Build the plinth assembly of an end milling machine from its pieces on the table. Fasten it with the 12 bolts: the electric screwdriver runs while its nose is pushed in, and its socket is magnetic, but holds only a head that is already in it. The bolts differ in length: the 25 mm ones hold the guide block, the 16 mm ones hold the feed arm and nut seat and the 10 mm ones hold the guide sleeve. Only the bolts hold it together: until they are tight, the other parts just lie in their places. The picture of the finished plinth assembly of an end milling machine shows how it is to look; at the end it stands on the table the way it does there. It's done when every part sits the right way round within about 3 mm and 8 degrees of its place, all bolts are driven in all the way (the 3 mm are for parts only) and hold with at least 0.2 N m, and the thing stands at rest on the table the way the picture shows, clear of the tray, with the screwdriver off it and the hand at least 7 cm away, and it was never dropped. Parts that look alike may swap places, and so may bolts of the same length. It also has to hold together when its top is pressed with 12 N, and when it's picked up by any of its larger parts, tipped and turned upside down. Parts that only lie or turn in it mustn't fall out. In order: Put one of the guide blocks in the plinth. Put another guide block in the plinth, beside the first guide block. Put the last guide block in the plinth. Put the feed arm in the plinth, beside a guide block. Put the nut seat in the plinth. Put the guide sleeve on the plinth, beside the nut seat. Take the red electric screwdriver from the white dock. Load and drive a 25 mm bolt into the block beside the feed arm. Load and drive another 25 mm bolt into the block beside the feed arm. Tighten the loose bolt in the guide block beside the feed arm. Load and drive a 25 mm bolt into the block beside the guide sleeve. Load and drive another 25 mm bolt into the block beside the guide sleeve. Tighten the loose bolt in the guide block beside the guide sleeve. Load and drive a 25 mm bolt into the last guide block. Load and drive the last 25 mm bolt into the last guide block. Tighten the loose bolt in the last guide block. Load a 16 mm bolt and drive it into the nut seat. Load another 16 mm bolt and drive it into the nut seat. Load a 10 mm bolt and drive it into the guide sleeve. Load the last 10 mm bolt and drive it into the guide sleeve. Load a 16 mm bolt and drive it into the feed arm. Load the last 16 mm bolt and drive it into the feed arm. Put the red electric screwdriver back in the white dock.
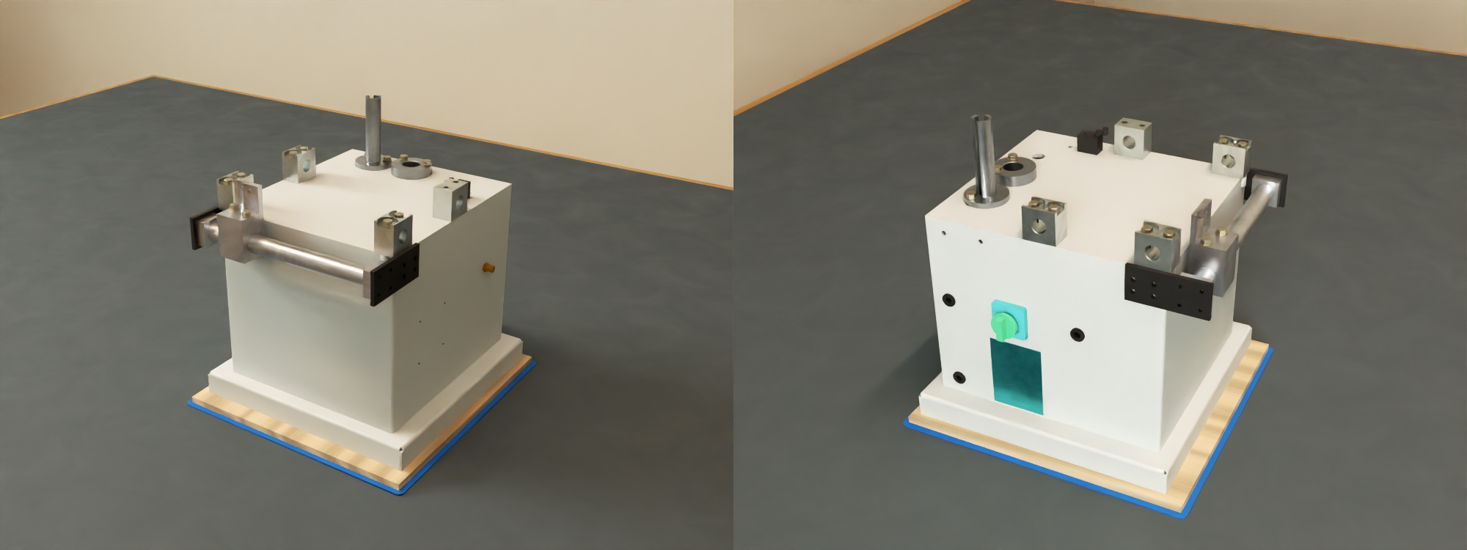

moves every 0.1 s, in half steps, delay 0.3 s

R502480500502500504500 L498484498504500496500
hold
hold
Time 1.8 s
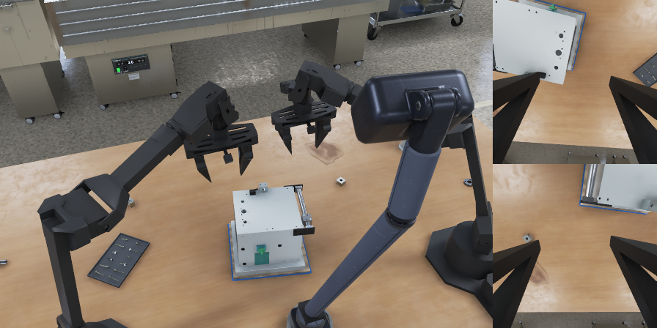C542 R531671456502600499404502472066 L481661422499600499404498473066

hold
hold
L498484498
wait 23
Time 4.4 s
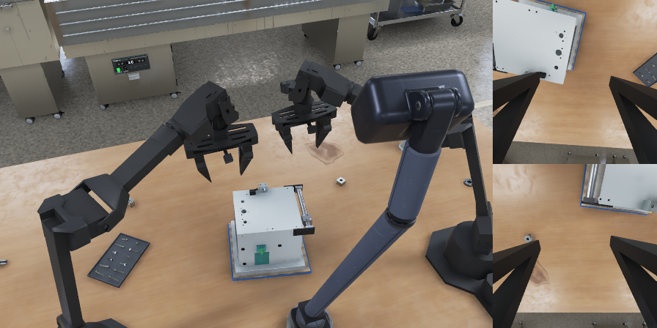C542 R531671456502600499404502472066 L481661423499600499404498473066

hold
hold
hold
hold
hold
hold
hold
hold
hold
hold
hold
hold
hold
hold
hold
hold
hold
hold
hold
hold
hold
hold
hold
hold
hold
hold
hold
hold
hold
hold
hold
hold
R500482500
hold
hold
hold
hold
hold
hold
hold
hold
hold
hold
hold
hold
hold
hold
hold
hold
hold
hold
hold
hold
hold
hold
hold
hold
hold
hold
hold
hold
hold
hold
hold
hold
hold
hold
hold
hold
hold
hold
hold
hold
hold
hold
hold
hold
hold
hold
hold
hold
hold
hold
hold
hold
hold
hold
hold
hold
hold
hold
hold
hold
hold
hold
hold
hold
hold
hold
hold
hold
hold
hold
hold
hold
hold
hold
hold
hold
hold
hold
hold
hold
hold
R500482500
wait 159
E510498
E532492
E556486
E567483
E555486
hold
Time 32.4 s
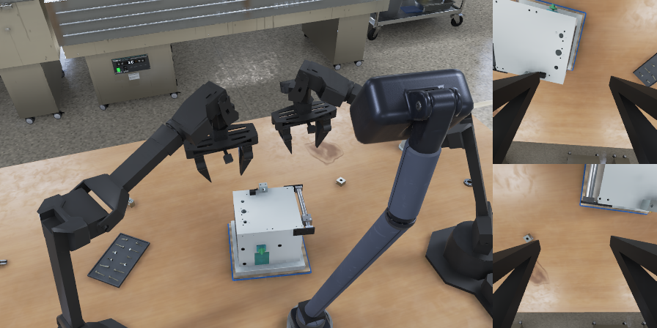C542 R531671456502600499404502472066 L481661422499600499404498473066

hold
hold
hold
hold
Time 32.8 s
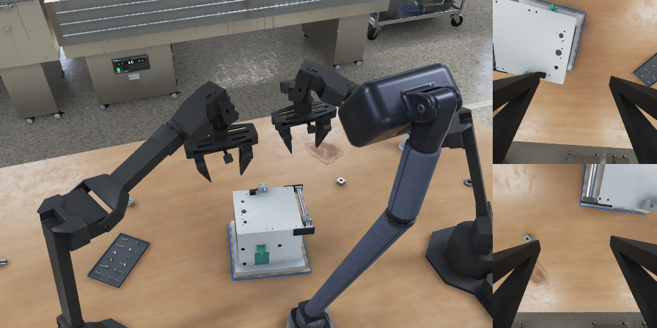C542 R531671456502600499404502472066 L481661422499600499404498473066

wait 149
R503488503 L497490503502496496500
R506500511500498500500 L493500512501490498500
R511516525497494497500 L486512527500478500500
R516528538494492493500 L475526546500464500500
R524546554491488490500 L465538565500448500500
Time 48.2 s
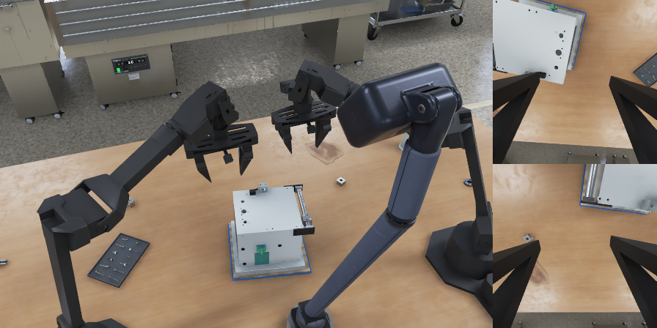C542 R531671456502600499404502472066 L481661422499600499404498473066

R531560568489486486500 L452548579500434500500
R539572576485482485495 L440556587500424500496
R546580579483480484500 L428560589499418502500
R553584578480480485495 L419560589502416501497
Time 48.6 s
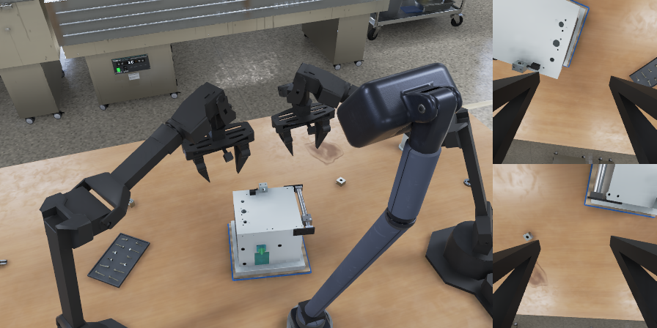C542 R533677461507600496406505466066 L478666429498600498411498455066

R560588577477480488500 L412562586502416501500
R566590573476480490496 L408564584502416501500
R573586572474482491500 L406566581501416503500
R577582569473482492497 L402568575499418502496
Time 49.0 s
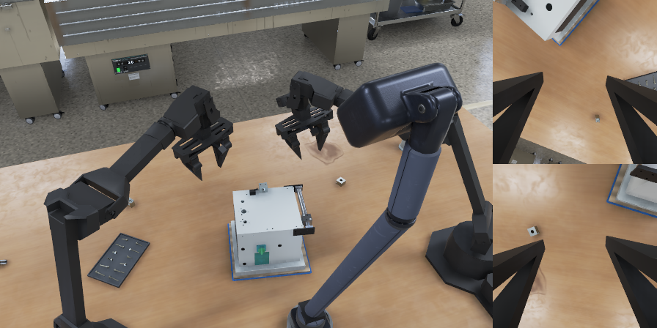C542 R540690473518598487412510454058 L467676443498600496439496420059

R579578563472482494500 L396568568501418503500
R574572554471484496496 L389568563501420503497
R567562542474486500500 L388566556501420503500
R554550532480490500497 L386566551501420503500
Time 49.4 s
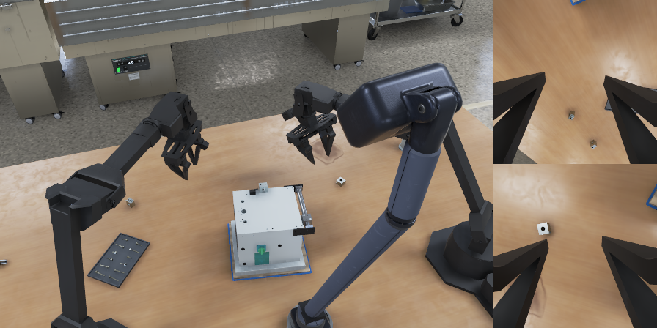C542 R551705484526593475419507442051 L453687455498600495482494402055

R540534524486492503500 L383564547501418503500
R526516516 L383564543501420503496
R514496508 L384566536501420503500
R505484504 L390562526501426503497
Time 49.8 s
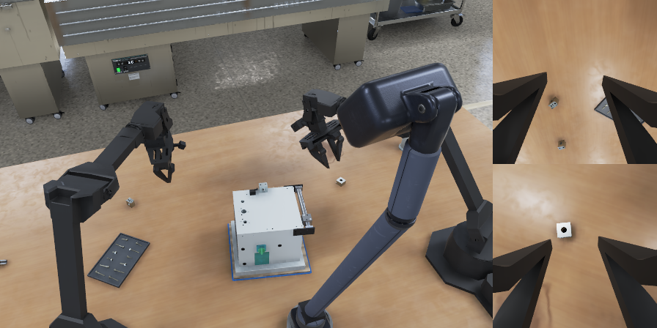C542 R562716490530589465424500435044 L436699464499600493526494404052

L401554516501434503500
L419540510502446501500
L440528508504462502500
L461512509504476500500
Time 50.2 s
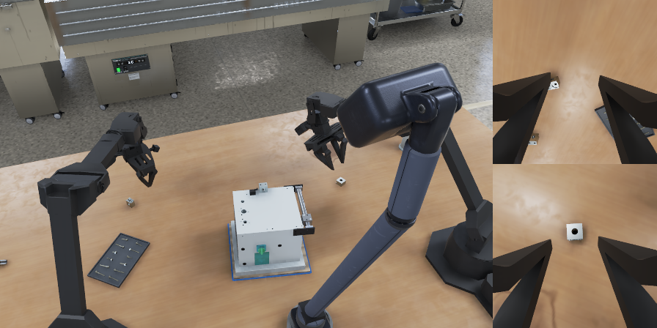C542 R564718491530588463425498434044 L418711469500600492564494424045

L482496507
L494486504504494500503
hold
L499484502502496501496
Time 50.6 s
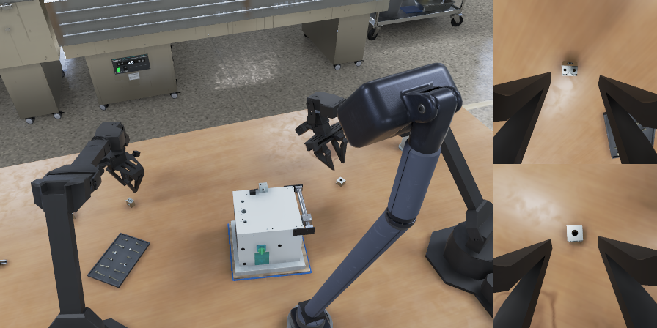C542 R564718491530587462425498434044 L409716470501600493579495438045

hold
L498484504504498500500
L499484506
hold
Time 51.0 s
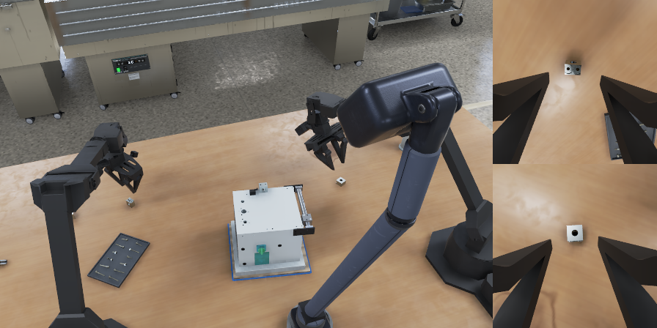C542 R564718491530587462425498434044 L409716470501600492580495440044

hold
hold
hold
hold
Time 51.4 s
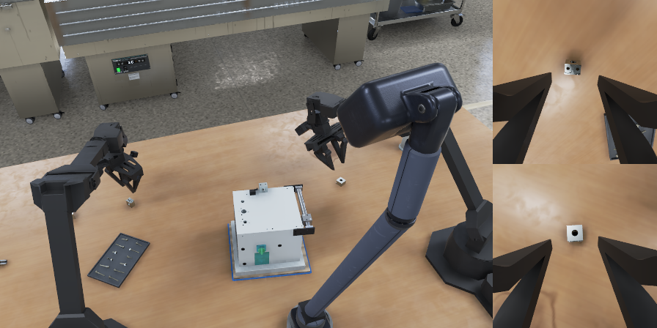C542 R564718491530587462425498434044 L409716470501600493580495440044

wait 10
L498488504
L497498501502500501500
L496512500502500501503
L494528499
L493542501503502499493
L491548500
L491548500503502499492
L492540499
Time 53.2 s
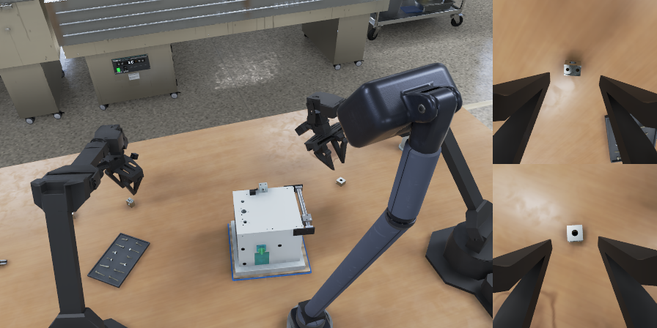C542 R564718491530587462425498434044 L408720470501600492580495440047

L494530499
L495518502
L494508504
hold
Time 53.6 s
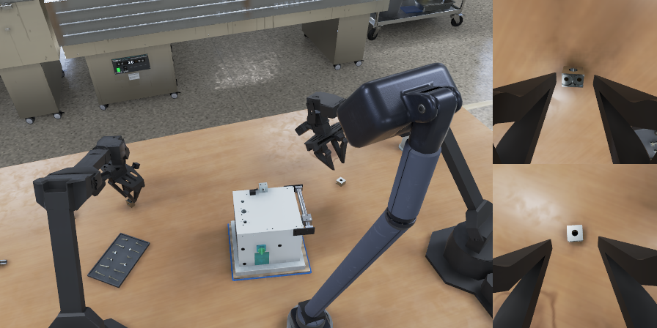C542 R564718491530587462425498434044 L408728469501600492579495439035

hold
hold
L497492503502500501465
hold
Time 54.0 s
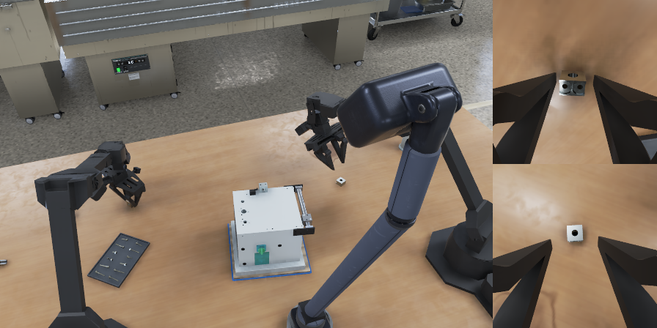C542 R564718491530587462425498434044 L408731469501600492579495439035

hold
hold
hold
L498492504503500499500
hold
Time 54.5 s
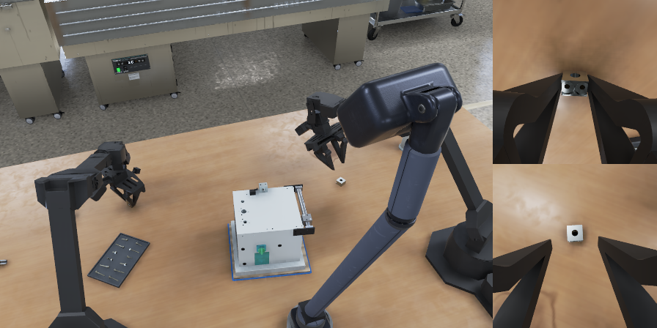C542 R564718491530587462425498434044 L407731469501600492579495439021

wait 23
L498490504
L499476508504502500500
L500454515509502500500
L512434518511508500500
L528416521512516499500
L554394526513528499500
L579382528512540499500
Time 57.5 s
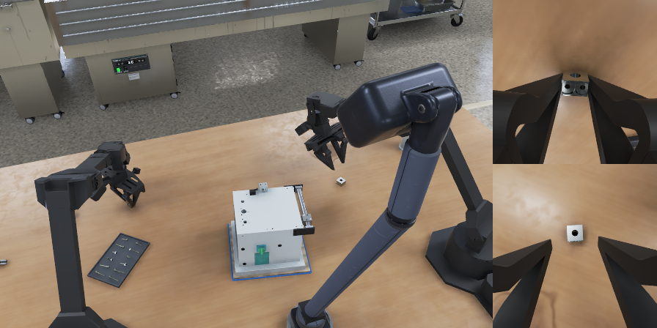C542 R564718491530587462425498434044 L407730469501600491579494439021

L600370526512552499500
L612362519512558499500
L616360509512560499500
L618360499512562499500
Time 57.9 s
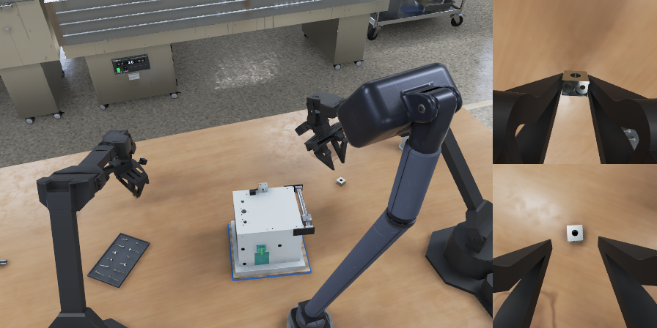C542 R564718491530587462425498434044 L416719471500600492566494425021

L614362489511562496500
L612360479511562496500
L607360470511562496500
L605362461511562496500
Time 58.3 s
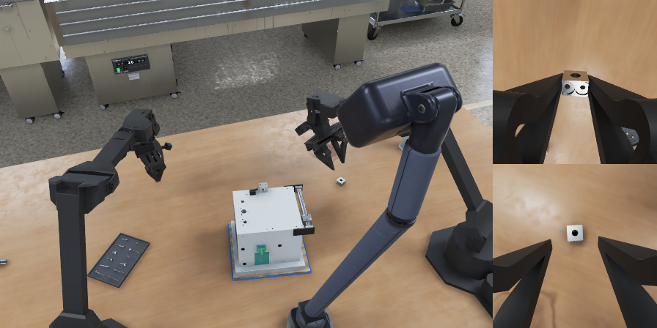C542 R564718491530587462425498434044 L434704471499600492538493408021

L602364451511562496500
L598366445511562496500
L598372436509564495500
L600384426509566495500
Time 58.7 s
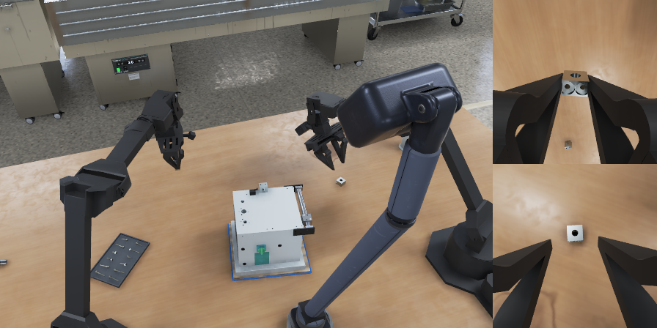C542 R564718491530587462425498434044 L450689465498600493505493400021

L604412417507572494500
L609440410507576494500
L611468407507580494500
L610488400505580493500
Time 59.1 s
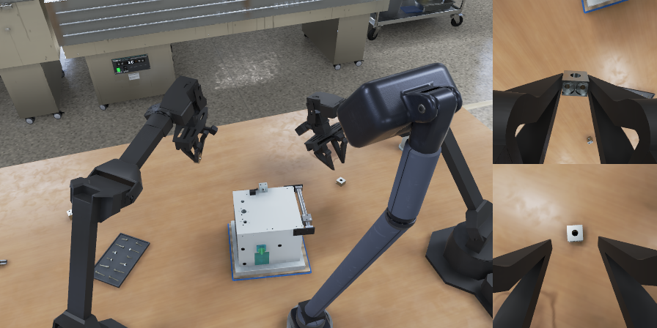C542 R564718491530587462425498434044 L465676455496600493469492405021

L607498396505582493500
L602500392505582493500
L597498389505584493500
L590496389503584493500
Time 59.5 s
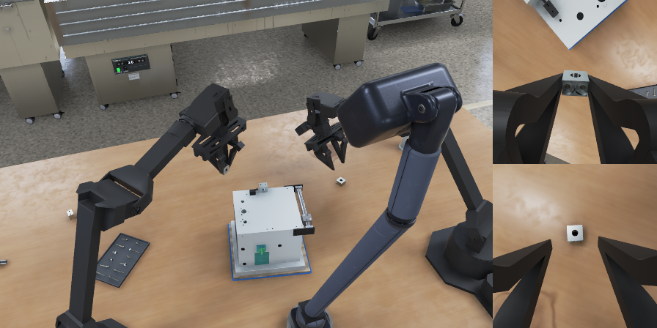C542 R564718491530587462425498434044 L483677441495600494431492428021

L579502395503576493500
L565508406503566493500
L546510424503550493500
L530510446503536493500
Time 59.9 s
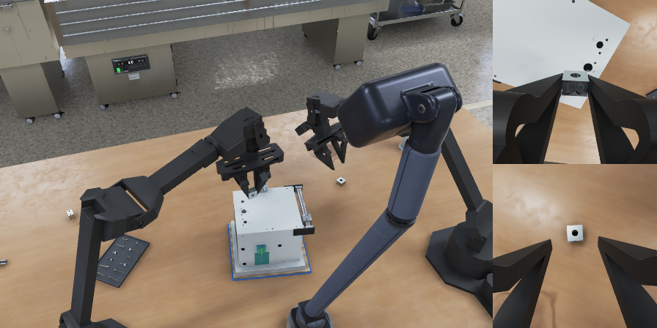C542 R564718491531587462425498434044 L498682424494600496406493466021

L516504468
L506496485505510493500
L502488495
L502482501
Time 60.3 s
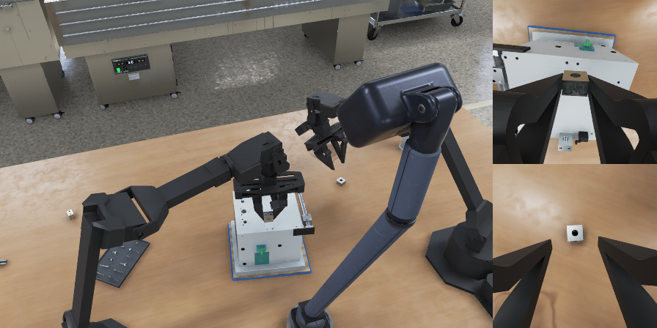C542 R564718491531587462425498434044 L504688414493600496401493488021

L502478501
hold
hold
hold
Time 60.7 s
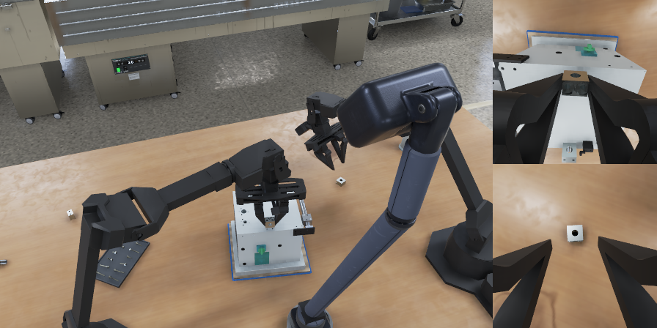C542 R564718491531587462425498434044 L505690414494600497401493489021

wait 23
L501476498
L501478494
L501480494
L501482494
L502482495
L502482496
L502480496
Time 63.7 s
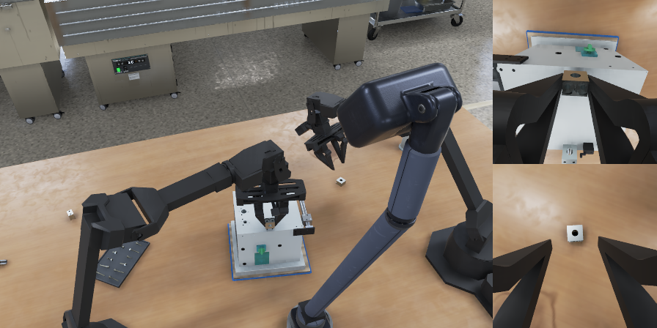C542 R564718491531587462425498434044 L504691413493600496401493490021

L502480496
L501478498
L498478499
hold
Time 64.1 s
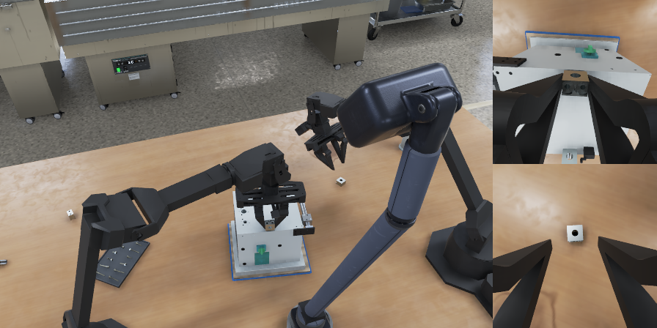C542 R564718491531587462425498434044 L504692413493600496401493490021

hold
hold
hold
hold
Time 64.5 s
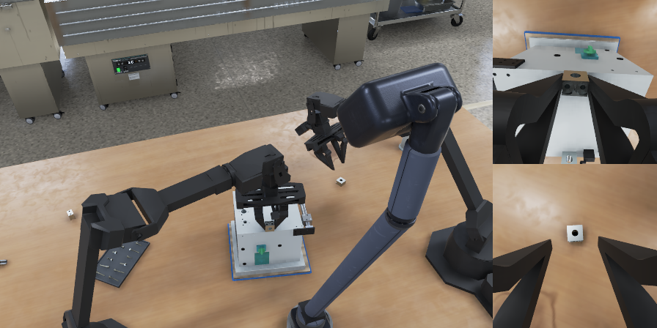C542 R564718491531587462425498434044 L504693413493600496401493490021

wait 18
L500472500505502493515
L500474500505502493512
L500472500
L500462500
L502450501
L502442505505500493500
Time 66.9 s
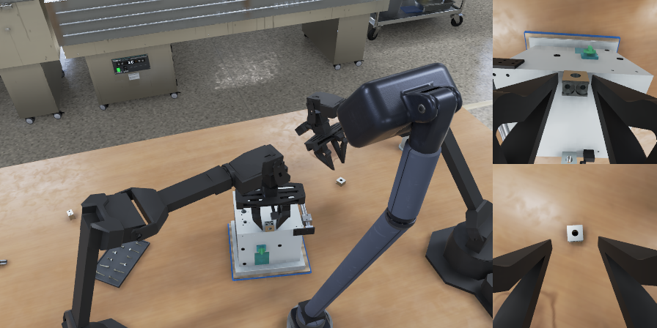C542 R564718491531587462425498434044 L504693413493600497401493490033

L503434514504496495500
L494430528506488496500
L479432548505480498500
L455444572506468501500
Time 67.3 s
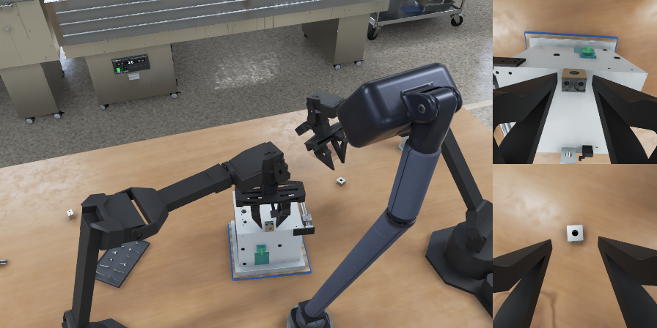C542 R564718491531587462425498434044 L504690413493600496401493490033

L433456593507458503504
L416464607509448504500
L406470616510444507500
L399472615510442507500
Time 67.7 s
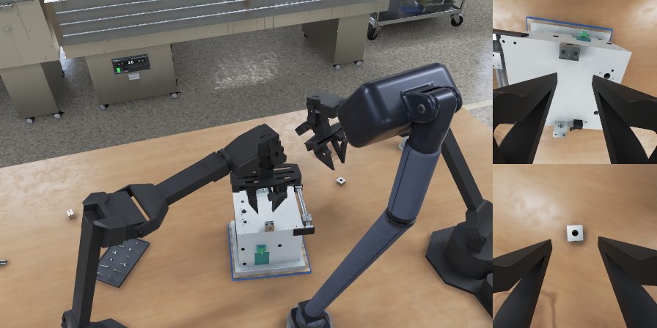C542 R564718491531587462425498434044 L499682421492600497403491477037

L394474613510440507500
L387476603510440507500
L379478596510440507503
L375478587510442507500
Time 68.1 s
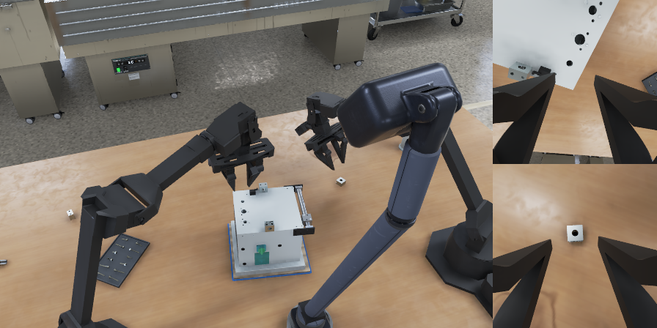C542 R564718491531587462425498434044 L485680438488599497415488448037

L372478583510442507500
L366480577509442508497
L363486569509442508500
L365498559509442510500
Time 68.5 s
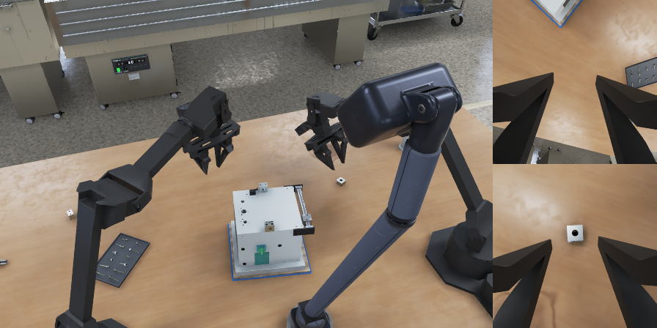C542 R564718491531587462425498434044 L466679453484599496436486424040

L368512551509444510500
L372528542507446510500
L373542536506448511500
L371550531506450511500
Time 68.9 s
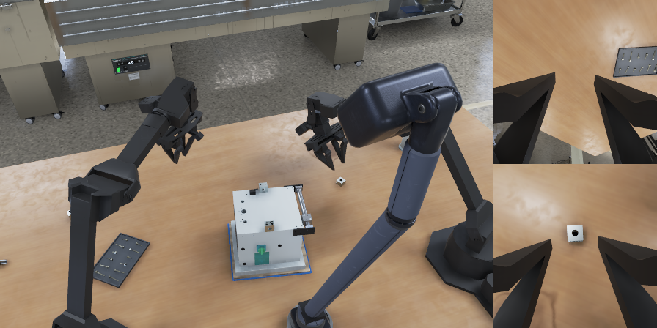C542 R564718491531587462425498434044 L445680462480598493464486408037

L367554525506450511500
L365556519506452511500
L364558512506452511500
L361560504506452511500
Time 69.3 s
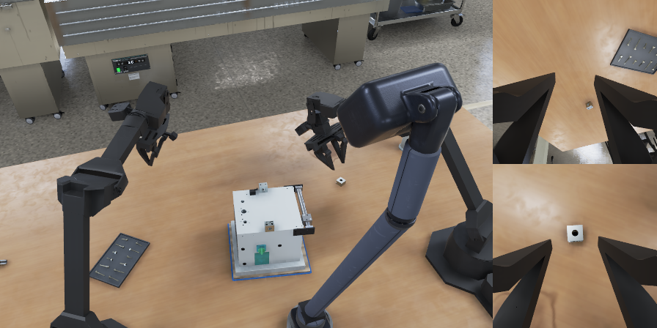C542 R564718491531587462425498434044 L426689468476596488491486401037

L358558499506452511500
L357556492506454511500
L358556486505454513500
L362556477505454513500
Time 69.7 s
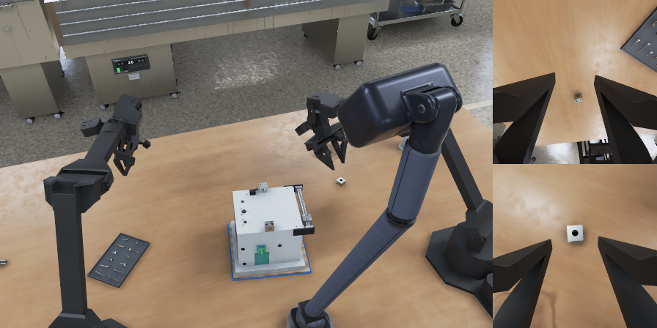C542 R564718491531587462425498434044 L405699469474595484518488402037

L367556470503456512500
L380550465504460511500
L395542465504464511500
L421528472505474509500
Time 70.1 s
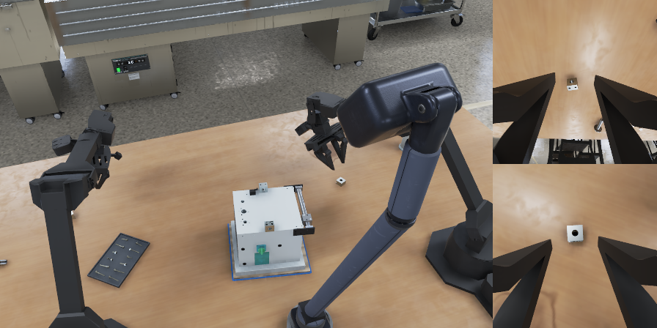C542 R564718491531587462425498434044 L384710466473594478542491410037

L444518482504482506500
L469502491505490504500
L486490498
L496484500
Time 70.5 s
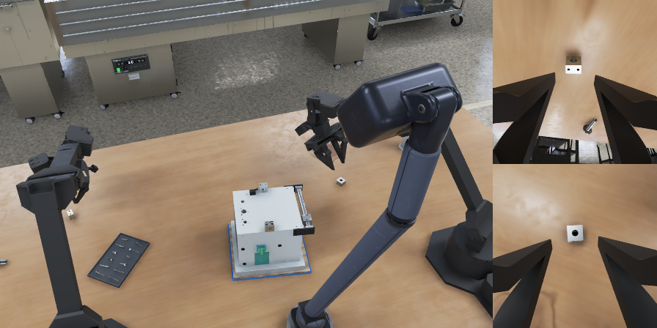C542 R564718491531587462425498434044 L370717461473593475557494418037

hold
hold
L497482503
hold
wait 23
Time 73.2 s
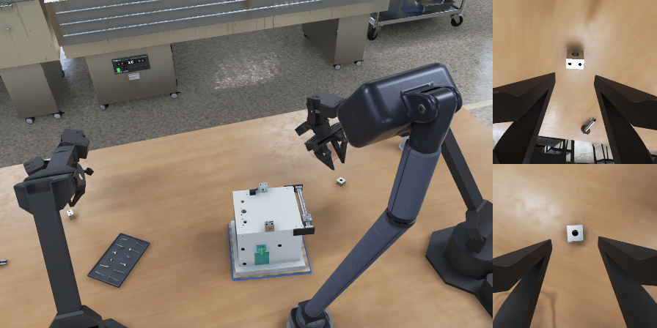C542 R564718491531587462425498434044 L368717460473593474558494419037

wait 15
R499486502
R502492501502500505503
R505502498504500506500
R508512497504500506492
R513520495
R515522496504502506493
R514522497
R512518499504502506500
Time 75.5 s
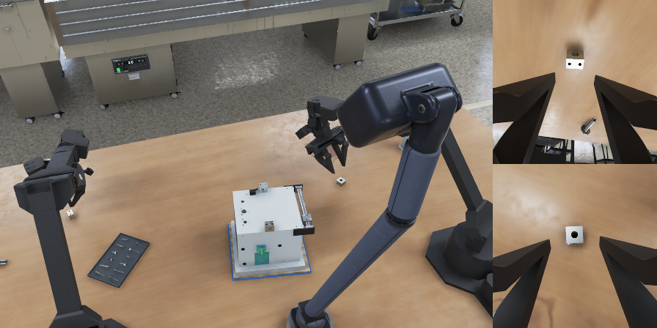C542 R565723490531587461425497434039 L368717460473593474558494419037

R506510501502500505500
R504500502
R501494503
hold
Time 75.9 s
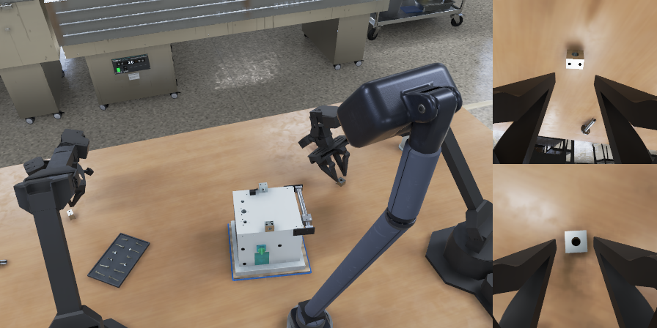C542 R567730488530587461424497435035 L368717460473593474558494419037

R500488504
R500486504503502503465
hold
R499484506
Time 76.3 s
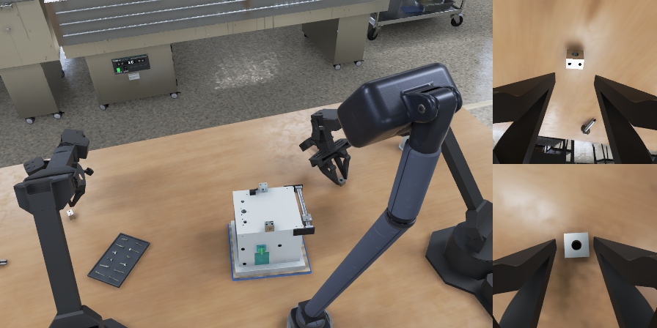C542 R568731488530587461425496434035 L368717460473593474558494419037

hold
hold
hold
hold
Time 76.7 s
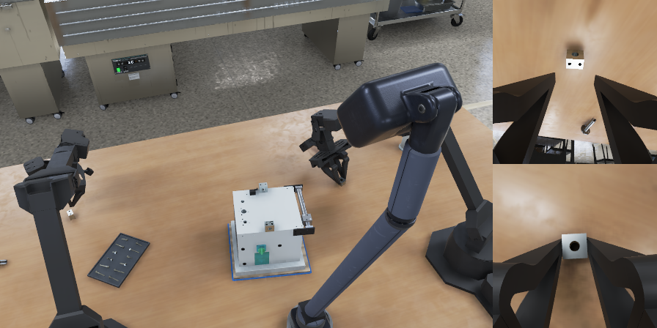C542 R568732487530587461425496434021 L368717460473593474558494419037

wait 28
R497476507505500504500
R489462510507500505500
R482444512510498502500
R472426509516496498500
R458406501527494494500
R442384488537492490500
R429366473548492486500
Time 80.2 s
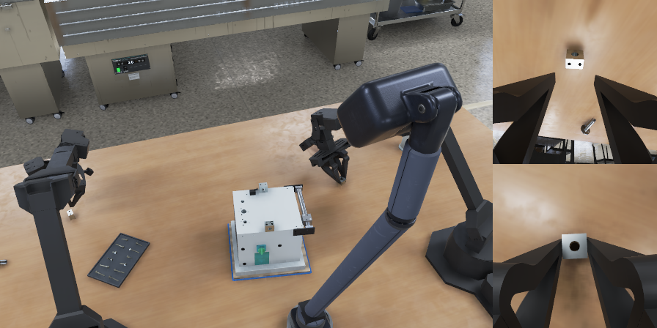C542 R568729488531587461425498434021 L368717460473593474558494419037

R422354459555494485500
R422348448560496487500
R427344442561498490500
R436344437563502497500
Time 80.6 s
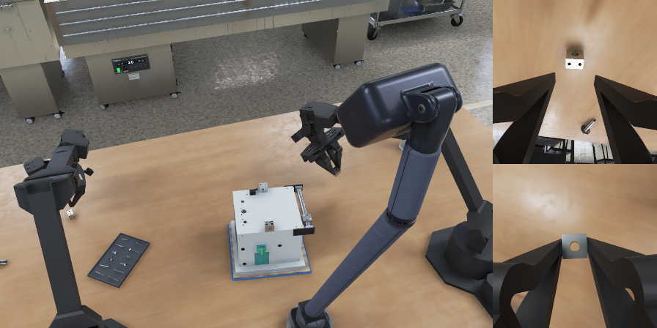C542 R559716485542588479427519434021 L368717460473593474558494419037

R448346434563504501500
R457348429562508508500
R462352422562510512500
R463366416564510519500
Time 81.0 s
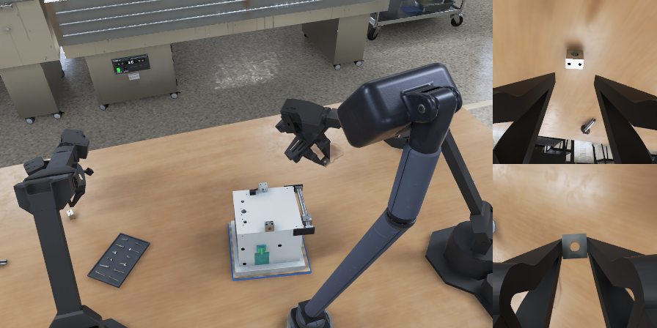C542 R549697475550587507430545444021 L368717460473593474558494419037

R461392409566512524500
R456422400570510531500
R452452391573508538500
R450476384573504547500
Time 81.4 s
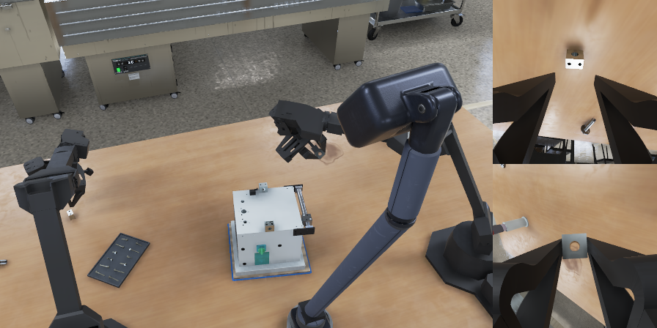C542 R543681462548582532425557466021 L368717460473593474558494419037

R453488379571498557500
R457492374565494566500
R462494368556486571500
R467496370545482572500
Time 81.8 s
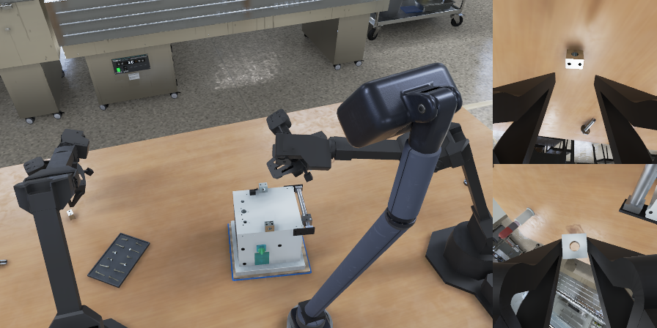C542 R535680445535572561413548493021 L368717460473593474558494419037

R473500383534480567500
R480508406523482556500
R488520433516486538500
R494524460509490524500
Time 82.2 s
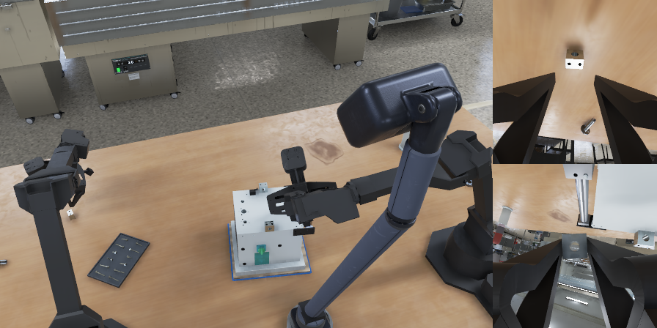C542 R529683424506559581401516496021 L368717460473593474558494419037

R495518481
hold
R496494498
R497486501
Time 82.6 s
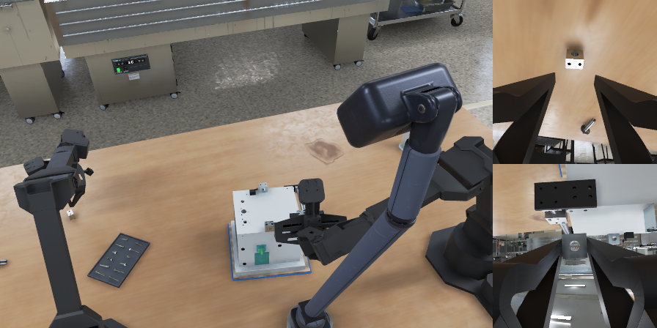C542 R527689415493553584400501490021 L368717460473593474558494419037

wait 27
R493488495
R489492491
R490494493
R493494497
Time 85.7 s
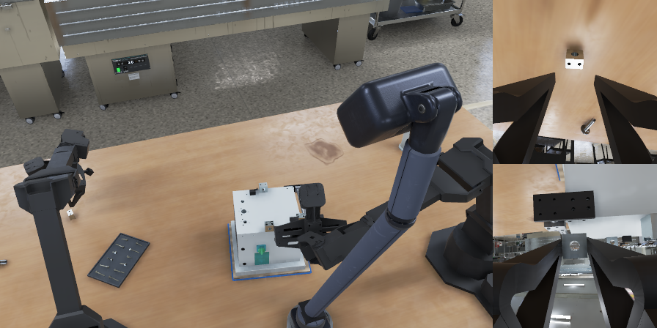C542 R527690415492553584401501490021 L368717460473593474558494419037

R496494500
R496496500
R498500499
R499504497
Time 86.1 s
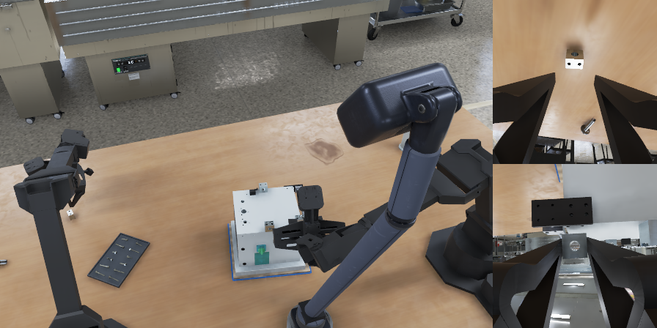C542 R526691415492553585401502490021 L368717460473593474558494419037

R498504495
R499502493
R499498493
hold
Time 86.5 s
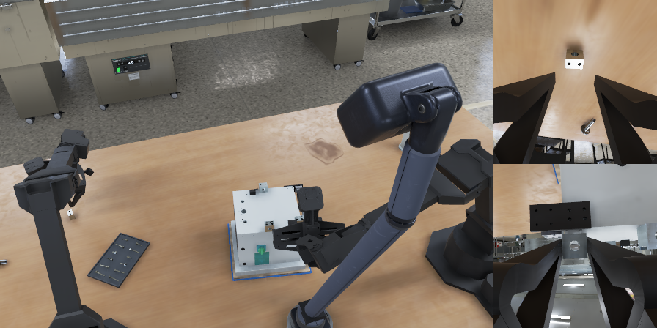C542 R526692415492553584400501490021 L368717460473593474558494419037

R499498493501498503500
hold
hold
hold
hold
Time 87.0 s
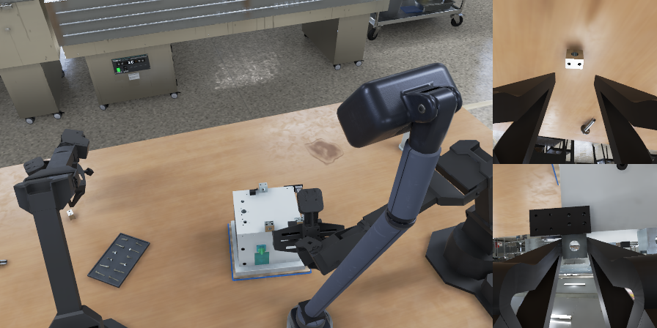C542 R526693415492552585400500490021 L368717460473593474558494419037

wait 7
R499492493
R496480494498498505500
R493470495
R493470495497498507500
R493472495
R497482492500500504500
R499486493
R496484494
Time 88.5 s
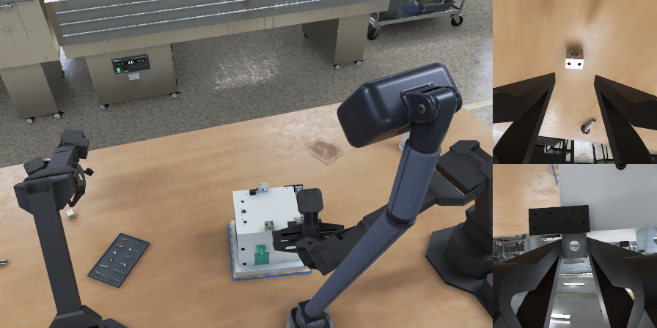C542 R526692415492552585401501490021 L368717460473593474558494419037

R495484496
R495484498
R495488498
R498492495
R501496494
hold
R502496495499498502500
hold
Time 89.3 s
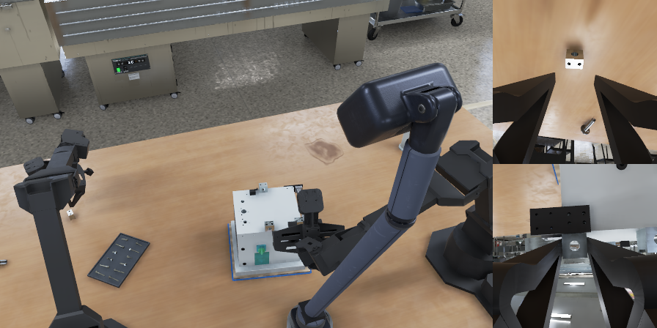C542 R526692414492552585400500490021 L368717460473593474558494419037

hold
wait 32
R500494496499500502514
R500494496499498502512
R497488497
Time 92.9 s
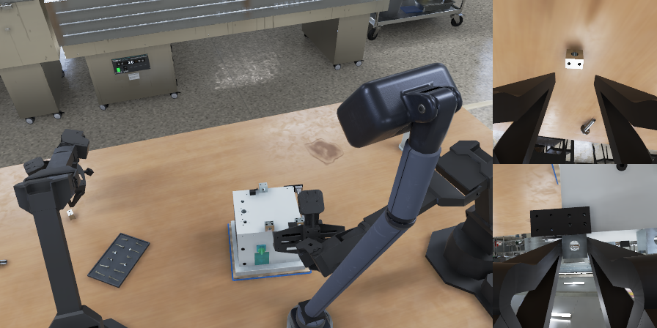C542 R526693414492552585401500490021 L368717460473593474558494419037

R495476491500498504500
R494462484499498506500
R494442473
R492428464499498508500
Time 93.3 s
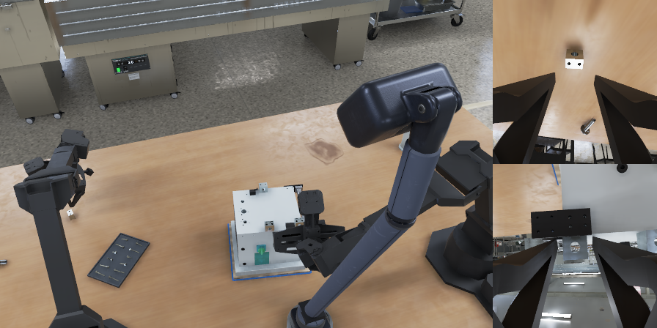C542 R526693414492552585401501490033 L368717460473593474558494419037

R493432466
R495446476
hold
hold
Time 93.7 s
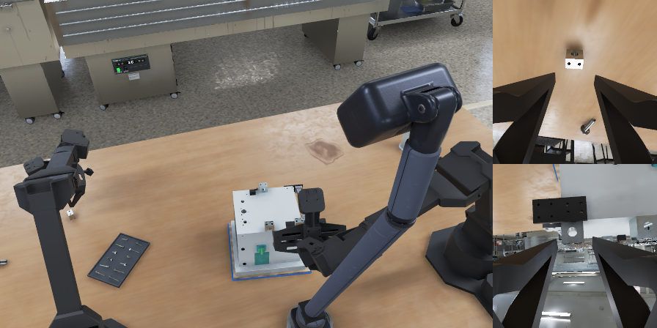C542 R526687411491552585401500490033 L368717460473593474558494419037

hold
hold
hold
hold
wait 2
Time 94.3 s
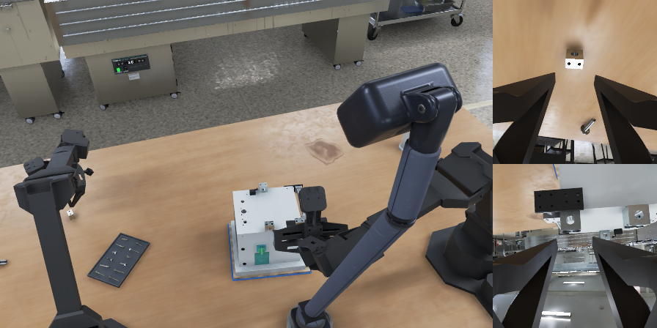C542 R526685409491552585401500490033 L368717460473593474558494419037

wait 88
R500476504500500504505
R504472517
R505462528498502504500
R506450540493504501497
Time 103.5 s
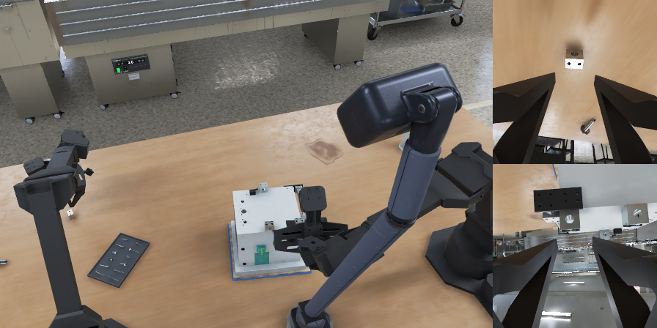C542 R526685409491552585401500490036 L368718460473593474558494419037

R506442546482506496500
R509442545468508488500
R505452533451504478500
R500466515434500467500
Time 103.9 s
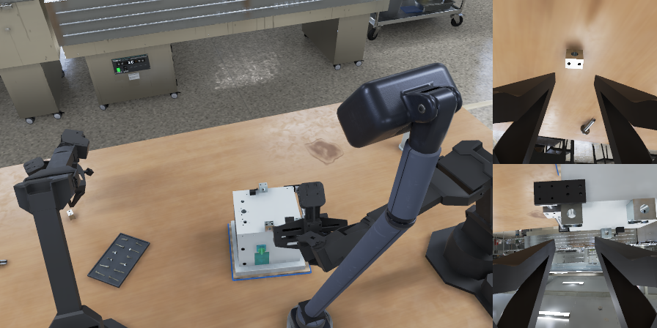C542 R526684413494554584401504490035 L368718460473593474558494419037

R491472496420490463500
R485468480411478463500
R479462469408464471500
R476446465408452481500
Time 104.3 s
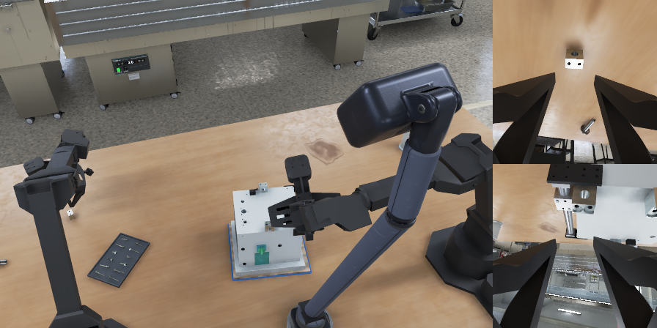C542 R527680416506577564403520486035 L368718460473593474558494419037

R469440467410444496500
R463442471414436508500
R455456474417434520500
R445474476420434533500
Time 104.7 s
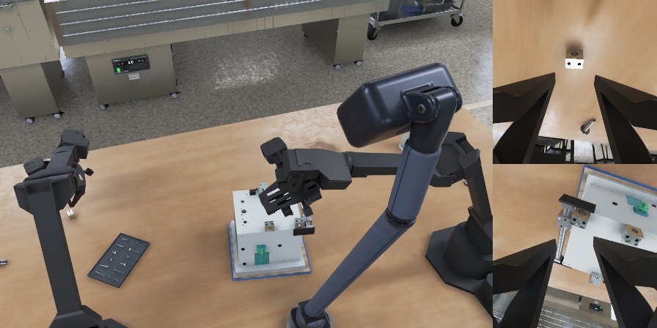C542 R523676411511597522415521452035 L368718460473593474558494419037

R431484478423442547500
R418480484423452562500
R409472497425466572500
R405454517429480582500
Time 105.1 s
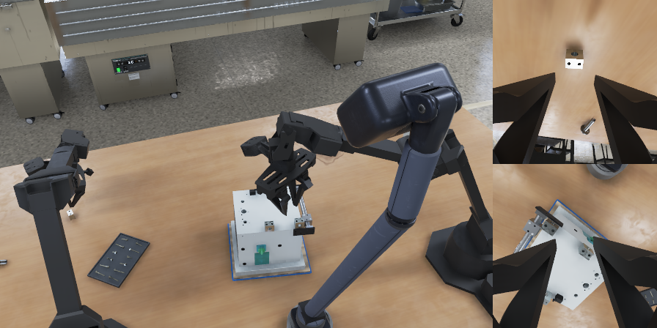C542 R515673407499598480439483422035 L368718460473593474558494419037

R405436543435496589500
R408422571443512591500
R414422596453526587500
R423438617461536579500
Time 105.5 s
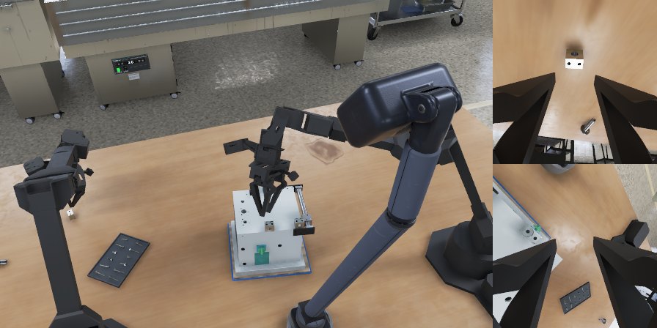C542 R500673407472576442469435430035 L368718460473593474558494419037

R432458630469542571500
R446476638478544565500
R458494636484544556500
R467512625491540546500
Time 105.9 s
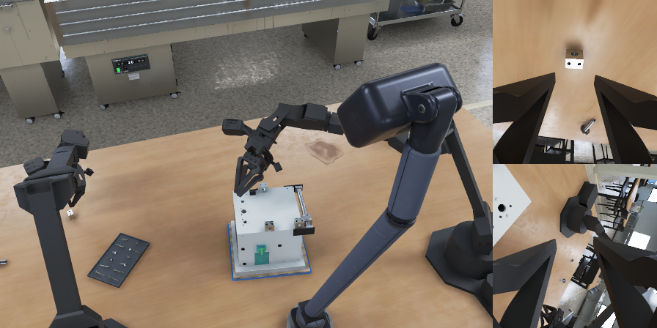C542 R487668423437542435494413450035 L368718460473593474558494419037

R477514601496532535500
R486510572498524525500
R494496543499516517500
R497482521
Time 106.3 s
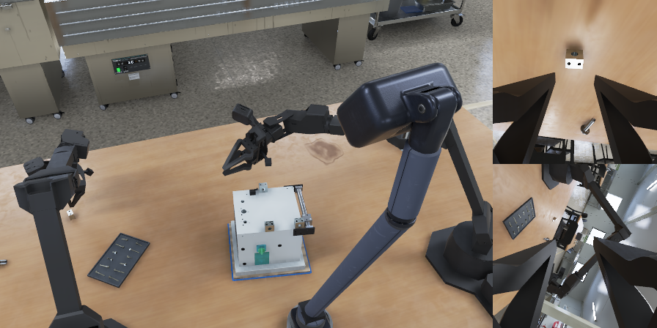C542 R481671443416519448508411454035 L368718460473593474558494419037

R499474508
R500472504
hold
hold
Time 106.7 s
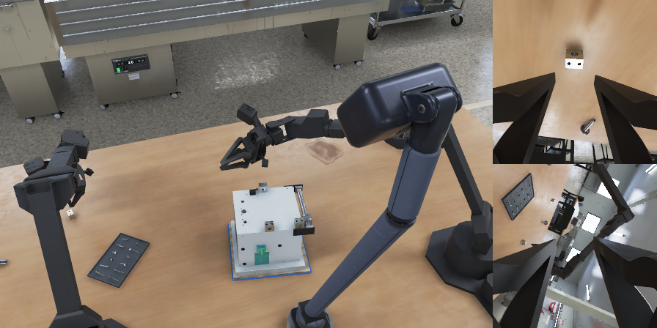C542 R480672448412514454510412454035 L368718460473593474558494419037

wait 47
L494488504
L491500500504498502500
L488518497502498501500
L486534496501498503503
L485542495
L486542496503498503496
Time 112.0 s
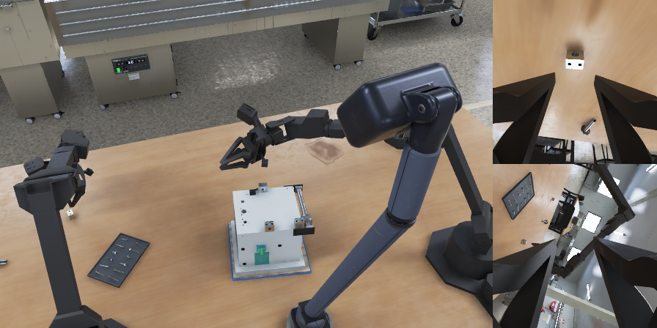C542 R480673448412514454510412454035 L368718460473593474558494419037

L488530497
L488520497
L487508499
L489500500
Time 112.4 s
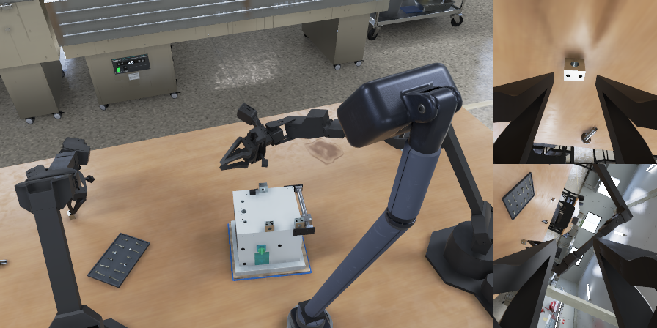C542 R480673448412514454510412454035 L367726459473593474558494419036

hold
L493492501502498501464
hold
hold
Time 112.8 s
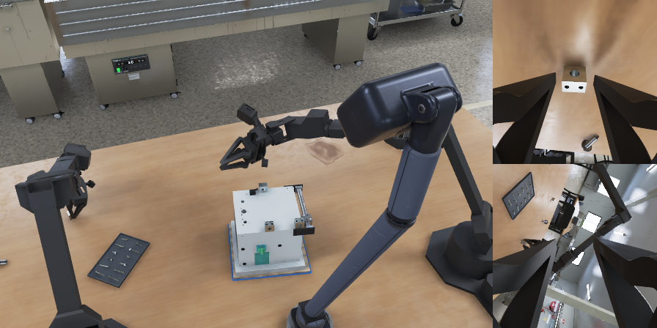C542 R480673448412514454510412454035 L367728459473593474558494419036

hold
hold
hold
hold
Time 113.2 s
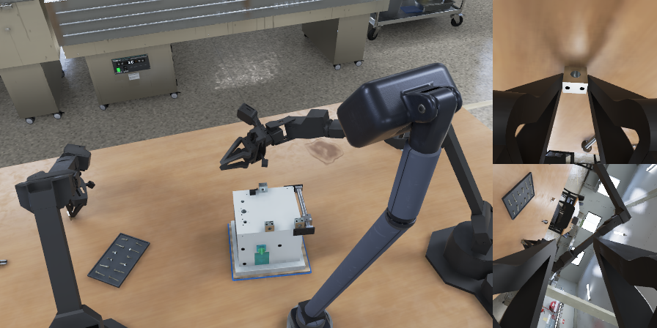C542 R480673448412514454510412454035 L367729458473593474558494419021

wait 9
L497472507506500501500
L501454513508500501500
L514438513511500496500
L532426512511500490500
L559420506512500481500
L589424497510500472500
L618434490509498460500
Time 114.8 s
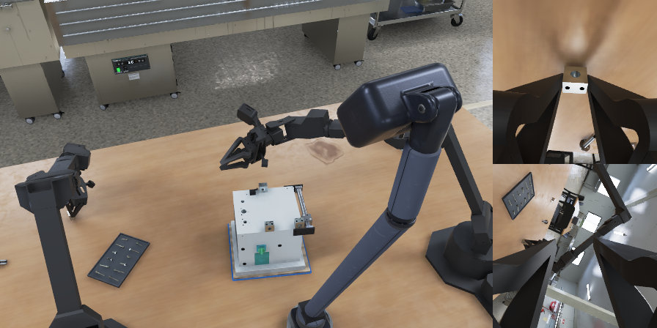C542 R480673448412514454510412454035 L368726458476593473559492420021

L640444485506498452500
L649456480506498446500
L653462480507496444500
L652464477508494442500
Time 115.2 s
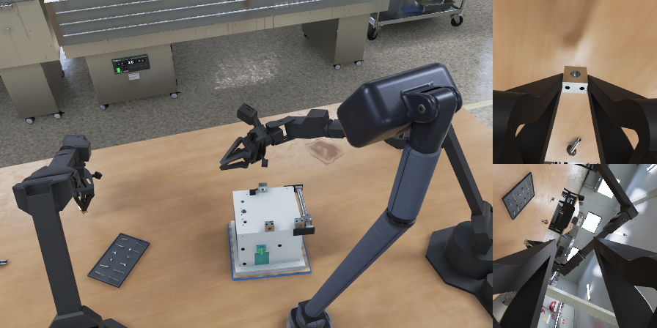C542 R480673448412514454510412454035 L383720456494596474558482421021

L652460477508492442500
L651454474508492442500
L651446474507490440500
L649440474507488440500
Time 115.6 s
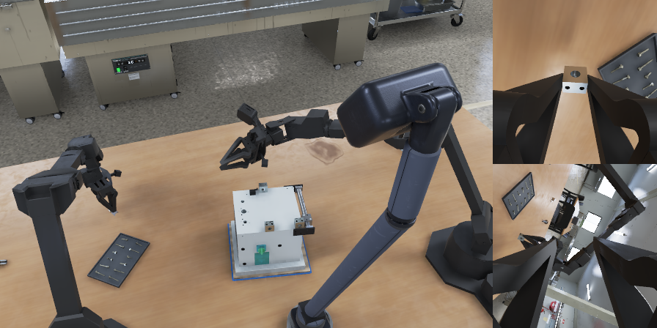C542 R480673448412514454510412454035 L406718452525593475553465423021

L648432471505484439500
L646424470504482436500
L645414472502480435500
L640404474501476433500
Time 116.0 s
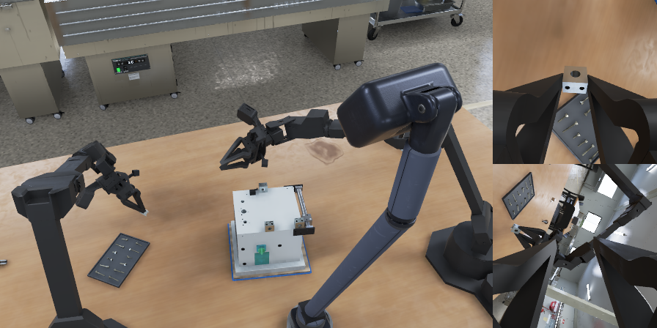C542 R480673448412514454510412454035 L429713447555581477545449427021

L634392478500472430500
L624382480499468428500
L615374483496462424500
L598368486493456421500
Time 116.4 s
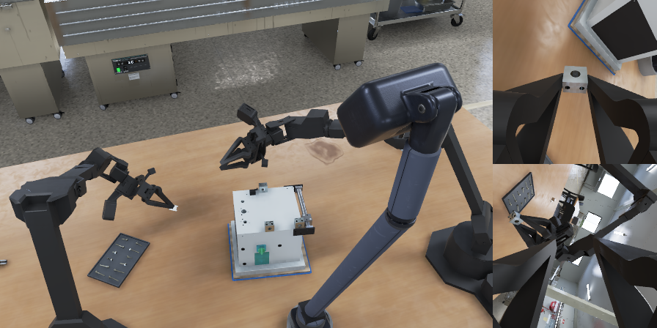C542 R480673448412514454510412454035 L450702442581556484533433434021

L580366491490450419500
L555374498489450425500
L531390503490452434500
L513412506491460450500
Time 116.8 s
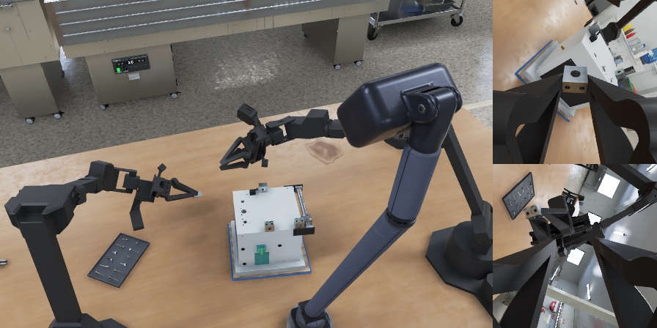C542 R480673448412514454510412454035 L467686440598518503517419444021

L503434503495470463500
L498454504499482478500
L498468504
hold
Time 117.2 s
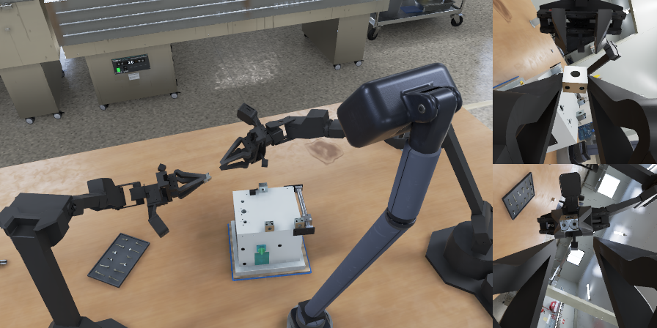C542 R480673448412514454510412454035 L470674440596491525503411454021

hold
hold
hold
hold
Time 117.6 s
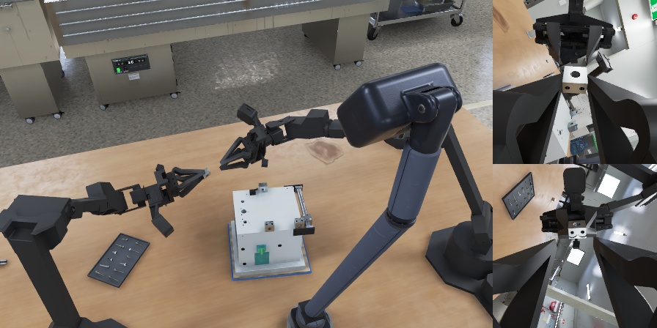C542 R480673448412514454509412454035 L470672441595487529501411455021

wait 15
R496472498
R488474493500500504500
R477476483
R464478473
R457478464499498506503
R459476464
R467474470501498507495
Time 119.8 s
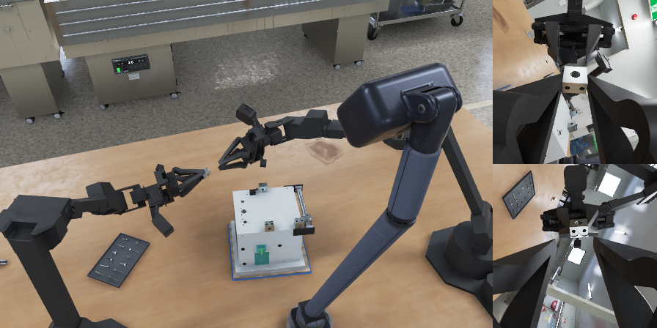C542 R477673448412515455509411455035 L470672441595487529501411455021

R476472481
hold
R490470493
hold
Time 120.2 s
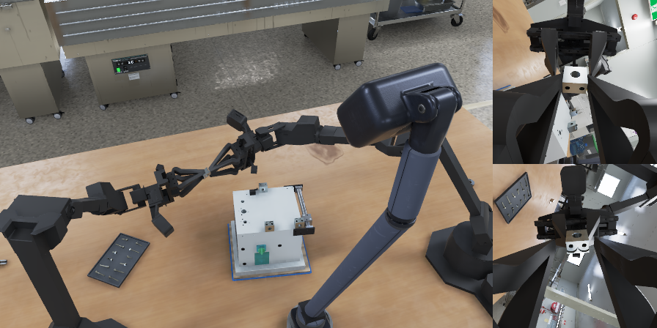C542 R472674443412514454509411455033 L470672441595487529501411455021

hold
R497470492500500504467
hold
hold
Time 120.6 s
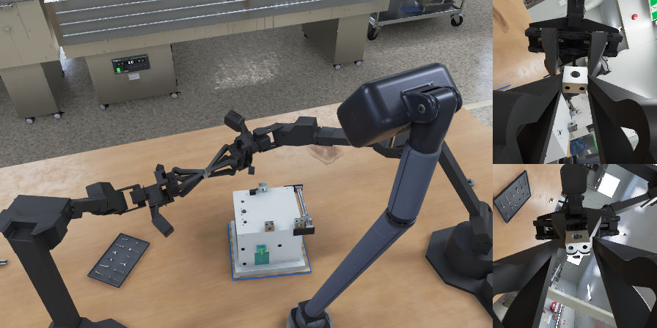C542 R471674443412514454509411455033 L470672441595487529501411455021

hold
hold
hold
hold
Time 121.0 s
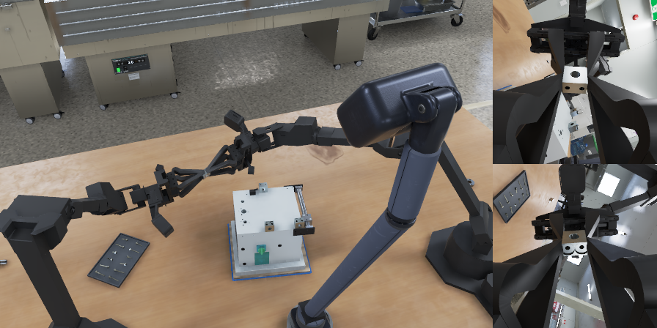C542 R471674443412514454509411456021 L470672441595487530502411455021

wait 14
L502480496506500496514
R500472496 L502480496506500496513
R500470496 L499482493505500498500
L491484490
R500468496501498507500 L479486484
L458488482508498501500
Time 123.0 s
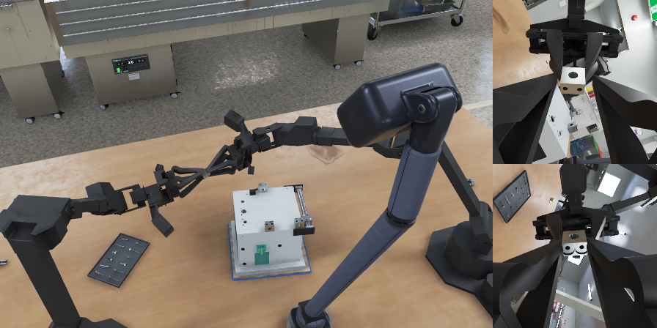C542 R471674443412514454509411455021 L470672441595486530501411455034

L439494480515496506500
L426504480523494517500
R501460494505498509500 L416514483534494532500
R505442489511494514500 L406526491548494550500
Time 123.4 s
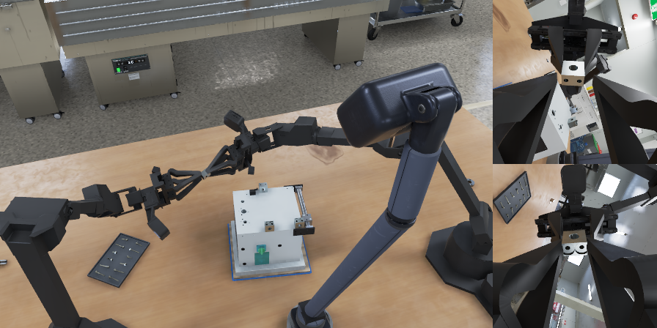C542 R471674443412514454509411455021 L466673439595487530503411454034

R511430479525486518500 L394540497559494565500
R522424464541476522500 L384556501565496576500
R532426451557466525500 L375564502566500584500
R544426440571456527500 L368566497563506585500
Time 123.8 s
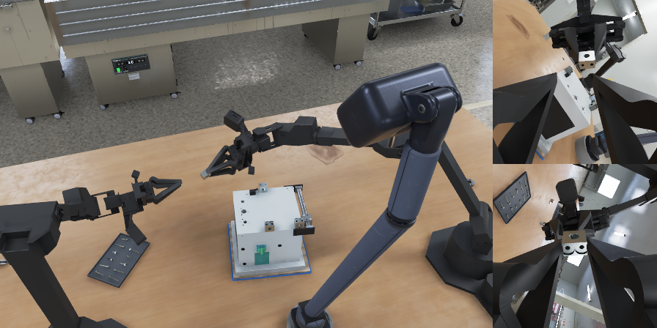C542 R471673442413515452511413452021 L452679437595503531523426437034

R554424436581448529500 L364562491558510587504
R563430436587442530500 L360558485553512584500
R569438443590438529500 L357552479546516584500
R572446455588436528500 L351548476541518581500
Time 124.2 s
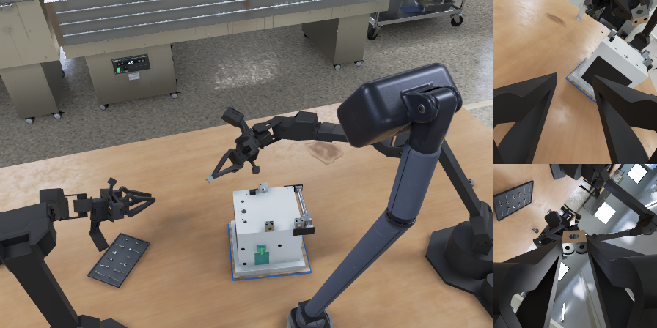C542 R476672436423526442530433432021 L433691436588533535546466418038

R575454468587434525500 L349540471535522579500
R579460480586432523500 L350534465532524577500
R585462496585430520500 L353528457525526577503
R590462509585430515500 L353522451520528574500
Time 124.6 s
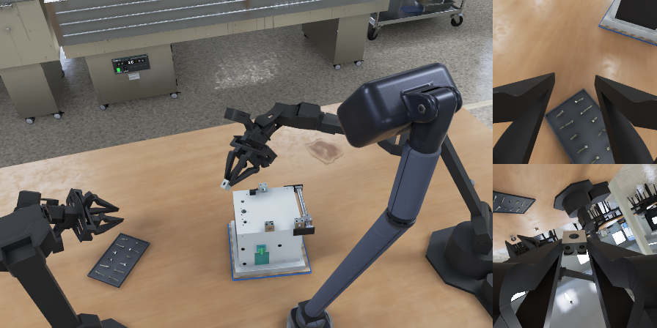C542 R487672429442548435561472425021 L411702432571560537543505410038

R594464526583430510500 L356518445516530573496
R597468538583430504500 L357514437511532570500
R597480547580430498500 L360514430507532569500
R599496552574430491500 L362514422502534566500
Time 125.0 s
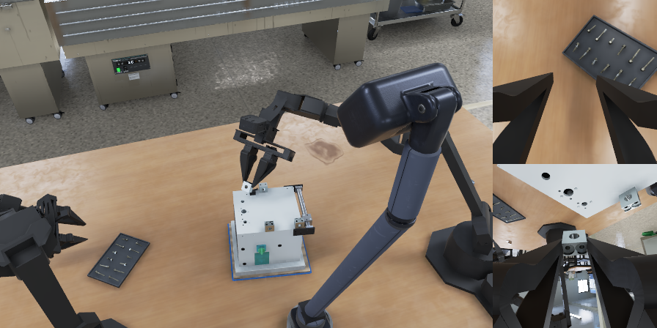C542 R500674431464574443587504450021 L389708424550579535521528406037

R596508551565436487500 L368518414498536565500
R587516545553446484500 L378528405492538558500
R569518532540460489500 L385534399486540553500
R543516517524476495500 L390532393481542548500
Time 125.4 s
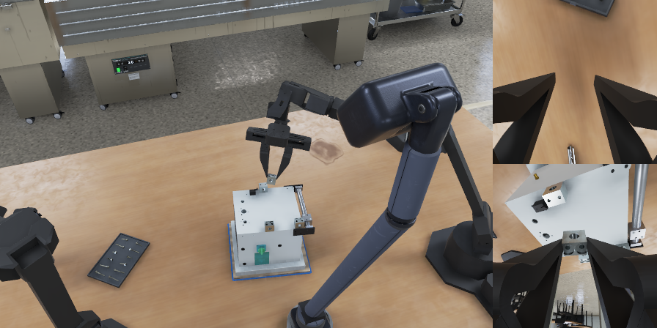C542 R514678439487593467599511491021 L369713411527592528492531405037

R523510503514488502500 L393526394481542544500
R510500498 L401518402480540539500
R502490496 L416512417484532532500
R498482499 L439504440487524525500
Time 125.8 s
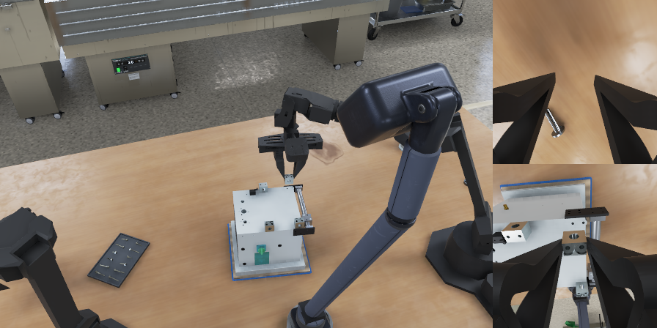C542 R523686444499598481600502509021 L352719395506599516462517409037

L459496464492516518500
R498476499 L477490483
L487486494
hold
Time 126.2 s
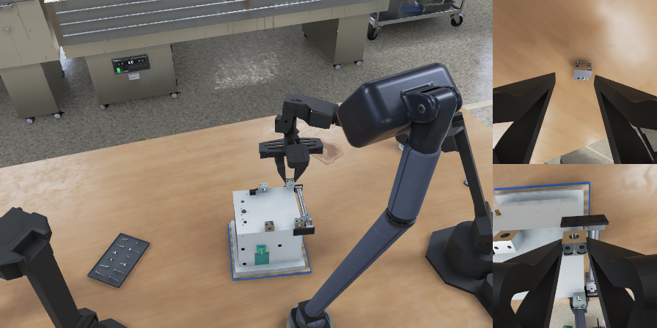C542 R523688444500598482600502510021 L341721384493599508447503415037

hold
hold
L490486502
hold
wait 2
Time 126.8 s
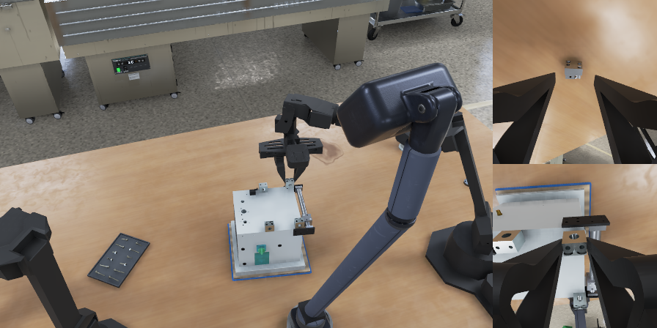C542 R522688444499598482599502510021 L341721384493599507446502416037

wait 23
R504474500
R505474502
R507476505
hold
R506474507
R507474505
R505474504
R505472504
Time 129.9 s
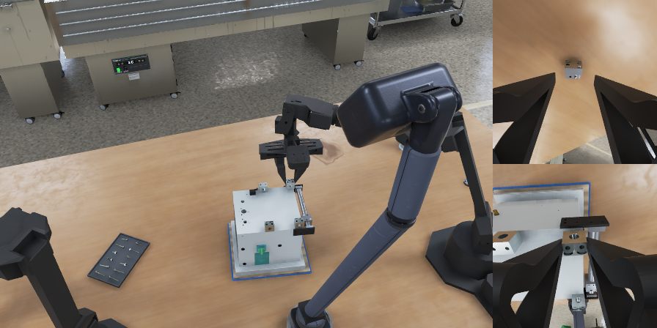C542 R523689444500598482599502511021 L341721384493599507446502416037

R505472504
hold
hold
hold
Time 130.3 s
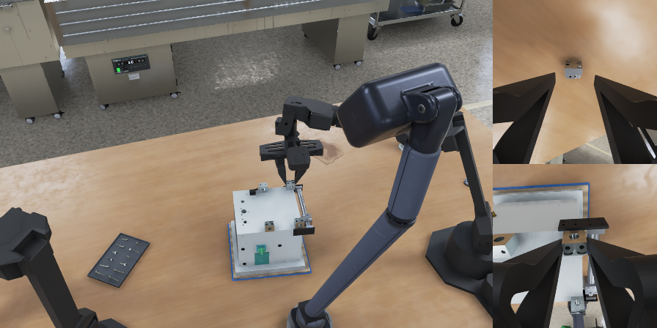C542 R523690445500598482599502510021 L341721384493599507446502416037

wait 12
R502470505501500507514
R502470505501500507512
hold
R499468508502502505500
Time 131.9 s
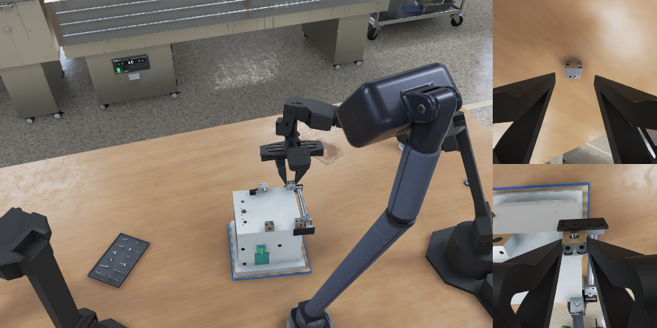C542 R523691444500598482599502510022 L341720384493599507446502416037

R496462509501504507500
R492450509499508506500
R487438505495516511500
R481424498488526517500
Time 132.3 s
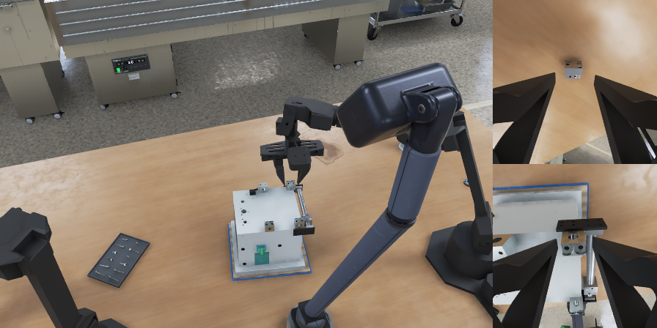C542 R524690445500598482599502511033 L341720384493599507446502416037

R473422488481542522500
R467432477471558522500
R460440467462572523500
R459438460455578522500
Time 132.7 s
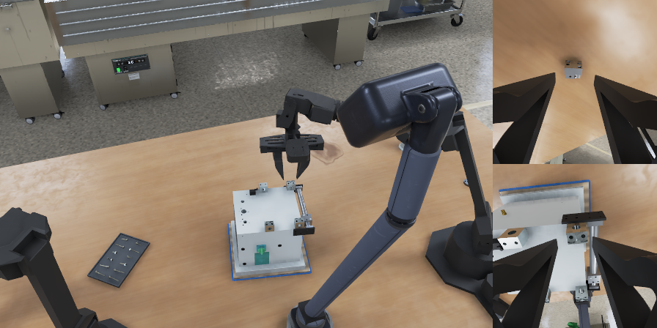C542 R522684444496597478600505501033 L341720384493599507446502416037

R459438460448582519500
R457434464444582517500
R457428473442582514504
R461426480439580510500
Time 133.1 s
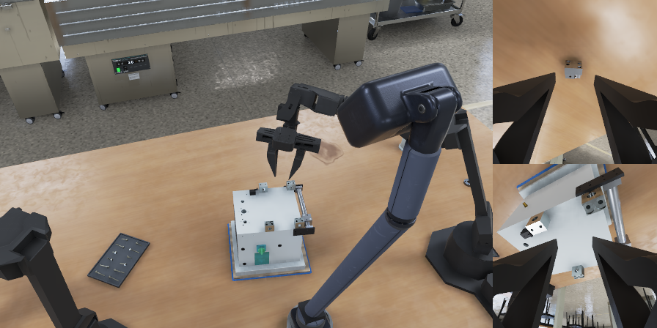C542 R515680439478590464592507461033 L341720384493599507446502416037

R464422488435580509497
R465420496434578506500
R466416503432576505500
R470416509429572502500
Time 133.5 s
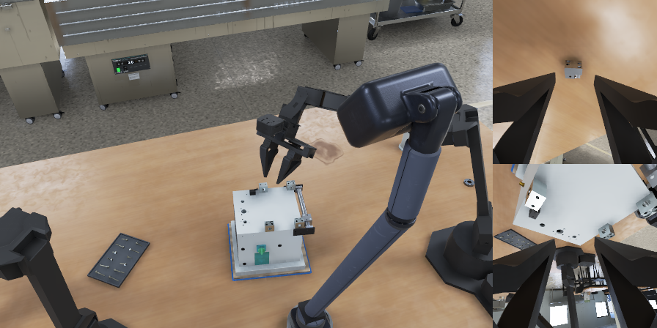C542 R508674434456576452565490425037 L341720384493599507446502416037

R474414515428570501500
R478414521426568500500
R482414527426566500504
R487418534423564501500
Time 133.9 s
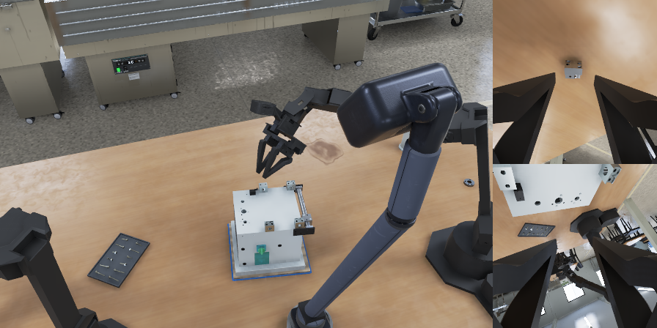C542 R502667434437558449529456415034 L341720384493599507446502416037

R492424538426560500500
R497430538434554502497
R501438533446542503500
R505446524463530505500
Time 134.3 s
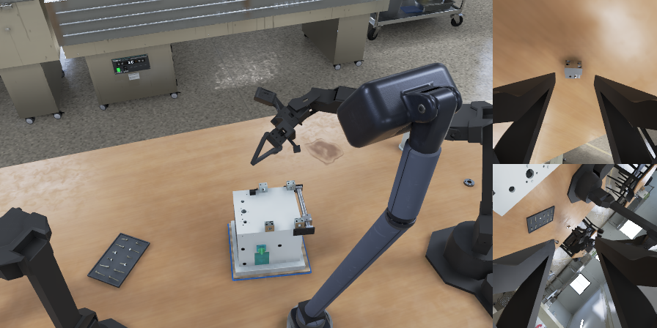C542 R498660438422541453498423436038 L341720384493599507446502416037

R506454516476518505500
R505458509
R505462504495506507500
hold
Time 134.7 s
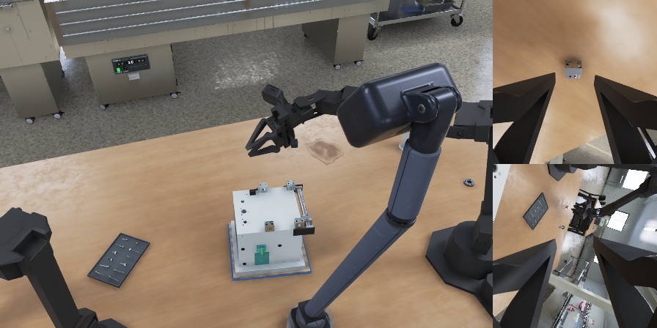C542 R496657443413531461484408463035 L341720384493599507446502416037

hold
R506464501
hold
hold
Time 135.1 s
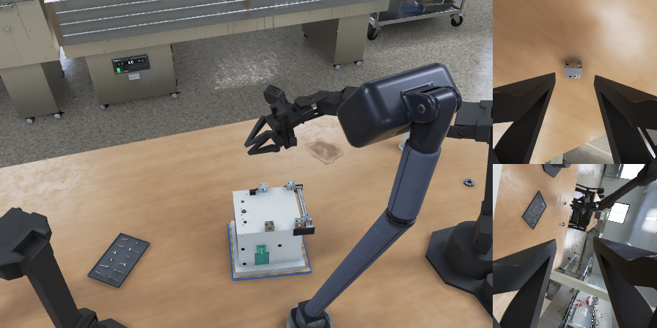C542 R496657443412530463482407467035 L341720384493599507446502416037

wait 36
L492492503501500503500
L495504502
L496518505502500501500
L495534507502502501500
L496542509502502501503
L494542508
L494536508502502501496
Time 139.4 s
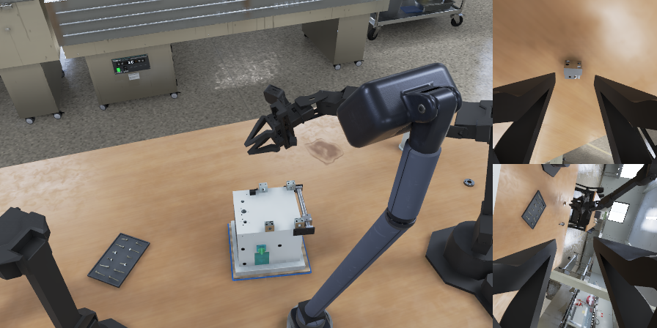C542 R496656443412530463482407467035 L341723384493599507446502416037

L497526507
L499516508
hold
L499500506501502503500
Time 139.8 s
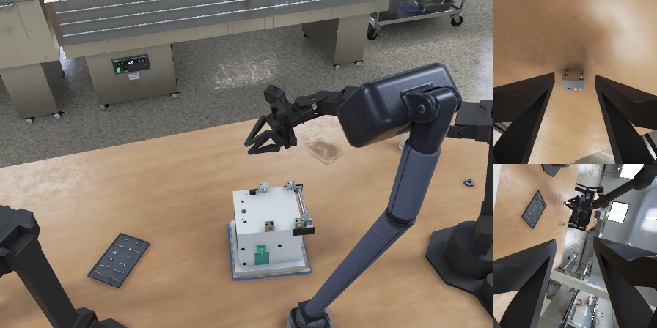C542 R496656443412530463482407467035 L340729384493599508446503416035

hold
L498496504501502503465
L498496504
hold
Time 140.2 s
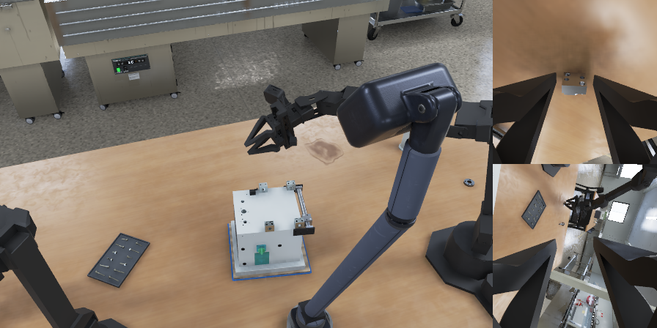C542 R496656443412530463482407467035 L340731385493599508446503416035

hold
hold
hold
hold
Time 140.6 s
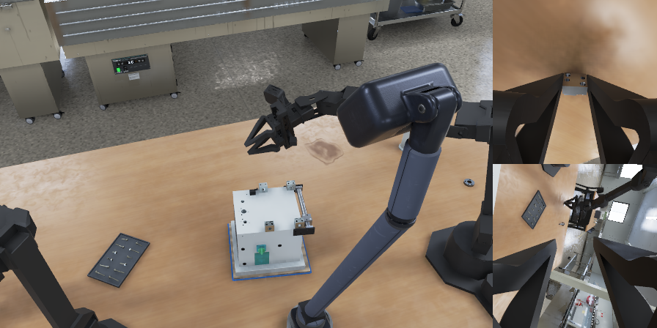C542 R496656443412530463482407467035 L340731385493599508446503416021

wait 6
L495488507
L490474509502502505500
L488460519503506508500
L487446534504512511500
L490436557505522513500
L501430583505532513500
L514428607507540514500
L526428625507548514500
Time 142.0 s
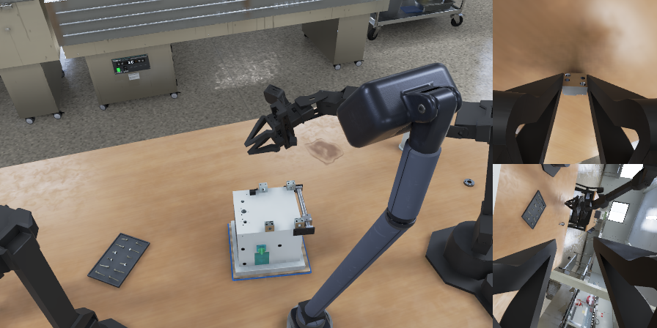C542 R496656443412530463482407467035 L340728386493599508443503418021

L539430635509552515500
L547430636509552515500
L556432636510552513500
L564434633510550513500
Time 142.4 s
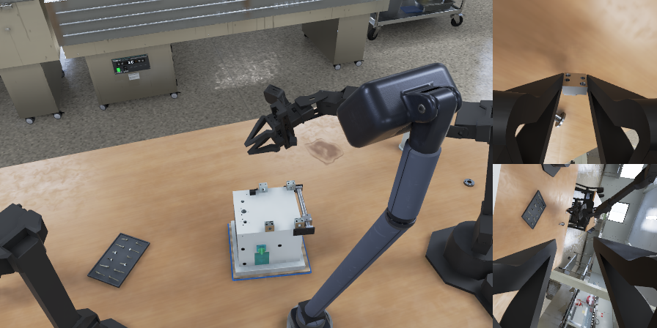C542 R496656443412530463482407467035 L344720401491599511427501431021

L574436626512550512500
L583438619512548512500
L593438613510548511500
L600434611511548509500
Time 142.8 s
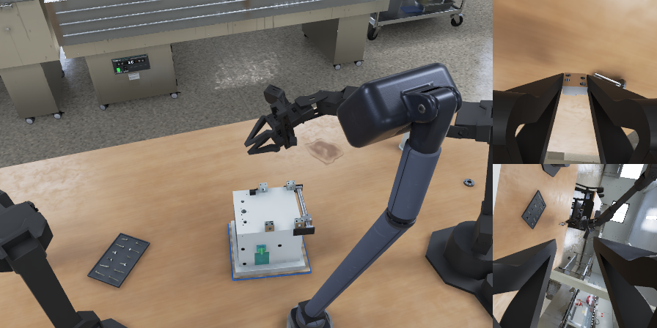C542 R496656443412530463482407467035 L353713421490598517412499453021

L607434606511548509500
L612436597512548507500
L616438588512546507500
L620438579512546507500
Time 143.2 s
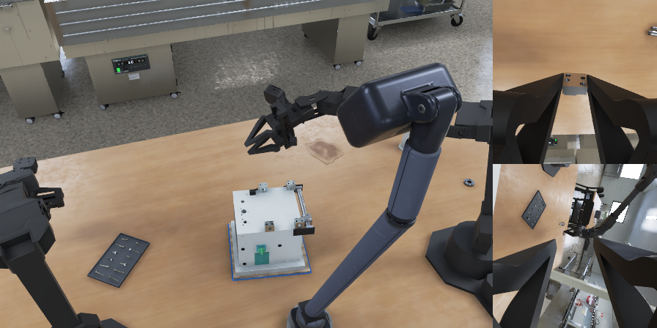C542 R496656443412530463482407467035 L368706437492597523403497477021

L624438570512546507500
L626440562511546505500
L630440553511544505500
L634438543512544503500
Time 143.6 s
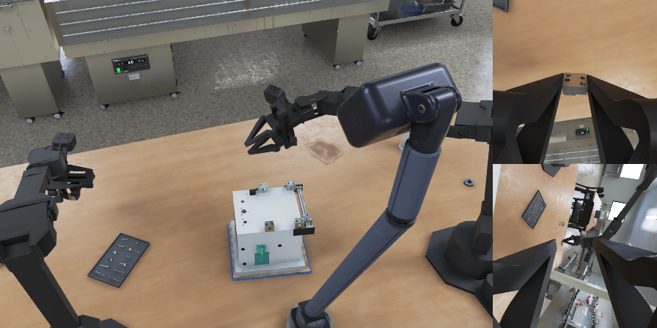C542 R496656443412530463482407467035 L386698450495596528400495502021

L637434536514544504500
L640430529514544504500
L641430522514544504500
L644432515513542501500
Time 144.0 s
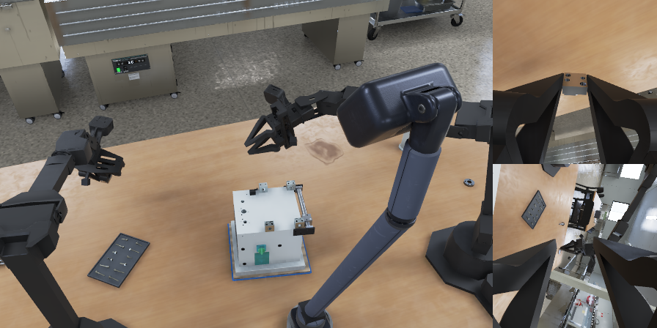C542 R496656444412530463482407467035 L407691457501595532403492525021

L646434505513542501500
L647434493513542501500
L648434482513544499500
L647434473513544499500
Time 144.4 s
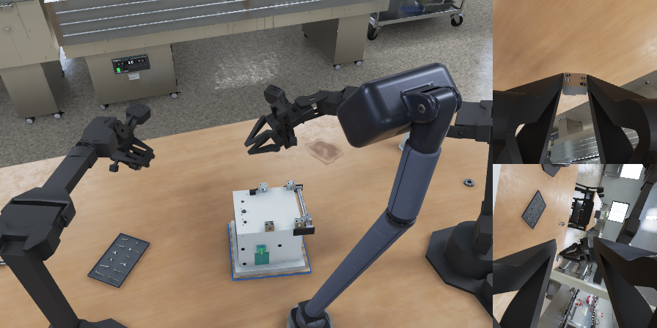C542 R496656444412530463482407468035 L428683459507593535412490546021

L644430465513542499500
L641428457513542499500
L636430448514542497500
L629434441512540497500
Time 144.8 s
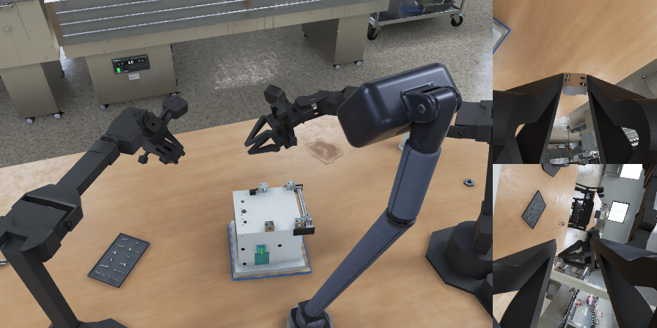C542 R496656444412530463482407468035 L451676456515592536424487564021

L616438440512538497500
L603440440512534497500
L583446451511528496500
L560456463509520495500
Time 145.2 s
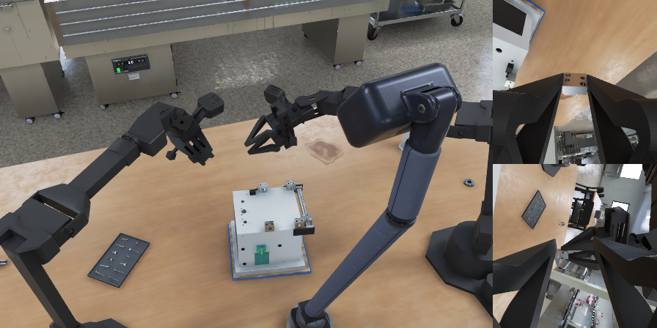C542 R496656444412530463482407468035 L471668447523590536440484578021

L536464478
L516472489506508496500
L506476496506504496500
L503476499
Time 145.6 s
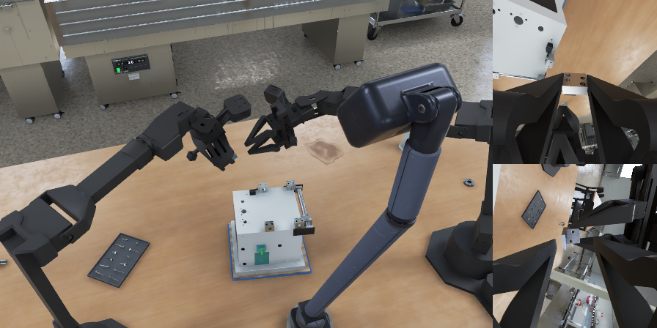C542 R496656444412530463482407468035 L484663439529589535451482586021

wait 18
R504466500
R495472496
R484478493
R470484485502500505500
R457492474502498505503
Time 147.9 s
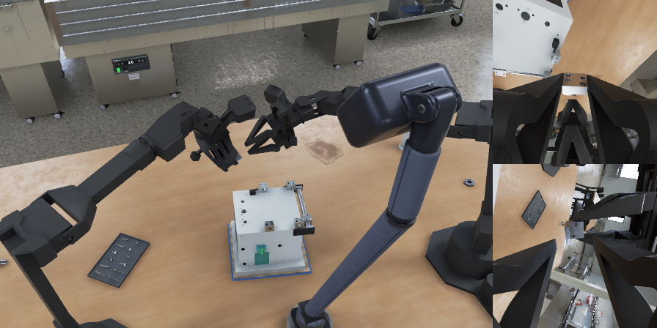C542 R496656444412530463482407468035 L485663438529589535453482586021

R455492469
R458488471502498505497
R468484479
R477480488
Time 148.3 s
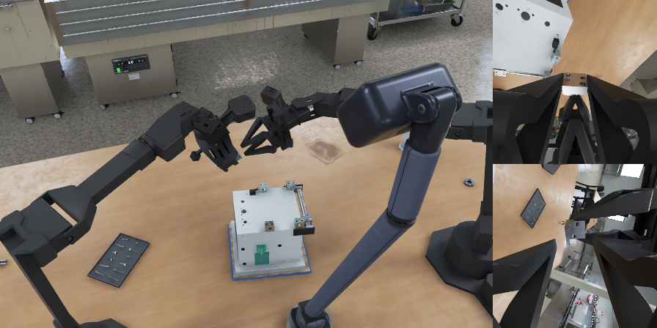C542 R492658442412530463482407467038 L485663438529589535453482586021

R486478492
hold
hold
R496472494499500506467
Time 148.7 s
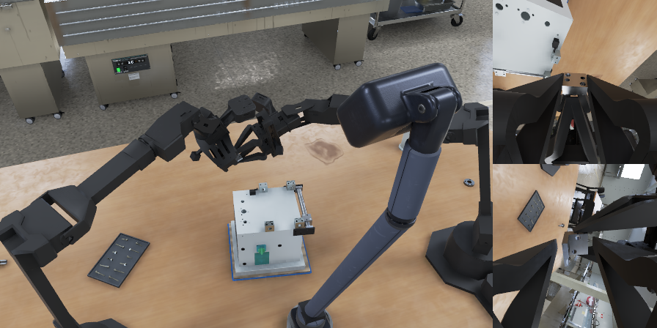C542 R487660440412530463482407467034 L485663438529589535453482586021

hold
hold
hold
hold
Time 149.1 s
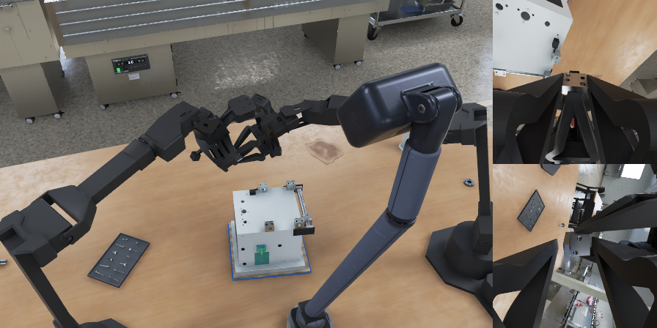C542 R487660439412530463483407467023 L485663438529589535453482586021

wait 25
L503478499506502496515
R499478497 L503478499506502496512
L503476499
L499466497507502494500
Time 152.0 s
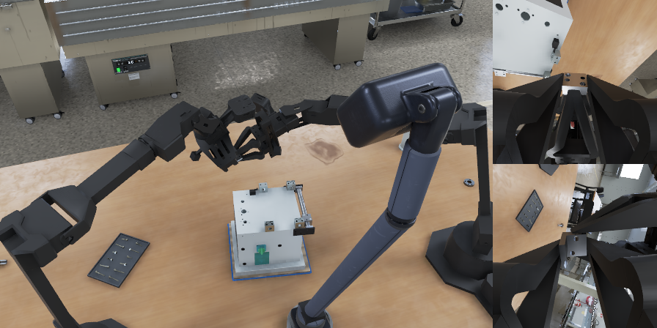C542 R487660439412529463483407467021 L485663438529589535453482586022

L494454493
L488440488507500494500
L478430481505496493500
L464440478502490495500
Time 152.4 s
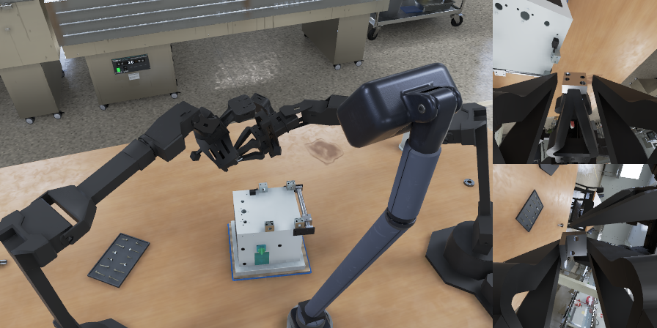C542 R487660439412529463483407467021 L485663438529589534453482587033

R502474501 L448460475498482495500
R516464507501500507500 L431486474494472493500
R532454512505500509500 L415514474490464493500
R550450511512496507500 L404540480488456493500
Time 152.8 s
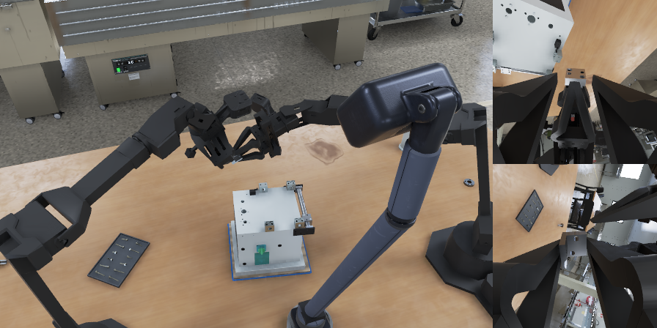C542 R487660439412529463483407467021 L481658435529589534450483585033

R560446502522488510500 L399558482486452492500
R563456475539474511500 L400568480485450494500
R557474449554460511500 L405570473485450494500
R549484428570448511500 L418564468487456494500
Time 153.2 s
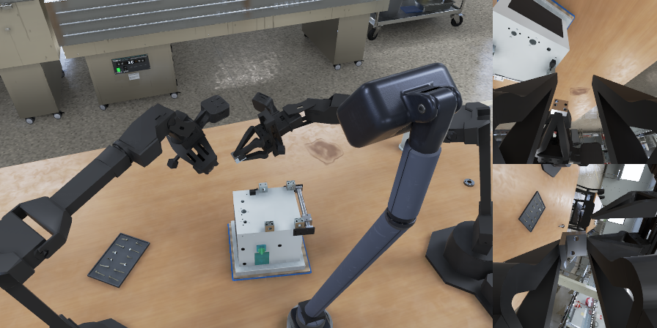C542 R491659440413531462484408463021 L468665432523592532433491574033

R542490414579438513500 L432554466492462494500
R540496408583430515500 L451538472495472496500
R542494414582426516500 L468522479500482496500
R548498425580424516500 L482506490502490496500
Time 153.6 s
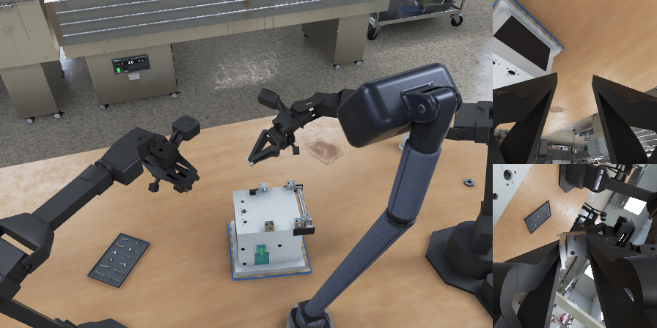C542 R499662433423543453498425434021 L454678427517595528417498555033

R553504438579424515500
R556506448578424512500
R558504458578422512500
R558500467576418511500
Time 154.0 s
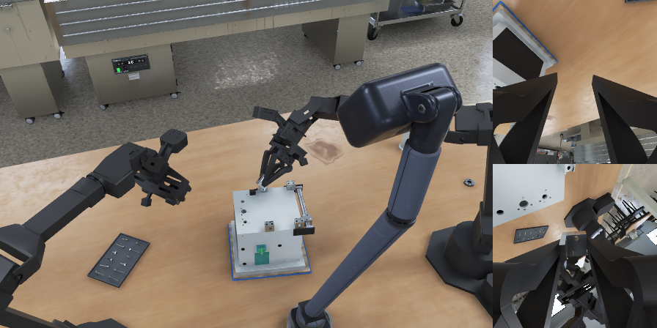C542 R505669421442563447533459415021 L450682425515595527413500549033

R561496475572416510500
R563492486569416506500
R562488494568416504500
R559480504567414501500
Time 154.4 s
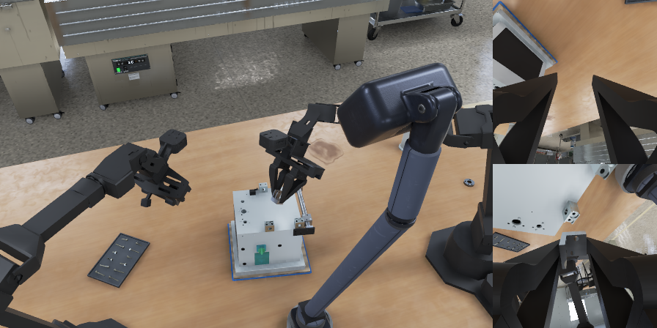C542 R514676416464582455570492429021 L450682425515595527413500549033

R559476510564414498500
R554480515558420493500
R552490516550430491500
R539502515538446493500
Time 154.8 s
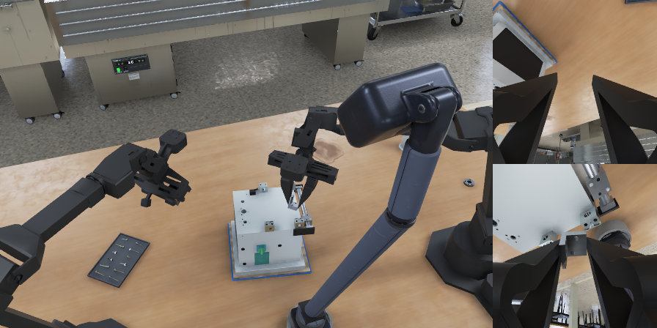C542 R524680416485595474595508471021 L450682425515595527413500549033

R528514510528462495500
R516528507
R507530503510490502500
R500524500
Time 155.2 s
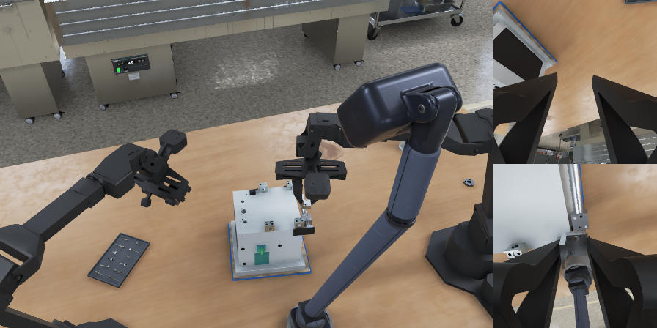C542 R531683419498600494600503505021 L450682425515595527413500549033

R498514499
hold
R499492497
hold
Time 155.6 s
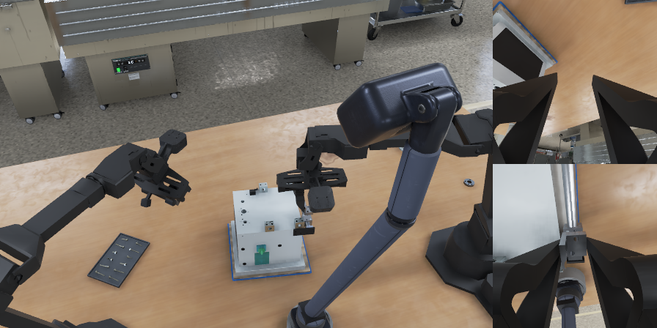C542 R531690420499600498600501509021 L450682425515595527413500549033

R499486497
hold
hold
hold
hold
L498486504
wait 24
R498486495
R499488493
R500492491
R500494491
R501494494
R502494496
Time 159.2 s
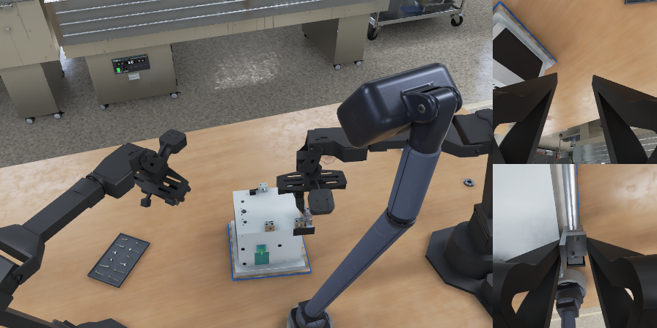C542 R531691420499600498600501509021 L450682425515595527413500549033

R501494498
hold
R498490499
R500488500
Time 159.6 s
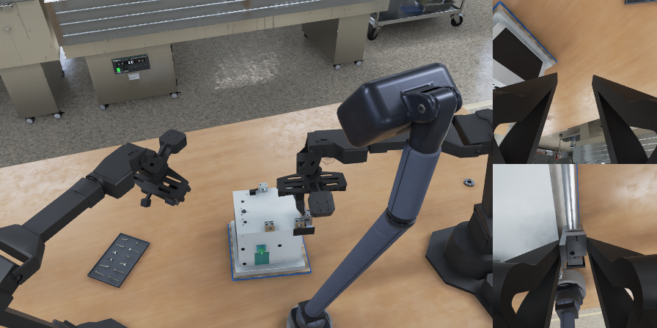C542 R532692419499600498600501510021 L450682425515595527413500549033

R501490498
R502490501
hold
hold
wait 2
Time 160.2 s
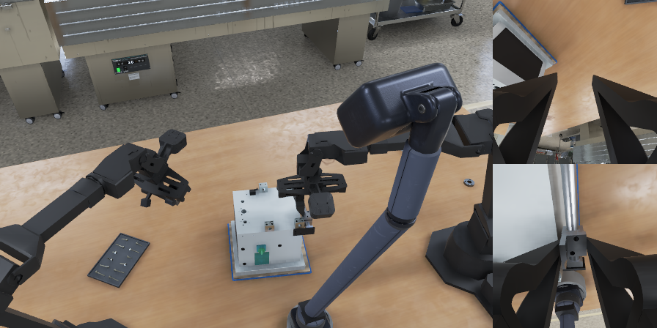C542 R531693419498600498600502510021 L450682425515595527413500549033

hold
hold
hold
hold
hold
hold
hold
hold
hold
hold
hold
hold
R501492498
R498492495
R497492492
hold
R495494491
R495496491
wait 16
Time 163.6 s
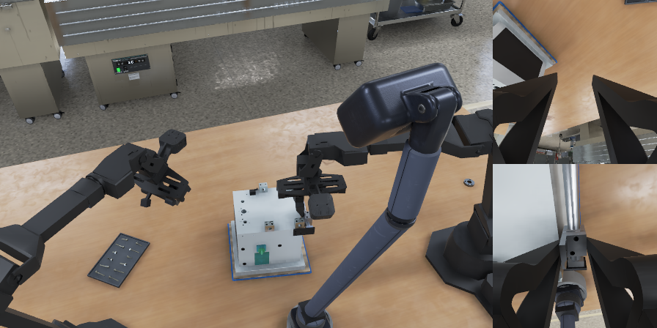C542 R531693419498600498600502510021 L450682425515595527413500549033

R498492495
R499492497
hold
R498494495
hold
R497494492
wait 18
R497494492
hold
hold
hold
hold
hold
hold
hold
hold
hold
hold
hold
hold
hold
R497494492499498502515 L505486504502496495500
R498494495499500502513 L514486508500494489500
R497486497498500504500 L530484511495486481500
R495470498499500506500 L551486514488476468500
R495450502500500509500 L572484514478464455504
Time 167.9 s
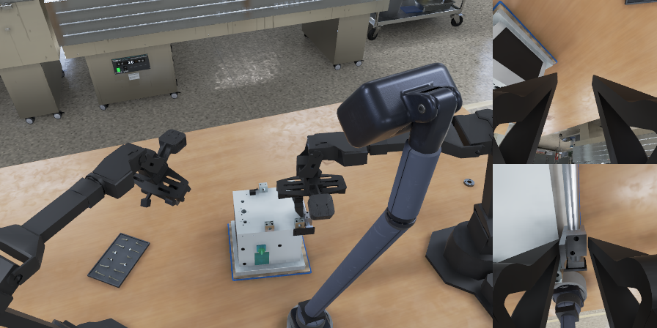C542 R531693419498600498600502510033 L451682424516595527412502548033

R495428507500502511500 L596478516466454444500
R497406516501504512500 L612468519458448436500
R503390532501510512500 L619460522452444431500
R509382554501518512500 L616452525447444431500
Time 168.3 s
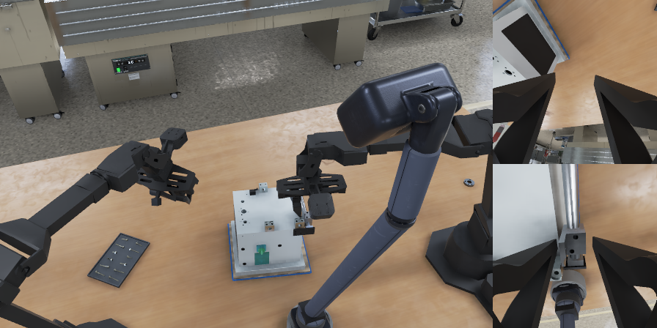C542 R531691419499600498600501510034 L460682425531593518408524532037

R514382574500526511500 L610446528445444432500
R521388592500534509506 L605438535442446433504
R530398605500540509500 L601432540439448434500
R542414612501544507510 L598426545435450434503
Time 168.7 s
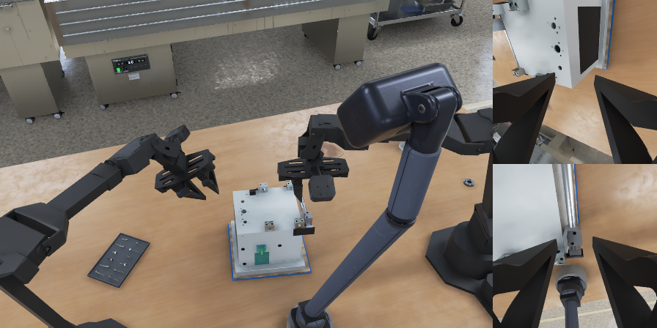C542 R532679425498600498600502503034 L478678427558581505419558491037

R555434618501548507500 L591422551432452435500
R565448620501550507500 L584418557431456437500
R570458625501552507500 L575414563430458436500
R576470625502554505500 L561414566432462440500
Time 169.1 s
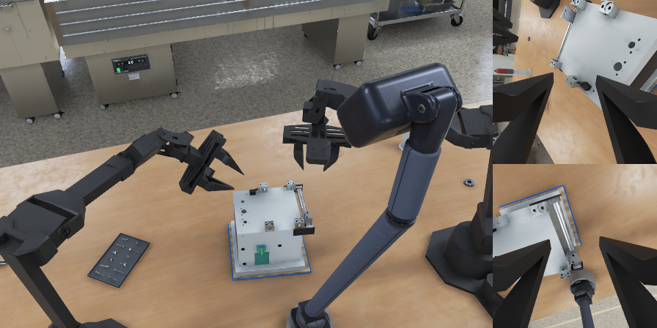C542 R537670441498600498598501481046 L493671432581559499450569448040

R582478621502554505500 L545420566438468447506
R589480616502554505500 L530430557449474456504
R599478609504554506500 L516442542465482465500
R605480603504554506500 L508452527480488476500
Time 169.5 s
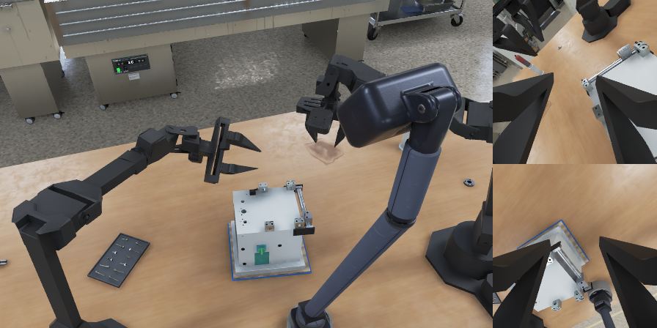C542 R548668461498600499589501454046 L504661441595531500483551416045

R609480596504556506500 L503460512
R612480588504556506500
R615482581503556503500
R623482574503556503500
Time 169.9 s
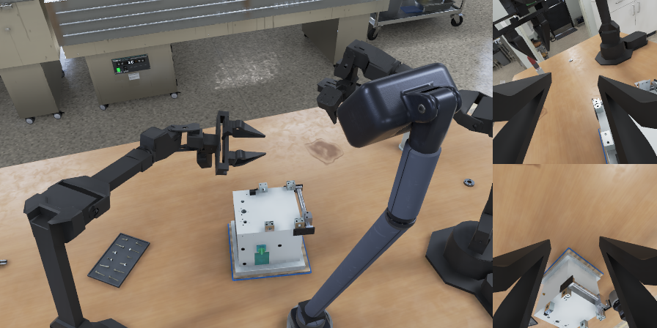C542 R563668478497600499572502430046 L507657445598519503496537407044

R632486569505556504500
R638488563505558504500
R639492557505558504500
R633500550505556504500
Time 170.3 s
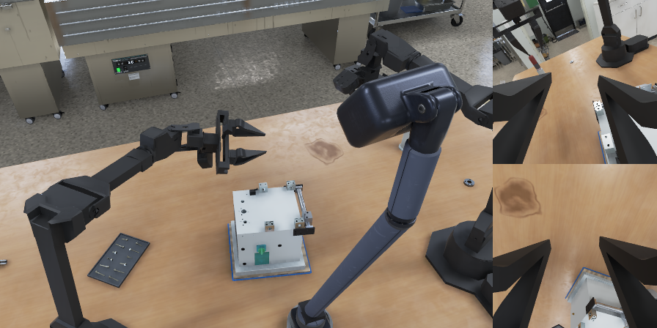C542 R581668491498600500548501412046 L507657446598518503496536407044

R628510541505554502500
R623524534505552502500
R619540528505550502500
R617558523505550502500
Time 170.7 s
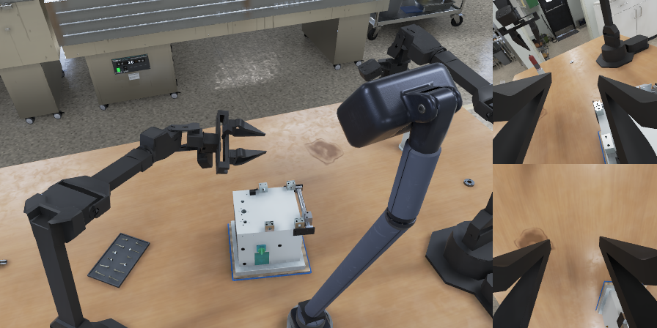C542 R602671500497600500519501402046 L507657446598518503496536407044

R617570516505550502500
R617576508505550502500
R616576499506548501500
R617574488506548501500
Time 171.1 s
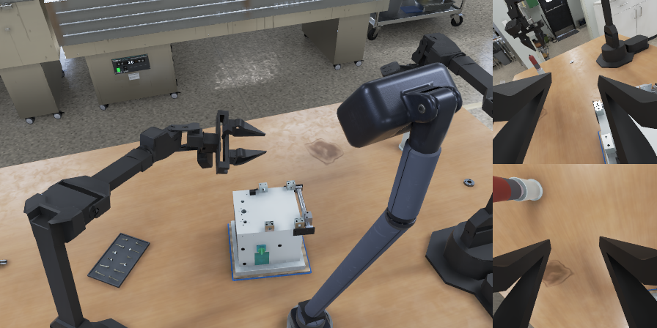C542 R620681504497600501492501400046 L507657446598518503496536407044

R613572477506548501500
R610572468504550500500
R606572461504550500500
R602570453504550500500
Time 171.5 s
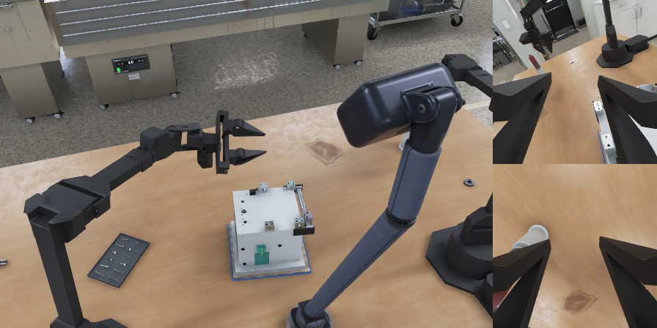C542 R638696503498600501466500406046 L507657446598518503496536407044

R597568442505550498500
R589562436505548498500
R577552438505544498500
R562540449505536498500
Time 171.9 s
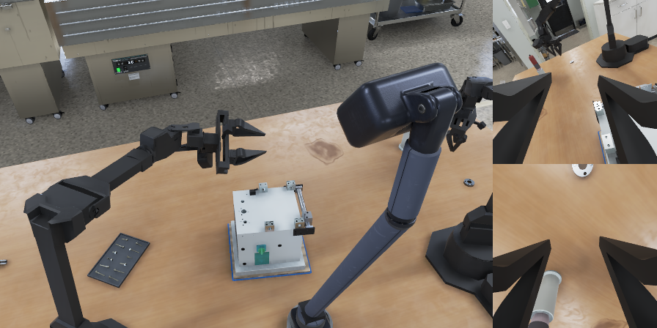C542 R654710496498600501442500418046 L507657446598518503496536407044

R544524465505526498500
R527512479505516498500
R514502493
hold
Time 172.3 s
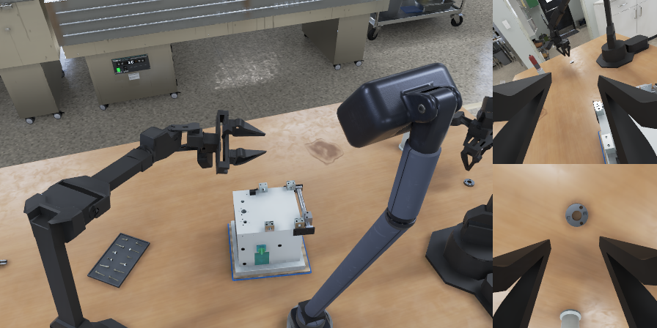C542 R665719487499600501427500432046 L507657446598518503496536407044

hold
hold
hold
hold
hold
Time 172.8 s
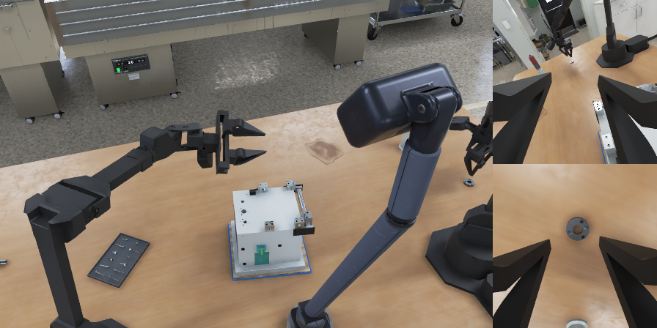C542 R666721485499600502425500434046 L507657446598518503497536407044

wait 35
R505490504
hold
hold
hold
hold
hold
hold
hold
hold
hold
hold
hold
hold
hold
hold
R505496502503502499500
R504508500502500501500
R503524497500498500500
R503542493
R503550493500496500503
R502548495
R503540497503498499495
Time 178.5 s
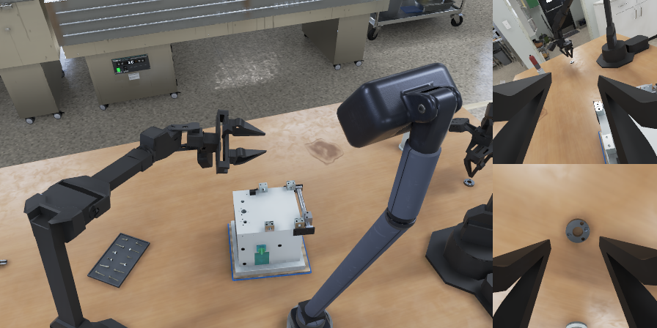C542 R666724485499600501425500433046 L507657446598518503497536407044

R503528499
R502516501
hold
hold
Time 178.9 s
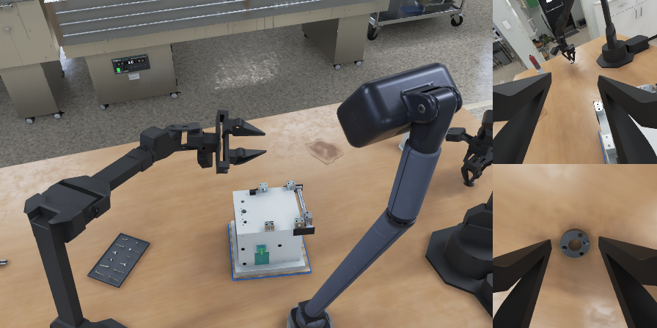C542 R666731484499600502427500432044 L507657446598518503497536407044

hold
R502498501500502500460
R502498501500502500460
R502498501500502500461
hold
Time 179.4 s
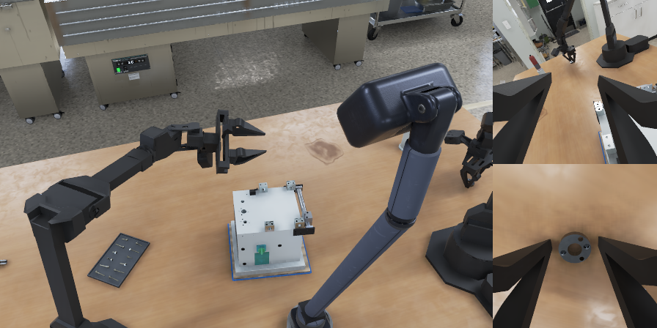C542 R666732484499600502427500432043 L507657446598518503497536407044

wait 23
R503496503502500501500
R503486508504500500500
R500472515507500499500
R489458521508498501500
R472444529511496505500
R444438539514494513500
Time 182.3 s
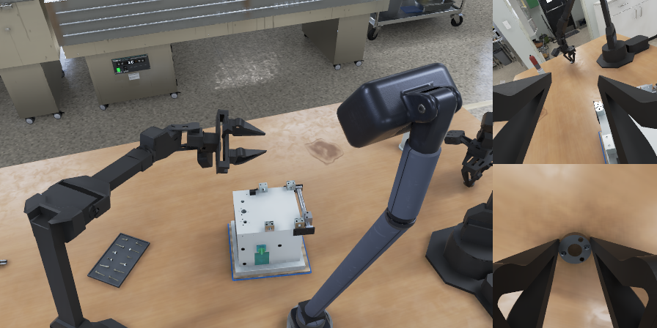C542 R666732484498600502427500432029 L507656446598518503497536407044

R417436544516492518500
R391440548517490527500
R372442553517488531500
R358446549517486536500
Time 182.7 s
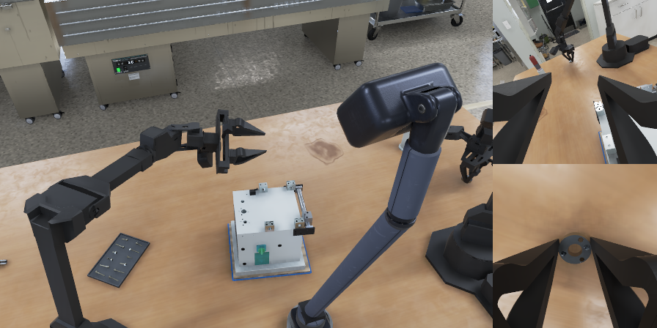C542 R660727486494600503427498431029 L507656446598518503497536407044

R350448543516486538500
R346454537515486540500
R347460531513486541500
R347458525512488542500
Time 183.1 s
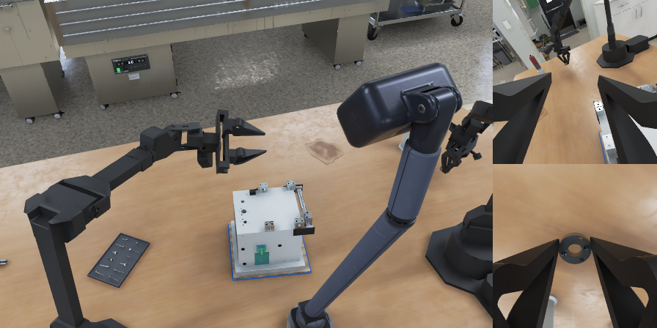C542 R641721491476597507432489427029 L507656446598518503497536407044

R349456517509488543500
R348450508508488543500
R350444500507488544500
R352438494505488544500
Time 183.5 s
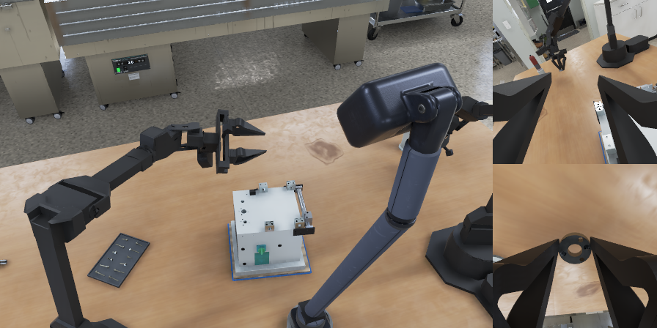C542 R617717494455589509441479422029 L507656446598518503497536407044

R354434489505488544500
R355432482504490545500
R354430473504490545500
R357426468501490546500
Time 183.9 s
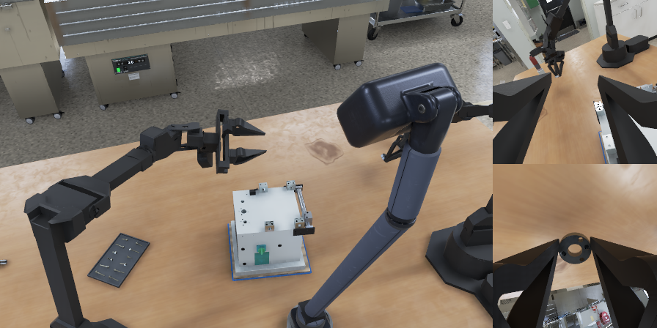C542 R595710493436576507452467418029 L507656446598518503497536407044

R361422463498490545500
R366420457495490546500
R367416450494490548500
R369412445494492548500
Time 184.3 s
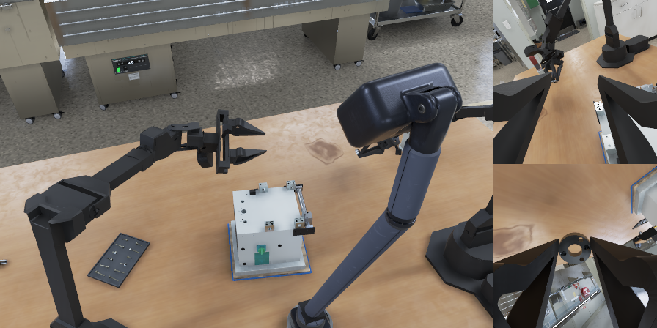C542 R573701488420559503466458416029 L507656446598518503497536407044

R372410439492492549500
R378406434489494550500
R384404432487494549500
R390398428485496550500
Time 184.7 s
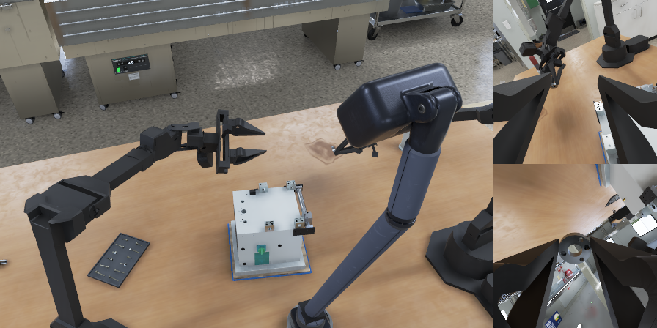C542 R553691480408539496481448417029 L507656446598518503497536407044

R395394421481496548500
R402390415478496549500
R410390410474496550500
R423398416474498545500
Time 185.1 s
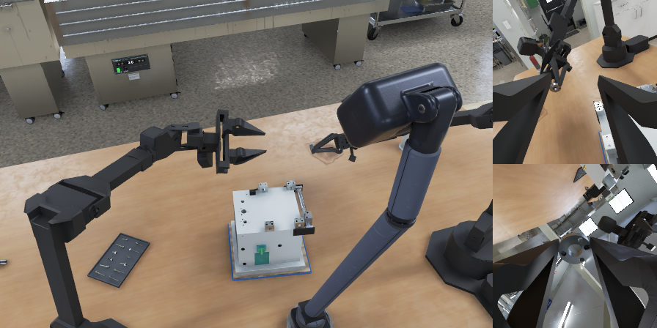C542 R536679468402516491497438422029 L507656446598518503497536407044

R437408424473500541500
R453426442479502532500
R468442460485502524500
R484456478
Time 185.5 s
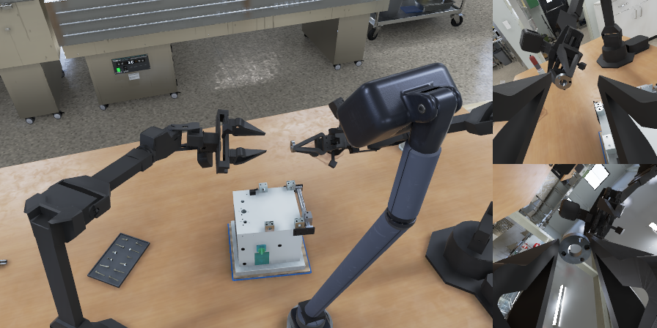C542 R522666455401492489513429431029 L507656446598518503497536407044

R493464490497500512500
hold
hold
R499472497501500507500
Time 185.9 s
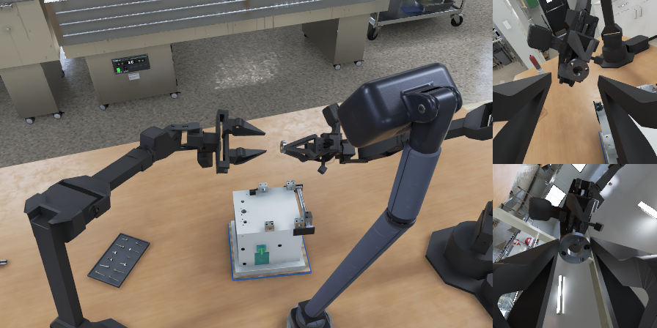C542 R518660448402481491520424438029 L507656446598518503497536407044

hold
hold
hold
hold
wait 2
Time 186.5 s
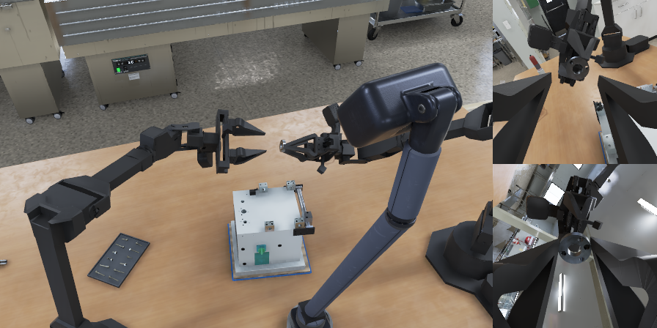C542 R518660448402480492520424438029 L507656446598518504497536407044

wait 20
L507478499
L517480501506500496503
L531484498
L547488497508502497495
L554488495
L552486496
L543482497504500495500
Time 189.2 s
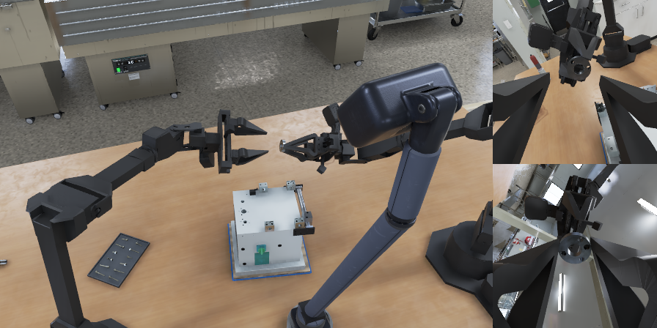C542 R518660448402480492520424438029 L510657446598518504497537407043

L533480499
hold
hold
hold
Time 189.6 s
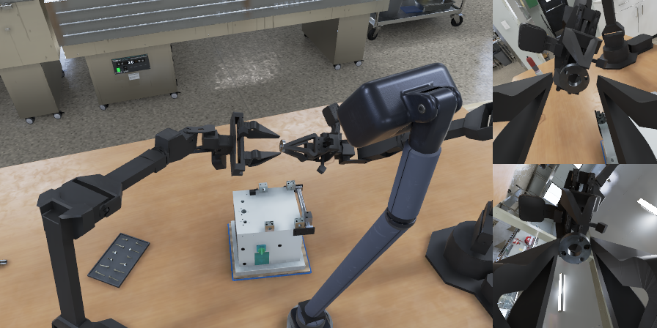C542 R518660448402480492520424438029 L516659446598518504497537407042

L506474501504500495460
L507474499504500495460
L505474498504500495460
hold
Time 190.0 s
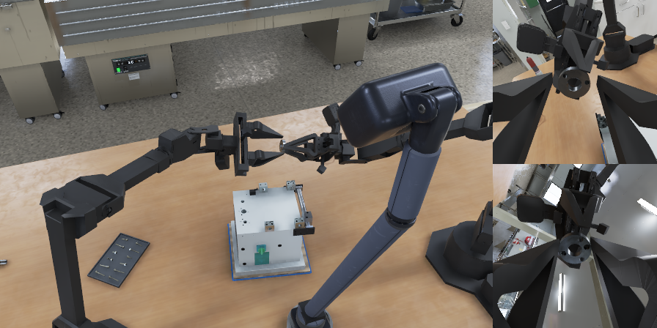C542 R518660448402480492520424438029 L517659446598518504497538407040

hold
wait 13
R500476496502498505515
R500476496502498505513
R501478498502500505500 L505474498
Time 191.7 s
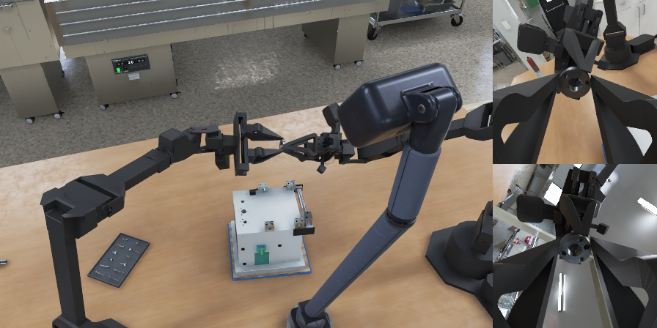C542 R518660448402480492520424438029 L517659446598518504497538407029

R509476500
R517476501 L503474497
R532478501501500507500
R548482499501498507500
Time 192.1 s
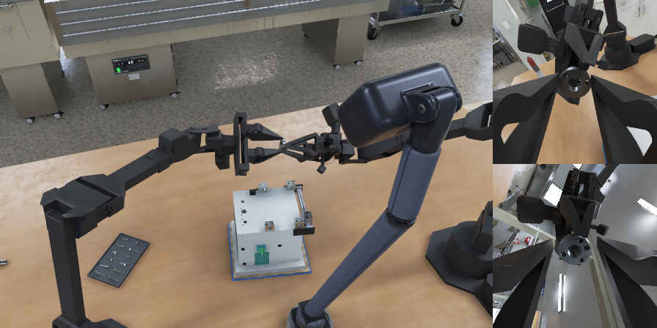C542 R518660448402480492520424439042 L517659446598518504497538407029

R556484487503490503500
R559486465505480498500
R554488432510462487500 L505476493508504497500
R549492404517446477500 L509476489513508499500
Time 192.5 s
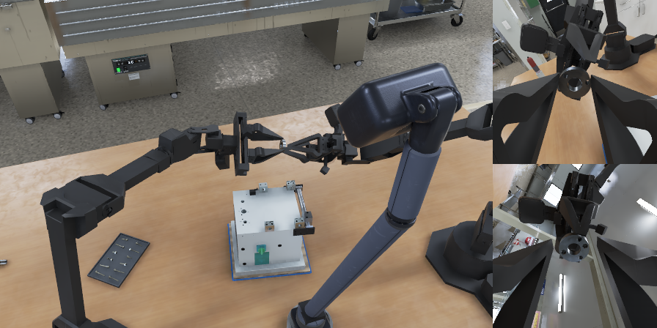C542 R521661448402480491521424439042 L517659446598518504497538407029

R547506387523436462500 L512482477526516505500
R552522385529434449500 L515486461539526511500
R561538406538442438500 L517494442552538516500
R571554437547454429500 L518502429565550522500
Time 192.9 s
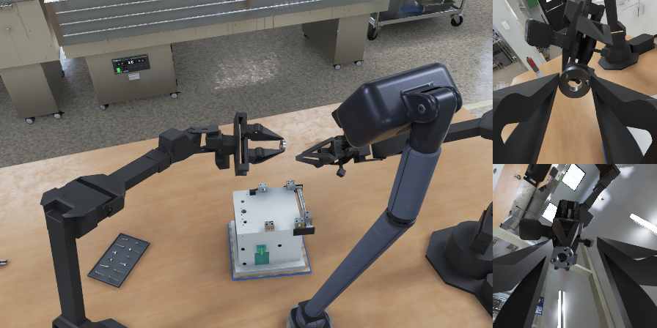C542 R529663437405491470525422443042 L518659446598519503495540408029

R577564475553468423500 L511508424573558523500
R581564514559482421500 L503514427576562527500
R581554553565498426500 L495518432578564527500
R581538588572512431500 L488522442578566527500
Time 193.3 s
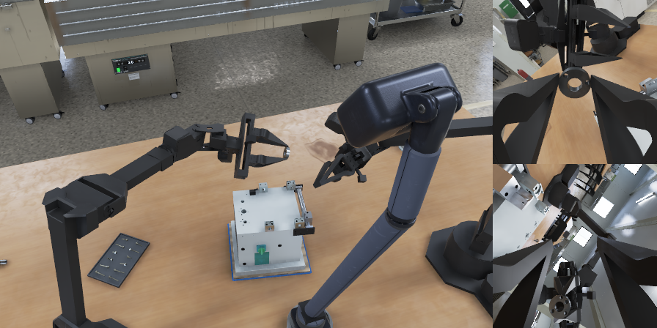C542 R538672423423531445514423437042 L519662438595530490473560425029

R579516613575524439500 L480524450575568528500
R576496630575532448500 L473524457572570529500
R567474632572536460500 L462520466570572531500
R554458622567534472500 L456518476569574532500
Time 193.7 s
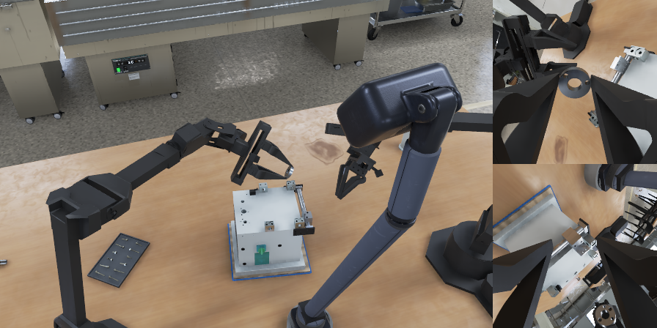C542 R552684431448576461484447417042 L518668428581552475442575469029

R541452596556528483500 L447516486565574535500
R529454567541518492500 L441514494562574538500
R517462540526510496500 L437512503558574541500
R506472522 L434512510556576542500
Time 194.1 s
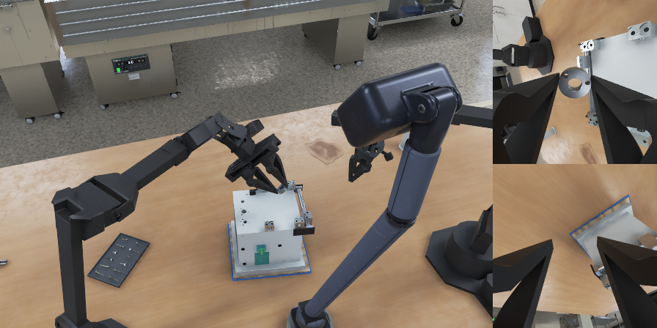C542 R563685451467594501457486411042 L512674422558576470427565523029

R499478513509502504500 L432518516551574544500
L432526516543572545500
L441532520536562542500
L453536523530552535500
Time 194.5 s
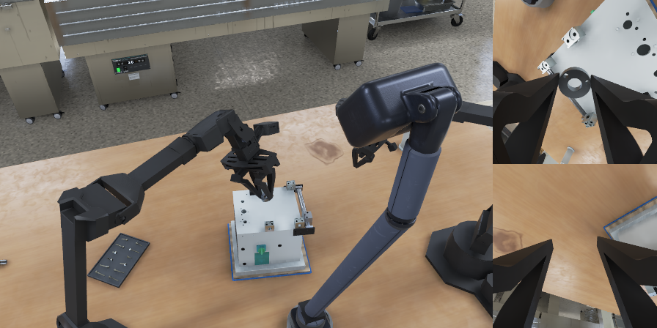C542 R567682457473595514451499413042 L501679423527594478435534568029

L467538520522536525500
L481536513
L493530506507510505500
L500520500
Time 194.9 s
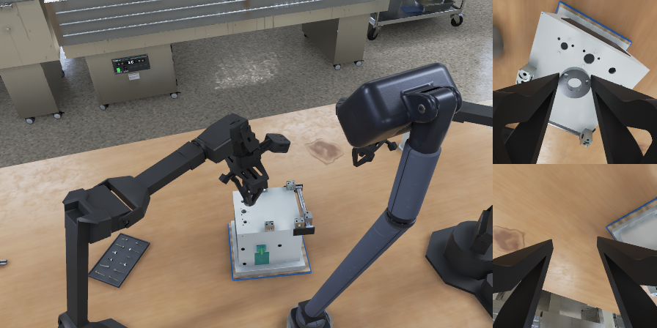C542 R567682458473595515451500413042 L492686426500600492458507590029

L501504498
L502490496
L502484496
hold
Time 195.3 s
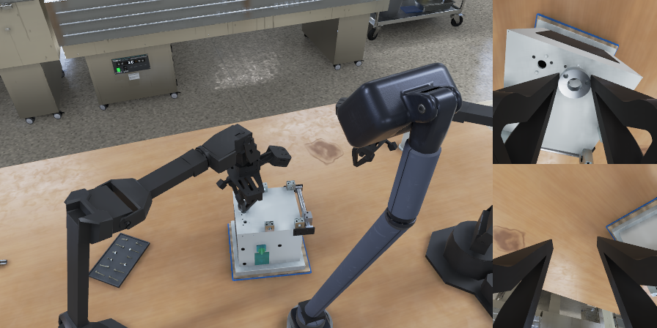C542 R567682458473595515451500413042 L490691427495600495463503593029

hold
L503484499
hold
hold
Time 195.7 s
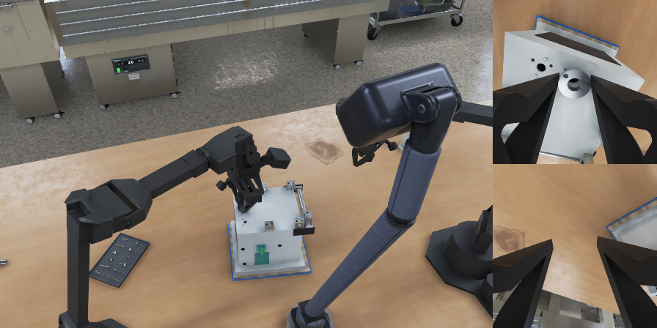C542 R567682458473595515451500413042 L490692427495600495463503593029

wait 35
L505484498
L506486496
L504488495
L505488493
L504488495
L504488495
L503488497
L503488497
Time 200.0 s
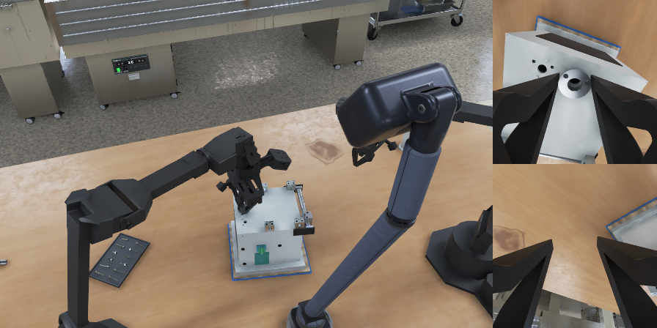C542 R567682458473595515451500413042 L490692427494600495463503593029

L503488499
L503488499
L500488500
hold
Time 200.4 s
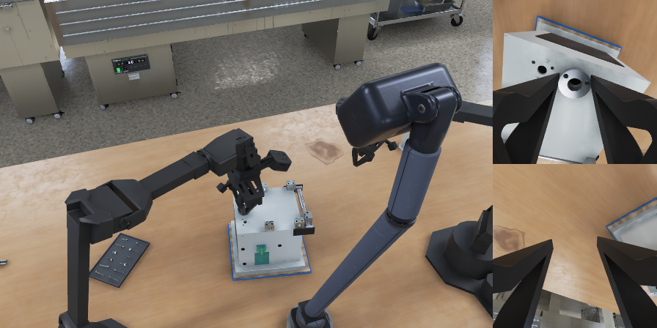C542 R567682458473595515451500413042 L490693426494600495463503593029

L498486499
hold
hold
hold
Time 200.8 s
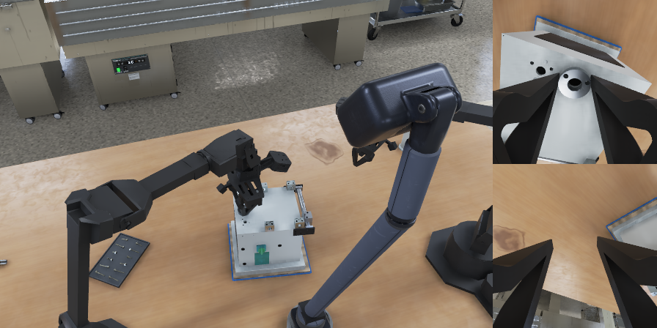C542 R566682458473595515451500413042 L490694427494600495463503593029

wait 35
L498484499503500497514
R495484502 L498482499503500497513
L499478502
L501466503504500495500
L504452506508500492500
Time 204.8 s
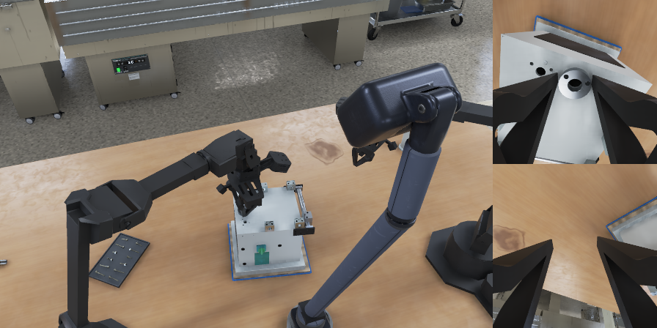C542 R566682458473595515451500413042 L490694426494600495463503593041

L501436512510496491500
R493484501 L496422520510490491500
R487484505508498501500 L477410533512480492500
R475482511513494499500 L455408552512470492503
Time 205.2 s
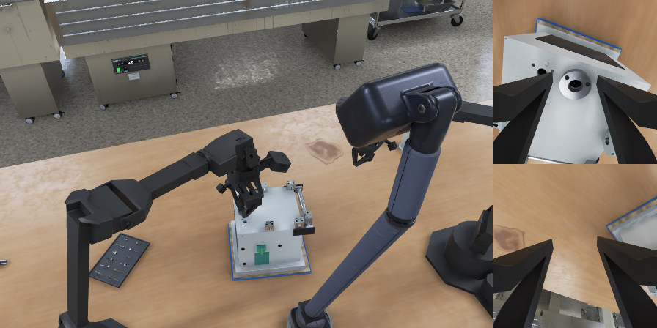C542 R566682458473595515451500413042 L490692427494600495463503593042

R453478517525486493500 L427414571514456493500
R428472521536480487503 L406424585516446494495
R399460521550472485500 L389430589518438495500
R377450516561466485492 L379430587518434495495
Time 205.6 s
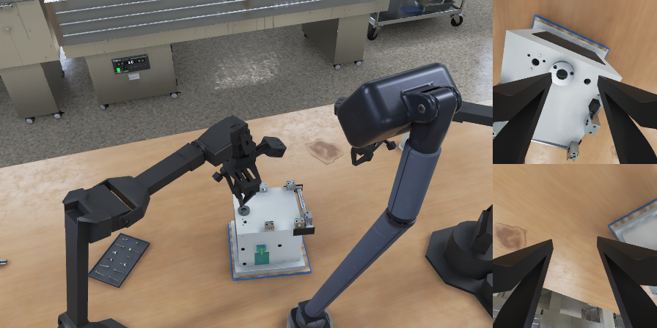C542 R565682459475595519453506412042 L485684432495600497452501588045

R363440508566464490500 L375428576519432495500
R357434496567466492495 L374428567519434495500
R357434483564468498500 L371430559519434495500
R359436469562468503500 L369434554519434495496
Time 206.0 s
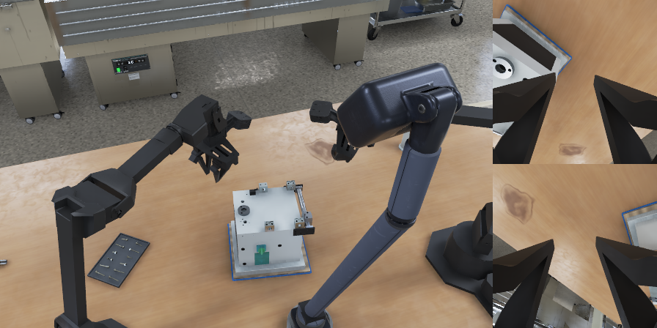C542 R549678462479589541470535411037 L468679446495600500425496566036

R363436453558470508500 L365436548521432498500
R367432440556470511497 L364434541521432498500
R374432425553470514500 L361434533521434498500
R382432415552470516500 L357438527521434498497
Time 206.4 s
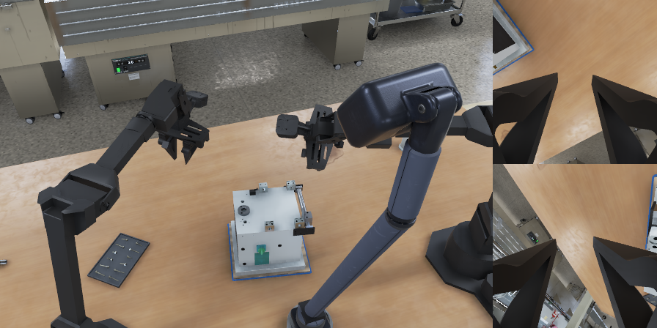C542 R527671458473572564486563423035 L448674455494600504406493535032

R390432406548472519500 L352448518518434499500
R397428400546472520497 L352460509518432499500
R412430402539476521500 L352466499518434499500
R428434410533478519500 L353470488519434502500
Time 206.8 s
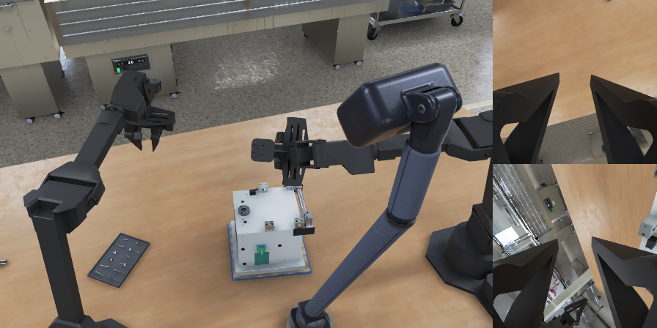C542 R509665446459551575493581442032 L427669460491599507400491499029

R449444427525484518500 L351470481519434502500
R464454447518488514500 L354468475519434502500
R481460470 L352470468519434502500
R490464487505498509503 L351474461519434502500
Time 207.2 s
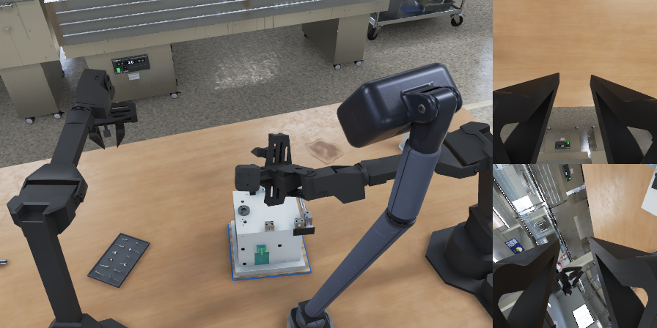C542 R497658432446533577494590457029 L404668460488599509408492463029

L353474451518434504500
R499470497501500507495 L357472444518432504500
L363472438517432505500
L370476432519434506500
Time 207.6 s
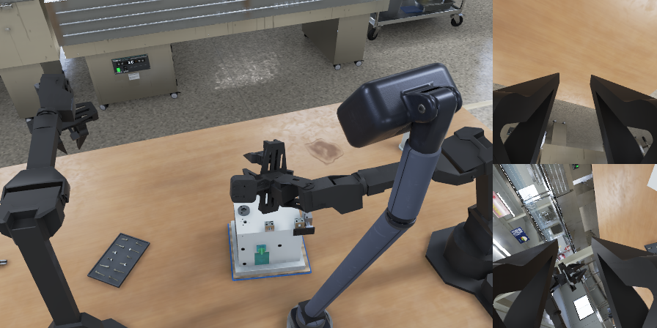C542 R494657429444529577493591460032 L381668455484598510427495432029

L376480424519434506500
L382484415519434506500
L388494416518438508500
L397508422516442509500
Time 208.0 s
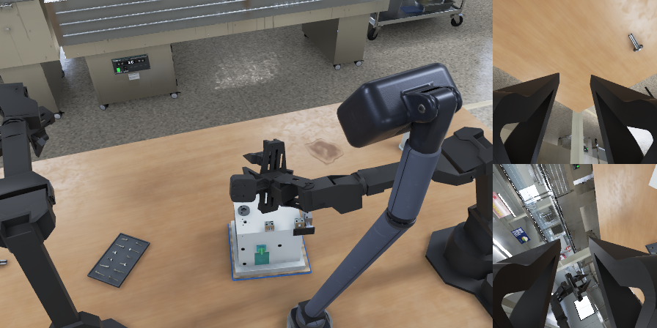C542 R494656429444529577493591460027 L360668446479597510456499410029

L411538439512452507500
L425568456508460506500
L437596470507468505500
L443616475504472506500
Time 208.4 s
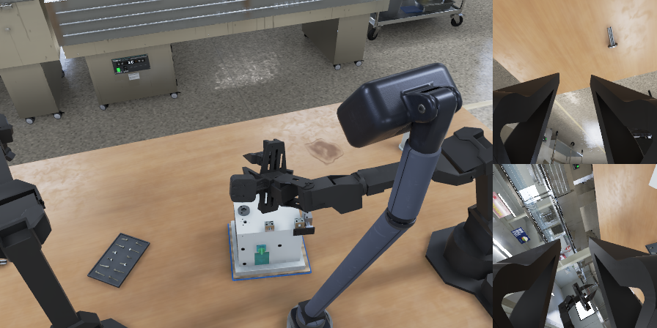C542 R494656429444529577492591460027 L344672435474596508487504401029

L450630469504476506500
L457630459505478504500
L466626452507480505500
L474620449507480503500
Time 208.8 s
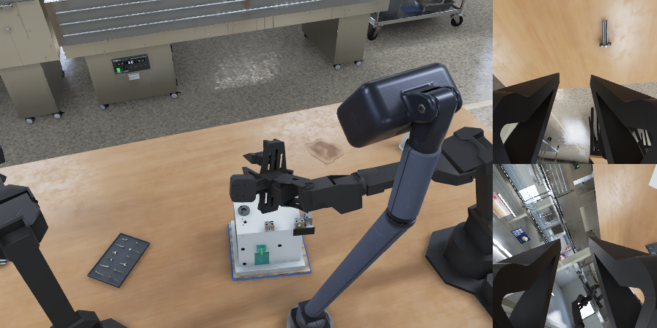C542 R494656429444529577492591460027 L335689430471595505504506400029

L481606453507482503500
L487590459509484504500
L490568467507488503500
L493546477
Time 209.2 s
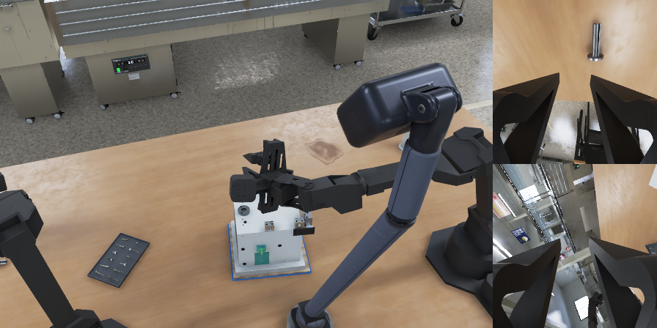C542 R494656429444529577492591460027 L331710423469595504514509401029

L495520487
L493500495
hold
L494490499
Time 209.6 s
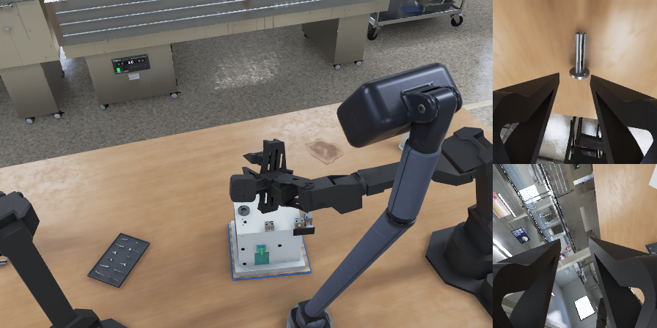C542 R494656429444529577492591460027 L331720418469595505519511402029

hold
hold
hold
hold
hold
hold
hold
hold
hold
hold
hold
hold
hold
hold
hold
hold
hold
hold
hold
hold
hold
hold
hold
hold
hold
hold
hold
hold
hold
hold
hold
hold
hold
hold
hold
hold
hold
hold
hold
hold
hold
hold
hold
hold
hold
hold
hold
hold
hold
hold
hold
R501474498
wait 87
L494488504
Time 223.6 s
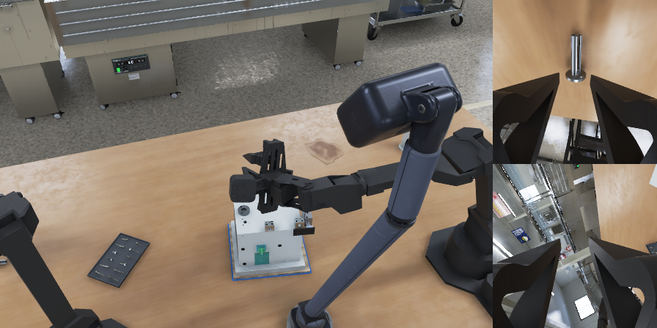C542 R494656429444529577492591460027 L331720418469595505519511402029

L490494507
L488500512501498503503
L483516514497496503500
L478528516497494503497
L478532516496496505500
L478530515498498504500
L482520512
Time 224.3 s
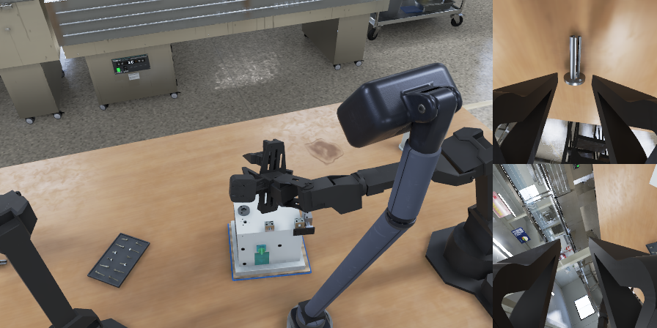C542 R494656429444529577492591460027 L330724418470595502521508403027

L487510510501500503500
hold
hold
hold
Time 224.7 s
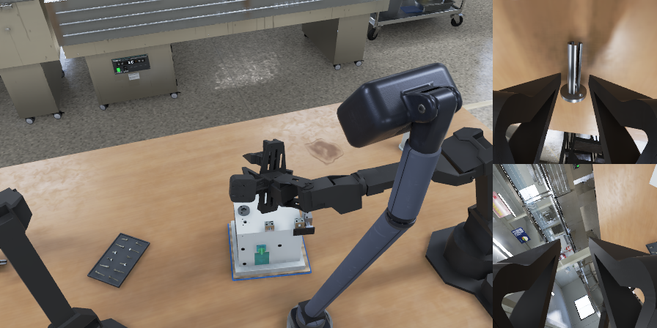C542 R494656429444529577492591460027 L328730418470595499522506403026

L489488510505498504474
hold
hold
hold
L490486509
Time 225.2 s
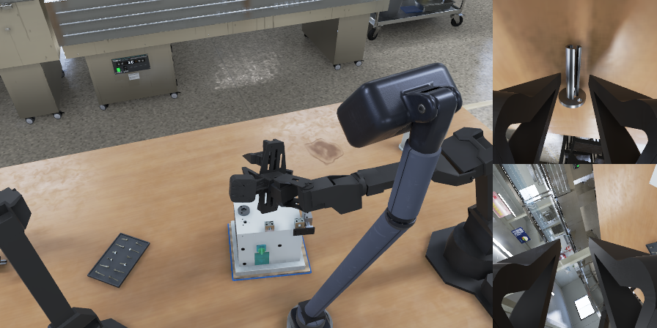C542 R494656428444529577492591460027 L328731418470595499522505403022

hold
hold
hold
hold
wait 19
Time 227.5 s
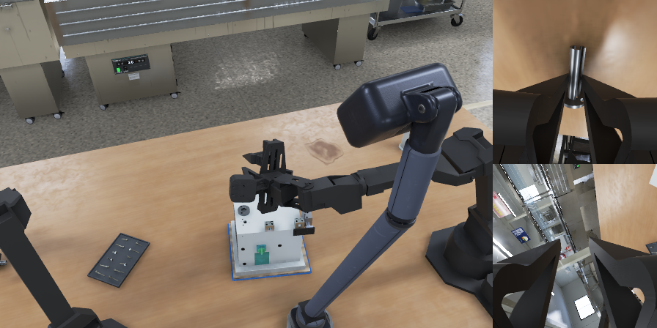C542 R494656428444529577492591460027 L328731418470595499523506403011

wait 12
R505474498501498507500 L492484509
R512468497505498509500 L493470512504502506500
R521466492510496511500 L498456519507504505500
R531464483518490514500 L509442530508506506500
R534462478526486516500 L519428546509510504500
R529470484532482516500 L536422568510516502500
R519480495533480514500 L550422585512522499500
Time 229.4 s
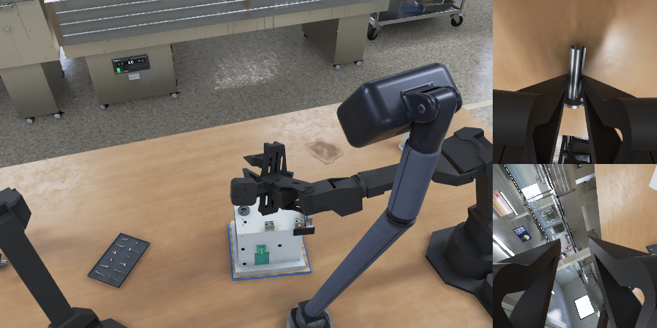C542 R495657428443525578492593464027 L329729419471596499522505403011

R504494506527480512500 L568422600515528496500
R493498512521484507500 L580424607516532494500
R489486521 L590428609516534494500
R489474526 L596430610515534491500
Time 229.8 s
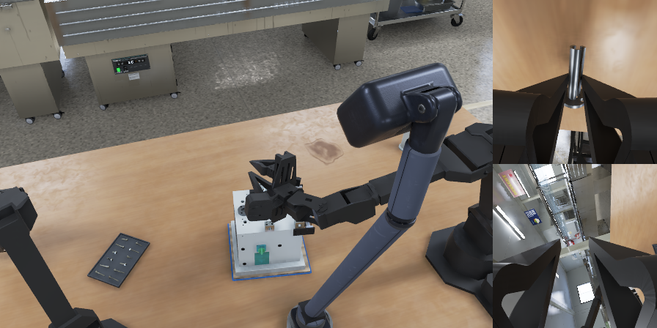C542 R498660426434510575490597479027 L336722428474596503513507401011

R494472519 L602428606515534491500
R497472512 L604426602515534491500
R499470506 L611424595516536489500
L616422588516536489500
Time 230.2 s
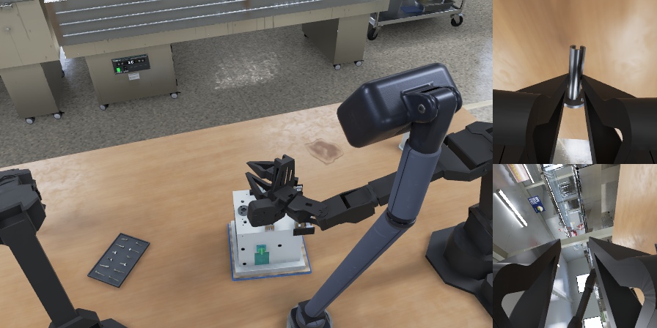C542 R496660428431506572491598483027 L351716443482598511496511401011

L624420581515538487500
L627418573516538488500
L632418562516538488500
L635418555516538488500
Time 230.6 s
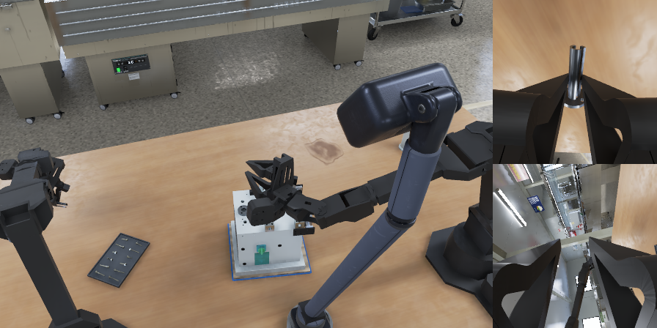C542 R496660429431506572492598483027 L369710455492598517479515403011

L637418547515538487500
L635418540515540485500
L636416533515540485500
L637412527517540486500
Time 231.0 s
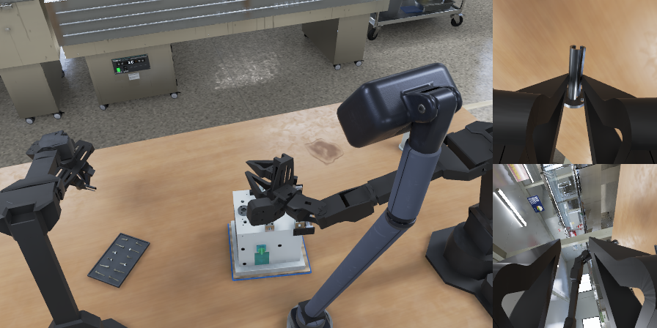C542 R496660429431506572492598483027 L390703463505598521461521410011

L640410520517540486500
L641408512516542483500
L641408503516544483500
L639408496516544483500
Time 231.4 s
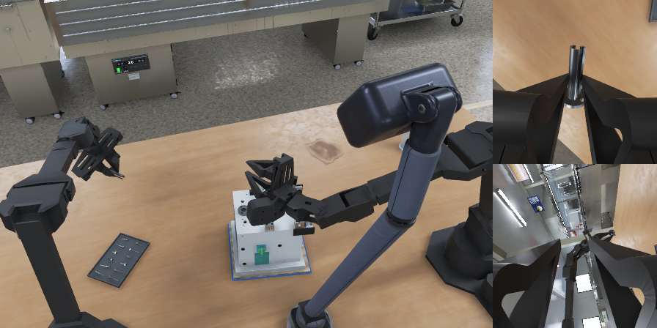C542 R496660429431506572492598483027 L410696467517596521446527421011

L638406489516544483500
L640404480515544480500
L637402471515544480500
L636400464515544480500
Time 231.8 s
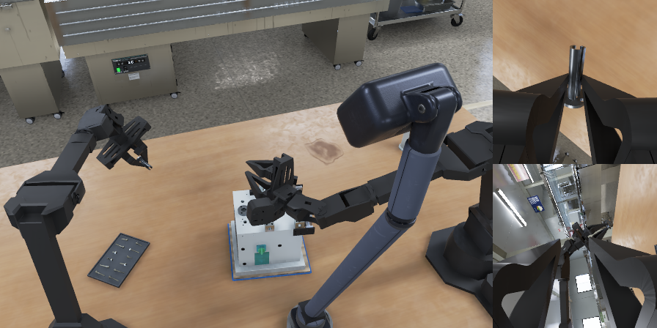C542 R496660429431506572492598483027 L432687466531593518432535436011

L637402455515544480500
L638406449516546479500
L633404445516546479500
L624398441516548479500
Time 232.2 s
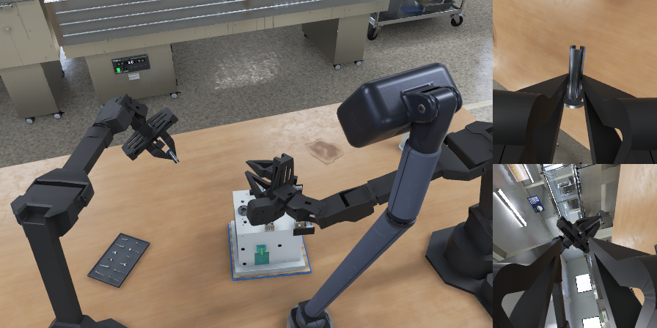C542 R496660429431506572492598483027 L452678461543589512423543454011

L617396431516548479500
L609404426514546478500
L598416425513542480500
L581426431512536483500
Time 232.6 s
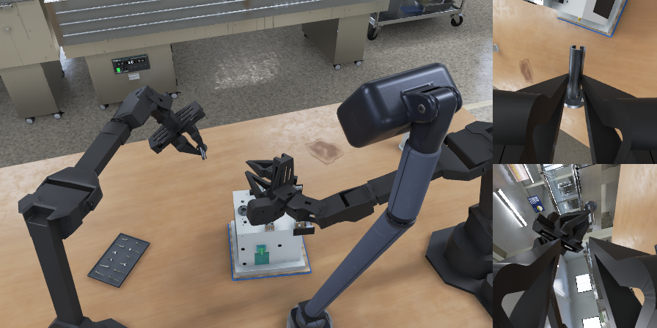C542 R496660429431506572491598483027 L472668452554584503419553475011

L557436444510528487500
L537448460507518488500
L521462477
L511472490
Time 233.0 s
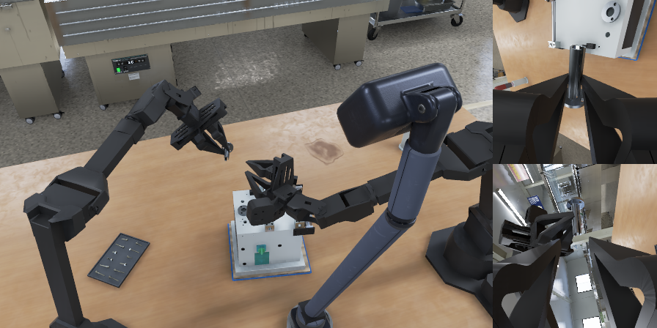C542 R496660429431506572491598483027 L485661442559580493419559493011

L507476494
hold
hold
hold
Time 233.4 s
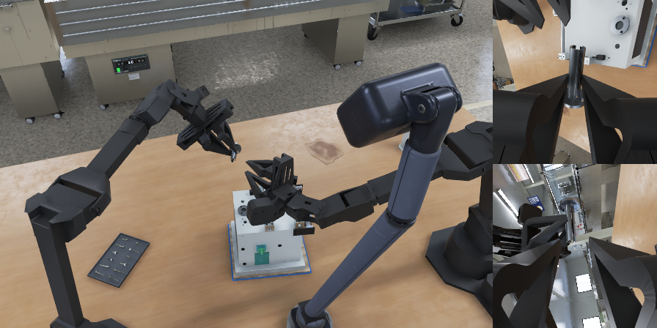C542 R496660429431506572491598483027 L487660441561579491421561496011

hold
hold
hold
hold
hold
hold
hold
hold
hold
hold
hold
hold
L503476493
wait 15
R499472506
R495474511501500507500
R489474519502500510500
R480472531504500511500
R472470538506500511503
R469468541
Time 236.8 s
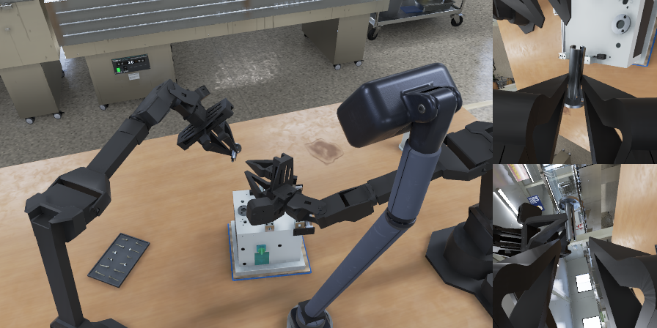C542 R495660429431506572491598484027 L487660441561579491421561496011

R472470540505500509495
R475470533
R480472526
R485472520
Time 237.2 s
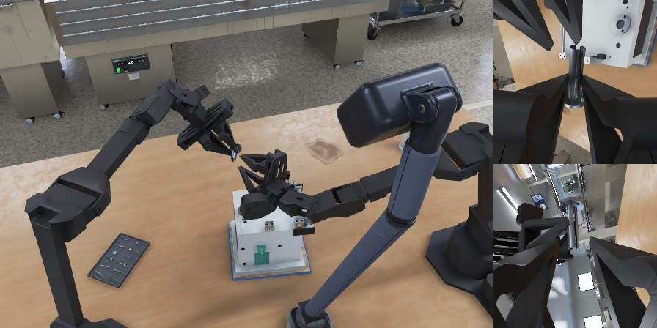C542 R491660434431503572489598486029 L488660441561579491421561496011

R489472515502500505500
R493472510
hold
hold
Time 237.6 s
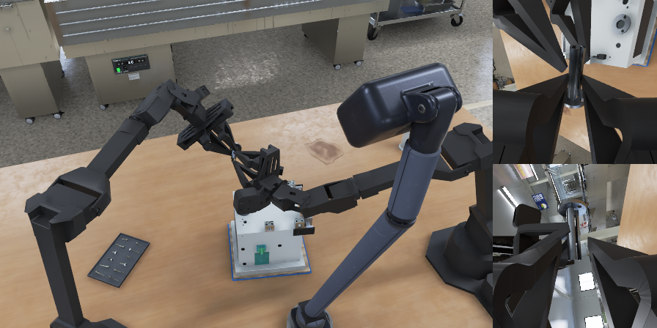C542 R489660437430502572489598486024 L488660441561579491421561496011

R499472506502500505476
hold
hold
hold
hold
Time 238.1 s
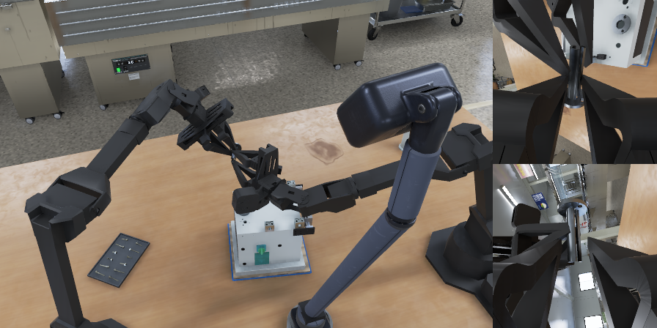C542 R488659437430502571489598486020 L488660441561579491421561496011

hold
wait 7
L503476493506502496514
hold
hold
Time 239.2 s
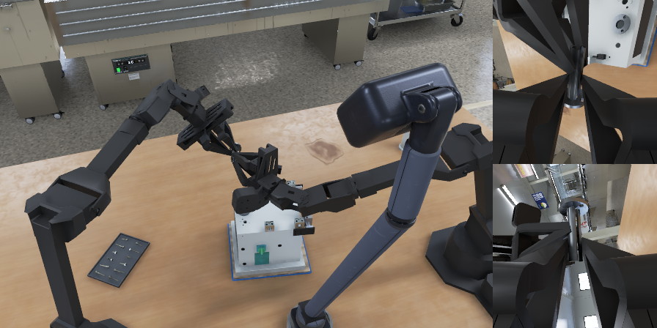C542 R488659437430502571489599487013 L487660441561579491421561496011

L496466494
L489452495507500494500
L477440497509498495500
L465432500507494494500
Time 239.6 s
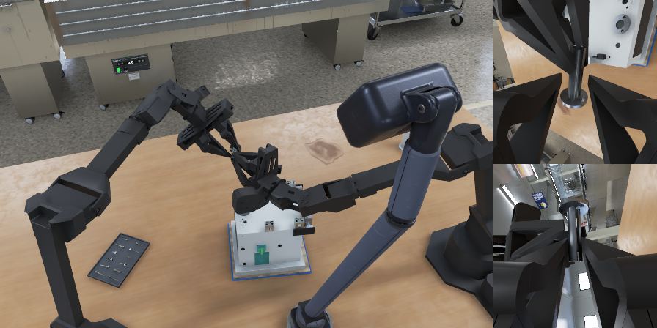C542 R488659437430502571489599487013 L487660441561579491421561496025

L446442505504488500500
L430460506499480506500
R499474502496502509500 L415490509494468513500
R499472497489506515500 L406516511490458518505
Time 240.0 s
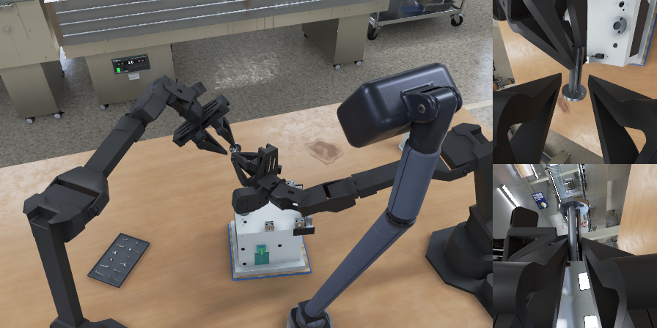C542 R488659437430502571489599487013 L484656441561579491420560494025

R498472499477512527500 L396544509488450523500
R500470500464520537500 L389558510486446527504
R502472496451526546500 L384564501485444529500
R505474493439532554500 L382566496485444529505
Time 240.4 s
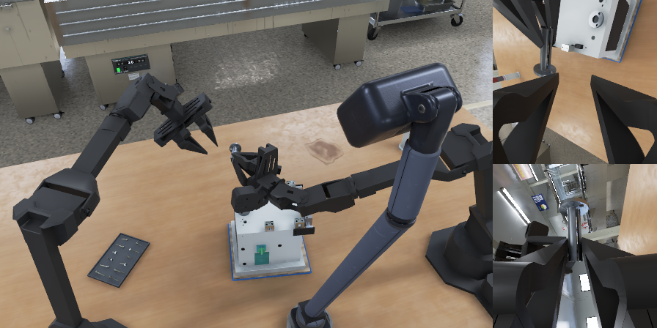C542 R488659438432503573485597482012 L471661443554584496418551474030

R507484488431538557500 L383568488487446529500
R511494481426540559500 L386568481490448528504
R512504473422544558500 L385570469490450528500
R514510463420544557500 L383570458490452528504
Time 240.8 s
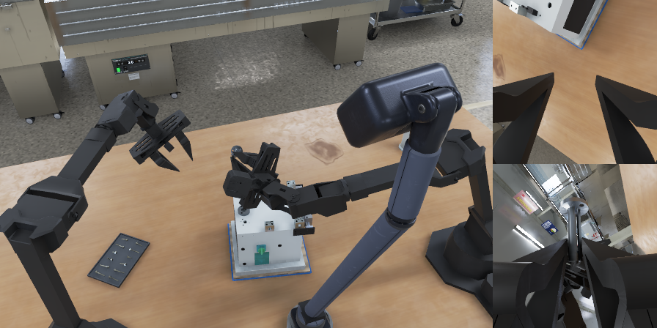C542 R488659438444511582457581460012 L453674443539592500423533445039

R515518450420546552500 L381568448490452528500
R515526437421546551500 L383566442490454528504
R513532425424544543500 L388564436492456529500
R511536420429540539500 L393562431492458529505
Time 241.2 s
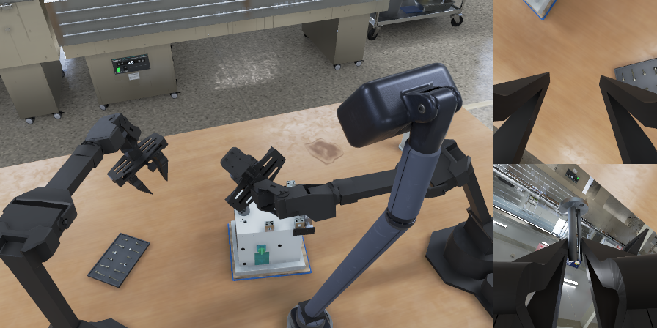C542 R490664434459533585427544448012 L435688438524597500437515424047

R508542427442532527500 L405554432492464527500
R509548440456524520500 L418546438494468524504
R509532460472514514500 L438532451496478518500
R510508476483508514500 L456518465499484513500
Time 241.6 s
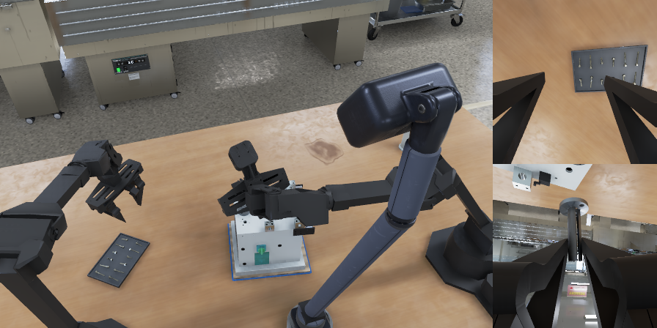C542 R492673424470557576410508458012 L418700427508600496454500411056

R509494489 L473506482
R507482494 L485498495
R503468497 L493494501
R501464498
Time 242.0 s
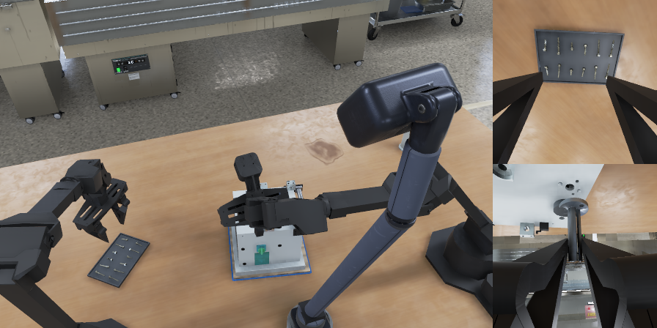C542 R493682419473565571407501464012 L411706420501600493463494407060

hold
hold
hold
hold
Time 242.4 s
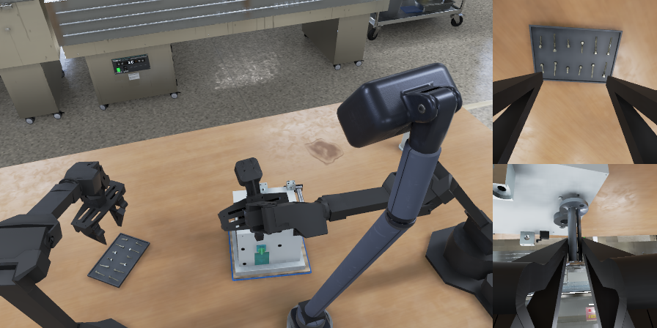C542 R493684419472565571407500464012 L410706420500600493464494407060

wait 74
R502462501
hold
hold
hold
hold
hold
hold
hold
hold
hold
hold
hold
hold
hold
hold
hold
hold
hold
hold
hold
hold
hold
hold
hold
hold
hold
hold
hold
hold
hold
hold
R502460501500498509500
R503458503501494507500
R507456505503488508500
R508454506504484506500
R508454506503484508500
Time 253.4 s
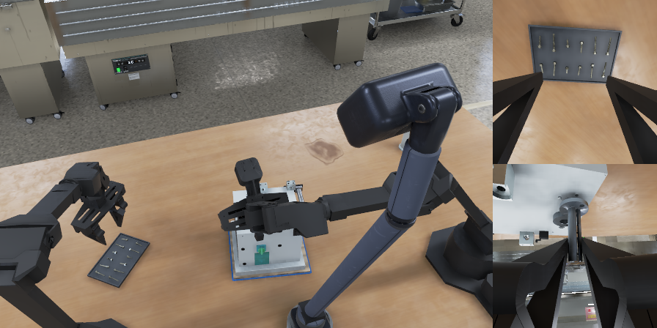C542 R493684419472565570407500463012 L410706420500600493464493407060

R505460504
R502462505
hold
hold
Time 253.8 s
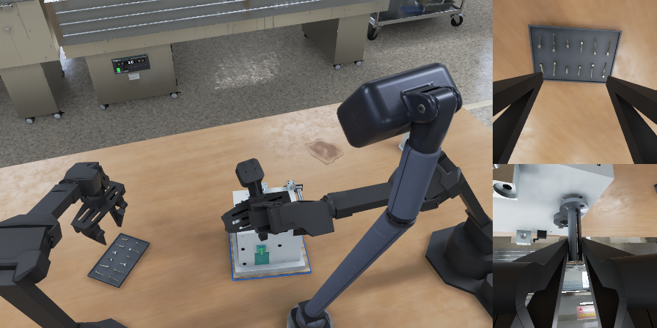C542 R494684419467565569410502456012 L410706420500600493464493407060

R502456505
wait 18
R504456502
R504456500
hold
R507458499
hold
hold
hold
hold
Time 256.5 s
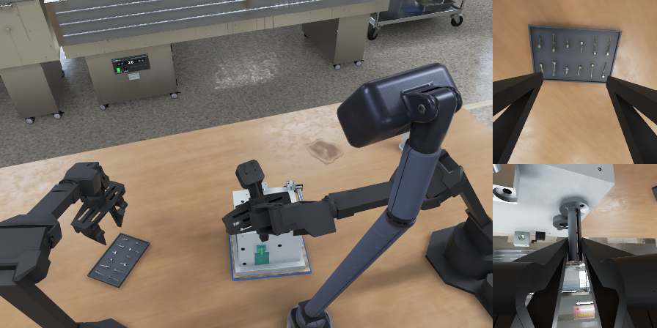C542 R494685419467564569411502455012 L410706420500600493464493407060

hold
hold
hold
hold
hold
hold
hold
hold
hold
hold
hold
hold
hold
hold
hold
hold
hold
hold
R502458501
R502460501
R501460503
R502460505
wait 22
R502468505499502506500
R500482504498502504500
R498490504497502501500
R498496504
R497498503
R497498503497500501500
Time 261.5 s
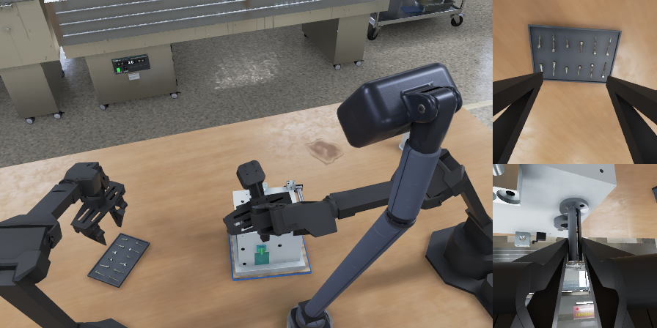C542 R494685419467565569411502455012 L410706420500600493464493407060

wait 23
R498496505
R498492505499500502500
R498496505
R497498503497500501500
R497500503
hold
hold
hold
hold
hold
hold
hold
hold
hold
hold
hold
hold
hold
hold
hold
hold
hold
hold
hold
hold
hold
hold
R498500504498500499500
R499502506
R499504506499500497500
R500508504
R500510504
hold
hold
hold
hold
hold
hold
hold
hold
hold
hold
hold
hold
hold
hold
hold
hold
hold
hold
hold
hold
hold
hold
R499506506
R501500507499502502500
hold
R502506505497502501500
hold
hold
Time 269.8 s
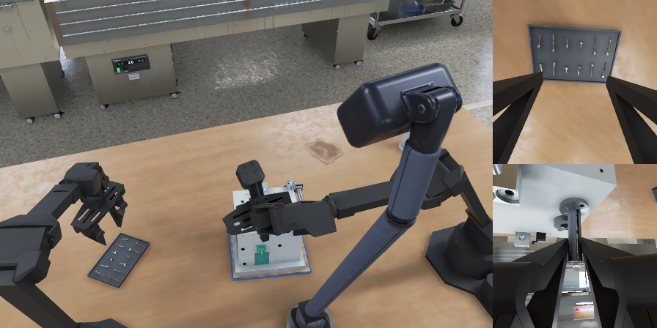C542 R494685419467564569411502455012 L410706420500600493464493407060

hold
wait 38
R503506503496502498515
R502502505498502499512
R501484507503500503500
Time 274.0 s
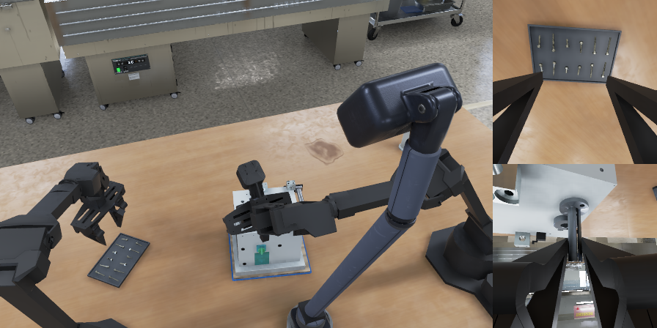C542 R494685419467564569411502455012 L410706420500600493464493407060

R501458503503500508500
R501434494501498512500
R504412482500498515500
R505390474
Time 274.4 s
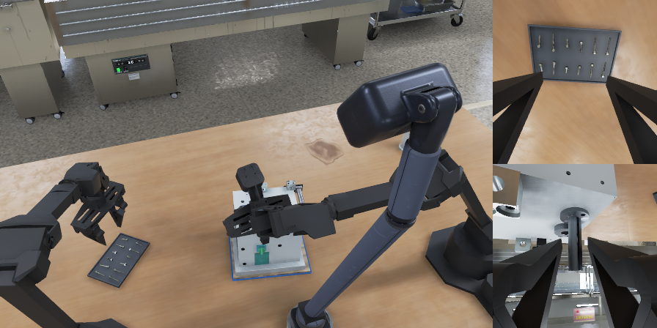C542 R494687419468565569411503455024 L410706420500600493464493407060

R511376479497500516500
R518374493496502514513
R523386523490508513500
R522404554486512511526
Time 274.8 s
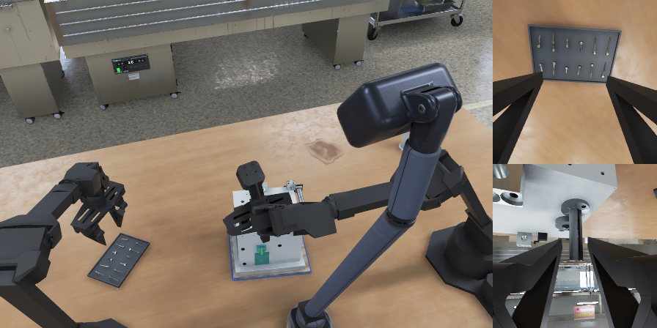C542 R494682417467564569411503455024 L410706420500600493464493407060

R526432590481520509500
R533458624475526507500
R542474643473532508500
R551484647470532509500
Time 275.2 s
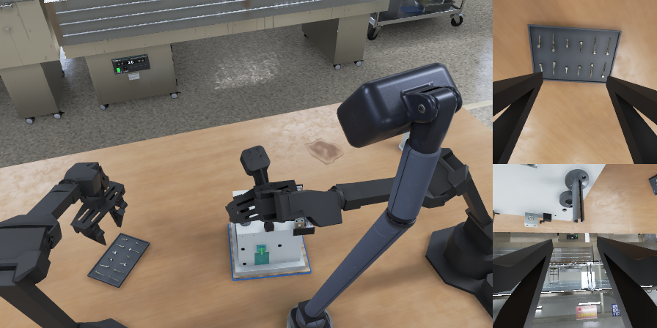C542 R497673418469567568409500457051 L410706420500600493464493407060

R558488641469534511500
R565488631470534513500
R567484626469534515500
R571484623469536517500
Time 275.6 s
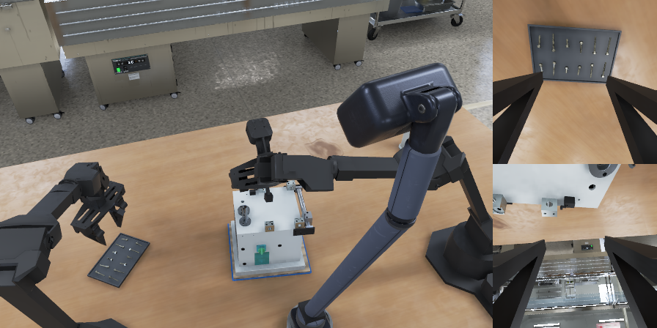C542 R502675439480576561404496473056 L410706420500600493464493407060

R576482621469538517500
R579480618470540519500
R586480612471540522500
R591482606470542524500
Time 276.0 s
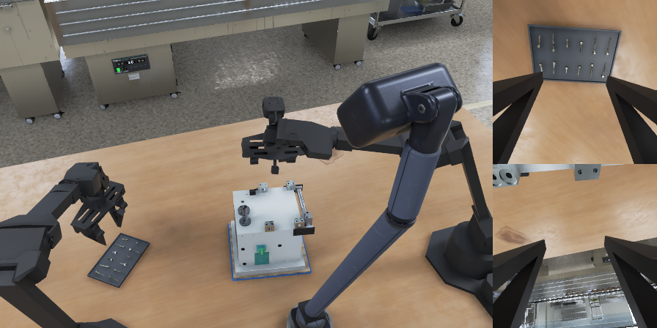C542 R512678459488586550401490493056 L410706420500600493464493407060

R600484601471544527500
R607484595471546527500
R611480590472548529500
R615474587473550532500
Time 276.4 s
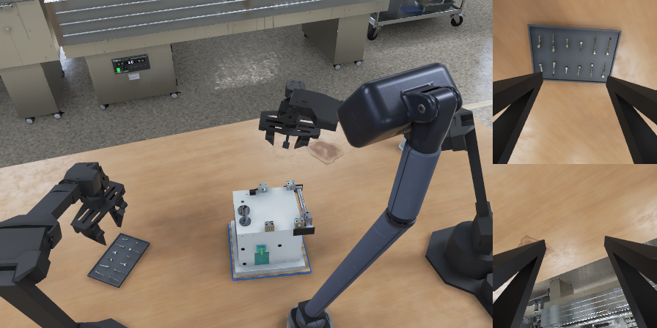C542 R525681477491593537403484517056 L410706420500600493464493407060

R619472583474552534500
R621472577475554537500
R624472570475558537500
R624474561476560540500
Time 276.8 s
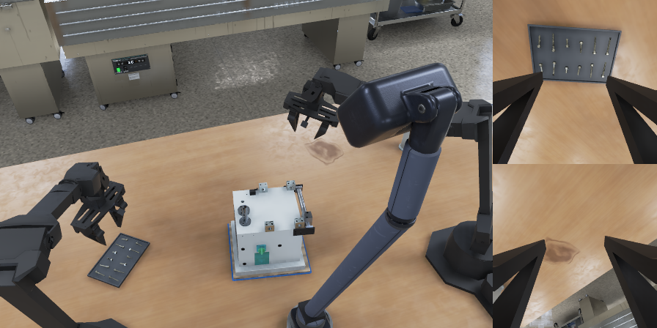C542 R541683491488597523413479545056 L410706420500600493464493407060

R624470556480560541500
R622466556483562545500
R624462550484564546500
R629460545486568546500
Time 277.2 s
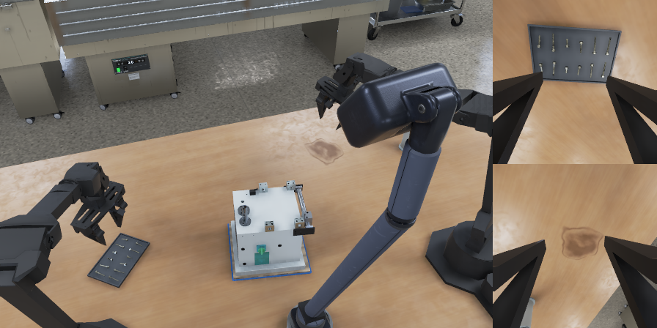C542 R561683502477596513436475572056 L410706420500600493464493407060

R631458540488568547500
R633454536490570548500
R632452534494572548500
R631452529496572549500
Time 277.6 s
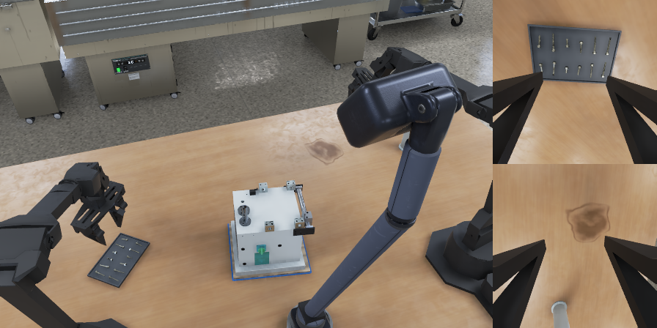C542 R580681511460591513471474592056 L410706420500600493464493407060

R632450523501572548500
R635448516501572546500
R640446509504574545500
R641446503506574546500
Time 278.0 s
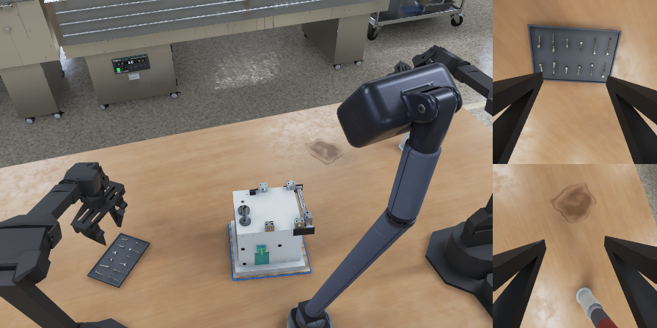C542 R601678516447581525514479597056 L410706420500600493464493407060

R634454498509570543500
R626464496513564541500
R607496499512552533500
R586534503508540526500
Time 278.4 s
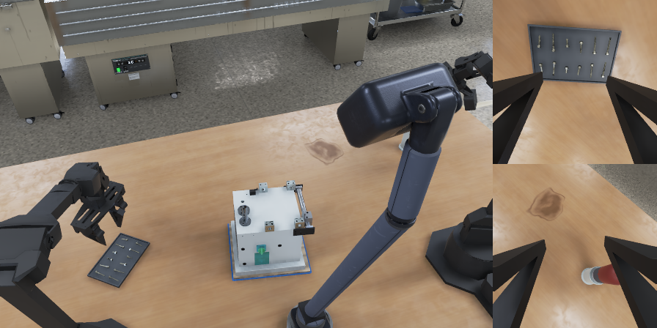C542 R623673518443567547554488583056 L410706420500600493464493407060

R559574506506528516500
R534606508501518507500
R515614505
R504604500
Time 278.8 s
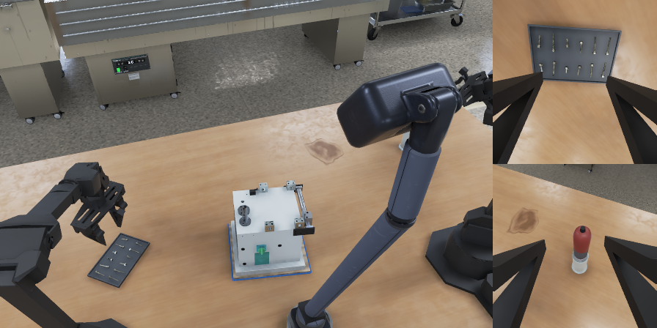C542 R640675518448556565576496565056 L410706420500600493464493407060

R500578496
R498552495
hold
R498504499
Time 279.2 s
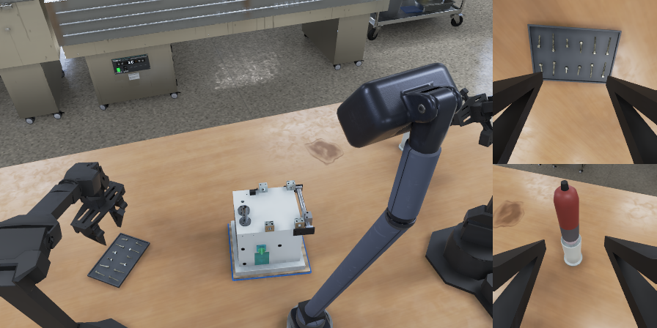C542 R643693518450555567579497561056 L410706420500600493464493407060

hold
hold
R499490502
hold
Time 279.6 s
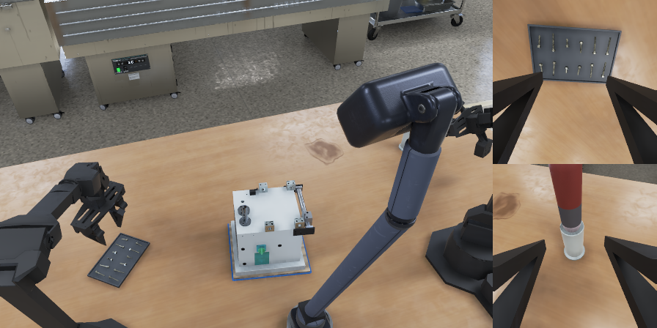C542 R642698517450555567580498560056 L410706420500600493464493407060

hold
hold
hold
hold
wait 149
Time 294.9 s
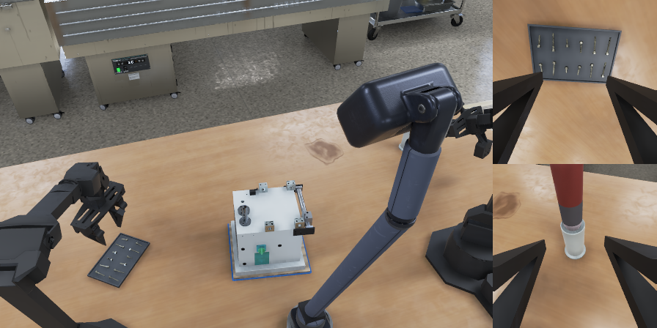C542 R642699517450556567580499560056 L410706420500600493465494407060

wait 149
R496488509504502500500
R491492516504502500503
R481496524
R467504536504502500492
R460508541504504500500
R458508547505506498493
R462506547505506498500
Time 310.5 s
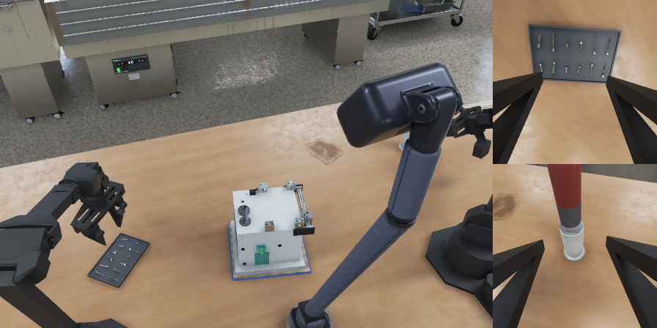C542 R641699518451555567581499559059 L410706420500600493465494407060

R467502546
R472500544
R474496543
R479494539
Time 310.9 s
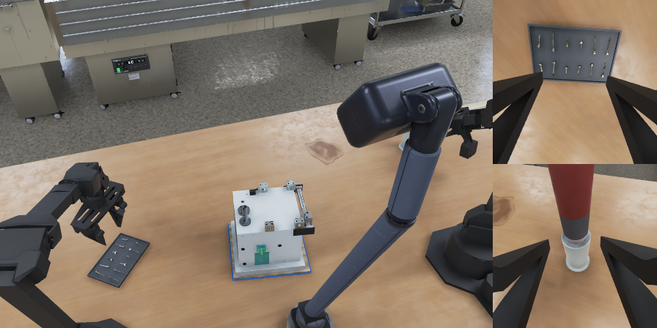C542 R635703524453556569582499557048 L410706420500600493465494407060

R482490531506500501503
R488486523
R495484517504500500495
hold
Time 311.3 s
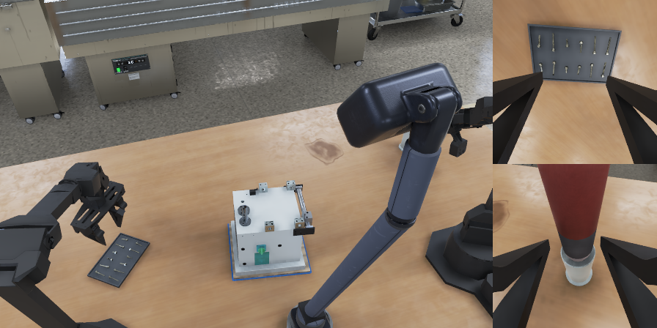C542 R631705529454556569583499556049 L410706420500600493465494407060

R497484512504500500460
R495484511504500500460
R495484511504500500463
R492484508504498500500
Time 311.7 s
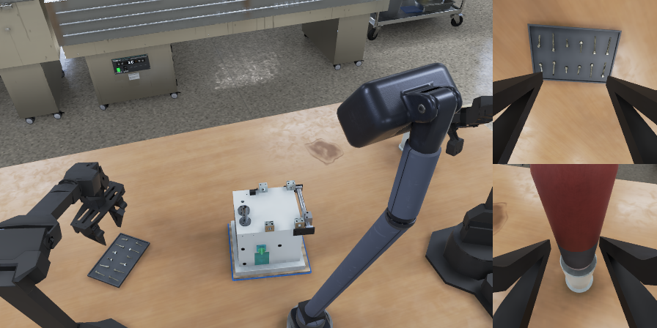C542 R631706530454556569583499556042 L410706420500600493465494407060

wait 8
R492466508508498501500 L499494506503506499500
R492442508511498500500 L502498505503516499500
R492422508513500501500 L505504504502532496500
R492402508 L507510503500550496497
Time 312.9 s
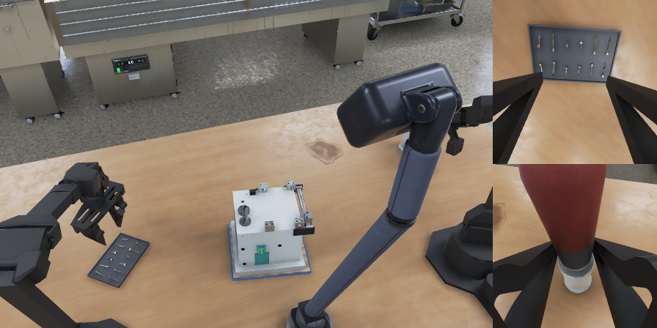C542 R631705530455556570583499555031 L410706420500600493465494407060

R494384508 L510516507500570496507
R495374507 L511518509501586494490
R494366504513496499500 L512518512501596492496
R492364503 L512518512503600493494
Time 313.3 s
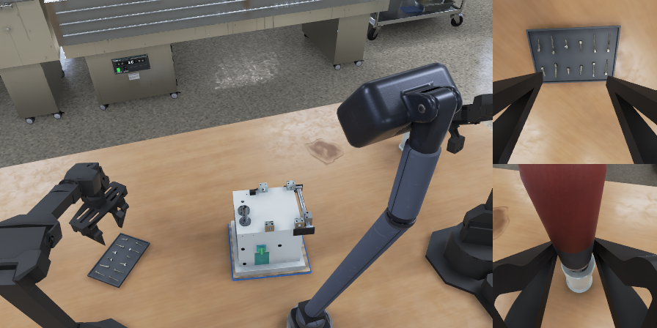C542 R631700530455555570584500555031 L410707420501600493447494415057

R485372495512498499500 L513518510503600493500
R474384484507500499500 L515520511503602493493
R455404474 L513520510501602492500
R436422466 L512520512501602492495
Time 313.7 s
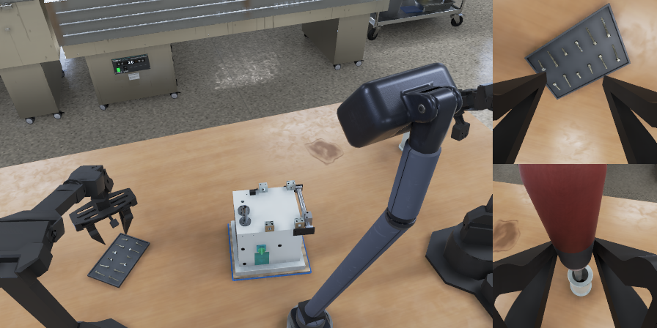C542 R630686529453554570583500555031 L411710421501600492411497454049

R434436462 L512520512501602492500
R439448460 L512520512503602493496
R454458467 L513520510503602493500
R467464475 L514520508503602493496
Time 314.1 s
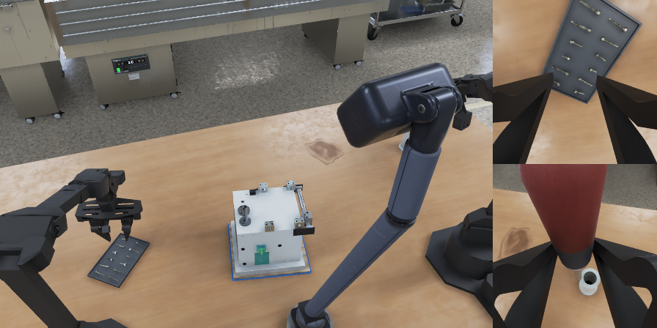C542 R624676526454554570584501555031 L413714423501600492401501510040

L514520508502602495500
R492472494 L514520508501602494495
L512520507501602494500
L512520507501602492496
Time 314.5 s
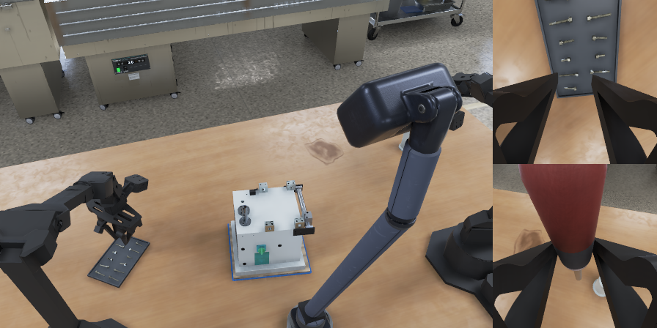C542 R617674521454554570583500555031 L414717424501600493423505563032

L512520507503602493500
L514520508503600493496
L514520508503592493500
L512516507502580495496
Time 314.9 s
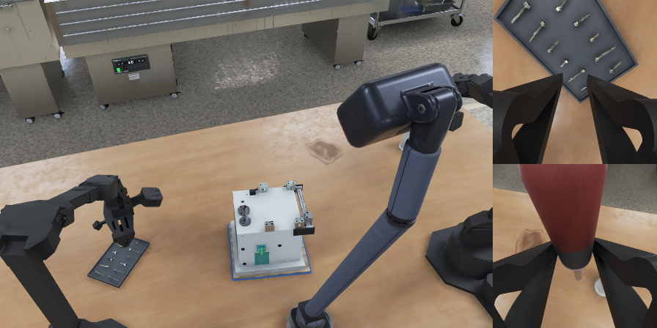C542 R617674520454555570583499555031 L416721425500600492471507595023

L509512508502560496500
L508508508503542497500
L505500509503526497500
L503492508
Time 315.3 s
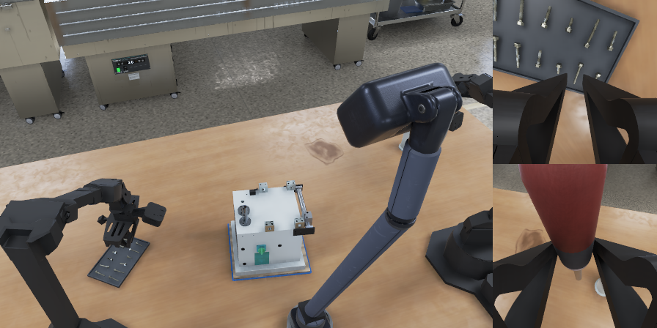C542 R617674520454555570583499555031 L417724426500600493521507598015

hold
L502490505
hold
hold
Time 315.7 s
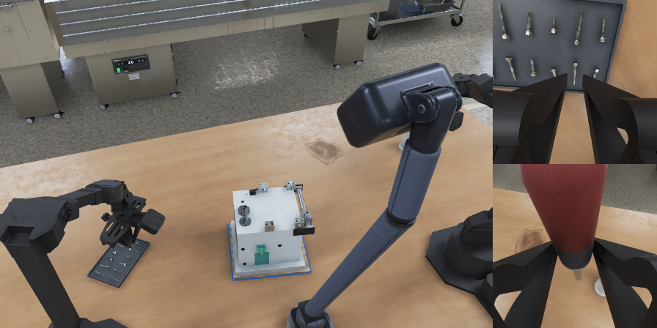C542 R617674520454555570583499555031 L418725426500600493535506594015

hold
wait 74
R495472502 L501494507504502500503
R486470507506498501500 L500506504
R472468509506494501500 L500516504504502500496
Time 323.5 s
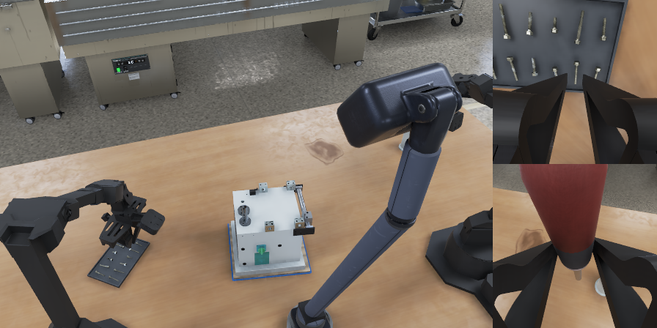C542 R617674520454555570583499555031 L418725426500600493535507593015

R446462513505486502500 L498524504
R417456514507480503500 L498524505
R387450509505474502500 L498520504
R366444502505470502500 L498518499500500500500
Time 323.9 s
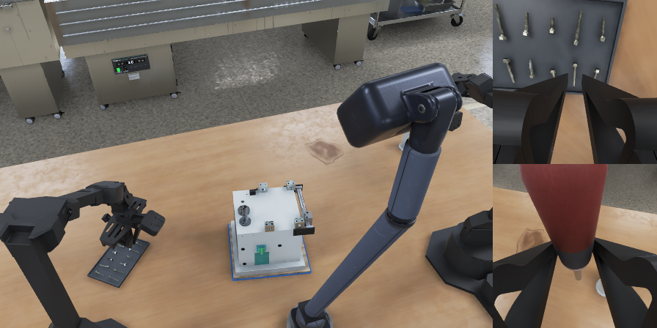C542 R614673521452555569582499557031 L418727426500600494535505593012

R353440492505468502500 L498516495
R351438487505468502500 L497512492
R352440483506468501500 L496508494
R355440478508468501500
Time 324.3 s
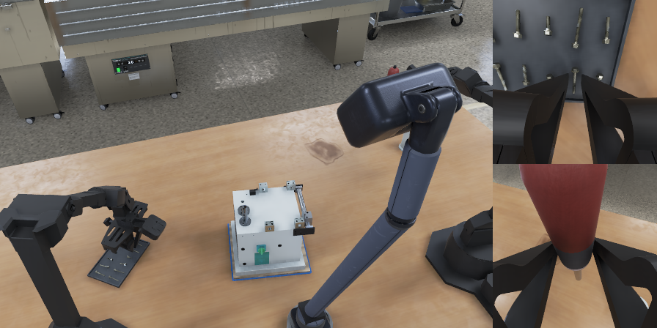C542 R596670521442555560573501569031 L418731426500600494536506593012

R356440470507470503500
R357438462507470503500
R359438453505472504500
R362440446505472504500
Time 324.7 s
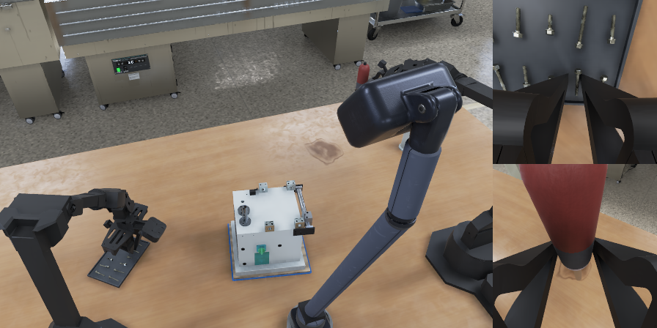C542 R574665517433556550560501580031 L418731426500600494535505593012

R367442440505472504500
R371444430507472505500
R374444425507472505500
R374442419507474505500
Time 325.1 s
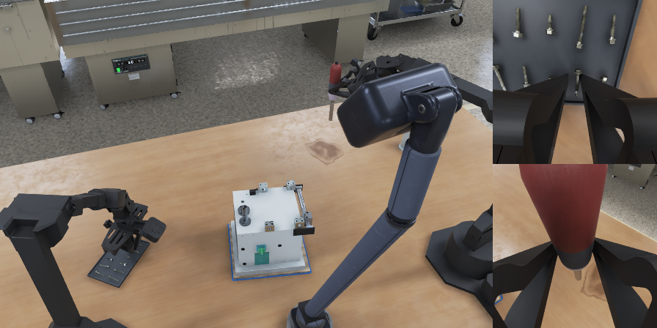C542 R552661509427556539547502588031 L418731426500600494535505593012

R379442412507474505500
R383442407506476507500
R389442403506476507500
R396442400505476509500
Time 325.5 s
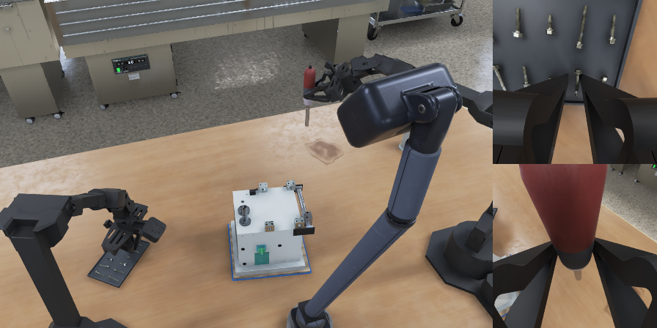C542 R533657497422556528534501594031 L418731426500600494535505593012

R401442393505476509500
R406440387505478509500
R409438379505478509500
R414438373505478509500
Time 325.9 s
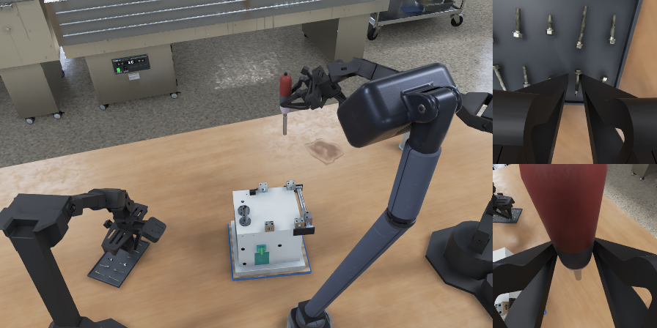C542 R517654482419556517522501598031 L418731426500600494535505593012

R420438369504478511500
R428440366504478511500
R437442365502480510500
R448444366501480512500
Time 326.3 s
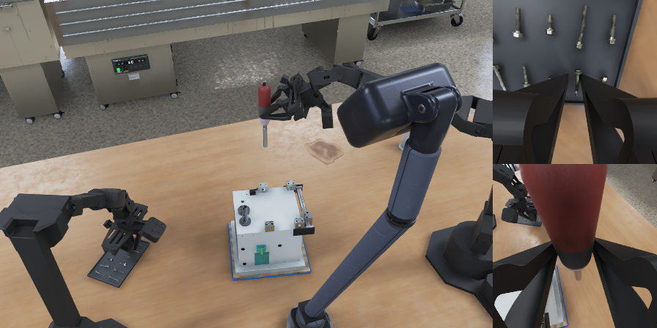C542 R503650463417556508510501599031 L418731426500600494535505593012

R457446374501482512500
R465446391501484512500
R474448421501490512500
R484452452
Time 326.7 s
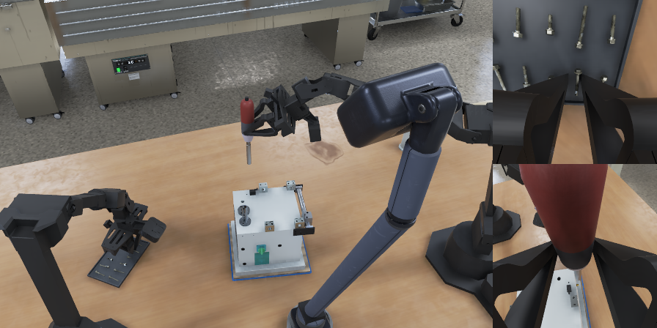C542 R494647443416555499499502600031 L418731426500600494535505593012

R495454476502498510500
R504456491
hold
hold
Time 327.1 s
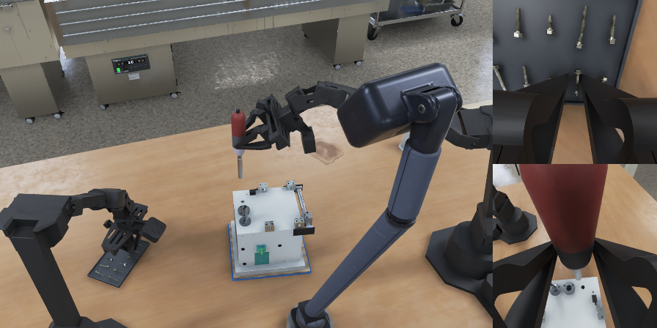C542 R491645432416554495495502600031 L418731426500600494535505593012

hold
hold
hold
L497502497500500500488
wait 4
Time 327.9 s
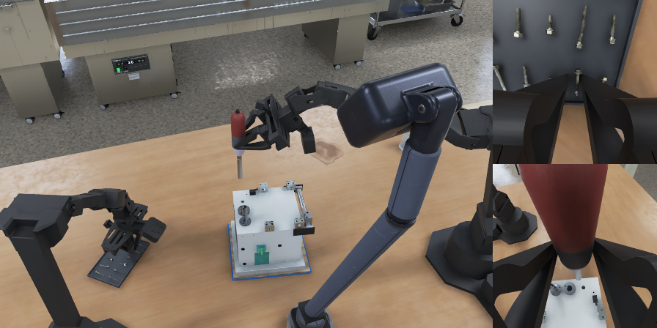C542 R491645432416554495495501600031 L417731425500600494535506593006

hold
hold
hold
hold
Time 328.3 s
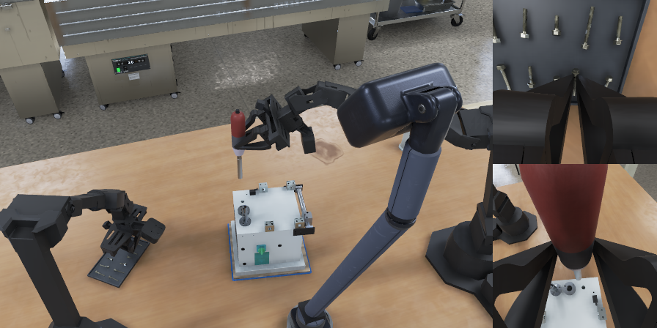C542 R491645432416554495495501600031 L417731425500600494535506593002

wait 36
L500494509
L502476516507500499500
L505460518507494499500
L513444519508486497500
L526432516508468492500
L544430510504452486500
L558428508500434480500
L572426510496420474500
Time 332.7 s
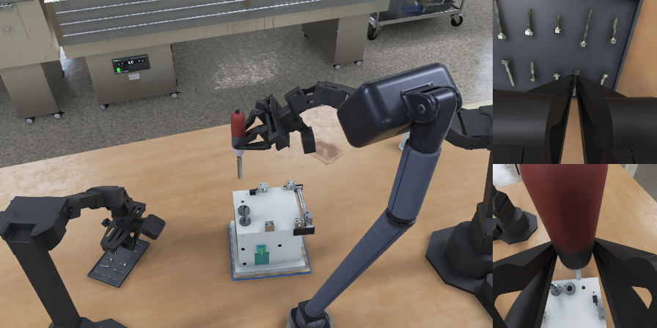C542 R491645432416554495495501600031 L418727425502600494528506596002

L582424512491410470500
L588422513486406468500
L593418512481406468500
L594414511476408465500
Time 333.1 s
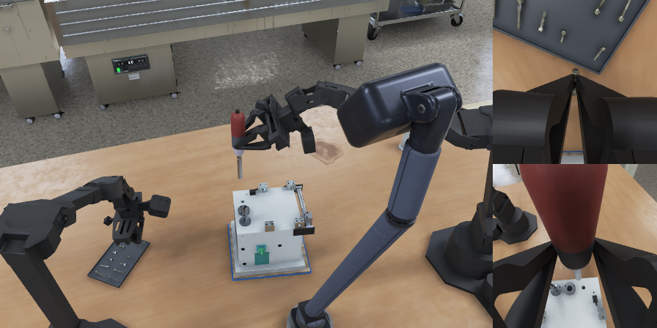C542 R491645432416554495495501600031 L427719425515599492487510599002

L595406507471412466500
L593396502466414463500
L593388497460416463500
L593382493454420460500
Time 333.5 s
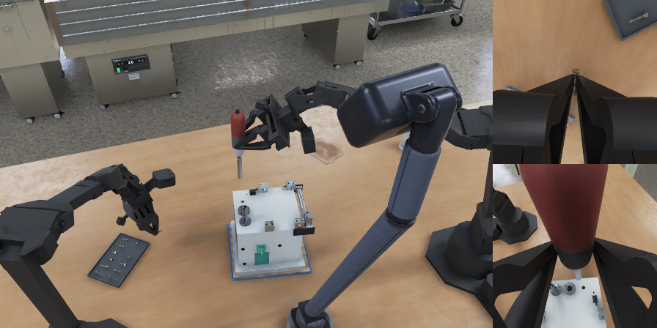C542 R491645432416554495495501600031 L441709425536593491442530575002

L593382488450426460500
L594386485443430460500
L593404482436436461500
L592428484428440460500
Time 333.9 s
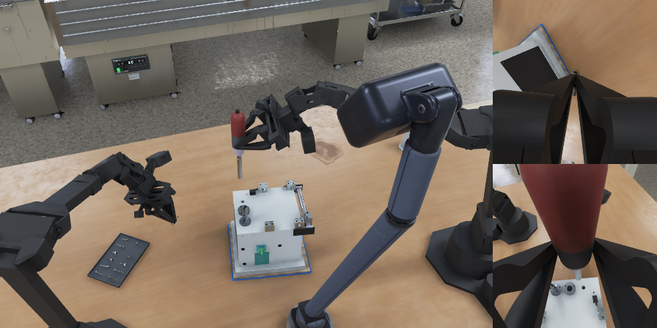C542 R491645432416554495495501600031 L454695423557581488424558529002

L590448489424442460500
L586464498421444461500
L578474506418446462500
L571476513416448463500
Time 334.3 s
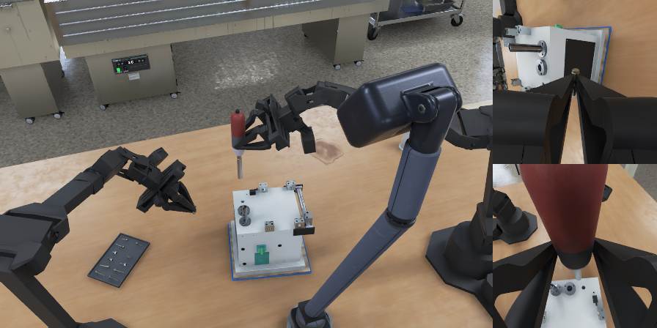C542 R491645432416554495495501600031 L468683420577562484436573476002

L564476519415450465500
L555478524413452464500
L549480528412452466500
L541484531410454465500
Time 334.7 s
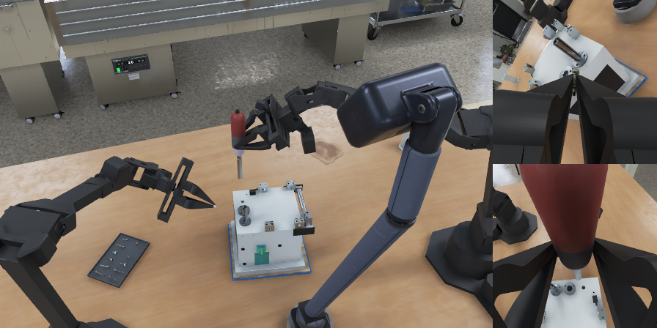C542 R491645432416554495495501600031 L479681422591539486464559428002

L535486535410456465500
L529486539412460466500
L526486540420464469500
L525484537431470472500
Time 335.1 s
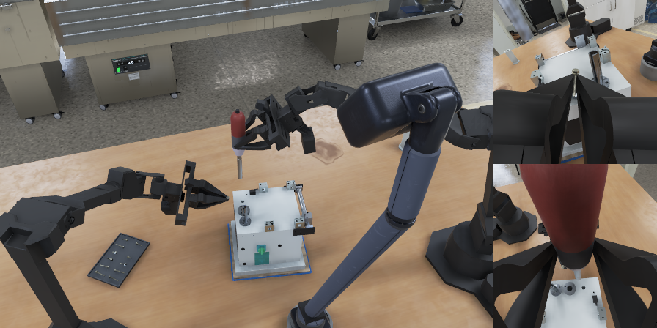C542 R491645432416554495495501600031 L485679426598518497493519402002

L525474528451478478500
L526458520470486483500
L524450510488492488500
L522450505
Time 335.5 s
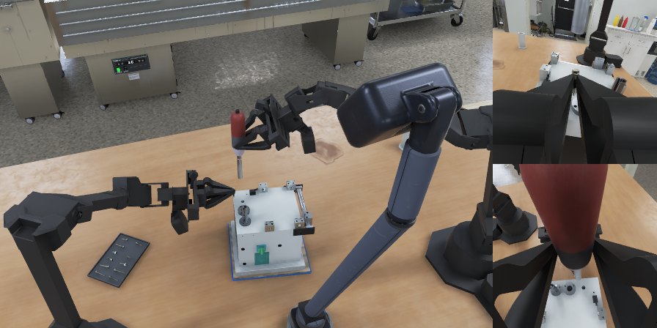C542 R491645432416554495495501600031 L489678432599505510511478403002

hold
L509464500
L504470500507500494500
hold
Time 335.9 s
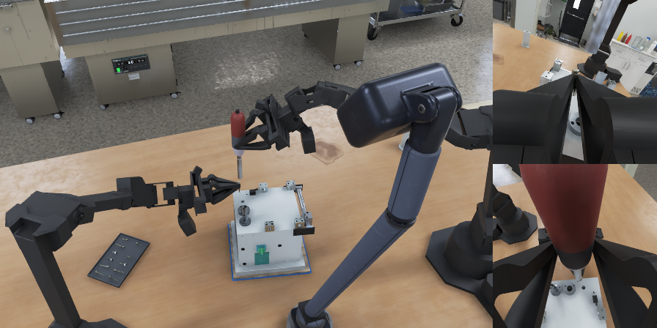C542 R491645432416554495495501600031 L492676433599503513514470406002

L503472499
hold
hold
hold
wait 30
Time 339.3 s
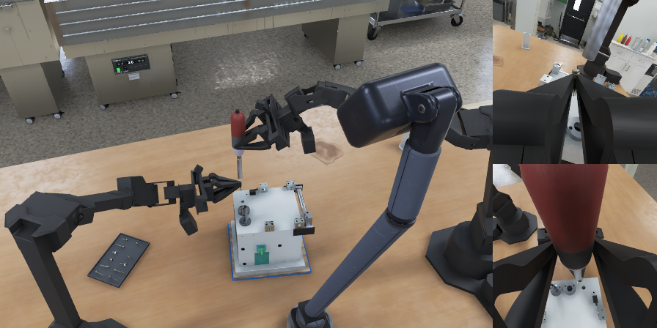C542 R491645432416554495495501600031 L492675434599502514514470406002

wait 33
L502472496
L502466495
L501462492
L503458488
L505458489
R505458498 L503458493
L503458497
L503458497
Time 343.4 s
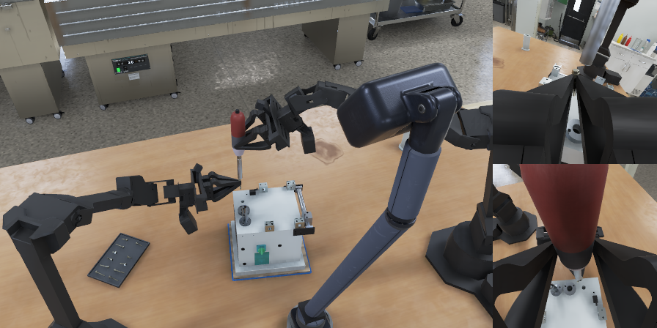C542 R491645432416554495495501600031 L492673433599502514514470406002

L501464498
L499472497
L498474495
L500474489
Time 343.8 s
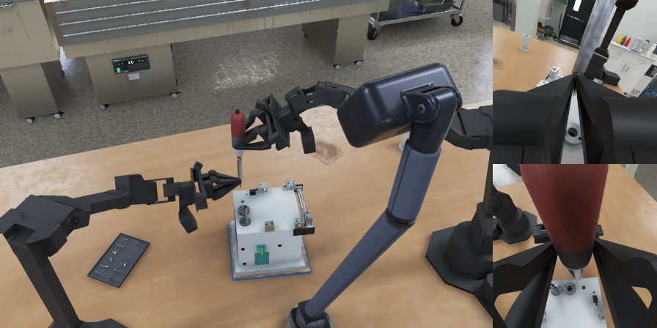C542 R491645432416554495495501600031 L492672433599502514514469406002

L501476487
L500482491
L500484496
hold
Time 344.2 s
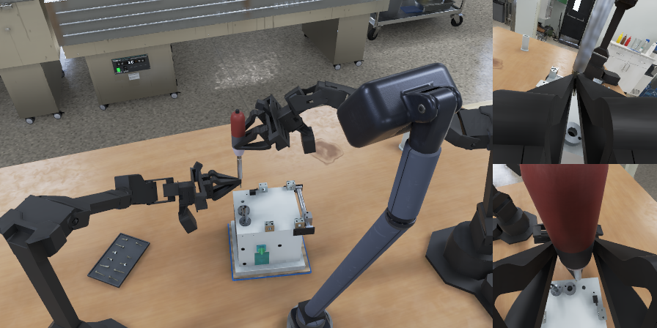C542 R491645432416554495495501600031 L492672432599502514514470406002

R505458498 L499480497511500496500
L498476499521498498500
L497472501529498499500
L498470504535496500500
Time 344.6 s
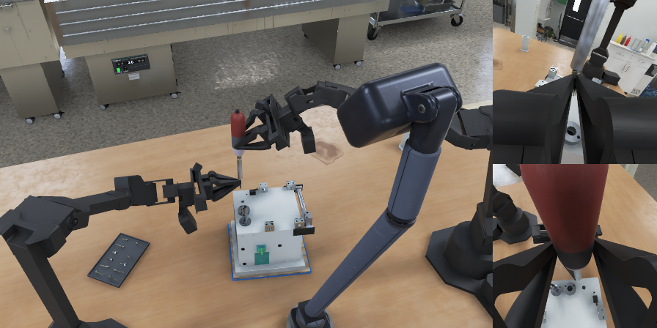C542 R491645432416554495495501600031 L492672432599502514514471405002

L498470504539496502500
L497470503541496501500
L497470501535498500500
hold
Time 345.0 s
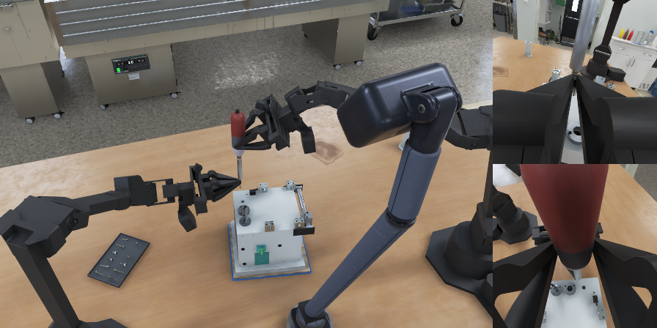C542 R491645432416554495495501600031 L492672432599502515515485402002

hold
hold
hold
hold
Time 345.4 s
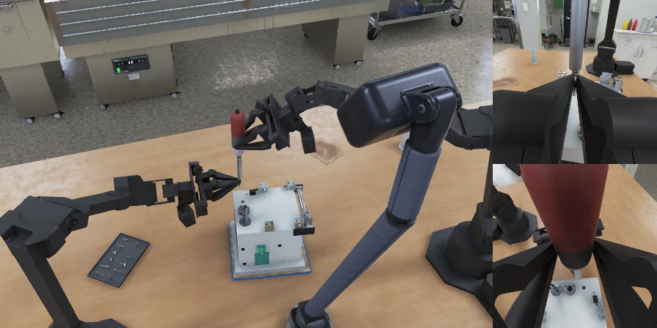C542 R491645432416554495495501600031 L492672433599502515516497401002

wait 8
L501474498
L505476498
L506480501
L508484501
L506478501
L505470502
L505466504
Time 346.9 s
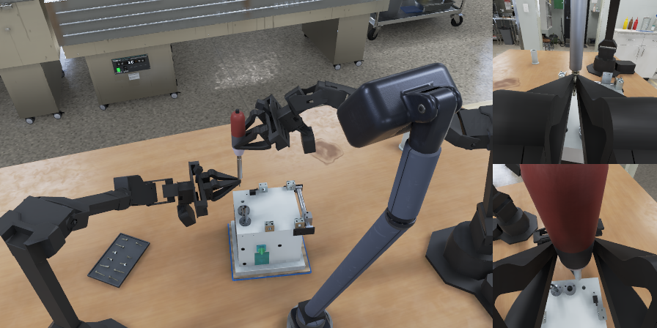C542 R491645432416554495495501600031 L492672433599502516516499401002

hold
hold
hold
hold
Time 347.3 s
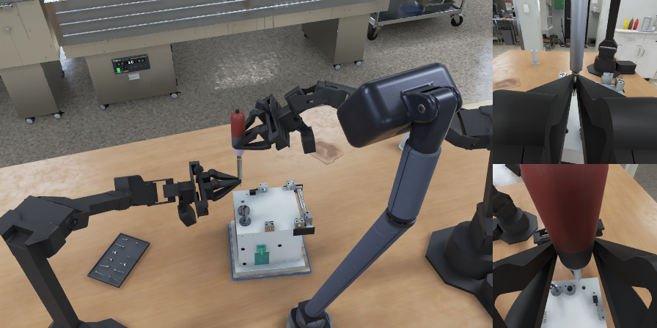C542 R491645432416554495495501600031 L492672433599502516516498401002

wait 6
L501468503507500494508
hold
hold
L501468503507500494508
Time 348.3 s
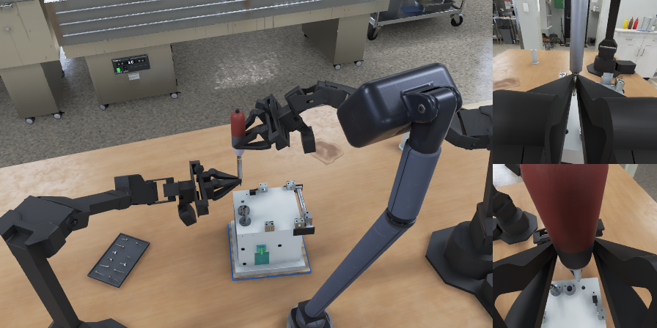C542 R491645432416554495495501600031 L492672433599502516516498401002

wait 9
L502468501
R503470497501500507500 L502456501508500492500
R502484496500500504500 L502442501509498489500
R501492498501500503500 L501444503508498486500
R499496497500500500500 L501450503507498484500
R499500497 L502454501509498480508
L503458499510500476500
R499502497 L503460499509500474500
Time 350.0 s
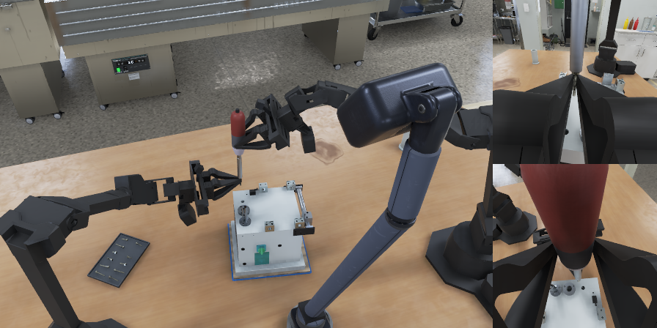C542 R491645433416554495495501600031 L492671434599502516517497401003

R499504497501498498500 L503456499510500472500
R498508499 L503452499509498474500
R496514498500498496500 L502448501510498478500
R496518498 L500448500
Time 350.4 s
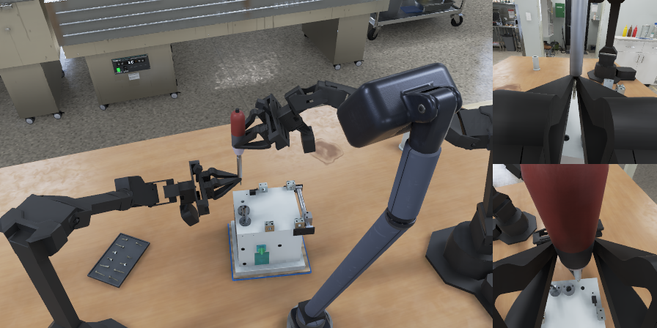C542 R491645433416554495495501600031 L492670434598494517517499401002

R496520498499500493500 L500448500509500484500
hold
L498448499
R498520499
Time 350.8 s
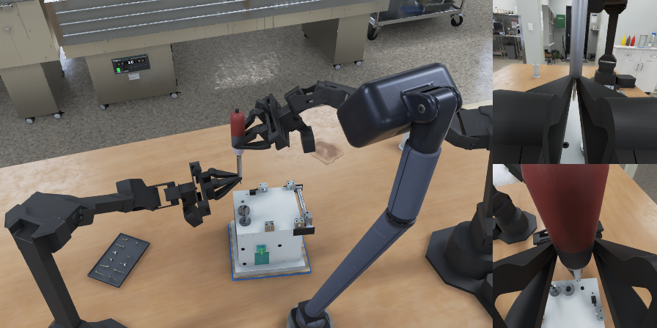C542 R490645433416554495494500600031 L492669434598488518518499402003

hold
R498506499501500498500 L499464497508500492508
R499484497500500504500 L500486496505502498500
R501478498499500506500 L501492494504502500500
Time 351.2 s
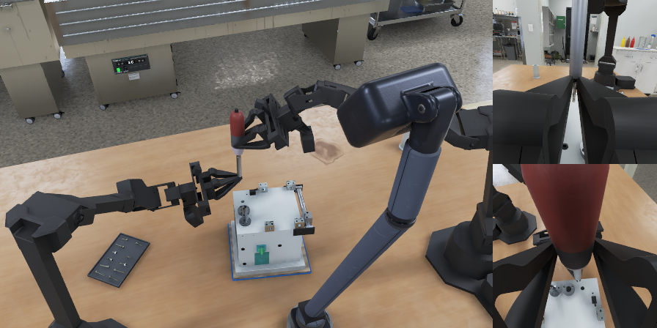C542 R490645433416554495495501600031 L492669434598488518517498402003

L500490496
R502478501
hold
hold
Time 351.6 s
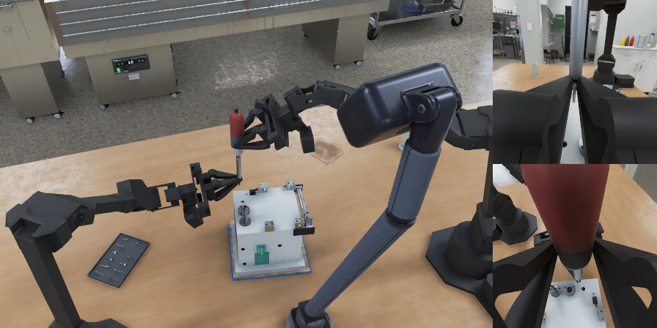C542 R490645432416554495495501600031 L492670433598489517517498401003

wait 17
R502476501
hold
hold
hold
hold
hold
hold
hold
R502474501501500507500 L501486498503502497514
R502470501 L501486498503500497507
R502466501 L496484498
R502466501500500509500 L488482497506498496500
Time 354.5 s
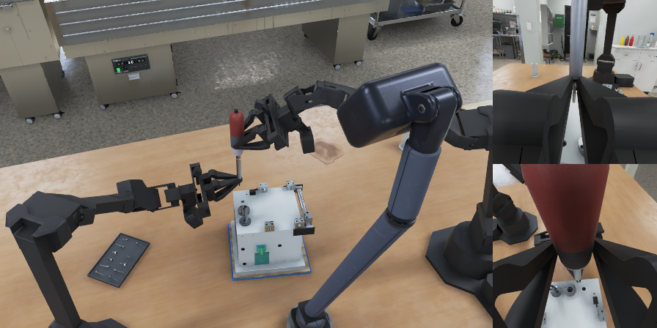C542 R490645432416554495495501600031 L492670433598489517517498401005

L478482495
L465488491506502501500
R501464503 L453500484507506510500
L447524472507514523500
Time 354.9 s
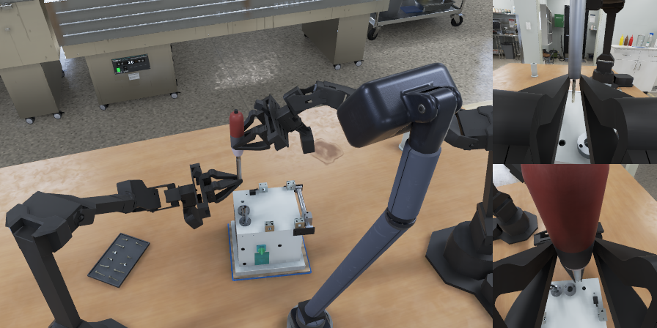C542 R490645432416554494494501600031 L492670433598489516516498401009

R504460500 L443548466510520537500
R516450489501500512500 L441570465513526554500
R532442477 L433586468516530568500
R552440462501498512500 L424596475519532576500
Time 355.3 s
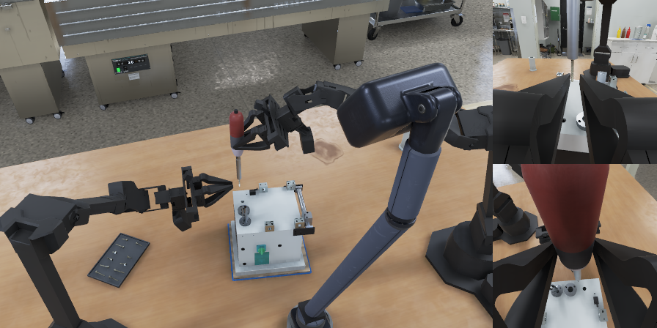C542 R490645432416554494494502600031 L485675430599499510510502401009

R578436442501496513500 L411596485520530579505
R606440428501494513500 L393592495521526577500
R622454425500492511500 L383586503519524576500
R630470428500490509500 L376576513520520574497
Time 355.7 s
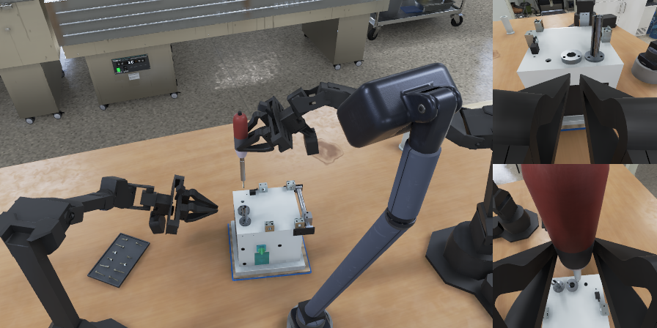C542 R495645429416555494494501600031 L474693424593536494491507401011

R623488438 L372568518519520572500
R602502453502494510500 L364556521520518570500
R578512467 L356546524518516569500
R551518479 L350538528518514569500
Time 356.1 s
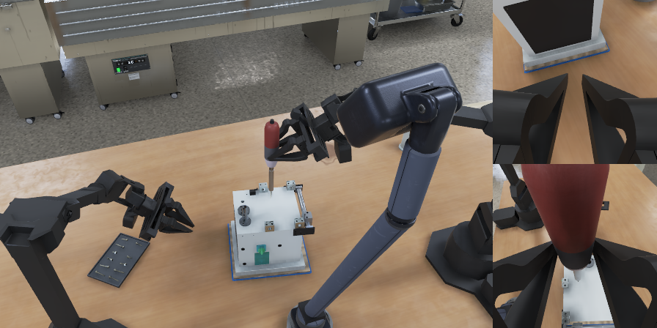C542 R512645418417555491490502599031 L456708424570571487474507404011

R532514486 L349532534517514566500
R519504491 L352530538516514564500
R512490492 L359534537514512558503
R505478493 L376538529511512551500
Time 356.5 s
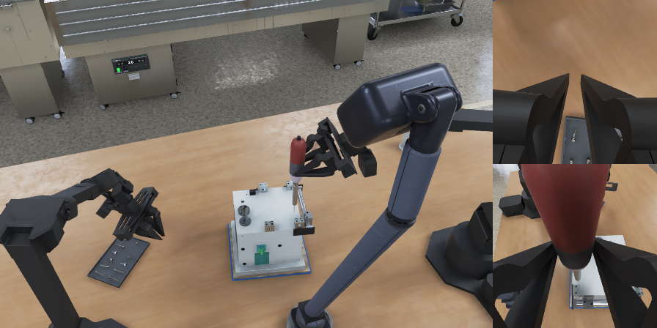C542 R522652415417555490489501599031 L434717426538592487463502407011

R502470496 L396534522510510542500
L425524517509508528500
L449514512507506518500
L470502509
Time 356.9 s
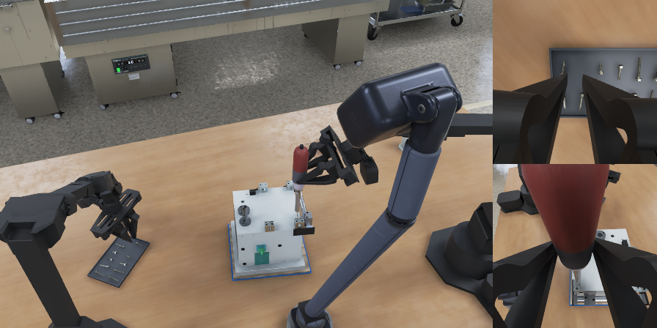C542 R522655415417555490489501599031 L414723430509599491457496410014

L486494507
hold
L496490505
hold
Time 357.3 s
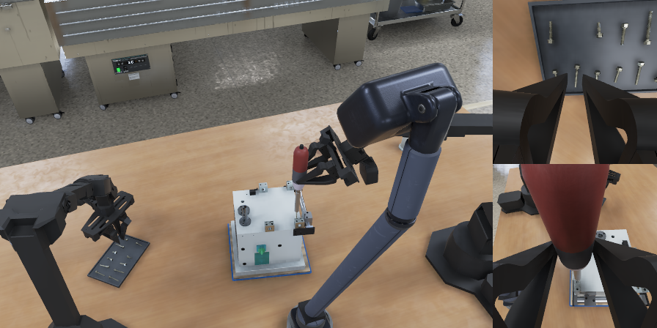C542 R522655414417554490488501599031 L408725431501600493454494411014

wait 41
R502464495
R503460493
R504464495
R507470499
R506472501
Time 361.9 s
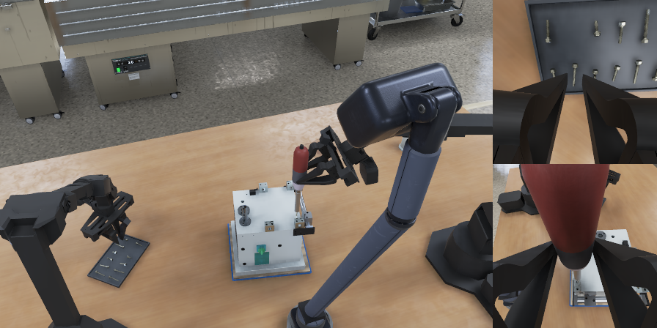C542 R522655414417555490488501599031 L408725430501600492454493411014

R506474501
R505474502
R504472502
R505472502
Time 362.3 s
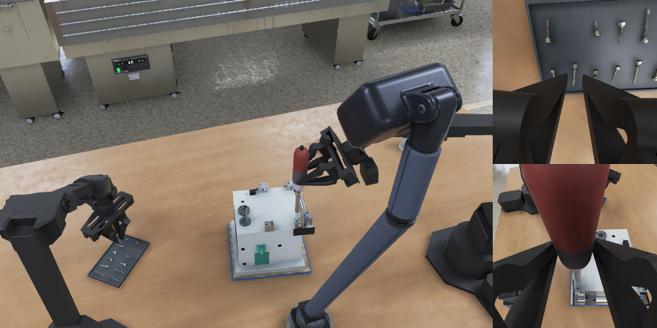C542 R522656414417555489488501599031 L408725430501600492454493411014

R505472504
R505474502
R505474502
hold
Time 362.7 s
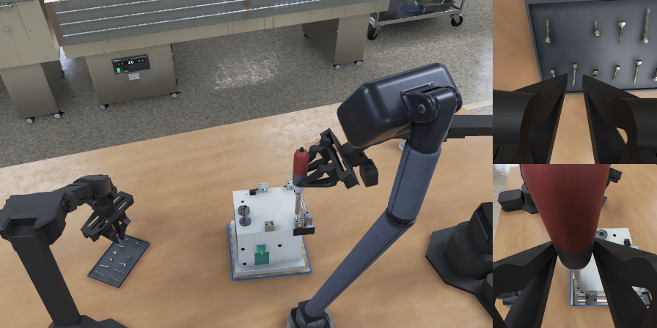C542 R523657414417555489488501599031 L408725430501600492454493411014

R505470504
hold
hold
hold
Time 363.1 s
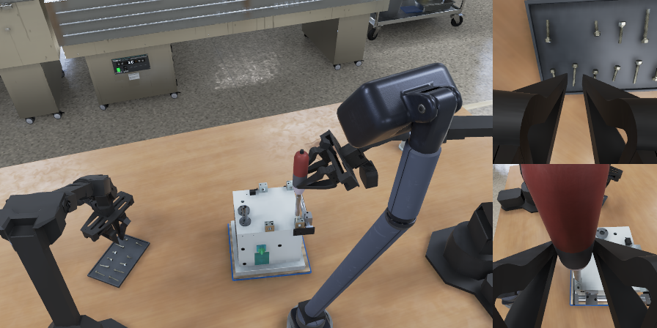C542 R523658414417555489488501599031 L408725430501600492454493411014

R505466504
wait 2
R505470504
R505476504
R503482503
R503484503
R503482503
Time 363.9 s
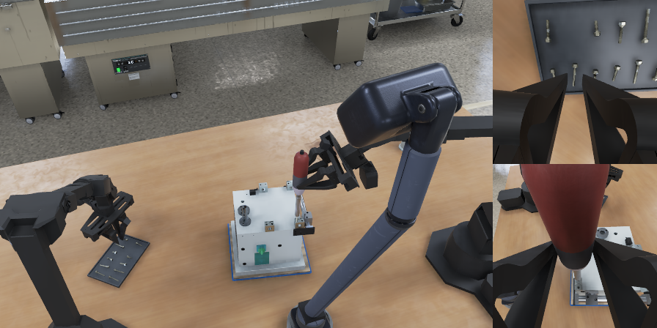C542 R523659414417555489488501599031 L408725430501600492454493411014

R502480501
R504478502
R504476502
hold
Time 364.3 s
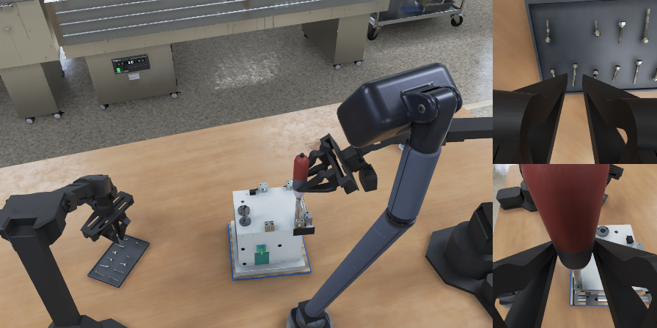C542 R523661414417554489488501599031 L408725430501600492454493411014

hold
hold
hold
hold
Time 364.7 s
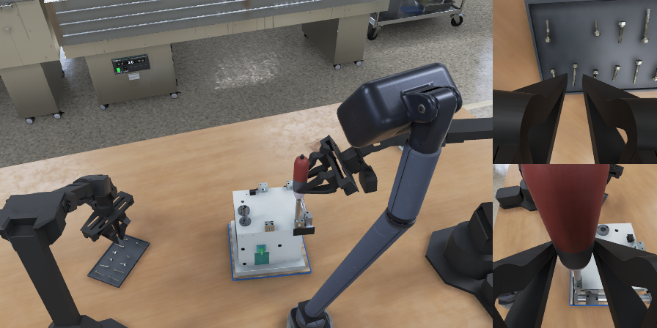C542 R523661414417554489488501599031 L408725430501600492454493411014

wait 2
R502470501
R499468497
R494468493
R495466491
R498466490
R498464495
R497464501
hold
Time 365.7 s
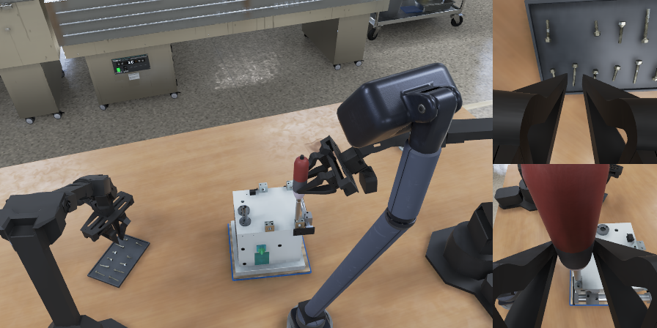C542 R523662413417555490488501599031 L408725430501600492454493411014

hold
hold
hold
hold
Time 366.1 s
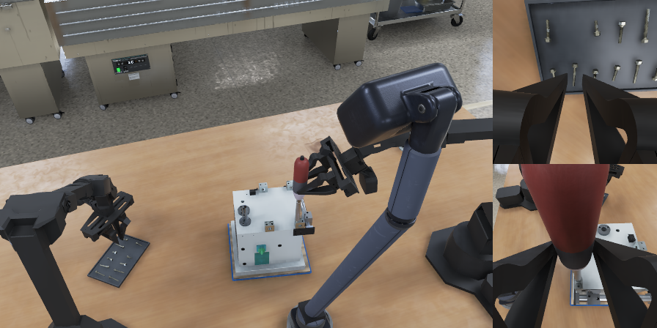C542 R523662413417554489488501599031 L408725430501600492454493411014

hold
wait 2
R497464501
hold
R500464504
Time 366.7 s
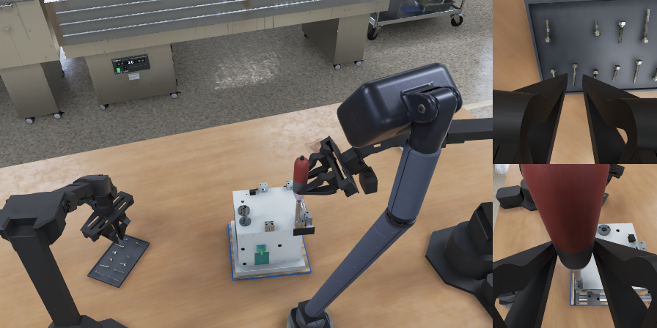C542 R523661413417554489488501599031 L408725430501600492454493411014

R502464505
R501466503
R503468503
R504468506
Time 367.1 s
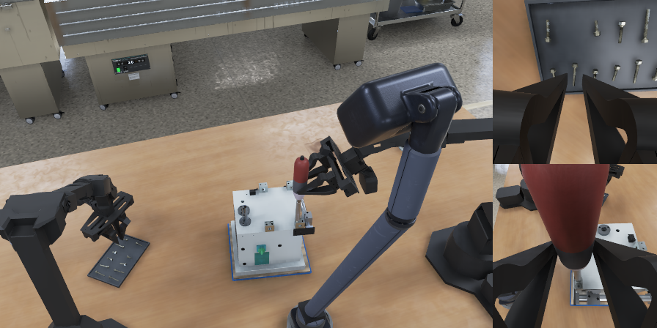C542 R523662413417555489488501599031 L408725430501600492454493411014

R505468509
R506468511
hold
hold
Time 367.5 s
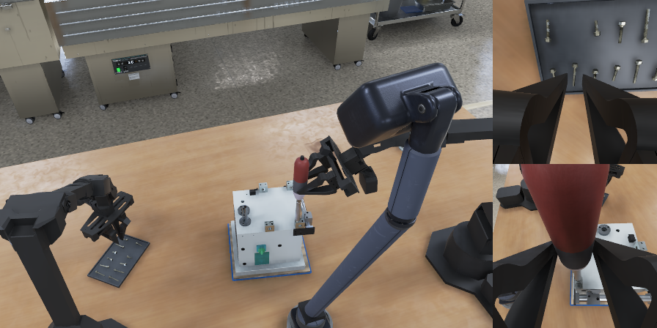C542 R523662413417554489487501599031 L408725430501600492454493411014

hold
hold
hold
hold
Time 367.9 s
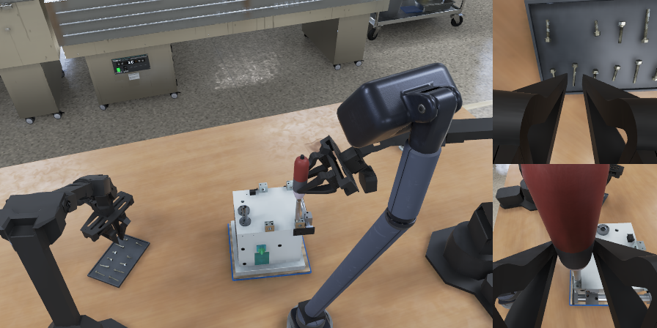C542 R523662414417554489488501599031 L408725430501600492454493411014

hold
R502474501499502506500
R498486495501500503500
R495498491500500500500
R497510488502498496500
R498518490502498495500
R498522490501498494500
R499522493501498494500
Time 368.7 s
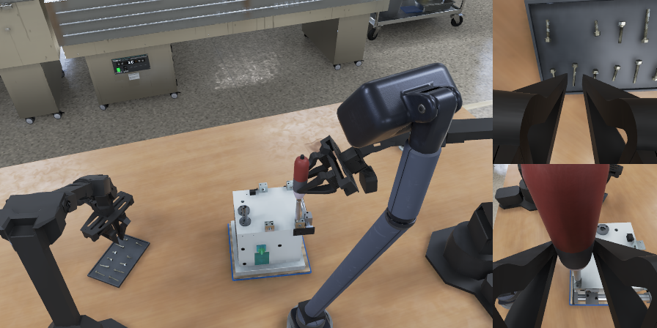C542 R523662414417555490488501599031 L408725430501600492454493411014

R501522494
hold
hold
hold
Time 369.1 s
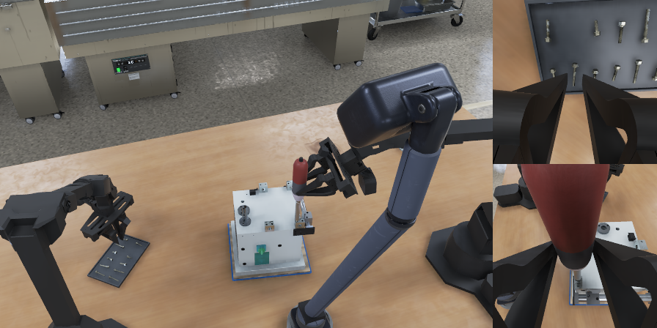C542 R522663414417555490488500599031 L408725430501600492454493411014

hold
hold
hold
hold
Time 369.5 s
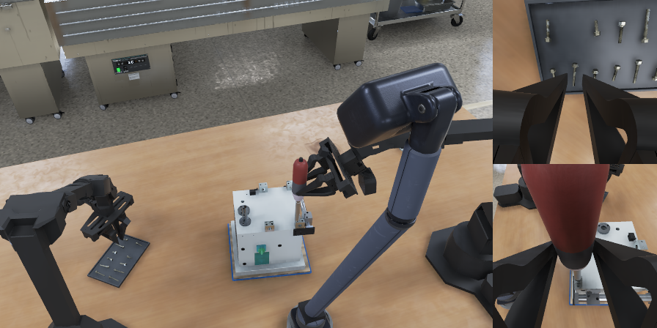C542 R522663414417555490488500599031 L408725430501600492454493411014

hold
hold
hold
R502520495
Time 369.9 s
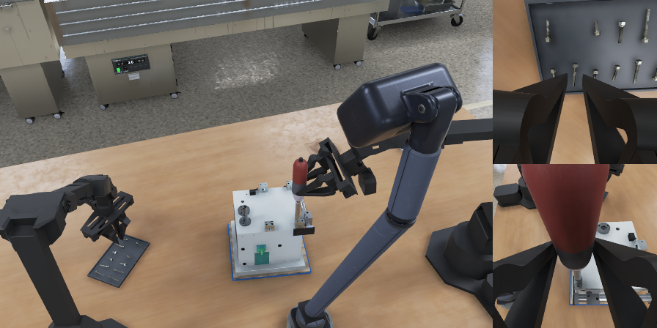C542 R522663414417555490488500599031 L408725430501600492454493411014

R502524495500498491500
R502528495
hold
R504528495
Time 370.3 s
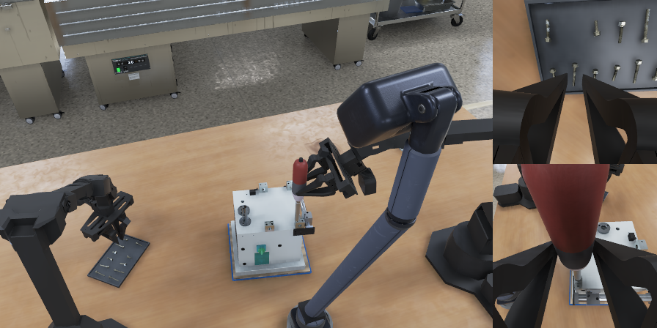C542 R522663414417555490488500599031 L408725430501600492454493411014

hold
hold
hold
hold
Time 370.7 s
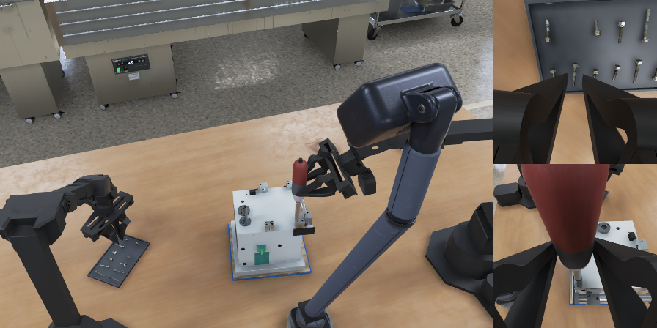C542 R522663413417556490488500599031 L408725430501600492454493411014

hold
hold
hold
hold
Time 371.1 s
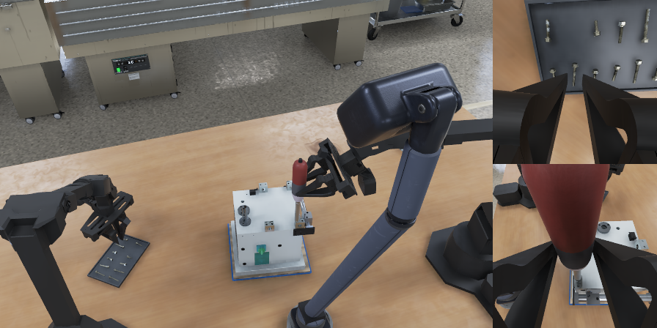C542 R522663413418556490488500599031 L408725430501600492454493411014

R504528495
R504530495
hold
hold
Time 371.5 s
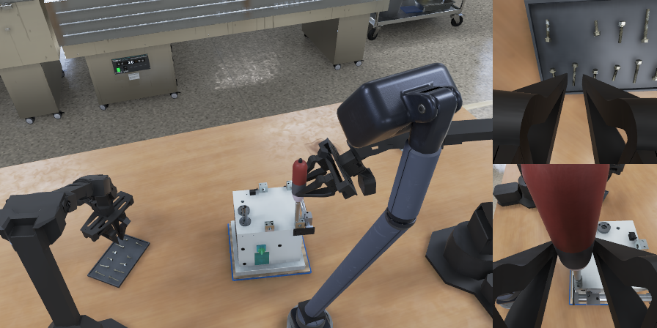C542 R522663413418556490488500599031 L408725430501600492454493411014

hold
hold
hold
R503528493
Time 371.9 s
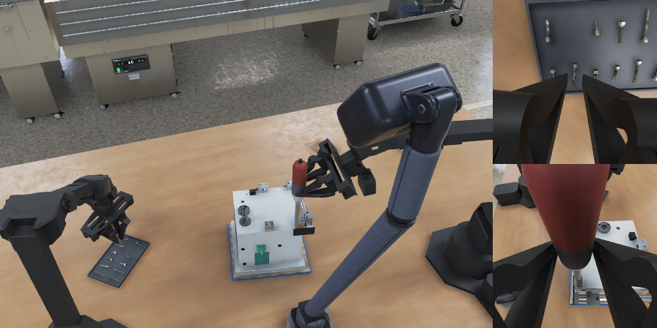C542 R522664413418556490488500599031 L408725430501600492454493411014

hold
R503528493
hold
R505528493
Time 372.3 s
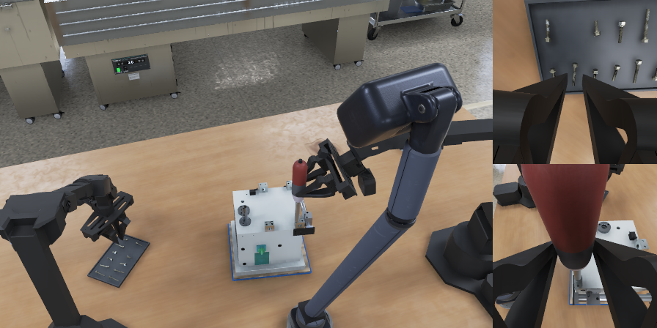C542 R522664414418556490488500599031 L408725430501600492454493411014

hold
R503516493500498496500
R501486494498500504500
R500470496499500508500
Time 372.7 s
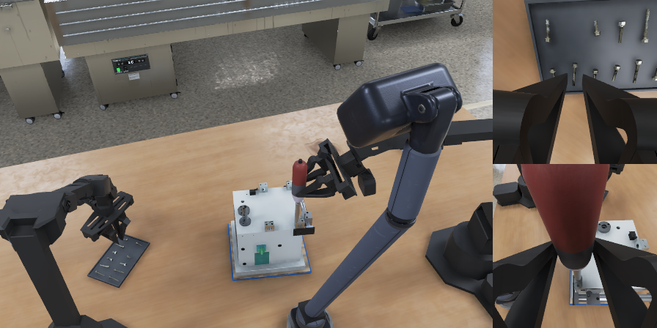C542 R522664414418556490488500599031 L408725430501600492454493411014

R500468496
R498472495499500508500
hold
hold
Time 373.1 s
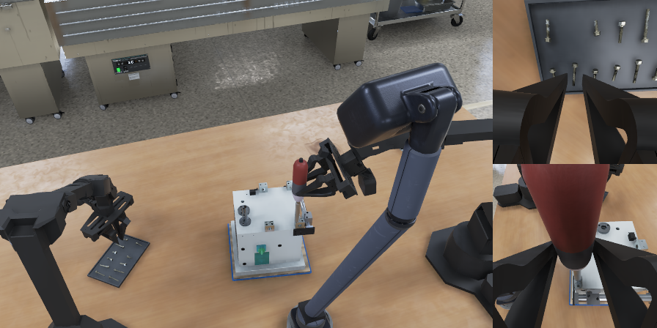C542 R523663414417555490488500599031 L408725430501600492454493411014

hold
hold
hold
hold
hold
hold
hold
hold
hold
hold
hold
hold
R498474495
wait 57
R498472495 L499492508504500502503
R497456497498500510500 L499502506
R498434499499500513500 L501514503
R488426503500502511500 L500524500
R475422511500502511500 L500528500502500501503
R458422521500504509500 L499522502502500501503
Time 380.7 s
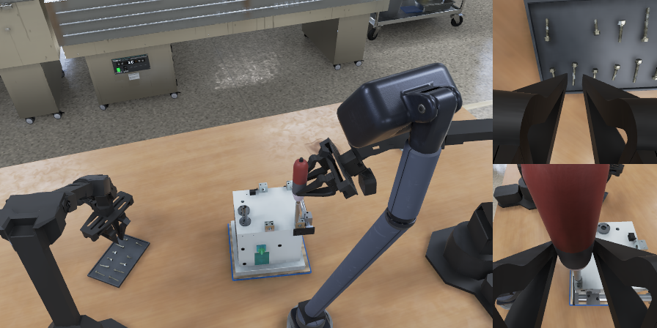C542 R523663413417555490488500599031 L408726431501600493454494411014

R441422531499504506500 L501516503502500501497
R423418547499508506500 L501512498
R408416560500508509500 L502508495
R398422569500510509500 L502504495
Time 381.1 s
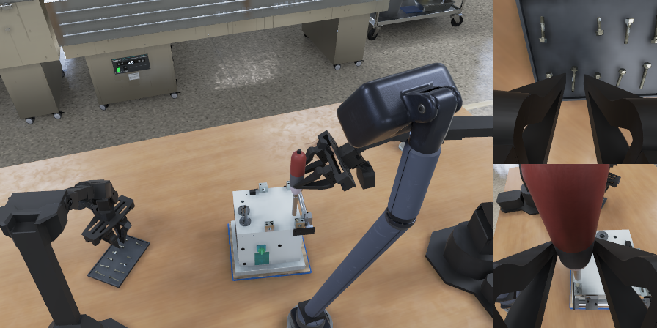C542 R519656414417554490488500599031 L408730430501600493454494411014

R395428576500510509500
R402436573500510509500 L502500496
R418442567 L502500496500498500503
R440448552501506512500 L502500496500498500503
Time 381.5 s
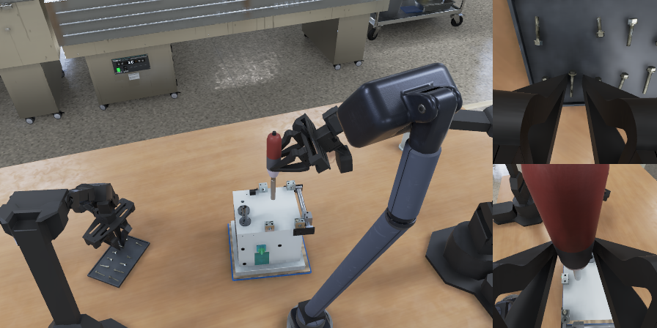C542 R505649422417555493492501600031 L408731430500600493454494411014

R461450540 L500500496500498500497
R480452522
R496452509
R504454502
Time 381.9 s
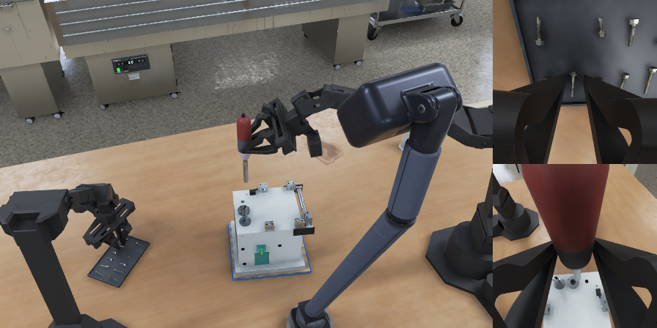C542 R492646432416554496495500600031 L408731430500600494455495411017

hold
hold
hold
L502500496500500500503
hold
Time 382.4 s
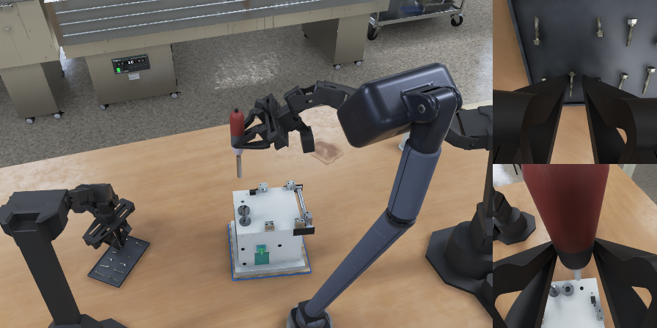C542 R490645433416554496496500600031 L408731430500600494455494411014

hold
L502500496500500500497
hold
hold
L503500499500500500486
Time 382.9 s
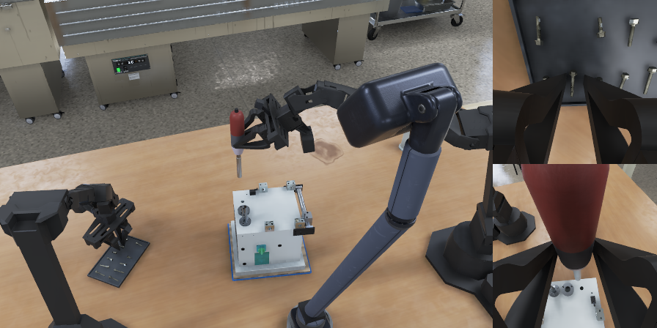C542 R490645433416554496496500600031 L408731430500600494455495411016

hold
hold
hold
hold
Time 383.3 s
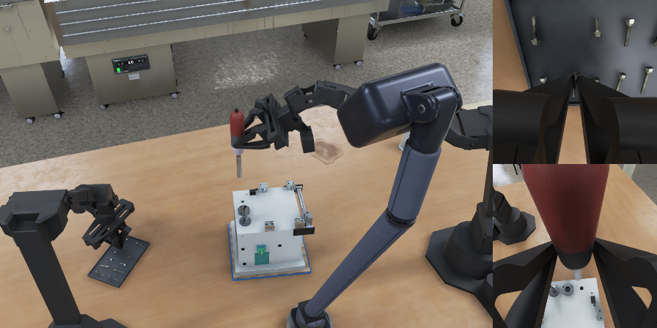C542 R490645433416554496496500600031 L407731429500600493455494411002

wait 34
L502490505503500499500
L501474512507500499500
L507460514508498497500
L520446515508494492500
L541432516508488486500
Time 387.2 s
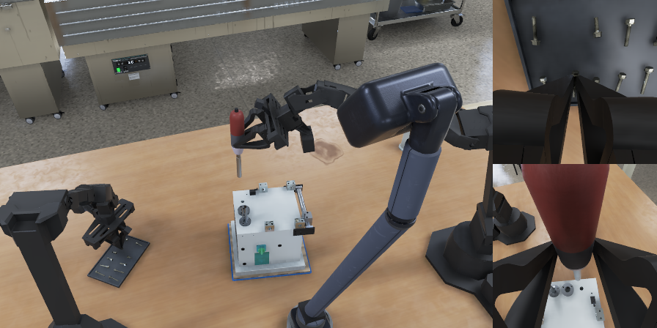C542 R490645433416554496496500600031 L407731429500600493455494411002

L566422514506482476500
L594416511504476467500
L618414510501472457500
L629412509500472450500
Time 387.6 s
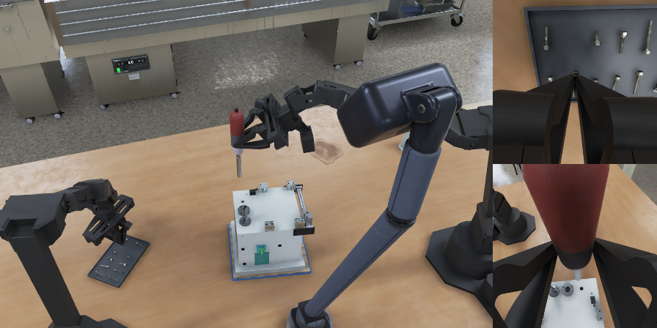C542 R490645433416554496496500600031 L412725429507600493460497409002

L634408508499472447500
L632402508497474446500
L631396505495478446500
L629392500494482445500
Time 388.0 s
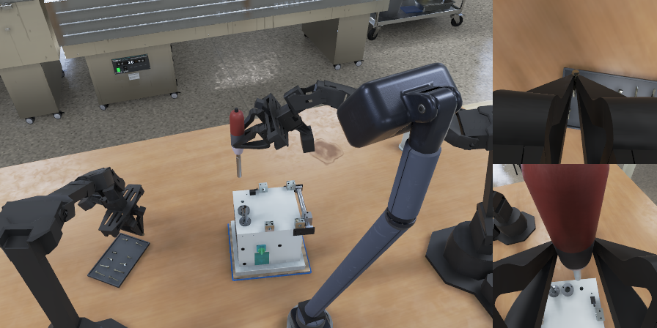C542 R490645433416554496496500600031 L430715429531595493474501403002

L627390494493484442500
L627398490488486438500
L629410489483486434500
L633418495479484428500
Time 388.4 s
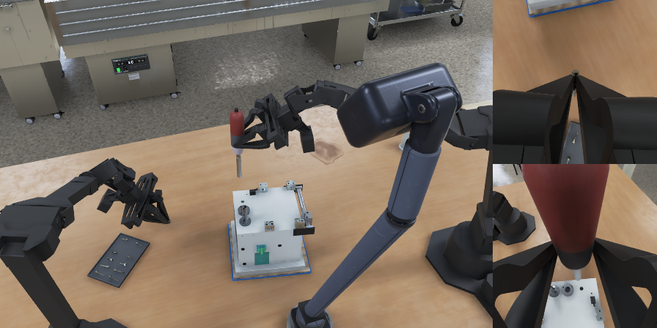C542 R490645433416554496496500600031 L449702428558581492486500401002

L637426501475478422500
L630430511473472418500
L617428523473464416500
L595430533472460424500
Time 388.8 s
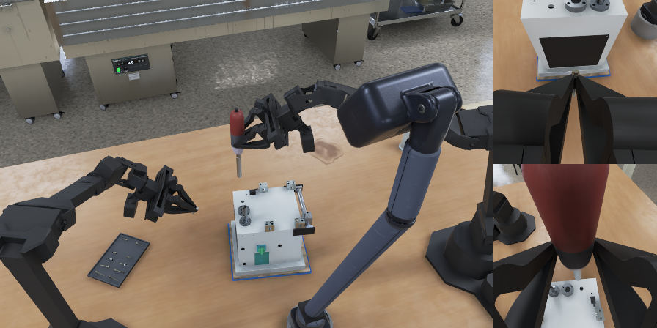C542 R490645433416554496496500600031 L469690427584554491494492400002

L575436537475462437500
L558442536481468453500
L546442529491478466500
L533448519496486479500
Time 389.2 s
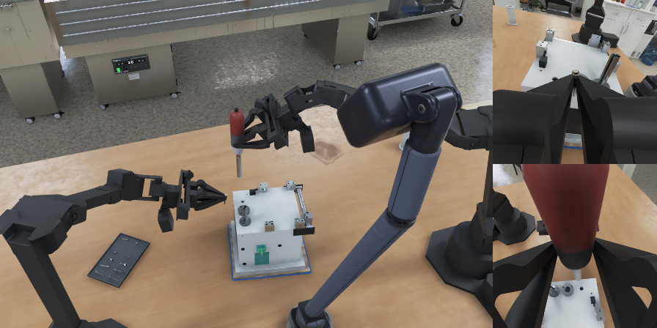C542 R490645433416554496496500600031 L486681430599516504507477403002

L523454508501494487500
hold
L507470503
hold
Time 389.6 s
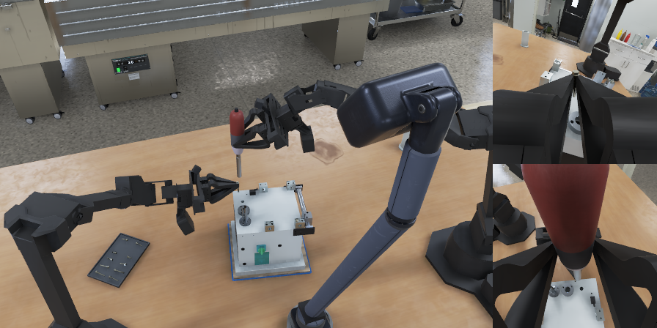C542 R490645433416554496496500600031 L491675433599503513513470406002

hold
hold
hold
hold
hold
hold
hold
hold
hold
hold
L502476501
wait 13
L502470501
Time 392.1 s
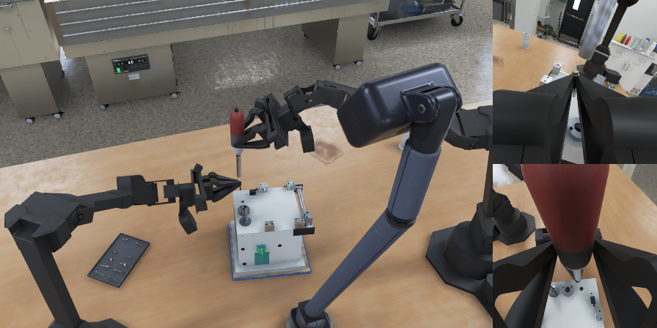C542 R490645433416554496496500600031 L492675434599502513513469406002

L502460501
L502454501
L502450501
L500452500
L500454500
L500456500
L497458501
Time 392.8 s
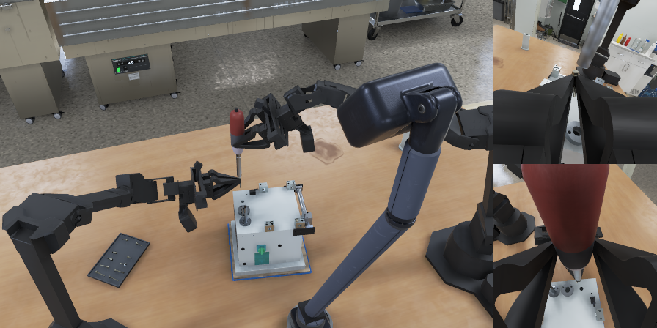C542 R490645433416554496496500600031 L492672434599502513513469406002

L499464497
L501468492
L501474492
L500478496
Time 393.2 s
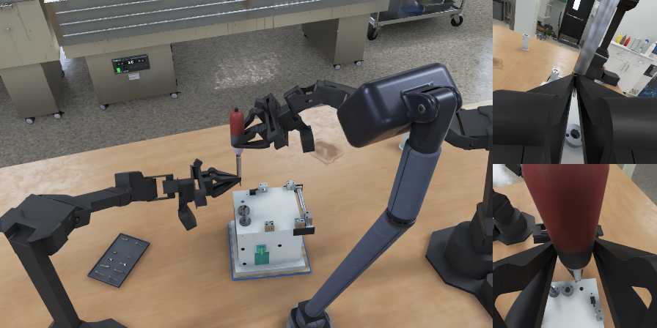C542 R490645433416554496496500600031 L492671434599503513513469406002

L500474496
L498466495
L498462495
hold
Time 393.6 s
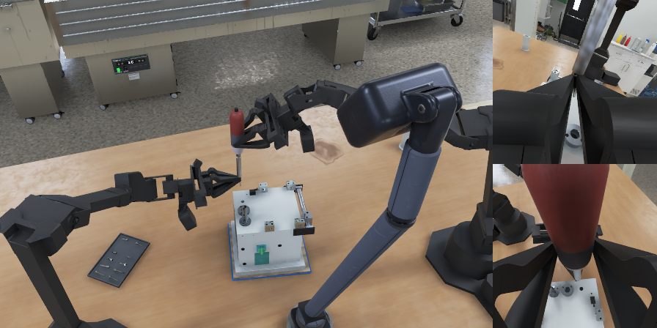C542 R490645433416554496496500600031 L492671434599503513513469406002

L499464497515498496500
L498466499525498498500
L498468499536498498500
L498470499538498497500
L498470499538496497500
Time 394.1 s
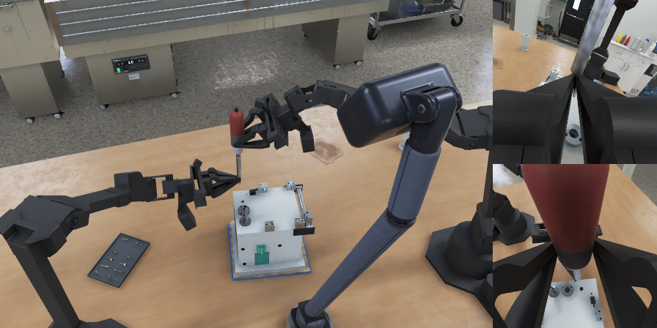C542 R490645433416554496496500600031 L492671433599503513513471405002

L501470498538496499500
L501470498531498498500
hold
hold
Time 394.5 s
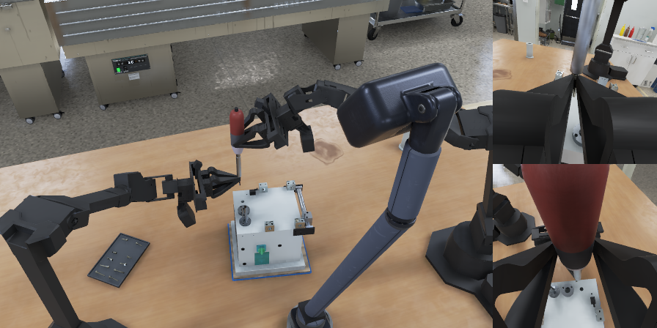C542 R490645433416554496496500600031 L492671434599503514515488402002

L500472496511500496500
hold
hold
hold
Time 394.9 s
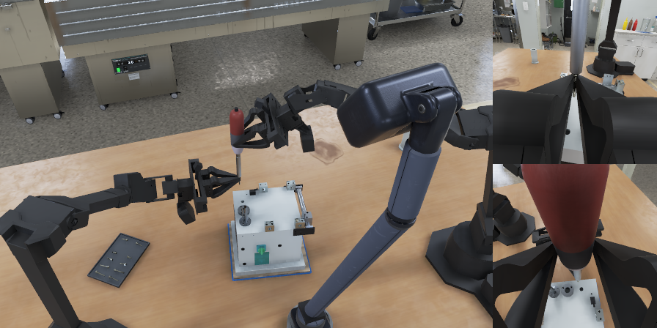C542 R490645433416554496496500600031 L492671434599503515515496401002

hold
hold
R506460501
hold
hold
L500472496506500496508
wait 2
L500472496506500496508
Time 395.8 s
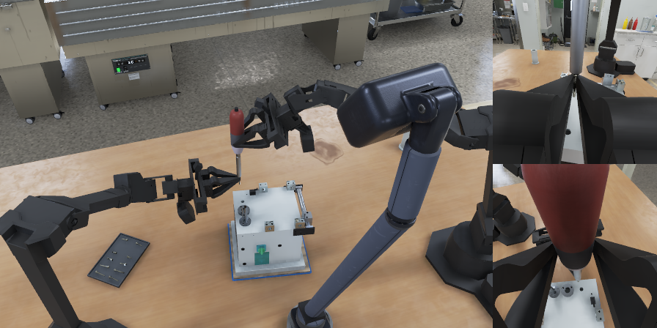C542 R490644433416554496496500600031 L492671434599503515515497401002

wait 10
R504468500502500505500 L501462498508500492500
R502480501501500503500 L499446502508498491500
R501488503500500500500 L498444504508498486500
R499496502 L498452505506498485500
R501500503501502498500 L498456504508498482500
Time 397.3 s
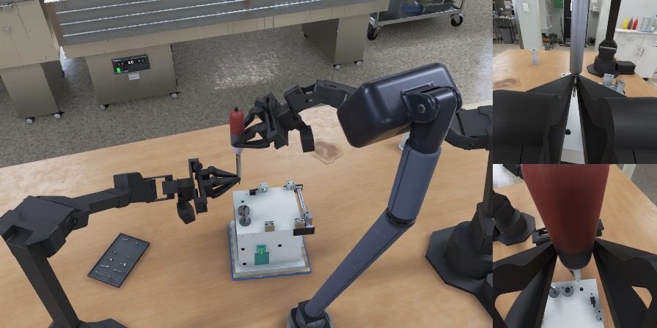C542 R490644433416554496496500600031 L492671434599502515515497401003

L498458504510498476508
R502502501 L498462504509498474500
R503504499501500498500 L498458504510498472500
R500508500 L499454502509498474500
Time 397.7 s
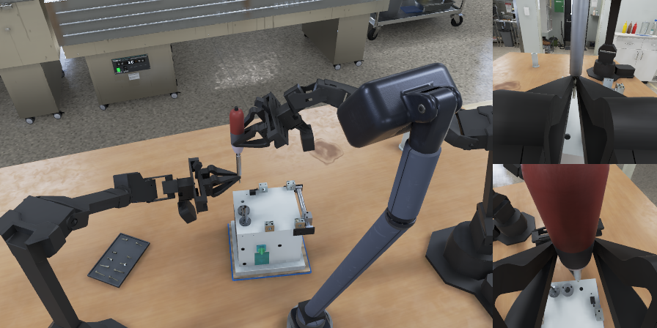C542 R490644433416554497496500600031 L492670434599498516516498401002

R500514500500500496500 L499450502510498478500
R500518500 L499448502508498482500
R500522500501500494500 L499450502
L500450500
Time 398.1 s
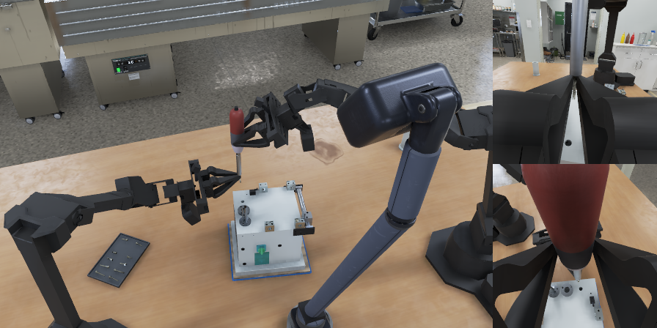C542 R490644434416554497496500600031 L492669435598489517517498401003

L500450500508500486500
hold
hold
R501506498499498497500 L501464498508500491500
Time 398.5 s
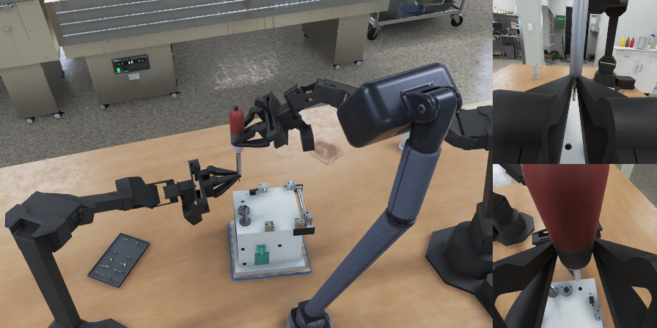C542 R490644434416554497497500600031 L492668435598488517517498402003

R502484496499498502500 L502484495505502498500
R502474495499500506500 L502492495504502500500
R502474496
L502488496
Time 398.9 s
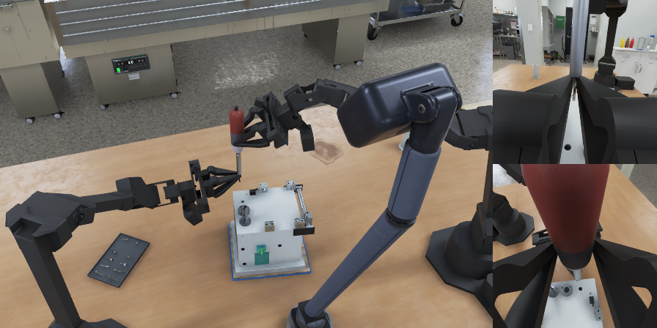C542 R490644433416554497496500600031 L492669435598488517517498401003

hold
L502488496503502497508
hold
L502488496503502497490
hold
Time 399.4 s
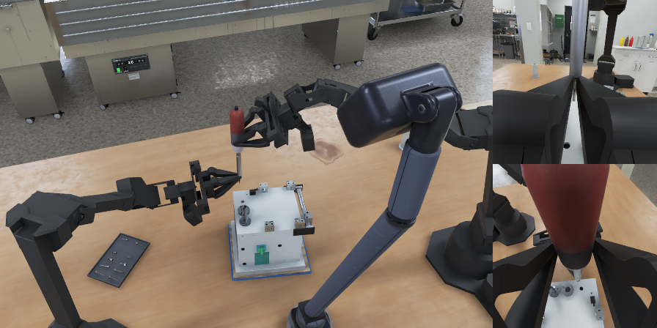C542 R490644433416554497497500600031 L492669434598489516516498401000

hold
hold
hold
L501486498503500497500
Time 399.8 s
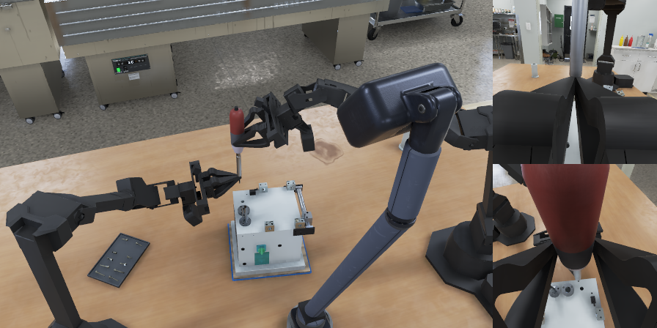C542 R490644433416554497497501600031 L492669434598489516516498401000

hold
hold
hold
hold
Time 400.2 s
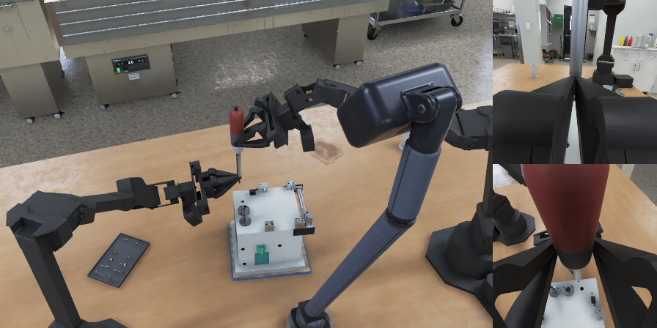C542 R490644433416554497497501600031 L492669434598489516516498401000

hold
hold
hold
hold
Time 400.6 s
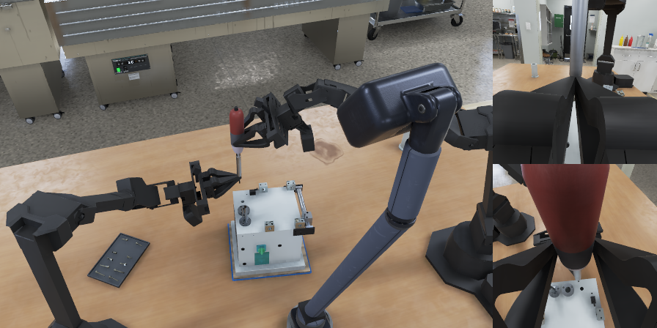C542 R490644433416554497497500600031 L492669434598489516516498401000

hold
hold
hold
hold
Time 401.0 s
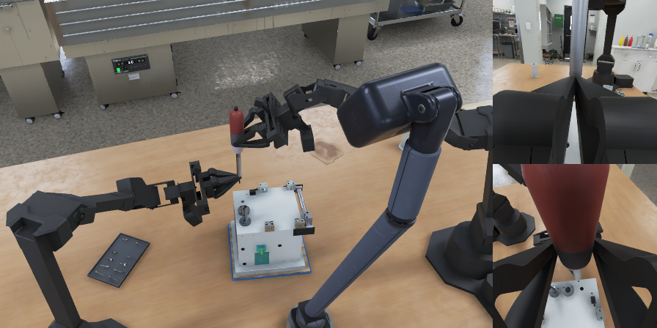C542 R490644433416554497497500600031 L492669434598489516516498401000

hold
hold
R503472499 L501486498503500497514
R503468499 L501486498503500497509
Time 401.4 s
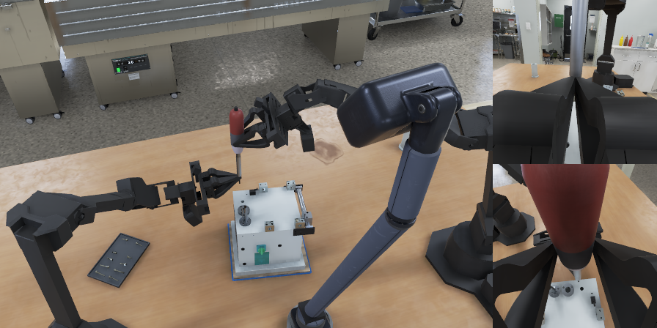C542 R490644433416554497497500600031 L492669434598489516516498401000

R504462502
R504462502500500509500 L493482497
L483478495506498496500
L469482491510498498500
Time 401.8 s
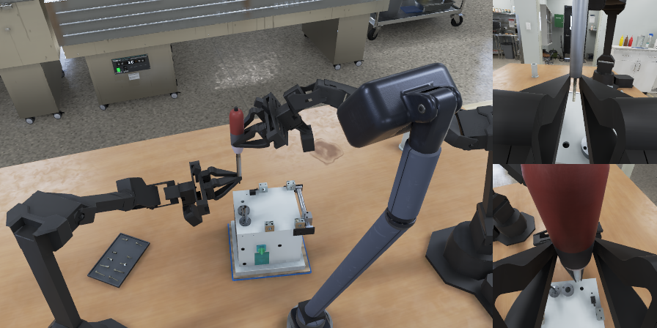C542 R490644433416555497496500600031 L492669434598489516516498401008

L455486487516500503500
R503460503 L450498480528502510500
R504460502 L450510469541506520500
R511450494501500512500 L459528460559510530500
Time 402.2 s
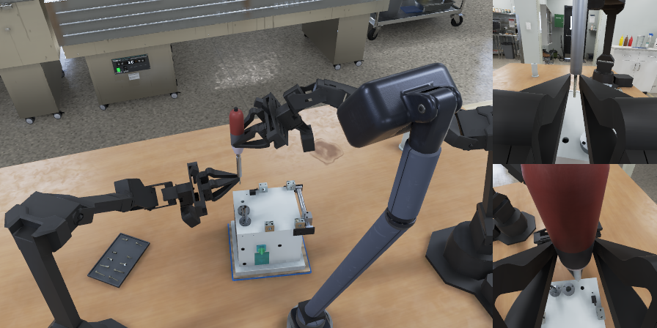C542 R490644433416555496496501600031 L489670433598489516516499401008

R525438483503498514500 L468540453575516539500
R544434469 L473550453583524545500
R565432456503496514500 L472556455588528547505
R587436440501494513500 L464560458590532548500
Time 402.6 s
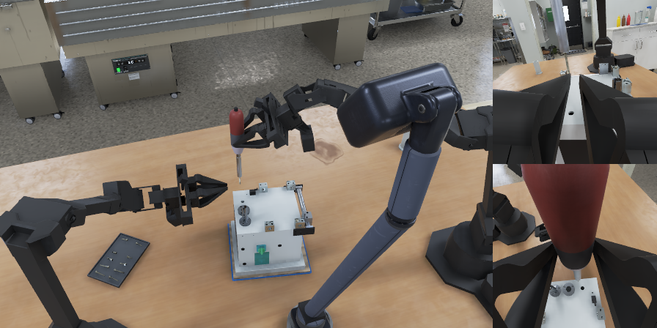C542 R490644433416555496496501600031 L483675428600500510509528404008

R602448431500494511500 L457562459591536546500
R614458430500492511500 L447562461590542544497
R620466430500492511500 L442562464588546543500
R617482438500492509500 L436560467584550541500
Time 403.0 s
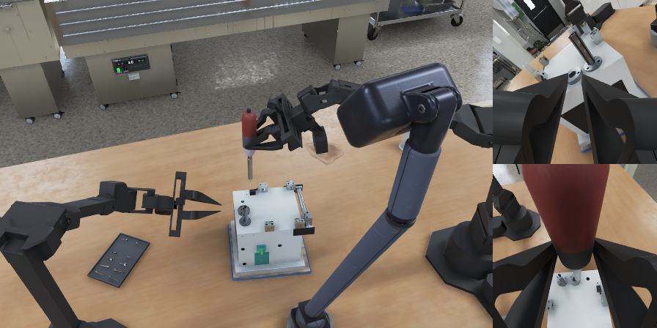C542 R500642426416554495494501600031 L478687421597525498481568429013

R609498445500492509500 L432558470583554541500
R591510457 L428556475581558540500
R572516470 L422554479579562539500
R549514482 L416552483575568539500
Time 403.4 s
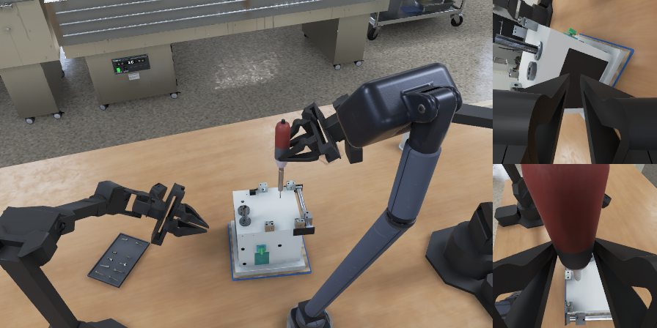C542 R517644417417554491490501599031 L469698415586549490450583475010

R533512490 L410550487571572538505
R518502493 L405544489566574538500
R511492494 L402538490565578537500
R504482495 L398532493560580537497
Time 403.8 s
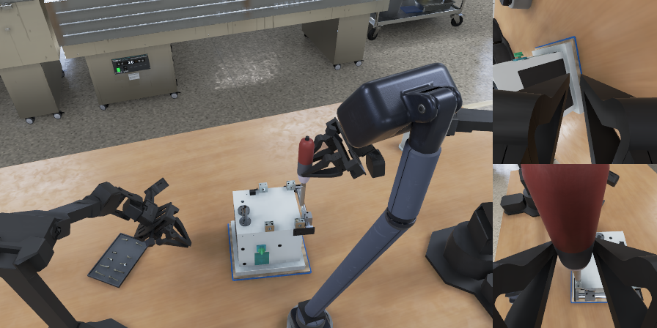C542 R526651414417555490489501599031 L457708412569571486435570530015

R502476496 L397528496556584537500
R499470497 L393524499549586539500
L391520500544588539500
R501472498 L389524499538590538500
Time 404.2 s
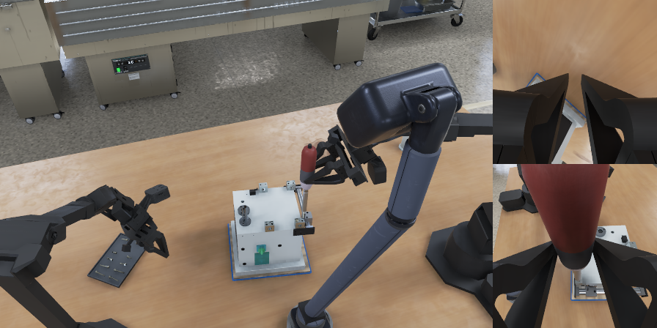C542 R526654414417554490489501599031 L442715410547587486449540576012

L386530500531590538500
L394534502524584535505
L409534504519576530500
L430528504514558523500
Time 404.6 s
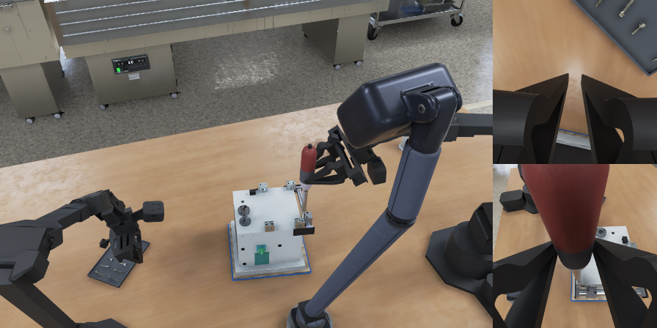C542 R526654414417554490489501599031 L425720409521597488489514598012

L452522505510542517497
L472510505506524511500
L487502505
L494498504
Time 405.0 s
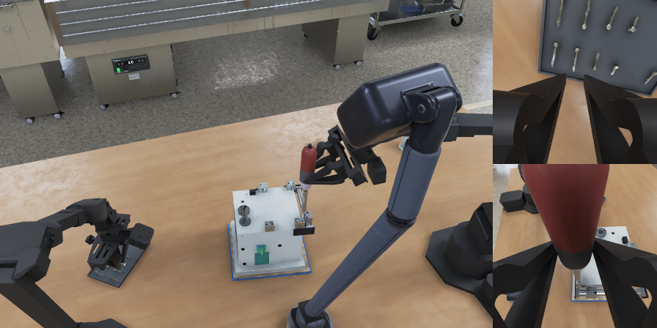C542 R526654414417554490489501599031 L413725410503600493524506597015

hold
hold
hold
hold
hold
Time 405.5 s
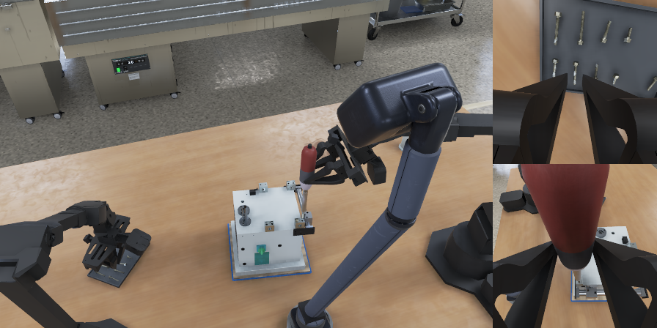C542 R526654414417554490489501599031 L411725410500600493528506596014

hold
hold
hold
hold
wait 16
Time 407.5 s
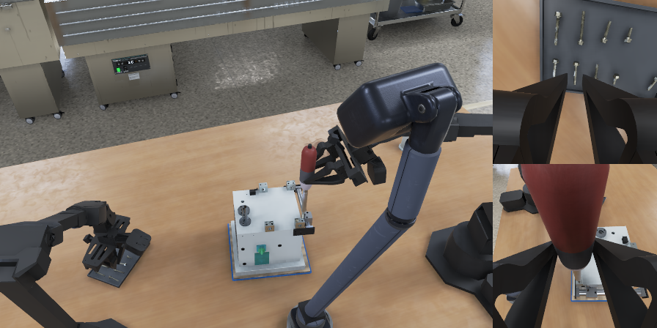C542 R526654413417554490489501599031 L411725410500600493528506596014

hold
hold
hold
hold
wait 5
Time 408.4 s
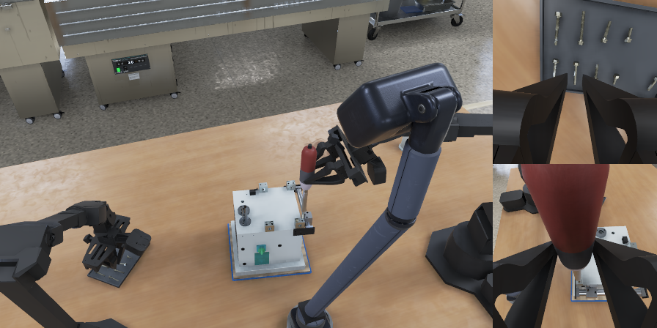C542 R526654413417554490489501599031 L411725410500600493528506596014

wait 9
R502472501
R503474503
R503478508
R505480509
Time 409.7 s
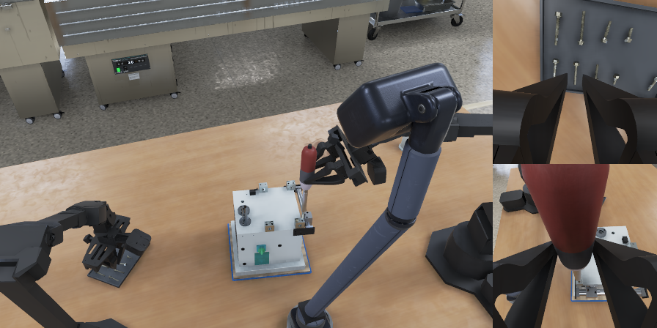C542 R526654413417554490488501599031 L411725410500600493528506596014

R504482511
R503482508
R502482505
R502480505
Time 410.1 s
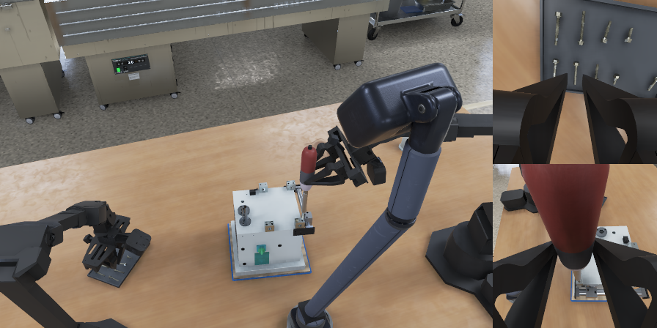C542 R526655414417554489488501599031 L411725410500600493528506596014

R502480505
R502480505
R502480505
R502480505
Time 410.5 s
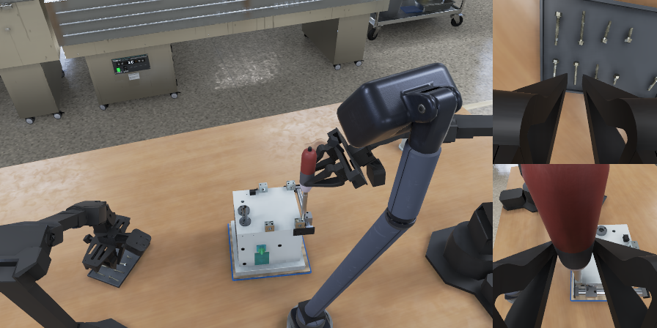C542 R526657414417554489488501599031 L411725410500600493528506596014

R501480507
hold
hold
hold
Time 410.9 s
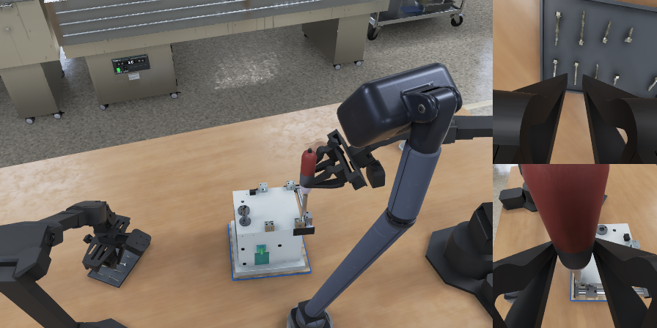C542 R526658414417554489488501599031 L411725410500600493528506596014

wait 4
R502480505
R502486505
R502494505
R500496504
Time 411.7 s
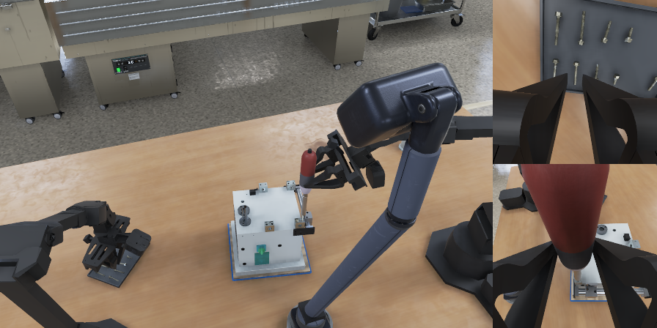C542 R526658414416554489488501599031 L411725410500600493528506596014

R500496504
R500492504
R500490504
R500486504501500507500
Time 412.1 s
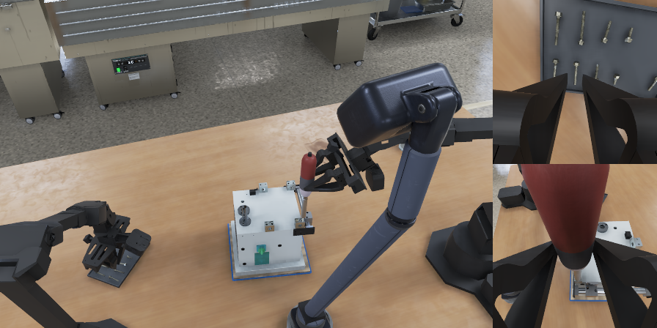C542 R526661414416554489488501599031 L411725410500600493528506596014

hold
hold
R500482504
hold
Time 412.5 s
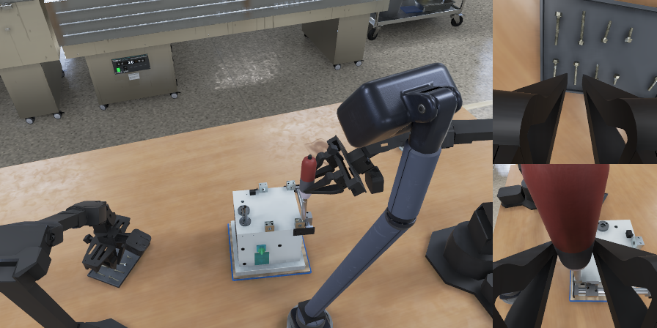C542 R527662414416553489487500599031 L411725410500600493528506596014

hold
hold
hold
hold
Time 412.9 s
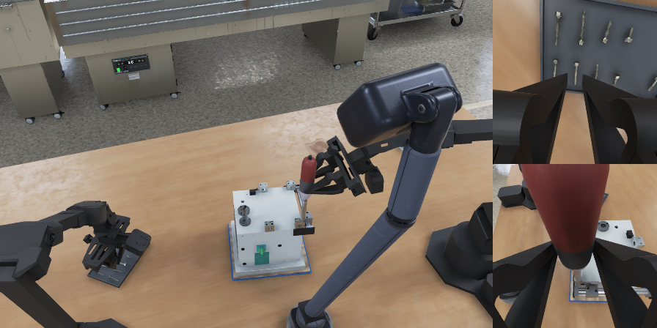C542 R526662414416553489487500599031 L411725410500600493528506596014

R500486504500502504500
R497496503502502501500
R497508503501502498500
R497520501502500495500
R496528498501498492500
R496532498501498492500
R498532499502498490500
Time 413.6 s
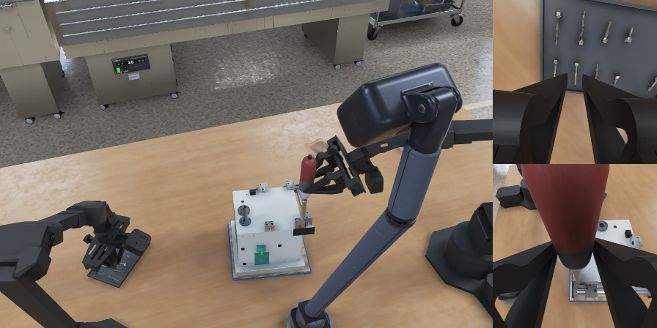C542 R526662414416553490488500599031 L411725410500600493528506596014

hold
R500532500502498490500
R499532502
hold
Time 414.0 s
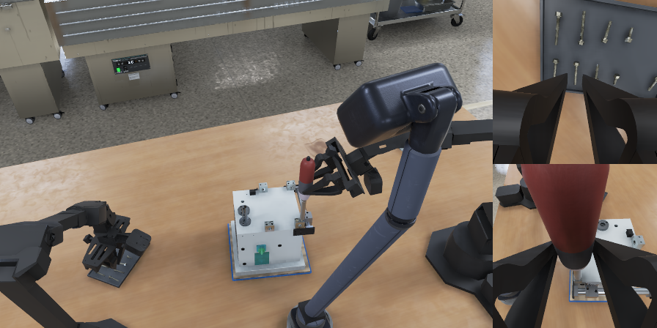C542 R526663414416554490488500599031 L411725410500600493529506596014

hold
hold
hold
hold
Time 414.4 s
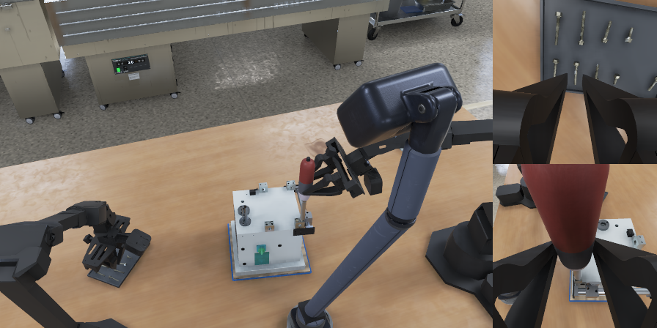C542 R526663414416554490488500599031 L411725410500600493529506596014

hold
hold
hold
hold
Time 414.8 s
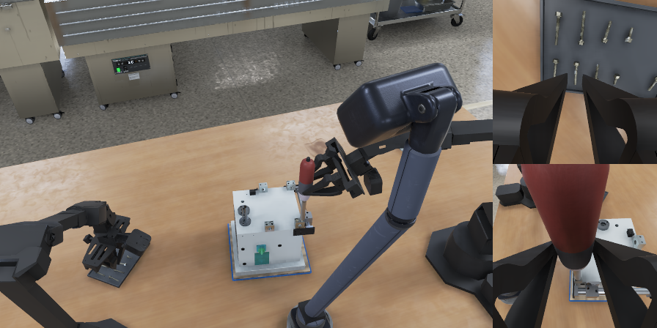C542 R526663414417554490488500599031 L411725410500600493529506596014

R501534503
R501538503502498490500
hold
R501540503
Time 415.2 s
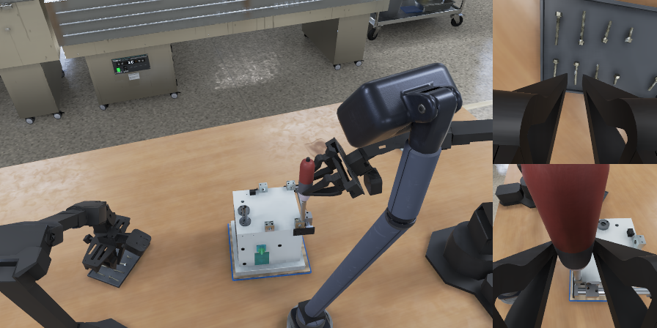C542 R526663414417554489488500599031 L411725410500600493529506596014

hold
R501540503500500489500
hold
hold
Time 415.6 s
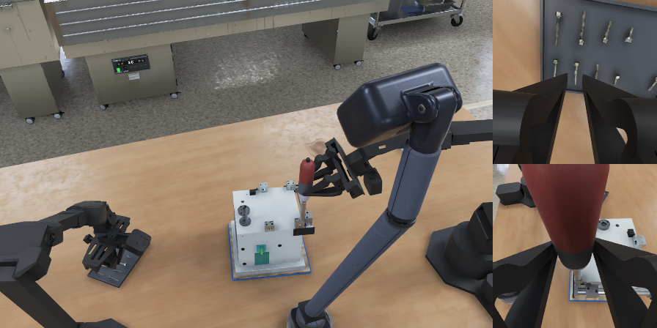C542 R526663414417554489487500599031 L411725410500600493529506596014

hold
hold
hold
hold
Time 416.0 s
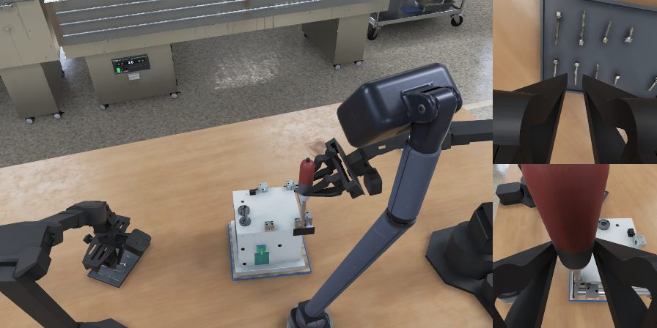C542 R526663414417554489487500599031 L411725410500600493529506596014

hold
hold
hold
hold
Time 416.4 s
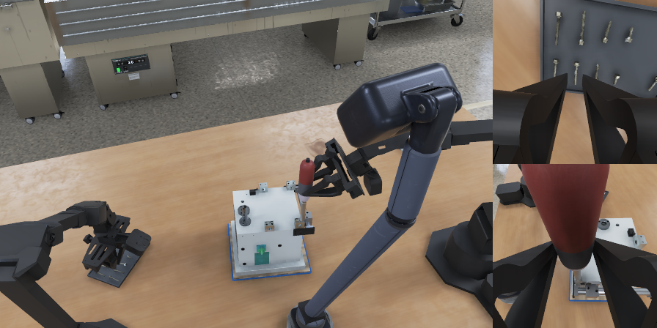C542 R526664414417554489487500599031 L411725410500600493529506596014

hold
R501538503
R503538503
hold
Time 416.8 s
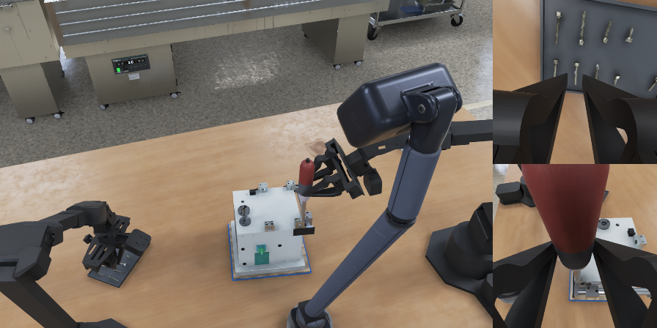C542 R526664414417554489487500599031 L411725410500600493529506596014

R503538503
hold
hold
R503538503
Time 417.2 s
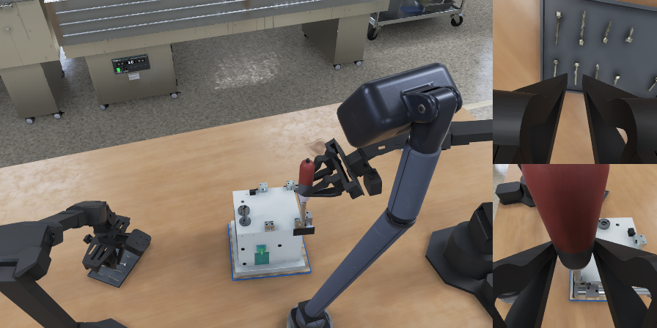C542 R526664414417554489487500599031 L411725410500600493529506596014

R503540503
hold
R501540503
hold
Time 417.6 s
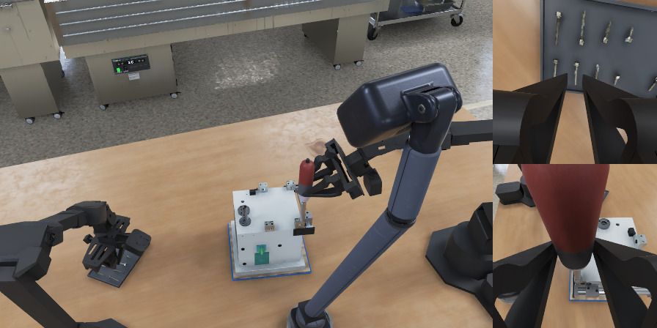C542 R526664414417554489487500599031 L411725410500600493529506596014

hold
hold
hold
R500538504
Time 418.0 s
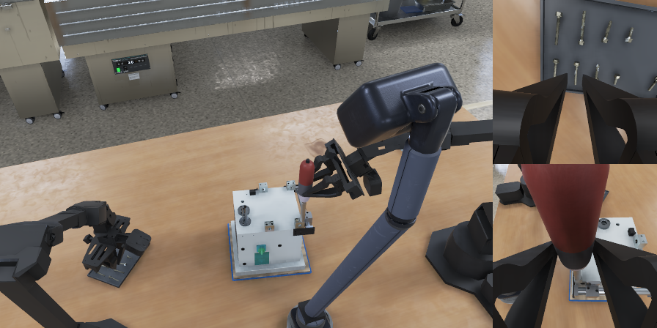C542 R526664414417554489487500599031 L411725410500600493529506596014

R501538503
hold
hold
hold
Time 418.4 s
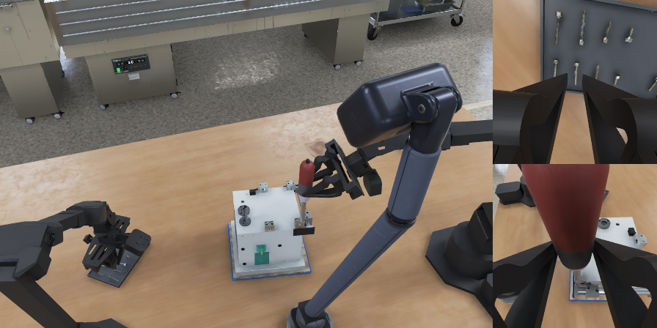C542 R526664414417554489487500599031 L411725410500600493529506596014

hold
R501538503
hold
hold
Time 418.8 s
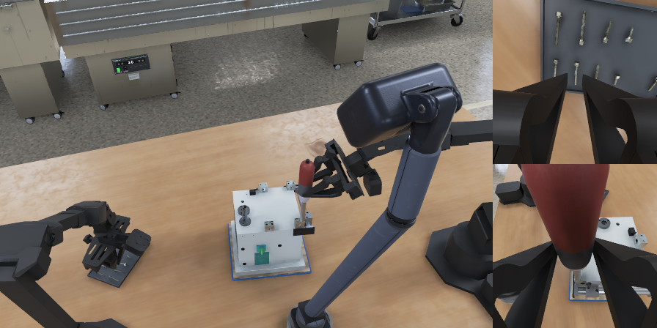C542 R526664414417555489487500599031 L411726410500600493529506596014

R503538503
hold
R503538503
hold
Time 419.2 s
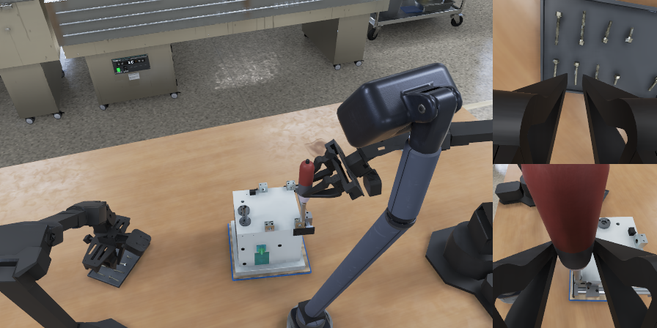C542 R526664414417555489487500599031 L411726410500600493529506596014

R503538503
hold
hold
hold
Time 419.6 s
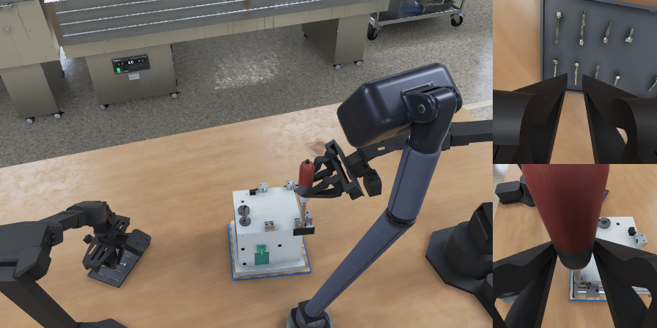C542 R526664414417555489487500599031 L411726410500600493529506596014

hold
hold
hold
hold
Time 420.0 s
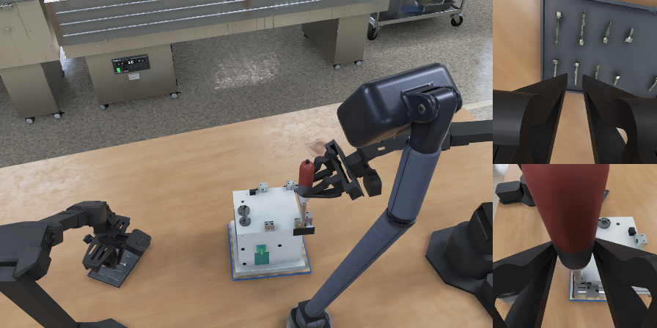C542 R526664414417555489487500599031 L411726410500600493529506596014

hold
hold
hold
hold
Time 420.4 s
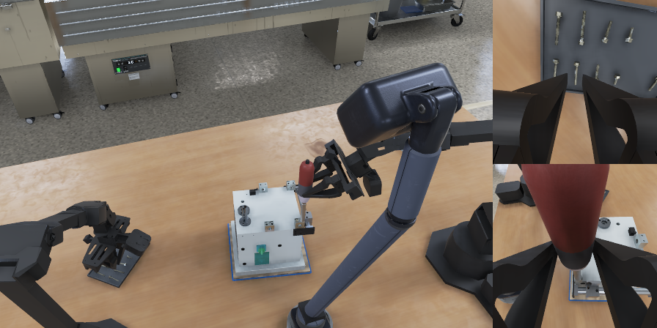C542 R526664414417554489487500599031 L411726410500600493529506596014

hold
hold
hold
hold
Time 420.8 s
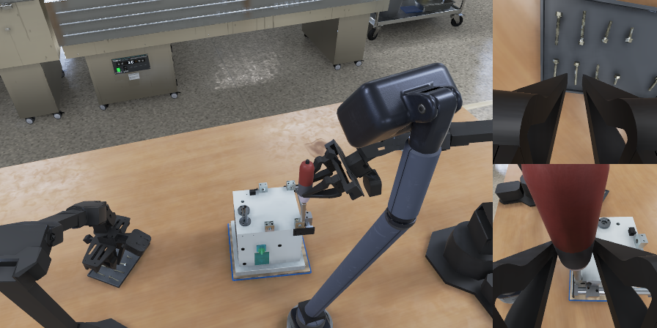C542 R526664414417554489487500599031 L411726410500600493529507596014

R501530503501500492500
R497494501500500500500
R493454497500500509500
R490434493
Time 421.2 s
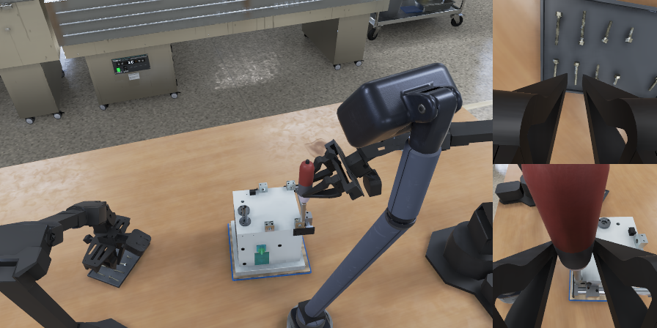C542 R526664414417554489487500599031 L411726410500600493529507596014

R484422491499500508500
R482406490
R482404492
R483420495500502509500
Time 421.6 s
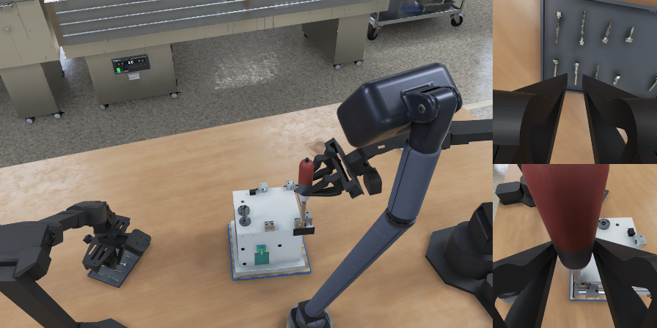C542 R525661414417555489488500599031 L411726410500600493529507596014

R482440496
R486478496500504509500
R492508494501502507500
R495522496
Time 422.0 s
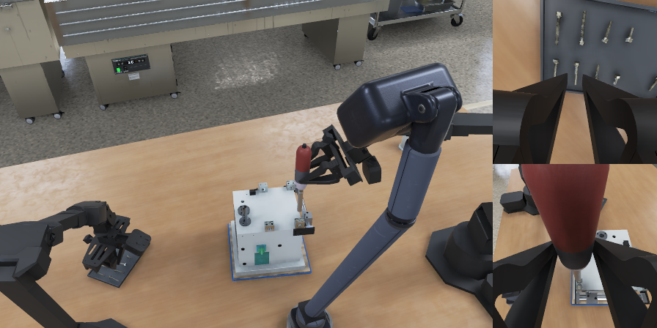C542 R523653413417554490489501599031 L411726410500600493529507596014

R498528495
R499516497
R499502497
R501488498
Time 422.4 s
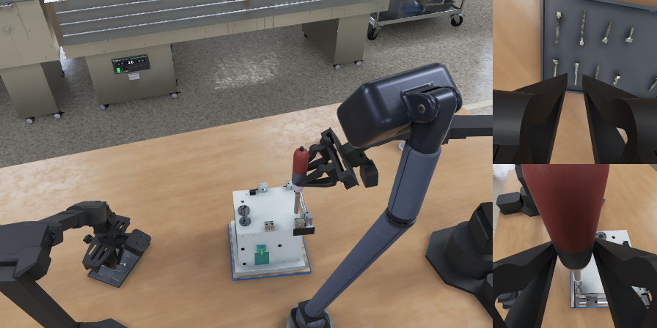C542 R522657413416554491490500599031 L411726410500600493529507596014

R502478501
hold
L500494504503502499500
hold
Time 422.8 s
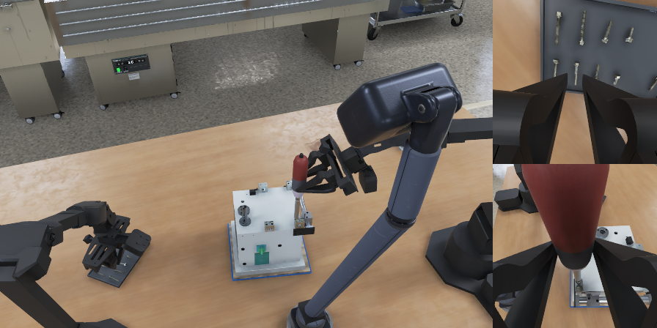C542 R522660413416554491489500599031 L411726410500600493529507596014

hold
hold
hold
hold
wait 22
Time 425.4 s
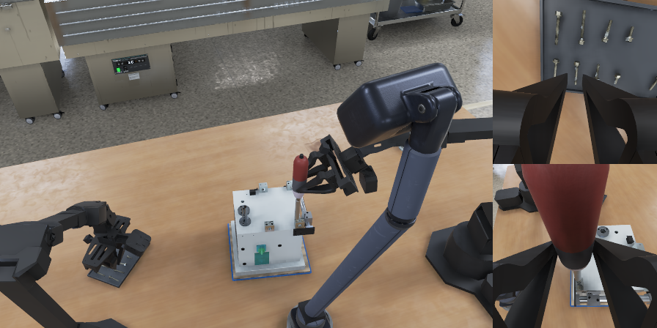C542 R522660413417554491489500599031 L411726410501600493529507595014

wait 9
R500472504
R501470507
R504470511
R505476509
R506480507
R505482504
R503480503
R501478503
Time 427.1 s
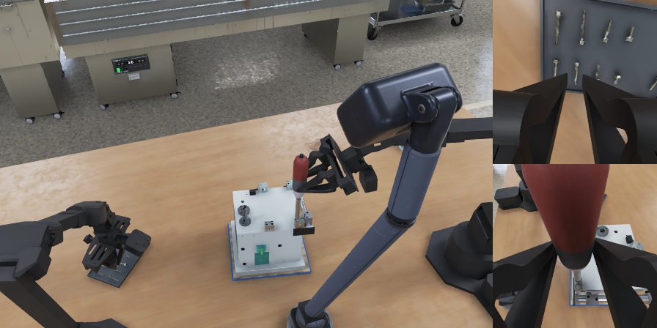C542 R523661414417555490489500599031 L411726410501600493529507595014

R500478504
R500478504
R501478503
R503478503
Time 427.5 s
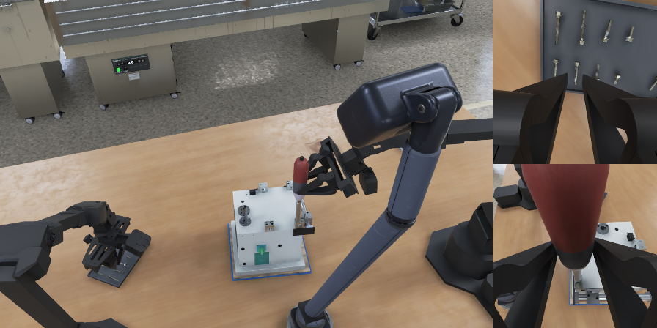C542 R523662414417555491489500599031 L411726410501600493529507595014

R504478502
hold
hold
hold
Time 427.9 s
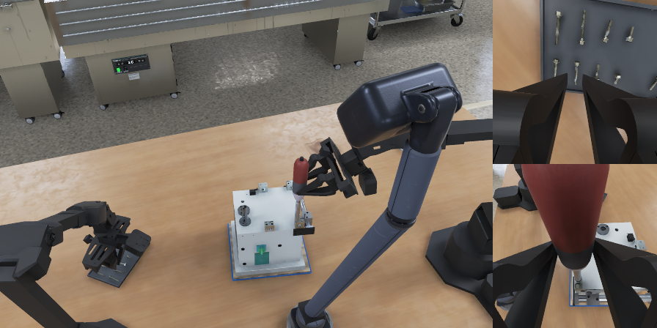C542 R523662414416554491489500599031 L411726410501600493529507595014

hold
hold
hold
hold
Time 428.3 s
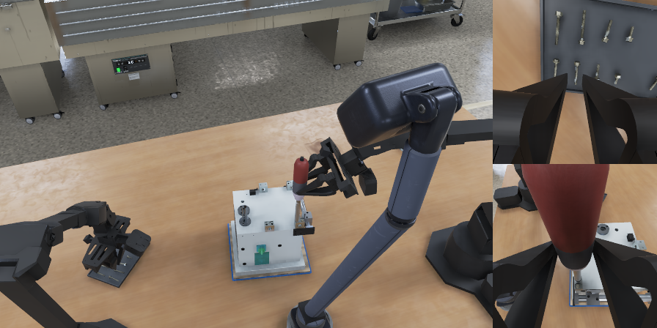C542 R523662414416554491489500599031 L411726410501600493529507595014

hold
hold
R502490501501500503500
R499504502502500501500
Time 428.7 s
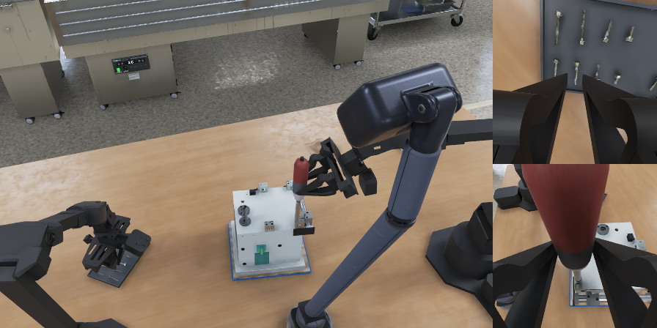C542 R523662414416554491489500599031 L411726410501600493529507595014

R499516502502500496500
R501528503502500495500
R501530503501500492500
R501530503
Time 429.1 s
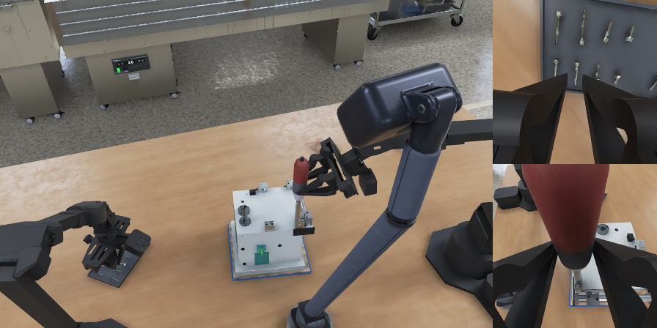C542 R523663414416554491489500599031 L411726410501600493529507595014

R501528503501500492500
R503528503
R504528502501498492500
R504530502
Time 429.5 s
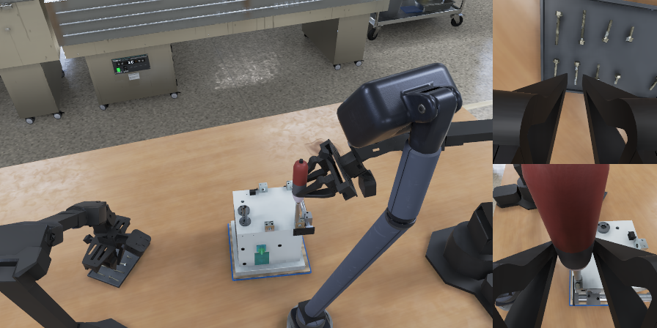C542 R523664414417555491489500599031 L411726410501600493529507595014

R505532502502498490500
R505534502
hold
hold
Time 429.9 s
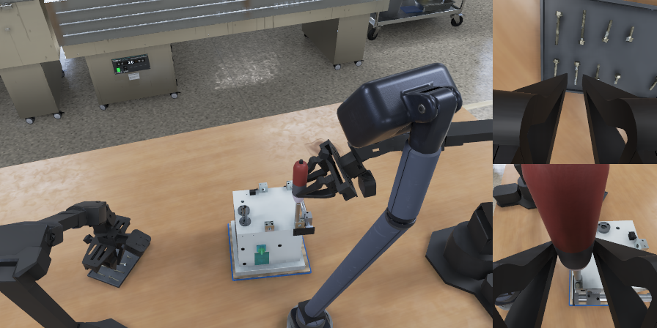C542 R523664413417555490489500599031 L411726410501600493529507595014

R505534502500500489500
hold
L499494506
hold
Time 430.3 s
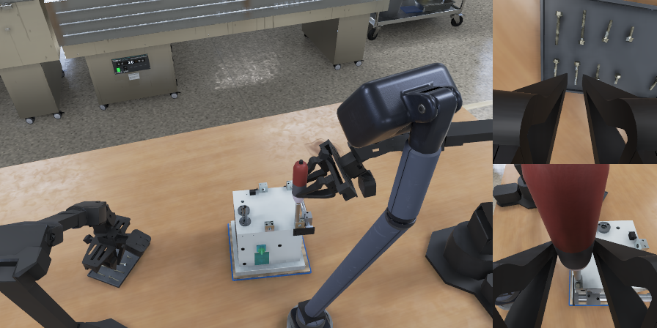C542 R523664413417555490489500599031 L411726410501600493529507595014

hold
hold
hold
R507534503
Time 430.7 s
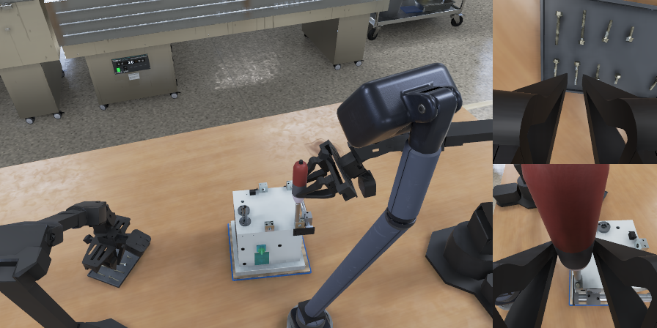C542 R523664413417555491489500599031 L411726410501600493529507595014

hold
hold
R507534503
hold
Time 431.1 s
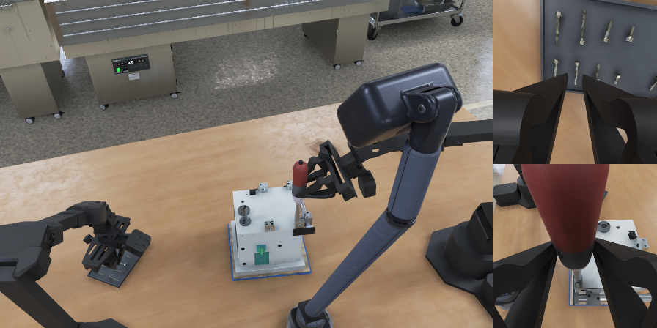C542 R522664413417555491489500599031 L411726410501600493529507595014

hold
hold
R507534503
hold
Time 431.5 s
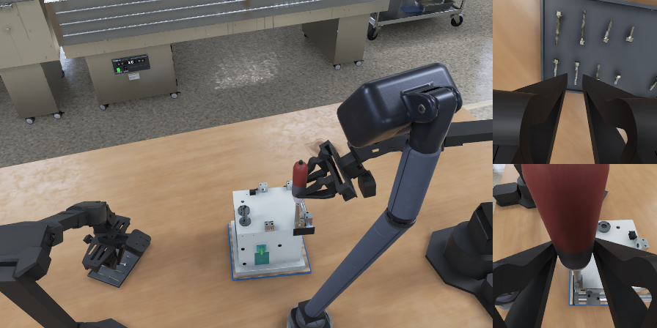C542 R522664413417555490489500599031 L411726410501600493529507595014

hold
hold
hold
hold
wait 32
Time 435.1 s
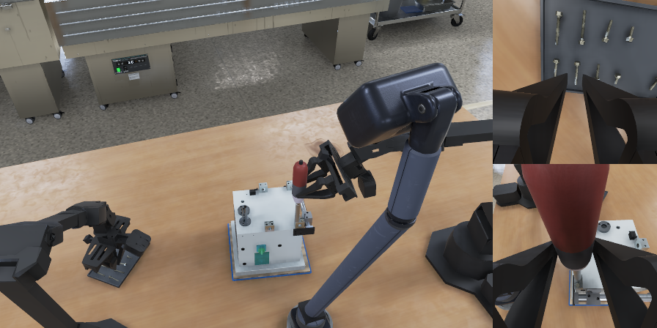C542 R523664413417555491489500599031 L411726410501600493529507595014

hold
hold
hold
hold
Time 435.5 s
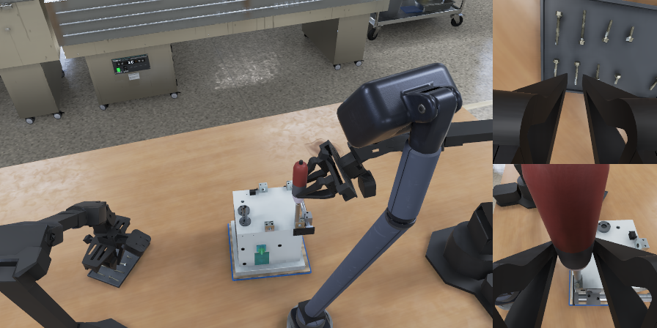C542 R523664413417555491489500599031 L411726410501600493529507595014

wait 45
R503512503501500494500 L500502504502500501503
R497470503500500504500 L499512502
R489442506500502509500 L499522502502500501497
R479434513 L501528503
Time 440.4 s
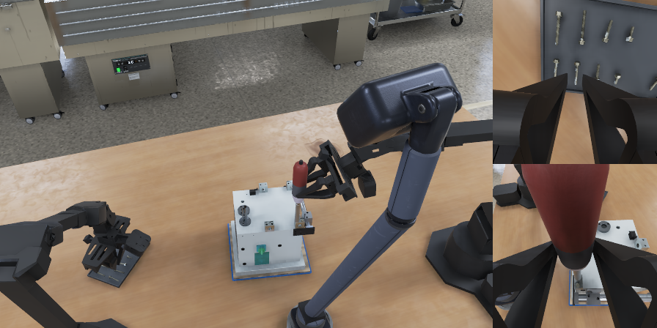C542 R523664413417555491489500599031 L411726410501600493529507595016

R465422520 L502524505
R448400530499506513500 L502520505
R423382545 L501514507
R405390561500510515500 L501508512
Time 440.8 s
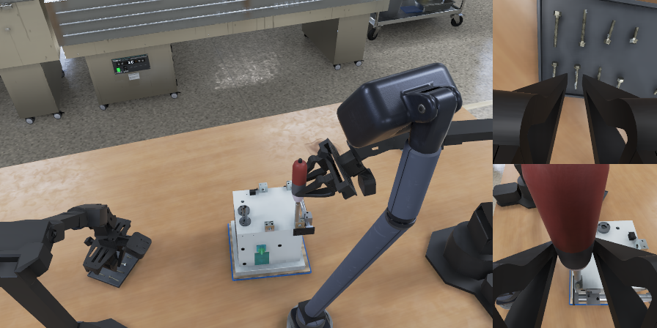C542 R522663413418557490488500599031 L411729410500600493529506595014

R395410570500510511500 L501504512
R389418578501512512500 L501500512503500499503
R396424577
R413432569502508510500 L501500513503500499497
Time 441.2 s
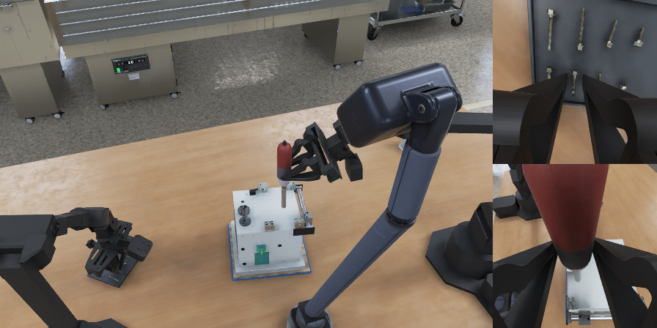C542 R510652419417555492491500600031 L411731410500600493529507595014

R435442554
R457450538
R477454523
R493456510
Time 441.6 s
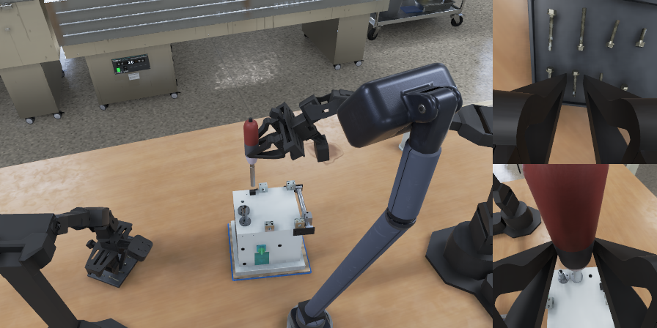C542 R494646430416554496495500600031 L411731411501600493529507595013

R500456504
hold
hold
hold
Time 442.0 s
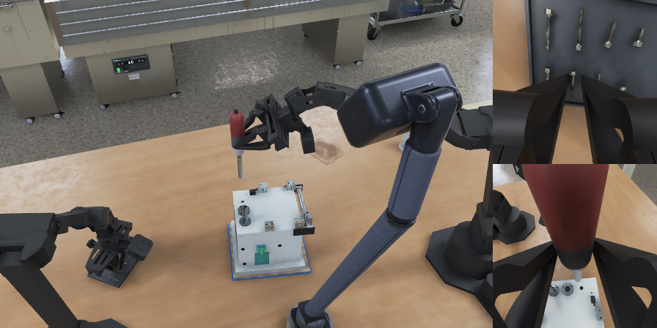C542 R490645433416554496495500600031 L411731411501600493529507595012

hold
hold
L500500509503500499488
hold
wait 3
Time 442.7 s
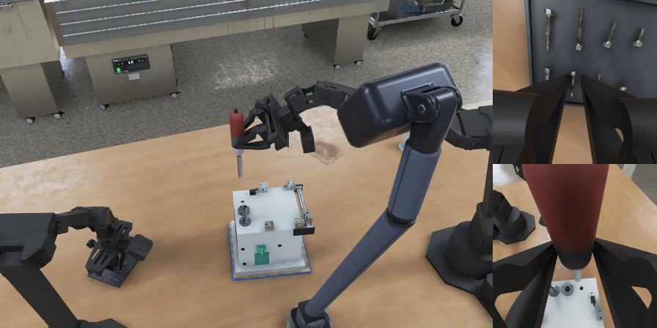C542 R490645433416554496495500600031 L411731411501600493529506595004

hold
hold
hold
hold
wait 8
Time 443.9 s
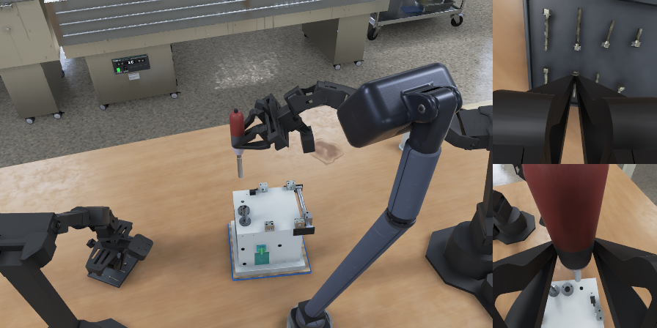C542 R490645433416554496495500600031 L411731411501600493529506595002

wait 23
L499498508
L500488511504500500500
L502476516506498501500
L508462517505490498500
L520448520507478494500
L535440520505462489500
L548438521503446484500
L563438521497428477500
L575440522494416473500
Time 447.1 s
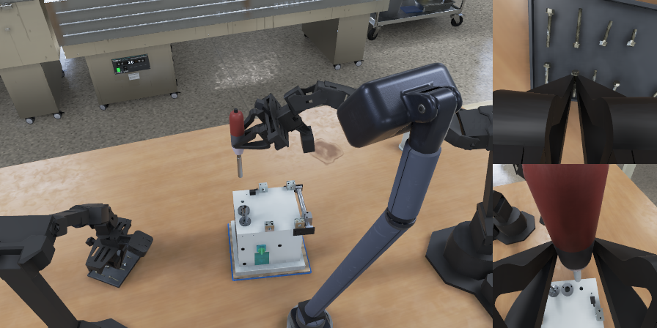C542 R490645433416554496495500600031 L412728412503600493522506597002

L586440523489408469500
L593438521483408469500
L596432520478408466500
L598426521474410465500
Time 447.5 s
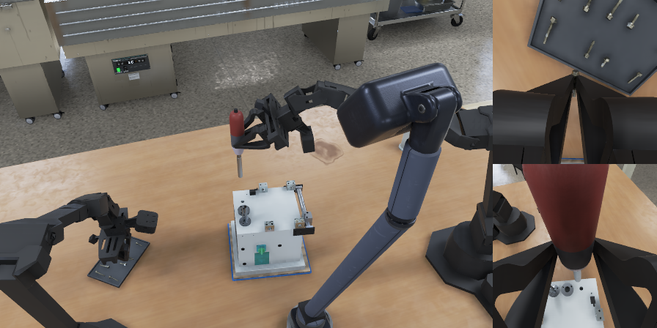C542 R490645433416554496495500600031 L422720413517598492482511598002

L600422522470412465500
L601418523466414463500
L603412519460418463500
L602406516454422460500
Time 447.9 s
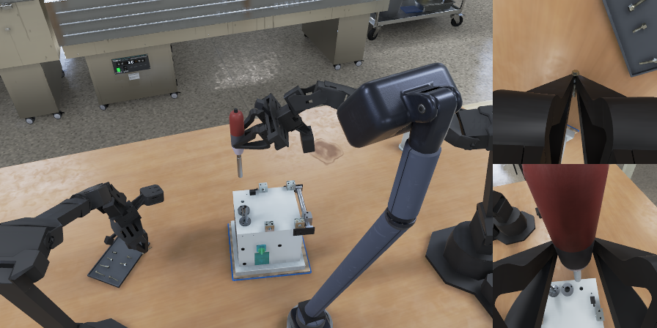C542 R490645433416554496495500600031 L436712414537592492439531572002

L599408513448426460500
L595414513442430459500
L593422512437434459500
L590432513433438460500
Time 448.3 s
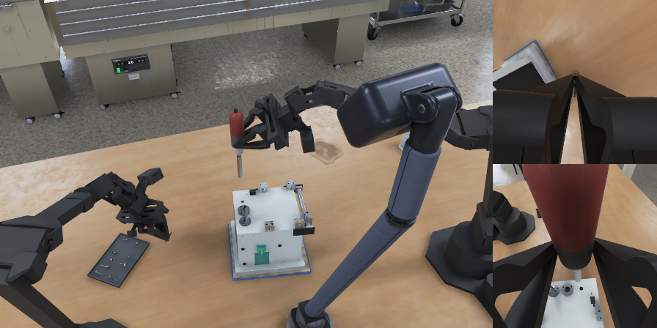C542 R490645433416554496495500600031 L451702416558581491423558526002

L587446516428442460500
L581454520424444460500
L576458525422446459500
L572458529419448460500
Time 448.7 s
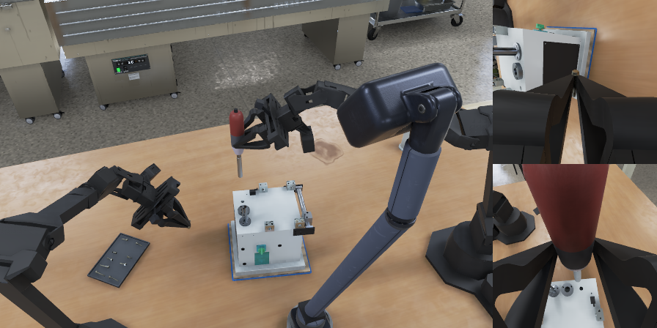C542 R490645433416554496495500600031 L464692417576564490436572472002

L567458532417450461500
L562458534417452461500
L556460536415456460500
L550462540415458460500
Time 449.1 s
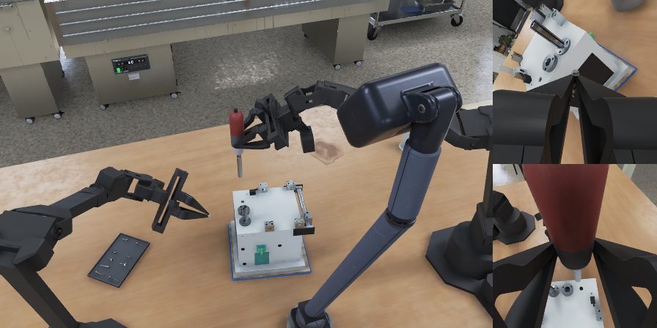C542 R490645433416554496495500600031 L476686421590542492466559427002

L544464543412462461500
L539466545417464461500
L537462545427470463500
L537458540442476468500
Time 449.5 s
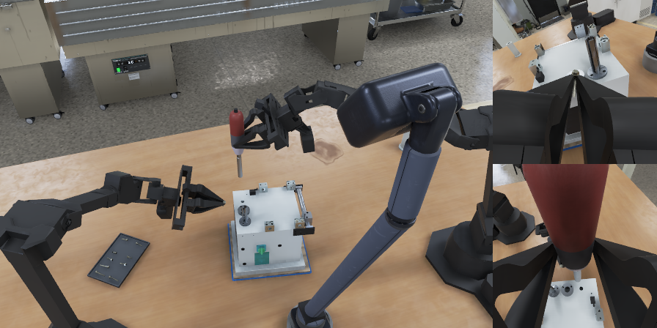C542 R490645433416554496495500600031 L484682426598521500496520402002

L533452530460484476500
L531448518479490482500
L524450510
L518454504
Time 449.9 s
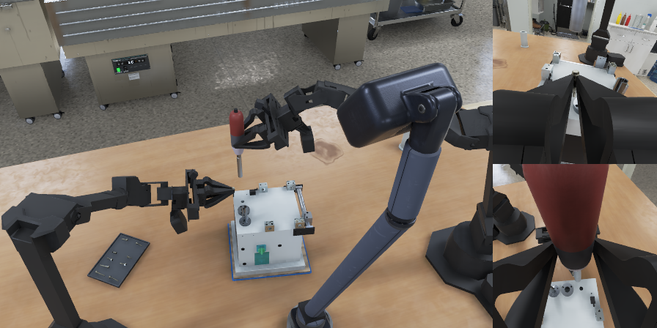C542 R490645433416554496495500600031 L489678433599506511512478403002

L509462500
L504468500
hold
hold
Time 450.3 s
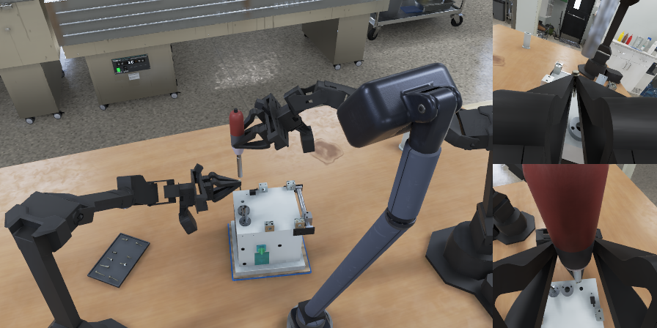C542 R490645433416554496495500600031 L492675434599503514514469406002

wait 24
L501466498
L501452498
L501444498
L499446497
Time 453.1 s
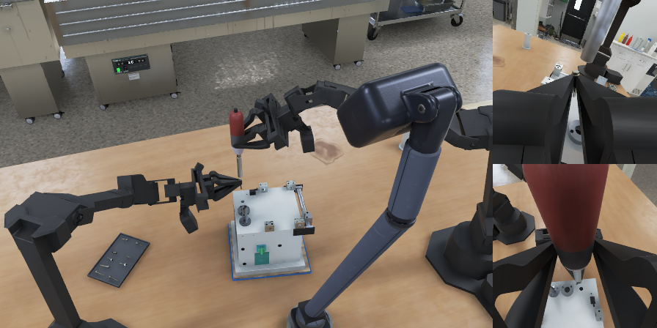C542 R490645433416554496496500600031 L492674434599503514514469406002

L499454497
L498460499
L496462498
L495466496
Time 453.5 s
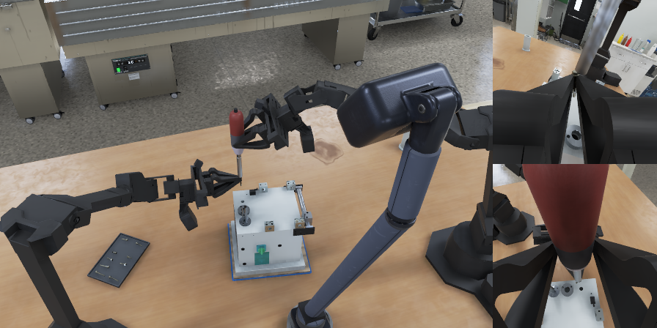C542 R490645433416554496496500600031 L492671434599503514514469406002

L496472494
L501482494
L501482494
L500474491
L498470490
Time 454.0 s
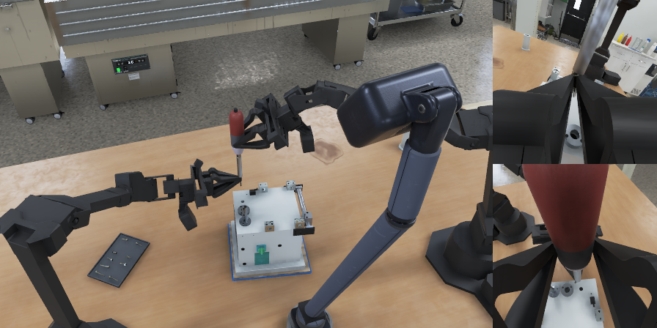C542 R490645433416554496496500600031 L492671433599503514514469406002

hold
L501470494510500498500
L502470496521500498500
L503470499533500499500
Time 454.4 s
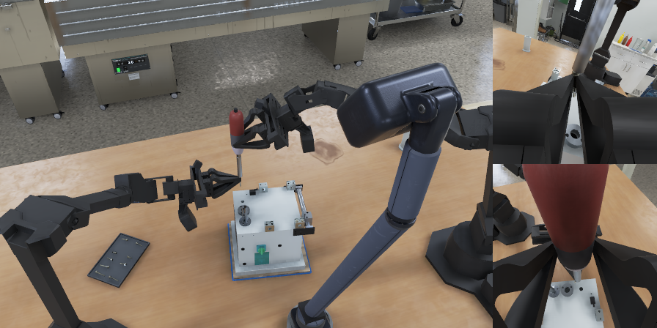C542 R490645433416554496496500600031 L492671433599503514514470406002

L503468497539498500500
L503468497539498500500
L505468498539498500500
L504468495533500499500
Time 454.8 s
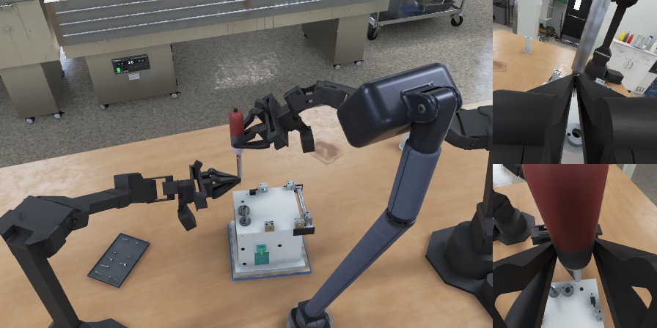C542 R490645433416554496496500600031 L492671433599503514515478404002

L505468493525500498500
L503468493
hold
hold
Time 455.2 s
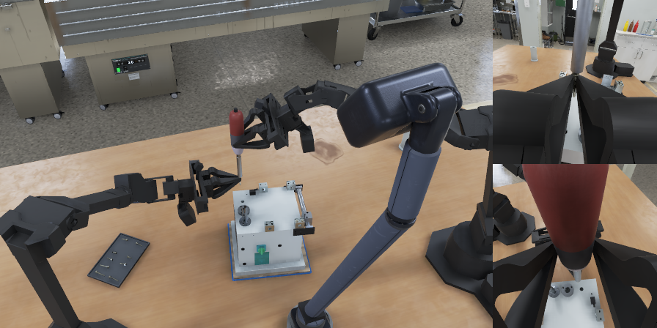C542 R490645433416554496496500600031 L492671434599503516516495401002

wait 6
L502468495507500494508
hold
hold
L502468495507500494508
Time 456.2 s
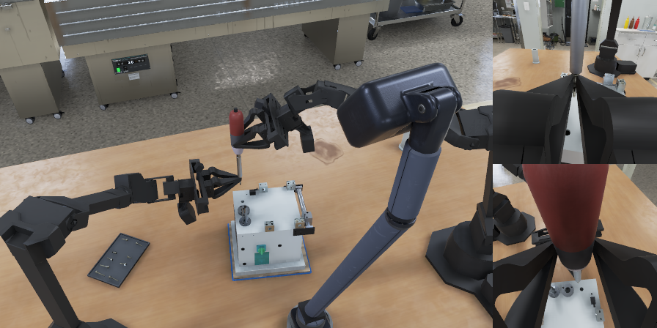C542 R490645433416554496496500600031 L492671434599503516516498401002

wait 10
R505468502 L502462495
R505480504500500504500 L503446497508500491500
R505490504501500503500 L504440500509500489500
R505496504500500500500 L504446502508498486500
R503498503 L503450503508498482500
R503500503 L503452503510498476508
R503502503501500498500 L504456502512500473500
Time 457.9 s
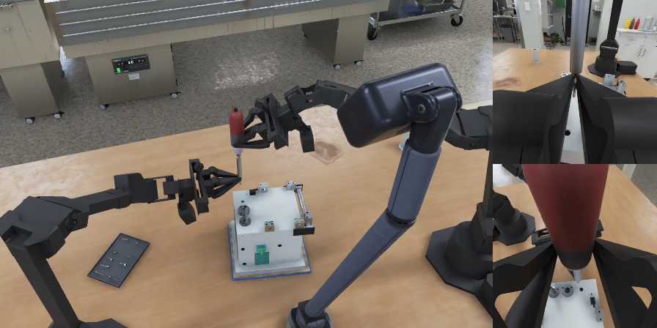C542 R490644433416554496495500600031 L492671434599503517517497401003

R502504501 L502456501511500470500
R502508501 L503454499510500472500
R501514503500500496500 L503448499510498476500
R501518503501500494500 L501446498509498480500
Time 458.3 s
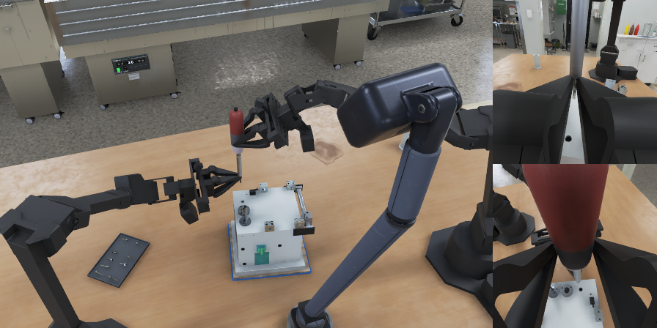C542 R490645434416554496496500600031 L492669435598495518517498402002

R501522503 L501446498
L499446497509500484500
hold
R501524503
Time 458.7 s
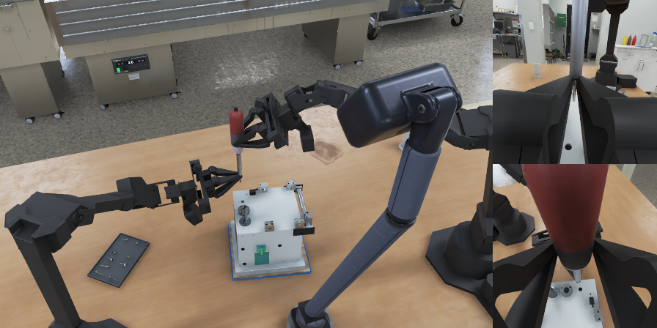C542 R490645434416554496496500600031 L492669435598489518518498402003

hold
R501514503500500496500 L499456497508500491500
R504494502500500500500 L502476495506502496500
R504482502500500504500 L503488493504504500500
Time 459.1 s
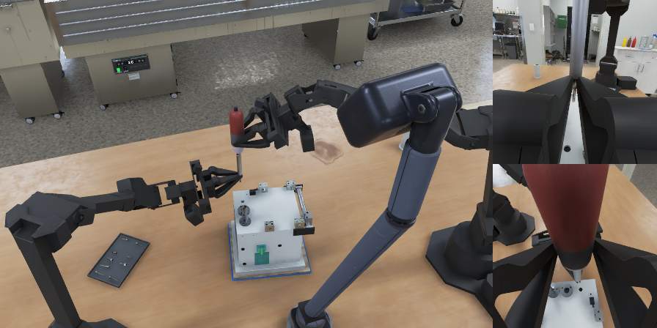C542 R490644433416553496496500600031 L493668435598488518518498402003

R504480502 L504488495
hold
hold
R505480504502502505500 L503482497503502497508
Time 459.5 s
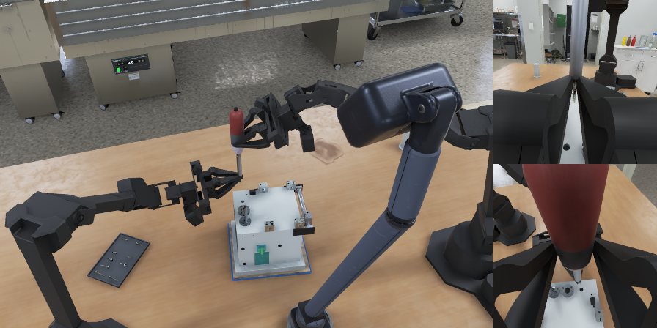C542 R490644433415553496495500600031 L493669434598489518517498402002

hold
L503482497503502497490
hold
R505476504
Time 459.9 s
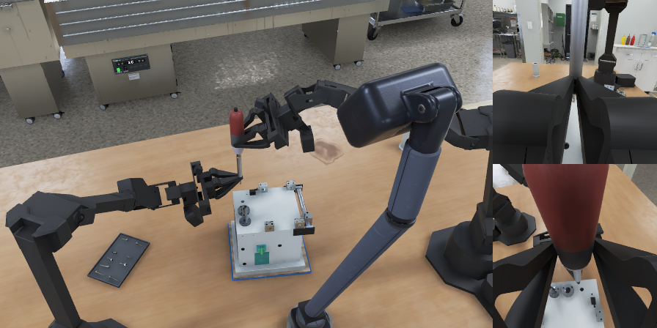C542 R490645433416554496495500600031 L493670434598490517517498401000

hold
hold
hold
hold
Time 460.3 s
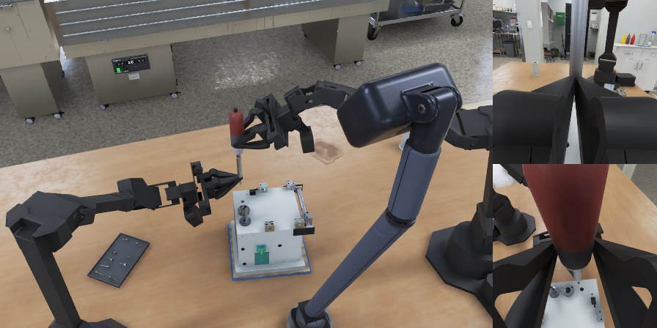C542 R490645433416554496496500600031 L493670434598490517517498401000

hold
hold
hold
hold
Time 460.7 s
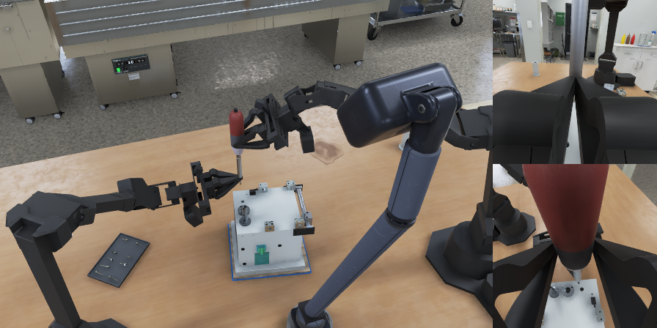C542 R490645433416554496496500600031 L493670434598490517517498401000

hold
hold
hold
hold
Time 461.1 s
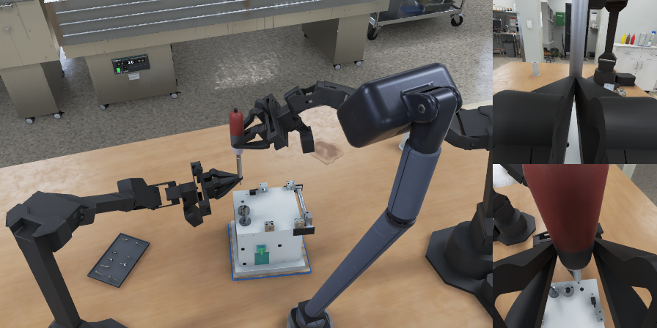C542 R490645433416554496496500600031 L493670434598490517517498401000

hold
hold
hold
hold
hold
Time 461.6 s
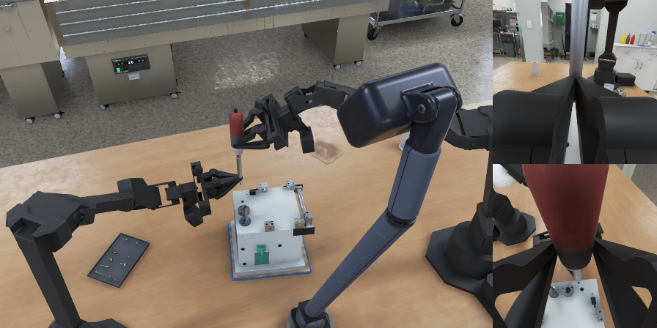C542 R490645433416554496496500600031 L493670434598490517517498401000

hold
hold
hold
L503478497504500495514
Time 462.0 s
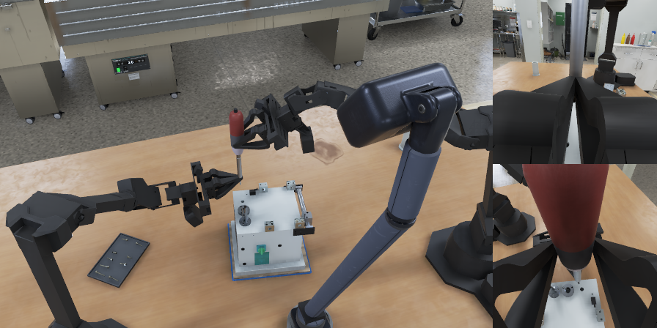C542 R490645433416554496496500600031 L493670434598490517517498401000

R505474504 L503478499504500495509
R504472502499500506500 L501480498
L495478498
L485476495506498496500
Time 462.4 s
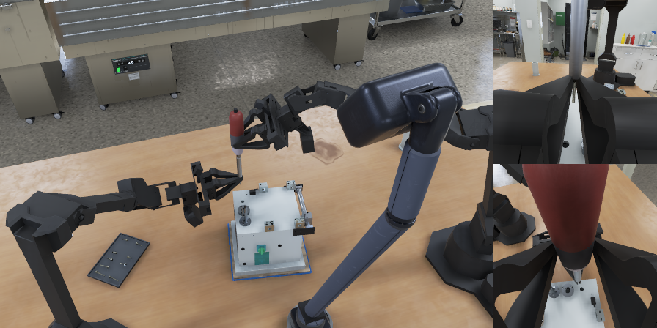C542 R490645433416554497496500600031 L493670434598490517517498401008

L471480492507500499500
R503470499 L455486487505500502500
L442506479507506514500
L436532467506512527500
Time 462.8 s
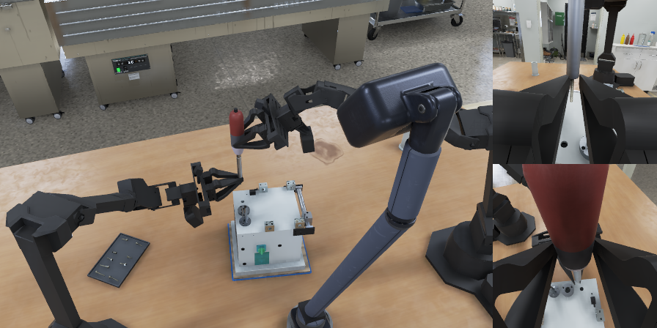C542 R490645433416554496496501600031 L492670433598490517517498401008

R508456492502500510500 L429562458508518543500
R514440478501498512500 L422586453509522559505
R527430457503496514500 L414600456509524569500
R542426433500492515500 L407602459509524574500
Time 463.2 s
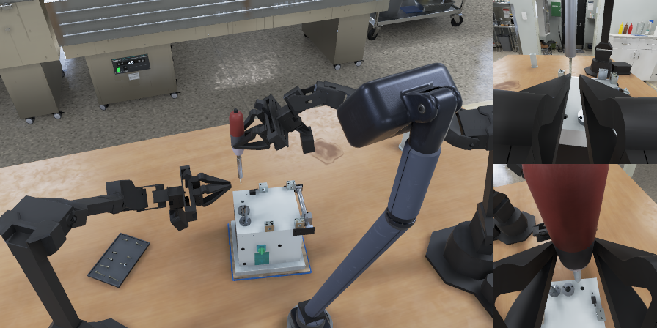C542 R490645433416554496496501600031 L483676430599503511511502401008

R563432412500490515500 L395600465508522576500
R576450400500488515500 L384596471508520576500
R577476405501488513500 L373588475509518574500
R570498419501490512500 L365580478510516572500
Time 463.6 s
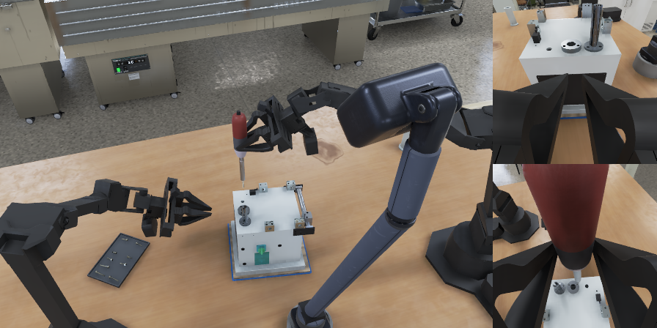C542 R494643427416554494493501600031 L470694423592540499496506400013

R554510443 L358568479511514570500
R538512469 L351558481511512570500
R524502484 L347546485512512568500
R516488494 L346536492510510568500
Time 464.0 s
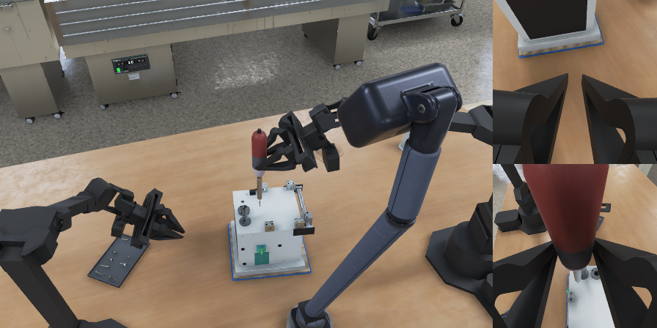C542 R503648413416553489487500599031 L450709418569572492484505401013

R511474496 L345530495508510567500
R506464496 L345530495507510564504
R503458497 L354532495507510560500
L369534495506510551500
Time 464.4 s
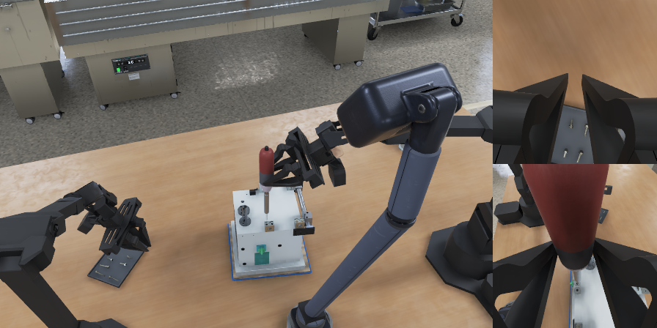C542 R505654412416553489488500599031 L427717416538592491476500403013

L398532494506510540497
L426528498505508528500
L456518500
R505458498 L479506502502502510500
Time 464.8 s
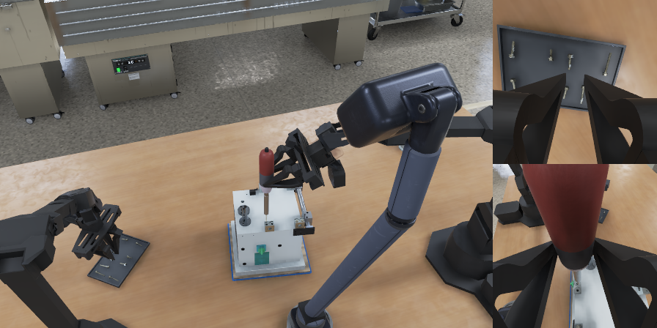C542 R505654412416553489487500599031 L406723415509599492471495405015

L493498501
hold
hold
hold
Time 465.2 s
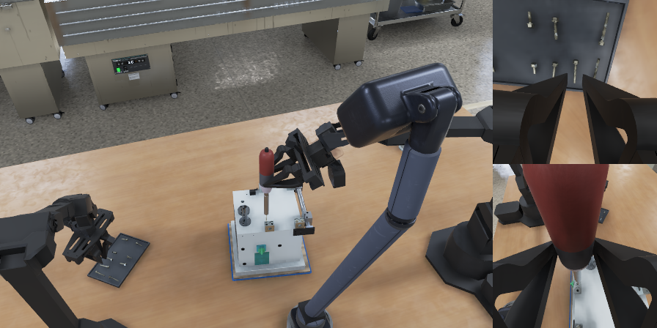C542 R505654412416553489487500599031 L401725415501600493469494405014

hold
hold
hold
hold
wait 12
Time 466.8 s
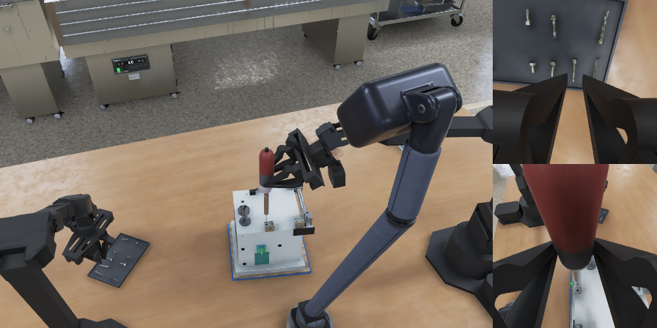C542 R505654412416553489487500599031 L401725415501600493469494405014

hold
hold
hold
hold
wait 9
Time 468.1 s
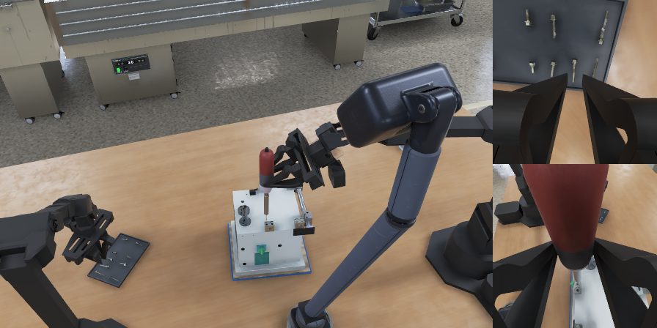C542 R505654412416553489487500599031 L401725415501600493469494405014

hold
hold
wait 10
R508462501
R511464505
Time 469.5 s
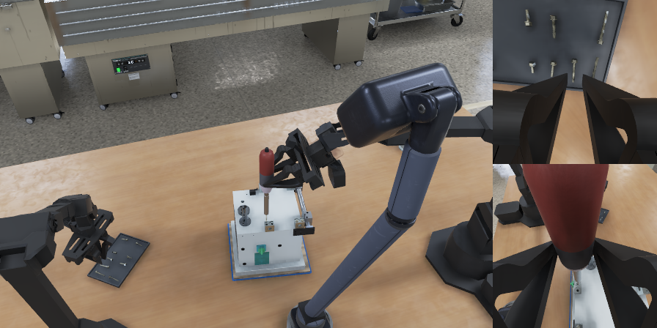C542 R505654412416553489487500599031 L401725414501600493469494405014

R511466505
R512466507
R510462507
R510462507
R508462506
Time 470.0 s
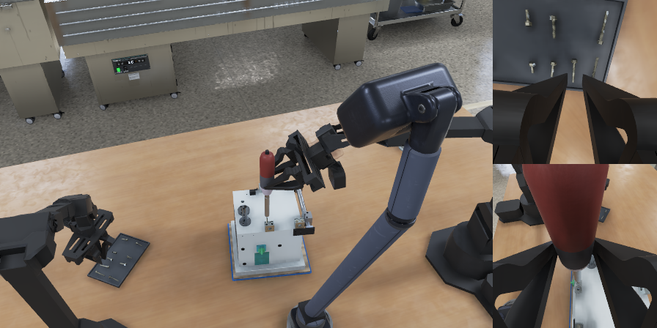C542 R505656412416553488486500599031 L401725414501600493469494405014

R508462506
R507462505
hold
R507464505
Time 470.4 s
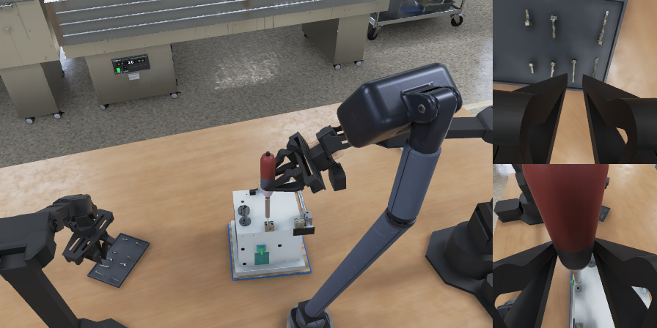C542 R505657412416553489487500599031 L401725414501600493469494405014

R507466503
R507468503
hold
R507468503500500509500
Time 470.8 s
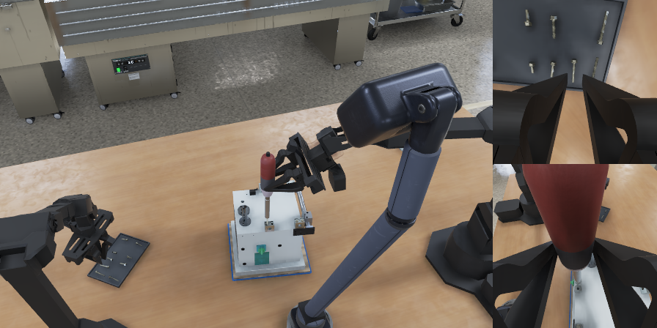C542 R505657412416552489487500599031 L401725414501600493469494405014

hold
hold
hold
hold
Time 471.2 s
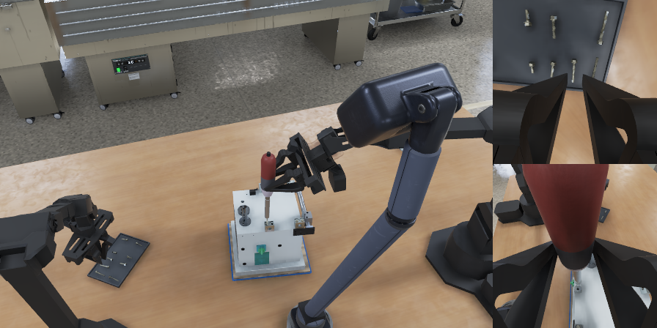C542 R506657412415552488486500599031 L401725414501600493469494405014

hold
hold
hold
hold
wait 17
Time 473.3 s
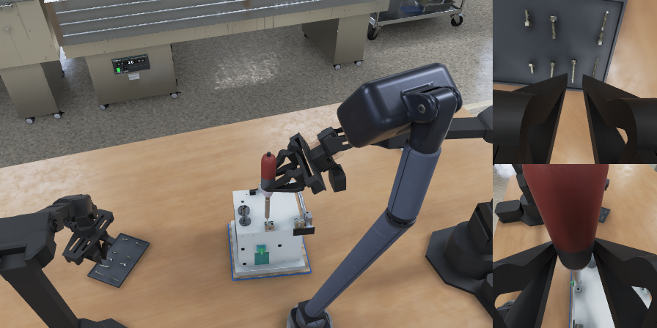C542 R506657412415552488486500599031 L401725414501600493469493405014

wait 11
R505460504500500509500
R505448504501500512500
R505442504501500513500
hold
R501450503499502513500
R498464499500502511500
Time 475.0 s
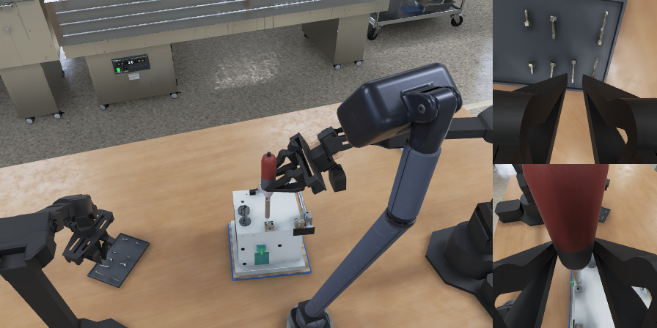C542 R506657412415552488486500599031 L401725414501600493469493405014

R499470497500502509500
hold
hold
R501470494
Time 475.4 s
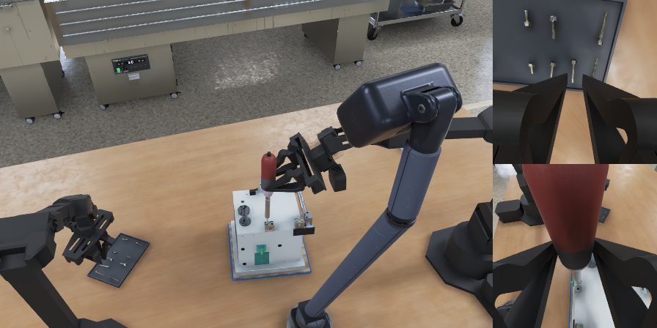C542 R506657412415552489487500599031 L401725414501600493469493405014

R501472494
R502474495
R505478493
R505480493
R505480493
hold
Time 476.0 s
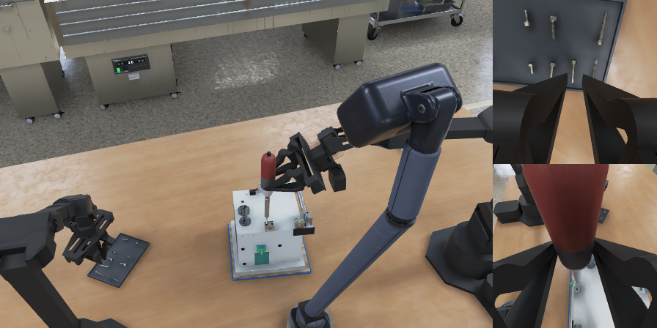C542 R506657412415552489487499599031 L401725414501600493469493405014

hold
hold
hold
hold
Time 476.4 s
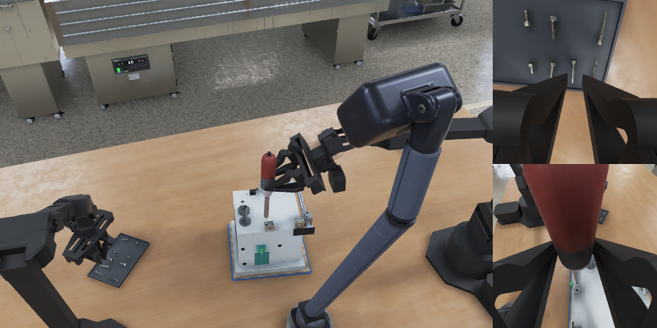C542 R505657412414551489487500599031 L401725414501600493469493405014

hold
hold
hold
hold
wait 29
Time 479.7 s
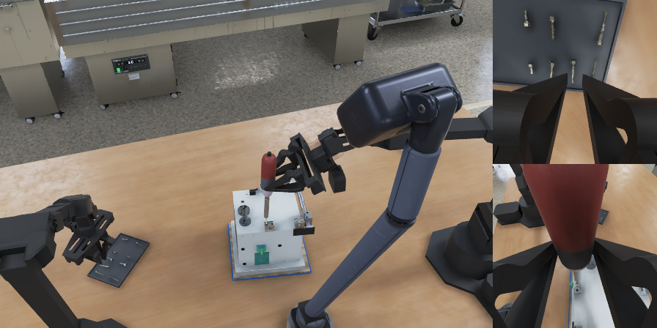C542 R506657412414551489487499599031 L401725414501600493469493405014

hold
R505474493
R503462497500498509500
R503454499500498511500
R501452498
R499454502
R496458505499502506500
R495462507
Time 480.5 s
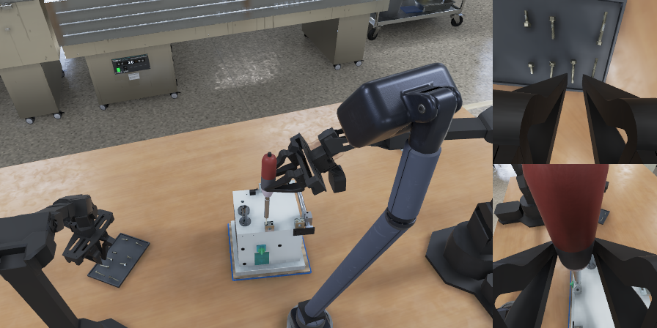C542 R506657412415551488486499599031 L401725414501600493469493405014

R496464505
R500468504499500506500
R504468502
R505468502
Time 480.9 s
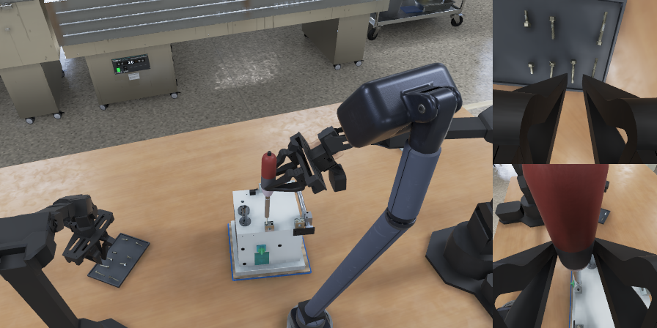C542 R506657412415551488486500599031 L401725414501600493469493405014

R507468505500502509500
R506470507
R504474506
hold
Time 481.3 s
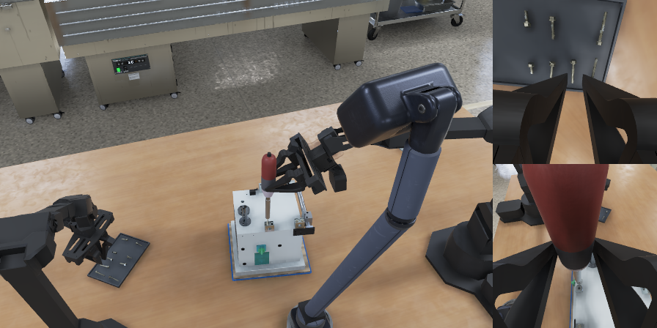C542 R506657411415552488486500599031 L401725414501600493469493405014

R505476504
hold
hold
hold
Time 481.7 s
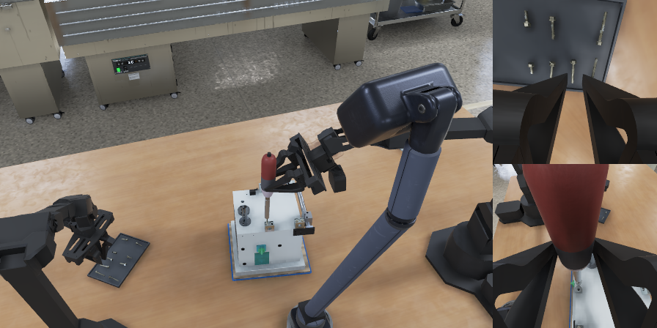C542 R506657412415551488486500599031 L401725414501600493469493405014

hold
hold
hold
hold
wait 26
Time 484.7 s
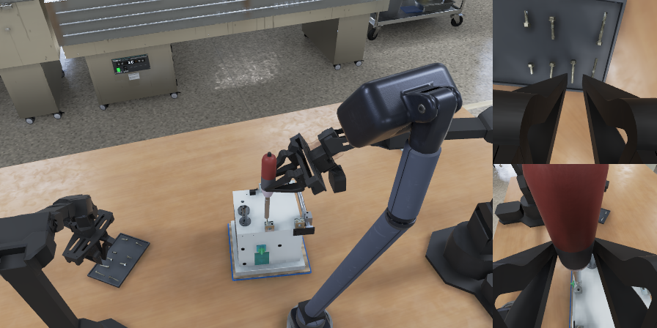C542 R506657412415551489487500599031 L401725414501600493469493405014

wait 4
R505470504
R504458502500500509500
R502450501500500511500
R499448502
R499454502
R498466504500500509500
R499476506501500507500
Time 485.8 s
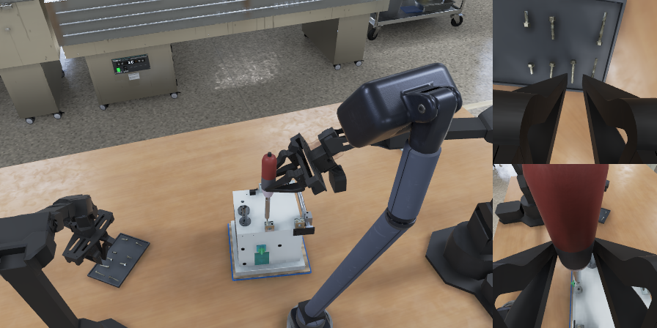C542 R506657412415551488486500599031 L401725414501600493469493405014

R499478506
hold
hold
hold
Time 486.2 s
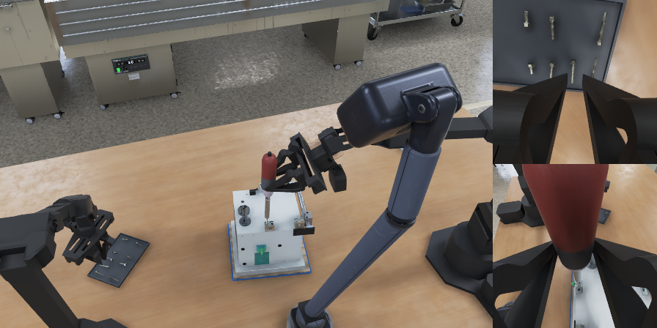C542 R506657411415551488486500599031 L401725414501600493469493405014

hold
R500478509
R496478509
R493480510
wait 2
R497472507
hold
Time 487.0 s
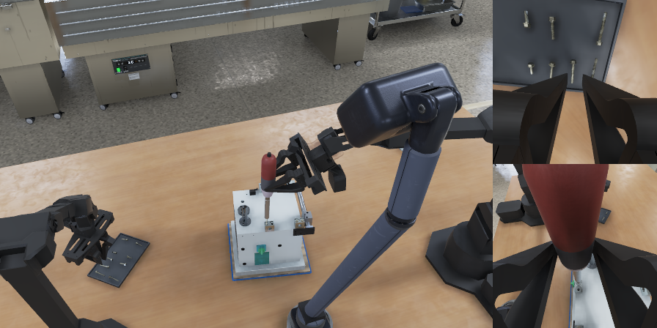C542 R505658412415552488486500599031 L401725414501600493469493405014

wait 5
R499472506
R505474504
R511478500
R513482499
R512480497
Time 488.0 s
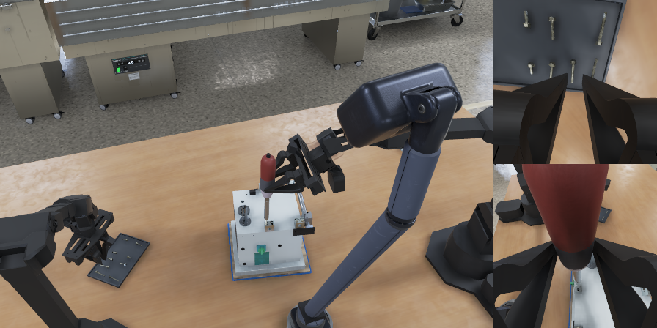C542 R505658412415552488486500599031 L401725414501600493469493405014

R510472498
R508466497
R508466497
R506468496
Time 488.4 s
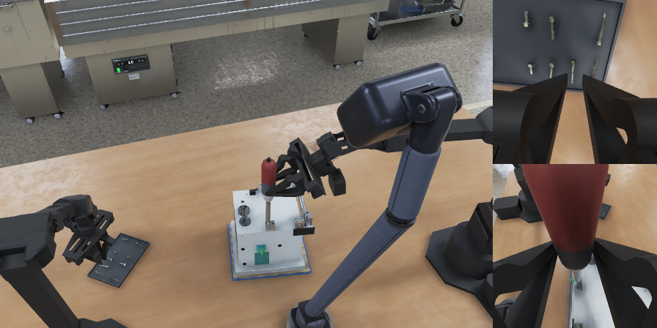C542 R506662412416553489487500599031 L401725414501600493469493405014

hold
hold
hold
hold
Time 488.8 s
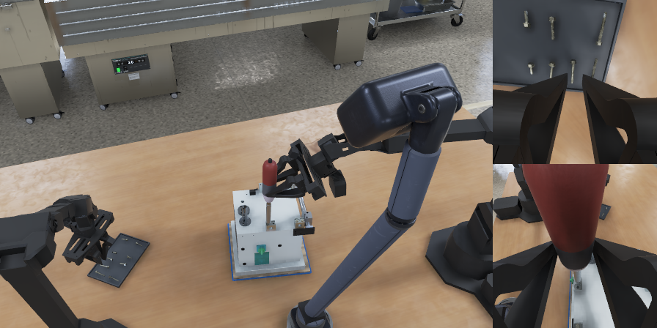C542 R506662412415552489487500599031 L401725414501600492469493405014

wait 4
R499472497
R495474496
hold
R495476498
R495478498
hold
hold
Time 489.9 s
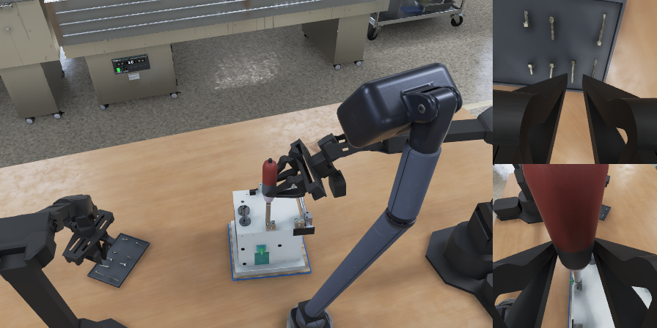C542 R506662412415551489487500599031 L401725414501600492469493405014

hold
hold
hold
hold
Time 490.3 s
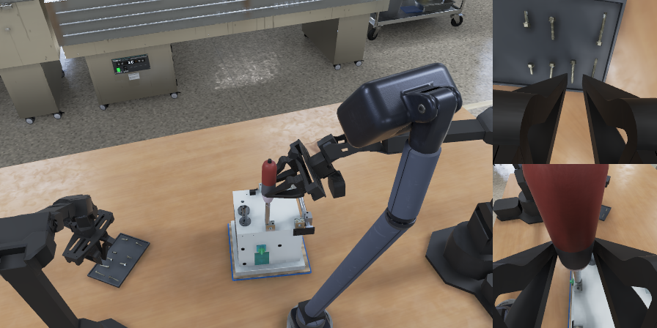C542 R506662412415551488486500599031 L401725414501600492469493405014

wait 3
R498480499500500504500
R503488499501500503500
R505500498501500498500
R505514498502500495500
R506524496501498492500
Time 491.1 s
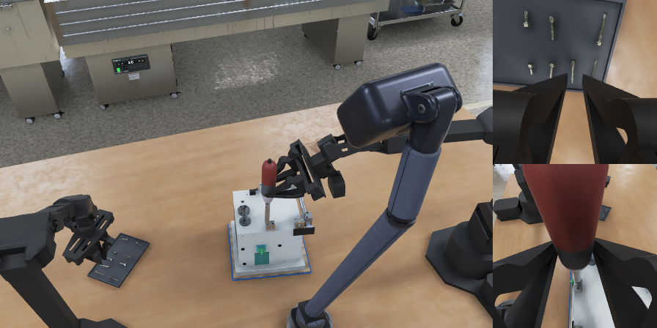C542 R506662412415551488486500599031 L401725414501600492469493405014

R505532498501498492500
R503536499502498490500
R503536499
hold
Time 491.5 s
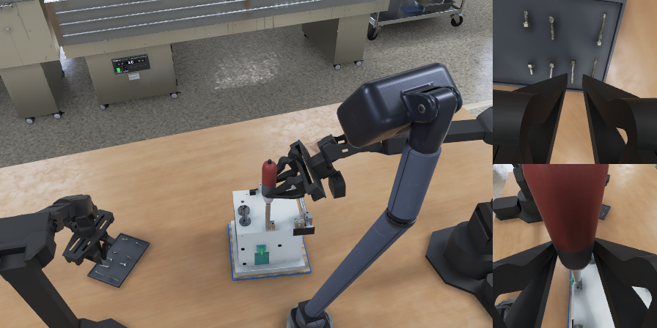C542 R506662412415552489486499599031 L401725414501600492469493405014

hold
hold
hold
hold
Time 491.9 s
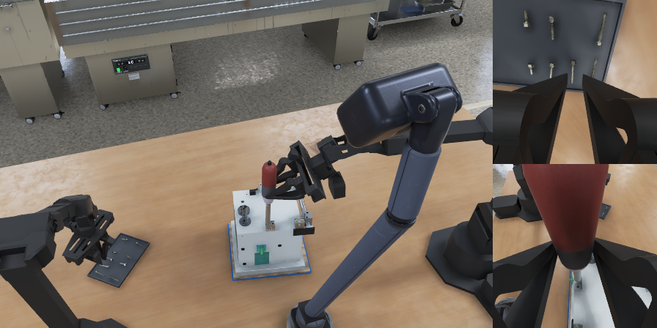C542 R506663412415552489486499599031 L401725414501600492469493405014

hold
hold
hold
hold
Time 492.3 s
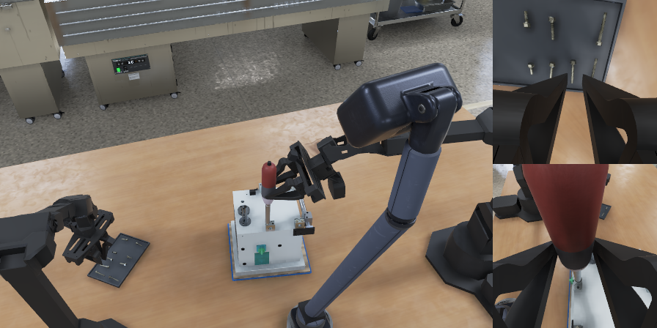C542 R506663412415552489486499599031 L401725414501600492469493405014

hold
hold
R506536501500498489500
R507540499
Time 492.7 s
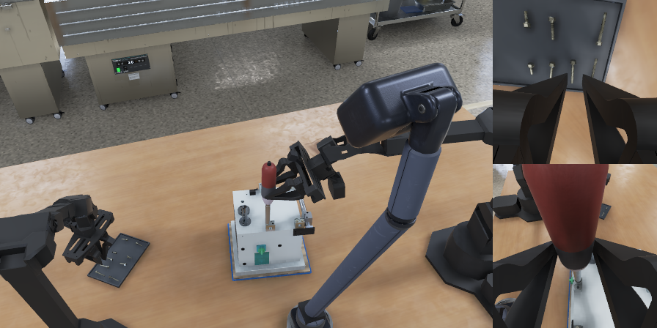C542 R506663412415552489486499599031 L401725414501600492469493405014

R507542499
hold
R509542500499500487500
hold
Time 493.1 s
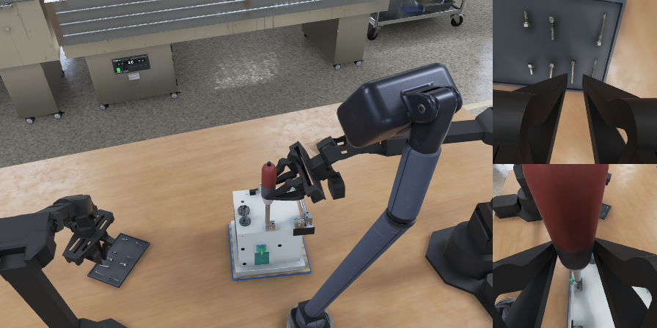C542 R506663412415552489486498599031 L401725414501600492469493405014

R507540499
R507542499
hold
hold
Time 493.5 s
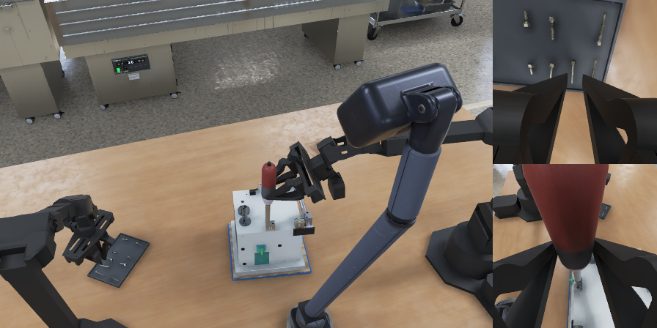C542 R506663412415552489486499599031 L401725414501600492469493405014

hold
hold
hold
hold
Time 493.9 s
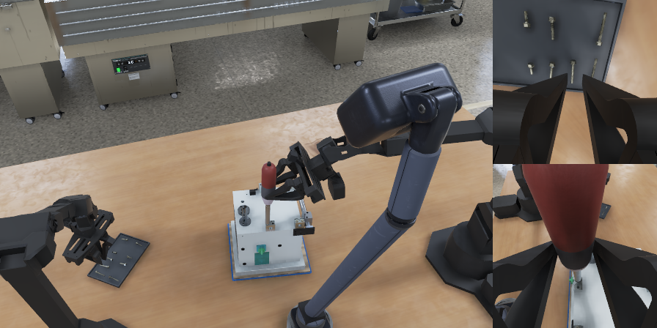C542 R506663412415552489487499599031 L401725414501600492469493405014

R507542499
hold
hold
hold
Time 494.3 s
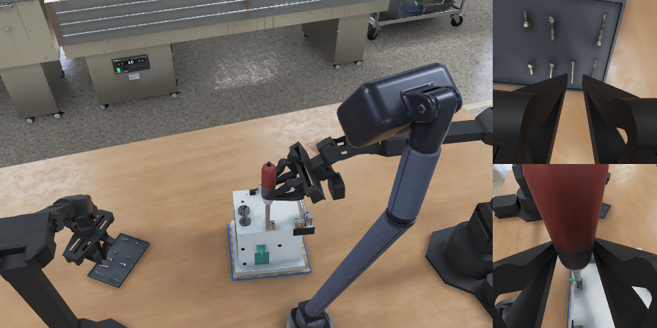C542 R506663412415552489487499599031 L401725414501600492469493405014

hold
hold
hold
R507542499
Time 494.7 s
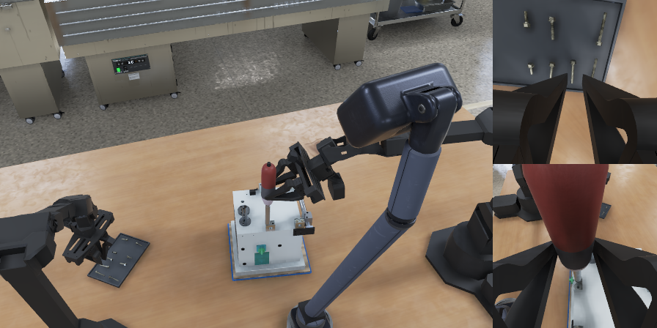C542 R506664412415552489487499599031 L401725414501600492469493405014

hold
hold
hold
R507538499500498489500
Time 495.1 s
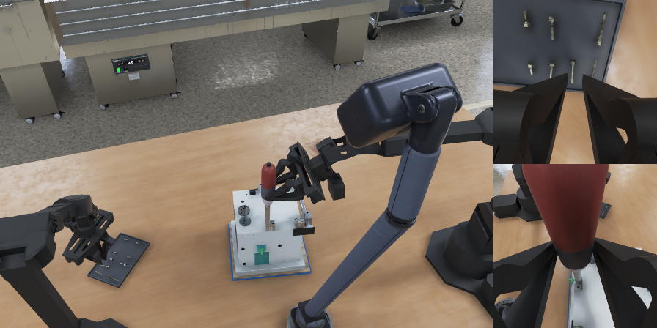C542 R506664412415552489486499599031 L401725414501600492469493405014

R508512501499498497500
R508482501498500504500
R508474501498502505500
hold
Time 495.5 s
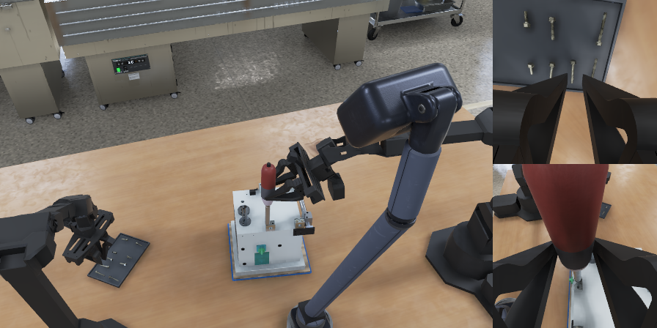C542 R506664412416552489486499599031 L401725414501600492469493405014

R506480501
R507480499500500504500
hold
hold
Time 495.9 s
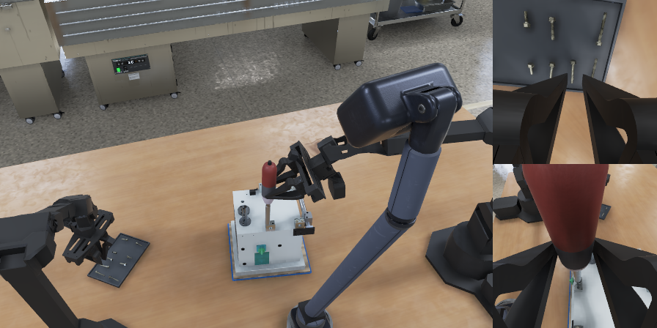C542 R506663412415551489487500599031 L401725414501600492469493405014

hold
hold
hold
hold
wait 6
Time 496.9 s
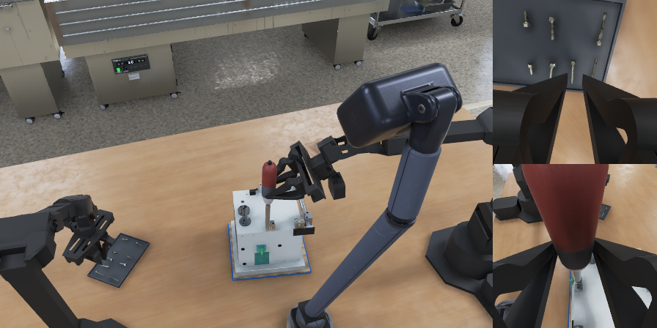C542 R506663412415551489487500599031 L401725414501600492469493405014

hold
hold
hold
hold
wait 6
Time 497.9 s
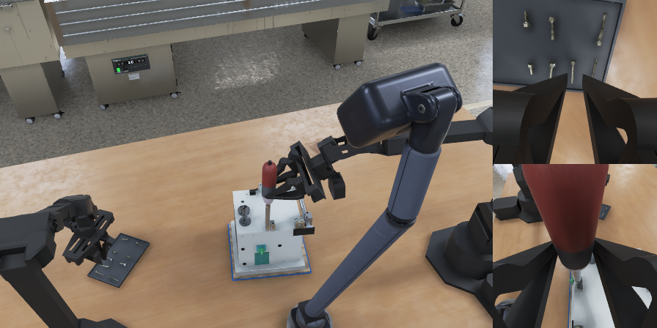C542 R506663412415551489487500599031 L401725414501600492469493405014

hold
hold
hold
hold
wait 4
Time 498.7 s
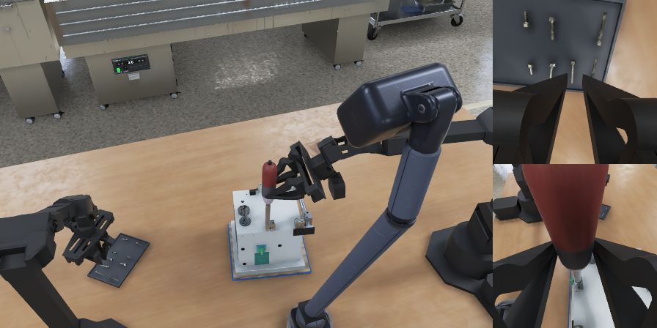C542 R506663412415551489487500599031 L401725414501600492469493405014

hold
hold
hold
hold
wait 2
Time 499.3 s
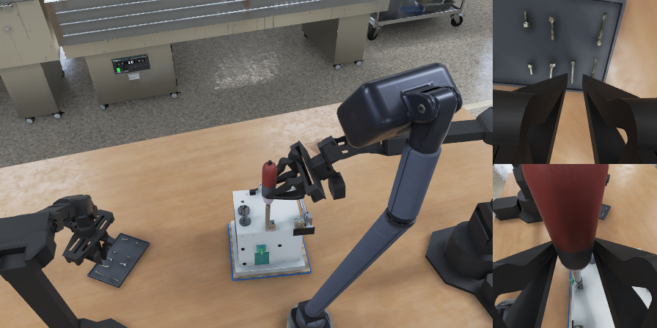C542 R506663412415551489487500599031 L401725414501600492469493405014

hold
hold
hold
hold
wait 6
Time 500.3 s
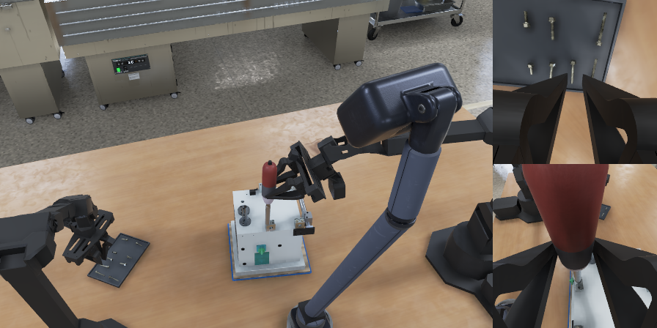C542 R506663412415551489487500599031 L401725414501600492469493405014

hold
hold
hold
hold
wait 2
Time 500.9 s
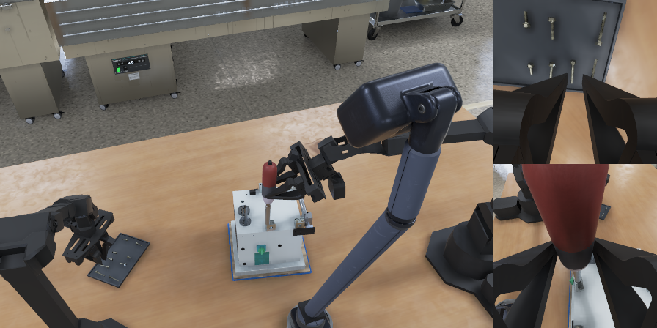C542 R506663412415551489487500599031 L401725414501600492469493405014

hold
hold
hold
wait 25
R504472500499500506500 L501498507504500502497
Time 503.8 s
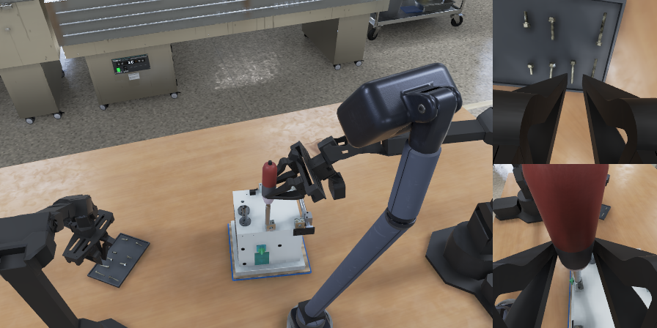C542 R506663412415551489487500599031 L401725414501600492469493405014

R504452502500500509500 L505510502504500502508
R500436504500502511500 L510520502
R493426512 L511528500
R482412525499504508500 L509528504
R468400543499506508500 L505524504
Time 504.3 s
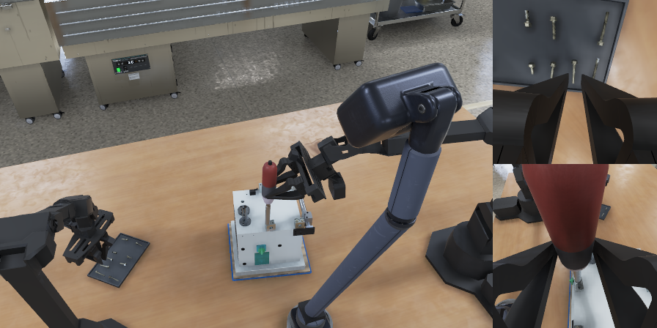C542 R506663412415552489487500599031 L401726414501600493469494405012

R454400565499510506500 L501518503
R443404584501512507500 L499514497501500498503
R441412594501514507500 L498510495
R445426596501514507500 L496506494500500500497
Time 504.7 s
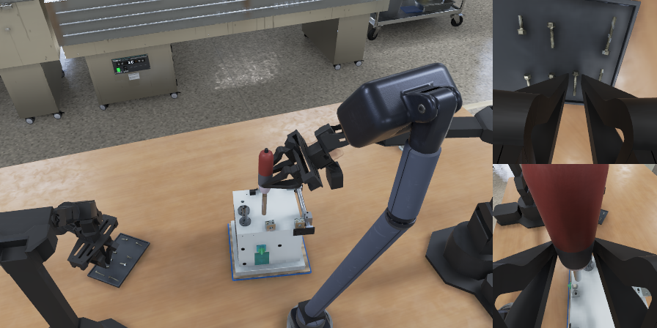C542 R502654416415552490488500599031 L402731414501600493469494405012

R455438583 L496506494
R467448560
R480452535500504509500 L497506497500498500497
R494452513
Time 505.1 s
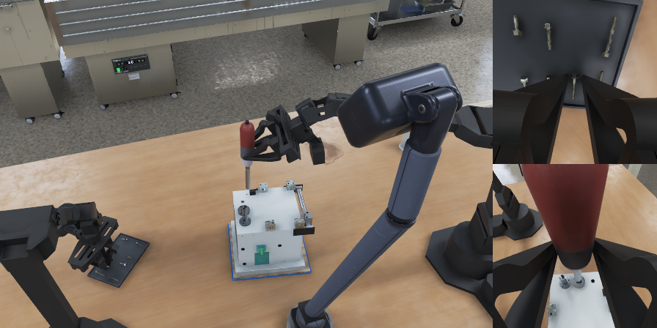C542 R493647430415553496495500600031 L402731414501600494469494405013

R502454501
hold
hold
hold
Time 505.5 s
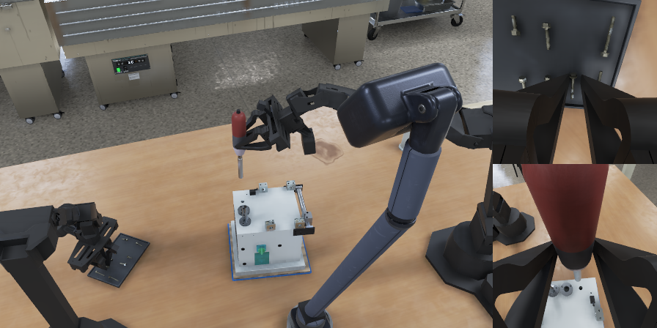C542 R491646434415553497496500600031 L402731414501600494469494405011

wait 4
L498502499
L498490505504500502500
L499478513506500501500
L498476514
hold
L495486517504500500500
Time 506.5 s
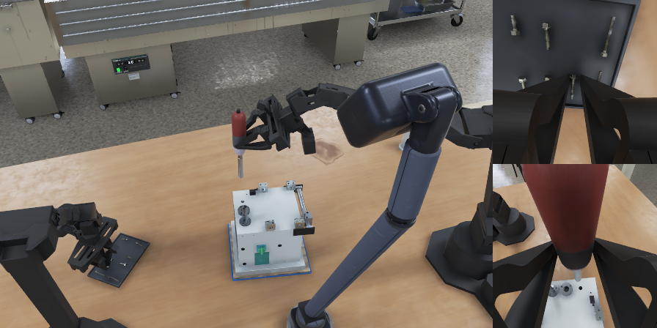C542 R491646434415553497496500600031 L402731414501600494468494405010

L494494515502498501500
L493496510
L497498507
L498496510
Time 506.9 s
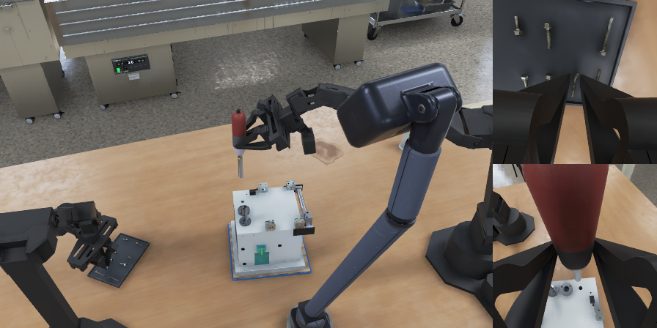C542 R491646434415553497496500600031 L402730414501600494468494405010

L499496513
L499500508
L499502506
L499502508
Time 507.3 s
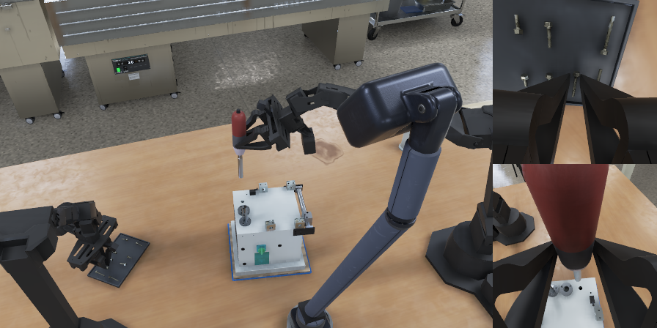C542 R491646434415553497496500600031 L402731414501600493469493405010

L500504504502500501500
L501504498
L502502495
hold
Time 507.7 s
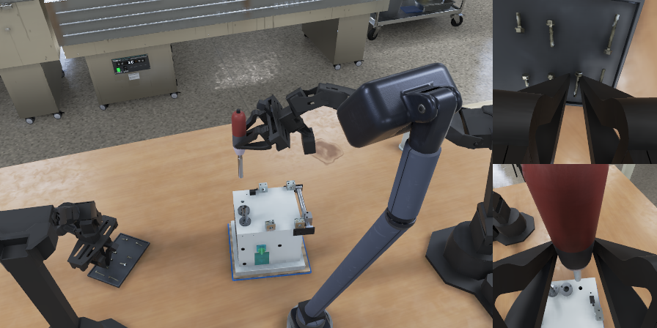C542 R491646434415553497496500600031 L402731415501600494469494405010

hold
hold
hold
hold
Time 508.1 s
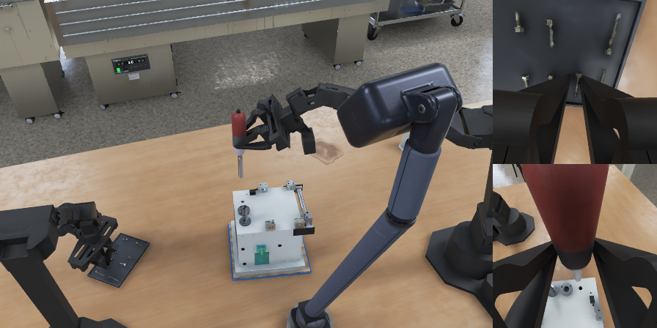C542 R491646434415553497496500600031 L402731415501600494469495405010

L503502493498500499491
hold
hold
hold
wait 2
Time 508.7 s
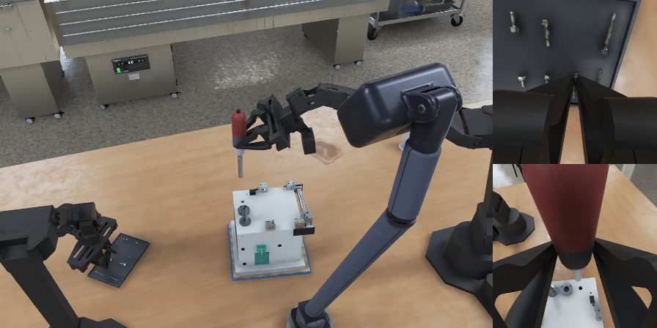C542 R491646434415553497496500600031 L402731414501600494469494405002

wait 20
R505458498
hold
hold
hold
hold
hold
hold
hold
hold
hold
hold
hold
hold
hold
hold
L505492504503500499500
L504480511506500501500
L512466516507498499500
L526450520507496494500
L549438528508490486500
L573426532507482475500
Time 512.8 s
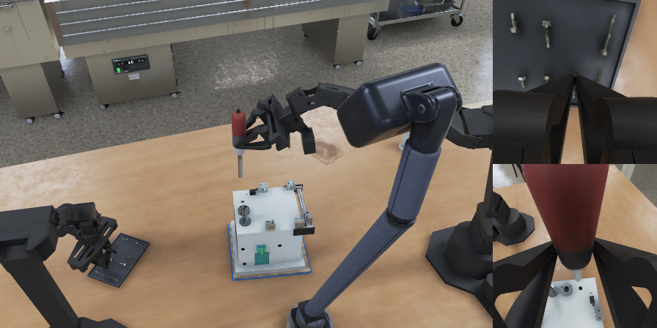C542 R491646434415553497496500600031 L402731414501600494469494405002

L598420536507478464500
L617418536504474456500
L631418535504474451500
L637418532501476448500
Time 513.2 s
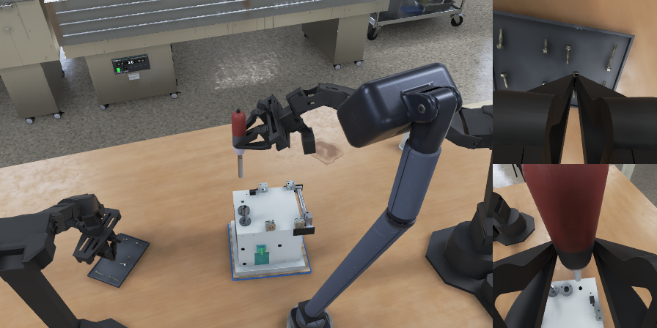C542 R491646434415553497496500600031 L411722416512599495477498403002

L638412530500480445500
L636404525500482445500
L633398521496484444500
L631396516494488443500
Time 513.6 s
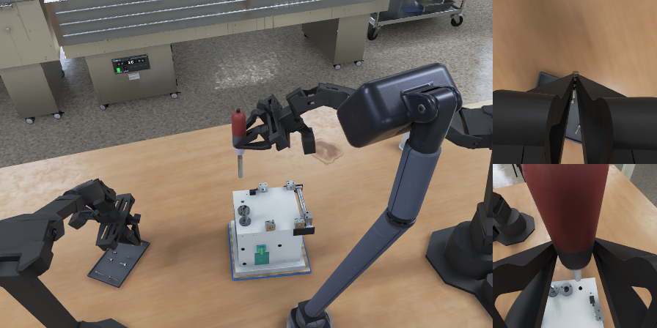C542 R491646434415553497496500600031 L431712420539592496490500401002

L632400517492492440500
L635406516491494435500
L640414520488490427500
L643422523486486422500
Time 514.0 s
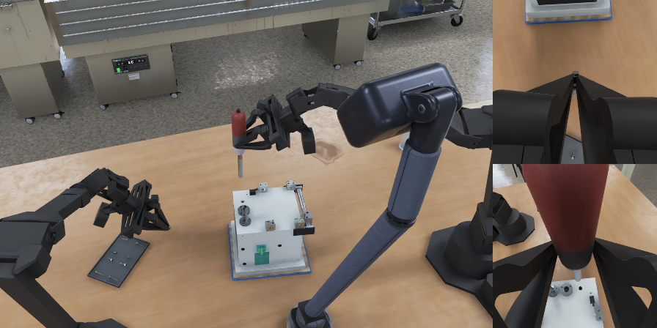C542 R491646434415553497496500600031 L451699421564576495497496400002

L639424532483478418500
L630428542480472417500
L613434547477468422500
L594440550479466434500
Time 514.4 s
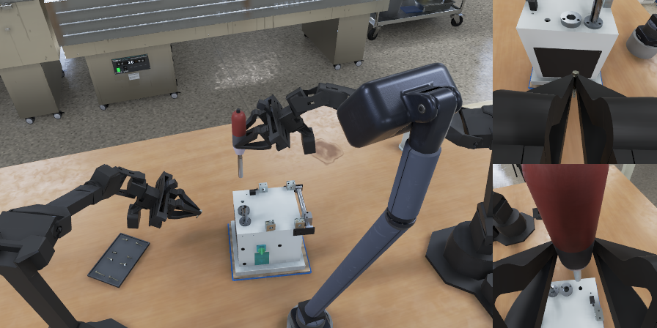C542 R491646434415553497496500600031 L472688424589545496501488401002

L574444546485472450500
L556448536491480466500
L540450524497488477500
L527448518
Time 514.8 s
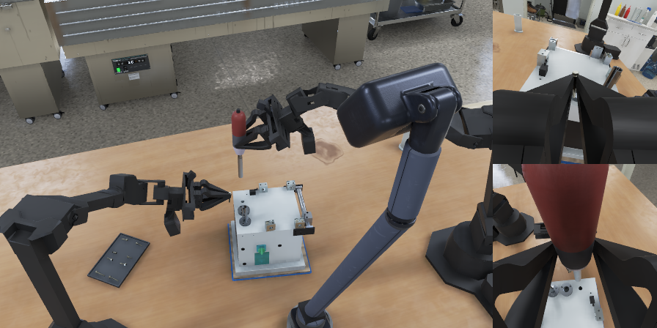C542 R491646434415553497496500600031 L488679431599510508511474404002

L515456511
L508470506
hold
L504476502
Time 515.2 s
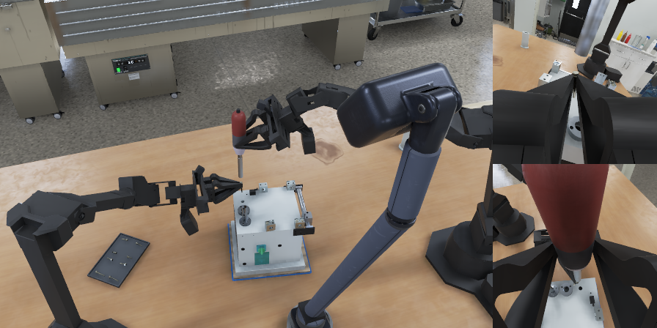C542 R491646434415553497496500600031 L493675434599503513513470405002

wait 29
L504470500
L504462502
L501464507
L498468510
L498462505
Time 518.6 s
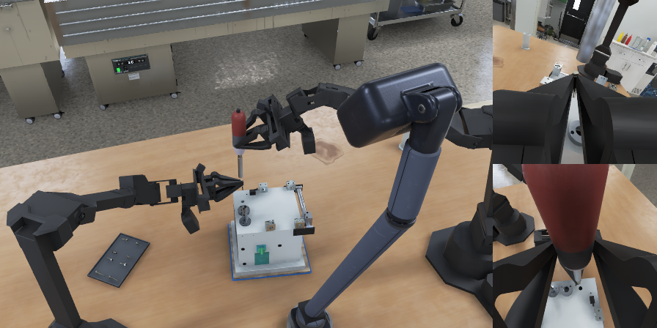C542 R491646434415553497496500600031 L493675434599502514514470406002

L498454499
L499450497
L499448497
L498458499
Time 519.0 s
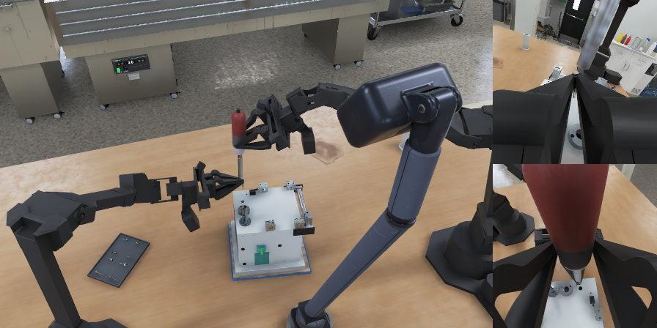C542 R491646434415553497496500600031 L493674435599503513513469406002

L496468498
L498470495
L500472491
L500476491
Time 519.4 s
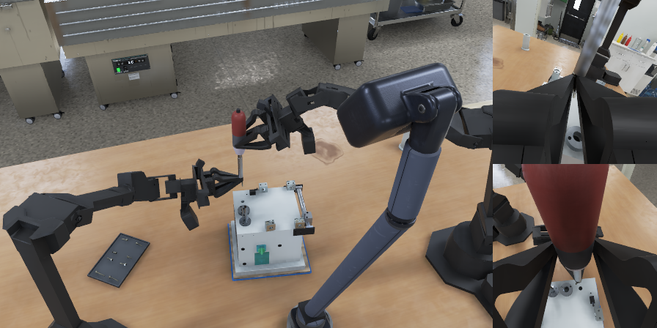C542 R491646434415553497496500600031 L493672434599503513513469406002

L500482496
L499484497
L501484498506500496500
L500480500514498497500
L497476501524498500500
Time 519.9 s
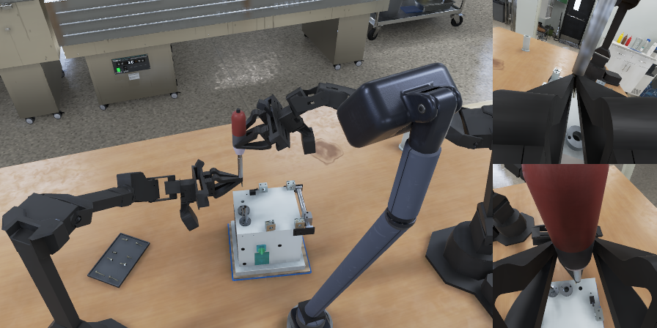C542 R491646434415553497496500600031 L493672434599502513514470405002

L498472499532498501500
L499470497537498501500
L501468498539498502500
L501468498537498501500
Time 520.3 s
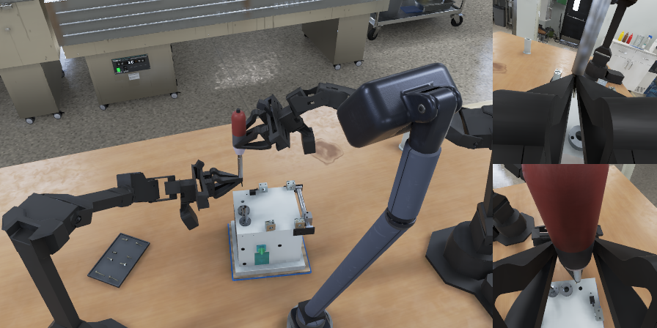C542 R491646434415553497496500600031 L493672434599502514514478403002

L502468496529498499500
hold
L502468495513500495500
hold
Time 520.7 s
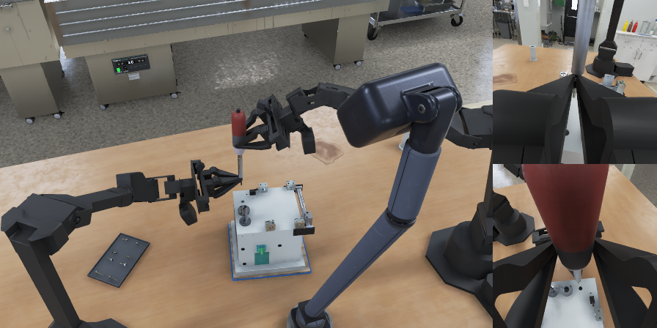C542 R491646434415553497496500600031 L493672435599503515516495401002

hold
hold
hold
hold
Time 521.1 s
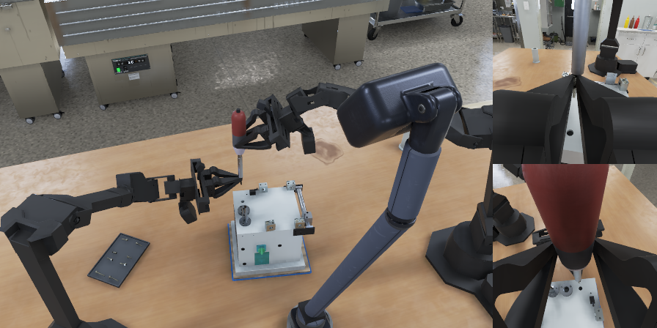C542 R491645434415553497496500600031 L493672435599503516516498401002

hold
hold
hold
hold
hold
hold
hold
L502468495
L503468497
L503466499
L502468496
L500470496
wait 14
L500472496
L501474498
L500472496
L501472494
L501472492
hold
hold
hold
hold
hold
hold
hold
hold
hold
hold
hold
hold
hold
L501472494
L498472495
hold
L499472493
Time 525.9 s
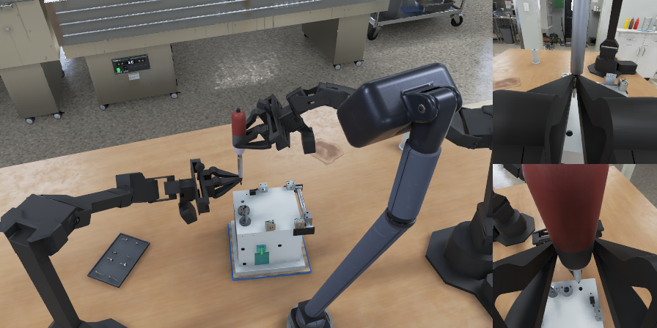C542 R491645434415552497496500600031 L493672435599503516516498401002

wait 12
L498472495506500496500
L499482497502500496500
L501492503493498495500
L501494507479500493500
L500494509465502491500
L500492509461502489500
L500486511467502490500
L499484508479500493500
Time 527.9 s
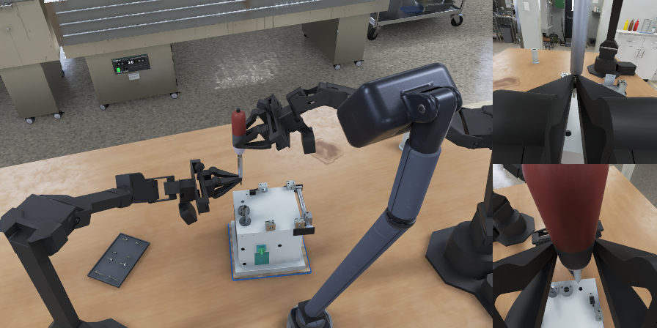C542 R491645434415552497496500600031 L493672435599502516516491402002

L500482504
hold
L498482504502500496500
hold
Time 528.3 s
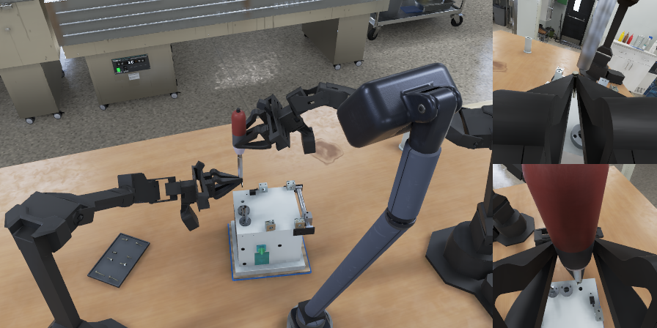C542 R491645434415552497496500600031 L493673435599502514514471405002

hold
hold
L498482504
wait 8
L498480504
L496472500
L495464498
L496462494
L500462491
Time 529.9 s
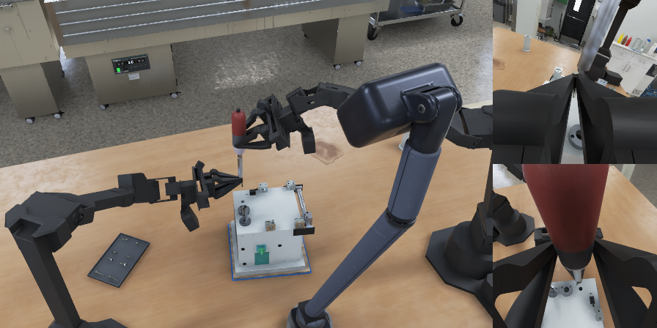C542 R491645434415552497496500600031 L493673435599502514514470406002

hold
L501470494
L499468493
L497466492
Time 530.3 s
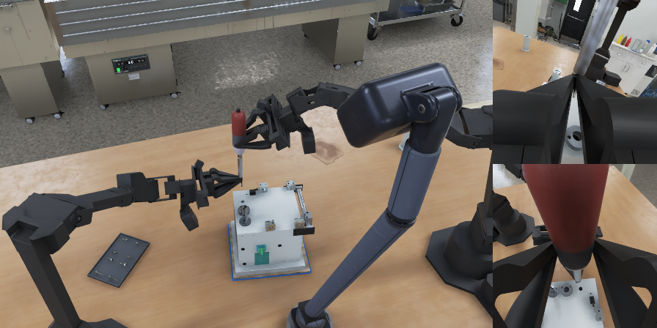C542 R491645434415552497496500600031 L493672434599502514514470406002

L500468489
L502472490
L501478492
L500482496
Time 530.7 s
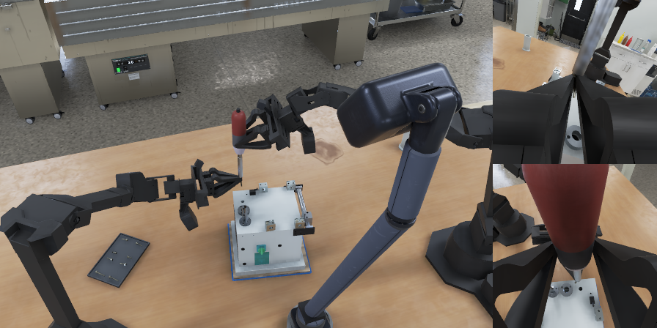C542 R491645434415552497496500600031 L493672434599503514514469406002

hold
L500482496508500497500
L498476499519500497500
L500472500529498498500
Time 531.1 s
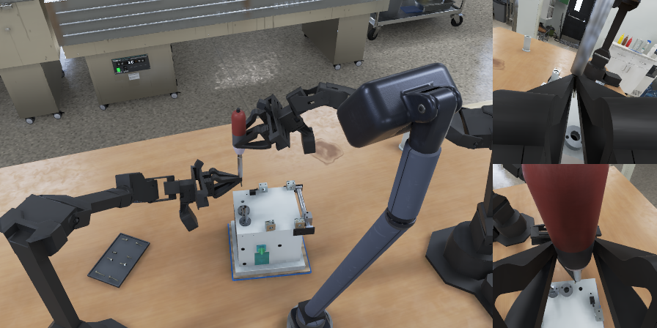C542 R491645434415552497496500600031 L493671434599502514514470406002

L499472502537498501500
L499472502539498500500
L499470502539498500500
L500470500535498500500
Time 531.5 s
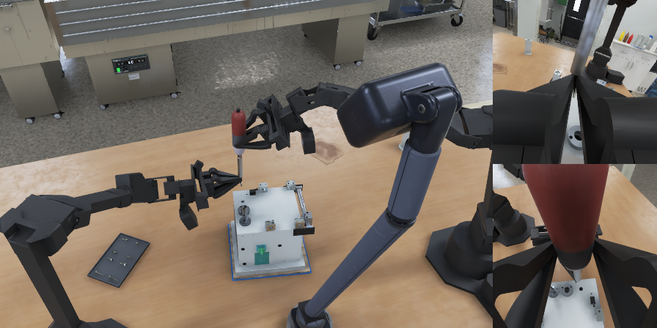C542 R491645434415552497496500600031 L493672434599502515515480403002

L500470500525498498500
L500468500517498496500
hold
hold
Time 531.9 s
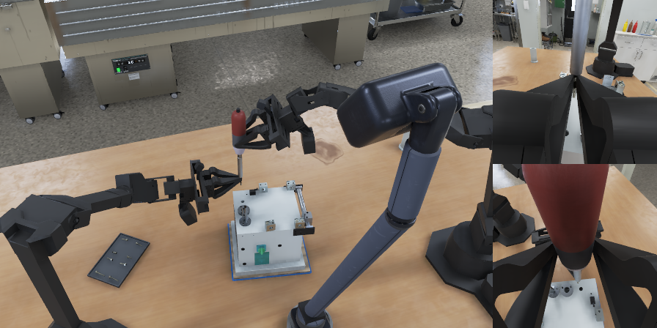C542 R491645434415552497496500600031 L492672434599502516516496401002

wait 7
L499468497507500494508
hold
hold
L499470497507500494508
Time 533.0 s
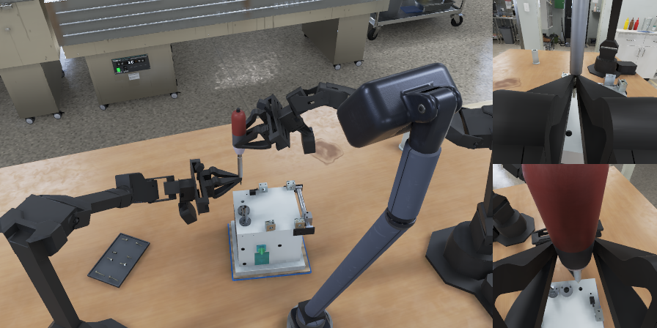C542 R491645434415552497496500600031 L492672435599502516516497401002

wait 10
R504470500501500507500 L500462500
R504482500501500503500 L499448502508498491500
R502490501502500501500 L500446504507498488500
R502496501 L499454506506496485500
R502498501501500498500 L501456507508498482500
R501500498 L502458505510498476508
R501502498 L504460502509500474500
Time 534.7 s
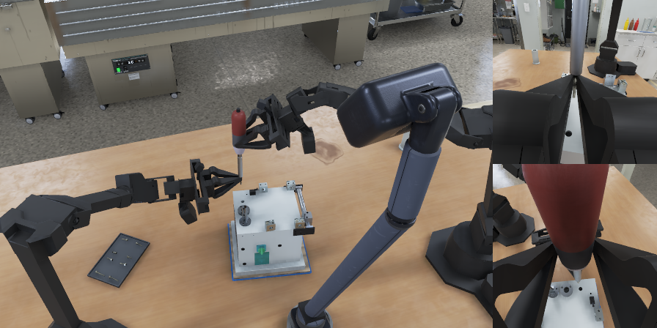C542 R491645434415552497496500600031 L492671435599501517517497401003

R501502498 L504460502510498472500
R501506498499500497500 L502456501509498474500
R502512496 L502452501510498478500
R500518496500500496500 L501448498508500482500
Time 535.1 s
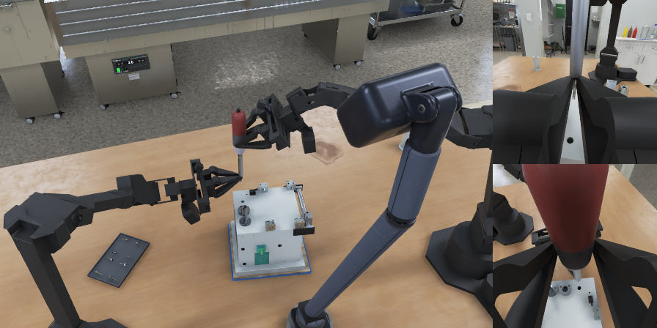C542 R491645434415553497496499600031 L493670435598493517517498401003

R500520496 L500448500
R500520496499498493500 L500448500508500486500
L500448500508500486500
hold
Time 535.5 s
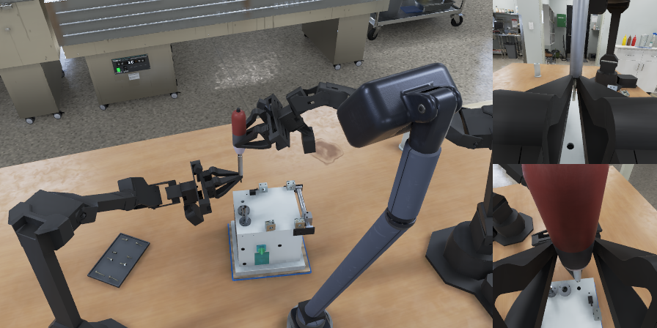C542 R491645434415553498497499600031 L493670436598489518518498402003

hold
R501508498499500497500 L497460501507500490500
R501486498500500504500 L501480498504502495500
R501474498499500506500 L503490497503502499500
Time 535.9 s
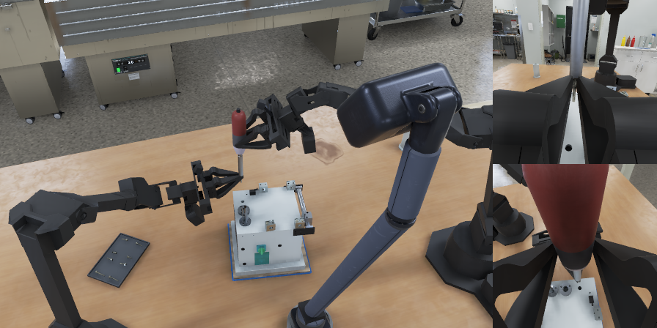C542 R491645434415553497496500600031 L493670435598488517517498402003

R503474499 L503490497
R503474499
hold
hold
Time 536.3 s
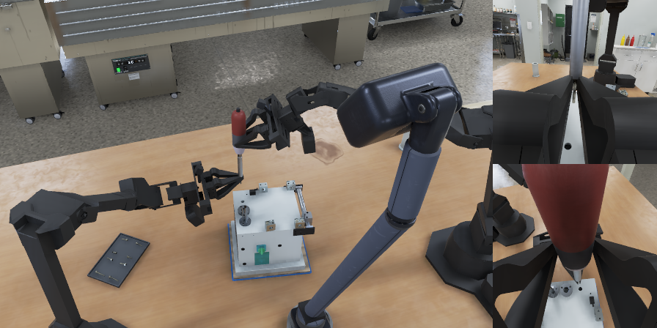C542 R491645434415553497496500600031 L493670435598489517517498401003

R503472499501500507500
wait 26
L500484500503500497514
L500484500503500497507
hold
L494482499506500496500
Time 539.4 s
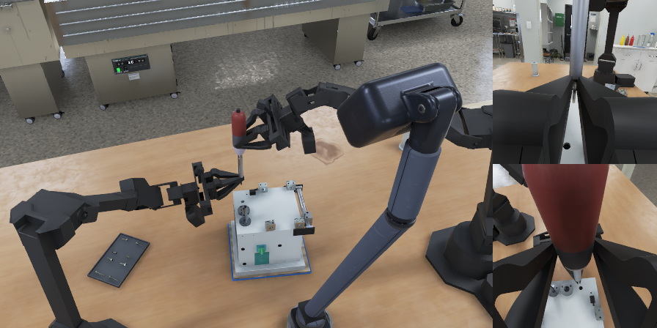C542 R491645434415553497496500600031 L493671435598489517516498401003

L488480497
R502470501 L475482493510498498500
L460486491513498501500
L451494483523500508500
L448502473535504515500
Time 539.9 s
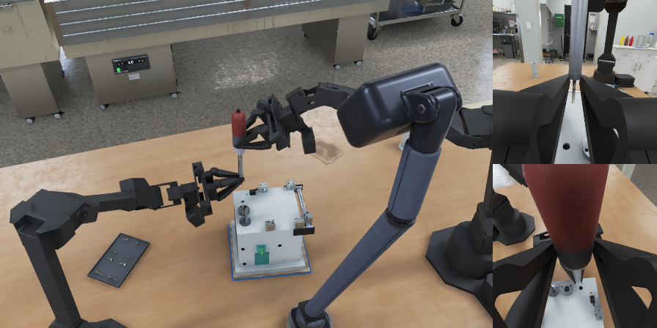C542 R491646434415553497496500600031 L493671435598489516516498401009

R511460490500500509500 L453516464552508525500
R521448477501498512500 L460528456567514536500
R537446455501496513500 L465538454578520541500
R553440429501492513500 L468544453584524543500
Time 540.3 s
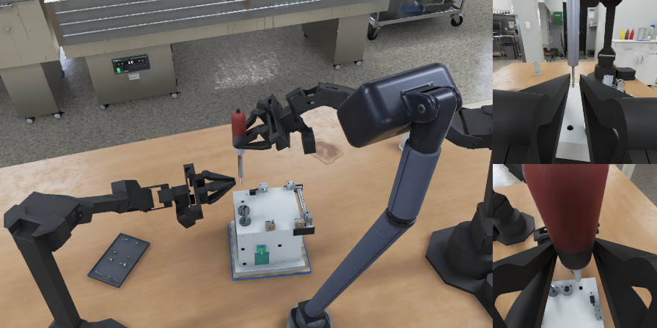C542 R491646434415553497496500600031 L486673432599493514515509402009

R570442410501490513500 L465550456586528544500
R580452402500488511500 L459556458588530543500
R581472409500488511500 L452558459586534542500
R575488424501488512500 L448558460586538542500
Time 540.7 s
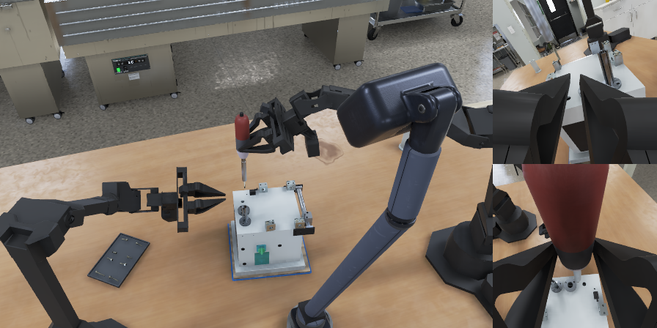C542 R495646428415553495494500600031 L481681425599512504498550413009

R558500447 L443556462584544541500
R539506467 L442552464583548541500
R523500482500498509500 L436550467580552537500
R516490489 L428548471577554538500
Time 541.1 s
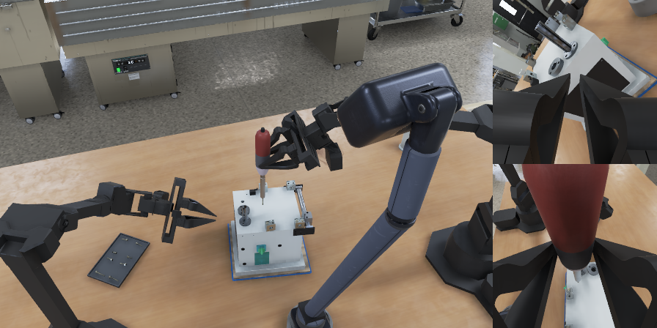C542 R505648415416553490488500599031 L475692419594535496468579448009

R510476493 L422546474575558537500
L416544476573562537500
R505460493 L415540480569566537500
R505458493 L411538485565570535500
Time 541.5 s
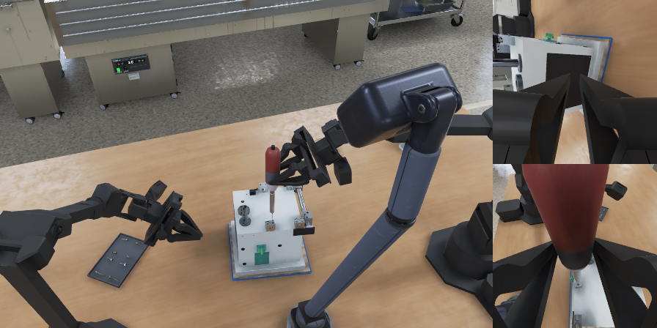C542 R508655413417554489487500599031 L465702413582557490443582498009

L407534488561572535500
L402530490558576536500
L399526491554578537500
L399526491549580537500
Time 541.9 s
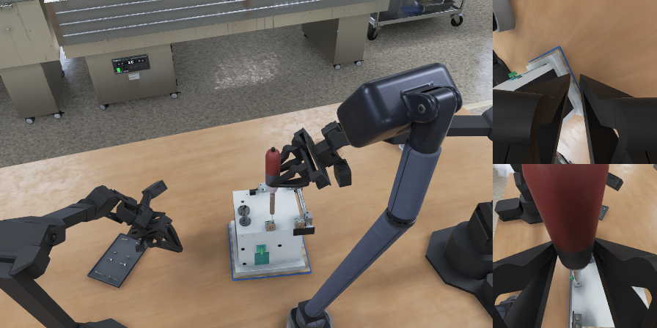C542 R508655413416554489487500599031 L452709409564576487438561549009

L397524492545582537500
L395520491540584537500
L392520492536586538500
L394524493531586538500
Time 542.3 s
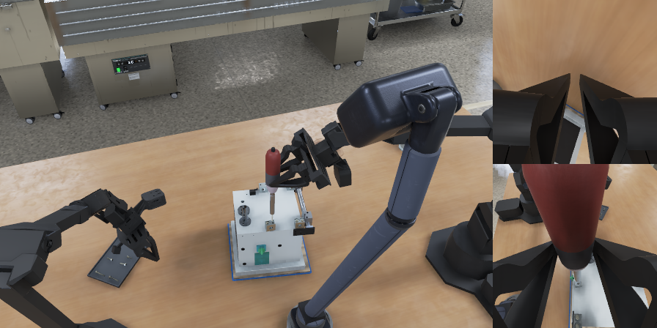C542 R508655413416554489487500599031 L437715407542590487460531586009

L402530494524582535500
L415534495515572531500
L433528499510556522500
L453522503506540516500
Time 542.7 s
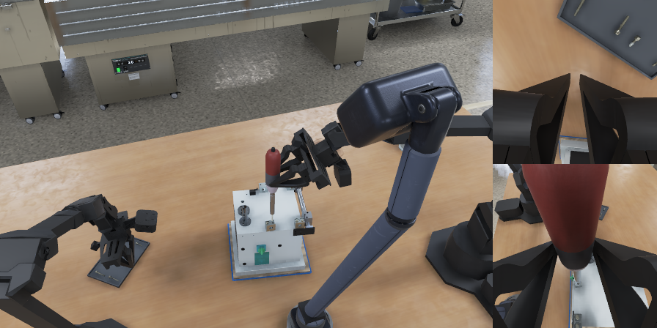C542 R508655413416554489487500599031 L420719406517598490502509600009

L472514505505524509500
L486506507504512506500
L494500504
L497498503
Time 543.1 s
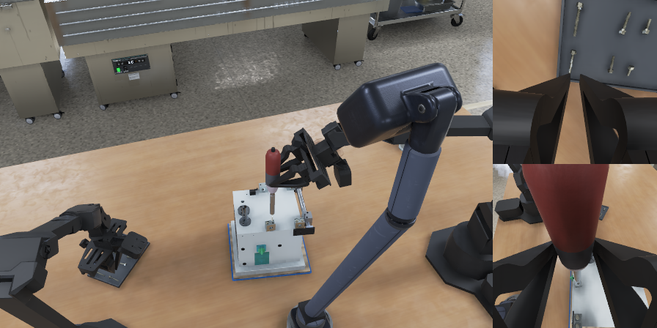C542 R508655413416554489487500599031 L411724405503600493532506595009

hold
hold
hold
hold
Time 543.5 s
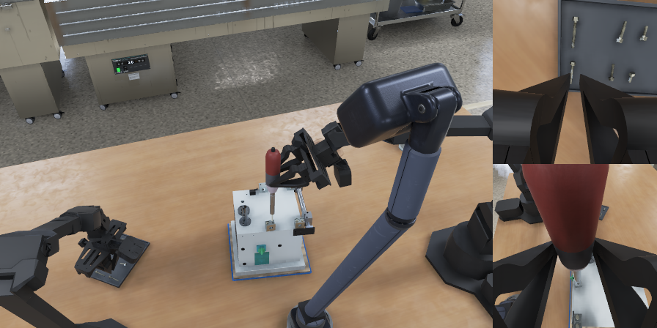C542 R508655413416554489487500599031 L409725406501600493535506594009

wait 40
R510460498
R513460501
R514462502
R512462503
R511462505
R508464506
R508464508
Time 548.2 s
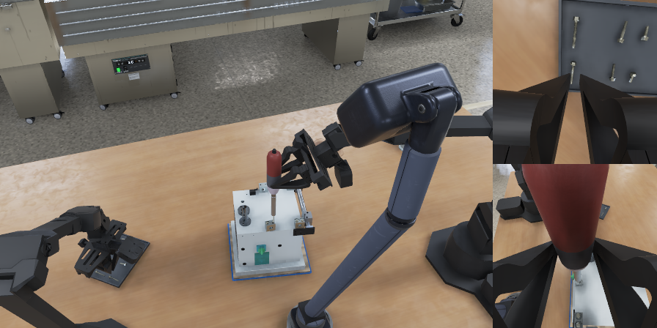C542 R509656412417554488486500599031 L409725406501600493535506594009

R506464507
R506464507
R506464507
R505466504
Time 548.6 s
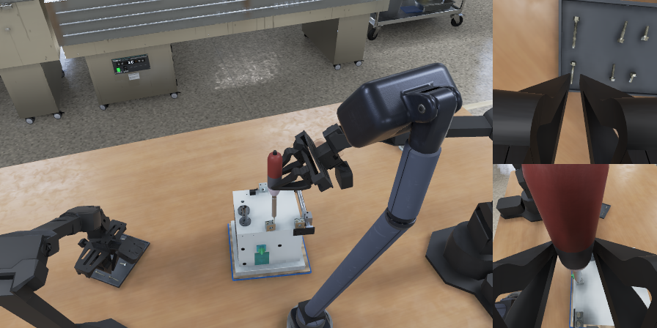C542 R509657412417554488486500599031 L409725406501600493535506594009

R505466504
R507466505
hold
hold
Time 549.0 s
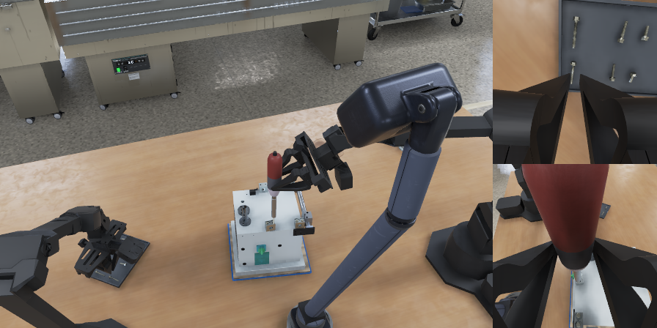C542 R509657412416553488486500599031 L409725405501600493535506594009

hold
hold
hold
hold
hold
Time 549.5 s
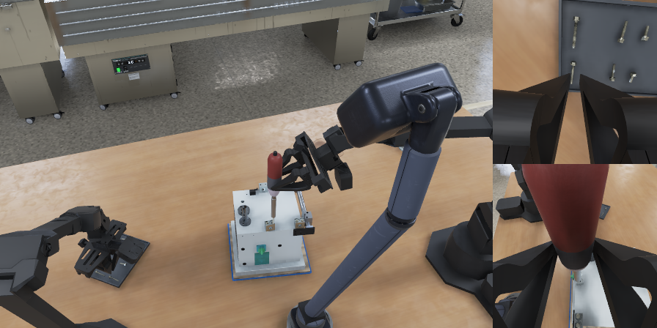C542 R509657412416553488486500599031 L409725405501600493535506594009

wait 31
R505454502500502511500
R505440502501502513500
R506434501
hold
R501444503
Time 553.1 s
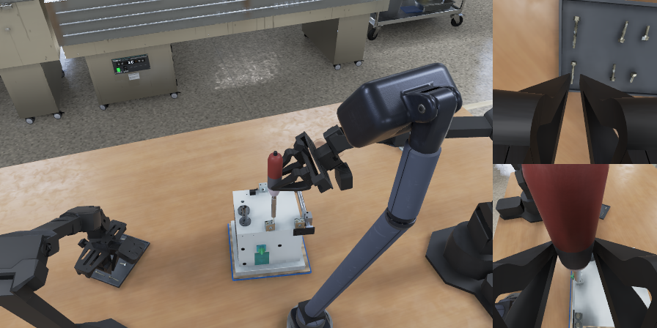C542 R509657412416553488486500599031 L409725405501600493535506593009

R496462505500500511500
R493468506
R492472508
R490472507
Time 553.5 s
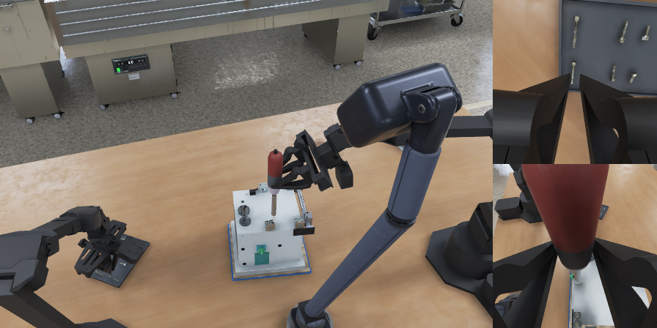C542 R509656413416553489487500599031 L409725405501600493535506593009

R493472506
R497472501
R504472495
R505476493
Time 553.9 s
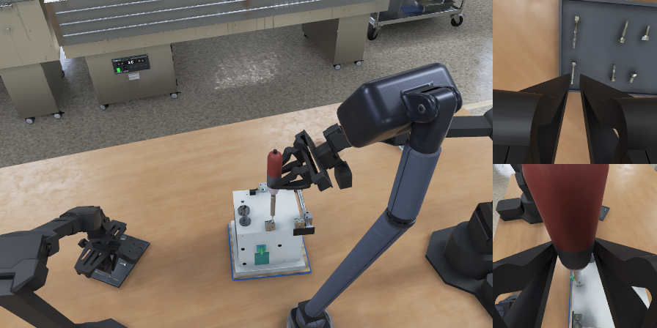C542 R509656413416553488486500599031 L409725405501600493535506593009

R506478492
R506474492
hold
hold
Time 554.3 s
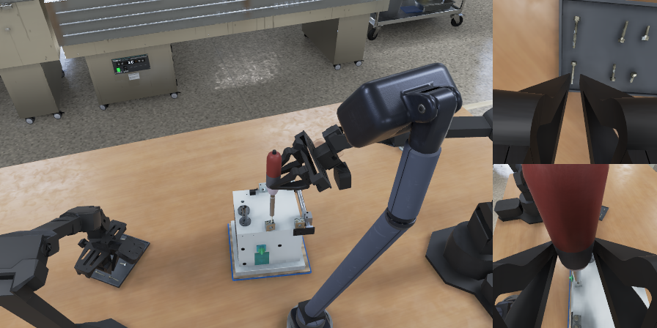C542 R508657413415552489487500599031 L409725405501600493535506593009

hold
hold
hold
hold
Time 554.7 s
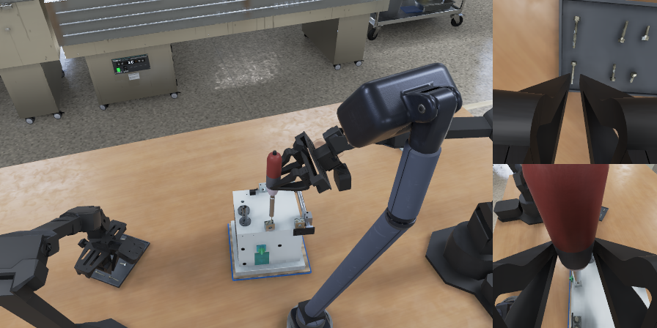C542 R508657413415552489487500599031 L409725405501600493535506593009

hold
hold
hold
hold
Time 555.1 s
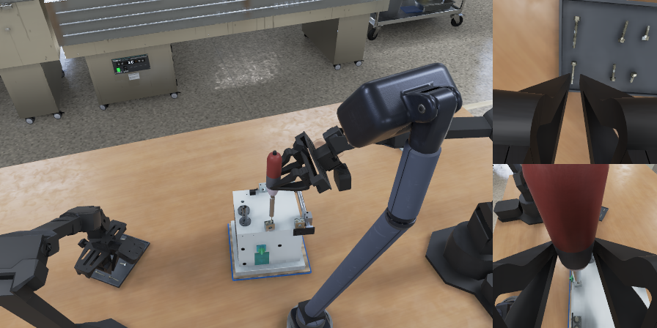C542 R508657413415552489487500599031 L409725405501600493535506593009

hold
hold
hold
hold
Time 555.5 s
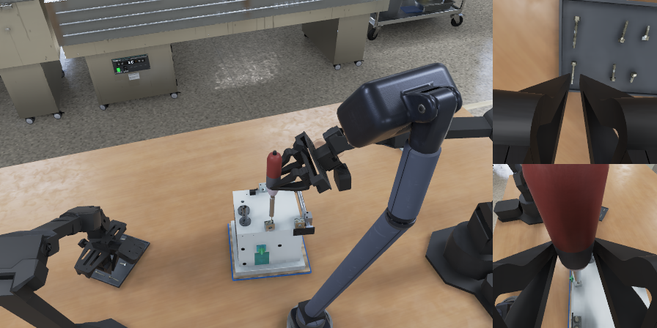C542 R508657413415552489487500599031 L409725405501600493535506593009

hold
hold
hold
hold
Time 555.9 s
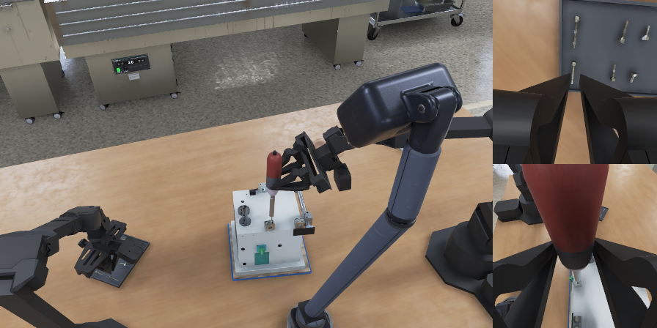C542 R508657413415552489487500599031 L409725405501600493535506593009

hold
hold
hold
hold
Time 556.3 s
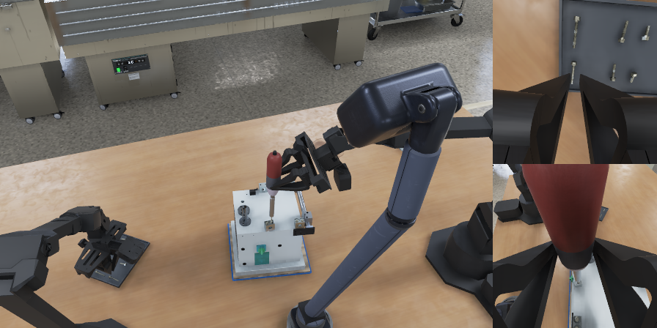C542 R508657413415552489487500599031 L409725405501600493535506593009

hold
hold
hold
hold
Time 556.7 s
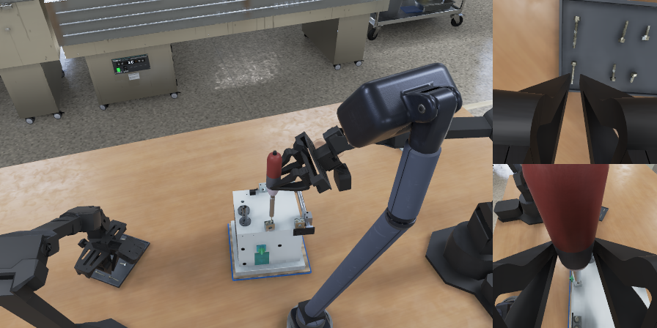C542 R508657413415552489487500599031 L409725405501600493535506593009

hold
hold
hold
hold
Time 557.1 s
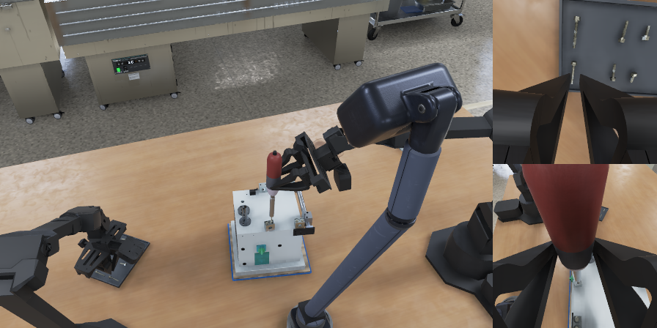C542 R508657413415552489487500599031 L409725405501600493535506593009

hold
hold
hold
hold
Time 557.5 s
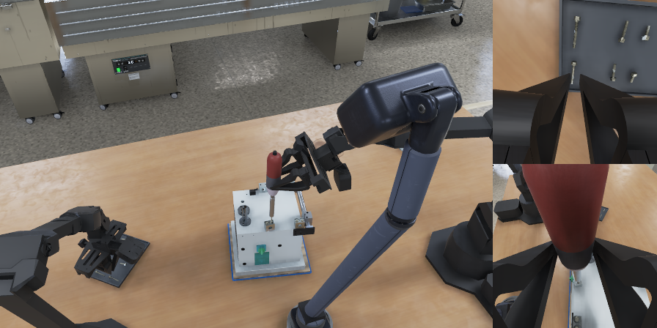C542 R508657413415552489487500599031 L409725405501600493535506593009

hold
hold
hold
hold
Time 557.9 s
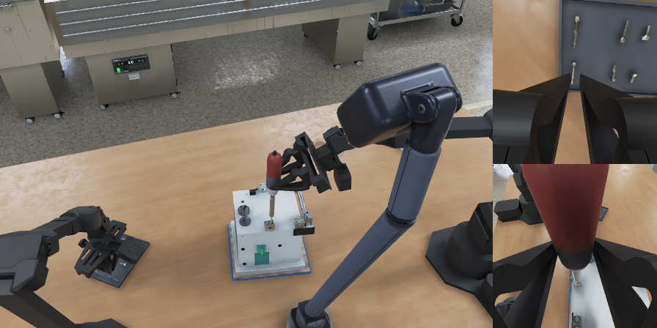C542 R508657413415552489487500599031 L409725405501600493535506593009

hold
hold
R505468493
R505454493500500511500
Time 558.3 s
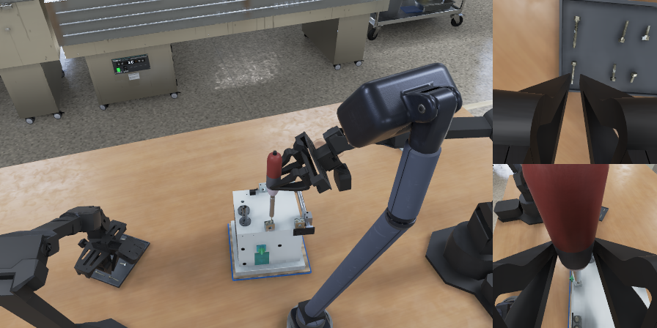C542 R508657413415552489487500599031 L409725405501600493535506593009

R504444495
R502442495501500513500
R503446493499500513500
R502460490500498509500
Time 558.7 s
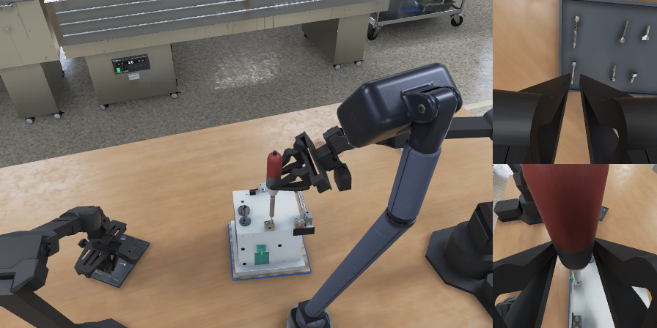C542 R509657413415552489488500599031 L409725405501600493535506593009

R503470488499498508500
R502472490
R500470491
R496466494
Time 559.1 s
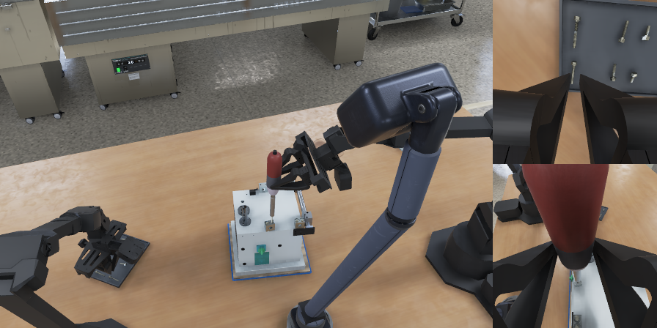C542 R509657413415552490488500599031 L409725405501600493535506593009

R493466495501498507500
R493466497
R495466498
R502468496
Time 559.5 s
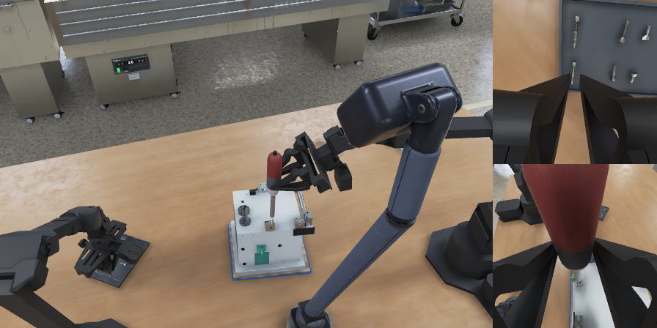C542 R509657412415552489487500599031 L409725405501600493535506593009

R506468496
R508468497
hold
hold
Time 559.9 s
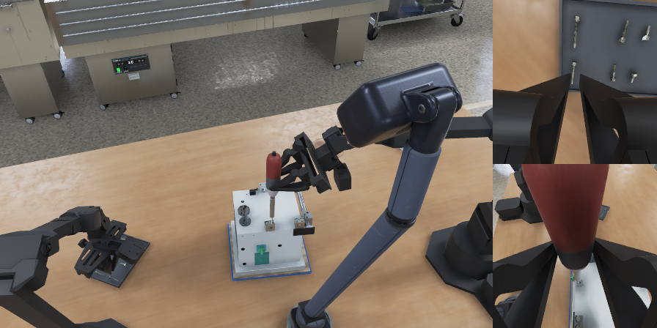C542 R508657412416553489487500599031 L409725405501600493535506593009

hold
hold
hold
hold
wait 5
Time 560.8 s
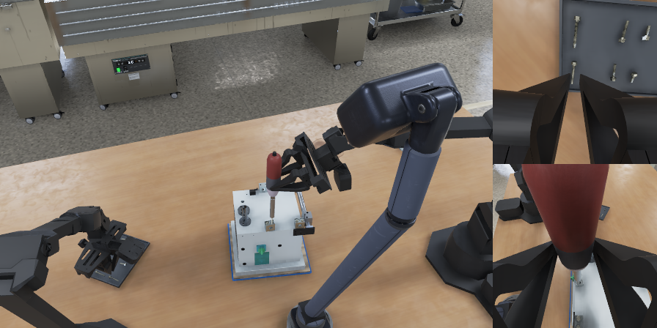C542 R509657412416552489487500599031 L409725405501600493535506593009

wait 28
R505462498500500509500
R503450499500500511500
R500442500501500513500
R500440500
R499444502
R497456507500500509500
R498464510
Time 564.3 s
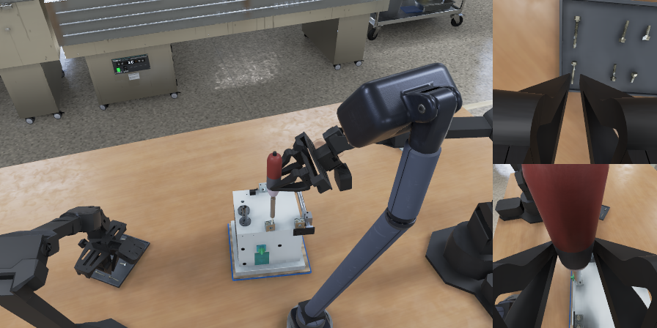C542 R508656412416552489486500599031 L409725405501600493535506593009

R501466512499500506500
R504470511
R505470509499502508500
R504470506
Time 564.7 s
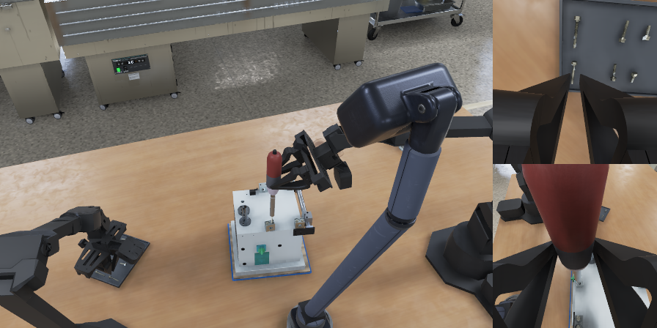C542 R509656412416552488486500599031 L409725405501600493535506593009

R505474504
R507474505
R507474505
R505472504
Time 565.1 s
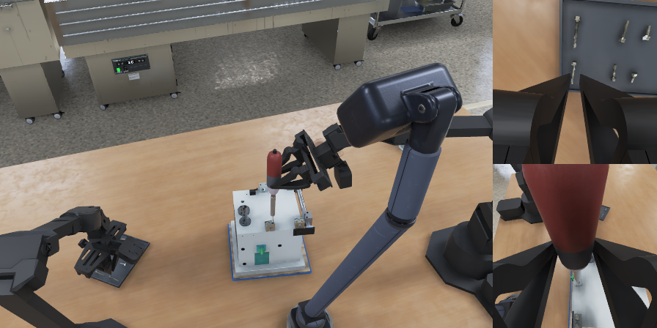C542 R509656413416553488486500599031 L409725405501600493535506593009

hold
hold
hold
hold
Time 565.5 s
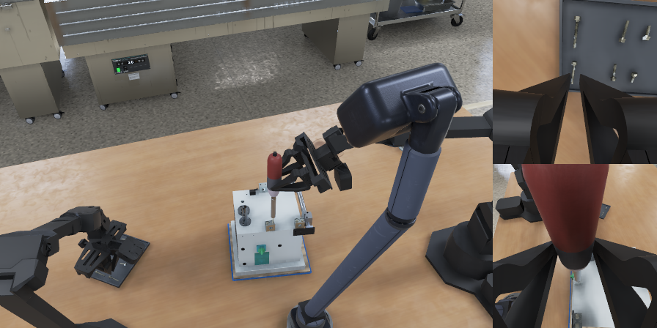C542 R509658413416553488486501599031 L409725405501600493535506593009

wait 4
R505466504
R505472502
R504478500
R504482495
R504482491
R505480489
R504476491
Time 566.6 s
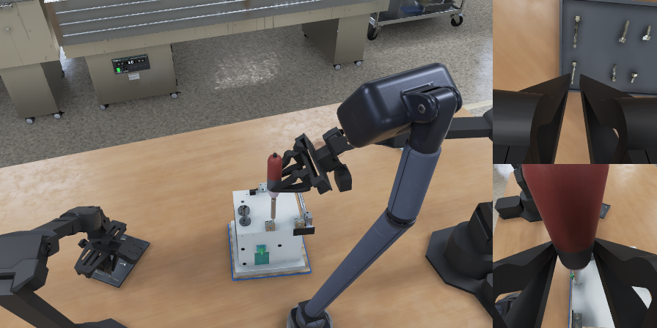C542 R509659413416553488486500599031 L409725405501600493535506593009

R504474491
hold
R503470493
hold
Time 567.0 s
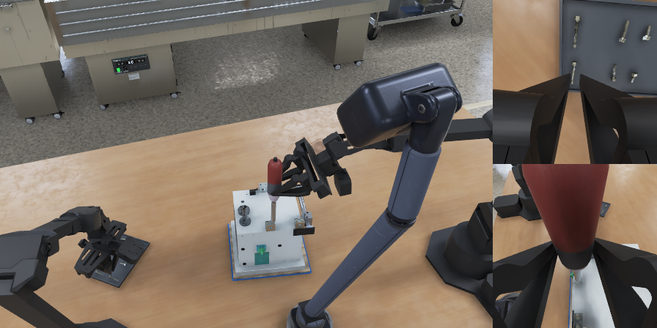C542 R509662412416553489487500599031 L409725405501600493535506593009

hold
hold
hold
hold
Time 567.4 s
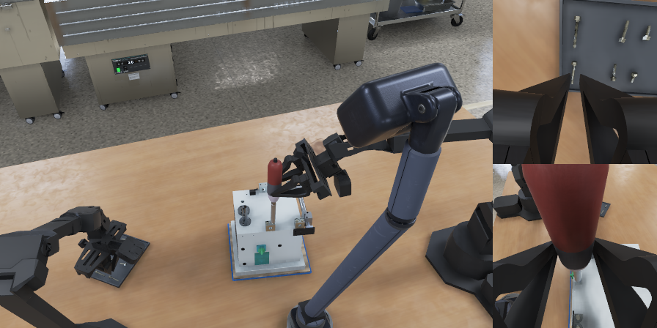C542 R509662412416552489487500599031 L409725405501600493535506593009

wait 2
R501474492501498507500
R497484492501498503500
R495498491502498501500
R495510491502498496500
R496520494501498494500
R496526494501498492500
R498528495
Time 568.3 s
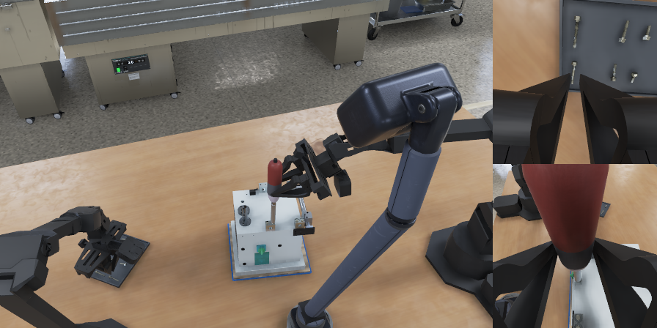C542 R509662412416553489487500599031 L409725405501600493535506593009

hold
hold
hold
hold
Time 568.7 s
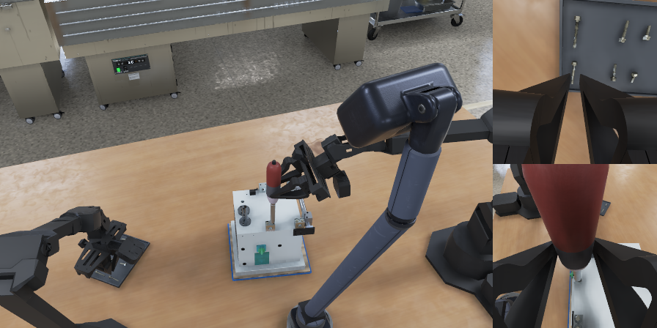C542 R508663412416553489487500599031 L409725405501600493535506593009

hold
hold
hold
hold
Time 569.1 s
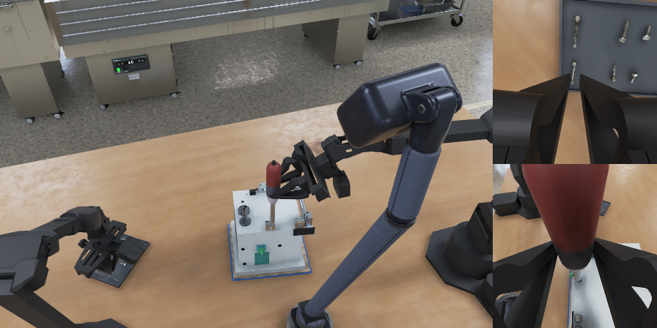C542 R508663412416553489487499599031 L409725405501600493535506593009

hold
hold
hold
R500524496499498493500
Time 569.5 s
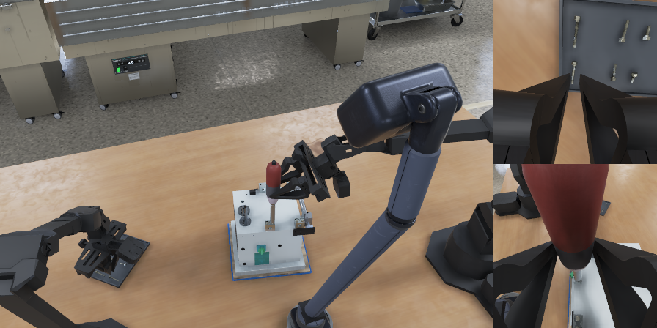C542 R508663412416554489487499599031 L409725405501600493535506593009

R501530494500498491500
R502534496
R502534496
R502536496
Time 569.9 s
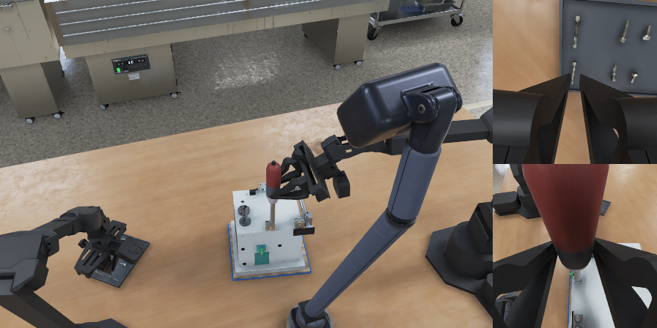C542 R508663412416554489486499599031 L409725405501600493535506593009

hold
hold
hold
hold
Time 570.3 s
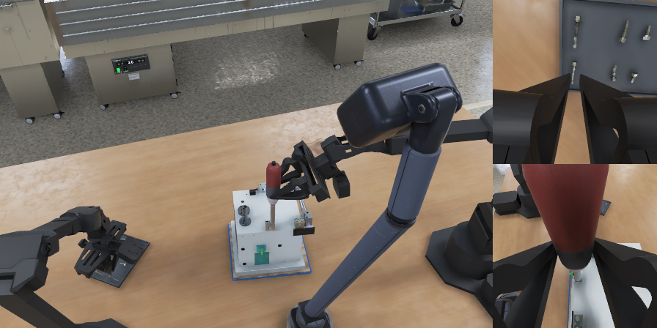C542 R508663412416554489486499599031 L409725405501600493535506593009

hold
hold
hold
hold
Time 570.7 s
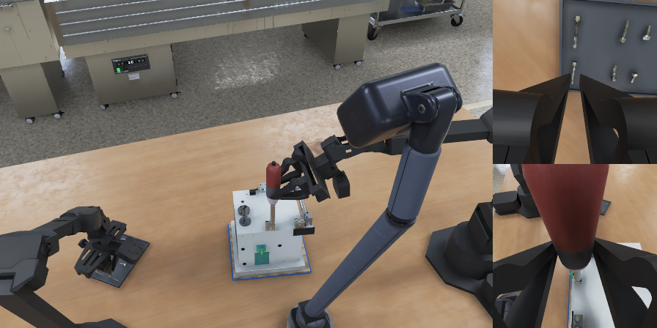C542 R508663412416554489486499599031 L409725405501600493535506593009

hold
R501536494
hold
hold
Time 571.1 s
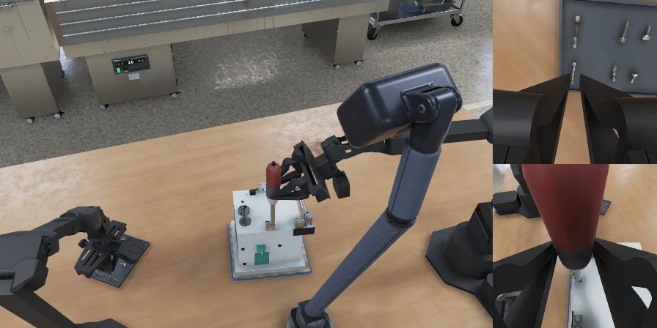C542 R508663412416554489486499599031 L409725405501600493535506593009

R500536496
hold
R502536496
hold
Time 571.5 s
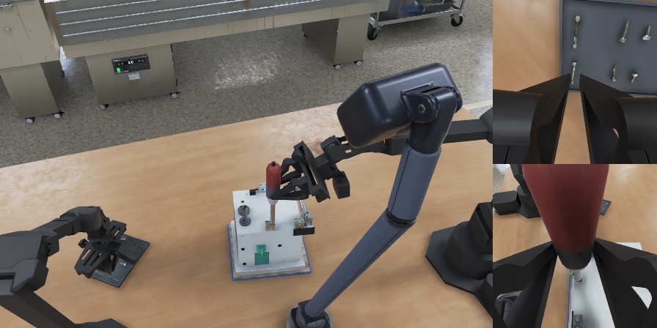C542 R508664412416554489486499599031 L409725405501600493535506593009

hold
hold
hold
hold
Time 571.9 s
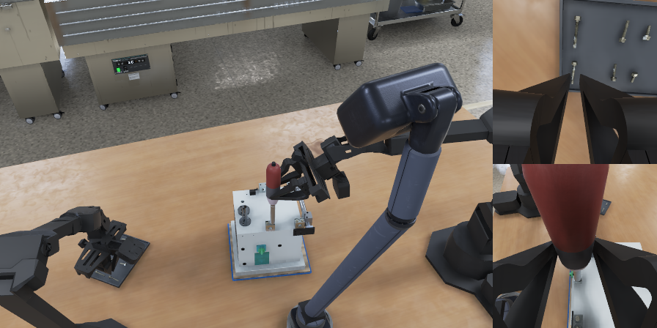C542 R508664412416554489486499599031 L409725405501600493535506593009

R500534496
hold
R500536496
hold
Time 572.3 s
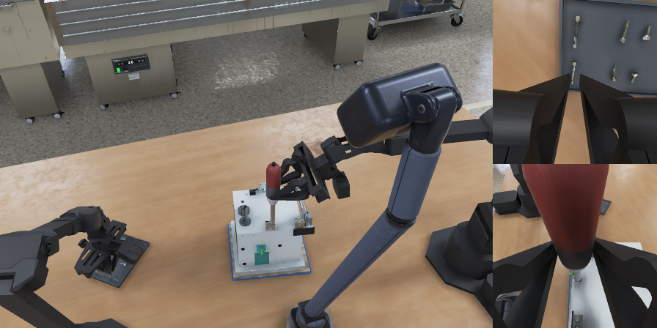C542 R508664412416554489486499599031 L409725405501600493535506593009

hold
R500536496
hold
hold
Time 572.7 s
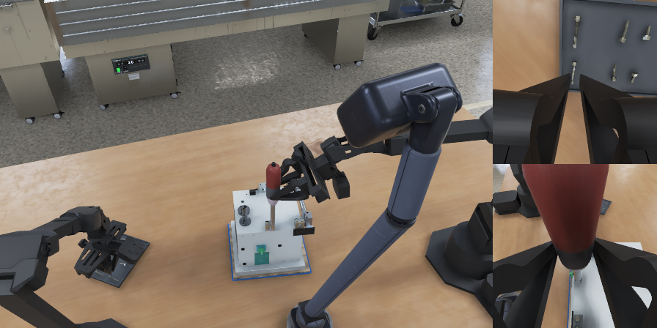C542 R508664412416554489486499599031 L409725405501600493535506593009

hold
R501536494
hold
hold
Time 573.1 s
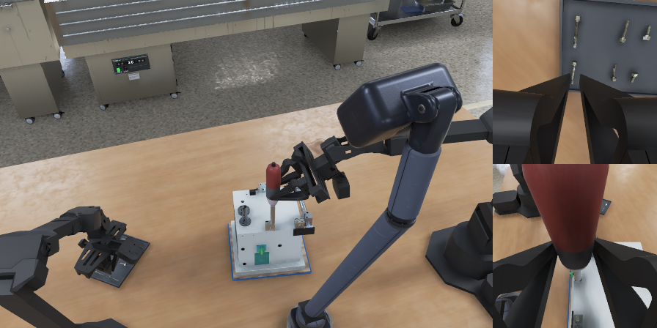C542 R508664412416554489486499599031 L409725405501600493535506593009

hold
R500536496
hold
hold
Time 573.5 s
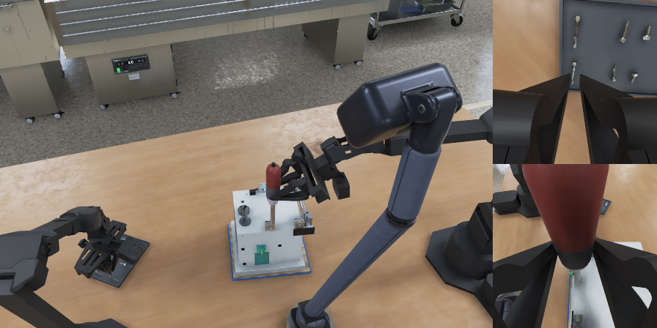C542 R508664412416554489486499599031 L409725405501600493535506593009

R500536496
hold
hold
R501536494
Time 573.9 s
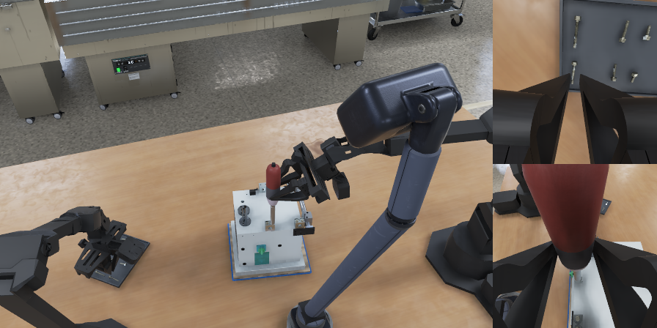C542 R508664412416554489486499599031 L409725405501600493535506593009

hold
hold
hold
hold
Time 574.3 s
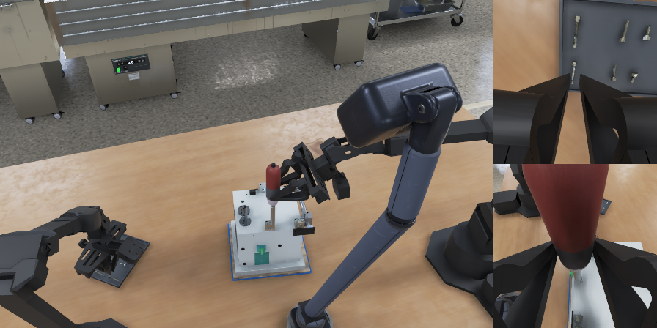C542 R508665412416554489486499599031 L409725405501600493535506593009

hold
hold
hold
hold
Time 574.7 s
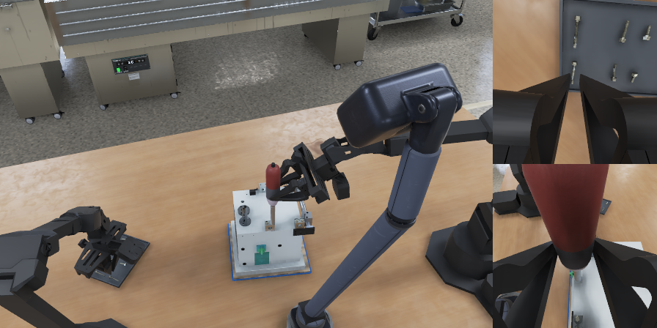C542 R508665412416554489486499599031 L409725405501600493535506593009

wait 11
R501506494501498498500
R499460493501500507500
R494434493500500511500
R489424491
R484412491
R484400493
R484410493
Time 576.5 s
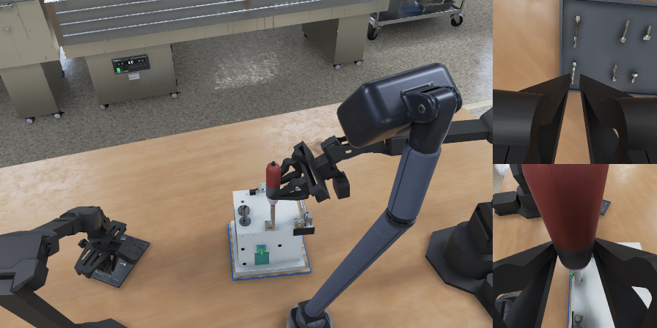C542 R508663412417554489487499599031 L409725405501600493535506593009

R485426495
R485460494
R488498493499500508500
R492516494
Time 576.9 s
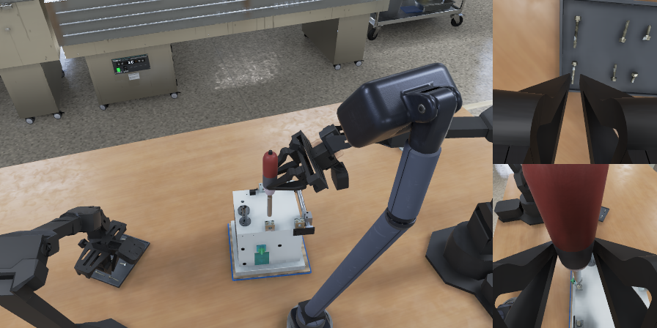C542 R506654412416553489487499599031 L409725405501600493535506593009

R498526495
R500518496
R502506496
R501490498
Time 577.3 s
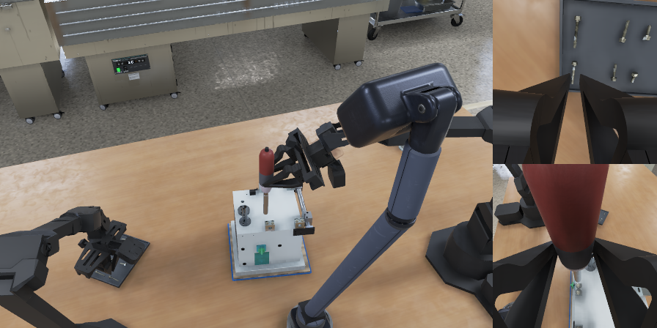C542 R505656412415552489487500599031 L409725405501600493535506593009

R503478499
R504470500
hold
hold
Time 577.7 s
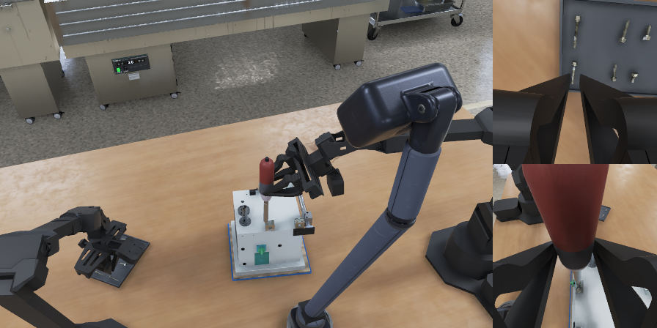C542 R505660411416552489487500599031 L409725405501600493535506593009

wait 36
R503466503
R506462507
hold
R505464502
R504464500500502509500
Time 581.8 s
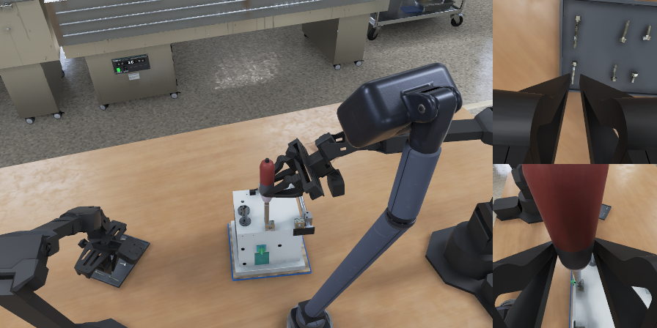C542 R505661411416553488486500599031 L409725405501600493535506593009

R506466501
R504468500
R505468498
R505468498
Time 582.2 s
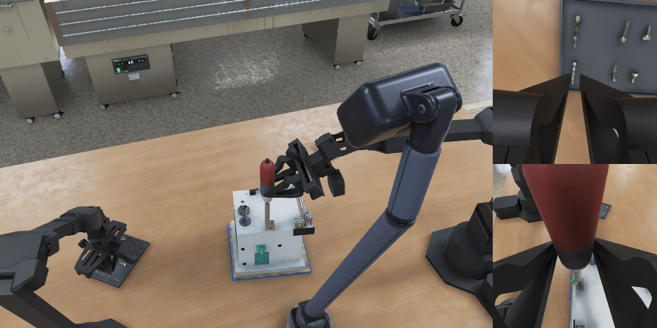C542 R505661412416554489487500599031 L409725405501600493535506593009

R506468496
R507466499
R509464504
R510464507
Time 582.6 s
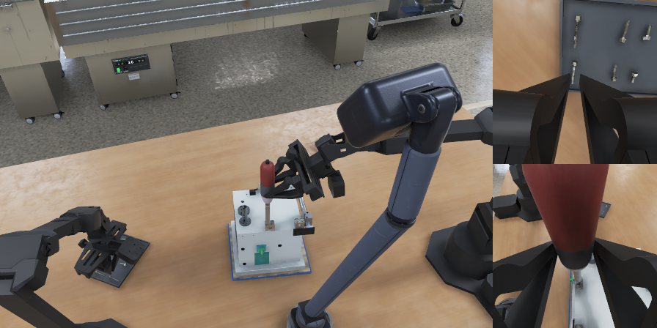C542 R505662412416554489487500599031 L409725405501600493535506593009

hold
R507464510
hold
hold
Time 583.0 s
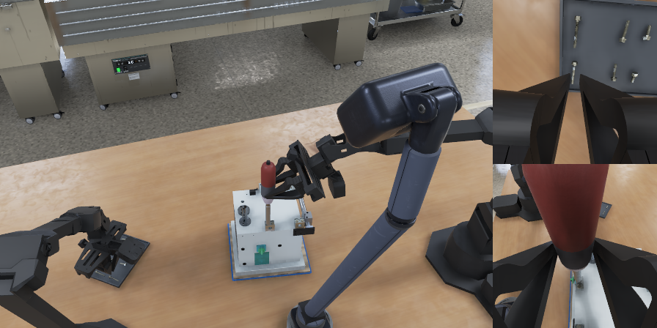C542 R506662412416553488486500599031 L409725405501600493535507593009

hold
hold
hold
R502466505
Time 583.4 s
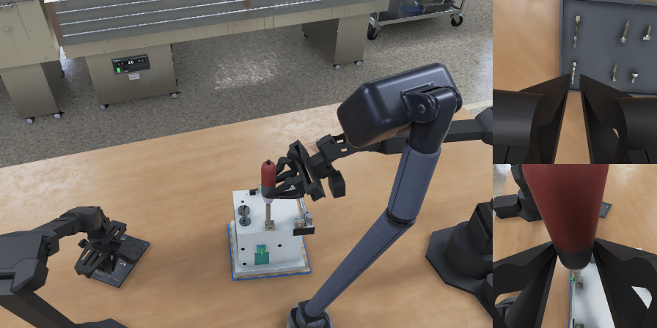C542 R506662412416553488486500599031 L409725405501600493535507593009

R496468505
R494470504
R495472502
hold
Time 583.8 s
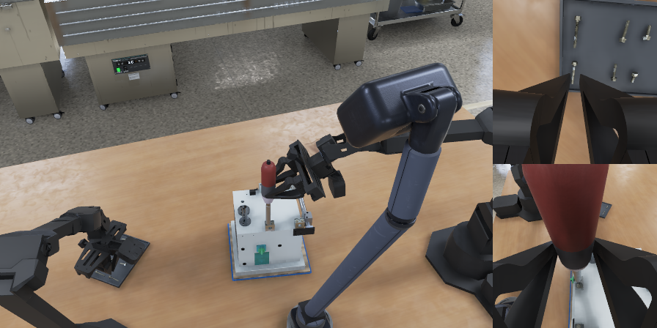C542 R506662412416553488486500599031 L409725405501600493535507593009

R500474500
R501474503
R501476507
R503476508
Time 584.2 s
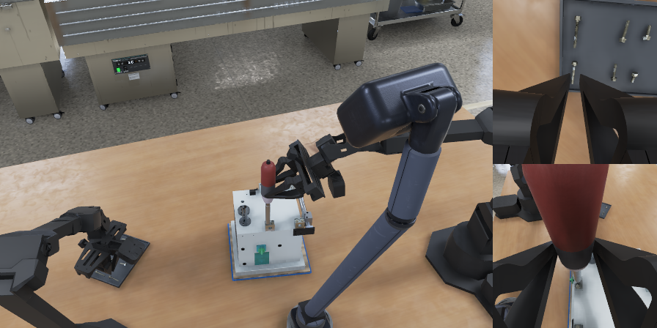C542 R506662412416553489487500599031 L409725405501600493535507593009

R502476510
hold
hold
hold
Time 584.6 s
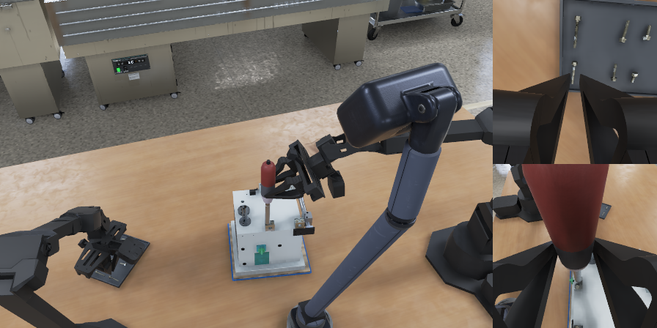C542 R506662412416552488486500599031 L409725405501600493535507593009

hold
hold
hold
hold
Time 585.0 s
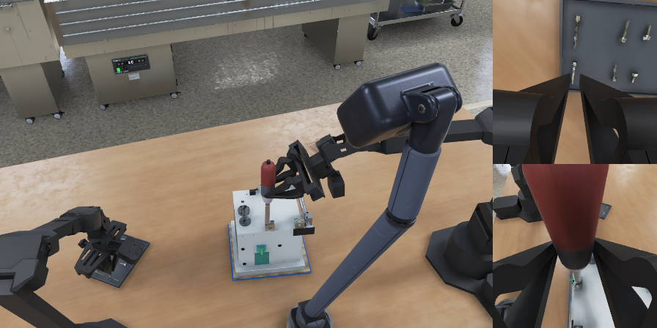C542 R506662412416552488486500599031 L409725405501600493535507593009

R501484507500502504500
R499498506502502501500
R499512506501500498500
R499526506502500495500
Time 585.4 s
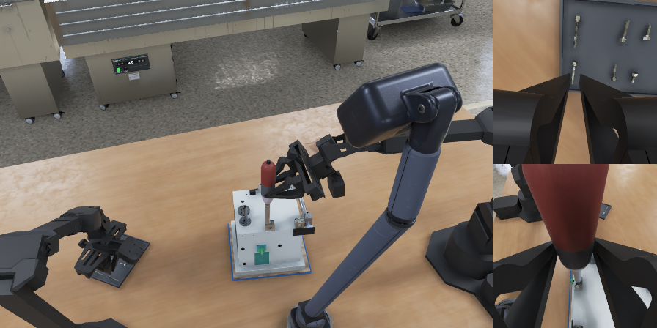C542 R506662412416552488486500599031 L409725405501600493535507593009

R501534507501500492500
R503534508501500492500
R503534508501500492500
R503534508502500490500
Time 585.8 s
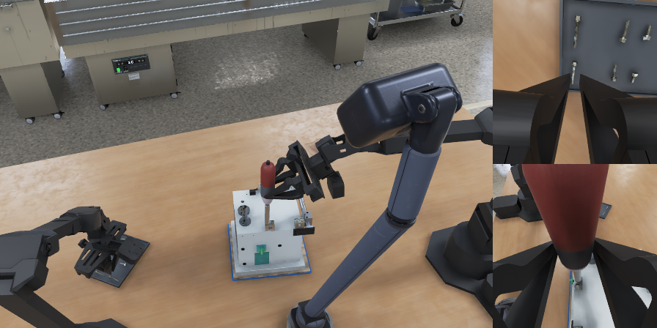C542 R505663412416553488486500599031 L409725405501600493535507593009

R503536508
R503540508
R503542508
R506546507503500488500
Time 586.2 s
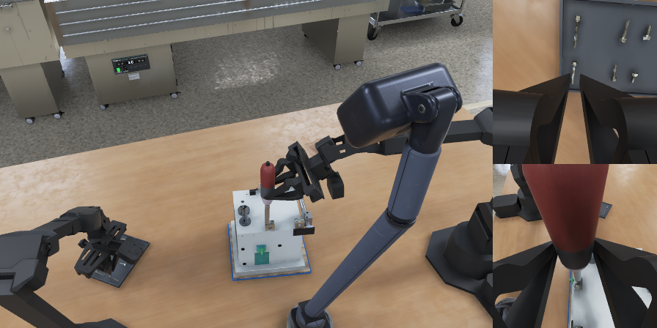C542 R505664412416553488486500599031 L409725405501600493535507593009

R506548507
hold
R506544507
hold
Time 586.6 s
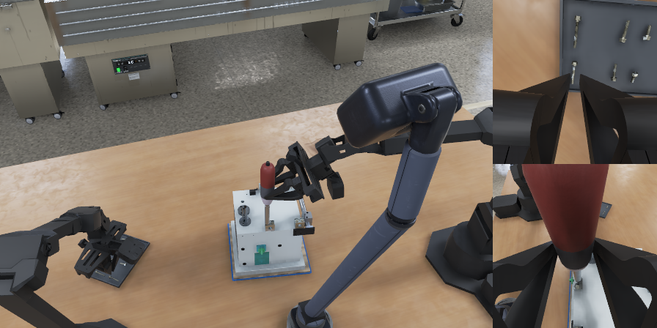C542 R505664412416553488486500599031 L409725405501600493535507593009

R505544504
hold
hold
R507544505
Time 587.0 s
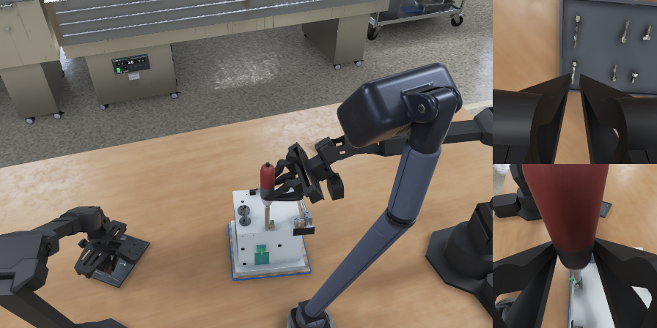C542 R505664412416553488486500599031 L409725405501600493535507593009

hold
hold
hold
hold
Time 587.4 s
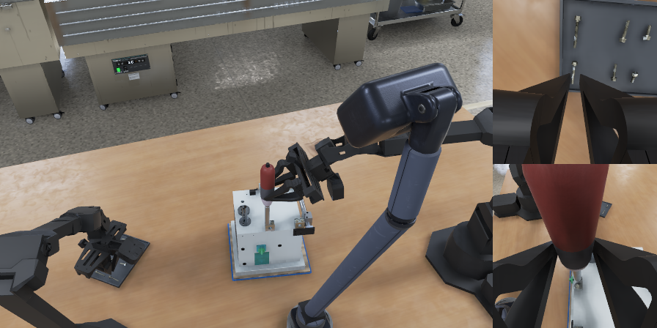C542 R505664412416553489486500599031 L409725405501600493535507593009

hold
hold
hold
hold
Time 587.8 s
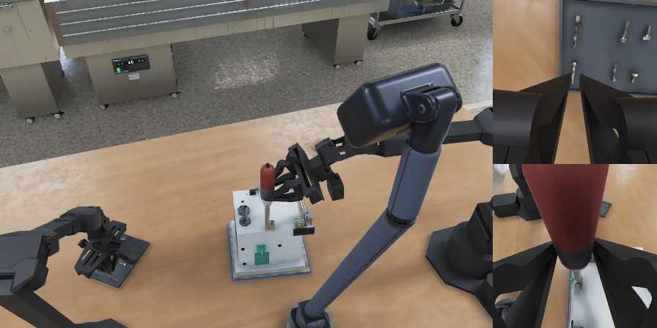C542 R505664412416553489486500599031 L409725405501600493535507593009

R506544507
hold
hold
hold
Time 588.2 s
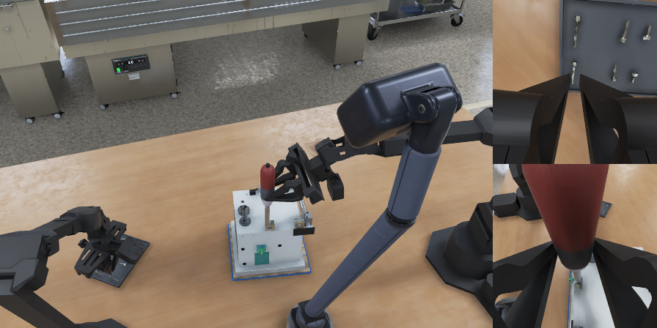C542 R505664412416553489486500599031 L409725405501600493535507593009

hold
hold
hold
hold
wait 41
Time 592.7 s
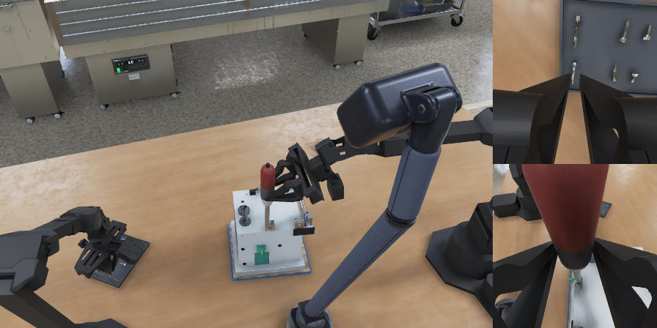C542 R505664412416553489486500599031 L409725405501600493535507593009

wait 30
R504520506501500492500 L500500504
R500468509500500504500 L501514503
R495432511502502510500 L502526501
R490418513 L503532499
R480406522500504509500 L504528502
R470392535500506511500 L503522503
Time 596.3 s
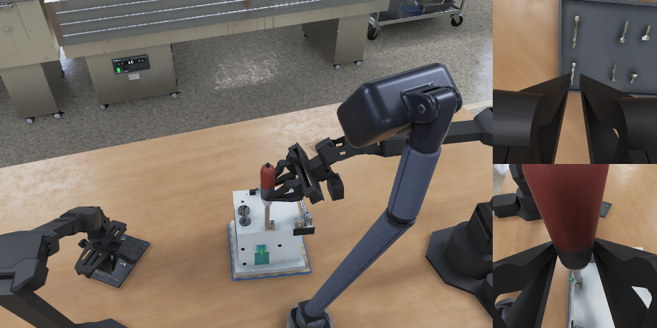C542 R505664412416553488486500599031 L409726405501600493535506593009

R458394556499508508500 L504518502
R444398578500512511500 L502514496
R439408594500514511500 L501512492
R444420598500514511500
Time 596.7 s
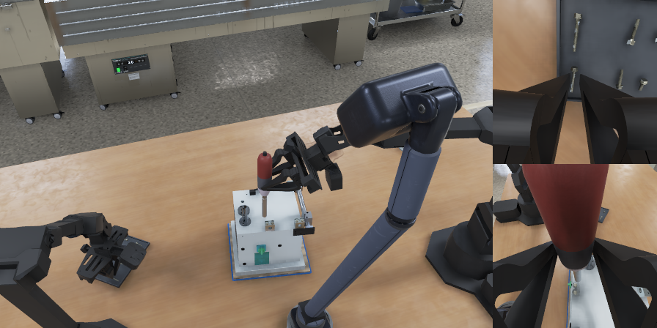C542 R502655414416553489487500599031 L409730405501600494535506593009

R456432586502512510500
R470442563
R483450538
R495454517500502509500
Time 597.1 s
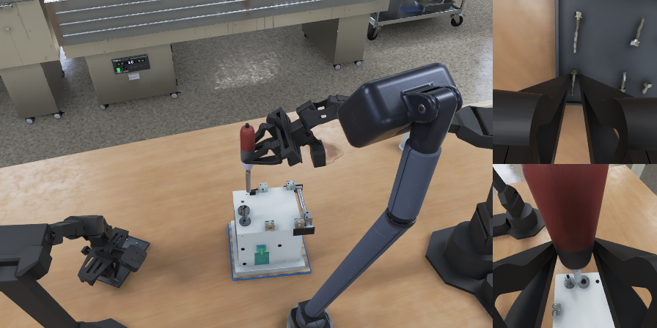C542 R493646427415552494493500600031 L409731405501600495535505594009

R502456505
hold
hold
hold
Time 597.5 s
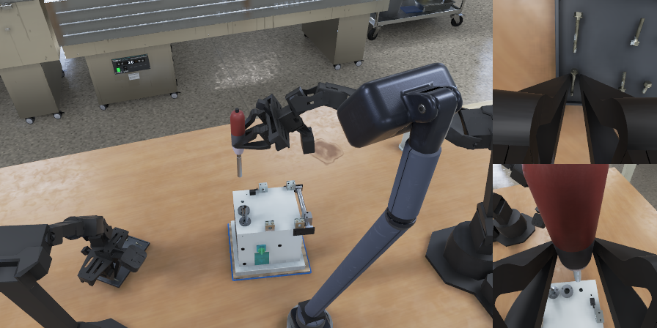C542 R490645433415552497496499600031 L409731405501600495535505594009

hold
hold
L501506494498500499491
hold
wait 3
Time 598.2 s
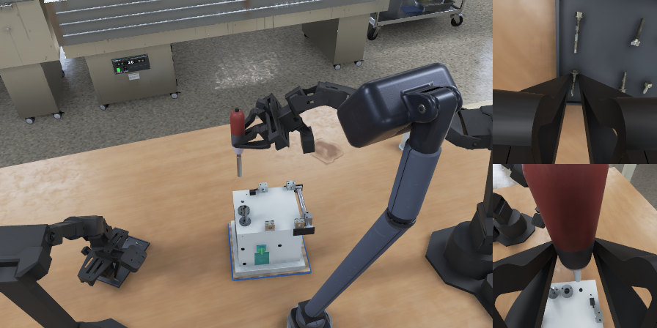C542 R490645433415552497496499600031 L409731404501600494535506594000

hold
hold
hold
hold
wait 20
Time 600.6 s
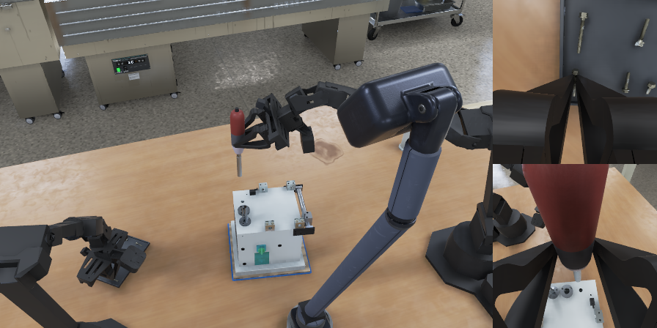C542 R490644433415552497496499600031 L409731404501600494535505594002

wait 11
L503500503
L500488509504500500500
L503472512505496498500
L511458516506486496500
L524442519504470491500
L540432524502452486500
L559422526497436481500
L576418525493420475500
L590414524489412471500
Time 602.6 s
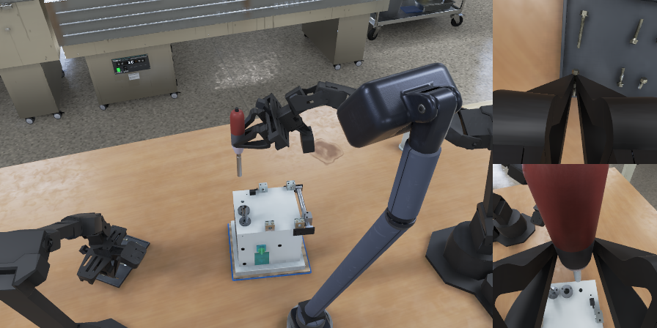C542 R490644433415552497496499600031 L411727405504600494525505597002

L598410521484410467500
L604412522477410464500
L607420521469412462500
L609432521463414460500
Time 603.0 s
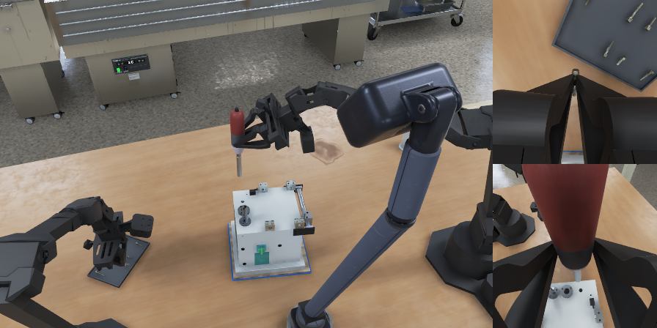C542 R490644433415552497496499600031 L422716407519598492481511598002

L610444524459418460500
L608454528452420459500
L607458530450422460500
L602458532444424463500
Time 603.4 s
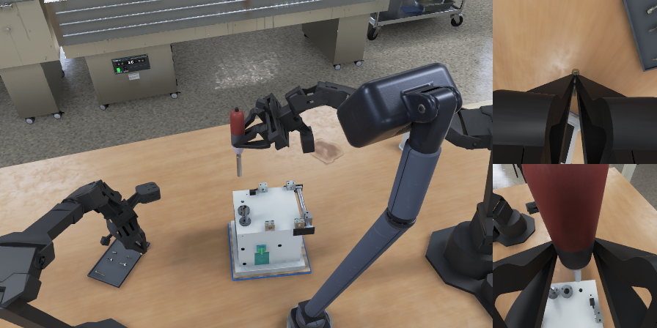C542 R490644433415552497496499600031 L438706409542590490441536572002

L599456533440426463500
L595454533435428463500
L590452533434432462500
L584450532431436463500
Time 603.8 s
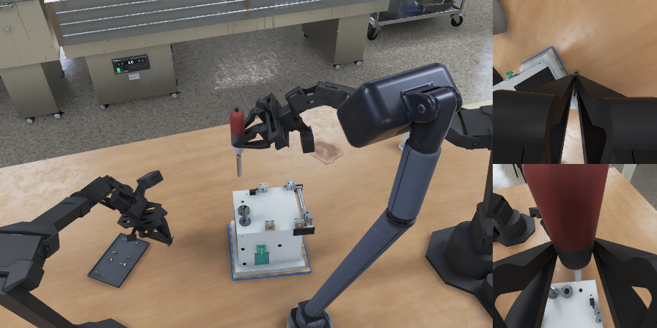C542 R490644433415552497496499600031 L453701412564576488428565526002

L581446535427438463500
L577444538424442464500
L574444541422446464500
L568444543420450463500
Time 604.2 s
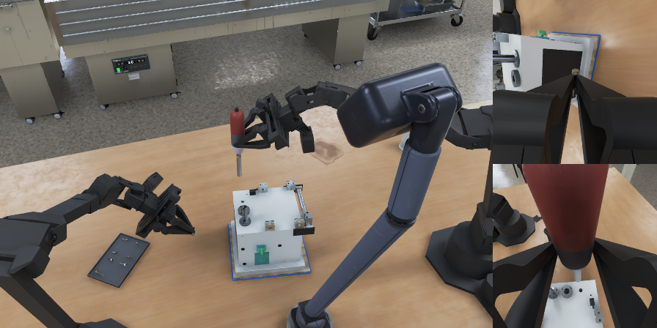C542 R490644433415552497496499600031 L466695416581558489442576471002

L560442548418452462500
L554442550416454463500
L547444551414458462500
L544448550415462460500
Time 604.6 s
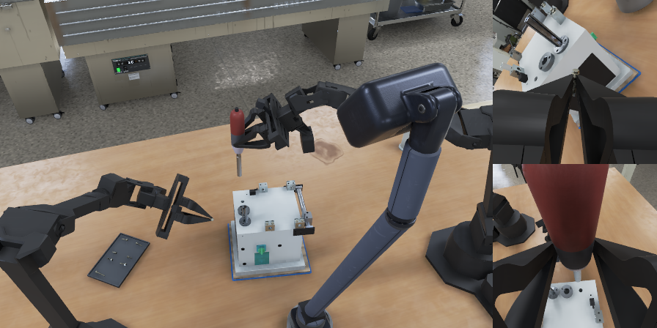C542 R490644433415552497496499600031 L477689421592538494471559424002

L542450549417466461500
L541450546421470461500
L540450544432476466500
L539450537447482470500
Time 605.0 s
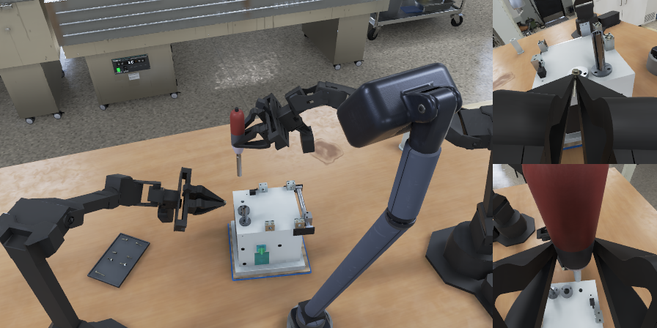C542 R490644433415552497496499600031 L484683428598519503500516401002

L535446524468488477500
L529446513485494485500
L522450505
L514456502
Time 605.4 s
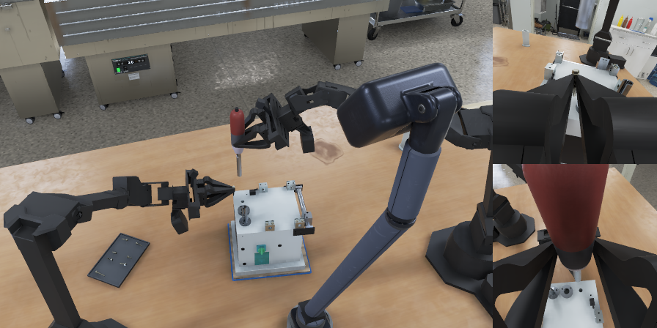C542 R490644433415552497496499600031 L489678434599506512513476404002

L509466500
L504470500
hold
hold
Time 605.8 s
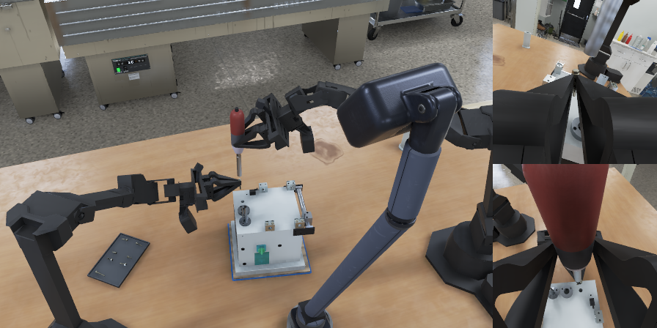C542 R490644433415552497496499600031 L492675435599503513514469406002

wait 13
L503474499
hold
hold
hold
hold
hold
hold
hold
hold
hold
hold
hold
L502472496
L501468492
L500464491
L500458489
L500458489
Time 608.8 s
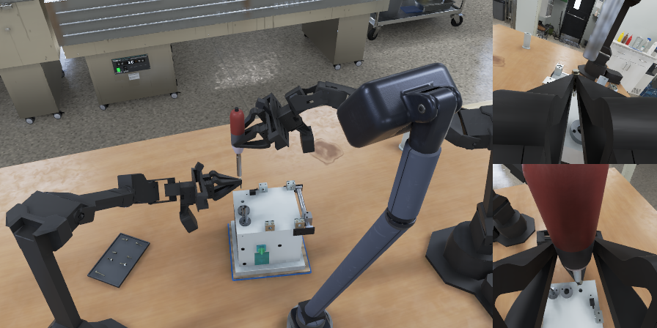C542 R490644433415552497496499600031 L492675435599503514514469406002

L502462490
L501466494
L501470503
L499470502
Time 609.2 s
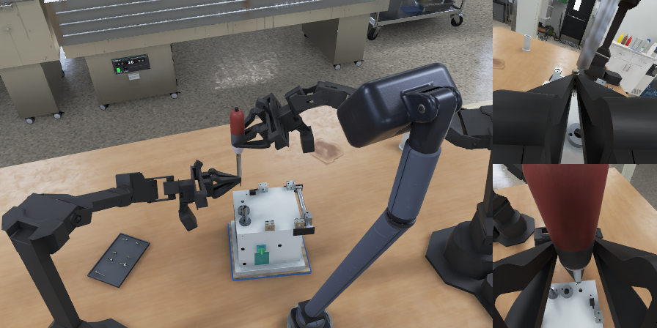C542 R490644433415552497496499600031 L492672434599502514514470406002

L500468496
L499472493
L498476495
L498478495
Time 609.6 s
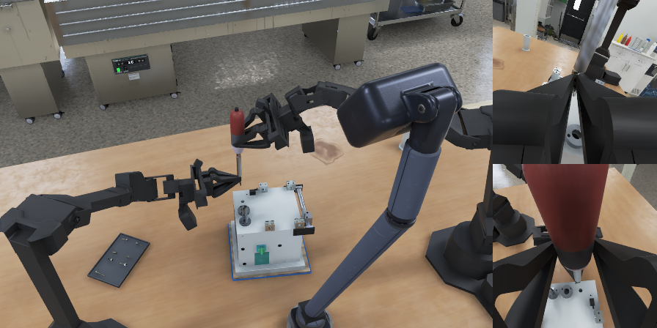C542 R490644433415552497496499600031 L492672434599503513514470406002

L496472494
L497470492
hold
L497472497511498496500
L498472499521498498500
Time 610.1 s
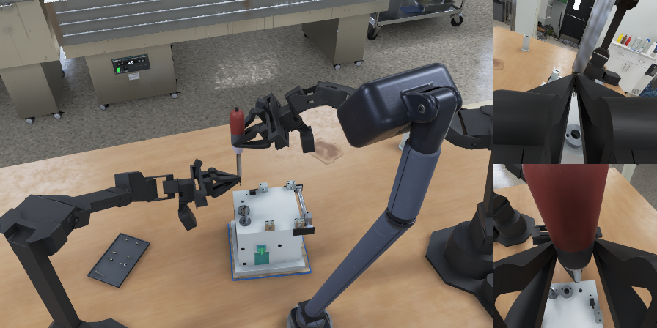C542 R490644433415552497496499600031 L492671434599503513513470406002

L499474502532496501500
L499472502539496502500
L499472502541498501500
L500470500541498501500
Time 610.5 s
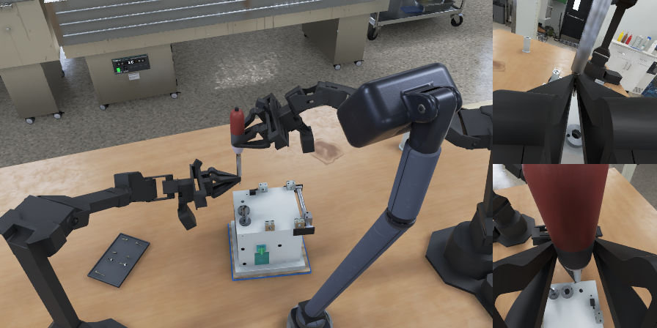C542 R490644433415552497496500600031 L492671434599503514514476404002

R506462501 L501470498533498499500
L501470498523498497500
hold
hold
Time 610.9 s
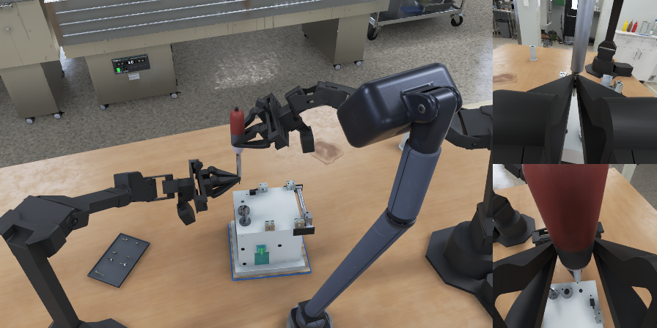C542 R490644433415552497496499600031 L492671434599504516516495401002

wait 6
R506462501
hold
hold
L502472496
L503474499
L503476499
L505476493
L507476490
L507476488
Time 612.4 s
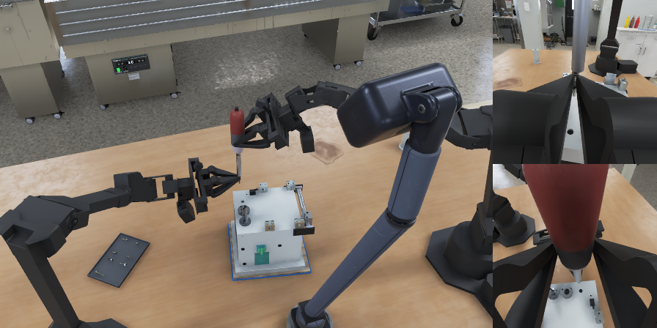C542 R490644433415552497496499600031 L492671435599503516516499401002

hold
hold
hold
hold
hold
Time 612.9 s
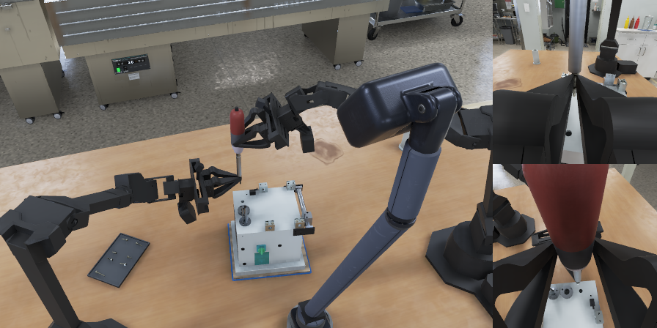C542 R490644433415552497496499600031 L492671434599503516516499401002

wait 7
L500476500
L498474504
L497474507
L496472509
L493470510
hold
L493470510
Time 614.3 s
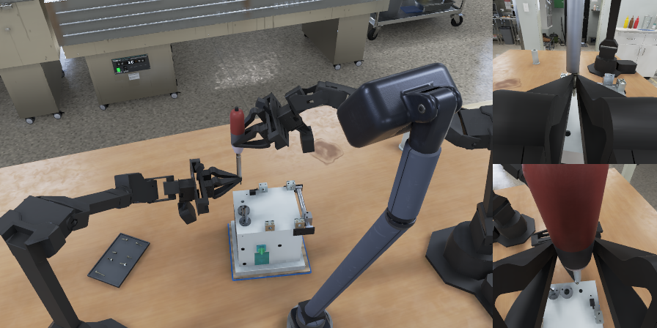C542 R490644433415552497496499600031 L492671434599503516516499401002

hold
hold
L496470509
hold
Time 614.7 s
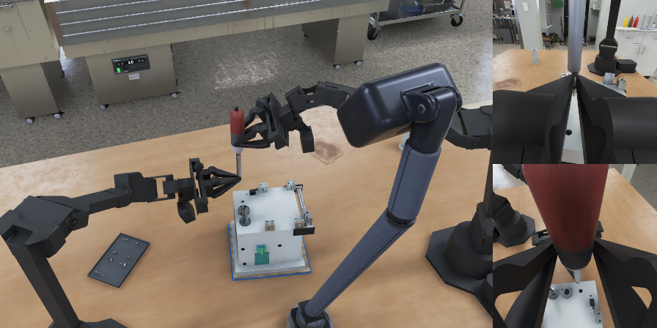C542 R490644433415552497496499600031 L492671434599504515515499401002

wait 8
L498472505
L501478503
L501482503
L500482509
L499482513
hold
hold
hold
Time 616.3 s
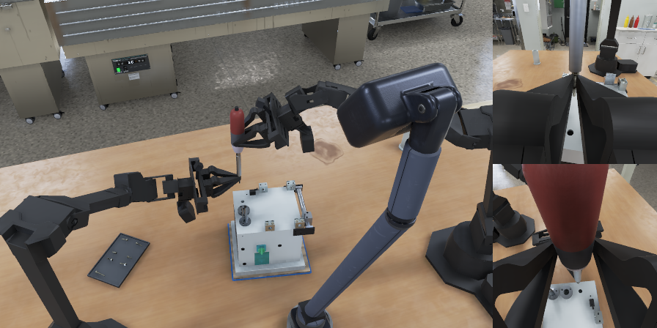C542 R490644434415552497496499600031 L492671434599503516516499401002

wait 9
L499490506500498496500
L500498504491500496500
L501500503476500494500
L502498501463502490500
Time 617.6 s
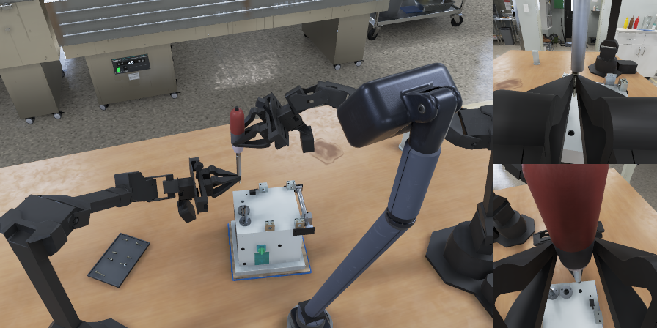C542 R490644434415552497496499600031 L492671435599503516516499401002

L502492501461502489500
L501488503467502490500
L499484502479502493500
L500482500
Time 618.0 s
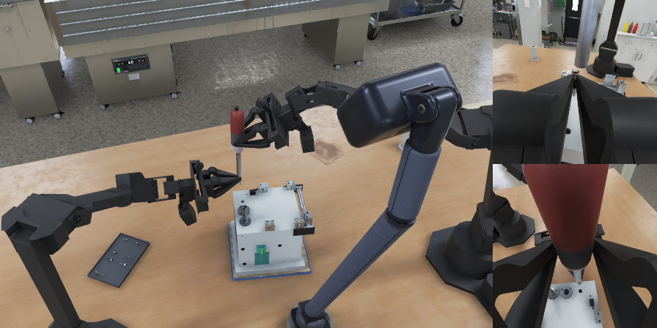C542 R490644434415552497496499600031 L492673435599502515515485402002

hold
hold
hold
hold
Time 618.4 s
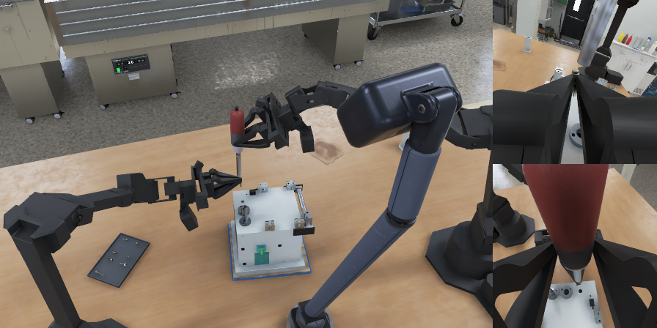C542 R490644434415552497496499600031 L492673435599502514514471405002

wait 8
L499478502
L496468500
L494458499
L492454499
L493454501
L493460501
L496466500
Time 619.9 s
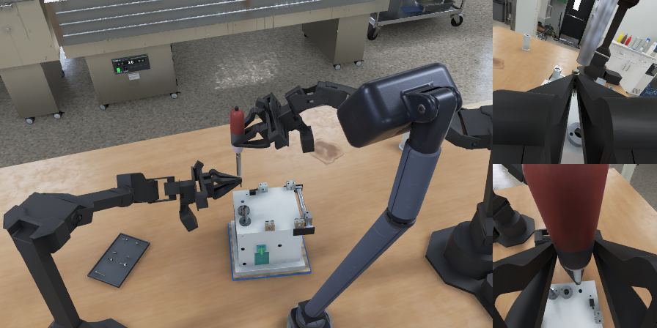C542 R490644434415552497496499600031 L492672434599503513513470406002

L498470495
L501474492
L501478494
L501480498
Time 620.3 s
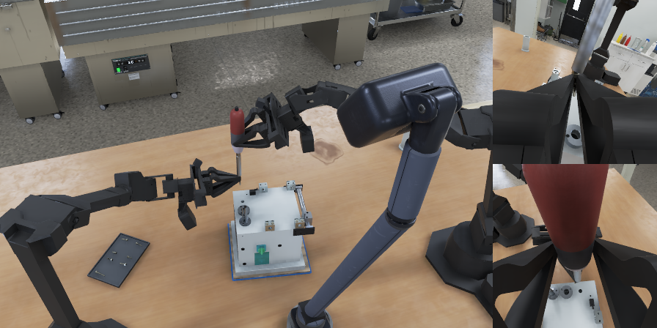C542 R490644434415552497496499600031 L492671434599503513513470406002

L499476497
L498472495
L496470494
L498470495508500497500
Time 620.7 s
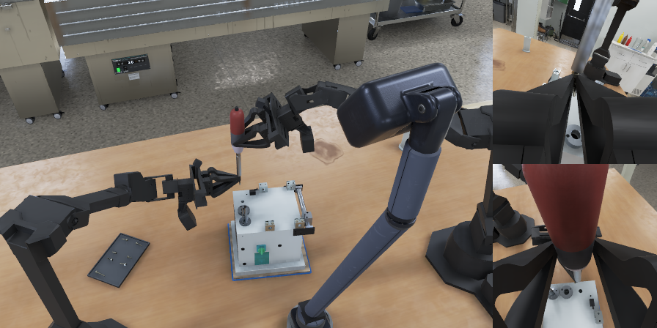C542 R490644433415552497496500600031 L492671434599503514514471405002

L498472499517498496500
L499474502529498498500
L499472502538498499500
L499472502538496499500
L499472502538496499500
L499470502536498498500
L499470502527498499500
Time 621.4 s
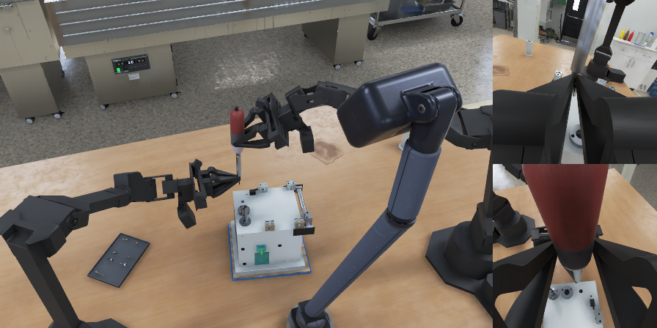C542 R490644433414552497496500600031 L492671434599503514515483403002

hold
hold
hold
hold
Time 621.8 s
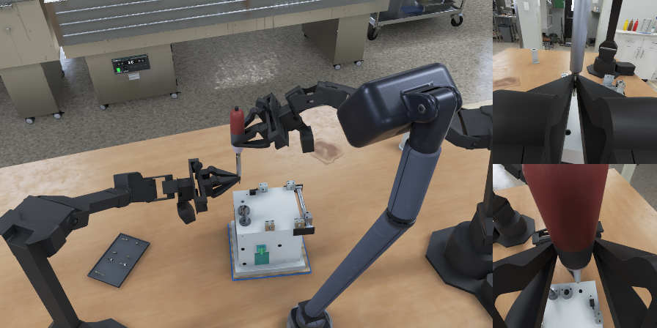C542 R490644434414552497496499600031 L492671434599503516516497401002

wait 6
L501470498509500495508
hold
hold
L501470498507500494508
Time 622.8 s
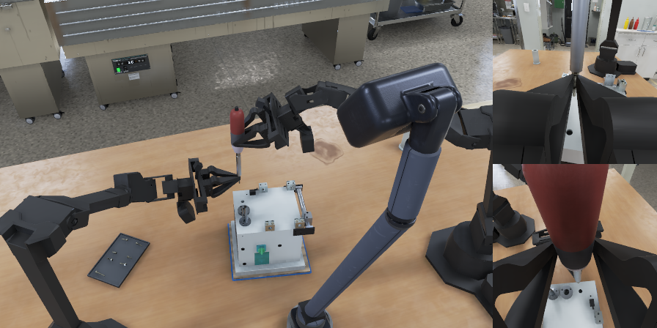C542 R490644434415552497496499600031 L492671434599503516516498401002

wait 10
R506474501501500507500 L499456502508498492500
R504488500501500503500 L498442504509498489500
R504496500500500500500 L500442504508498486500
R504500500 L500448504507498484500
R504502500 L503450503509498480508
R505504498501500498500 L504454502510498476500
L504456500509500474500
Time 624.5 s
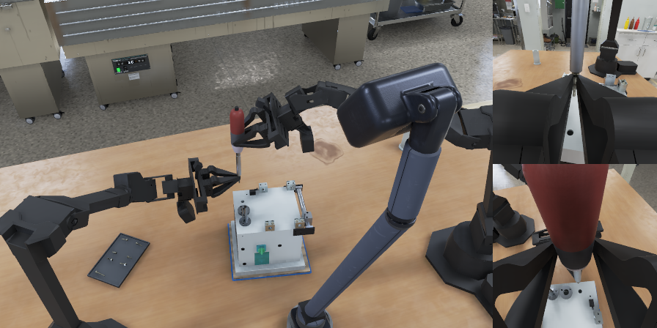C542 R490644434414552497496499600031 L492670435599502516516498401003

R504506495 L504458500510500472500
R504510495500500496500 L503452499509500474500
R502516495 L503448499510500478500
R502518495499498493500 L501444498508500482500
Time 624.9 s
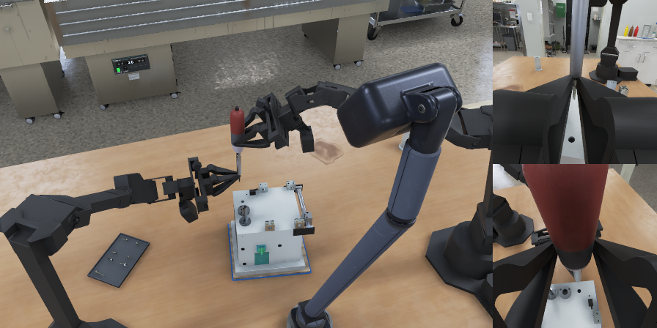C542 R490644434414552497496499600031 L492669435598494517517499402003

R502520496 L501444498509498484500
R502522496 L501444498509498484500
hold
L497444501
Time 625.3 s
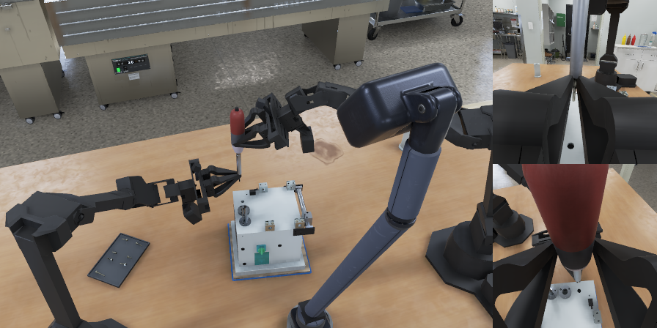C542 R490645434415552497496499600031 L492669435598489517517498402003

L497446501
R503502499501500498500 L499462497508500491500
R507480499500500504500 L502482495505502498500
R507474499 L502488495
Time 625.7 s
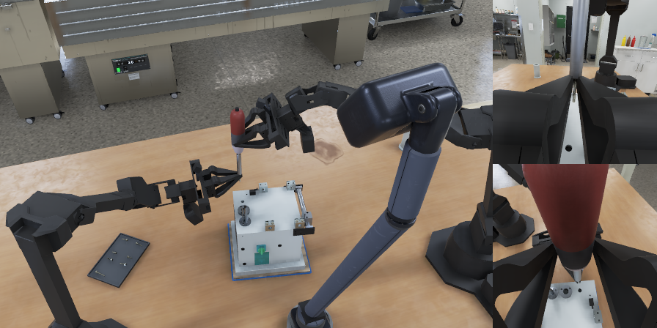C542 R490644434415552497496499600031 L492668435598488518518498402003

R507474499 L504486495505502498500
hold
hold
L501482498
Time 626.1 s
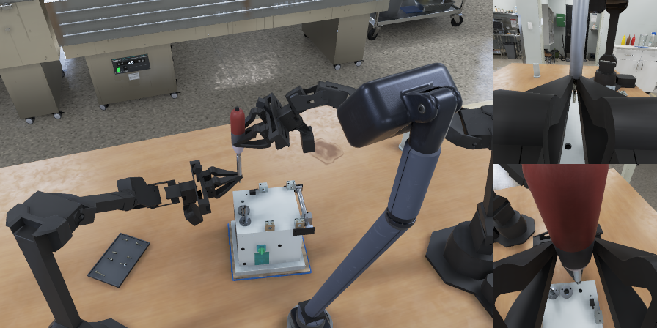C542 R490644433415552497496499600031 L493669435598489517517498401003

R505472502501502507500
hold
hold
hold
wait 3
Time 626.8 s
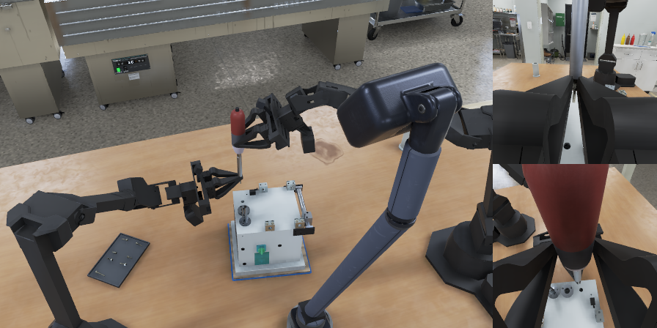C542 R491644433415552497496500600031 L493670435598490517517498401003

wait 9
L501480498504502495514
L500482500503500497507
R506472501 L499482502
L493480501
L486480496506500496500
L472484490510500498500
L459488484514500502500
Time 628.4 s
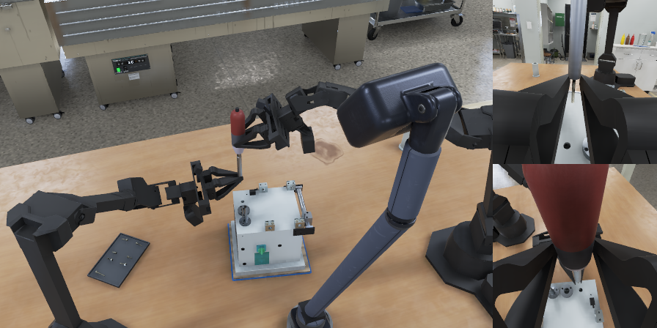C542 R491645433415552497496499600031 L493670435598490517517499401009

L450496476528500510500
R508466501 L447506472542502518500
R519452506501502512500 L448520469559506530500
R536438513501504513500 L452534470571512538500
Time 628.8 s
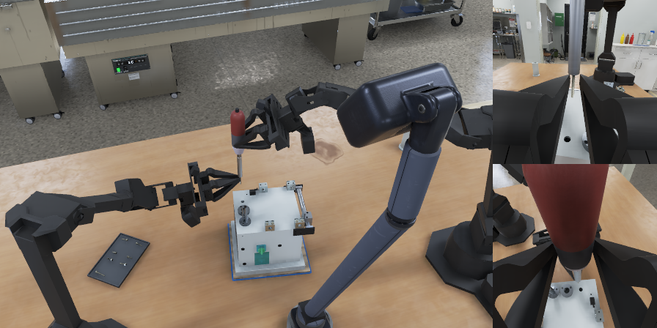C542 R491645433415553497496499600031 L489671433598491516516501401009

R559432524503508514500 L455542469581516544500
R582428536503514514500 L456548470587520547500
R609440546503518514500 L453552468589524546500
R624458550501522512500 L450556469589530546500
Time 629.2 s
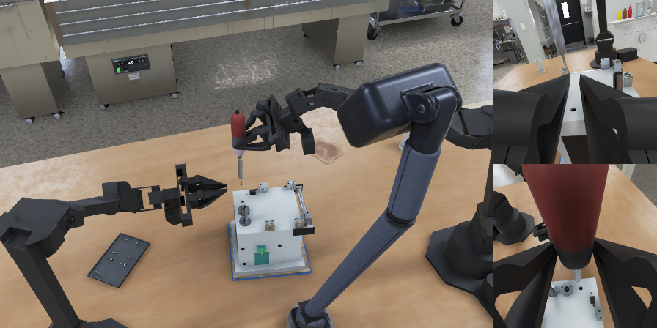C542 R492646434415553497496500600031 L482676429599503511509534406009

R631474549501524512500 L445558471587534545500
R628486543502524510500 L439560475585538546500
R608498532502520510500 L433558477583542545500
R585506524503514508500 L429558478581546544500
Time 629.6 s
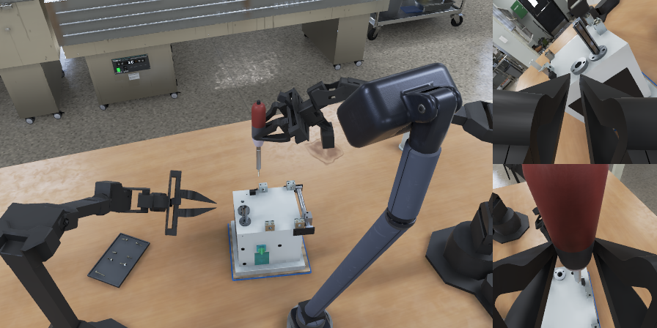C542 R506644440415552504505500600031 L475687424597525504484572433009

R558510517 L424552480579550543500
R537510510502506510500 L421548481577554543500
R522502505502504510500 L416546483576558542500
R510490502 L411548485572562540500
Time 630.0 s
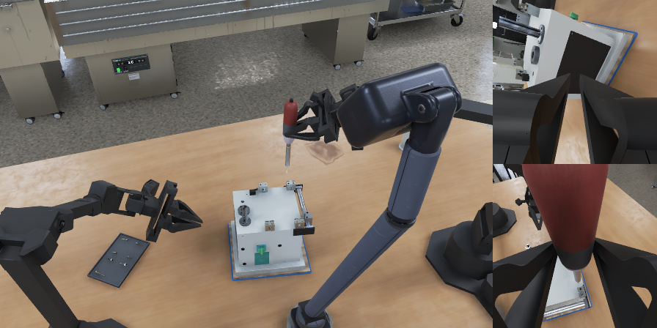C542 R522649445416552513515499599031 L465698420588548498453585478009

R504478502 L406546485569566541500
R500470500 L404540484565568542500
L400534484560572542500
L395532485556574542500
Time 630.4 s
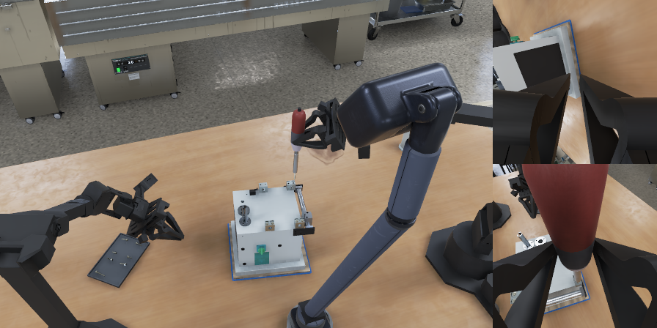C542 R524654446416553514516500599031 L452707417573568494436571530009

L391530485551578542500
L391526485547580542500
L389520484540584544500
L387518483534586543500
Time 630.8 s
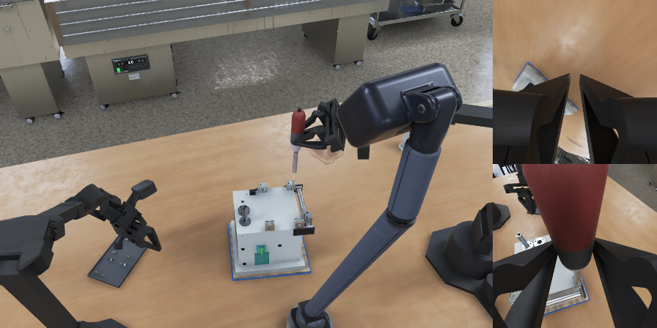C542 R524654446416552514516499599031 L437714414553584493446540573009

L385524484528588541500
L385532489523586538500
L394534493515578535500
L408532495511568531500
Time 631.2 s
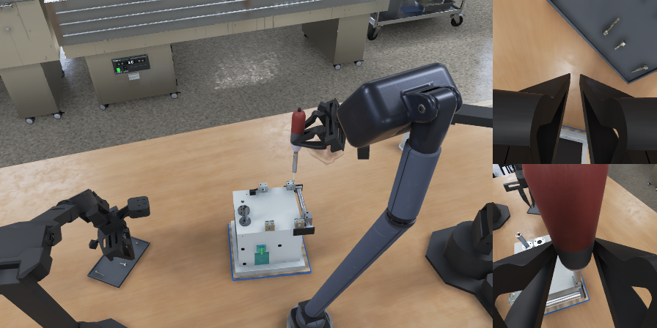C542 R524654446416552514516499599031 L420718411529595492482513597009

L432526496507552523500
L454516501506536516500
L474506504505520509500
L488498503
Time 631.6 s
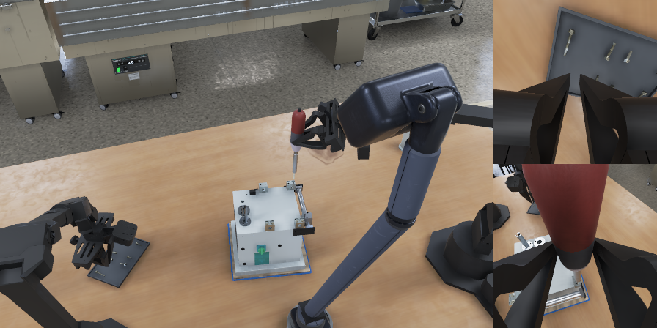C542 R524654446416552514516499599031 L405724410508599493523505597009

L495496502
R501470498
hold
hold
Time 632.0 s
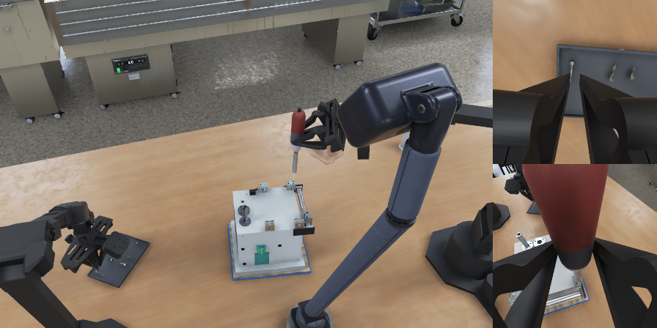C542 R524654446416552514516499599031 L401725410502600494535505594009

hold
hold
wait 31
L498494504
hold
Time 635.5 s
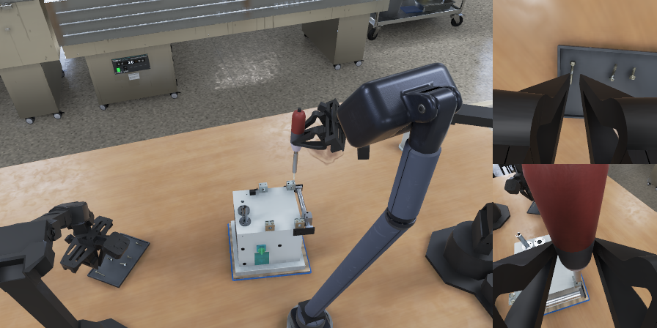C542 R524654446416552514516499599031 L401725410502600494535505594009

hold
R501472498
R502474495
R502478490
R502480490
R502478490
R501476494
R500476496
R500478496
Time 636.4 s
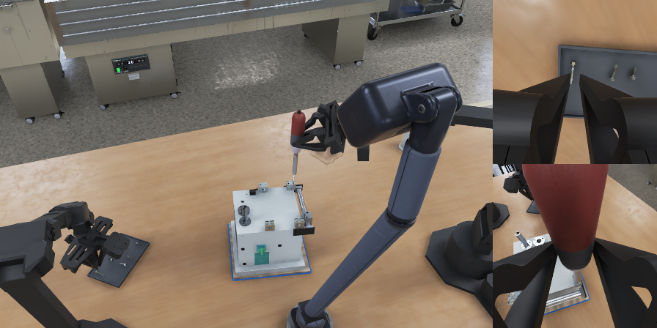C542 R524656446416552515517499599031 L401725410502600494535505594009

R502480496
R502480495
R501480494
R500480496
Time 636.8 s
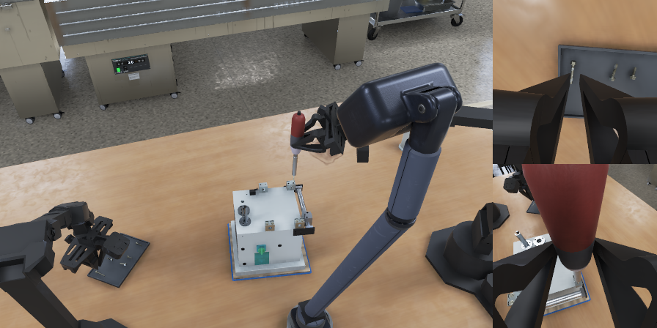C542 R524656446416552515517499599031 L401725410502600494535505594009

R498478495
R498478495
hold
hold
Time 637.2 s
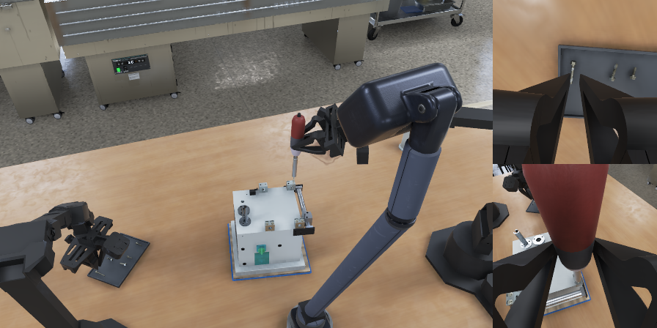C542 R524657446416552515517499599031 L401725410502600494535505594009

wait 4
R500482496
R500492496
R502500501
R501504507
R501500512
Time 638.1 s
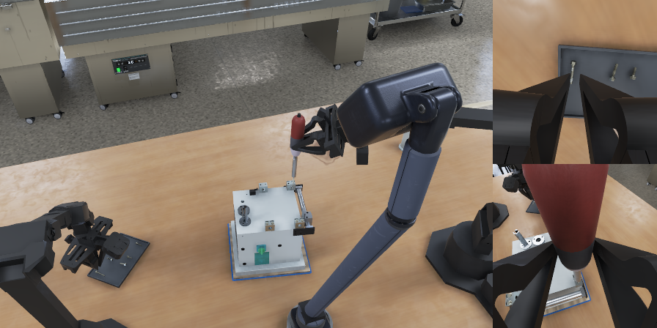C542 R524658446416551515517499599031 L401725410502600494535505594009

R501496513
R501492512
hold
hold
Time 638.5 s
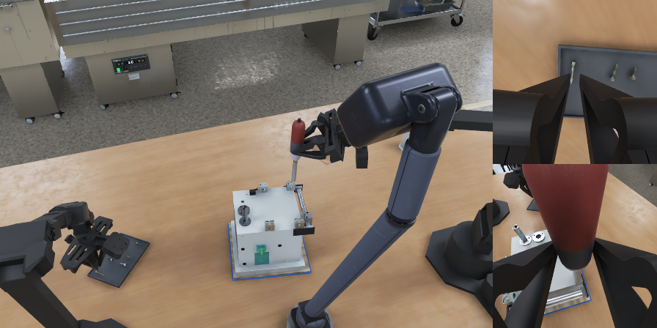C542 R524661446415551514515499599031 L401725410502600494535505594009

hold
hold
hold
hold
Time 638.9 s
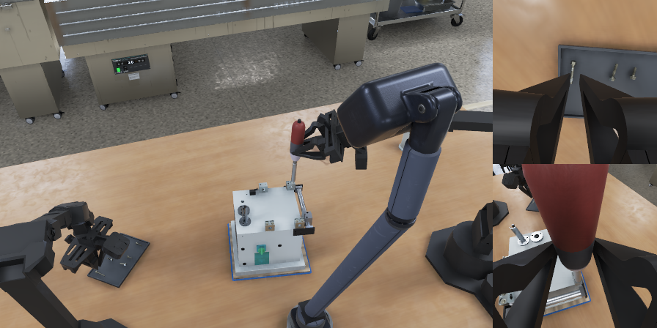C542 R524662446415550514516499599031 L401725410502600494535505594009

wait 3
R499486502
R497486497
R499484497
R501482498
R499480493
R499480488
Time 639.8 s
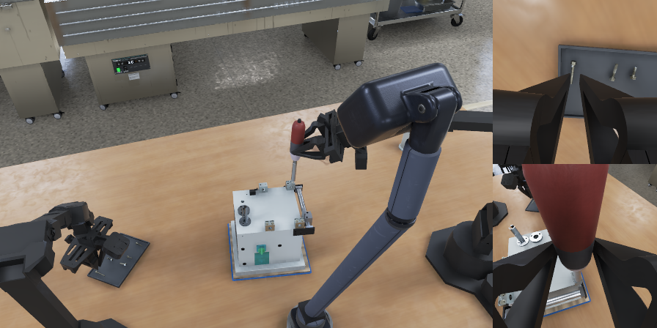C542 R524662446415550515517499599031 L401725409502600494535505594009

R497480486
R500478485
hold
hold
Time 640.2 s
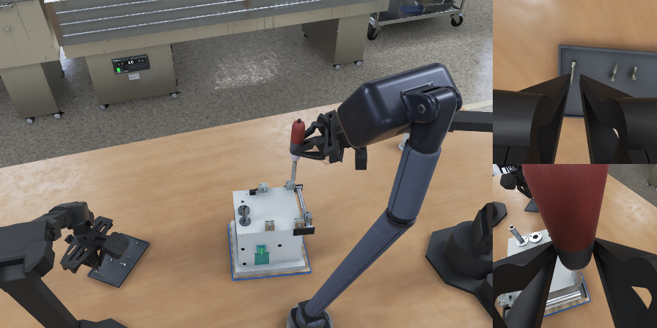C542 R524662446415550516517499598031 L401725409502600494535505594009

hold
hold
hold
hold
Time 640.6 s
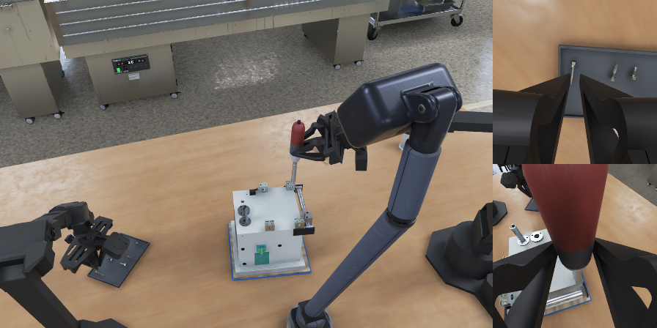C542 R524662445415551515517499599031 L401725409502600494535505594009

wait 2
R502488496500498504500
R503502503500498500500
R503516508499498497500
R502528510497500492500
R503536508
R504538506496500489500
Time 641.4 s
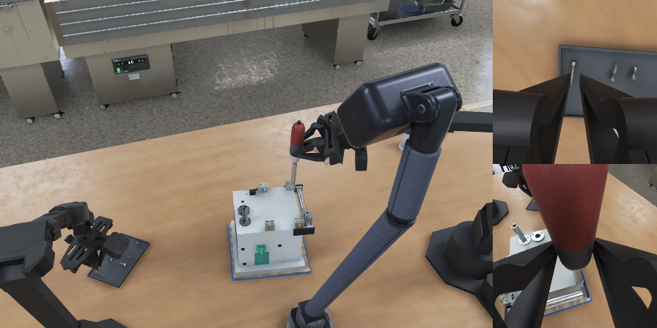C542 R524662445415550514516499599031 L401725409502600494535505594009

R504538506
hold
hold
R504538502499500488500
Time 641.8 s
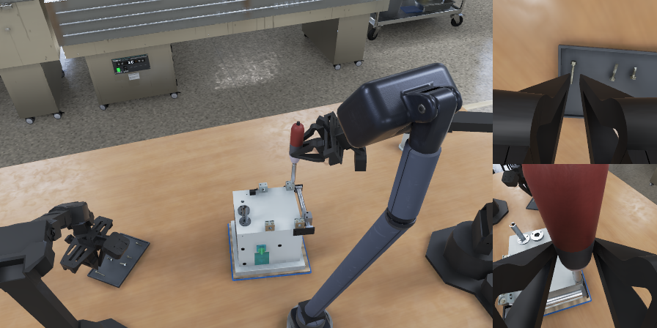C542 R524663446415551514516499599031 L401725409502600494535505594009

hold
hold
R504536500
hold
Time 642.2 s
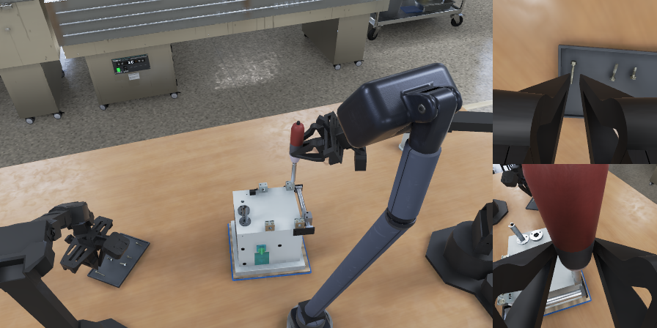C542 R524663446415551514516500599031 L401725409502600494535505594009

hold
hold
hold
hold
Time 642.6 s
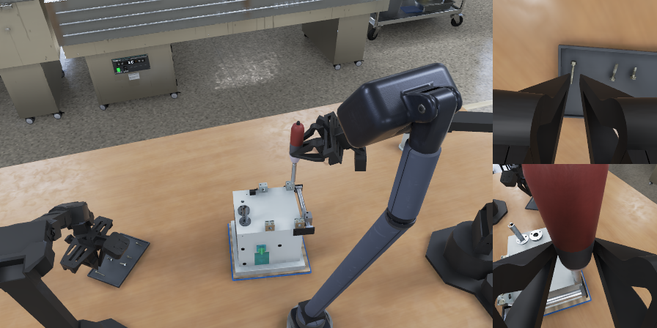C542 R524663446415551514516500599031 L401725409502600494535505594009

R504538500
R504542500499498488500
R504544500497498488500
R506546501
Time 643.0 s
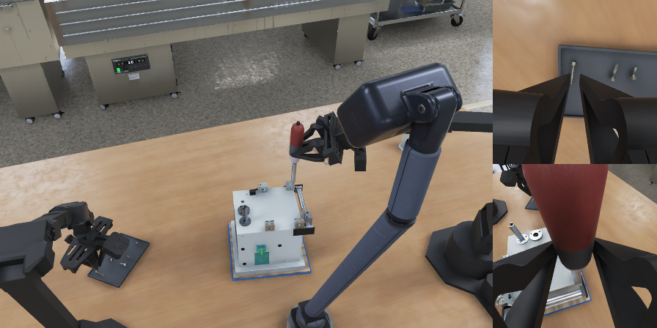C542 R524663446415551514516500599031 L401725409502600494535505594009

hold
hold
R505546502
hold
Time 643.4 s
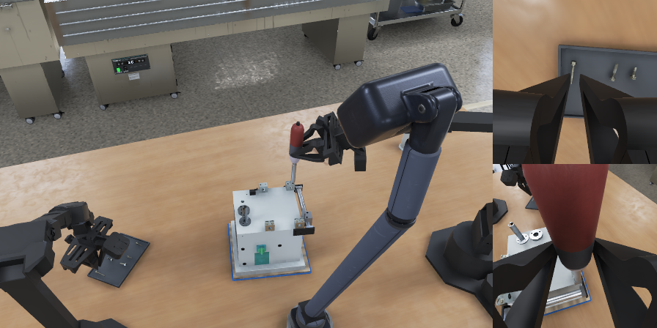C542 R524663446415551514516499599031 L401725409502600494535505594009

hold
R505546502
R506546501
hold
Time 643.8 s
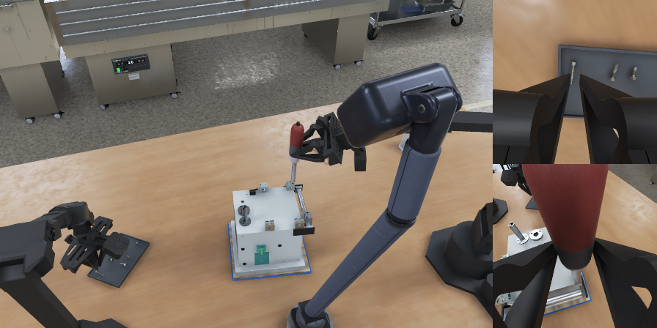C542 R524663446415551514516499599031 L401725409502600494535505594009

hold
R506546501
hold
hold
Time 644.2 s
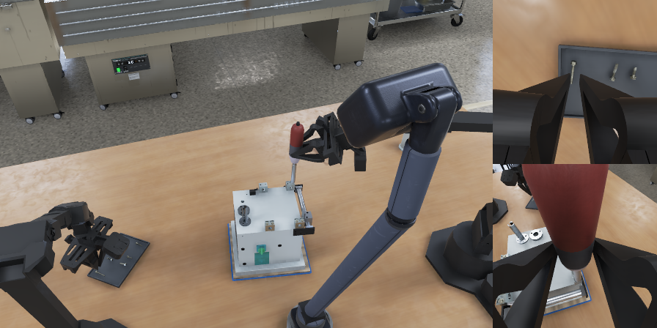C542 R524663446415551514516500599031 L401725409502600494535505594009

hold
hold
hold
R506546501
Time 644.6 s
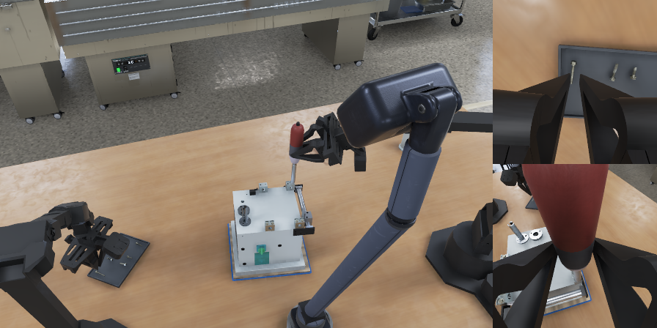C542 R524664446415551514516500599031 L401725409502600494535505594009

hold
hold
hold
hold
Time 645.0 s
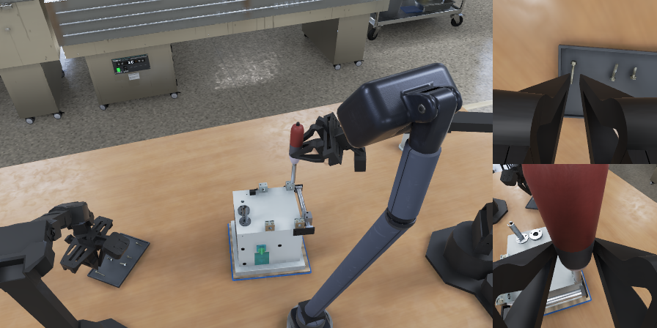C542 R524664446415551514516500599031 L401725409502600494535505594009

R504532500500500491500
R504506502501500498500
R502488501501500503500
R502486501
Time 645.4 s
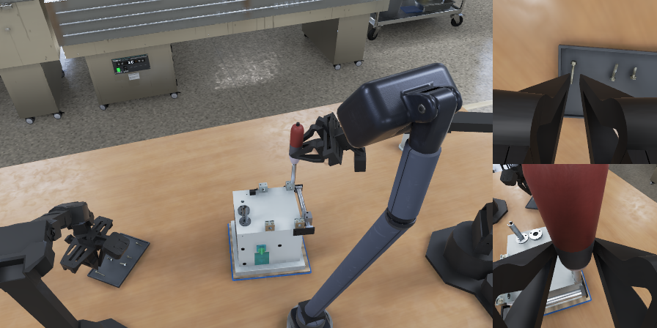C542 R524664446415551514516500599031 L401725409502600494535505594009

R502488501501502503500
hold
R502490501501500503500
hold
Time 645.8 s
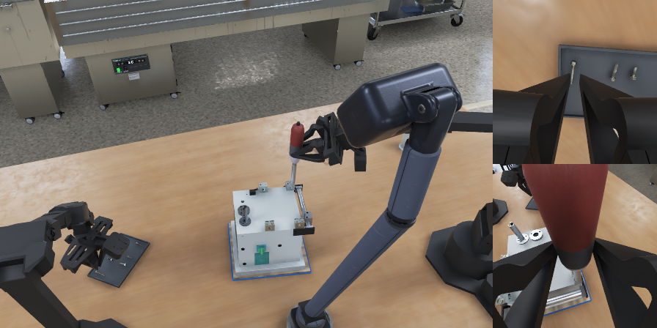C542 R524663446415551514516500599031 L401725409502600494535505594009

hold
hold
hold
hold
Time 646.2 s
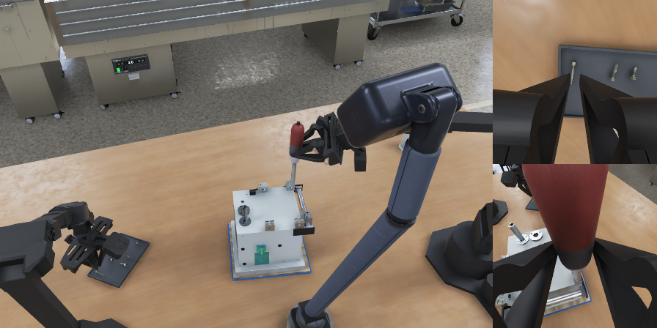C542 R524663446415551514516499599031 L401725409502600494535505594009

hold
hold
hold
hold
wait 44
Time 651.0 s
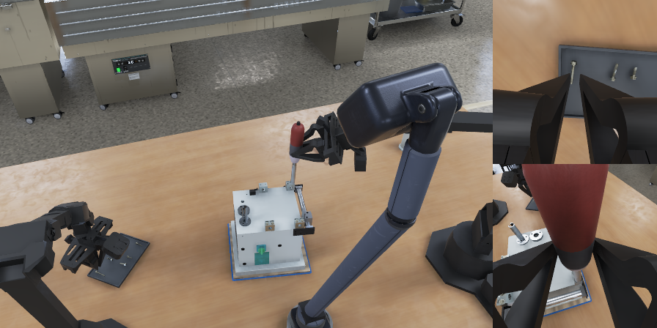C542 R524663446415551514516500599031 L401725409502600494535505594009

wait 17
R502488501 L498496505
R501470503502502505500 L498504504
R499452502502502510500 L497514503
R490440498502498510500 L497522501
R478430490503494508500 L496526500
R458414486503492508500 L496524500
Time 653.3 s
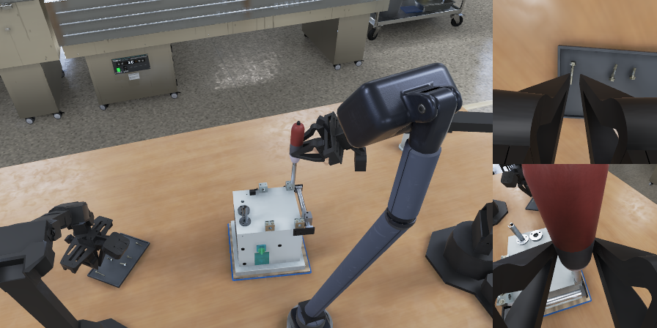C542 R524663446415551514517500599031 L400726410502600494535505594009

R441410481501490507500 L497522501
R419408471501486507500 L499518497
R401412463501482507500 L502514496
R387420455501480507500 L502508495
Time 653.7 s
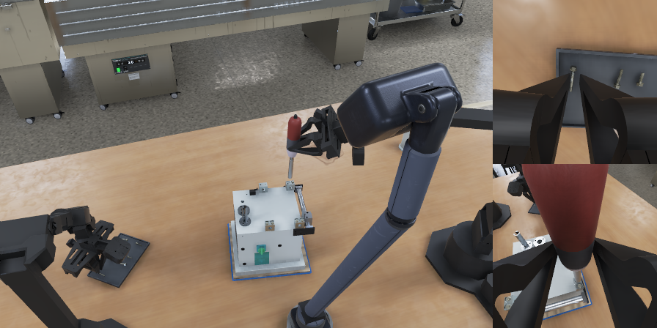C542 R520656445415551512514500599031 L400730410502600494535505594009

R385428448501480507500
R396434443501480507500
R415440445501482507500
R437446459501486507500
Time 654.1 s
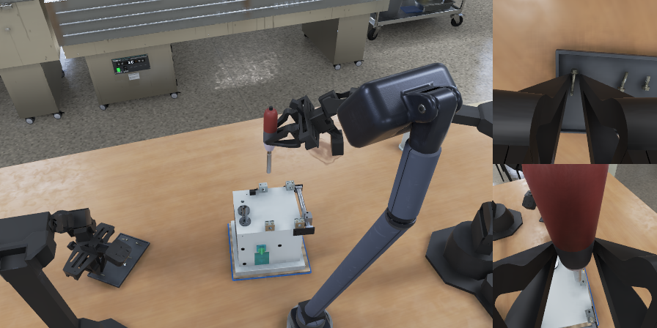C542 R503649440414551503504500600031 L400731409502600495535504594009

R458450475
R479452489
R495454496
hold
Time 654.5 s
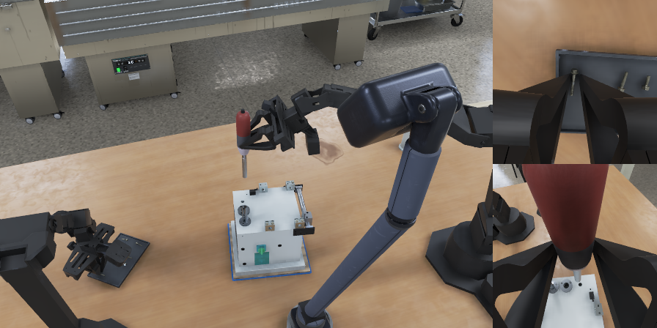C542 R492646433415552496496500600031 L400731409502600495535504594009

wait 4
L502504496498500499491
hold
hold
hold
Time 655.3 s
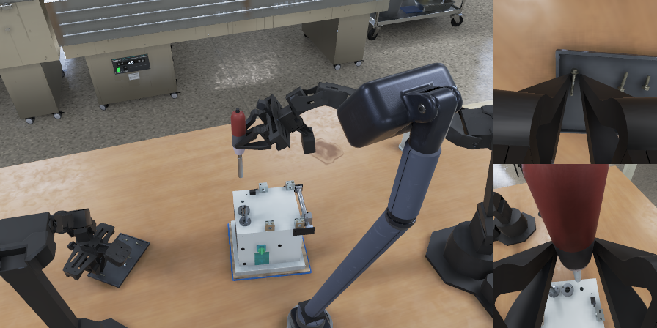C542 R491645433415553496495500600031 L400731409502600495535504594009

hold
hold
hold
hold
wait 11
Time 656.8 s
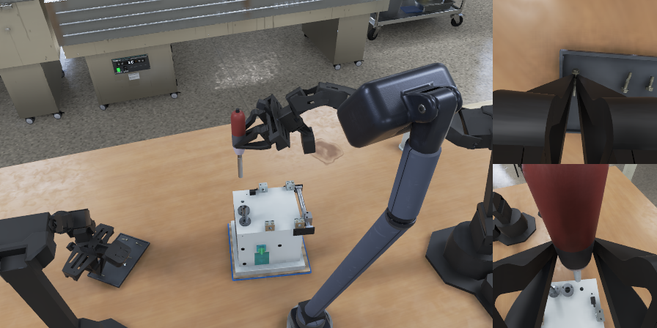C542 R491645433415553496495500600031 L400731409502600494535505594002

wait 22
L504496506503500499500
L501482512504500500500
L505466518505494498500
L515450522506484496500
L527436527506468492500
L545428526506452487500
L564422528500434480500
L580416531496420474500
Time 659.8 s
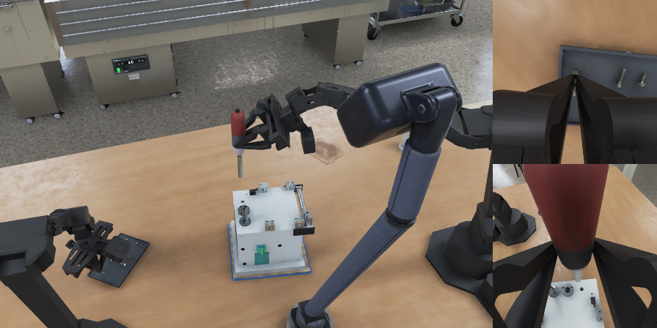C542 R491645433415553496495500600031 L402727409504600494527505596002

L596412531490412467500
L604408528486408463500
L611412525480410461500
L617424523472412459500
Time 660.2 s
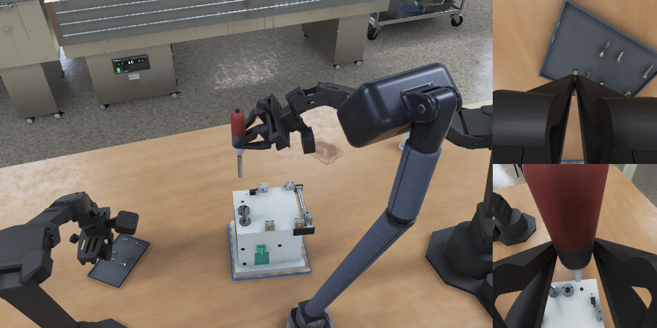C542 R491645433415553496495500600031 L413717412519598494486509599002

L618436525464416458500
L617446527458418456500
L613454530454420456500
L612456529449424456500
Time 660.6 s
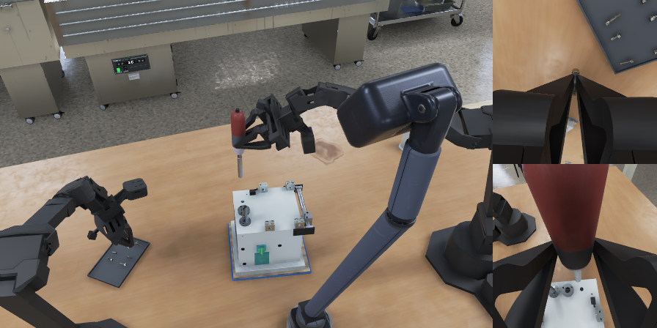C542 R491645433415553496495500600031 L430706414541591494443531576002

L609456530445426456500
L606456533440428458500
L601456533435432458500
L596454531433434460500
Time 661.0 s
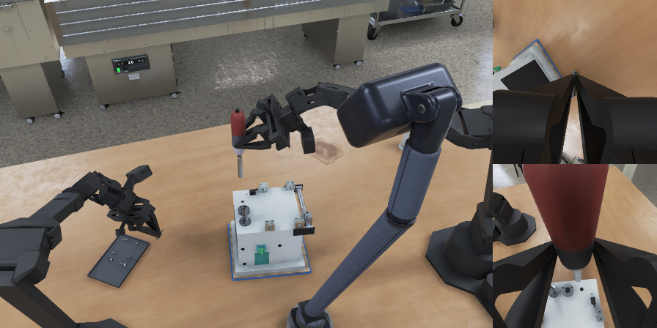C542 R491645433415553496495500600031 L447701417564577493429562532002

L593452528430438461500
L589448526425442461500
L585448526424446460500
L578446526419448460500
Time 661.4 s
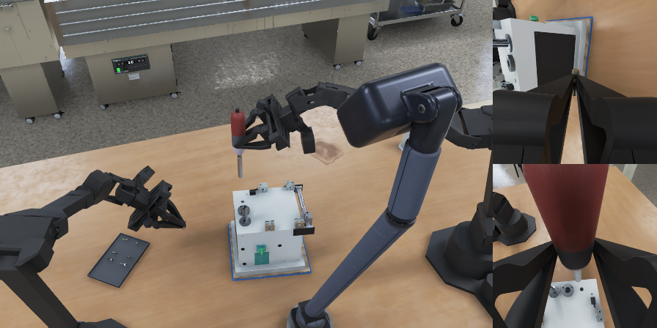C542 R491645433415553496495500600031 L461696421581559494442578477002

L572446529419452460500
L568446530417456461500
L564448533415460460500
L562450534413462460500
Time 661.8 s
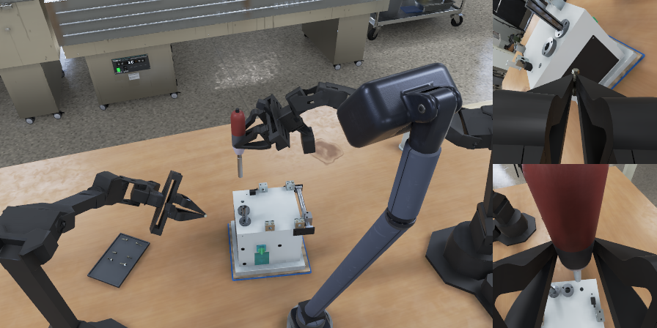C542 R491645433415552496495500600031 L473689424592539498471564429002

L556452536413466460500
L551452538413468460500
L547452538419474460500
L543450536430478465500
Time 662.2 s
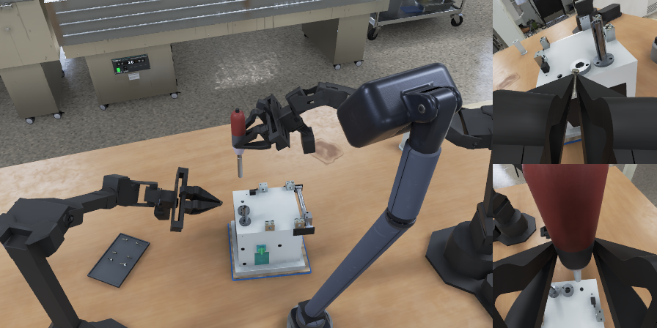C542 R491645433415552496495500600031 L482684428598520504499523403002

L541448527449484471500
L537442516469490480500
L532442507484494486500
L524448504
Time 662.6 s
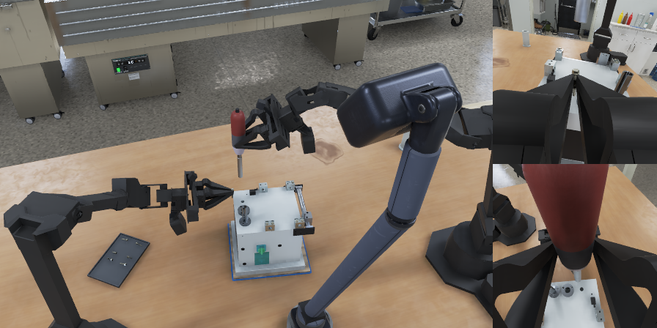C542 R491645433415552496495500600031 L489679433599506512513479403002

hold
L508464501507500494500
L504470500
L503472499
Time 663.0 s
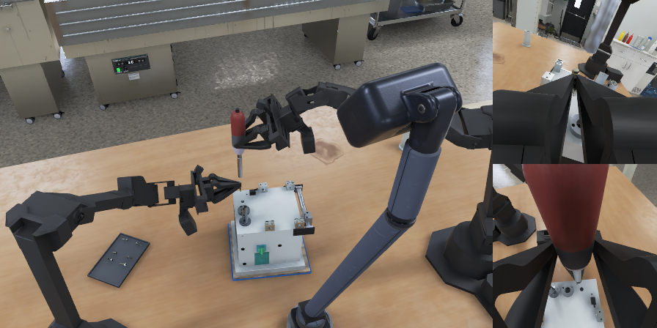C542 R491645433415552496495500600031 L492676434599504514514469406002

L503472499
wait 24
L503468499
L503458497
L502452496
L502448495
L502454495
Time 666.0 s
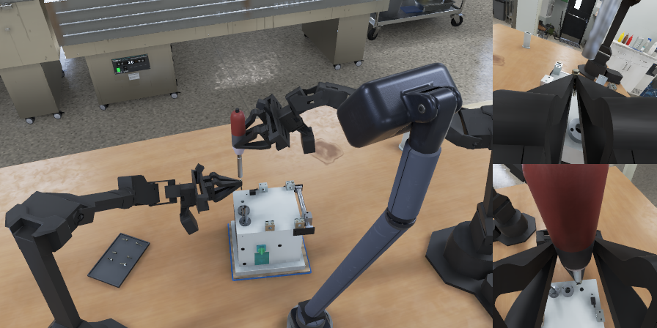C542 R491645433415552496495500600031 L493675434599503514514469406002

L503460493
L505462493
L506460496
L503468497
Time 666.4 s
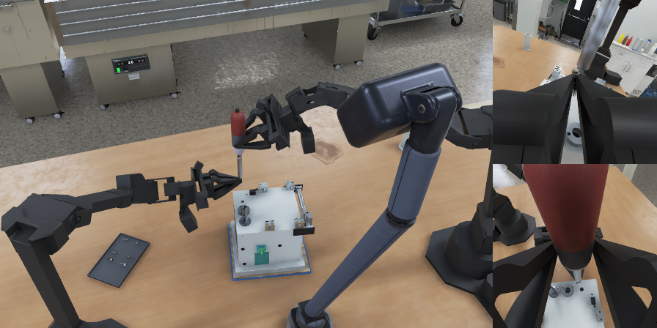C542 R491645433415552496495500600031 L492672434599503514515469406002

L500476496
L501476492
L503474488
L505478489
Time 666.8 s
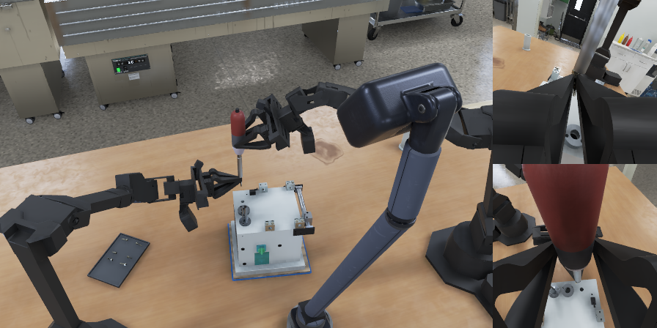C542 R491645433415552496495500600031 L492672434599503514515469406002

L503482493
L504484495
hold
L502482496512500497500
L501480498522500499500
L501476498530498500500
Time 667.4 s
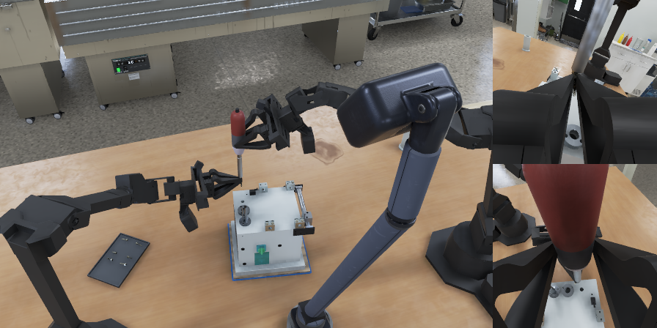C542 R491645433415552496495500600031 L493672433599503514515470406002

L501474498536498503500
L501472498539498502500
L501470498539498502500
L500470496530500500500
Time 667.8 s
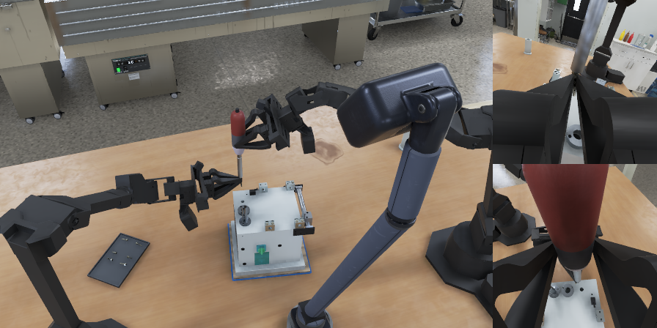C542 R491645433415552496495500600031 L493672433599503515515480403002

L500470496521500498500
hold
L501470494511500496500
R503460497
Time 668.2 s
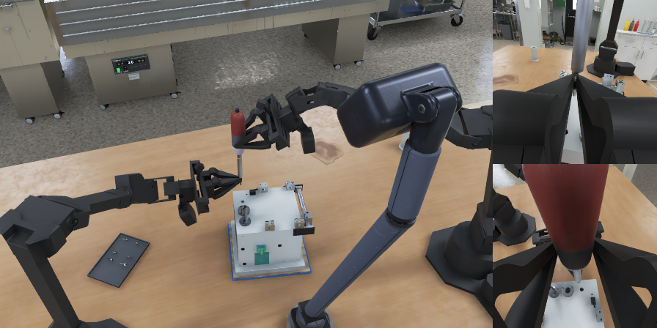C542 R491645433415552496495500600031 L492672434599503516516496401002

hold
hold
hold
hold
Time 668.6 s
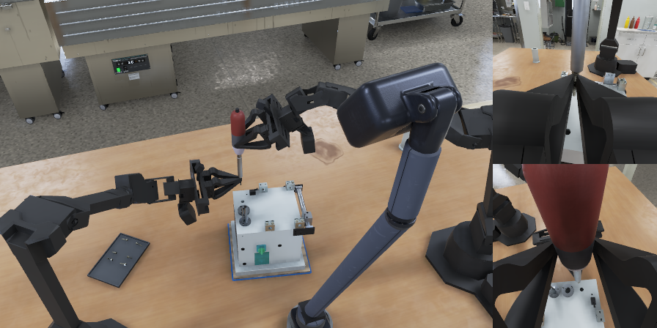C542 R491645433415552496495500600031 L492672434599503516516498401002

hold
hold
hold
hold
hold
L502472496
L501474498
L501476503
L501478503
L501480503
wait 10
L501482503504500495508
hold
hold
L501482503504500495508
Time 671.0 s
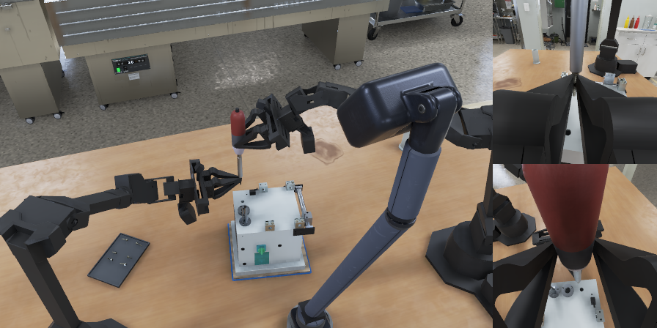C542 R491645433415552496495500600031 L492672434599503516516499401002

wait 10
R503466497501500507500 L501472503507498494500
R502480496500500504500 L498450504508498491500
R499490497501500503500 L498440504507498488500
R499496497500500500500 L500446504506498485500
R498500499 L500450504508498482500
L503452503510498476508
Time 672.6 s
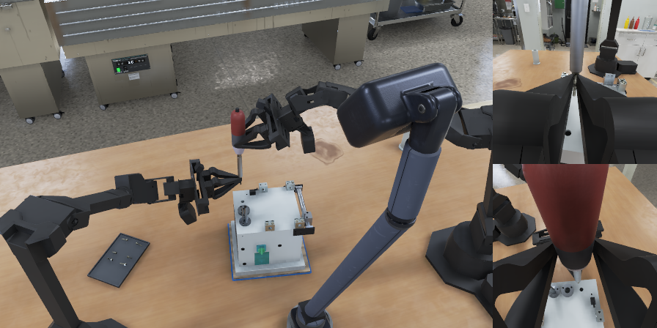C542 R491645433415552496495500600031 L492671434599502516516498401003

R499500497 L504456502511498474500
R499502497 L504458500510500472500
R499506497499500497500 L503454497509500474500
R499512497500498496500 L503452497510500476500
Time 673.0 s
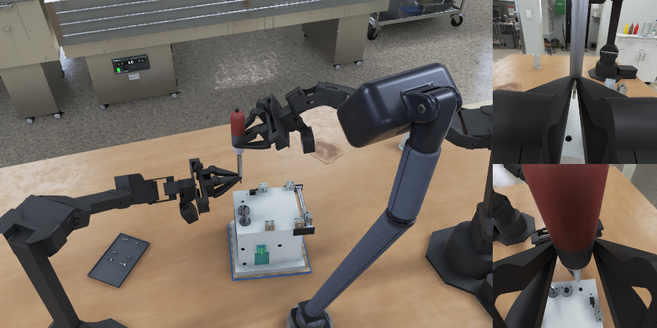C542 R491645434415553496496499600031 L492670435598496517517499402003

R498518499 L502450496
R498520499501498494500 L500448496509500484500
R497522501 L499448497
hold
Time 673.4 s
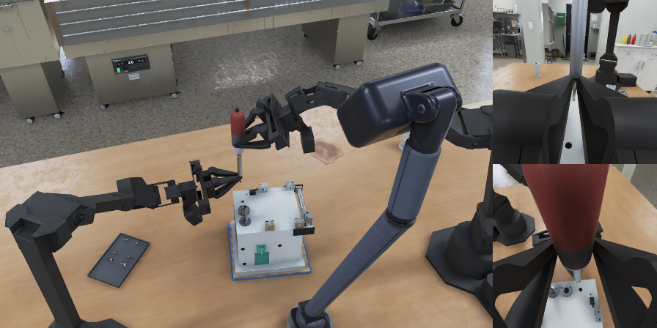C542 R491645433415553496495500600031 L493669435598489518518499402003

hold
L499448497510498487500
R499510502500500496500 L499456497509500489500
R500488500499502502500 L502476495507502494500
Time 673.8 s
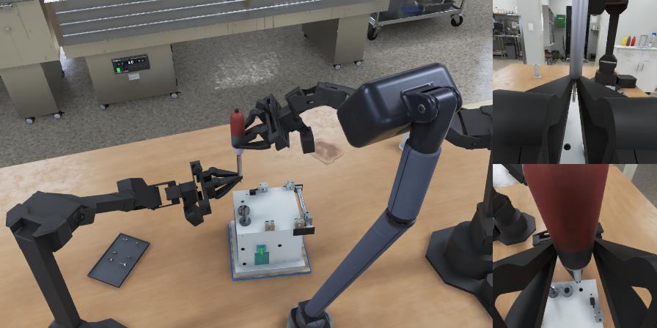C542 R490645433415553496495500600031 L493669435598489518518499402003

R501474498499502506500 L503488493505504498500
R501474498 L502488495503502499500
L502484495503502497500
hold
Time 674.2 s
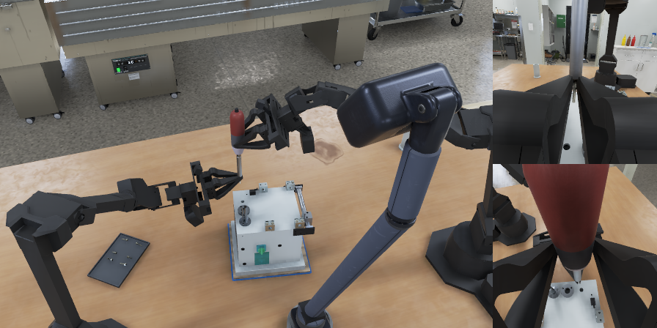C542 R490645433415553496495500600031 L493670434598489517517499402003

hold
hold
hold
hold
L503484497
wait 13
L503484497503502497514
L503484497503502497507
R503472499
R503470499 L495482498504500495500
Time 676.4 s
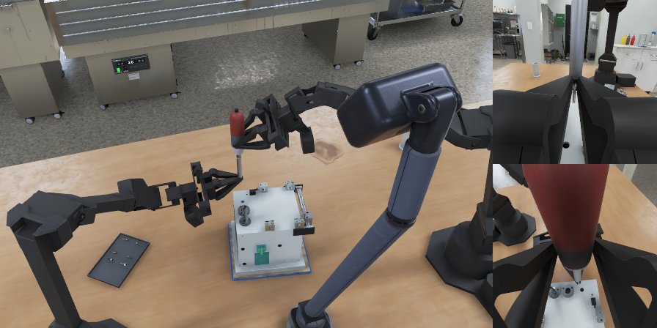C542 R490645433415553496495500600031 L493670434598489517517499401003

L486482496506498496500
L474486491505500498500
L460494487505502502500
L450508476505508513500
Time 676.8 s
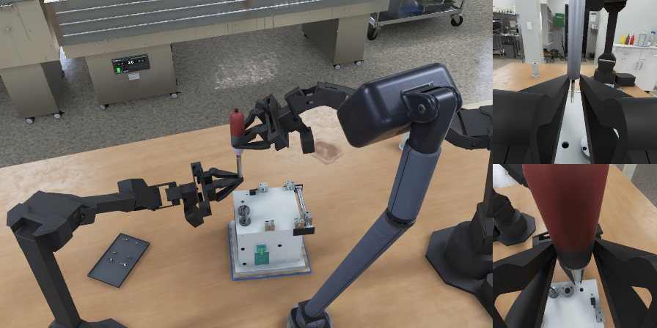C542 R490645433415553496495500600031 L493670434598489517517499401009

L444528463504516526500
R513458506500502509500 L444554449503522543500
R525446513501504512500 L445578441503528558500
R546444525501510513500 L437592440503530567500
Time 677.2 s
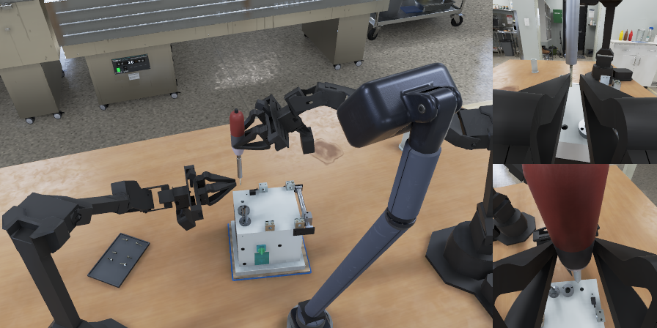C542 R490645433415553496495500600031 L487674431599496513513500401009

R569442537501514513500 L425600441505528574505
R597442549503518514500 L409598449506526575500
R616452553501522512500 L395596456508524576497
R623466554501522512500 L383590462508520576500
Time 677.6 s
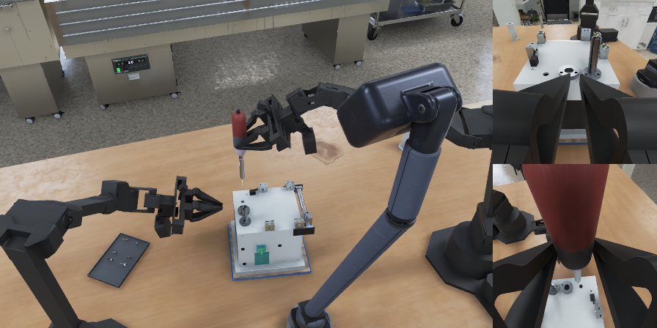C542 R494646435415553498498500600031 L478689422596529497497501400014

R618480550501522512500 L376584470509518574500
R601492540502518510500 L367574479512516573500
R581502529502516510500 L361564489512514573500
R556504516 L355554497513512571500
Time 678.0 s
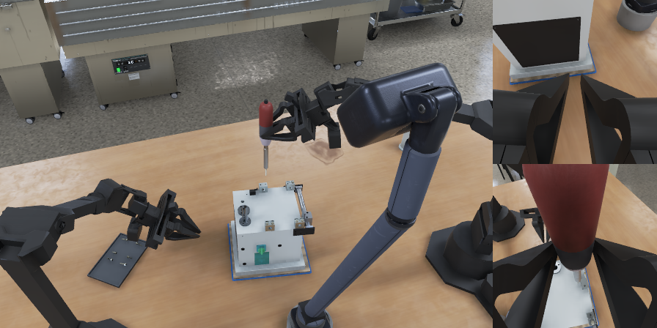C542 R510646443415553507509501600031 L461705415575565487484499401011

R536504507504506511500 L352544505515512570503
R522496501 L352540509514512567500
R513486499 L354538515515510566500
R507474499 L368536517514510558500
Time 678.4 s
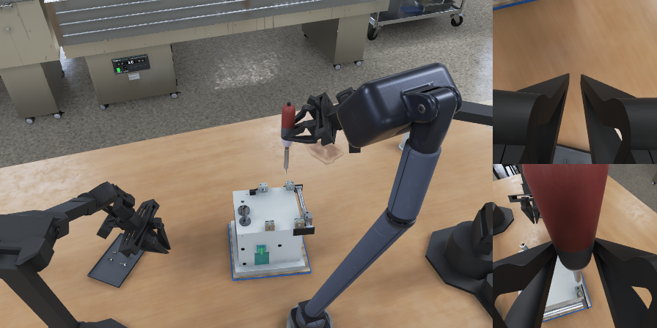C542 R520652446416553512515500599031 L440716413544589486477496403011

R503466499 L385534517511510549500
R501462498 L415528515510508537500
L442522512507506525500
L468510508506504516500
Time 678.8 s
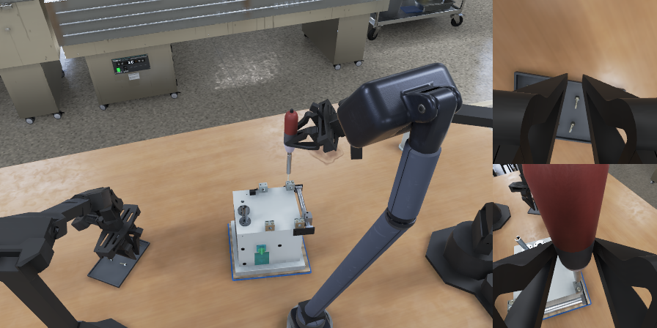C542 R520655446416553513515500599031 L419722415512599490472494404014

L482502505
L492496503
hold
hold
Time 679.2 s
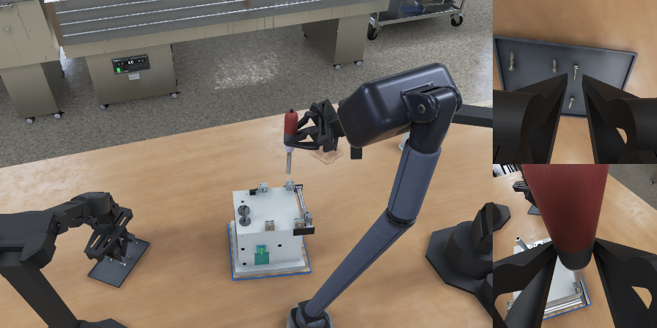C542 R520655447416553513516500599031 L412725416501600493470493405014

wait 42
R501460494
R499460488
R502462486
R505466485
R505470489
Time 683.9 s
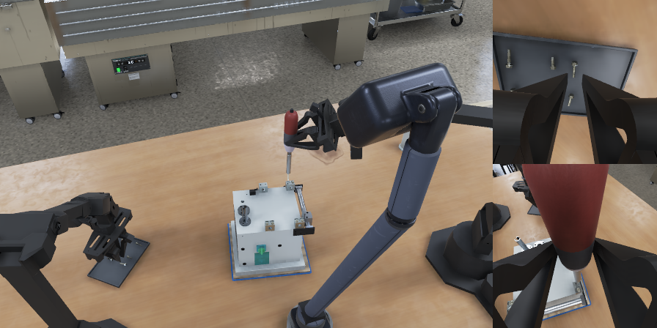C542 R520655447416553513516500599031 L412725416500600493469493405014

R508472492
R507470494
R506468492
R506470492
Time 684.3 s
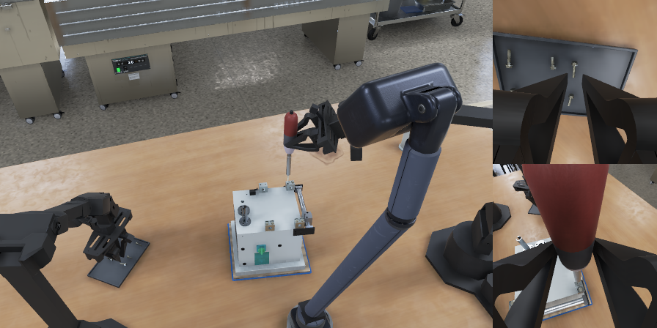C542 R520656445416553513516500599031 L412725416500600493469493405014

R503470493
R503470493
R503470493
R503472493
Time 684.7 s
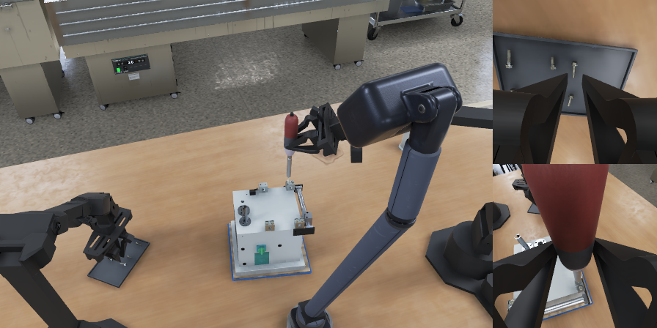C542 R520657445416553514516500599031 L412725416500600493469493405014

hold
hold
hold
hold
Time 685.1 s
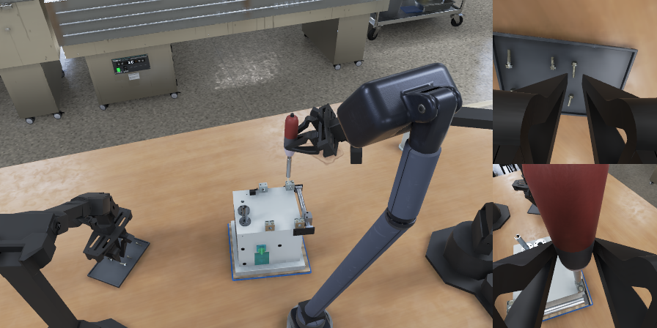C542 R520657445416552514516500599031 L412725416500600493469493405014

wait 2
R502472495
R504480502
R506488507
R506496511
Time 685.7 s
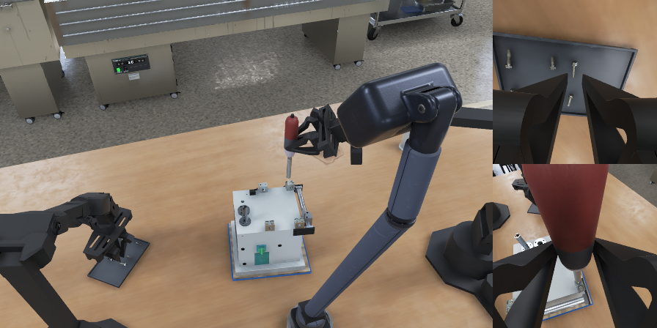C542 R520658445416552514516500599031 L412725416500600493469493405014

R503498514
R497492512
hold
R500486504
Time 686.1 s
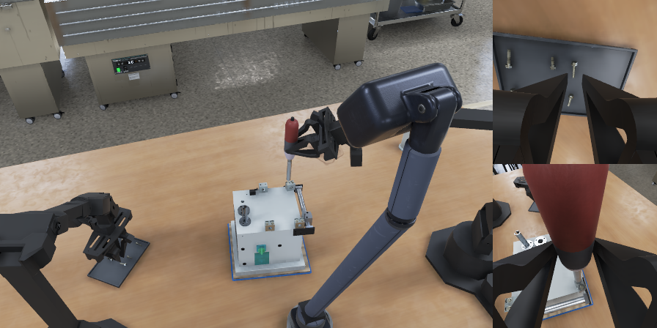C542 R521660445415552512514500599031 L412725416500600493470493405014

R505486504
R505484502
hold
hold
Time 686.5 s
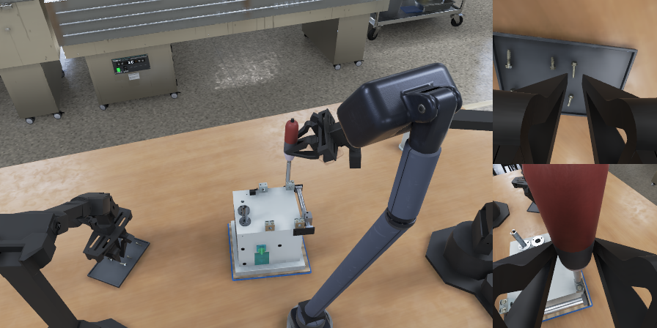C542 R521662446415551513515500599031 L412725416500600493470493405014

hold
hold
hold
hold
hold
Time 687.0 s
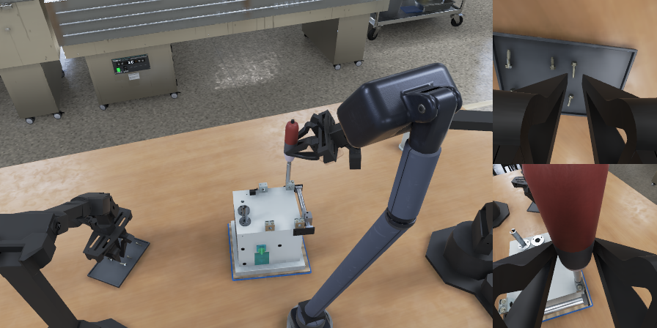C542 R521662446415551513515500599031 L412725416500600493470493405014

R503490503501500503500
R501502503501500498500
R501514503500500496500
R501524503499500493500
R500530504500500491500
R503534503499500488500
R503532503
hold
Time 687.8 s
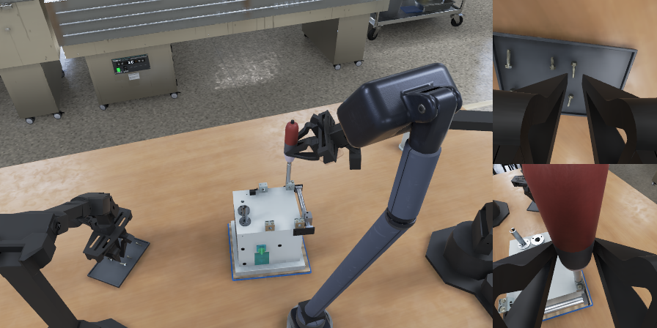C542 R521662446415552513515500599031 L412725416500600493470493405014

hold
R503530503500498491500
R503530503
hold
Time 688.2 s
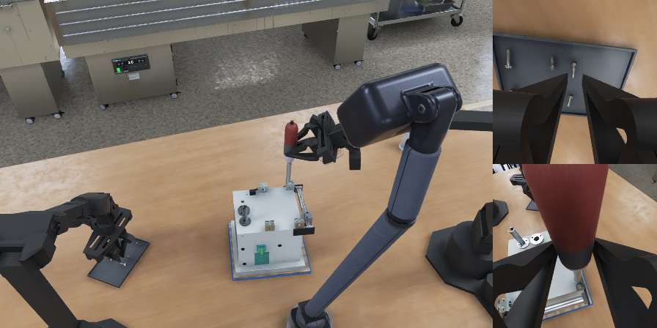C542 R521663446416552513515500599031 L412725416500600493470493405014

hold
hold
hold
hold
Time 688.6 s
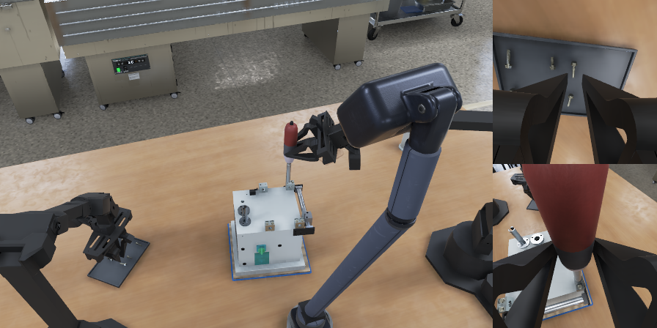C542 R520663446416552513515500599031 L412725416500600493470493405014

hold
R505530504
R505532504
R505538504499500488500
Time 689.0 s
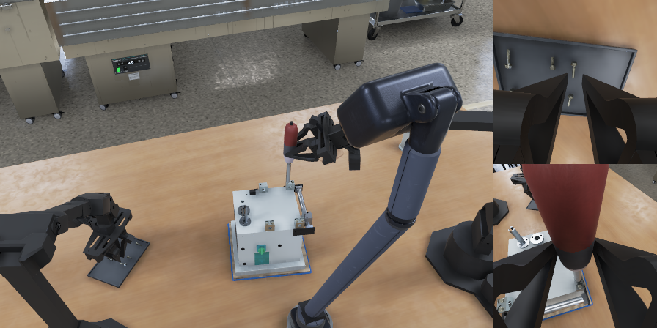C542 R520663446416552513515500599031 L412725416500600493470493405014

R505538502
hold
hold
R504538502
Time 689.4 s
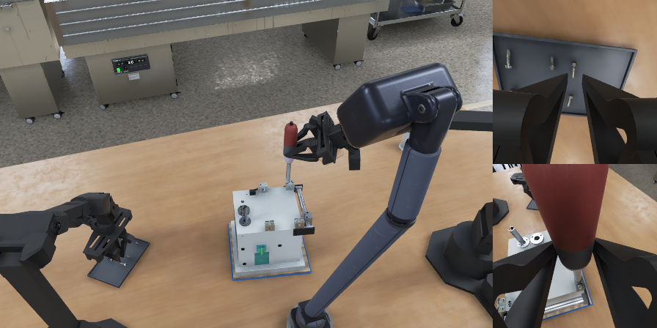C542 R520663446416552513515500599031 L412725416500600493470493405014

hold
R505538502
hold
hold
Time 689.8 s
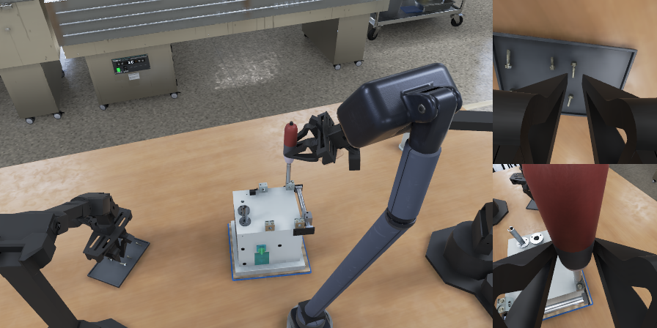C542 R520663446416552513515500599031 L412725416500600493470493405014

R506538501
hold
hold
R504538500
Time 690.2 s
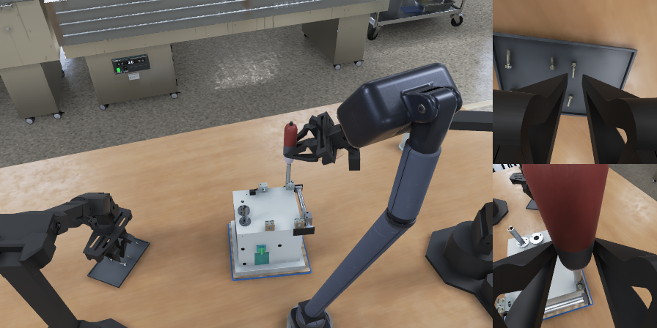C542 R520663446416553513515500599031 L412725416500600493470493405014

hold
hold
hold
hold
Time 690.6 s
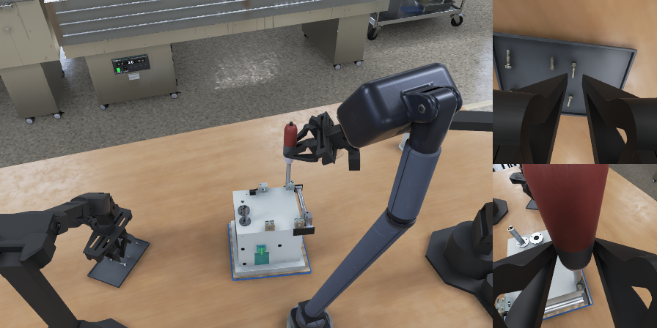C542 R520664446416553513515500599031 L412725416500600493470493405014

R505538502
hold
hold
hold
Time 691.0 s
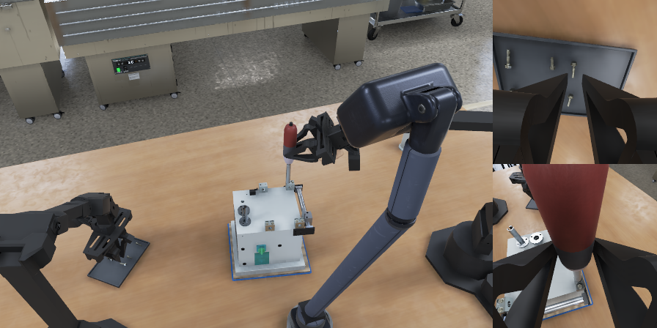C542 R520664446416553513515500599031 L412725416500600493470493405014

hold
R505538502
hold
hold
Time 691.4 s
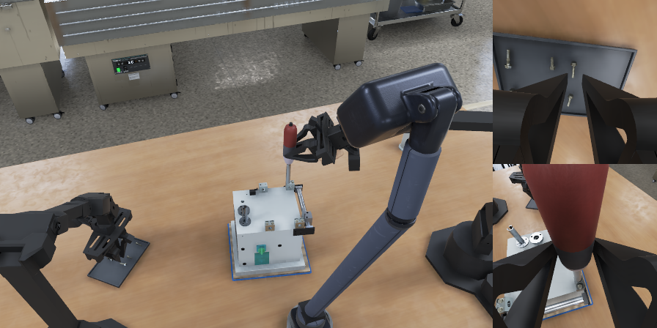C542 R520664446416553513515500599031 L411725416500600493470493405014

R505540502
hold
hold
hold
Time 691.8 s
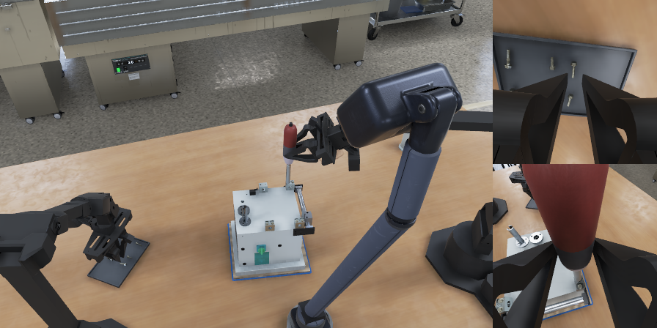C542 R520664446416553513515500599031 L411725416500600493470493405014

hold
hold
hold
hold
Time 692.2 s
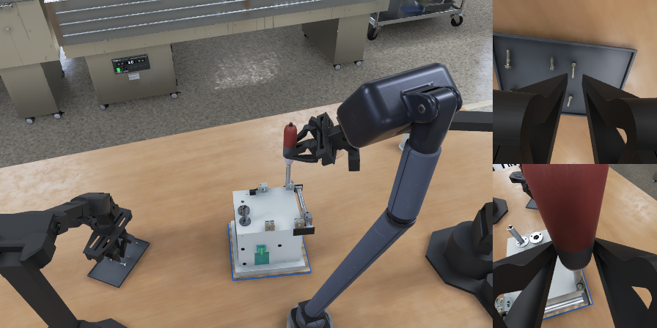C542 R520664446416553513515500599031 L411725416500600493470493405014

hold
hold
R507538503
hold
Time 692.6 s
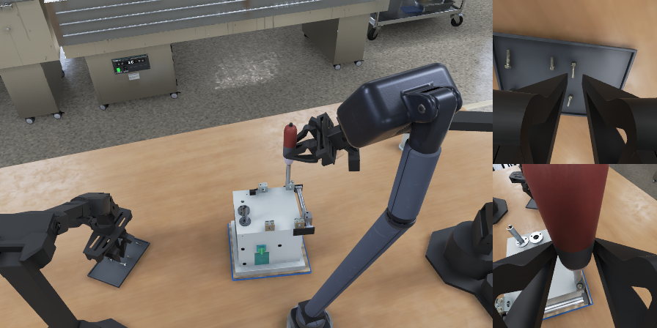C542 R520664446416553513515500599031 L411725416500600493470493405014

hold
R507540505
hold
hold
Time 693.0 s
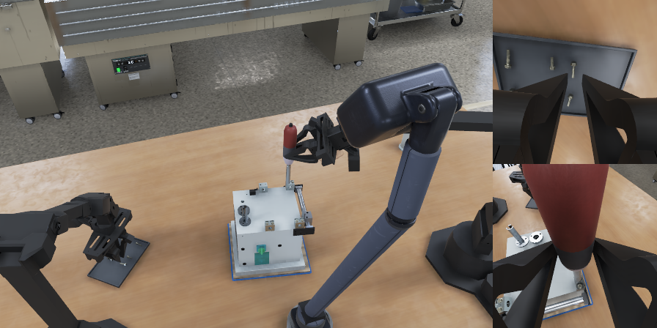C542 R520664446416553513515500599031 L411725416500600493470493405014

hold
R507538503
hold
R507538503
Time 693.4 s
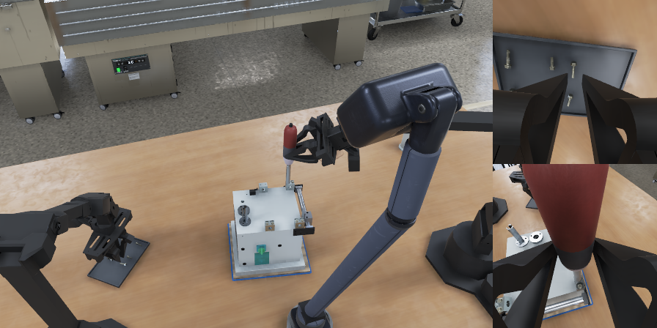C542 R520664446416553513515500599031 L411725416500600493470493405014

hold
hold
R507538503
hold
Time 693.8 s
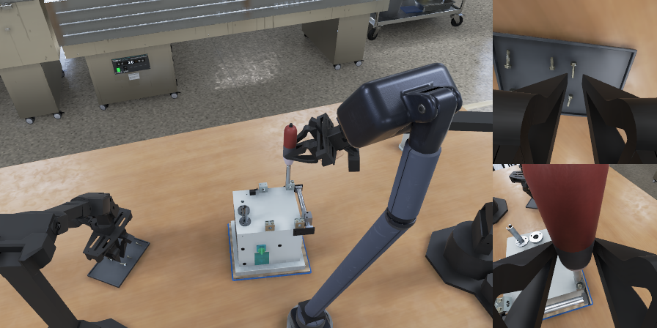C542 R520664446416553513515500599031 L411725416500600493470493405014

hold
hold
hold
hold
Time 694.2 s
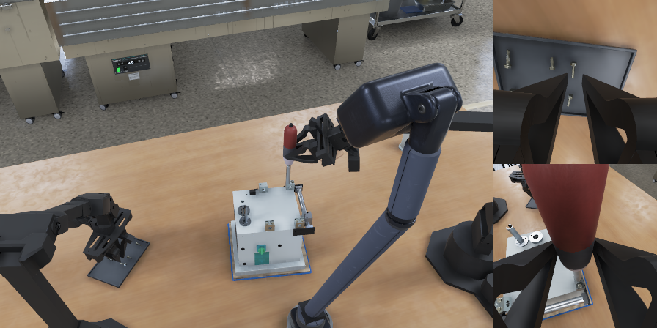C542 R520664446416553513515500599031 L411725416500600492470493405014

hold
hold
hold
hold
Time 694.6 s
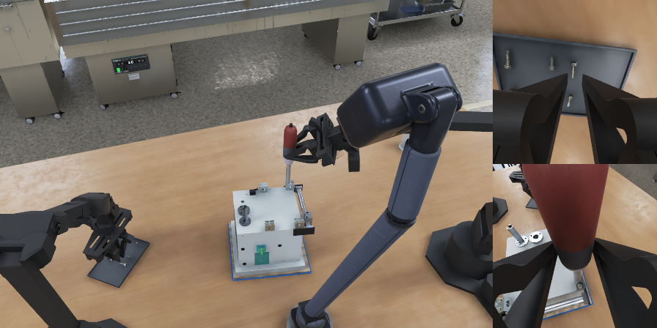C542 R520664446416553513515500599031 L411725416500600492470493405014

hold
hold
hold
hold
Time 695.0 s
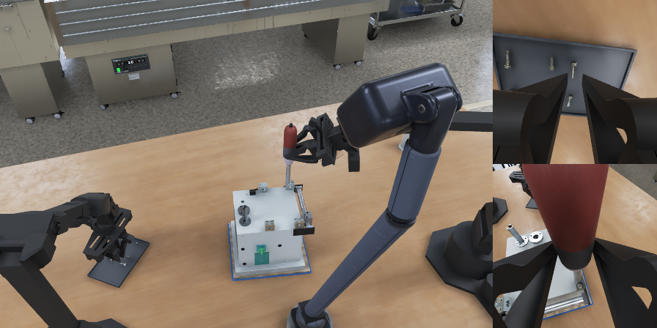C542 R520664446416553513515500599031 L411725416500600492470493405014

hold
R505514504500500496500
R498470504502502505500
R498436504502502510500
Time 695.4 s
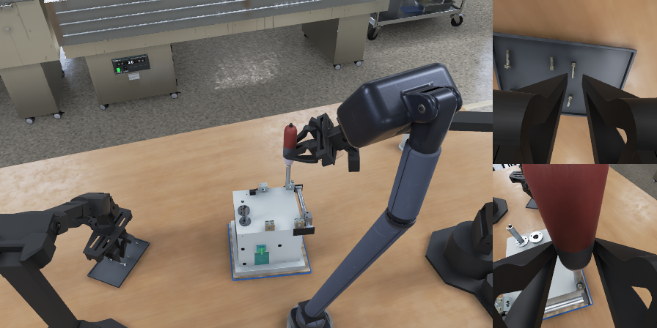C542 R520664446416553513515500599031 L411725416500600492470493405014

R503410503503502512500
R508394501
R514380502
R521392503503504512500
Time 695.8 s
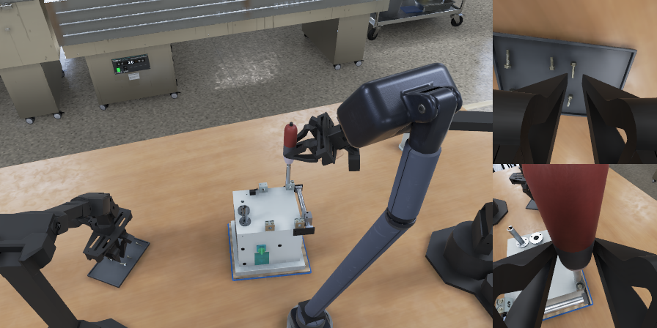C542 R520663446416553513515500599031 L411725416500600492470493405014

R526424505502506510500
R524458506501506507500
R518484508
R512502507
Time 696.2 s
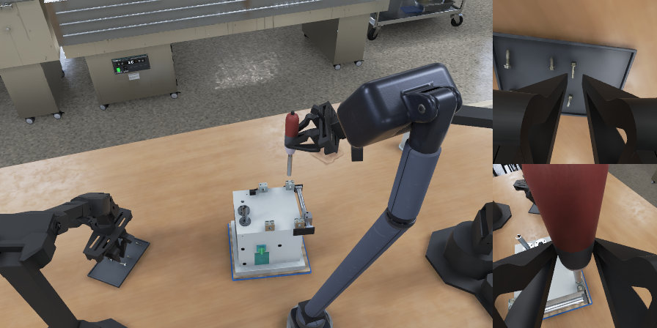C542 R521654446416553513516501599031 L411725416500600492470493405014

R506510507503504508500
R504504506
R502498505
hold
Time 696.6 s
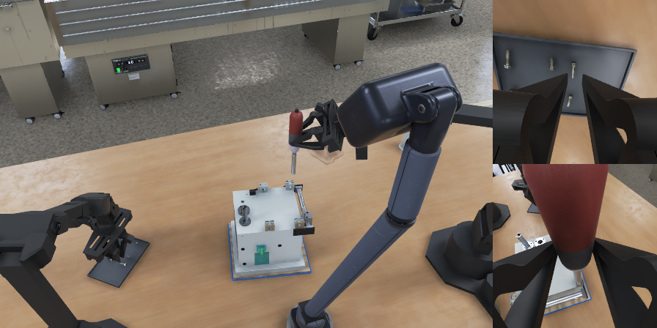C542 R523657446417554514517501599031 L411725416500600492470493405014

R500478500
hold
hold
R499472497
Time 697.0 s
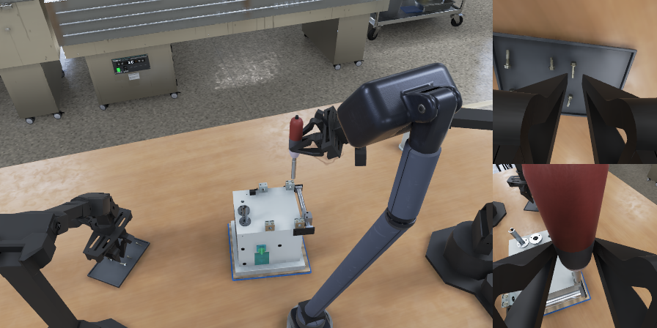C542 R523660447417553515518500598031 L411725416500600492470493405014

hold
hold
hold
hold
hold
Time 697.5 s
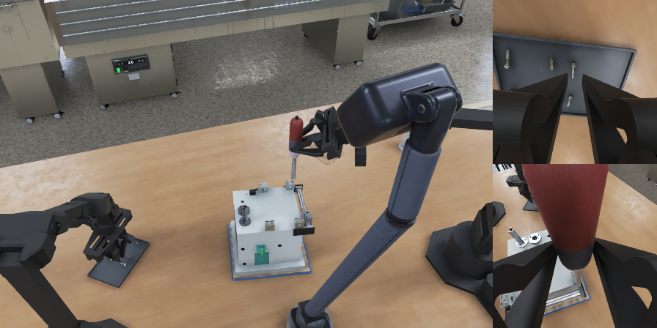C542 R524660447417553516519500598031 L411725416500600492470493405014

hold
hold
hold
hold
R499470497
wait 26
R495472496
R490472493
R492474494
R499474497
R504476500
R504480502
R503482503
R502480505
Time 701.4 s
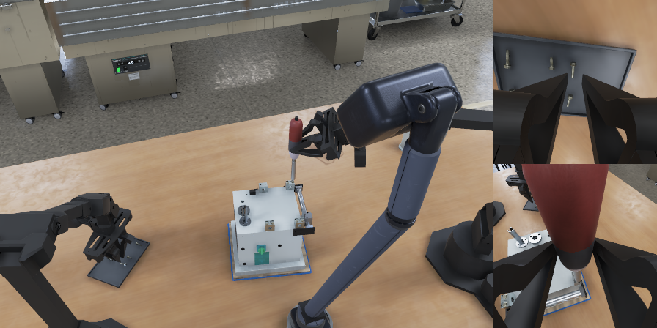C542 R523660446417553515518500598031 L411725416500600492470493405014

R502480505
R503480503
R498478504
R491474500
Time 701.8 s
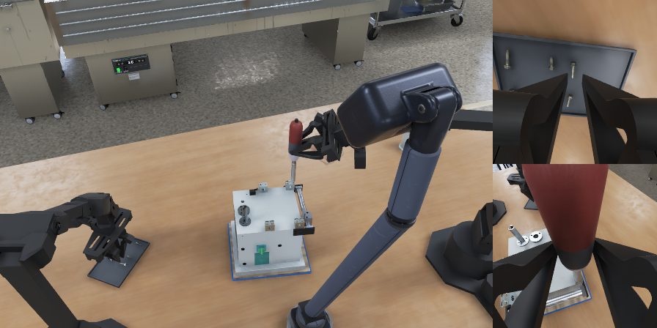C542 R523662446417553515518500598031 L411725416500600492470493405014

R487474499
hold
hold
R490472498
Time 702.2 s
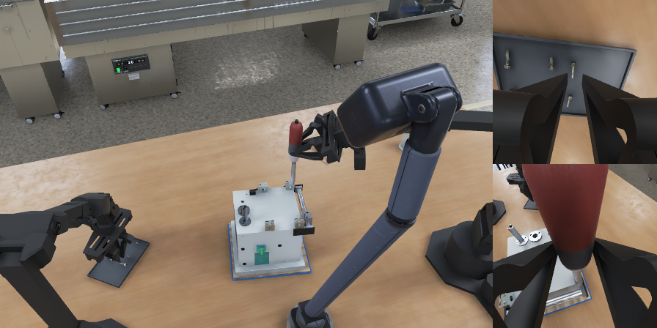C542 R523662446417553515519501598031 L411725416500600492470493405014

hold
hold
hold
hold
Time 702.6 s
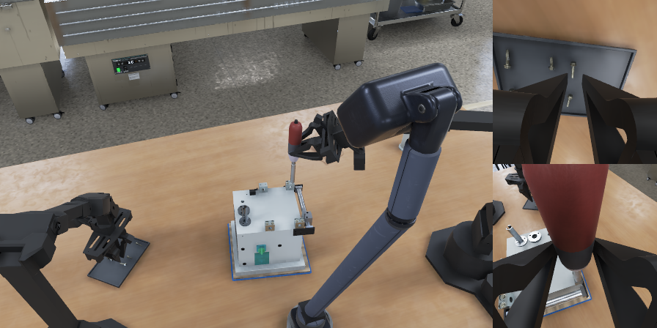C542 R523662446417553516519500598031 L411725416500600492470493405014

R495470498
R500470496
R502468495
hold
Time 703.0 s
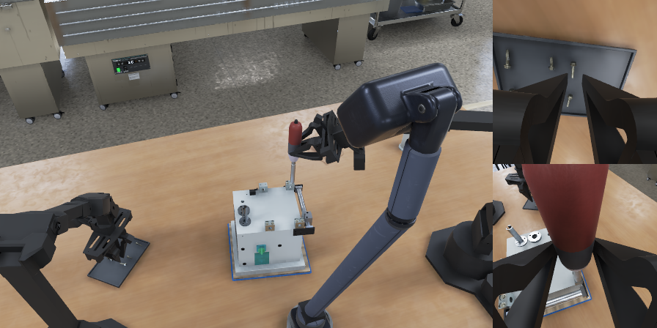C542 R523662446417553516519500598031 L411725416500600492470493405014

hold
R502466495
hold
hold
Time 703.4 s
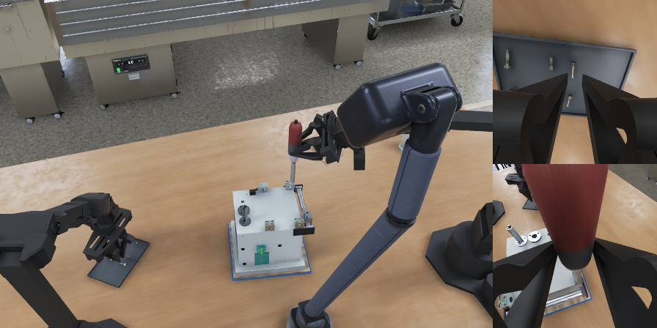C542 R523662446417553516519500598031 L411725416500600492470493405014

hold
hold
hold
hold
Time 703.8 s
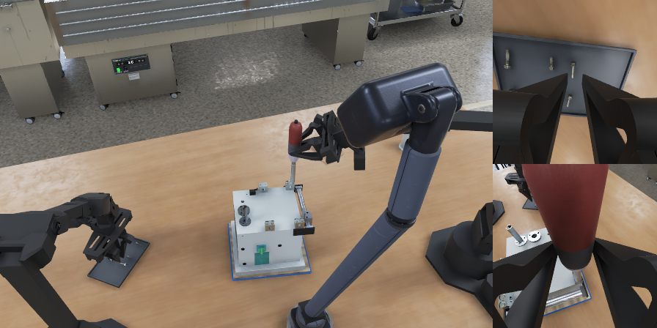C542 R523662446417553516519500598031 L411725416500600492470493405014

hold
R502480495502498505500
R502496496501498503500
R502508496500498500500
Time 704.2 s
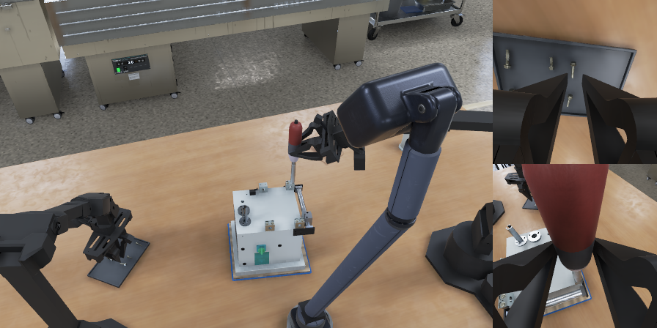C542 R523662446417553516519500598031 L411725416500600492470493405014

R503520497498498495500
R503522499
R501524498
R501524498497500492500
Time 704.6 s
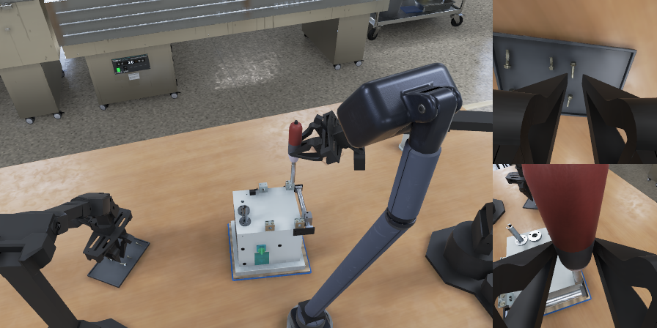C542 R523663446417553515518500598031 L411725416500600492470493405014

R502522496
R502522496
R502522495
R502526495500498491500
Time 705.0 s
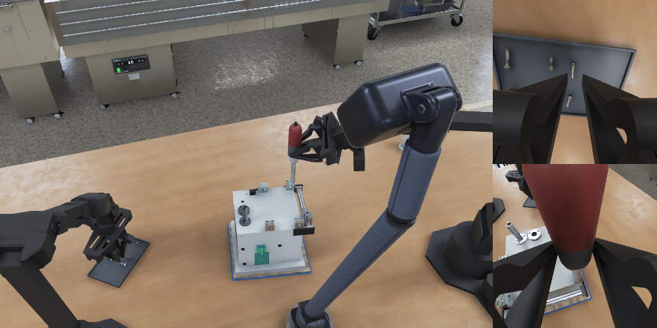C542 R523664446417554515518500598031 L411725416500600492470493405014

R502528496498498490500
hold
R502528496
hold
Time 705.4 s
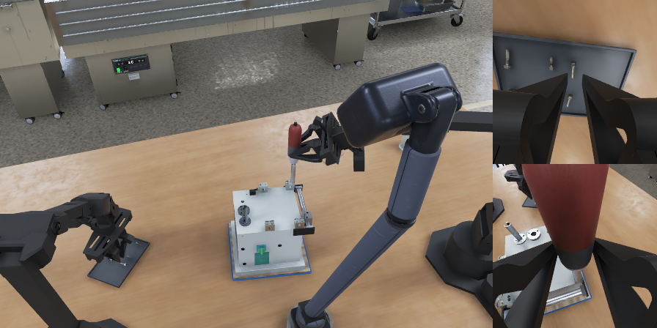C542 R523664446417554515518500598031 L411725416500600492470493405014

hold
hold
R502528495
hold
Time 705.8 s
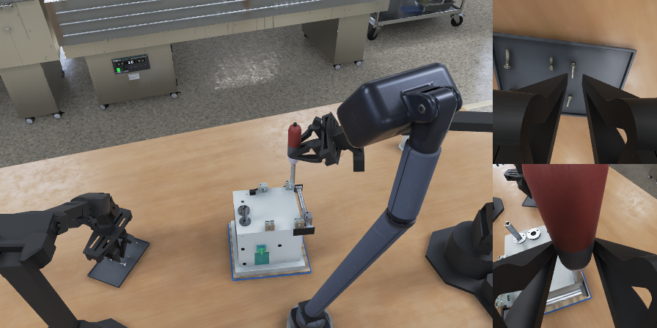C542 R523664446417554515518500598031 L411725416500600492470493405014

R504530495
hold
R502530495
hold
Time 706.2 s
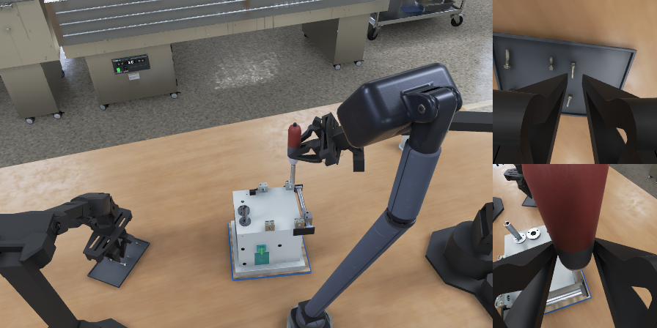C542 R523664446417554515518500598031 L411725416500600492470493405014

hold
R502530495
hold
R504532495
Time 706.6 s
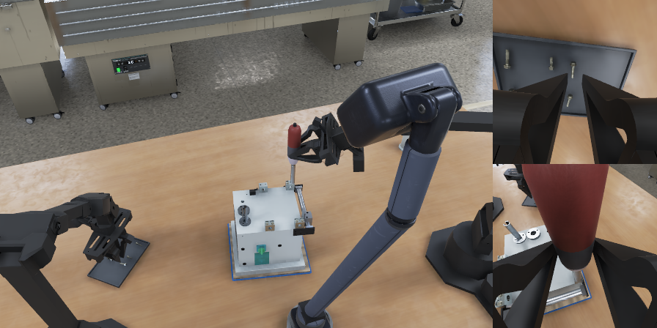C542 R523665446417554515518500598031 L411725416500600492470493405014

hold
hold
hold
hold
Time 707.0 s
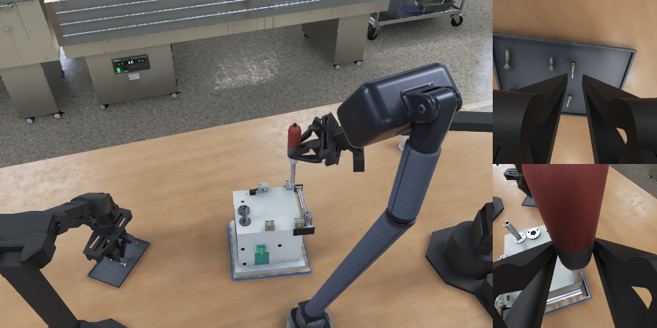C542 R523665446417554515518500598031 L411725416500600492470493405014

hold
hold
hold
hold
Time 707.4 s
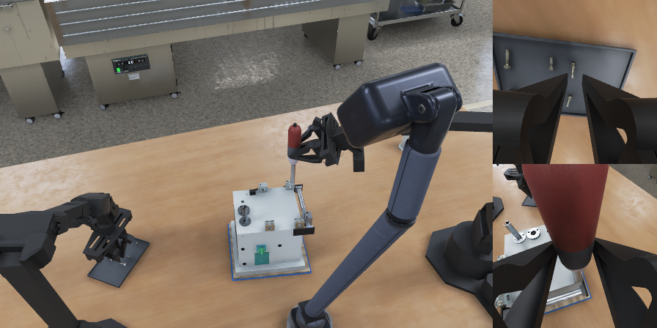C542 R523665446417554515518500598031 L411725416500600492470493405014

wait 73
L499492506503500499503
R500506496499498497500 L499500506
R496466498502500505500 L500512504503500499497
R488442497502498510500 L498522505
R479434493503498508500 L498528505502500501500
R462422488503494508500 L497526507
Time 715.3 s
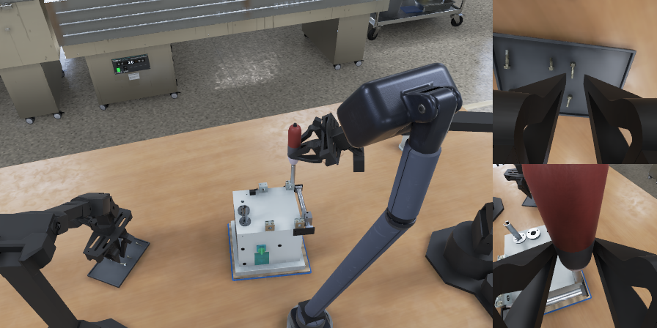C542 R523664446417554515518500598031 L412726416500600493470493405014

R444400482501490512500 L498522505
R420382474502486516500 L497518501
R404388460502482516500 L498514495
R396412454501478512500 L499510493
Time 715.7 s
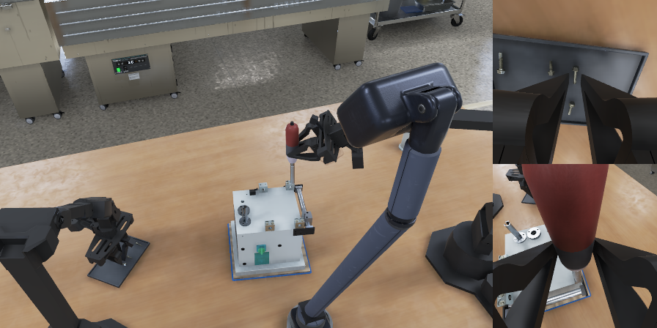C542 R520661446419556514516499599031 L411730417500600493469493405011

R389420449501476512500
R395426445501476512500
R408434446501478512500
R429442453500484511500
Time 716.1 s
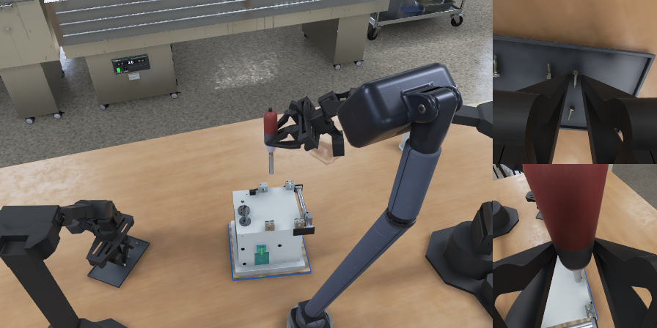C542 R504650441416554505506500600031 L411731416500600494469494405012

R451450468500490509500
R472454479500494509500
R491456490
R501456494
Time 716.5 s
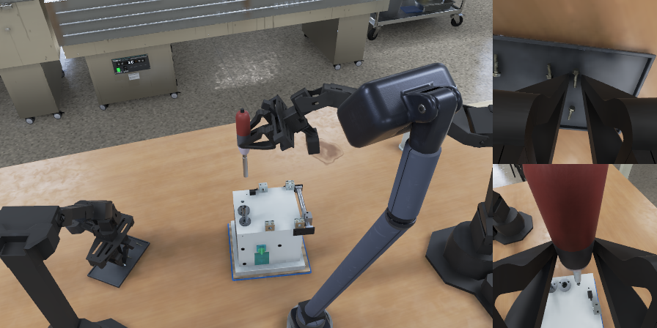C542 R491646434415553497497501600031 L411731416500600494469494405012

hold
hold
hold
hold
hold
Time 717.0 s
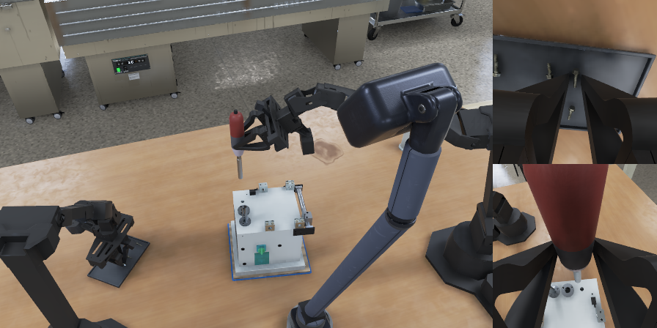C542 R490646433416553496496501600031 L411731416500600494469495405012

L498506495498498499488
hold
hold
hold
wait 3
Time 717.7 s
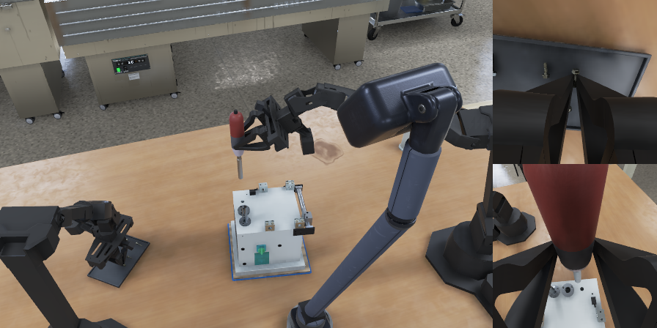C542 R490646433416553496496501600031 L411731416500600493470494405002

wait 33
L500504500502500501500
L499490506504500500500
L503474514507500499500
L516456518507496494500
L534440522506490487500
L562430527505484478500
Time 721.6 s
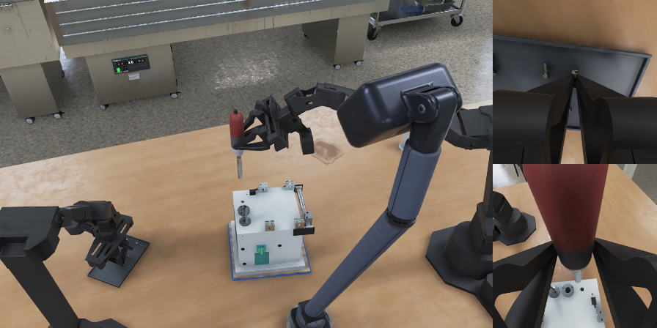C542 R490646433415553496495501600031 L411731415500600493470494405002

L588422528504478467500
L615414526501474457500
L630406527498472449500
L636400523498474445500
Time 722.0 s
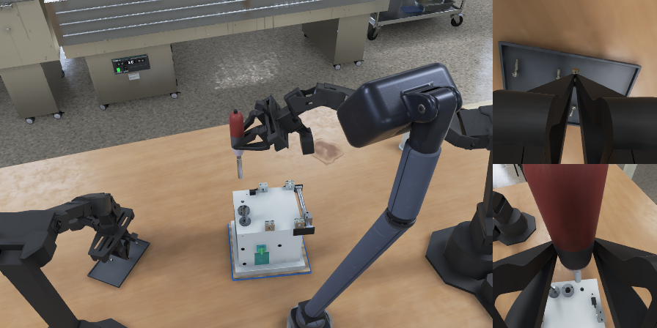C542 R490646433415553496495501600031 L418724417510599493477496403002

L637396521497476442500
L632390517495480441500
L631386514493484440500
L635390511491488435500
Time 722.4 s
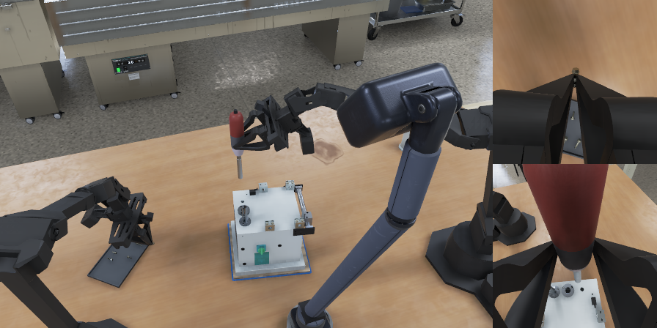C542 R490646433415553496495501600031 L438712419538592492491496401002

L639400513490490432500
R503458497 L642414514487488425500
L643424523483484418500
L639426537481474413500
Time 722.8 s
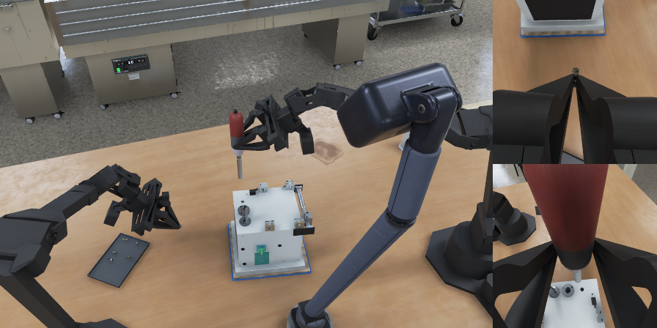C542 R490646433415553496495501600031 L458697420566575491497491400002

R503458497 L628426552481466413500
L607430560482462422500
L586436564483462434500
L564440554489470451500
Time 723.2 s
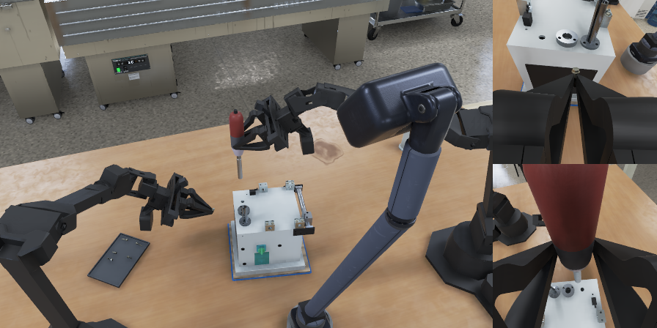C542 R490646433415553496495501600031 L479687424592539494502481402002

L548444541493478466500
L533448523
L523450512503494488500
L514462504
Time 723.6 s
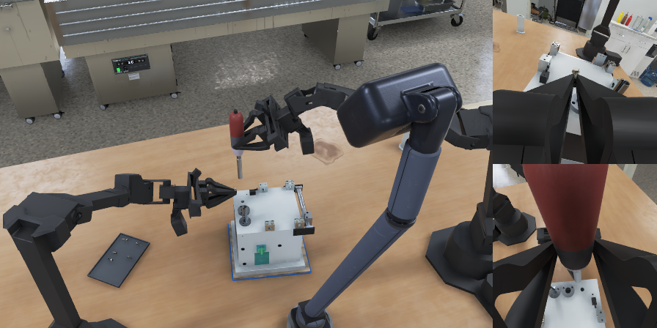C542 R490646433415553496495501600031 L491679433599511509512470405002

L506470501
hold
hold
hold
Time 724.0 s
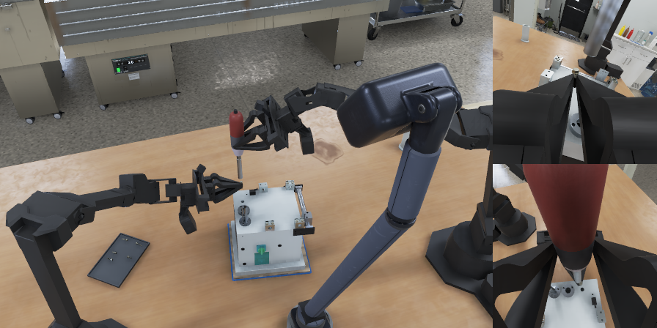C542 R490646433415553496495501600031 L493677434599508512514469406002

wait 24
L503468497
L502460495
L501452494
L496448494
L495448496
L496452500
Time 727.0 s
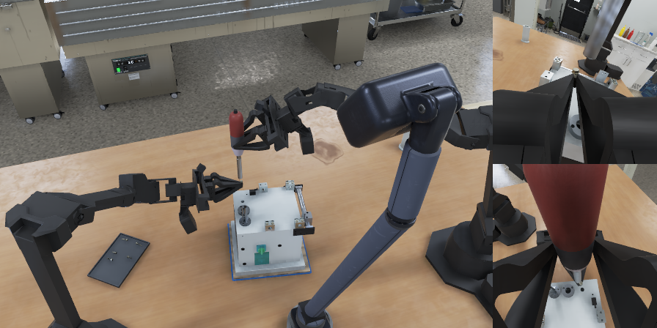C542 R490646433415553496495501600031 L493676434599507512514468406002

L495458502
L496464500
L496472500
L495482502
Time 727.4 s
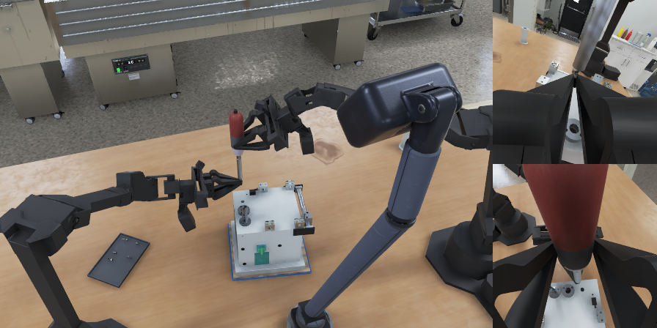C542 R490646433415553496495501600031 L493673433599507511513468406002

L496484498
L501478492
L500474489
L500472491
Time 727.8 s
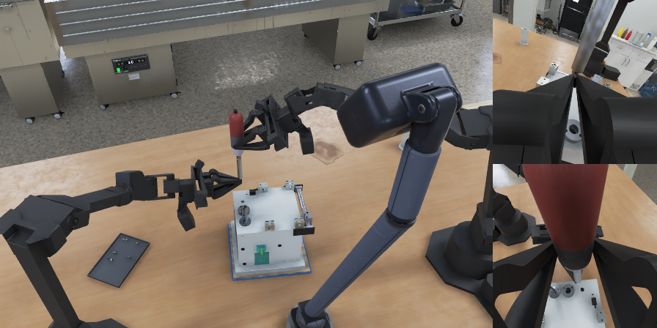C542 R490646433415553496495501600031 L492673433599507511513469406002

L500472491
hold
L501472494511500496500
L503472497521500498500
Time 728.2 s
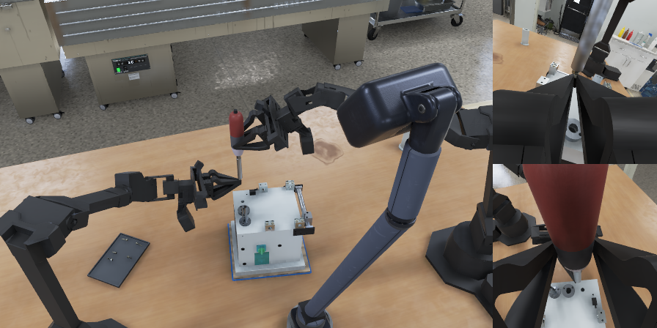C542 R490646433415553495495501600031 L492673432599507512514469406002

L505472498530500500500
L505472498537500501500
L505472498539500500500
L504470500541498501500
L504470500535498500500
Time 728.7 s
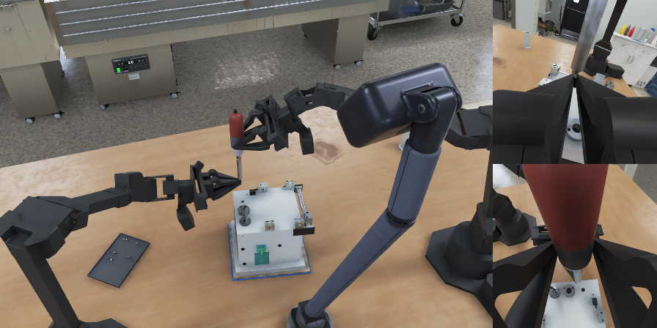C542 R490646433415553495495501600031 L492673433599508513514479403002

hold
hold
hold
hold
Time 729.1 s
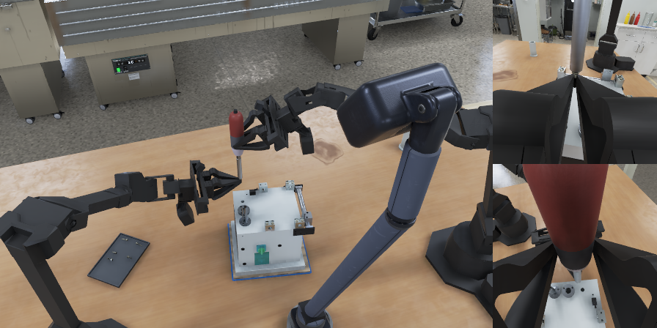C542 R490646433415553496495501600031 L492673433598508515516496401002

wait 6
L503470493507502494508
hold
hold
L503470493507502494508
hold
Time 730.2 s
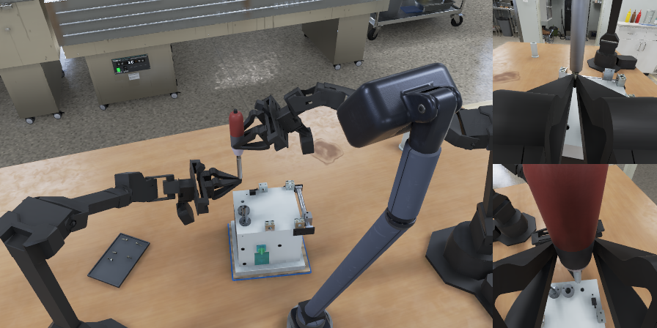C542 R490646433415553496495501600031 L492673434598508516516496401002

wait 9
R503470497501500507500 L503456497508500492500
R503482497503500503500 L506438501509500489500
R503490497502500501500 L505440502508498486500
R502494496 L503446503508498482500
R502496496 L503448503509498475508
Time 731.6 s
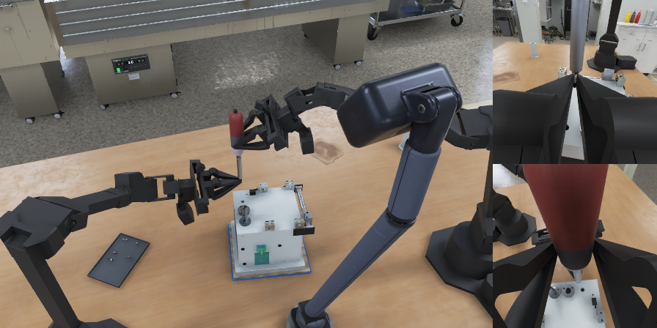C542 R490645433415553496495501600031 L492673433598508515516496401003

R502498496 L502452501511498470500
R502500495500498500500 L502456501511498465500
R502502495 L503456499513500464500
R502508495502498496500 L503454499512500468500
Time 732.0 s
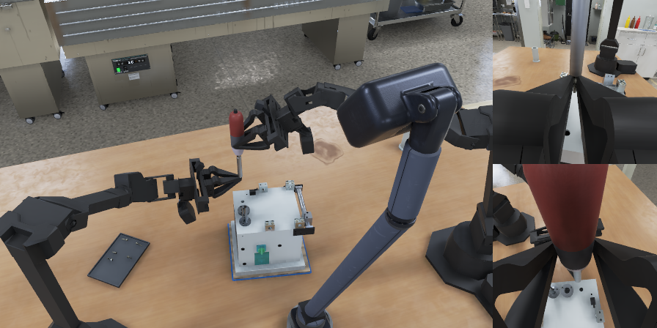C542 R490646433415553496496500600031 L492671434599502517517496402002

R502514496500500496500 L503450499509500474500
R502518496501500494500 L500448500
R501520498 L500448500509500484500
hold
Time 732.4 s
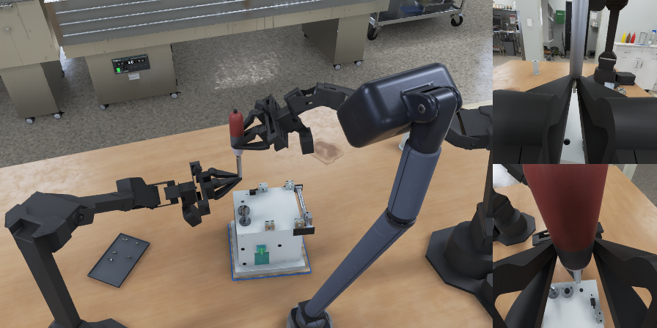C542 R490646433415553496495500600031 L492670434598490517517497401003

L497448501
hold
R503518499 L497450501
R503500499501498498500 L501468498506500492500
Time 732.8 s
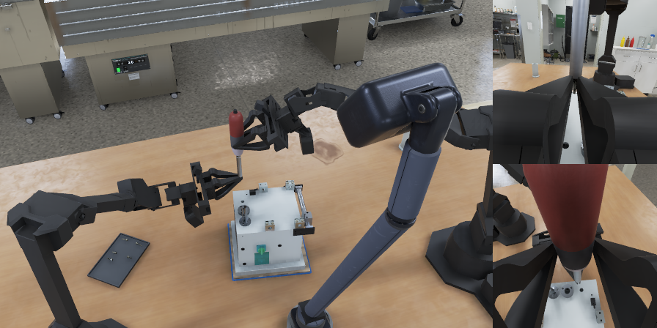C542 R490646433415553496496500600031 L493670434598488517517497401003

R504478500500500504500 L502488495503502497500
R504472500499500506500 L504494495503502499500
R504472500
hold
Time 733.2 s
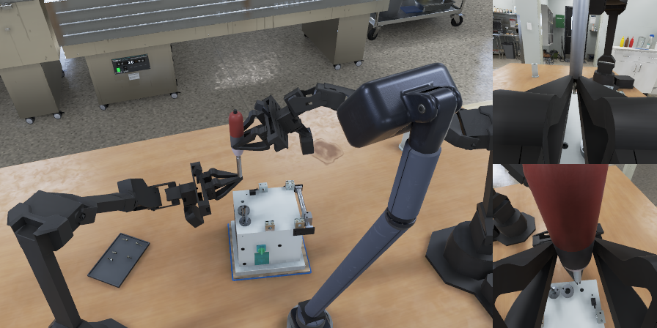C542 R490645433415553496495500600031 L493670434598489517516497401003

hold
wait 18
R504470502 L502488496503500497515
L503486497503500497507
R504468502 L499484497
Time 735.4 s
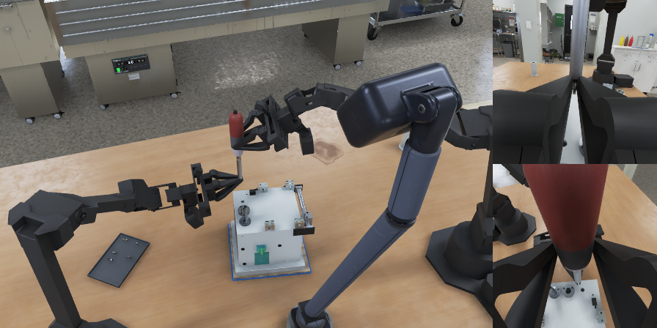C542 R490646433415553496495500600031 L493671434598489516516497401003

L492482494506500496500
L477484492507500499500
L462492488507502503500
L446504483508506512500
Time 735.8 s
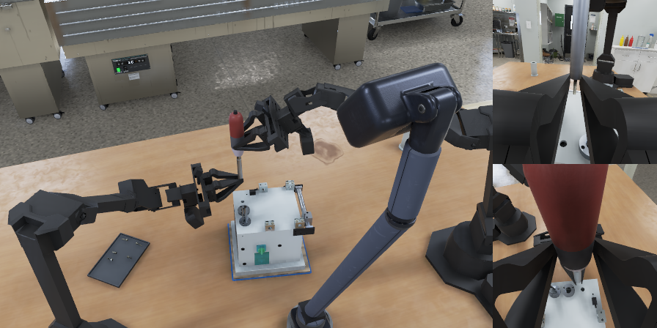C542 R490646433416553496495500600031 L493671434598489516516497401009

L440524473508512526500
R503462497501500512500 L435548465511518540500
R508454486501500513500 L431570463516524557500
R511458474502500516500 L422588464520526568500
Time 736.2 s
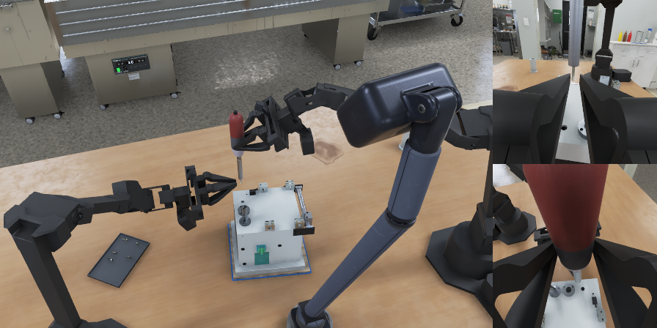C542 R490646433416554496495500600031 L487674432599495513513499401009

R512472462 L412598468519526576500
R515484452 L400598474521526577505
R514498449 L389592480519524576500
R515508456 L379582486520522574500
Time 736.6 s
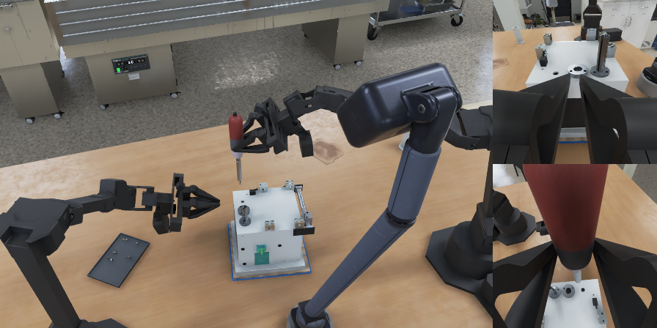C542 R490648431415553496496500600031 L476689425596528500498507400009

R514506467 L368572492519520572497
R512492477 L358562499519518572500
R511476485 L352552505518516569500
R508464492 L347542509518516569500
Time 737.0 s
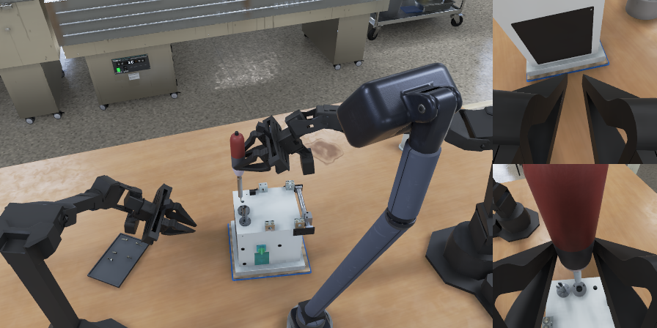C542 R490657425415552496495500600031 L458706421576564491480510402011

R504456495 L345532511519516567500
R503450497 L343530510517516566503
R503450497 L345534504511514564500
L356536500509514559500
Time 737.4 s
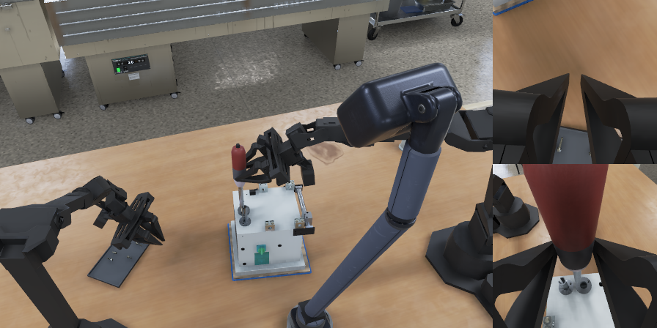C542 R490661424415552496495500600031 L435716420547588489467506406011

L373534501506512551500
L396532503506512542500
L423526506507512529500
L449516506506510520500
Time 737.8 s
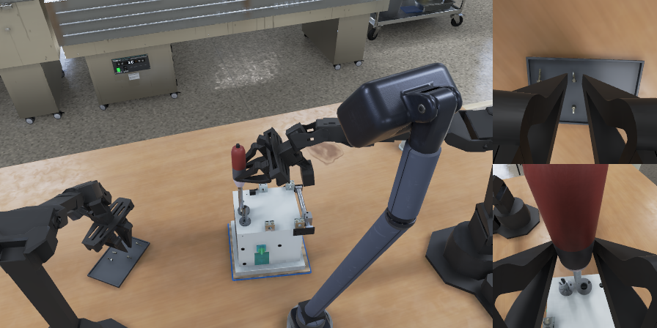C542 R490661424415552496495500600031 L413722420515598491458498409014

L471506507
L485498504
hold
hold
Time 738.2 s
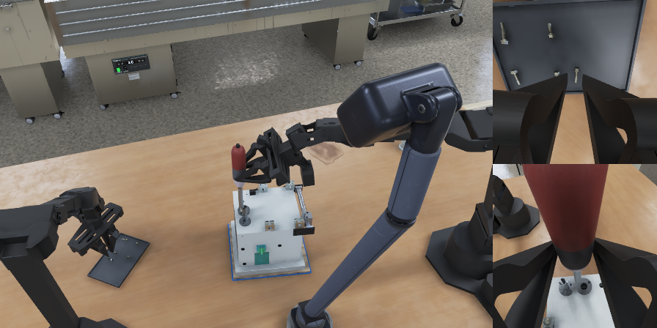C542 R490661424415552496495500600031 L403725420502600493454495411014

hold
hold
hold
hold
hold
hold
hold
hold
hold
hold
hold
hold
hold
hold
hold
hold
L496494505
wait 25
R503450497
R503446497
R506448496
R510452493
R510454493
R512454492
R510452491
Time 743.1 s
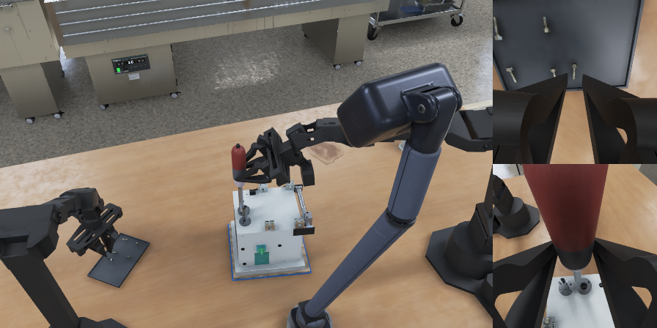C542 R490661424415552496495500600031 L403725420501600493454494412014

hold
R508448491
R507452490
R506454492
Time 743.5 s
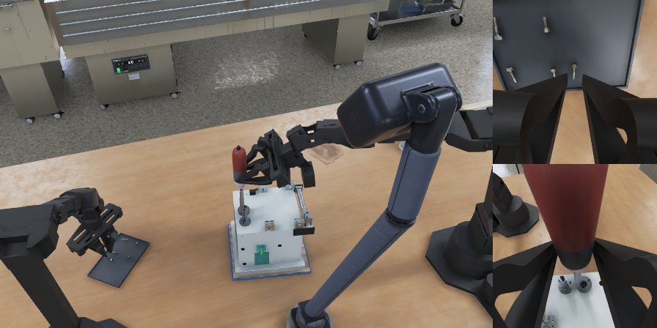C542 R491662424415552496495500600031 L403725420501600493454494412014

R504456491
hold
R506456492
R506456492
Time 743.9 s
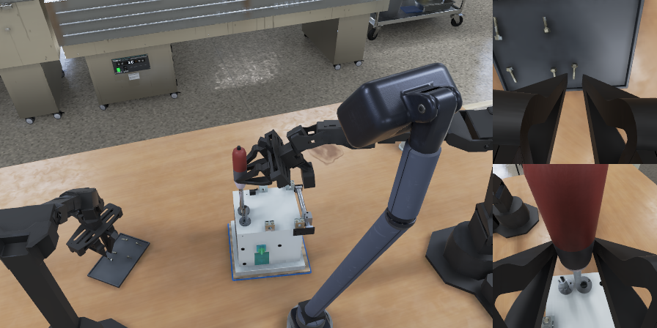C542 R491662424414552496496500600031 L403725420501600493454494412014

hold
hold
hold
hold
R506456492
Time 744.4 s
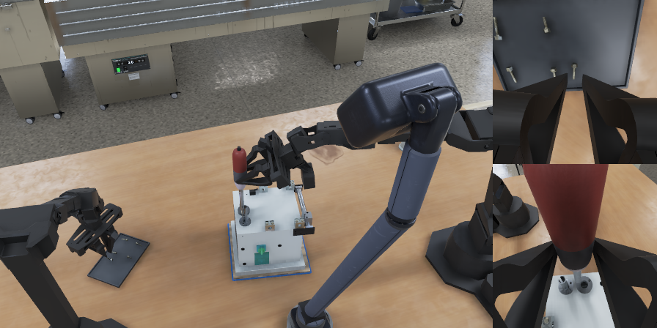C542 R491663424414552496496500600031 L403725420501600493454494412014

R506462492
R505466493
R507466499
R509464504
R508464508
R507464510
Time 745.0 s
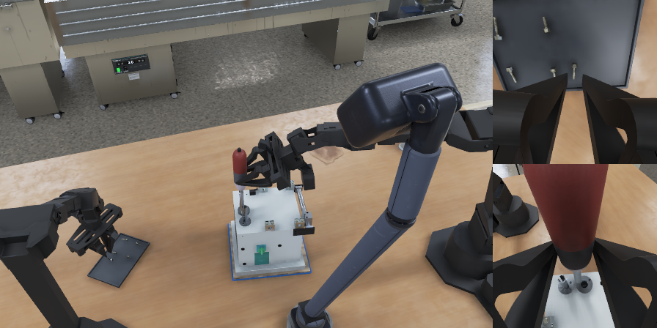C542 R491664424414551496495500600031 L403725420501600493454494412014

hold
R506464507
hold
hold
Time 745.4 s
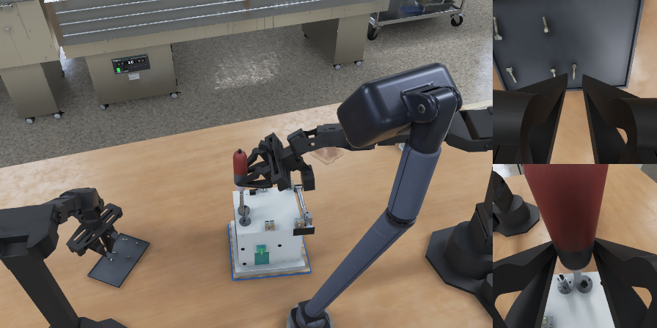C542 R491665424414551495494500600031 L403725420501600493454494412014

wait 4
R504474506501500507500
R498488504501500503500
R497504503501500498500
R497520503501500494500
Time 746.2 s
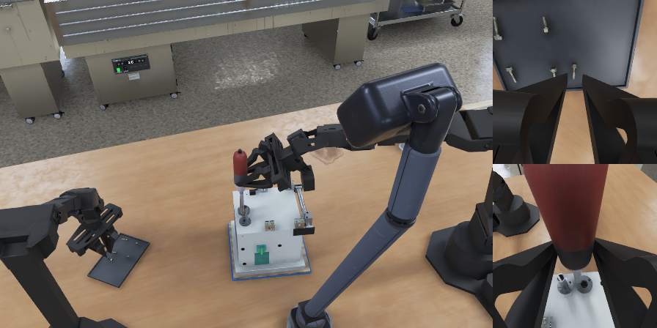C542 R491665424414551495494500600031 L403726420501600493454494412014

R497530503501500492500
R499534502501500492500
R499532502501498492500
hold
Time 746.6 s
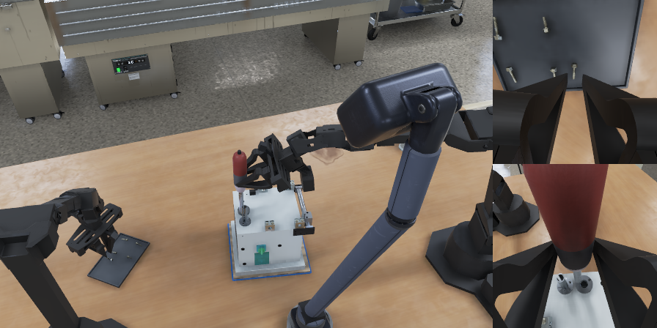C542 R491666424414551495494500600031 L403726420501600493454494412014

hold
R501532503500500491500
hold
hold
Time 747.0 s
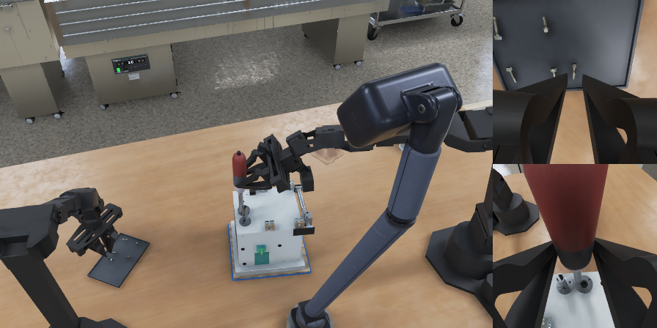C542 R491666424414551495494499600031 L403726420501600493454494412014

hold
hold
hold
hold
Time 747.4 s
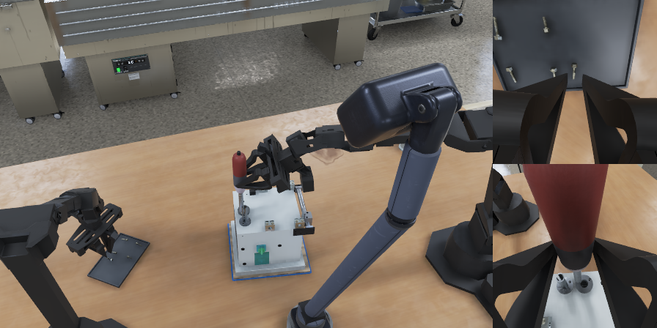C542 R491666424414552495494500600031 L403726420501600493454494412014

hold
hold
R501532503
R501538503500498489500
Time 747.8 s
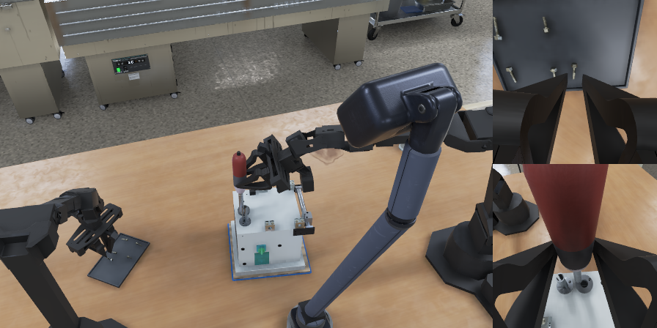C542 R491666424415552495494500600031 L403726420501600493454494412014

R501542503
hold
R501542503
hold
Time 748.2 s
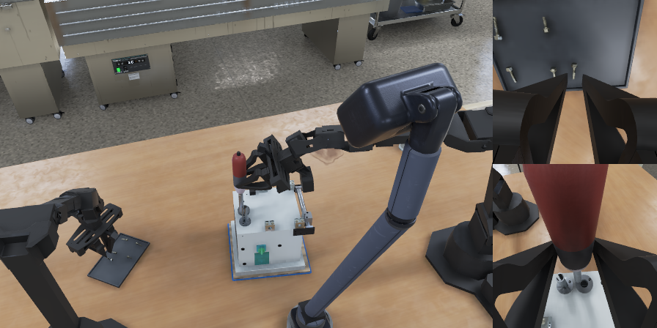C542 R491666424415552495494500600031 L403726420501600493454494412014

R501542503
R501544503
hold
hold
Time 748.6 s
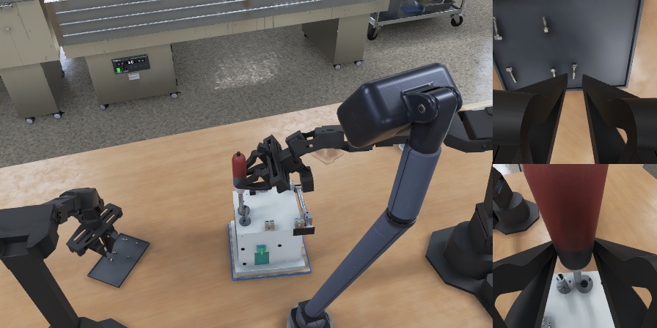C542 R490666424415552495494500600031 L403726420501600493454494412014

hold
hold
R501544503
hold
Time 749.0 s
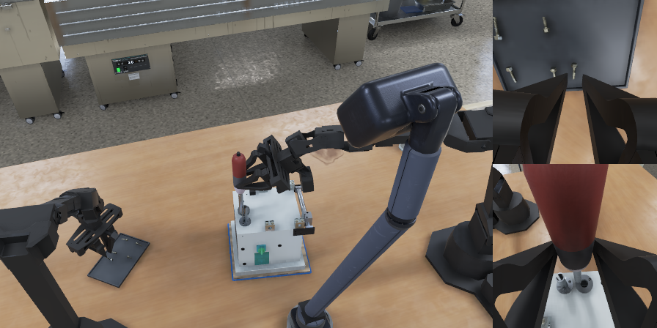C542 R490666424415552495494500600031 L403726420501600493454494412014

R501542503
hold
hold
R500542504
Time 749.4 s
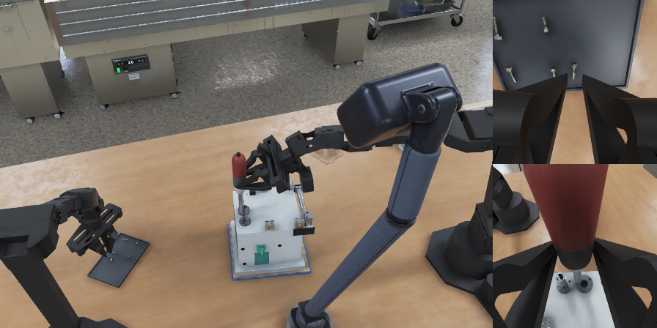C542 R490666424415552495494500600031 L403726420501600493454494412014

hold
hold
R501542503
hold
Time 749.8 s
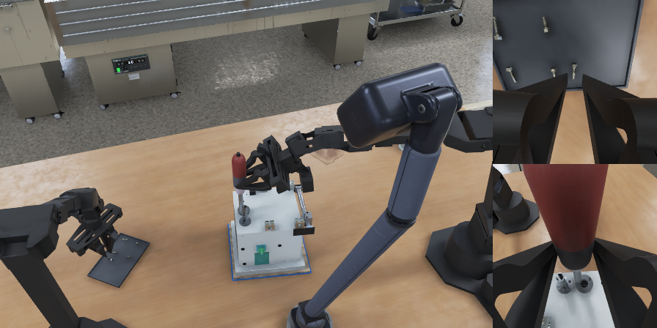C542 R490667424415552495494500600031 L403726420501600493454494412014

hold
hold
hold
hold
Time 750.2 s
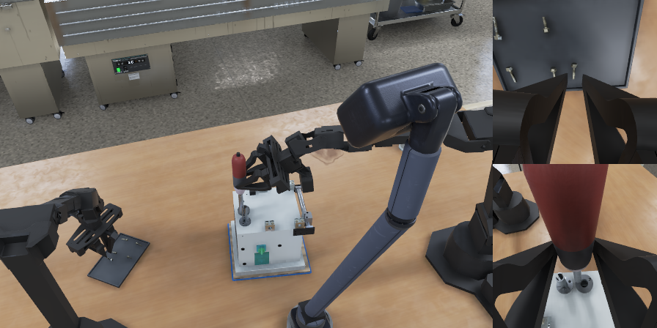C542 R490667424415552495494500600031 L403726420501600493454494412014

R501542503
hold
R503542503
hold
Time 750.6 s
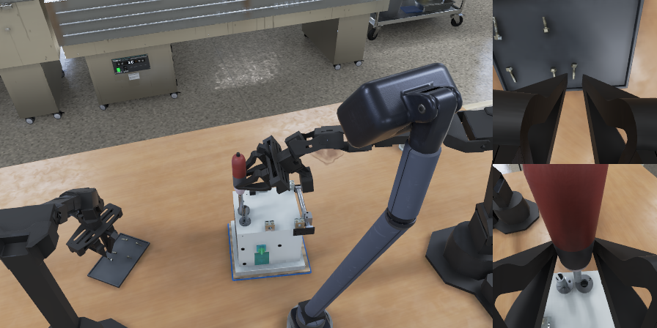C542 R490667424415552495494500600031 L403726420501600493454494412014

hold
R503542503
hold
R503542503
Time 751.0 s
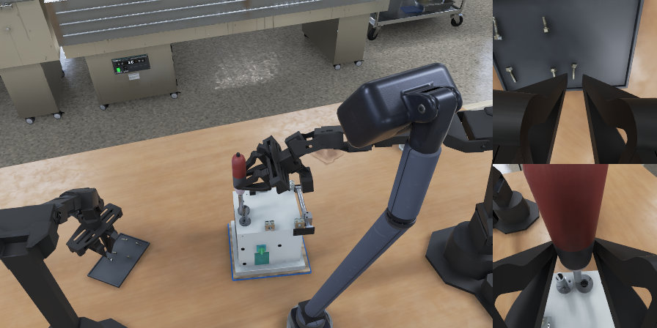C542 R490667424415552494493500600031 L403726420501600493454494412014

hold
R503544503
hold
hold
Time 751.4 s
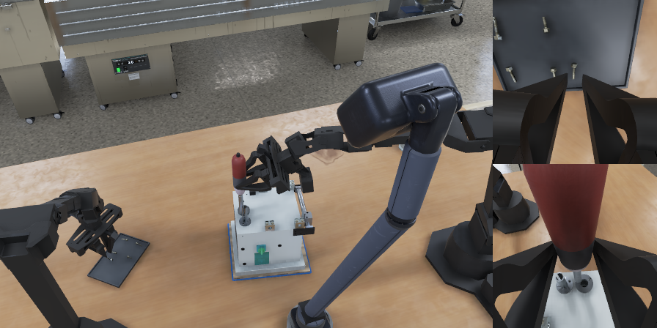C542 R490667424415552494493500600031 L403726420501600493454494412014

hold
hold
hold
R503544503
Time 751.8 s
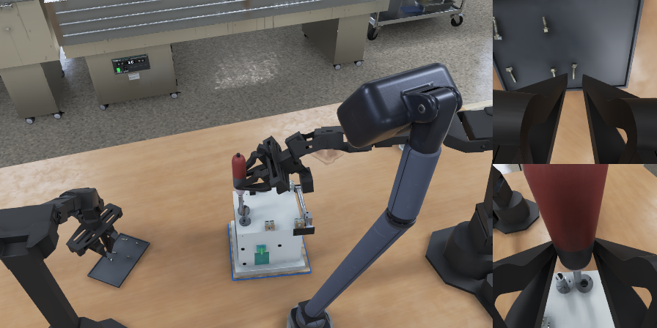C542 R490667424415552494493500600031 L403726420501600493454494412014

hold
hold
hold
hold
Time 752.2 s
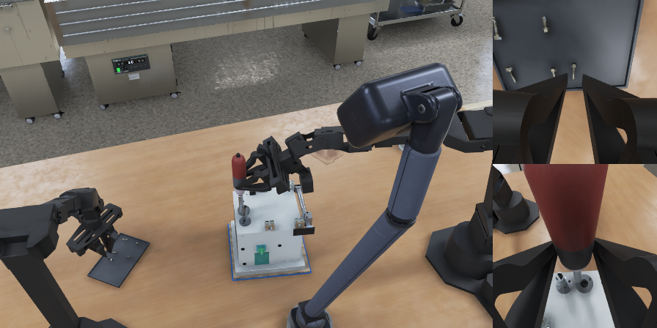C542 R490667424415552494493500600031 L403726420501600493454494412014

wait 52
R503544503
hold
hold
hold
hold
hold
hold
hold
hold
hold
hold
hold
hold
hold
L498494505503500499503
R502512505502500496500 L498502505
R500462504501500507500 L497514503503500499497
R502426505501500512500 L496522505
R503400503501500513500 L496526505502500501500
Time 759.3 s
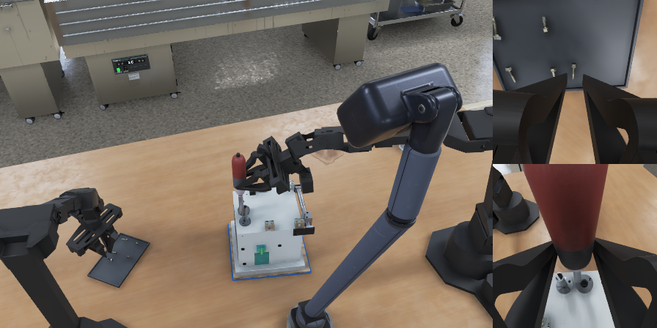C542 R490667424415552495494500600031 L403726420501600493454494412017

R504378502500500515500 L496524505
R507358505 L496518505
R506362516503502514500 L496514500
R502380529501504512500 L498512495502500501503
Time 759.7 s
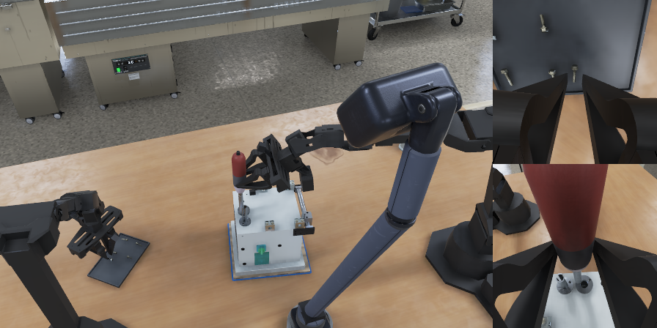C542 R490664424415552494493500600031 L402729421501600493454495412014

R500396544502508510500 L499510493
R502410555501510512500
R503428554502510510500 L499506493500500500497
R505438544
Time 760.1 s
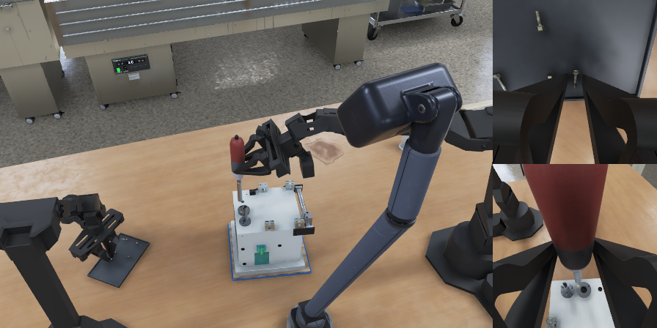C542 R490652425414551494493500600031 L402731421501600494453495412017

R505444528
R507450514 L500506496498500499497
R507454505
hold
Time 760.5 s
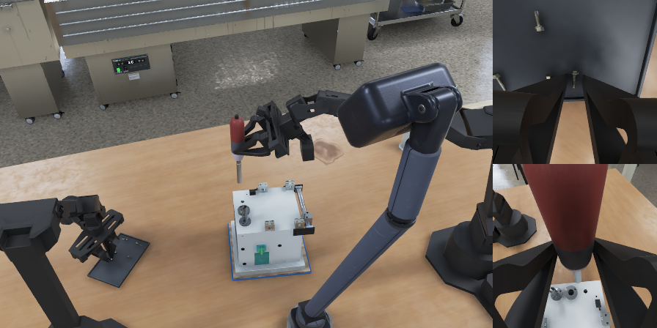C542 R490646432414551498497499600031 L402731420501600495453496412014

hold
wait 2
L501506498498500499504
L501506498498500499489
hold
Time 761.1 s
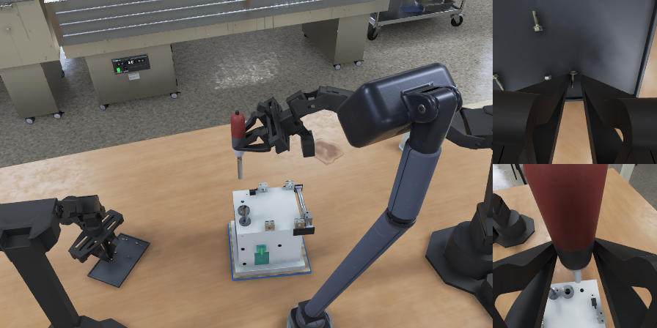C542 R491646433414551498497499600031 L402731420501600494454495412012

L501506498
hold
hold
hold
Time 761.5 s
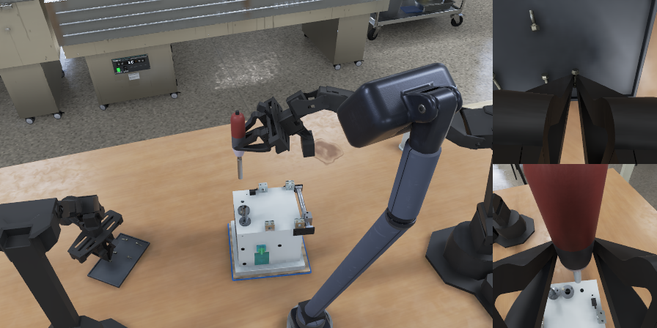C542 R491646433414551498497499600031 L402731420501600494454495411002

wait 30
L503502503502500501500
L500488509504500500500
L503470514507500499500
L513456515508496497500
L529440519508492491500
L554432521508484482500
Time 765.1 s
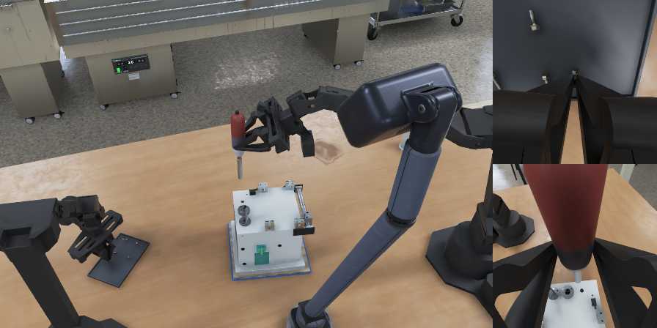C542 R491646433414551498497499600031 L402731420501600493454495411002

L581430525506480472500
L605430524503474462500
R505456502 L622430525502472455500
L631424525500472450500
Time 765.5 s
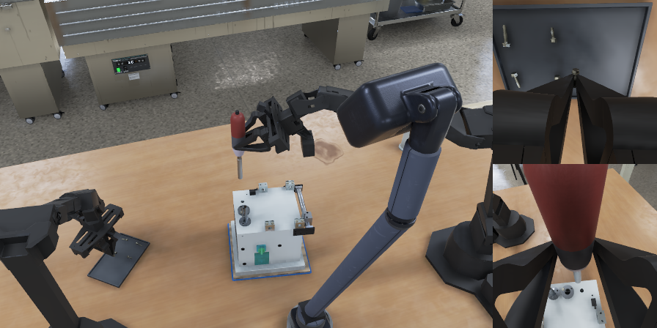C542 R491646433414551498497499600031 L408724420509599494460498408002

L634418524499474447500
L637412521497478446500
L641408516495480446500
L645412513493482442500
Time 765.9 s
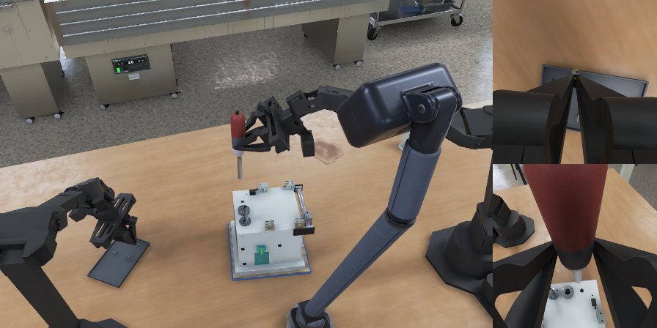C542 R491646433414551498497499600031 L427715422535594494475503403002

L644420511488482438500
L643428512485480434500
L640432514480478432500
L639426522477474429500
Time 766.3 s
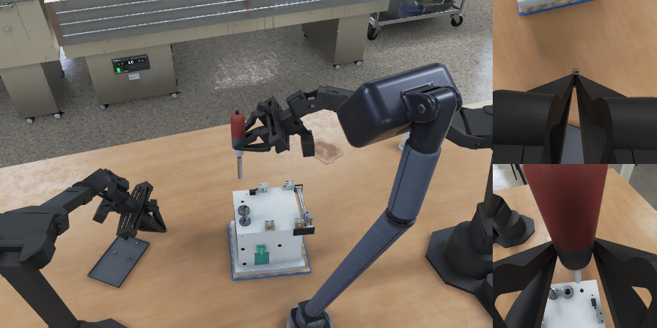C542 R491646433414551498497499600031 L449704423561579494487503401002

L633420526476472426500
L625414533472468424500
L616410535471466426500
L602410541472468433500
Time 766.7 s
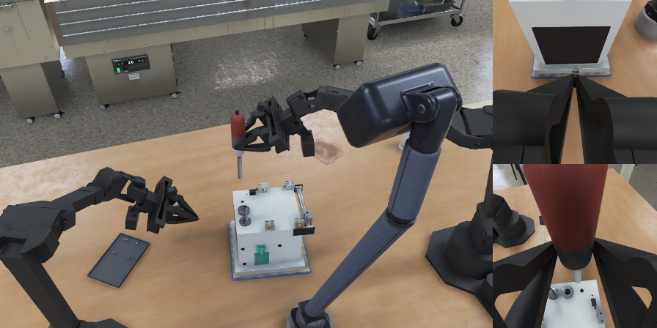C542 R491646433414551498497499600031 L470695426586551496500493400002

L585414540479472443500
L566426533485480459500
L548436525495486472500
L532444516
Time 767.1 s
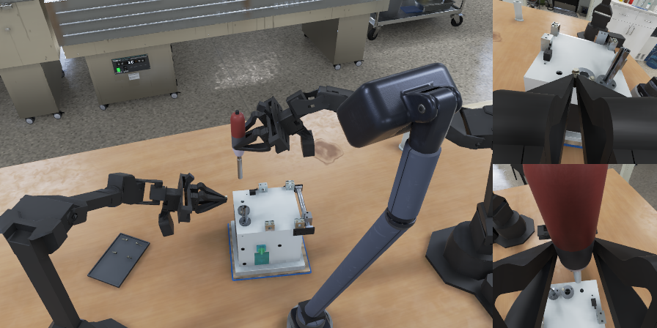C542 R491646433414551498497499600031 L486683431598518506511475404002

L520454509502496490500
hold
L506470501
hold
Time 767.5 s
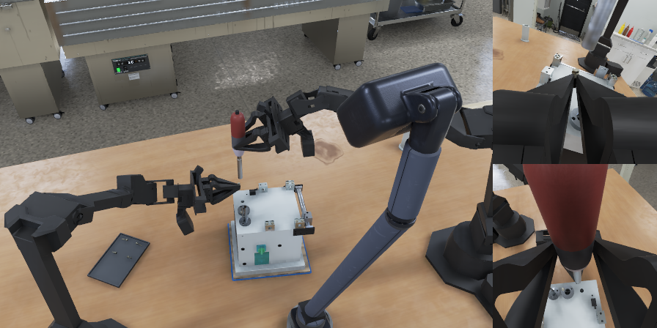C542 R491646433414551498497499600031 L492677434599508512514470406002

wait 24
L503470499
L503462499
L503454497
L505452493
L506454492
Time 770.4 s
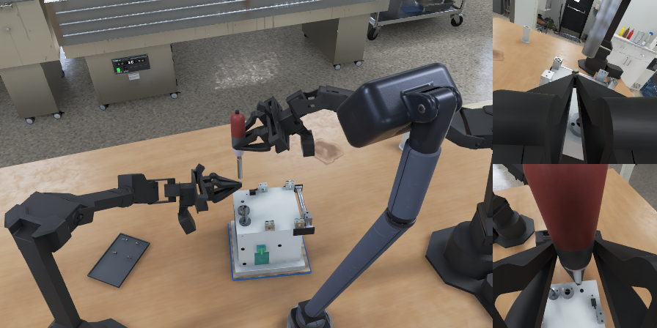C542 R491646433414551498497499600031 L492677434599507512514469406002

L505454493
L503452497
L500452500
L501458498
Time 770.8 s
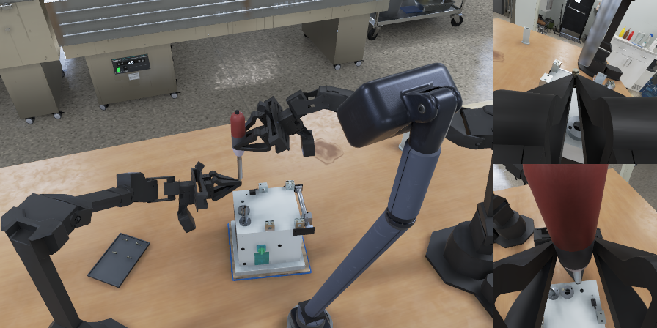C542 R491646433414551498497499600031 L492674433599507513514469406002

L502468496
L501474494
L500478496
L497478497
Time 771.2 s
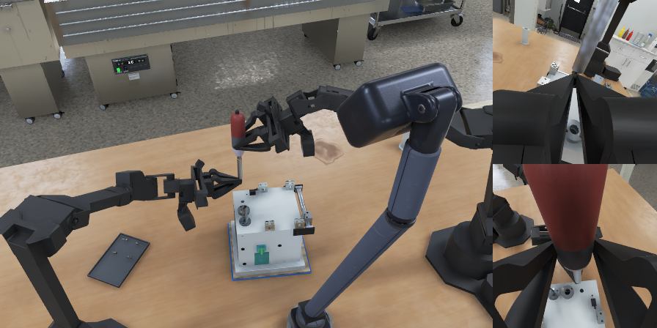C542 R491646433414551498497499600031 L492673433599508512514468406002

L498470495
L497464497
L497464497
L496466498510498498500
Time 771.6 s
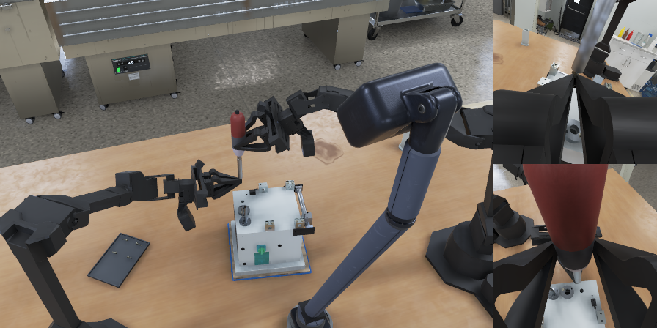C542 R491646433414551498497499600031 L492673433599507512514469406002

L498470499521498498500
L500472500531498498500
L503474499539498500500
L503472497539498500500
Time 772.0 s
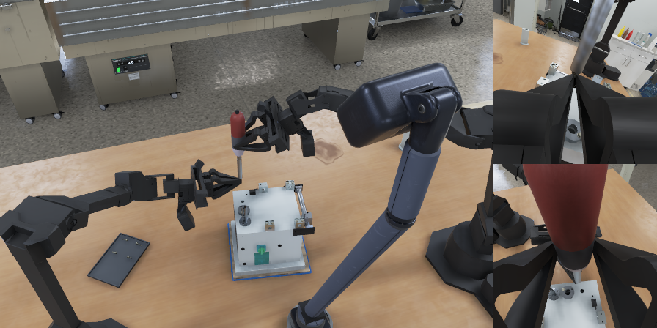C542 R490646433414551498497500600031 L492672433599508512514471405002

L503472497539498500500
L504472495536500498500
L504470495527500499500
hold
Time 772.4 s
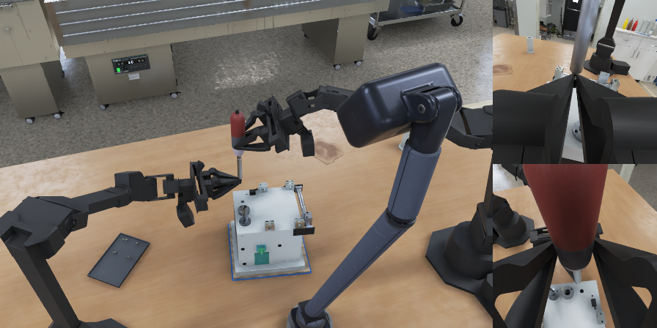C542 R490646433414551498497500600031 L492673433599508515515489402002

hold
hold
hold
hold
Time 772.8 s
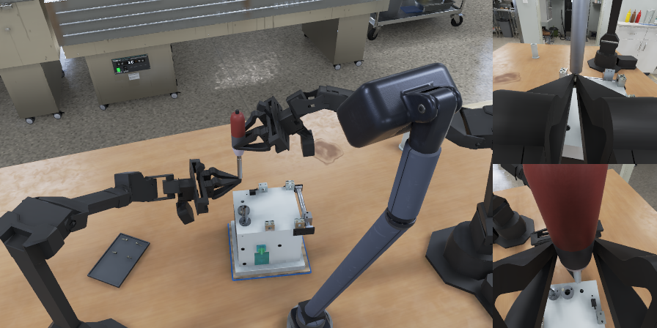C542 R490646433414551498497499600031 L492672434598508516516497401002

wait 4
L504472491509502495508
hold
hold
L503474493506502496508
hold
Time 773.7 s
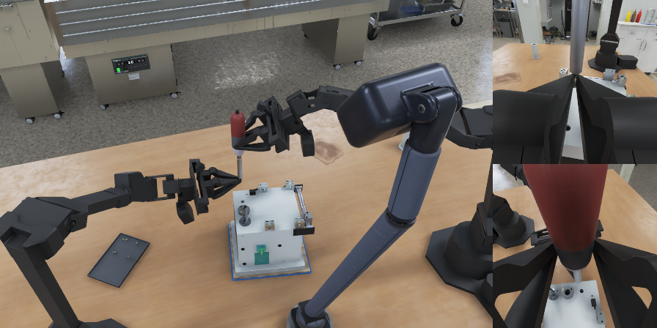C542 R490646433414551498497500600031 L492672434598508516516498401002

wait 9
R505466502501500507500 L505462493507500494500
R503478503500500504500 L507442499508500491500
R503486503499500502500 L506440501508498486500
R500490504 L505444502507498484500
R500494504500500500500 L505446504510498476500
L503450503513498471508
R499496502 L502456501513500466500
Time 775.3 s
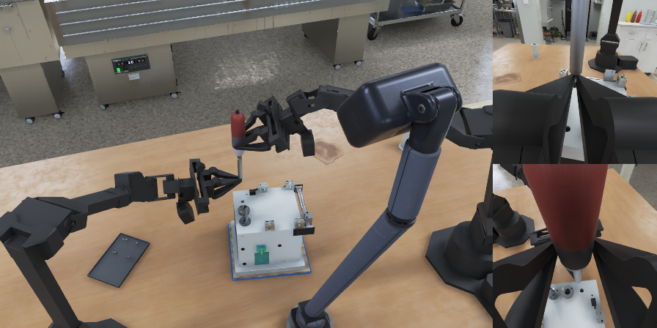C542 R491646433414551498497500600031 L493672434598507517517497401003

R499500502 L502456501512500464500
R499506502501500498500 L500452500510500467500
R499512502502500496500 L500448500509498474500
R499516502500500496500 L500446500509498480500
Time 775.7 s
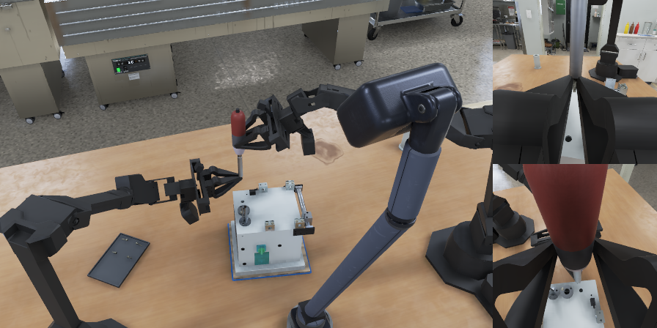C542 R491645433414551498497500600031 L493670434598495517517499402003

R500520500501500494500 L498446499
L499446497509500484508
R500522500
hold
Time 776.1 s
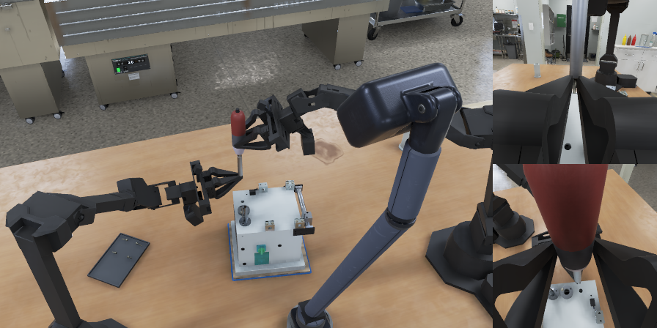C542 R491645433414551498497499600031 L493669435598489518518499402003

L498448499510500487500
R502508501499500497500 L499462497508500491500
R504484502498500504500 L502484495506502496500
R504474502499502506500 L503492493504502500500
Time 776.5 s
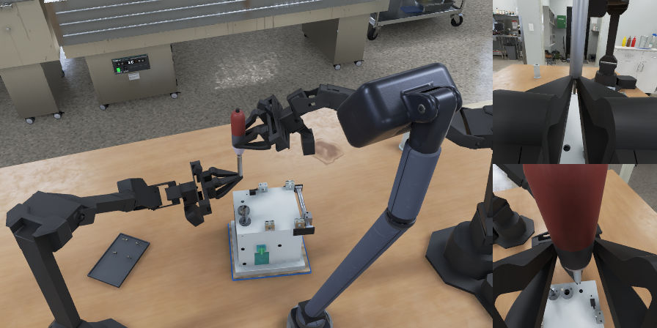C542 R491645433414551498497499600031 L493669435598488518518498402003

R505472504 L502490495
L502488495
L502488495503502497508
hold
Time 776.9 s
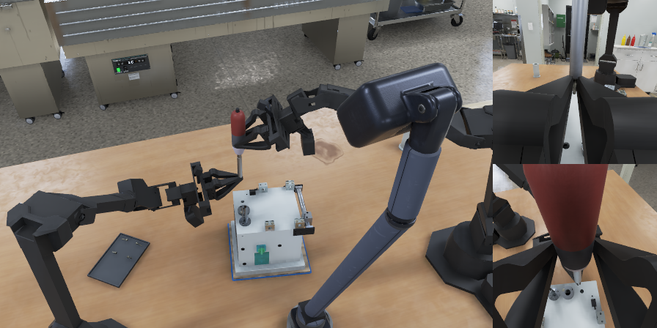C542 R491645433414551498497500600031 L493670434598489518518499402002

L502486495503502497490
hold
hold
hold
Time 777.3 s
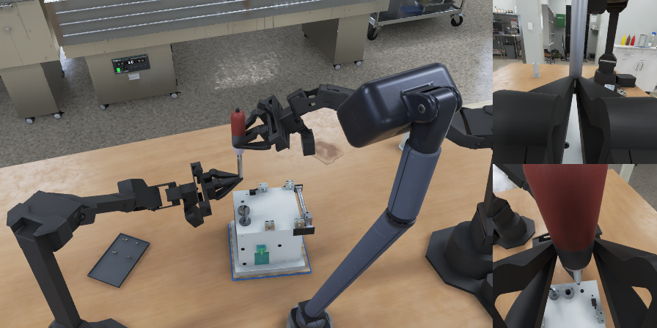C542 R491645433414551498498500600031 L493670434598489517517499402000

hold
hold
hold
hold
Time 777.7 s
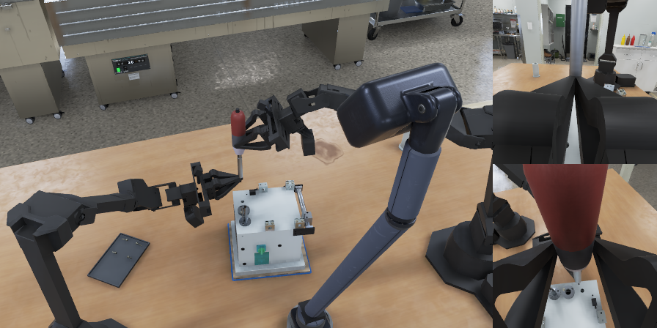C542 R491645433414551498498500600031 L493670434598489517517499402000

hold
hold
hold
hold
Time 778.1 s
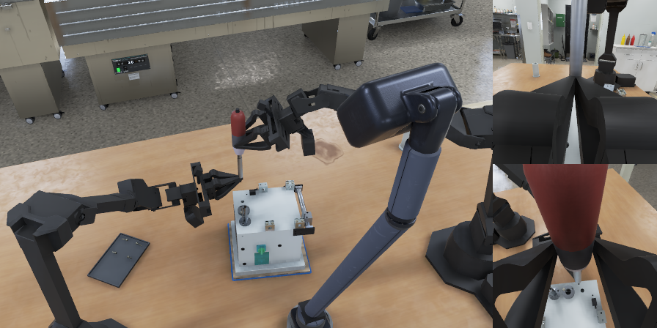C542 R491645433414551498498500600031 L493670434598489517517499401000

hold
hold
hold
hold
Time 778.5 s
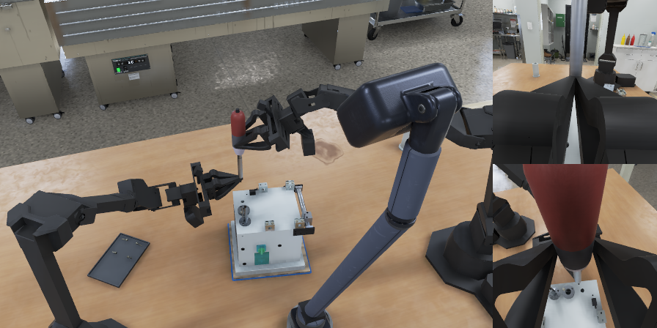C542 R491645433414551498498500600031 L493670434598489517517499401000

hold
hold
hold
hold
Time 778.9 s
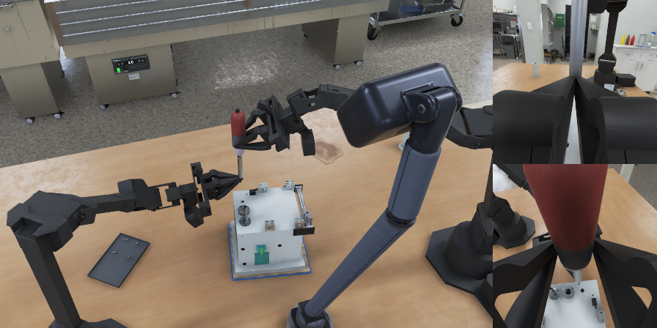C542 R491645433414551498498500600031 L493670434598489517517499401000

hold
hold
hold
hold
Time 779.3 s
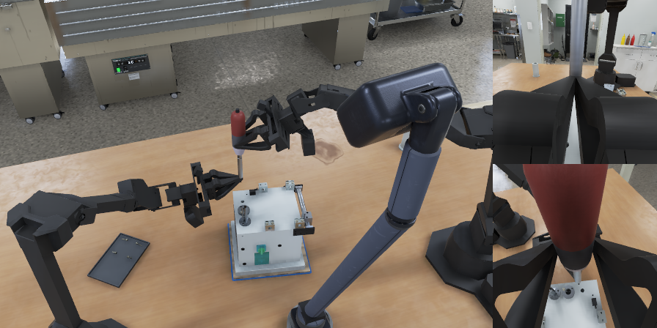C542 R491645433414551498498500600031 L493670434598489517517499401000

R505470504
hold
hold
L501490498
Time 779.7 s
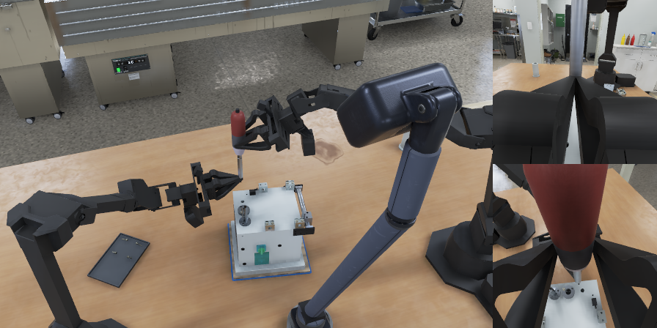C542 R491645433414551498498500600031 L493670434598489517517499401000

L500498500501500498500
L500502504486500496500
L501504507469502497500
R503470503501500507500 L501498507457504499500
R504468502 L499492506457504499500
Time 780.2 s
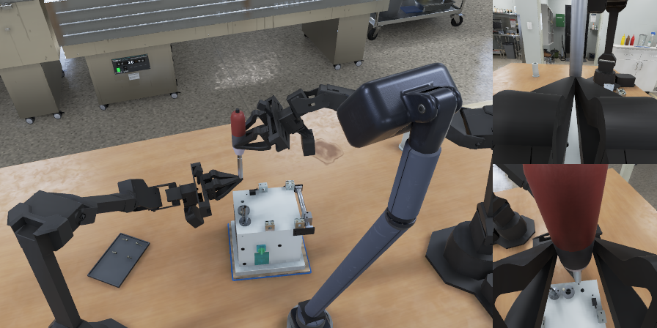C542 R491645433414551498498500600031 L493671434598489517517497401000

L498486505471504501500
L498484504
L496480505499500497500
hold
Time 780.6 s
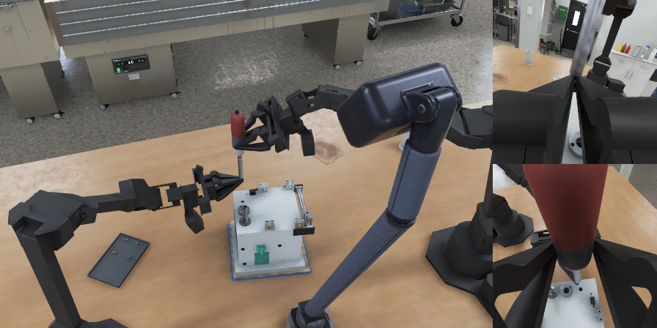C542 R491646434415552498498500600031 L493672434598493517514473405001

hold
hold
hold
hold
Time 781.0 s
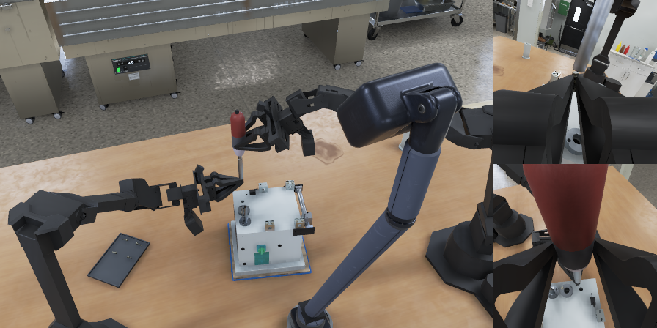C542 R491646434415552498498500600031 L493673434598494516514471405002

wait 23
L498478504
hold
hold
hold
hold
hold
hold
hold
hold
hold
L498478504
L500476504
L502474505
L501472503
L500470500
L500466496
L500464496
L499470497
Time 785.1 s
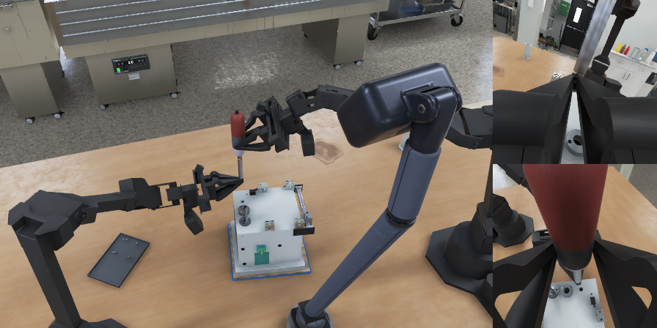C542 R491646434415552498498500600031 L493673435598494517514470406002

L498476499
L501474494
L502472490
L500476491
L499480493
L498482495
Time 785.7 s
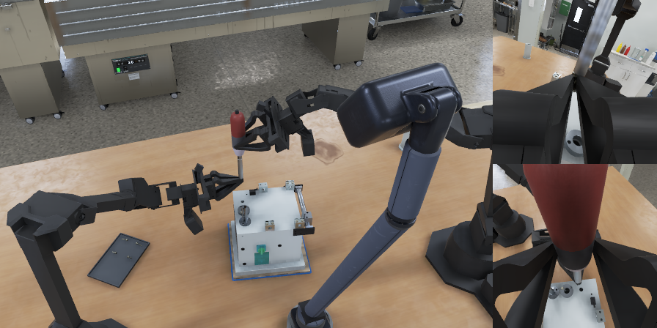C542 R491646434415552498498500600031 L493672435598494517515470406002

L497482497508500497500
L497482501516500498500
L499480506524500500500
L499478508532498501500
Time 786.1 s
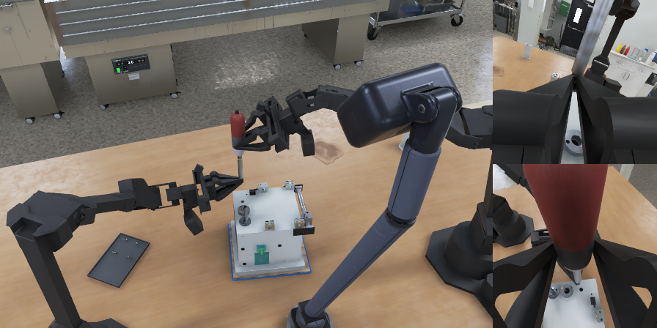C542 R491646434415552498498500600031 L493672434598494517514471405002

L500478511537498501500
L500476511537498501500
L498476510535498500500
L499476508527498499500
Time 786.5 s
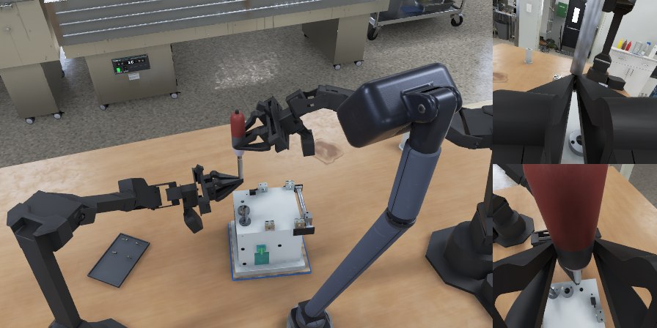C542 R491646434415552498498500600031 L493672434598494516515483403002

hold
hold
hold
hold
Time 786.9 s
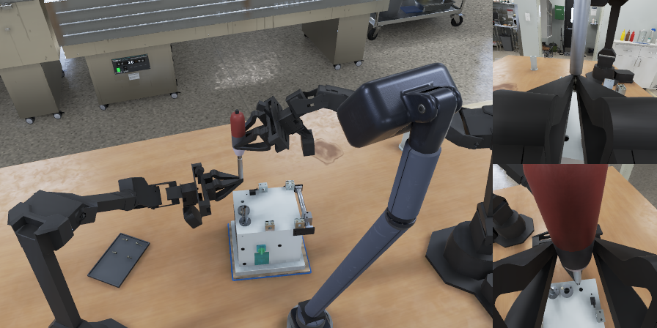C542 R491646434415552498498500600031 L493672435598494516516496401002

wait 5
L499476506506500496508
hold
hold
L499476506506500496508
hold
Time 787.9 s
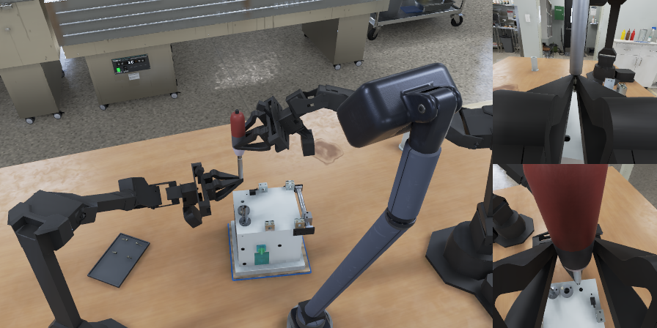C542 R491646434415552498498500600031 L493672435599494516516497401002

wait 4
R505464498 L498470505507498494500
R503476499502500505500 L496454505508498492500
R500488500501500503500 L493438506509498489500
R498496499502500501500 L493436506510498487500
R498500499 L495438507511498485500
R499502497 L498444505511498485508
R499504497501500498500 L502450501509498484500
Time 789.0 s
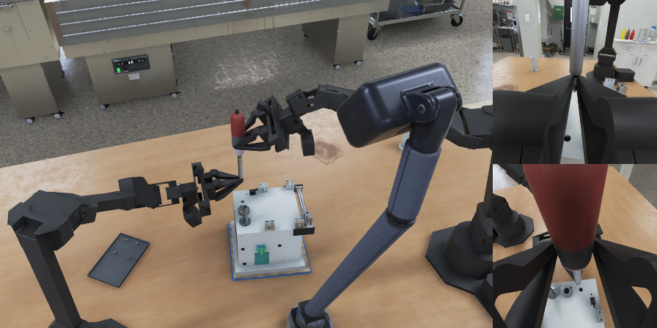C542 R491646434415552498498500600031 L493672435599494516516497401003

L503454499510498482500
R500510496 L503456497510500482500
R500518496501498494500 L503450497508500482500
R499526497499498493500 L503444499510500482500
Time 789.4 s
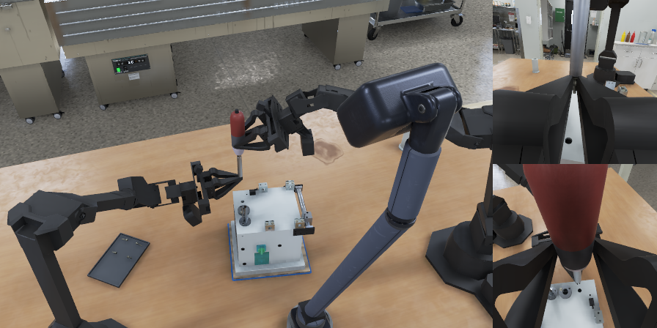C542 R490646434414552499498499600031 L493671435598492517517497401003

R499530497500498491500 L502442501
R499532497 L502442501509498484500
R498534499 L499442502
hold
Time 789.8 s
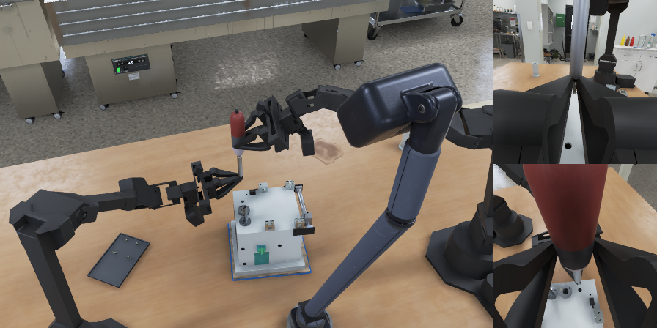C542 R490646434414552498498499600031 L493670435598489517517497401003

L499442502511498485500
R500528500 L497448501510500487500
R501504498501500498500 L499468497508502492500
R501484498500500504500 L498486495505502498500
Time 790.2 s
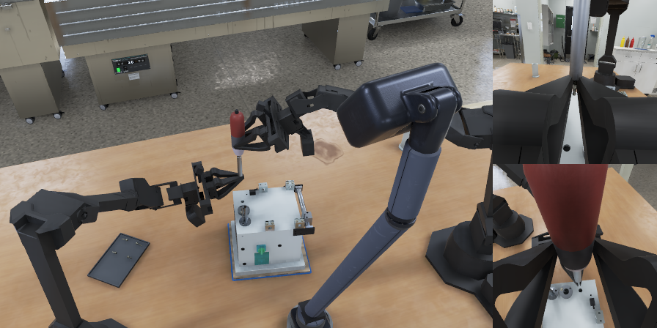C542 R490646434414551498497499600031 L493670435598488517517496402003

R501478498 L498488495504502500500
hold
hold
hold
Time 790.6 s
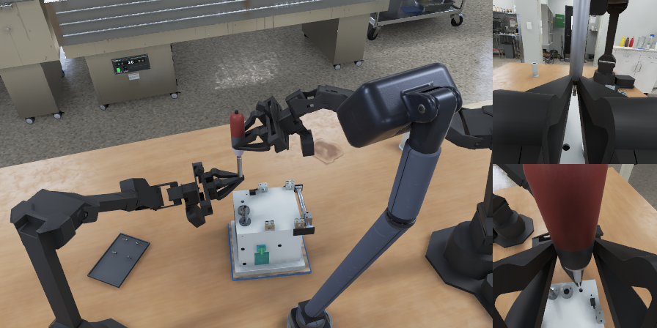C542 R490646433414551498497500600031 L493671435598489516516497401003

L498482499503500497508
hold
L498480499504500495490
L498480499
hold
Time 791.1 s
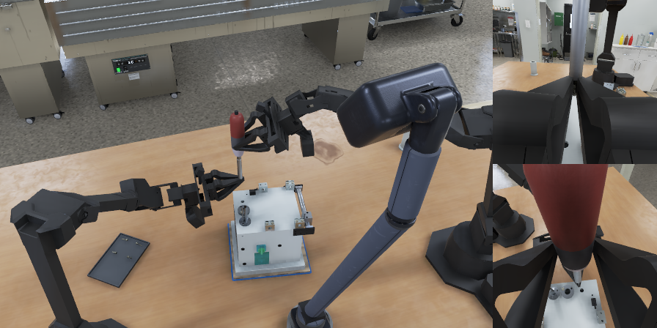C542 R490646433415552498497500600031 L494671434598490516516497401000

hold
hold
hold
hold
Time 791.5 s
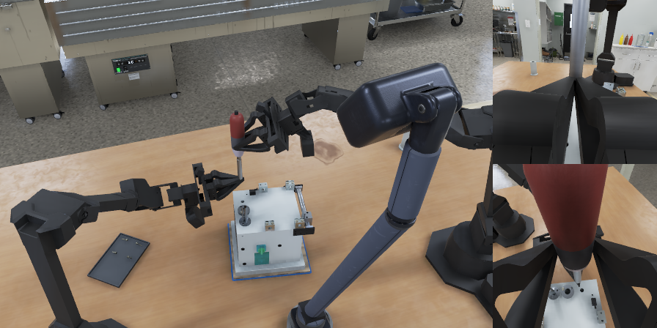C542 R490646433415552498497500600031 L493671434598490516516497401000

hold
hold
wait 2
L498480499504500495514
L500480500504500495509
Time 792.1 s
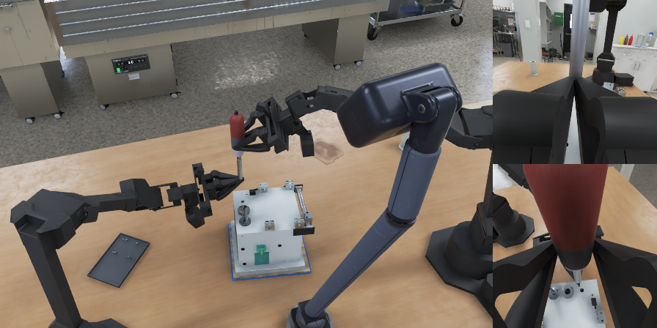C542 R490646433415552498497500600031 L493671434598490516516497401000

L498482499
L491480496
L481478494508500497500
L467482490511500500500
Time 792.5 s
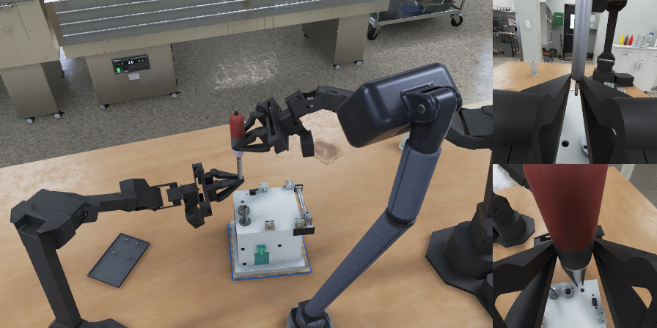C542 R490646433415552497497500600031 L493671434598489516516497401008

R503474503 L455488487518500504500
L451500478530504511500
R504470502500502509500 L455514469544508519500
R507464494501502512500 L463530460561514531500
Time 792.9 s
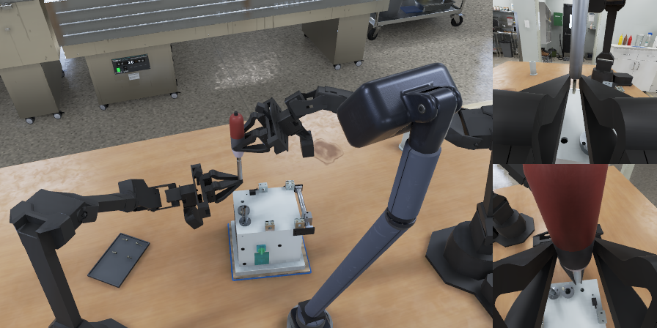C542 R490647433415552498497500600031 L491672434598490515515498401008

R508466486501502513500 L472540455575520539500
R511480474 L475546456586528544500
R515490465 L474550460592532545505
R517498466 L468550464593536543500
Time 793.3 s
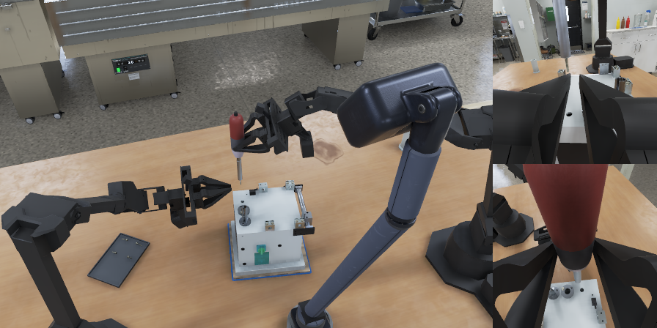C542 R490648433415552498498500600031 L485677429600499509509523403008

R518500473 L462550468593540541500
R516490483 L456550472592544540497
R512476492 L449550478590548539500
R506462496 L442552483588552539500
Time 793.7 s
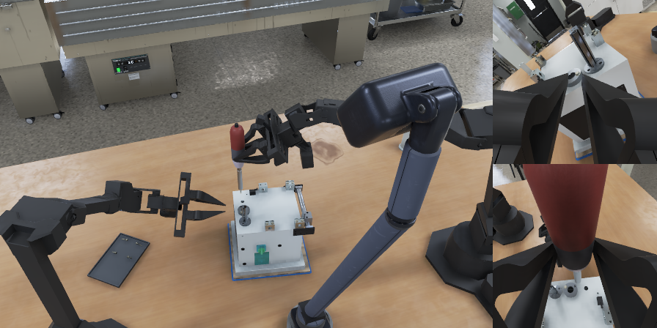C542 R490655430415552498498500600031 L481688422597523496482564425013

R501456498 L438552488586556538500
L431550494582560536500
L425546498581564535500
L418542503577568534505
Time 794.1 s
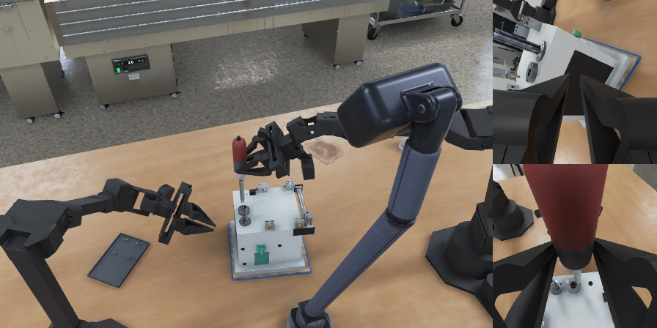C542 R491660429415552498498500600031 L473699417587547487451582470010

L412536507574570535500
L408530510570574535497
L405524513568576534500
L402520518562580534500
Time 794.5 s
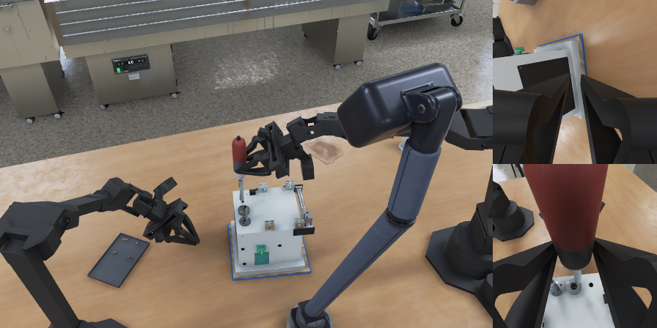C542 R491660429414551498498500600031 L462709415570569482435572524015

L400516524559582535500
L397510527554586537500
L395506530549588537500
L393514525540588537500
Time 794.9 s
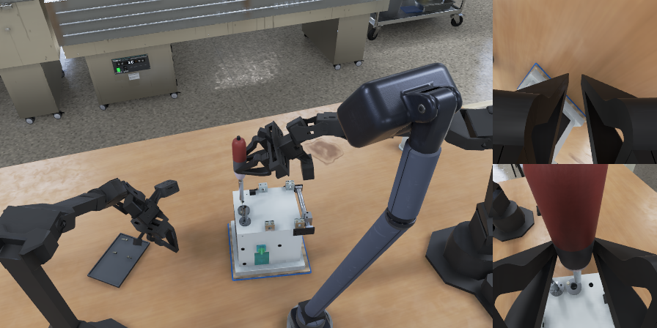C542 R491660429414551498498500600031 L447715415547586482446544572012

L395524520532586536505
L408530521525580533500
L422532518518570528497
L442528518513552521500
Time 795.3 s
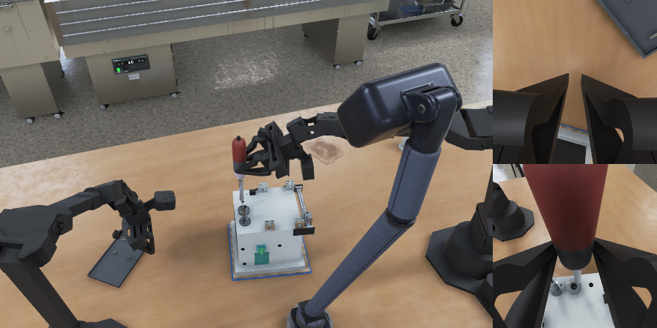C542 R491660429414551498498500600031 L431719417522597487484517597012

L459518515509534515500
L475506511507518510500
L488498508
L494494504504504502500
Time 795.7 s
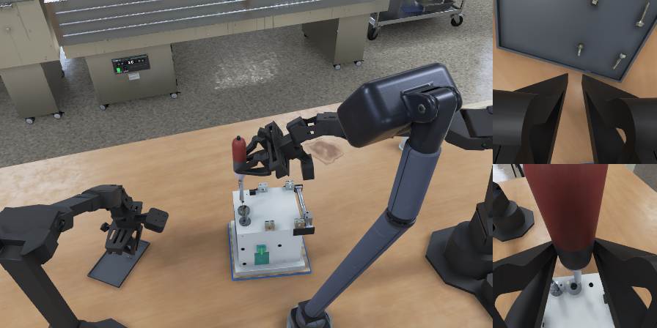C542 R491660429414551498498500600031 L420724420503600492519507598013

hold
L498494504
hold
hold
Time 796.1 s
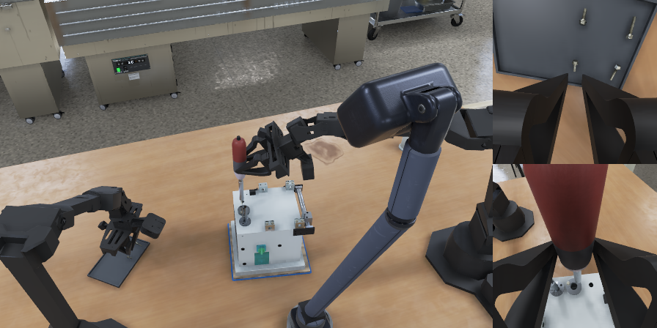C542 R491660429414551498498500600031 L418725420500600493524507597013

hold
hold
hold
hold
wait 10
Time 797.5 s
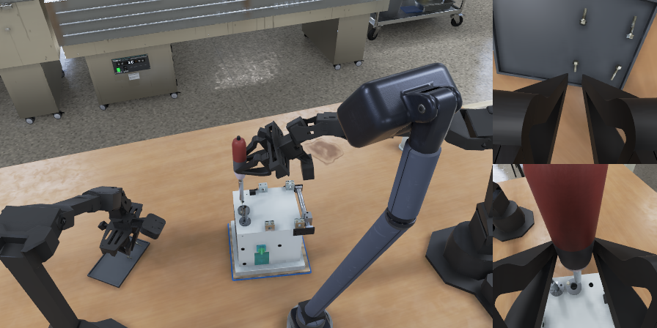C542 R491660429414551498498500600031 L418725420500600493524507597013

hold
hold
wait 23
R497458501
R491462500
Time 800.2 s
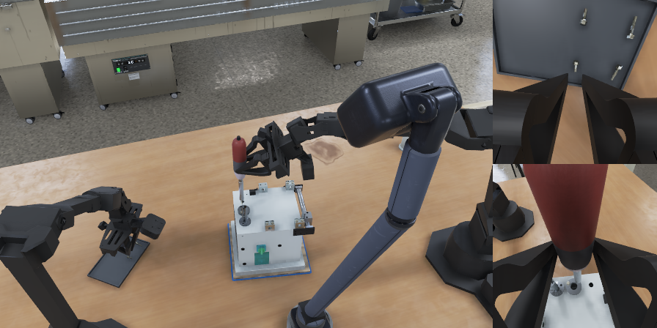C542 R491660429414551498498500600031 L418725420500600493524507597013

R494462499
R499462497
R503462497501500512500
R505466498
R505468498
R504466495
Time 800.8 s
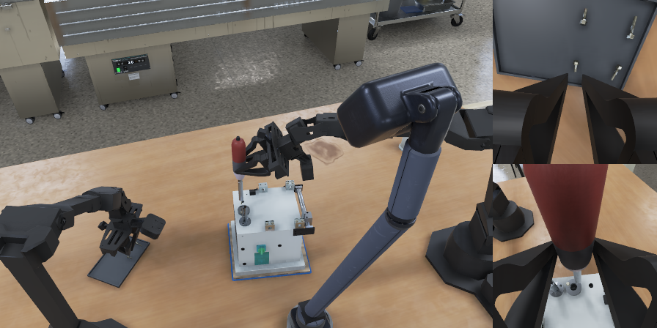C542 R490660429414551498498500600031 L418725420500600493524507597013

R504464495
R504464495
R504466495
R502466495
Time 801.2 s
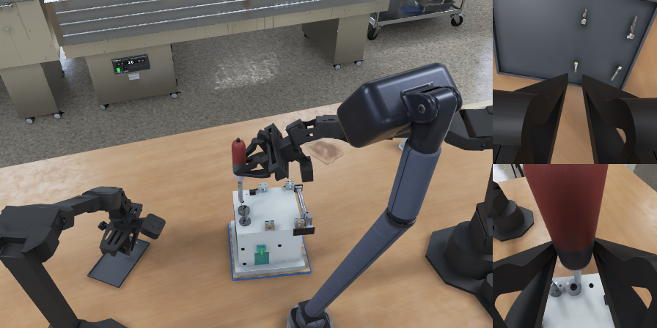C542 R490661429414551498498500600031 L418725420500600493524507597013

R502466495
hold
hold
hold
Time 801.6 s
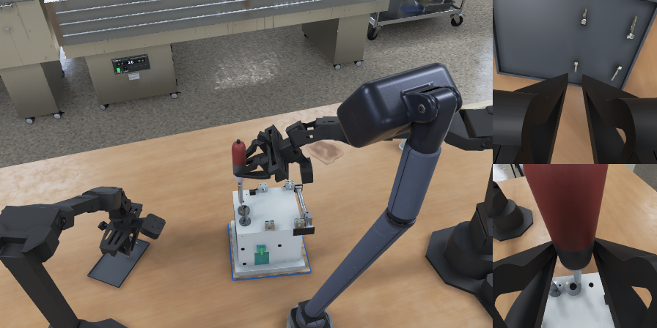C542 R490662429414551498498500600031 L418725420500600493524507597013

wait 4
R504464495
R504466495
hold
hold
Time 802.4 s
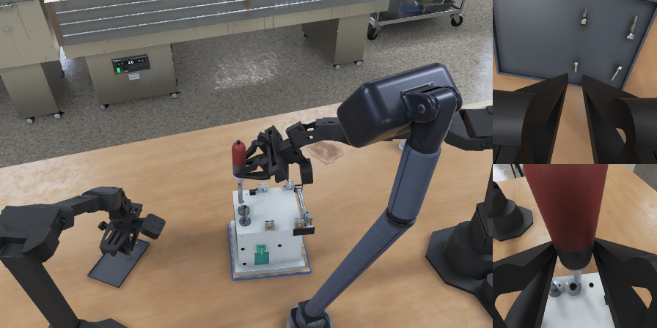C542 R490663429414551498498500600031 L418725420500600493524507597013

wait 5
R502464495
R502466495
R503468499
R505466504
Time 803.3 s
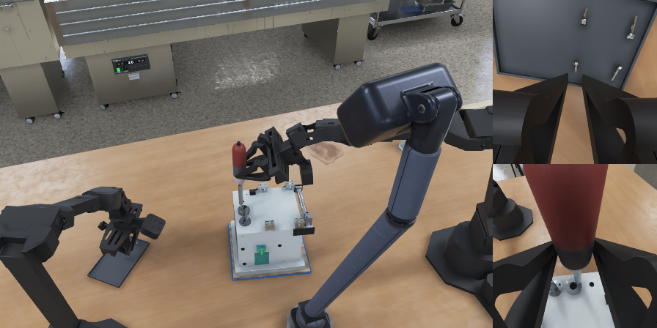C542 R491663429414551498498500600031 L418725420500600493524507597013

R505466504
R504470506
R504470506
hold
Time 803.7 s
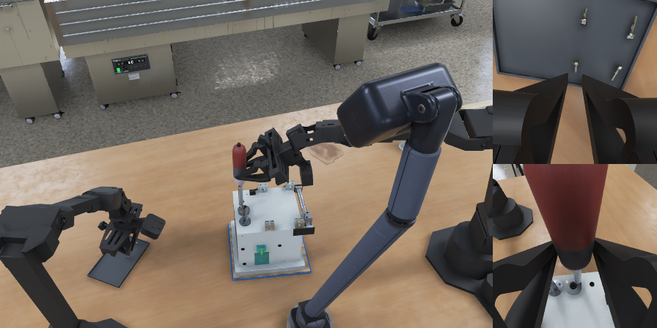C542 R491664429414550498497500600031 L418725420500600493524507597013

hold
hold
hold
hold
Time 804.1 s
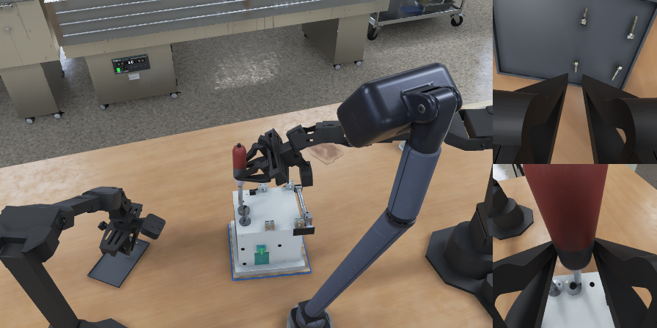C542 R491664429413550498497500600031 L418725420500600493524507597013

hold
hold
R503464503
R504462502
R500462500
hold
R505460504
R508458508
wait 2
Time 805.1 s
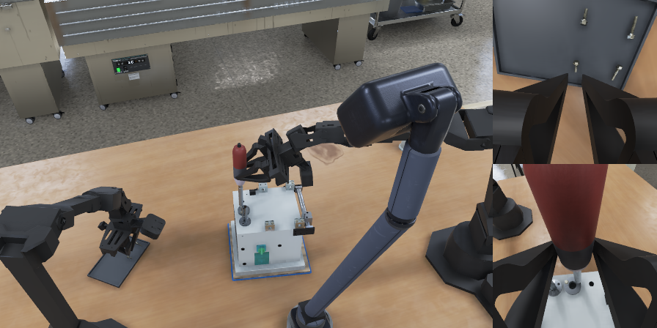C542 R491665429414550498498500600031 L418725420500600493524507597013

hold
hold
R508458508
hold
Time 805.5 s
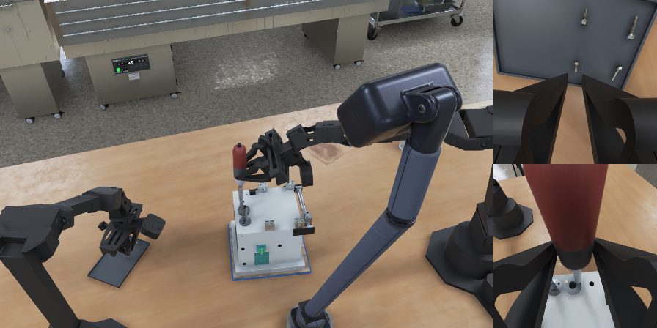C542 R491665429414550498497500600031 L418725420500600493524507597013

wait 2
R503472508502502505500
R497492507501502503500
R496508505501500498500
R494524504502500496500
R497534503501500492500
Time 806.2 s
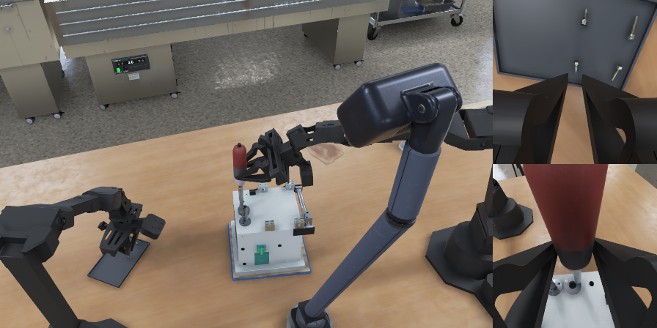C542 R491665429414550498498500600031 L418725420500600493524507597013

R498536504
R498536504502498490500
R498538504
hold
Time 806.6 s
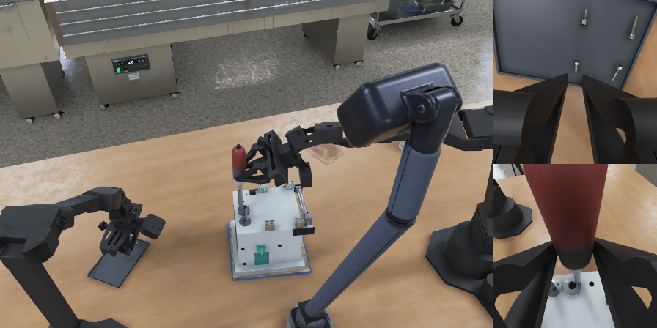C542 R490666429414551498498500600031 L418725420500600493524507597013

hold
hold
hold
hold
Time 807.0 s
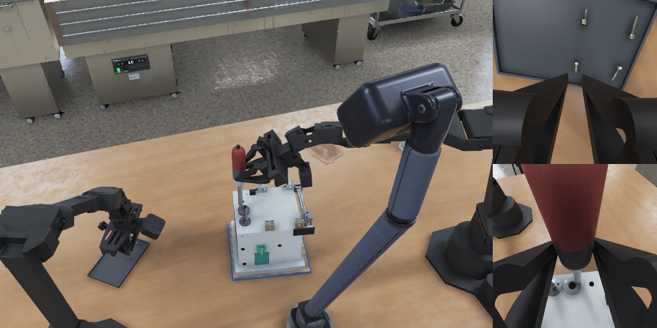C542 R490666429414551498497500600031 L418725420500600493524507597013

hold
hold
hold
hold
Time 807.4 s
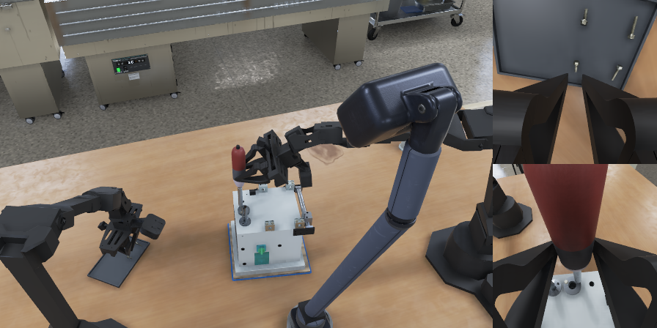C542 R490666429414551498497500600031 L418725420500600493524507597013

hold
R500538504
R498544504500500489500
R498548504
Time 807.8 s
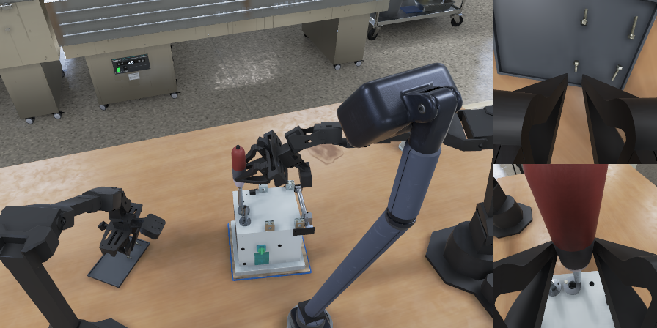C542 R490666429414551498497500600031 L418725420500600493524507597013

hold
hold
hold
hold
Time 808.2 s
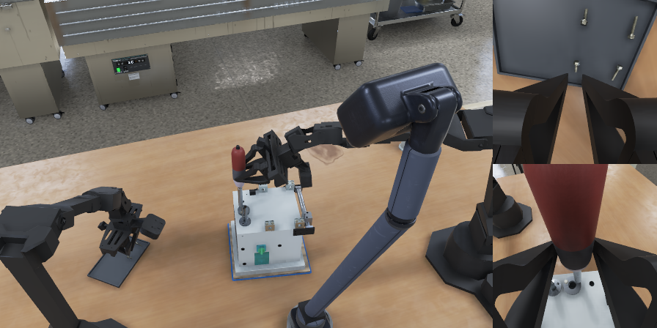C542 R490666429414551498497500600031 L418725420500600493524507597013

R499548506
hold
hold
hold
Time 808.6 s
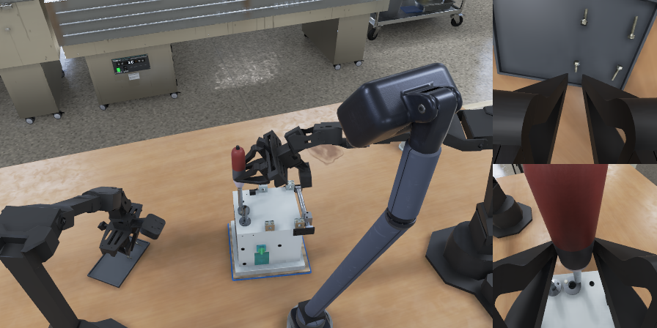C542 R490666429414551498497500600031 L418725420500600493524507597013

hold
hold
hold
hold
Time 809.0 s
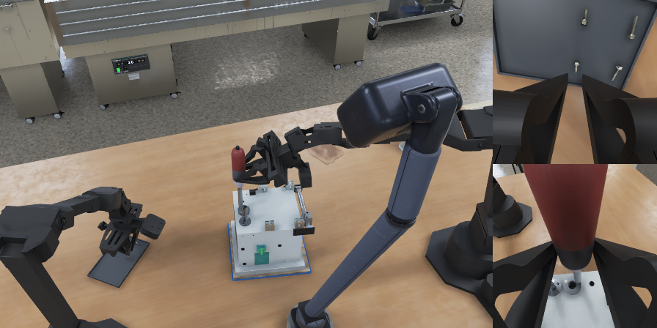C542 R490666429414551498497500600031 L418725420500600493524507597013

R499548506
hold
hold
hold
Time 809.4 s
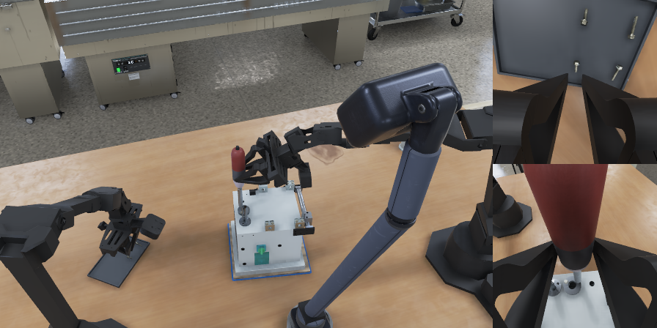C542 R490666429414551498497500600031 L418725420500600493524507597013

R500546504
hold
hold
R502546505
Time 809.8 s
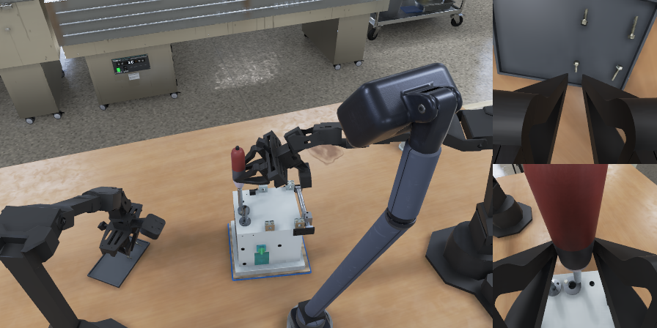C542 R490667429414551498497500600031 L418725420500600493524507597013

hold
R500546504
hold
hold
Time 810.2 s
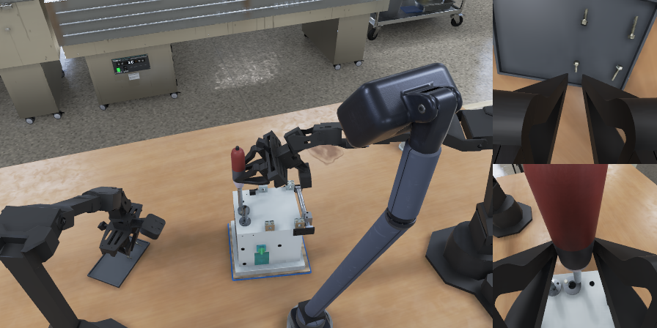C542 R490667429414551498497500600031 L418725420500600493524507597013

R500546504
hold
hold
hold
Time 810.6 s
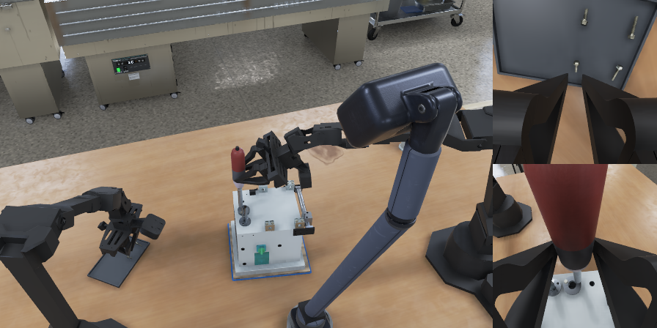C542 R490667429414551498497500600031 L418725420500600493524507597013

hold
hold
hold
R501546503
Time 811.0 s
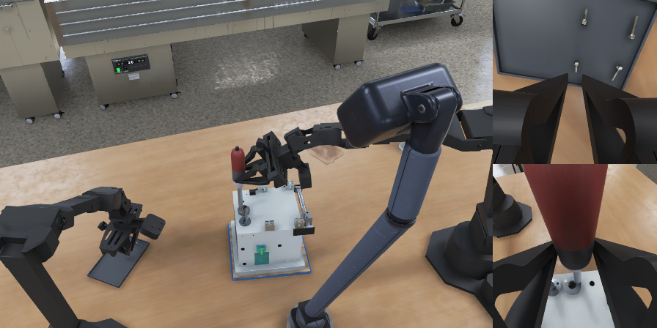C542 R490667429414551498497500600031 L418725420500600493524507597013

hold
hold
hold
hold
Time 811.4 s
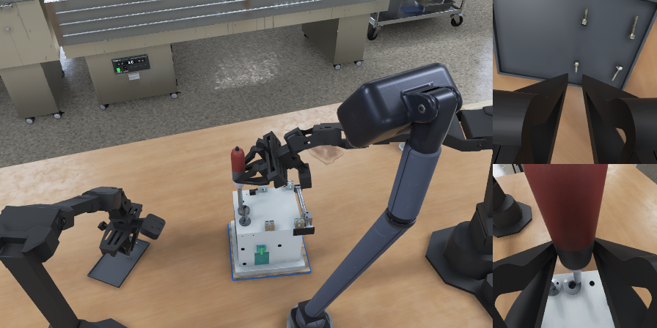C542 R490667429414551498497500600031 L418725420500600493524507597013

R501546503
hold
hold
hold
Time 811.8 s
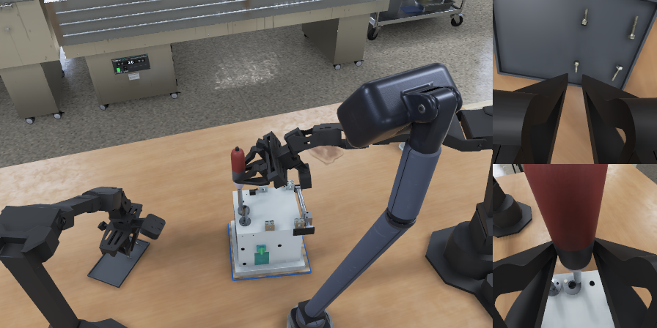C542 R490667429414551498497500600031 L418725420500600493524507597013

hold
hold
hold
hold
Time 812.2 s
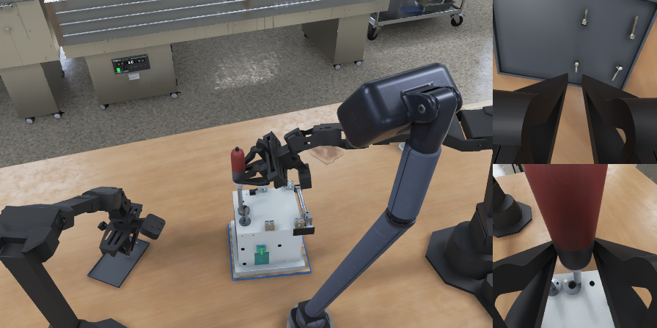C542 R490667429414551498497500600031 L418725420500600493524507597013

hold
hold
hold
hold
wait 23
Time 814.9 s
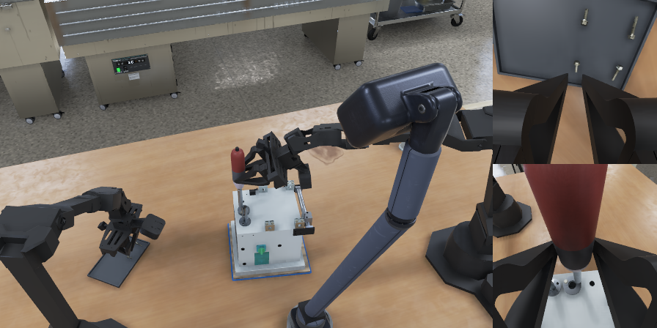C542 R490667429414551498497500600031 L418725420500600493524507597013

hold
hold
hold
hold
hold
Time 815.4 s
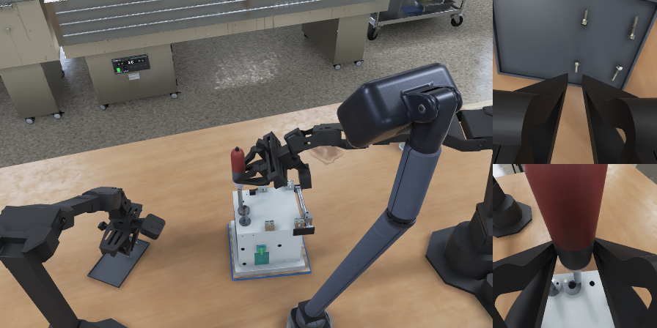C542 R490667429414551498497500600031 L418725420500600493524507597013

hold
hold
hold
hold
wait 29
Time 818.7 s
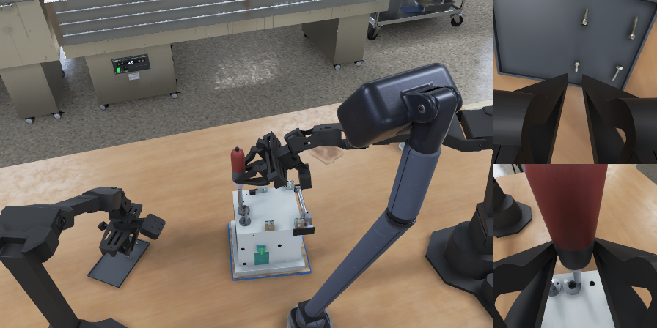C542 R490667429414551498497500600031 L417725420500600493524507597013

hold
R501530503501500494500 L499496506503500499503
R498482504501500503500 L498506505
R498436504501502512500 L496518505
R500404504501502513500 L496528505
R505378509502502516500 L495528507502500501497
R508354512 L497524507
R511346520 L497518503
R510352526 L496514498
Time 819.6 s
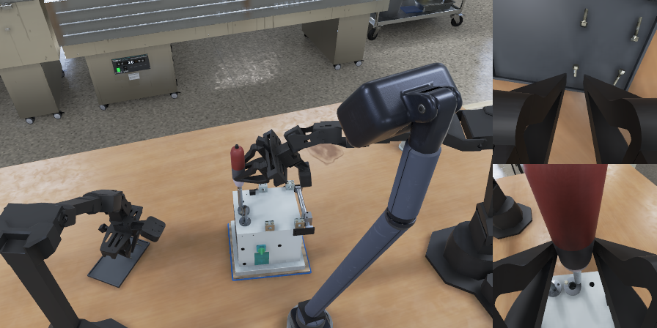C542 R490663429414551498498500600031 L417729421500600494524506597014

R509370528501502513500 L496510494
R508394526 L498506495
R505418518
R505440509
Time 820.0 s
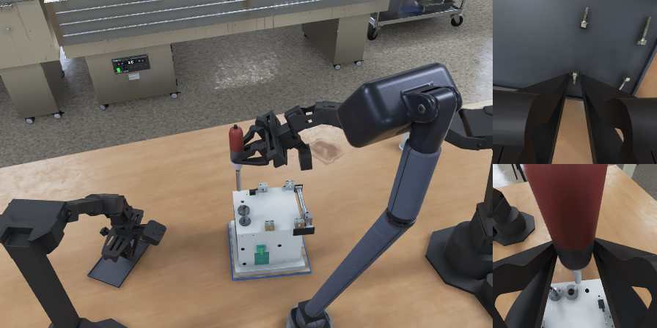C542 R490650432413550498497500600031 L417731421500600494525506597012

R505452502
R505458502
hold
hold
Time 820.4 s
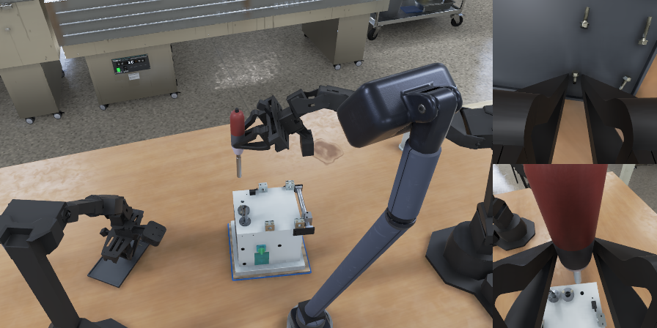C542 R490645433413550498497500600031 L417731421500600495525505597012

hold
hold
L498504495498500499488
hold
hold
L500504504503500499500
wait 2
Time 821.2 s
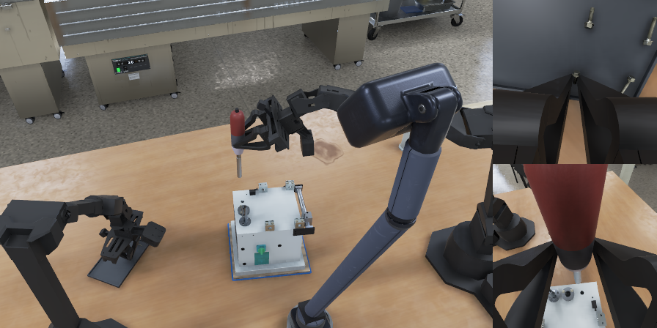C542 R490645433413550498497500600031 L417731419500600493525507597002

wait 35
L501494507503500499500
L501476512505500498500
L507462514505494498500
L515448515506486496500
L527440518506468492500
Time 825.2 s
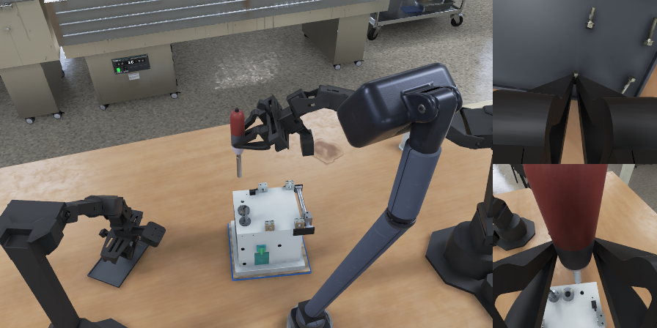C542 R490645433413550498497500600031 L417731420500600493525506597002

L543438517504452486500
L557438514500436480500
L571442513497422477500
L579442513492412473500
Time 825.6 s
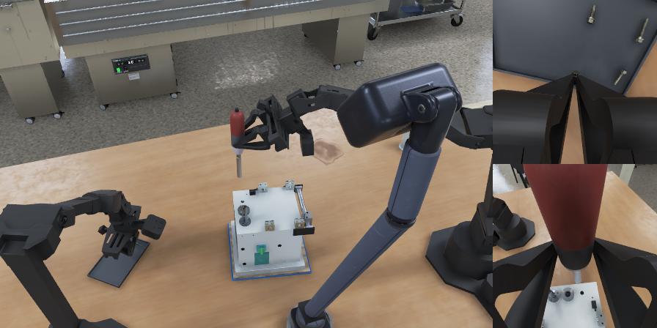C542 R490645433413550498497500600031 L419726420504600493510507599002

L583442515489408471500
L585436515483408469500
L589430517479410469500
L589424515475412467500
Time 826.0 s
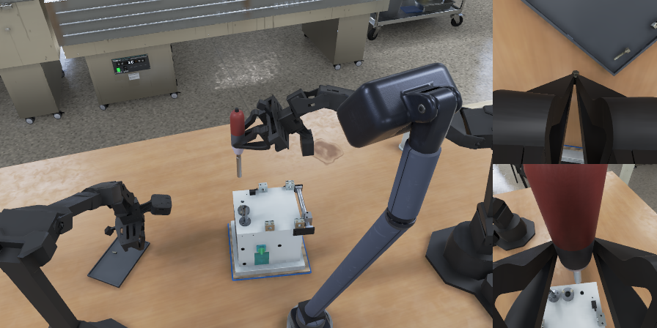C542 R490645433413550498497500600031 L430719420520598492465515592002

L593422512471414467500
L592426510464416467500
L592430510458418466500
L589436511453420464500
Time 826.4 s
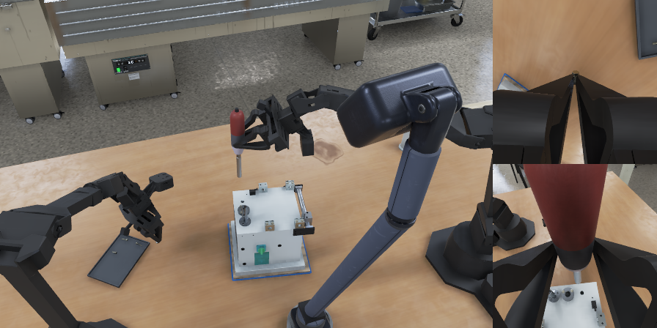C542 R490645433413550498497500600031 L443711421539592491428536559002

L588442513448422464500
L586446514444426464500
L584450517442428464500
L581448520439432465500
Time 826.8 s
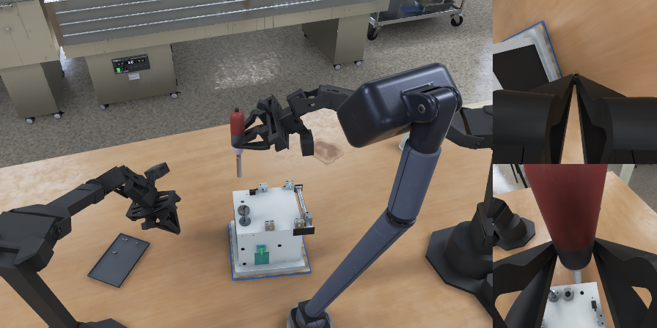C542 R490645433413550498497500600031 L456703421558581490420559509002

L579446524436434466500
L575444524433436464500
L572442525431438463500
L565440526427442463500
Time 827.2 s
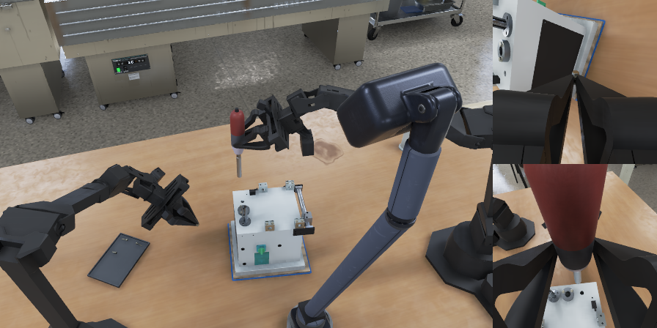C542 R490645433413550498497500600031 L468697423575565491438565456002

L560440528425446463500
L554438530422448464500
L552436531421452461500
L549434532421456461500
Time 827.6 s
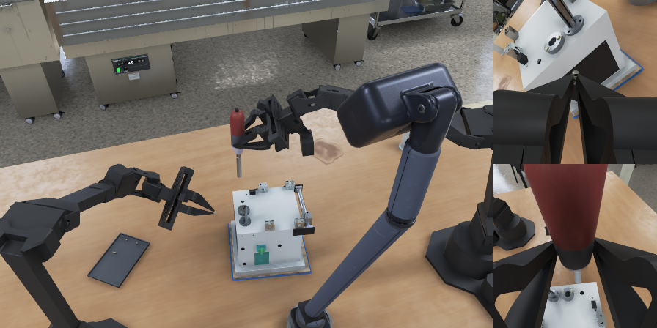C542 R490645433413550498497500600031 L477690426588547495471545416002

L544436535421458461500
L540438533428464464500
L539444530438472466500
L538446523455480474500
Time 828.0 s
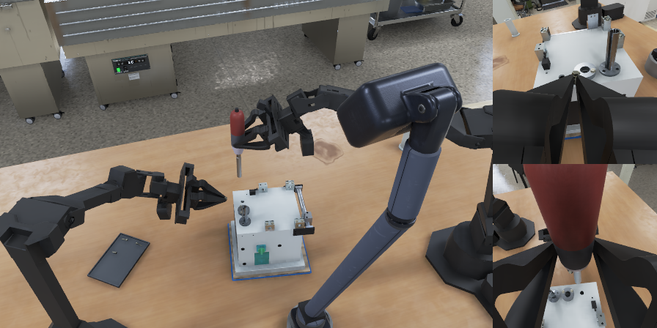C542 R490645433413550498497500600031 L484683430596529502501503400002

L536446513474488480500
L531446505
L523450502
L515456500502498495500
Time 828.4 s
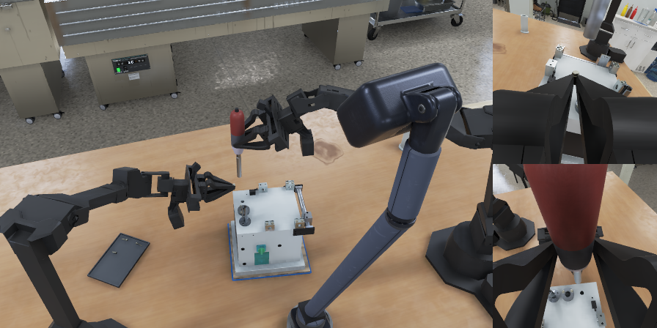C542 R490645433413550498497500600031 L489677434598517508513472405002

L508464501
L504470502
hold
hold
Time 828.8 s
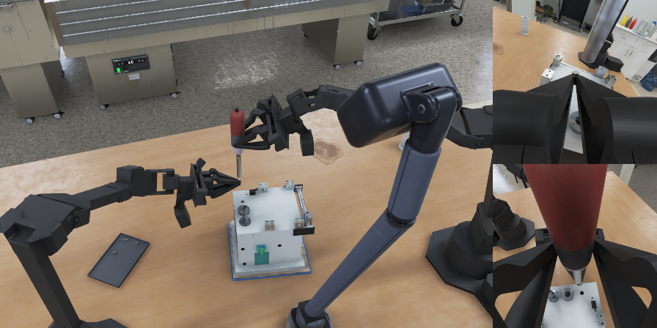C542 R490645433413550498498500600031 L492675434598516509514468406002

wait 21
L503468499
L501460498
L501454498
L502450496
L501452498
L501456498
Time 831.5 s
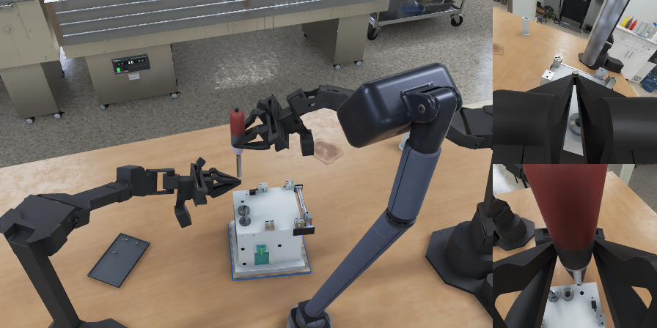C542 R490645433413550498498500600031 L492674434598516509514468406002

L500458500
L500460500
L502464496
L502468490
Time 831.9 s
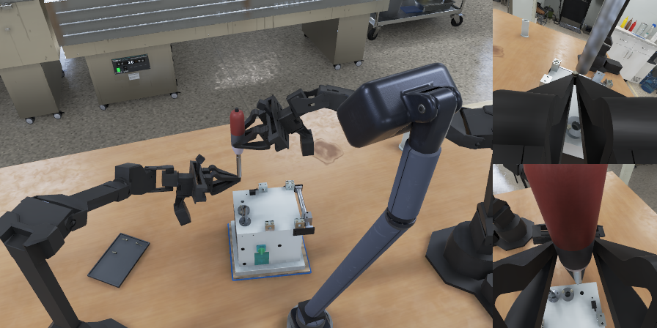C542 R490645433413550498498500600031 L492672433598516509514468406002

L501470487
L499468487
hold
L502472490
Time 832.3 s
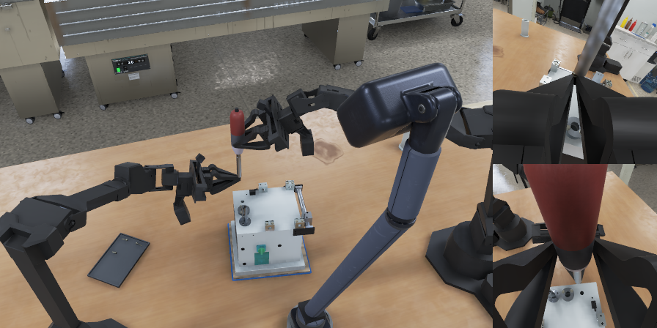C542 R490645433413550498498500600031 L492672433598516509514468406002

L505472489
hold
L504472491513500495500
L505472493523502497500
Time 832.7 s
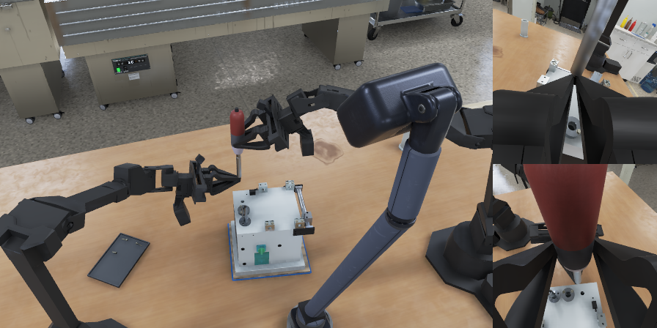C542 R490644433413549498497501600031 L492671432598516509514468406002

L506472496531502498500
L504472495537502501500
L504472495539500502500
L504470495539500500500
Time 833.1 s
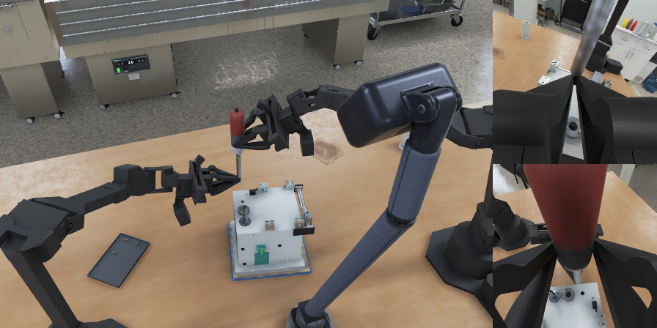C542 R490644433413549498497501600031 L492671432598516511515473405002

L504470495533498499500
L505470493523500497500
hold
hold
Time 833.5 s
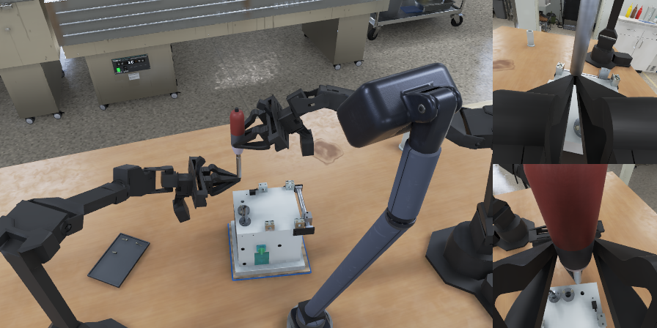C542 R490644433413549498498500600031 L492672433598517513515491402002

hold
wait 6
L504470491509500495508
hold
hold
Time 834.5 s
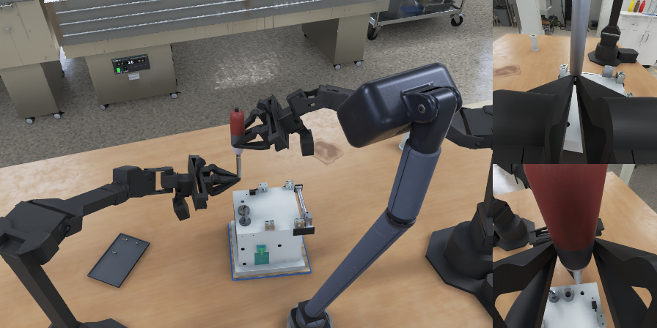C542 R490644433413549498498500600031 L492672433598517515516496401002

L506470492506502496508
hold
hold
hold
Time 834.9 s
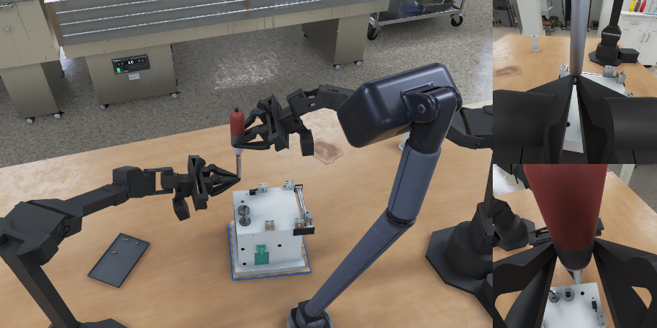C542 R490644433413549498498500600031 L492672433597517515516497401002

L505470493
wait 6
R505470502502502505500 L504458495508500492500
R505484504501502503500 L503444497507500488500
R505492504502500501500 L502444501507498484500
R505498504 L498452504506498481508
R503500503503500499500 L498456505510496472500
R503502503 L495456507512496462500
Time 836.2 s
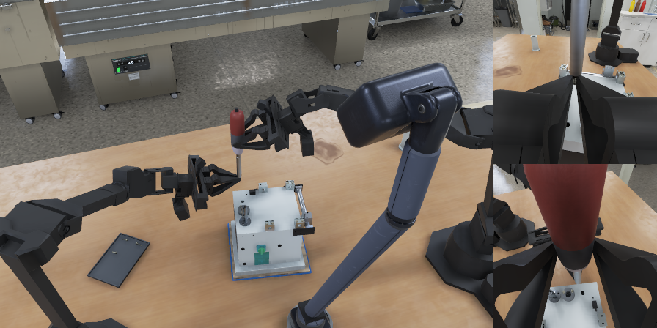C542 R490645433413550498498501600031 L492671433598516515516496401003

R503504503 L497456507514496454500
R503506503 L498454505515498452500
R503510503500500496500 L498452505512498457500
R501516503 L498448504510498467500
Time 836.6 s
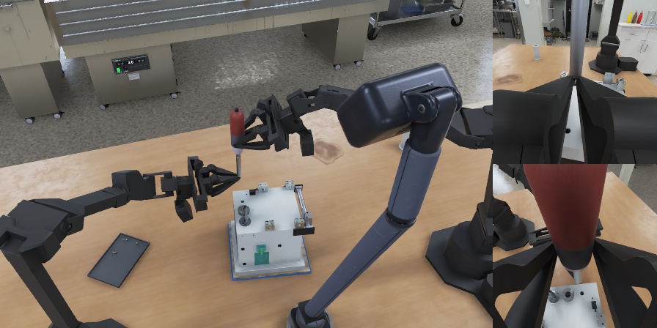C542 R490644433413549498498500600031 L492670434598503517517498402002

R500520504501500494500 L499446502508498477508
R500522504 L499446502
R500524504 L499446502509498484500
hold
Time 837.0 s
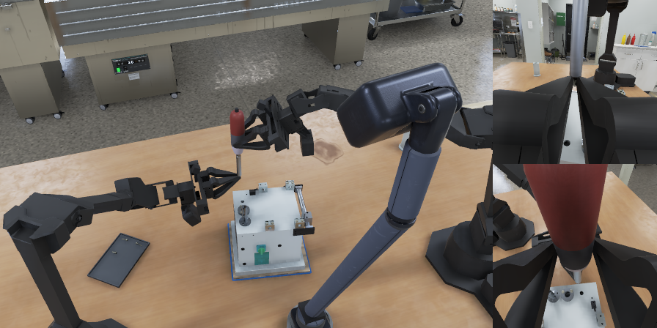C542 R490645433413550498498500600031 L492669434598489518518498402003

L499448502
hold
R501510503500500496500 L501466498508500492500
R505470498501500507500 L500482500503500497500
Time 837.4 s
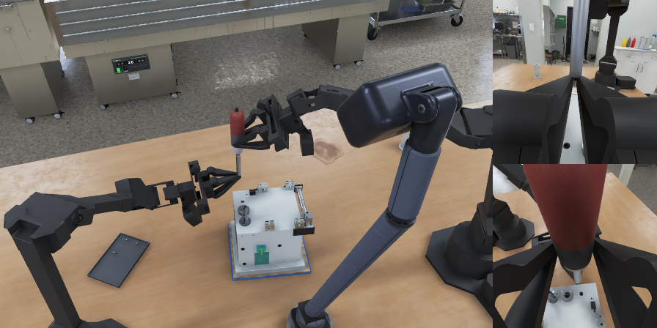C542 R490644433413549498498499600031 L492668435598488518518497402003

hold
hold
hold
hold
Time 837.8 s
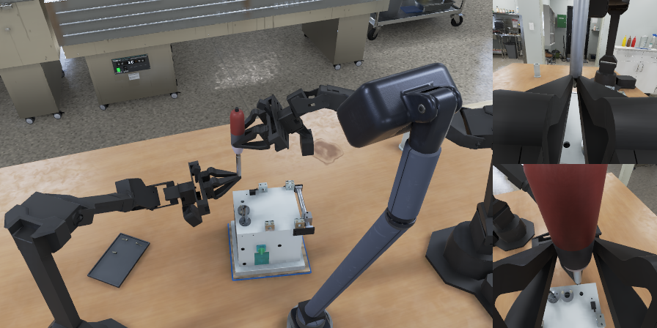C542 R490644433413549498498499600031 L492669434598489518518497402003

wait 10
L500476500504500495514
R504470500 L500476500504500495507
L494478499
L486480498
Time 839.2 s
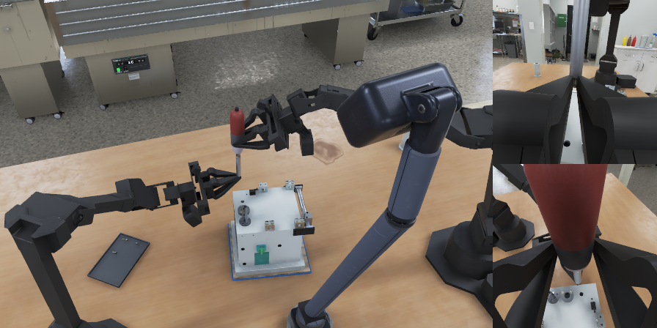C542 R490644433413549498498500600031 L492669435598489518518497402005

L473488492505500498500
L457496488504502502500
L446512479505506513500
L442532468508512527500
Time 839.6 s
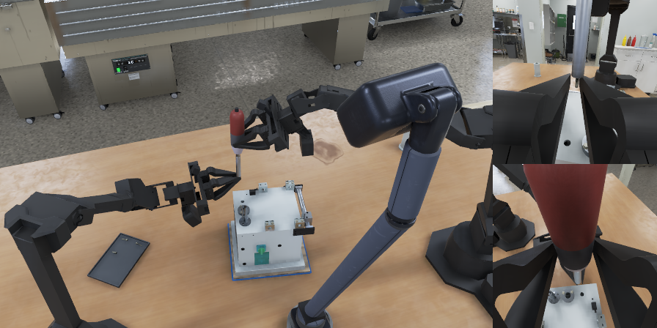C542 R490644433413549498497499600031 L491670434598489518518497402009

R503462497500500509500 L440556463512520542500
R503450488500500511500 L435576465516526559500
R504442476500498511500 L425590467517528571505
R505436459 L411596470519528576500
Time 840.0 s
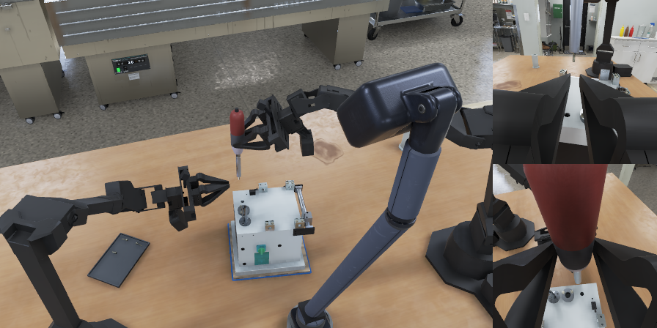C542 R490644433413549498497499600031 L483676431599501512512501401009

R507434444498494510500 L399594477520528579500
R509434434497492507500 L391588485519526576497
R514434438 L382580496519522576500
R515436452 L373572506518520573500
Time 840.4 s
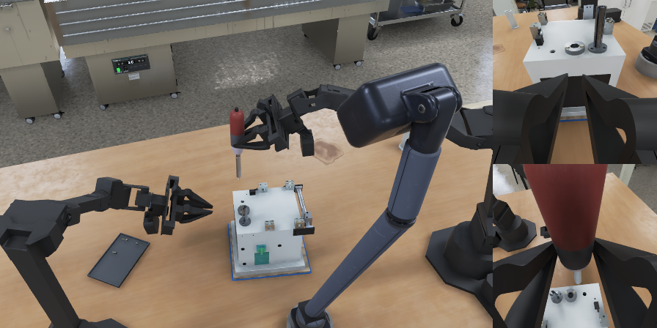C542 R490643430413550497497500600031 L470694425592539498494508401014

R512440468 L362562511519518572500
R510444482501498513500 L356550515518516569500
R510444493 L351540516518516569503
L351530516519514567500
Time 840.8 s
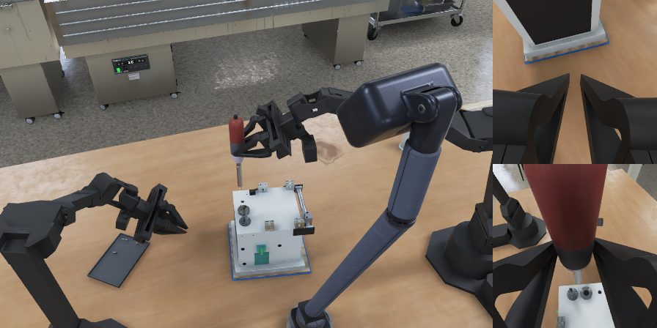C542 R490642422415552494494502600031 L452709423568572490477509403011

R510446498 L351526516517516566500
L350530519514514563500
L358534521510514557500
L375536517509512550500
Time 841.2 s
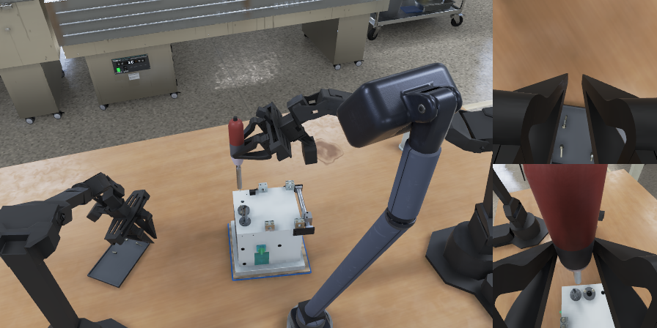C542 R490642421414551493494502600031 L429717423537592490465504406014

L400534515506510540500
L428526514507510529500
L455518509
L475504507502504510500
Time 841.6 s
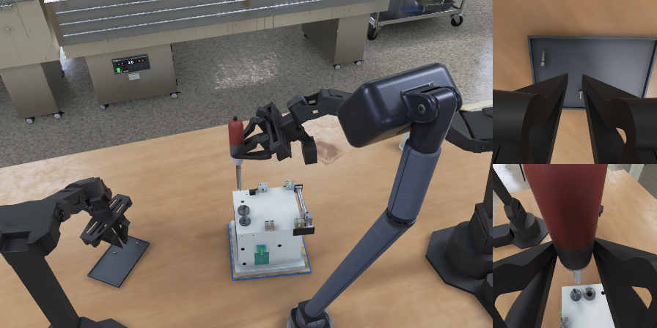C542 R490642421414551493494502600031 L409723425509599493458497409014

L487496505
hold
L498492505
hold
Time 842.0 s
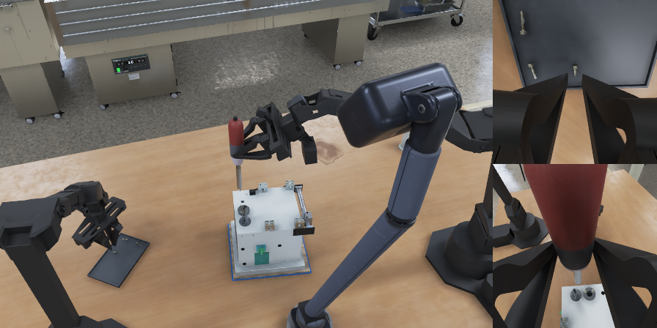C542 R490642421414551493494502600031 L404726426501600493455494411014

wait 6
R514456502501502512500
R519466506500504509500
R518484508
R516498507
R512512507
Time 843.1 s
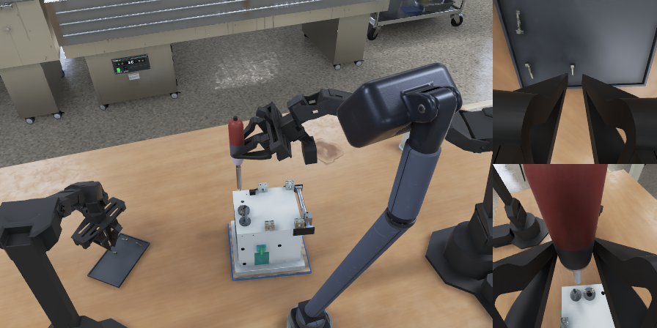C542 R490642421414551494494502600031 L404725425501600493455494411014

R508522508
R509522508
R512514507
R514500508
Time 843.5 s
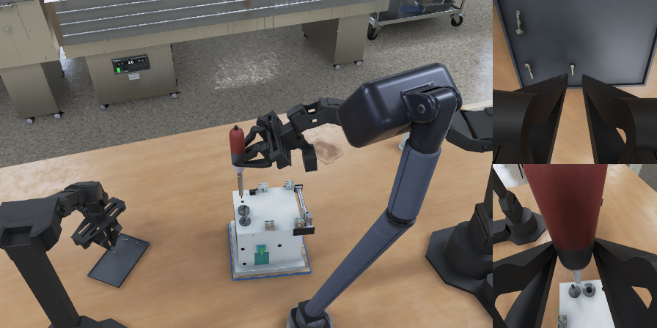C542 R490651422415552494495502600031 L404725425501600493455494411014

R512484507
R510466507
R506454507
hold
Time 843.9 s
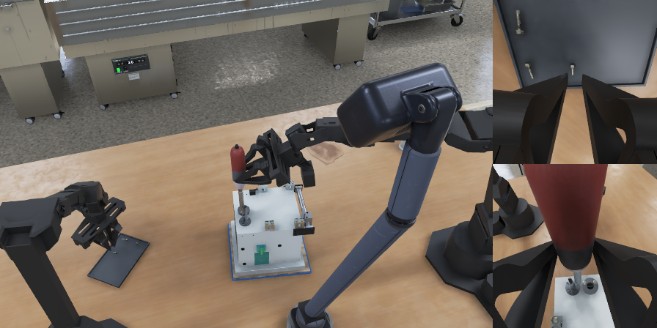C542 R491662422415553494495502600031 L404725425501600493455494411014

hold
hold
hold
hold
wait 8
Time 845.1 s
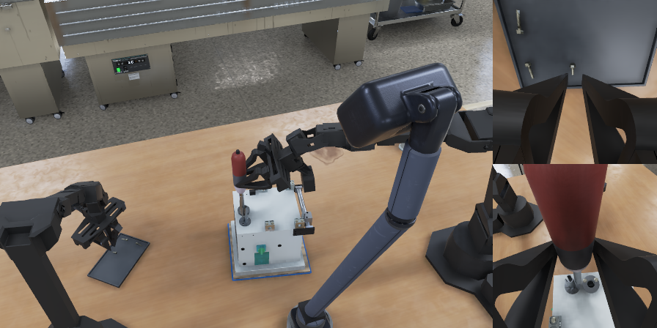C542 R491663422415552494495503600031 L404725425501600493455494411014

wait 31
R505450502
R506454496
R507456494
R508458492
hold
R507452490
hold
hold
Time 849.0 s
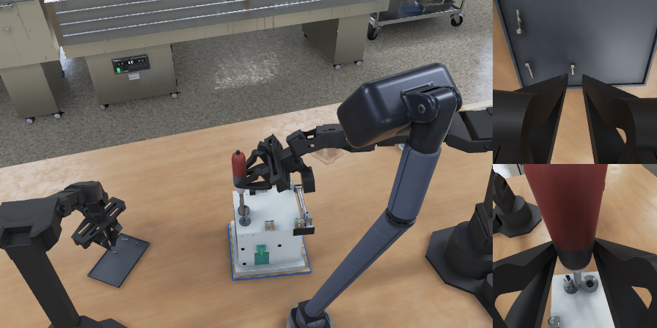C542 R491665422415552495496502600031 L404725425501600493455494411014

R506454492
R506458492
R504460491
R504462491
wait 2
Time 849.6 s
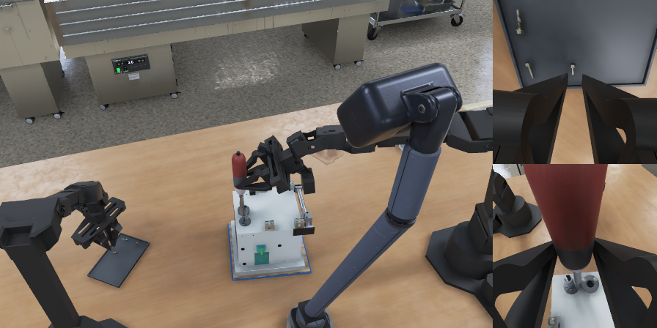C542 R491665422414551495496502600031 L404725425501600493455494411014

hold
hold
hold
hold
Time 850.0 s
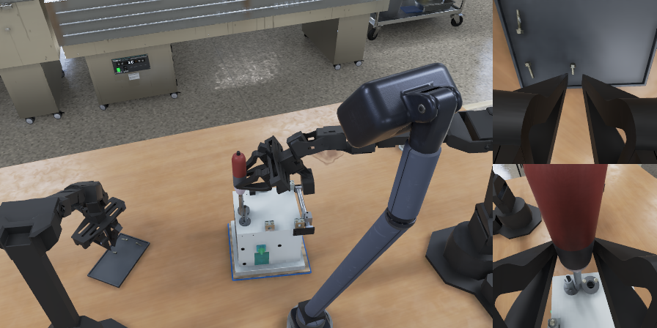C542 R491665422414551495496502600031 L404725425501600493455494411014

hold
R504460491
R503446493501500512500
R503432497501500513500
R503428497500500515500
R502430496
R498444495501500513500
R494456493502498510500
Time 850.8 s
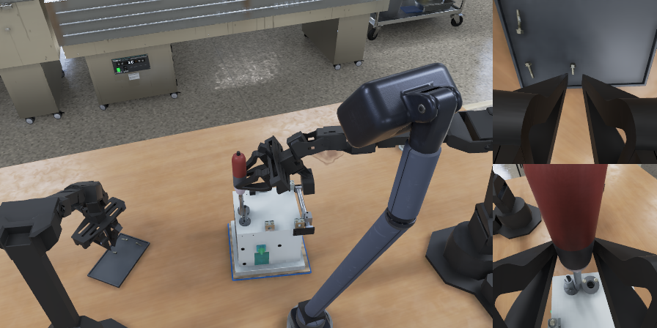C542 R491665422414551496496502600031 L404725425501600493455494411014

R492458492
hold
R495460491
R499460493
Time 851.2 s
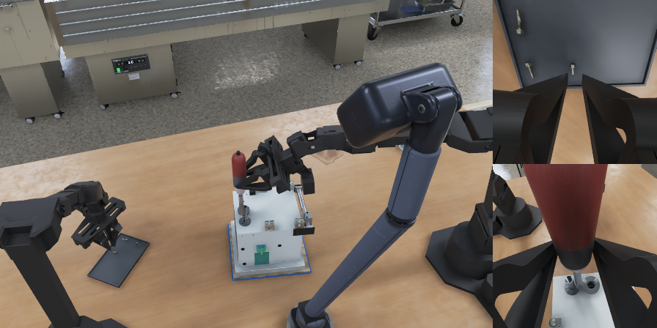C542 R490664422414551495496502600031 L404725425501600493455494411014

R503462497
R507466503
R507468505
R508470508
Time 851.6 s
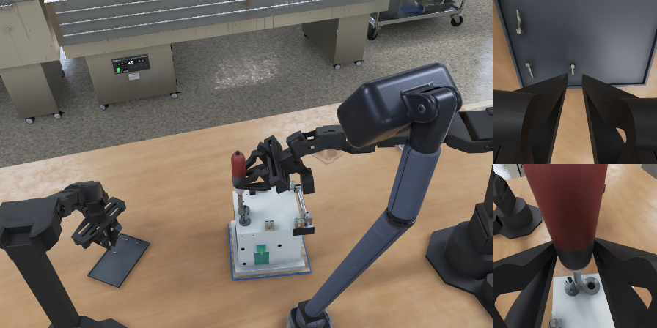C542 R490664421414551495496502600031 L404725425501600493455494411014

hold
hold
hold
hold
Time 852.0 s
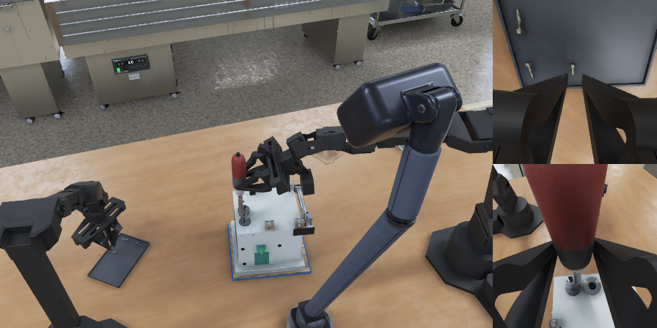C542 R490665421414550494495502600031 L404725425501600493455494411014

hold
R506468507
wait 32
R506466507
R503452508500502509500
R500434509501502513500
R500428509
hold
R498440504501502512500
R499456497501502507500
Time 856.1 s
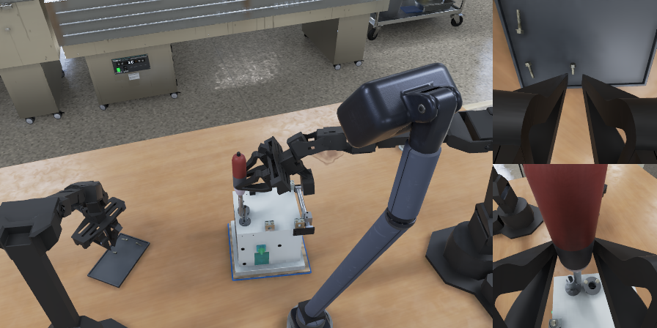C542 R491664421414550494495502600031 L404725425501600493455494411014

R502458496
R504458495
R501458494
R495460491
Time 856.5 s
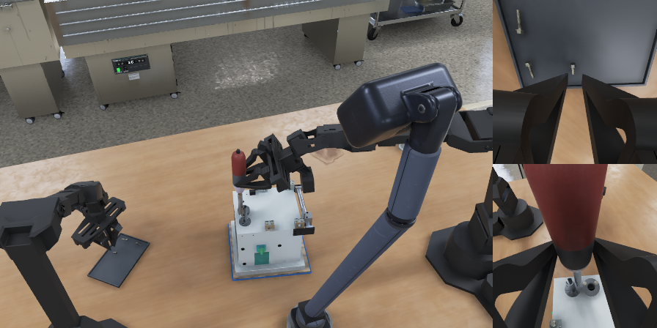C542 R490663422414551495496502600031 L404725425501600493455494411014

R500462491
R504464491
R506466492
R508468492
R507464494
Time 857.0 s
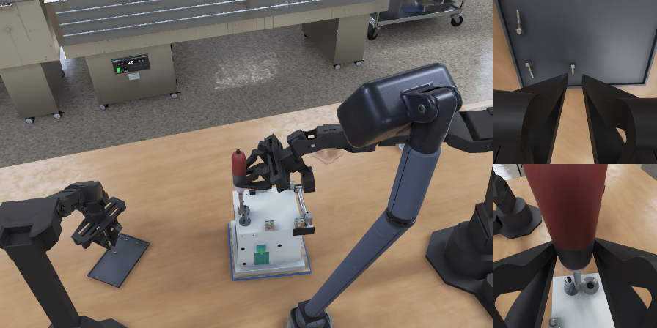C542 R490663422414551495496502600031 L404725425501600493455494411014

hold
hold
hold
hold
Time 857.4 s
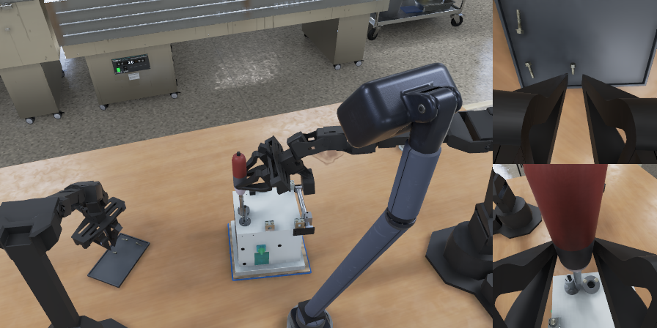C542 R491665422414551495496502600031 L404725425501600493455494411014

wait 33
R505454493
R503438497501500512500
R501424498502500516500
R501422498
R501426498500500515500
R500444500500500511500
R497456503499500508500
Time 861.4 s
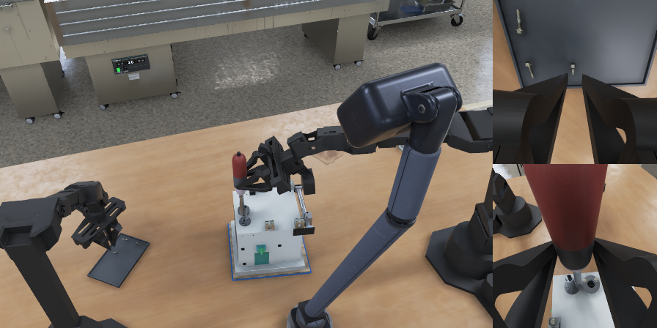C542 R491664422414551495496502600031 L404725425501600493455494411014

R497458503
R498460504500500509500
R503464503
R507466505
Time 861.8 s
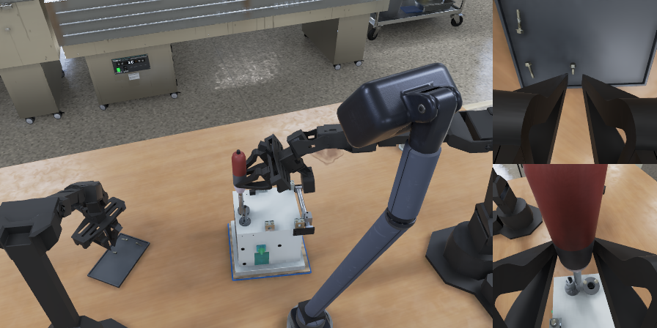C542 R491663421414551495495502600031 L404725425501600493455494411014

R507470503
R507470503
R505468504
R503464503
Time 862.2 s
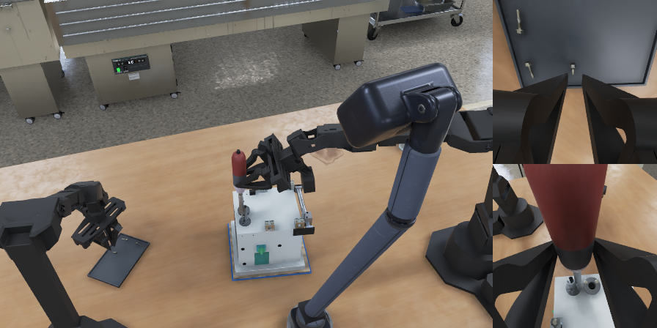C542 R491663421414551494495502600031 L404725425501600493455494411014

hold
R503462503
hold
hold
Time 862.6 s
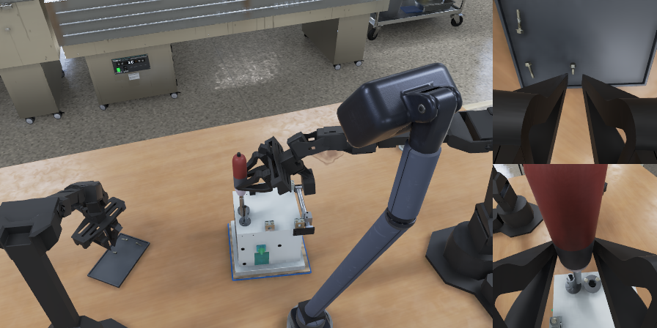C542 R491665421414551495495502600031 L404725425501600493455494411014

hold
hold
hold
R501462503
R497462503
hold
R497460503
R499462502
R503466499
R505466498
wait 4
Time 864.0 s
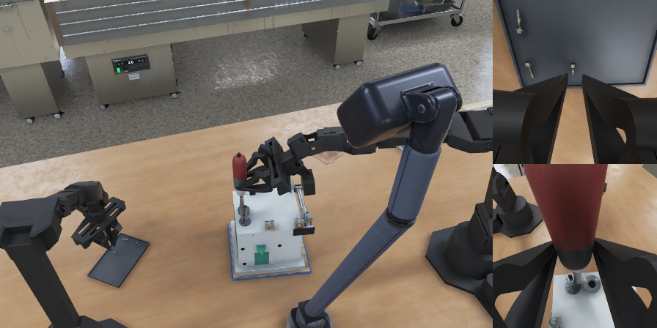C542 R491666421414551495495502600031 L404725425501600493455494411014

hold
hold
R503460499
R498462499
R495462498
R495464498
R495466498
R494468499
R496470500
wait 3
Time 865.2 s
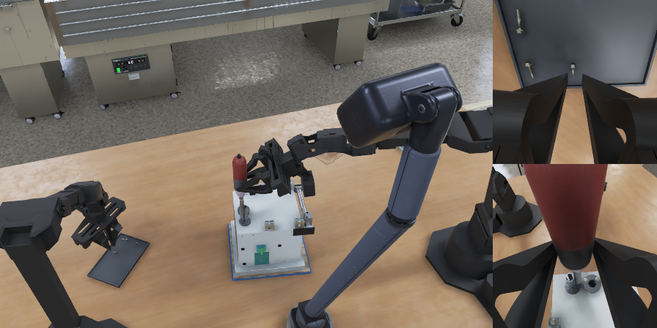C542 R491666421414551495495502600031 L404725425501600493455494411014

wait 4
R497468501
R500464500
R504460502
R508456501
R510454502
hold
hold
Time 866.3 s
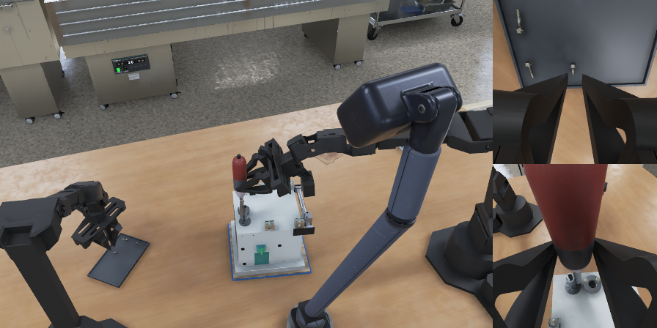C542 R491666421414551495495502600031 L404725425501600493455494411014

hold
hold
hold
hold
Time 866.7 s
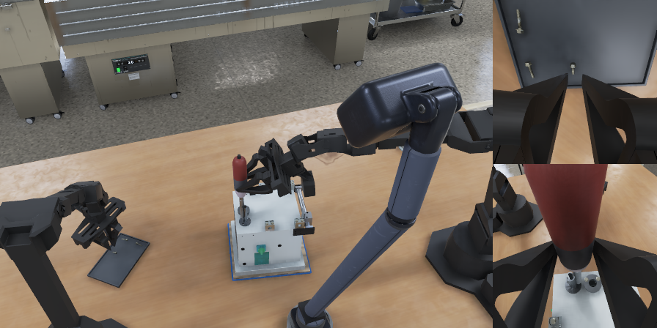C542 R491666421414551495495502600031 L404725425501600493455494411014

hold
R507460503
R503478503500500504500
R498498504499500502500
R498512504501500498500
R498526504501500494500
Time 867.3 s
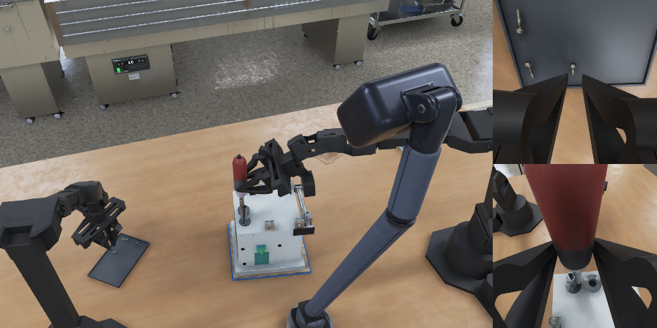C542 R491666421414551495495502600031 L404725425501600493455494411014

R499534502500500491500
R499534502
R499532502501500492500
hold
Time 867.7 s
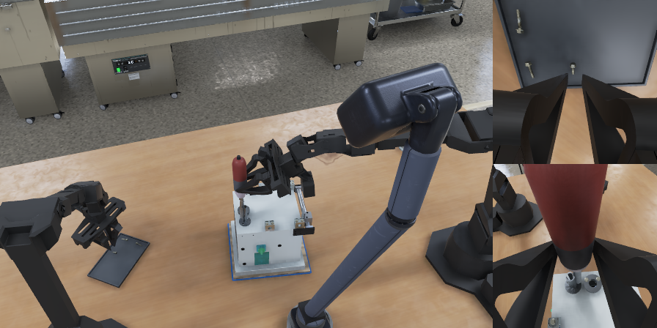C542 R491667421414551494495502600031 L404725425501600493455494411014

hold
hold
hold
hold
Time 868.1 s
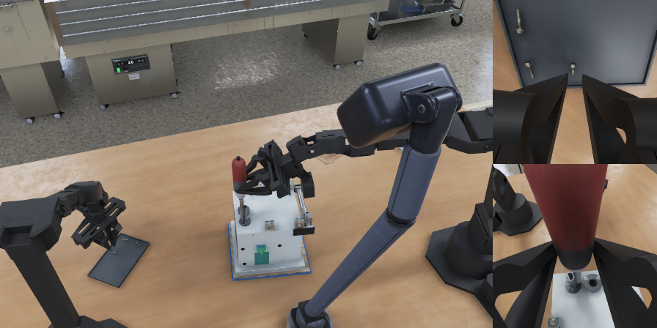C542 R491667421415552495495502600031 L404725425501600493455494411014

hold
hold
hold
hold
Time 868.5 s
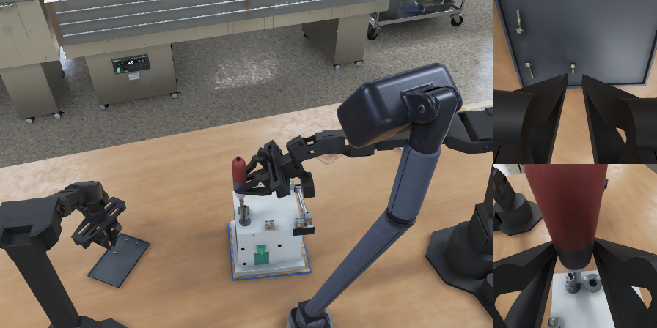C542 R491667421415552495495502600031 L404725425501600493455494411014

hold
R501532503
R502536501500498491500
R502540501500498489500
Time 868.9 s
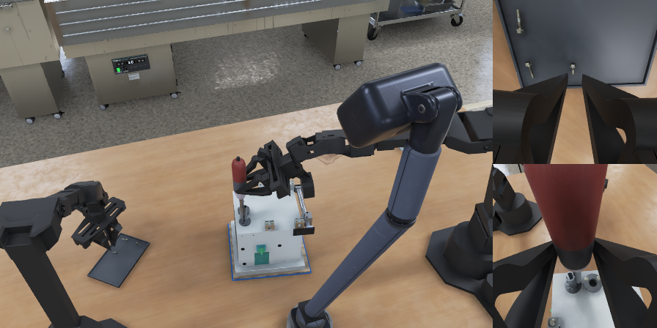C542 R491667421415552495495502600031 L404725425501600493455494411014

hold
R501540503
hold
hold
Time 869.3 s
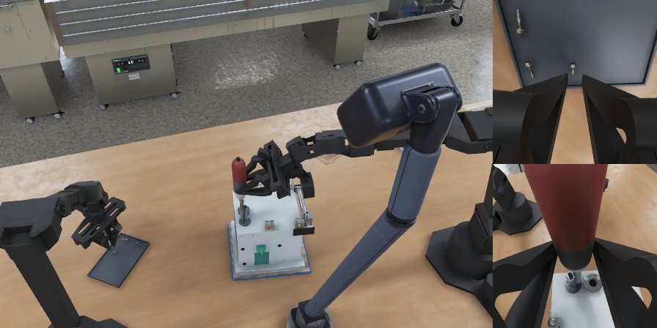C542 R491668421415552494494502600031 L404725425501600493455494411014

R502540501
hold
hold
R502540501
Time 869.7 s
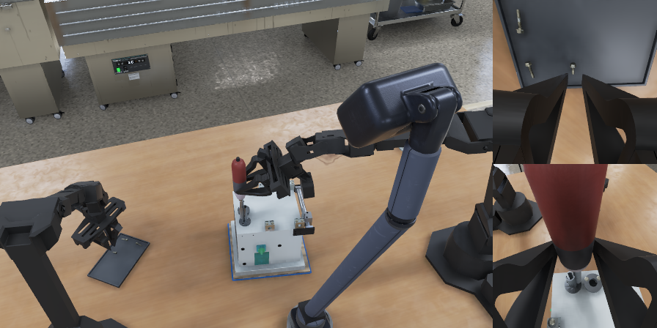C542 R490668421415552494494502600031 L404725425501600493455494411014

hold
hold
hold
R502540501
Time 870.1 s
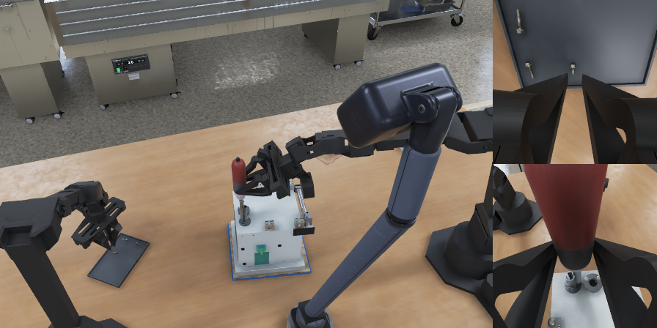C542 R490668421415552494494502600031 L404725425501600493455494411014

R504540502
hold
hold
R504540502
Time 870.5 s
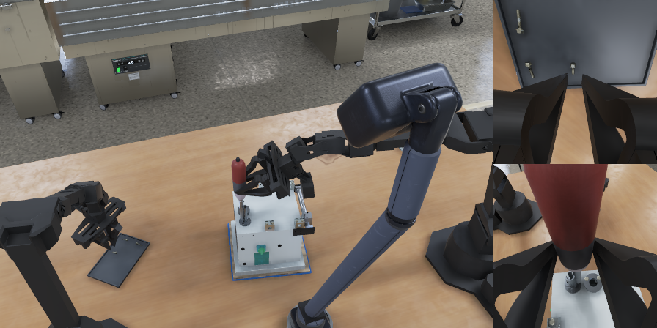C542 R490668421415552494494502600031 L404725425501600493455494411014

hold
hold
hold
R505540502
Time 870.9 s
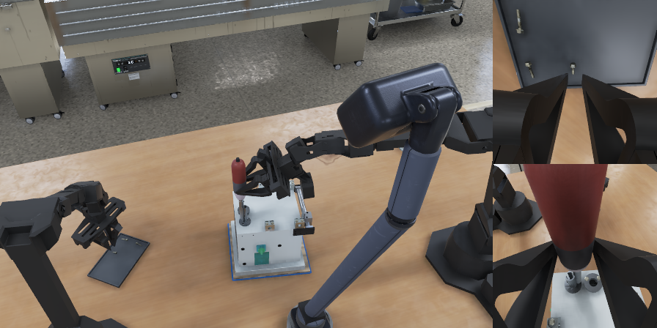C542 R490668421415552494494502600031 L404725425501600493455494411014

hold
hold
R504540502
hold
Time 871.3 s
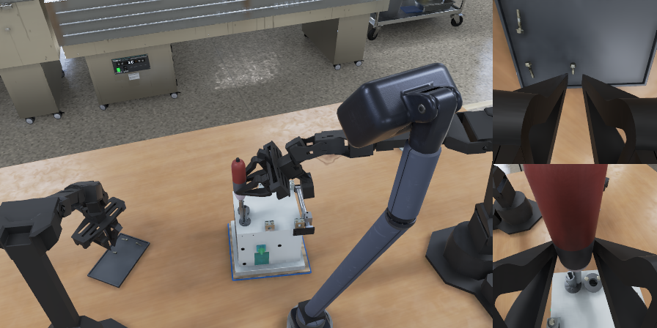C542 R490668421415552494494502600031 L404725425501600493455494411014

hold
hold
hold
hold
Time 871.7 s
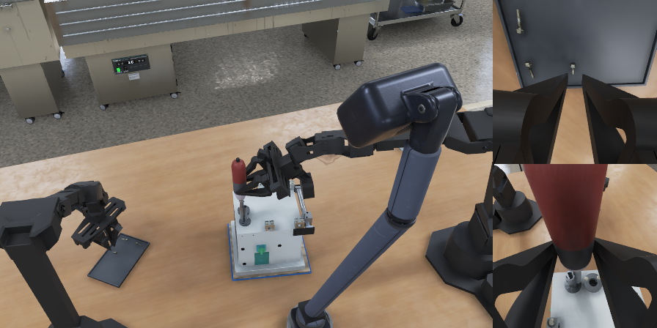C542 R490668421415552494494502600031 L404726425501600492455494411014

hold
hold
hold
hold
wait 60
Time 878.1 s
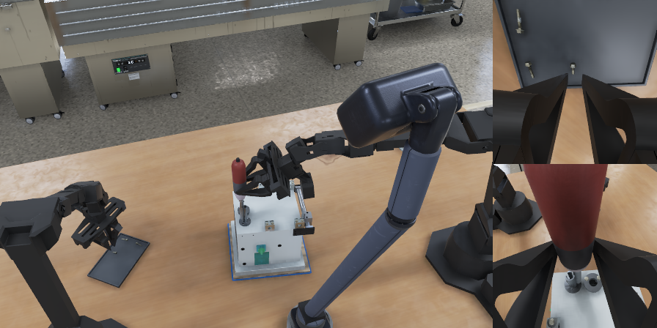C542 R490668421415552494494502600031 L404726425501600492455494411014

R503534503500500491500 L499494508504498500503
R498494505500502500500 L499502513
R492452509501502507500 L499510517504498500497
R491428511500502509500 L501520513
R489414510 L503524508
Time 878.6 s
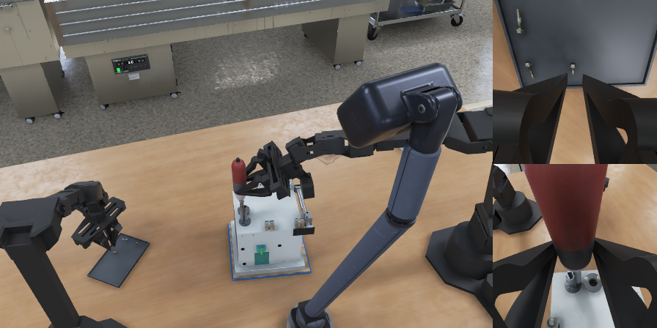C542 R490668421415552494494502600031 L404726426501600493455494411017

R492390514 L502524505
R494372519501502513500 L502520501
R498374530 L501514507
R501378546503504512500 L500508511
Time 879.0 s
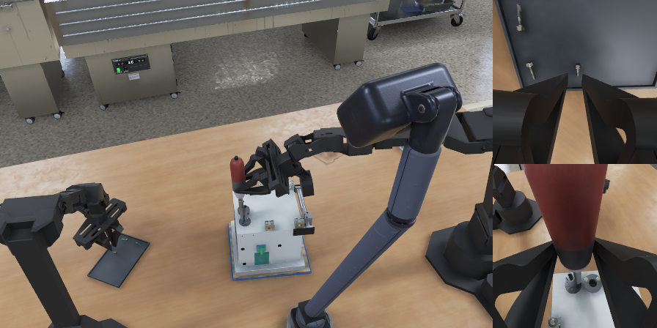C542 R490664421415553494494502600031 L404729427501600494456495411014

R504392561503508512500 L500502511502500501503
R507406569504510515500 L500500511
R507424560 L499500508502500501497
R507438544
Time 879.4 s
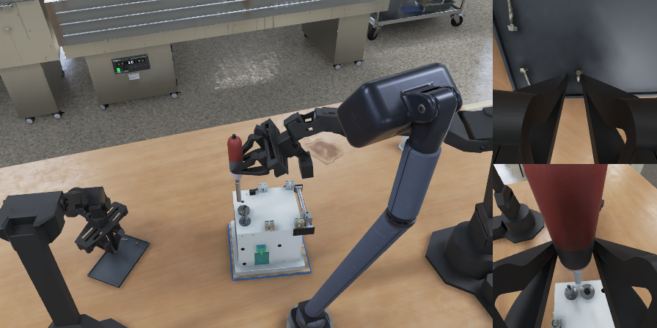C542 R489651424414552495494501600031 L404731427501600494456495410015

R507446525 L498500510
R509452508 L498500510502500501497
hold
hold
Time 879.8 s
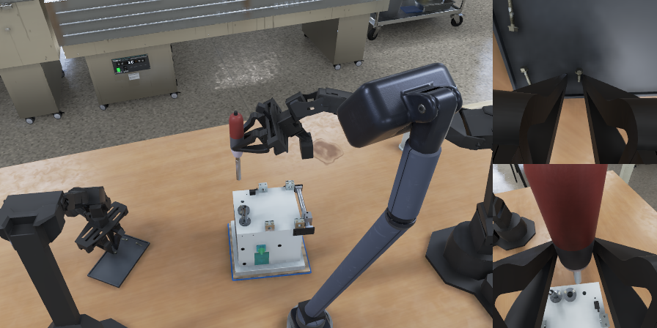C542 R490645433413550498498500600031 L404731427501600493455494411014

hold
hold
hold
L498500510502500501488
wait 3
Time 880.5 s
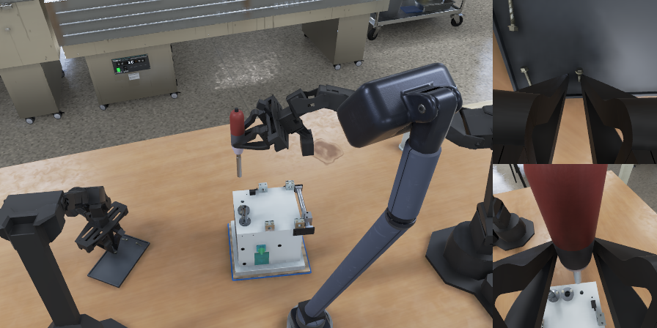C542 R490645433413550498498500600031 L404731427501600493455494411011

hold
hold
hold
hold
hold
hold
hold
R506456501
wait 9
L497488512504500500500
L498474519508500501500
L502454521509498500500
L507434523510498498500
L526422520508494491500
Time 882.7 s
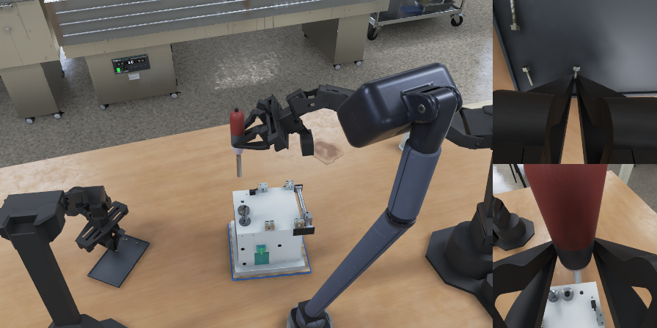C542 R490645433413550498498500600031 L404731427501600493455494411002

L549420517507490484500
L581426514506486472500
L613434512504480460500
L634450508501476452500
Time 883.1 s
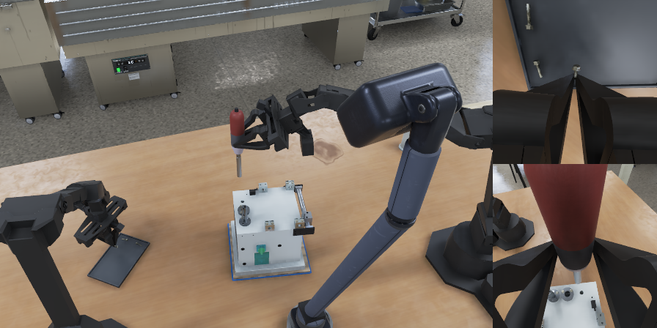C542 R490645433413550498498500600031 L405725428504600494457496410002

L644464504495472446500
L649464504493472442500
L647458503489470441500
L646450505486470442500
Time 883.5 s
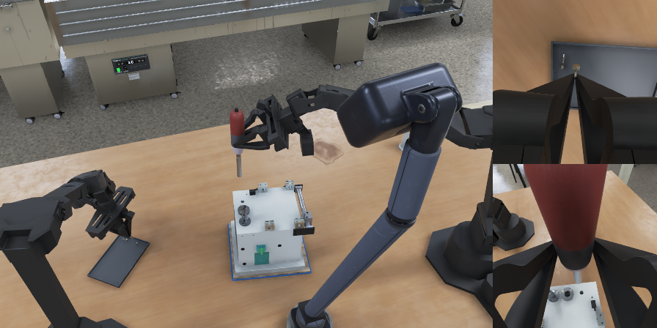C542 R490645433413550498498500600031 L422718428524597493467502406002

L646442510484468441500
L646430511482468437500
L645420513481470435500
L639410513479470434500
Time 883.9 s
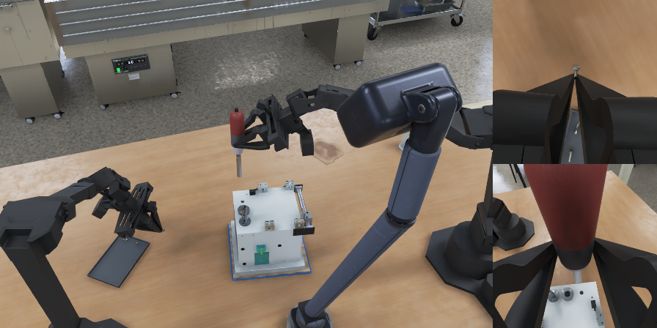C542 R490645433413550498498500600031 L444712429554584494484504401002

L631404516477470433500
L624396517473468431500
L615390517471470431500
L602386521473472436500
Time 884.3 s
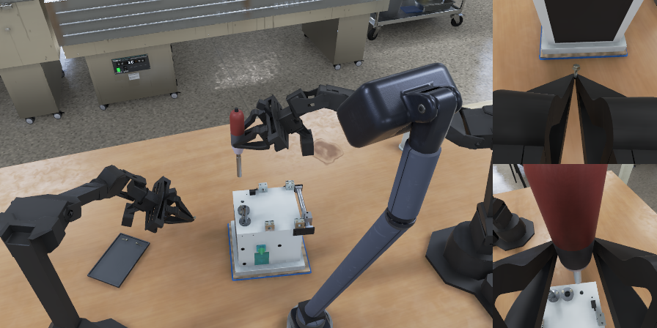C542 R490645433413550498498500600031 L466701430579561497501495400002

L588388523477476444500
L570398520484482456500
L553406514495488467500
L538426508
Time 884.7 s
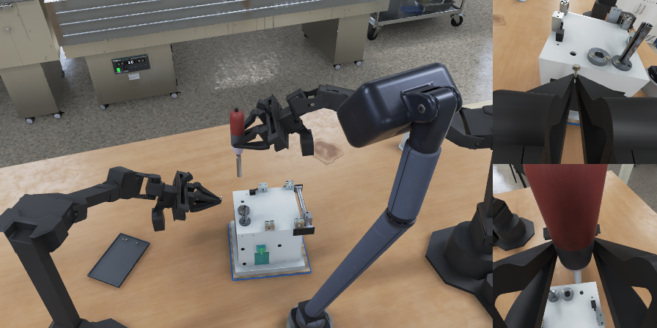C542 R490645433413550498498500600031 L483686433595531505512477403002

L526442505
L514454502
L506466501
hold
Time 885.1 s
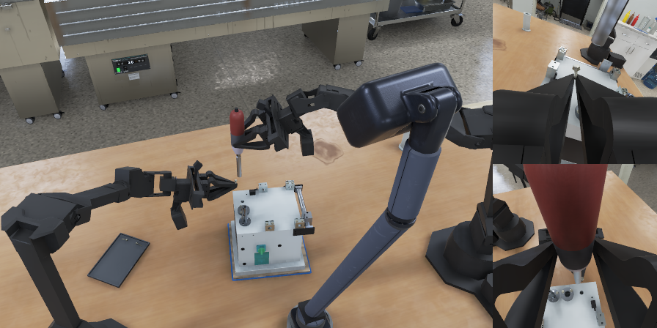C542 R490645433413550498498500600031 L491677435598517509514468406002

L503472499
hold
hold
hold
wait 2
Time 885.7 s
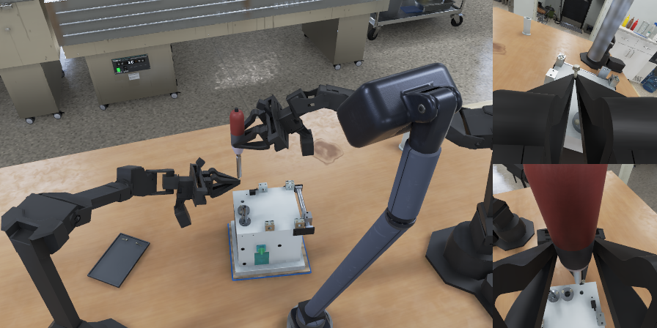C542 R490645433413550498498500600031 L491676435598516510515468406002

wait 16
L503474499
hold
hold
hold
L501472498
L498468499
L500464496
L501462487
L505462485
L506464485
L507466488
L505464493
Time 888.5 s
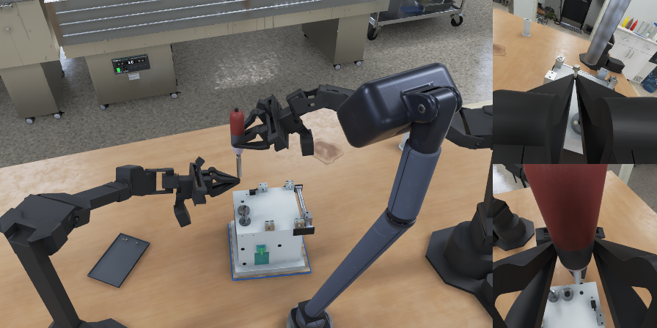C542 R490645433413550498498500600031 L491674434598515510515469406002

L500464496
L496468494
L497470492
L500472489
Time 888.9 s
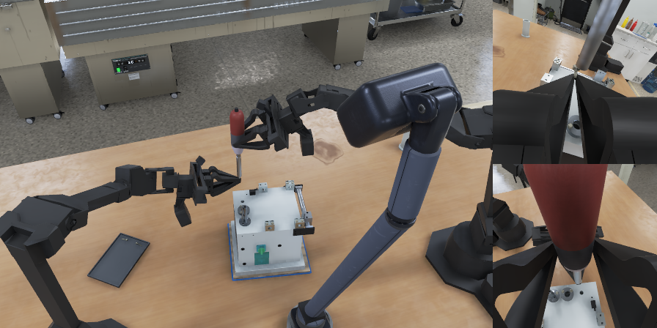C542 R490645433413550498498500600031 L492673433598516510514468406002

L500474489
L501480494
L499484497
hold
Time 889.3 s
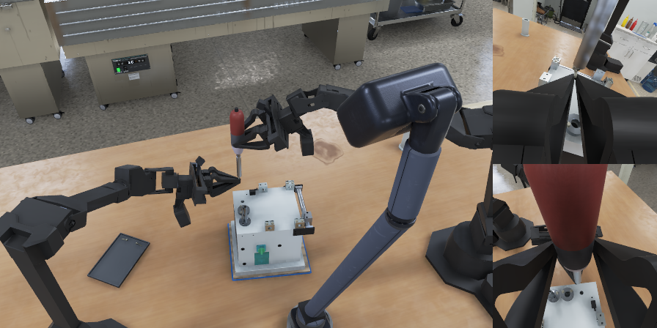C542 R490645433413550498498500600031 L492673433598516510514468406002

L501482498509500495500
L503476497519500497500
L503472497527500499500
L504472500532498501500
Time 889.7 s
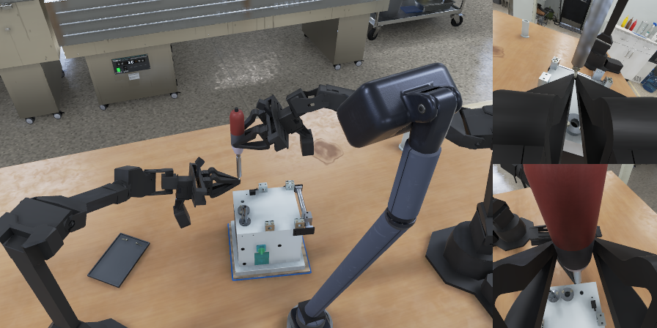C542 R490645433413550498498500600031 L492673432598515510514470406002

L505472498537498501500
L504470500537498501500
L503470497533498499500
hold
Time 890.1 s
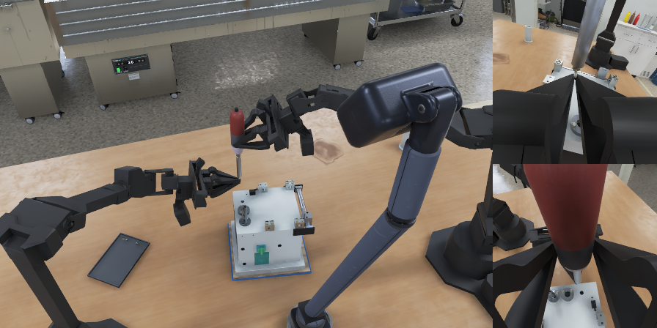C542 R490645433413550498498500600031 L492673433598516513515483403002

hold
hold
hold
hold
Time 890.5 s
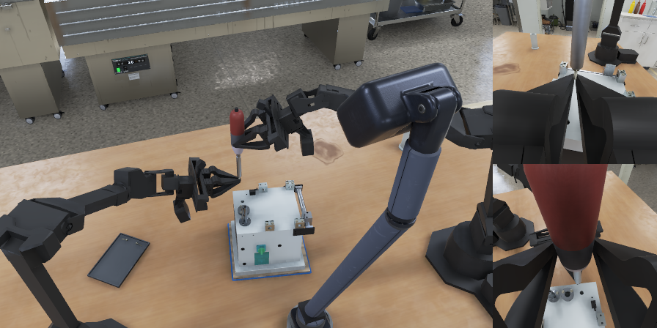C542 R490645433413550498498500600031 L492673434598516515516494402002

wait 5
L502472495508502497508
hold
hold
L502472495509500495508
hold
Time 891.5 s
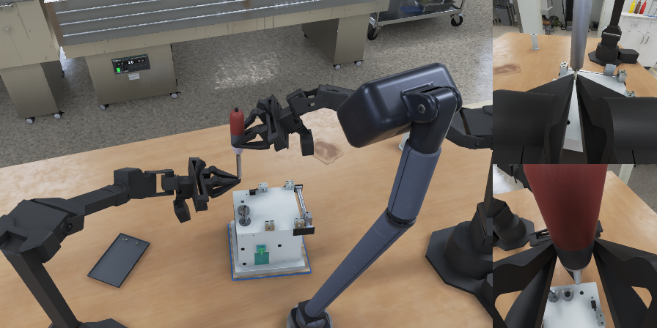C542 R490645433413550498498500600031 L492673434598516515516495401002

hold
L502472495
L502472495506502496500
hold
R506462501501500507500 L502466495
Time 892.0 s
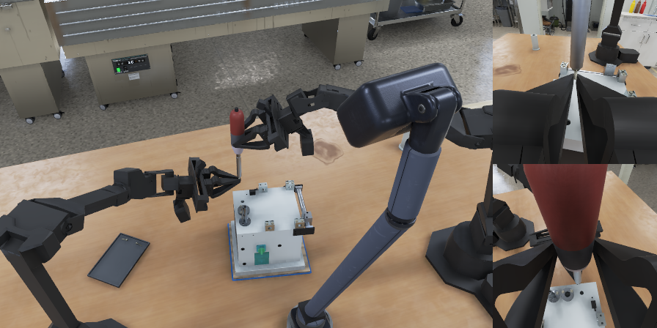C542 R490644433413550498498500600031 L492673434598516516516495401003

R505472502502500505500 L504444500508500492500
R505482504501500503500 L505430504507498488500
R504488506502500501500 L503434508508496482500
R504492506 L500442509510496476508
R503492503 L496450509513496466500
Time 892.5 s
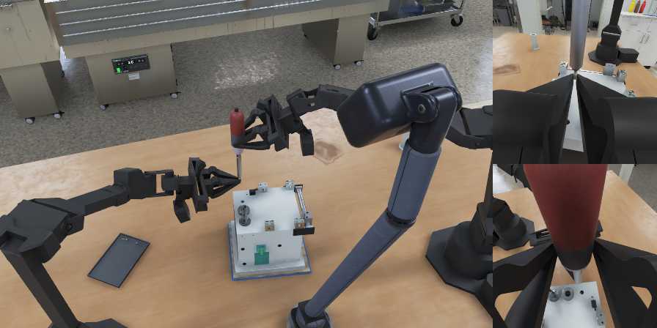C542 R490645433414550498498500600031 L492673433598516515516494401003

R503494503 L494456508514496458500
R501498503500500500500 L497454507515496452500
R502502501 L498452505514496454500
R502508501499500497500 L498450504512498464500
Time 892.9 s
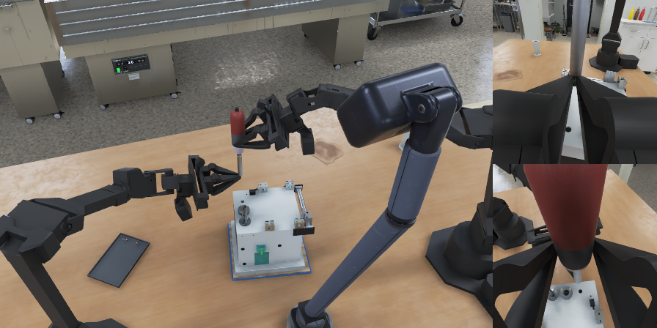C542 R490645434414550498498500600031 L492670434598508517517496402003

R502514501500500496500 L498446504509498474500
R502518501 L499446502509498480500
R500520500501500494500
L497448501
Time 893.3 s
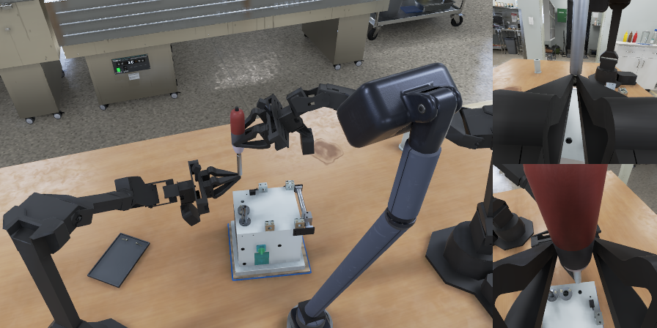C542 R490645434414550498498500600031 L492669435598490518518497402003

hold
R501522498
R501514498500500496500 L499456497509500489500
R502492496499500502500 L501474492505502493500
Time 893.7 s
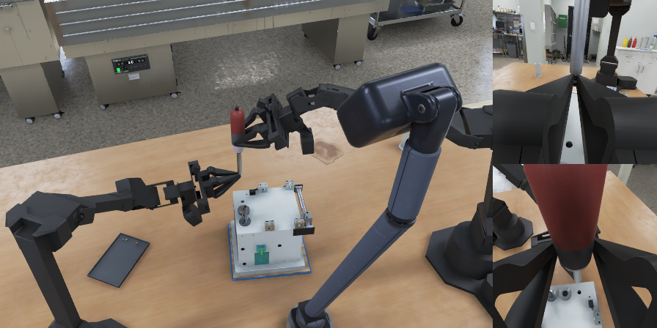C542 R490645434413550499498499600031 L492669436597488519519496402003

R504474495499500506500 L505490489503504497500
R503472497 L505492489
R503472497
hold
L505486493503502497500
hold
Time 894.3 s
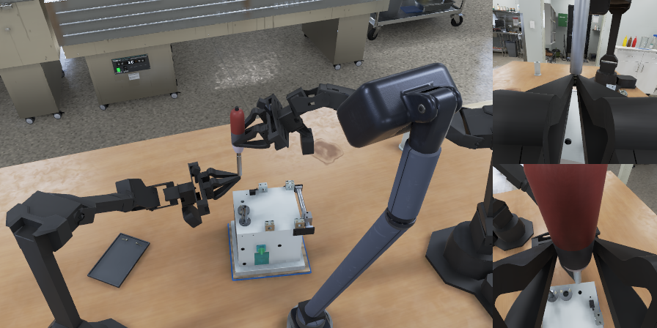C542 R490644434413550498498500600031 L491670435598489519518496402003

hold
hold
L505486493503502497490
hold
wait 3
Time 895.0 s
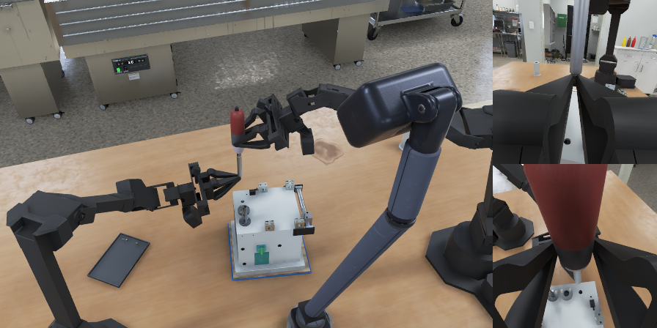C542 R490645434414550498498500600031 L491670435598489518518496402002

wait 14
L504492495
L502502495499500497500
L502504501484502497500
L499504508468504499500
L498498510459506499500
L497490512463506499500
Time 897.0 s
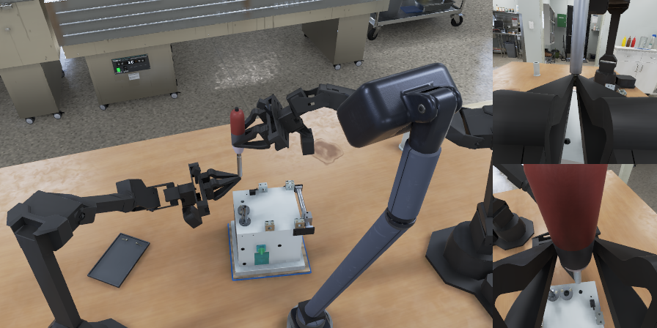C542 R490645434414550498498500600031 L492671435598489518518496402002

L496484509477502498500
L499484506
hold
hold
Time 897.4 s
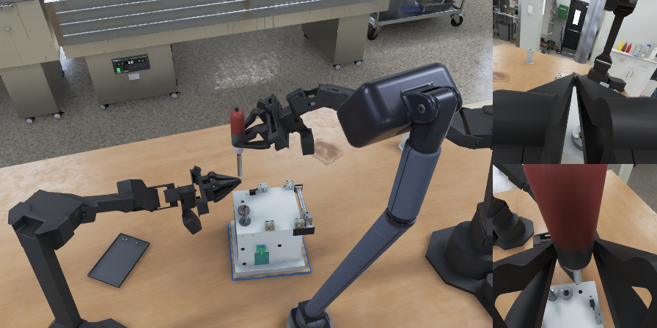C542 R490645434414550498498500600031 L492673435598493517515473405002

hold
hold
hold
hold
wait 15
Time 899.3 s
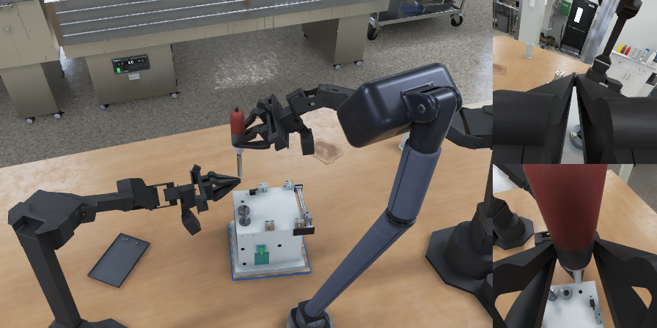C542 R490645434414551498498500600031 L491673435598494517515470406002

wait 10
L500480500
hold
hold
hold
hold
hold
hold
hold
hold
L503476499
L504470495
L506462492
L508452492
L508450492
L506452496
L504454495
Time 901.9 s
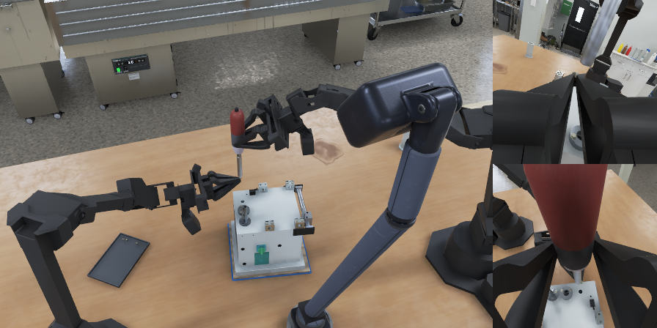C542 R490645434414551498498500600031 L492672435598495518516469406002

L504458495
L502458496
L497462497
L496464494
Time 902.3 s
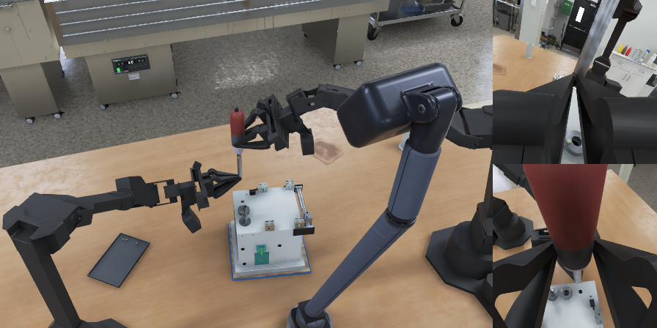C542 R490645434414551498498500600031 L492671435598496518516468406002

L500466491
L500472489
L499480493
L498486495
hold
L498486499511502496500
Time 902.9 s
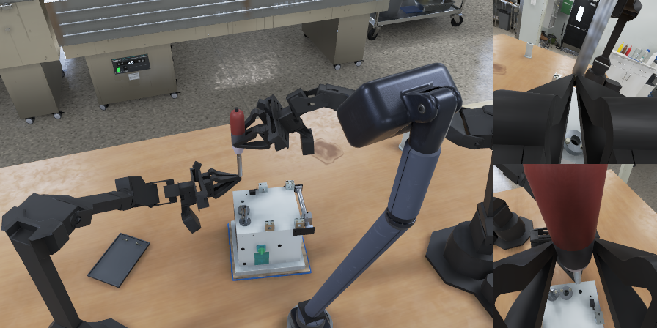C542 R490645434414551498498500600031 L492671435598496518516469406002

L500484504518500499500
L501482507529500499500
L500478509534498502500
L500476511539498502500
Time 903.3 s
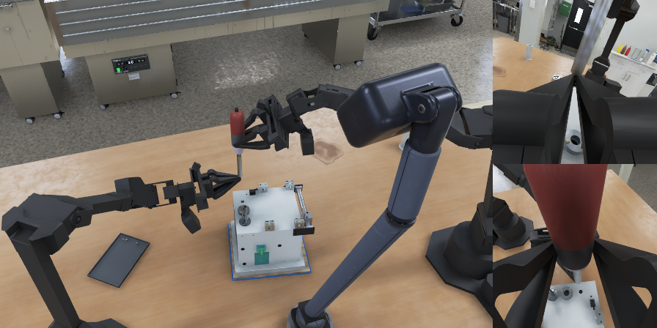C542 R490645434414551498498500600031 L492671434598494517515471405002

L500476511539498502500
L500476509535498500500
hold
hold
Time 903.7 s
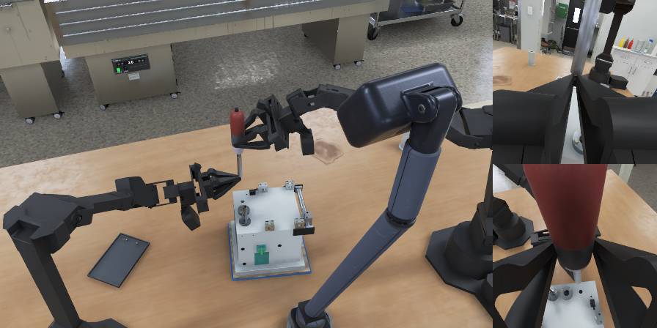C542 R490645434414551498498500600031 L492671435598494517516487402002

hold
hold
hold
hold
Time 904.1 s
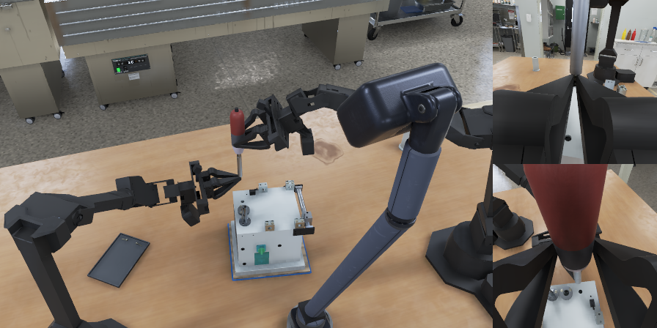C542 R490645434414551498498500600031 L492671435598494517516497401002

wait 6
L499476506
L499478506
L501476503
L504468500
L508464497
L508462497
hold
L504462495509500495500
hold
hold
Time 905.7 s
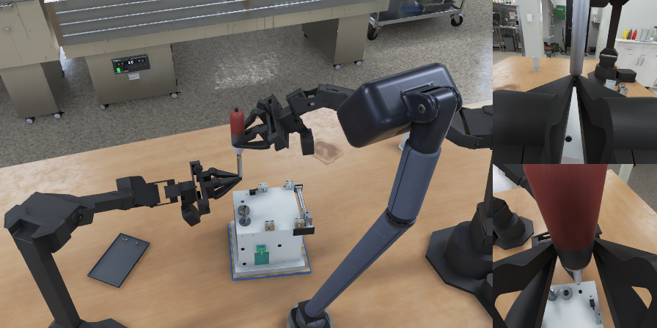C542 R490645434414551498498500600031 L492671435598495517517497402002

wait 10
L502460496
L499460497
L496462500
L493464501
L491466500
L491468500
L493470501
hold
hold
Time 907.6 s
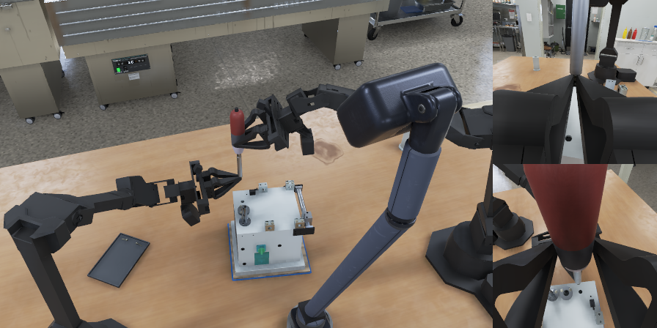C542 R490645434414551498498500600031 L492671435598495517517497401002

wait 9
L497470501
L502470501
L504470502
L507468503
L509468504
hold
hold
R503468497
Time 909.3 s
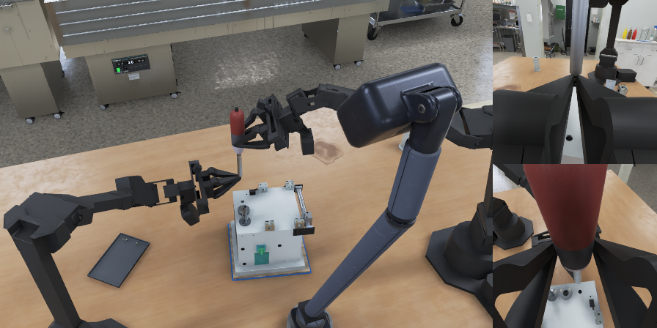C542 R490645434414551499498500600031 L492671435598495517517497402002

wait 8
L504478500502502495500
L502492501495502496500
L502500501481502494500
L501502503465502491500
L501498503458502490500
L501494503463502490500
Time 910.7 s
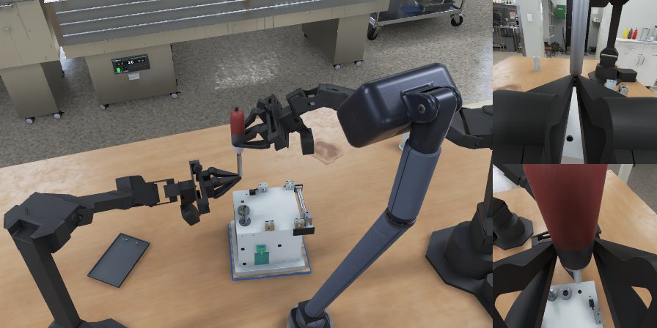C542 R490645434414551499498500600031 L492671435598495517517496402002

L502490501475502491500
L501486498
L499484497495500496500
hold
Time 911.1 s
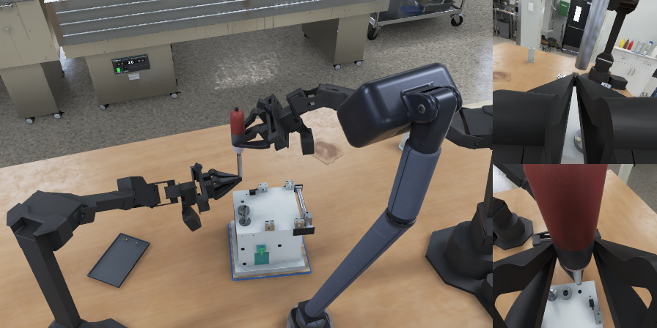C542 R490645434414551499498500600031 L492672436598495517515474405002

hold
hold
hold
hold
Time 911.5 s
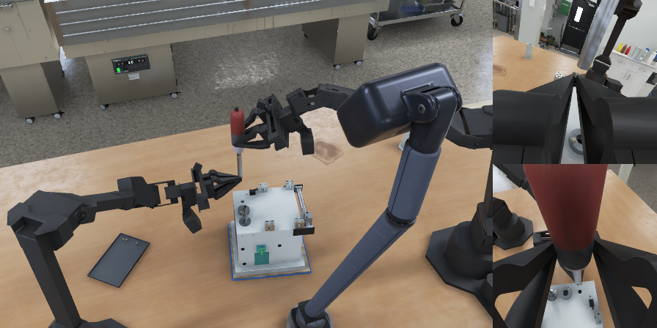C542 R490645434414551499498500600031 L492673436598495517515470406002

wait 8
L500478496
L499470493
L500464491
L502458490
L503458493
L503460493
L502466495
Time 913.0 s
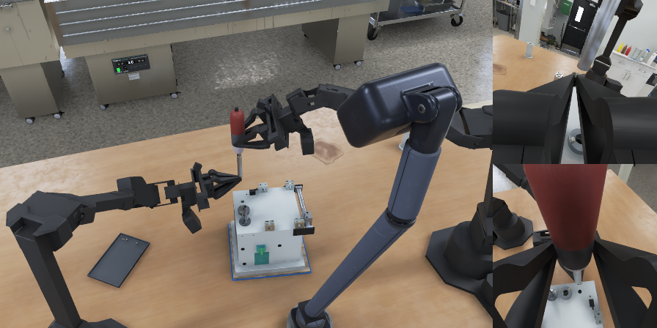C542 R490645434414551499498500600031 L492671435598495518515469406002

L500472496
L501474494
L501472487
L503478488
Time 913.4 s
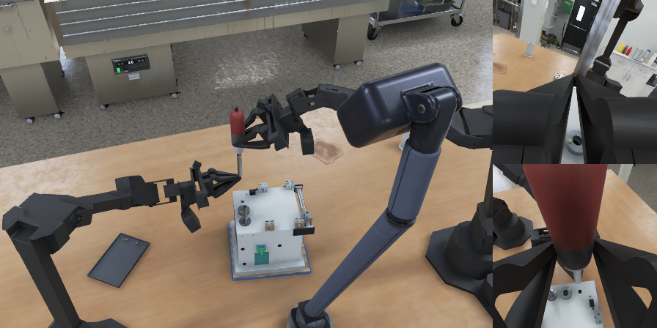C542 R490645434414551499498500600031 L492671435598496518516468407002

L501484492
L502490495
hold
L500488500510502498500
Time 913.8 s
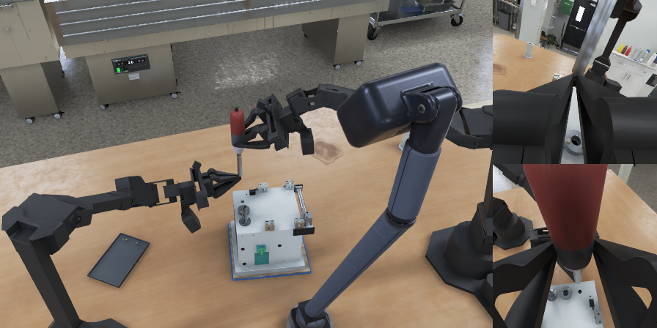C542 R490645434414551499498500600031 L492671435598496518516469406002

L500484504521500498500
L501480507530498500500
L500476511537498501500
L499474513539498502500
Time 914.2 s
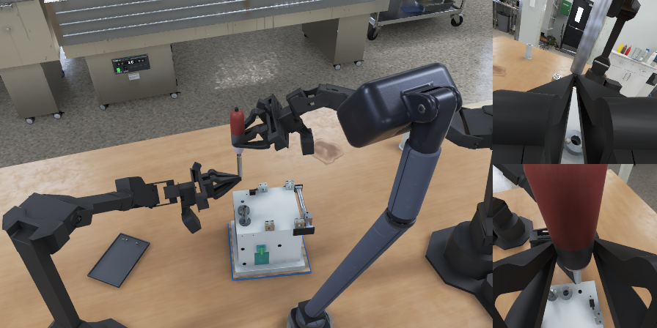C542 R490645434414551498498500600031 L492671434598495517515472405002

L499474513539498502500
L497474512535496500500
hold
hold
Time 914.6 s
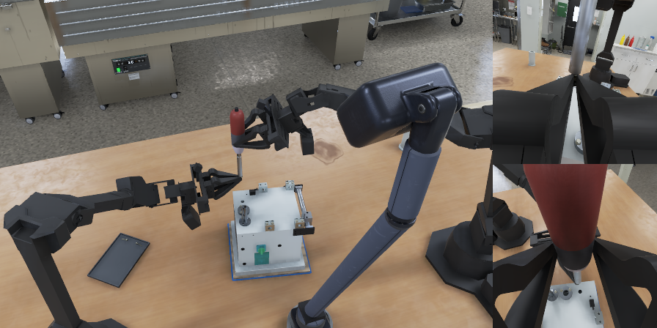C542 R490645434414551498498500600031 L492671435598495517516490402002

hold
hold
hold
hold
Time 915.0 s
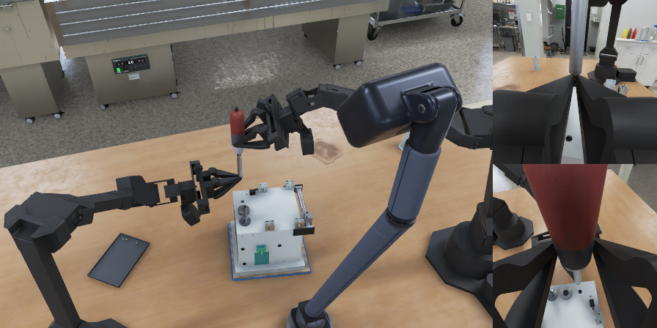C542 R490645434414551498498500600031 L492671435598495517517498401002

hold
hold
hold
hold
hold
hold
L499474506
L499472506
L502472505
L505474504
L507474503
hold
hold
hold
hold
hold
hold
hold
hold
hold
hold
hold
hold
L503472499
L501468498
L500466496
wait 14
L501468498
L502472501
L503472503
hold
hold
hold
hold
hold
hold
hold
hold
hold
hold
L503474503
L500484504502500496500
L500494504493500495500
L498498505477500492500
L498500505461502489500
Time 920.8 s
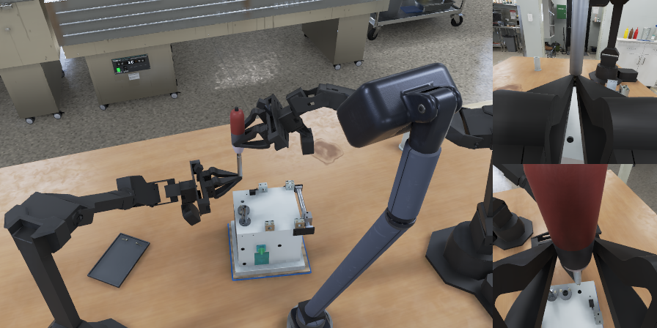C542 R490645434414551499498500600031 L493671435598495518518498402002

L496498505458502490500
L494496504464502493500
L495490502478500495500
L495486502
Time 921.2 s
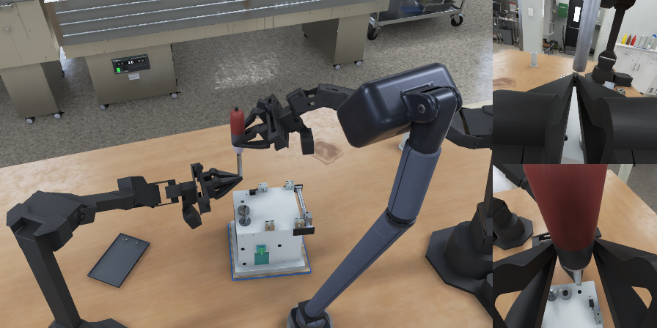C542 R490645434414551499498500600031 L493672436598495518516480403002

hold
L497484501
hold
hold
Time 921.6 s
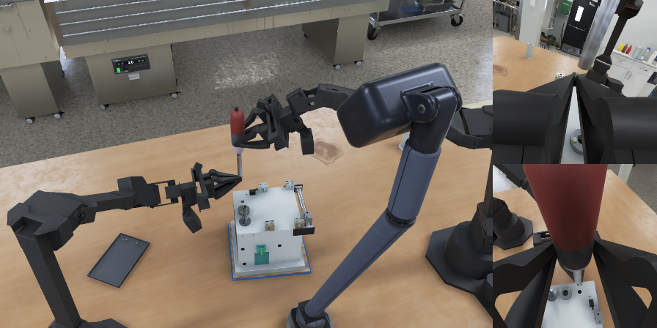C542 R490645434414551499498500600031 L492672436598495518515470406002

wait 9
L496476498
L496466494
L499460493
L502458490
L504462491
L504464491
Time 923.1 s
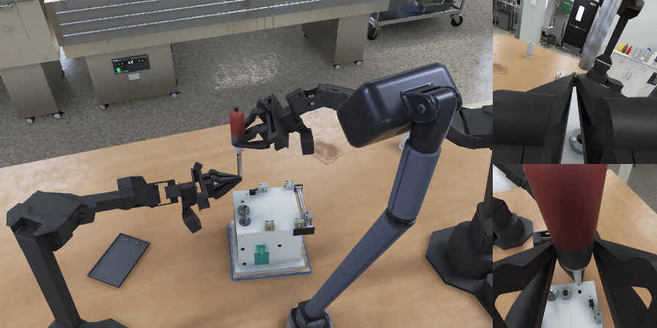C542 R490645434414551499498500600031 L492672436598496518516469406002

L501466492
L499470497
L499470493
L500468485
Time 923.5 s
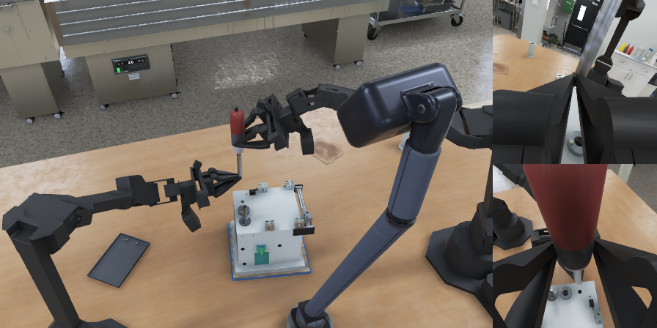C542 R490645434414551499498500600031 L492671436598497519517469407002

L498470484
L499476488
L499480493
hold
L501480498512500497500
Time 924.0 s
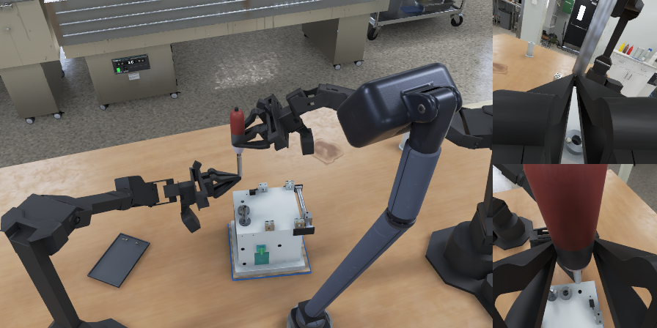C542 R490645434414551499498500600031 L492671435598497519517469407002

L499480502523500497500
L500478504533500499500
L500480509538500499500
L501478512538498499500
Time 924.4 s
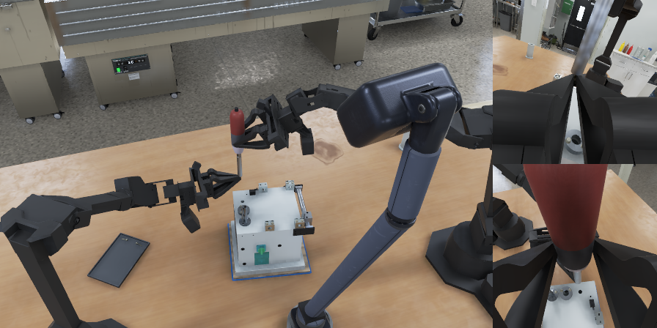C542 R490645434414551498498500600031 L492671434598496518517473405002

L501476512537498501500
L501476512530498500500
hold
hold
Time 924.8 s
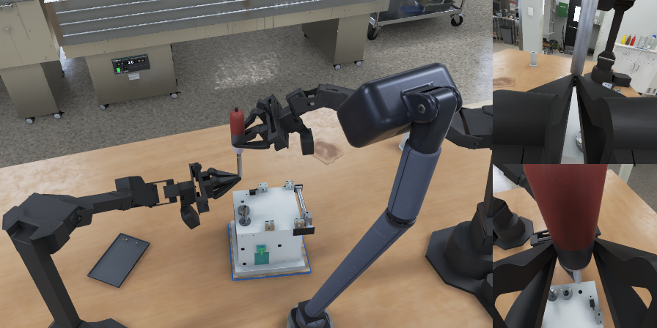C542 R490645434414551498498500600031 L492671435598495518517491402002

hold
L499474508509498495500
hold
hold
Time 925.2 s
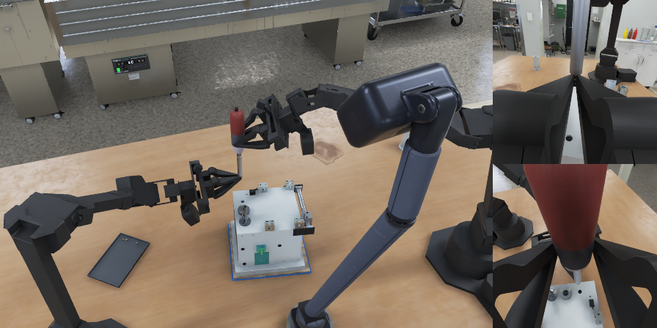C542 R490645434414551499498500600031 L492671435598495517517497402002

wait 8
L498474505
L497474503
L500476500
L503478497
L504478495
hold
hold
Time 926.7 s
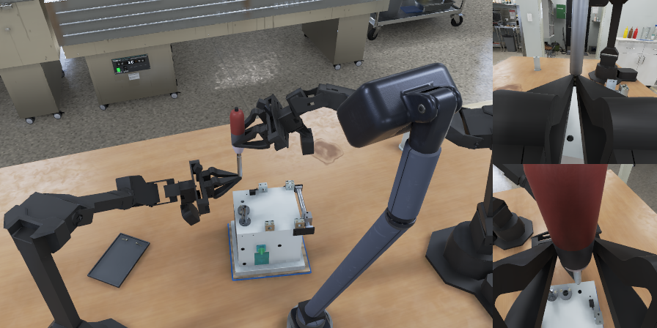C542 R490645434414551499498500600031 L492671435598495518518498402002

L504478495
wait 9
L503480497
L503482497
L505480498
L508478501
hold
hold
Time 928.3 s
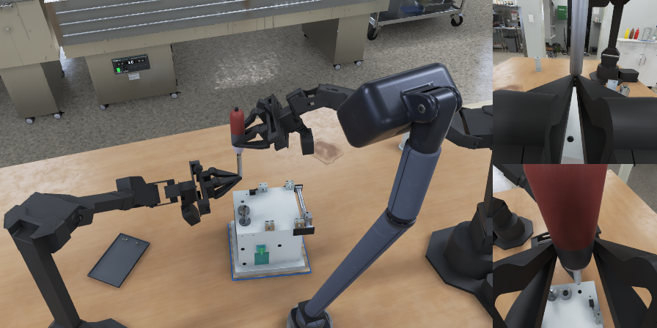C542 R490645434414551499498500600031 L492671435598495518518498402002

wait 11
L500476500
L496474500
L494468499
L493462501
L493460501
hold
hold
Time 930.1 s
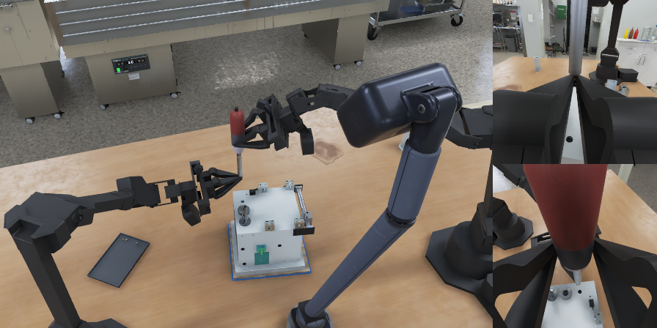C542 R490645434414551499498500600031 L492671435598495518518497402002

hold
hold
hold
hold
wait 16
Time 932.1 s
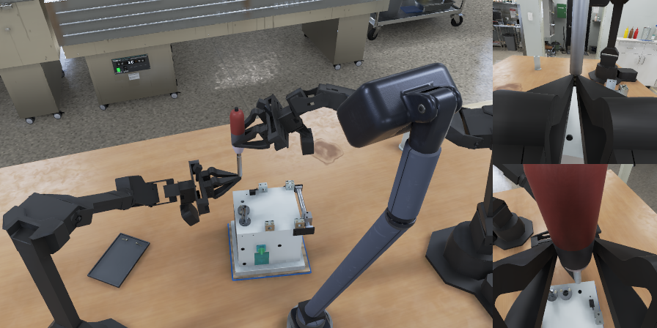C542 R490645434414551499498500600031 L492671435598496518518497402002

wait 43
L498472504504500495500
L498490504502498496500
L499502506491500496500
L500504509475502493500
L500504509460504491500
L499498508458506490500
L498490505468504493500
L498486504483502495500
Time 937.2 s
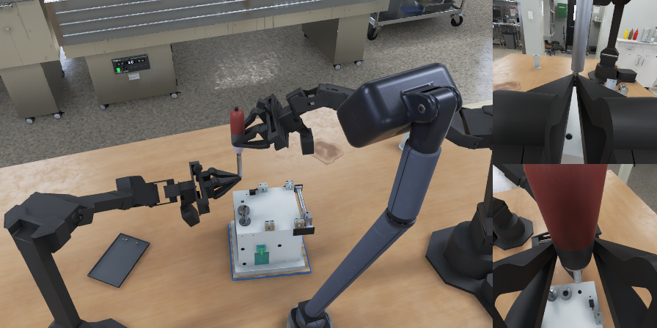C542 R490645434414551499498500600031 L492672436598496518517488402002

L499482502
hold
hold
hold
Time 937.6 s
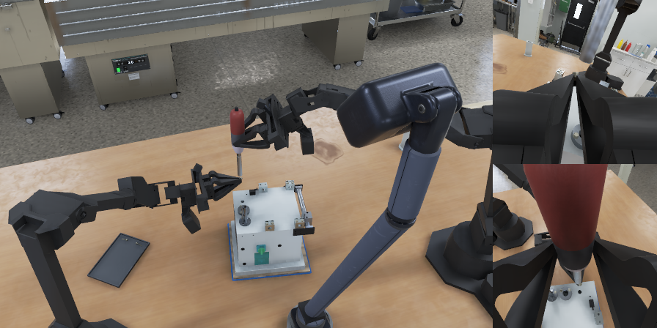C542 R490645434414551499498500600031 L492674436599497516514470406002

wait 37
L497484501
L492490499
L484498493504502502500
L474506480509508510500
L462512468515518522500
L447520457523528538500
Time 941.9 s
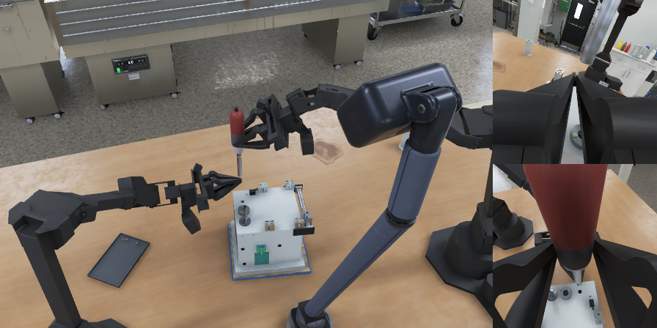C542 R490645434414551499498500600031 L492674435599497516514469406002

L432534451529536554500
L412552453530540570500
L395560461533540580500
L378562470531534584500
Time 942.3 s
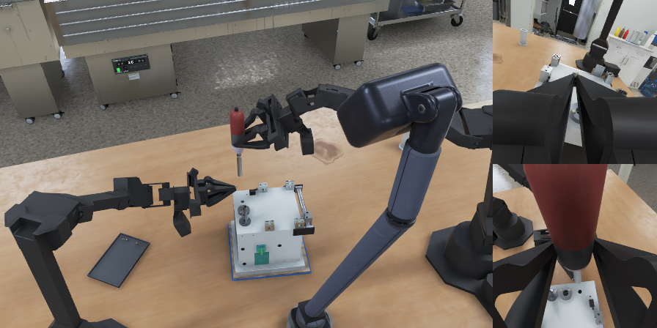C542 R490645434414551499498500600031 L487680430599510505508476403002

L365558484530528585500
L358554499527522582500
L358556510525518577500
L360566511521518571500
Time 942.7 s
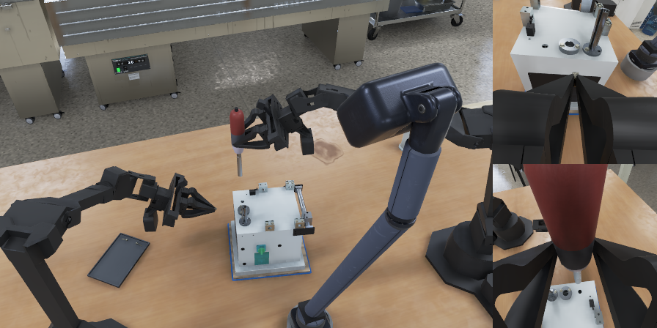C542 R490645434414551499498500600031 L471692423585551489494490401002

L363574510517518566500
L362574511516518564500
L357576512515520561500
L355570511514524558500
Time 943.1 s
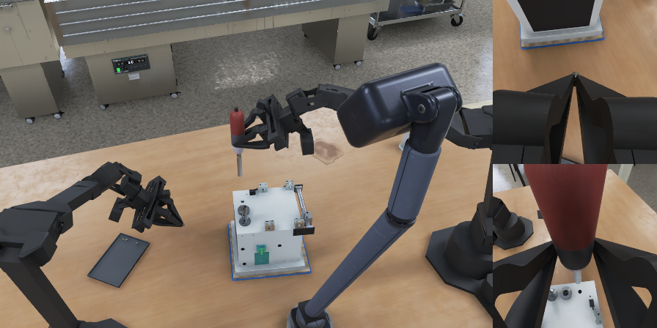C542 R490645434414551499498500600031 L449704423556582488485495401002

L356564509513524556500
L370558508511524549500
L391556509508522541500
L421552511507516529500
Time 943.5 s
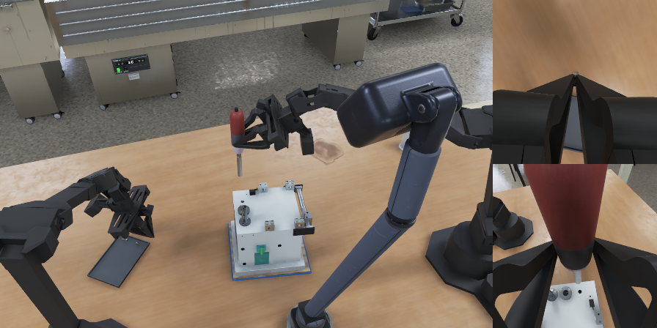C542 R490645434414551499498500600031 L428716424525596490475496403002

L449546511505510518500
L473534508505506509500
L487522505
L494508504
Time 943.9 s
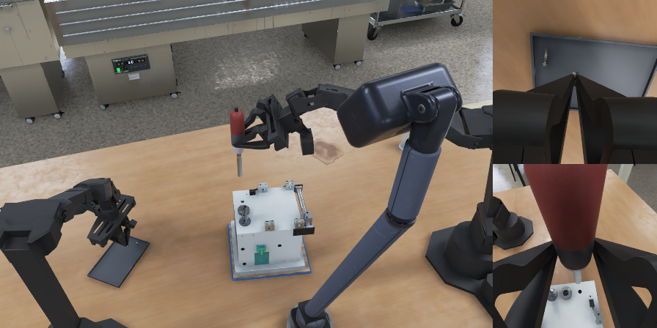C542 R490645434414551499498500600031 L412725425503600492466494406002

L498498504
hold
hold
hold
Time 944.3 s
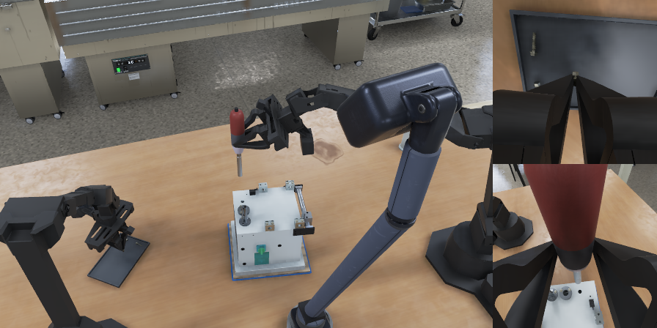C542 R490645434414551499498500600031 L410729426500600493465494407002

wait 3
L498498504
L499504502
L501510503
L501514503
L501512503
L501510503
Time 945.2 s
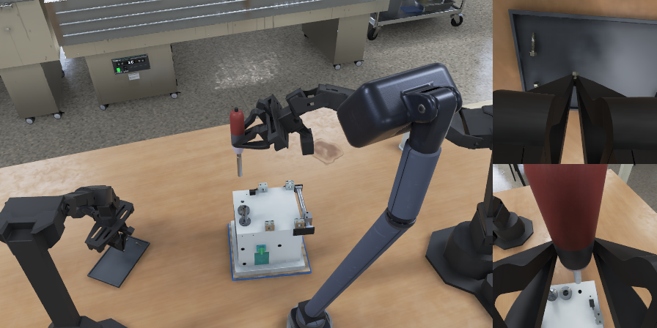C542 R490645434414551499498500600031 L410730426500600493465494407002

L501506503
L502502501
L501500498
hold
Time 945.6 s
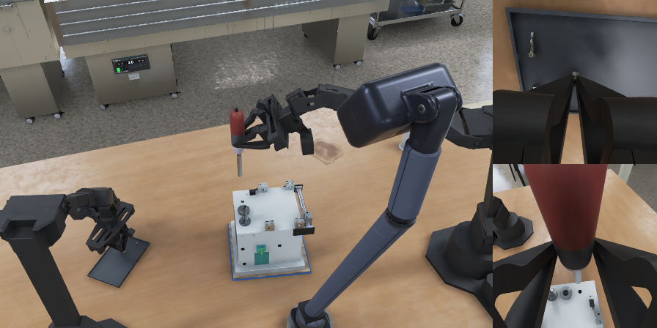C542 R490645434414551499498500600031 L410731426500600494465495407002

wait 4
L500500500500502500514
L501500503500500500510
L500496504502500501500
L499482506
L499468506
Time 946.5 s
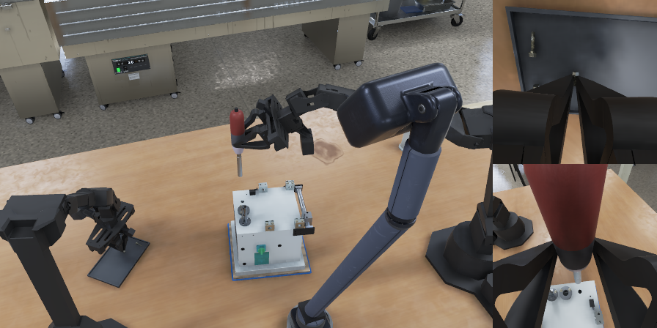C542 R490645434414551499498500600031 L410731426500600494465495407007

L497458507504500500500
L494450513
L493450516507500499505
L492456518
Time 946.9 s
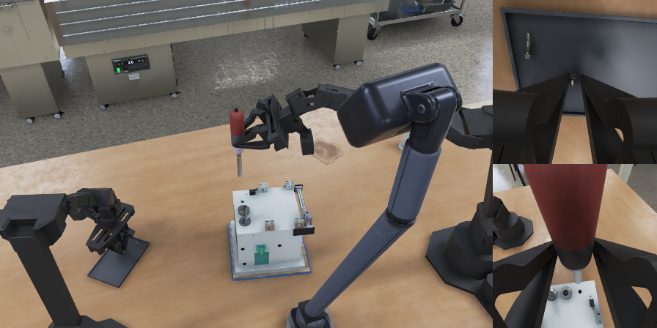C542 R490645434414551499498500600031 L410731425500600492464493407012

L495468517
L498478514508500501497
L501484513
hold
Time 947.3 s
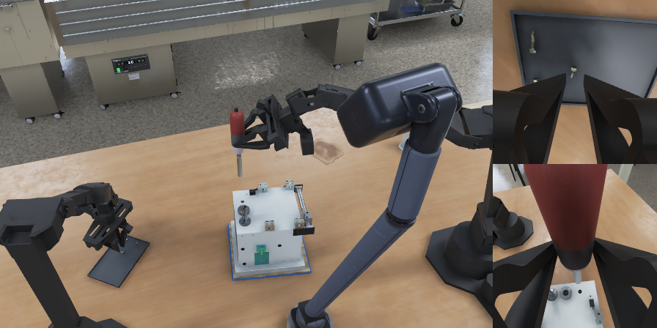C542 R490645434414551499498500600031 L409726425501600492464493407017

hold
hold
hold
hold
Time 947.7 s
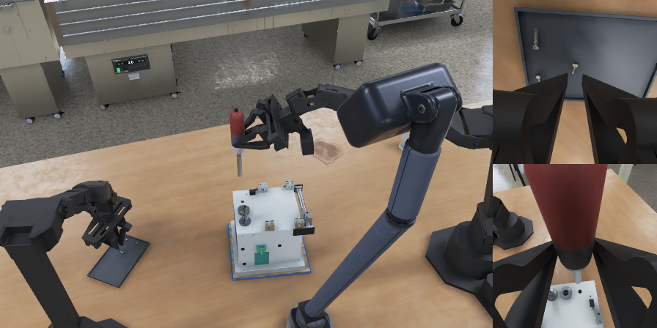C542 R490645434414551498498500600031 L409726426500600493464493407014

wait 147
L500488511504506500500
L499488513505514498500
L499488513505522498500
L499488513505524498500
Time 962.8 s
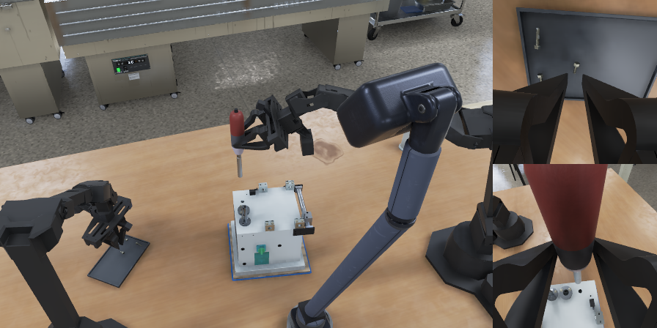C542 R490646434414551498498500600031 L409725426500600493464494407014

L497488512505522498500
L497488512504518500500
L497488512504512500500
L497490512
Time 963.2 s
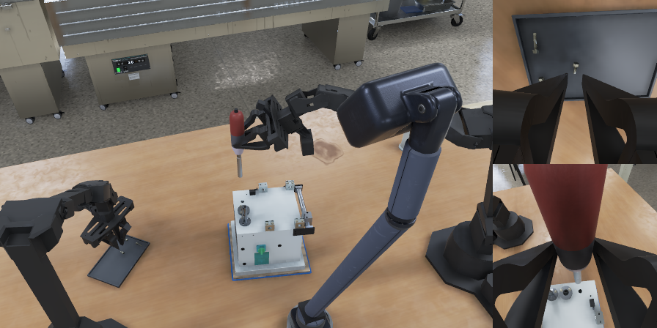C542 R490646434414551498498500600031 L409725426501600493452494412014

hold
hold
hold
hold
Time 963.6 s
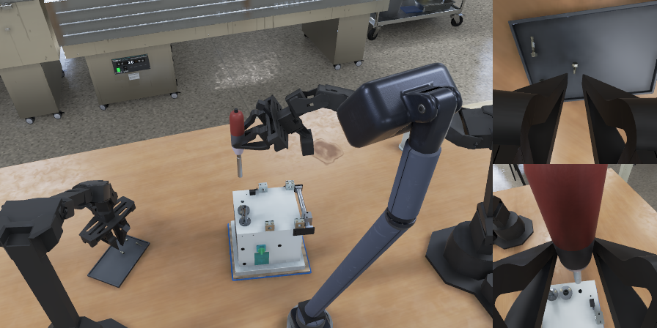C542 R490646434414551498498500600031 L409725426500600493448494415014

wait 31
L499498508504502500503
L498510504
L497522501504500500496
L496530498
L496528500
L497522503
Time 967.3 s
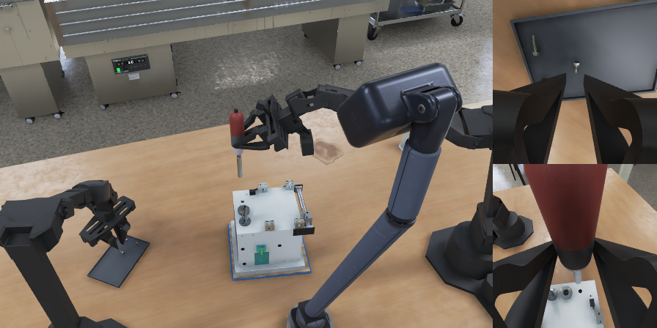C542 R490646434414551498498500600031 L409726426500600494448495415017

L496516505
L495510507
L494506508
hold
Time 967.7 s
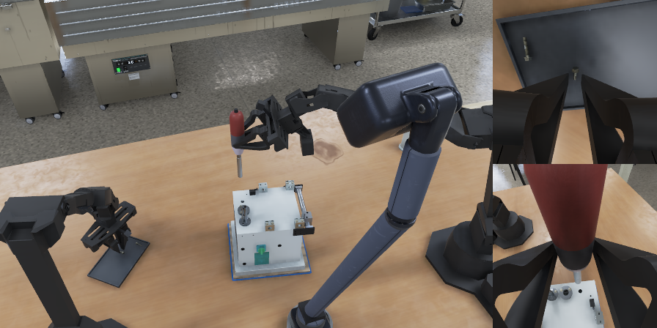C542 R490646434414551498498500600031 L409731426500600494448495415012

L495502507
hold
hold
hold
L495502507500500500488
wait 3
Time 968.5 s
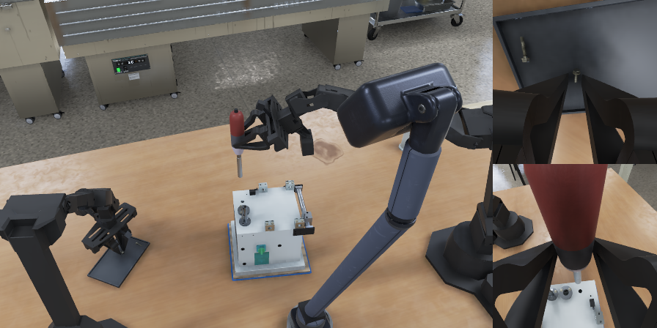C542 R490646434414551498498500600031 L409731426501600494448496415013

hold
hold
hold
hold
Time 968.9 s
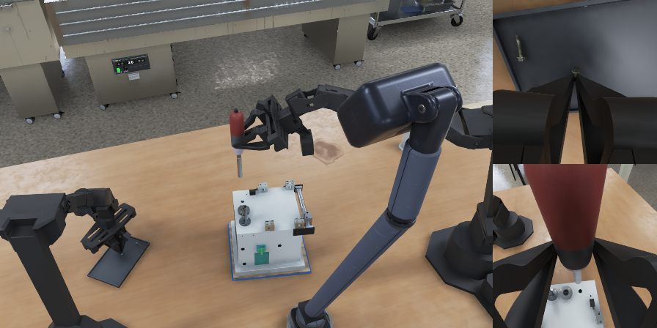C542 R490646434414551498498500600031 L408731426500600493448495415002

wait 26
L500500511
L501488513506500501500
L502474516507500499500
L512456518509496495500
L527440518508490491500
L552428521508482482500
L581422520506476472500
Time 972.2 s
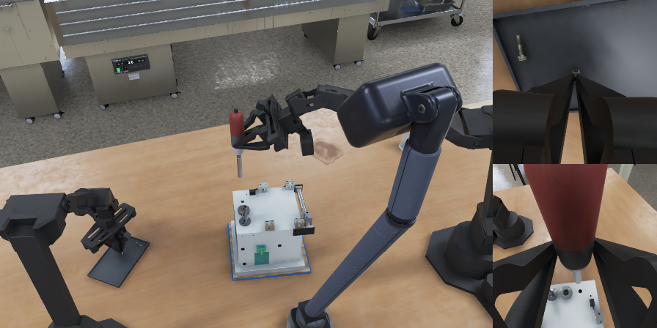C542 R490646434414551498498500600031 L408731426501600493448494415002

L609414520502470460500
L629408519501468452500
L639402517499468447500
L644400515495470446500
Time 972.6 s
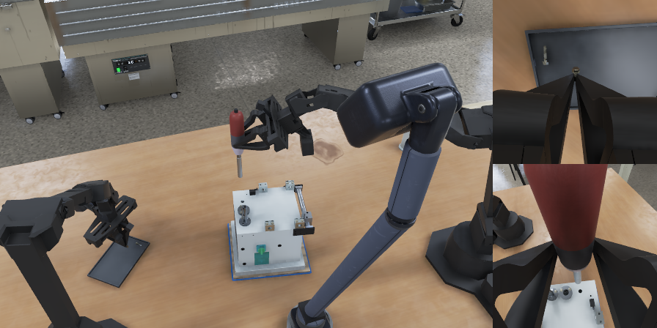C542 R490646434414551498498500600031 L416723427511599494457499410002

L643402512493472442500
L644406511492474440500
L644418506486474437500
L646428501481474433500
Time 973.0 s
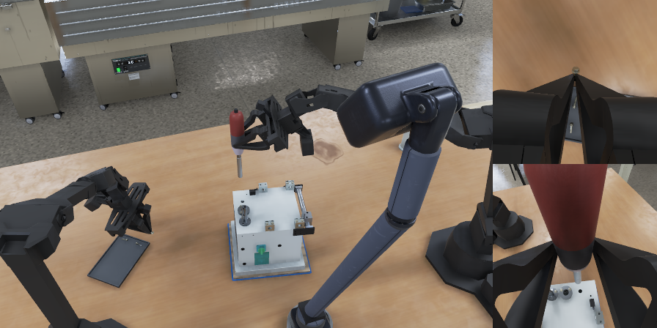C542 R490646434414551498498500600031 L437711428539592494475504403002

L645426503477470429500
L643422508471468426500
L634414517468464425500
L624406526466462424500
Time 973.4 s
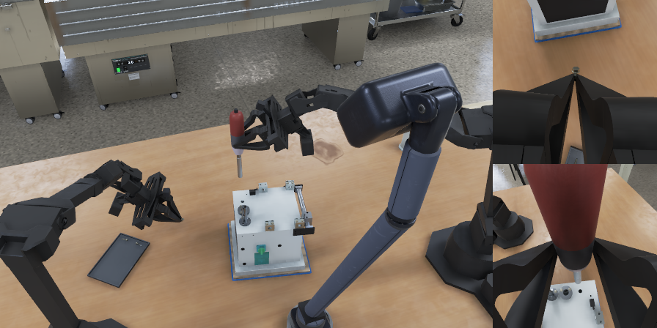C542 R490646434414551498498500600031 L458701428568573493490501401002

L608404532468464429500
L594408535471466437500
L576420531480474452500
L559432524488484467500
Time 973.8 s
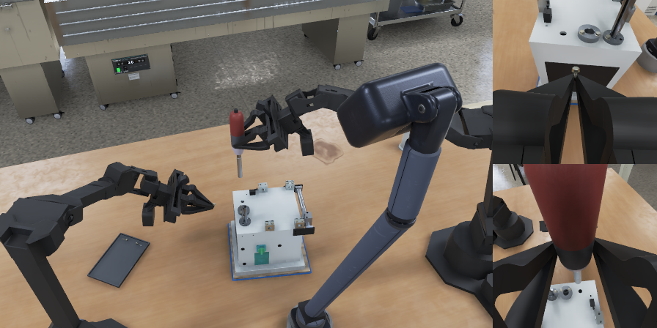C542 R490646434414551498498500600031 L479689430591541499506484401002

L542444514496490479500
L527450508
L514462502
L507468499
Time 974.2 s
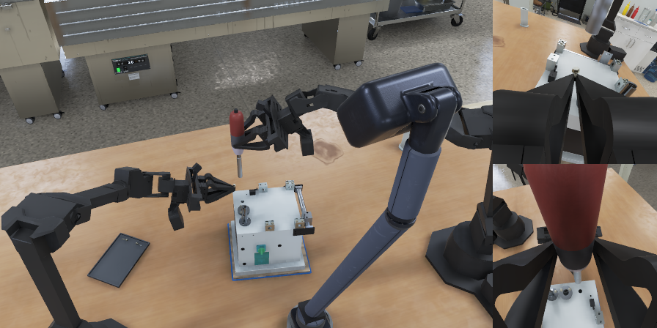C542 R490646434414551498498500600031 L490679434598518508513470406002

L503470499504500495500
hold
hold
hold
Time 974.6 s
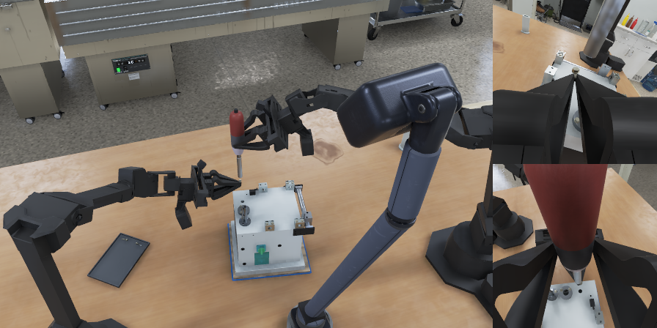C542 R490646434414551498498500600031 L492677435598516509514468406002

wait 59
L501470498
L499462497
L498454499
L496450498
L498450499
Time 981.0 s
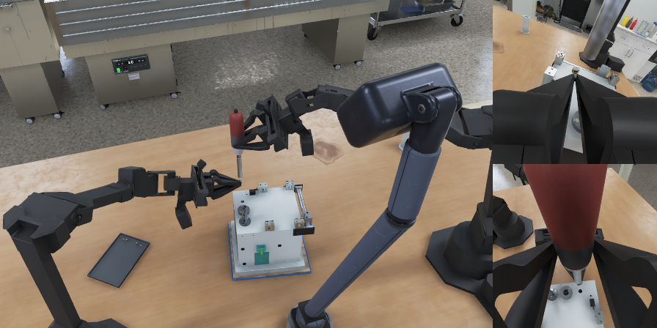C542 R490646434414551498498500600031 L492677435598516509514468406002

L498454499
L497456501
L499458502
L499460502
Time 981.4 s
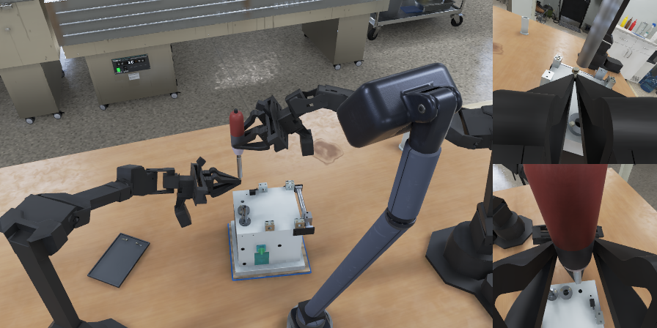C542 R490646434414551498498500600031 L492674434598516509514467407002

L502464496
L503468493
L501468492
L500468491
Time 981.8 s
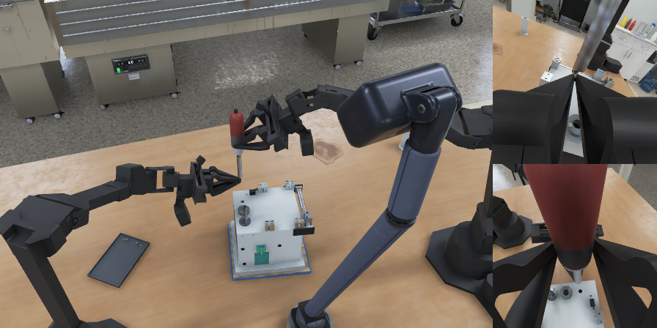C542 R490646434414551498498500600031 L492674434598516509514467407002

L502468490
L505472489
L505472489
L505472489511500496500
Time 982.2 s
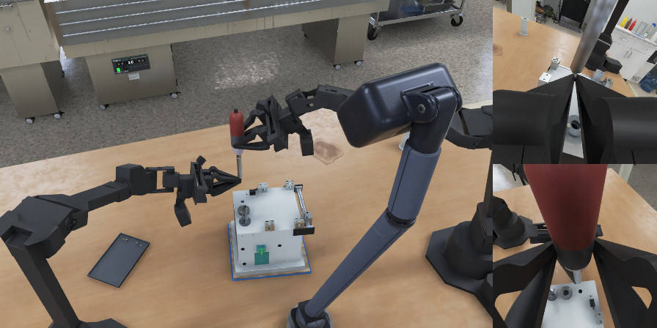C542 R490646434414551498498500600031 L492673433598516509514467407002

L506472492519502497500
L504472495529502498500
L505472498538502499500
L505472498539500500500
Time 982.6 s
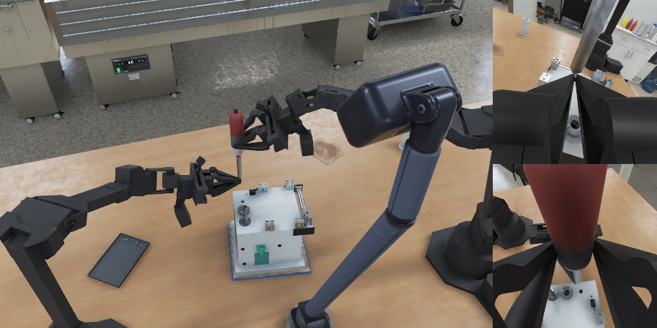C542 R490646434414551498498500600031 L492673433598516510515469406002

L503472497539498500500
L503472497537498501500
L504472495529500499500
hold
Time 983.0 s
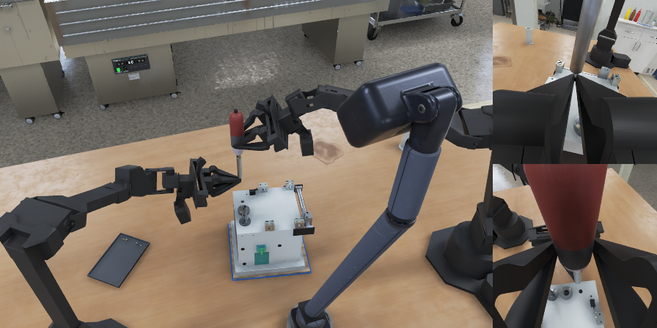C542 R490646434414551498498500600031 L492673434598516513515487402002

hold
hold
hold
hold
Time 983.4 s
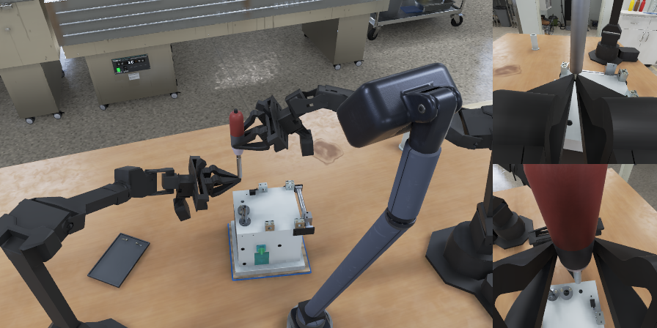C542 R490646434414551498498500600031 L492673434598516515515497401002

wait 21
L503474493506500496515
L503474493506500496508
hold
L494478493
L485480495
L472480494509502500500
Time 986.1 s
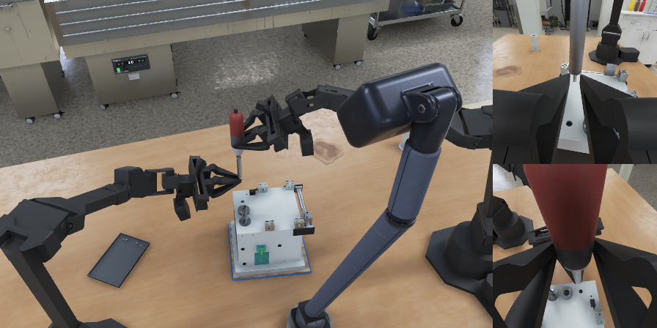C542 R490646434414551498498500600031 L492673434598516515516497401010

L459482493513502501500
L453490488523504508500
L451500483535510515500
R510452491501500512500 L454518484552518525500
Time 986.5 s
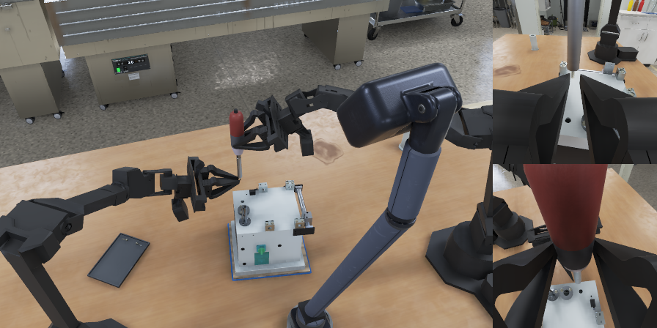C542 R490646434414551498498500600031 L489673433598517514515498401010

R516438479503498514500 L460534491567526532500
R517426455503496514500 L464544493578534536500
R517416427504492515500 L466550492581538540500
R517428407505488513500 L466554494583544541500
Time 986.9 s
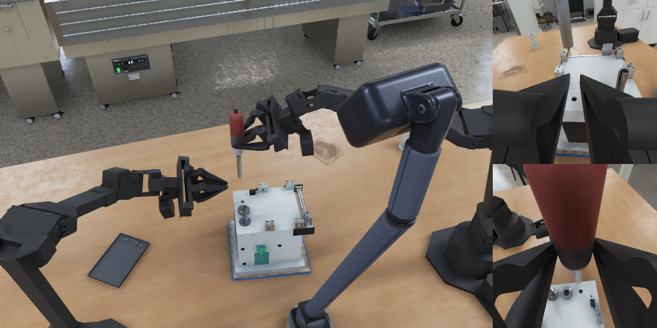C542 R490646434414551498498500600031 L483677431596526511505523403010

R518450399504486511500 L463554495583548541500
R518472414 L459552499581552540500
R517494436502494510500 L456550500579554539500
R513510460 L450548504578558536500
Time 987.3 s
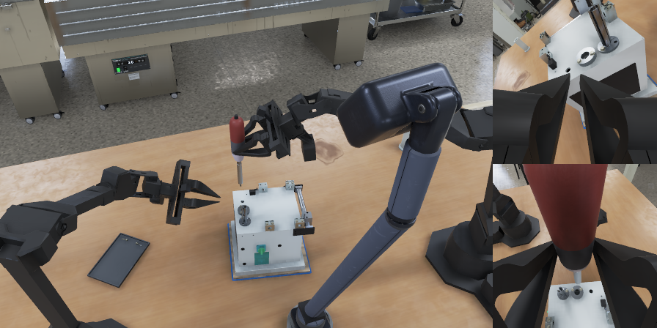C542 R490644423414551495493498600031 L478687429590543504474560424010

R511518481 L446546505576562536500
R512516492 L440546508574566535500
R512510499 L439544510570568535500
R510494498 L436544511566572533500
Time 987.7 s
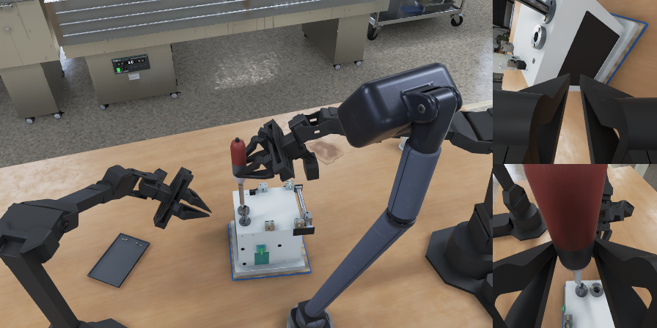C542 R491653415415552493491498600031 L470697427579561498442575468010

R508480497 L434540510564574534500
R505466498 L430538511560578533500
R503458499 L426534514556580531500
R502454501 L424530515552582531500
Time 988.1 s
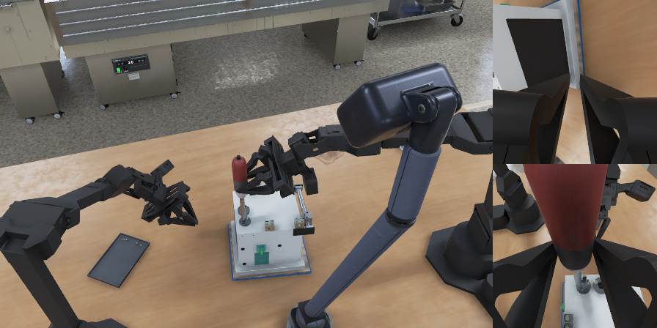C542 R491662415415552493491498600031 L461706427565576494427564522010

L422528514550584531500
L421524516545586531500
L420520517543590532500
L417520520537590531500
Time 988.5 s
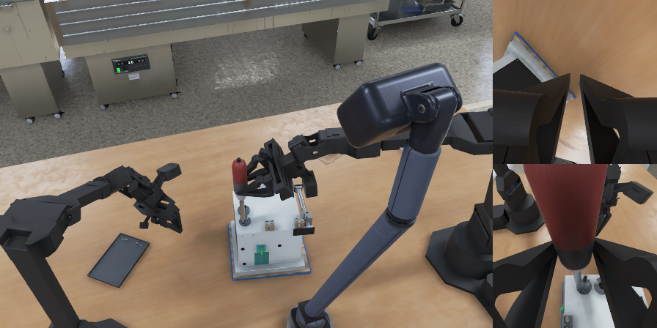C542 R491662415415552493490498600031 L449712427547588491440539569010

L416518522533592530500
L415522520527592529500
L415526515522592529500
L422528514516586529500
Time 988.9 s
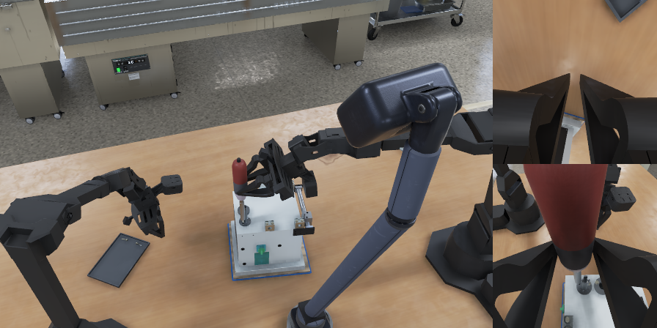C542 R491662415415552493490498600031 L437717428527596491480515597010

L432530512513576525500
L448528510509558519500
L462522512507542514500
L477510512505524509500
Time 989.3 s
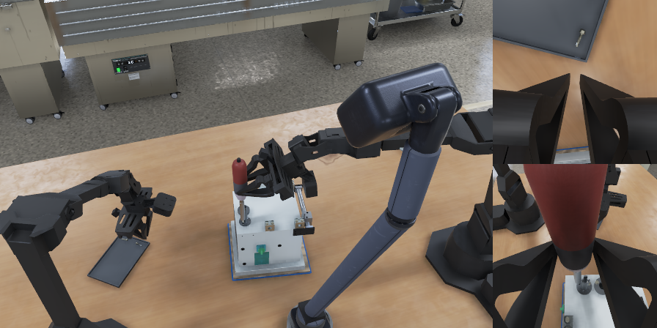C542 R491662415415552493490498600031 L425722429507599492528506596010

L488498508
hold
hold
L498492505503502499500
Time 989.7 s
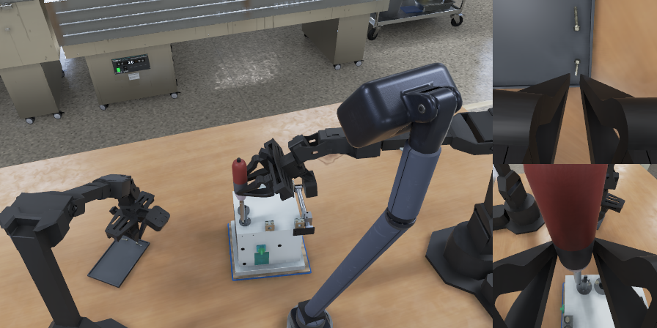C542 R491662415415552493490498600031 L421725430500600493544506589010

hold
hold
hold
hold
hold
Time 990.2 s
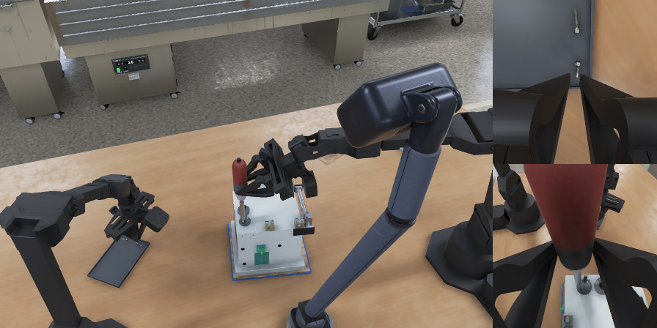C542 R491662415415552493490498600031 L421725430500600493545506589010

hold
hold
hold
hold
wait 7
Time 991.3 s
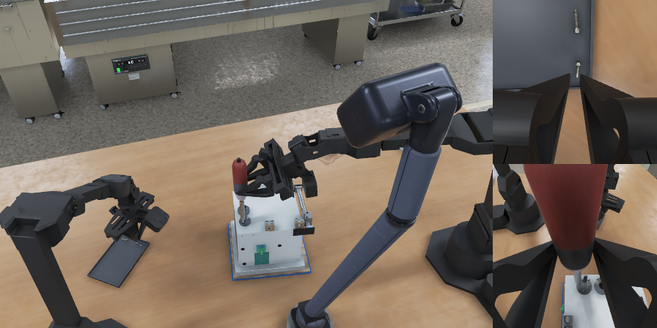C542 R491662415415552493490498600031 L421725430500600493545506589010

hold
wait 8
L499490506
hold
hold
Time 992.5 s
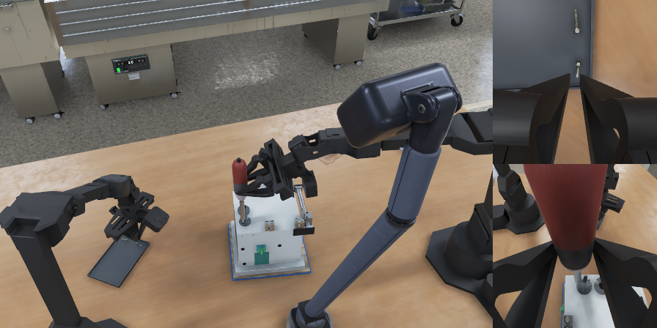C542 R491662415415552493490498600031 L421725430500600493545507589010

hold
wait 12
R503456503
R503460508
R505464513
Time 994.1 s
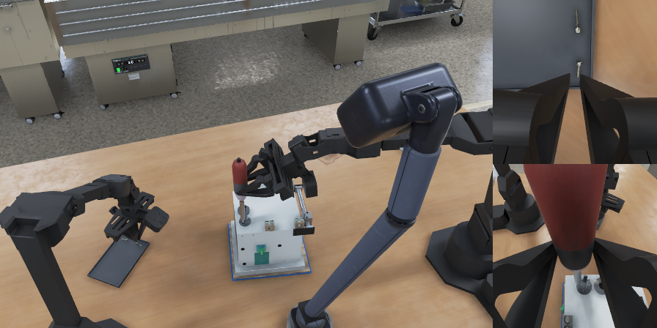C542 R491662415415552493490498600031 L421725430500600493545507589010

R506468516
R506468516
R503466512
R503466508
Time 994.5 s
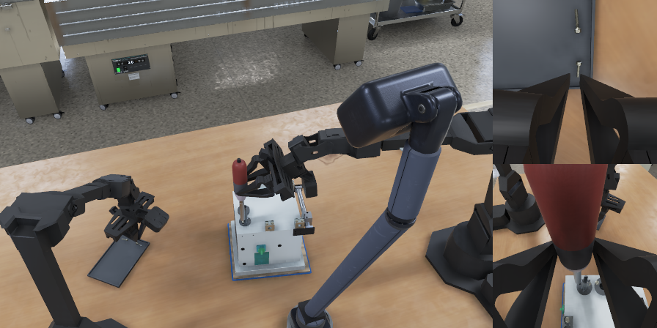C542 R491663415415552492490497599031 L421725430500600493545507589010

R503466508
R504468506
R502468505
R501470507
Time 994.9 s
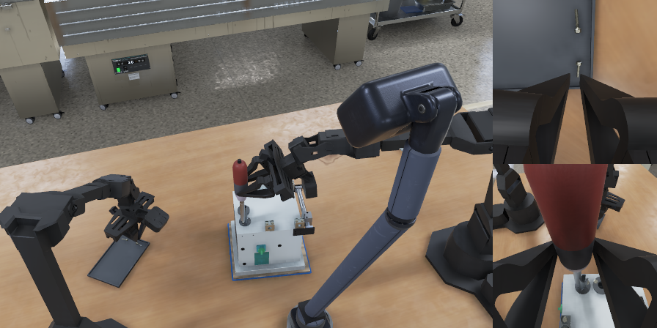C542 R491664416414551493490498599031 L421725430500600493545507589010

R501470507
R501472507
hold
hold
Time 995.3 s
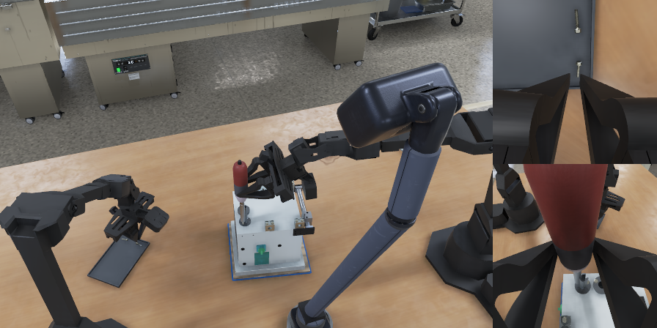C542 R491665416414551493490498599031 L421725430500600493545507589010

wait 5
R499468502
R499468497
R500468496
R502468495
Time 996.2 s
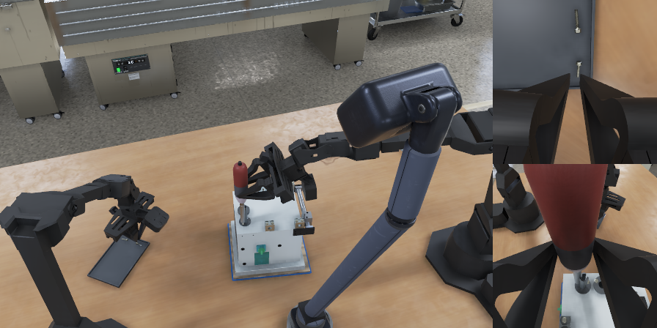C542 R491665416414551492490498599031 L421725430500600493545507589010

R504470495
R504474495
R502472495
hold
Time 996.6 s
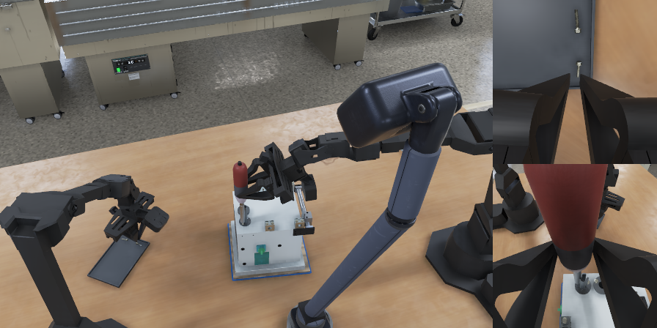C542 R491665415414551493491497600031 L421725430500600493545507589010

hold
hold
hold
hold
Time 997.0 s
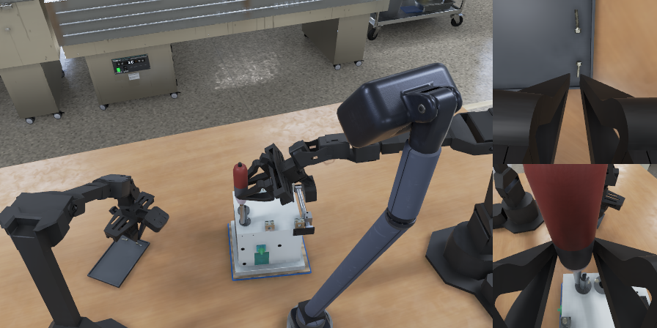C542 R491666415414550493491497600031 L421725430500600493545507589010

hold
hold
R502468495
R502466496
R499464497
R496460498
R498458499
R498456499
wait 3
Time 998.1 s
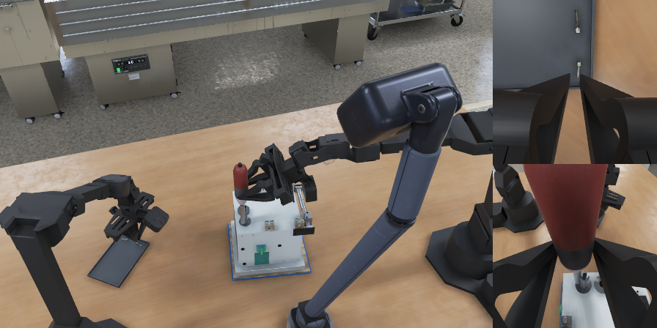C542 R491666415414551493490497600031 L421725430500600493545507589010

hold
hold
hold
hold
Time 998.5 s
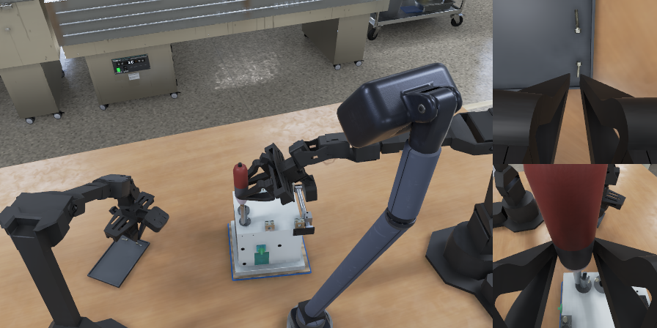C542 R491666415414551493490497599031 L421725430500600493545507589010

R496460500
R494462499
R492464499
R492466499
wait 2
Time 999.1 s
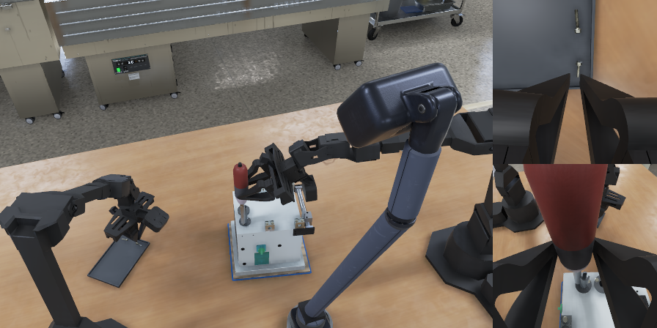C542 R491666415414551493490497599031 L420725430500600493545507589010

hold
hold
hold
hold
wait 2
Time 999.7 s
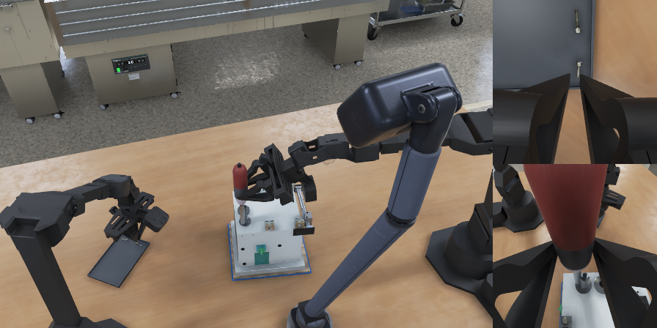C542 R491666415414551493490497600031 L420725430500600493545507589010

R495468498
R496478498499500506500
R499492497499500502500
R499508497501500498500
R499520497501498494500
R499528497
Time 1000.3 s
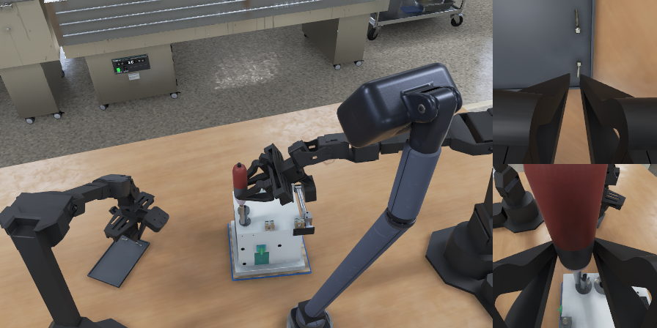C542 R491666415414551493491498600031 L420725430500600493545507589010

R499530497500498491500
hold
R501526498499500493500
hold
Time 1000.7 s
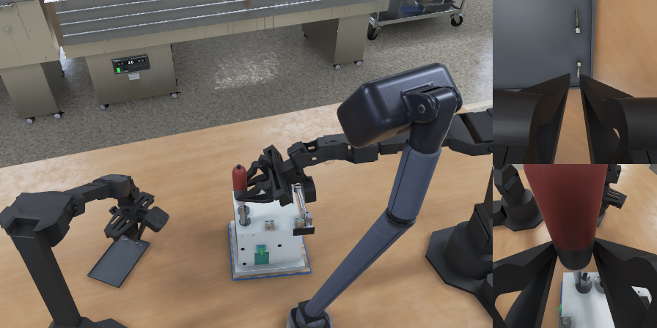C542 R491667415415552493490497599031 L420725430500600493545507589010

hold
hold
hold
hold
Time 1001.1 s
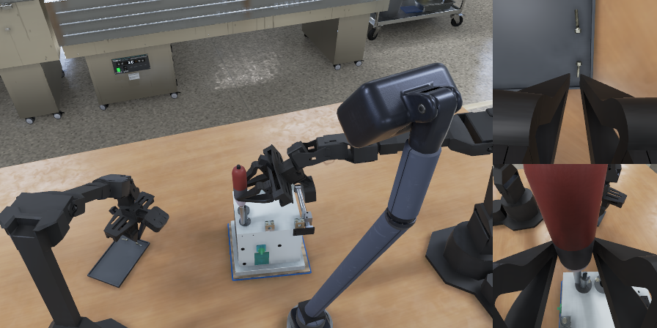C542 R491667415415552493490497599031 L420725430500600493545507589010

hold
hold
hold
hold
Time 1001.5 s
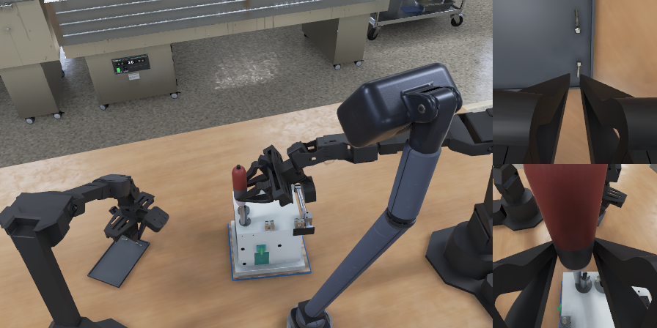C542 R491667415415552493490497599031 L420725430500600493545507589010

hold
R501530498499500493500
R501534498500500491500
R501536498
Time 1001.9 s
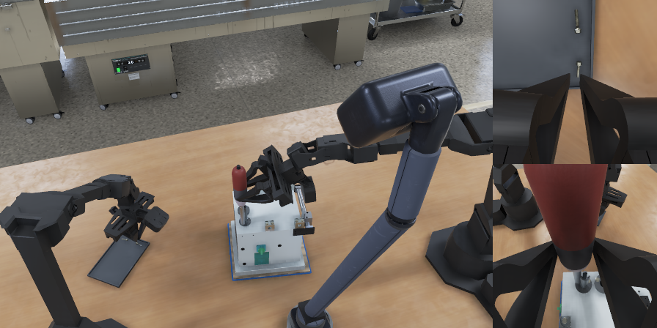C542 R491667415415552493490497599031 L420725430500600493545507589010

hold
hold
hold
R501536498
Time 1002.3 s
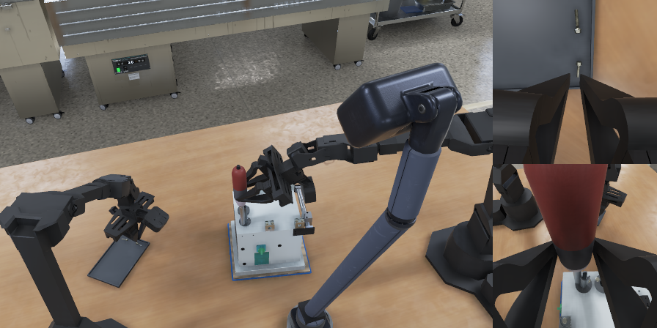C542 R491668415415552493490498600031 L420725430500600493545507589010

R501538498
hold
hold
hold
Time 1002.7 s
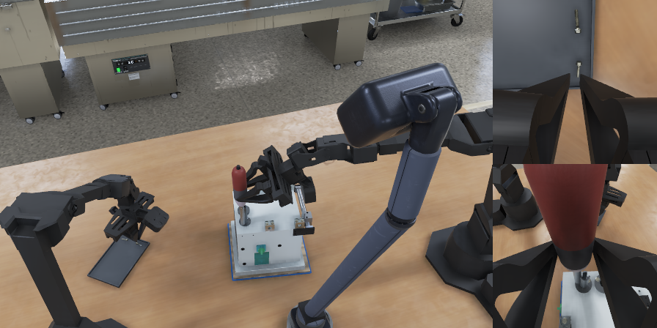C542 R491668415415553493490498600031 L420725430500600493545507589010

hold
hold
hold
R503538497
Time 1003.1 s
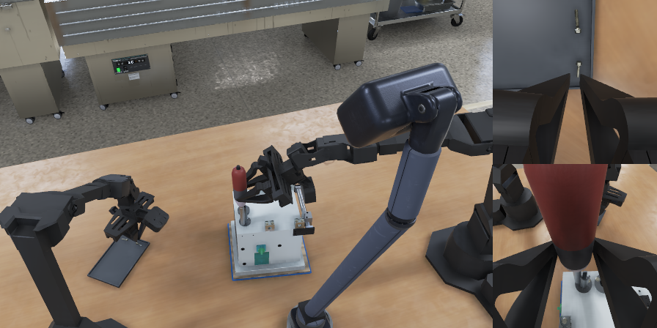C542 R491668415415553493490498600031 L420725430500600493545507589010

hold
hold
hold
R503538499
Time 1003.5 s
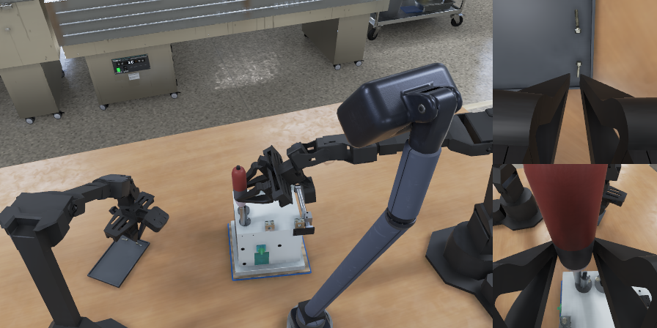C542 R491668415415552493491498600031 L420725430500600493545507589010

hold
R503538497
hold
hold
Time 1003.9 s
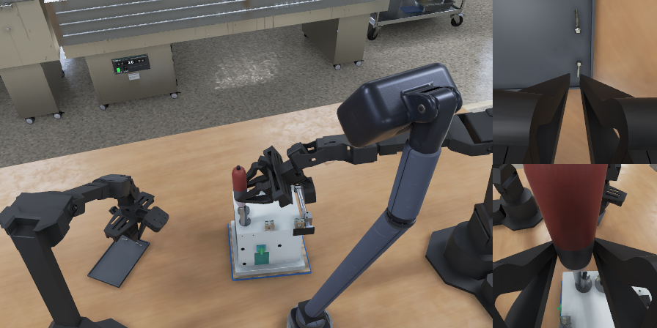C542 R491668415415552493490498600031 L420725430500600493545507589010

hold
hold
hold
hold
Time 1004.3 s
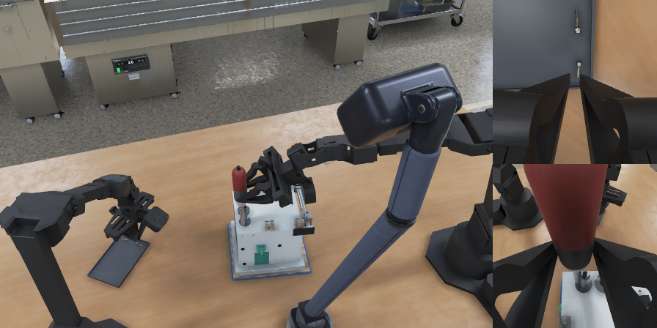C542 R491668415415552493491498600031 L420725430500600493545507589010

R503538497
hold
hold
hold
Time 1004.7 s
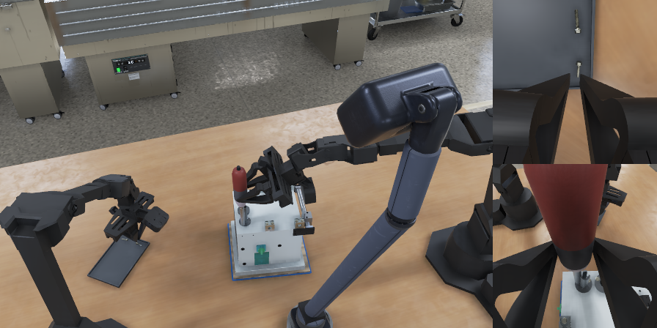C542 R491668415415552493491498600031 L420725430500600493545507589010

hold
hold
hold
hold
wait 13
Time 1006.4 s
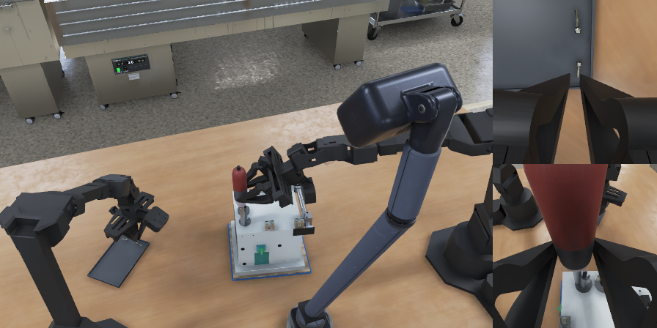C542 R491668415415552493491498600031 L420725430500600493545507589010

hold
hold
hold
hold
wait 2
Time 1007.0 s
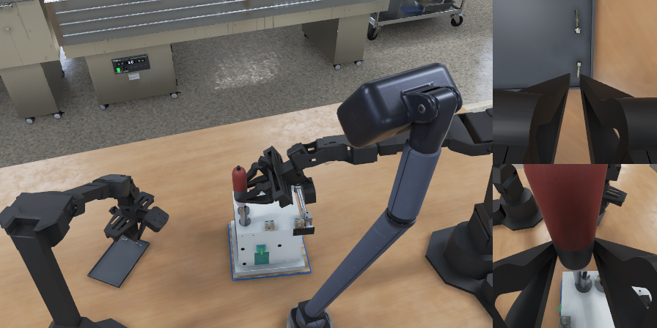C542 R491668415415552493491498600031 L420725430500600493545507589010

hold
hold
hold
hold
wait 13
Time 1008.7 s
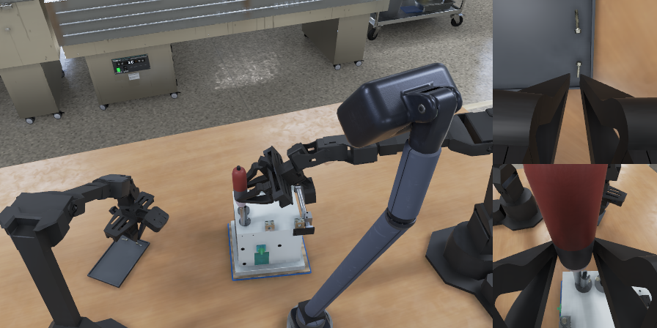C542 R491668415415552493491498600031 L420725430500600493545507589010

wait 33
R502514496500498496500 L501498507
R499468493500500504500 L504510506
R498438490500500511500 L507520505
R497420488 L507526503
R496406485500498511500 L505524502
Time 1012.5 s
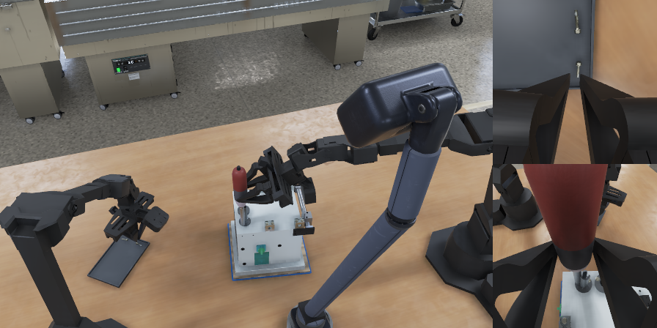C542 R491668415415552493491498600031 L420726431500600493545506589010

R495384487 L505520504
R495378498 L502514505
R495378522500502511500 L500508509
R496386549497506512500 L500504509
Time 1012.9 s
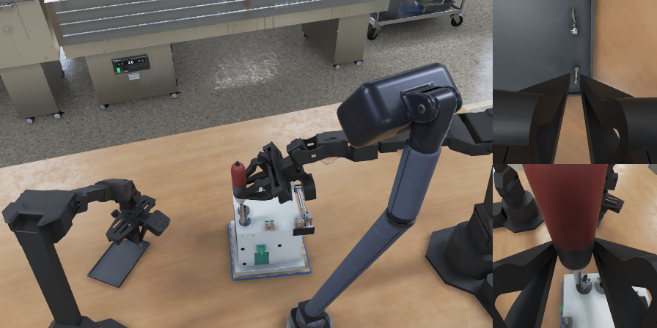C542 R490662414415553493491498600031 L421730431500600494545506589010

R498402580497510512500 L498504510
R498416600497512512500
R501426603499514513500
R502436586499512513500 L500498511
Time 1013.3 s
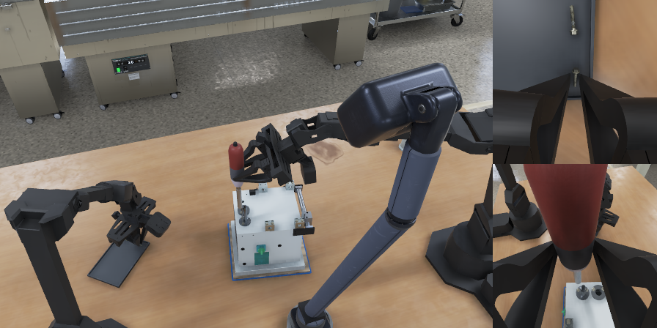C542 R490650418414551493491499600031 L421731431500600493545506589008

R504446561
R504452535
R507454514
R507454503
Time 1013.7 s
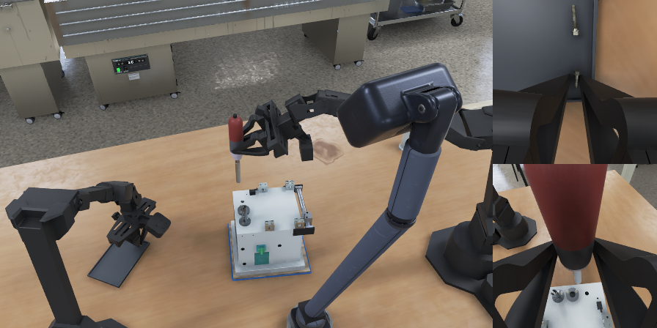C542 R490645432413550498498500600031 L421731431500600493545507589009

hold
hold
hold
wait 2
L500498511504500500491
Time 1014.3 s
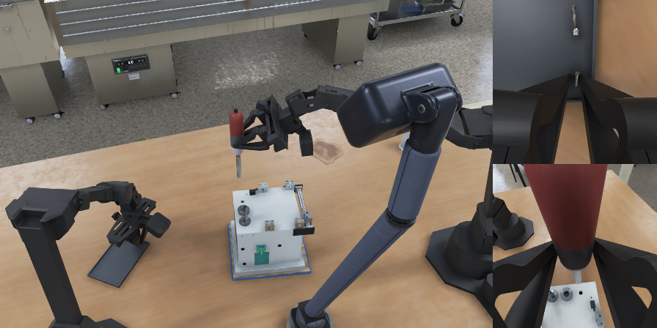C542 R490645434414550498498500600031 L421731431500600493545507589009

hold
hold
hold
hold
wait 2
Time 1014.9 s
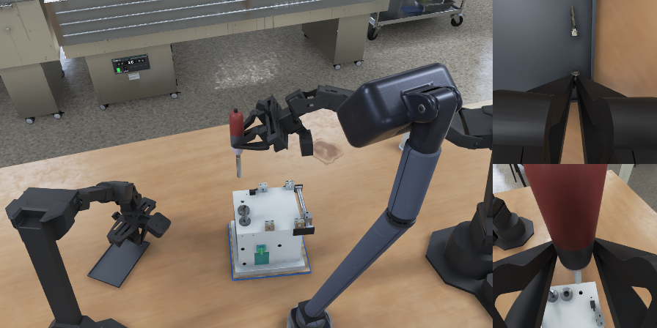C542 R490645434414550498498500600031 L421731431500600493545506589002

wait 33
L501496507
L502484510504500500500
L505468513507498499500
L511454514508490497500
L520440515508480492500
L536434513506464487500
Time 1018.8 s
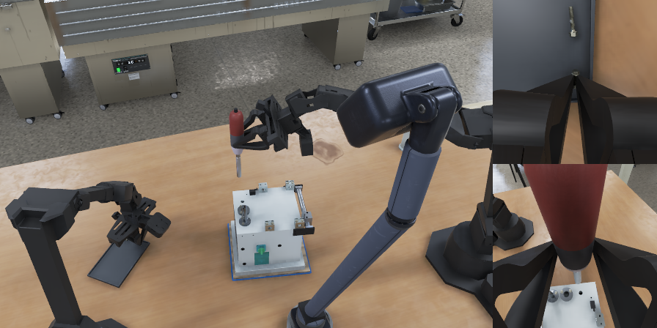C542 R490645434414550498498500600031 L421731431500600493545506589002

L549432508503446484500
L563434506498428479500
L573436503493414475500
L580436502487408470500
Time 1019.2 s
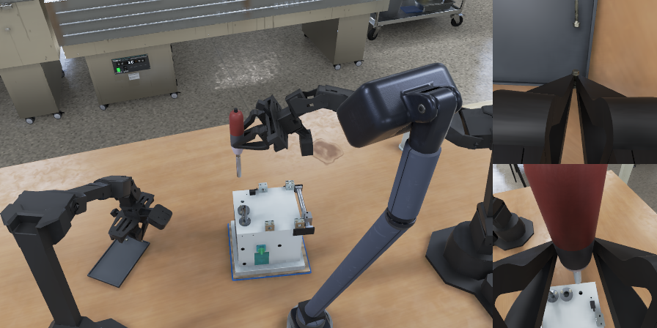C542 R490645434413550498498500600031 L424725431505600493529506596002

L583434504483404469500
L588428504479406469500
L591424501473406466500
L593416497469410467500
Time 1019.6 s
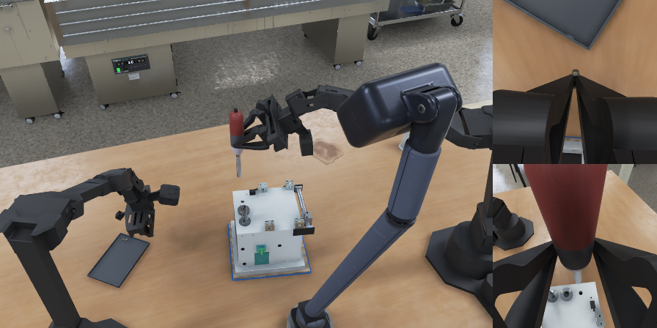C542 R490645434413550498498500600031 L435718429522597490479514597002

L592410494464410467500
L591404492458414466500
L591400492454416465500
L589400491450422465500
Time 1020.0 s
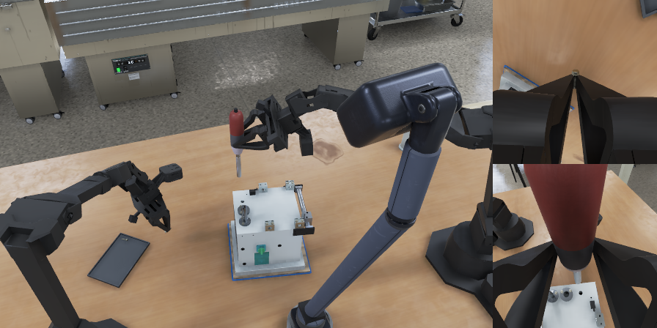C542 R490645434413550498498500600031 L448709428543590489437538568002

L588404493444424463500
L586422492437430464500
L581442494430432465500
L576454496426434465500
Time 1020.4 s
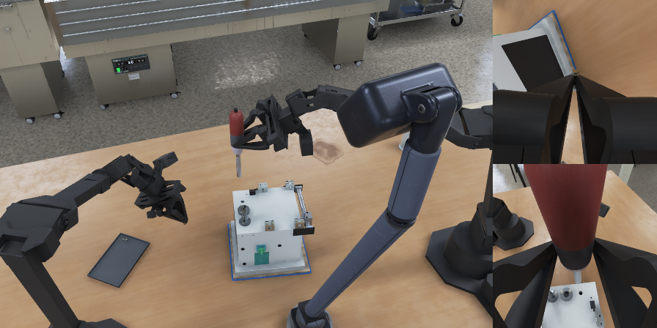C542 R490645434413550498498500600031 L461698425562577487425564517002

L572462499421436465500
L569464502419440466500
L564460508419442466500
L560460513417444466500
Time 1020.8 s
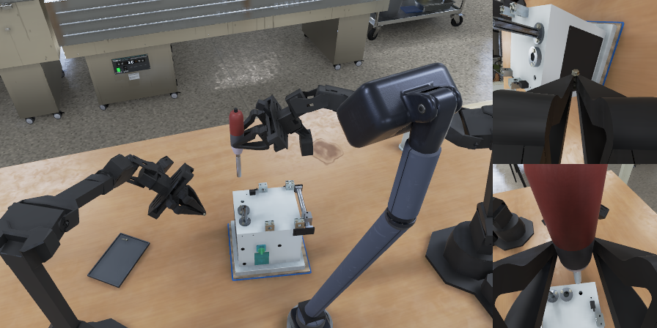C542 R490645434413550498498500600031 L472691424580559487441571462002

L554460517415446465500
L548460521413450464500
L542460525413452464500
L535464529413456464500
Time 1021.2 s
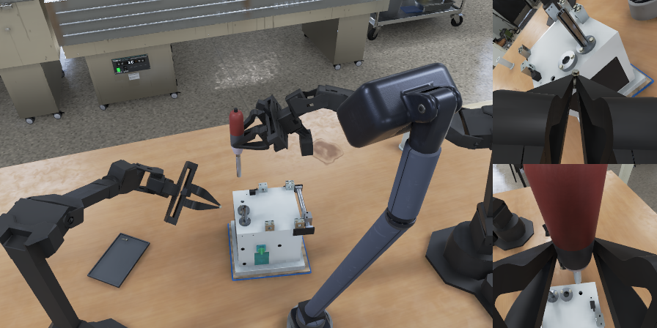C542 R490645434413550498498500600031 L481686426592539492471550418002

L530464531413460464500
L527466529421464465500
L526464526430470469500
L524456519452478475500
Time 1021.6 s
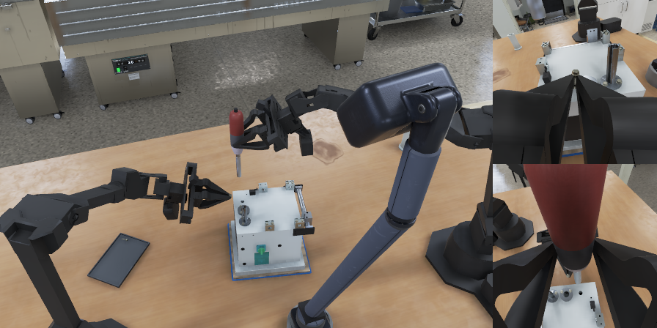C542 R490645434413550498498500600031 L487681430598520502501505400002

L524444515473488482500
L520446509489494486500
L517450505
L512458503505498493500
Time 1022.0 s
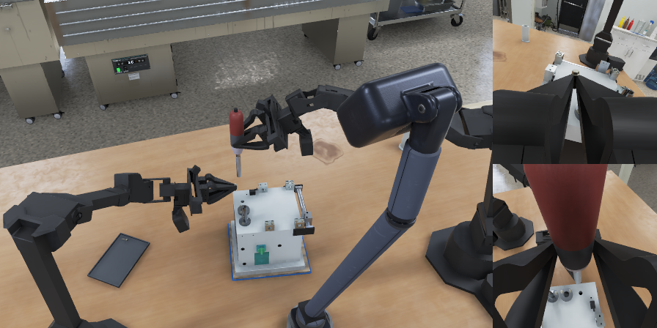C542 R490645434413550498498500600031 L490677434599509511513472405002

L506470501
hold
hold
hold
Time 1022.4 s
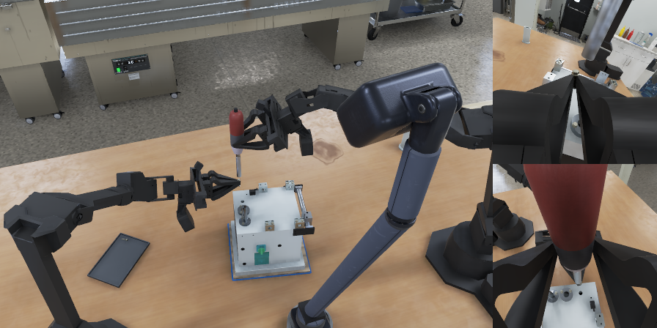C542 R490645434413550498498500600031 L492676435599507512514468406002

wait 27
L501466498
L501458498
L499452497
L499450497
L498454499
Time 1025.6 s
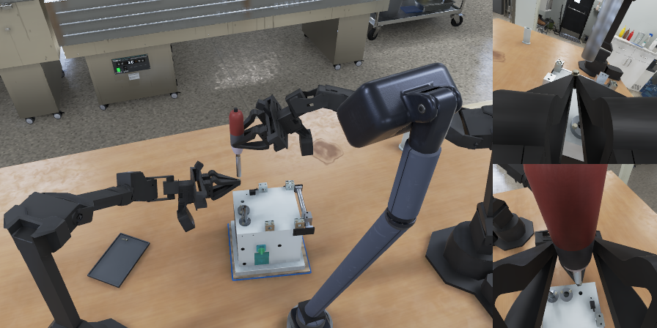C542 R490645434413550498498500600031 L492675435599507512514468406002

L500458500
L499458502
hold
L497466497
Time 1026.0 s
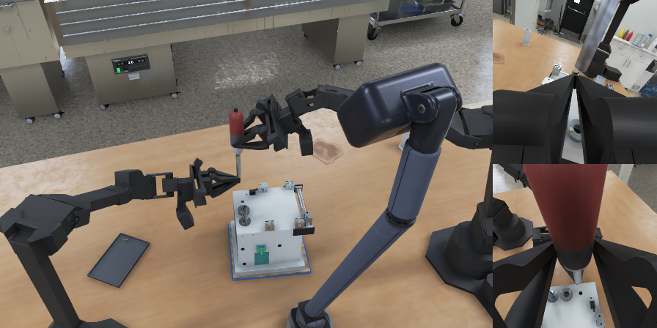C542 R490645434413550498498500600031 L492672434599507512514468406002

L497470492
L500472489
L504474486
L504478491
L502482495
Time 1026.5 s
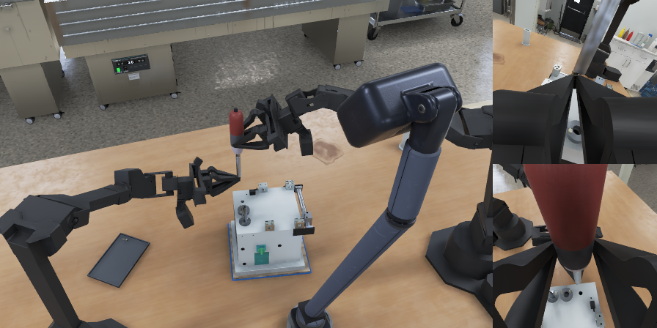C542 R490645434413550498498500600031 L491672434599508512514468406002

L501484498
L501482498508500497500
L502476496516500498500
L502472496527500499500
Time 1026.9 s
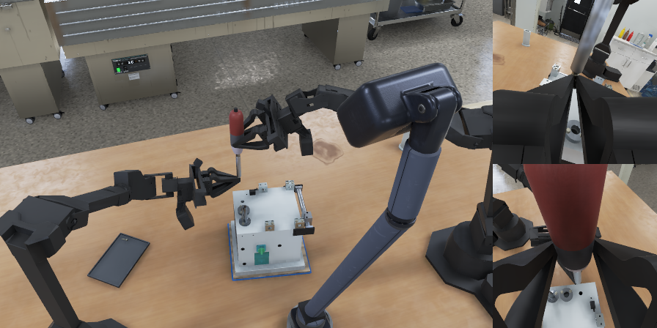C542 R490645434413550498498500600031 L492672433599507513514469406002

L503470497535500500500
L503470497539500502500
L503470497539498502500
L503468497537498501500
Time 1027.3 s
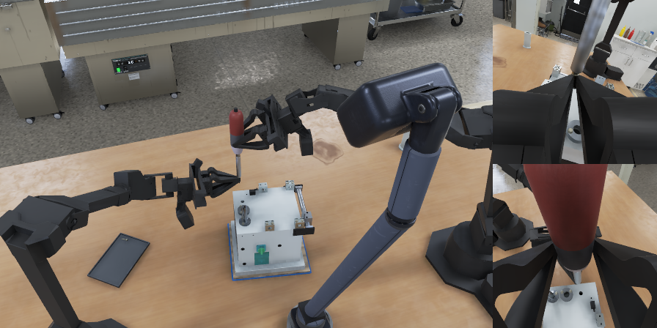C542 R490645434413550498498500600031 L492672434599507513514476404002

L504468495529500499500
hold
hold
hold
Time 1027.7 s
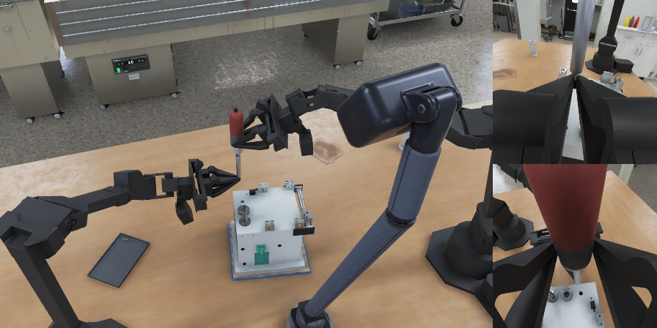C542 R490645434413550498498500600031 L492672434599508515516494401002

L505468493509500495500
hold
hold
L503468493
hold
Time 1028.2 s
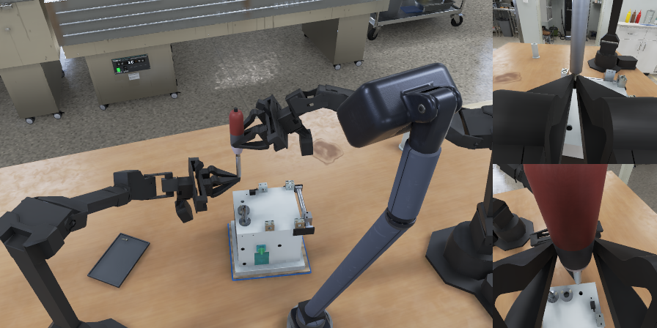C542 R490645434413550498498500600031 L492672434598508516516497401002

hold
hold
L503468493507502494508
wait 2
L503468493509502495508
hold
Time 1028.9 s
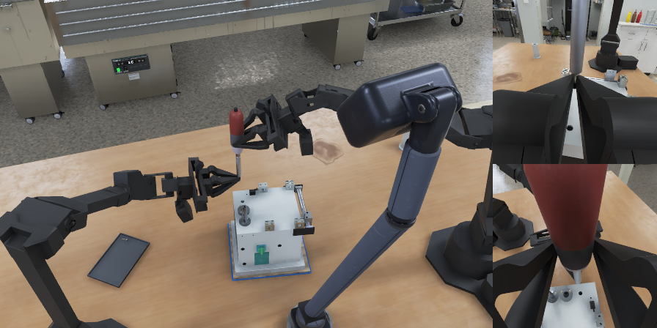C542 R490645434413550498498500600031 L492672434598508516516497401002

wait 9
R506468501501500507500 L502458495508500492500
R504480500500500504500 L503442499509500489500
R504488502501500503500 L502442501508500486500
R505492502502500501500 L503450503507498484500
R505496502 L503452503509498475500
R504496500500500500500 L502454505511498470500
R504500500 L501456503511498465508
R504502500501500498500 L502454501512498464500
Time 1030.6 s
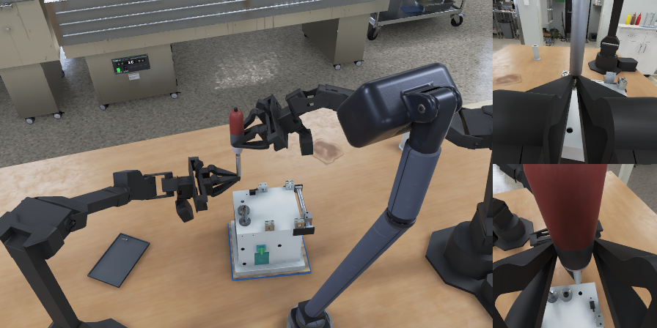C542 R490645434413550498498500600031 L492670435599505516517498401003

R503508499499500497500 L500452500512498468500
R503512497500500496500 L500450500509498474500
R502516496 L500448500
R501520498501500494500 L502446501509500484500
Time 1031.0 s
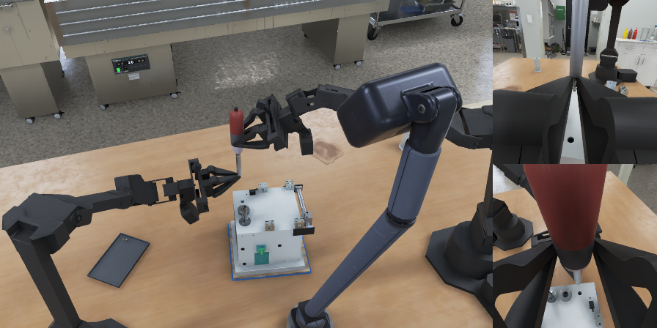C542 R490645434413550499498499600031 L492669435598492518518499402003

R501522498 L500448500508500486508
L500448500
L500448500510500487500
hold
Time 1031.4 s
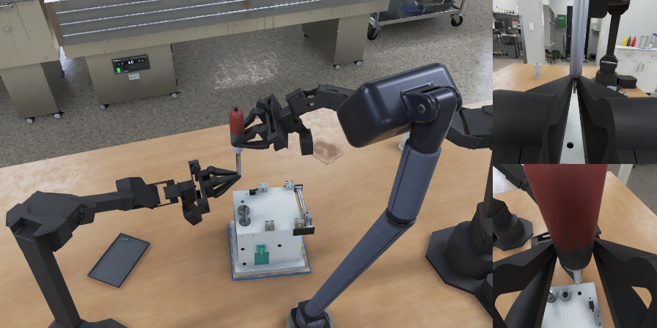C542 R490645434413550499498499600031 L492669435598489518518498402003

R503504499499498497500 L501464498508500491500
R505482498498500504500 L504484495505502498500
R507472499499500506500 L504490495504504500500
R507472499 L504488495
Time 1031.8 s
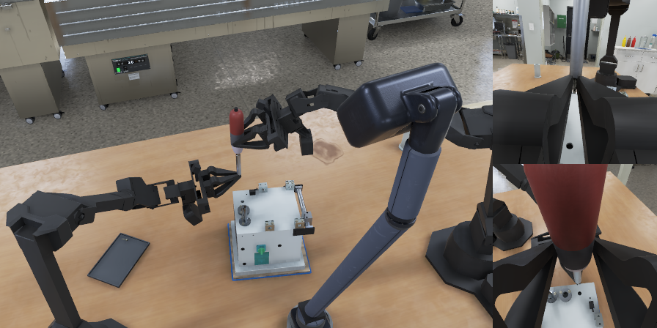C542 R490645434413550499498499600031 L492669435598488518518498402003

L503486497503502497500
hold
hold
L503484499503502497508
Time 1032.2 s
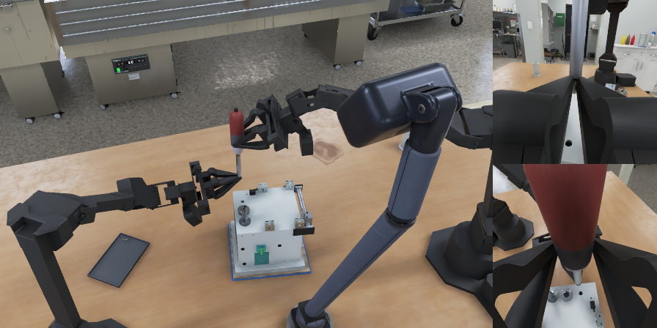C542 R490645434413550498498500600031 L492670435598490517517498401002

hold
L503482499503502497490
L503482499
hold
hold
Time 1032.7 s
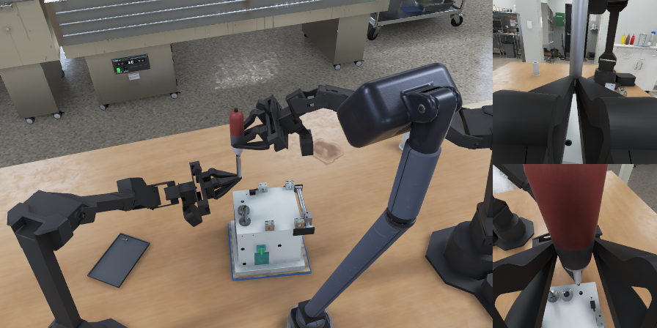C542 R490645434413550498498500600031 L492670435598490517517498401000

L503482499504500495500
hold
hold
hold
hold
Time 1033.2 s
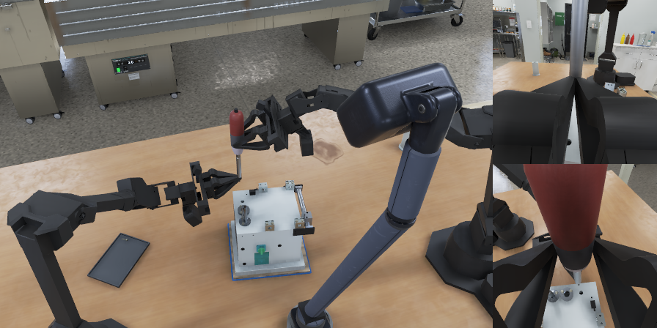C542 R490645434413550498498500600031 L492670435598490517517498401000

hold
hold
hold
hold
hold
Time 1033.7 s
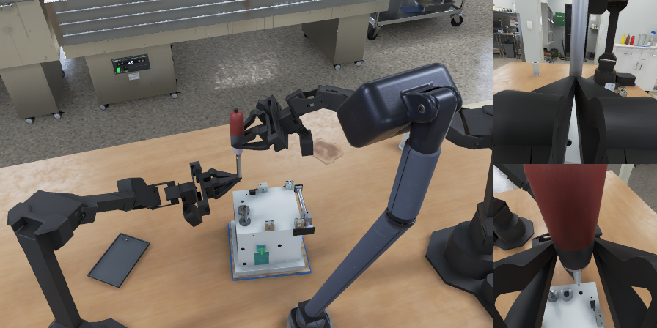C542 R490645434413550498498500600031 L492670435598490517517498401000

hold
hold
R506468501 L503482499503500497514
L503484499503500497509
L497482497
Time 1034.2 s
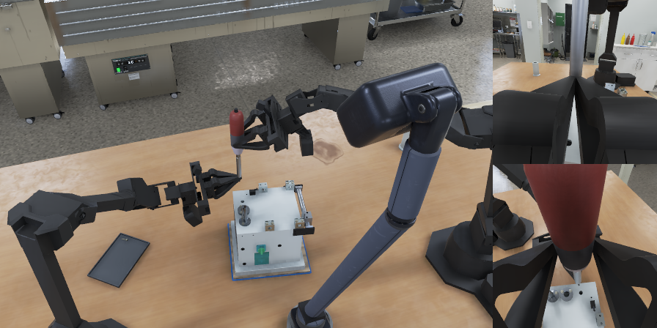C542 R490645434413550498498500600031 L492670435598490517517498401000

L490480493506500496500
L476482490507500499500
L462486488505502502500
L450498485504506511500
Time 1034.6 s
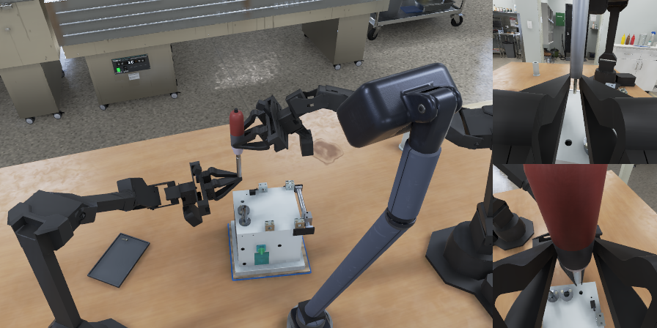C542 R490645434413550498498500600031 L492670435598490517517498401008

L446520479504514521500
R512460499500500509500 L445550471505522539500
R524448491501500512500 L443582471506528557500
R540438483501500513500 L436600476506530570500
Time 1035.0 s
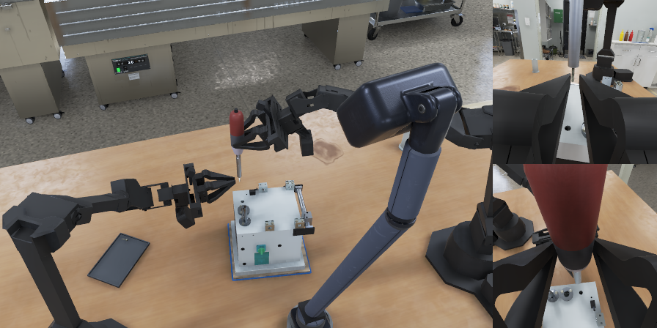C542 R490645434414550498498500600031 L486673433599495514514499401008

R565428476 L422606488508530576500
R589426467 L405604498507528578500
R612440459501500513500 L392602503507524578500
R626454457500500511500 L382594510510520577500
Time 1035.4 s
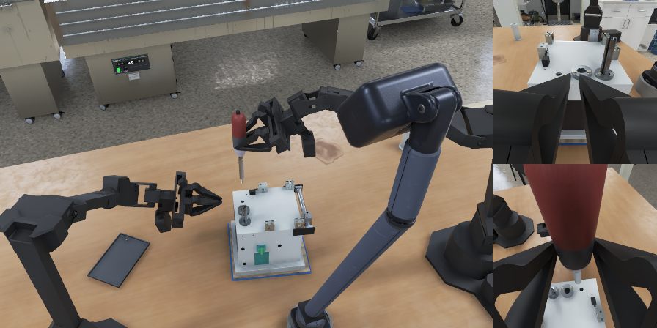C542 R493645433414550498498500600031 L477689428596529497497501400008

R636466459500500509500 L375584515511518575500
R635482465 L368572523512514573500
R626502472501500507500 L362558527511512570500
R604522478 L357546531513510569500
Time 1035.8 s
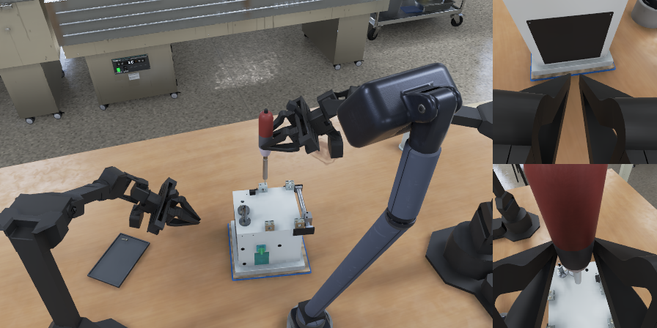C542 R510643428413550498498500600031 L460706427575565487483500401008

R578536482 L354538534514510567500
R552540486 L352534538515508566500
R527536488 L352534540514506563500
R510526491 L360532539514506558505
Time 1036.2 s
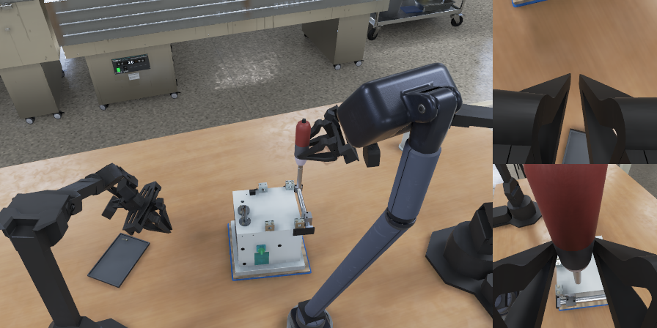C542 R527650425414551499499500600031 L439715430544589486477497403008

R504510491 L377528536513506549500
R501494492 L401524531511506540500
R501482492 L429518523509504528497
R501474494 L455510517507504518500
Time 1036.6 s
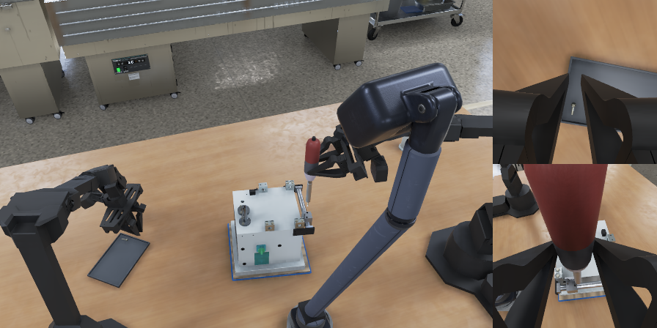C542 R530659424414551499499500600031 L418722434514599490474494404013

L477498514
L488492508
hold
hold
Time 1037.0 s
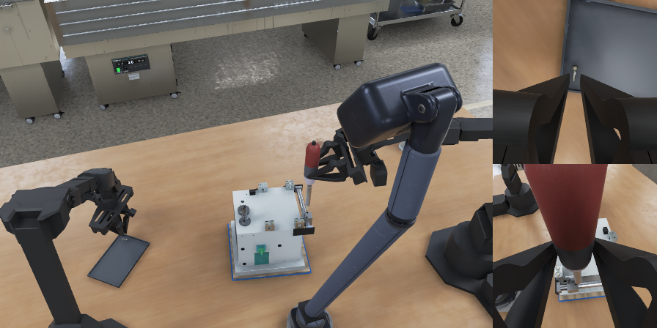C542 R530660423414550499499500600031 L409725436501600493472493404010

L497490507
hold
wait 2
R502470496
hold
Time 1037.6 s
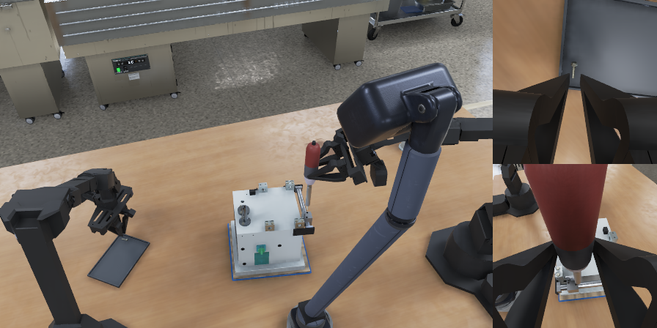C542 R530660423414550499499500600031 L409725436500600492472493404010

hold
hold
hold
hold
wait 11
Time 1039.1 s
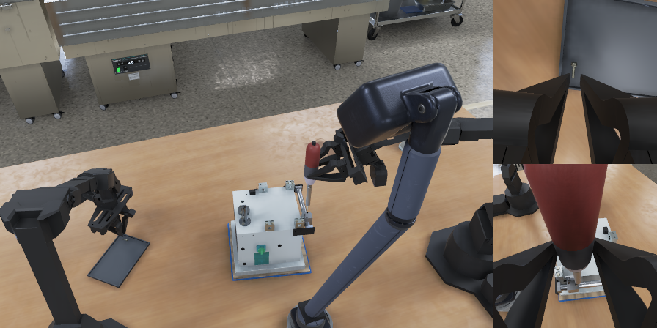C542 R530660423414550499499500600031 L409725436500600492472493404010

hold
hold
hold
hold
hold
R502470496
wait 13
R502470496501500507500
hold
R501470494
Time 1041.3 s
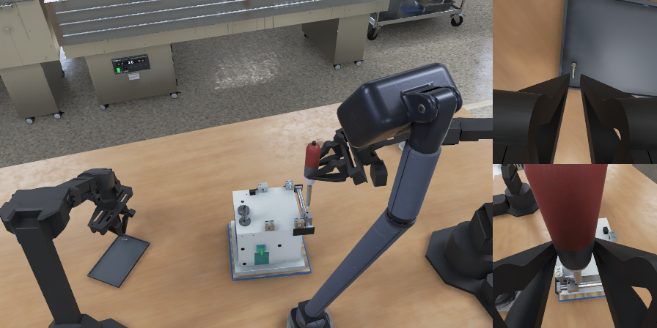C542 R530660423414550499499500600031 L409725436500600492472493404010

R499466488
R496464485
R500468485
R503470488
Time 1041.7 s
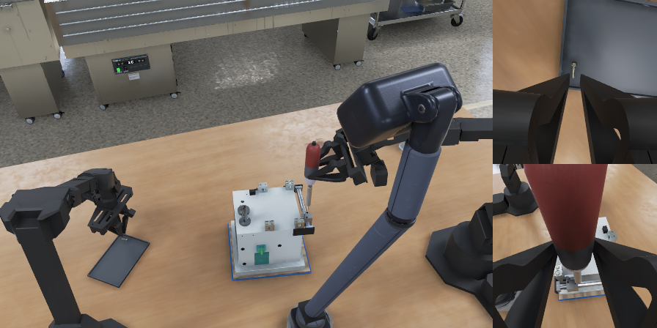C542 R530660423414551499499500600031 L409725436500600492472493404010

R503470493
R504472495
R506474501
R507474503
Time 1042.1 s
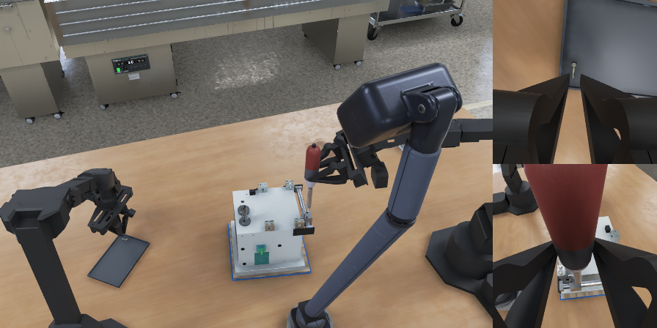C542 R530661422414551499499500600031 L409725436500600492472493404010

R506476501
R504476500
R502480501
R502480501
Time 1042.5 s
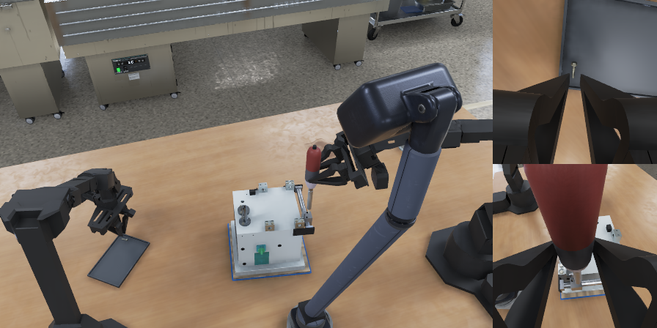C542 R530661421414551498498500600031 L409725436500600492472493404010

R501480498
hold
hold
hold
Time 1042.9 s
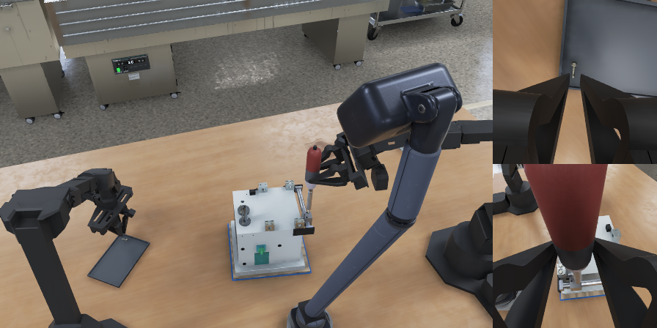C542 R530662422413550499499500600031 L409725436500600492472493404010

hold
hold
hold
R502474496
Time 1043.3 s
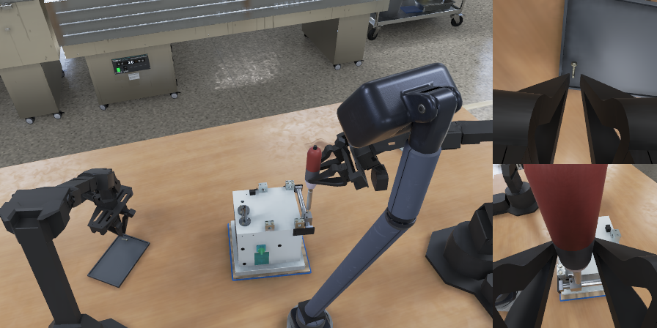C542 R530662422413550499499500600031 L409725436500600492472493404010

R501462498500500509500
R501452498500502509500
hold
R500456500
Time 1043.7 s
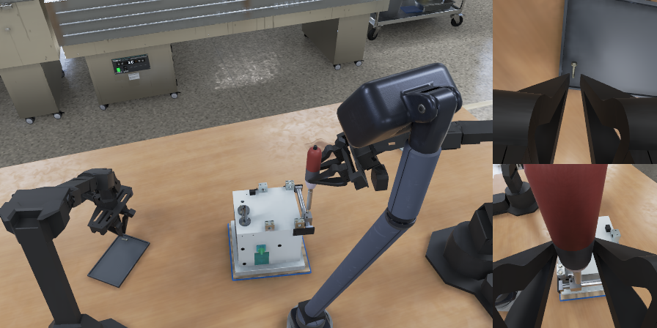C542 R530662422413550499499500600031 L409725436500600492472493404010

R500468500502498510500
R497478501500496509500
R496480498
R496482500
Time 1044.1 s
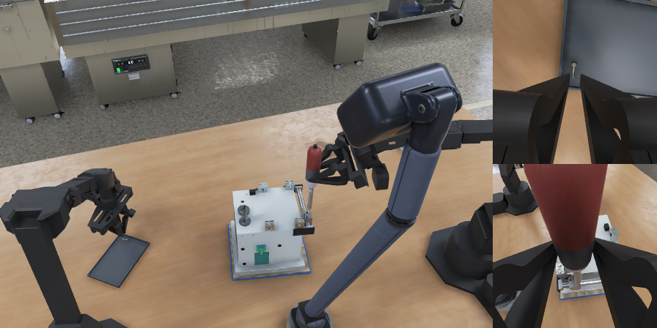C542 R531661422414551500500500600031 L409725436500600492472493404010

hold
R497480503
R492476503
R492474503
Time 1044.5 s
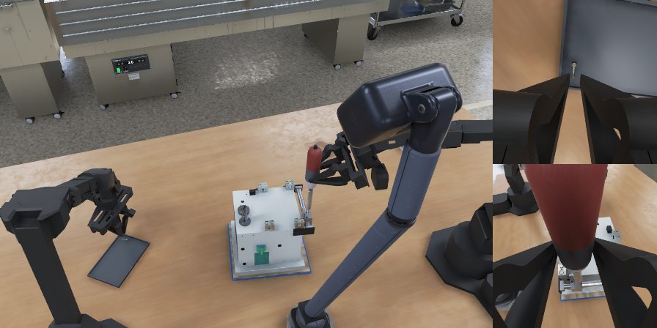C542 R530661422413550498498500600031 L409725436500600492472493404010

R497476503
R499476502
R501476503
hold
hold
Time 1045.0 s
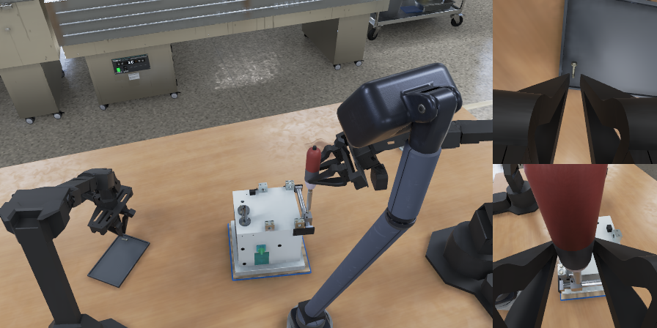C542 R530662422414550498498500600031 L409725436500600492472493404010

hold
R501476503
hold
hold
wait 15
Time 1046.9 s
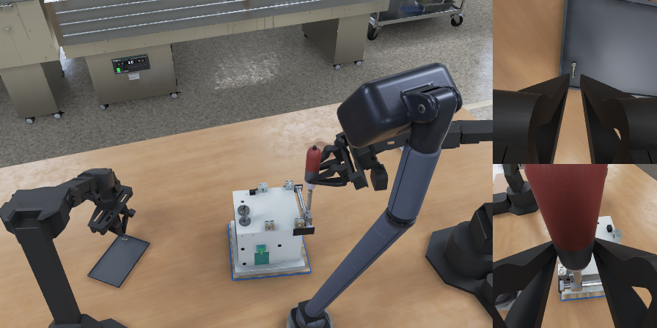C542 R530662422414550498498500600031 L409725436500600492472493404010

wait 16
R502470501
R500456500500502509500
R499448497
R499446497
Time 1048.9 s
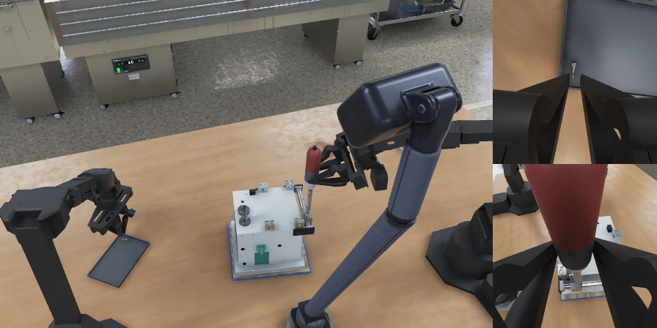C542 R530662422414550498498500600031 L409725436500600492472493404010

R497454497
R496470498502498510500
R496480500
R497482503
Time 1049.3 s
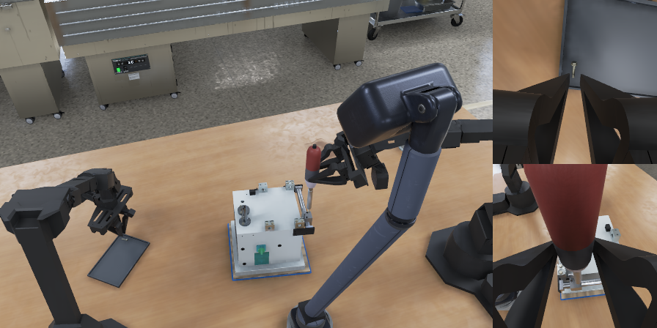C542 R530661422414551499499501600031 L409725436500600492472493404010

R498484505
hold
R496482509
R494482508
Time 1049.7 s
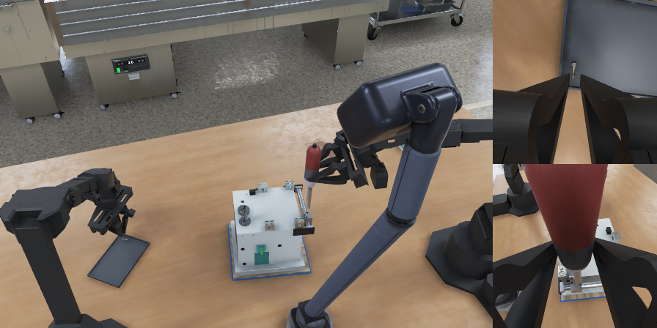C542 R530660421413550498497500600031 L409725436500600492472493404010

R493482506
R491480500
R490476498
hold
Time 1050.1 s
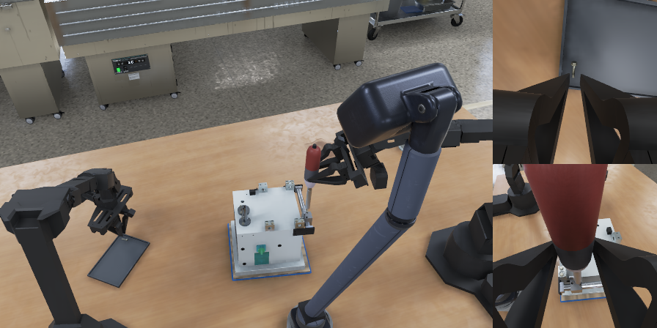C542 R530661422413550498497500600031 L409725436500600492472493404010

hold
hold
hold
hold
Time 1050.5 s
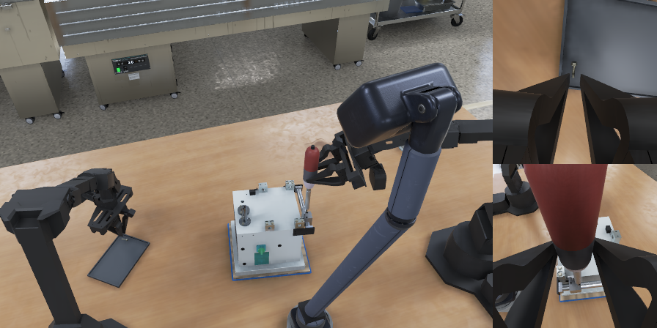C542 R529662422414550499498500600031 L409725436500600492472493404010

hold
hold
hold
hold
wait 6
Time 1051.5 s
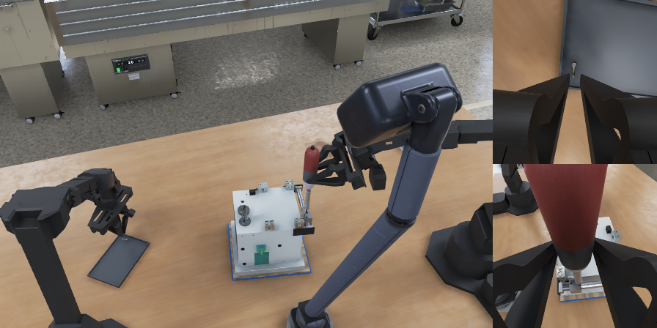C542 R529662422414550499498500600031 L409725436500600492472493404010

hold
hold
hold
hold
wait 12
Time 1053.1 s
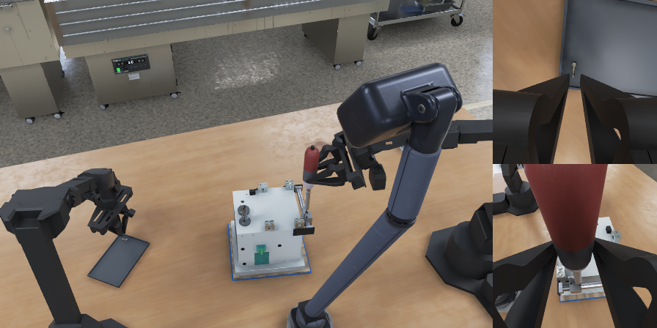C542 R529662422414550499498500600031 L409725436500600492472493404010

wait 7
R495468498
R499460497500502509500
R501454498
hold
R502454496
R507460499501498512500
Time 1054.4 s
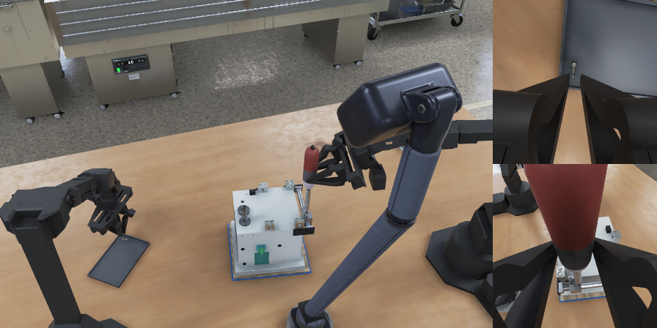C542 R529662422414551499499500600031 L409725436500600492472493404010

R512464499500498511500
R511468500
R507476503
R504476506
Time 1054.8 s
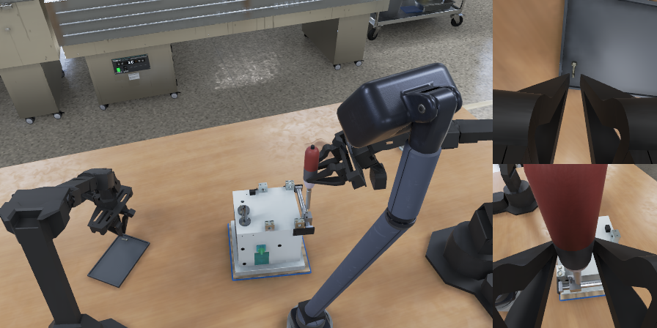C542 R530661422414551499498500600031 L409725436500600492472493404010

R502474505
R501476507
R501480507
R501482507
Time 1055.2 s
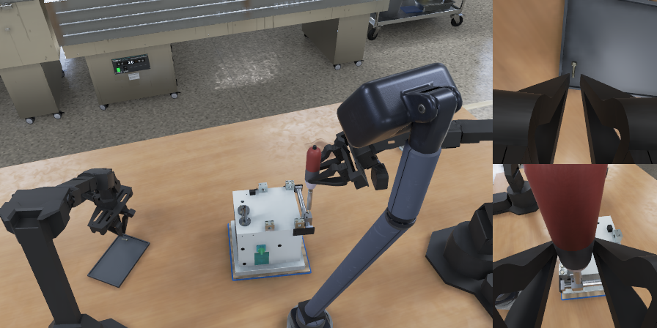C542 R530661421414551498498501600031 L409725436500600492472493404010

R502482505
hold
hold
hold
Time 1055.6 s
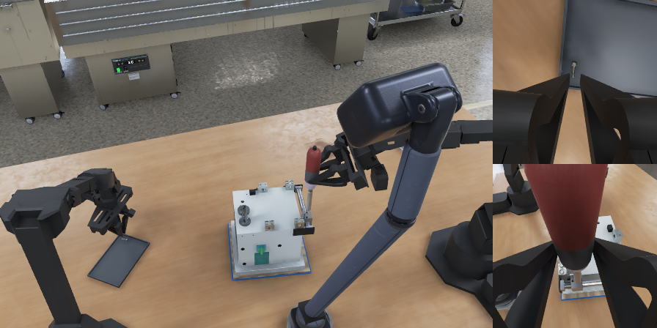C542 R530662421413550498498500600031 L409725436500600492472493404010

hold
hold
hold
hold
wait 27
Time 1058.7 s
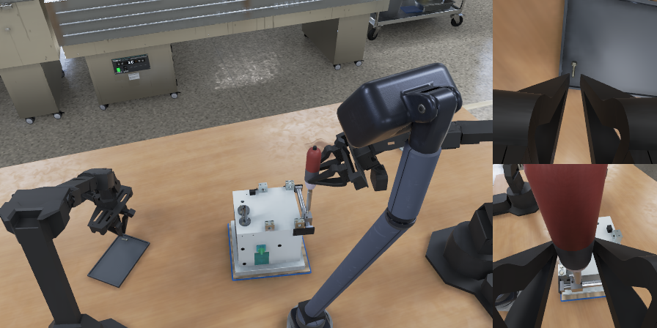C542 R530662422413550498498501600031 L409725436500600492472493404010

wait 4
R503472503
R501458503502502510500
R499450502501502512500
R500448500
R500454500501500512500
R500466504500498509500
R499474506501498507500
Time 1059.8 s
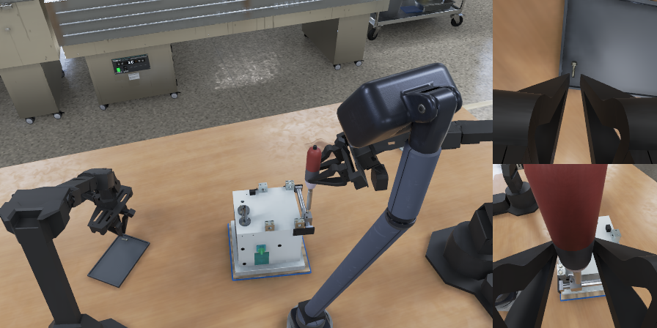C542 R530661422413550499499500600031 L409725436500600492472493404010

hold
R500476509
R498476504
R498478504
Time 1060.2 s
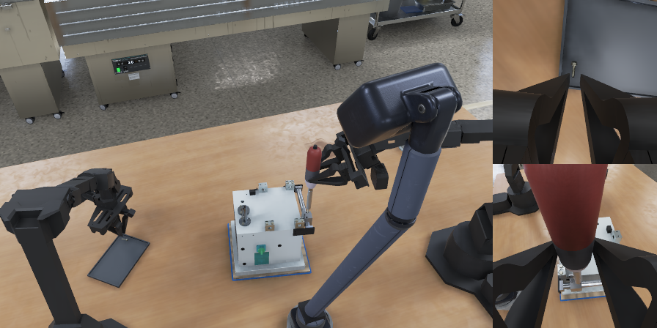C542 R530661422413550498497500600031 L409725436500600492472493404010

R500482504
R501486507
R502488505
R499488506
hold
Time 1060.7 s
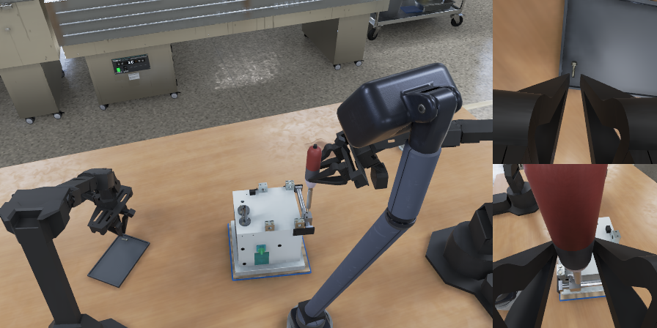C542 R530662422413550498497500600031 L409725436500600492472493404010

R500482504
hold
hold
hold
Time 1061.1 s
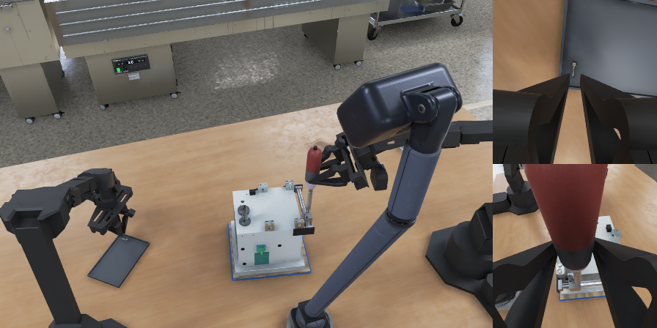C542 R530662422413550498497500600031 L409725436500600492472493404010

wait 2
R494480504
R492480503
R495480502
R500478500
R503480499
R503484499
hold
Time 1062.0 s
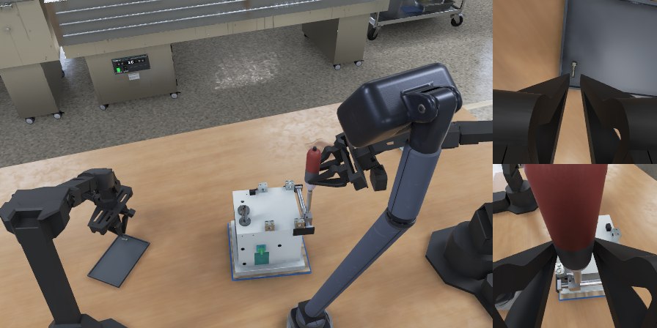C542 R530663423413550498498500600031 L409725436500600492472493404010

hold
hold
hold
hold
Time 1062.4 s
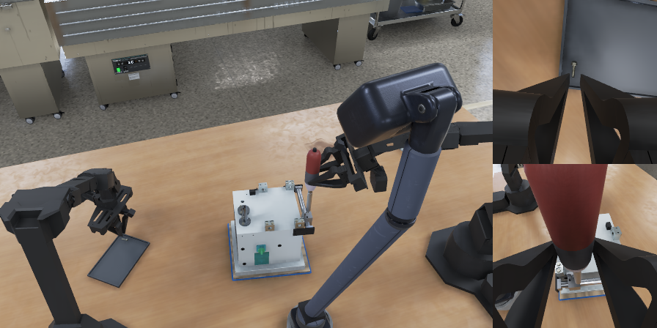C542 R530664423413550498498500600031 L409725436500600492472493404010

hold
hold
R498476499
R496476500
R494476499
R493478501
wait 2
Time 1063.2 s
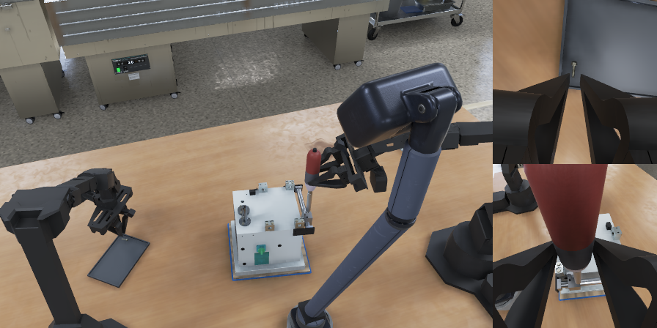C542 R530664423413550498498500600031 L409725436500600492472493404010

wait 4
R495476502
hold
R495480502502500505500
R497488501501500503500
R500498500501500498500
R503510499502500496500
R504520500501498494500
R505524498501498492500
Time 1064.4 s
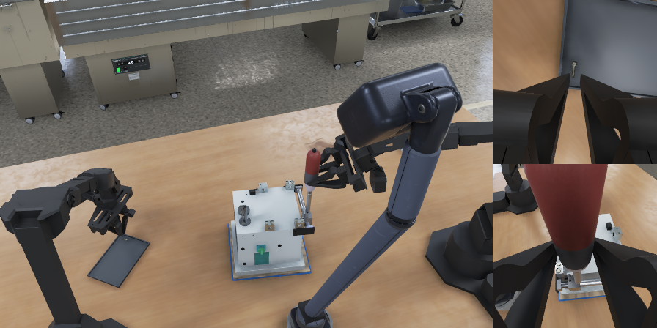C542 R530664423413550498498500600031 L409725436500600492472493404010

R504528500
R504528500
R504526500501498492500
hold
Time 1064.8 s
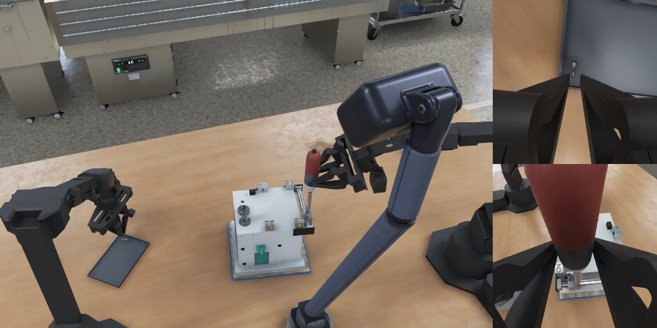C542 R530665422414551498498500600031 L409725436500600492472493404010

hold
hold
hold
hold
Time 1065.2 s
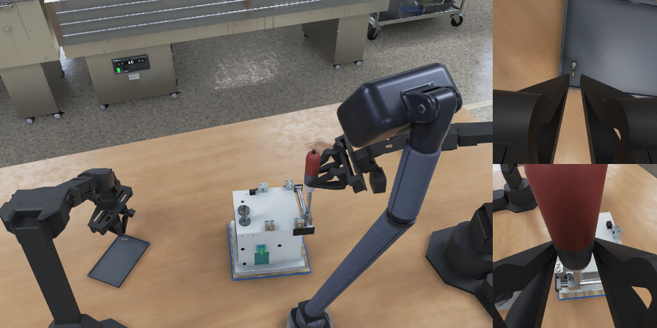C542 R530665422414551498498500600031 L409725436500600492472493404010

hold
hold
hold
hold
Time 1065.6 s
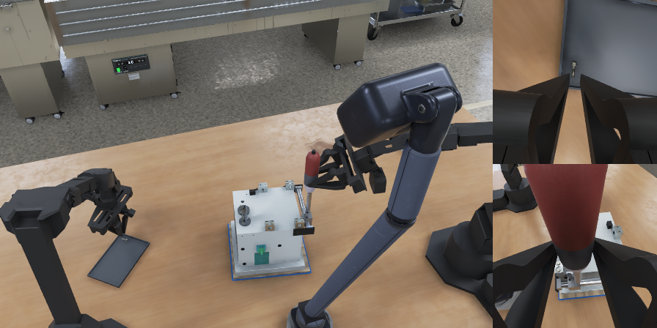C542 R530665422414551498498500600031 L409725436500600492472493404010

hold
R507528499500498489500
R507530499
hold
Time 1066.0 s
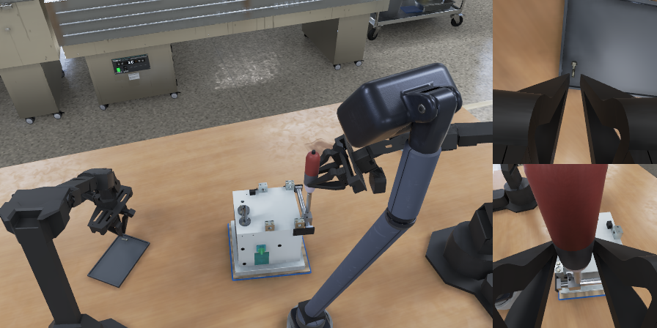C542 R530665422414551498498500600031 L409725436500600492472493404010

hold
R505528498
R504530500
hold
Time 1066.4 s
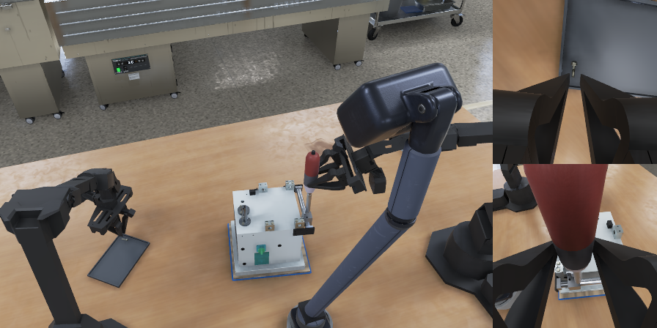C542 R530665422414551498498500600031 L409725436500600492472493404010

hold
hold
hold
hold
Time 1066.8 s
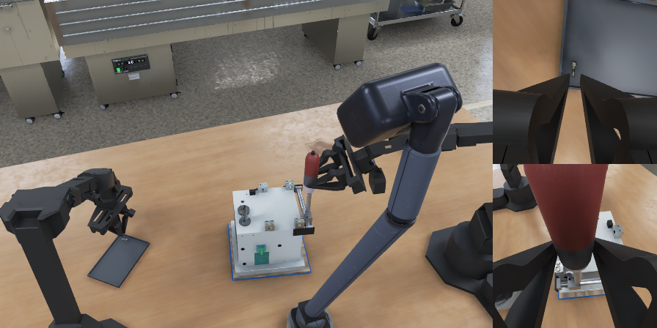C542 R530666422414551498497500600031 L409725436500600492472493404010

hold
R507530499
hold
hold
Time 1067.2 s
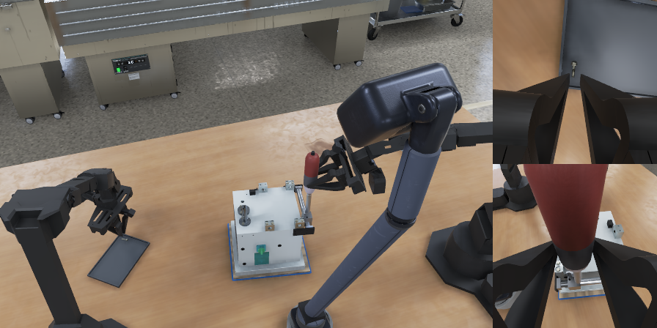C542 R530666422414551498497500600031 L409725436500600492472493404010

R505530498
hold
hold
R505530498
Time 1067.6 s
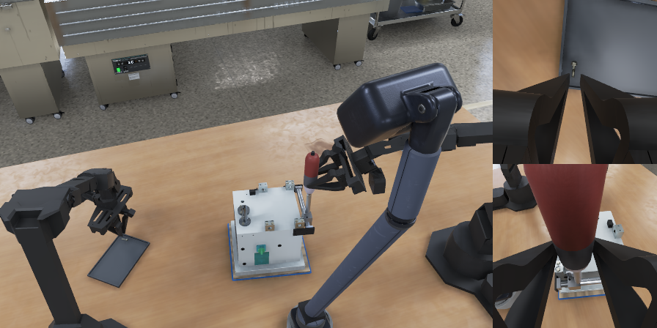C542 R530666422414551498497500600031 L409725436500600492472493404010

R507530499
hold
R507532499
hold
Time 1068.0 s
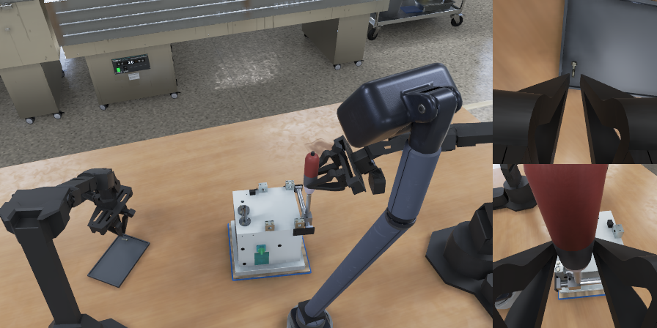C542 R530666422414551498497500600031 L409725436500600492472493404010

hold
hold
R504530500
hold
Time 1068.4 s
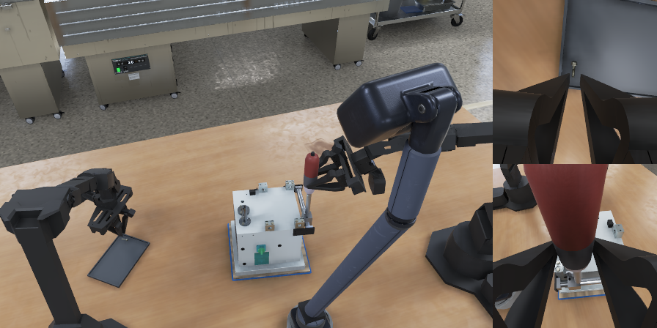C542 R530666422414551498497500600031 L409725436500600492472493404010

hold
hold
hold
hold
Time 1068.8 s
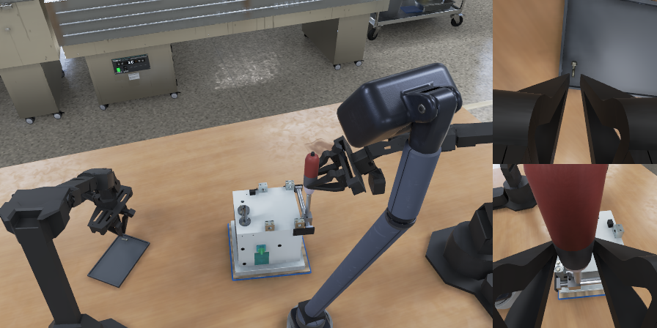C542 R530666422414551498497500600031 L409725436500600492472493404010

R506528501
R506530501
hold
hold
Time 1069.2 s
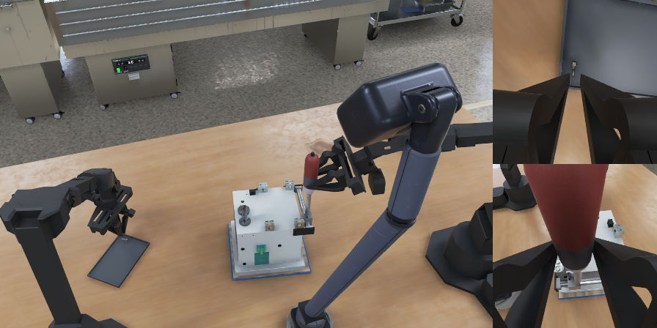C542 R530666422414551498497500600031 L409725436500600492472493404010

R507530499
hold
hold
hold
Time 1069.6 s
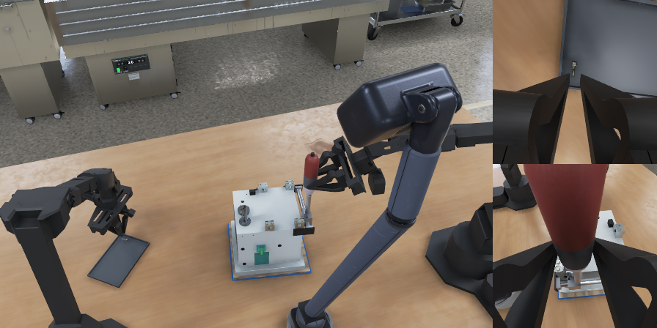C542 R530667422414551498497499600031 L409725436500600492472493404010

R507530499
hold
hold
hold
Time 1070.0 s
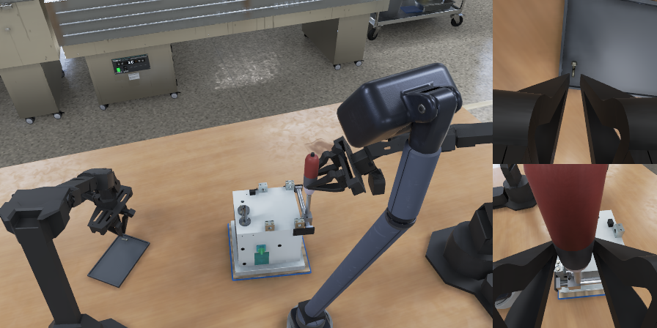C542 R530667422414551498497500600031 L409725436500600492472493404010

hold
hold
hold
hold
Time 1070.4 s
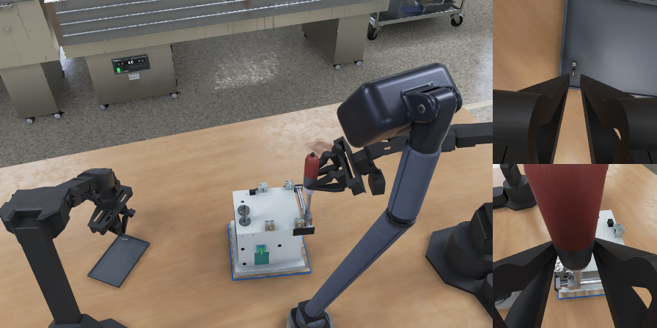C542 R530667422414551498497499600031 L409725436500600492472493404010

hold
hold
hold
hold
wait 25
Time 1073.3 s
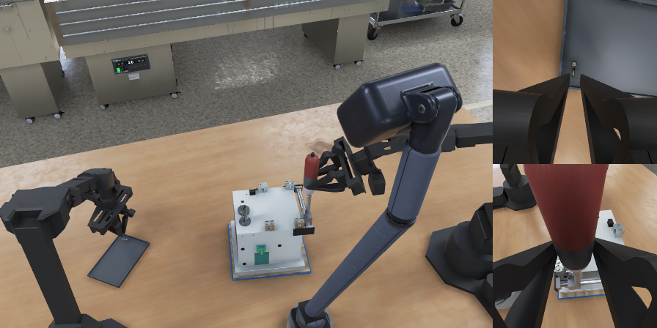C542 R530667422414551498497499600031 L409725436500600492472493404010

hold
hold
hold
hold
hold
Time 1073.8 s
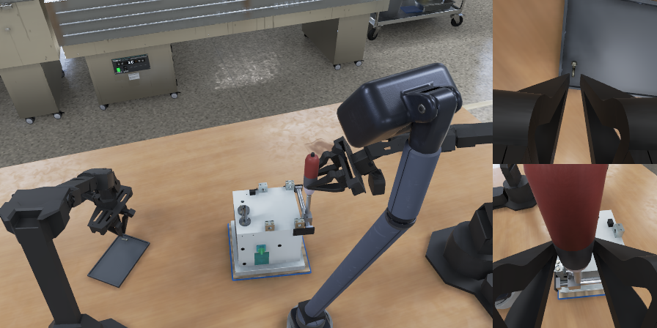C542 R530667422414551498497499600031 L409725436500600492472493404010

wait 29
R505514498500500496500 L499494506504498500503
R500474496500502504500 L499506502504498500503
R497440492500502511500 L498518499504498502497
R495422491 L499526497502498501497
R487408494 L498528499502498501497
R471398501 L497522501
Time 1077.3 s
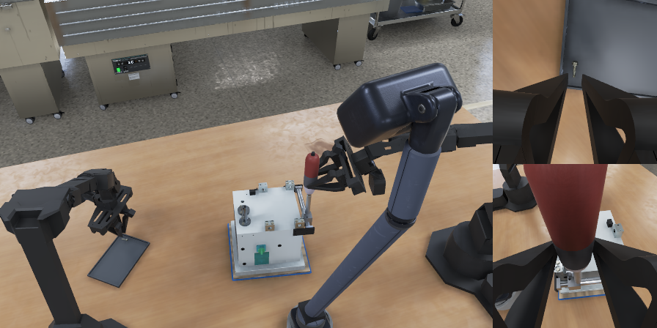C542 R530666422414551499499500600031 L409726436500600493472494404011

R450398509 L498516499
R429406517 L497510497502500501504
R413414525 L497510492
R397420531500502509500
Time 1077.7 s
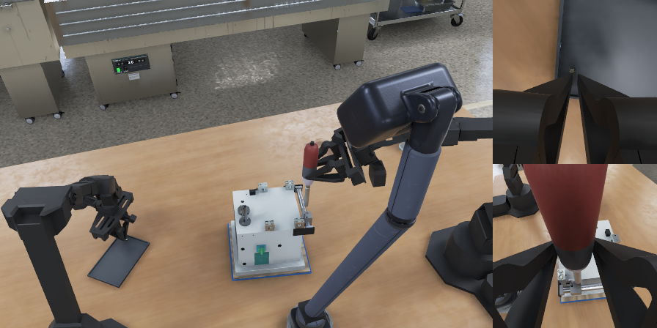C542 R527656422413550498498500600031 L408730436500600494473494404005

R387426538
R382434540
R388440542
R400448539
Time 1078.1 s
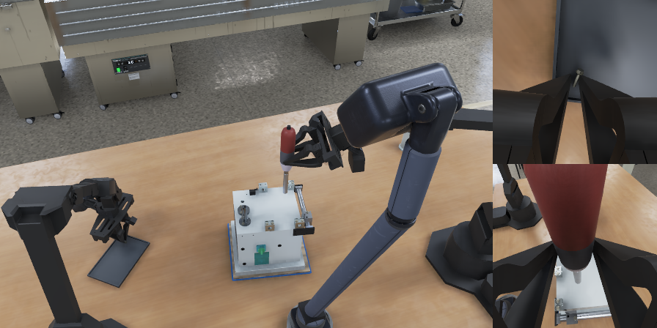C542 R512648425413550498497500600031 L408731435500600494472494404008

R419452536
R443456530
R467456520
R486454511
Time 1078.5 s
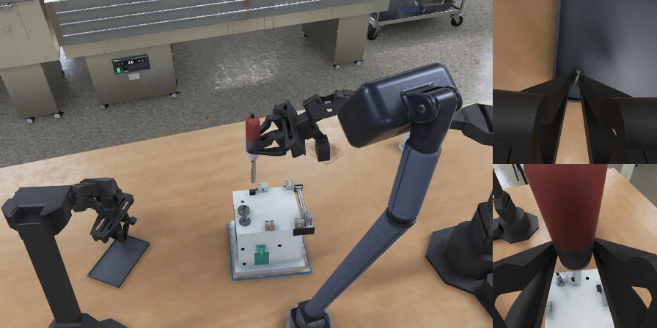C542 R495646430414550498497500600031 L408731435500600494472494404008

R498454505
hold
hold
hold
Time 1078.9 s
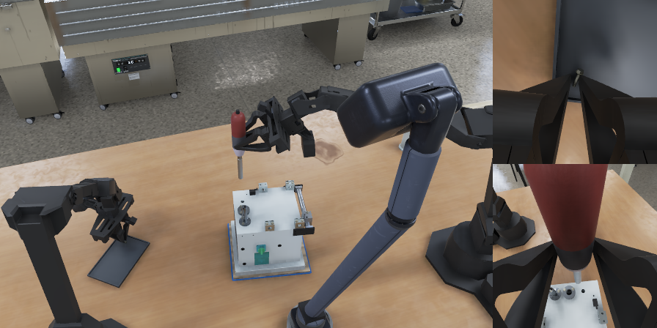C542 R491645432414550498498500600031 L408731435500600494472494404008

hold
hold
L497502497500500500492
hold
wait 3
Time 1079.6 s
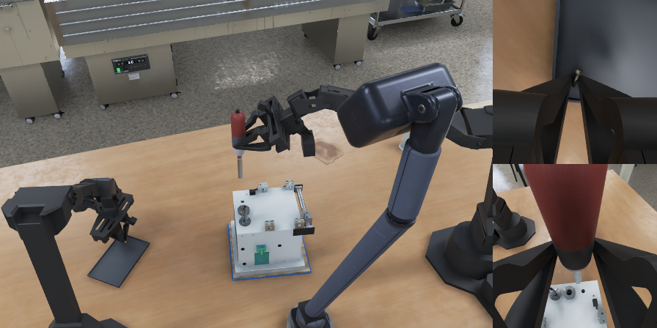C542 R491645432414550498498500600031 L408731435500600494473494404003

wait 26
L498496504
L500478511506500501500
L504458517507498499500
L517442516509496495500
L538428517508492486500
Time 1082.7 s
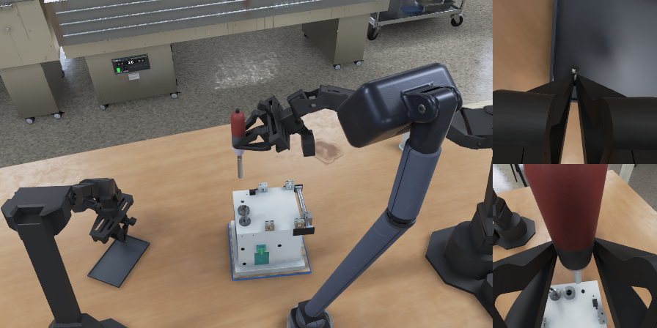C542 R491645432414550498498500600031 L408731435500600494473494404002

L569424513508486477500
L597422508504482465500
L622418501502480455500
L635414496501480448500
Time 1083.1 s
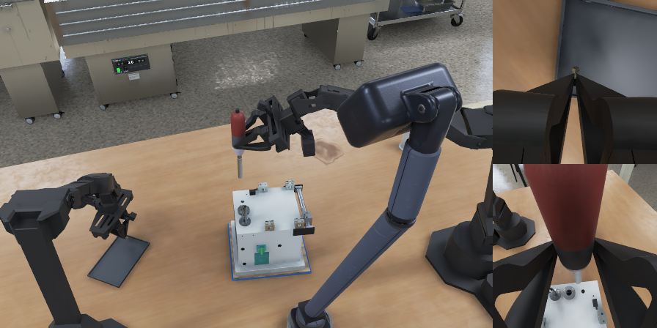C542 R491645432414550498498500600031 L412725435506600493476495403002

L643408493498480445500
L646404492497482442500
L644406485493484440500
L644408480492484438500
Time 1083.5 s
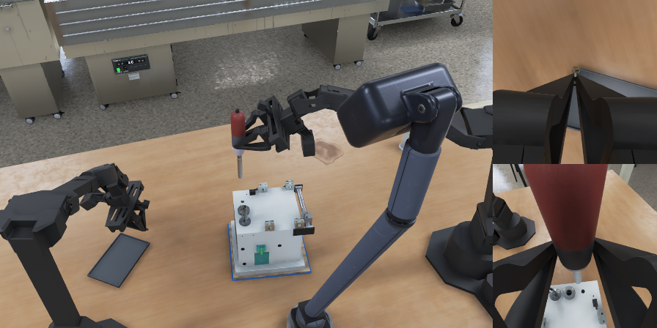C542 R491645432414550498498500600031 L431716432531595492486496401002

L648412482490486432500
L649414484488484427500
L646414490485480424500
L641412498485476419500
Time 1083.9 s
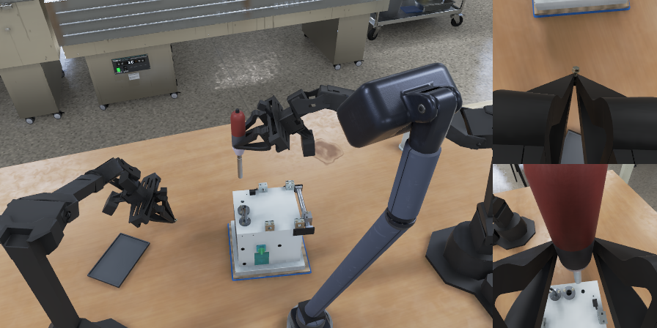C542 R491645432414550498498500600031 L453704429560579491494493400002

L632406508482470418500
L619400517480466417500
L598402526478464425500
L579408528482466436500
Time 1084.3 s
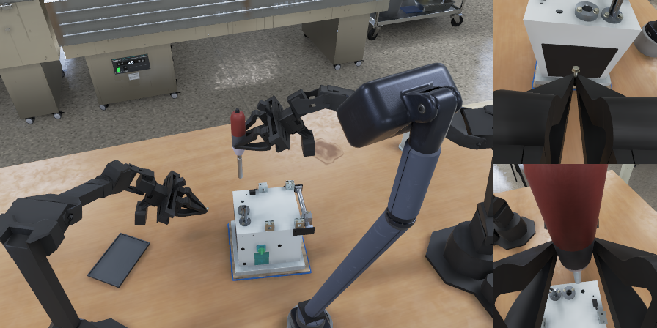C542 R491645432414550498498500600031 L475692428588547494501485401002

L560414522488474453500
L546422516497482468500
L532438507500490480500
hold
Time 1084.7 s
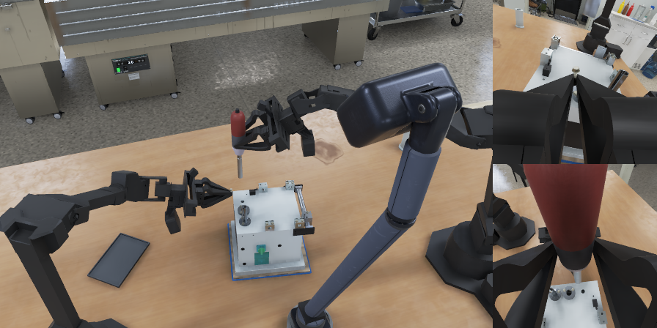C542 R491645432414550498498500600031 L489679432599514508511472405002

L511462500
L504470500
L503474499
L503474499
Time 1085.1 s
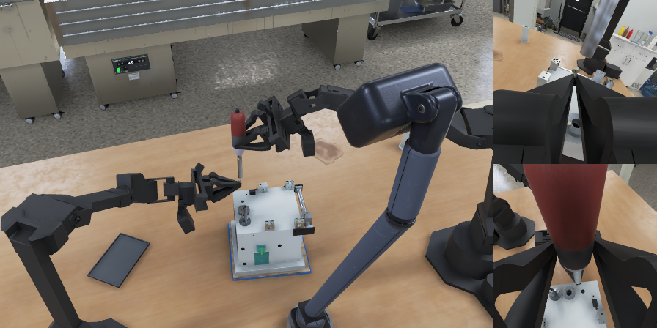C542 R491645432414550498498500600031 L492675433599508512514469406002

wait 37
L503474497
L504462495
L507452494
L507448494
L507452494
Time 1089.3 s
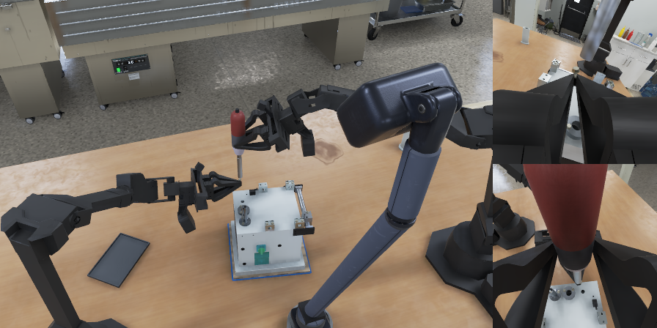C542 R491645432414550498498500600031 L492675433599507512514469406002

L504458495
L504460495
L500464496
L498466495
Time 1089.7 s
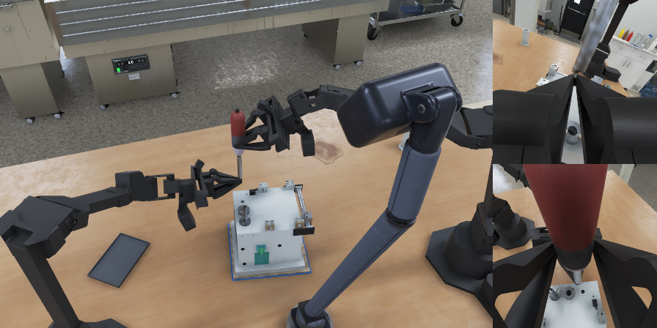C542 R491645433414550498498500600031 L493672433599507512514468406002

L500468491
L502472490
L501478492
L502484496
hold
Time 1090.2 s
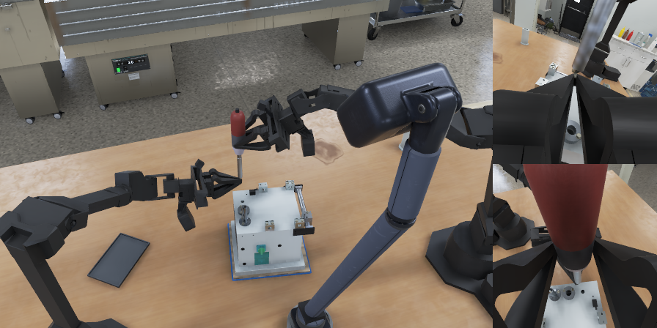C542 R491644433414550498498500600031 L492672432599508512514468406002

L501484498508500497500
L501478498516500498500
L501474498527498499500
L503472499535498500500
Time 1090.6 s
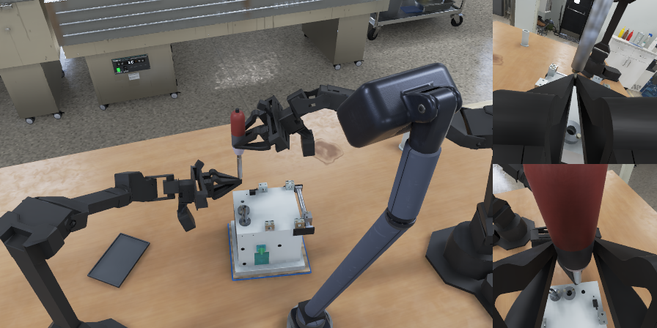C542 R491644432414550498498500600031 L492672432599507512514470406002

L503472497537498501500
L503472497539500502500
L503470497537500501500
L504470495529500499500
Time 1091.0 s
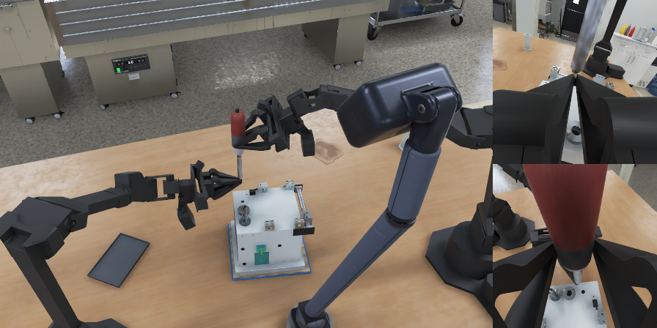C542 R491644433414550498498500600031 L493672432599507514515481403002

hold
hold
hold
hold
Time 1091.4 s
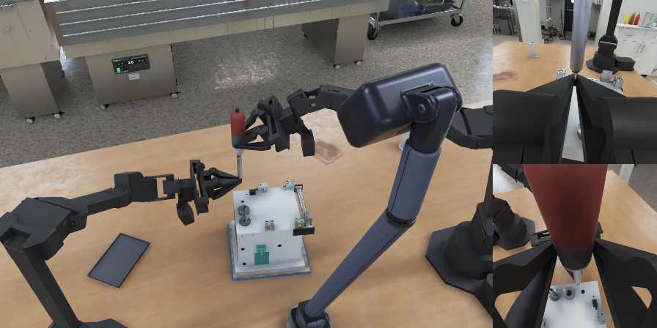C542 R491644433414550498498500600031 L492672433598508515516497401002

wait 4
L504470491507502494508
hold
hold
L504470491507502494508
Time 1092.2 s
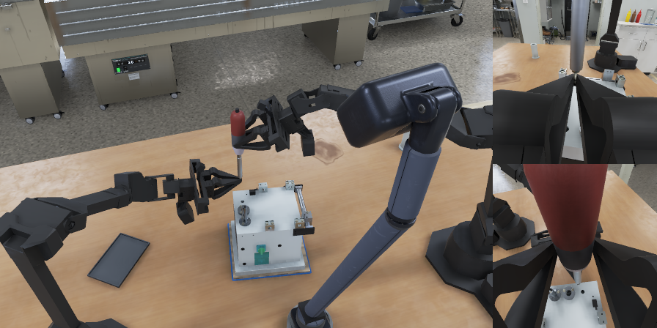C542 R491644433414550498498500600031 L492672433598508516516497401002

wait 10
R504464502 L503468493
R504476502502500505500 L504450495508500492500
R503490503501500503500 L504436500509500489500
R503496503502500501500 L504438502508498486500
R502502505 L502444505508498482508
R502502505 L500448504511498474500
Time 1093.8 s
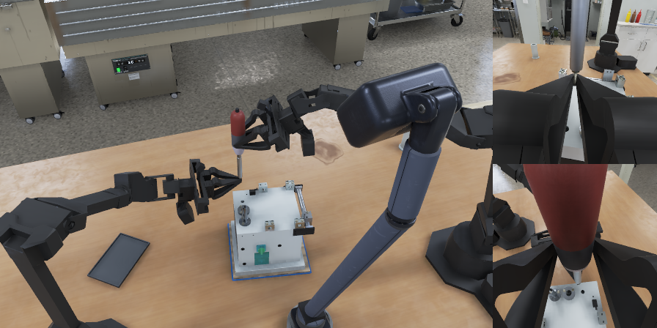C542 R491644433414550498498500600031 L492672433598508516516497401003

R501504503500500500500 L499452502514498469500
L499456502513498464500
R503506503499502497500 L500454500512498464500
R501512503500502496500 L501452503509498469500
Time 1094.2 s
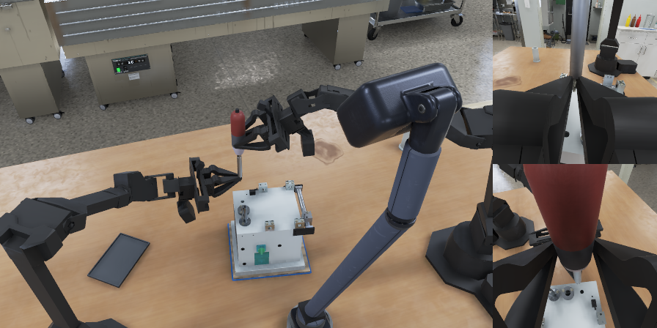C542 R490645433413550498498499600031 L492670434599503517517498401003

R501518503501500494500 L502450501509500475508
R501522503501500494500 L502446501
L501444498509500484500
R501522503
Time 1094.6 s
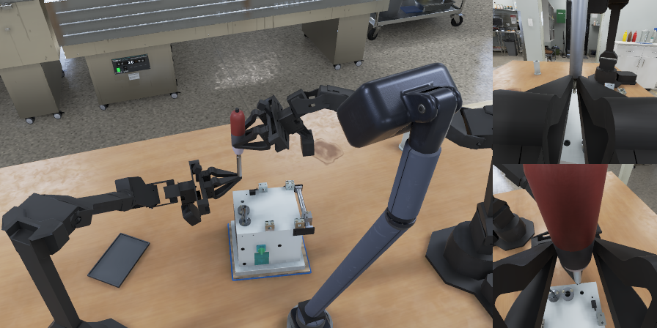C542 R490645433413550499498500600031 L492669434598490518518498402003

hold
R501524503
R501520503 L499450497
R503500503501500498500 L502468496508502492500
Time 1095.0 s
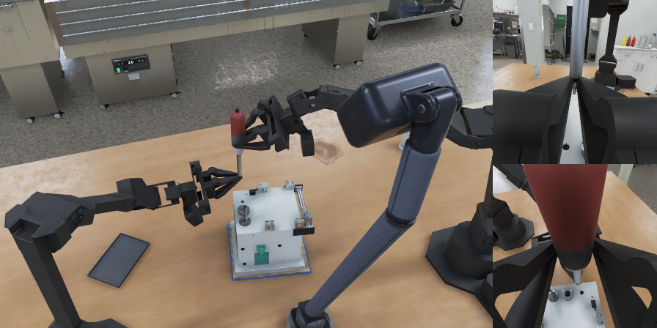C542 R490645433413550499498500600031 L492669434598489518518498402003

R503480503501500503500 L503488493505502498500
R503476503500500504500 L503492493504502500500
hold
R502476505
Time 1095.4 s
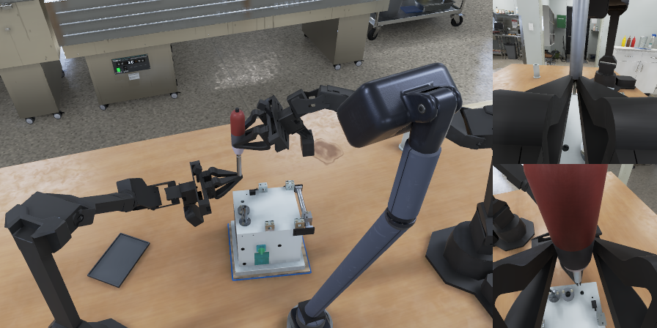C542 R490644433413550498498500600031 L493669434598489518518498402003

hold
hold
hold
hold
hold
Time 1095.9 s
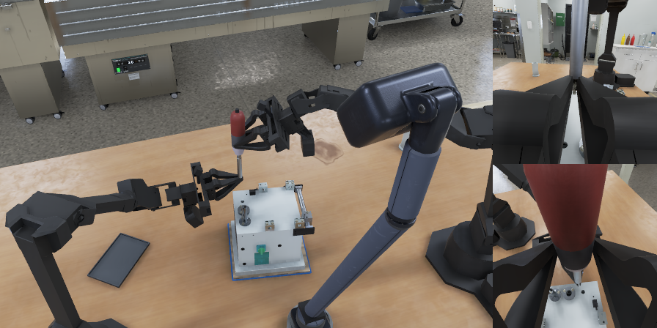C542 R490645433414550498498500600031 L493670434598490517517498401003

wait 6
L501484498503502497514
L501484498503502497507
R503472503 L500482500503500497500
L492480499506500496500
L482478496
L469480491510500498500
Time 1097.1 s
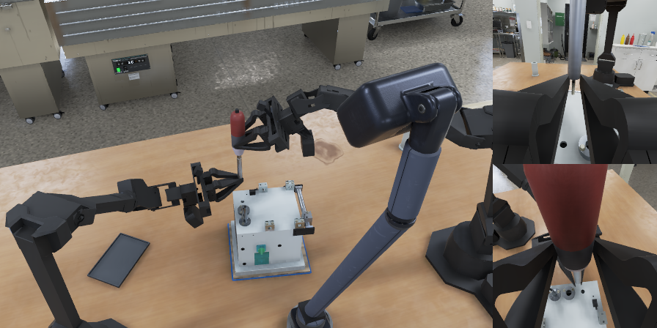C542 R490645433414550498498501600031 L493670434598490517517498401009

L461480480514504502500
L464474467525510509500
R505468502 L474472454536520518500
R517454492502500510500 L490474432551532529500
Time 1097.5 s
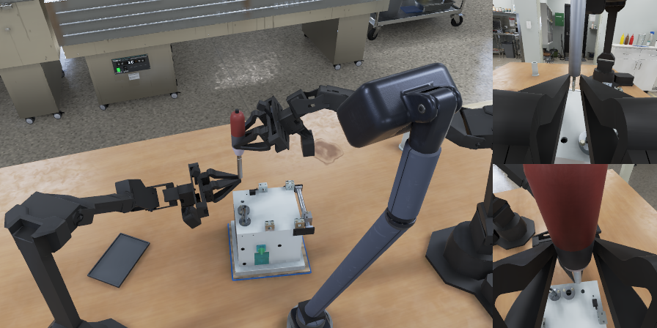C542 R490645433414551498498500600031 L490670433598490516516500401009

R532440481503500512500 L503478418564540539500
R554436471503500514500 L504480417575544544500
R577428459502498516500 L501486422582548547500
R601434448 L492494433584548548500
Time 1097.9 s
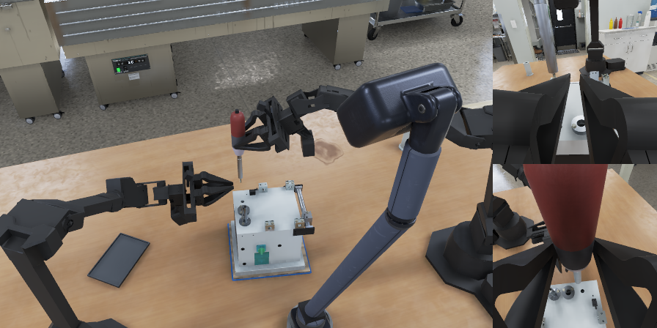C542 R491646433414552498498500600031 L487670424600502501501520402009

R620448441499496513500 L483500444585550546500
R635462441 L472502459585550546500
R638476445500496511500 L463502471585550546500
R630496452501496512500 L453500484585550546500
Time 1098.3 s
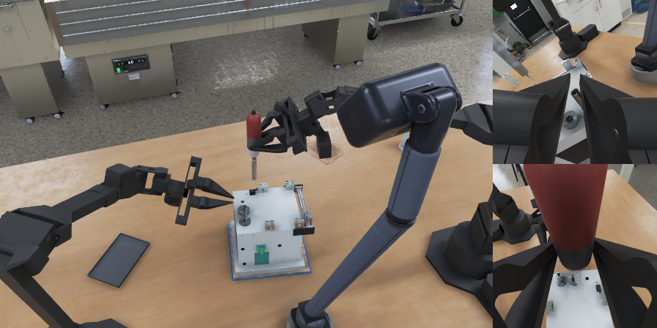C542 R503643427413550498497500600031 L486672413593532483467553422009

R612514459501496512500 L445496496584552548500
R585528470 L435492509583550550500
R559536480 L428488521582550551500
R534538491501500507500 L421490535582546551500
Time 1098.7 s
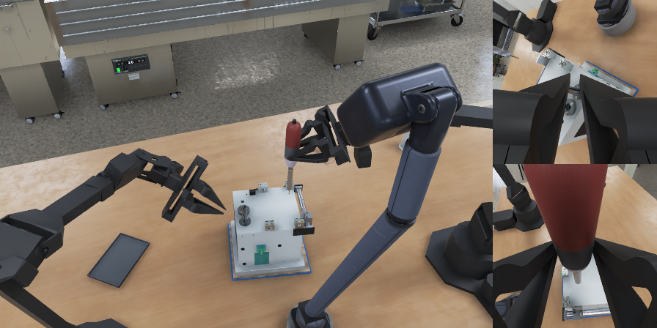C542 R523646420413549496496500600031 L480675409575563479435565462009

R518536499 L416496548581546553500
R507522499 L411506553579544554500
R503504499 L411514555574544554500
R502486501 L419512550565542550500
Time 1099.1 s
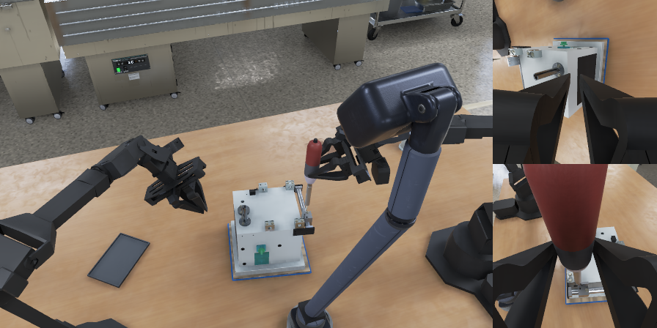C542 R529657418413550496495500600031 L467677413549587494413549507009

R501474503 L431510544554538546500
L452502534540530533500
L470496524530522522500
L485492515519512512500
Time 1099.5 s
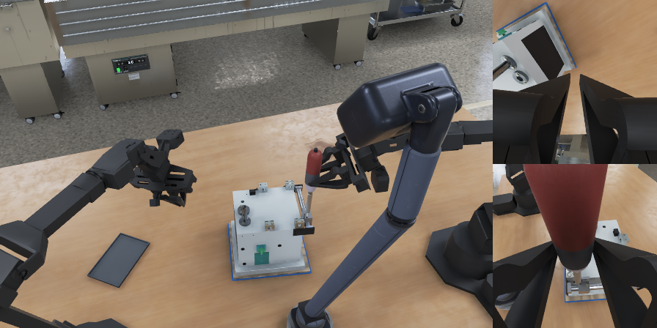C542 R530660418413549496495500600031 L454681421524595518410515540009

R502470505 L493490510
L499488506508504501500
hold
R502470505
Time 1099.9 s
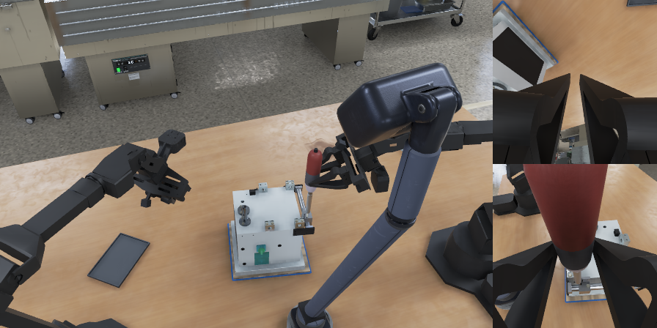C542 R530660418413549496495500600031 L450682425516595527412501548009

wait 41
R500470509
R498470514
R497470516
R494472513
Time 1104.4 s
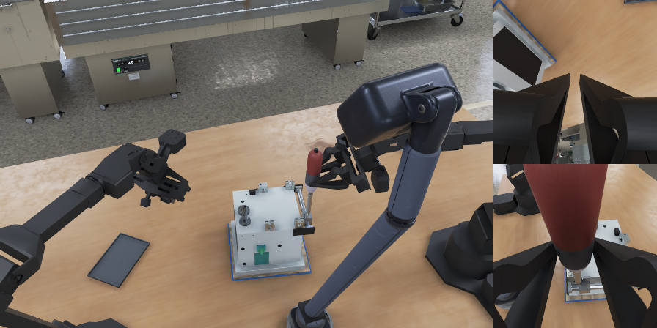C542 R530660418413549495495500600031 L450682425515595528413500549009

R496472505
hold
R499474502
R503478508
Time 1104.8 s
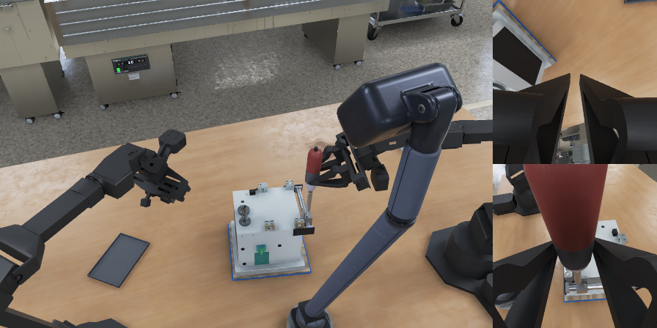C542 R530660419413549496495500600031 L450682425515595528413500549009

R504482511
R503484512
R503484512
R503484508
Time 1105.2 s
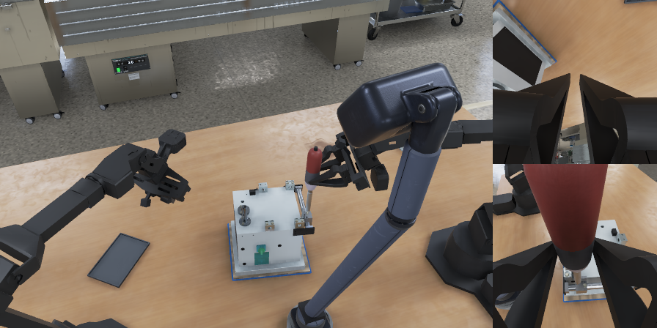C542 R530660419413549495494499600031 L450682425515595528413500549009

R502484505
hold
hold
hold
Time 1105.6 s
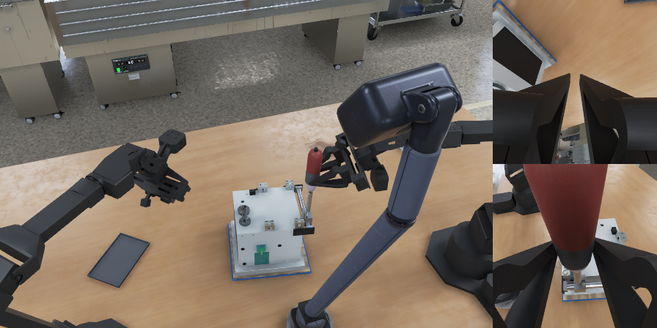C542 R530662420413549495494500600031 L450682425515595528413500549009

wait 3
R502478505
R502464505500502509500
R502450505500502511500
R502446505
R500448504
R500462500502502510500
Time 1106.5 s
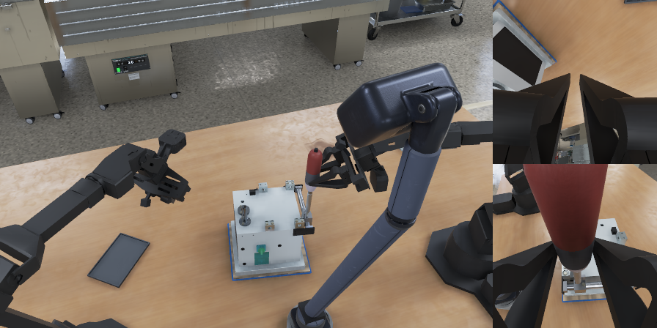C542 R530662420413549495495500600031 L450682425515595528413500549009

R500478496501502507500
hold
R499478493
hold
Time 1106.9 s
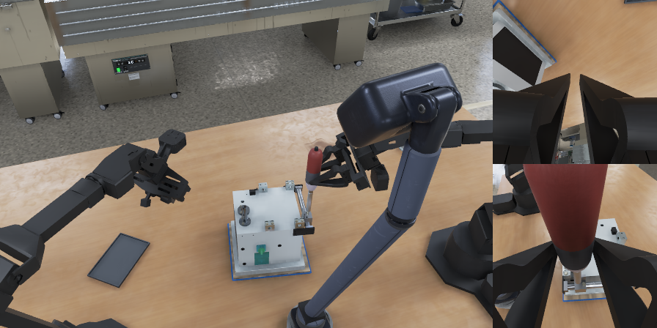C542 R530661420413549496495500600031 L450682425515595528413500549009

R500478496
R500482500
R498484504
R500486504
R499486506
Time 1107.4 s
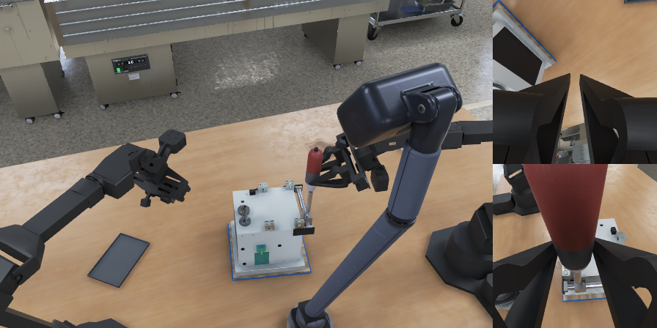C542 R530661420413549496495500600031 L450682425515595528413500549009

R499486508
hold
hold
hold
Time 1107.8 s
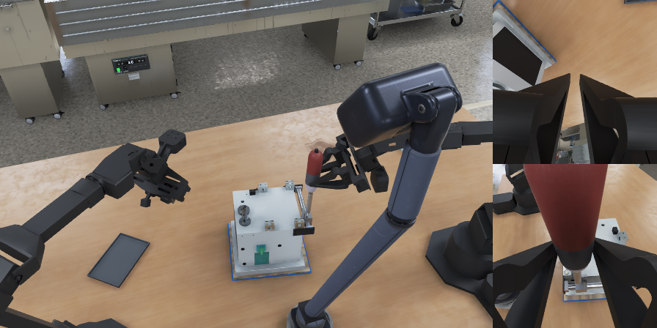C542 R530662419413549495494500600031 L450682425515595528413500549009

hold
hold
hold
hold
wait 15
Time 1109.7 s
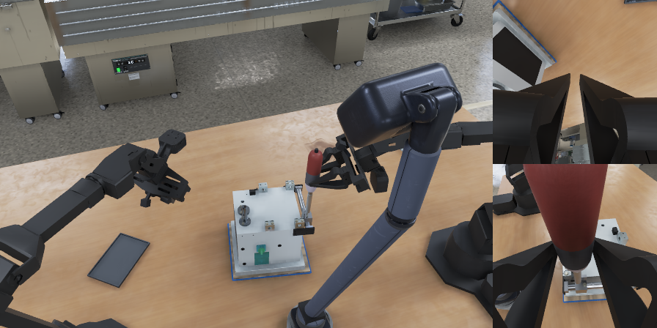C542 R530662419413548495495500600031 L450682425515595528413500549009

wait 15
R499482506
R500468504501502507500
R498454504500502509500
R499450502
R499452502
R499468497500500509500
R498482495501500507500
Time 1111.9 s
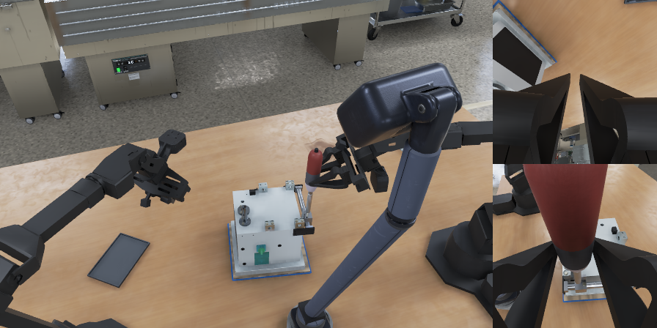C542 R530661420413549496495500600031 L450682425515595528413500549009

R498484495
hold
hold
R497480497
R495474498
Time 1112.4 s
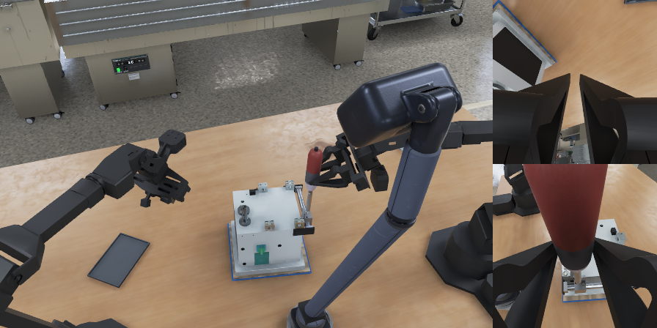C542 R530661420413549496495500600031 L450682425515595528413500549009

R489470500
R487470499
R486468498
hold
hold
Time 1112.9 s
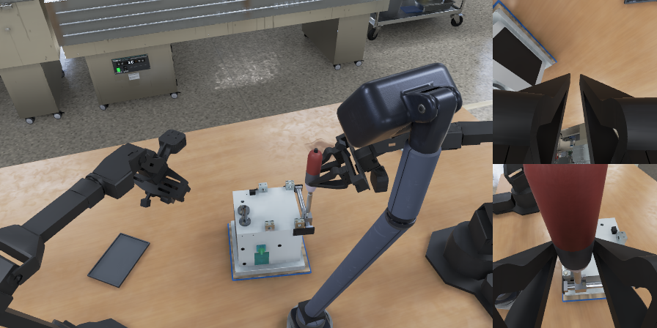C542 R530662420413549496495500600031 L450682425515595528413500549009

hold
hold
hold
hold
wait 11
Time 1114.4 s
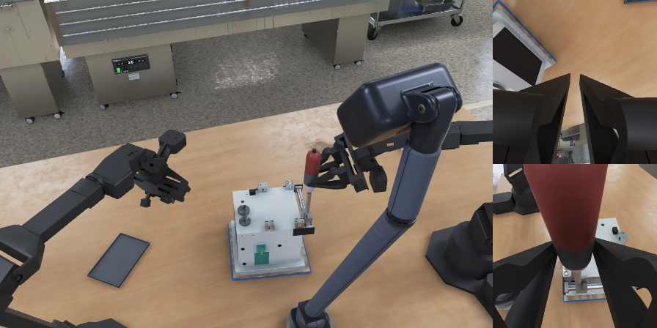C542 R529662419413550496495500600031 L450682425515595528413500549009

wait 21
R493464501
R498456504
R501450507
R501452507500502511500
hold
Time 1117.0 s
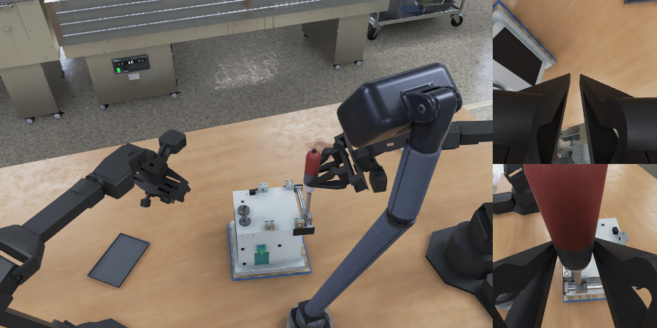C542 R529662419413550495495500600031 L450682425515595528413500549009

R499462506501502512500
R501466503
R505466504
hold
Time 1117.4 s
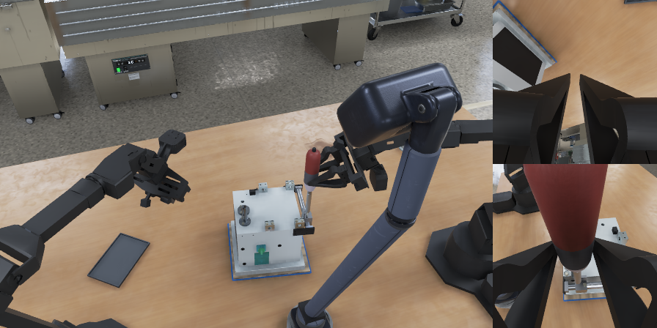C542 R529661419414550495495500600031 L450682425515595528413500549009

R504470502
R501472503
R503474503
R505478502
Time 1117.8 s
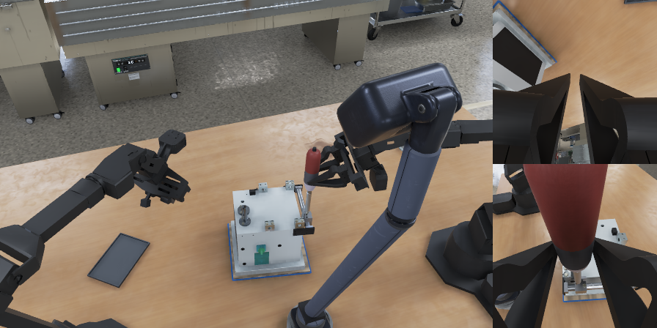C542 R529661420413550496495500600031 L450682425515595528413500549009

R505482502
R505482502
hold
hold
hold
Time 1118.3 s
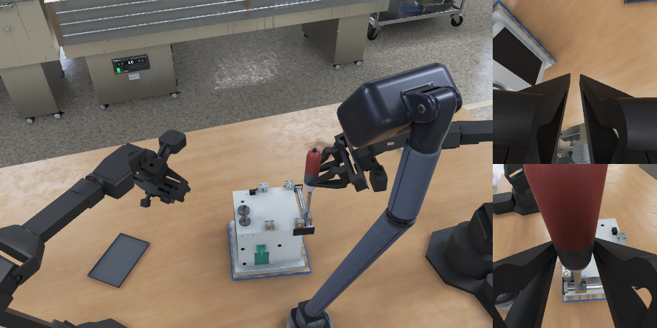C542 R530661419413549496495500600031 L450682425515595528413500549009

hold
hold
hold
hold
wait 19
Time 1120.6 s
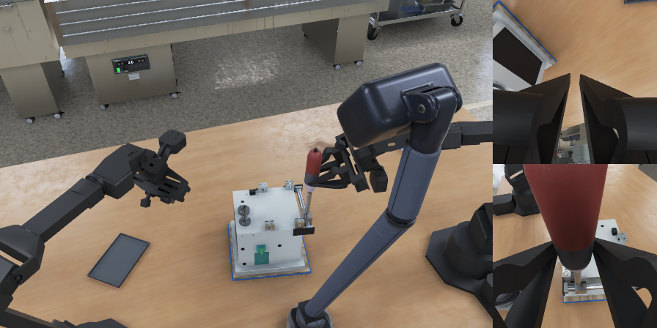C542 R530661420413548496495500600031 L450682425515595528413500549009

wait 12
R501474503
R500462504500502509500
R500454504
R500452504
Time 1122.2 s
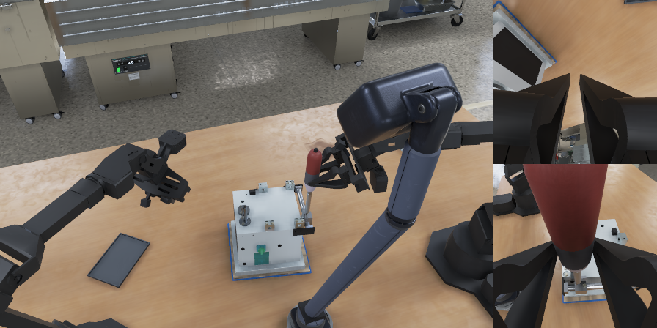C542 R530661420413548496495500600031 L450682425515595528413500549009

R498456504
R498468499500500509500
R497478497501500507500
R498478499
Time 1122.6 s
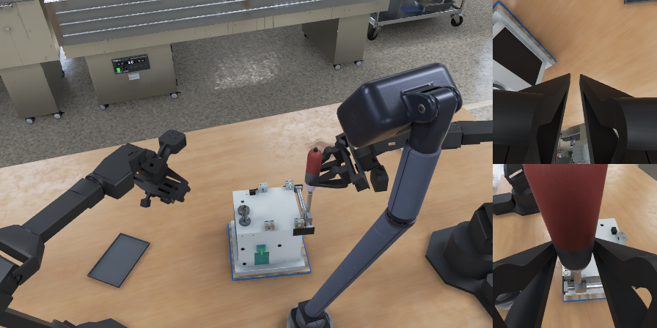C542 R530661420413549496495500600031 L450682425515595528413500549009

R499478502
hold
hold
R498478504
R496476505
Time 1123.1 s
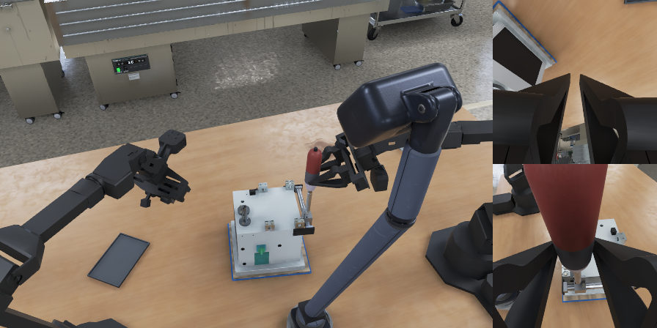C542 R530661420413549496495500600031 L450682425515595528413500549009

R493476506
hold
R493474506
hold
R493470506
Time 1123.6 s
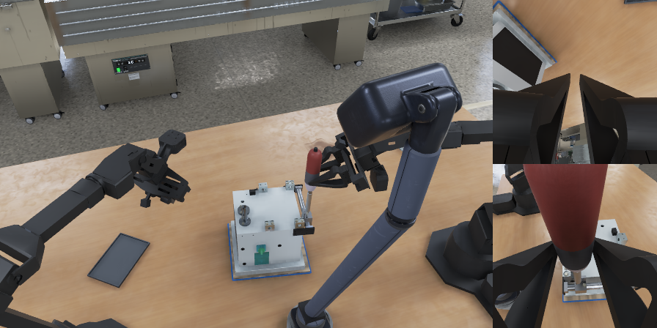C542 R530661419413549495494500600031 L450682425515595528413500549009

hold
hold
hold
hold
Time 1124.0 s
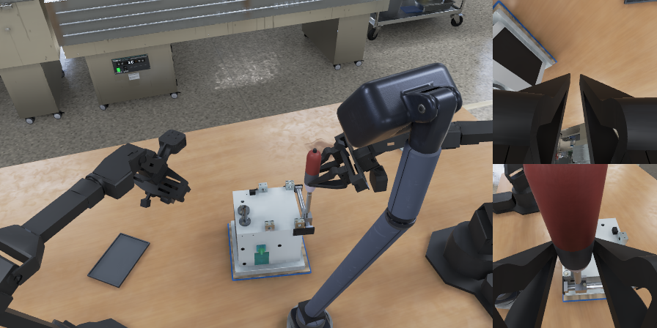C542 R530662419413550495494500600031 L450682425515595528413500549009

hold
hold
hold
hold
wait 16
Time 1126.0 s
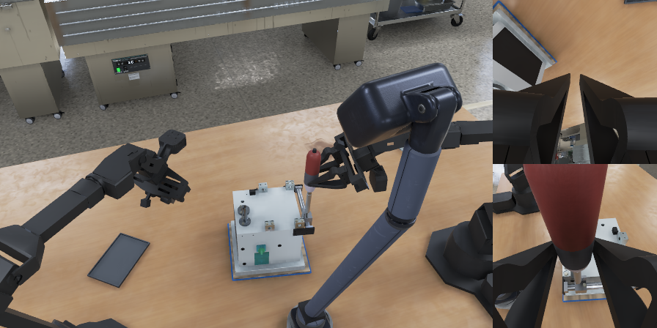C542 R529662419413550495494500600031 L450682425515595528413500549009

hold
hold
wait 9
R495466507
R498458505500502509500
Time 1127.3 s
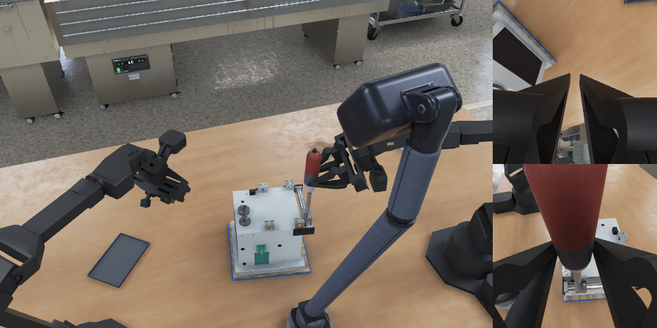C542 R529662419413550495494500600031 L450682425515595528413500549009

R500454504500502511500
R500452504
R501456503
R502462501500502511500
R503466499500502509500
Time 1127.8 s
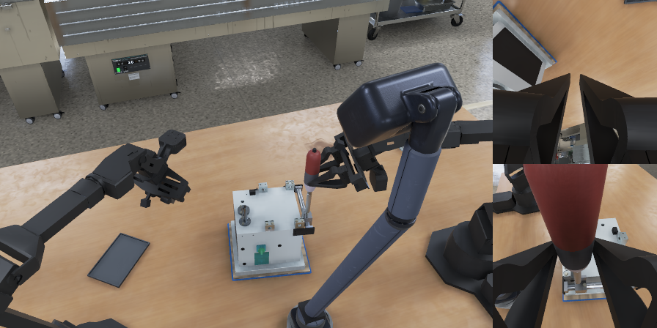C542 R529661419414550495494500600031 L450682425515595528413500549009

R505466498
R506466496
hold
R504468495
R502474495
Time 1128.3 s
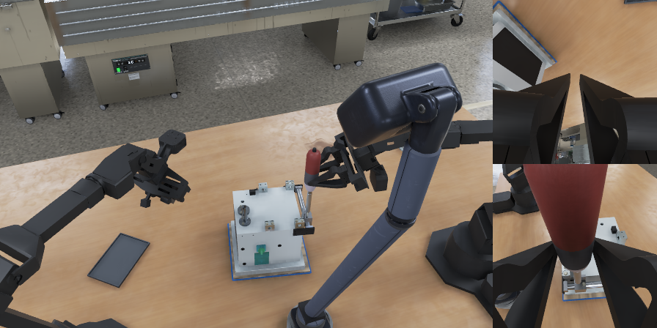C542 R530661420414550496495500600031 L450682425515595528413500549009

R502480496
R502482501
R502480505
hold
hold
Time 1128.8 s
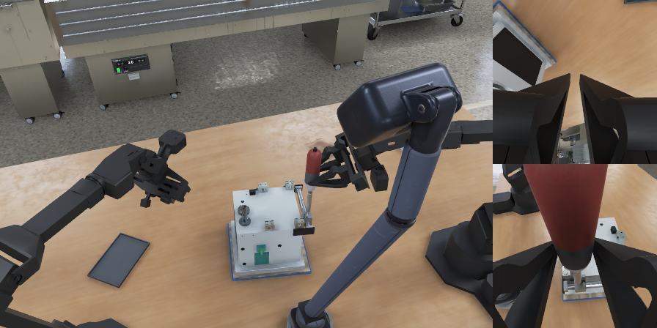C542 R530662420413550496495500600031 L450682425515595528413500549009

hold
R502480505501502507500
hold
hold
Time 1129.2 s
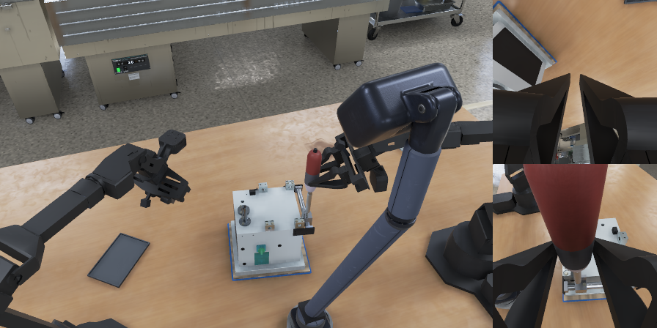C542 R530662420413549495494500600031 L450682425515595528413500549009

hold
hold
hold
hold
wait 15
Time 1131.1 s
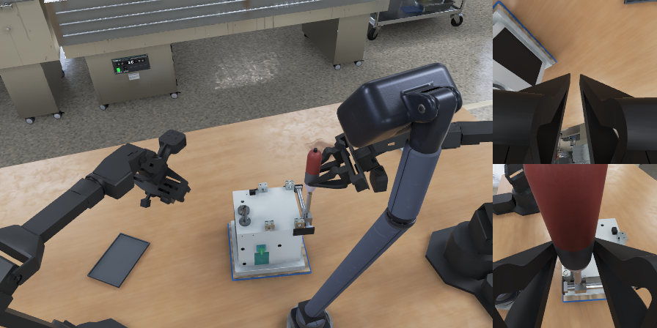C542 R530662420413549495495500600031 L450682425515595528413500549009

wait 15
R502474505
R500462504500502509500
R500450504500500511500
R498448504
R497450503501502512500
R491460500502502510500
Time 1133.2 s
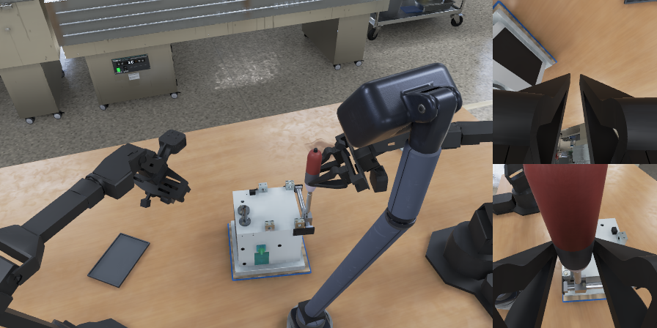C542 R530662420413549495495500600031 L450682425515595528413500549009

R489468495501502507500
R492468492
R496470494501500507500
R498468495
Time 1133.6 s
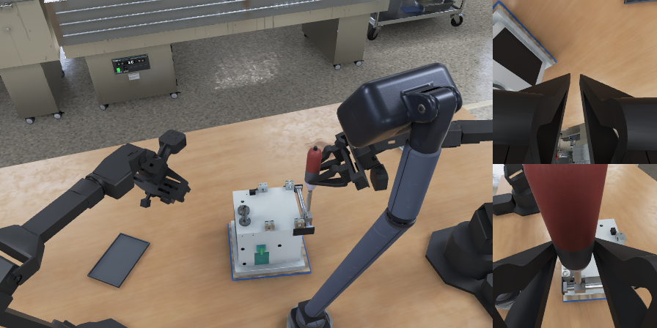C542 R530661420413549496495500600031 L450682425515595528413500549009

R497470497
R498472499
R502478501
R501480503
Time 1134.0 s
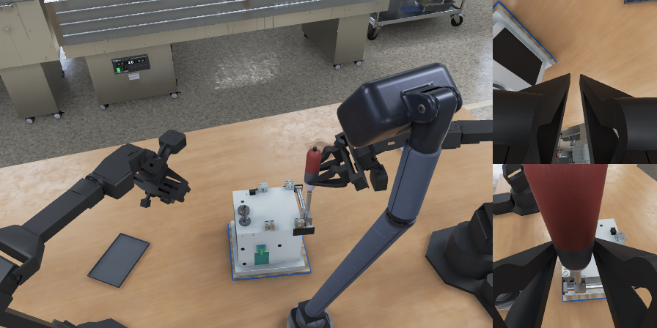C542 R530661420413550496496500600031 L450682425515595528413500549009

R502484505
hold
R501480507
hold
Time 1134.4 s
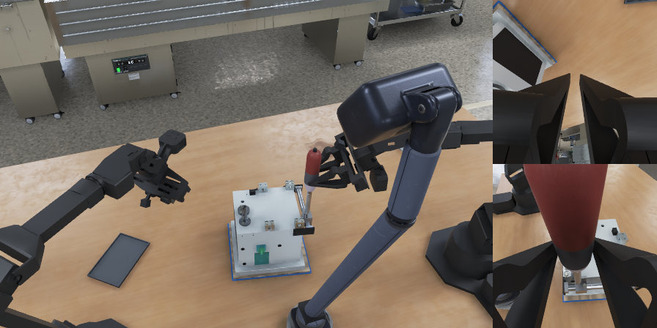C542 R530661419413549495494500600031 L450682425515595528413500549009

hold
hold
hold
hold
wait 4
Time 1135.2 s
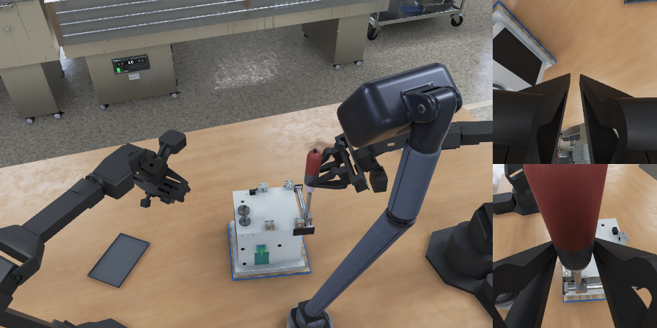C542 R530662419413549495495500600031 L450682425515595528413500549009

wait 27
R500470504
R498454504500502511500
R498446504501502512500
hold
R495450502
R493462497500500509500
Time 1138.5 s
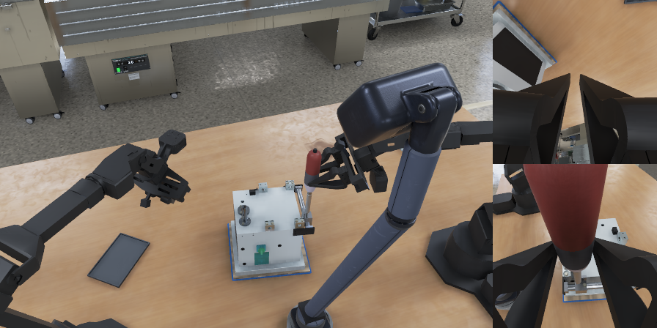C542 R530662419413549496495500600031 L450682425515595528413500549009

R491466496499500506500
R493468495
R494470493
R494470493
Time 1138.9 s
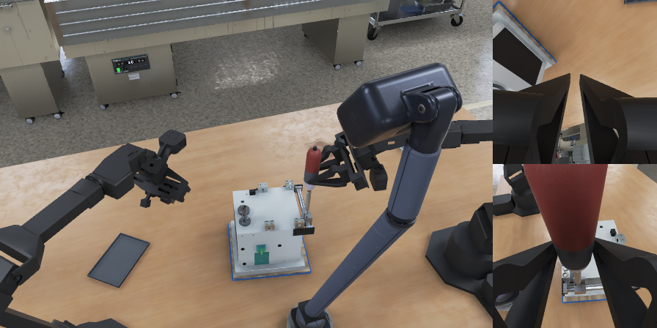C542 R529660420413549496495500600031 L450682425515595528413500549009

R497472497
R503476503
R507480505
R507484503
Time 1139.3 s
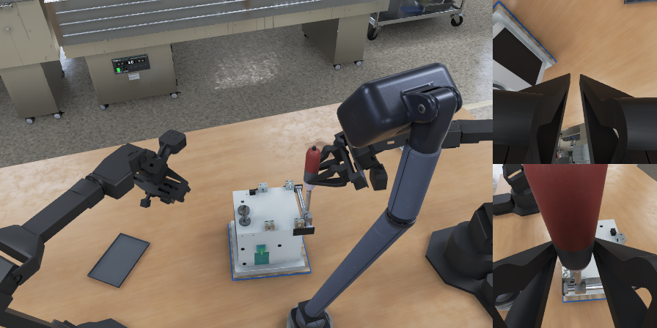C542 R529660420413550496496500600031 L450682425515595528413500549009

R505484502
hold
hold
hold
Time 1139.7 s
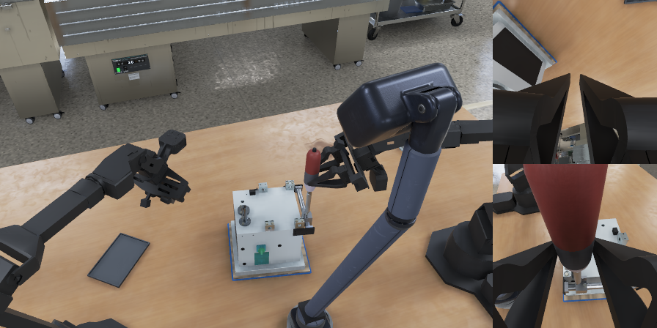C542 R530662419414550495495500600031 L450682425515595528413500549009

hold
hold
hold
hold
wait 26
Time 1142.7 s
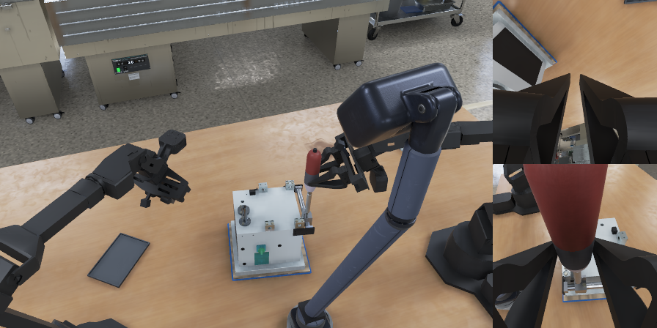C542 R530662420413549496495500600031 L450682425515595528413500549009

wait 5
R504464502500500509500
R504448506501502512500
R503442508
R502440510501502513500
R500452504501502512500
R499472497500500509500
R499478493501500507500
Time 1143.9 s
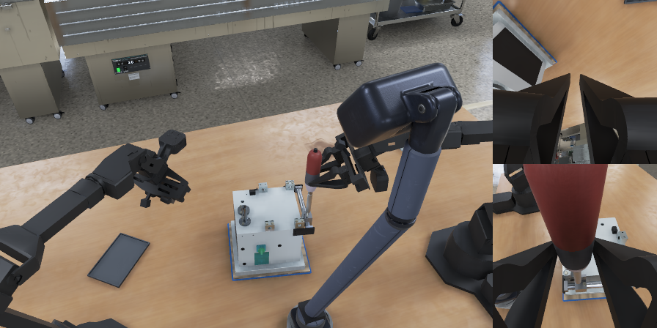C542 R530661420413550496495500600031 L450682425515595528413500549009

R498480490
R501480494
R502482501
R504484502
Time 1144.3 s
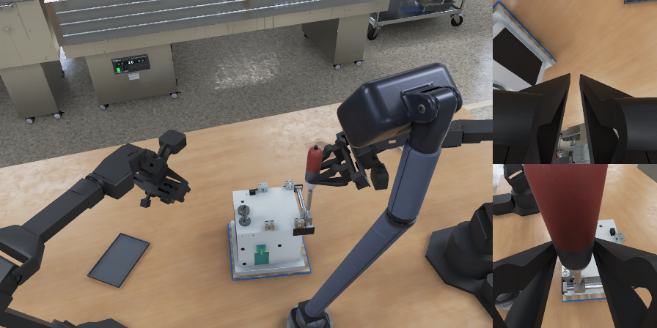C542 R530660420413549496495500600031 L450682425515595528413500549009

R501486498
R501486498
R499486497
hold
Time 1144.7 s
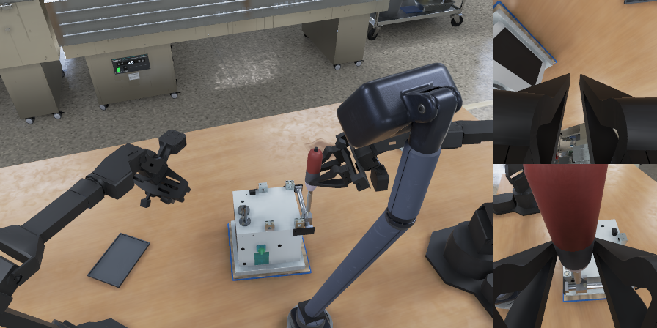C542 R530661419413549495494500600031 L450682425515595528413500549009

R500484496
hold
hold
hold
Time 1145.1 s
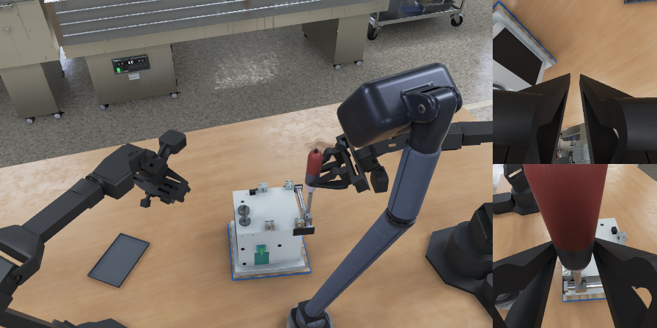C542 R530662419413549496495499600031 L450682425515595528413500549009

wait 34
R501478498
R499464502500500509500
R498458505
R498456505
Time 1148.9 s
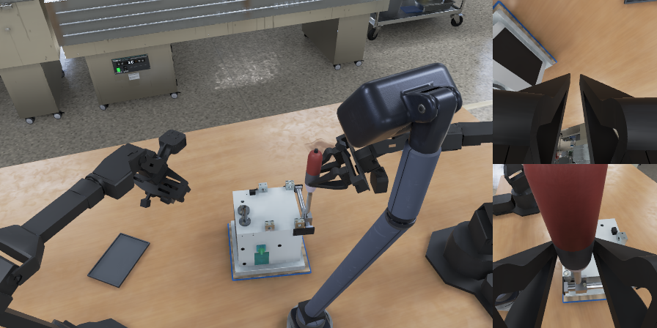C542 R530662419413548496496500600031 L450682425515595528413500549009

R495458507
R490462507501502507500
R489466506
R491468505
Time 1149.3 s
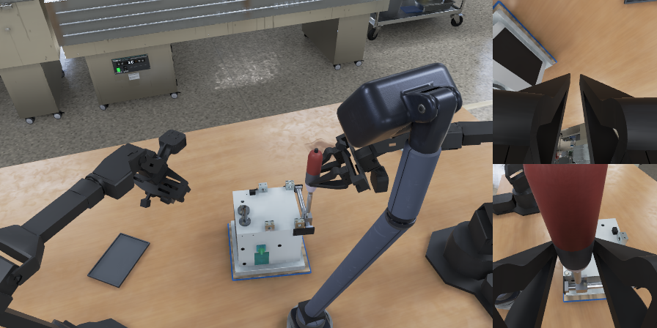C542 R530661419413549496495500600031 L450682425515595528413500549009

R497470503499500506500
R502468501
R504470502
R502474505
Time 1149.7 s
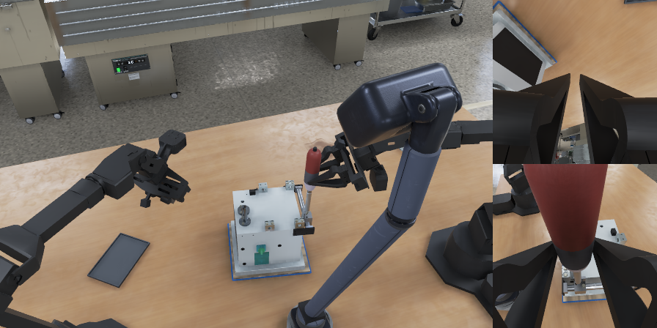C542 R530661420413549496495499600031 L450682425515595528413500549009

R500476504
R502480505
hold
R502480505
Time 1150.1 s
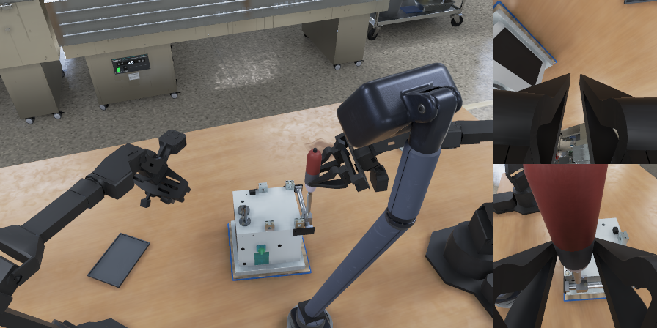C542 R530661419413550495494500600031 L450682425515595528413500549009

hold
R502478505501502507500
hold
hold
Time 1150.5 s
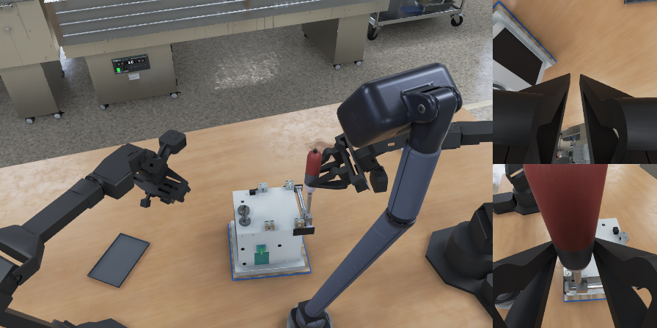C542 R530662419413549495494500600031 L450682425515595528413500549009

hold
hold
hold
R500480504
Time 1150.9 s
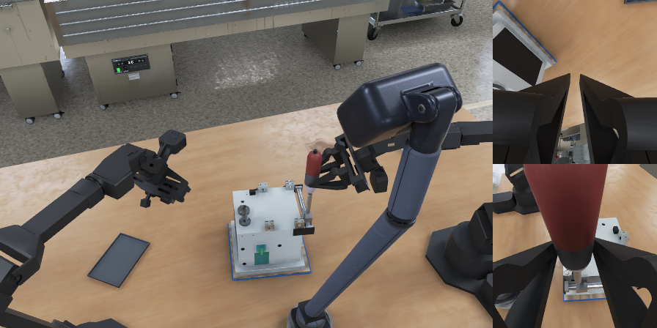C542 R530662419413549495494500600031 L450682425515595528413500549009

R501488503
R500490500
R500490500
R496484498
R494482499
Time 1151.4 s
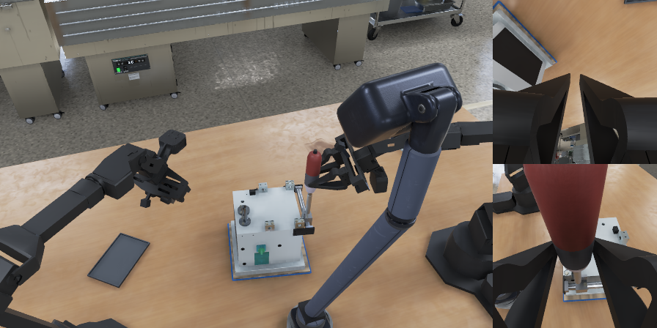C542 R530663419413549496495500600031 L450682425515595528413500549009

R492480499
hold
hold
hold
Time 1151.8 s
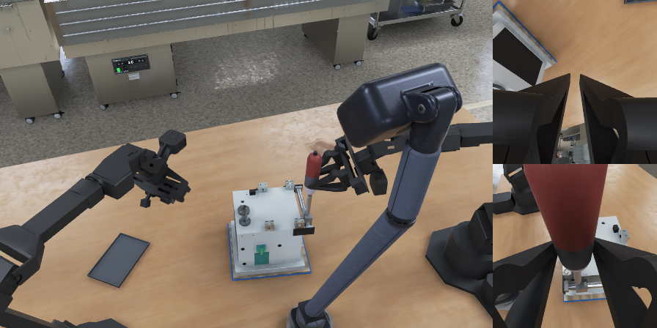C542 R530664419413549496495500600031 L450682425515595528413500549009

hold
hold
hold
R497476503
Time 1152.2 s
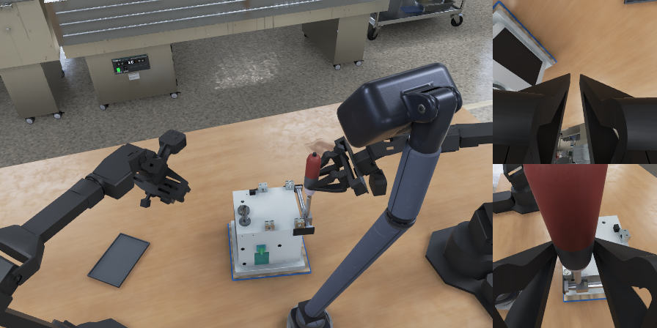C542 R529664419413549496495500600031 L450682425515595528413500549009

R498474504
R502472505
R502470505
R502468505
R502468505
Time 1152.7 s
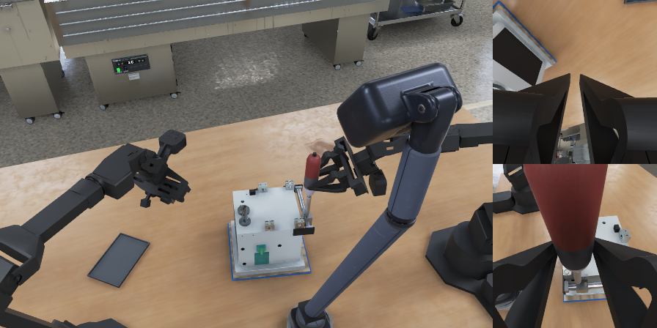C542 R529664419413549496495500600031 L450682425515595528413500549009

hold
hold
hold
hold
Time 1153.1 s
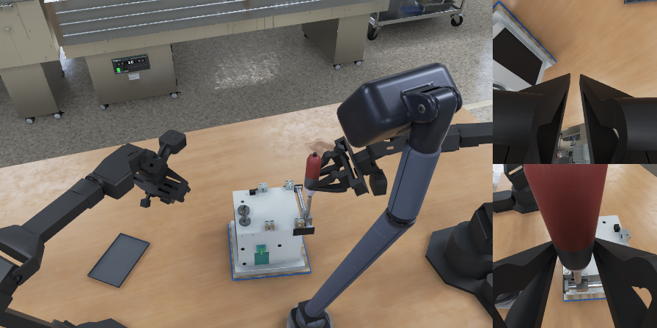C542 R530664419413550495495500600031 L450682425515595528413500549009

hold
hold
R499468506
R495468507
R495470507
R493470506
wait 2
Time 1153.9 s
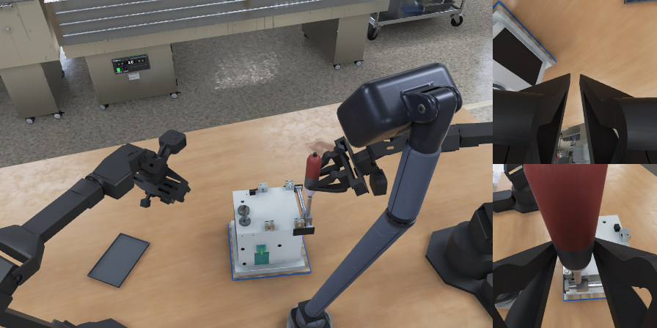C542 R530664419413550495494500600031 L450682425515595528413500549009

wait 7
R497470507
R501470507
R499470508
R494470508
R492470509
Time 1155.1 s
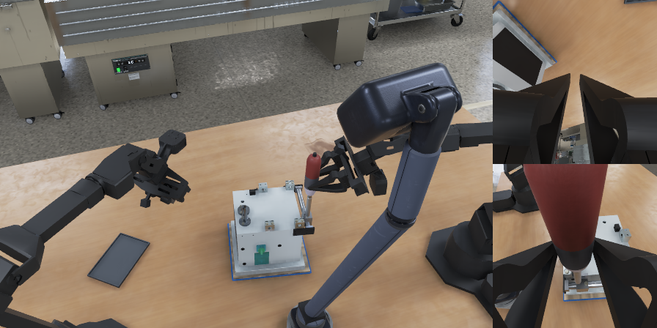C542 R530664419413550495494500600031 L450682425515595528413500549009

hold
hold
hold
hold
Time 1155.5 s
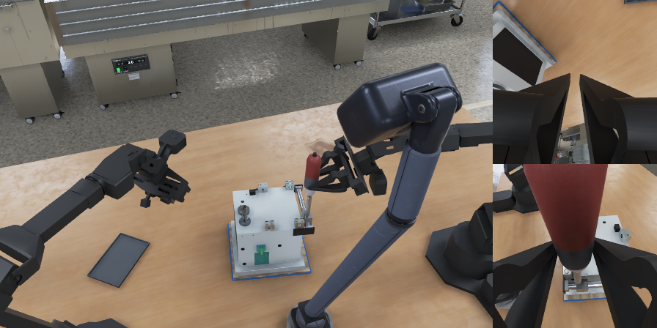C542 R529664419413550495494500600031 L450682425515595528413500549009

hold
hold
R497470507
R501470507
R506470507
R508468508
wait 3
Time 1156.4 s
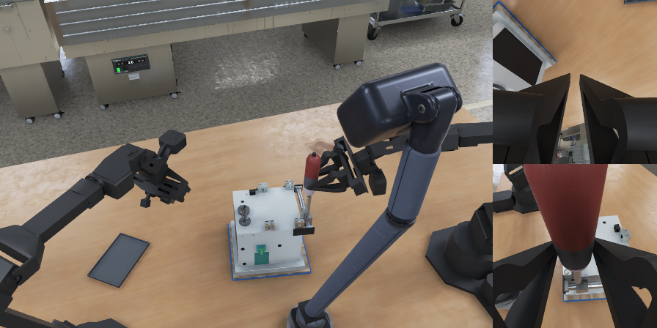C542 R529664419413550495494500600031 L450682425515595528413500549009

hold
hold
hold
hold
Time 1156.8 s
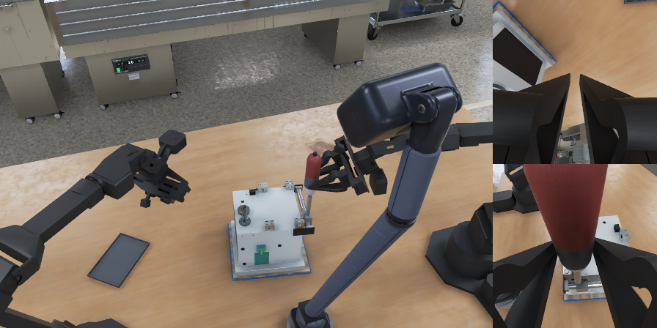C542 R530664419413550495494500600031 L450682425515595528413500549009

hold
hold
hold
hold
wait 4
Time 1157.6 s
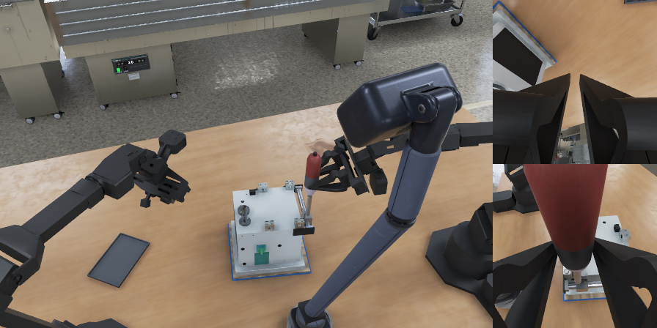C542 R530664419413550495494500600031 L450682425515595528413500549009

hold
hold
hold
hold
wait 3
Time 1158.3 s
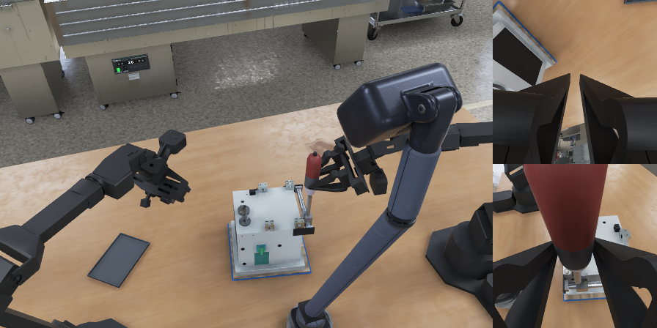C542 R530664419413550495494500600031 L450682425515595528413500549009

hold
hold
hold
hold
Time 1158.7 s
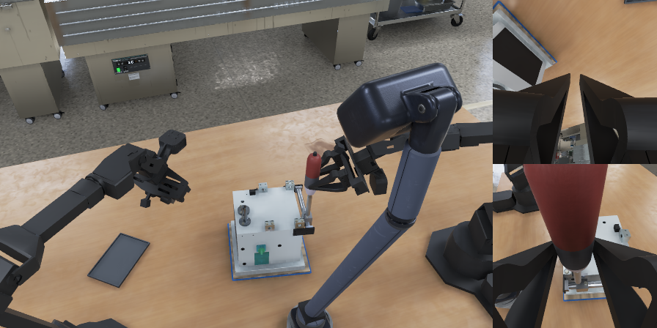C542 R530664419413550495494500600031 L450682425515595528413500549009

hold
hold
hold
hold
hold
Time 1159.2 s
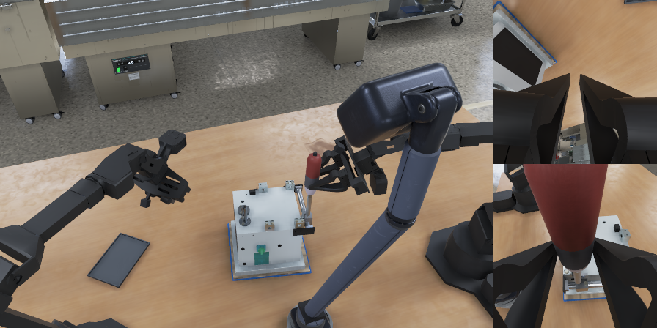C542 R530664419413550495494500600031 L450682425515595528413500549009

hold
hold
hold
hold
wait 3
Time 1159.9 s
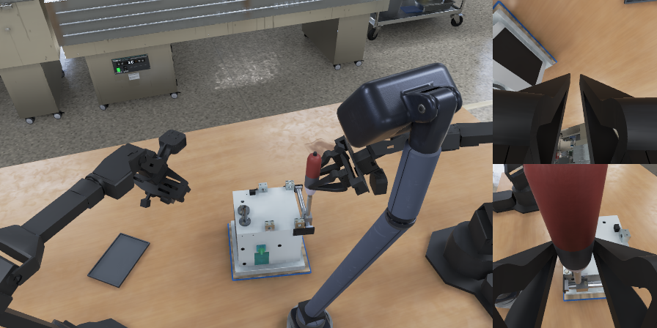C542 R530664419413550495494500600031 L450682425515595528413500549009

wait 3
R501470507
R499472508
R499474508
R501478507
R502482505
R503484503
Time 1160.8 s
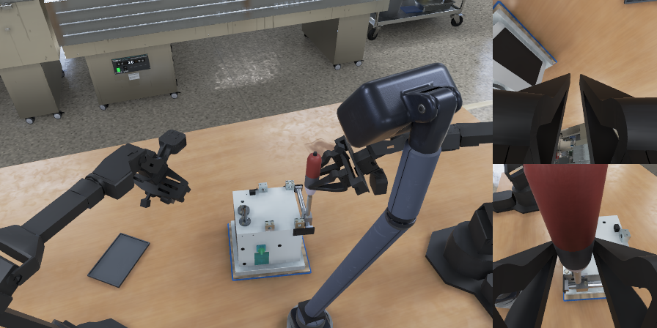C542 R530664419413550495494500600031 L450682425515595528413500549009

R504482502
hold
hold
hold
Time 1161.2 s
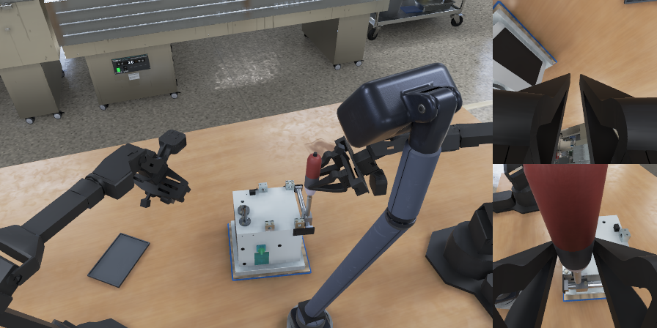C542 R530664419413549495495500600031 L450682425515595528413500549009

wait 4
R501476503
R500476504
R498476505
R496476505
R497476501
R500476500
R501476498
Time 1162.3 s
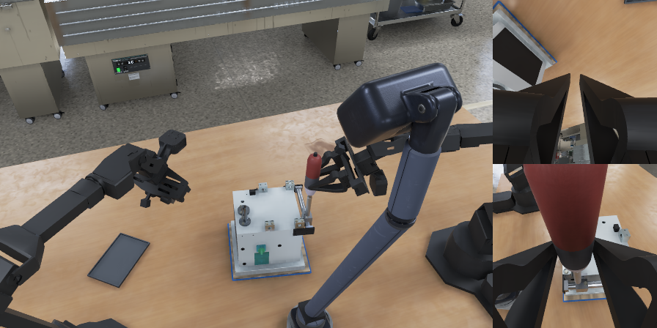C542 R530664419413549495495500600031 L450682425515595528413500549009

hold
hold
hold
hold
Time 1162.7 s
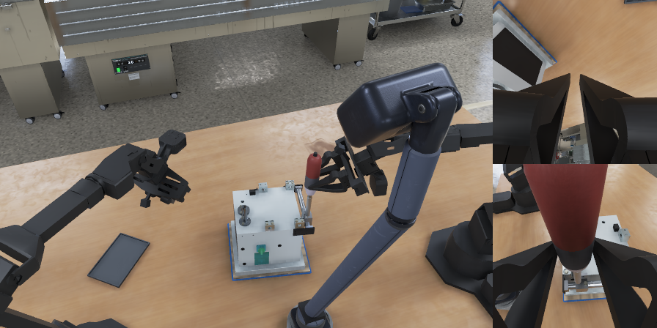C542 R530664419413549496495500600031 L450682425515595528413500549009

hold
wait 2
R498484499500500504500
R497496501502500501500
R495508502501498498500
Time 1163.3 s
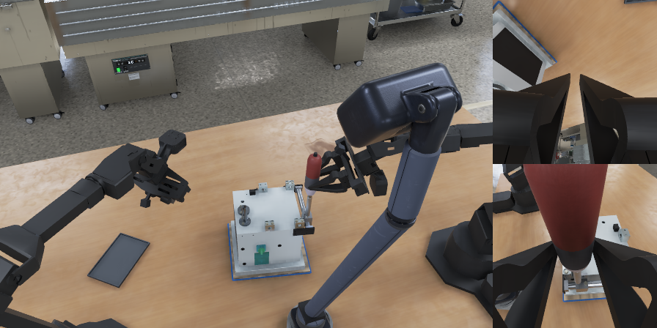C542 R530664419413549496495500600031 L450682425515595528413500549009

R497520501502498495500
R497526501501498492500
R499530502
R499530502
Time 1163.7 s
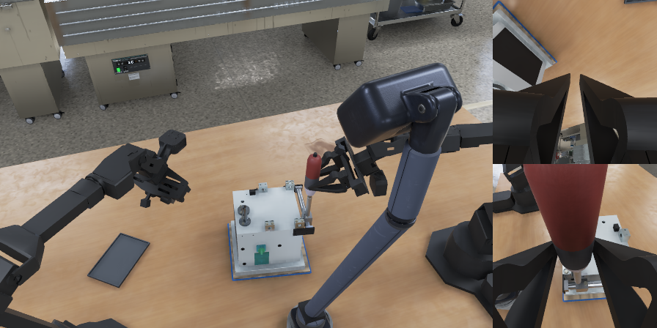C542 R530665419413549495495500600031 L450682425515595528413500549009

R501528503501500492500
hold
hold
hold
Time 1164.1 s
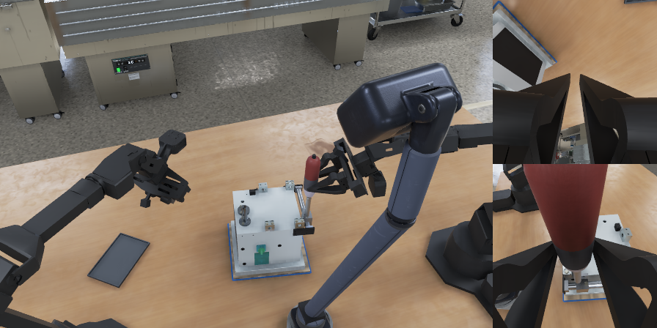C542 R529665419413549495495500600031 L450682425515595528413500549009

R501528503501498492500
hold
R501528503
hold
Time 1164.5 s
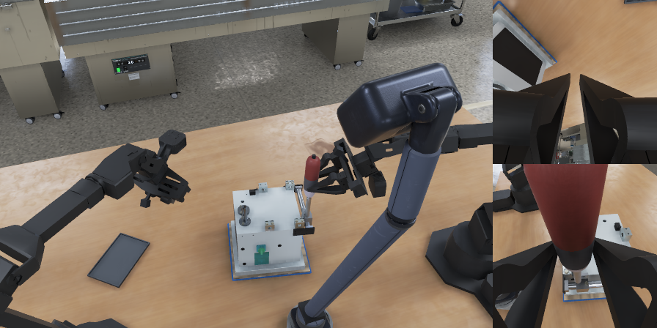C542 R529665419413550496495500600031 L450682425515595528413500549009

hold
hold
hold
hold
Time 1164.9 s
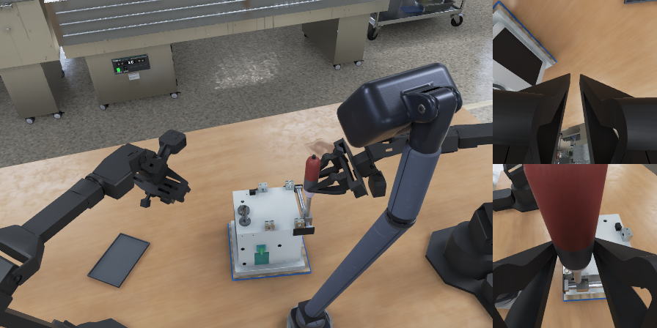C542 R529665419413550495494500600031 L450682425515595528413500549009

R503530503501500492500
R503532503500500489500
R503534503
hold
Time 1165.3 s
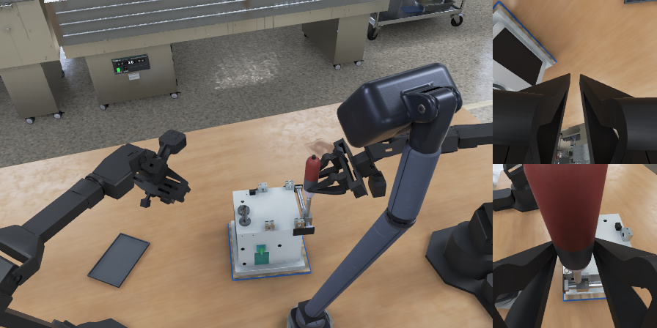C542 R529665419413550495494500600031 L450682425515595528413500549009

R503532503
hold
hold
R503532503
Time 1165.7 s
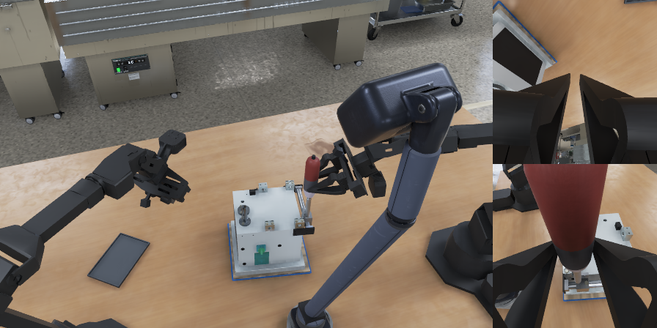C542 R529666419414550495495500600031 L450682425515595528413500549009

hold
R503532503
hold
R504534502
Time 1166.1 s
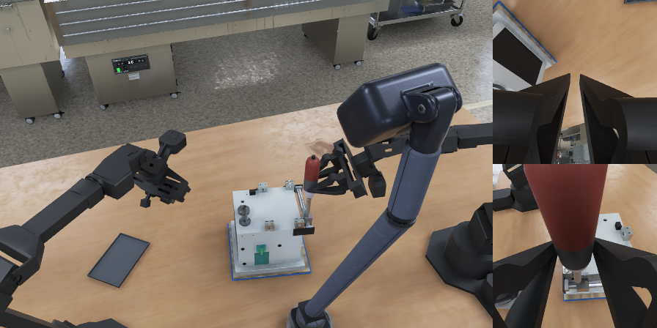C542 R529666419414550495495500600031 L450682425515595528413500549009

hold
hold
R503534503
hold
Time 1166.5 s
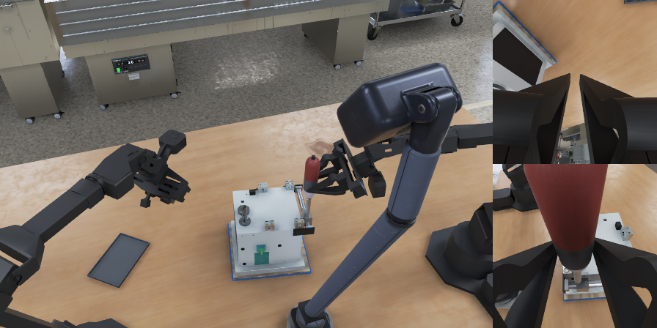C542 R529666419414550495495500600031 L450682425515595528413500549009

hold
hold
hold
hold
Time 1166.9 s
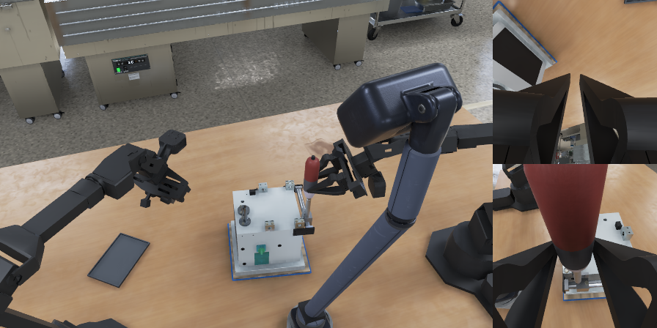C542 R529666419414550495495500600031 L450682425515595528413500549009

R505534504
hold
hold
R505534504
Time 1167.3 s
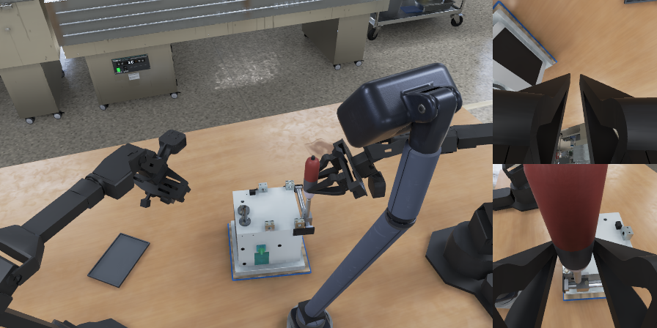C542 R529666419414550495494500600031 L450682425515595528413500549009

hold
R505534504
hold
R505534504
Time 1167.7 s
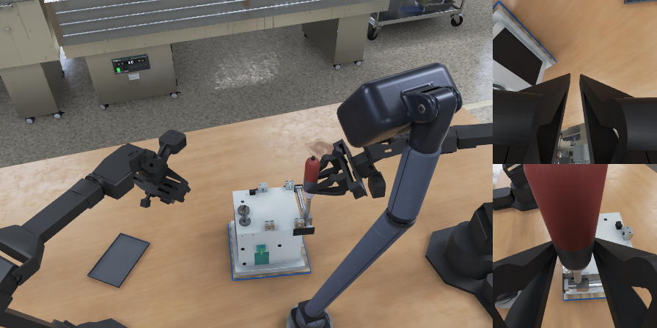C542 R529666419414550495494500600031 L450682425515595528413500549009

hold
hold
R505534504
hold
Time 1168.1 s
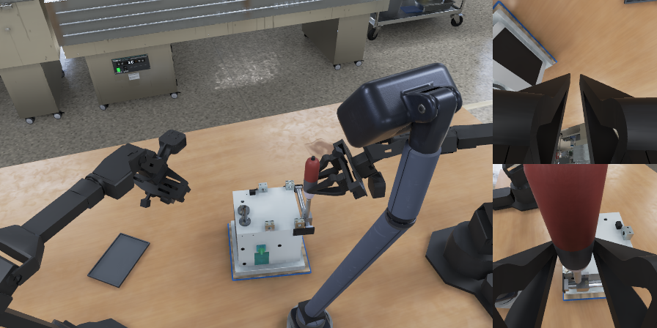C542 R529666419414550495494500600031 L450682425515595528413500549009

hold
hold
R505534504
hold
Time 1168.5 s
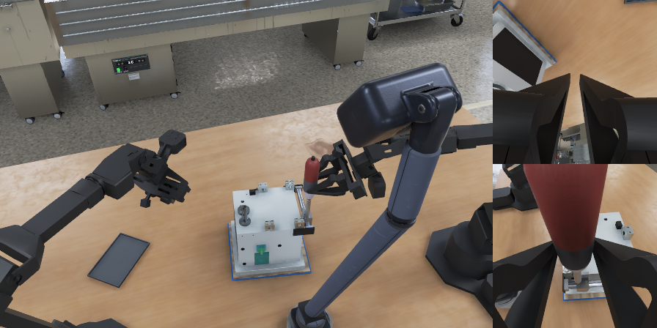C542 R529666419414550495494500600031 L450682425515595528413500549009

R505534504
hold
R505536504
hold
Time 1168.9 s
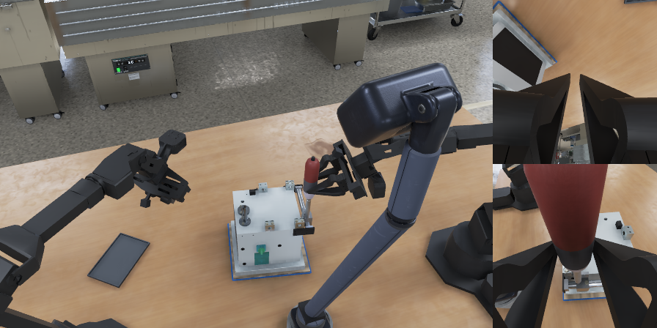C542 R529667419414550495494500600031 L450682425515595528413500549009

hold
hold
R505534502
hold
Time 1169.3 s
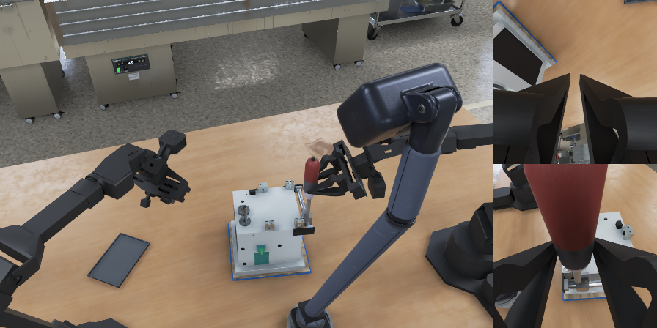C542 R529667419414550495494500600031 L450682425515595528413500549009

hold
hold
hold
hold
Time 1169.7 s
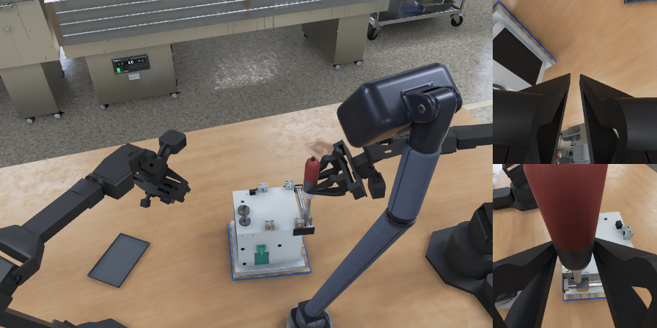C542 R529667419414550495495500600031 L450682425515595528413500549009

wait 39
R504532502
R504496502501500498500
R501448503500500509500
R504422506501502512500
R507412514500504511500
R510396533500508511500
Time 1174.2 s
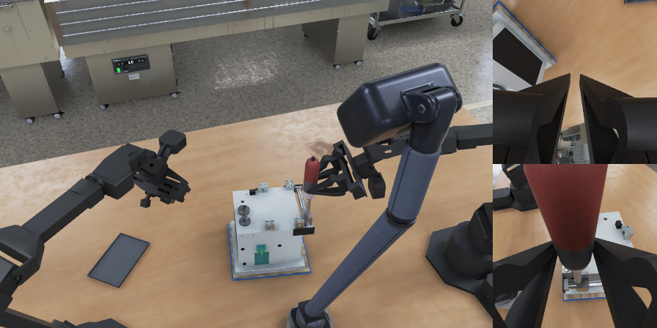C542 R529666419413550495495500600031 L450682425515595528413500549009

R512396558503510508500
R512412588504516502500
R510432616505520498500
R514450633504522495500
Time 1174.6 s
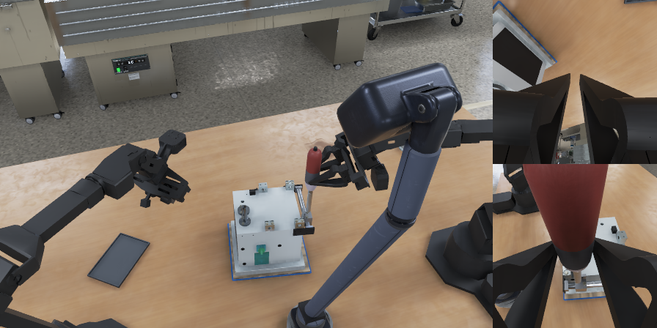C542 R530658422414551496496501600031 L450682425515595528413500549009

R518466643502524495500
R528470645500524496500
R539470646501524498500
R548472645501524498500
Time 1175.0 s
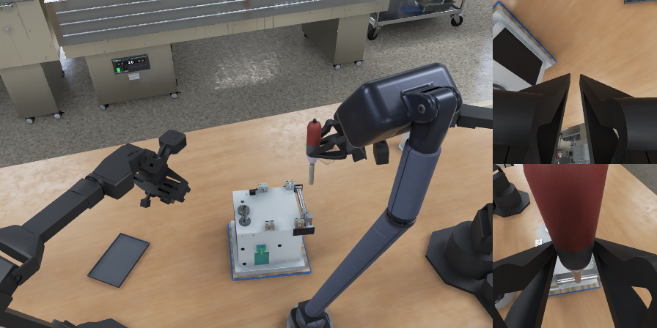C542 R533654440417556506507499600031 L450682425515595528413500549009

R554474641500524500500
R560474638500522500500
R566474634499520502500
R574472631499520502500
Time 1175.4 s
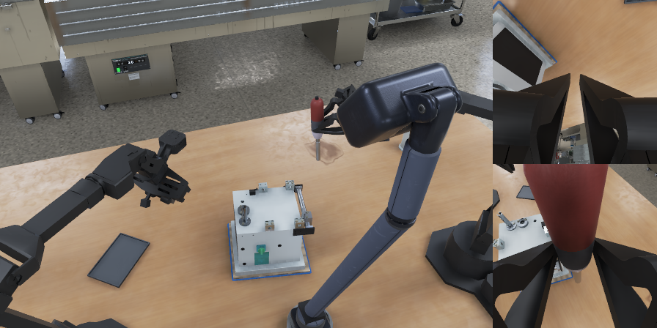C542 R540654463422561516519499598031 L450682425515595528413500549009

R581470629501520503500
R588468624503520503500
R590466618502518505500
R596472614504518506500
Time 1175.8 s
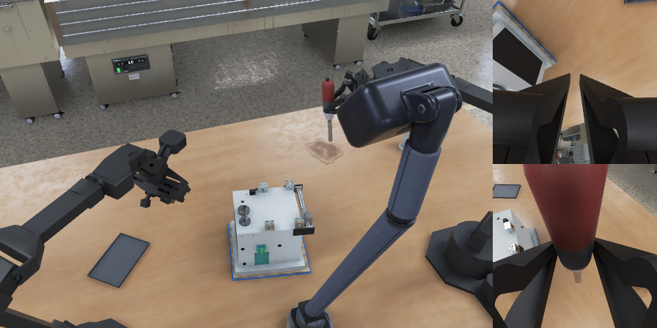C542 R551655483426563523530500596031 L450682425515595528413500549009

R600478610503518508500
R608498602503518508500
R610516592501516507500
R614528583502516510500
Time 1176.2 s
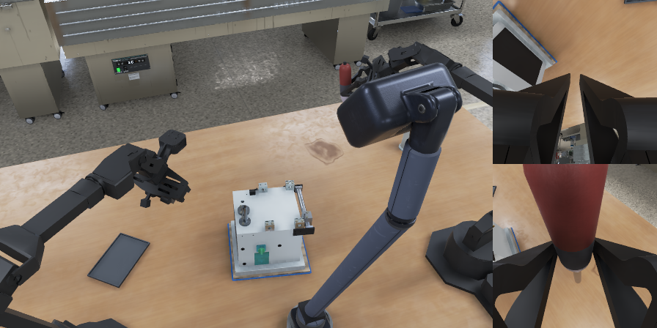C542 R566655501429564529538501592031 L450682425515595528413500549009

R616534575502516510500
R623532567504518511500
R631524560506520511500
R633518554510520513500
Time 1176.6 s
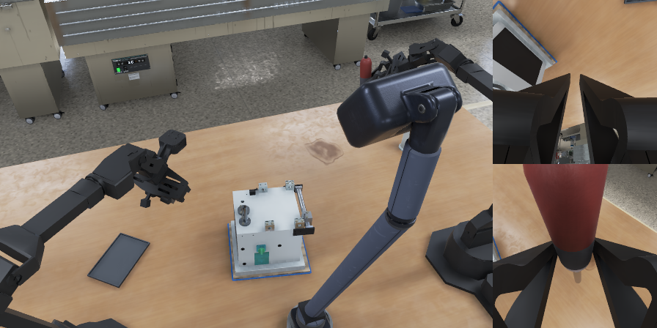C542 R584661515430562535546502589031 L450682425515595528413500549009

R634512552511522514500
R633514550512522512500
R631516544512522512500
R621520538513522510500
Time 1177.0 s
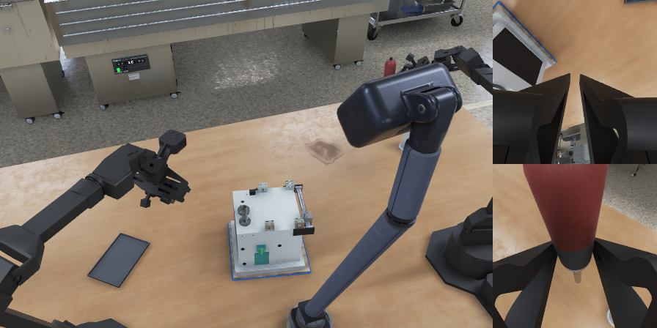C542 R605667524431558543554502584031 L450682425515595528413500549009

R606524531514520508500
R579526519512516507500
R550526511
R525520502
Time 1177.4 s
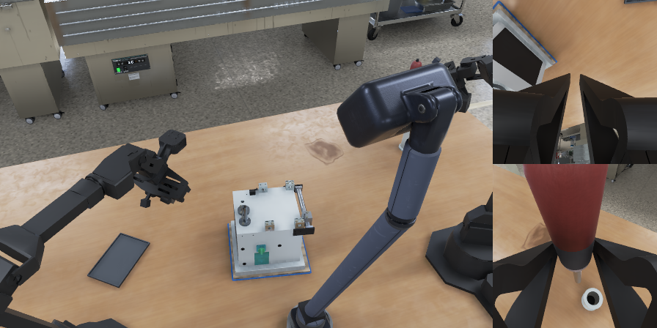C542 R625673530434553554563499578031 L450682425515595528413500549009

R510510502
R504496502
R501484503
R501478503
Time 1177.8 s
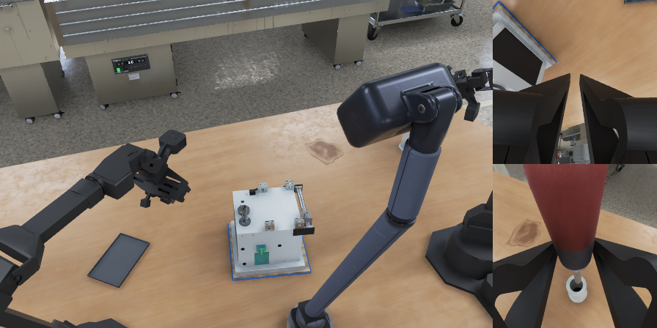C542 R631679531435551557565499576031 L450682425515595528413500549009

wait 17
R500478504
R500488504504502500500
R498502505503502497500
R496520505
R493534501
R488540501
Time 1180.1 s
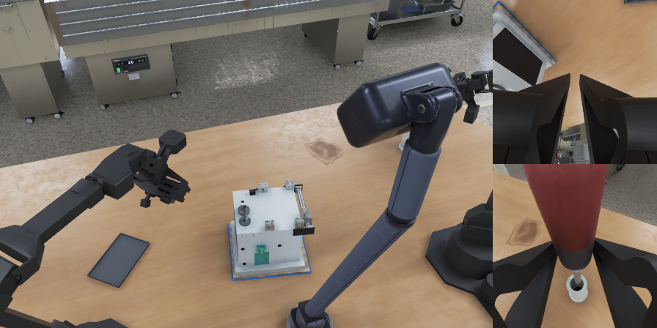C542 R631679531435551557566499575031 L450682425515595528413500549009

R488542503
R490544507
R492546508
R495546507
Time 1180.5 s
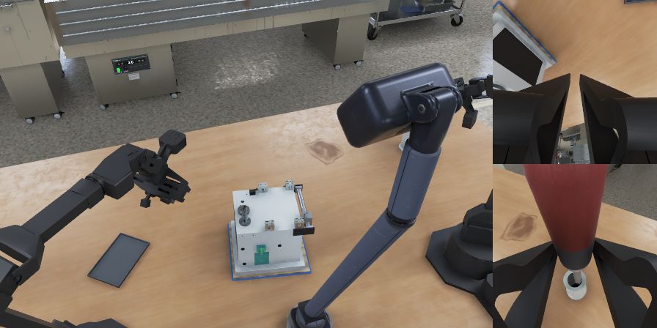C542 R631687531437552557566498575031 L450682425515595528413500549009

R497546503
R495540502
R496532500
R497520501
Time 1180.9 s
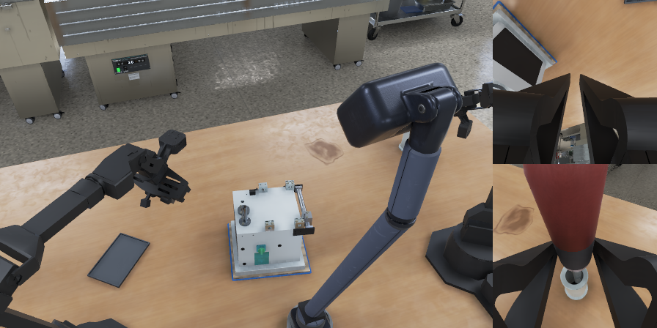C542 R630696531437552557566498575031 L450682425515595528413500549009

R497512501
R497506503
hold
R498496505
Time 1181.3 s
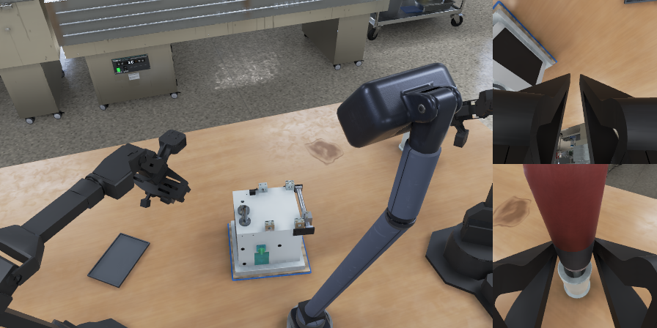C542 R630703531436552557566498575031 L450682425515595528413500549009

R498488505
R498486505
hold
hold
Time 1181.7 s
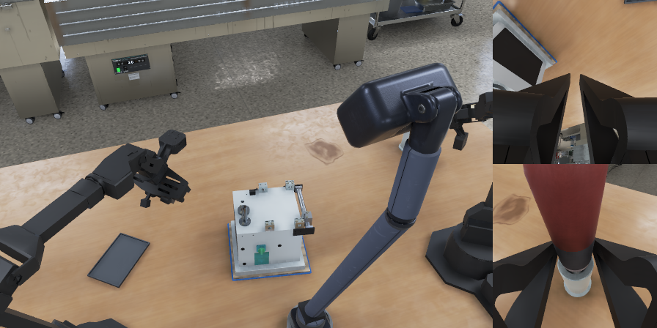C542 R630704530436552557566498575031 L450682425515595528413500549009

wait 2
R498486505504500500522
R499486506
R501488507505502498500
R506486501
R512482492
R524480480
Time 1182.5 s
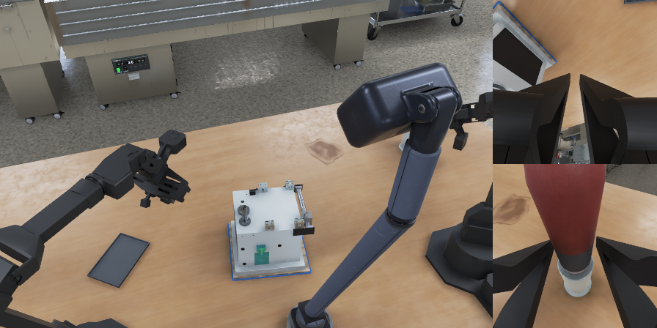C542 R630705531436552557566498575049 L450682425515595528413500549009

R540474469
R556466461
R564460454
R563454451505500498500
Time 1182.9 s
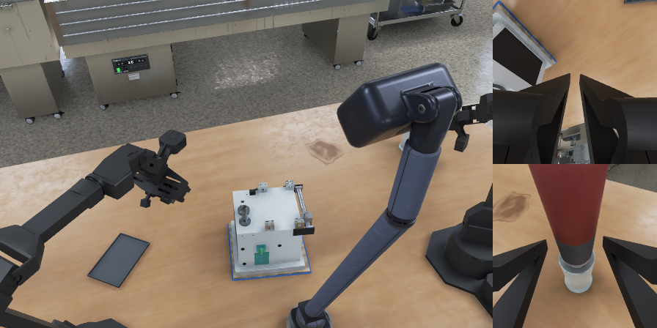C542 R633705528437552557566498575053 L450682425515595528413500549009

R558450451
R544452460
R531460470
R518468484
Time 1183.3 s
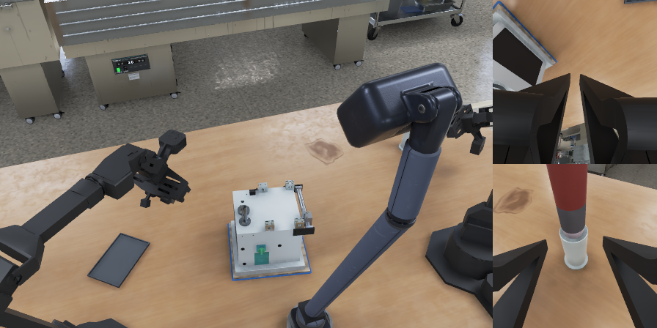C542 R642702521437552557566498575053 L450682425515595528413500549009

R509476495
hold
hold
hold
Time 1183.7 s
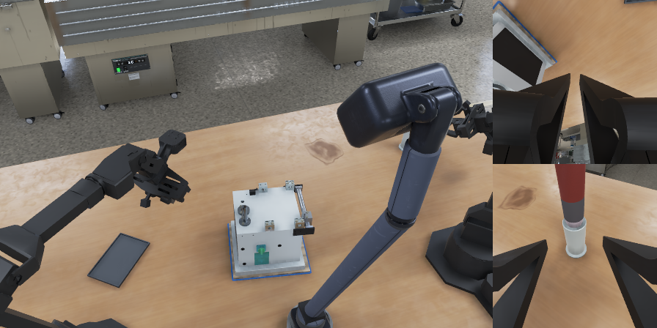C542 R646699517437552557566498575053 L450682425515595528413500549009

hold
hold
hold
hold
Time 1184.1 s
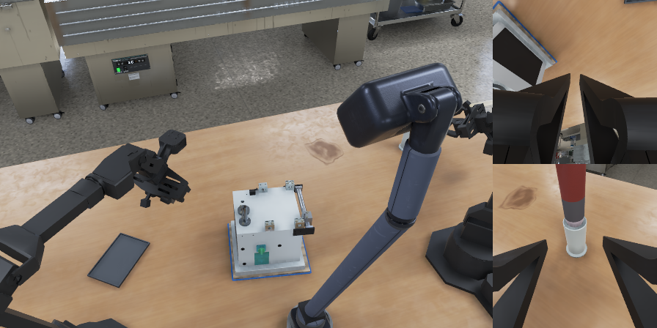C542 R646699517437552557566498575053 L450682425515595528413500549009

hold
hold
hold
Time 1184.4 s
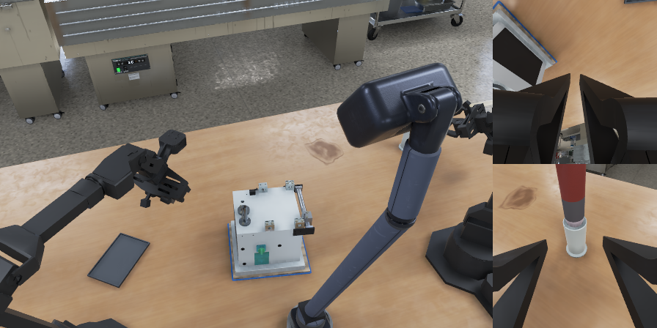C542 R646699517437552557566498575053 L450682425515595528413500549009

hold
hold
hold
hold
hold
hold
hold
hold
hold
hold
hold
hold
hold
hold
hold
hold
hold
hold
hold
hold
hold
hold
hold
hold
hold
hold
hold
R505482504
done
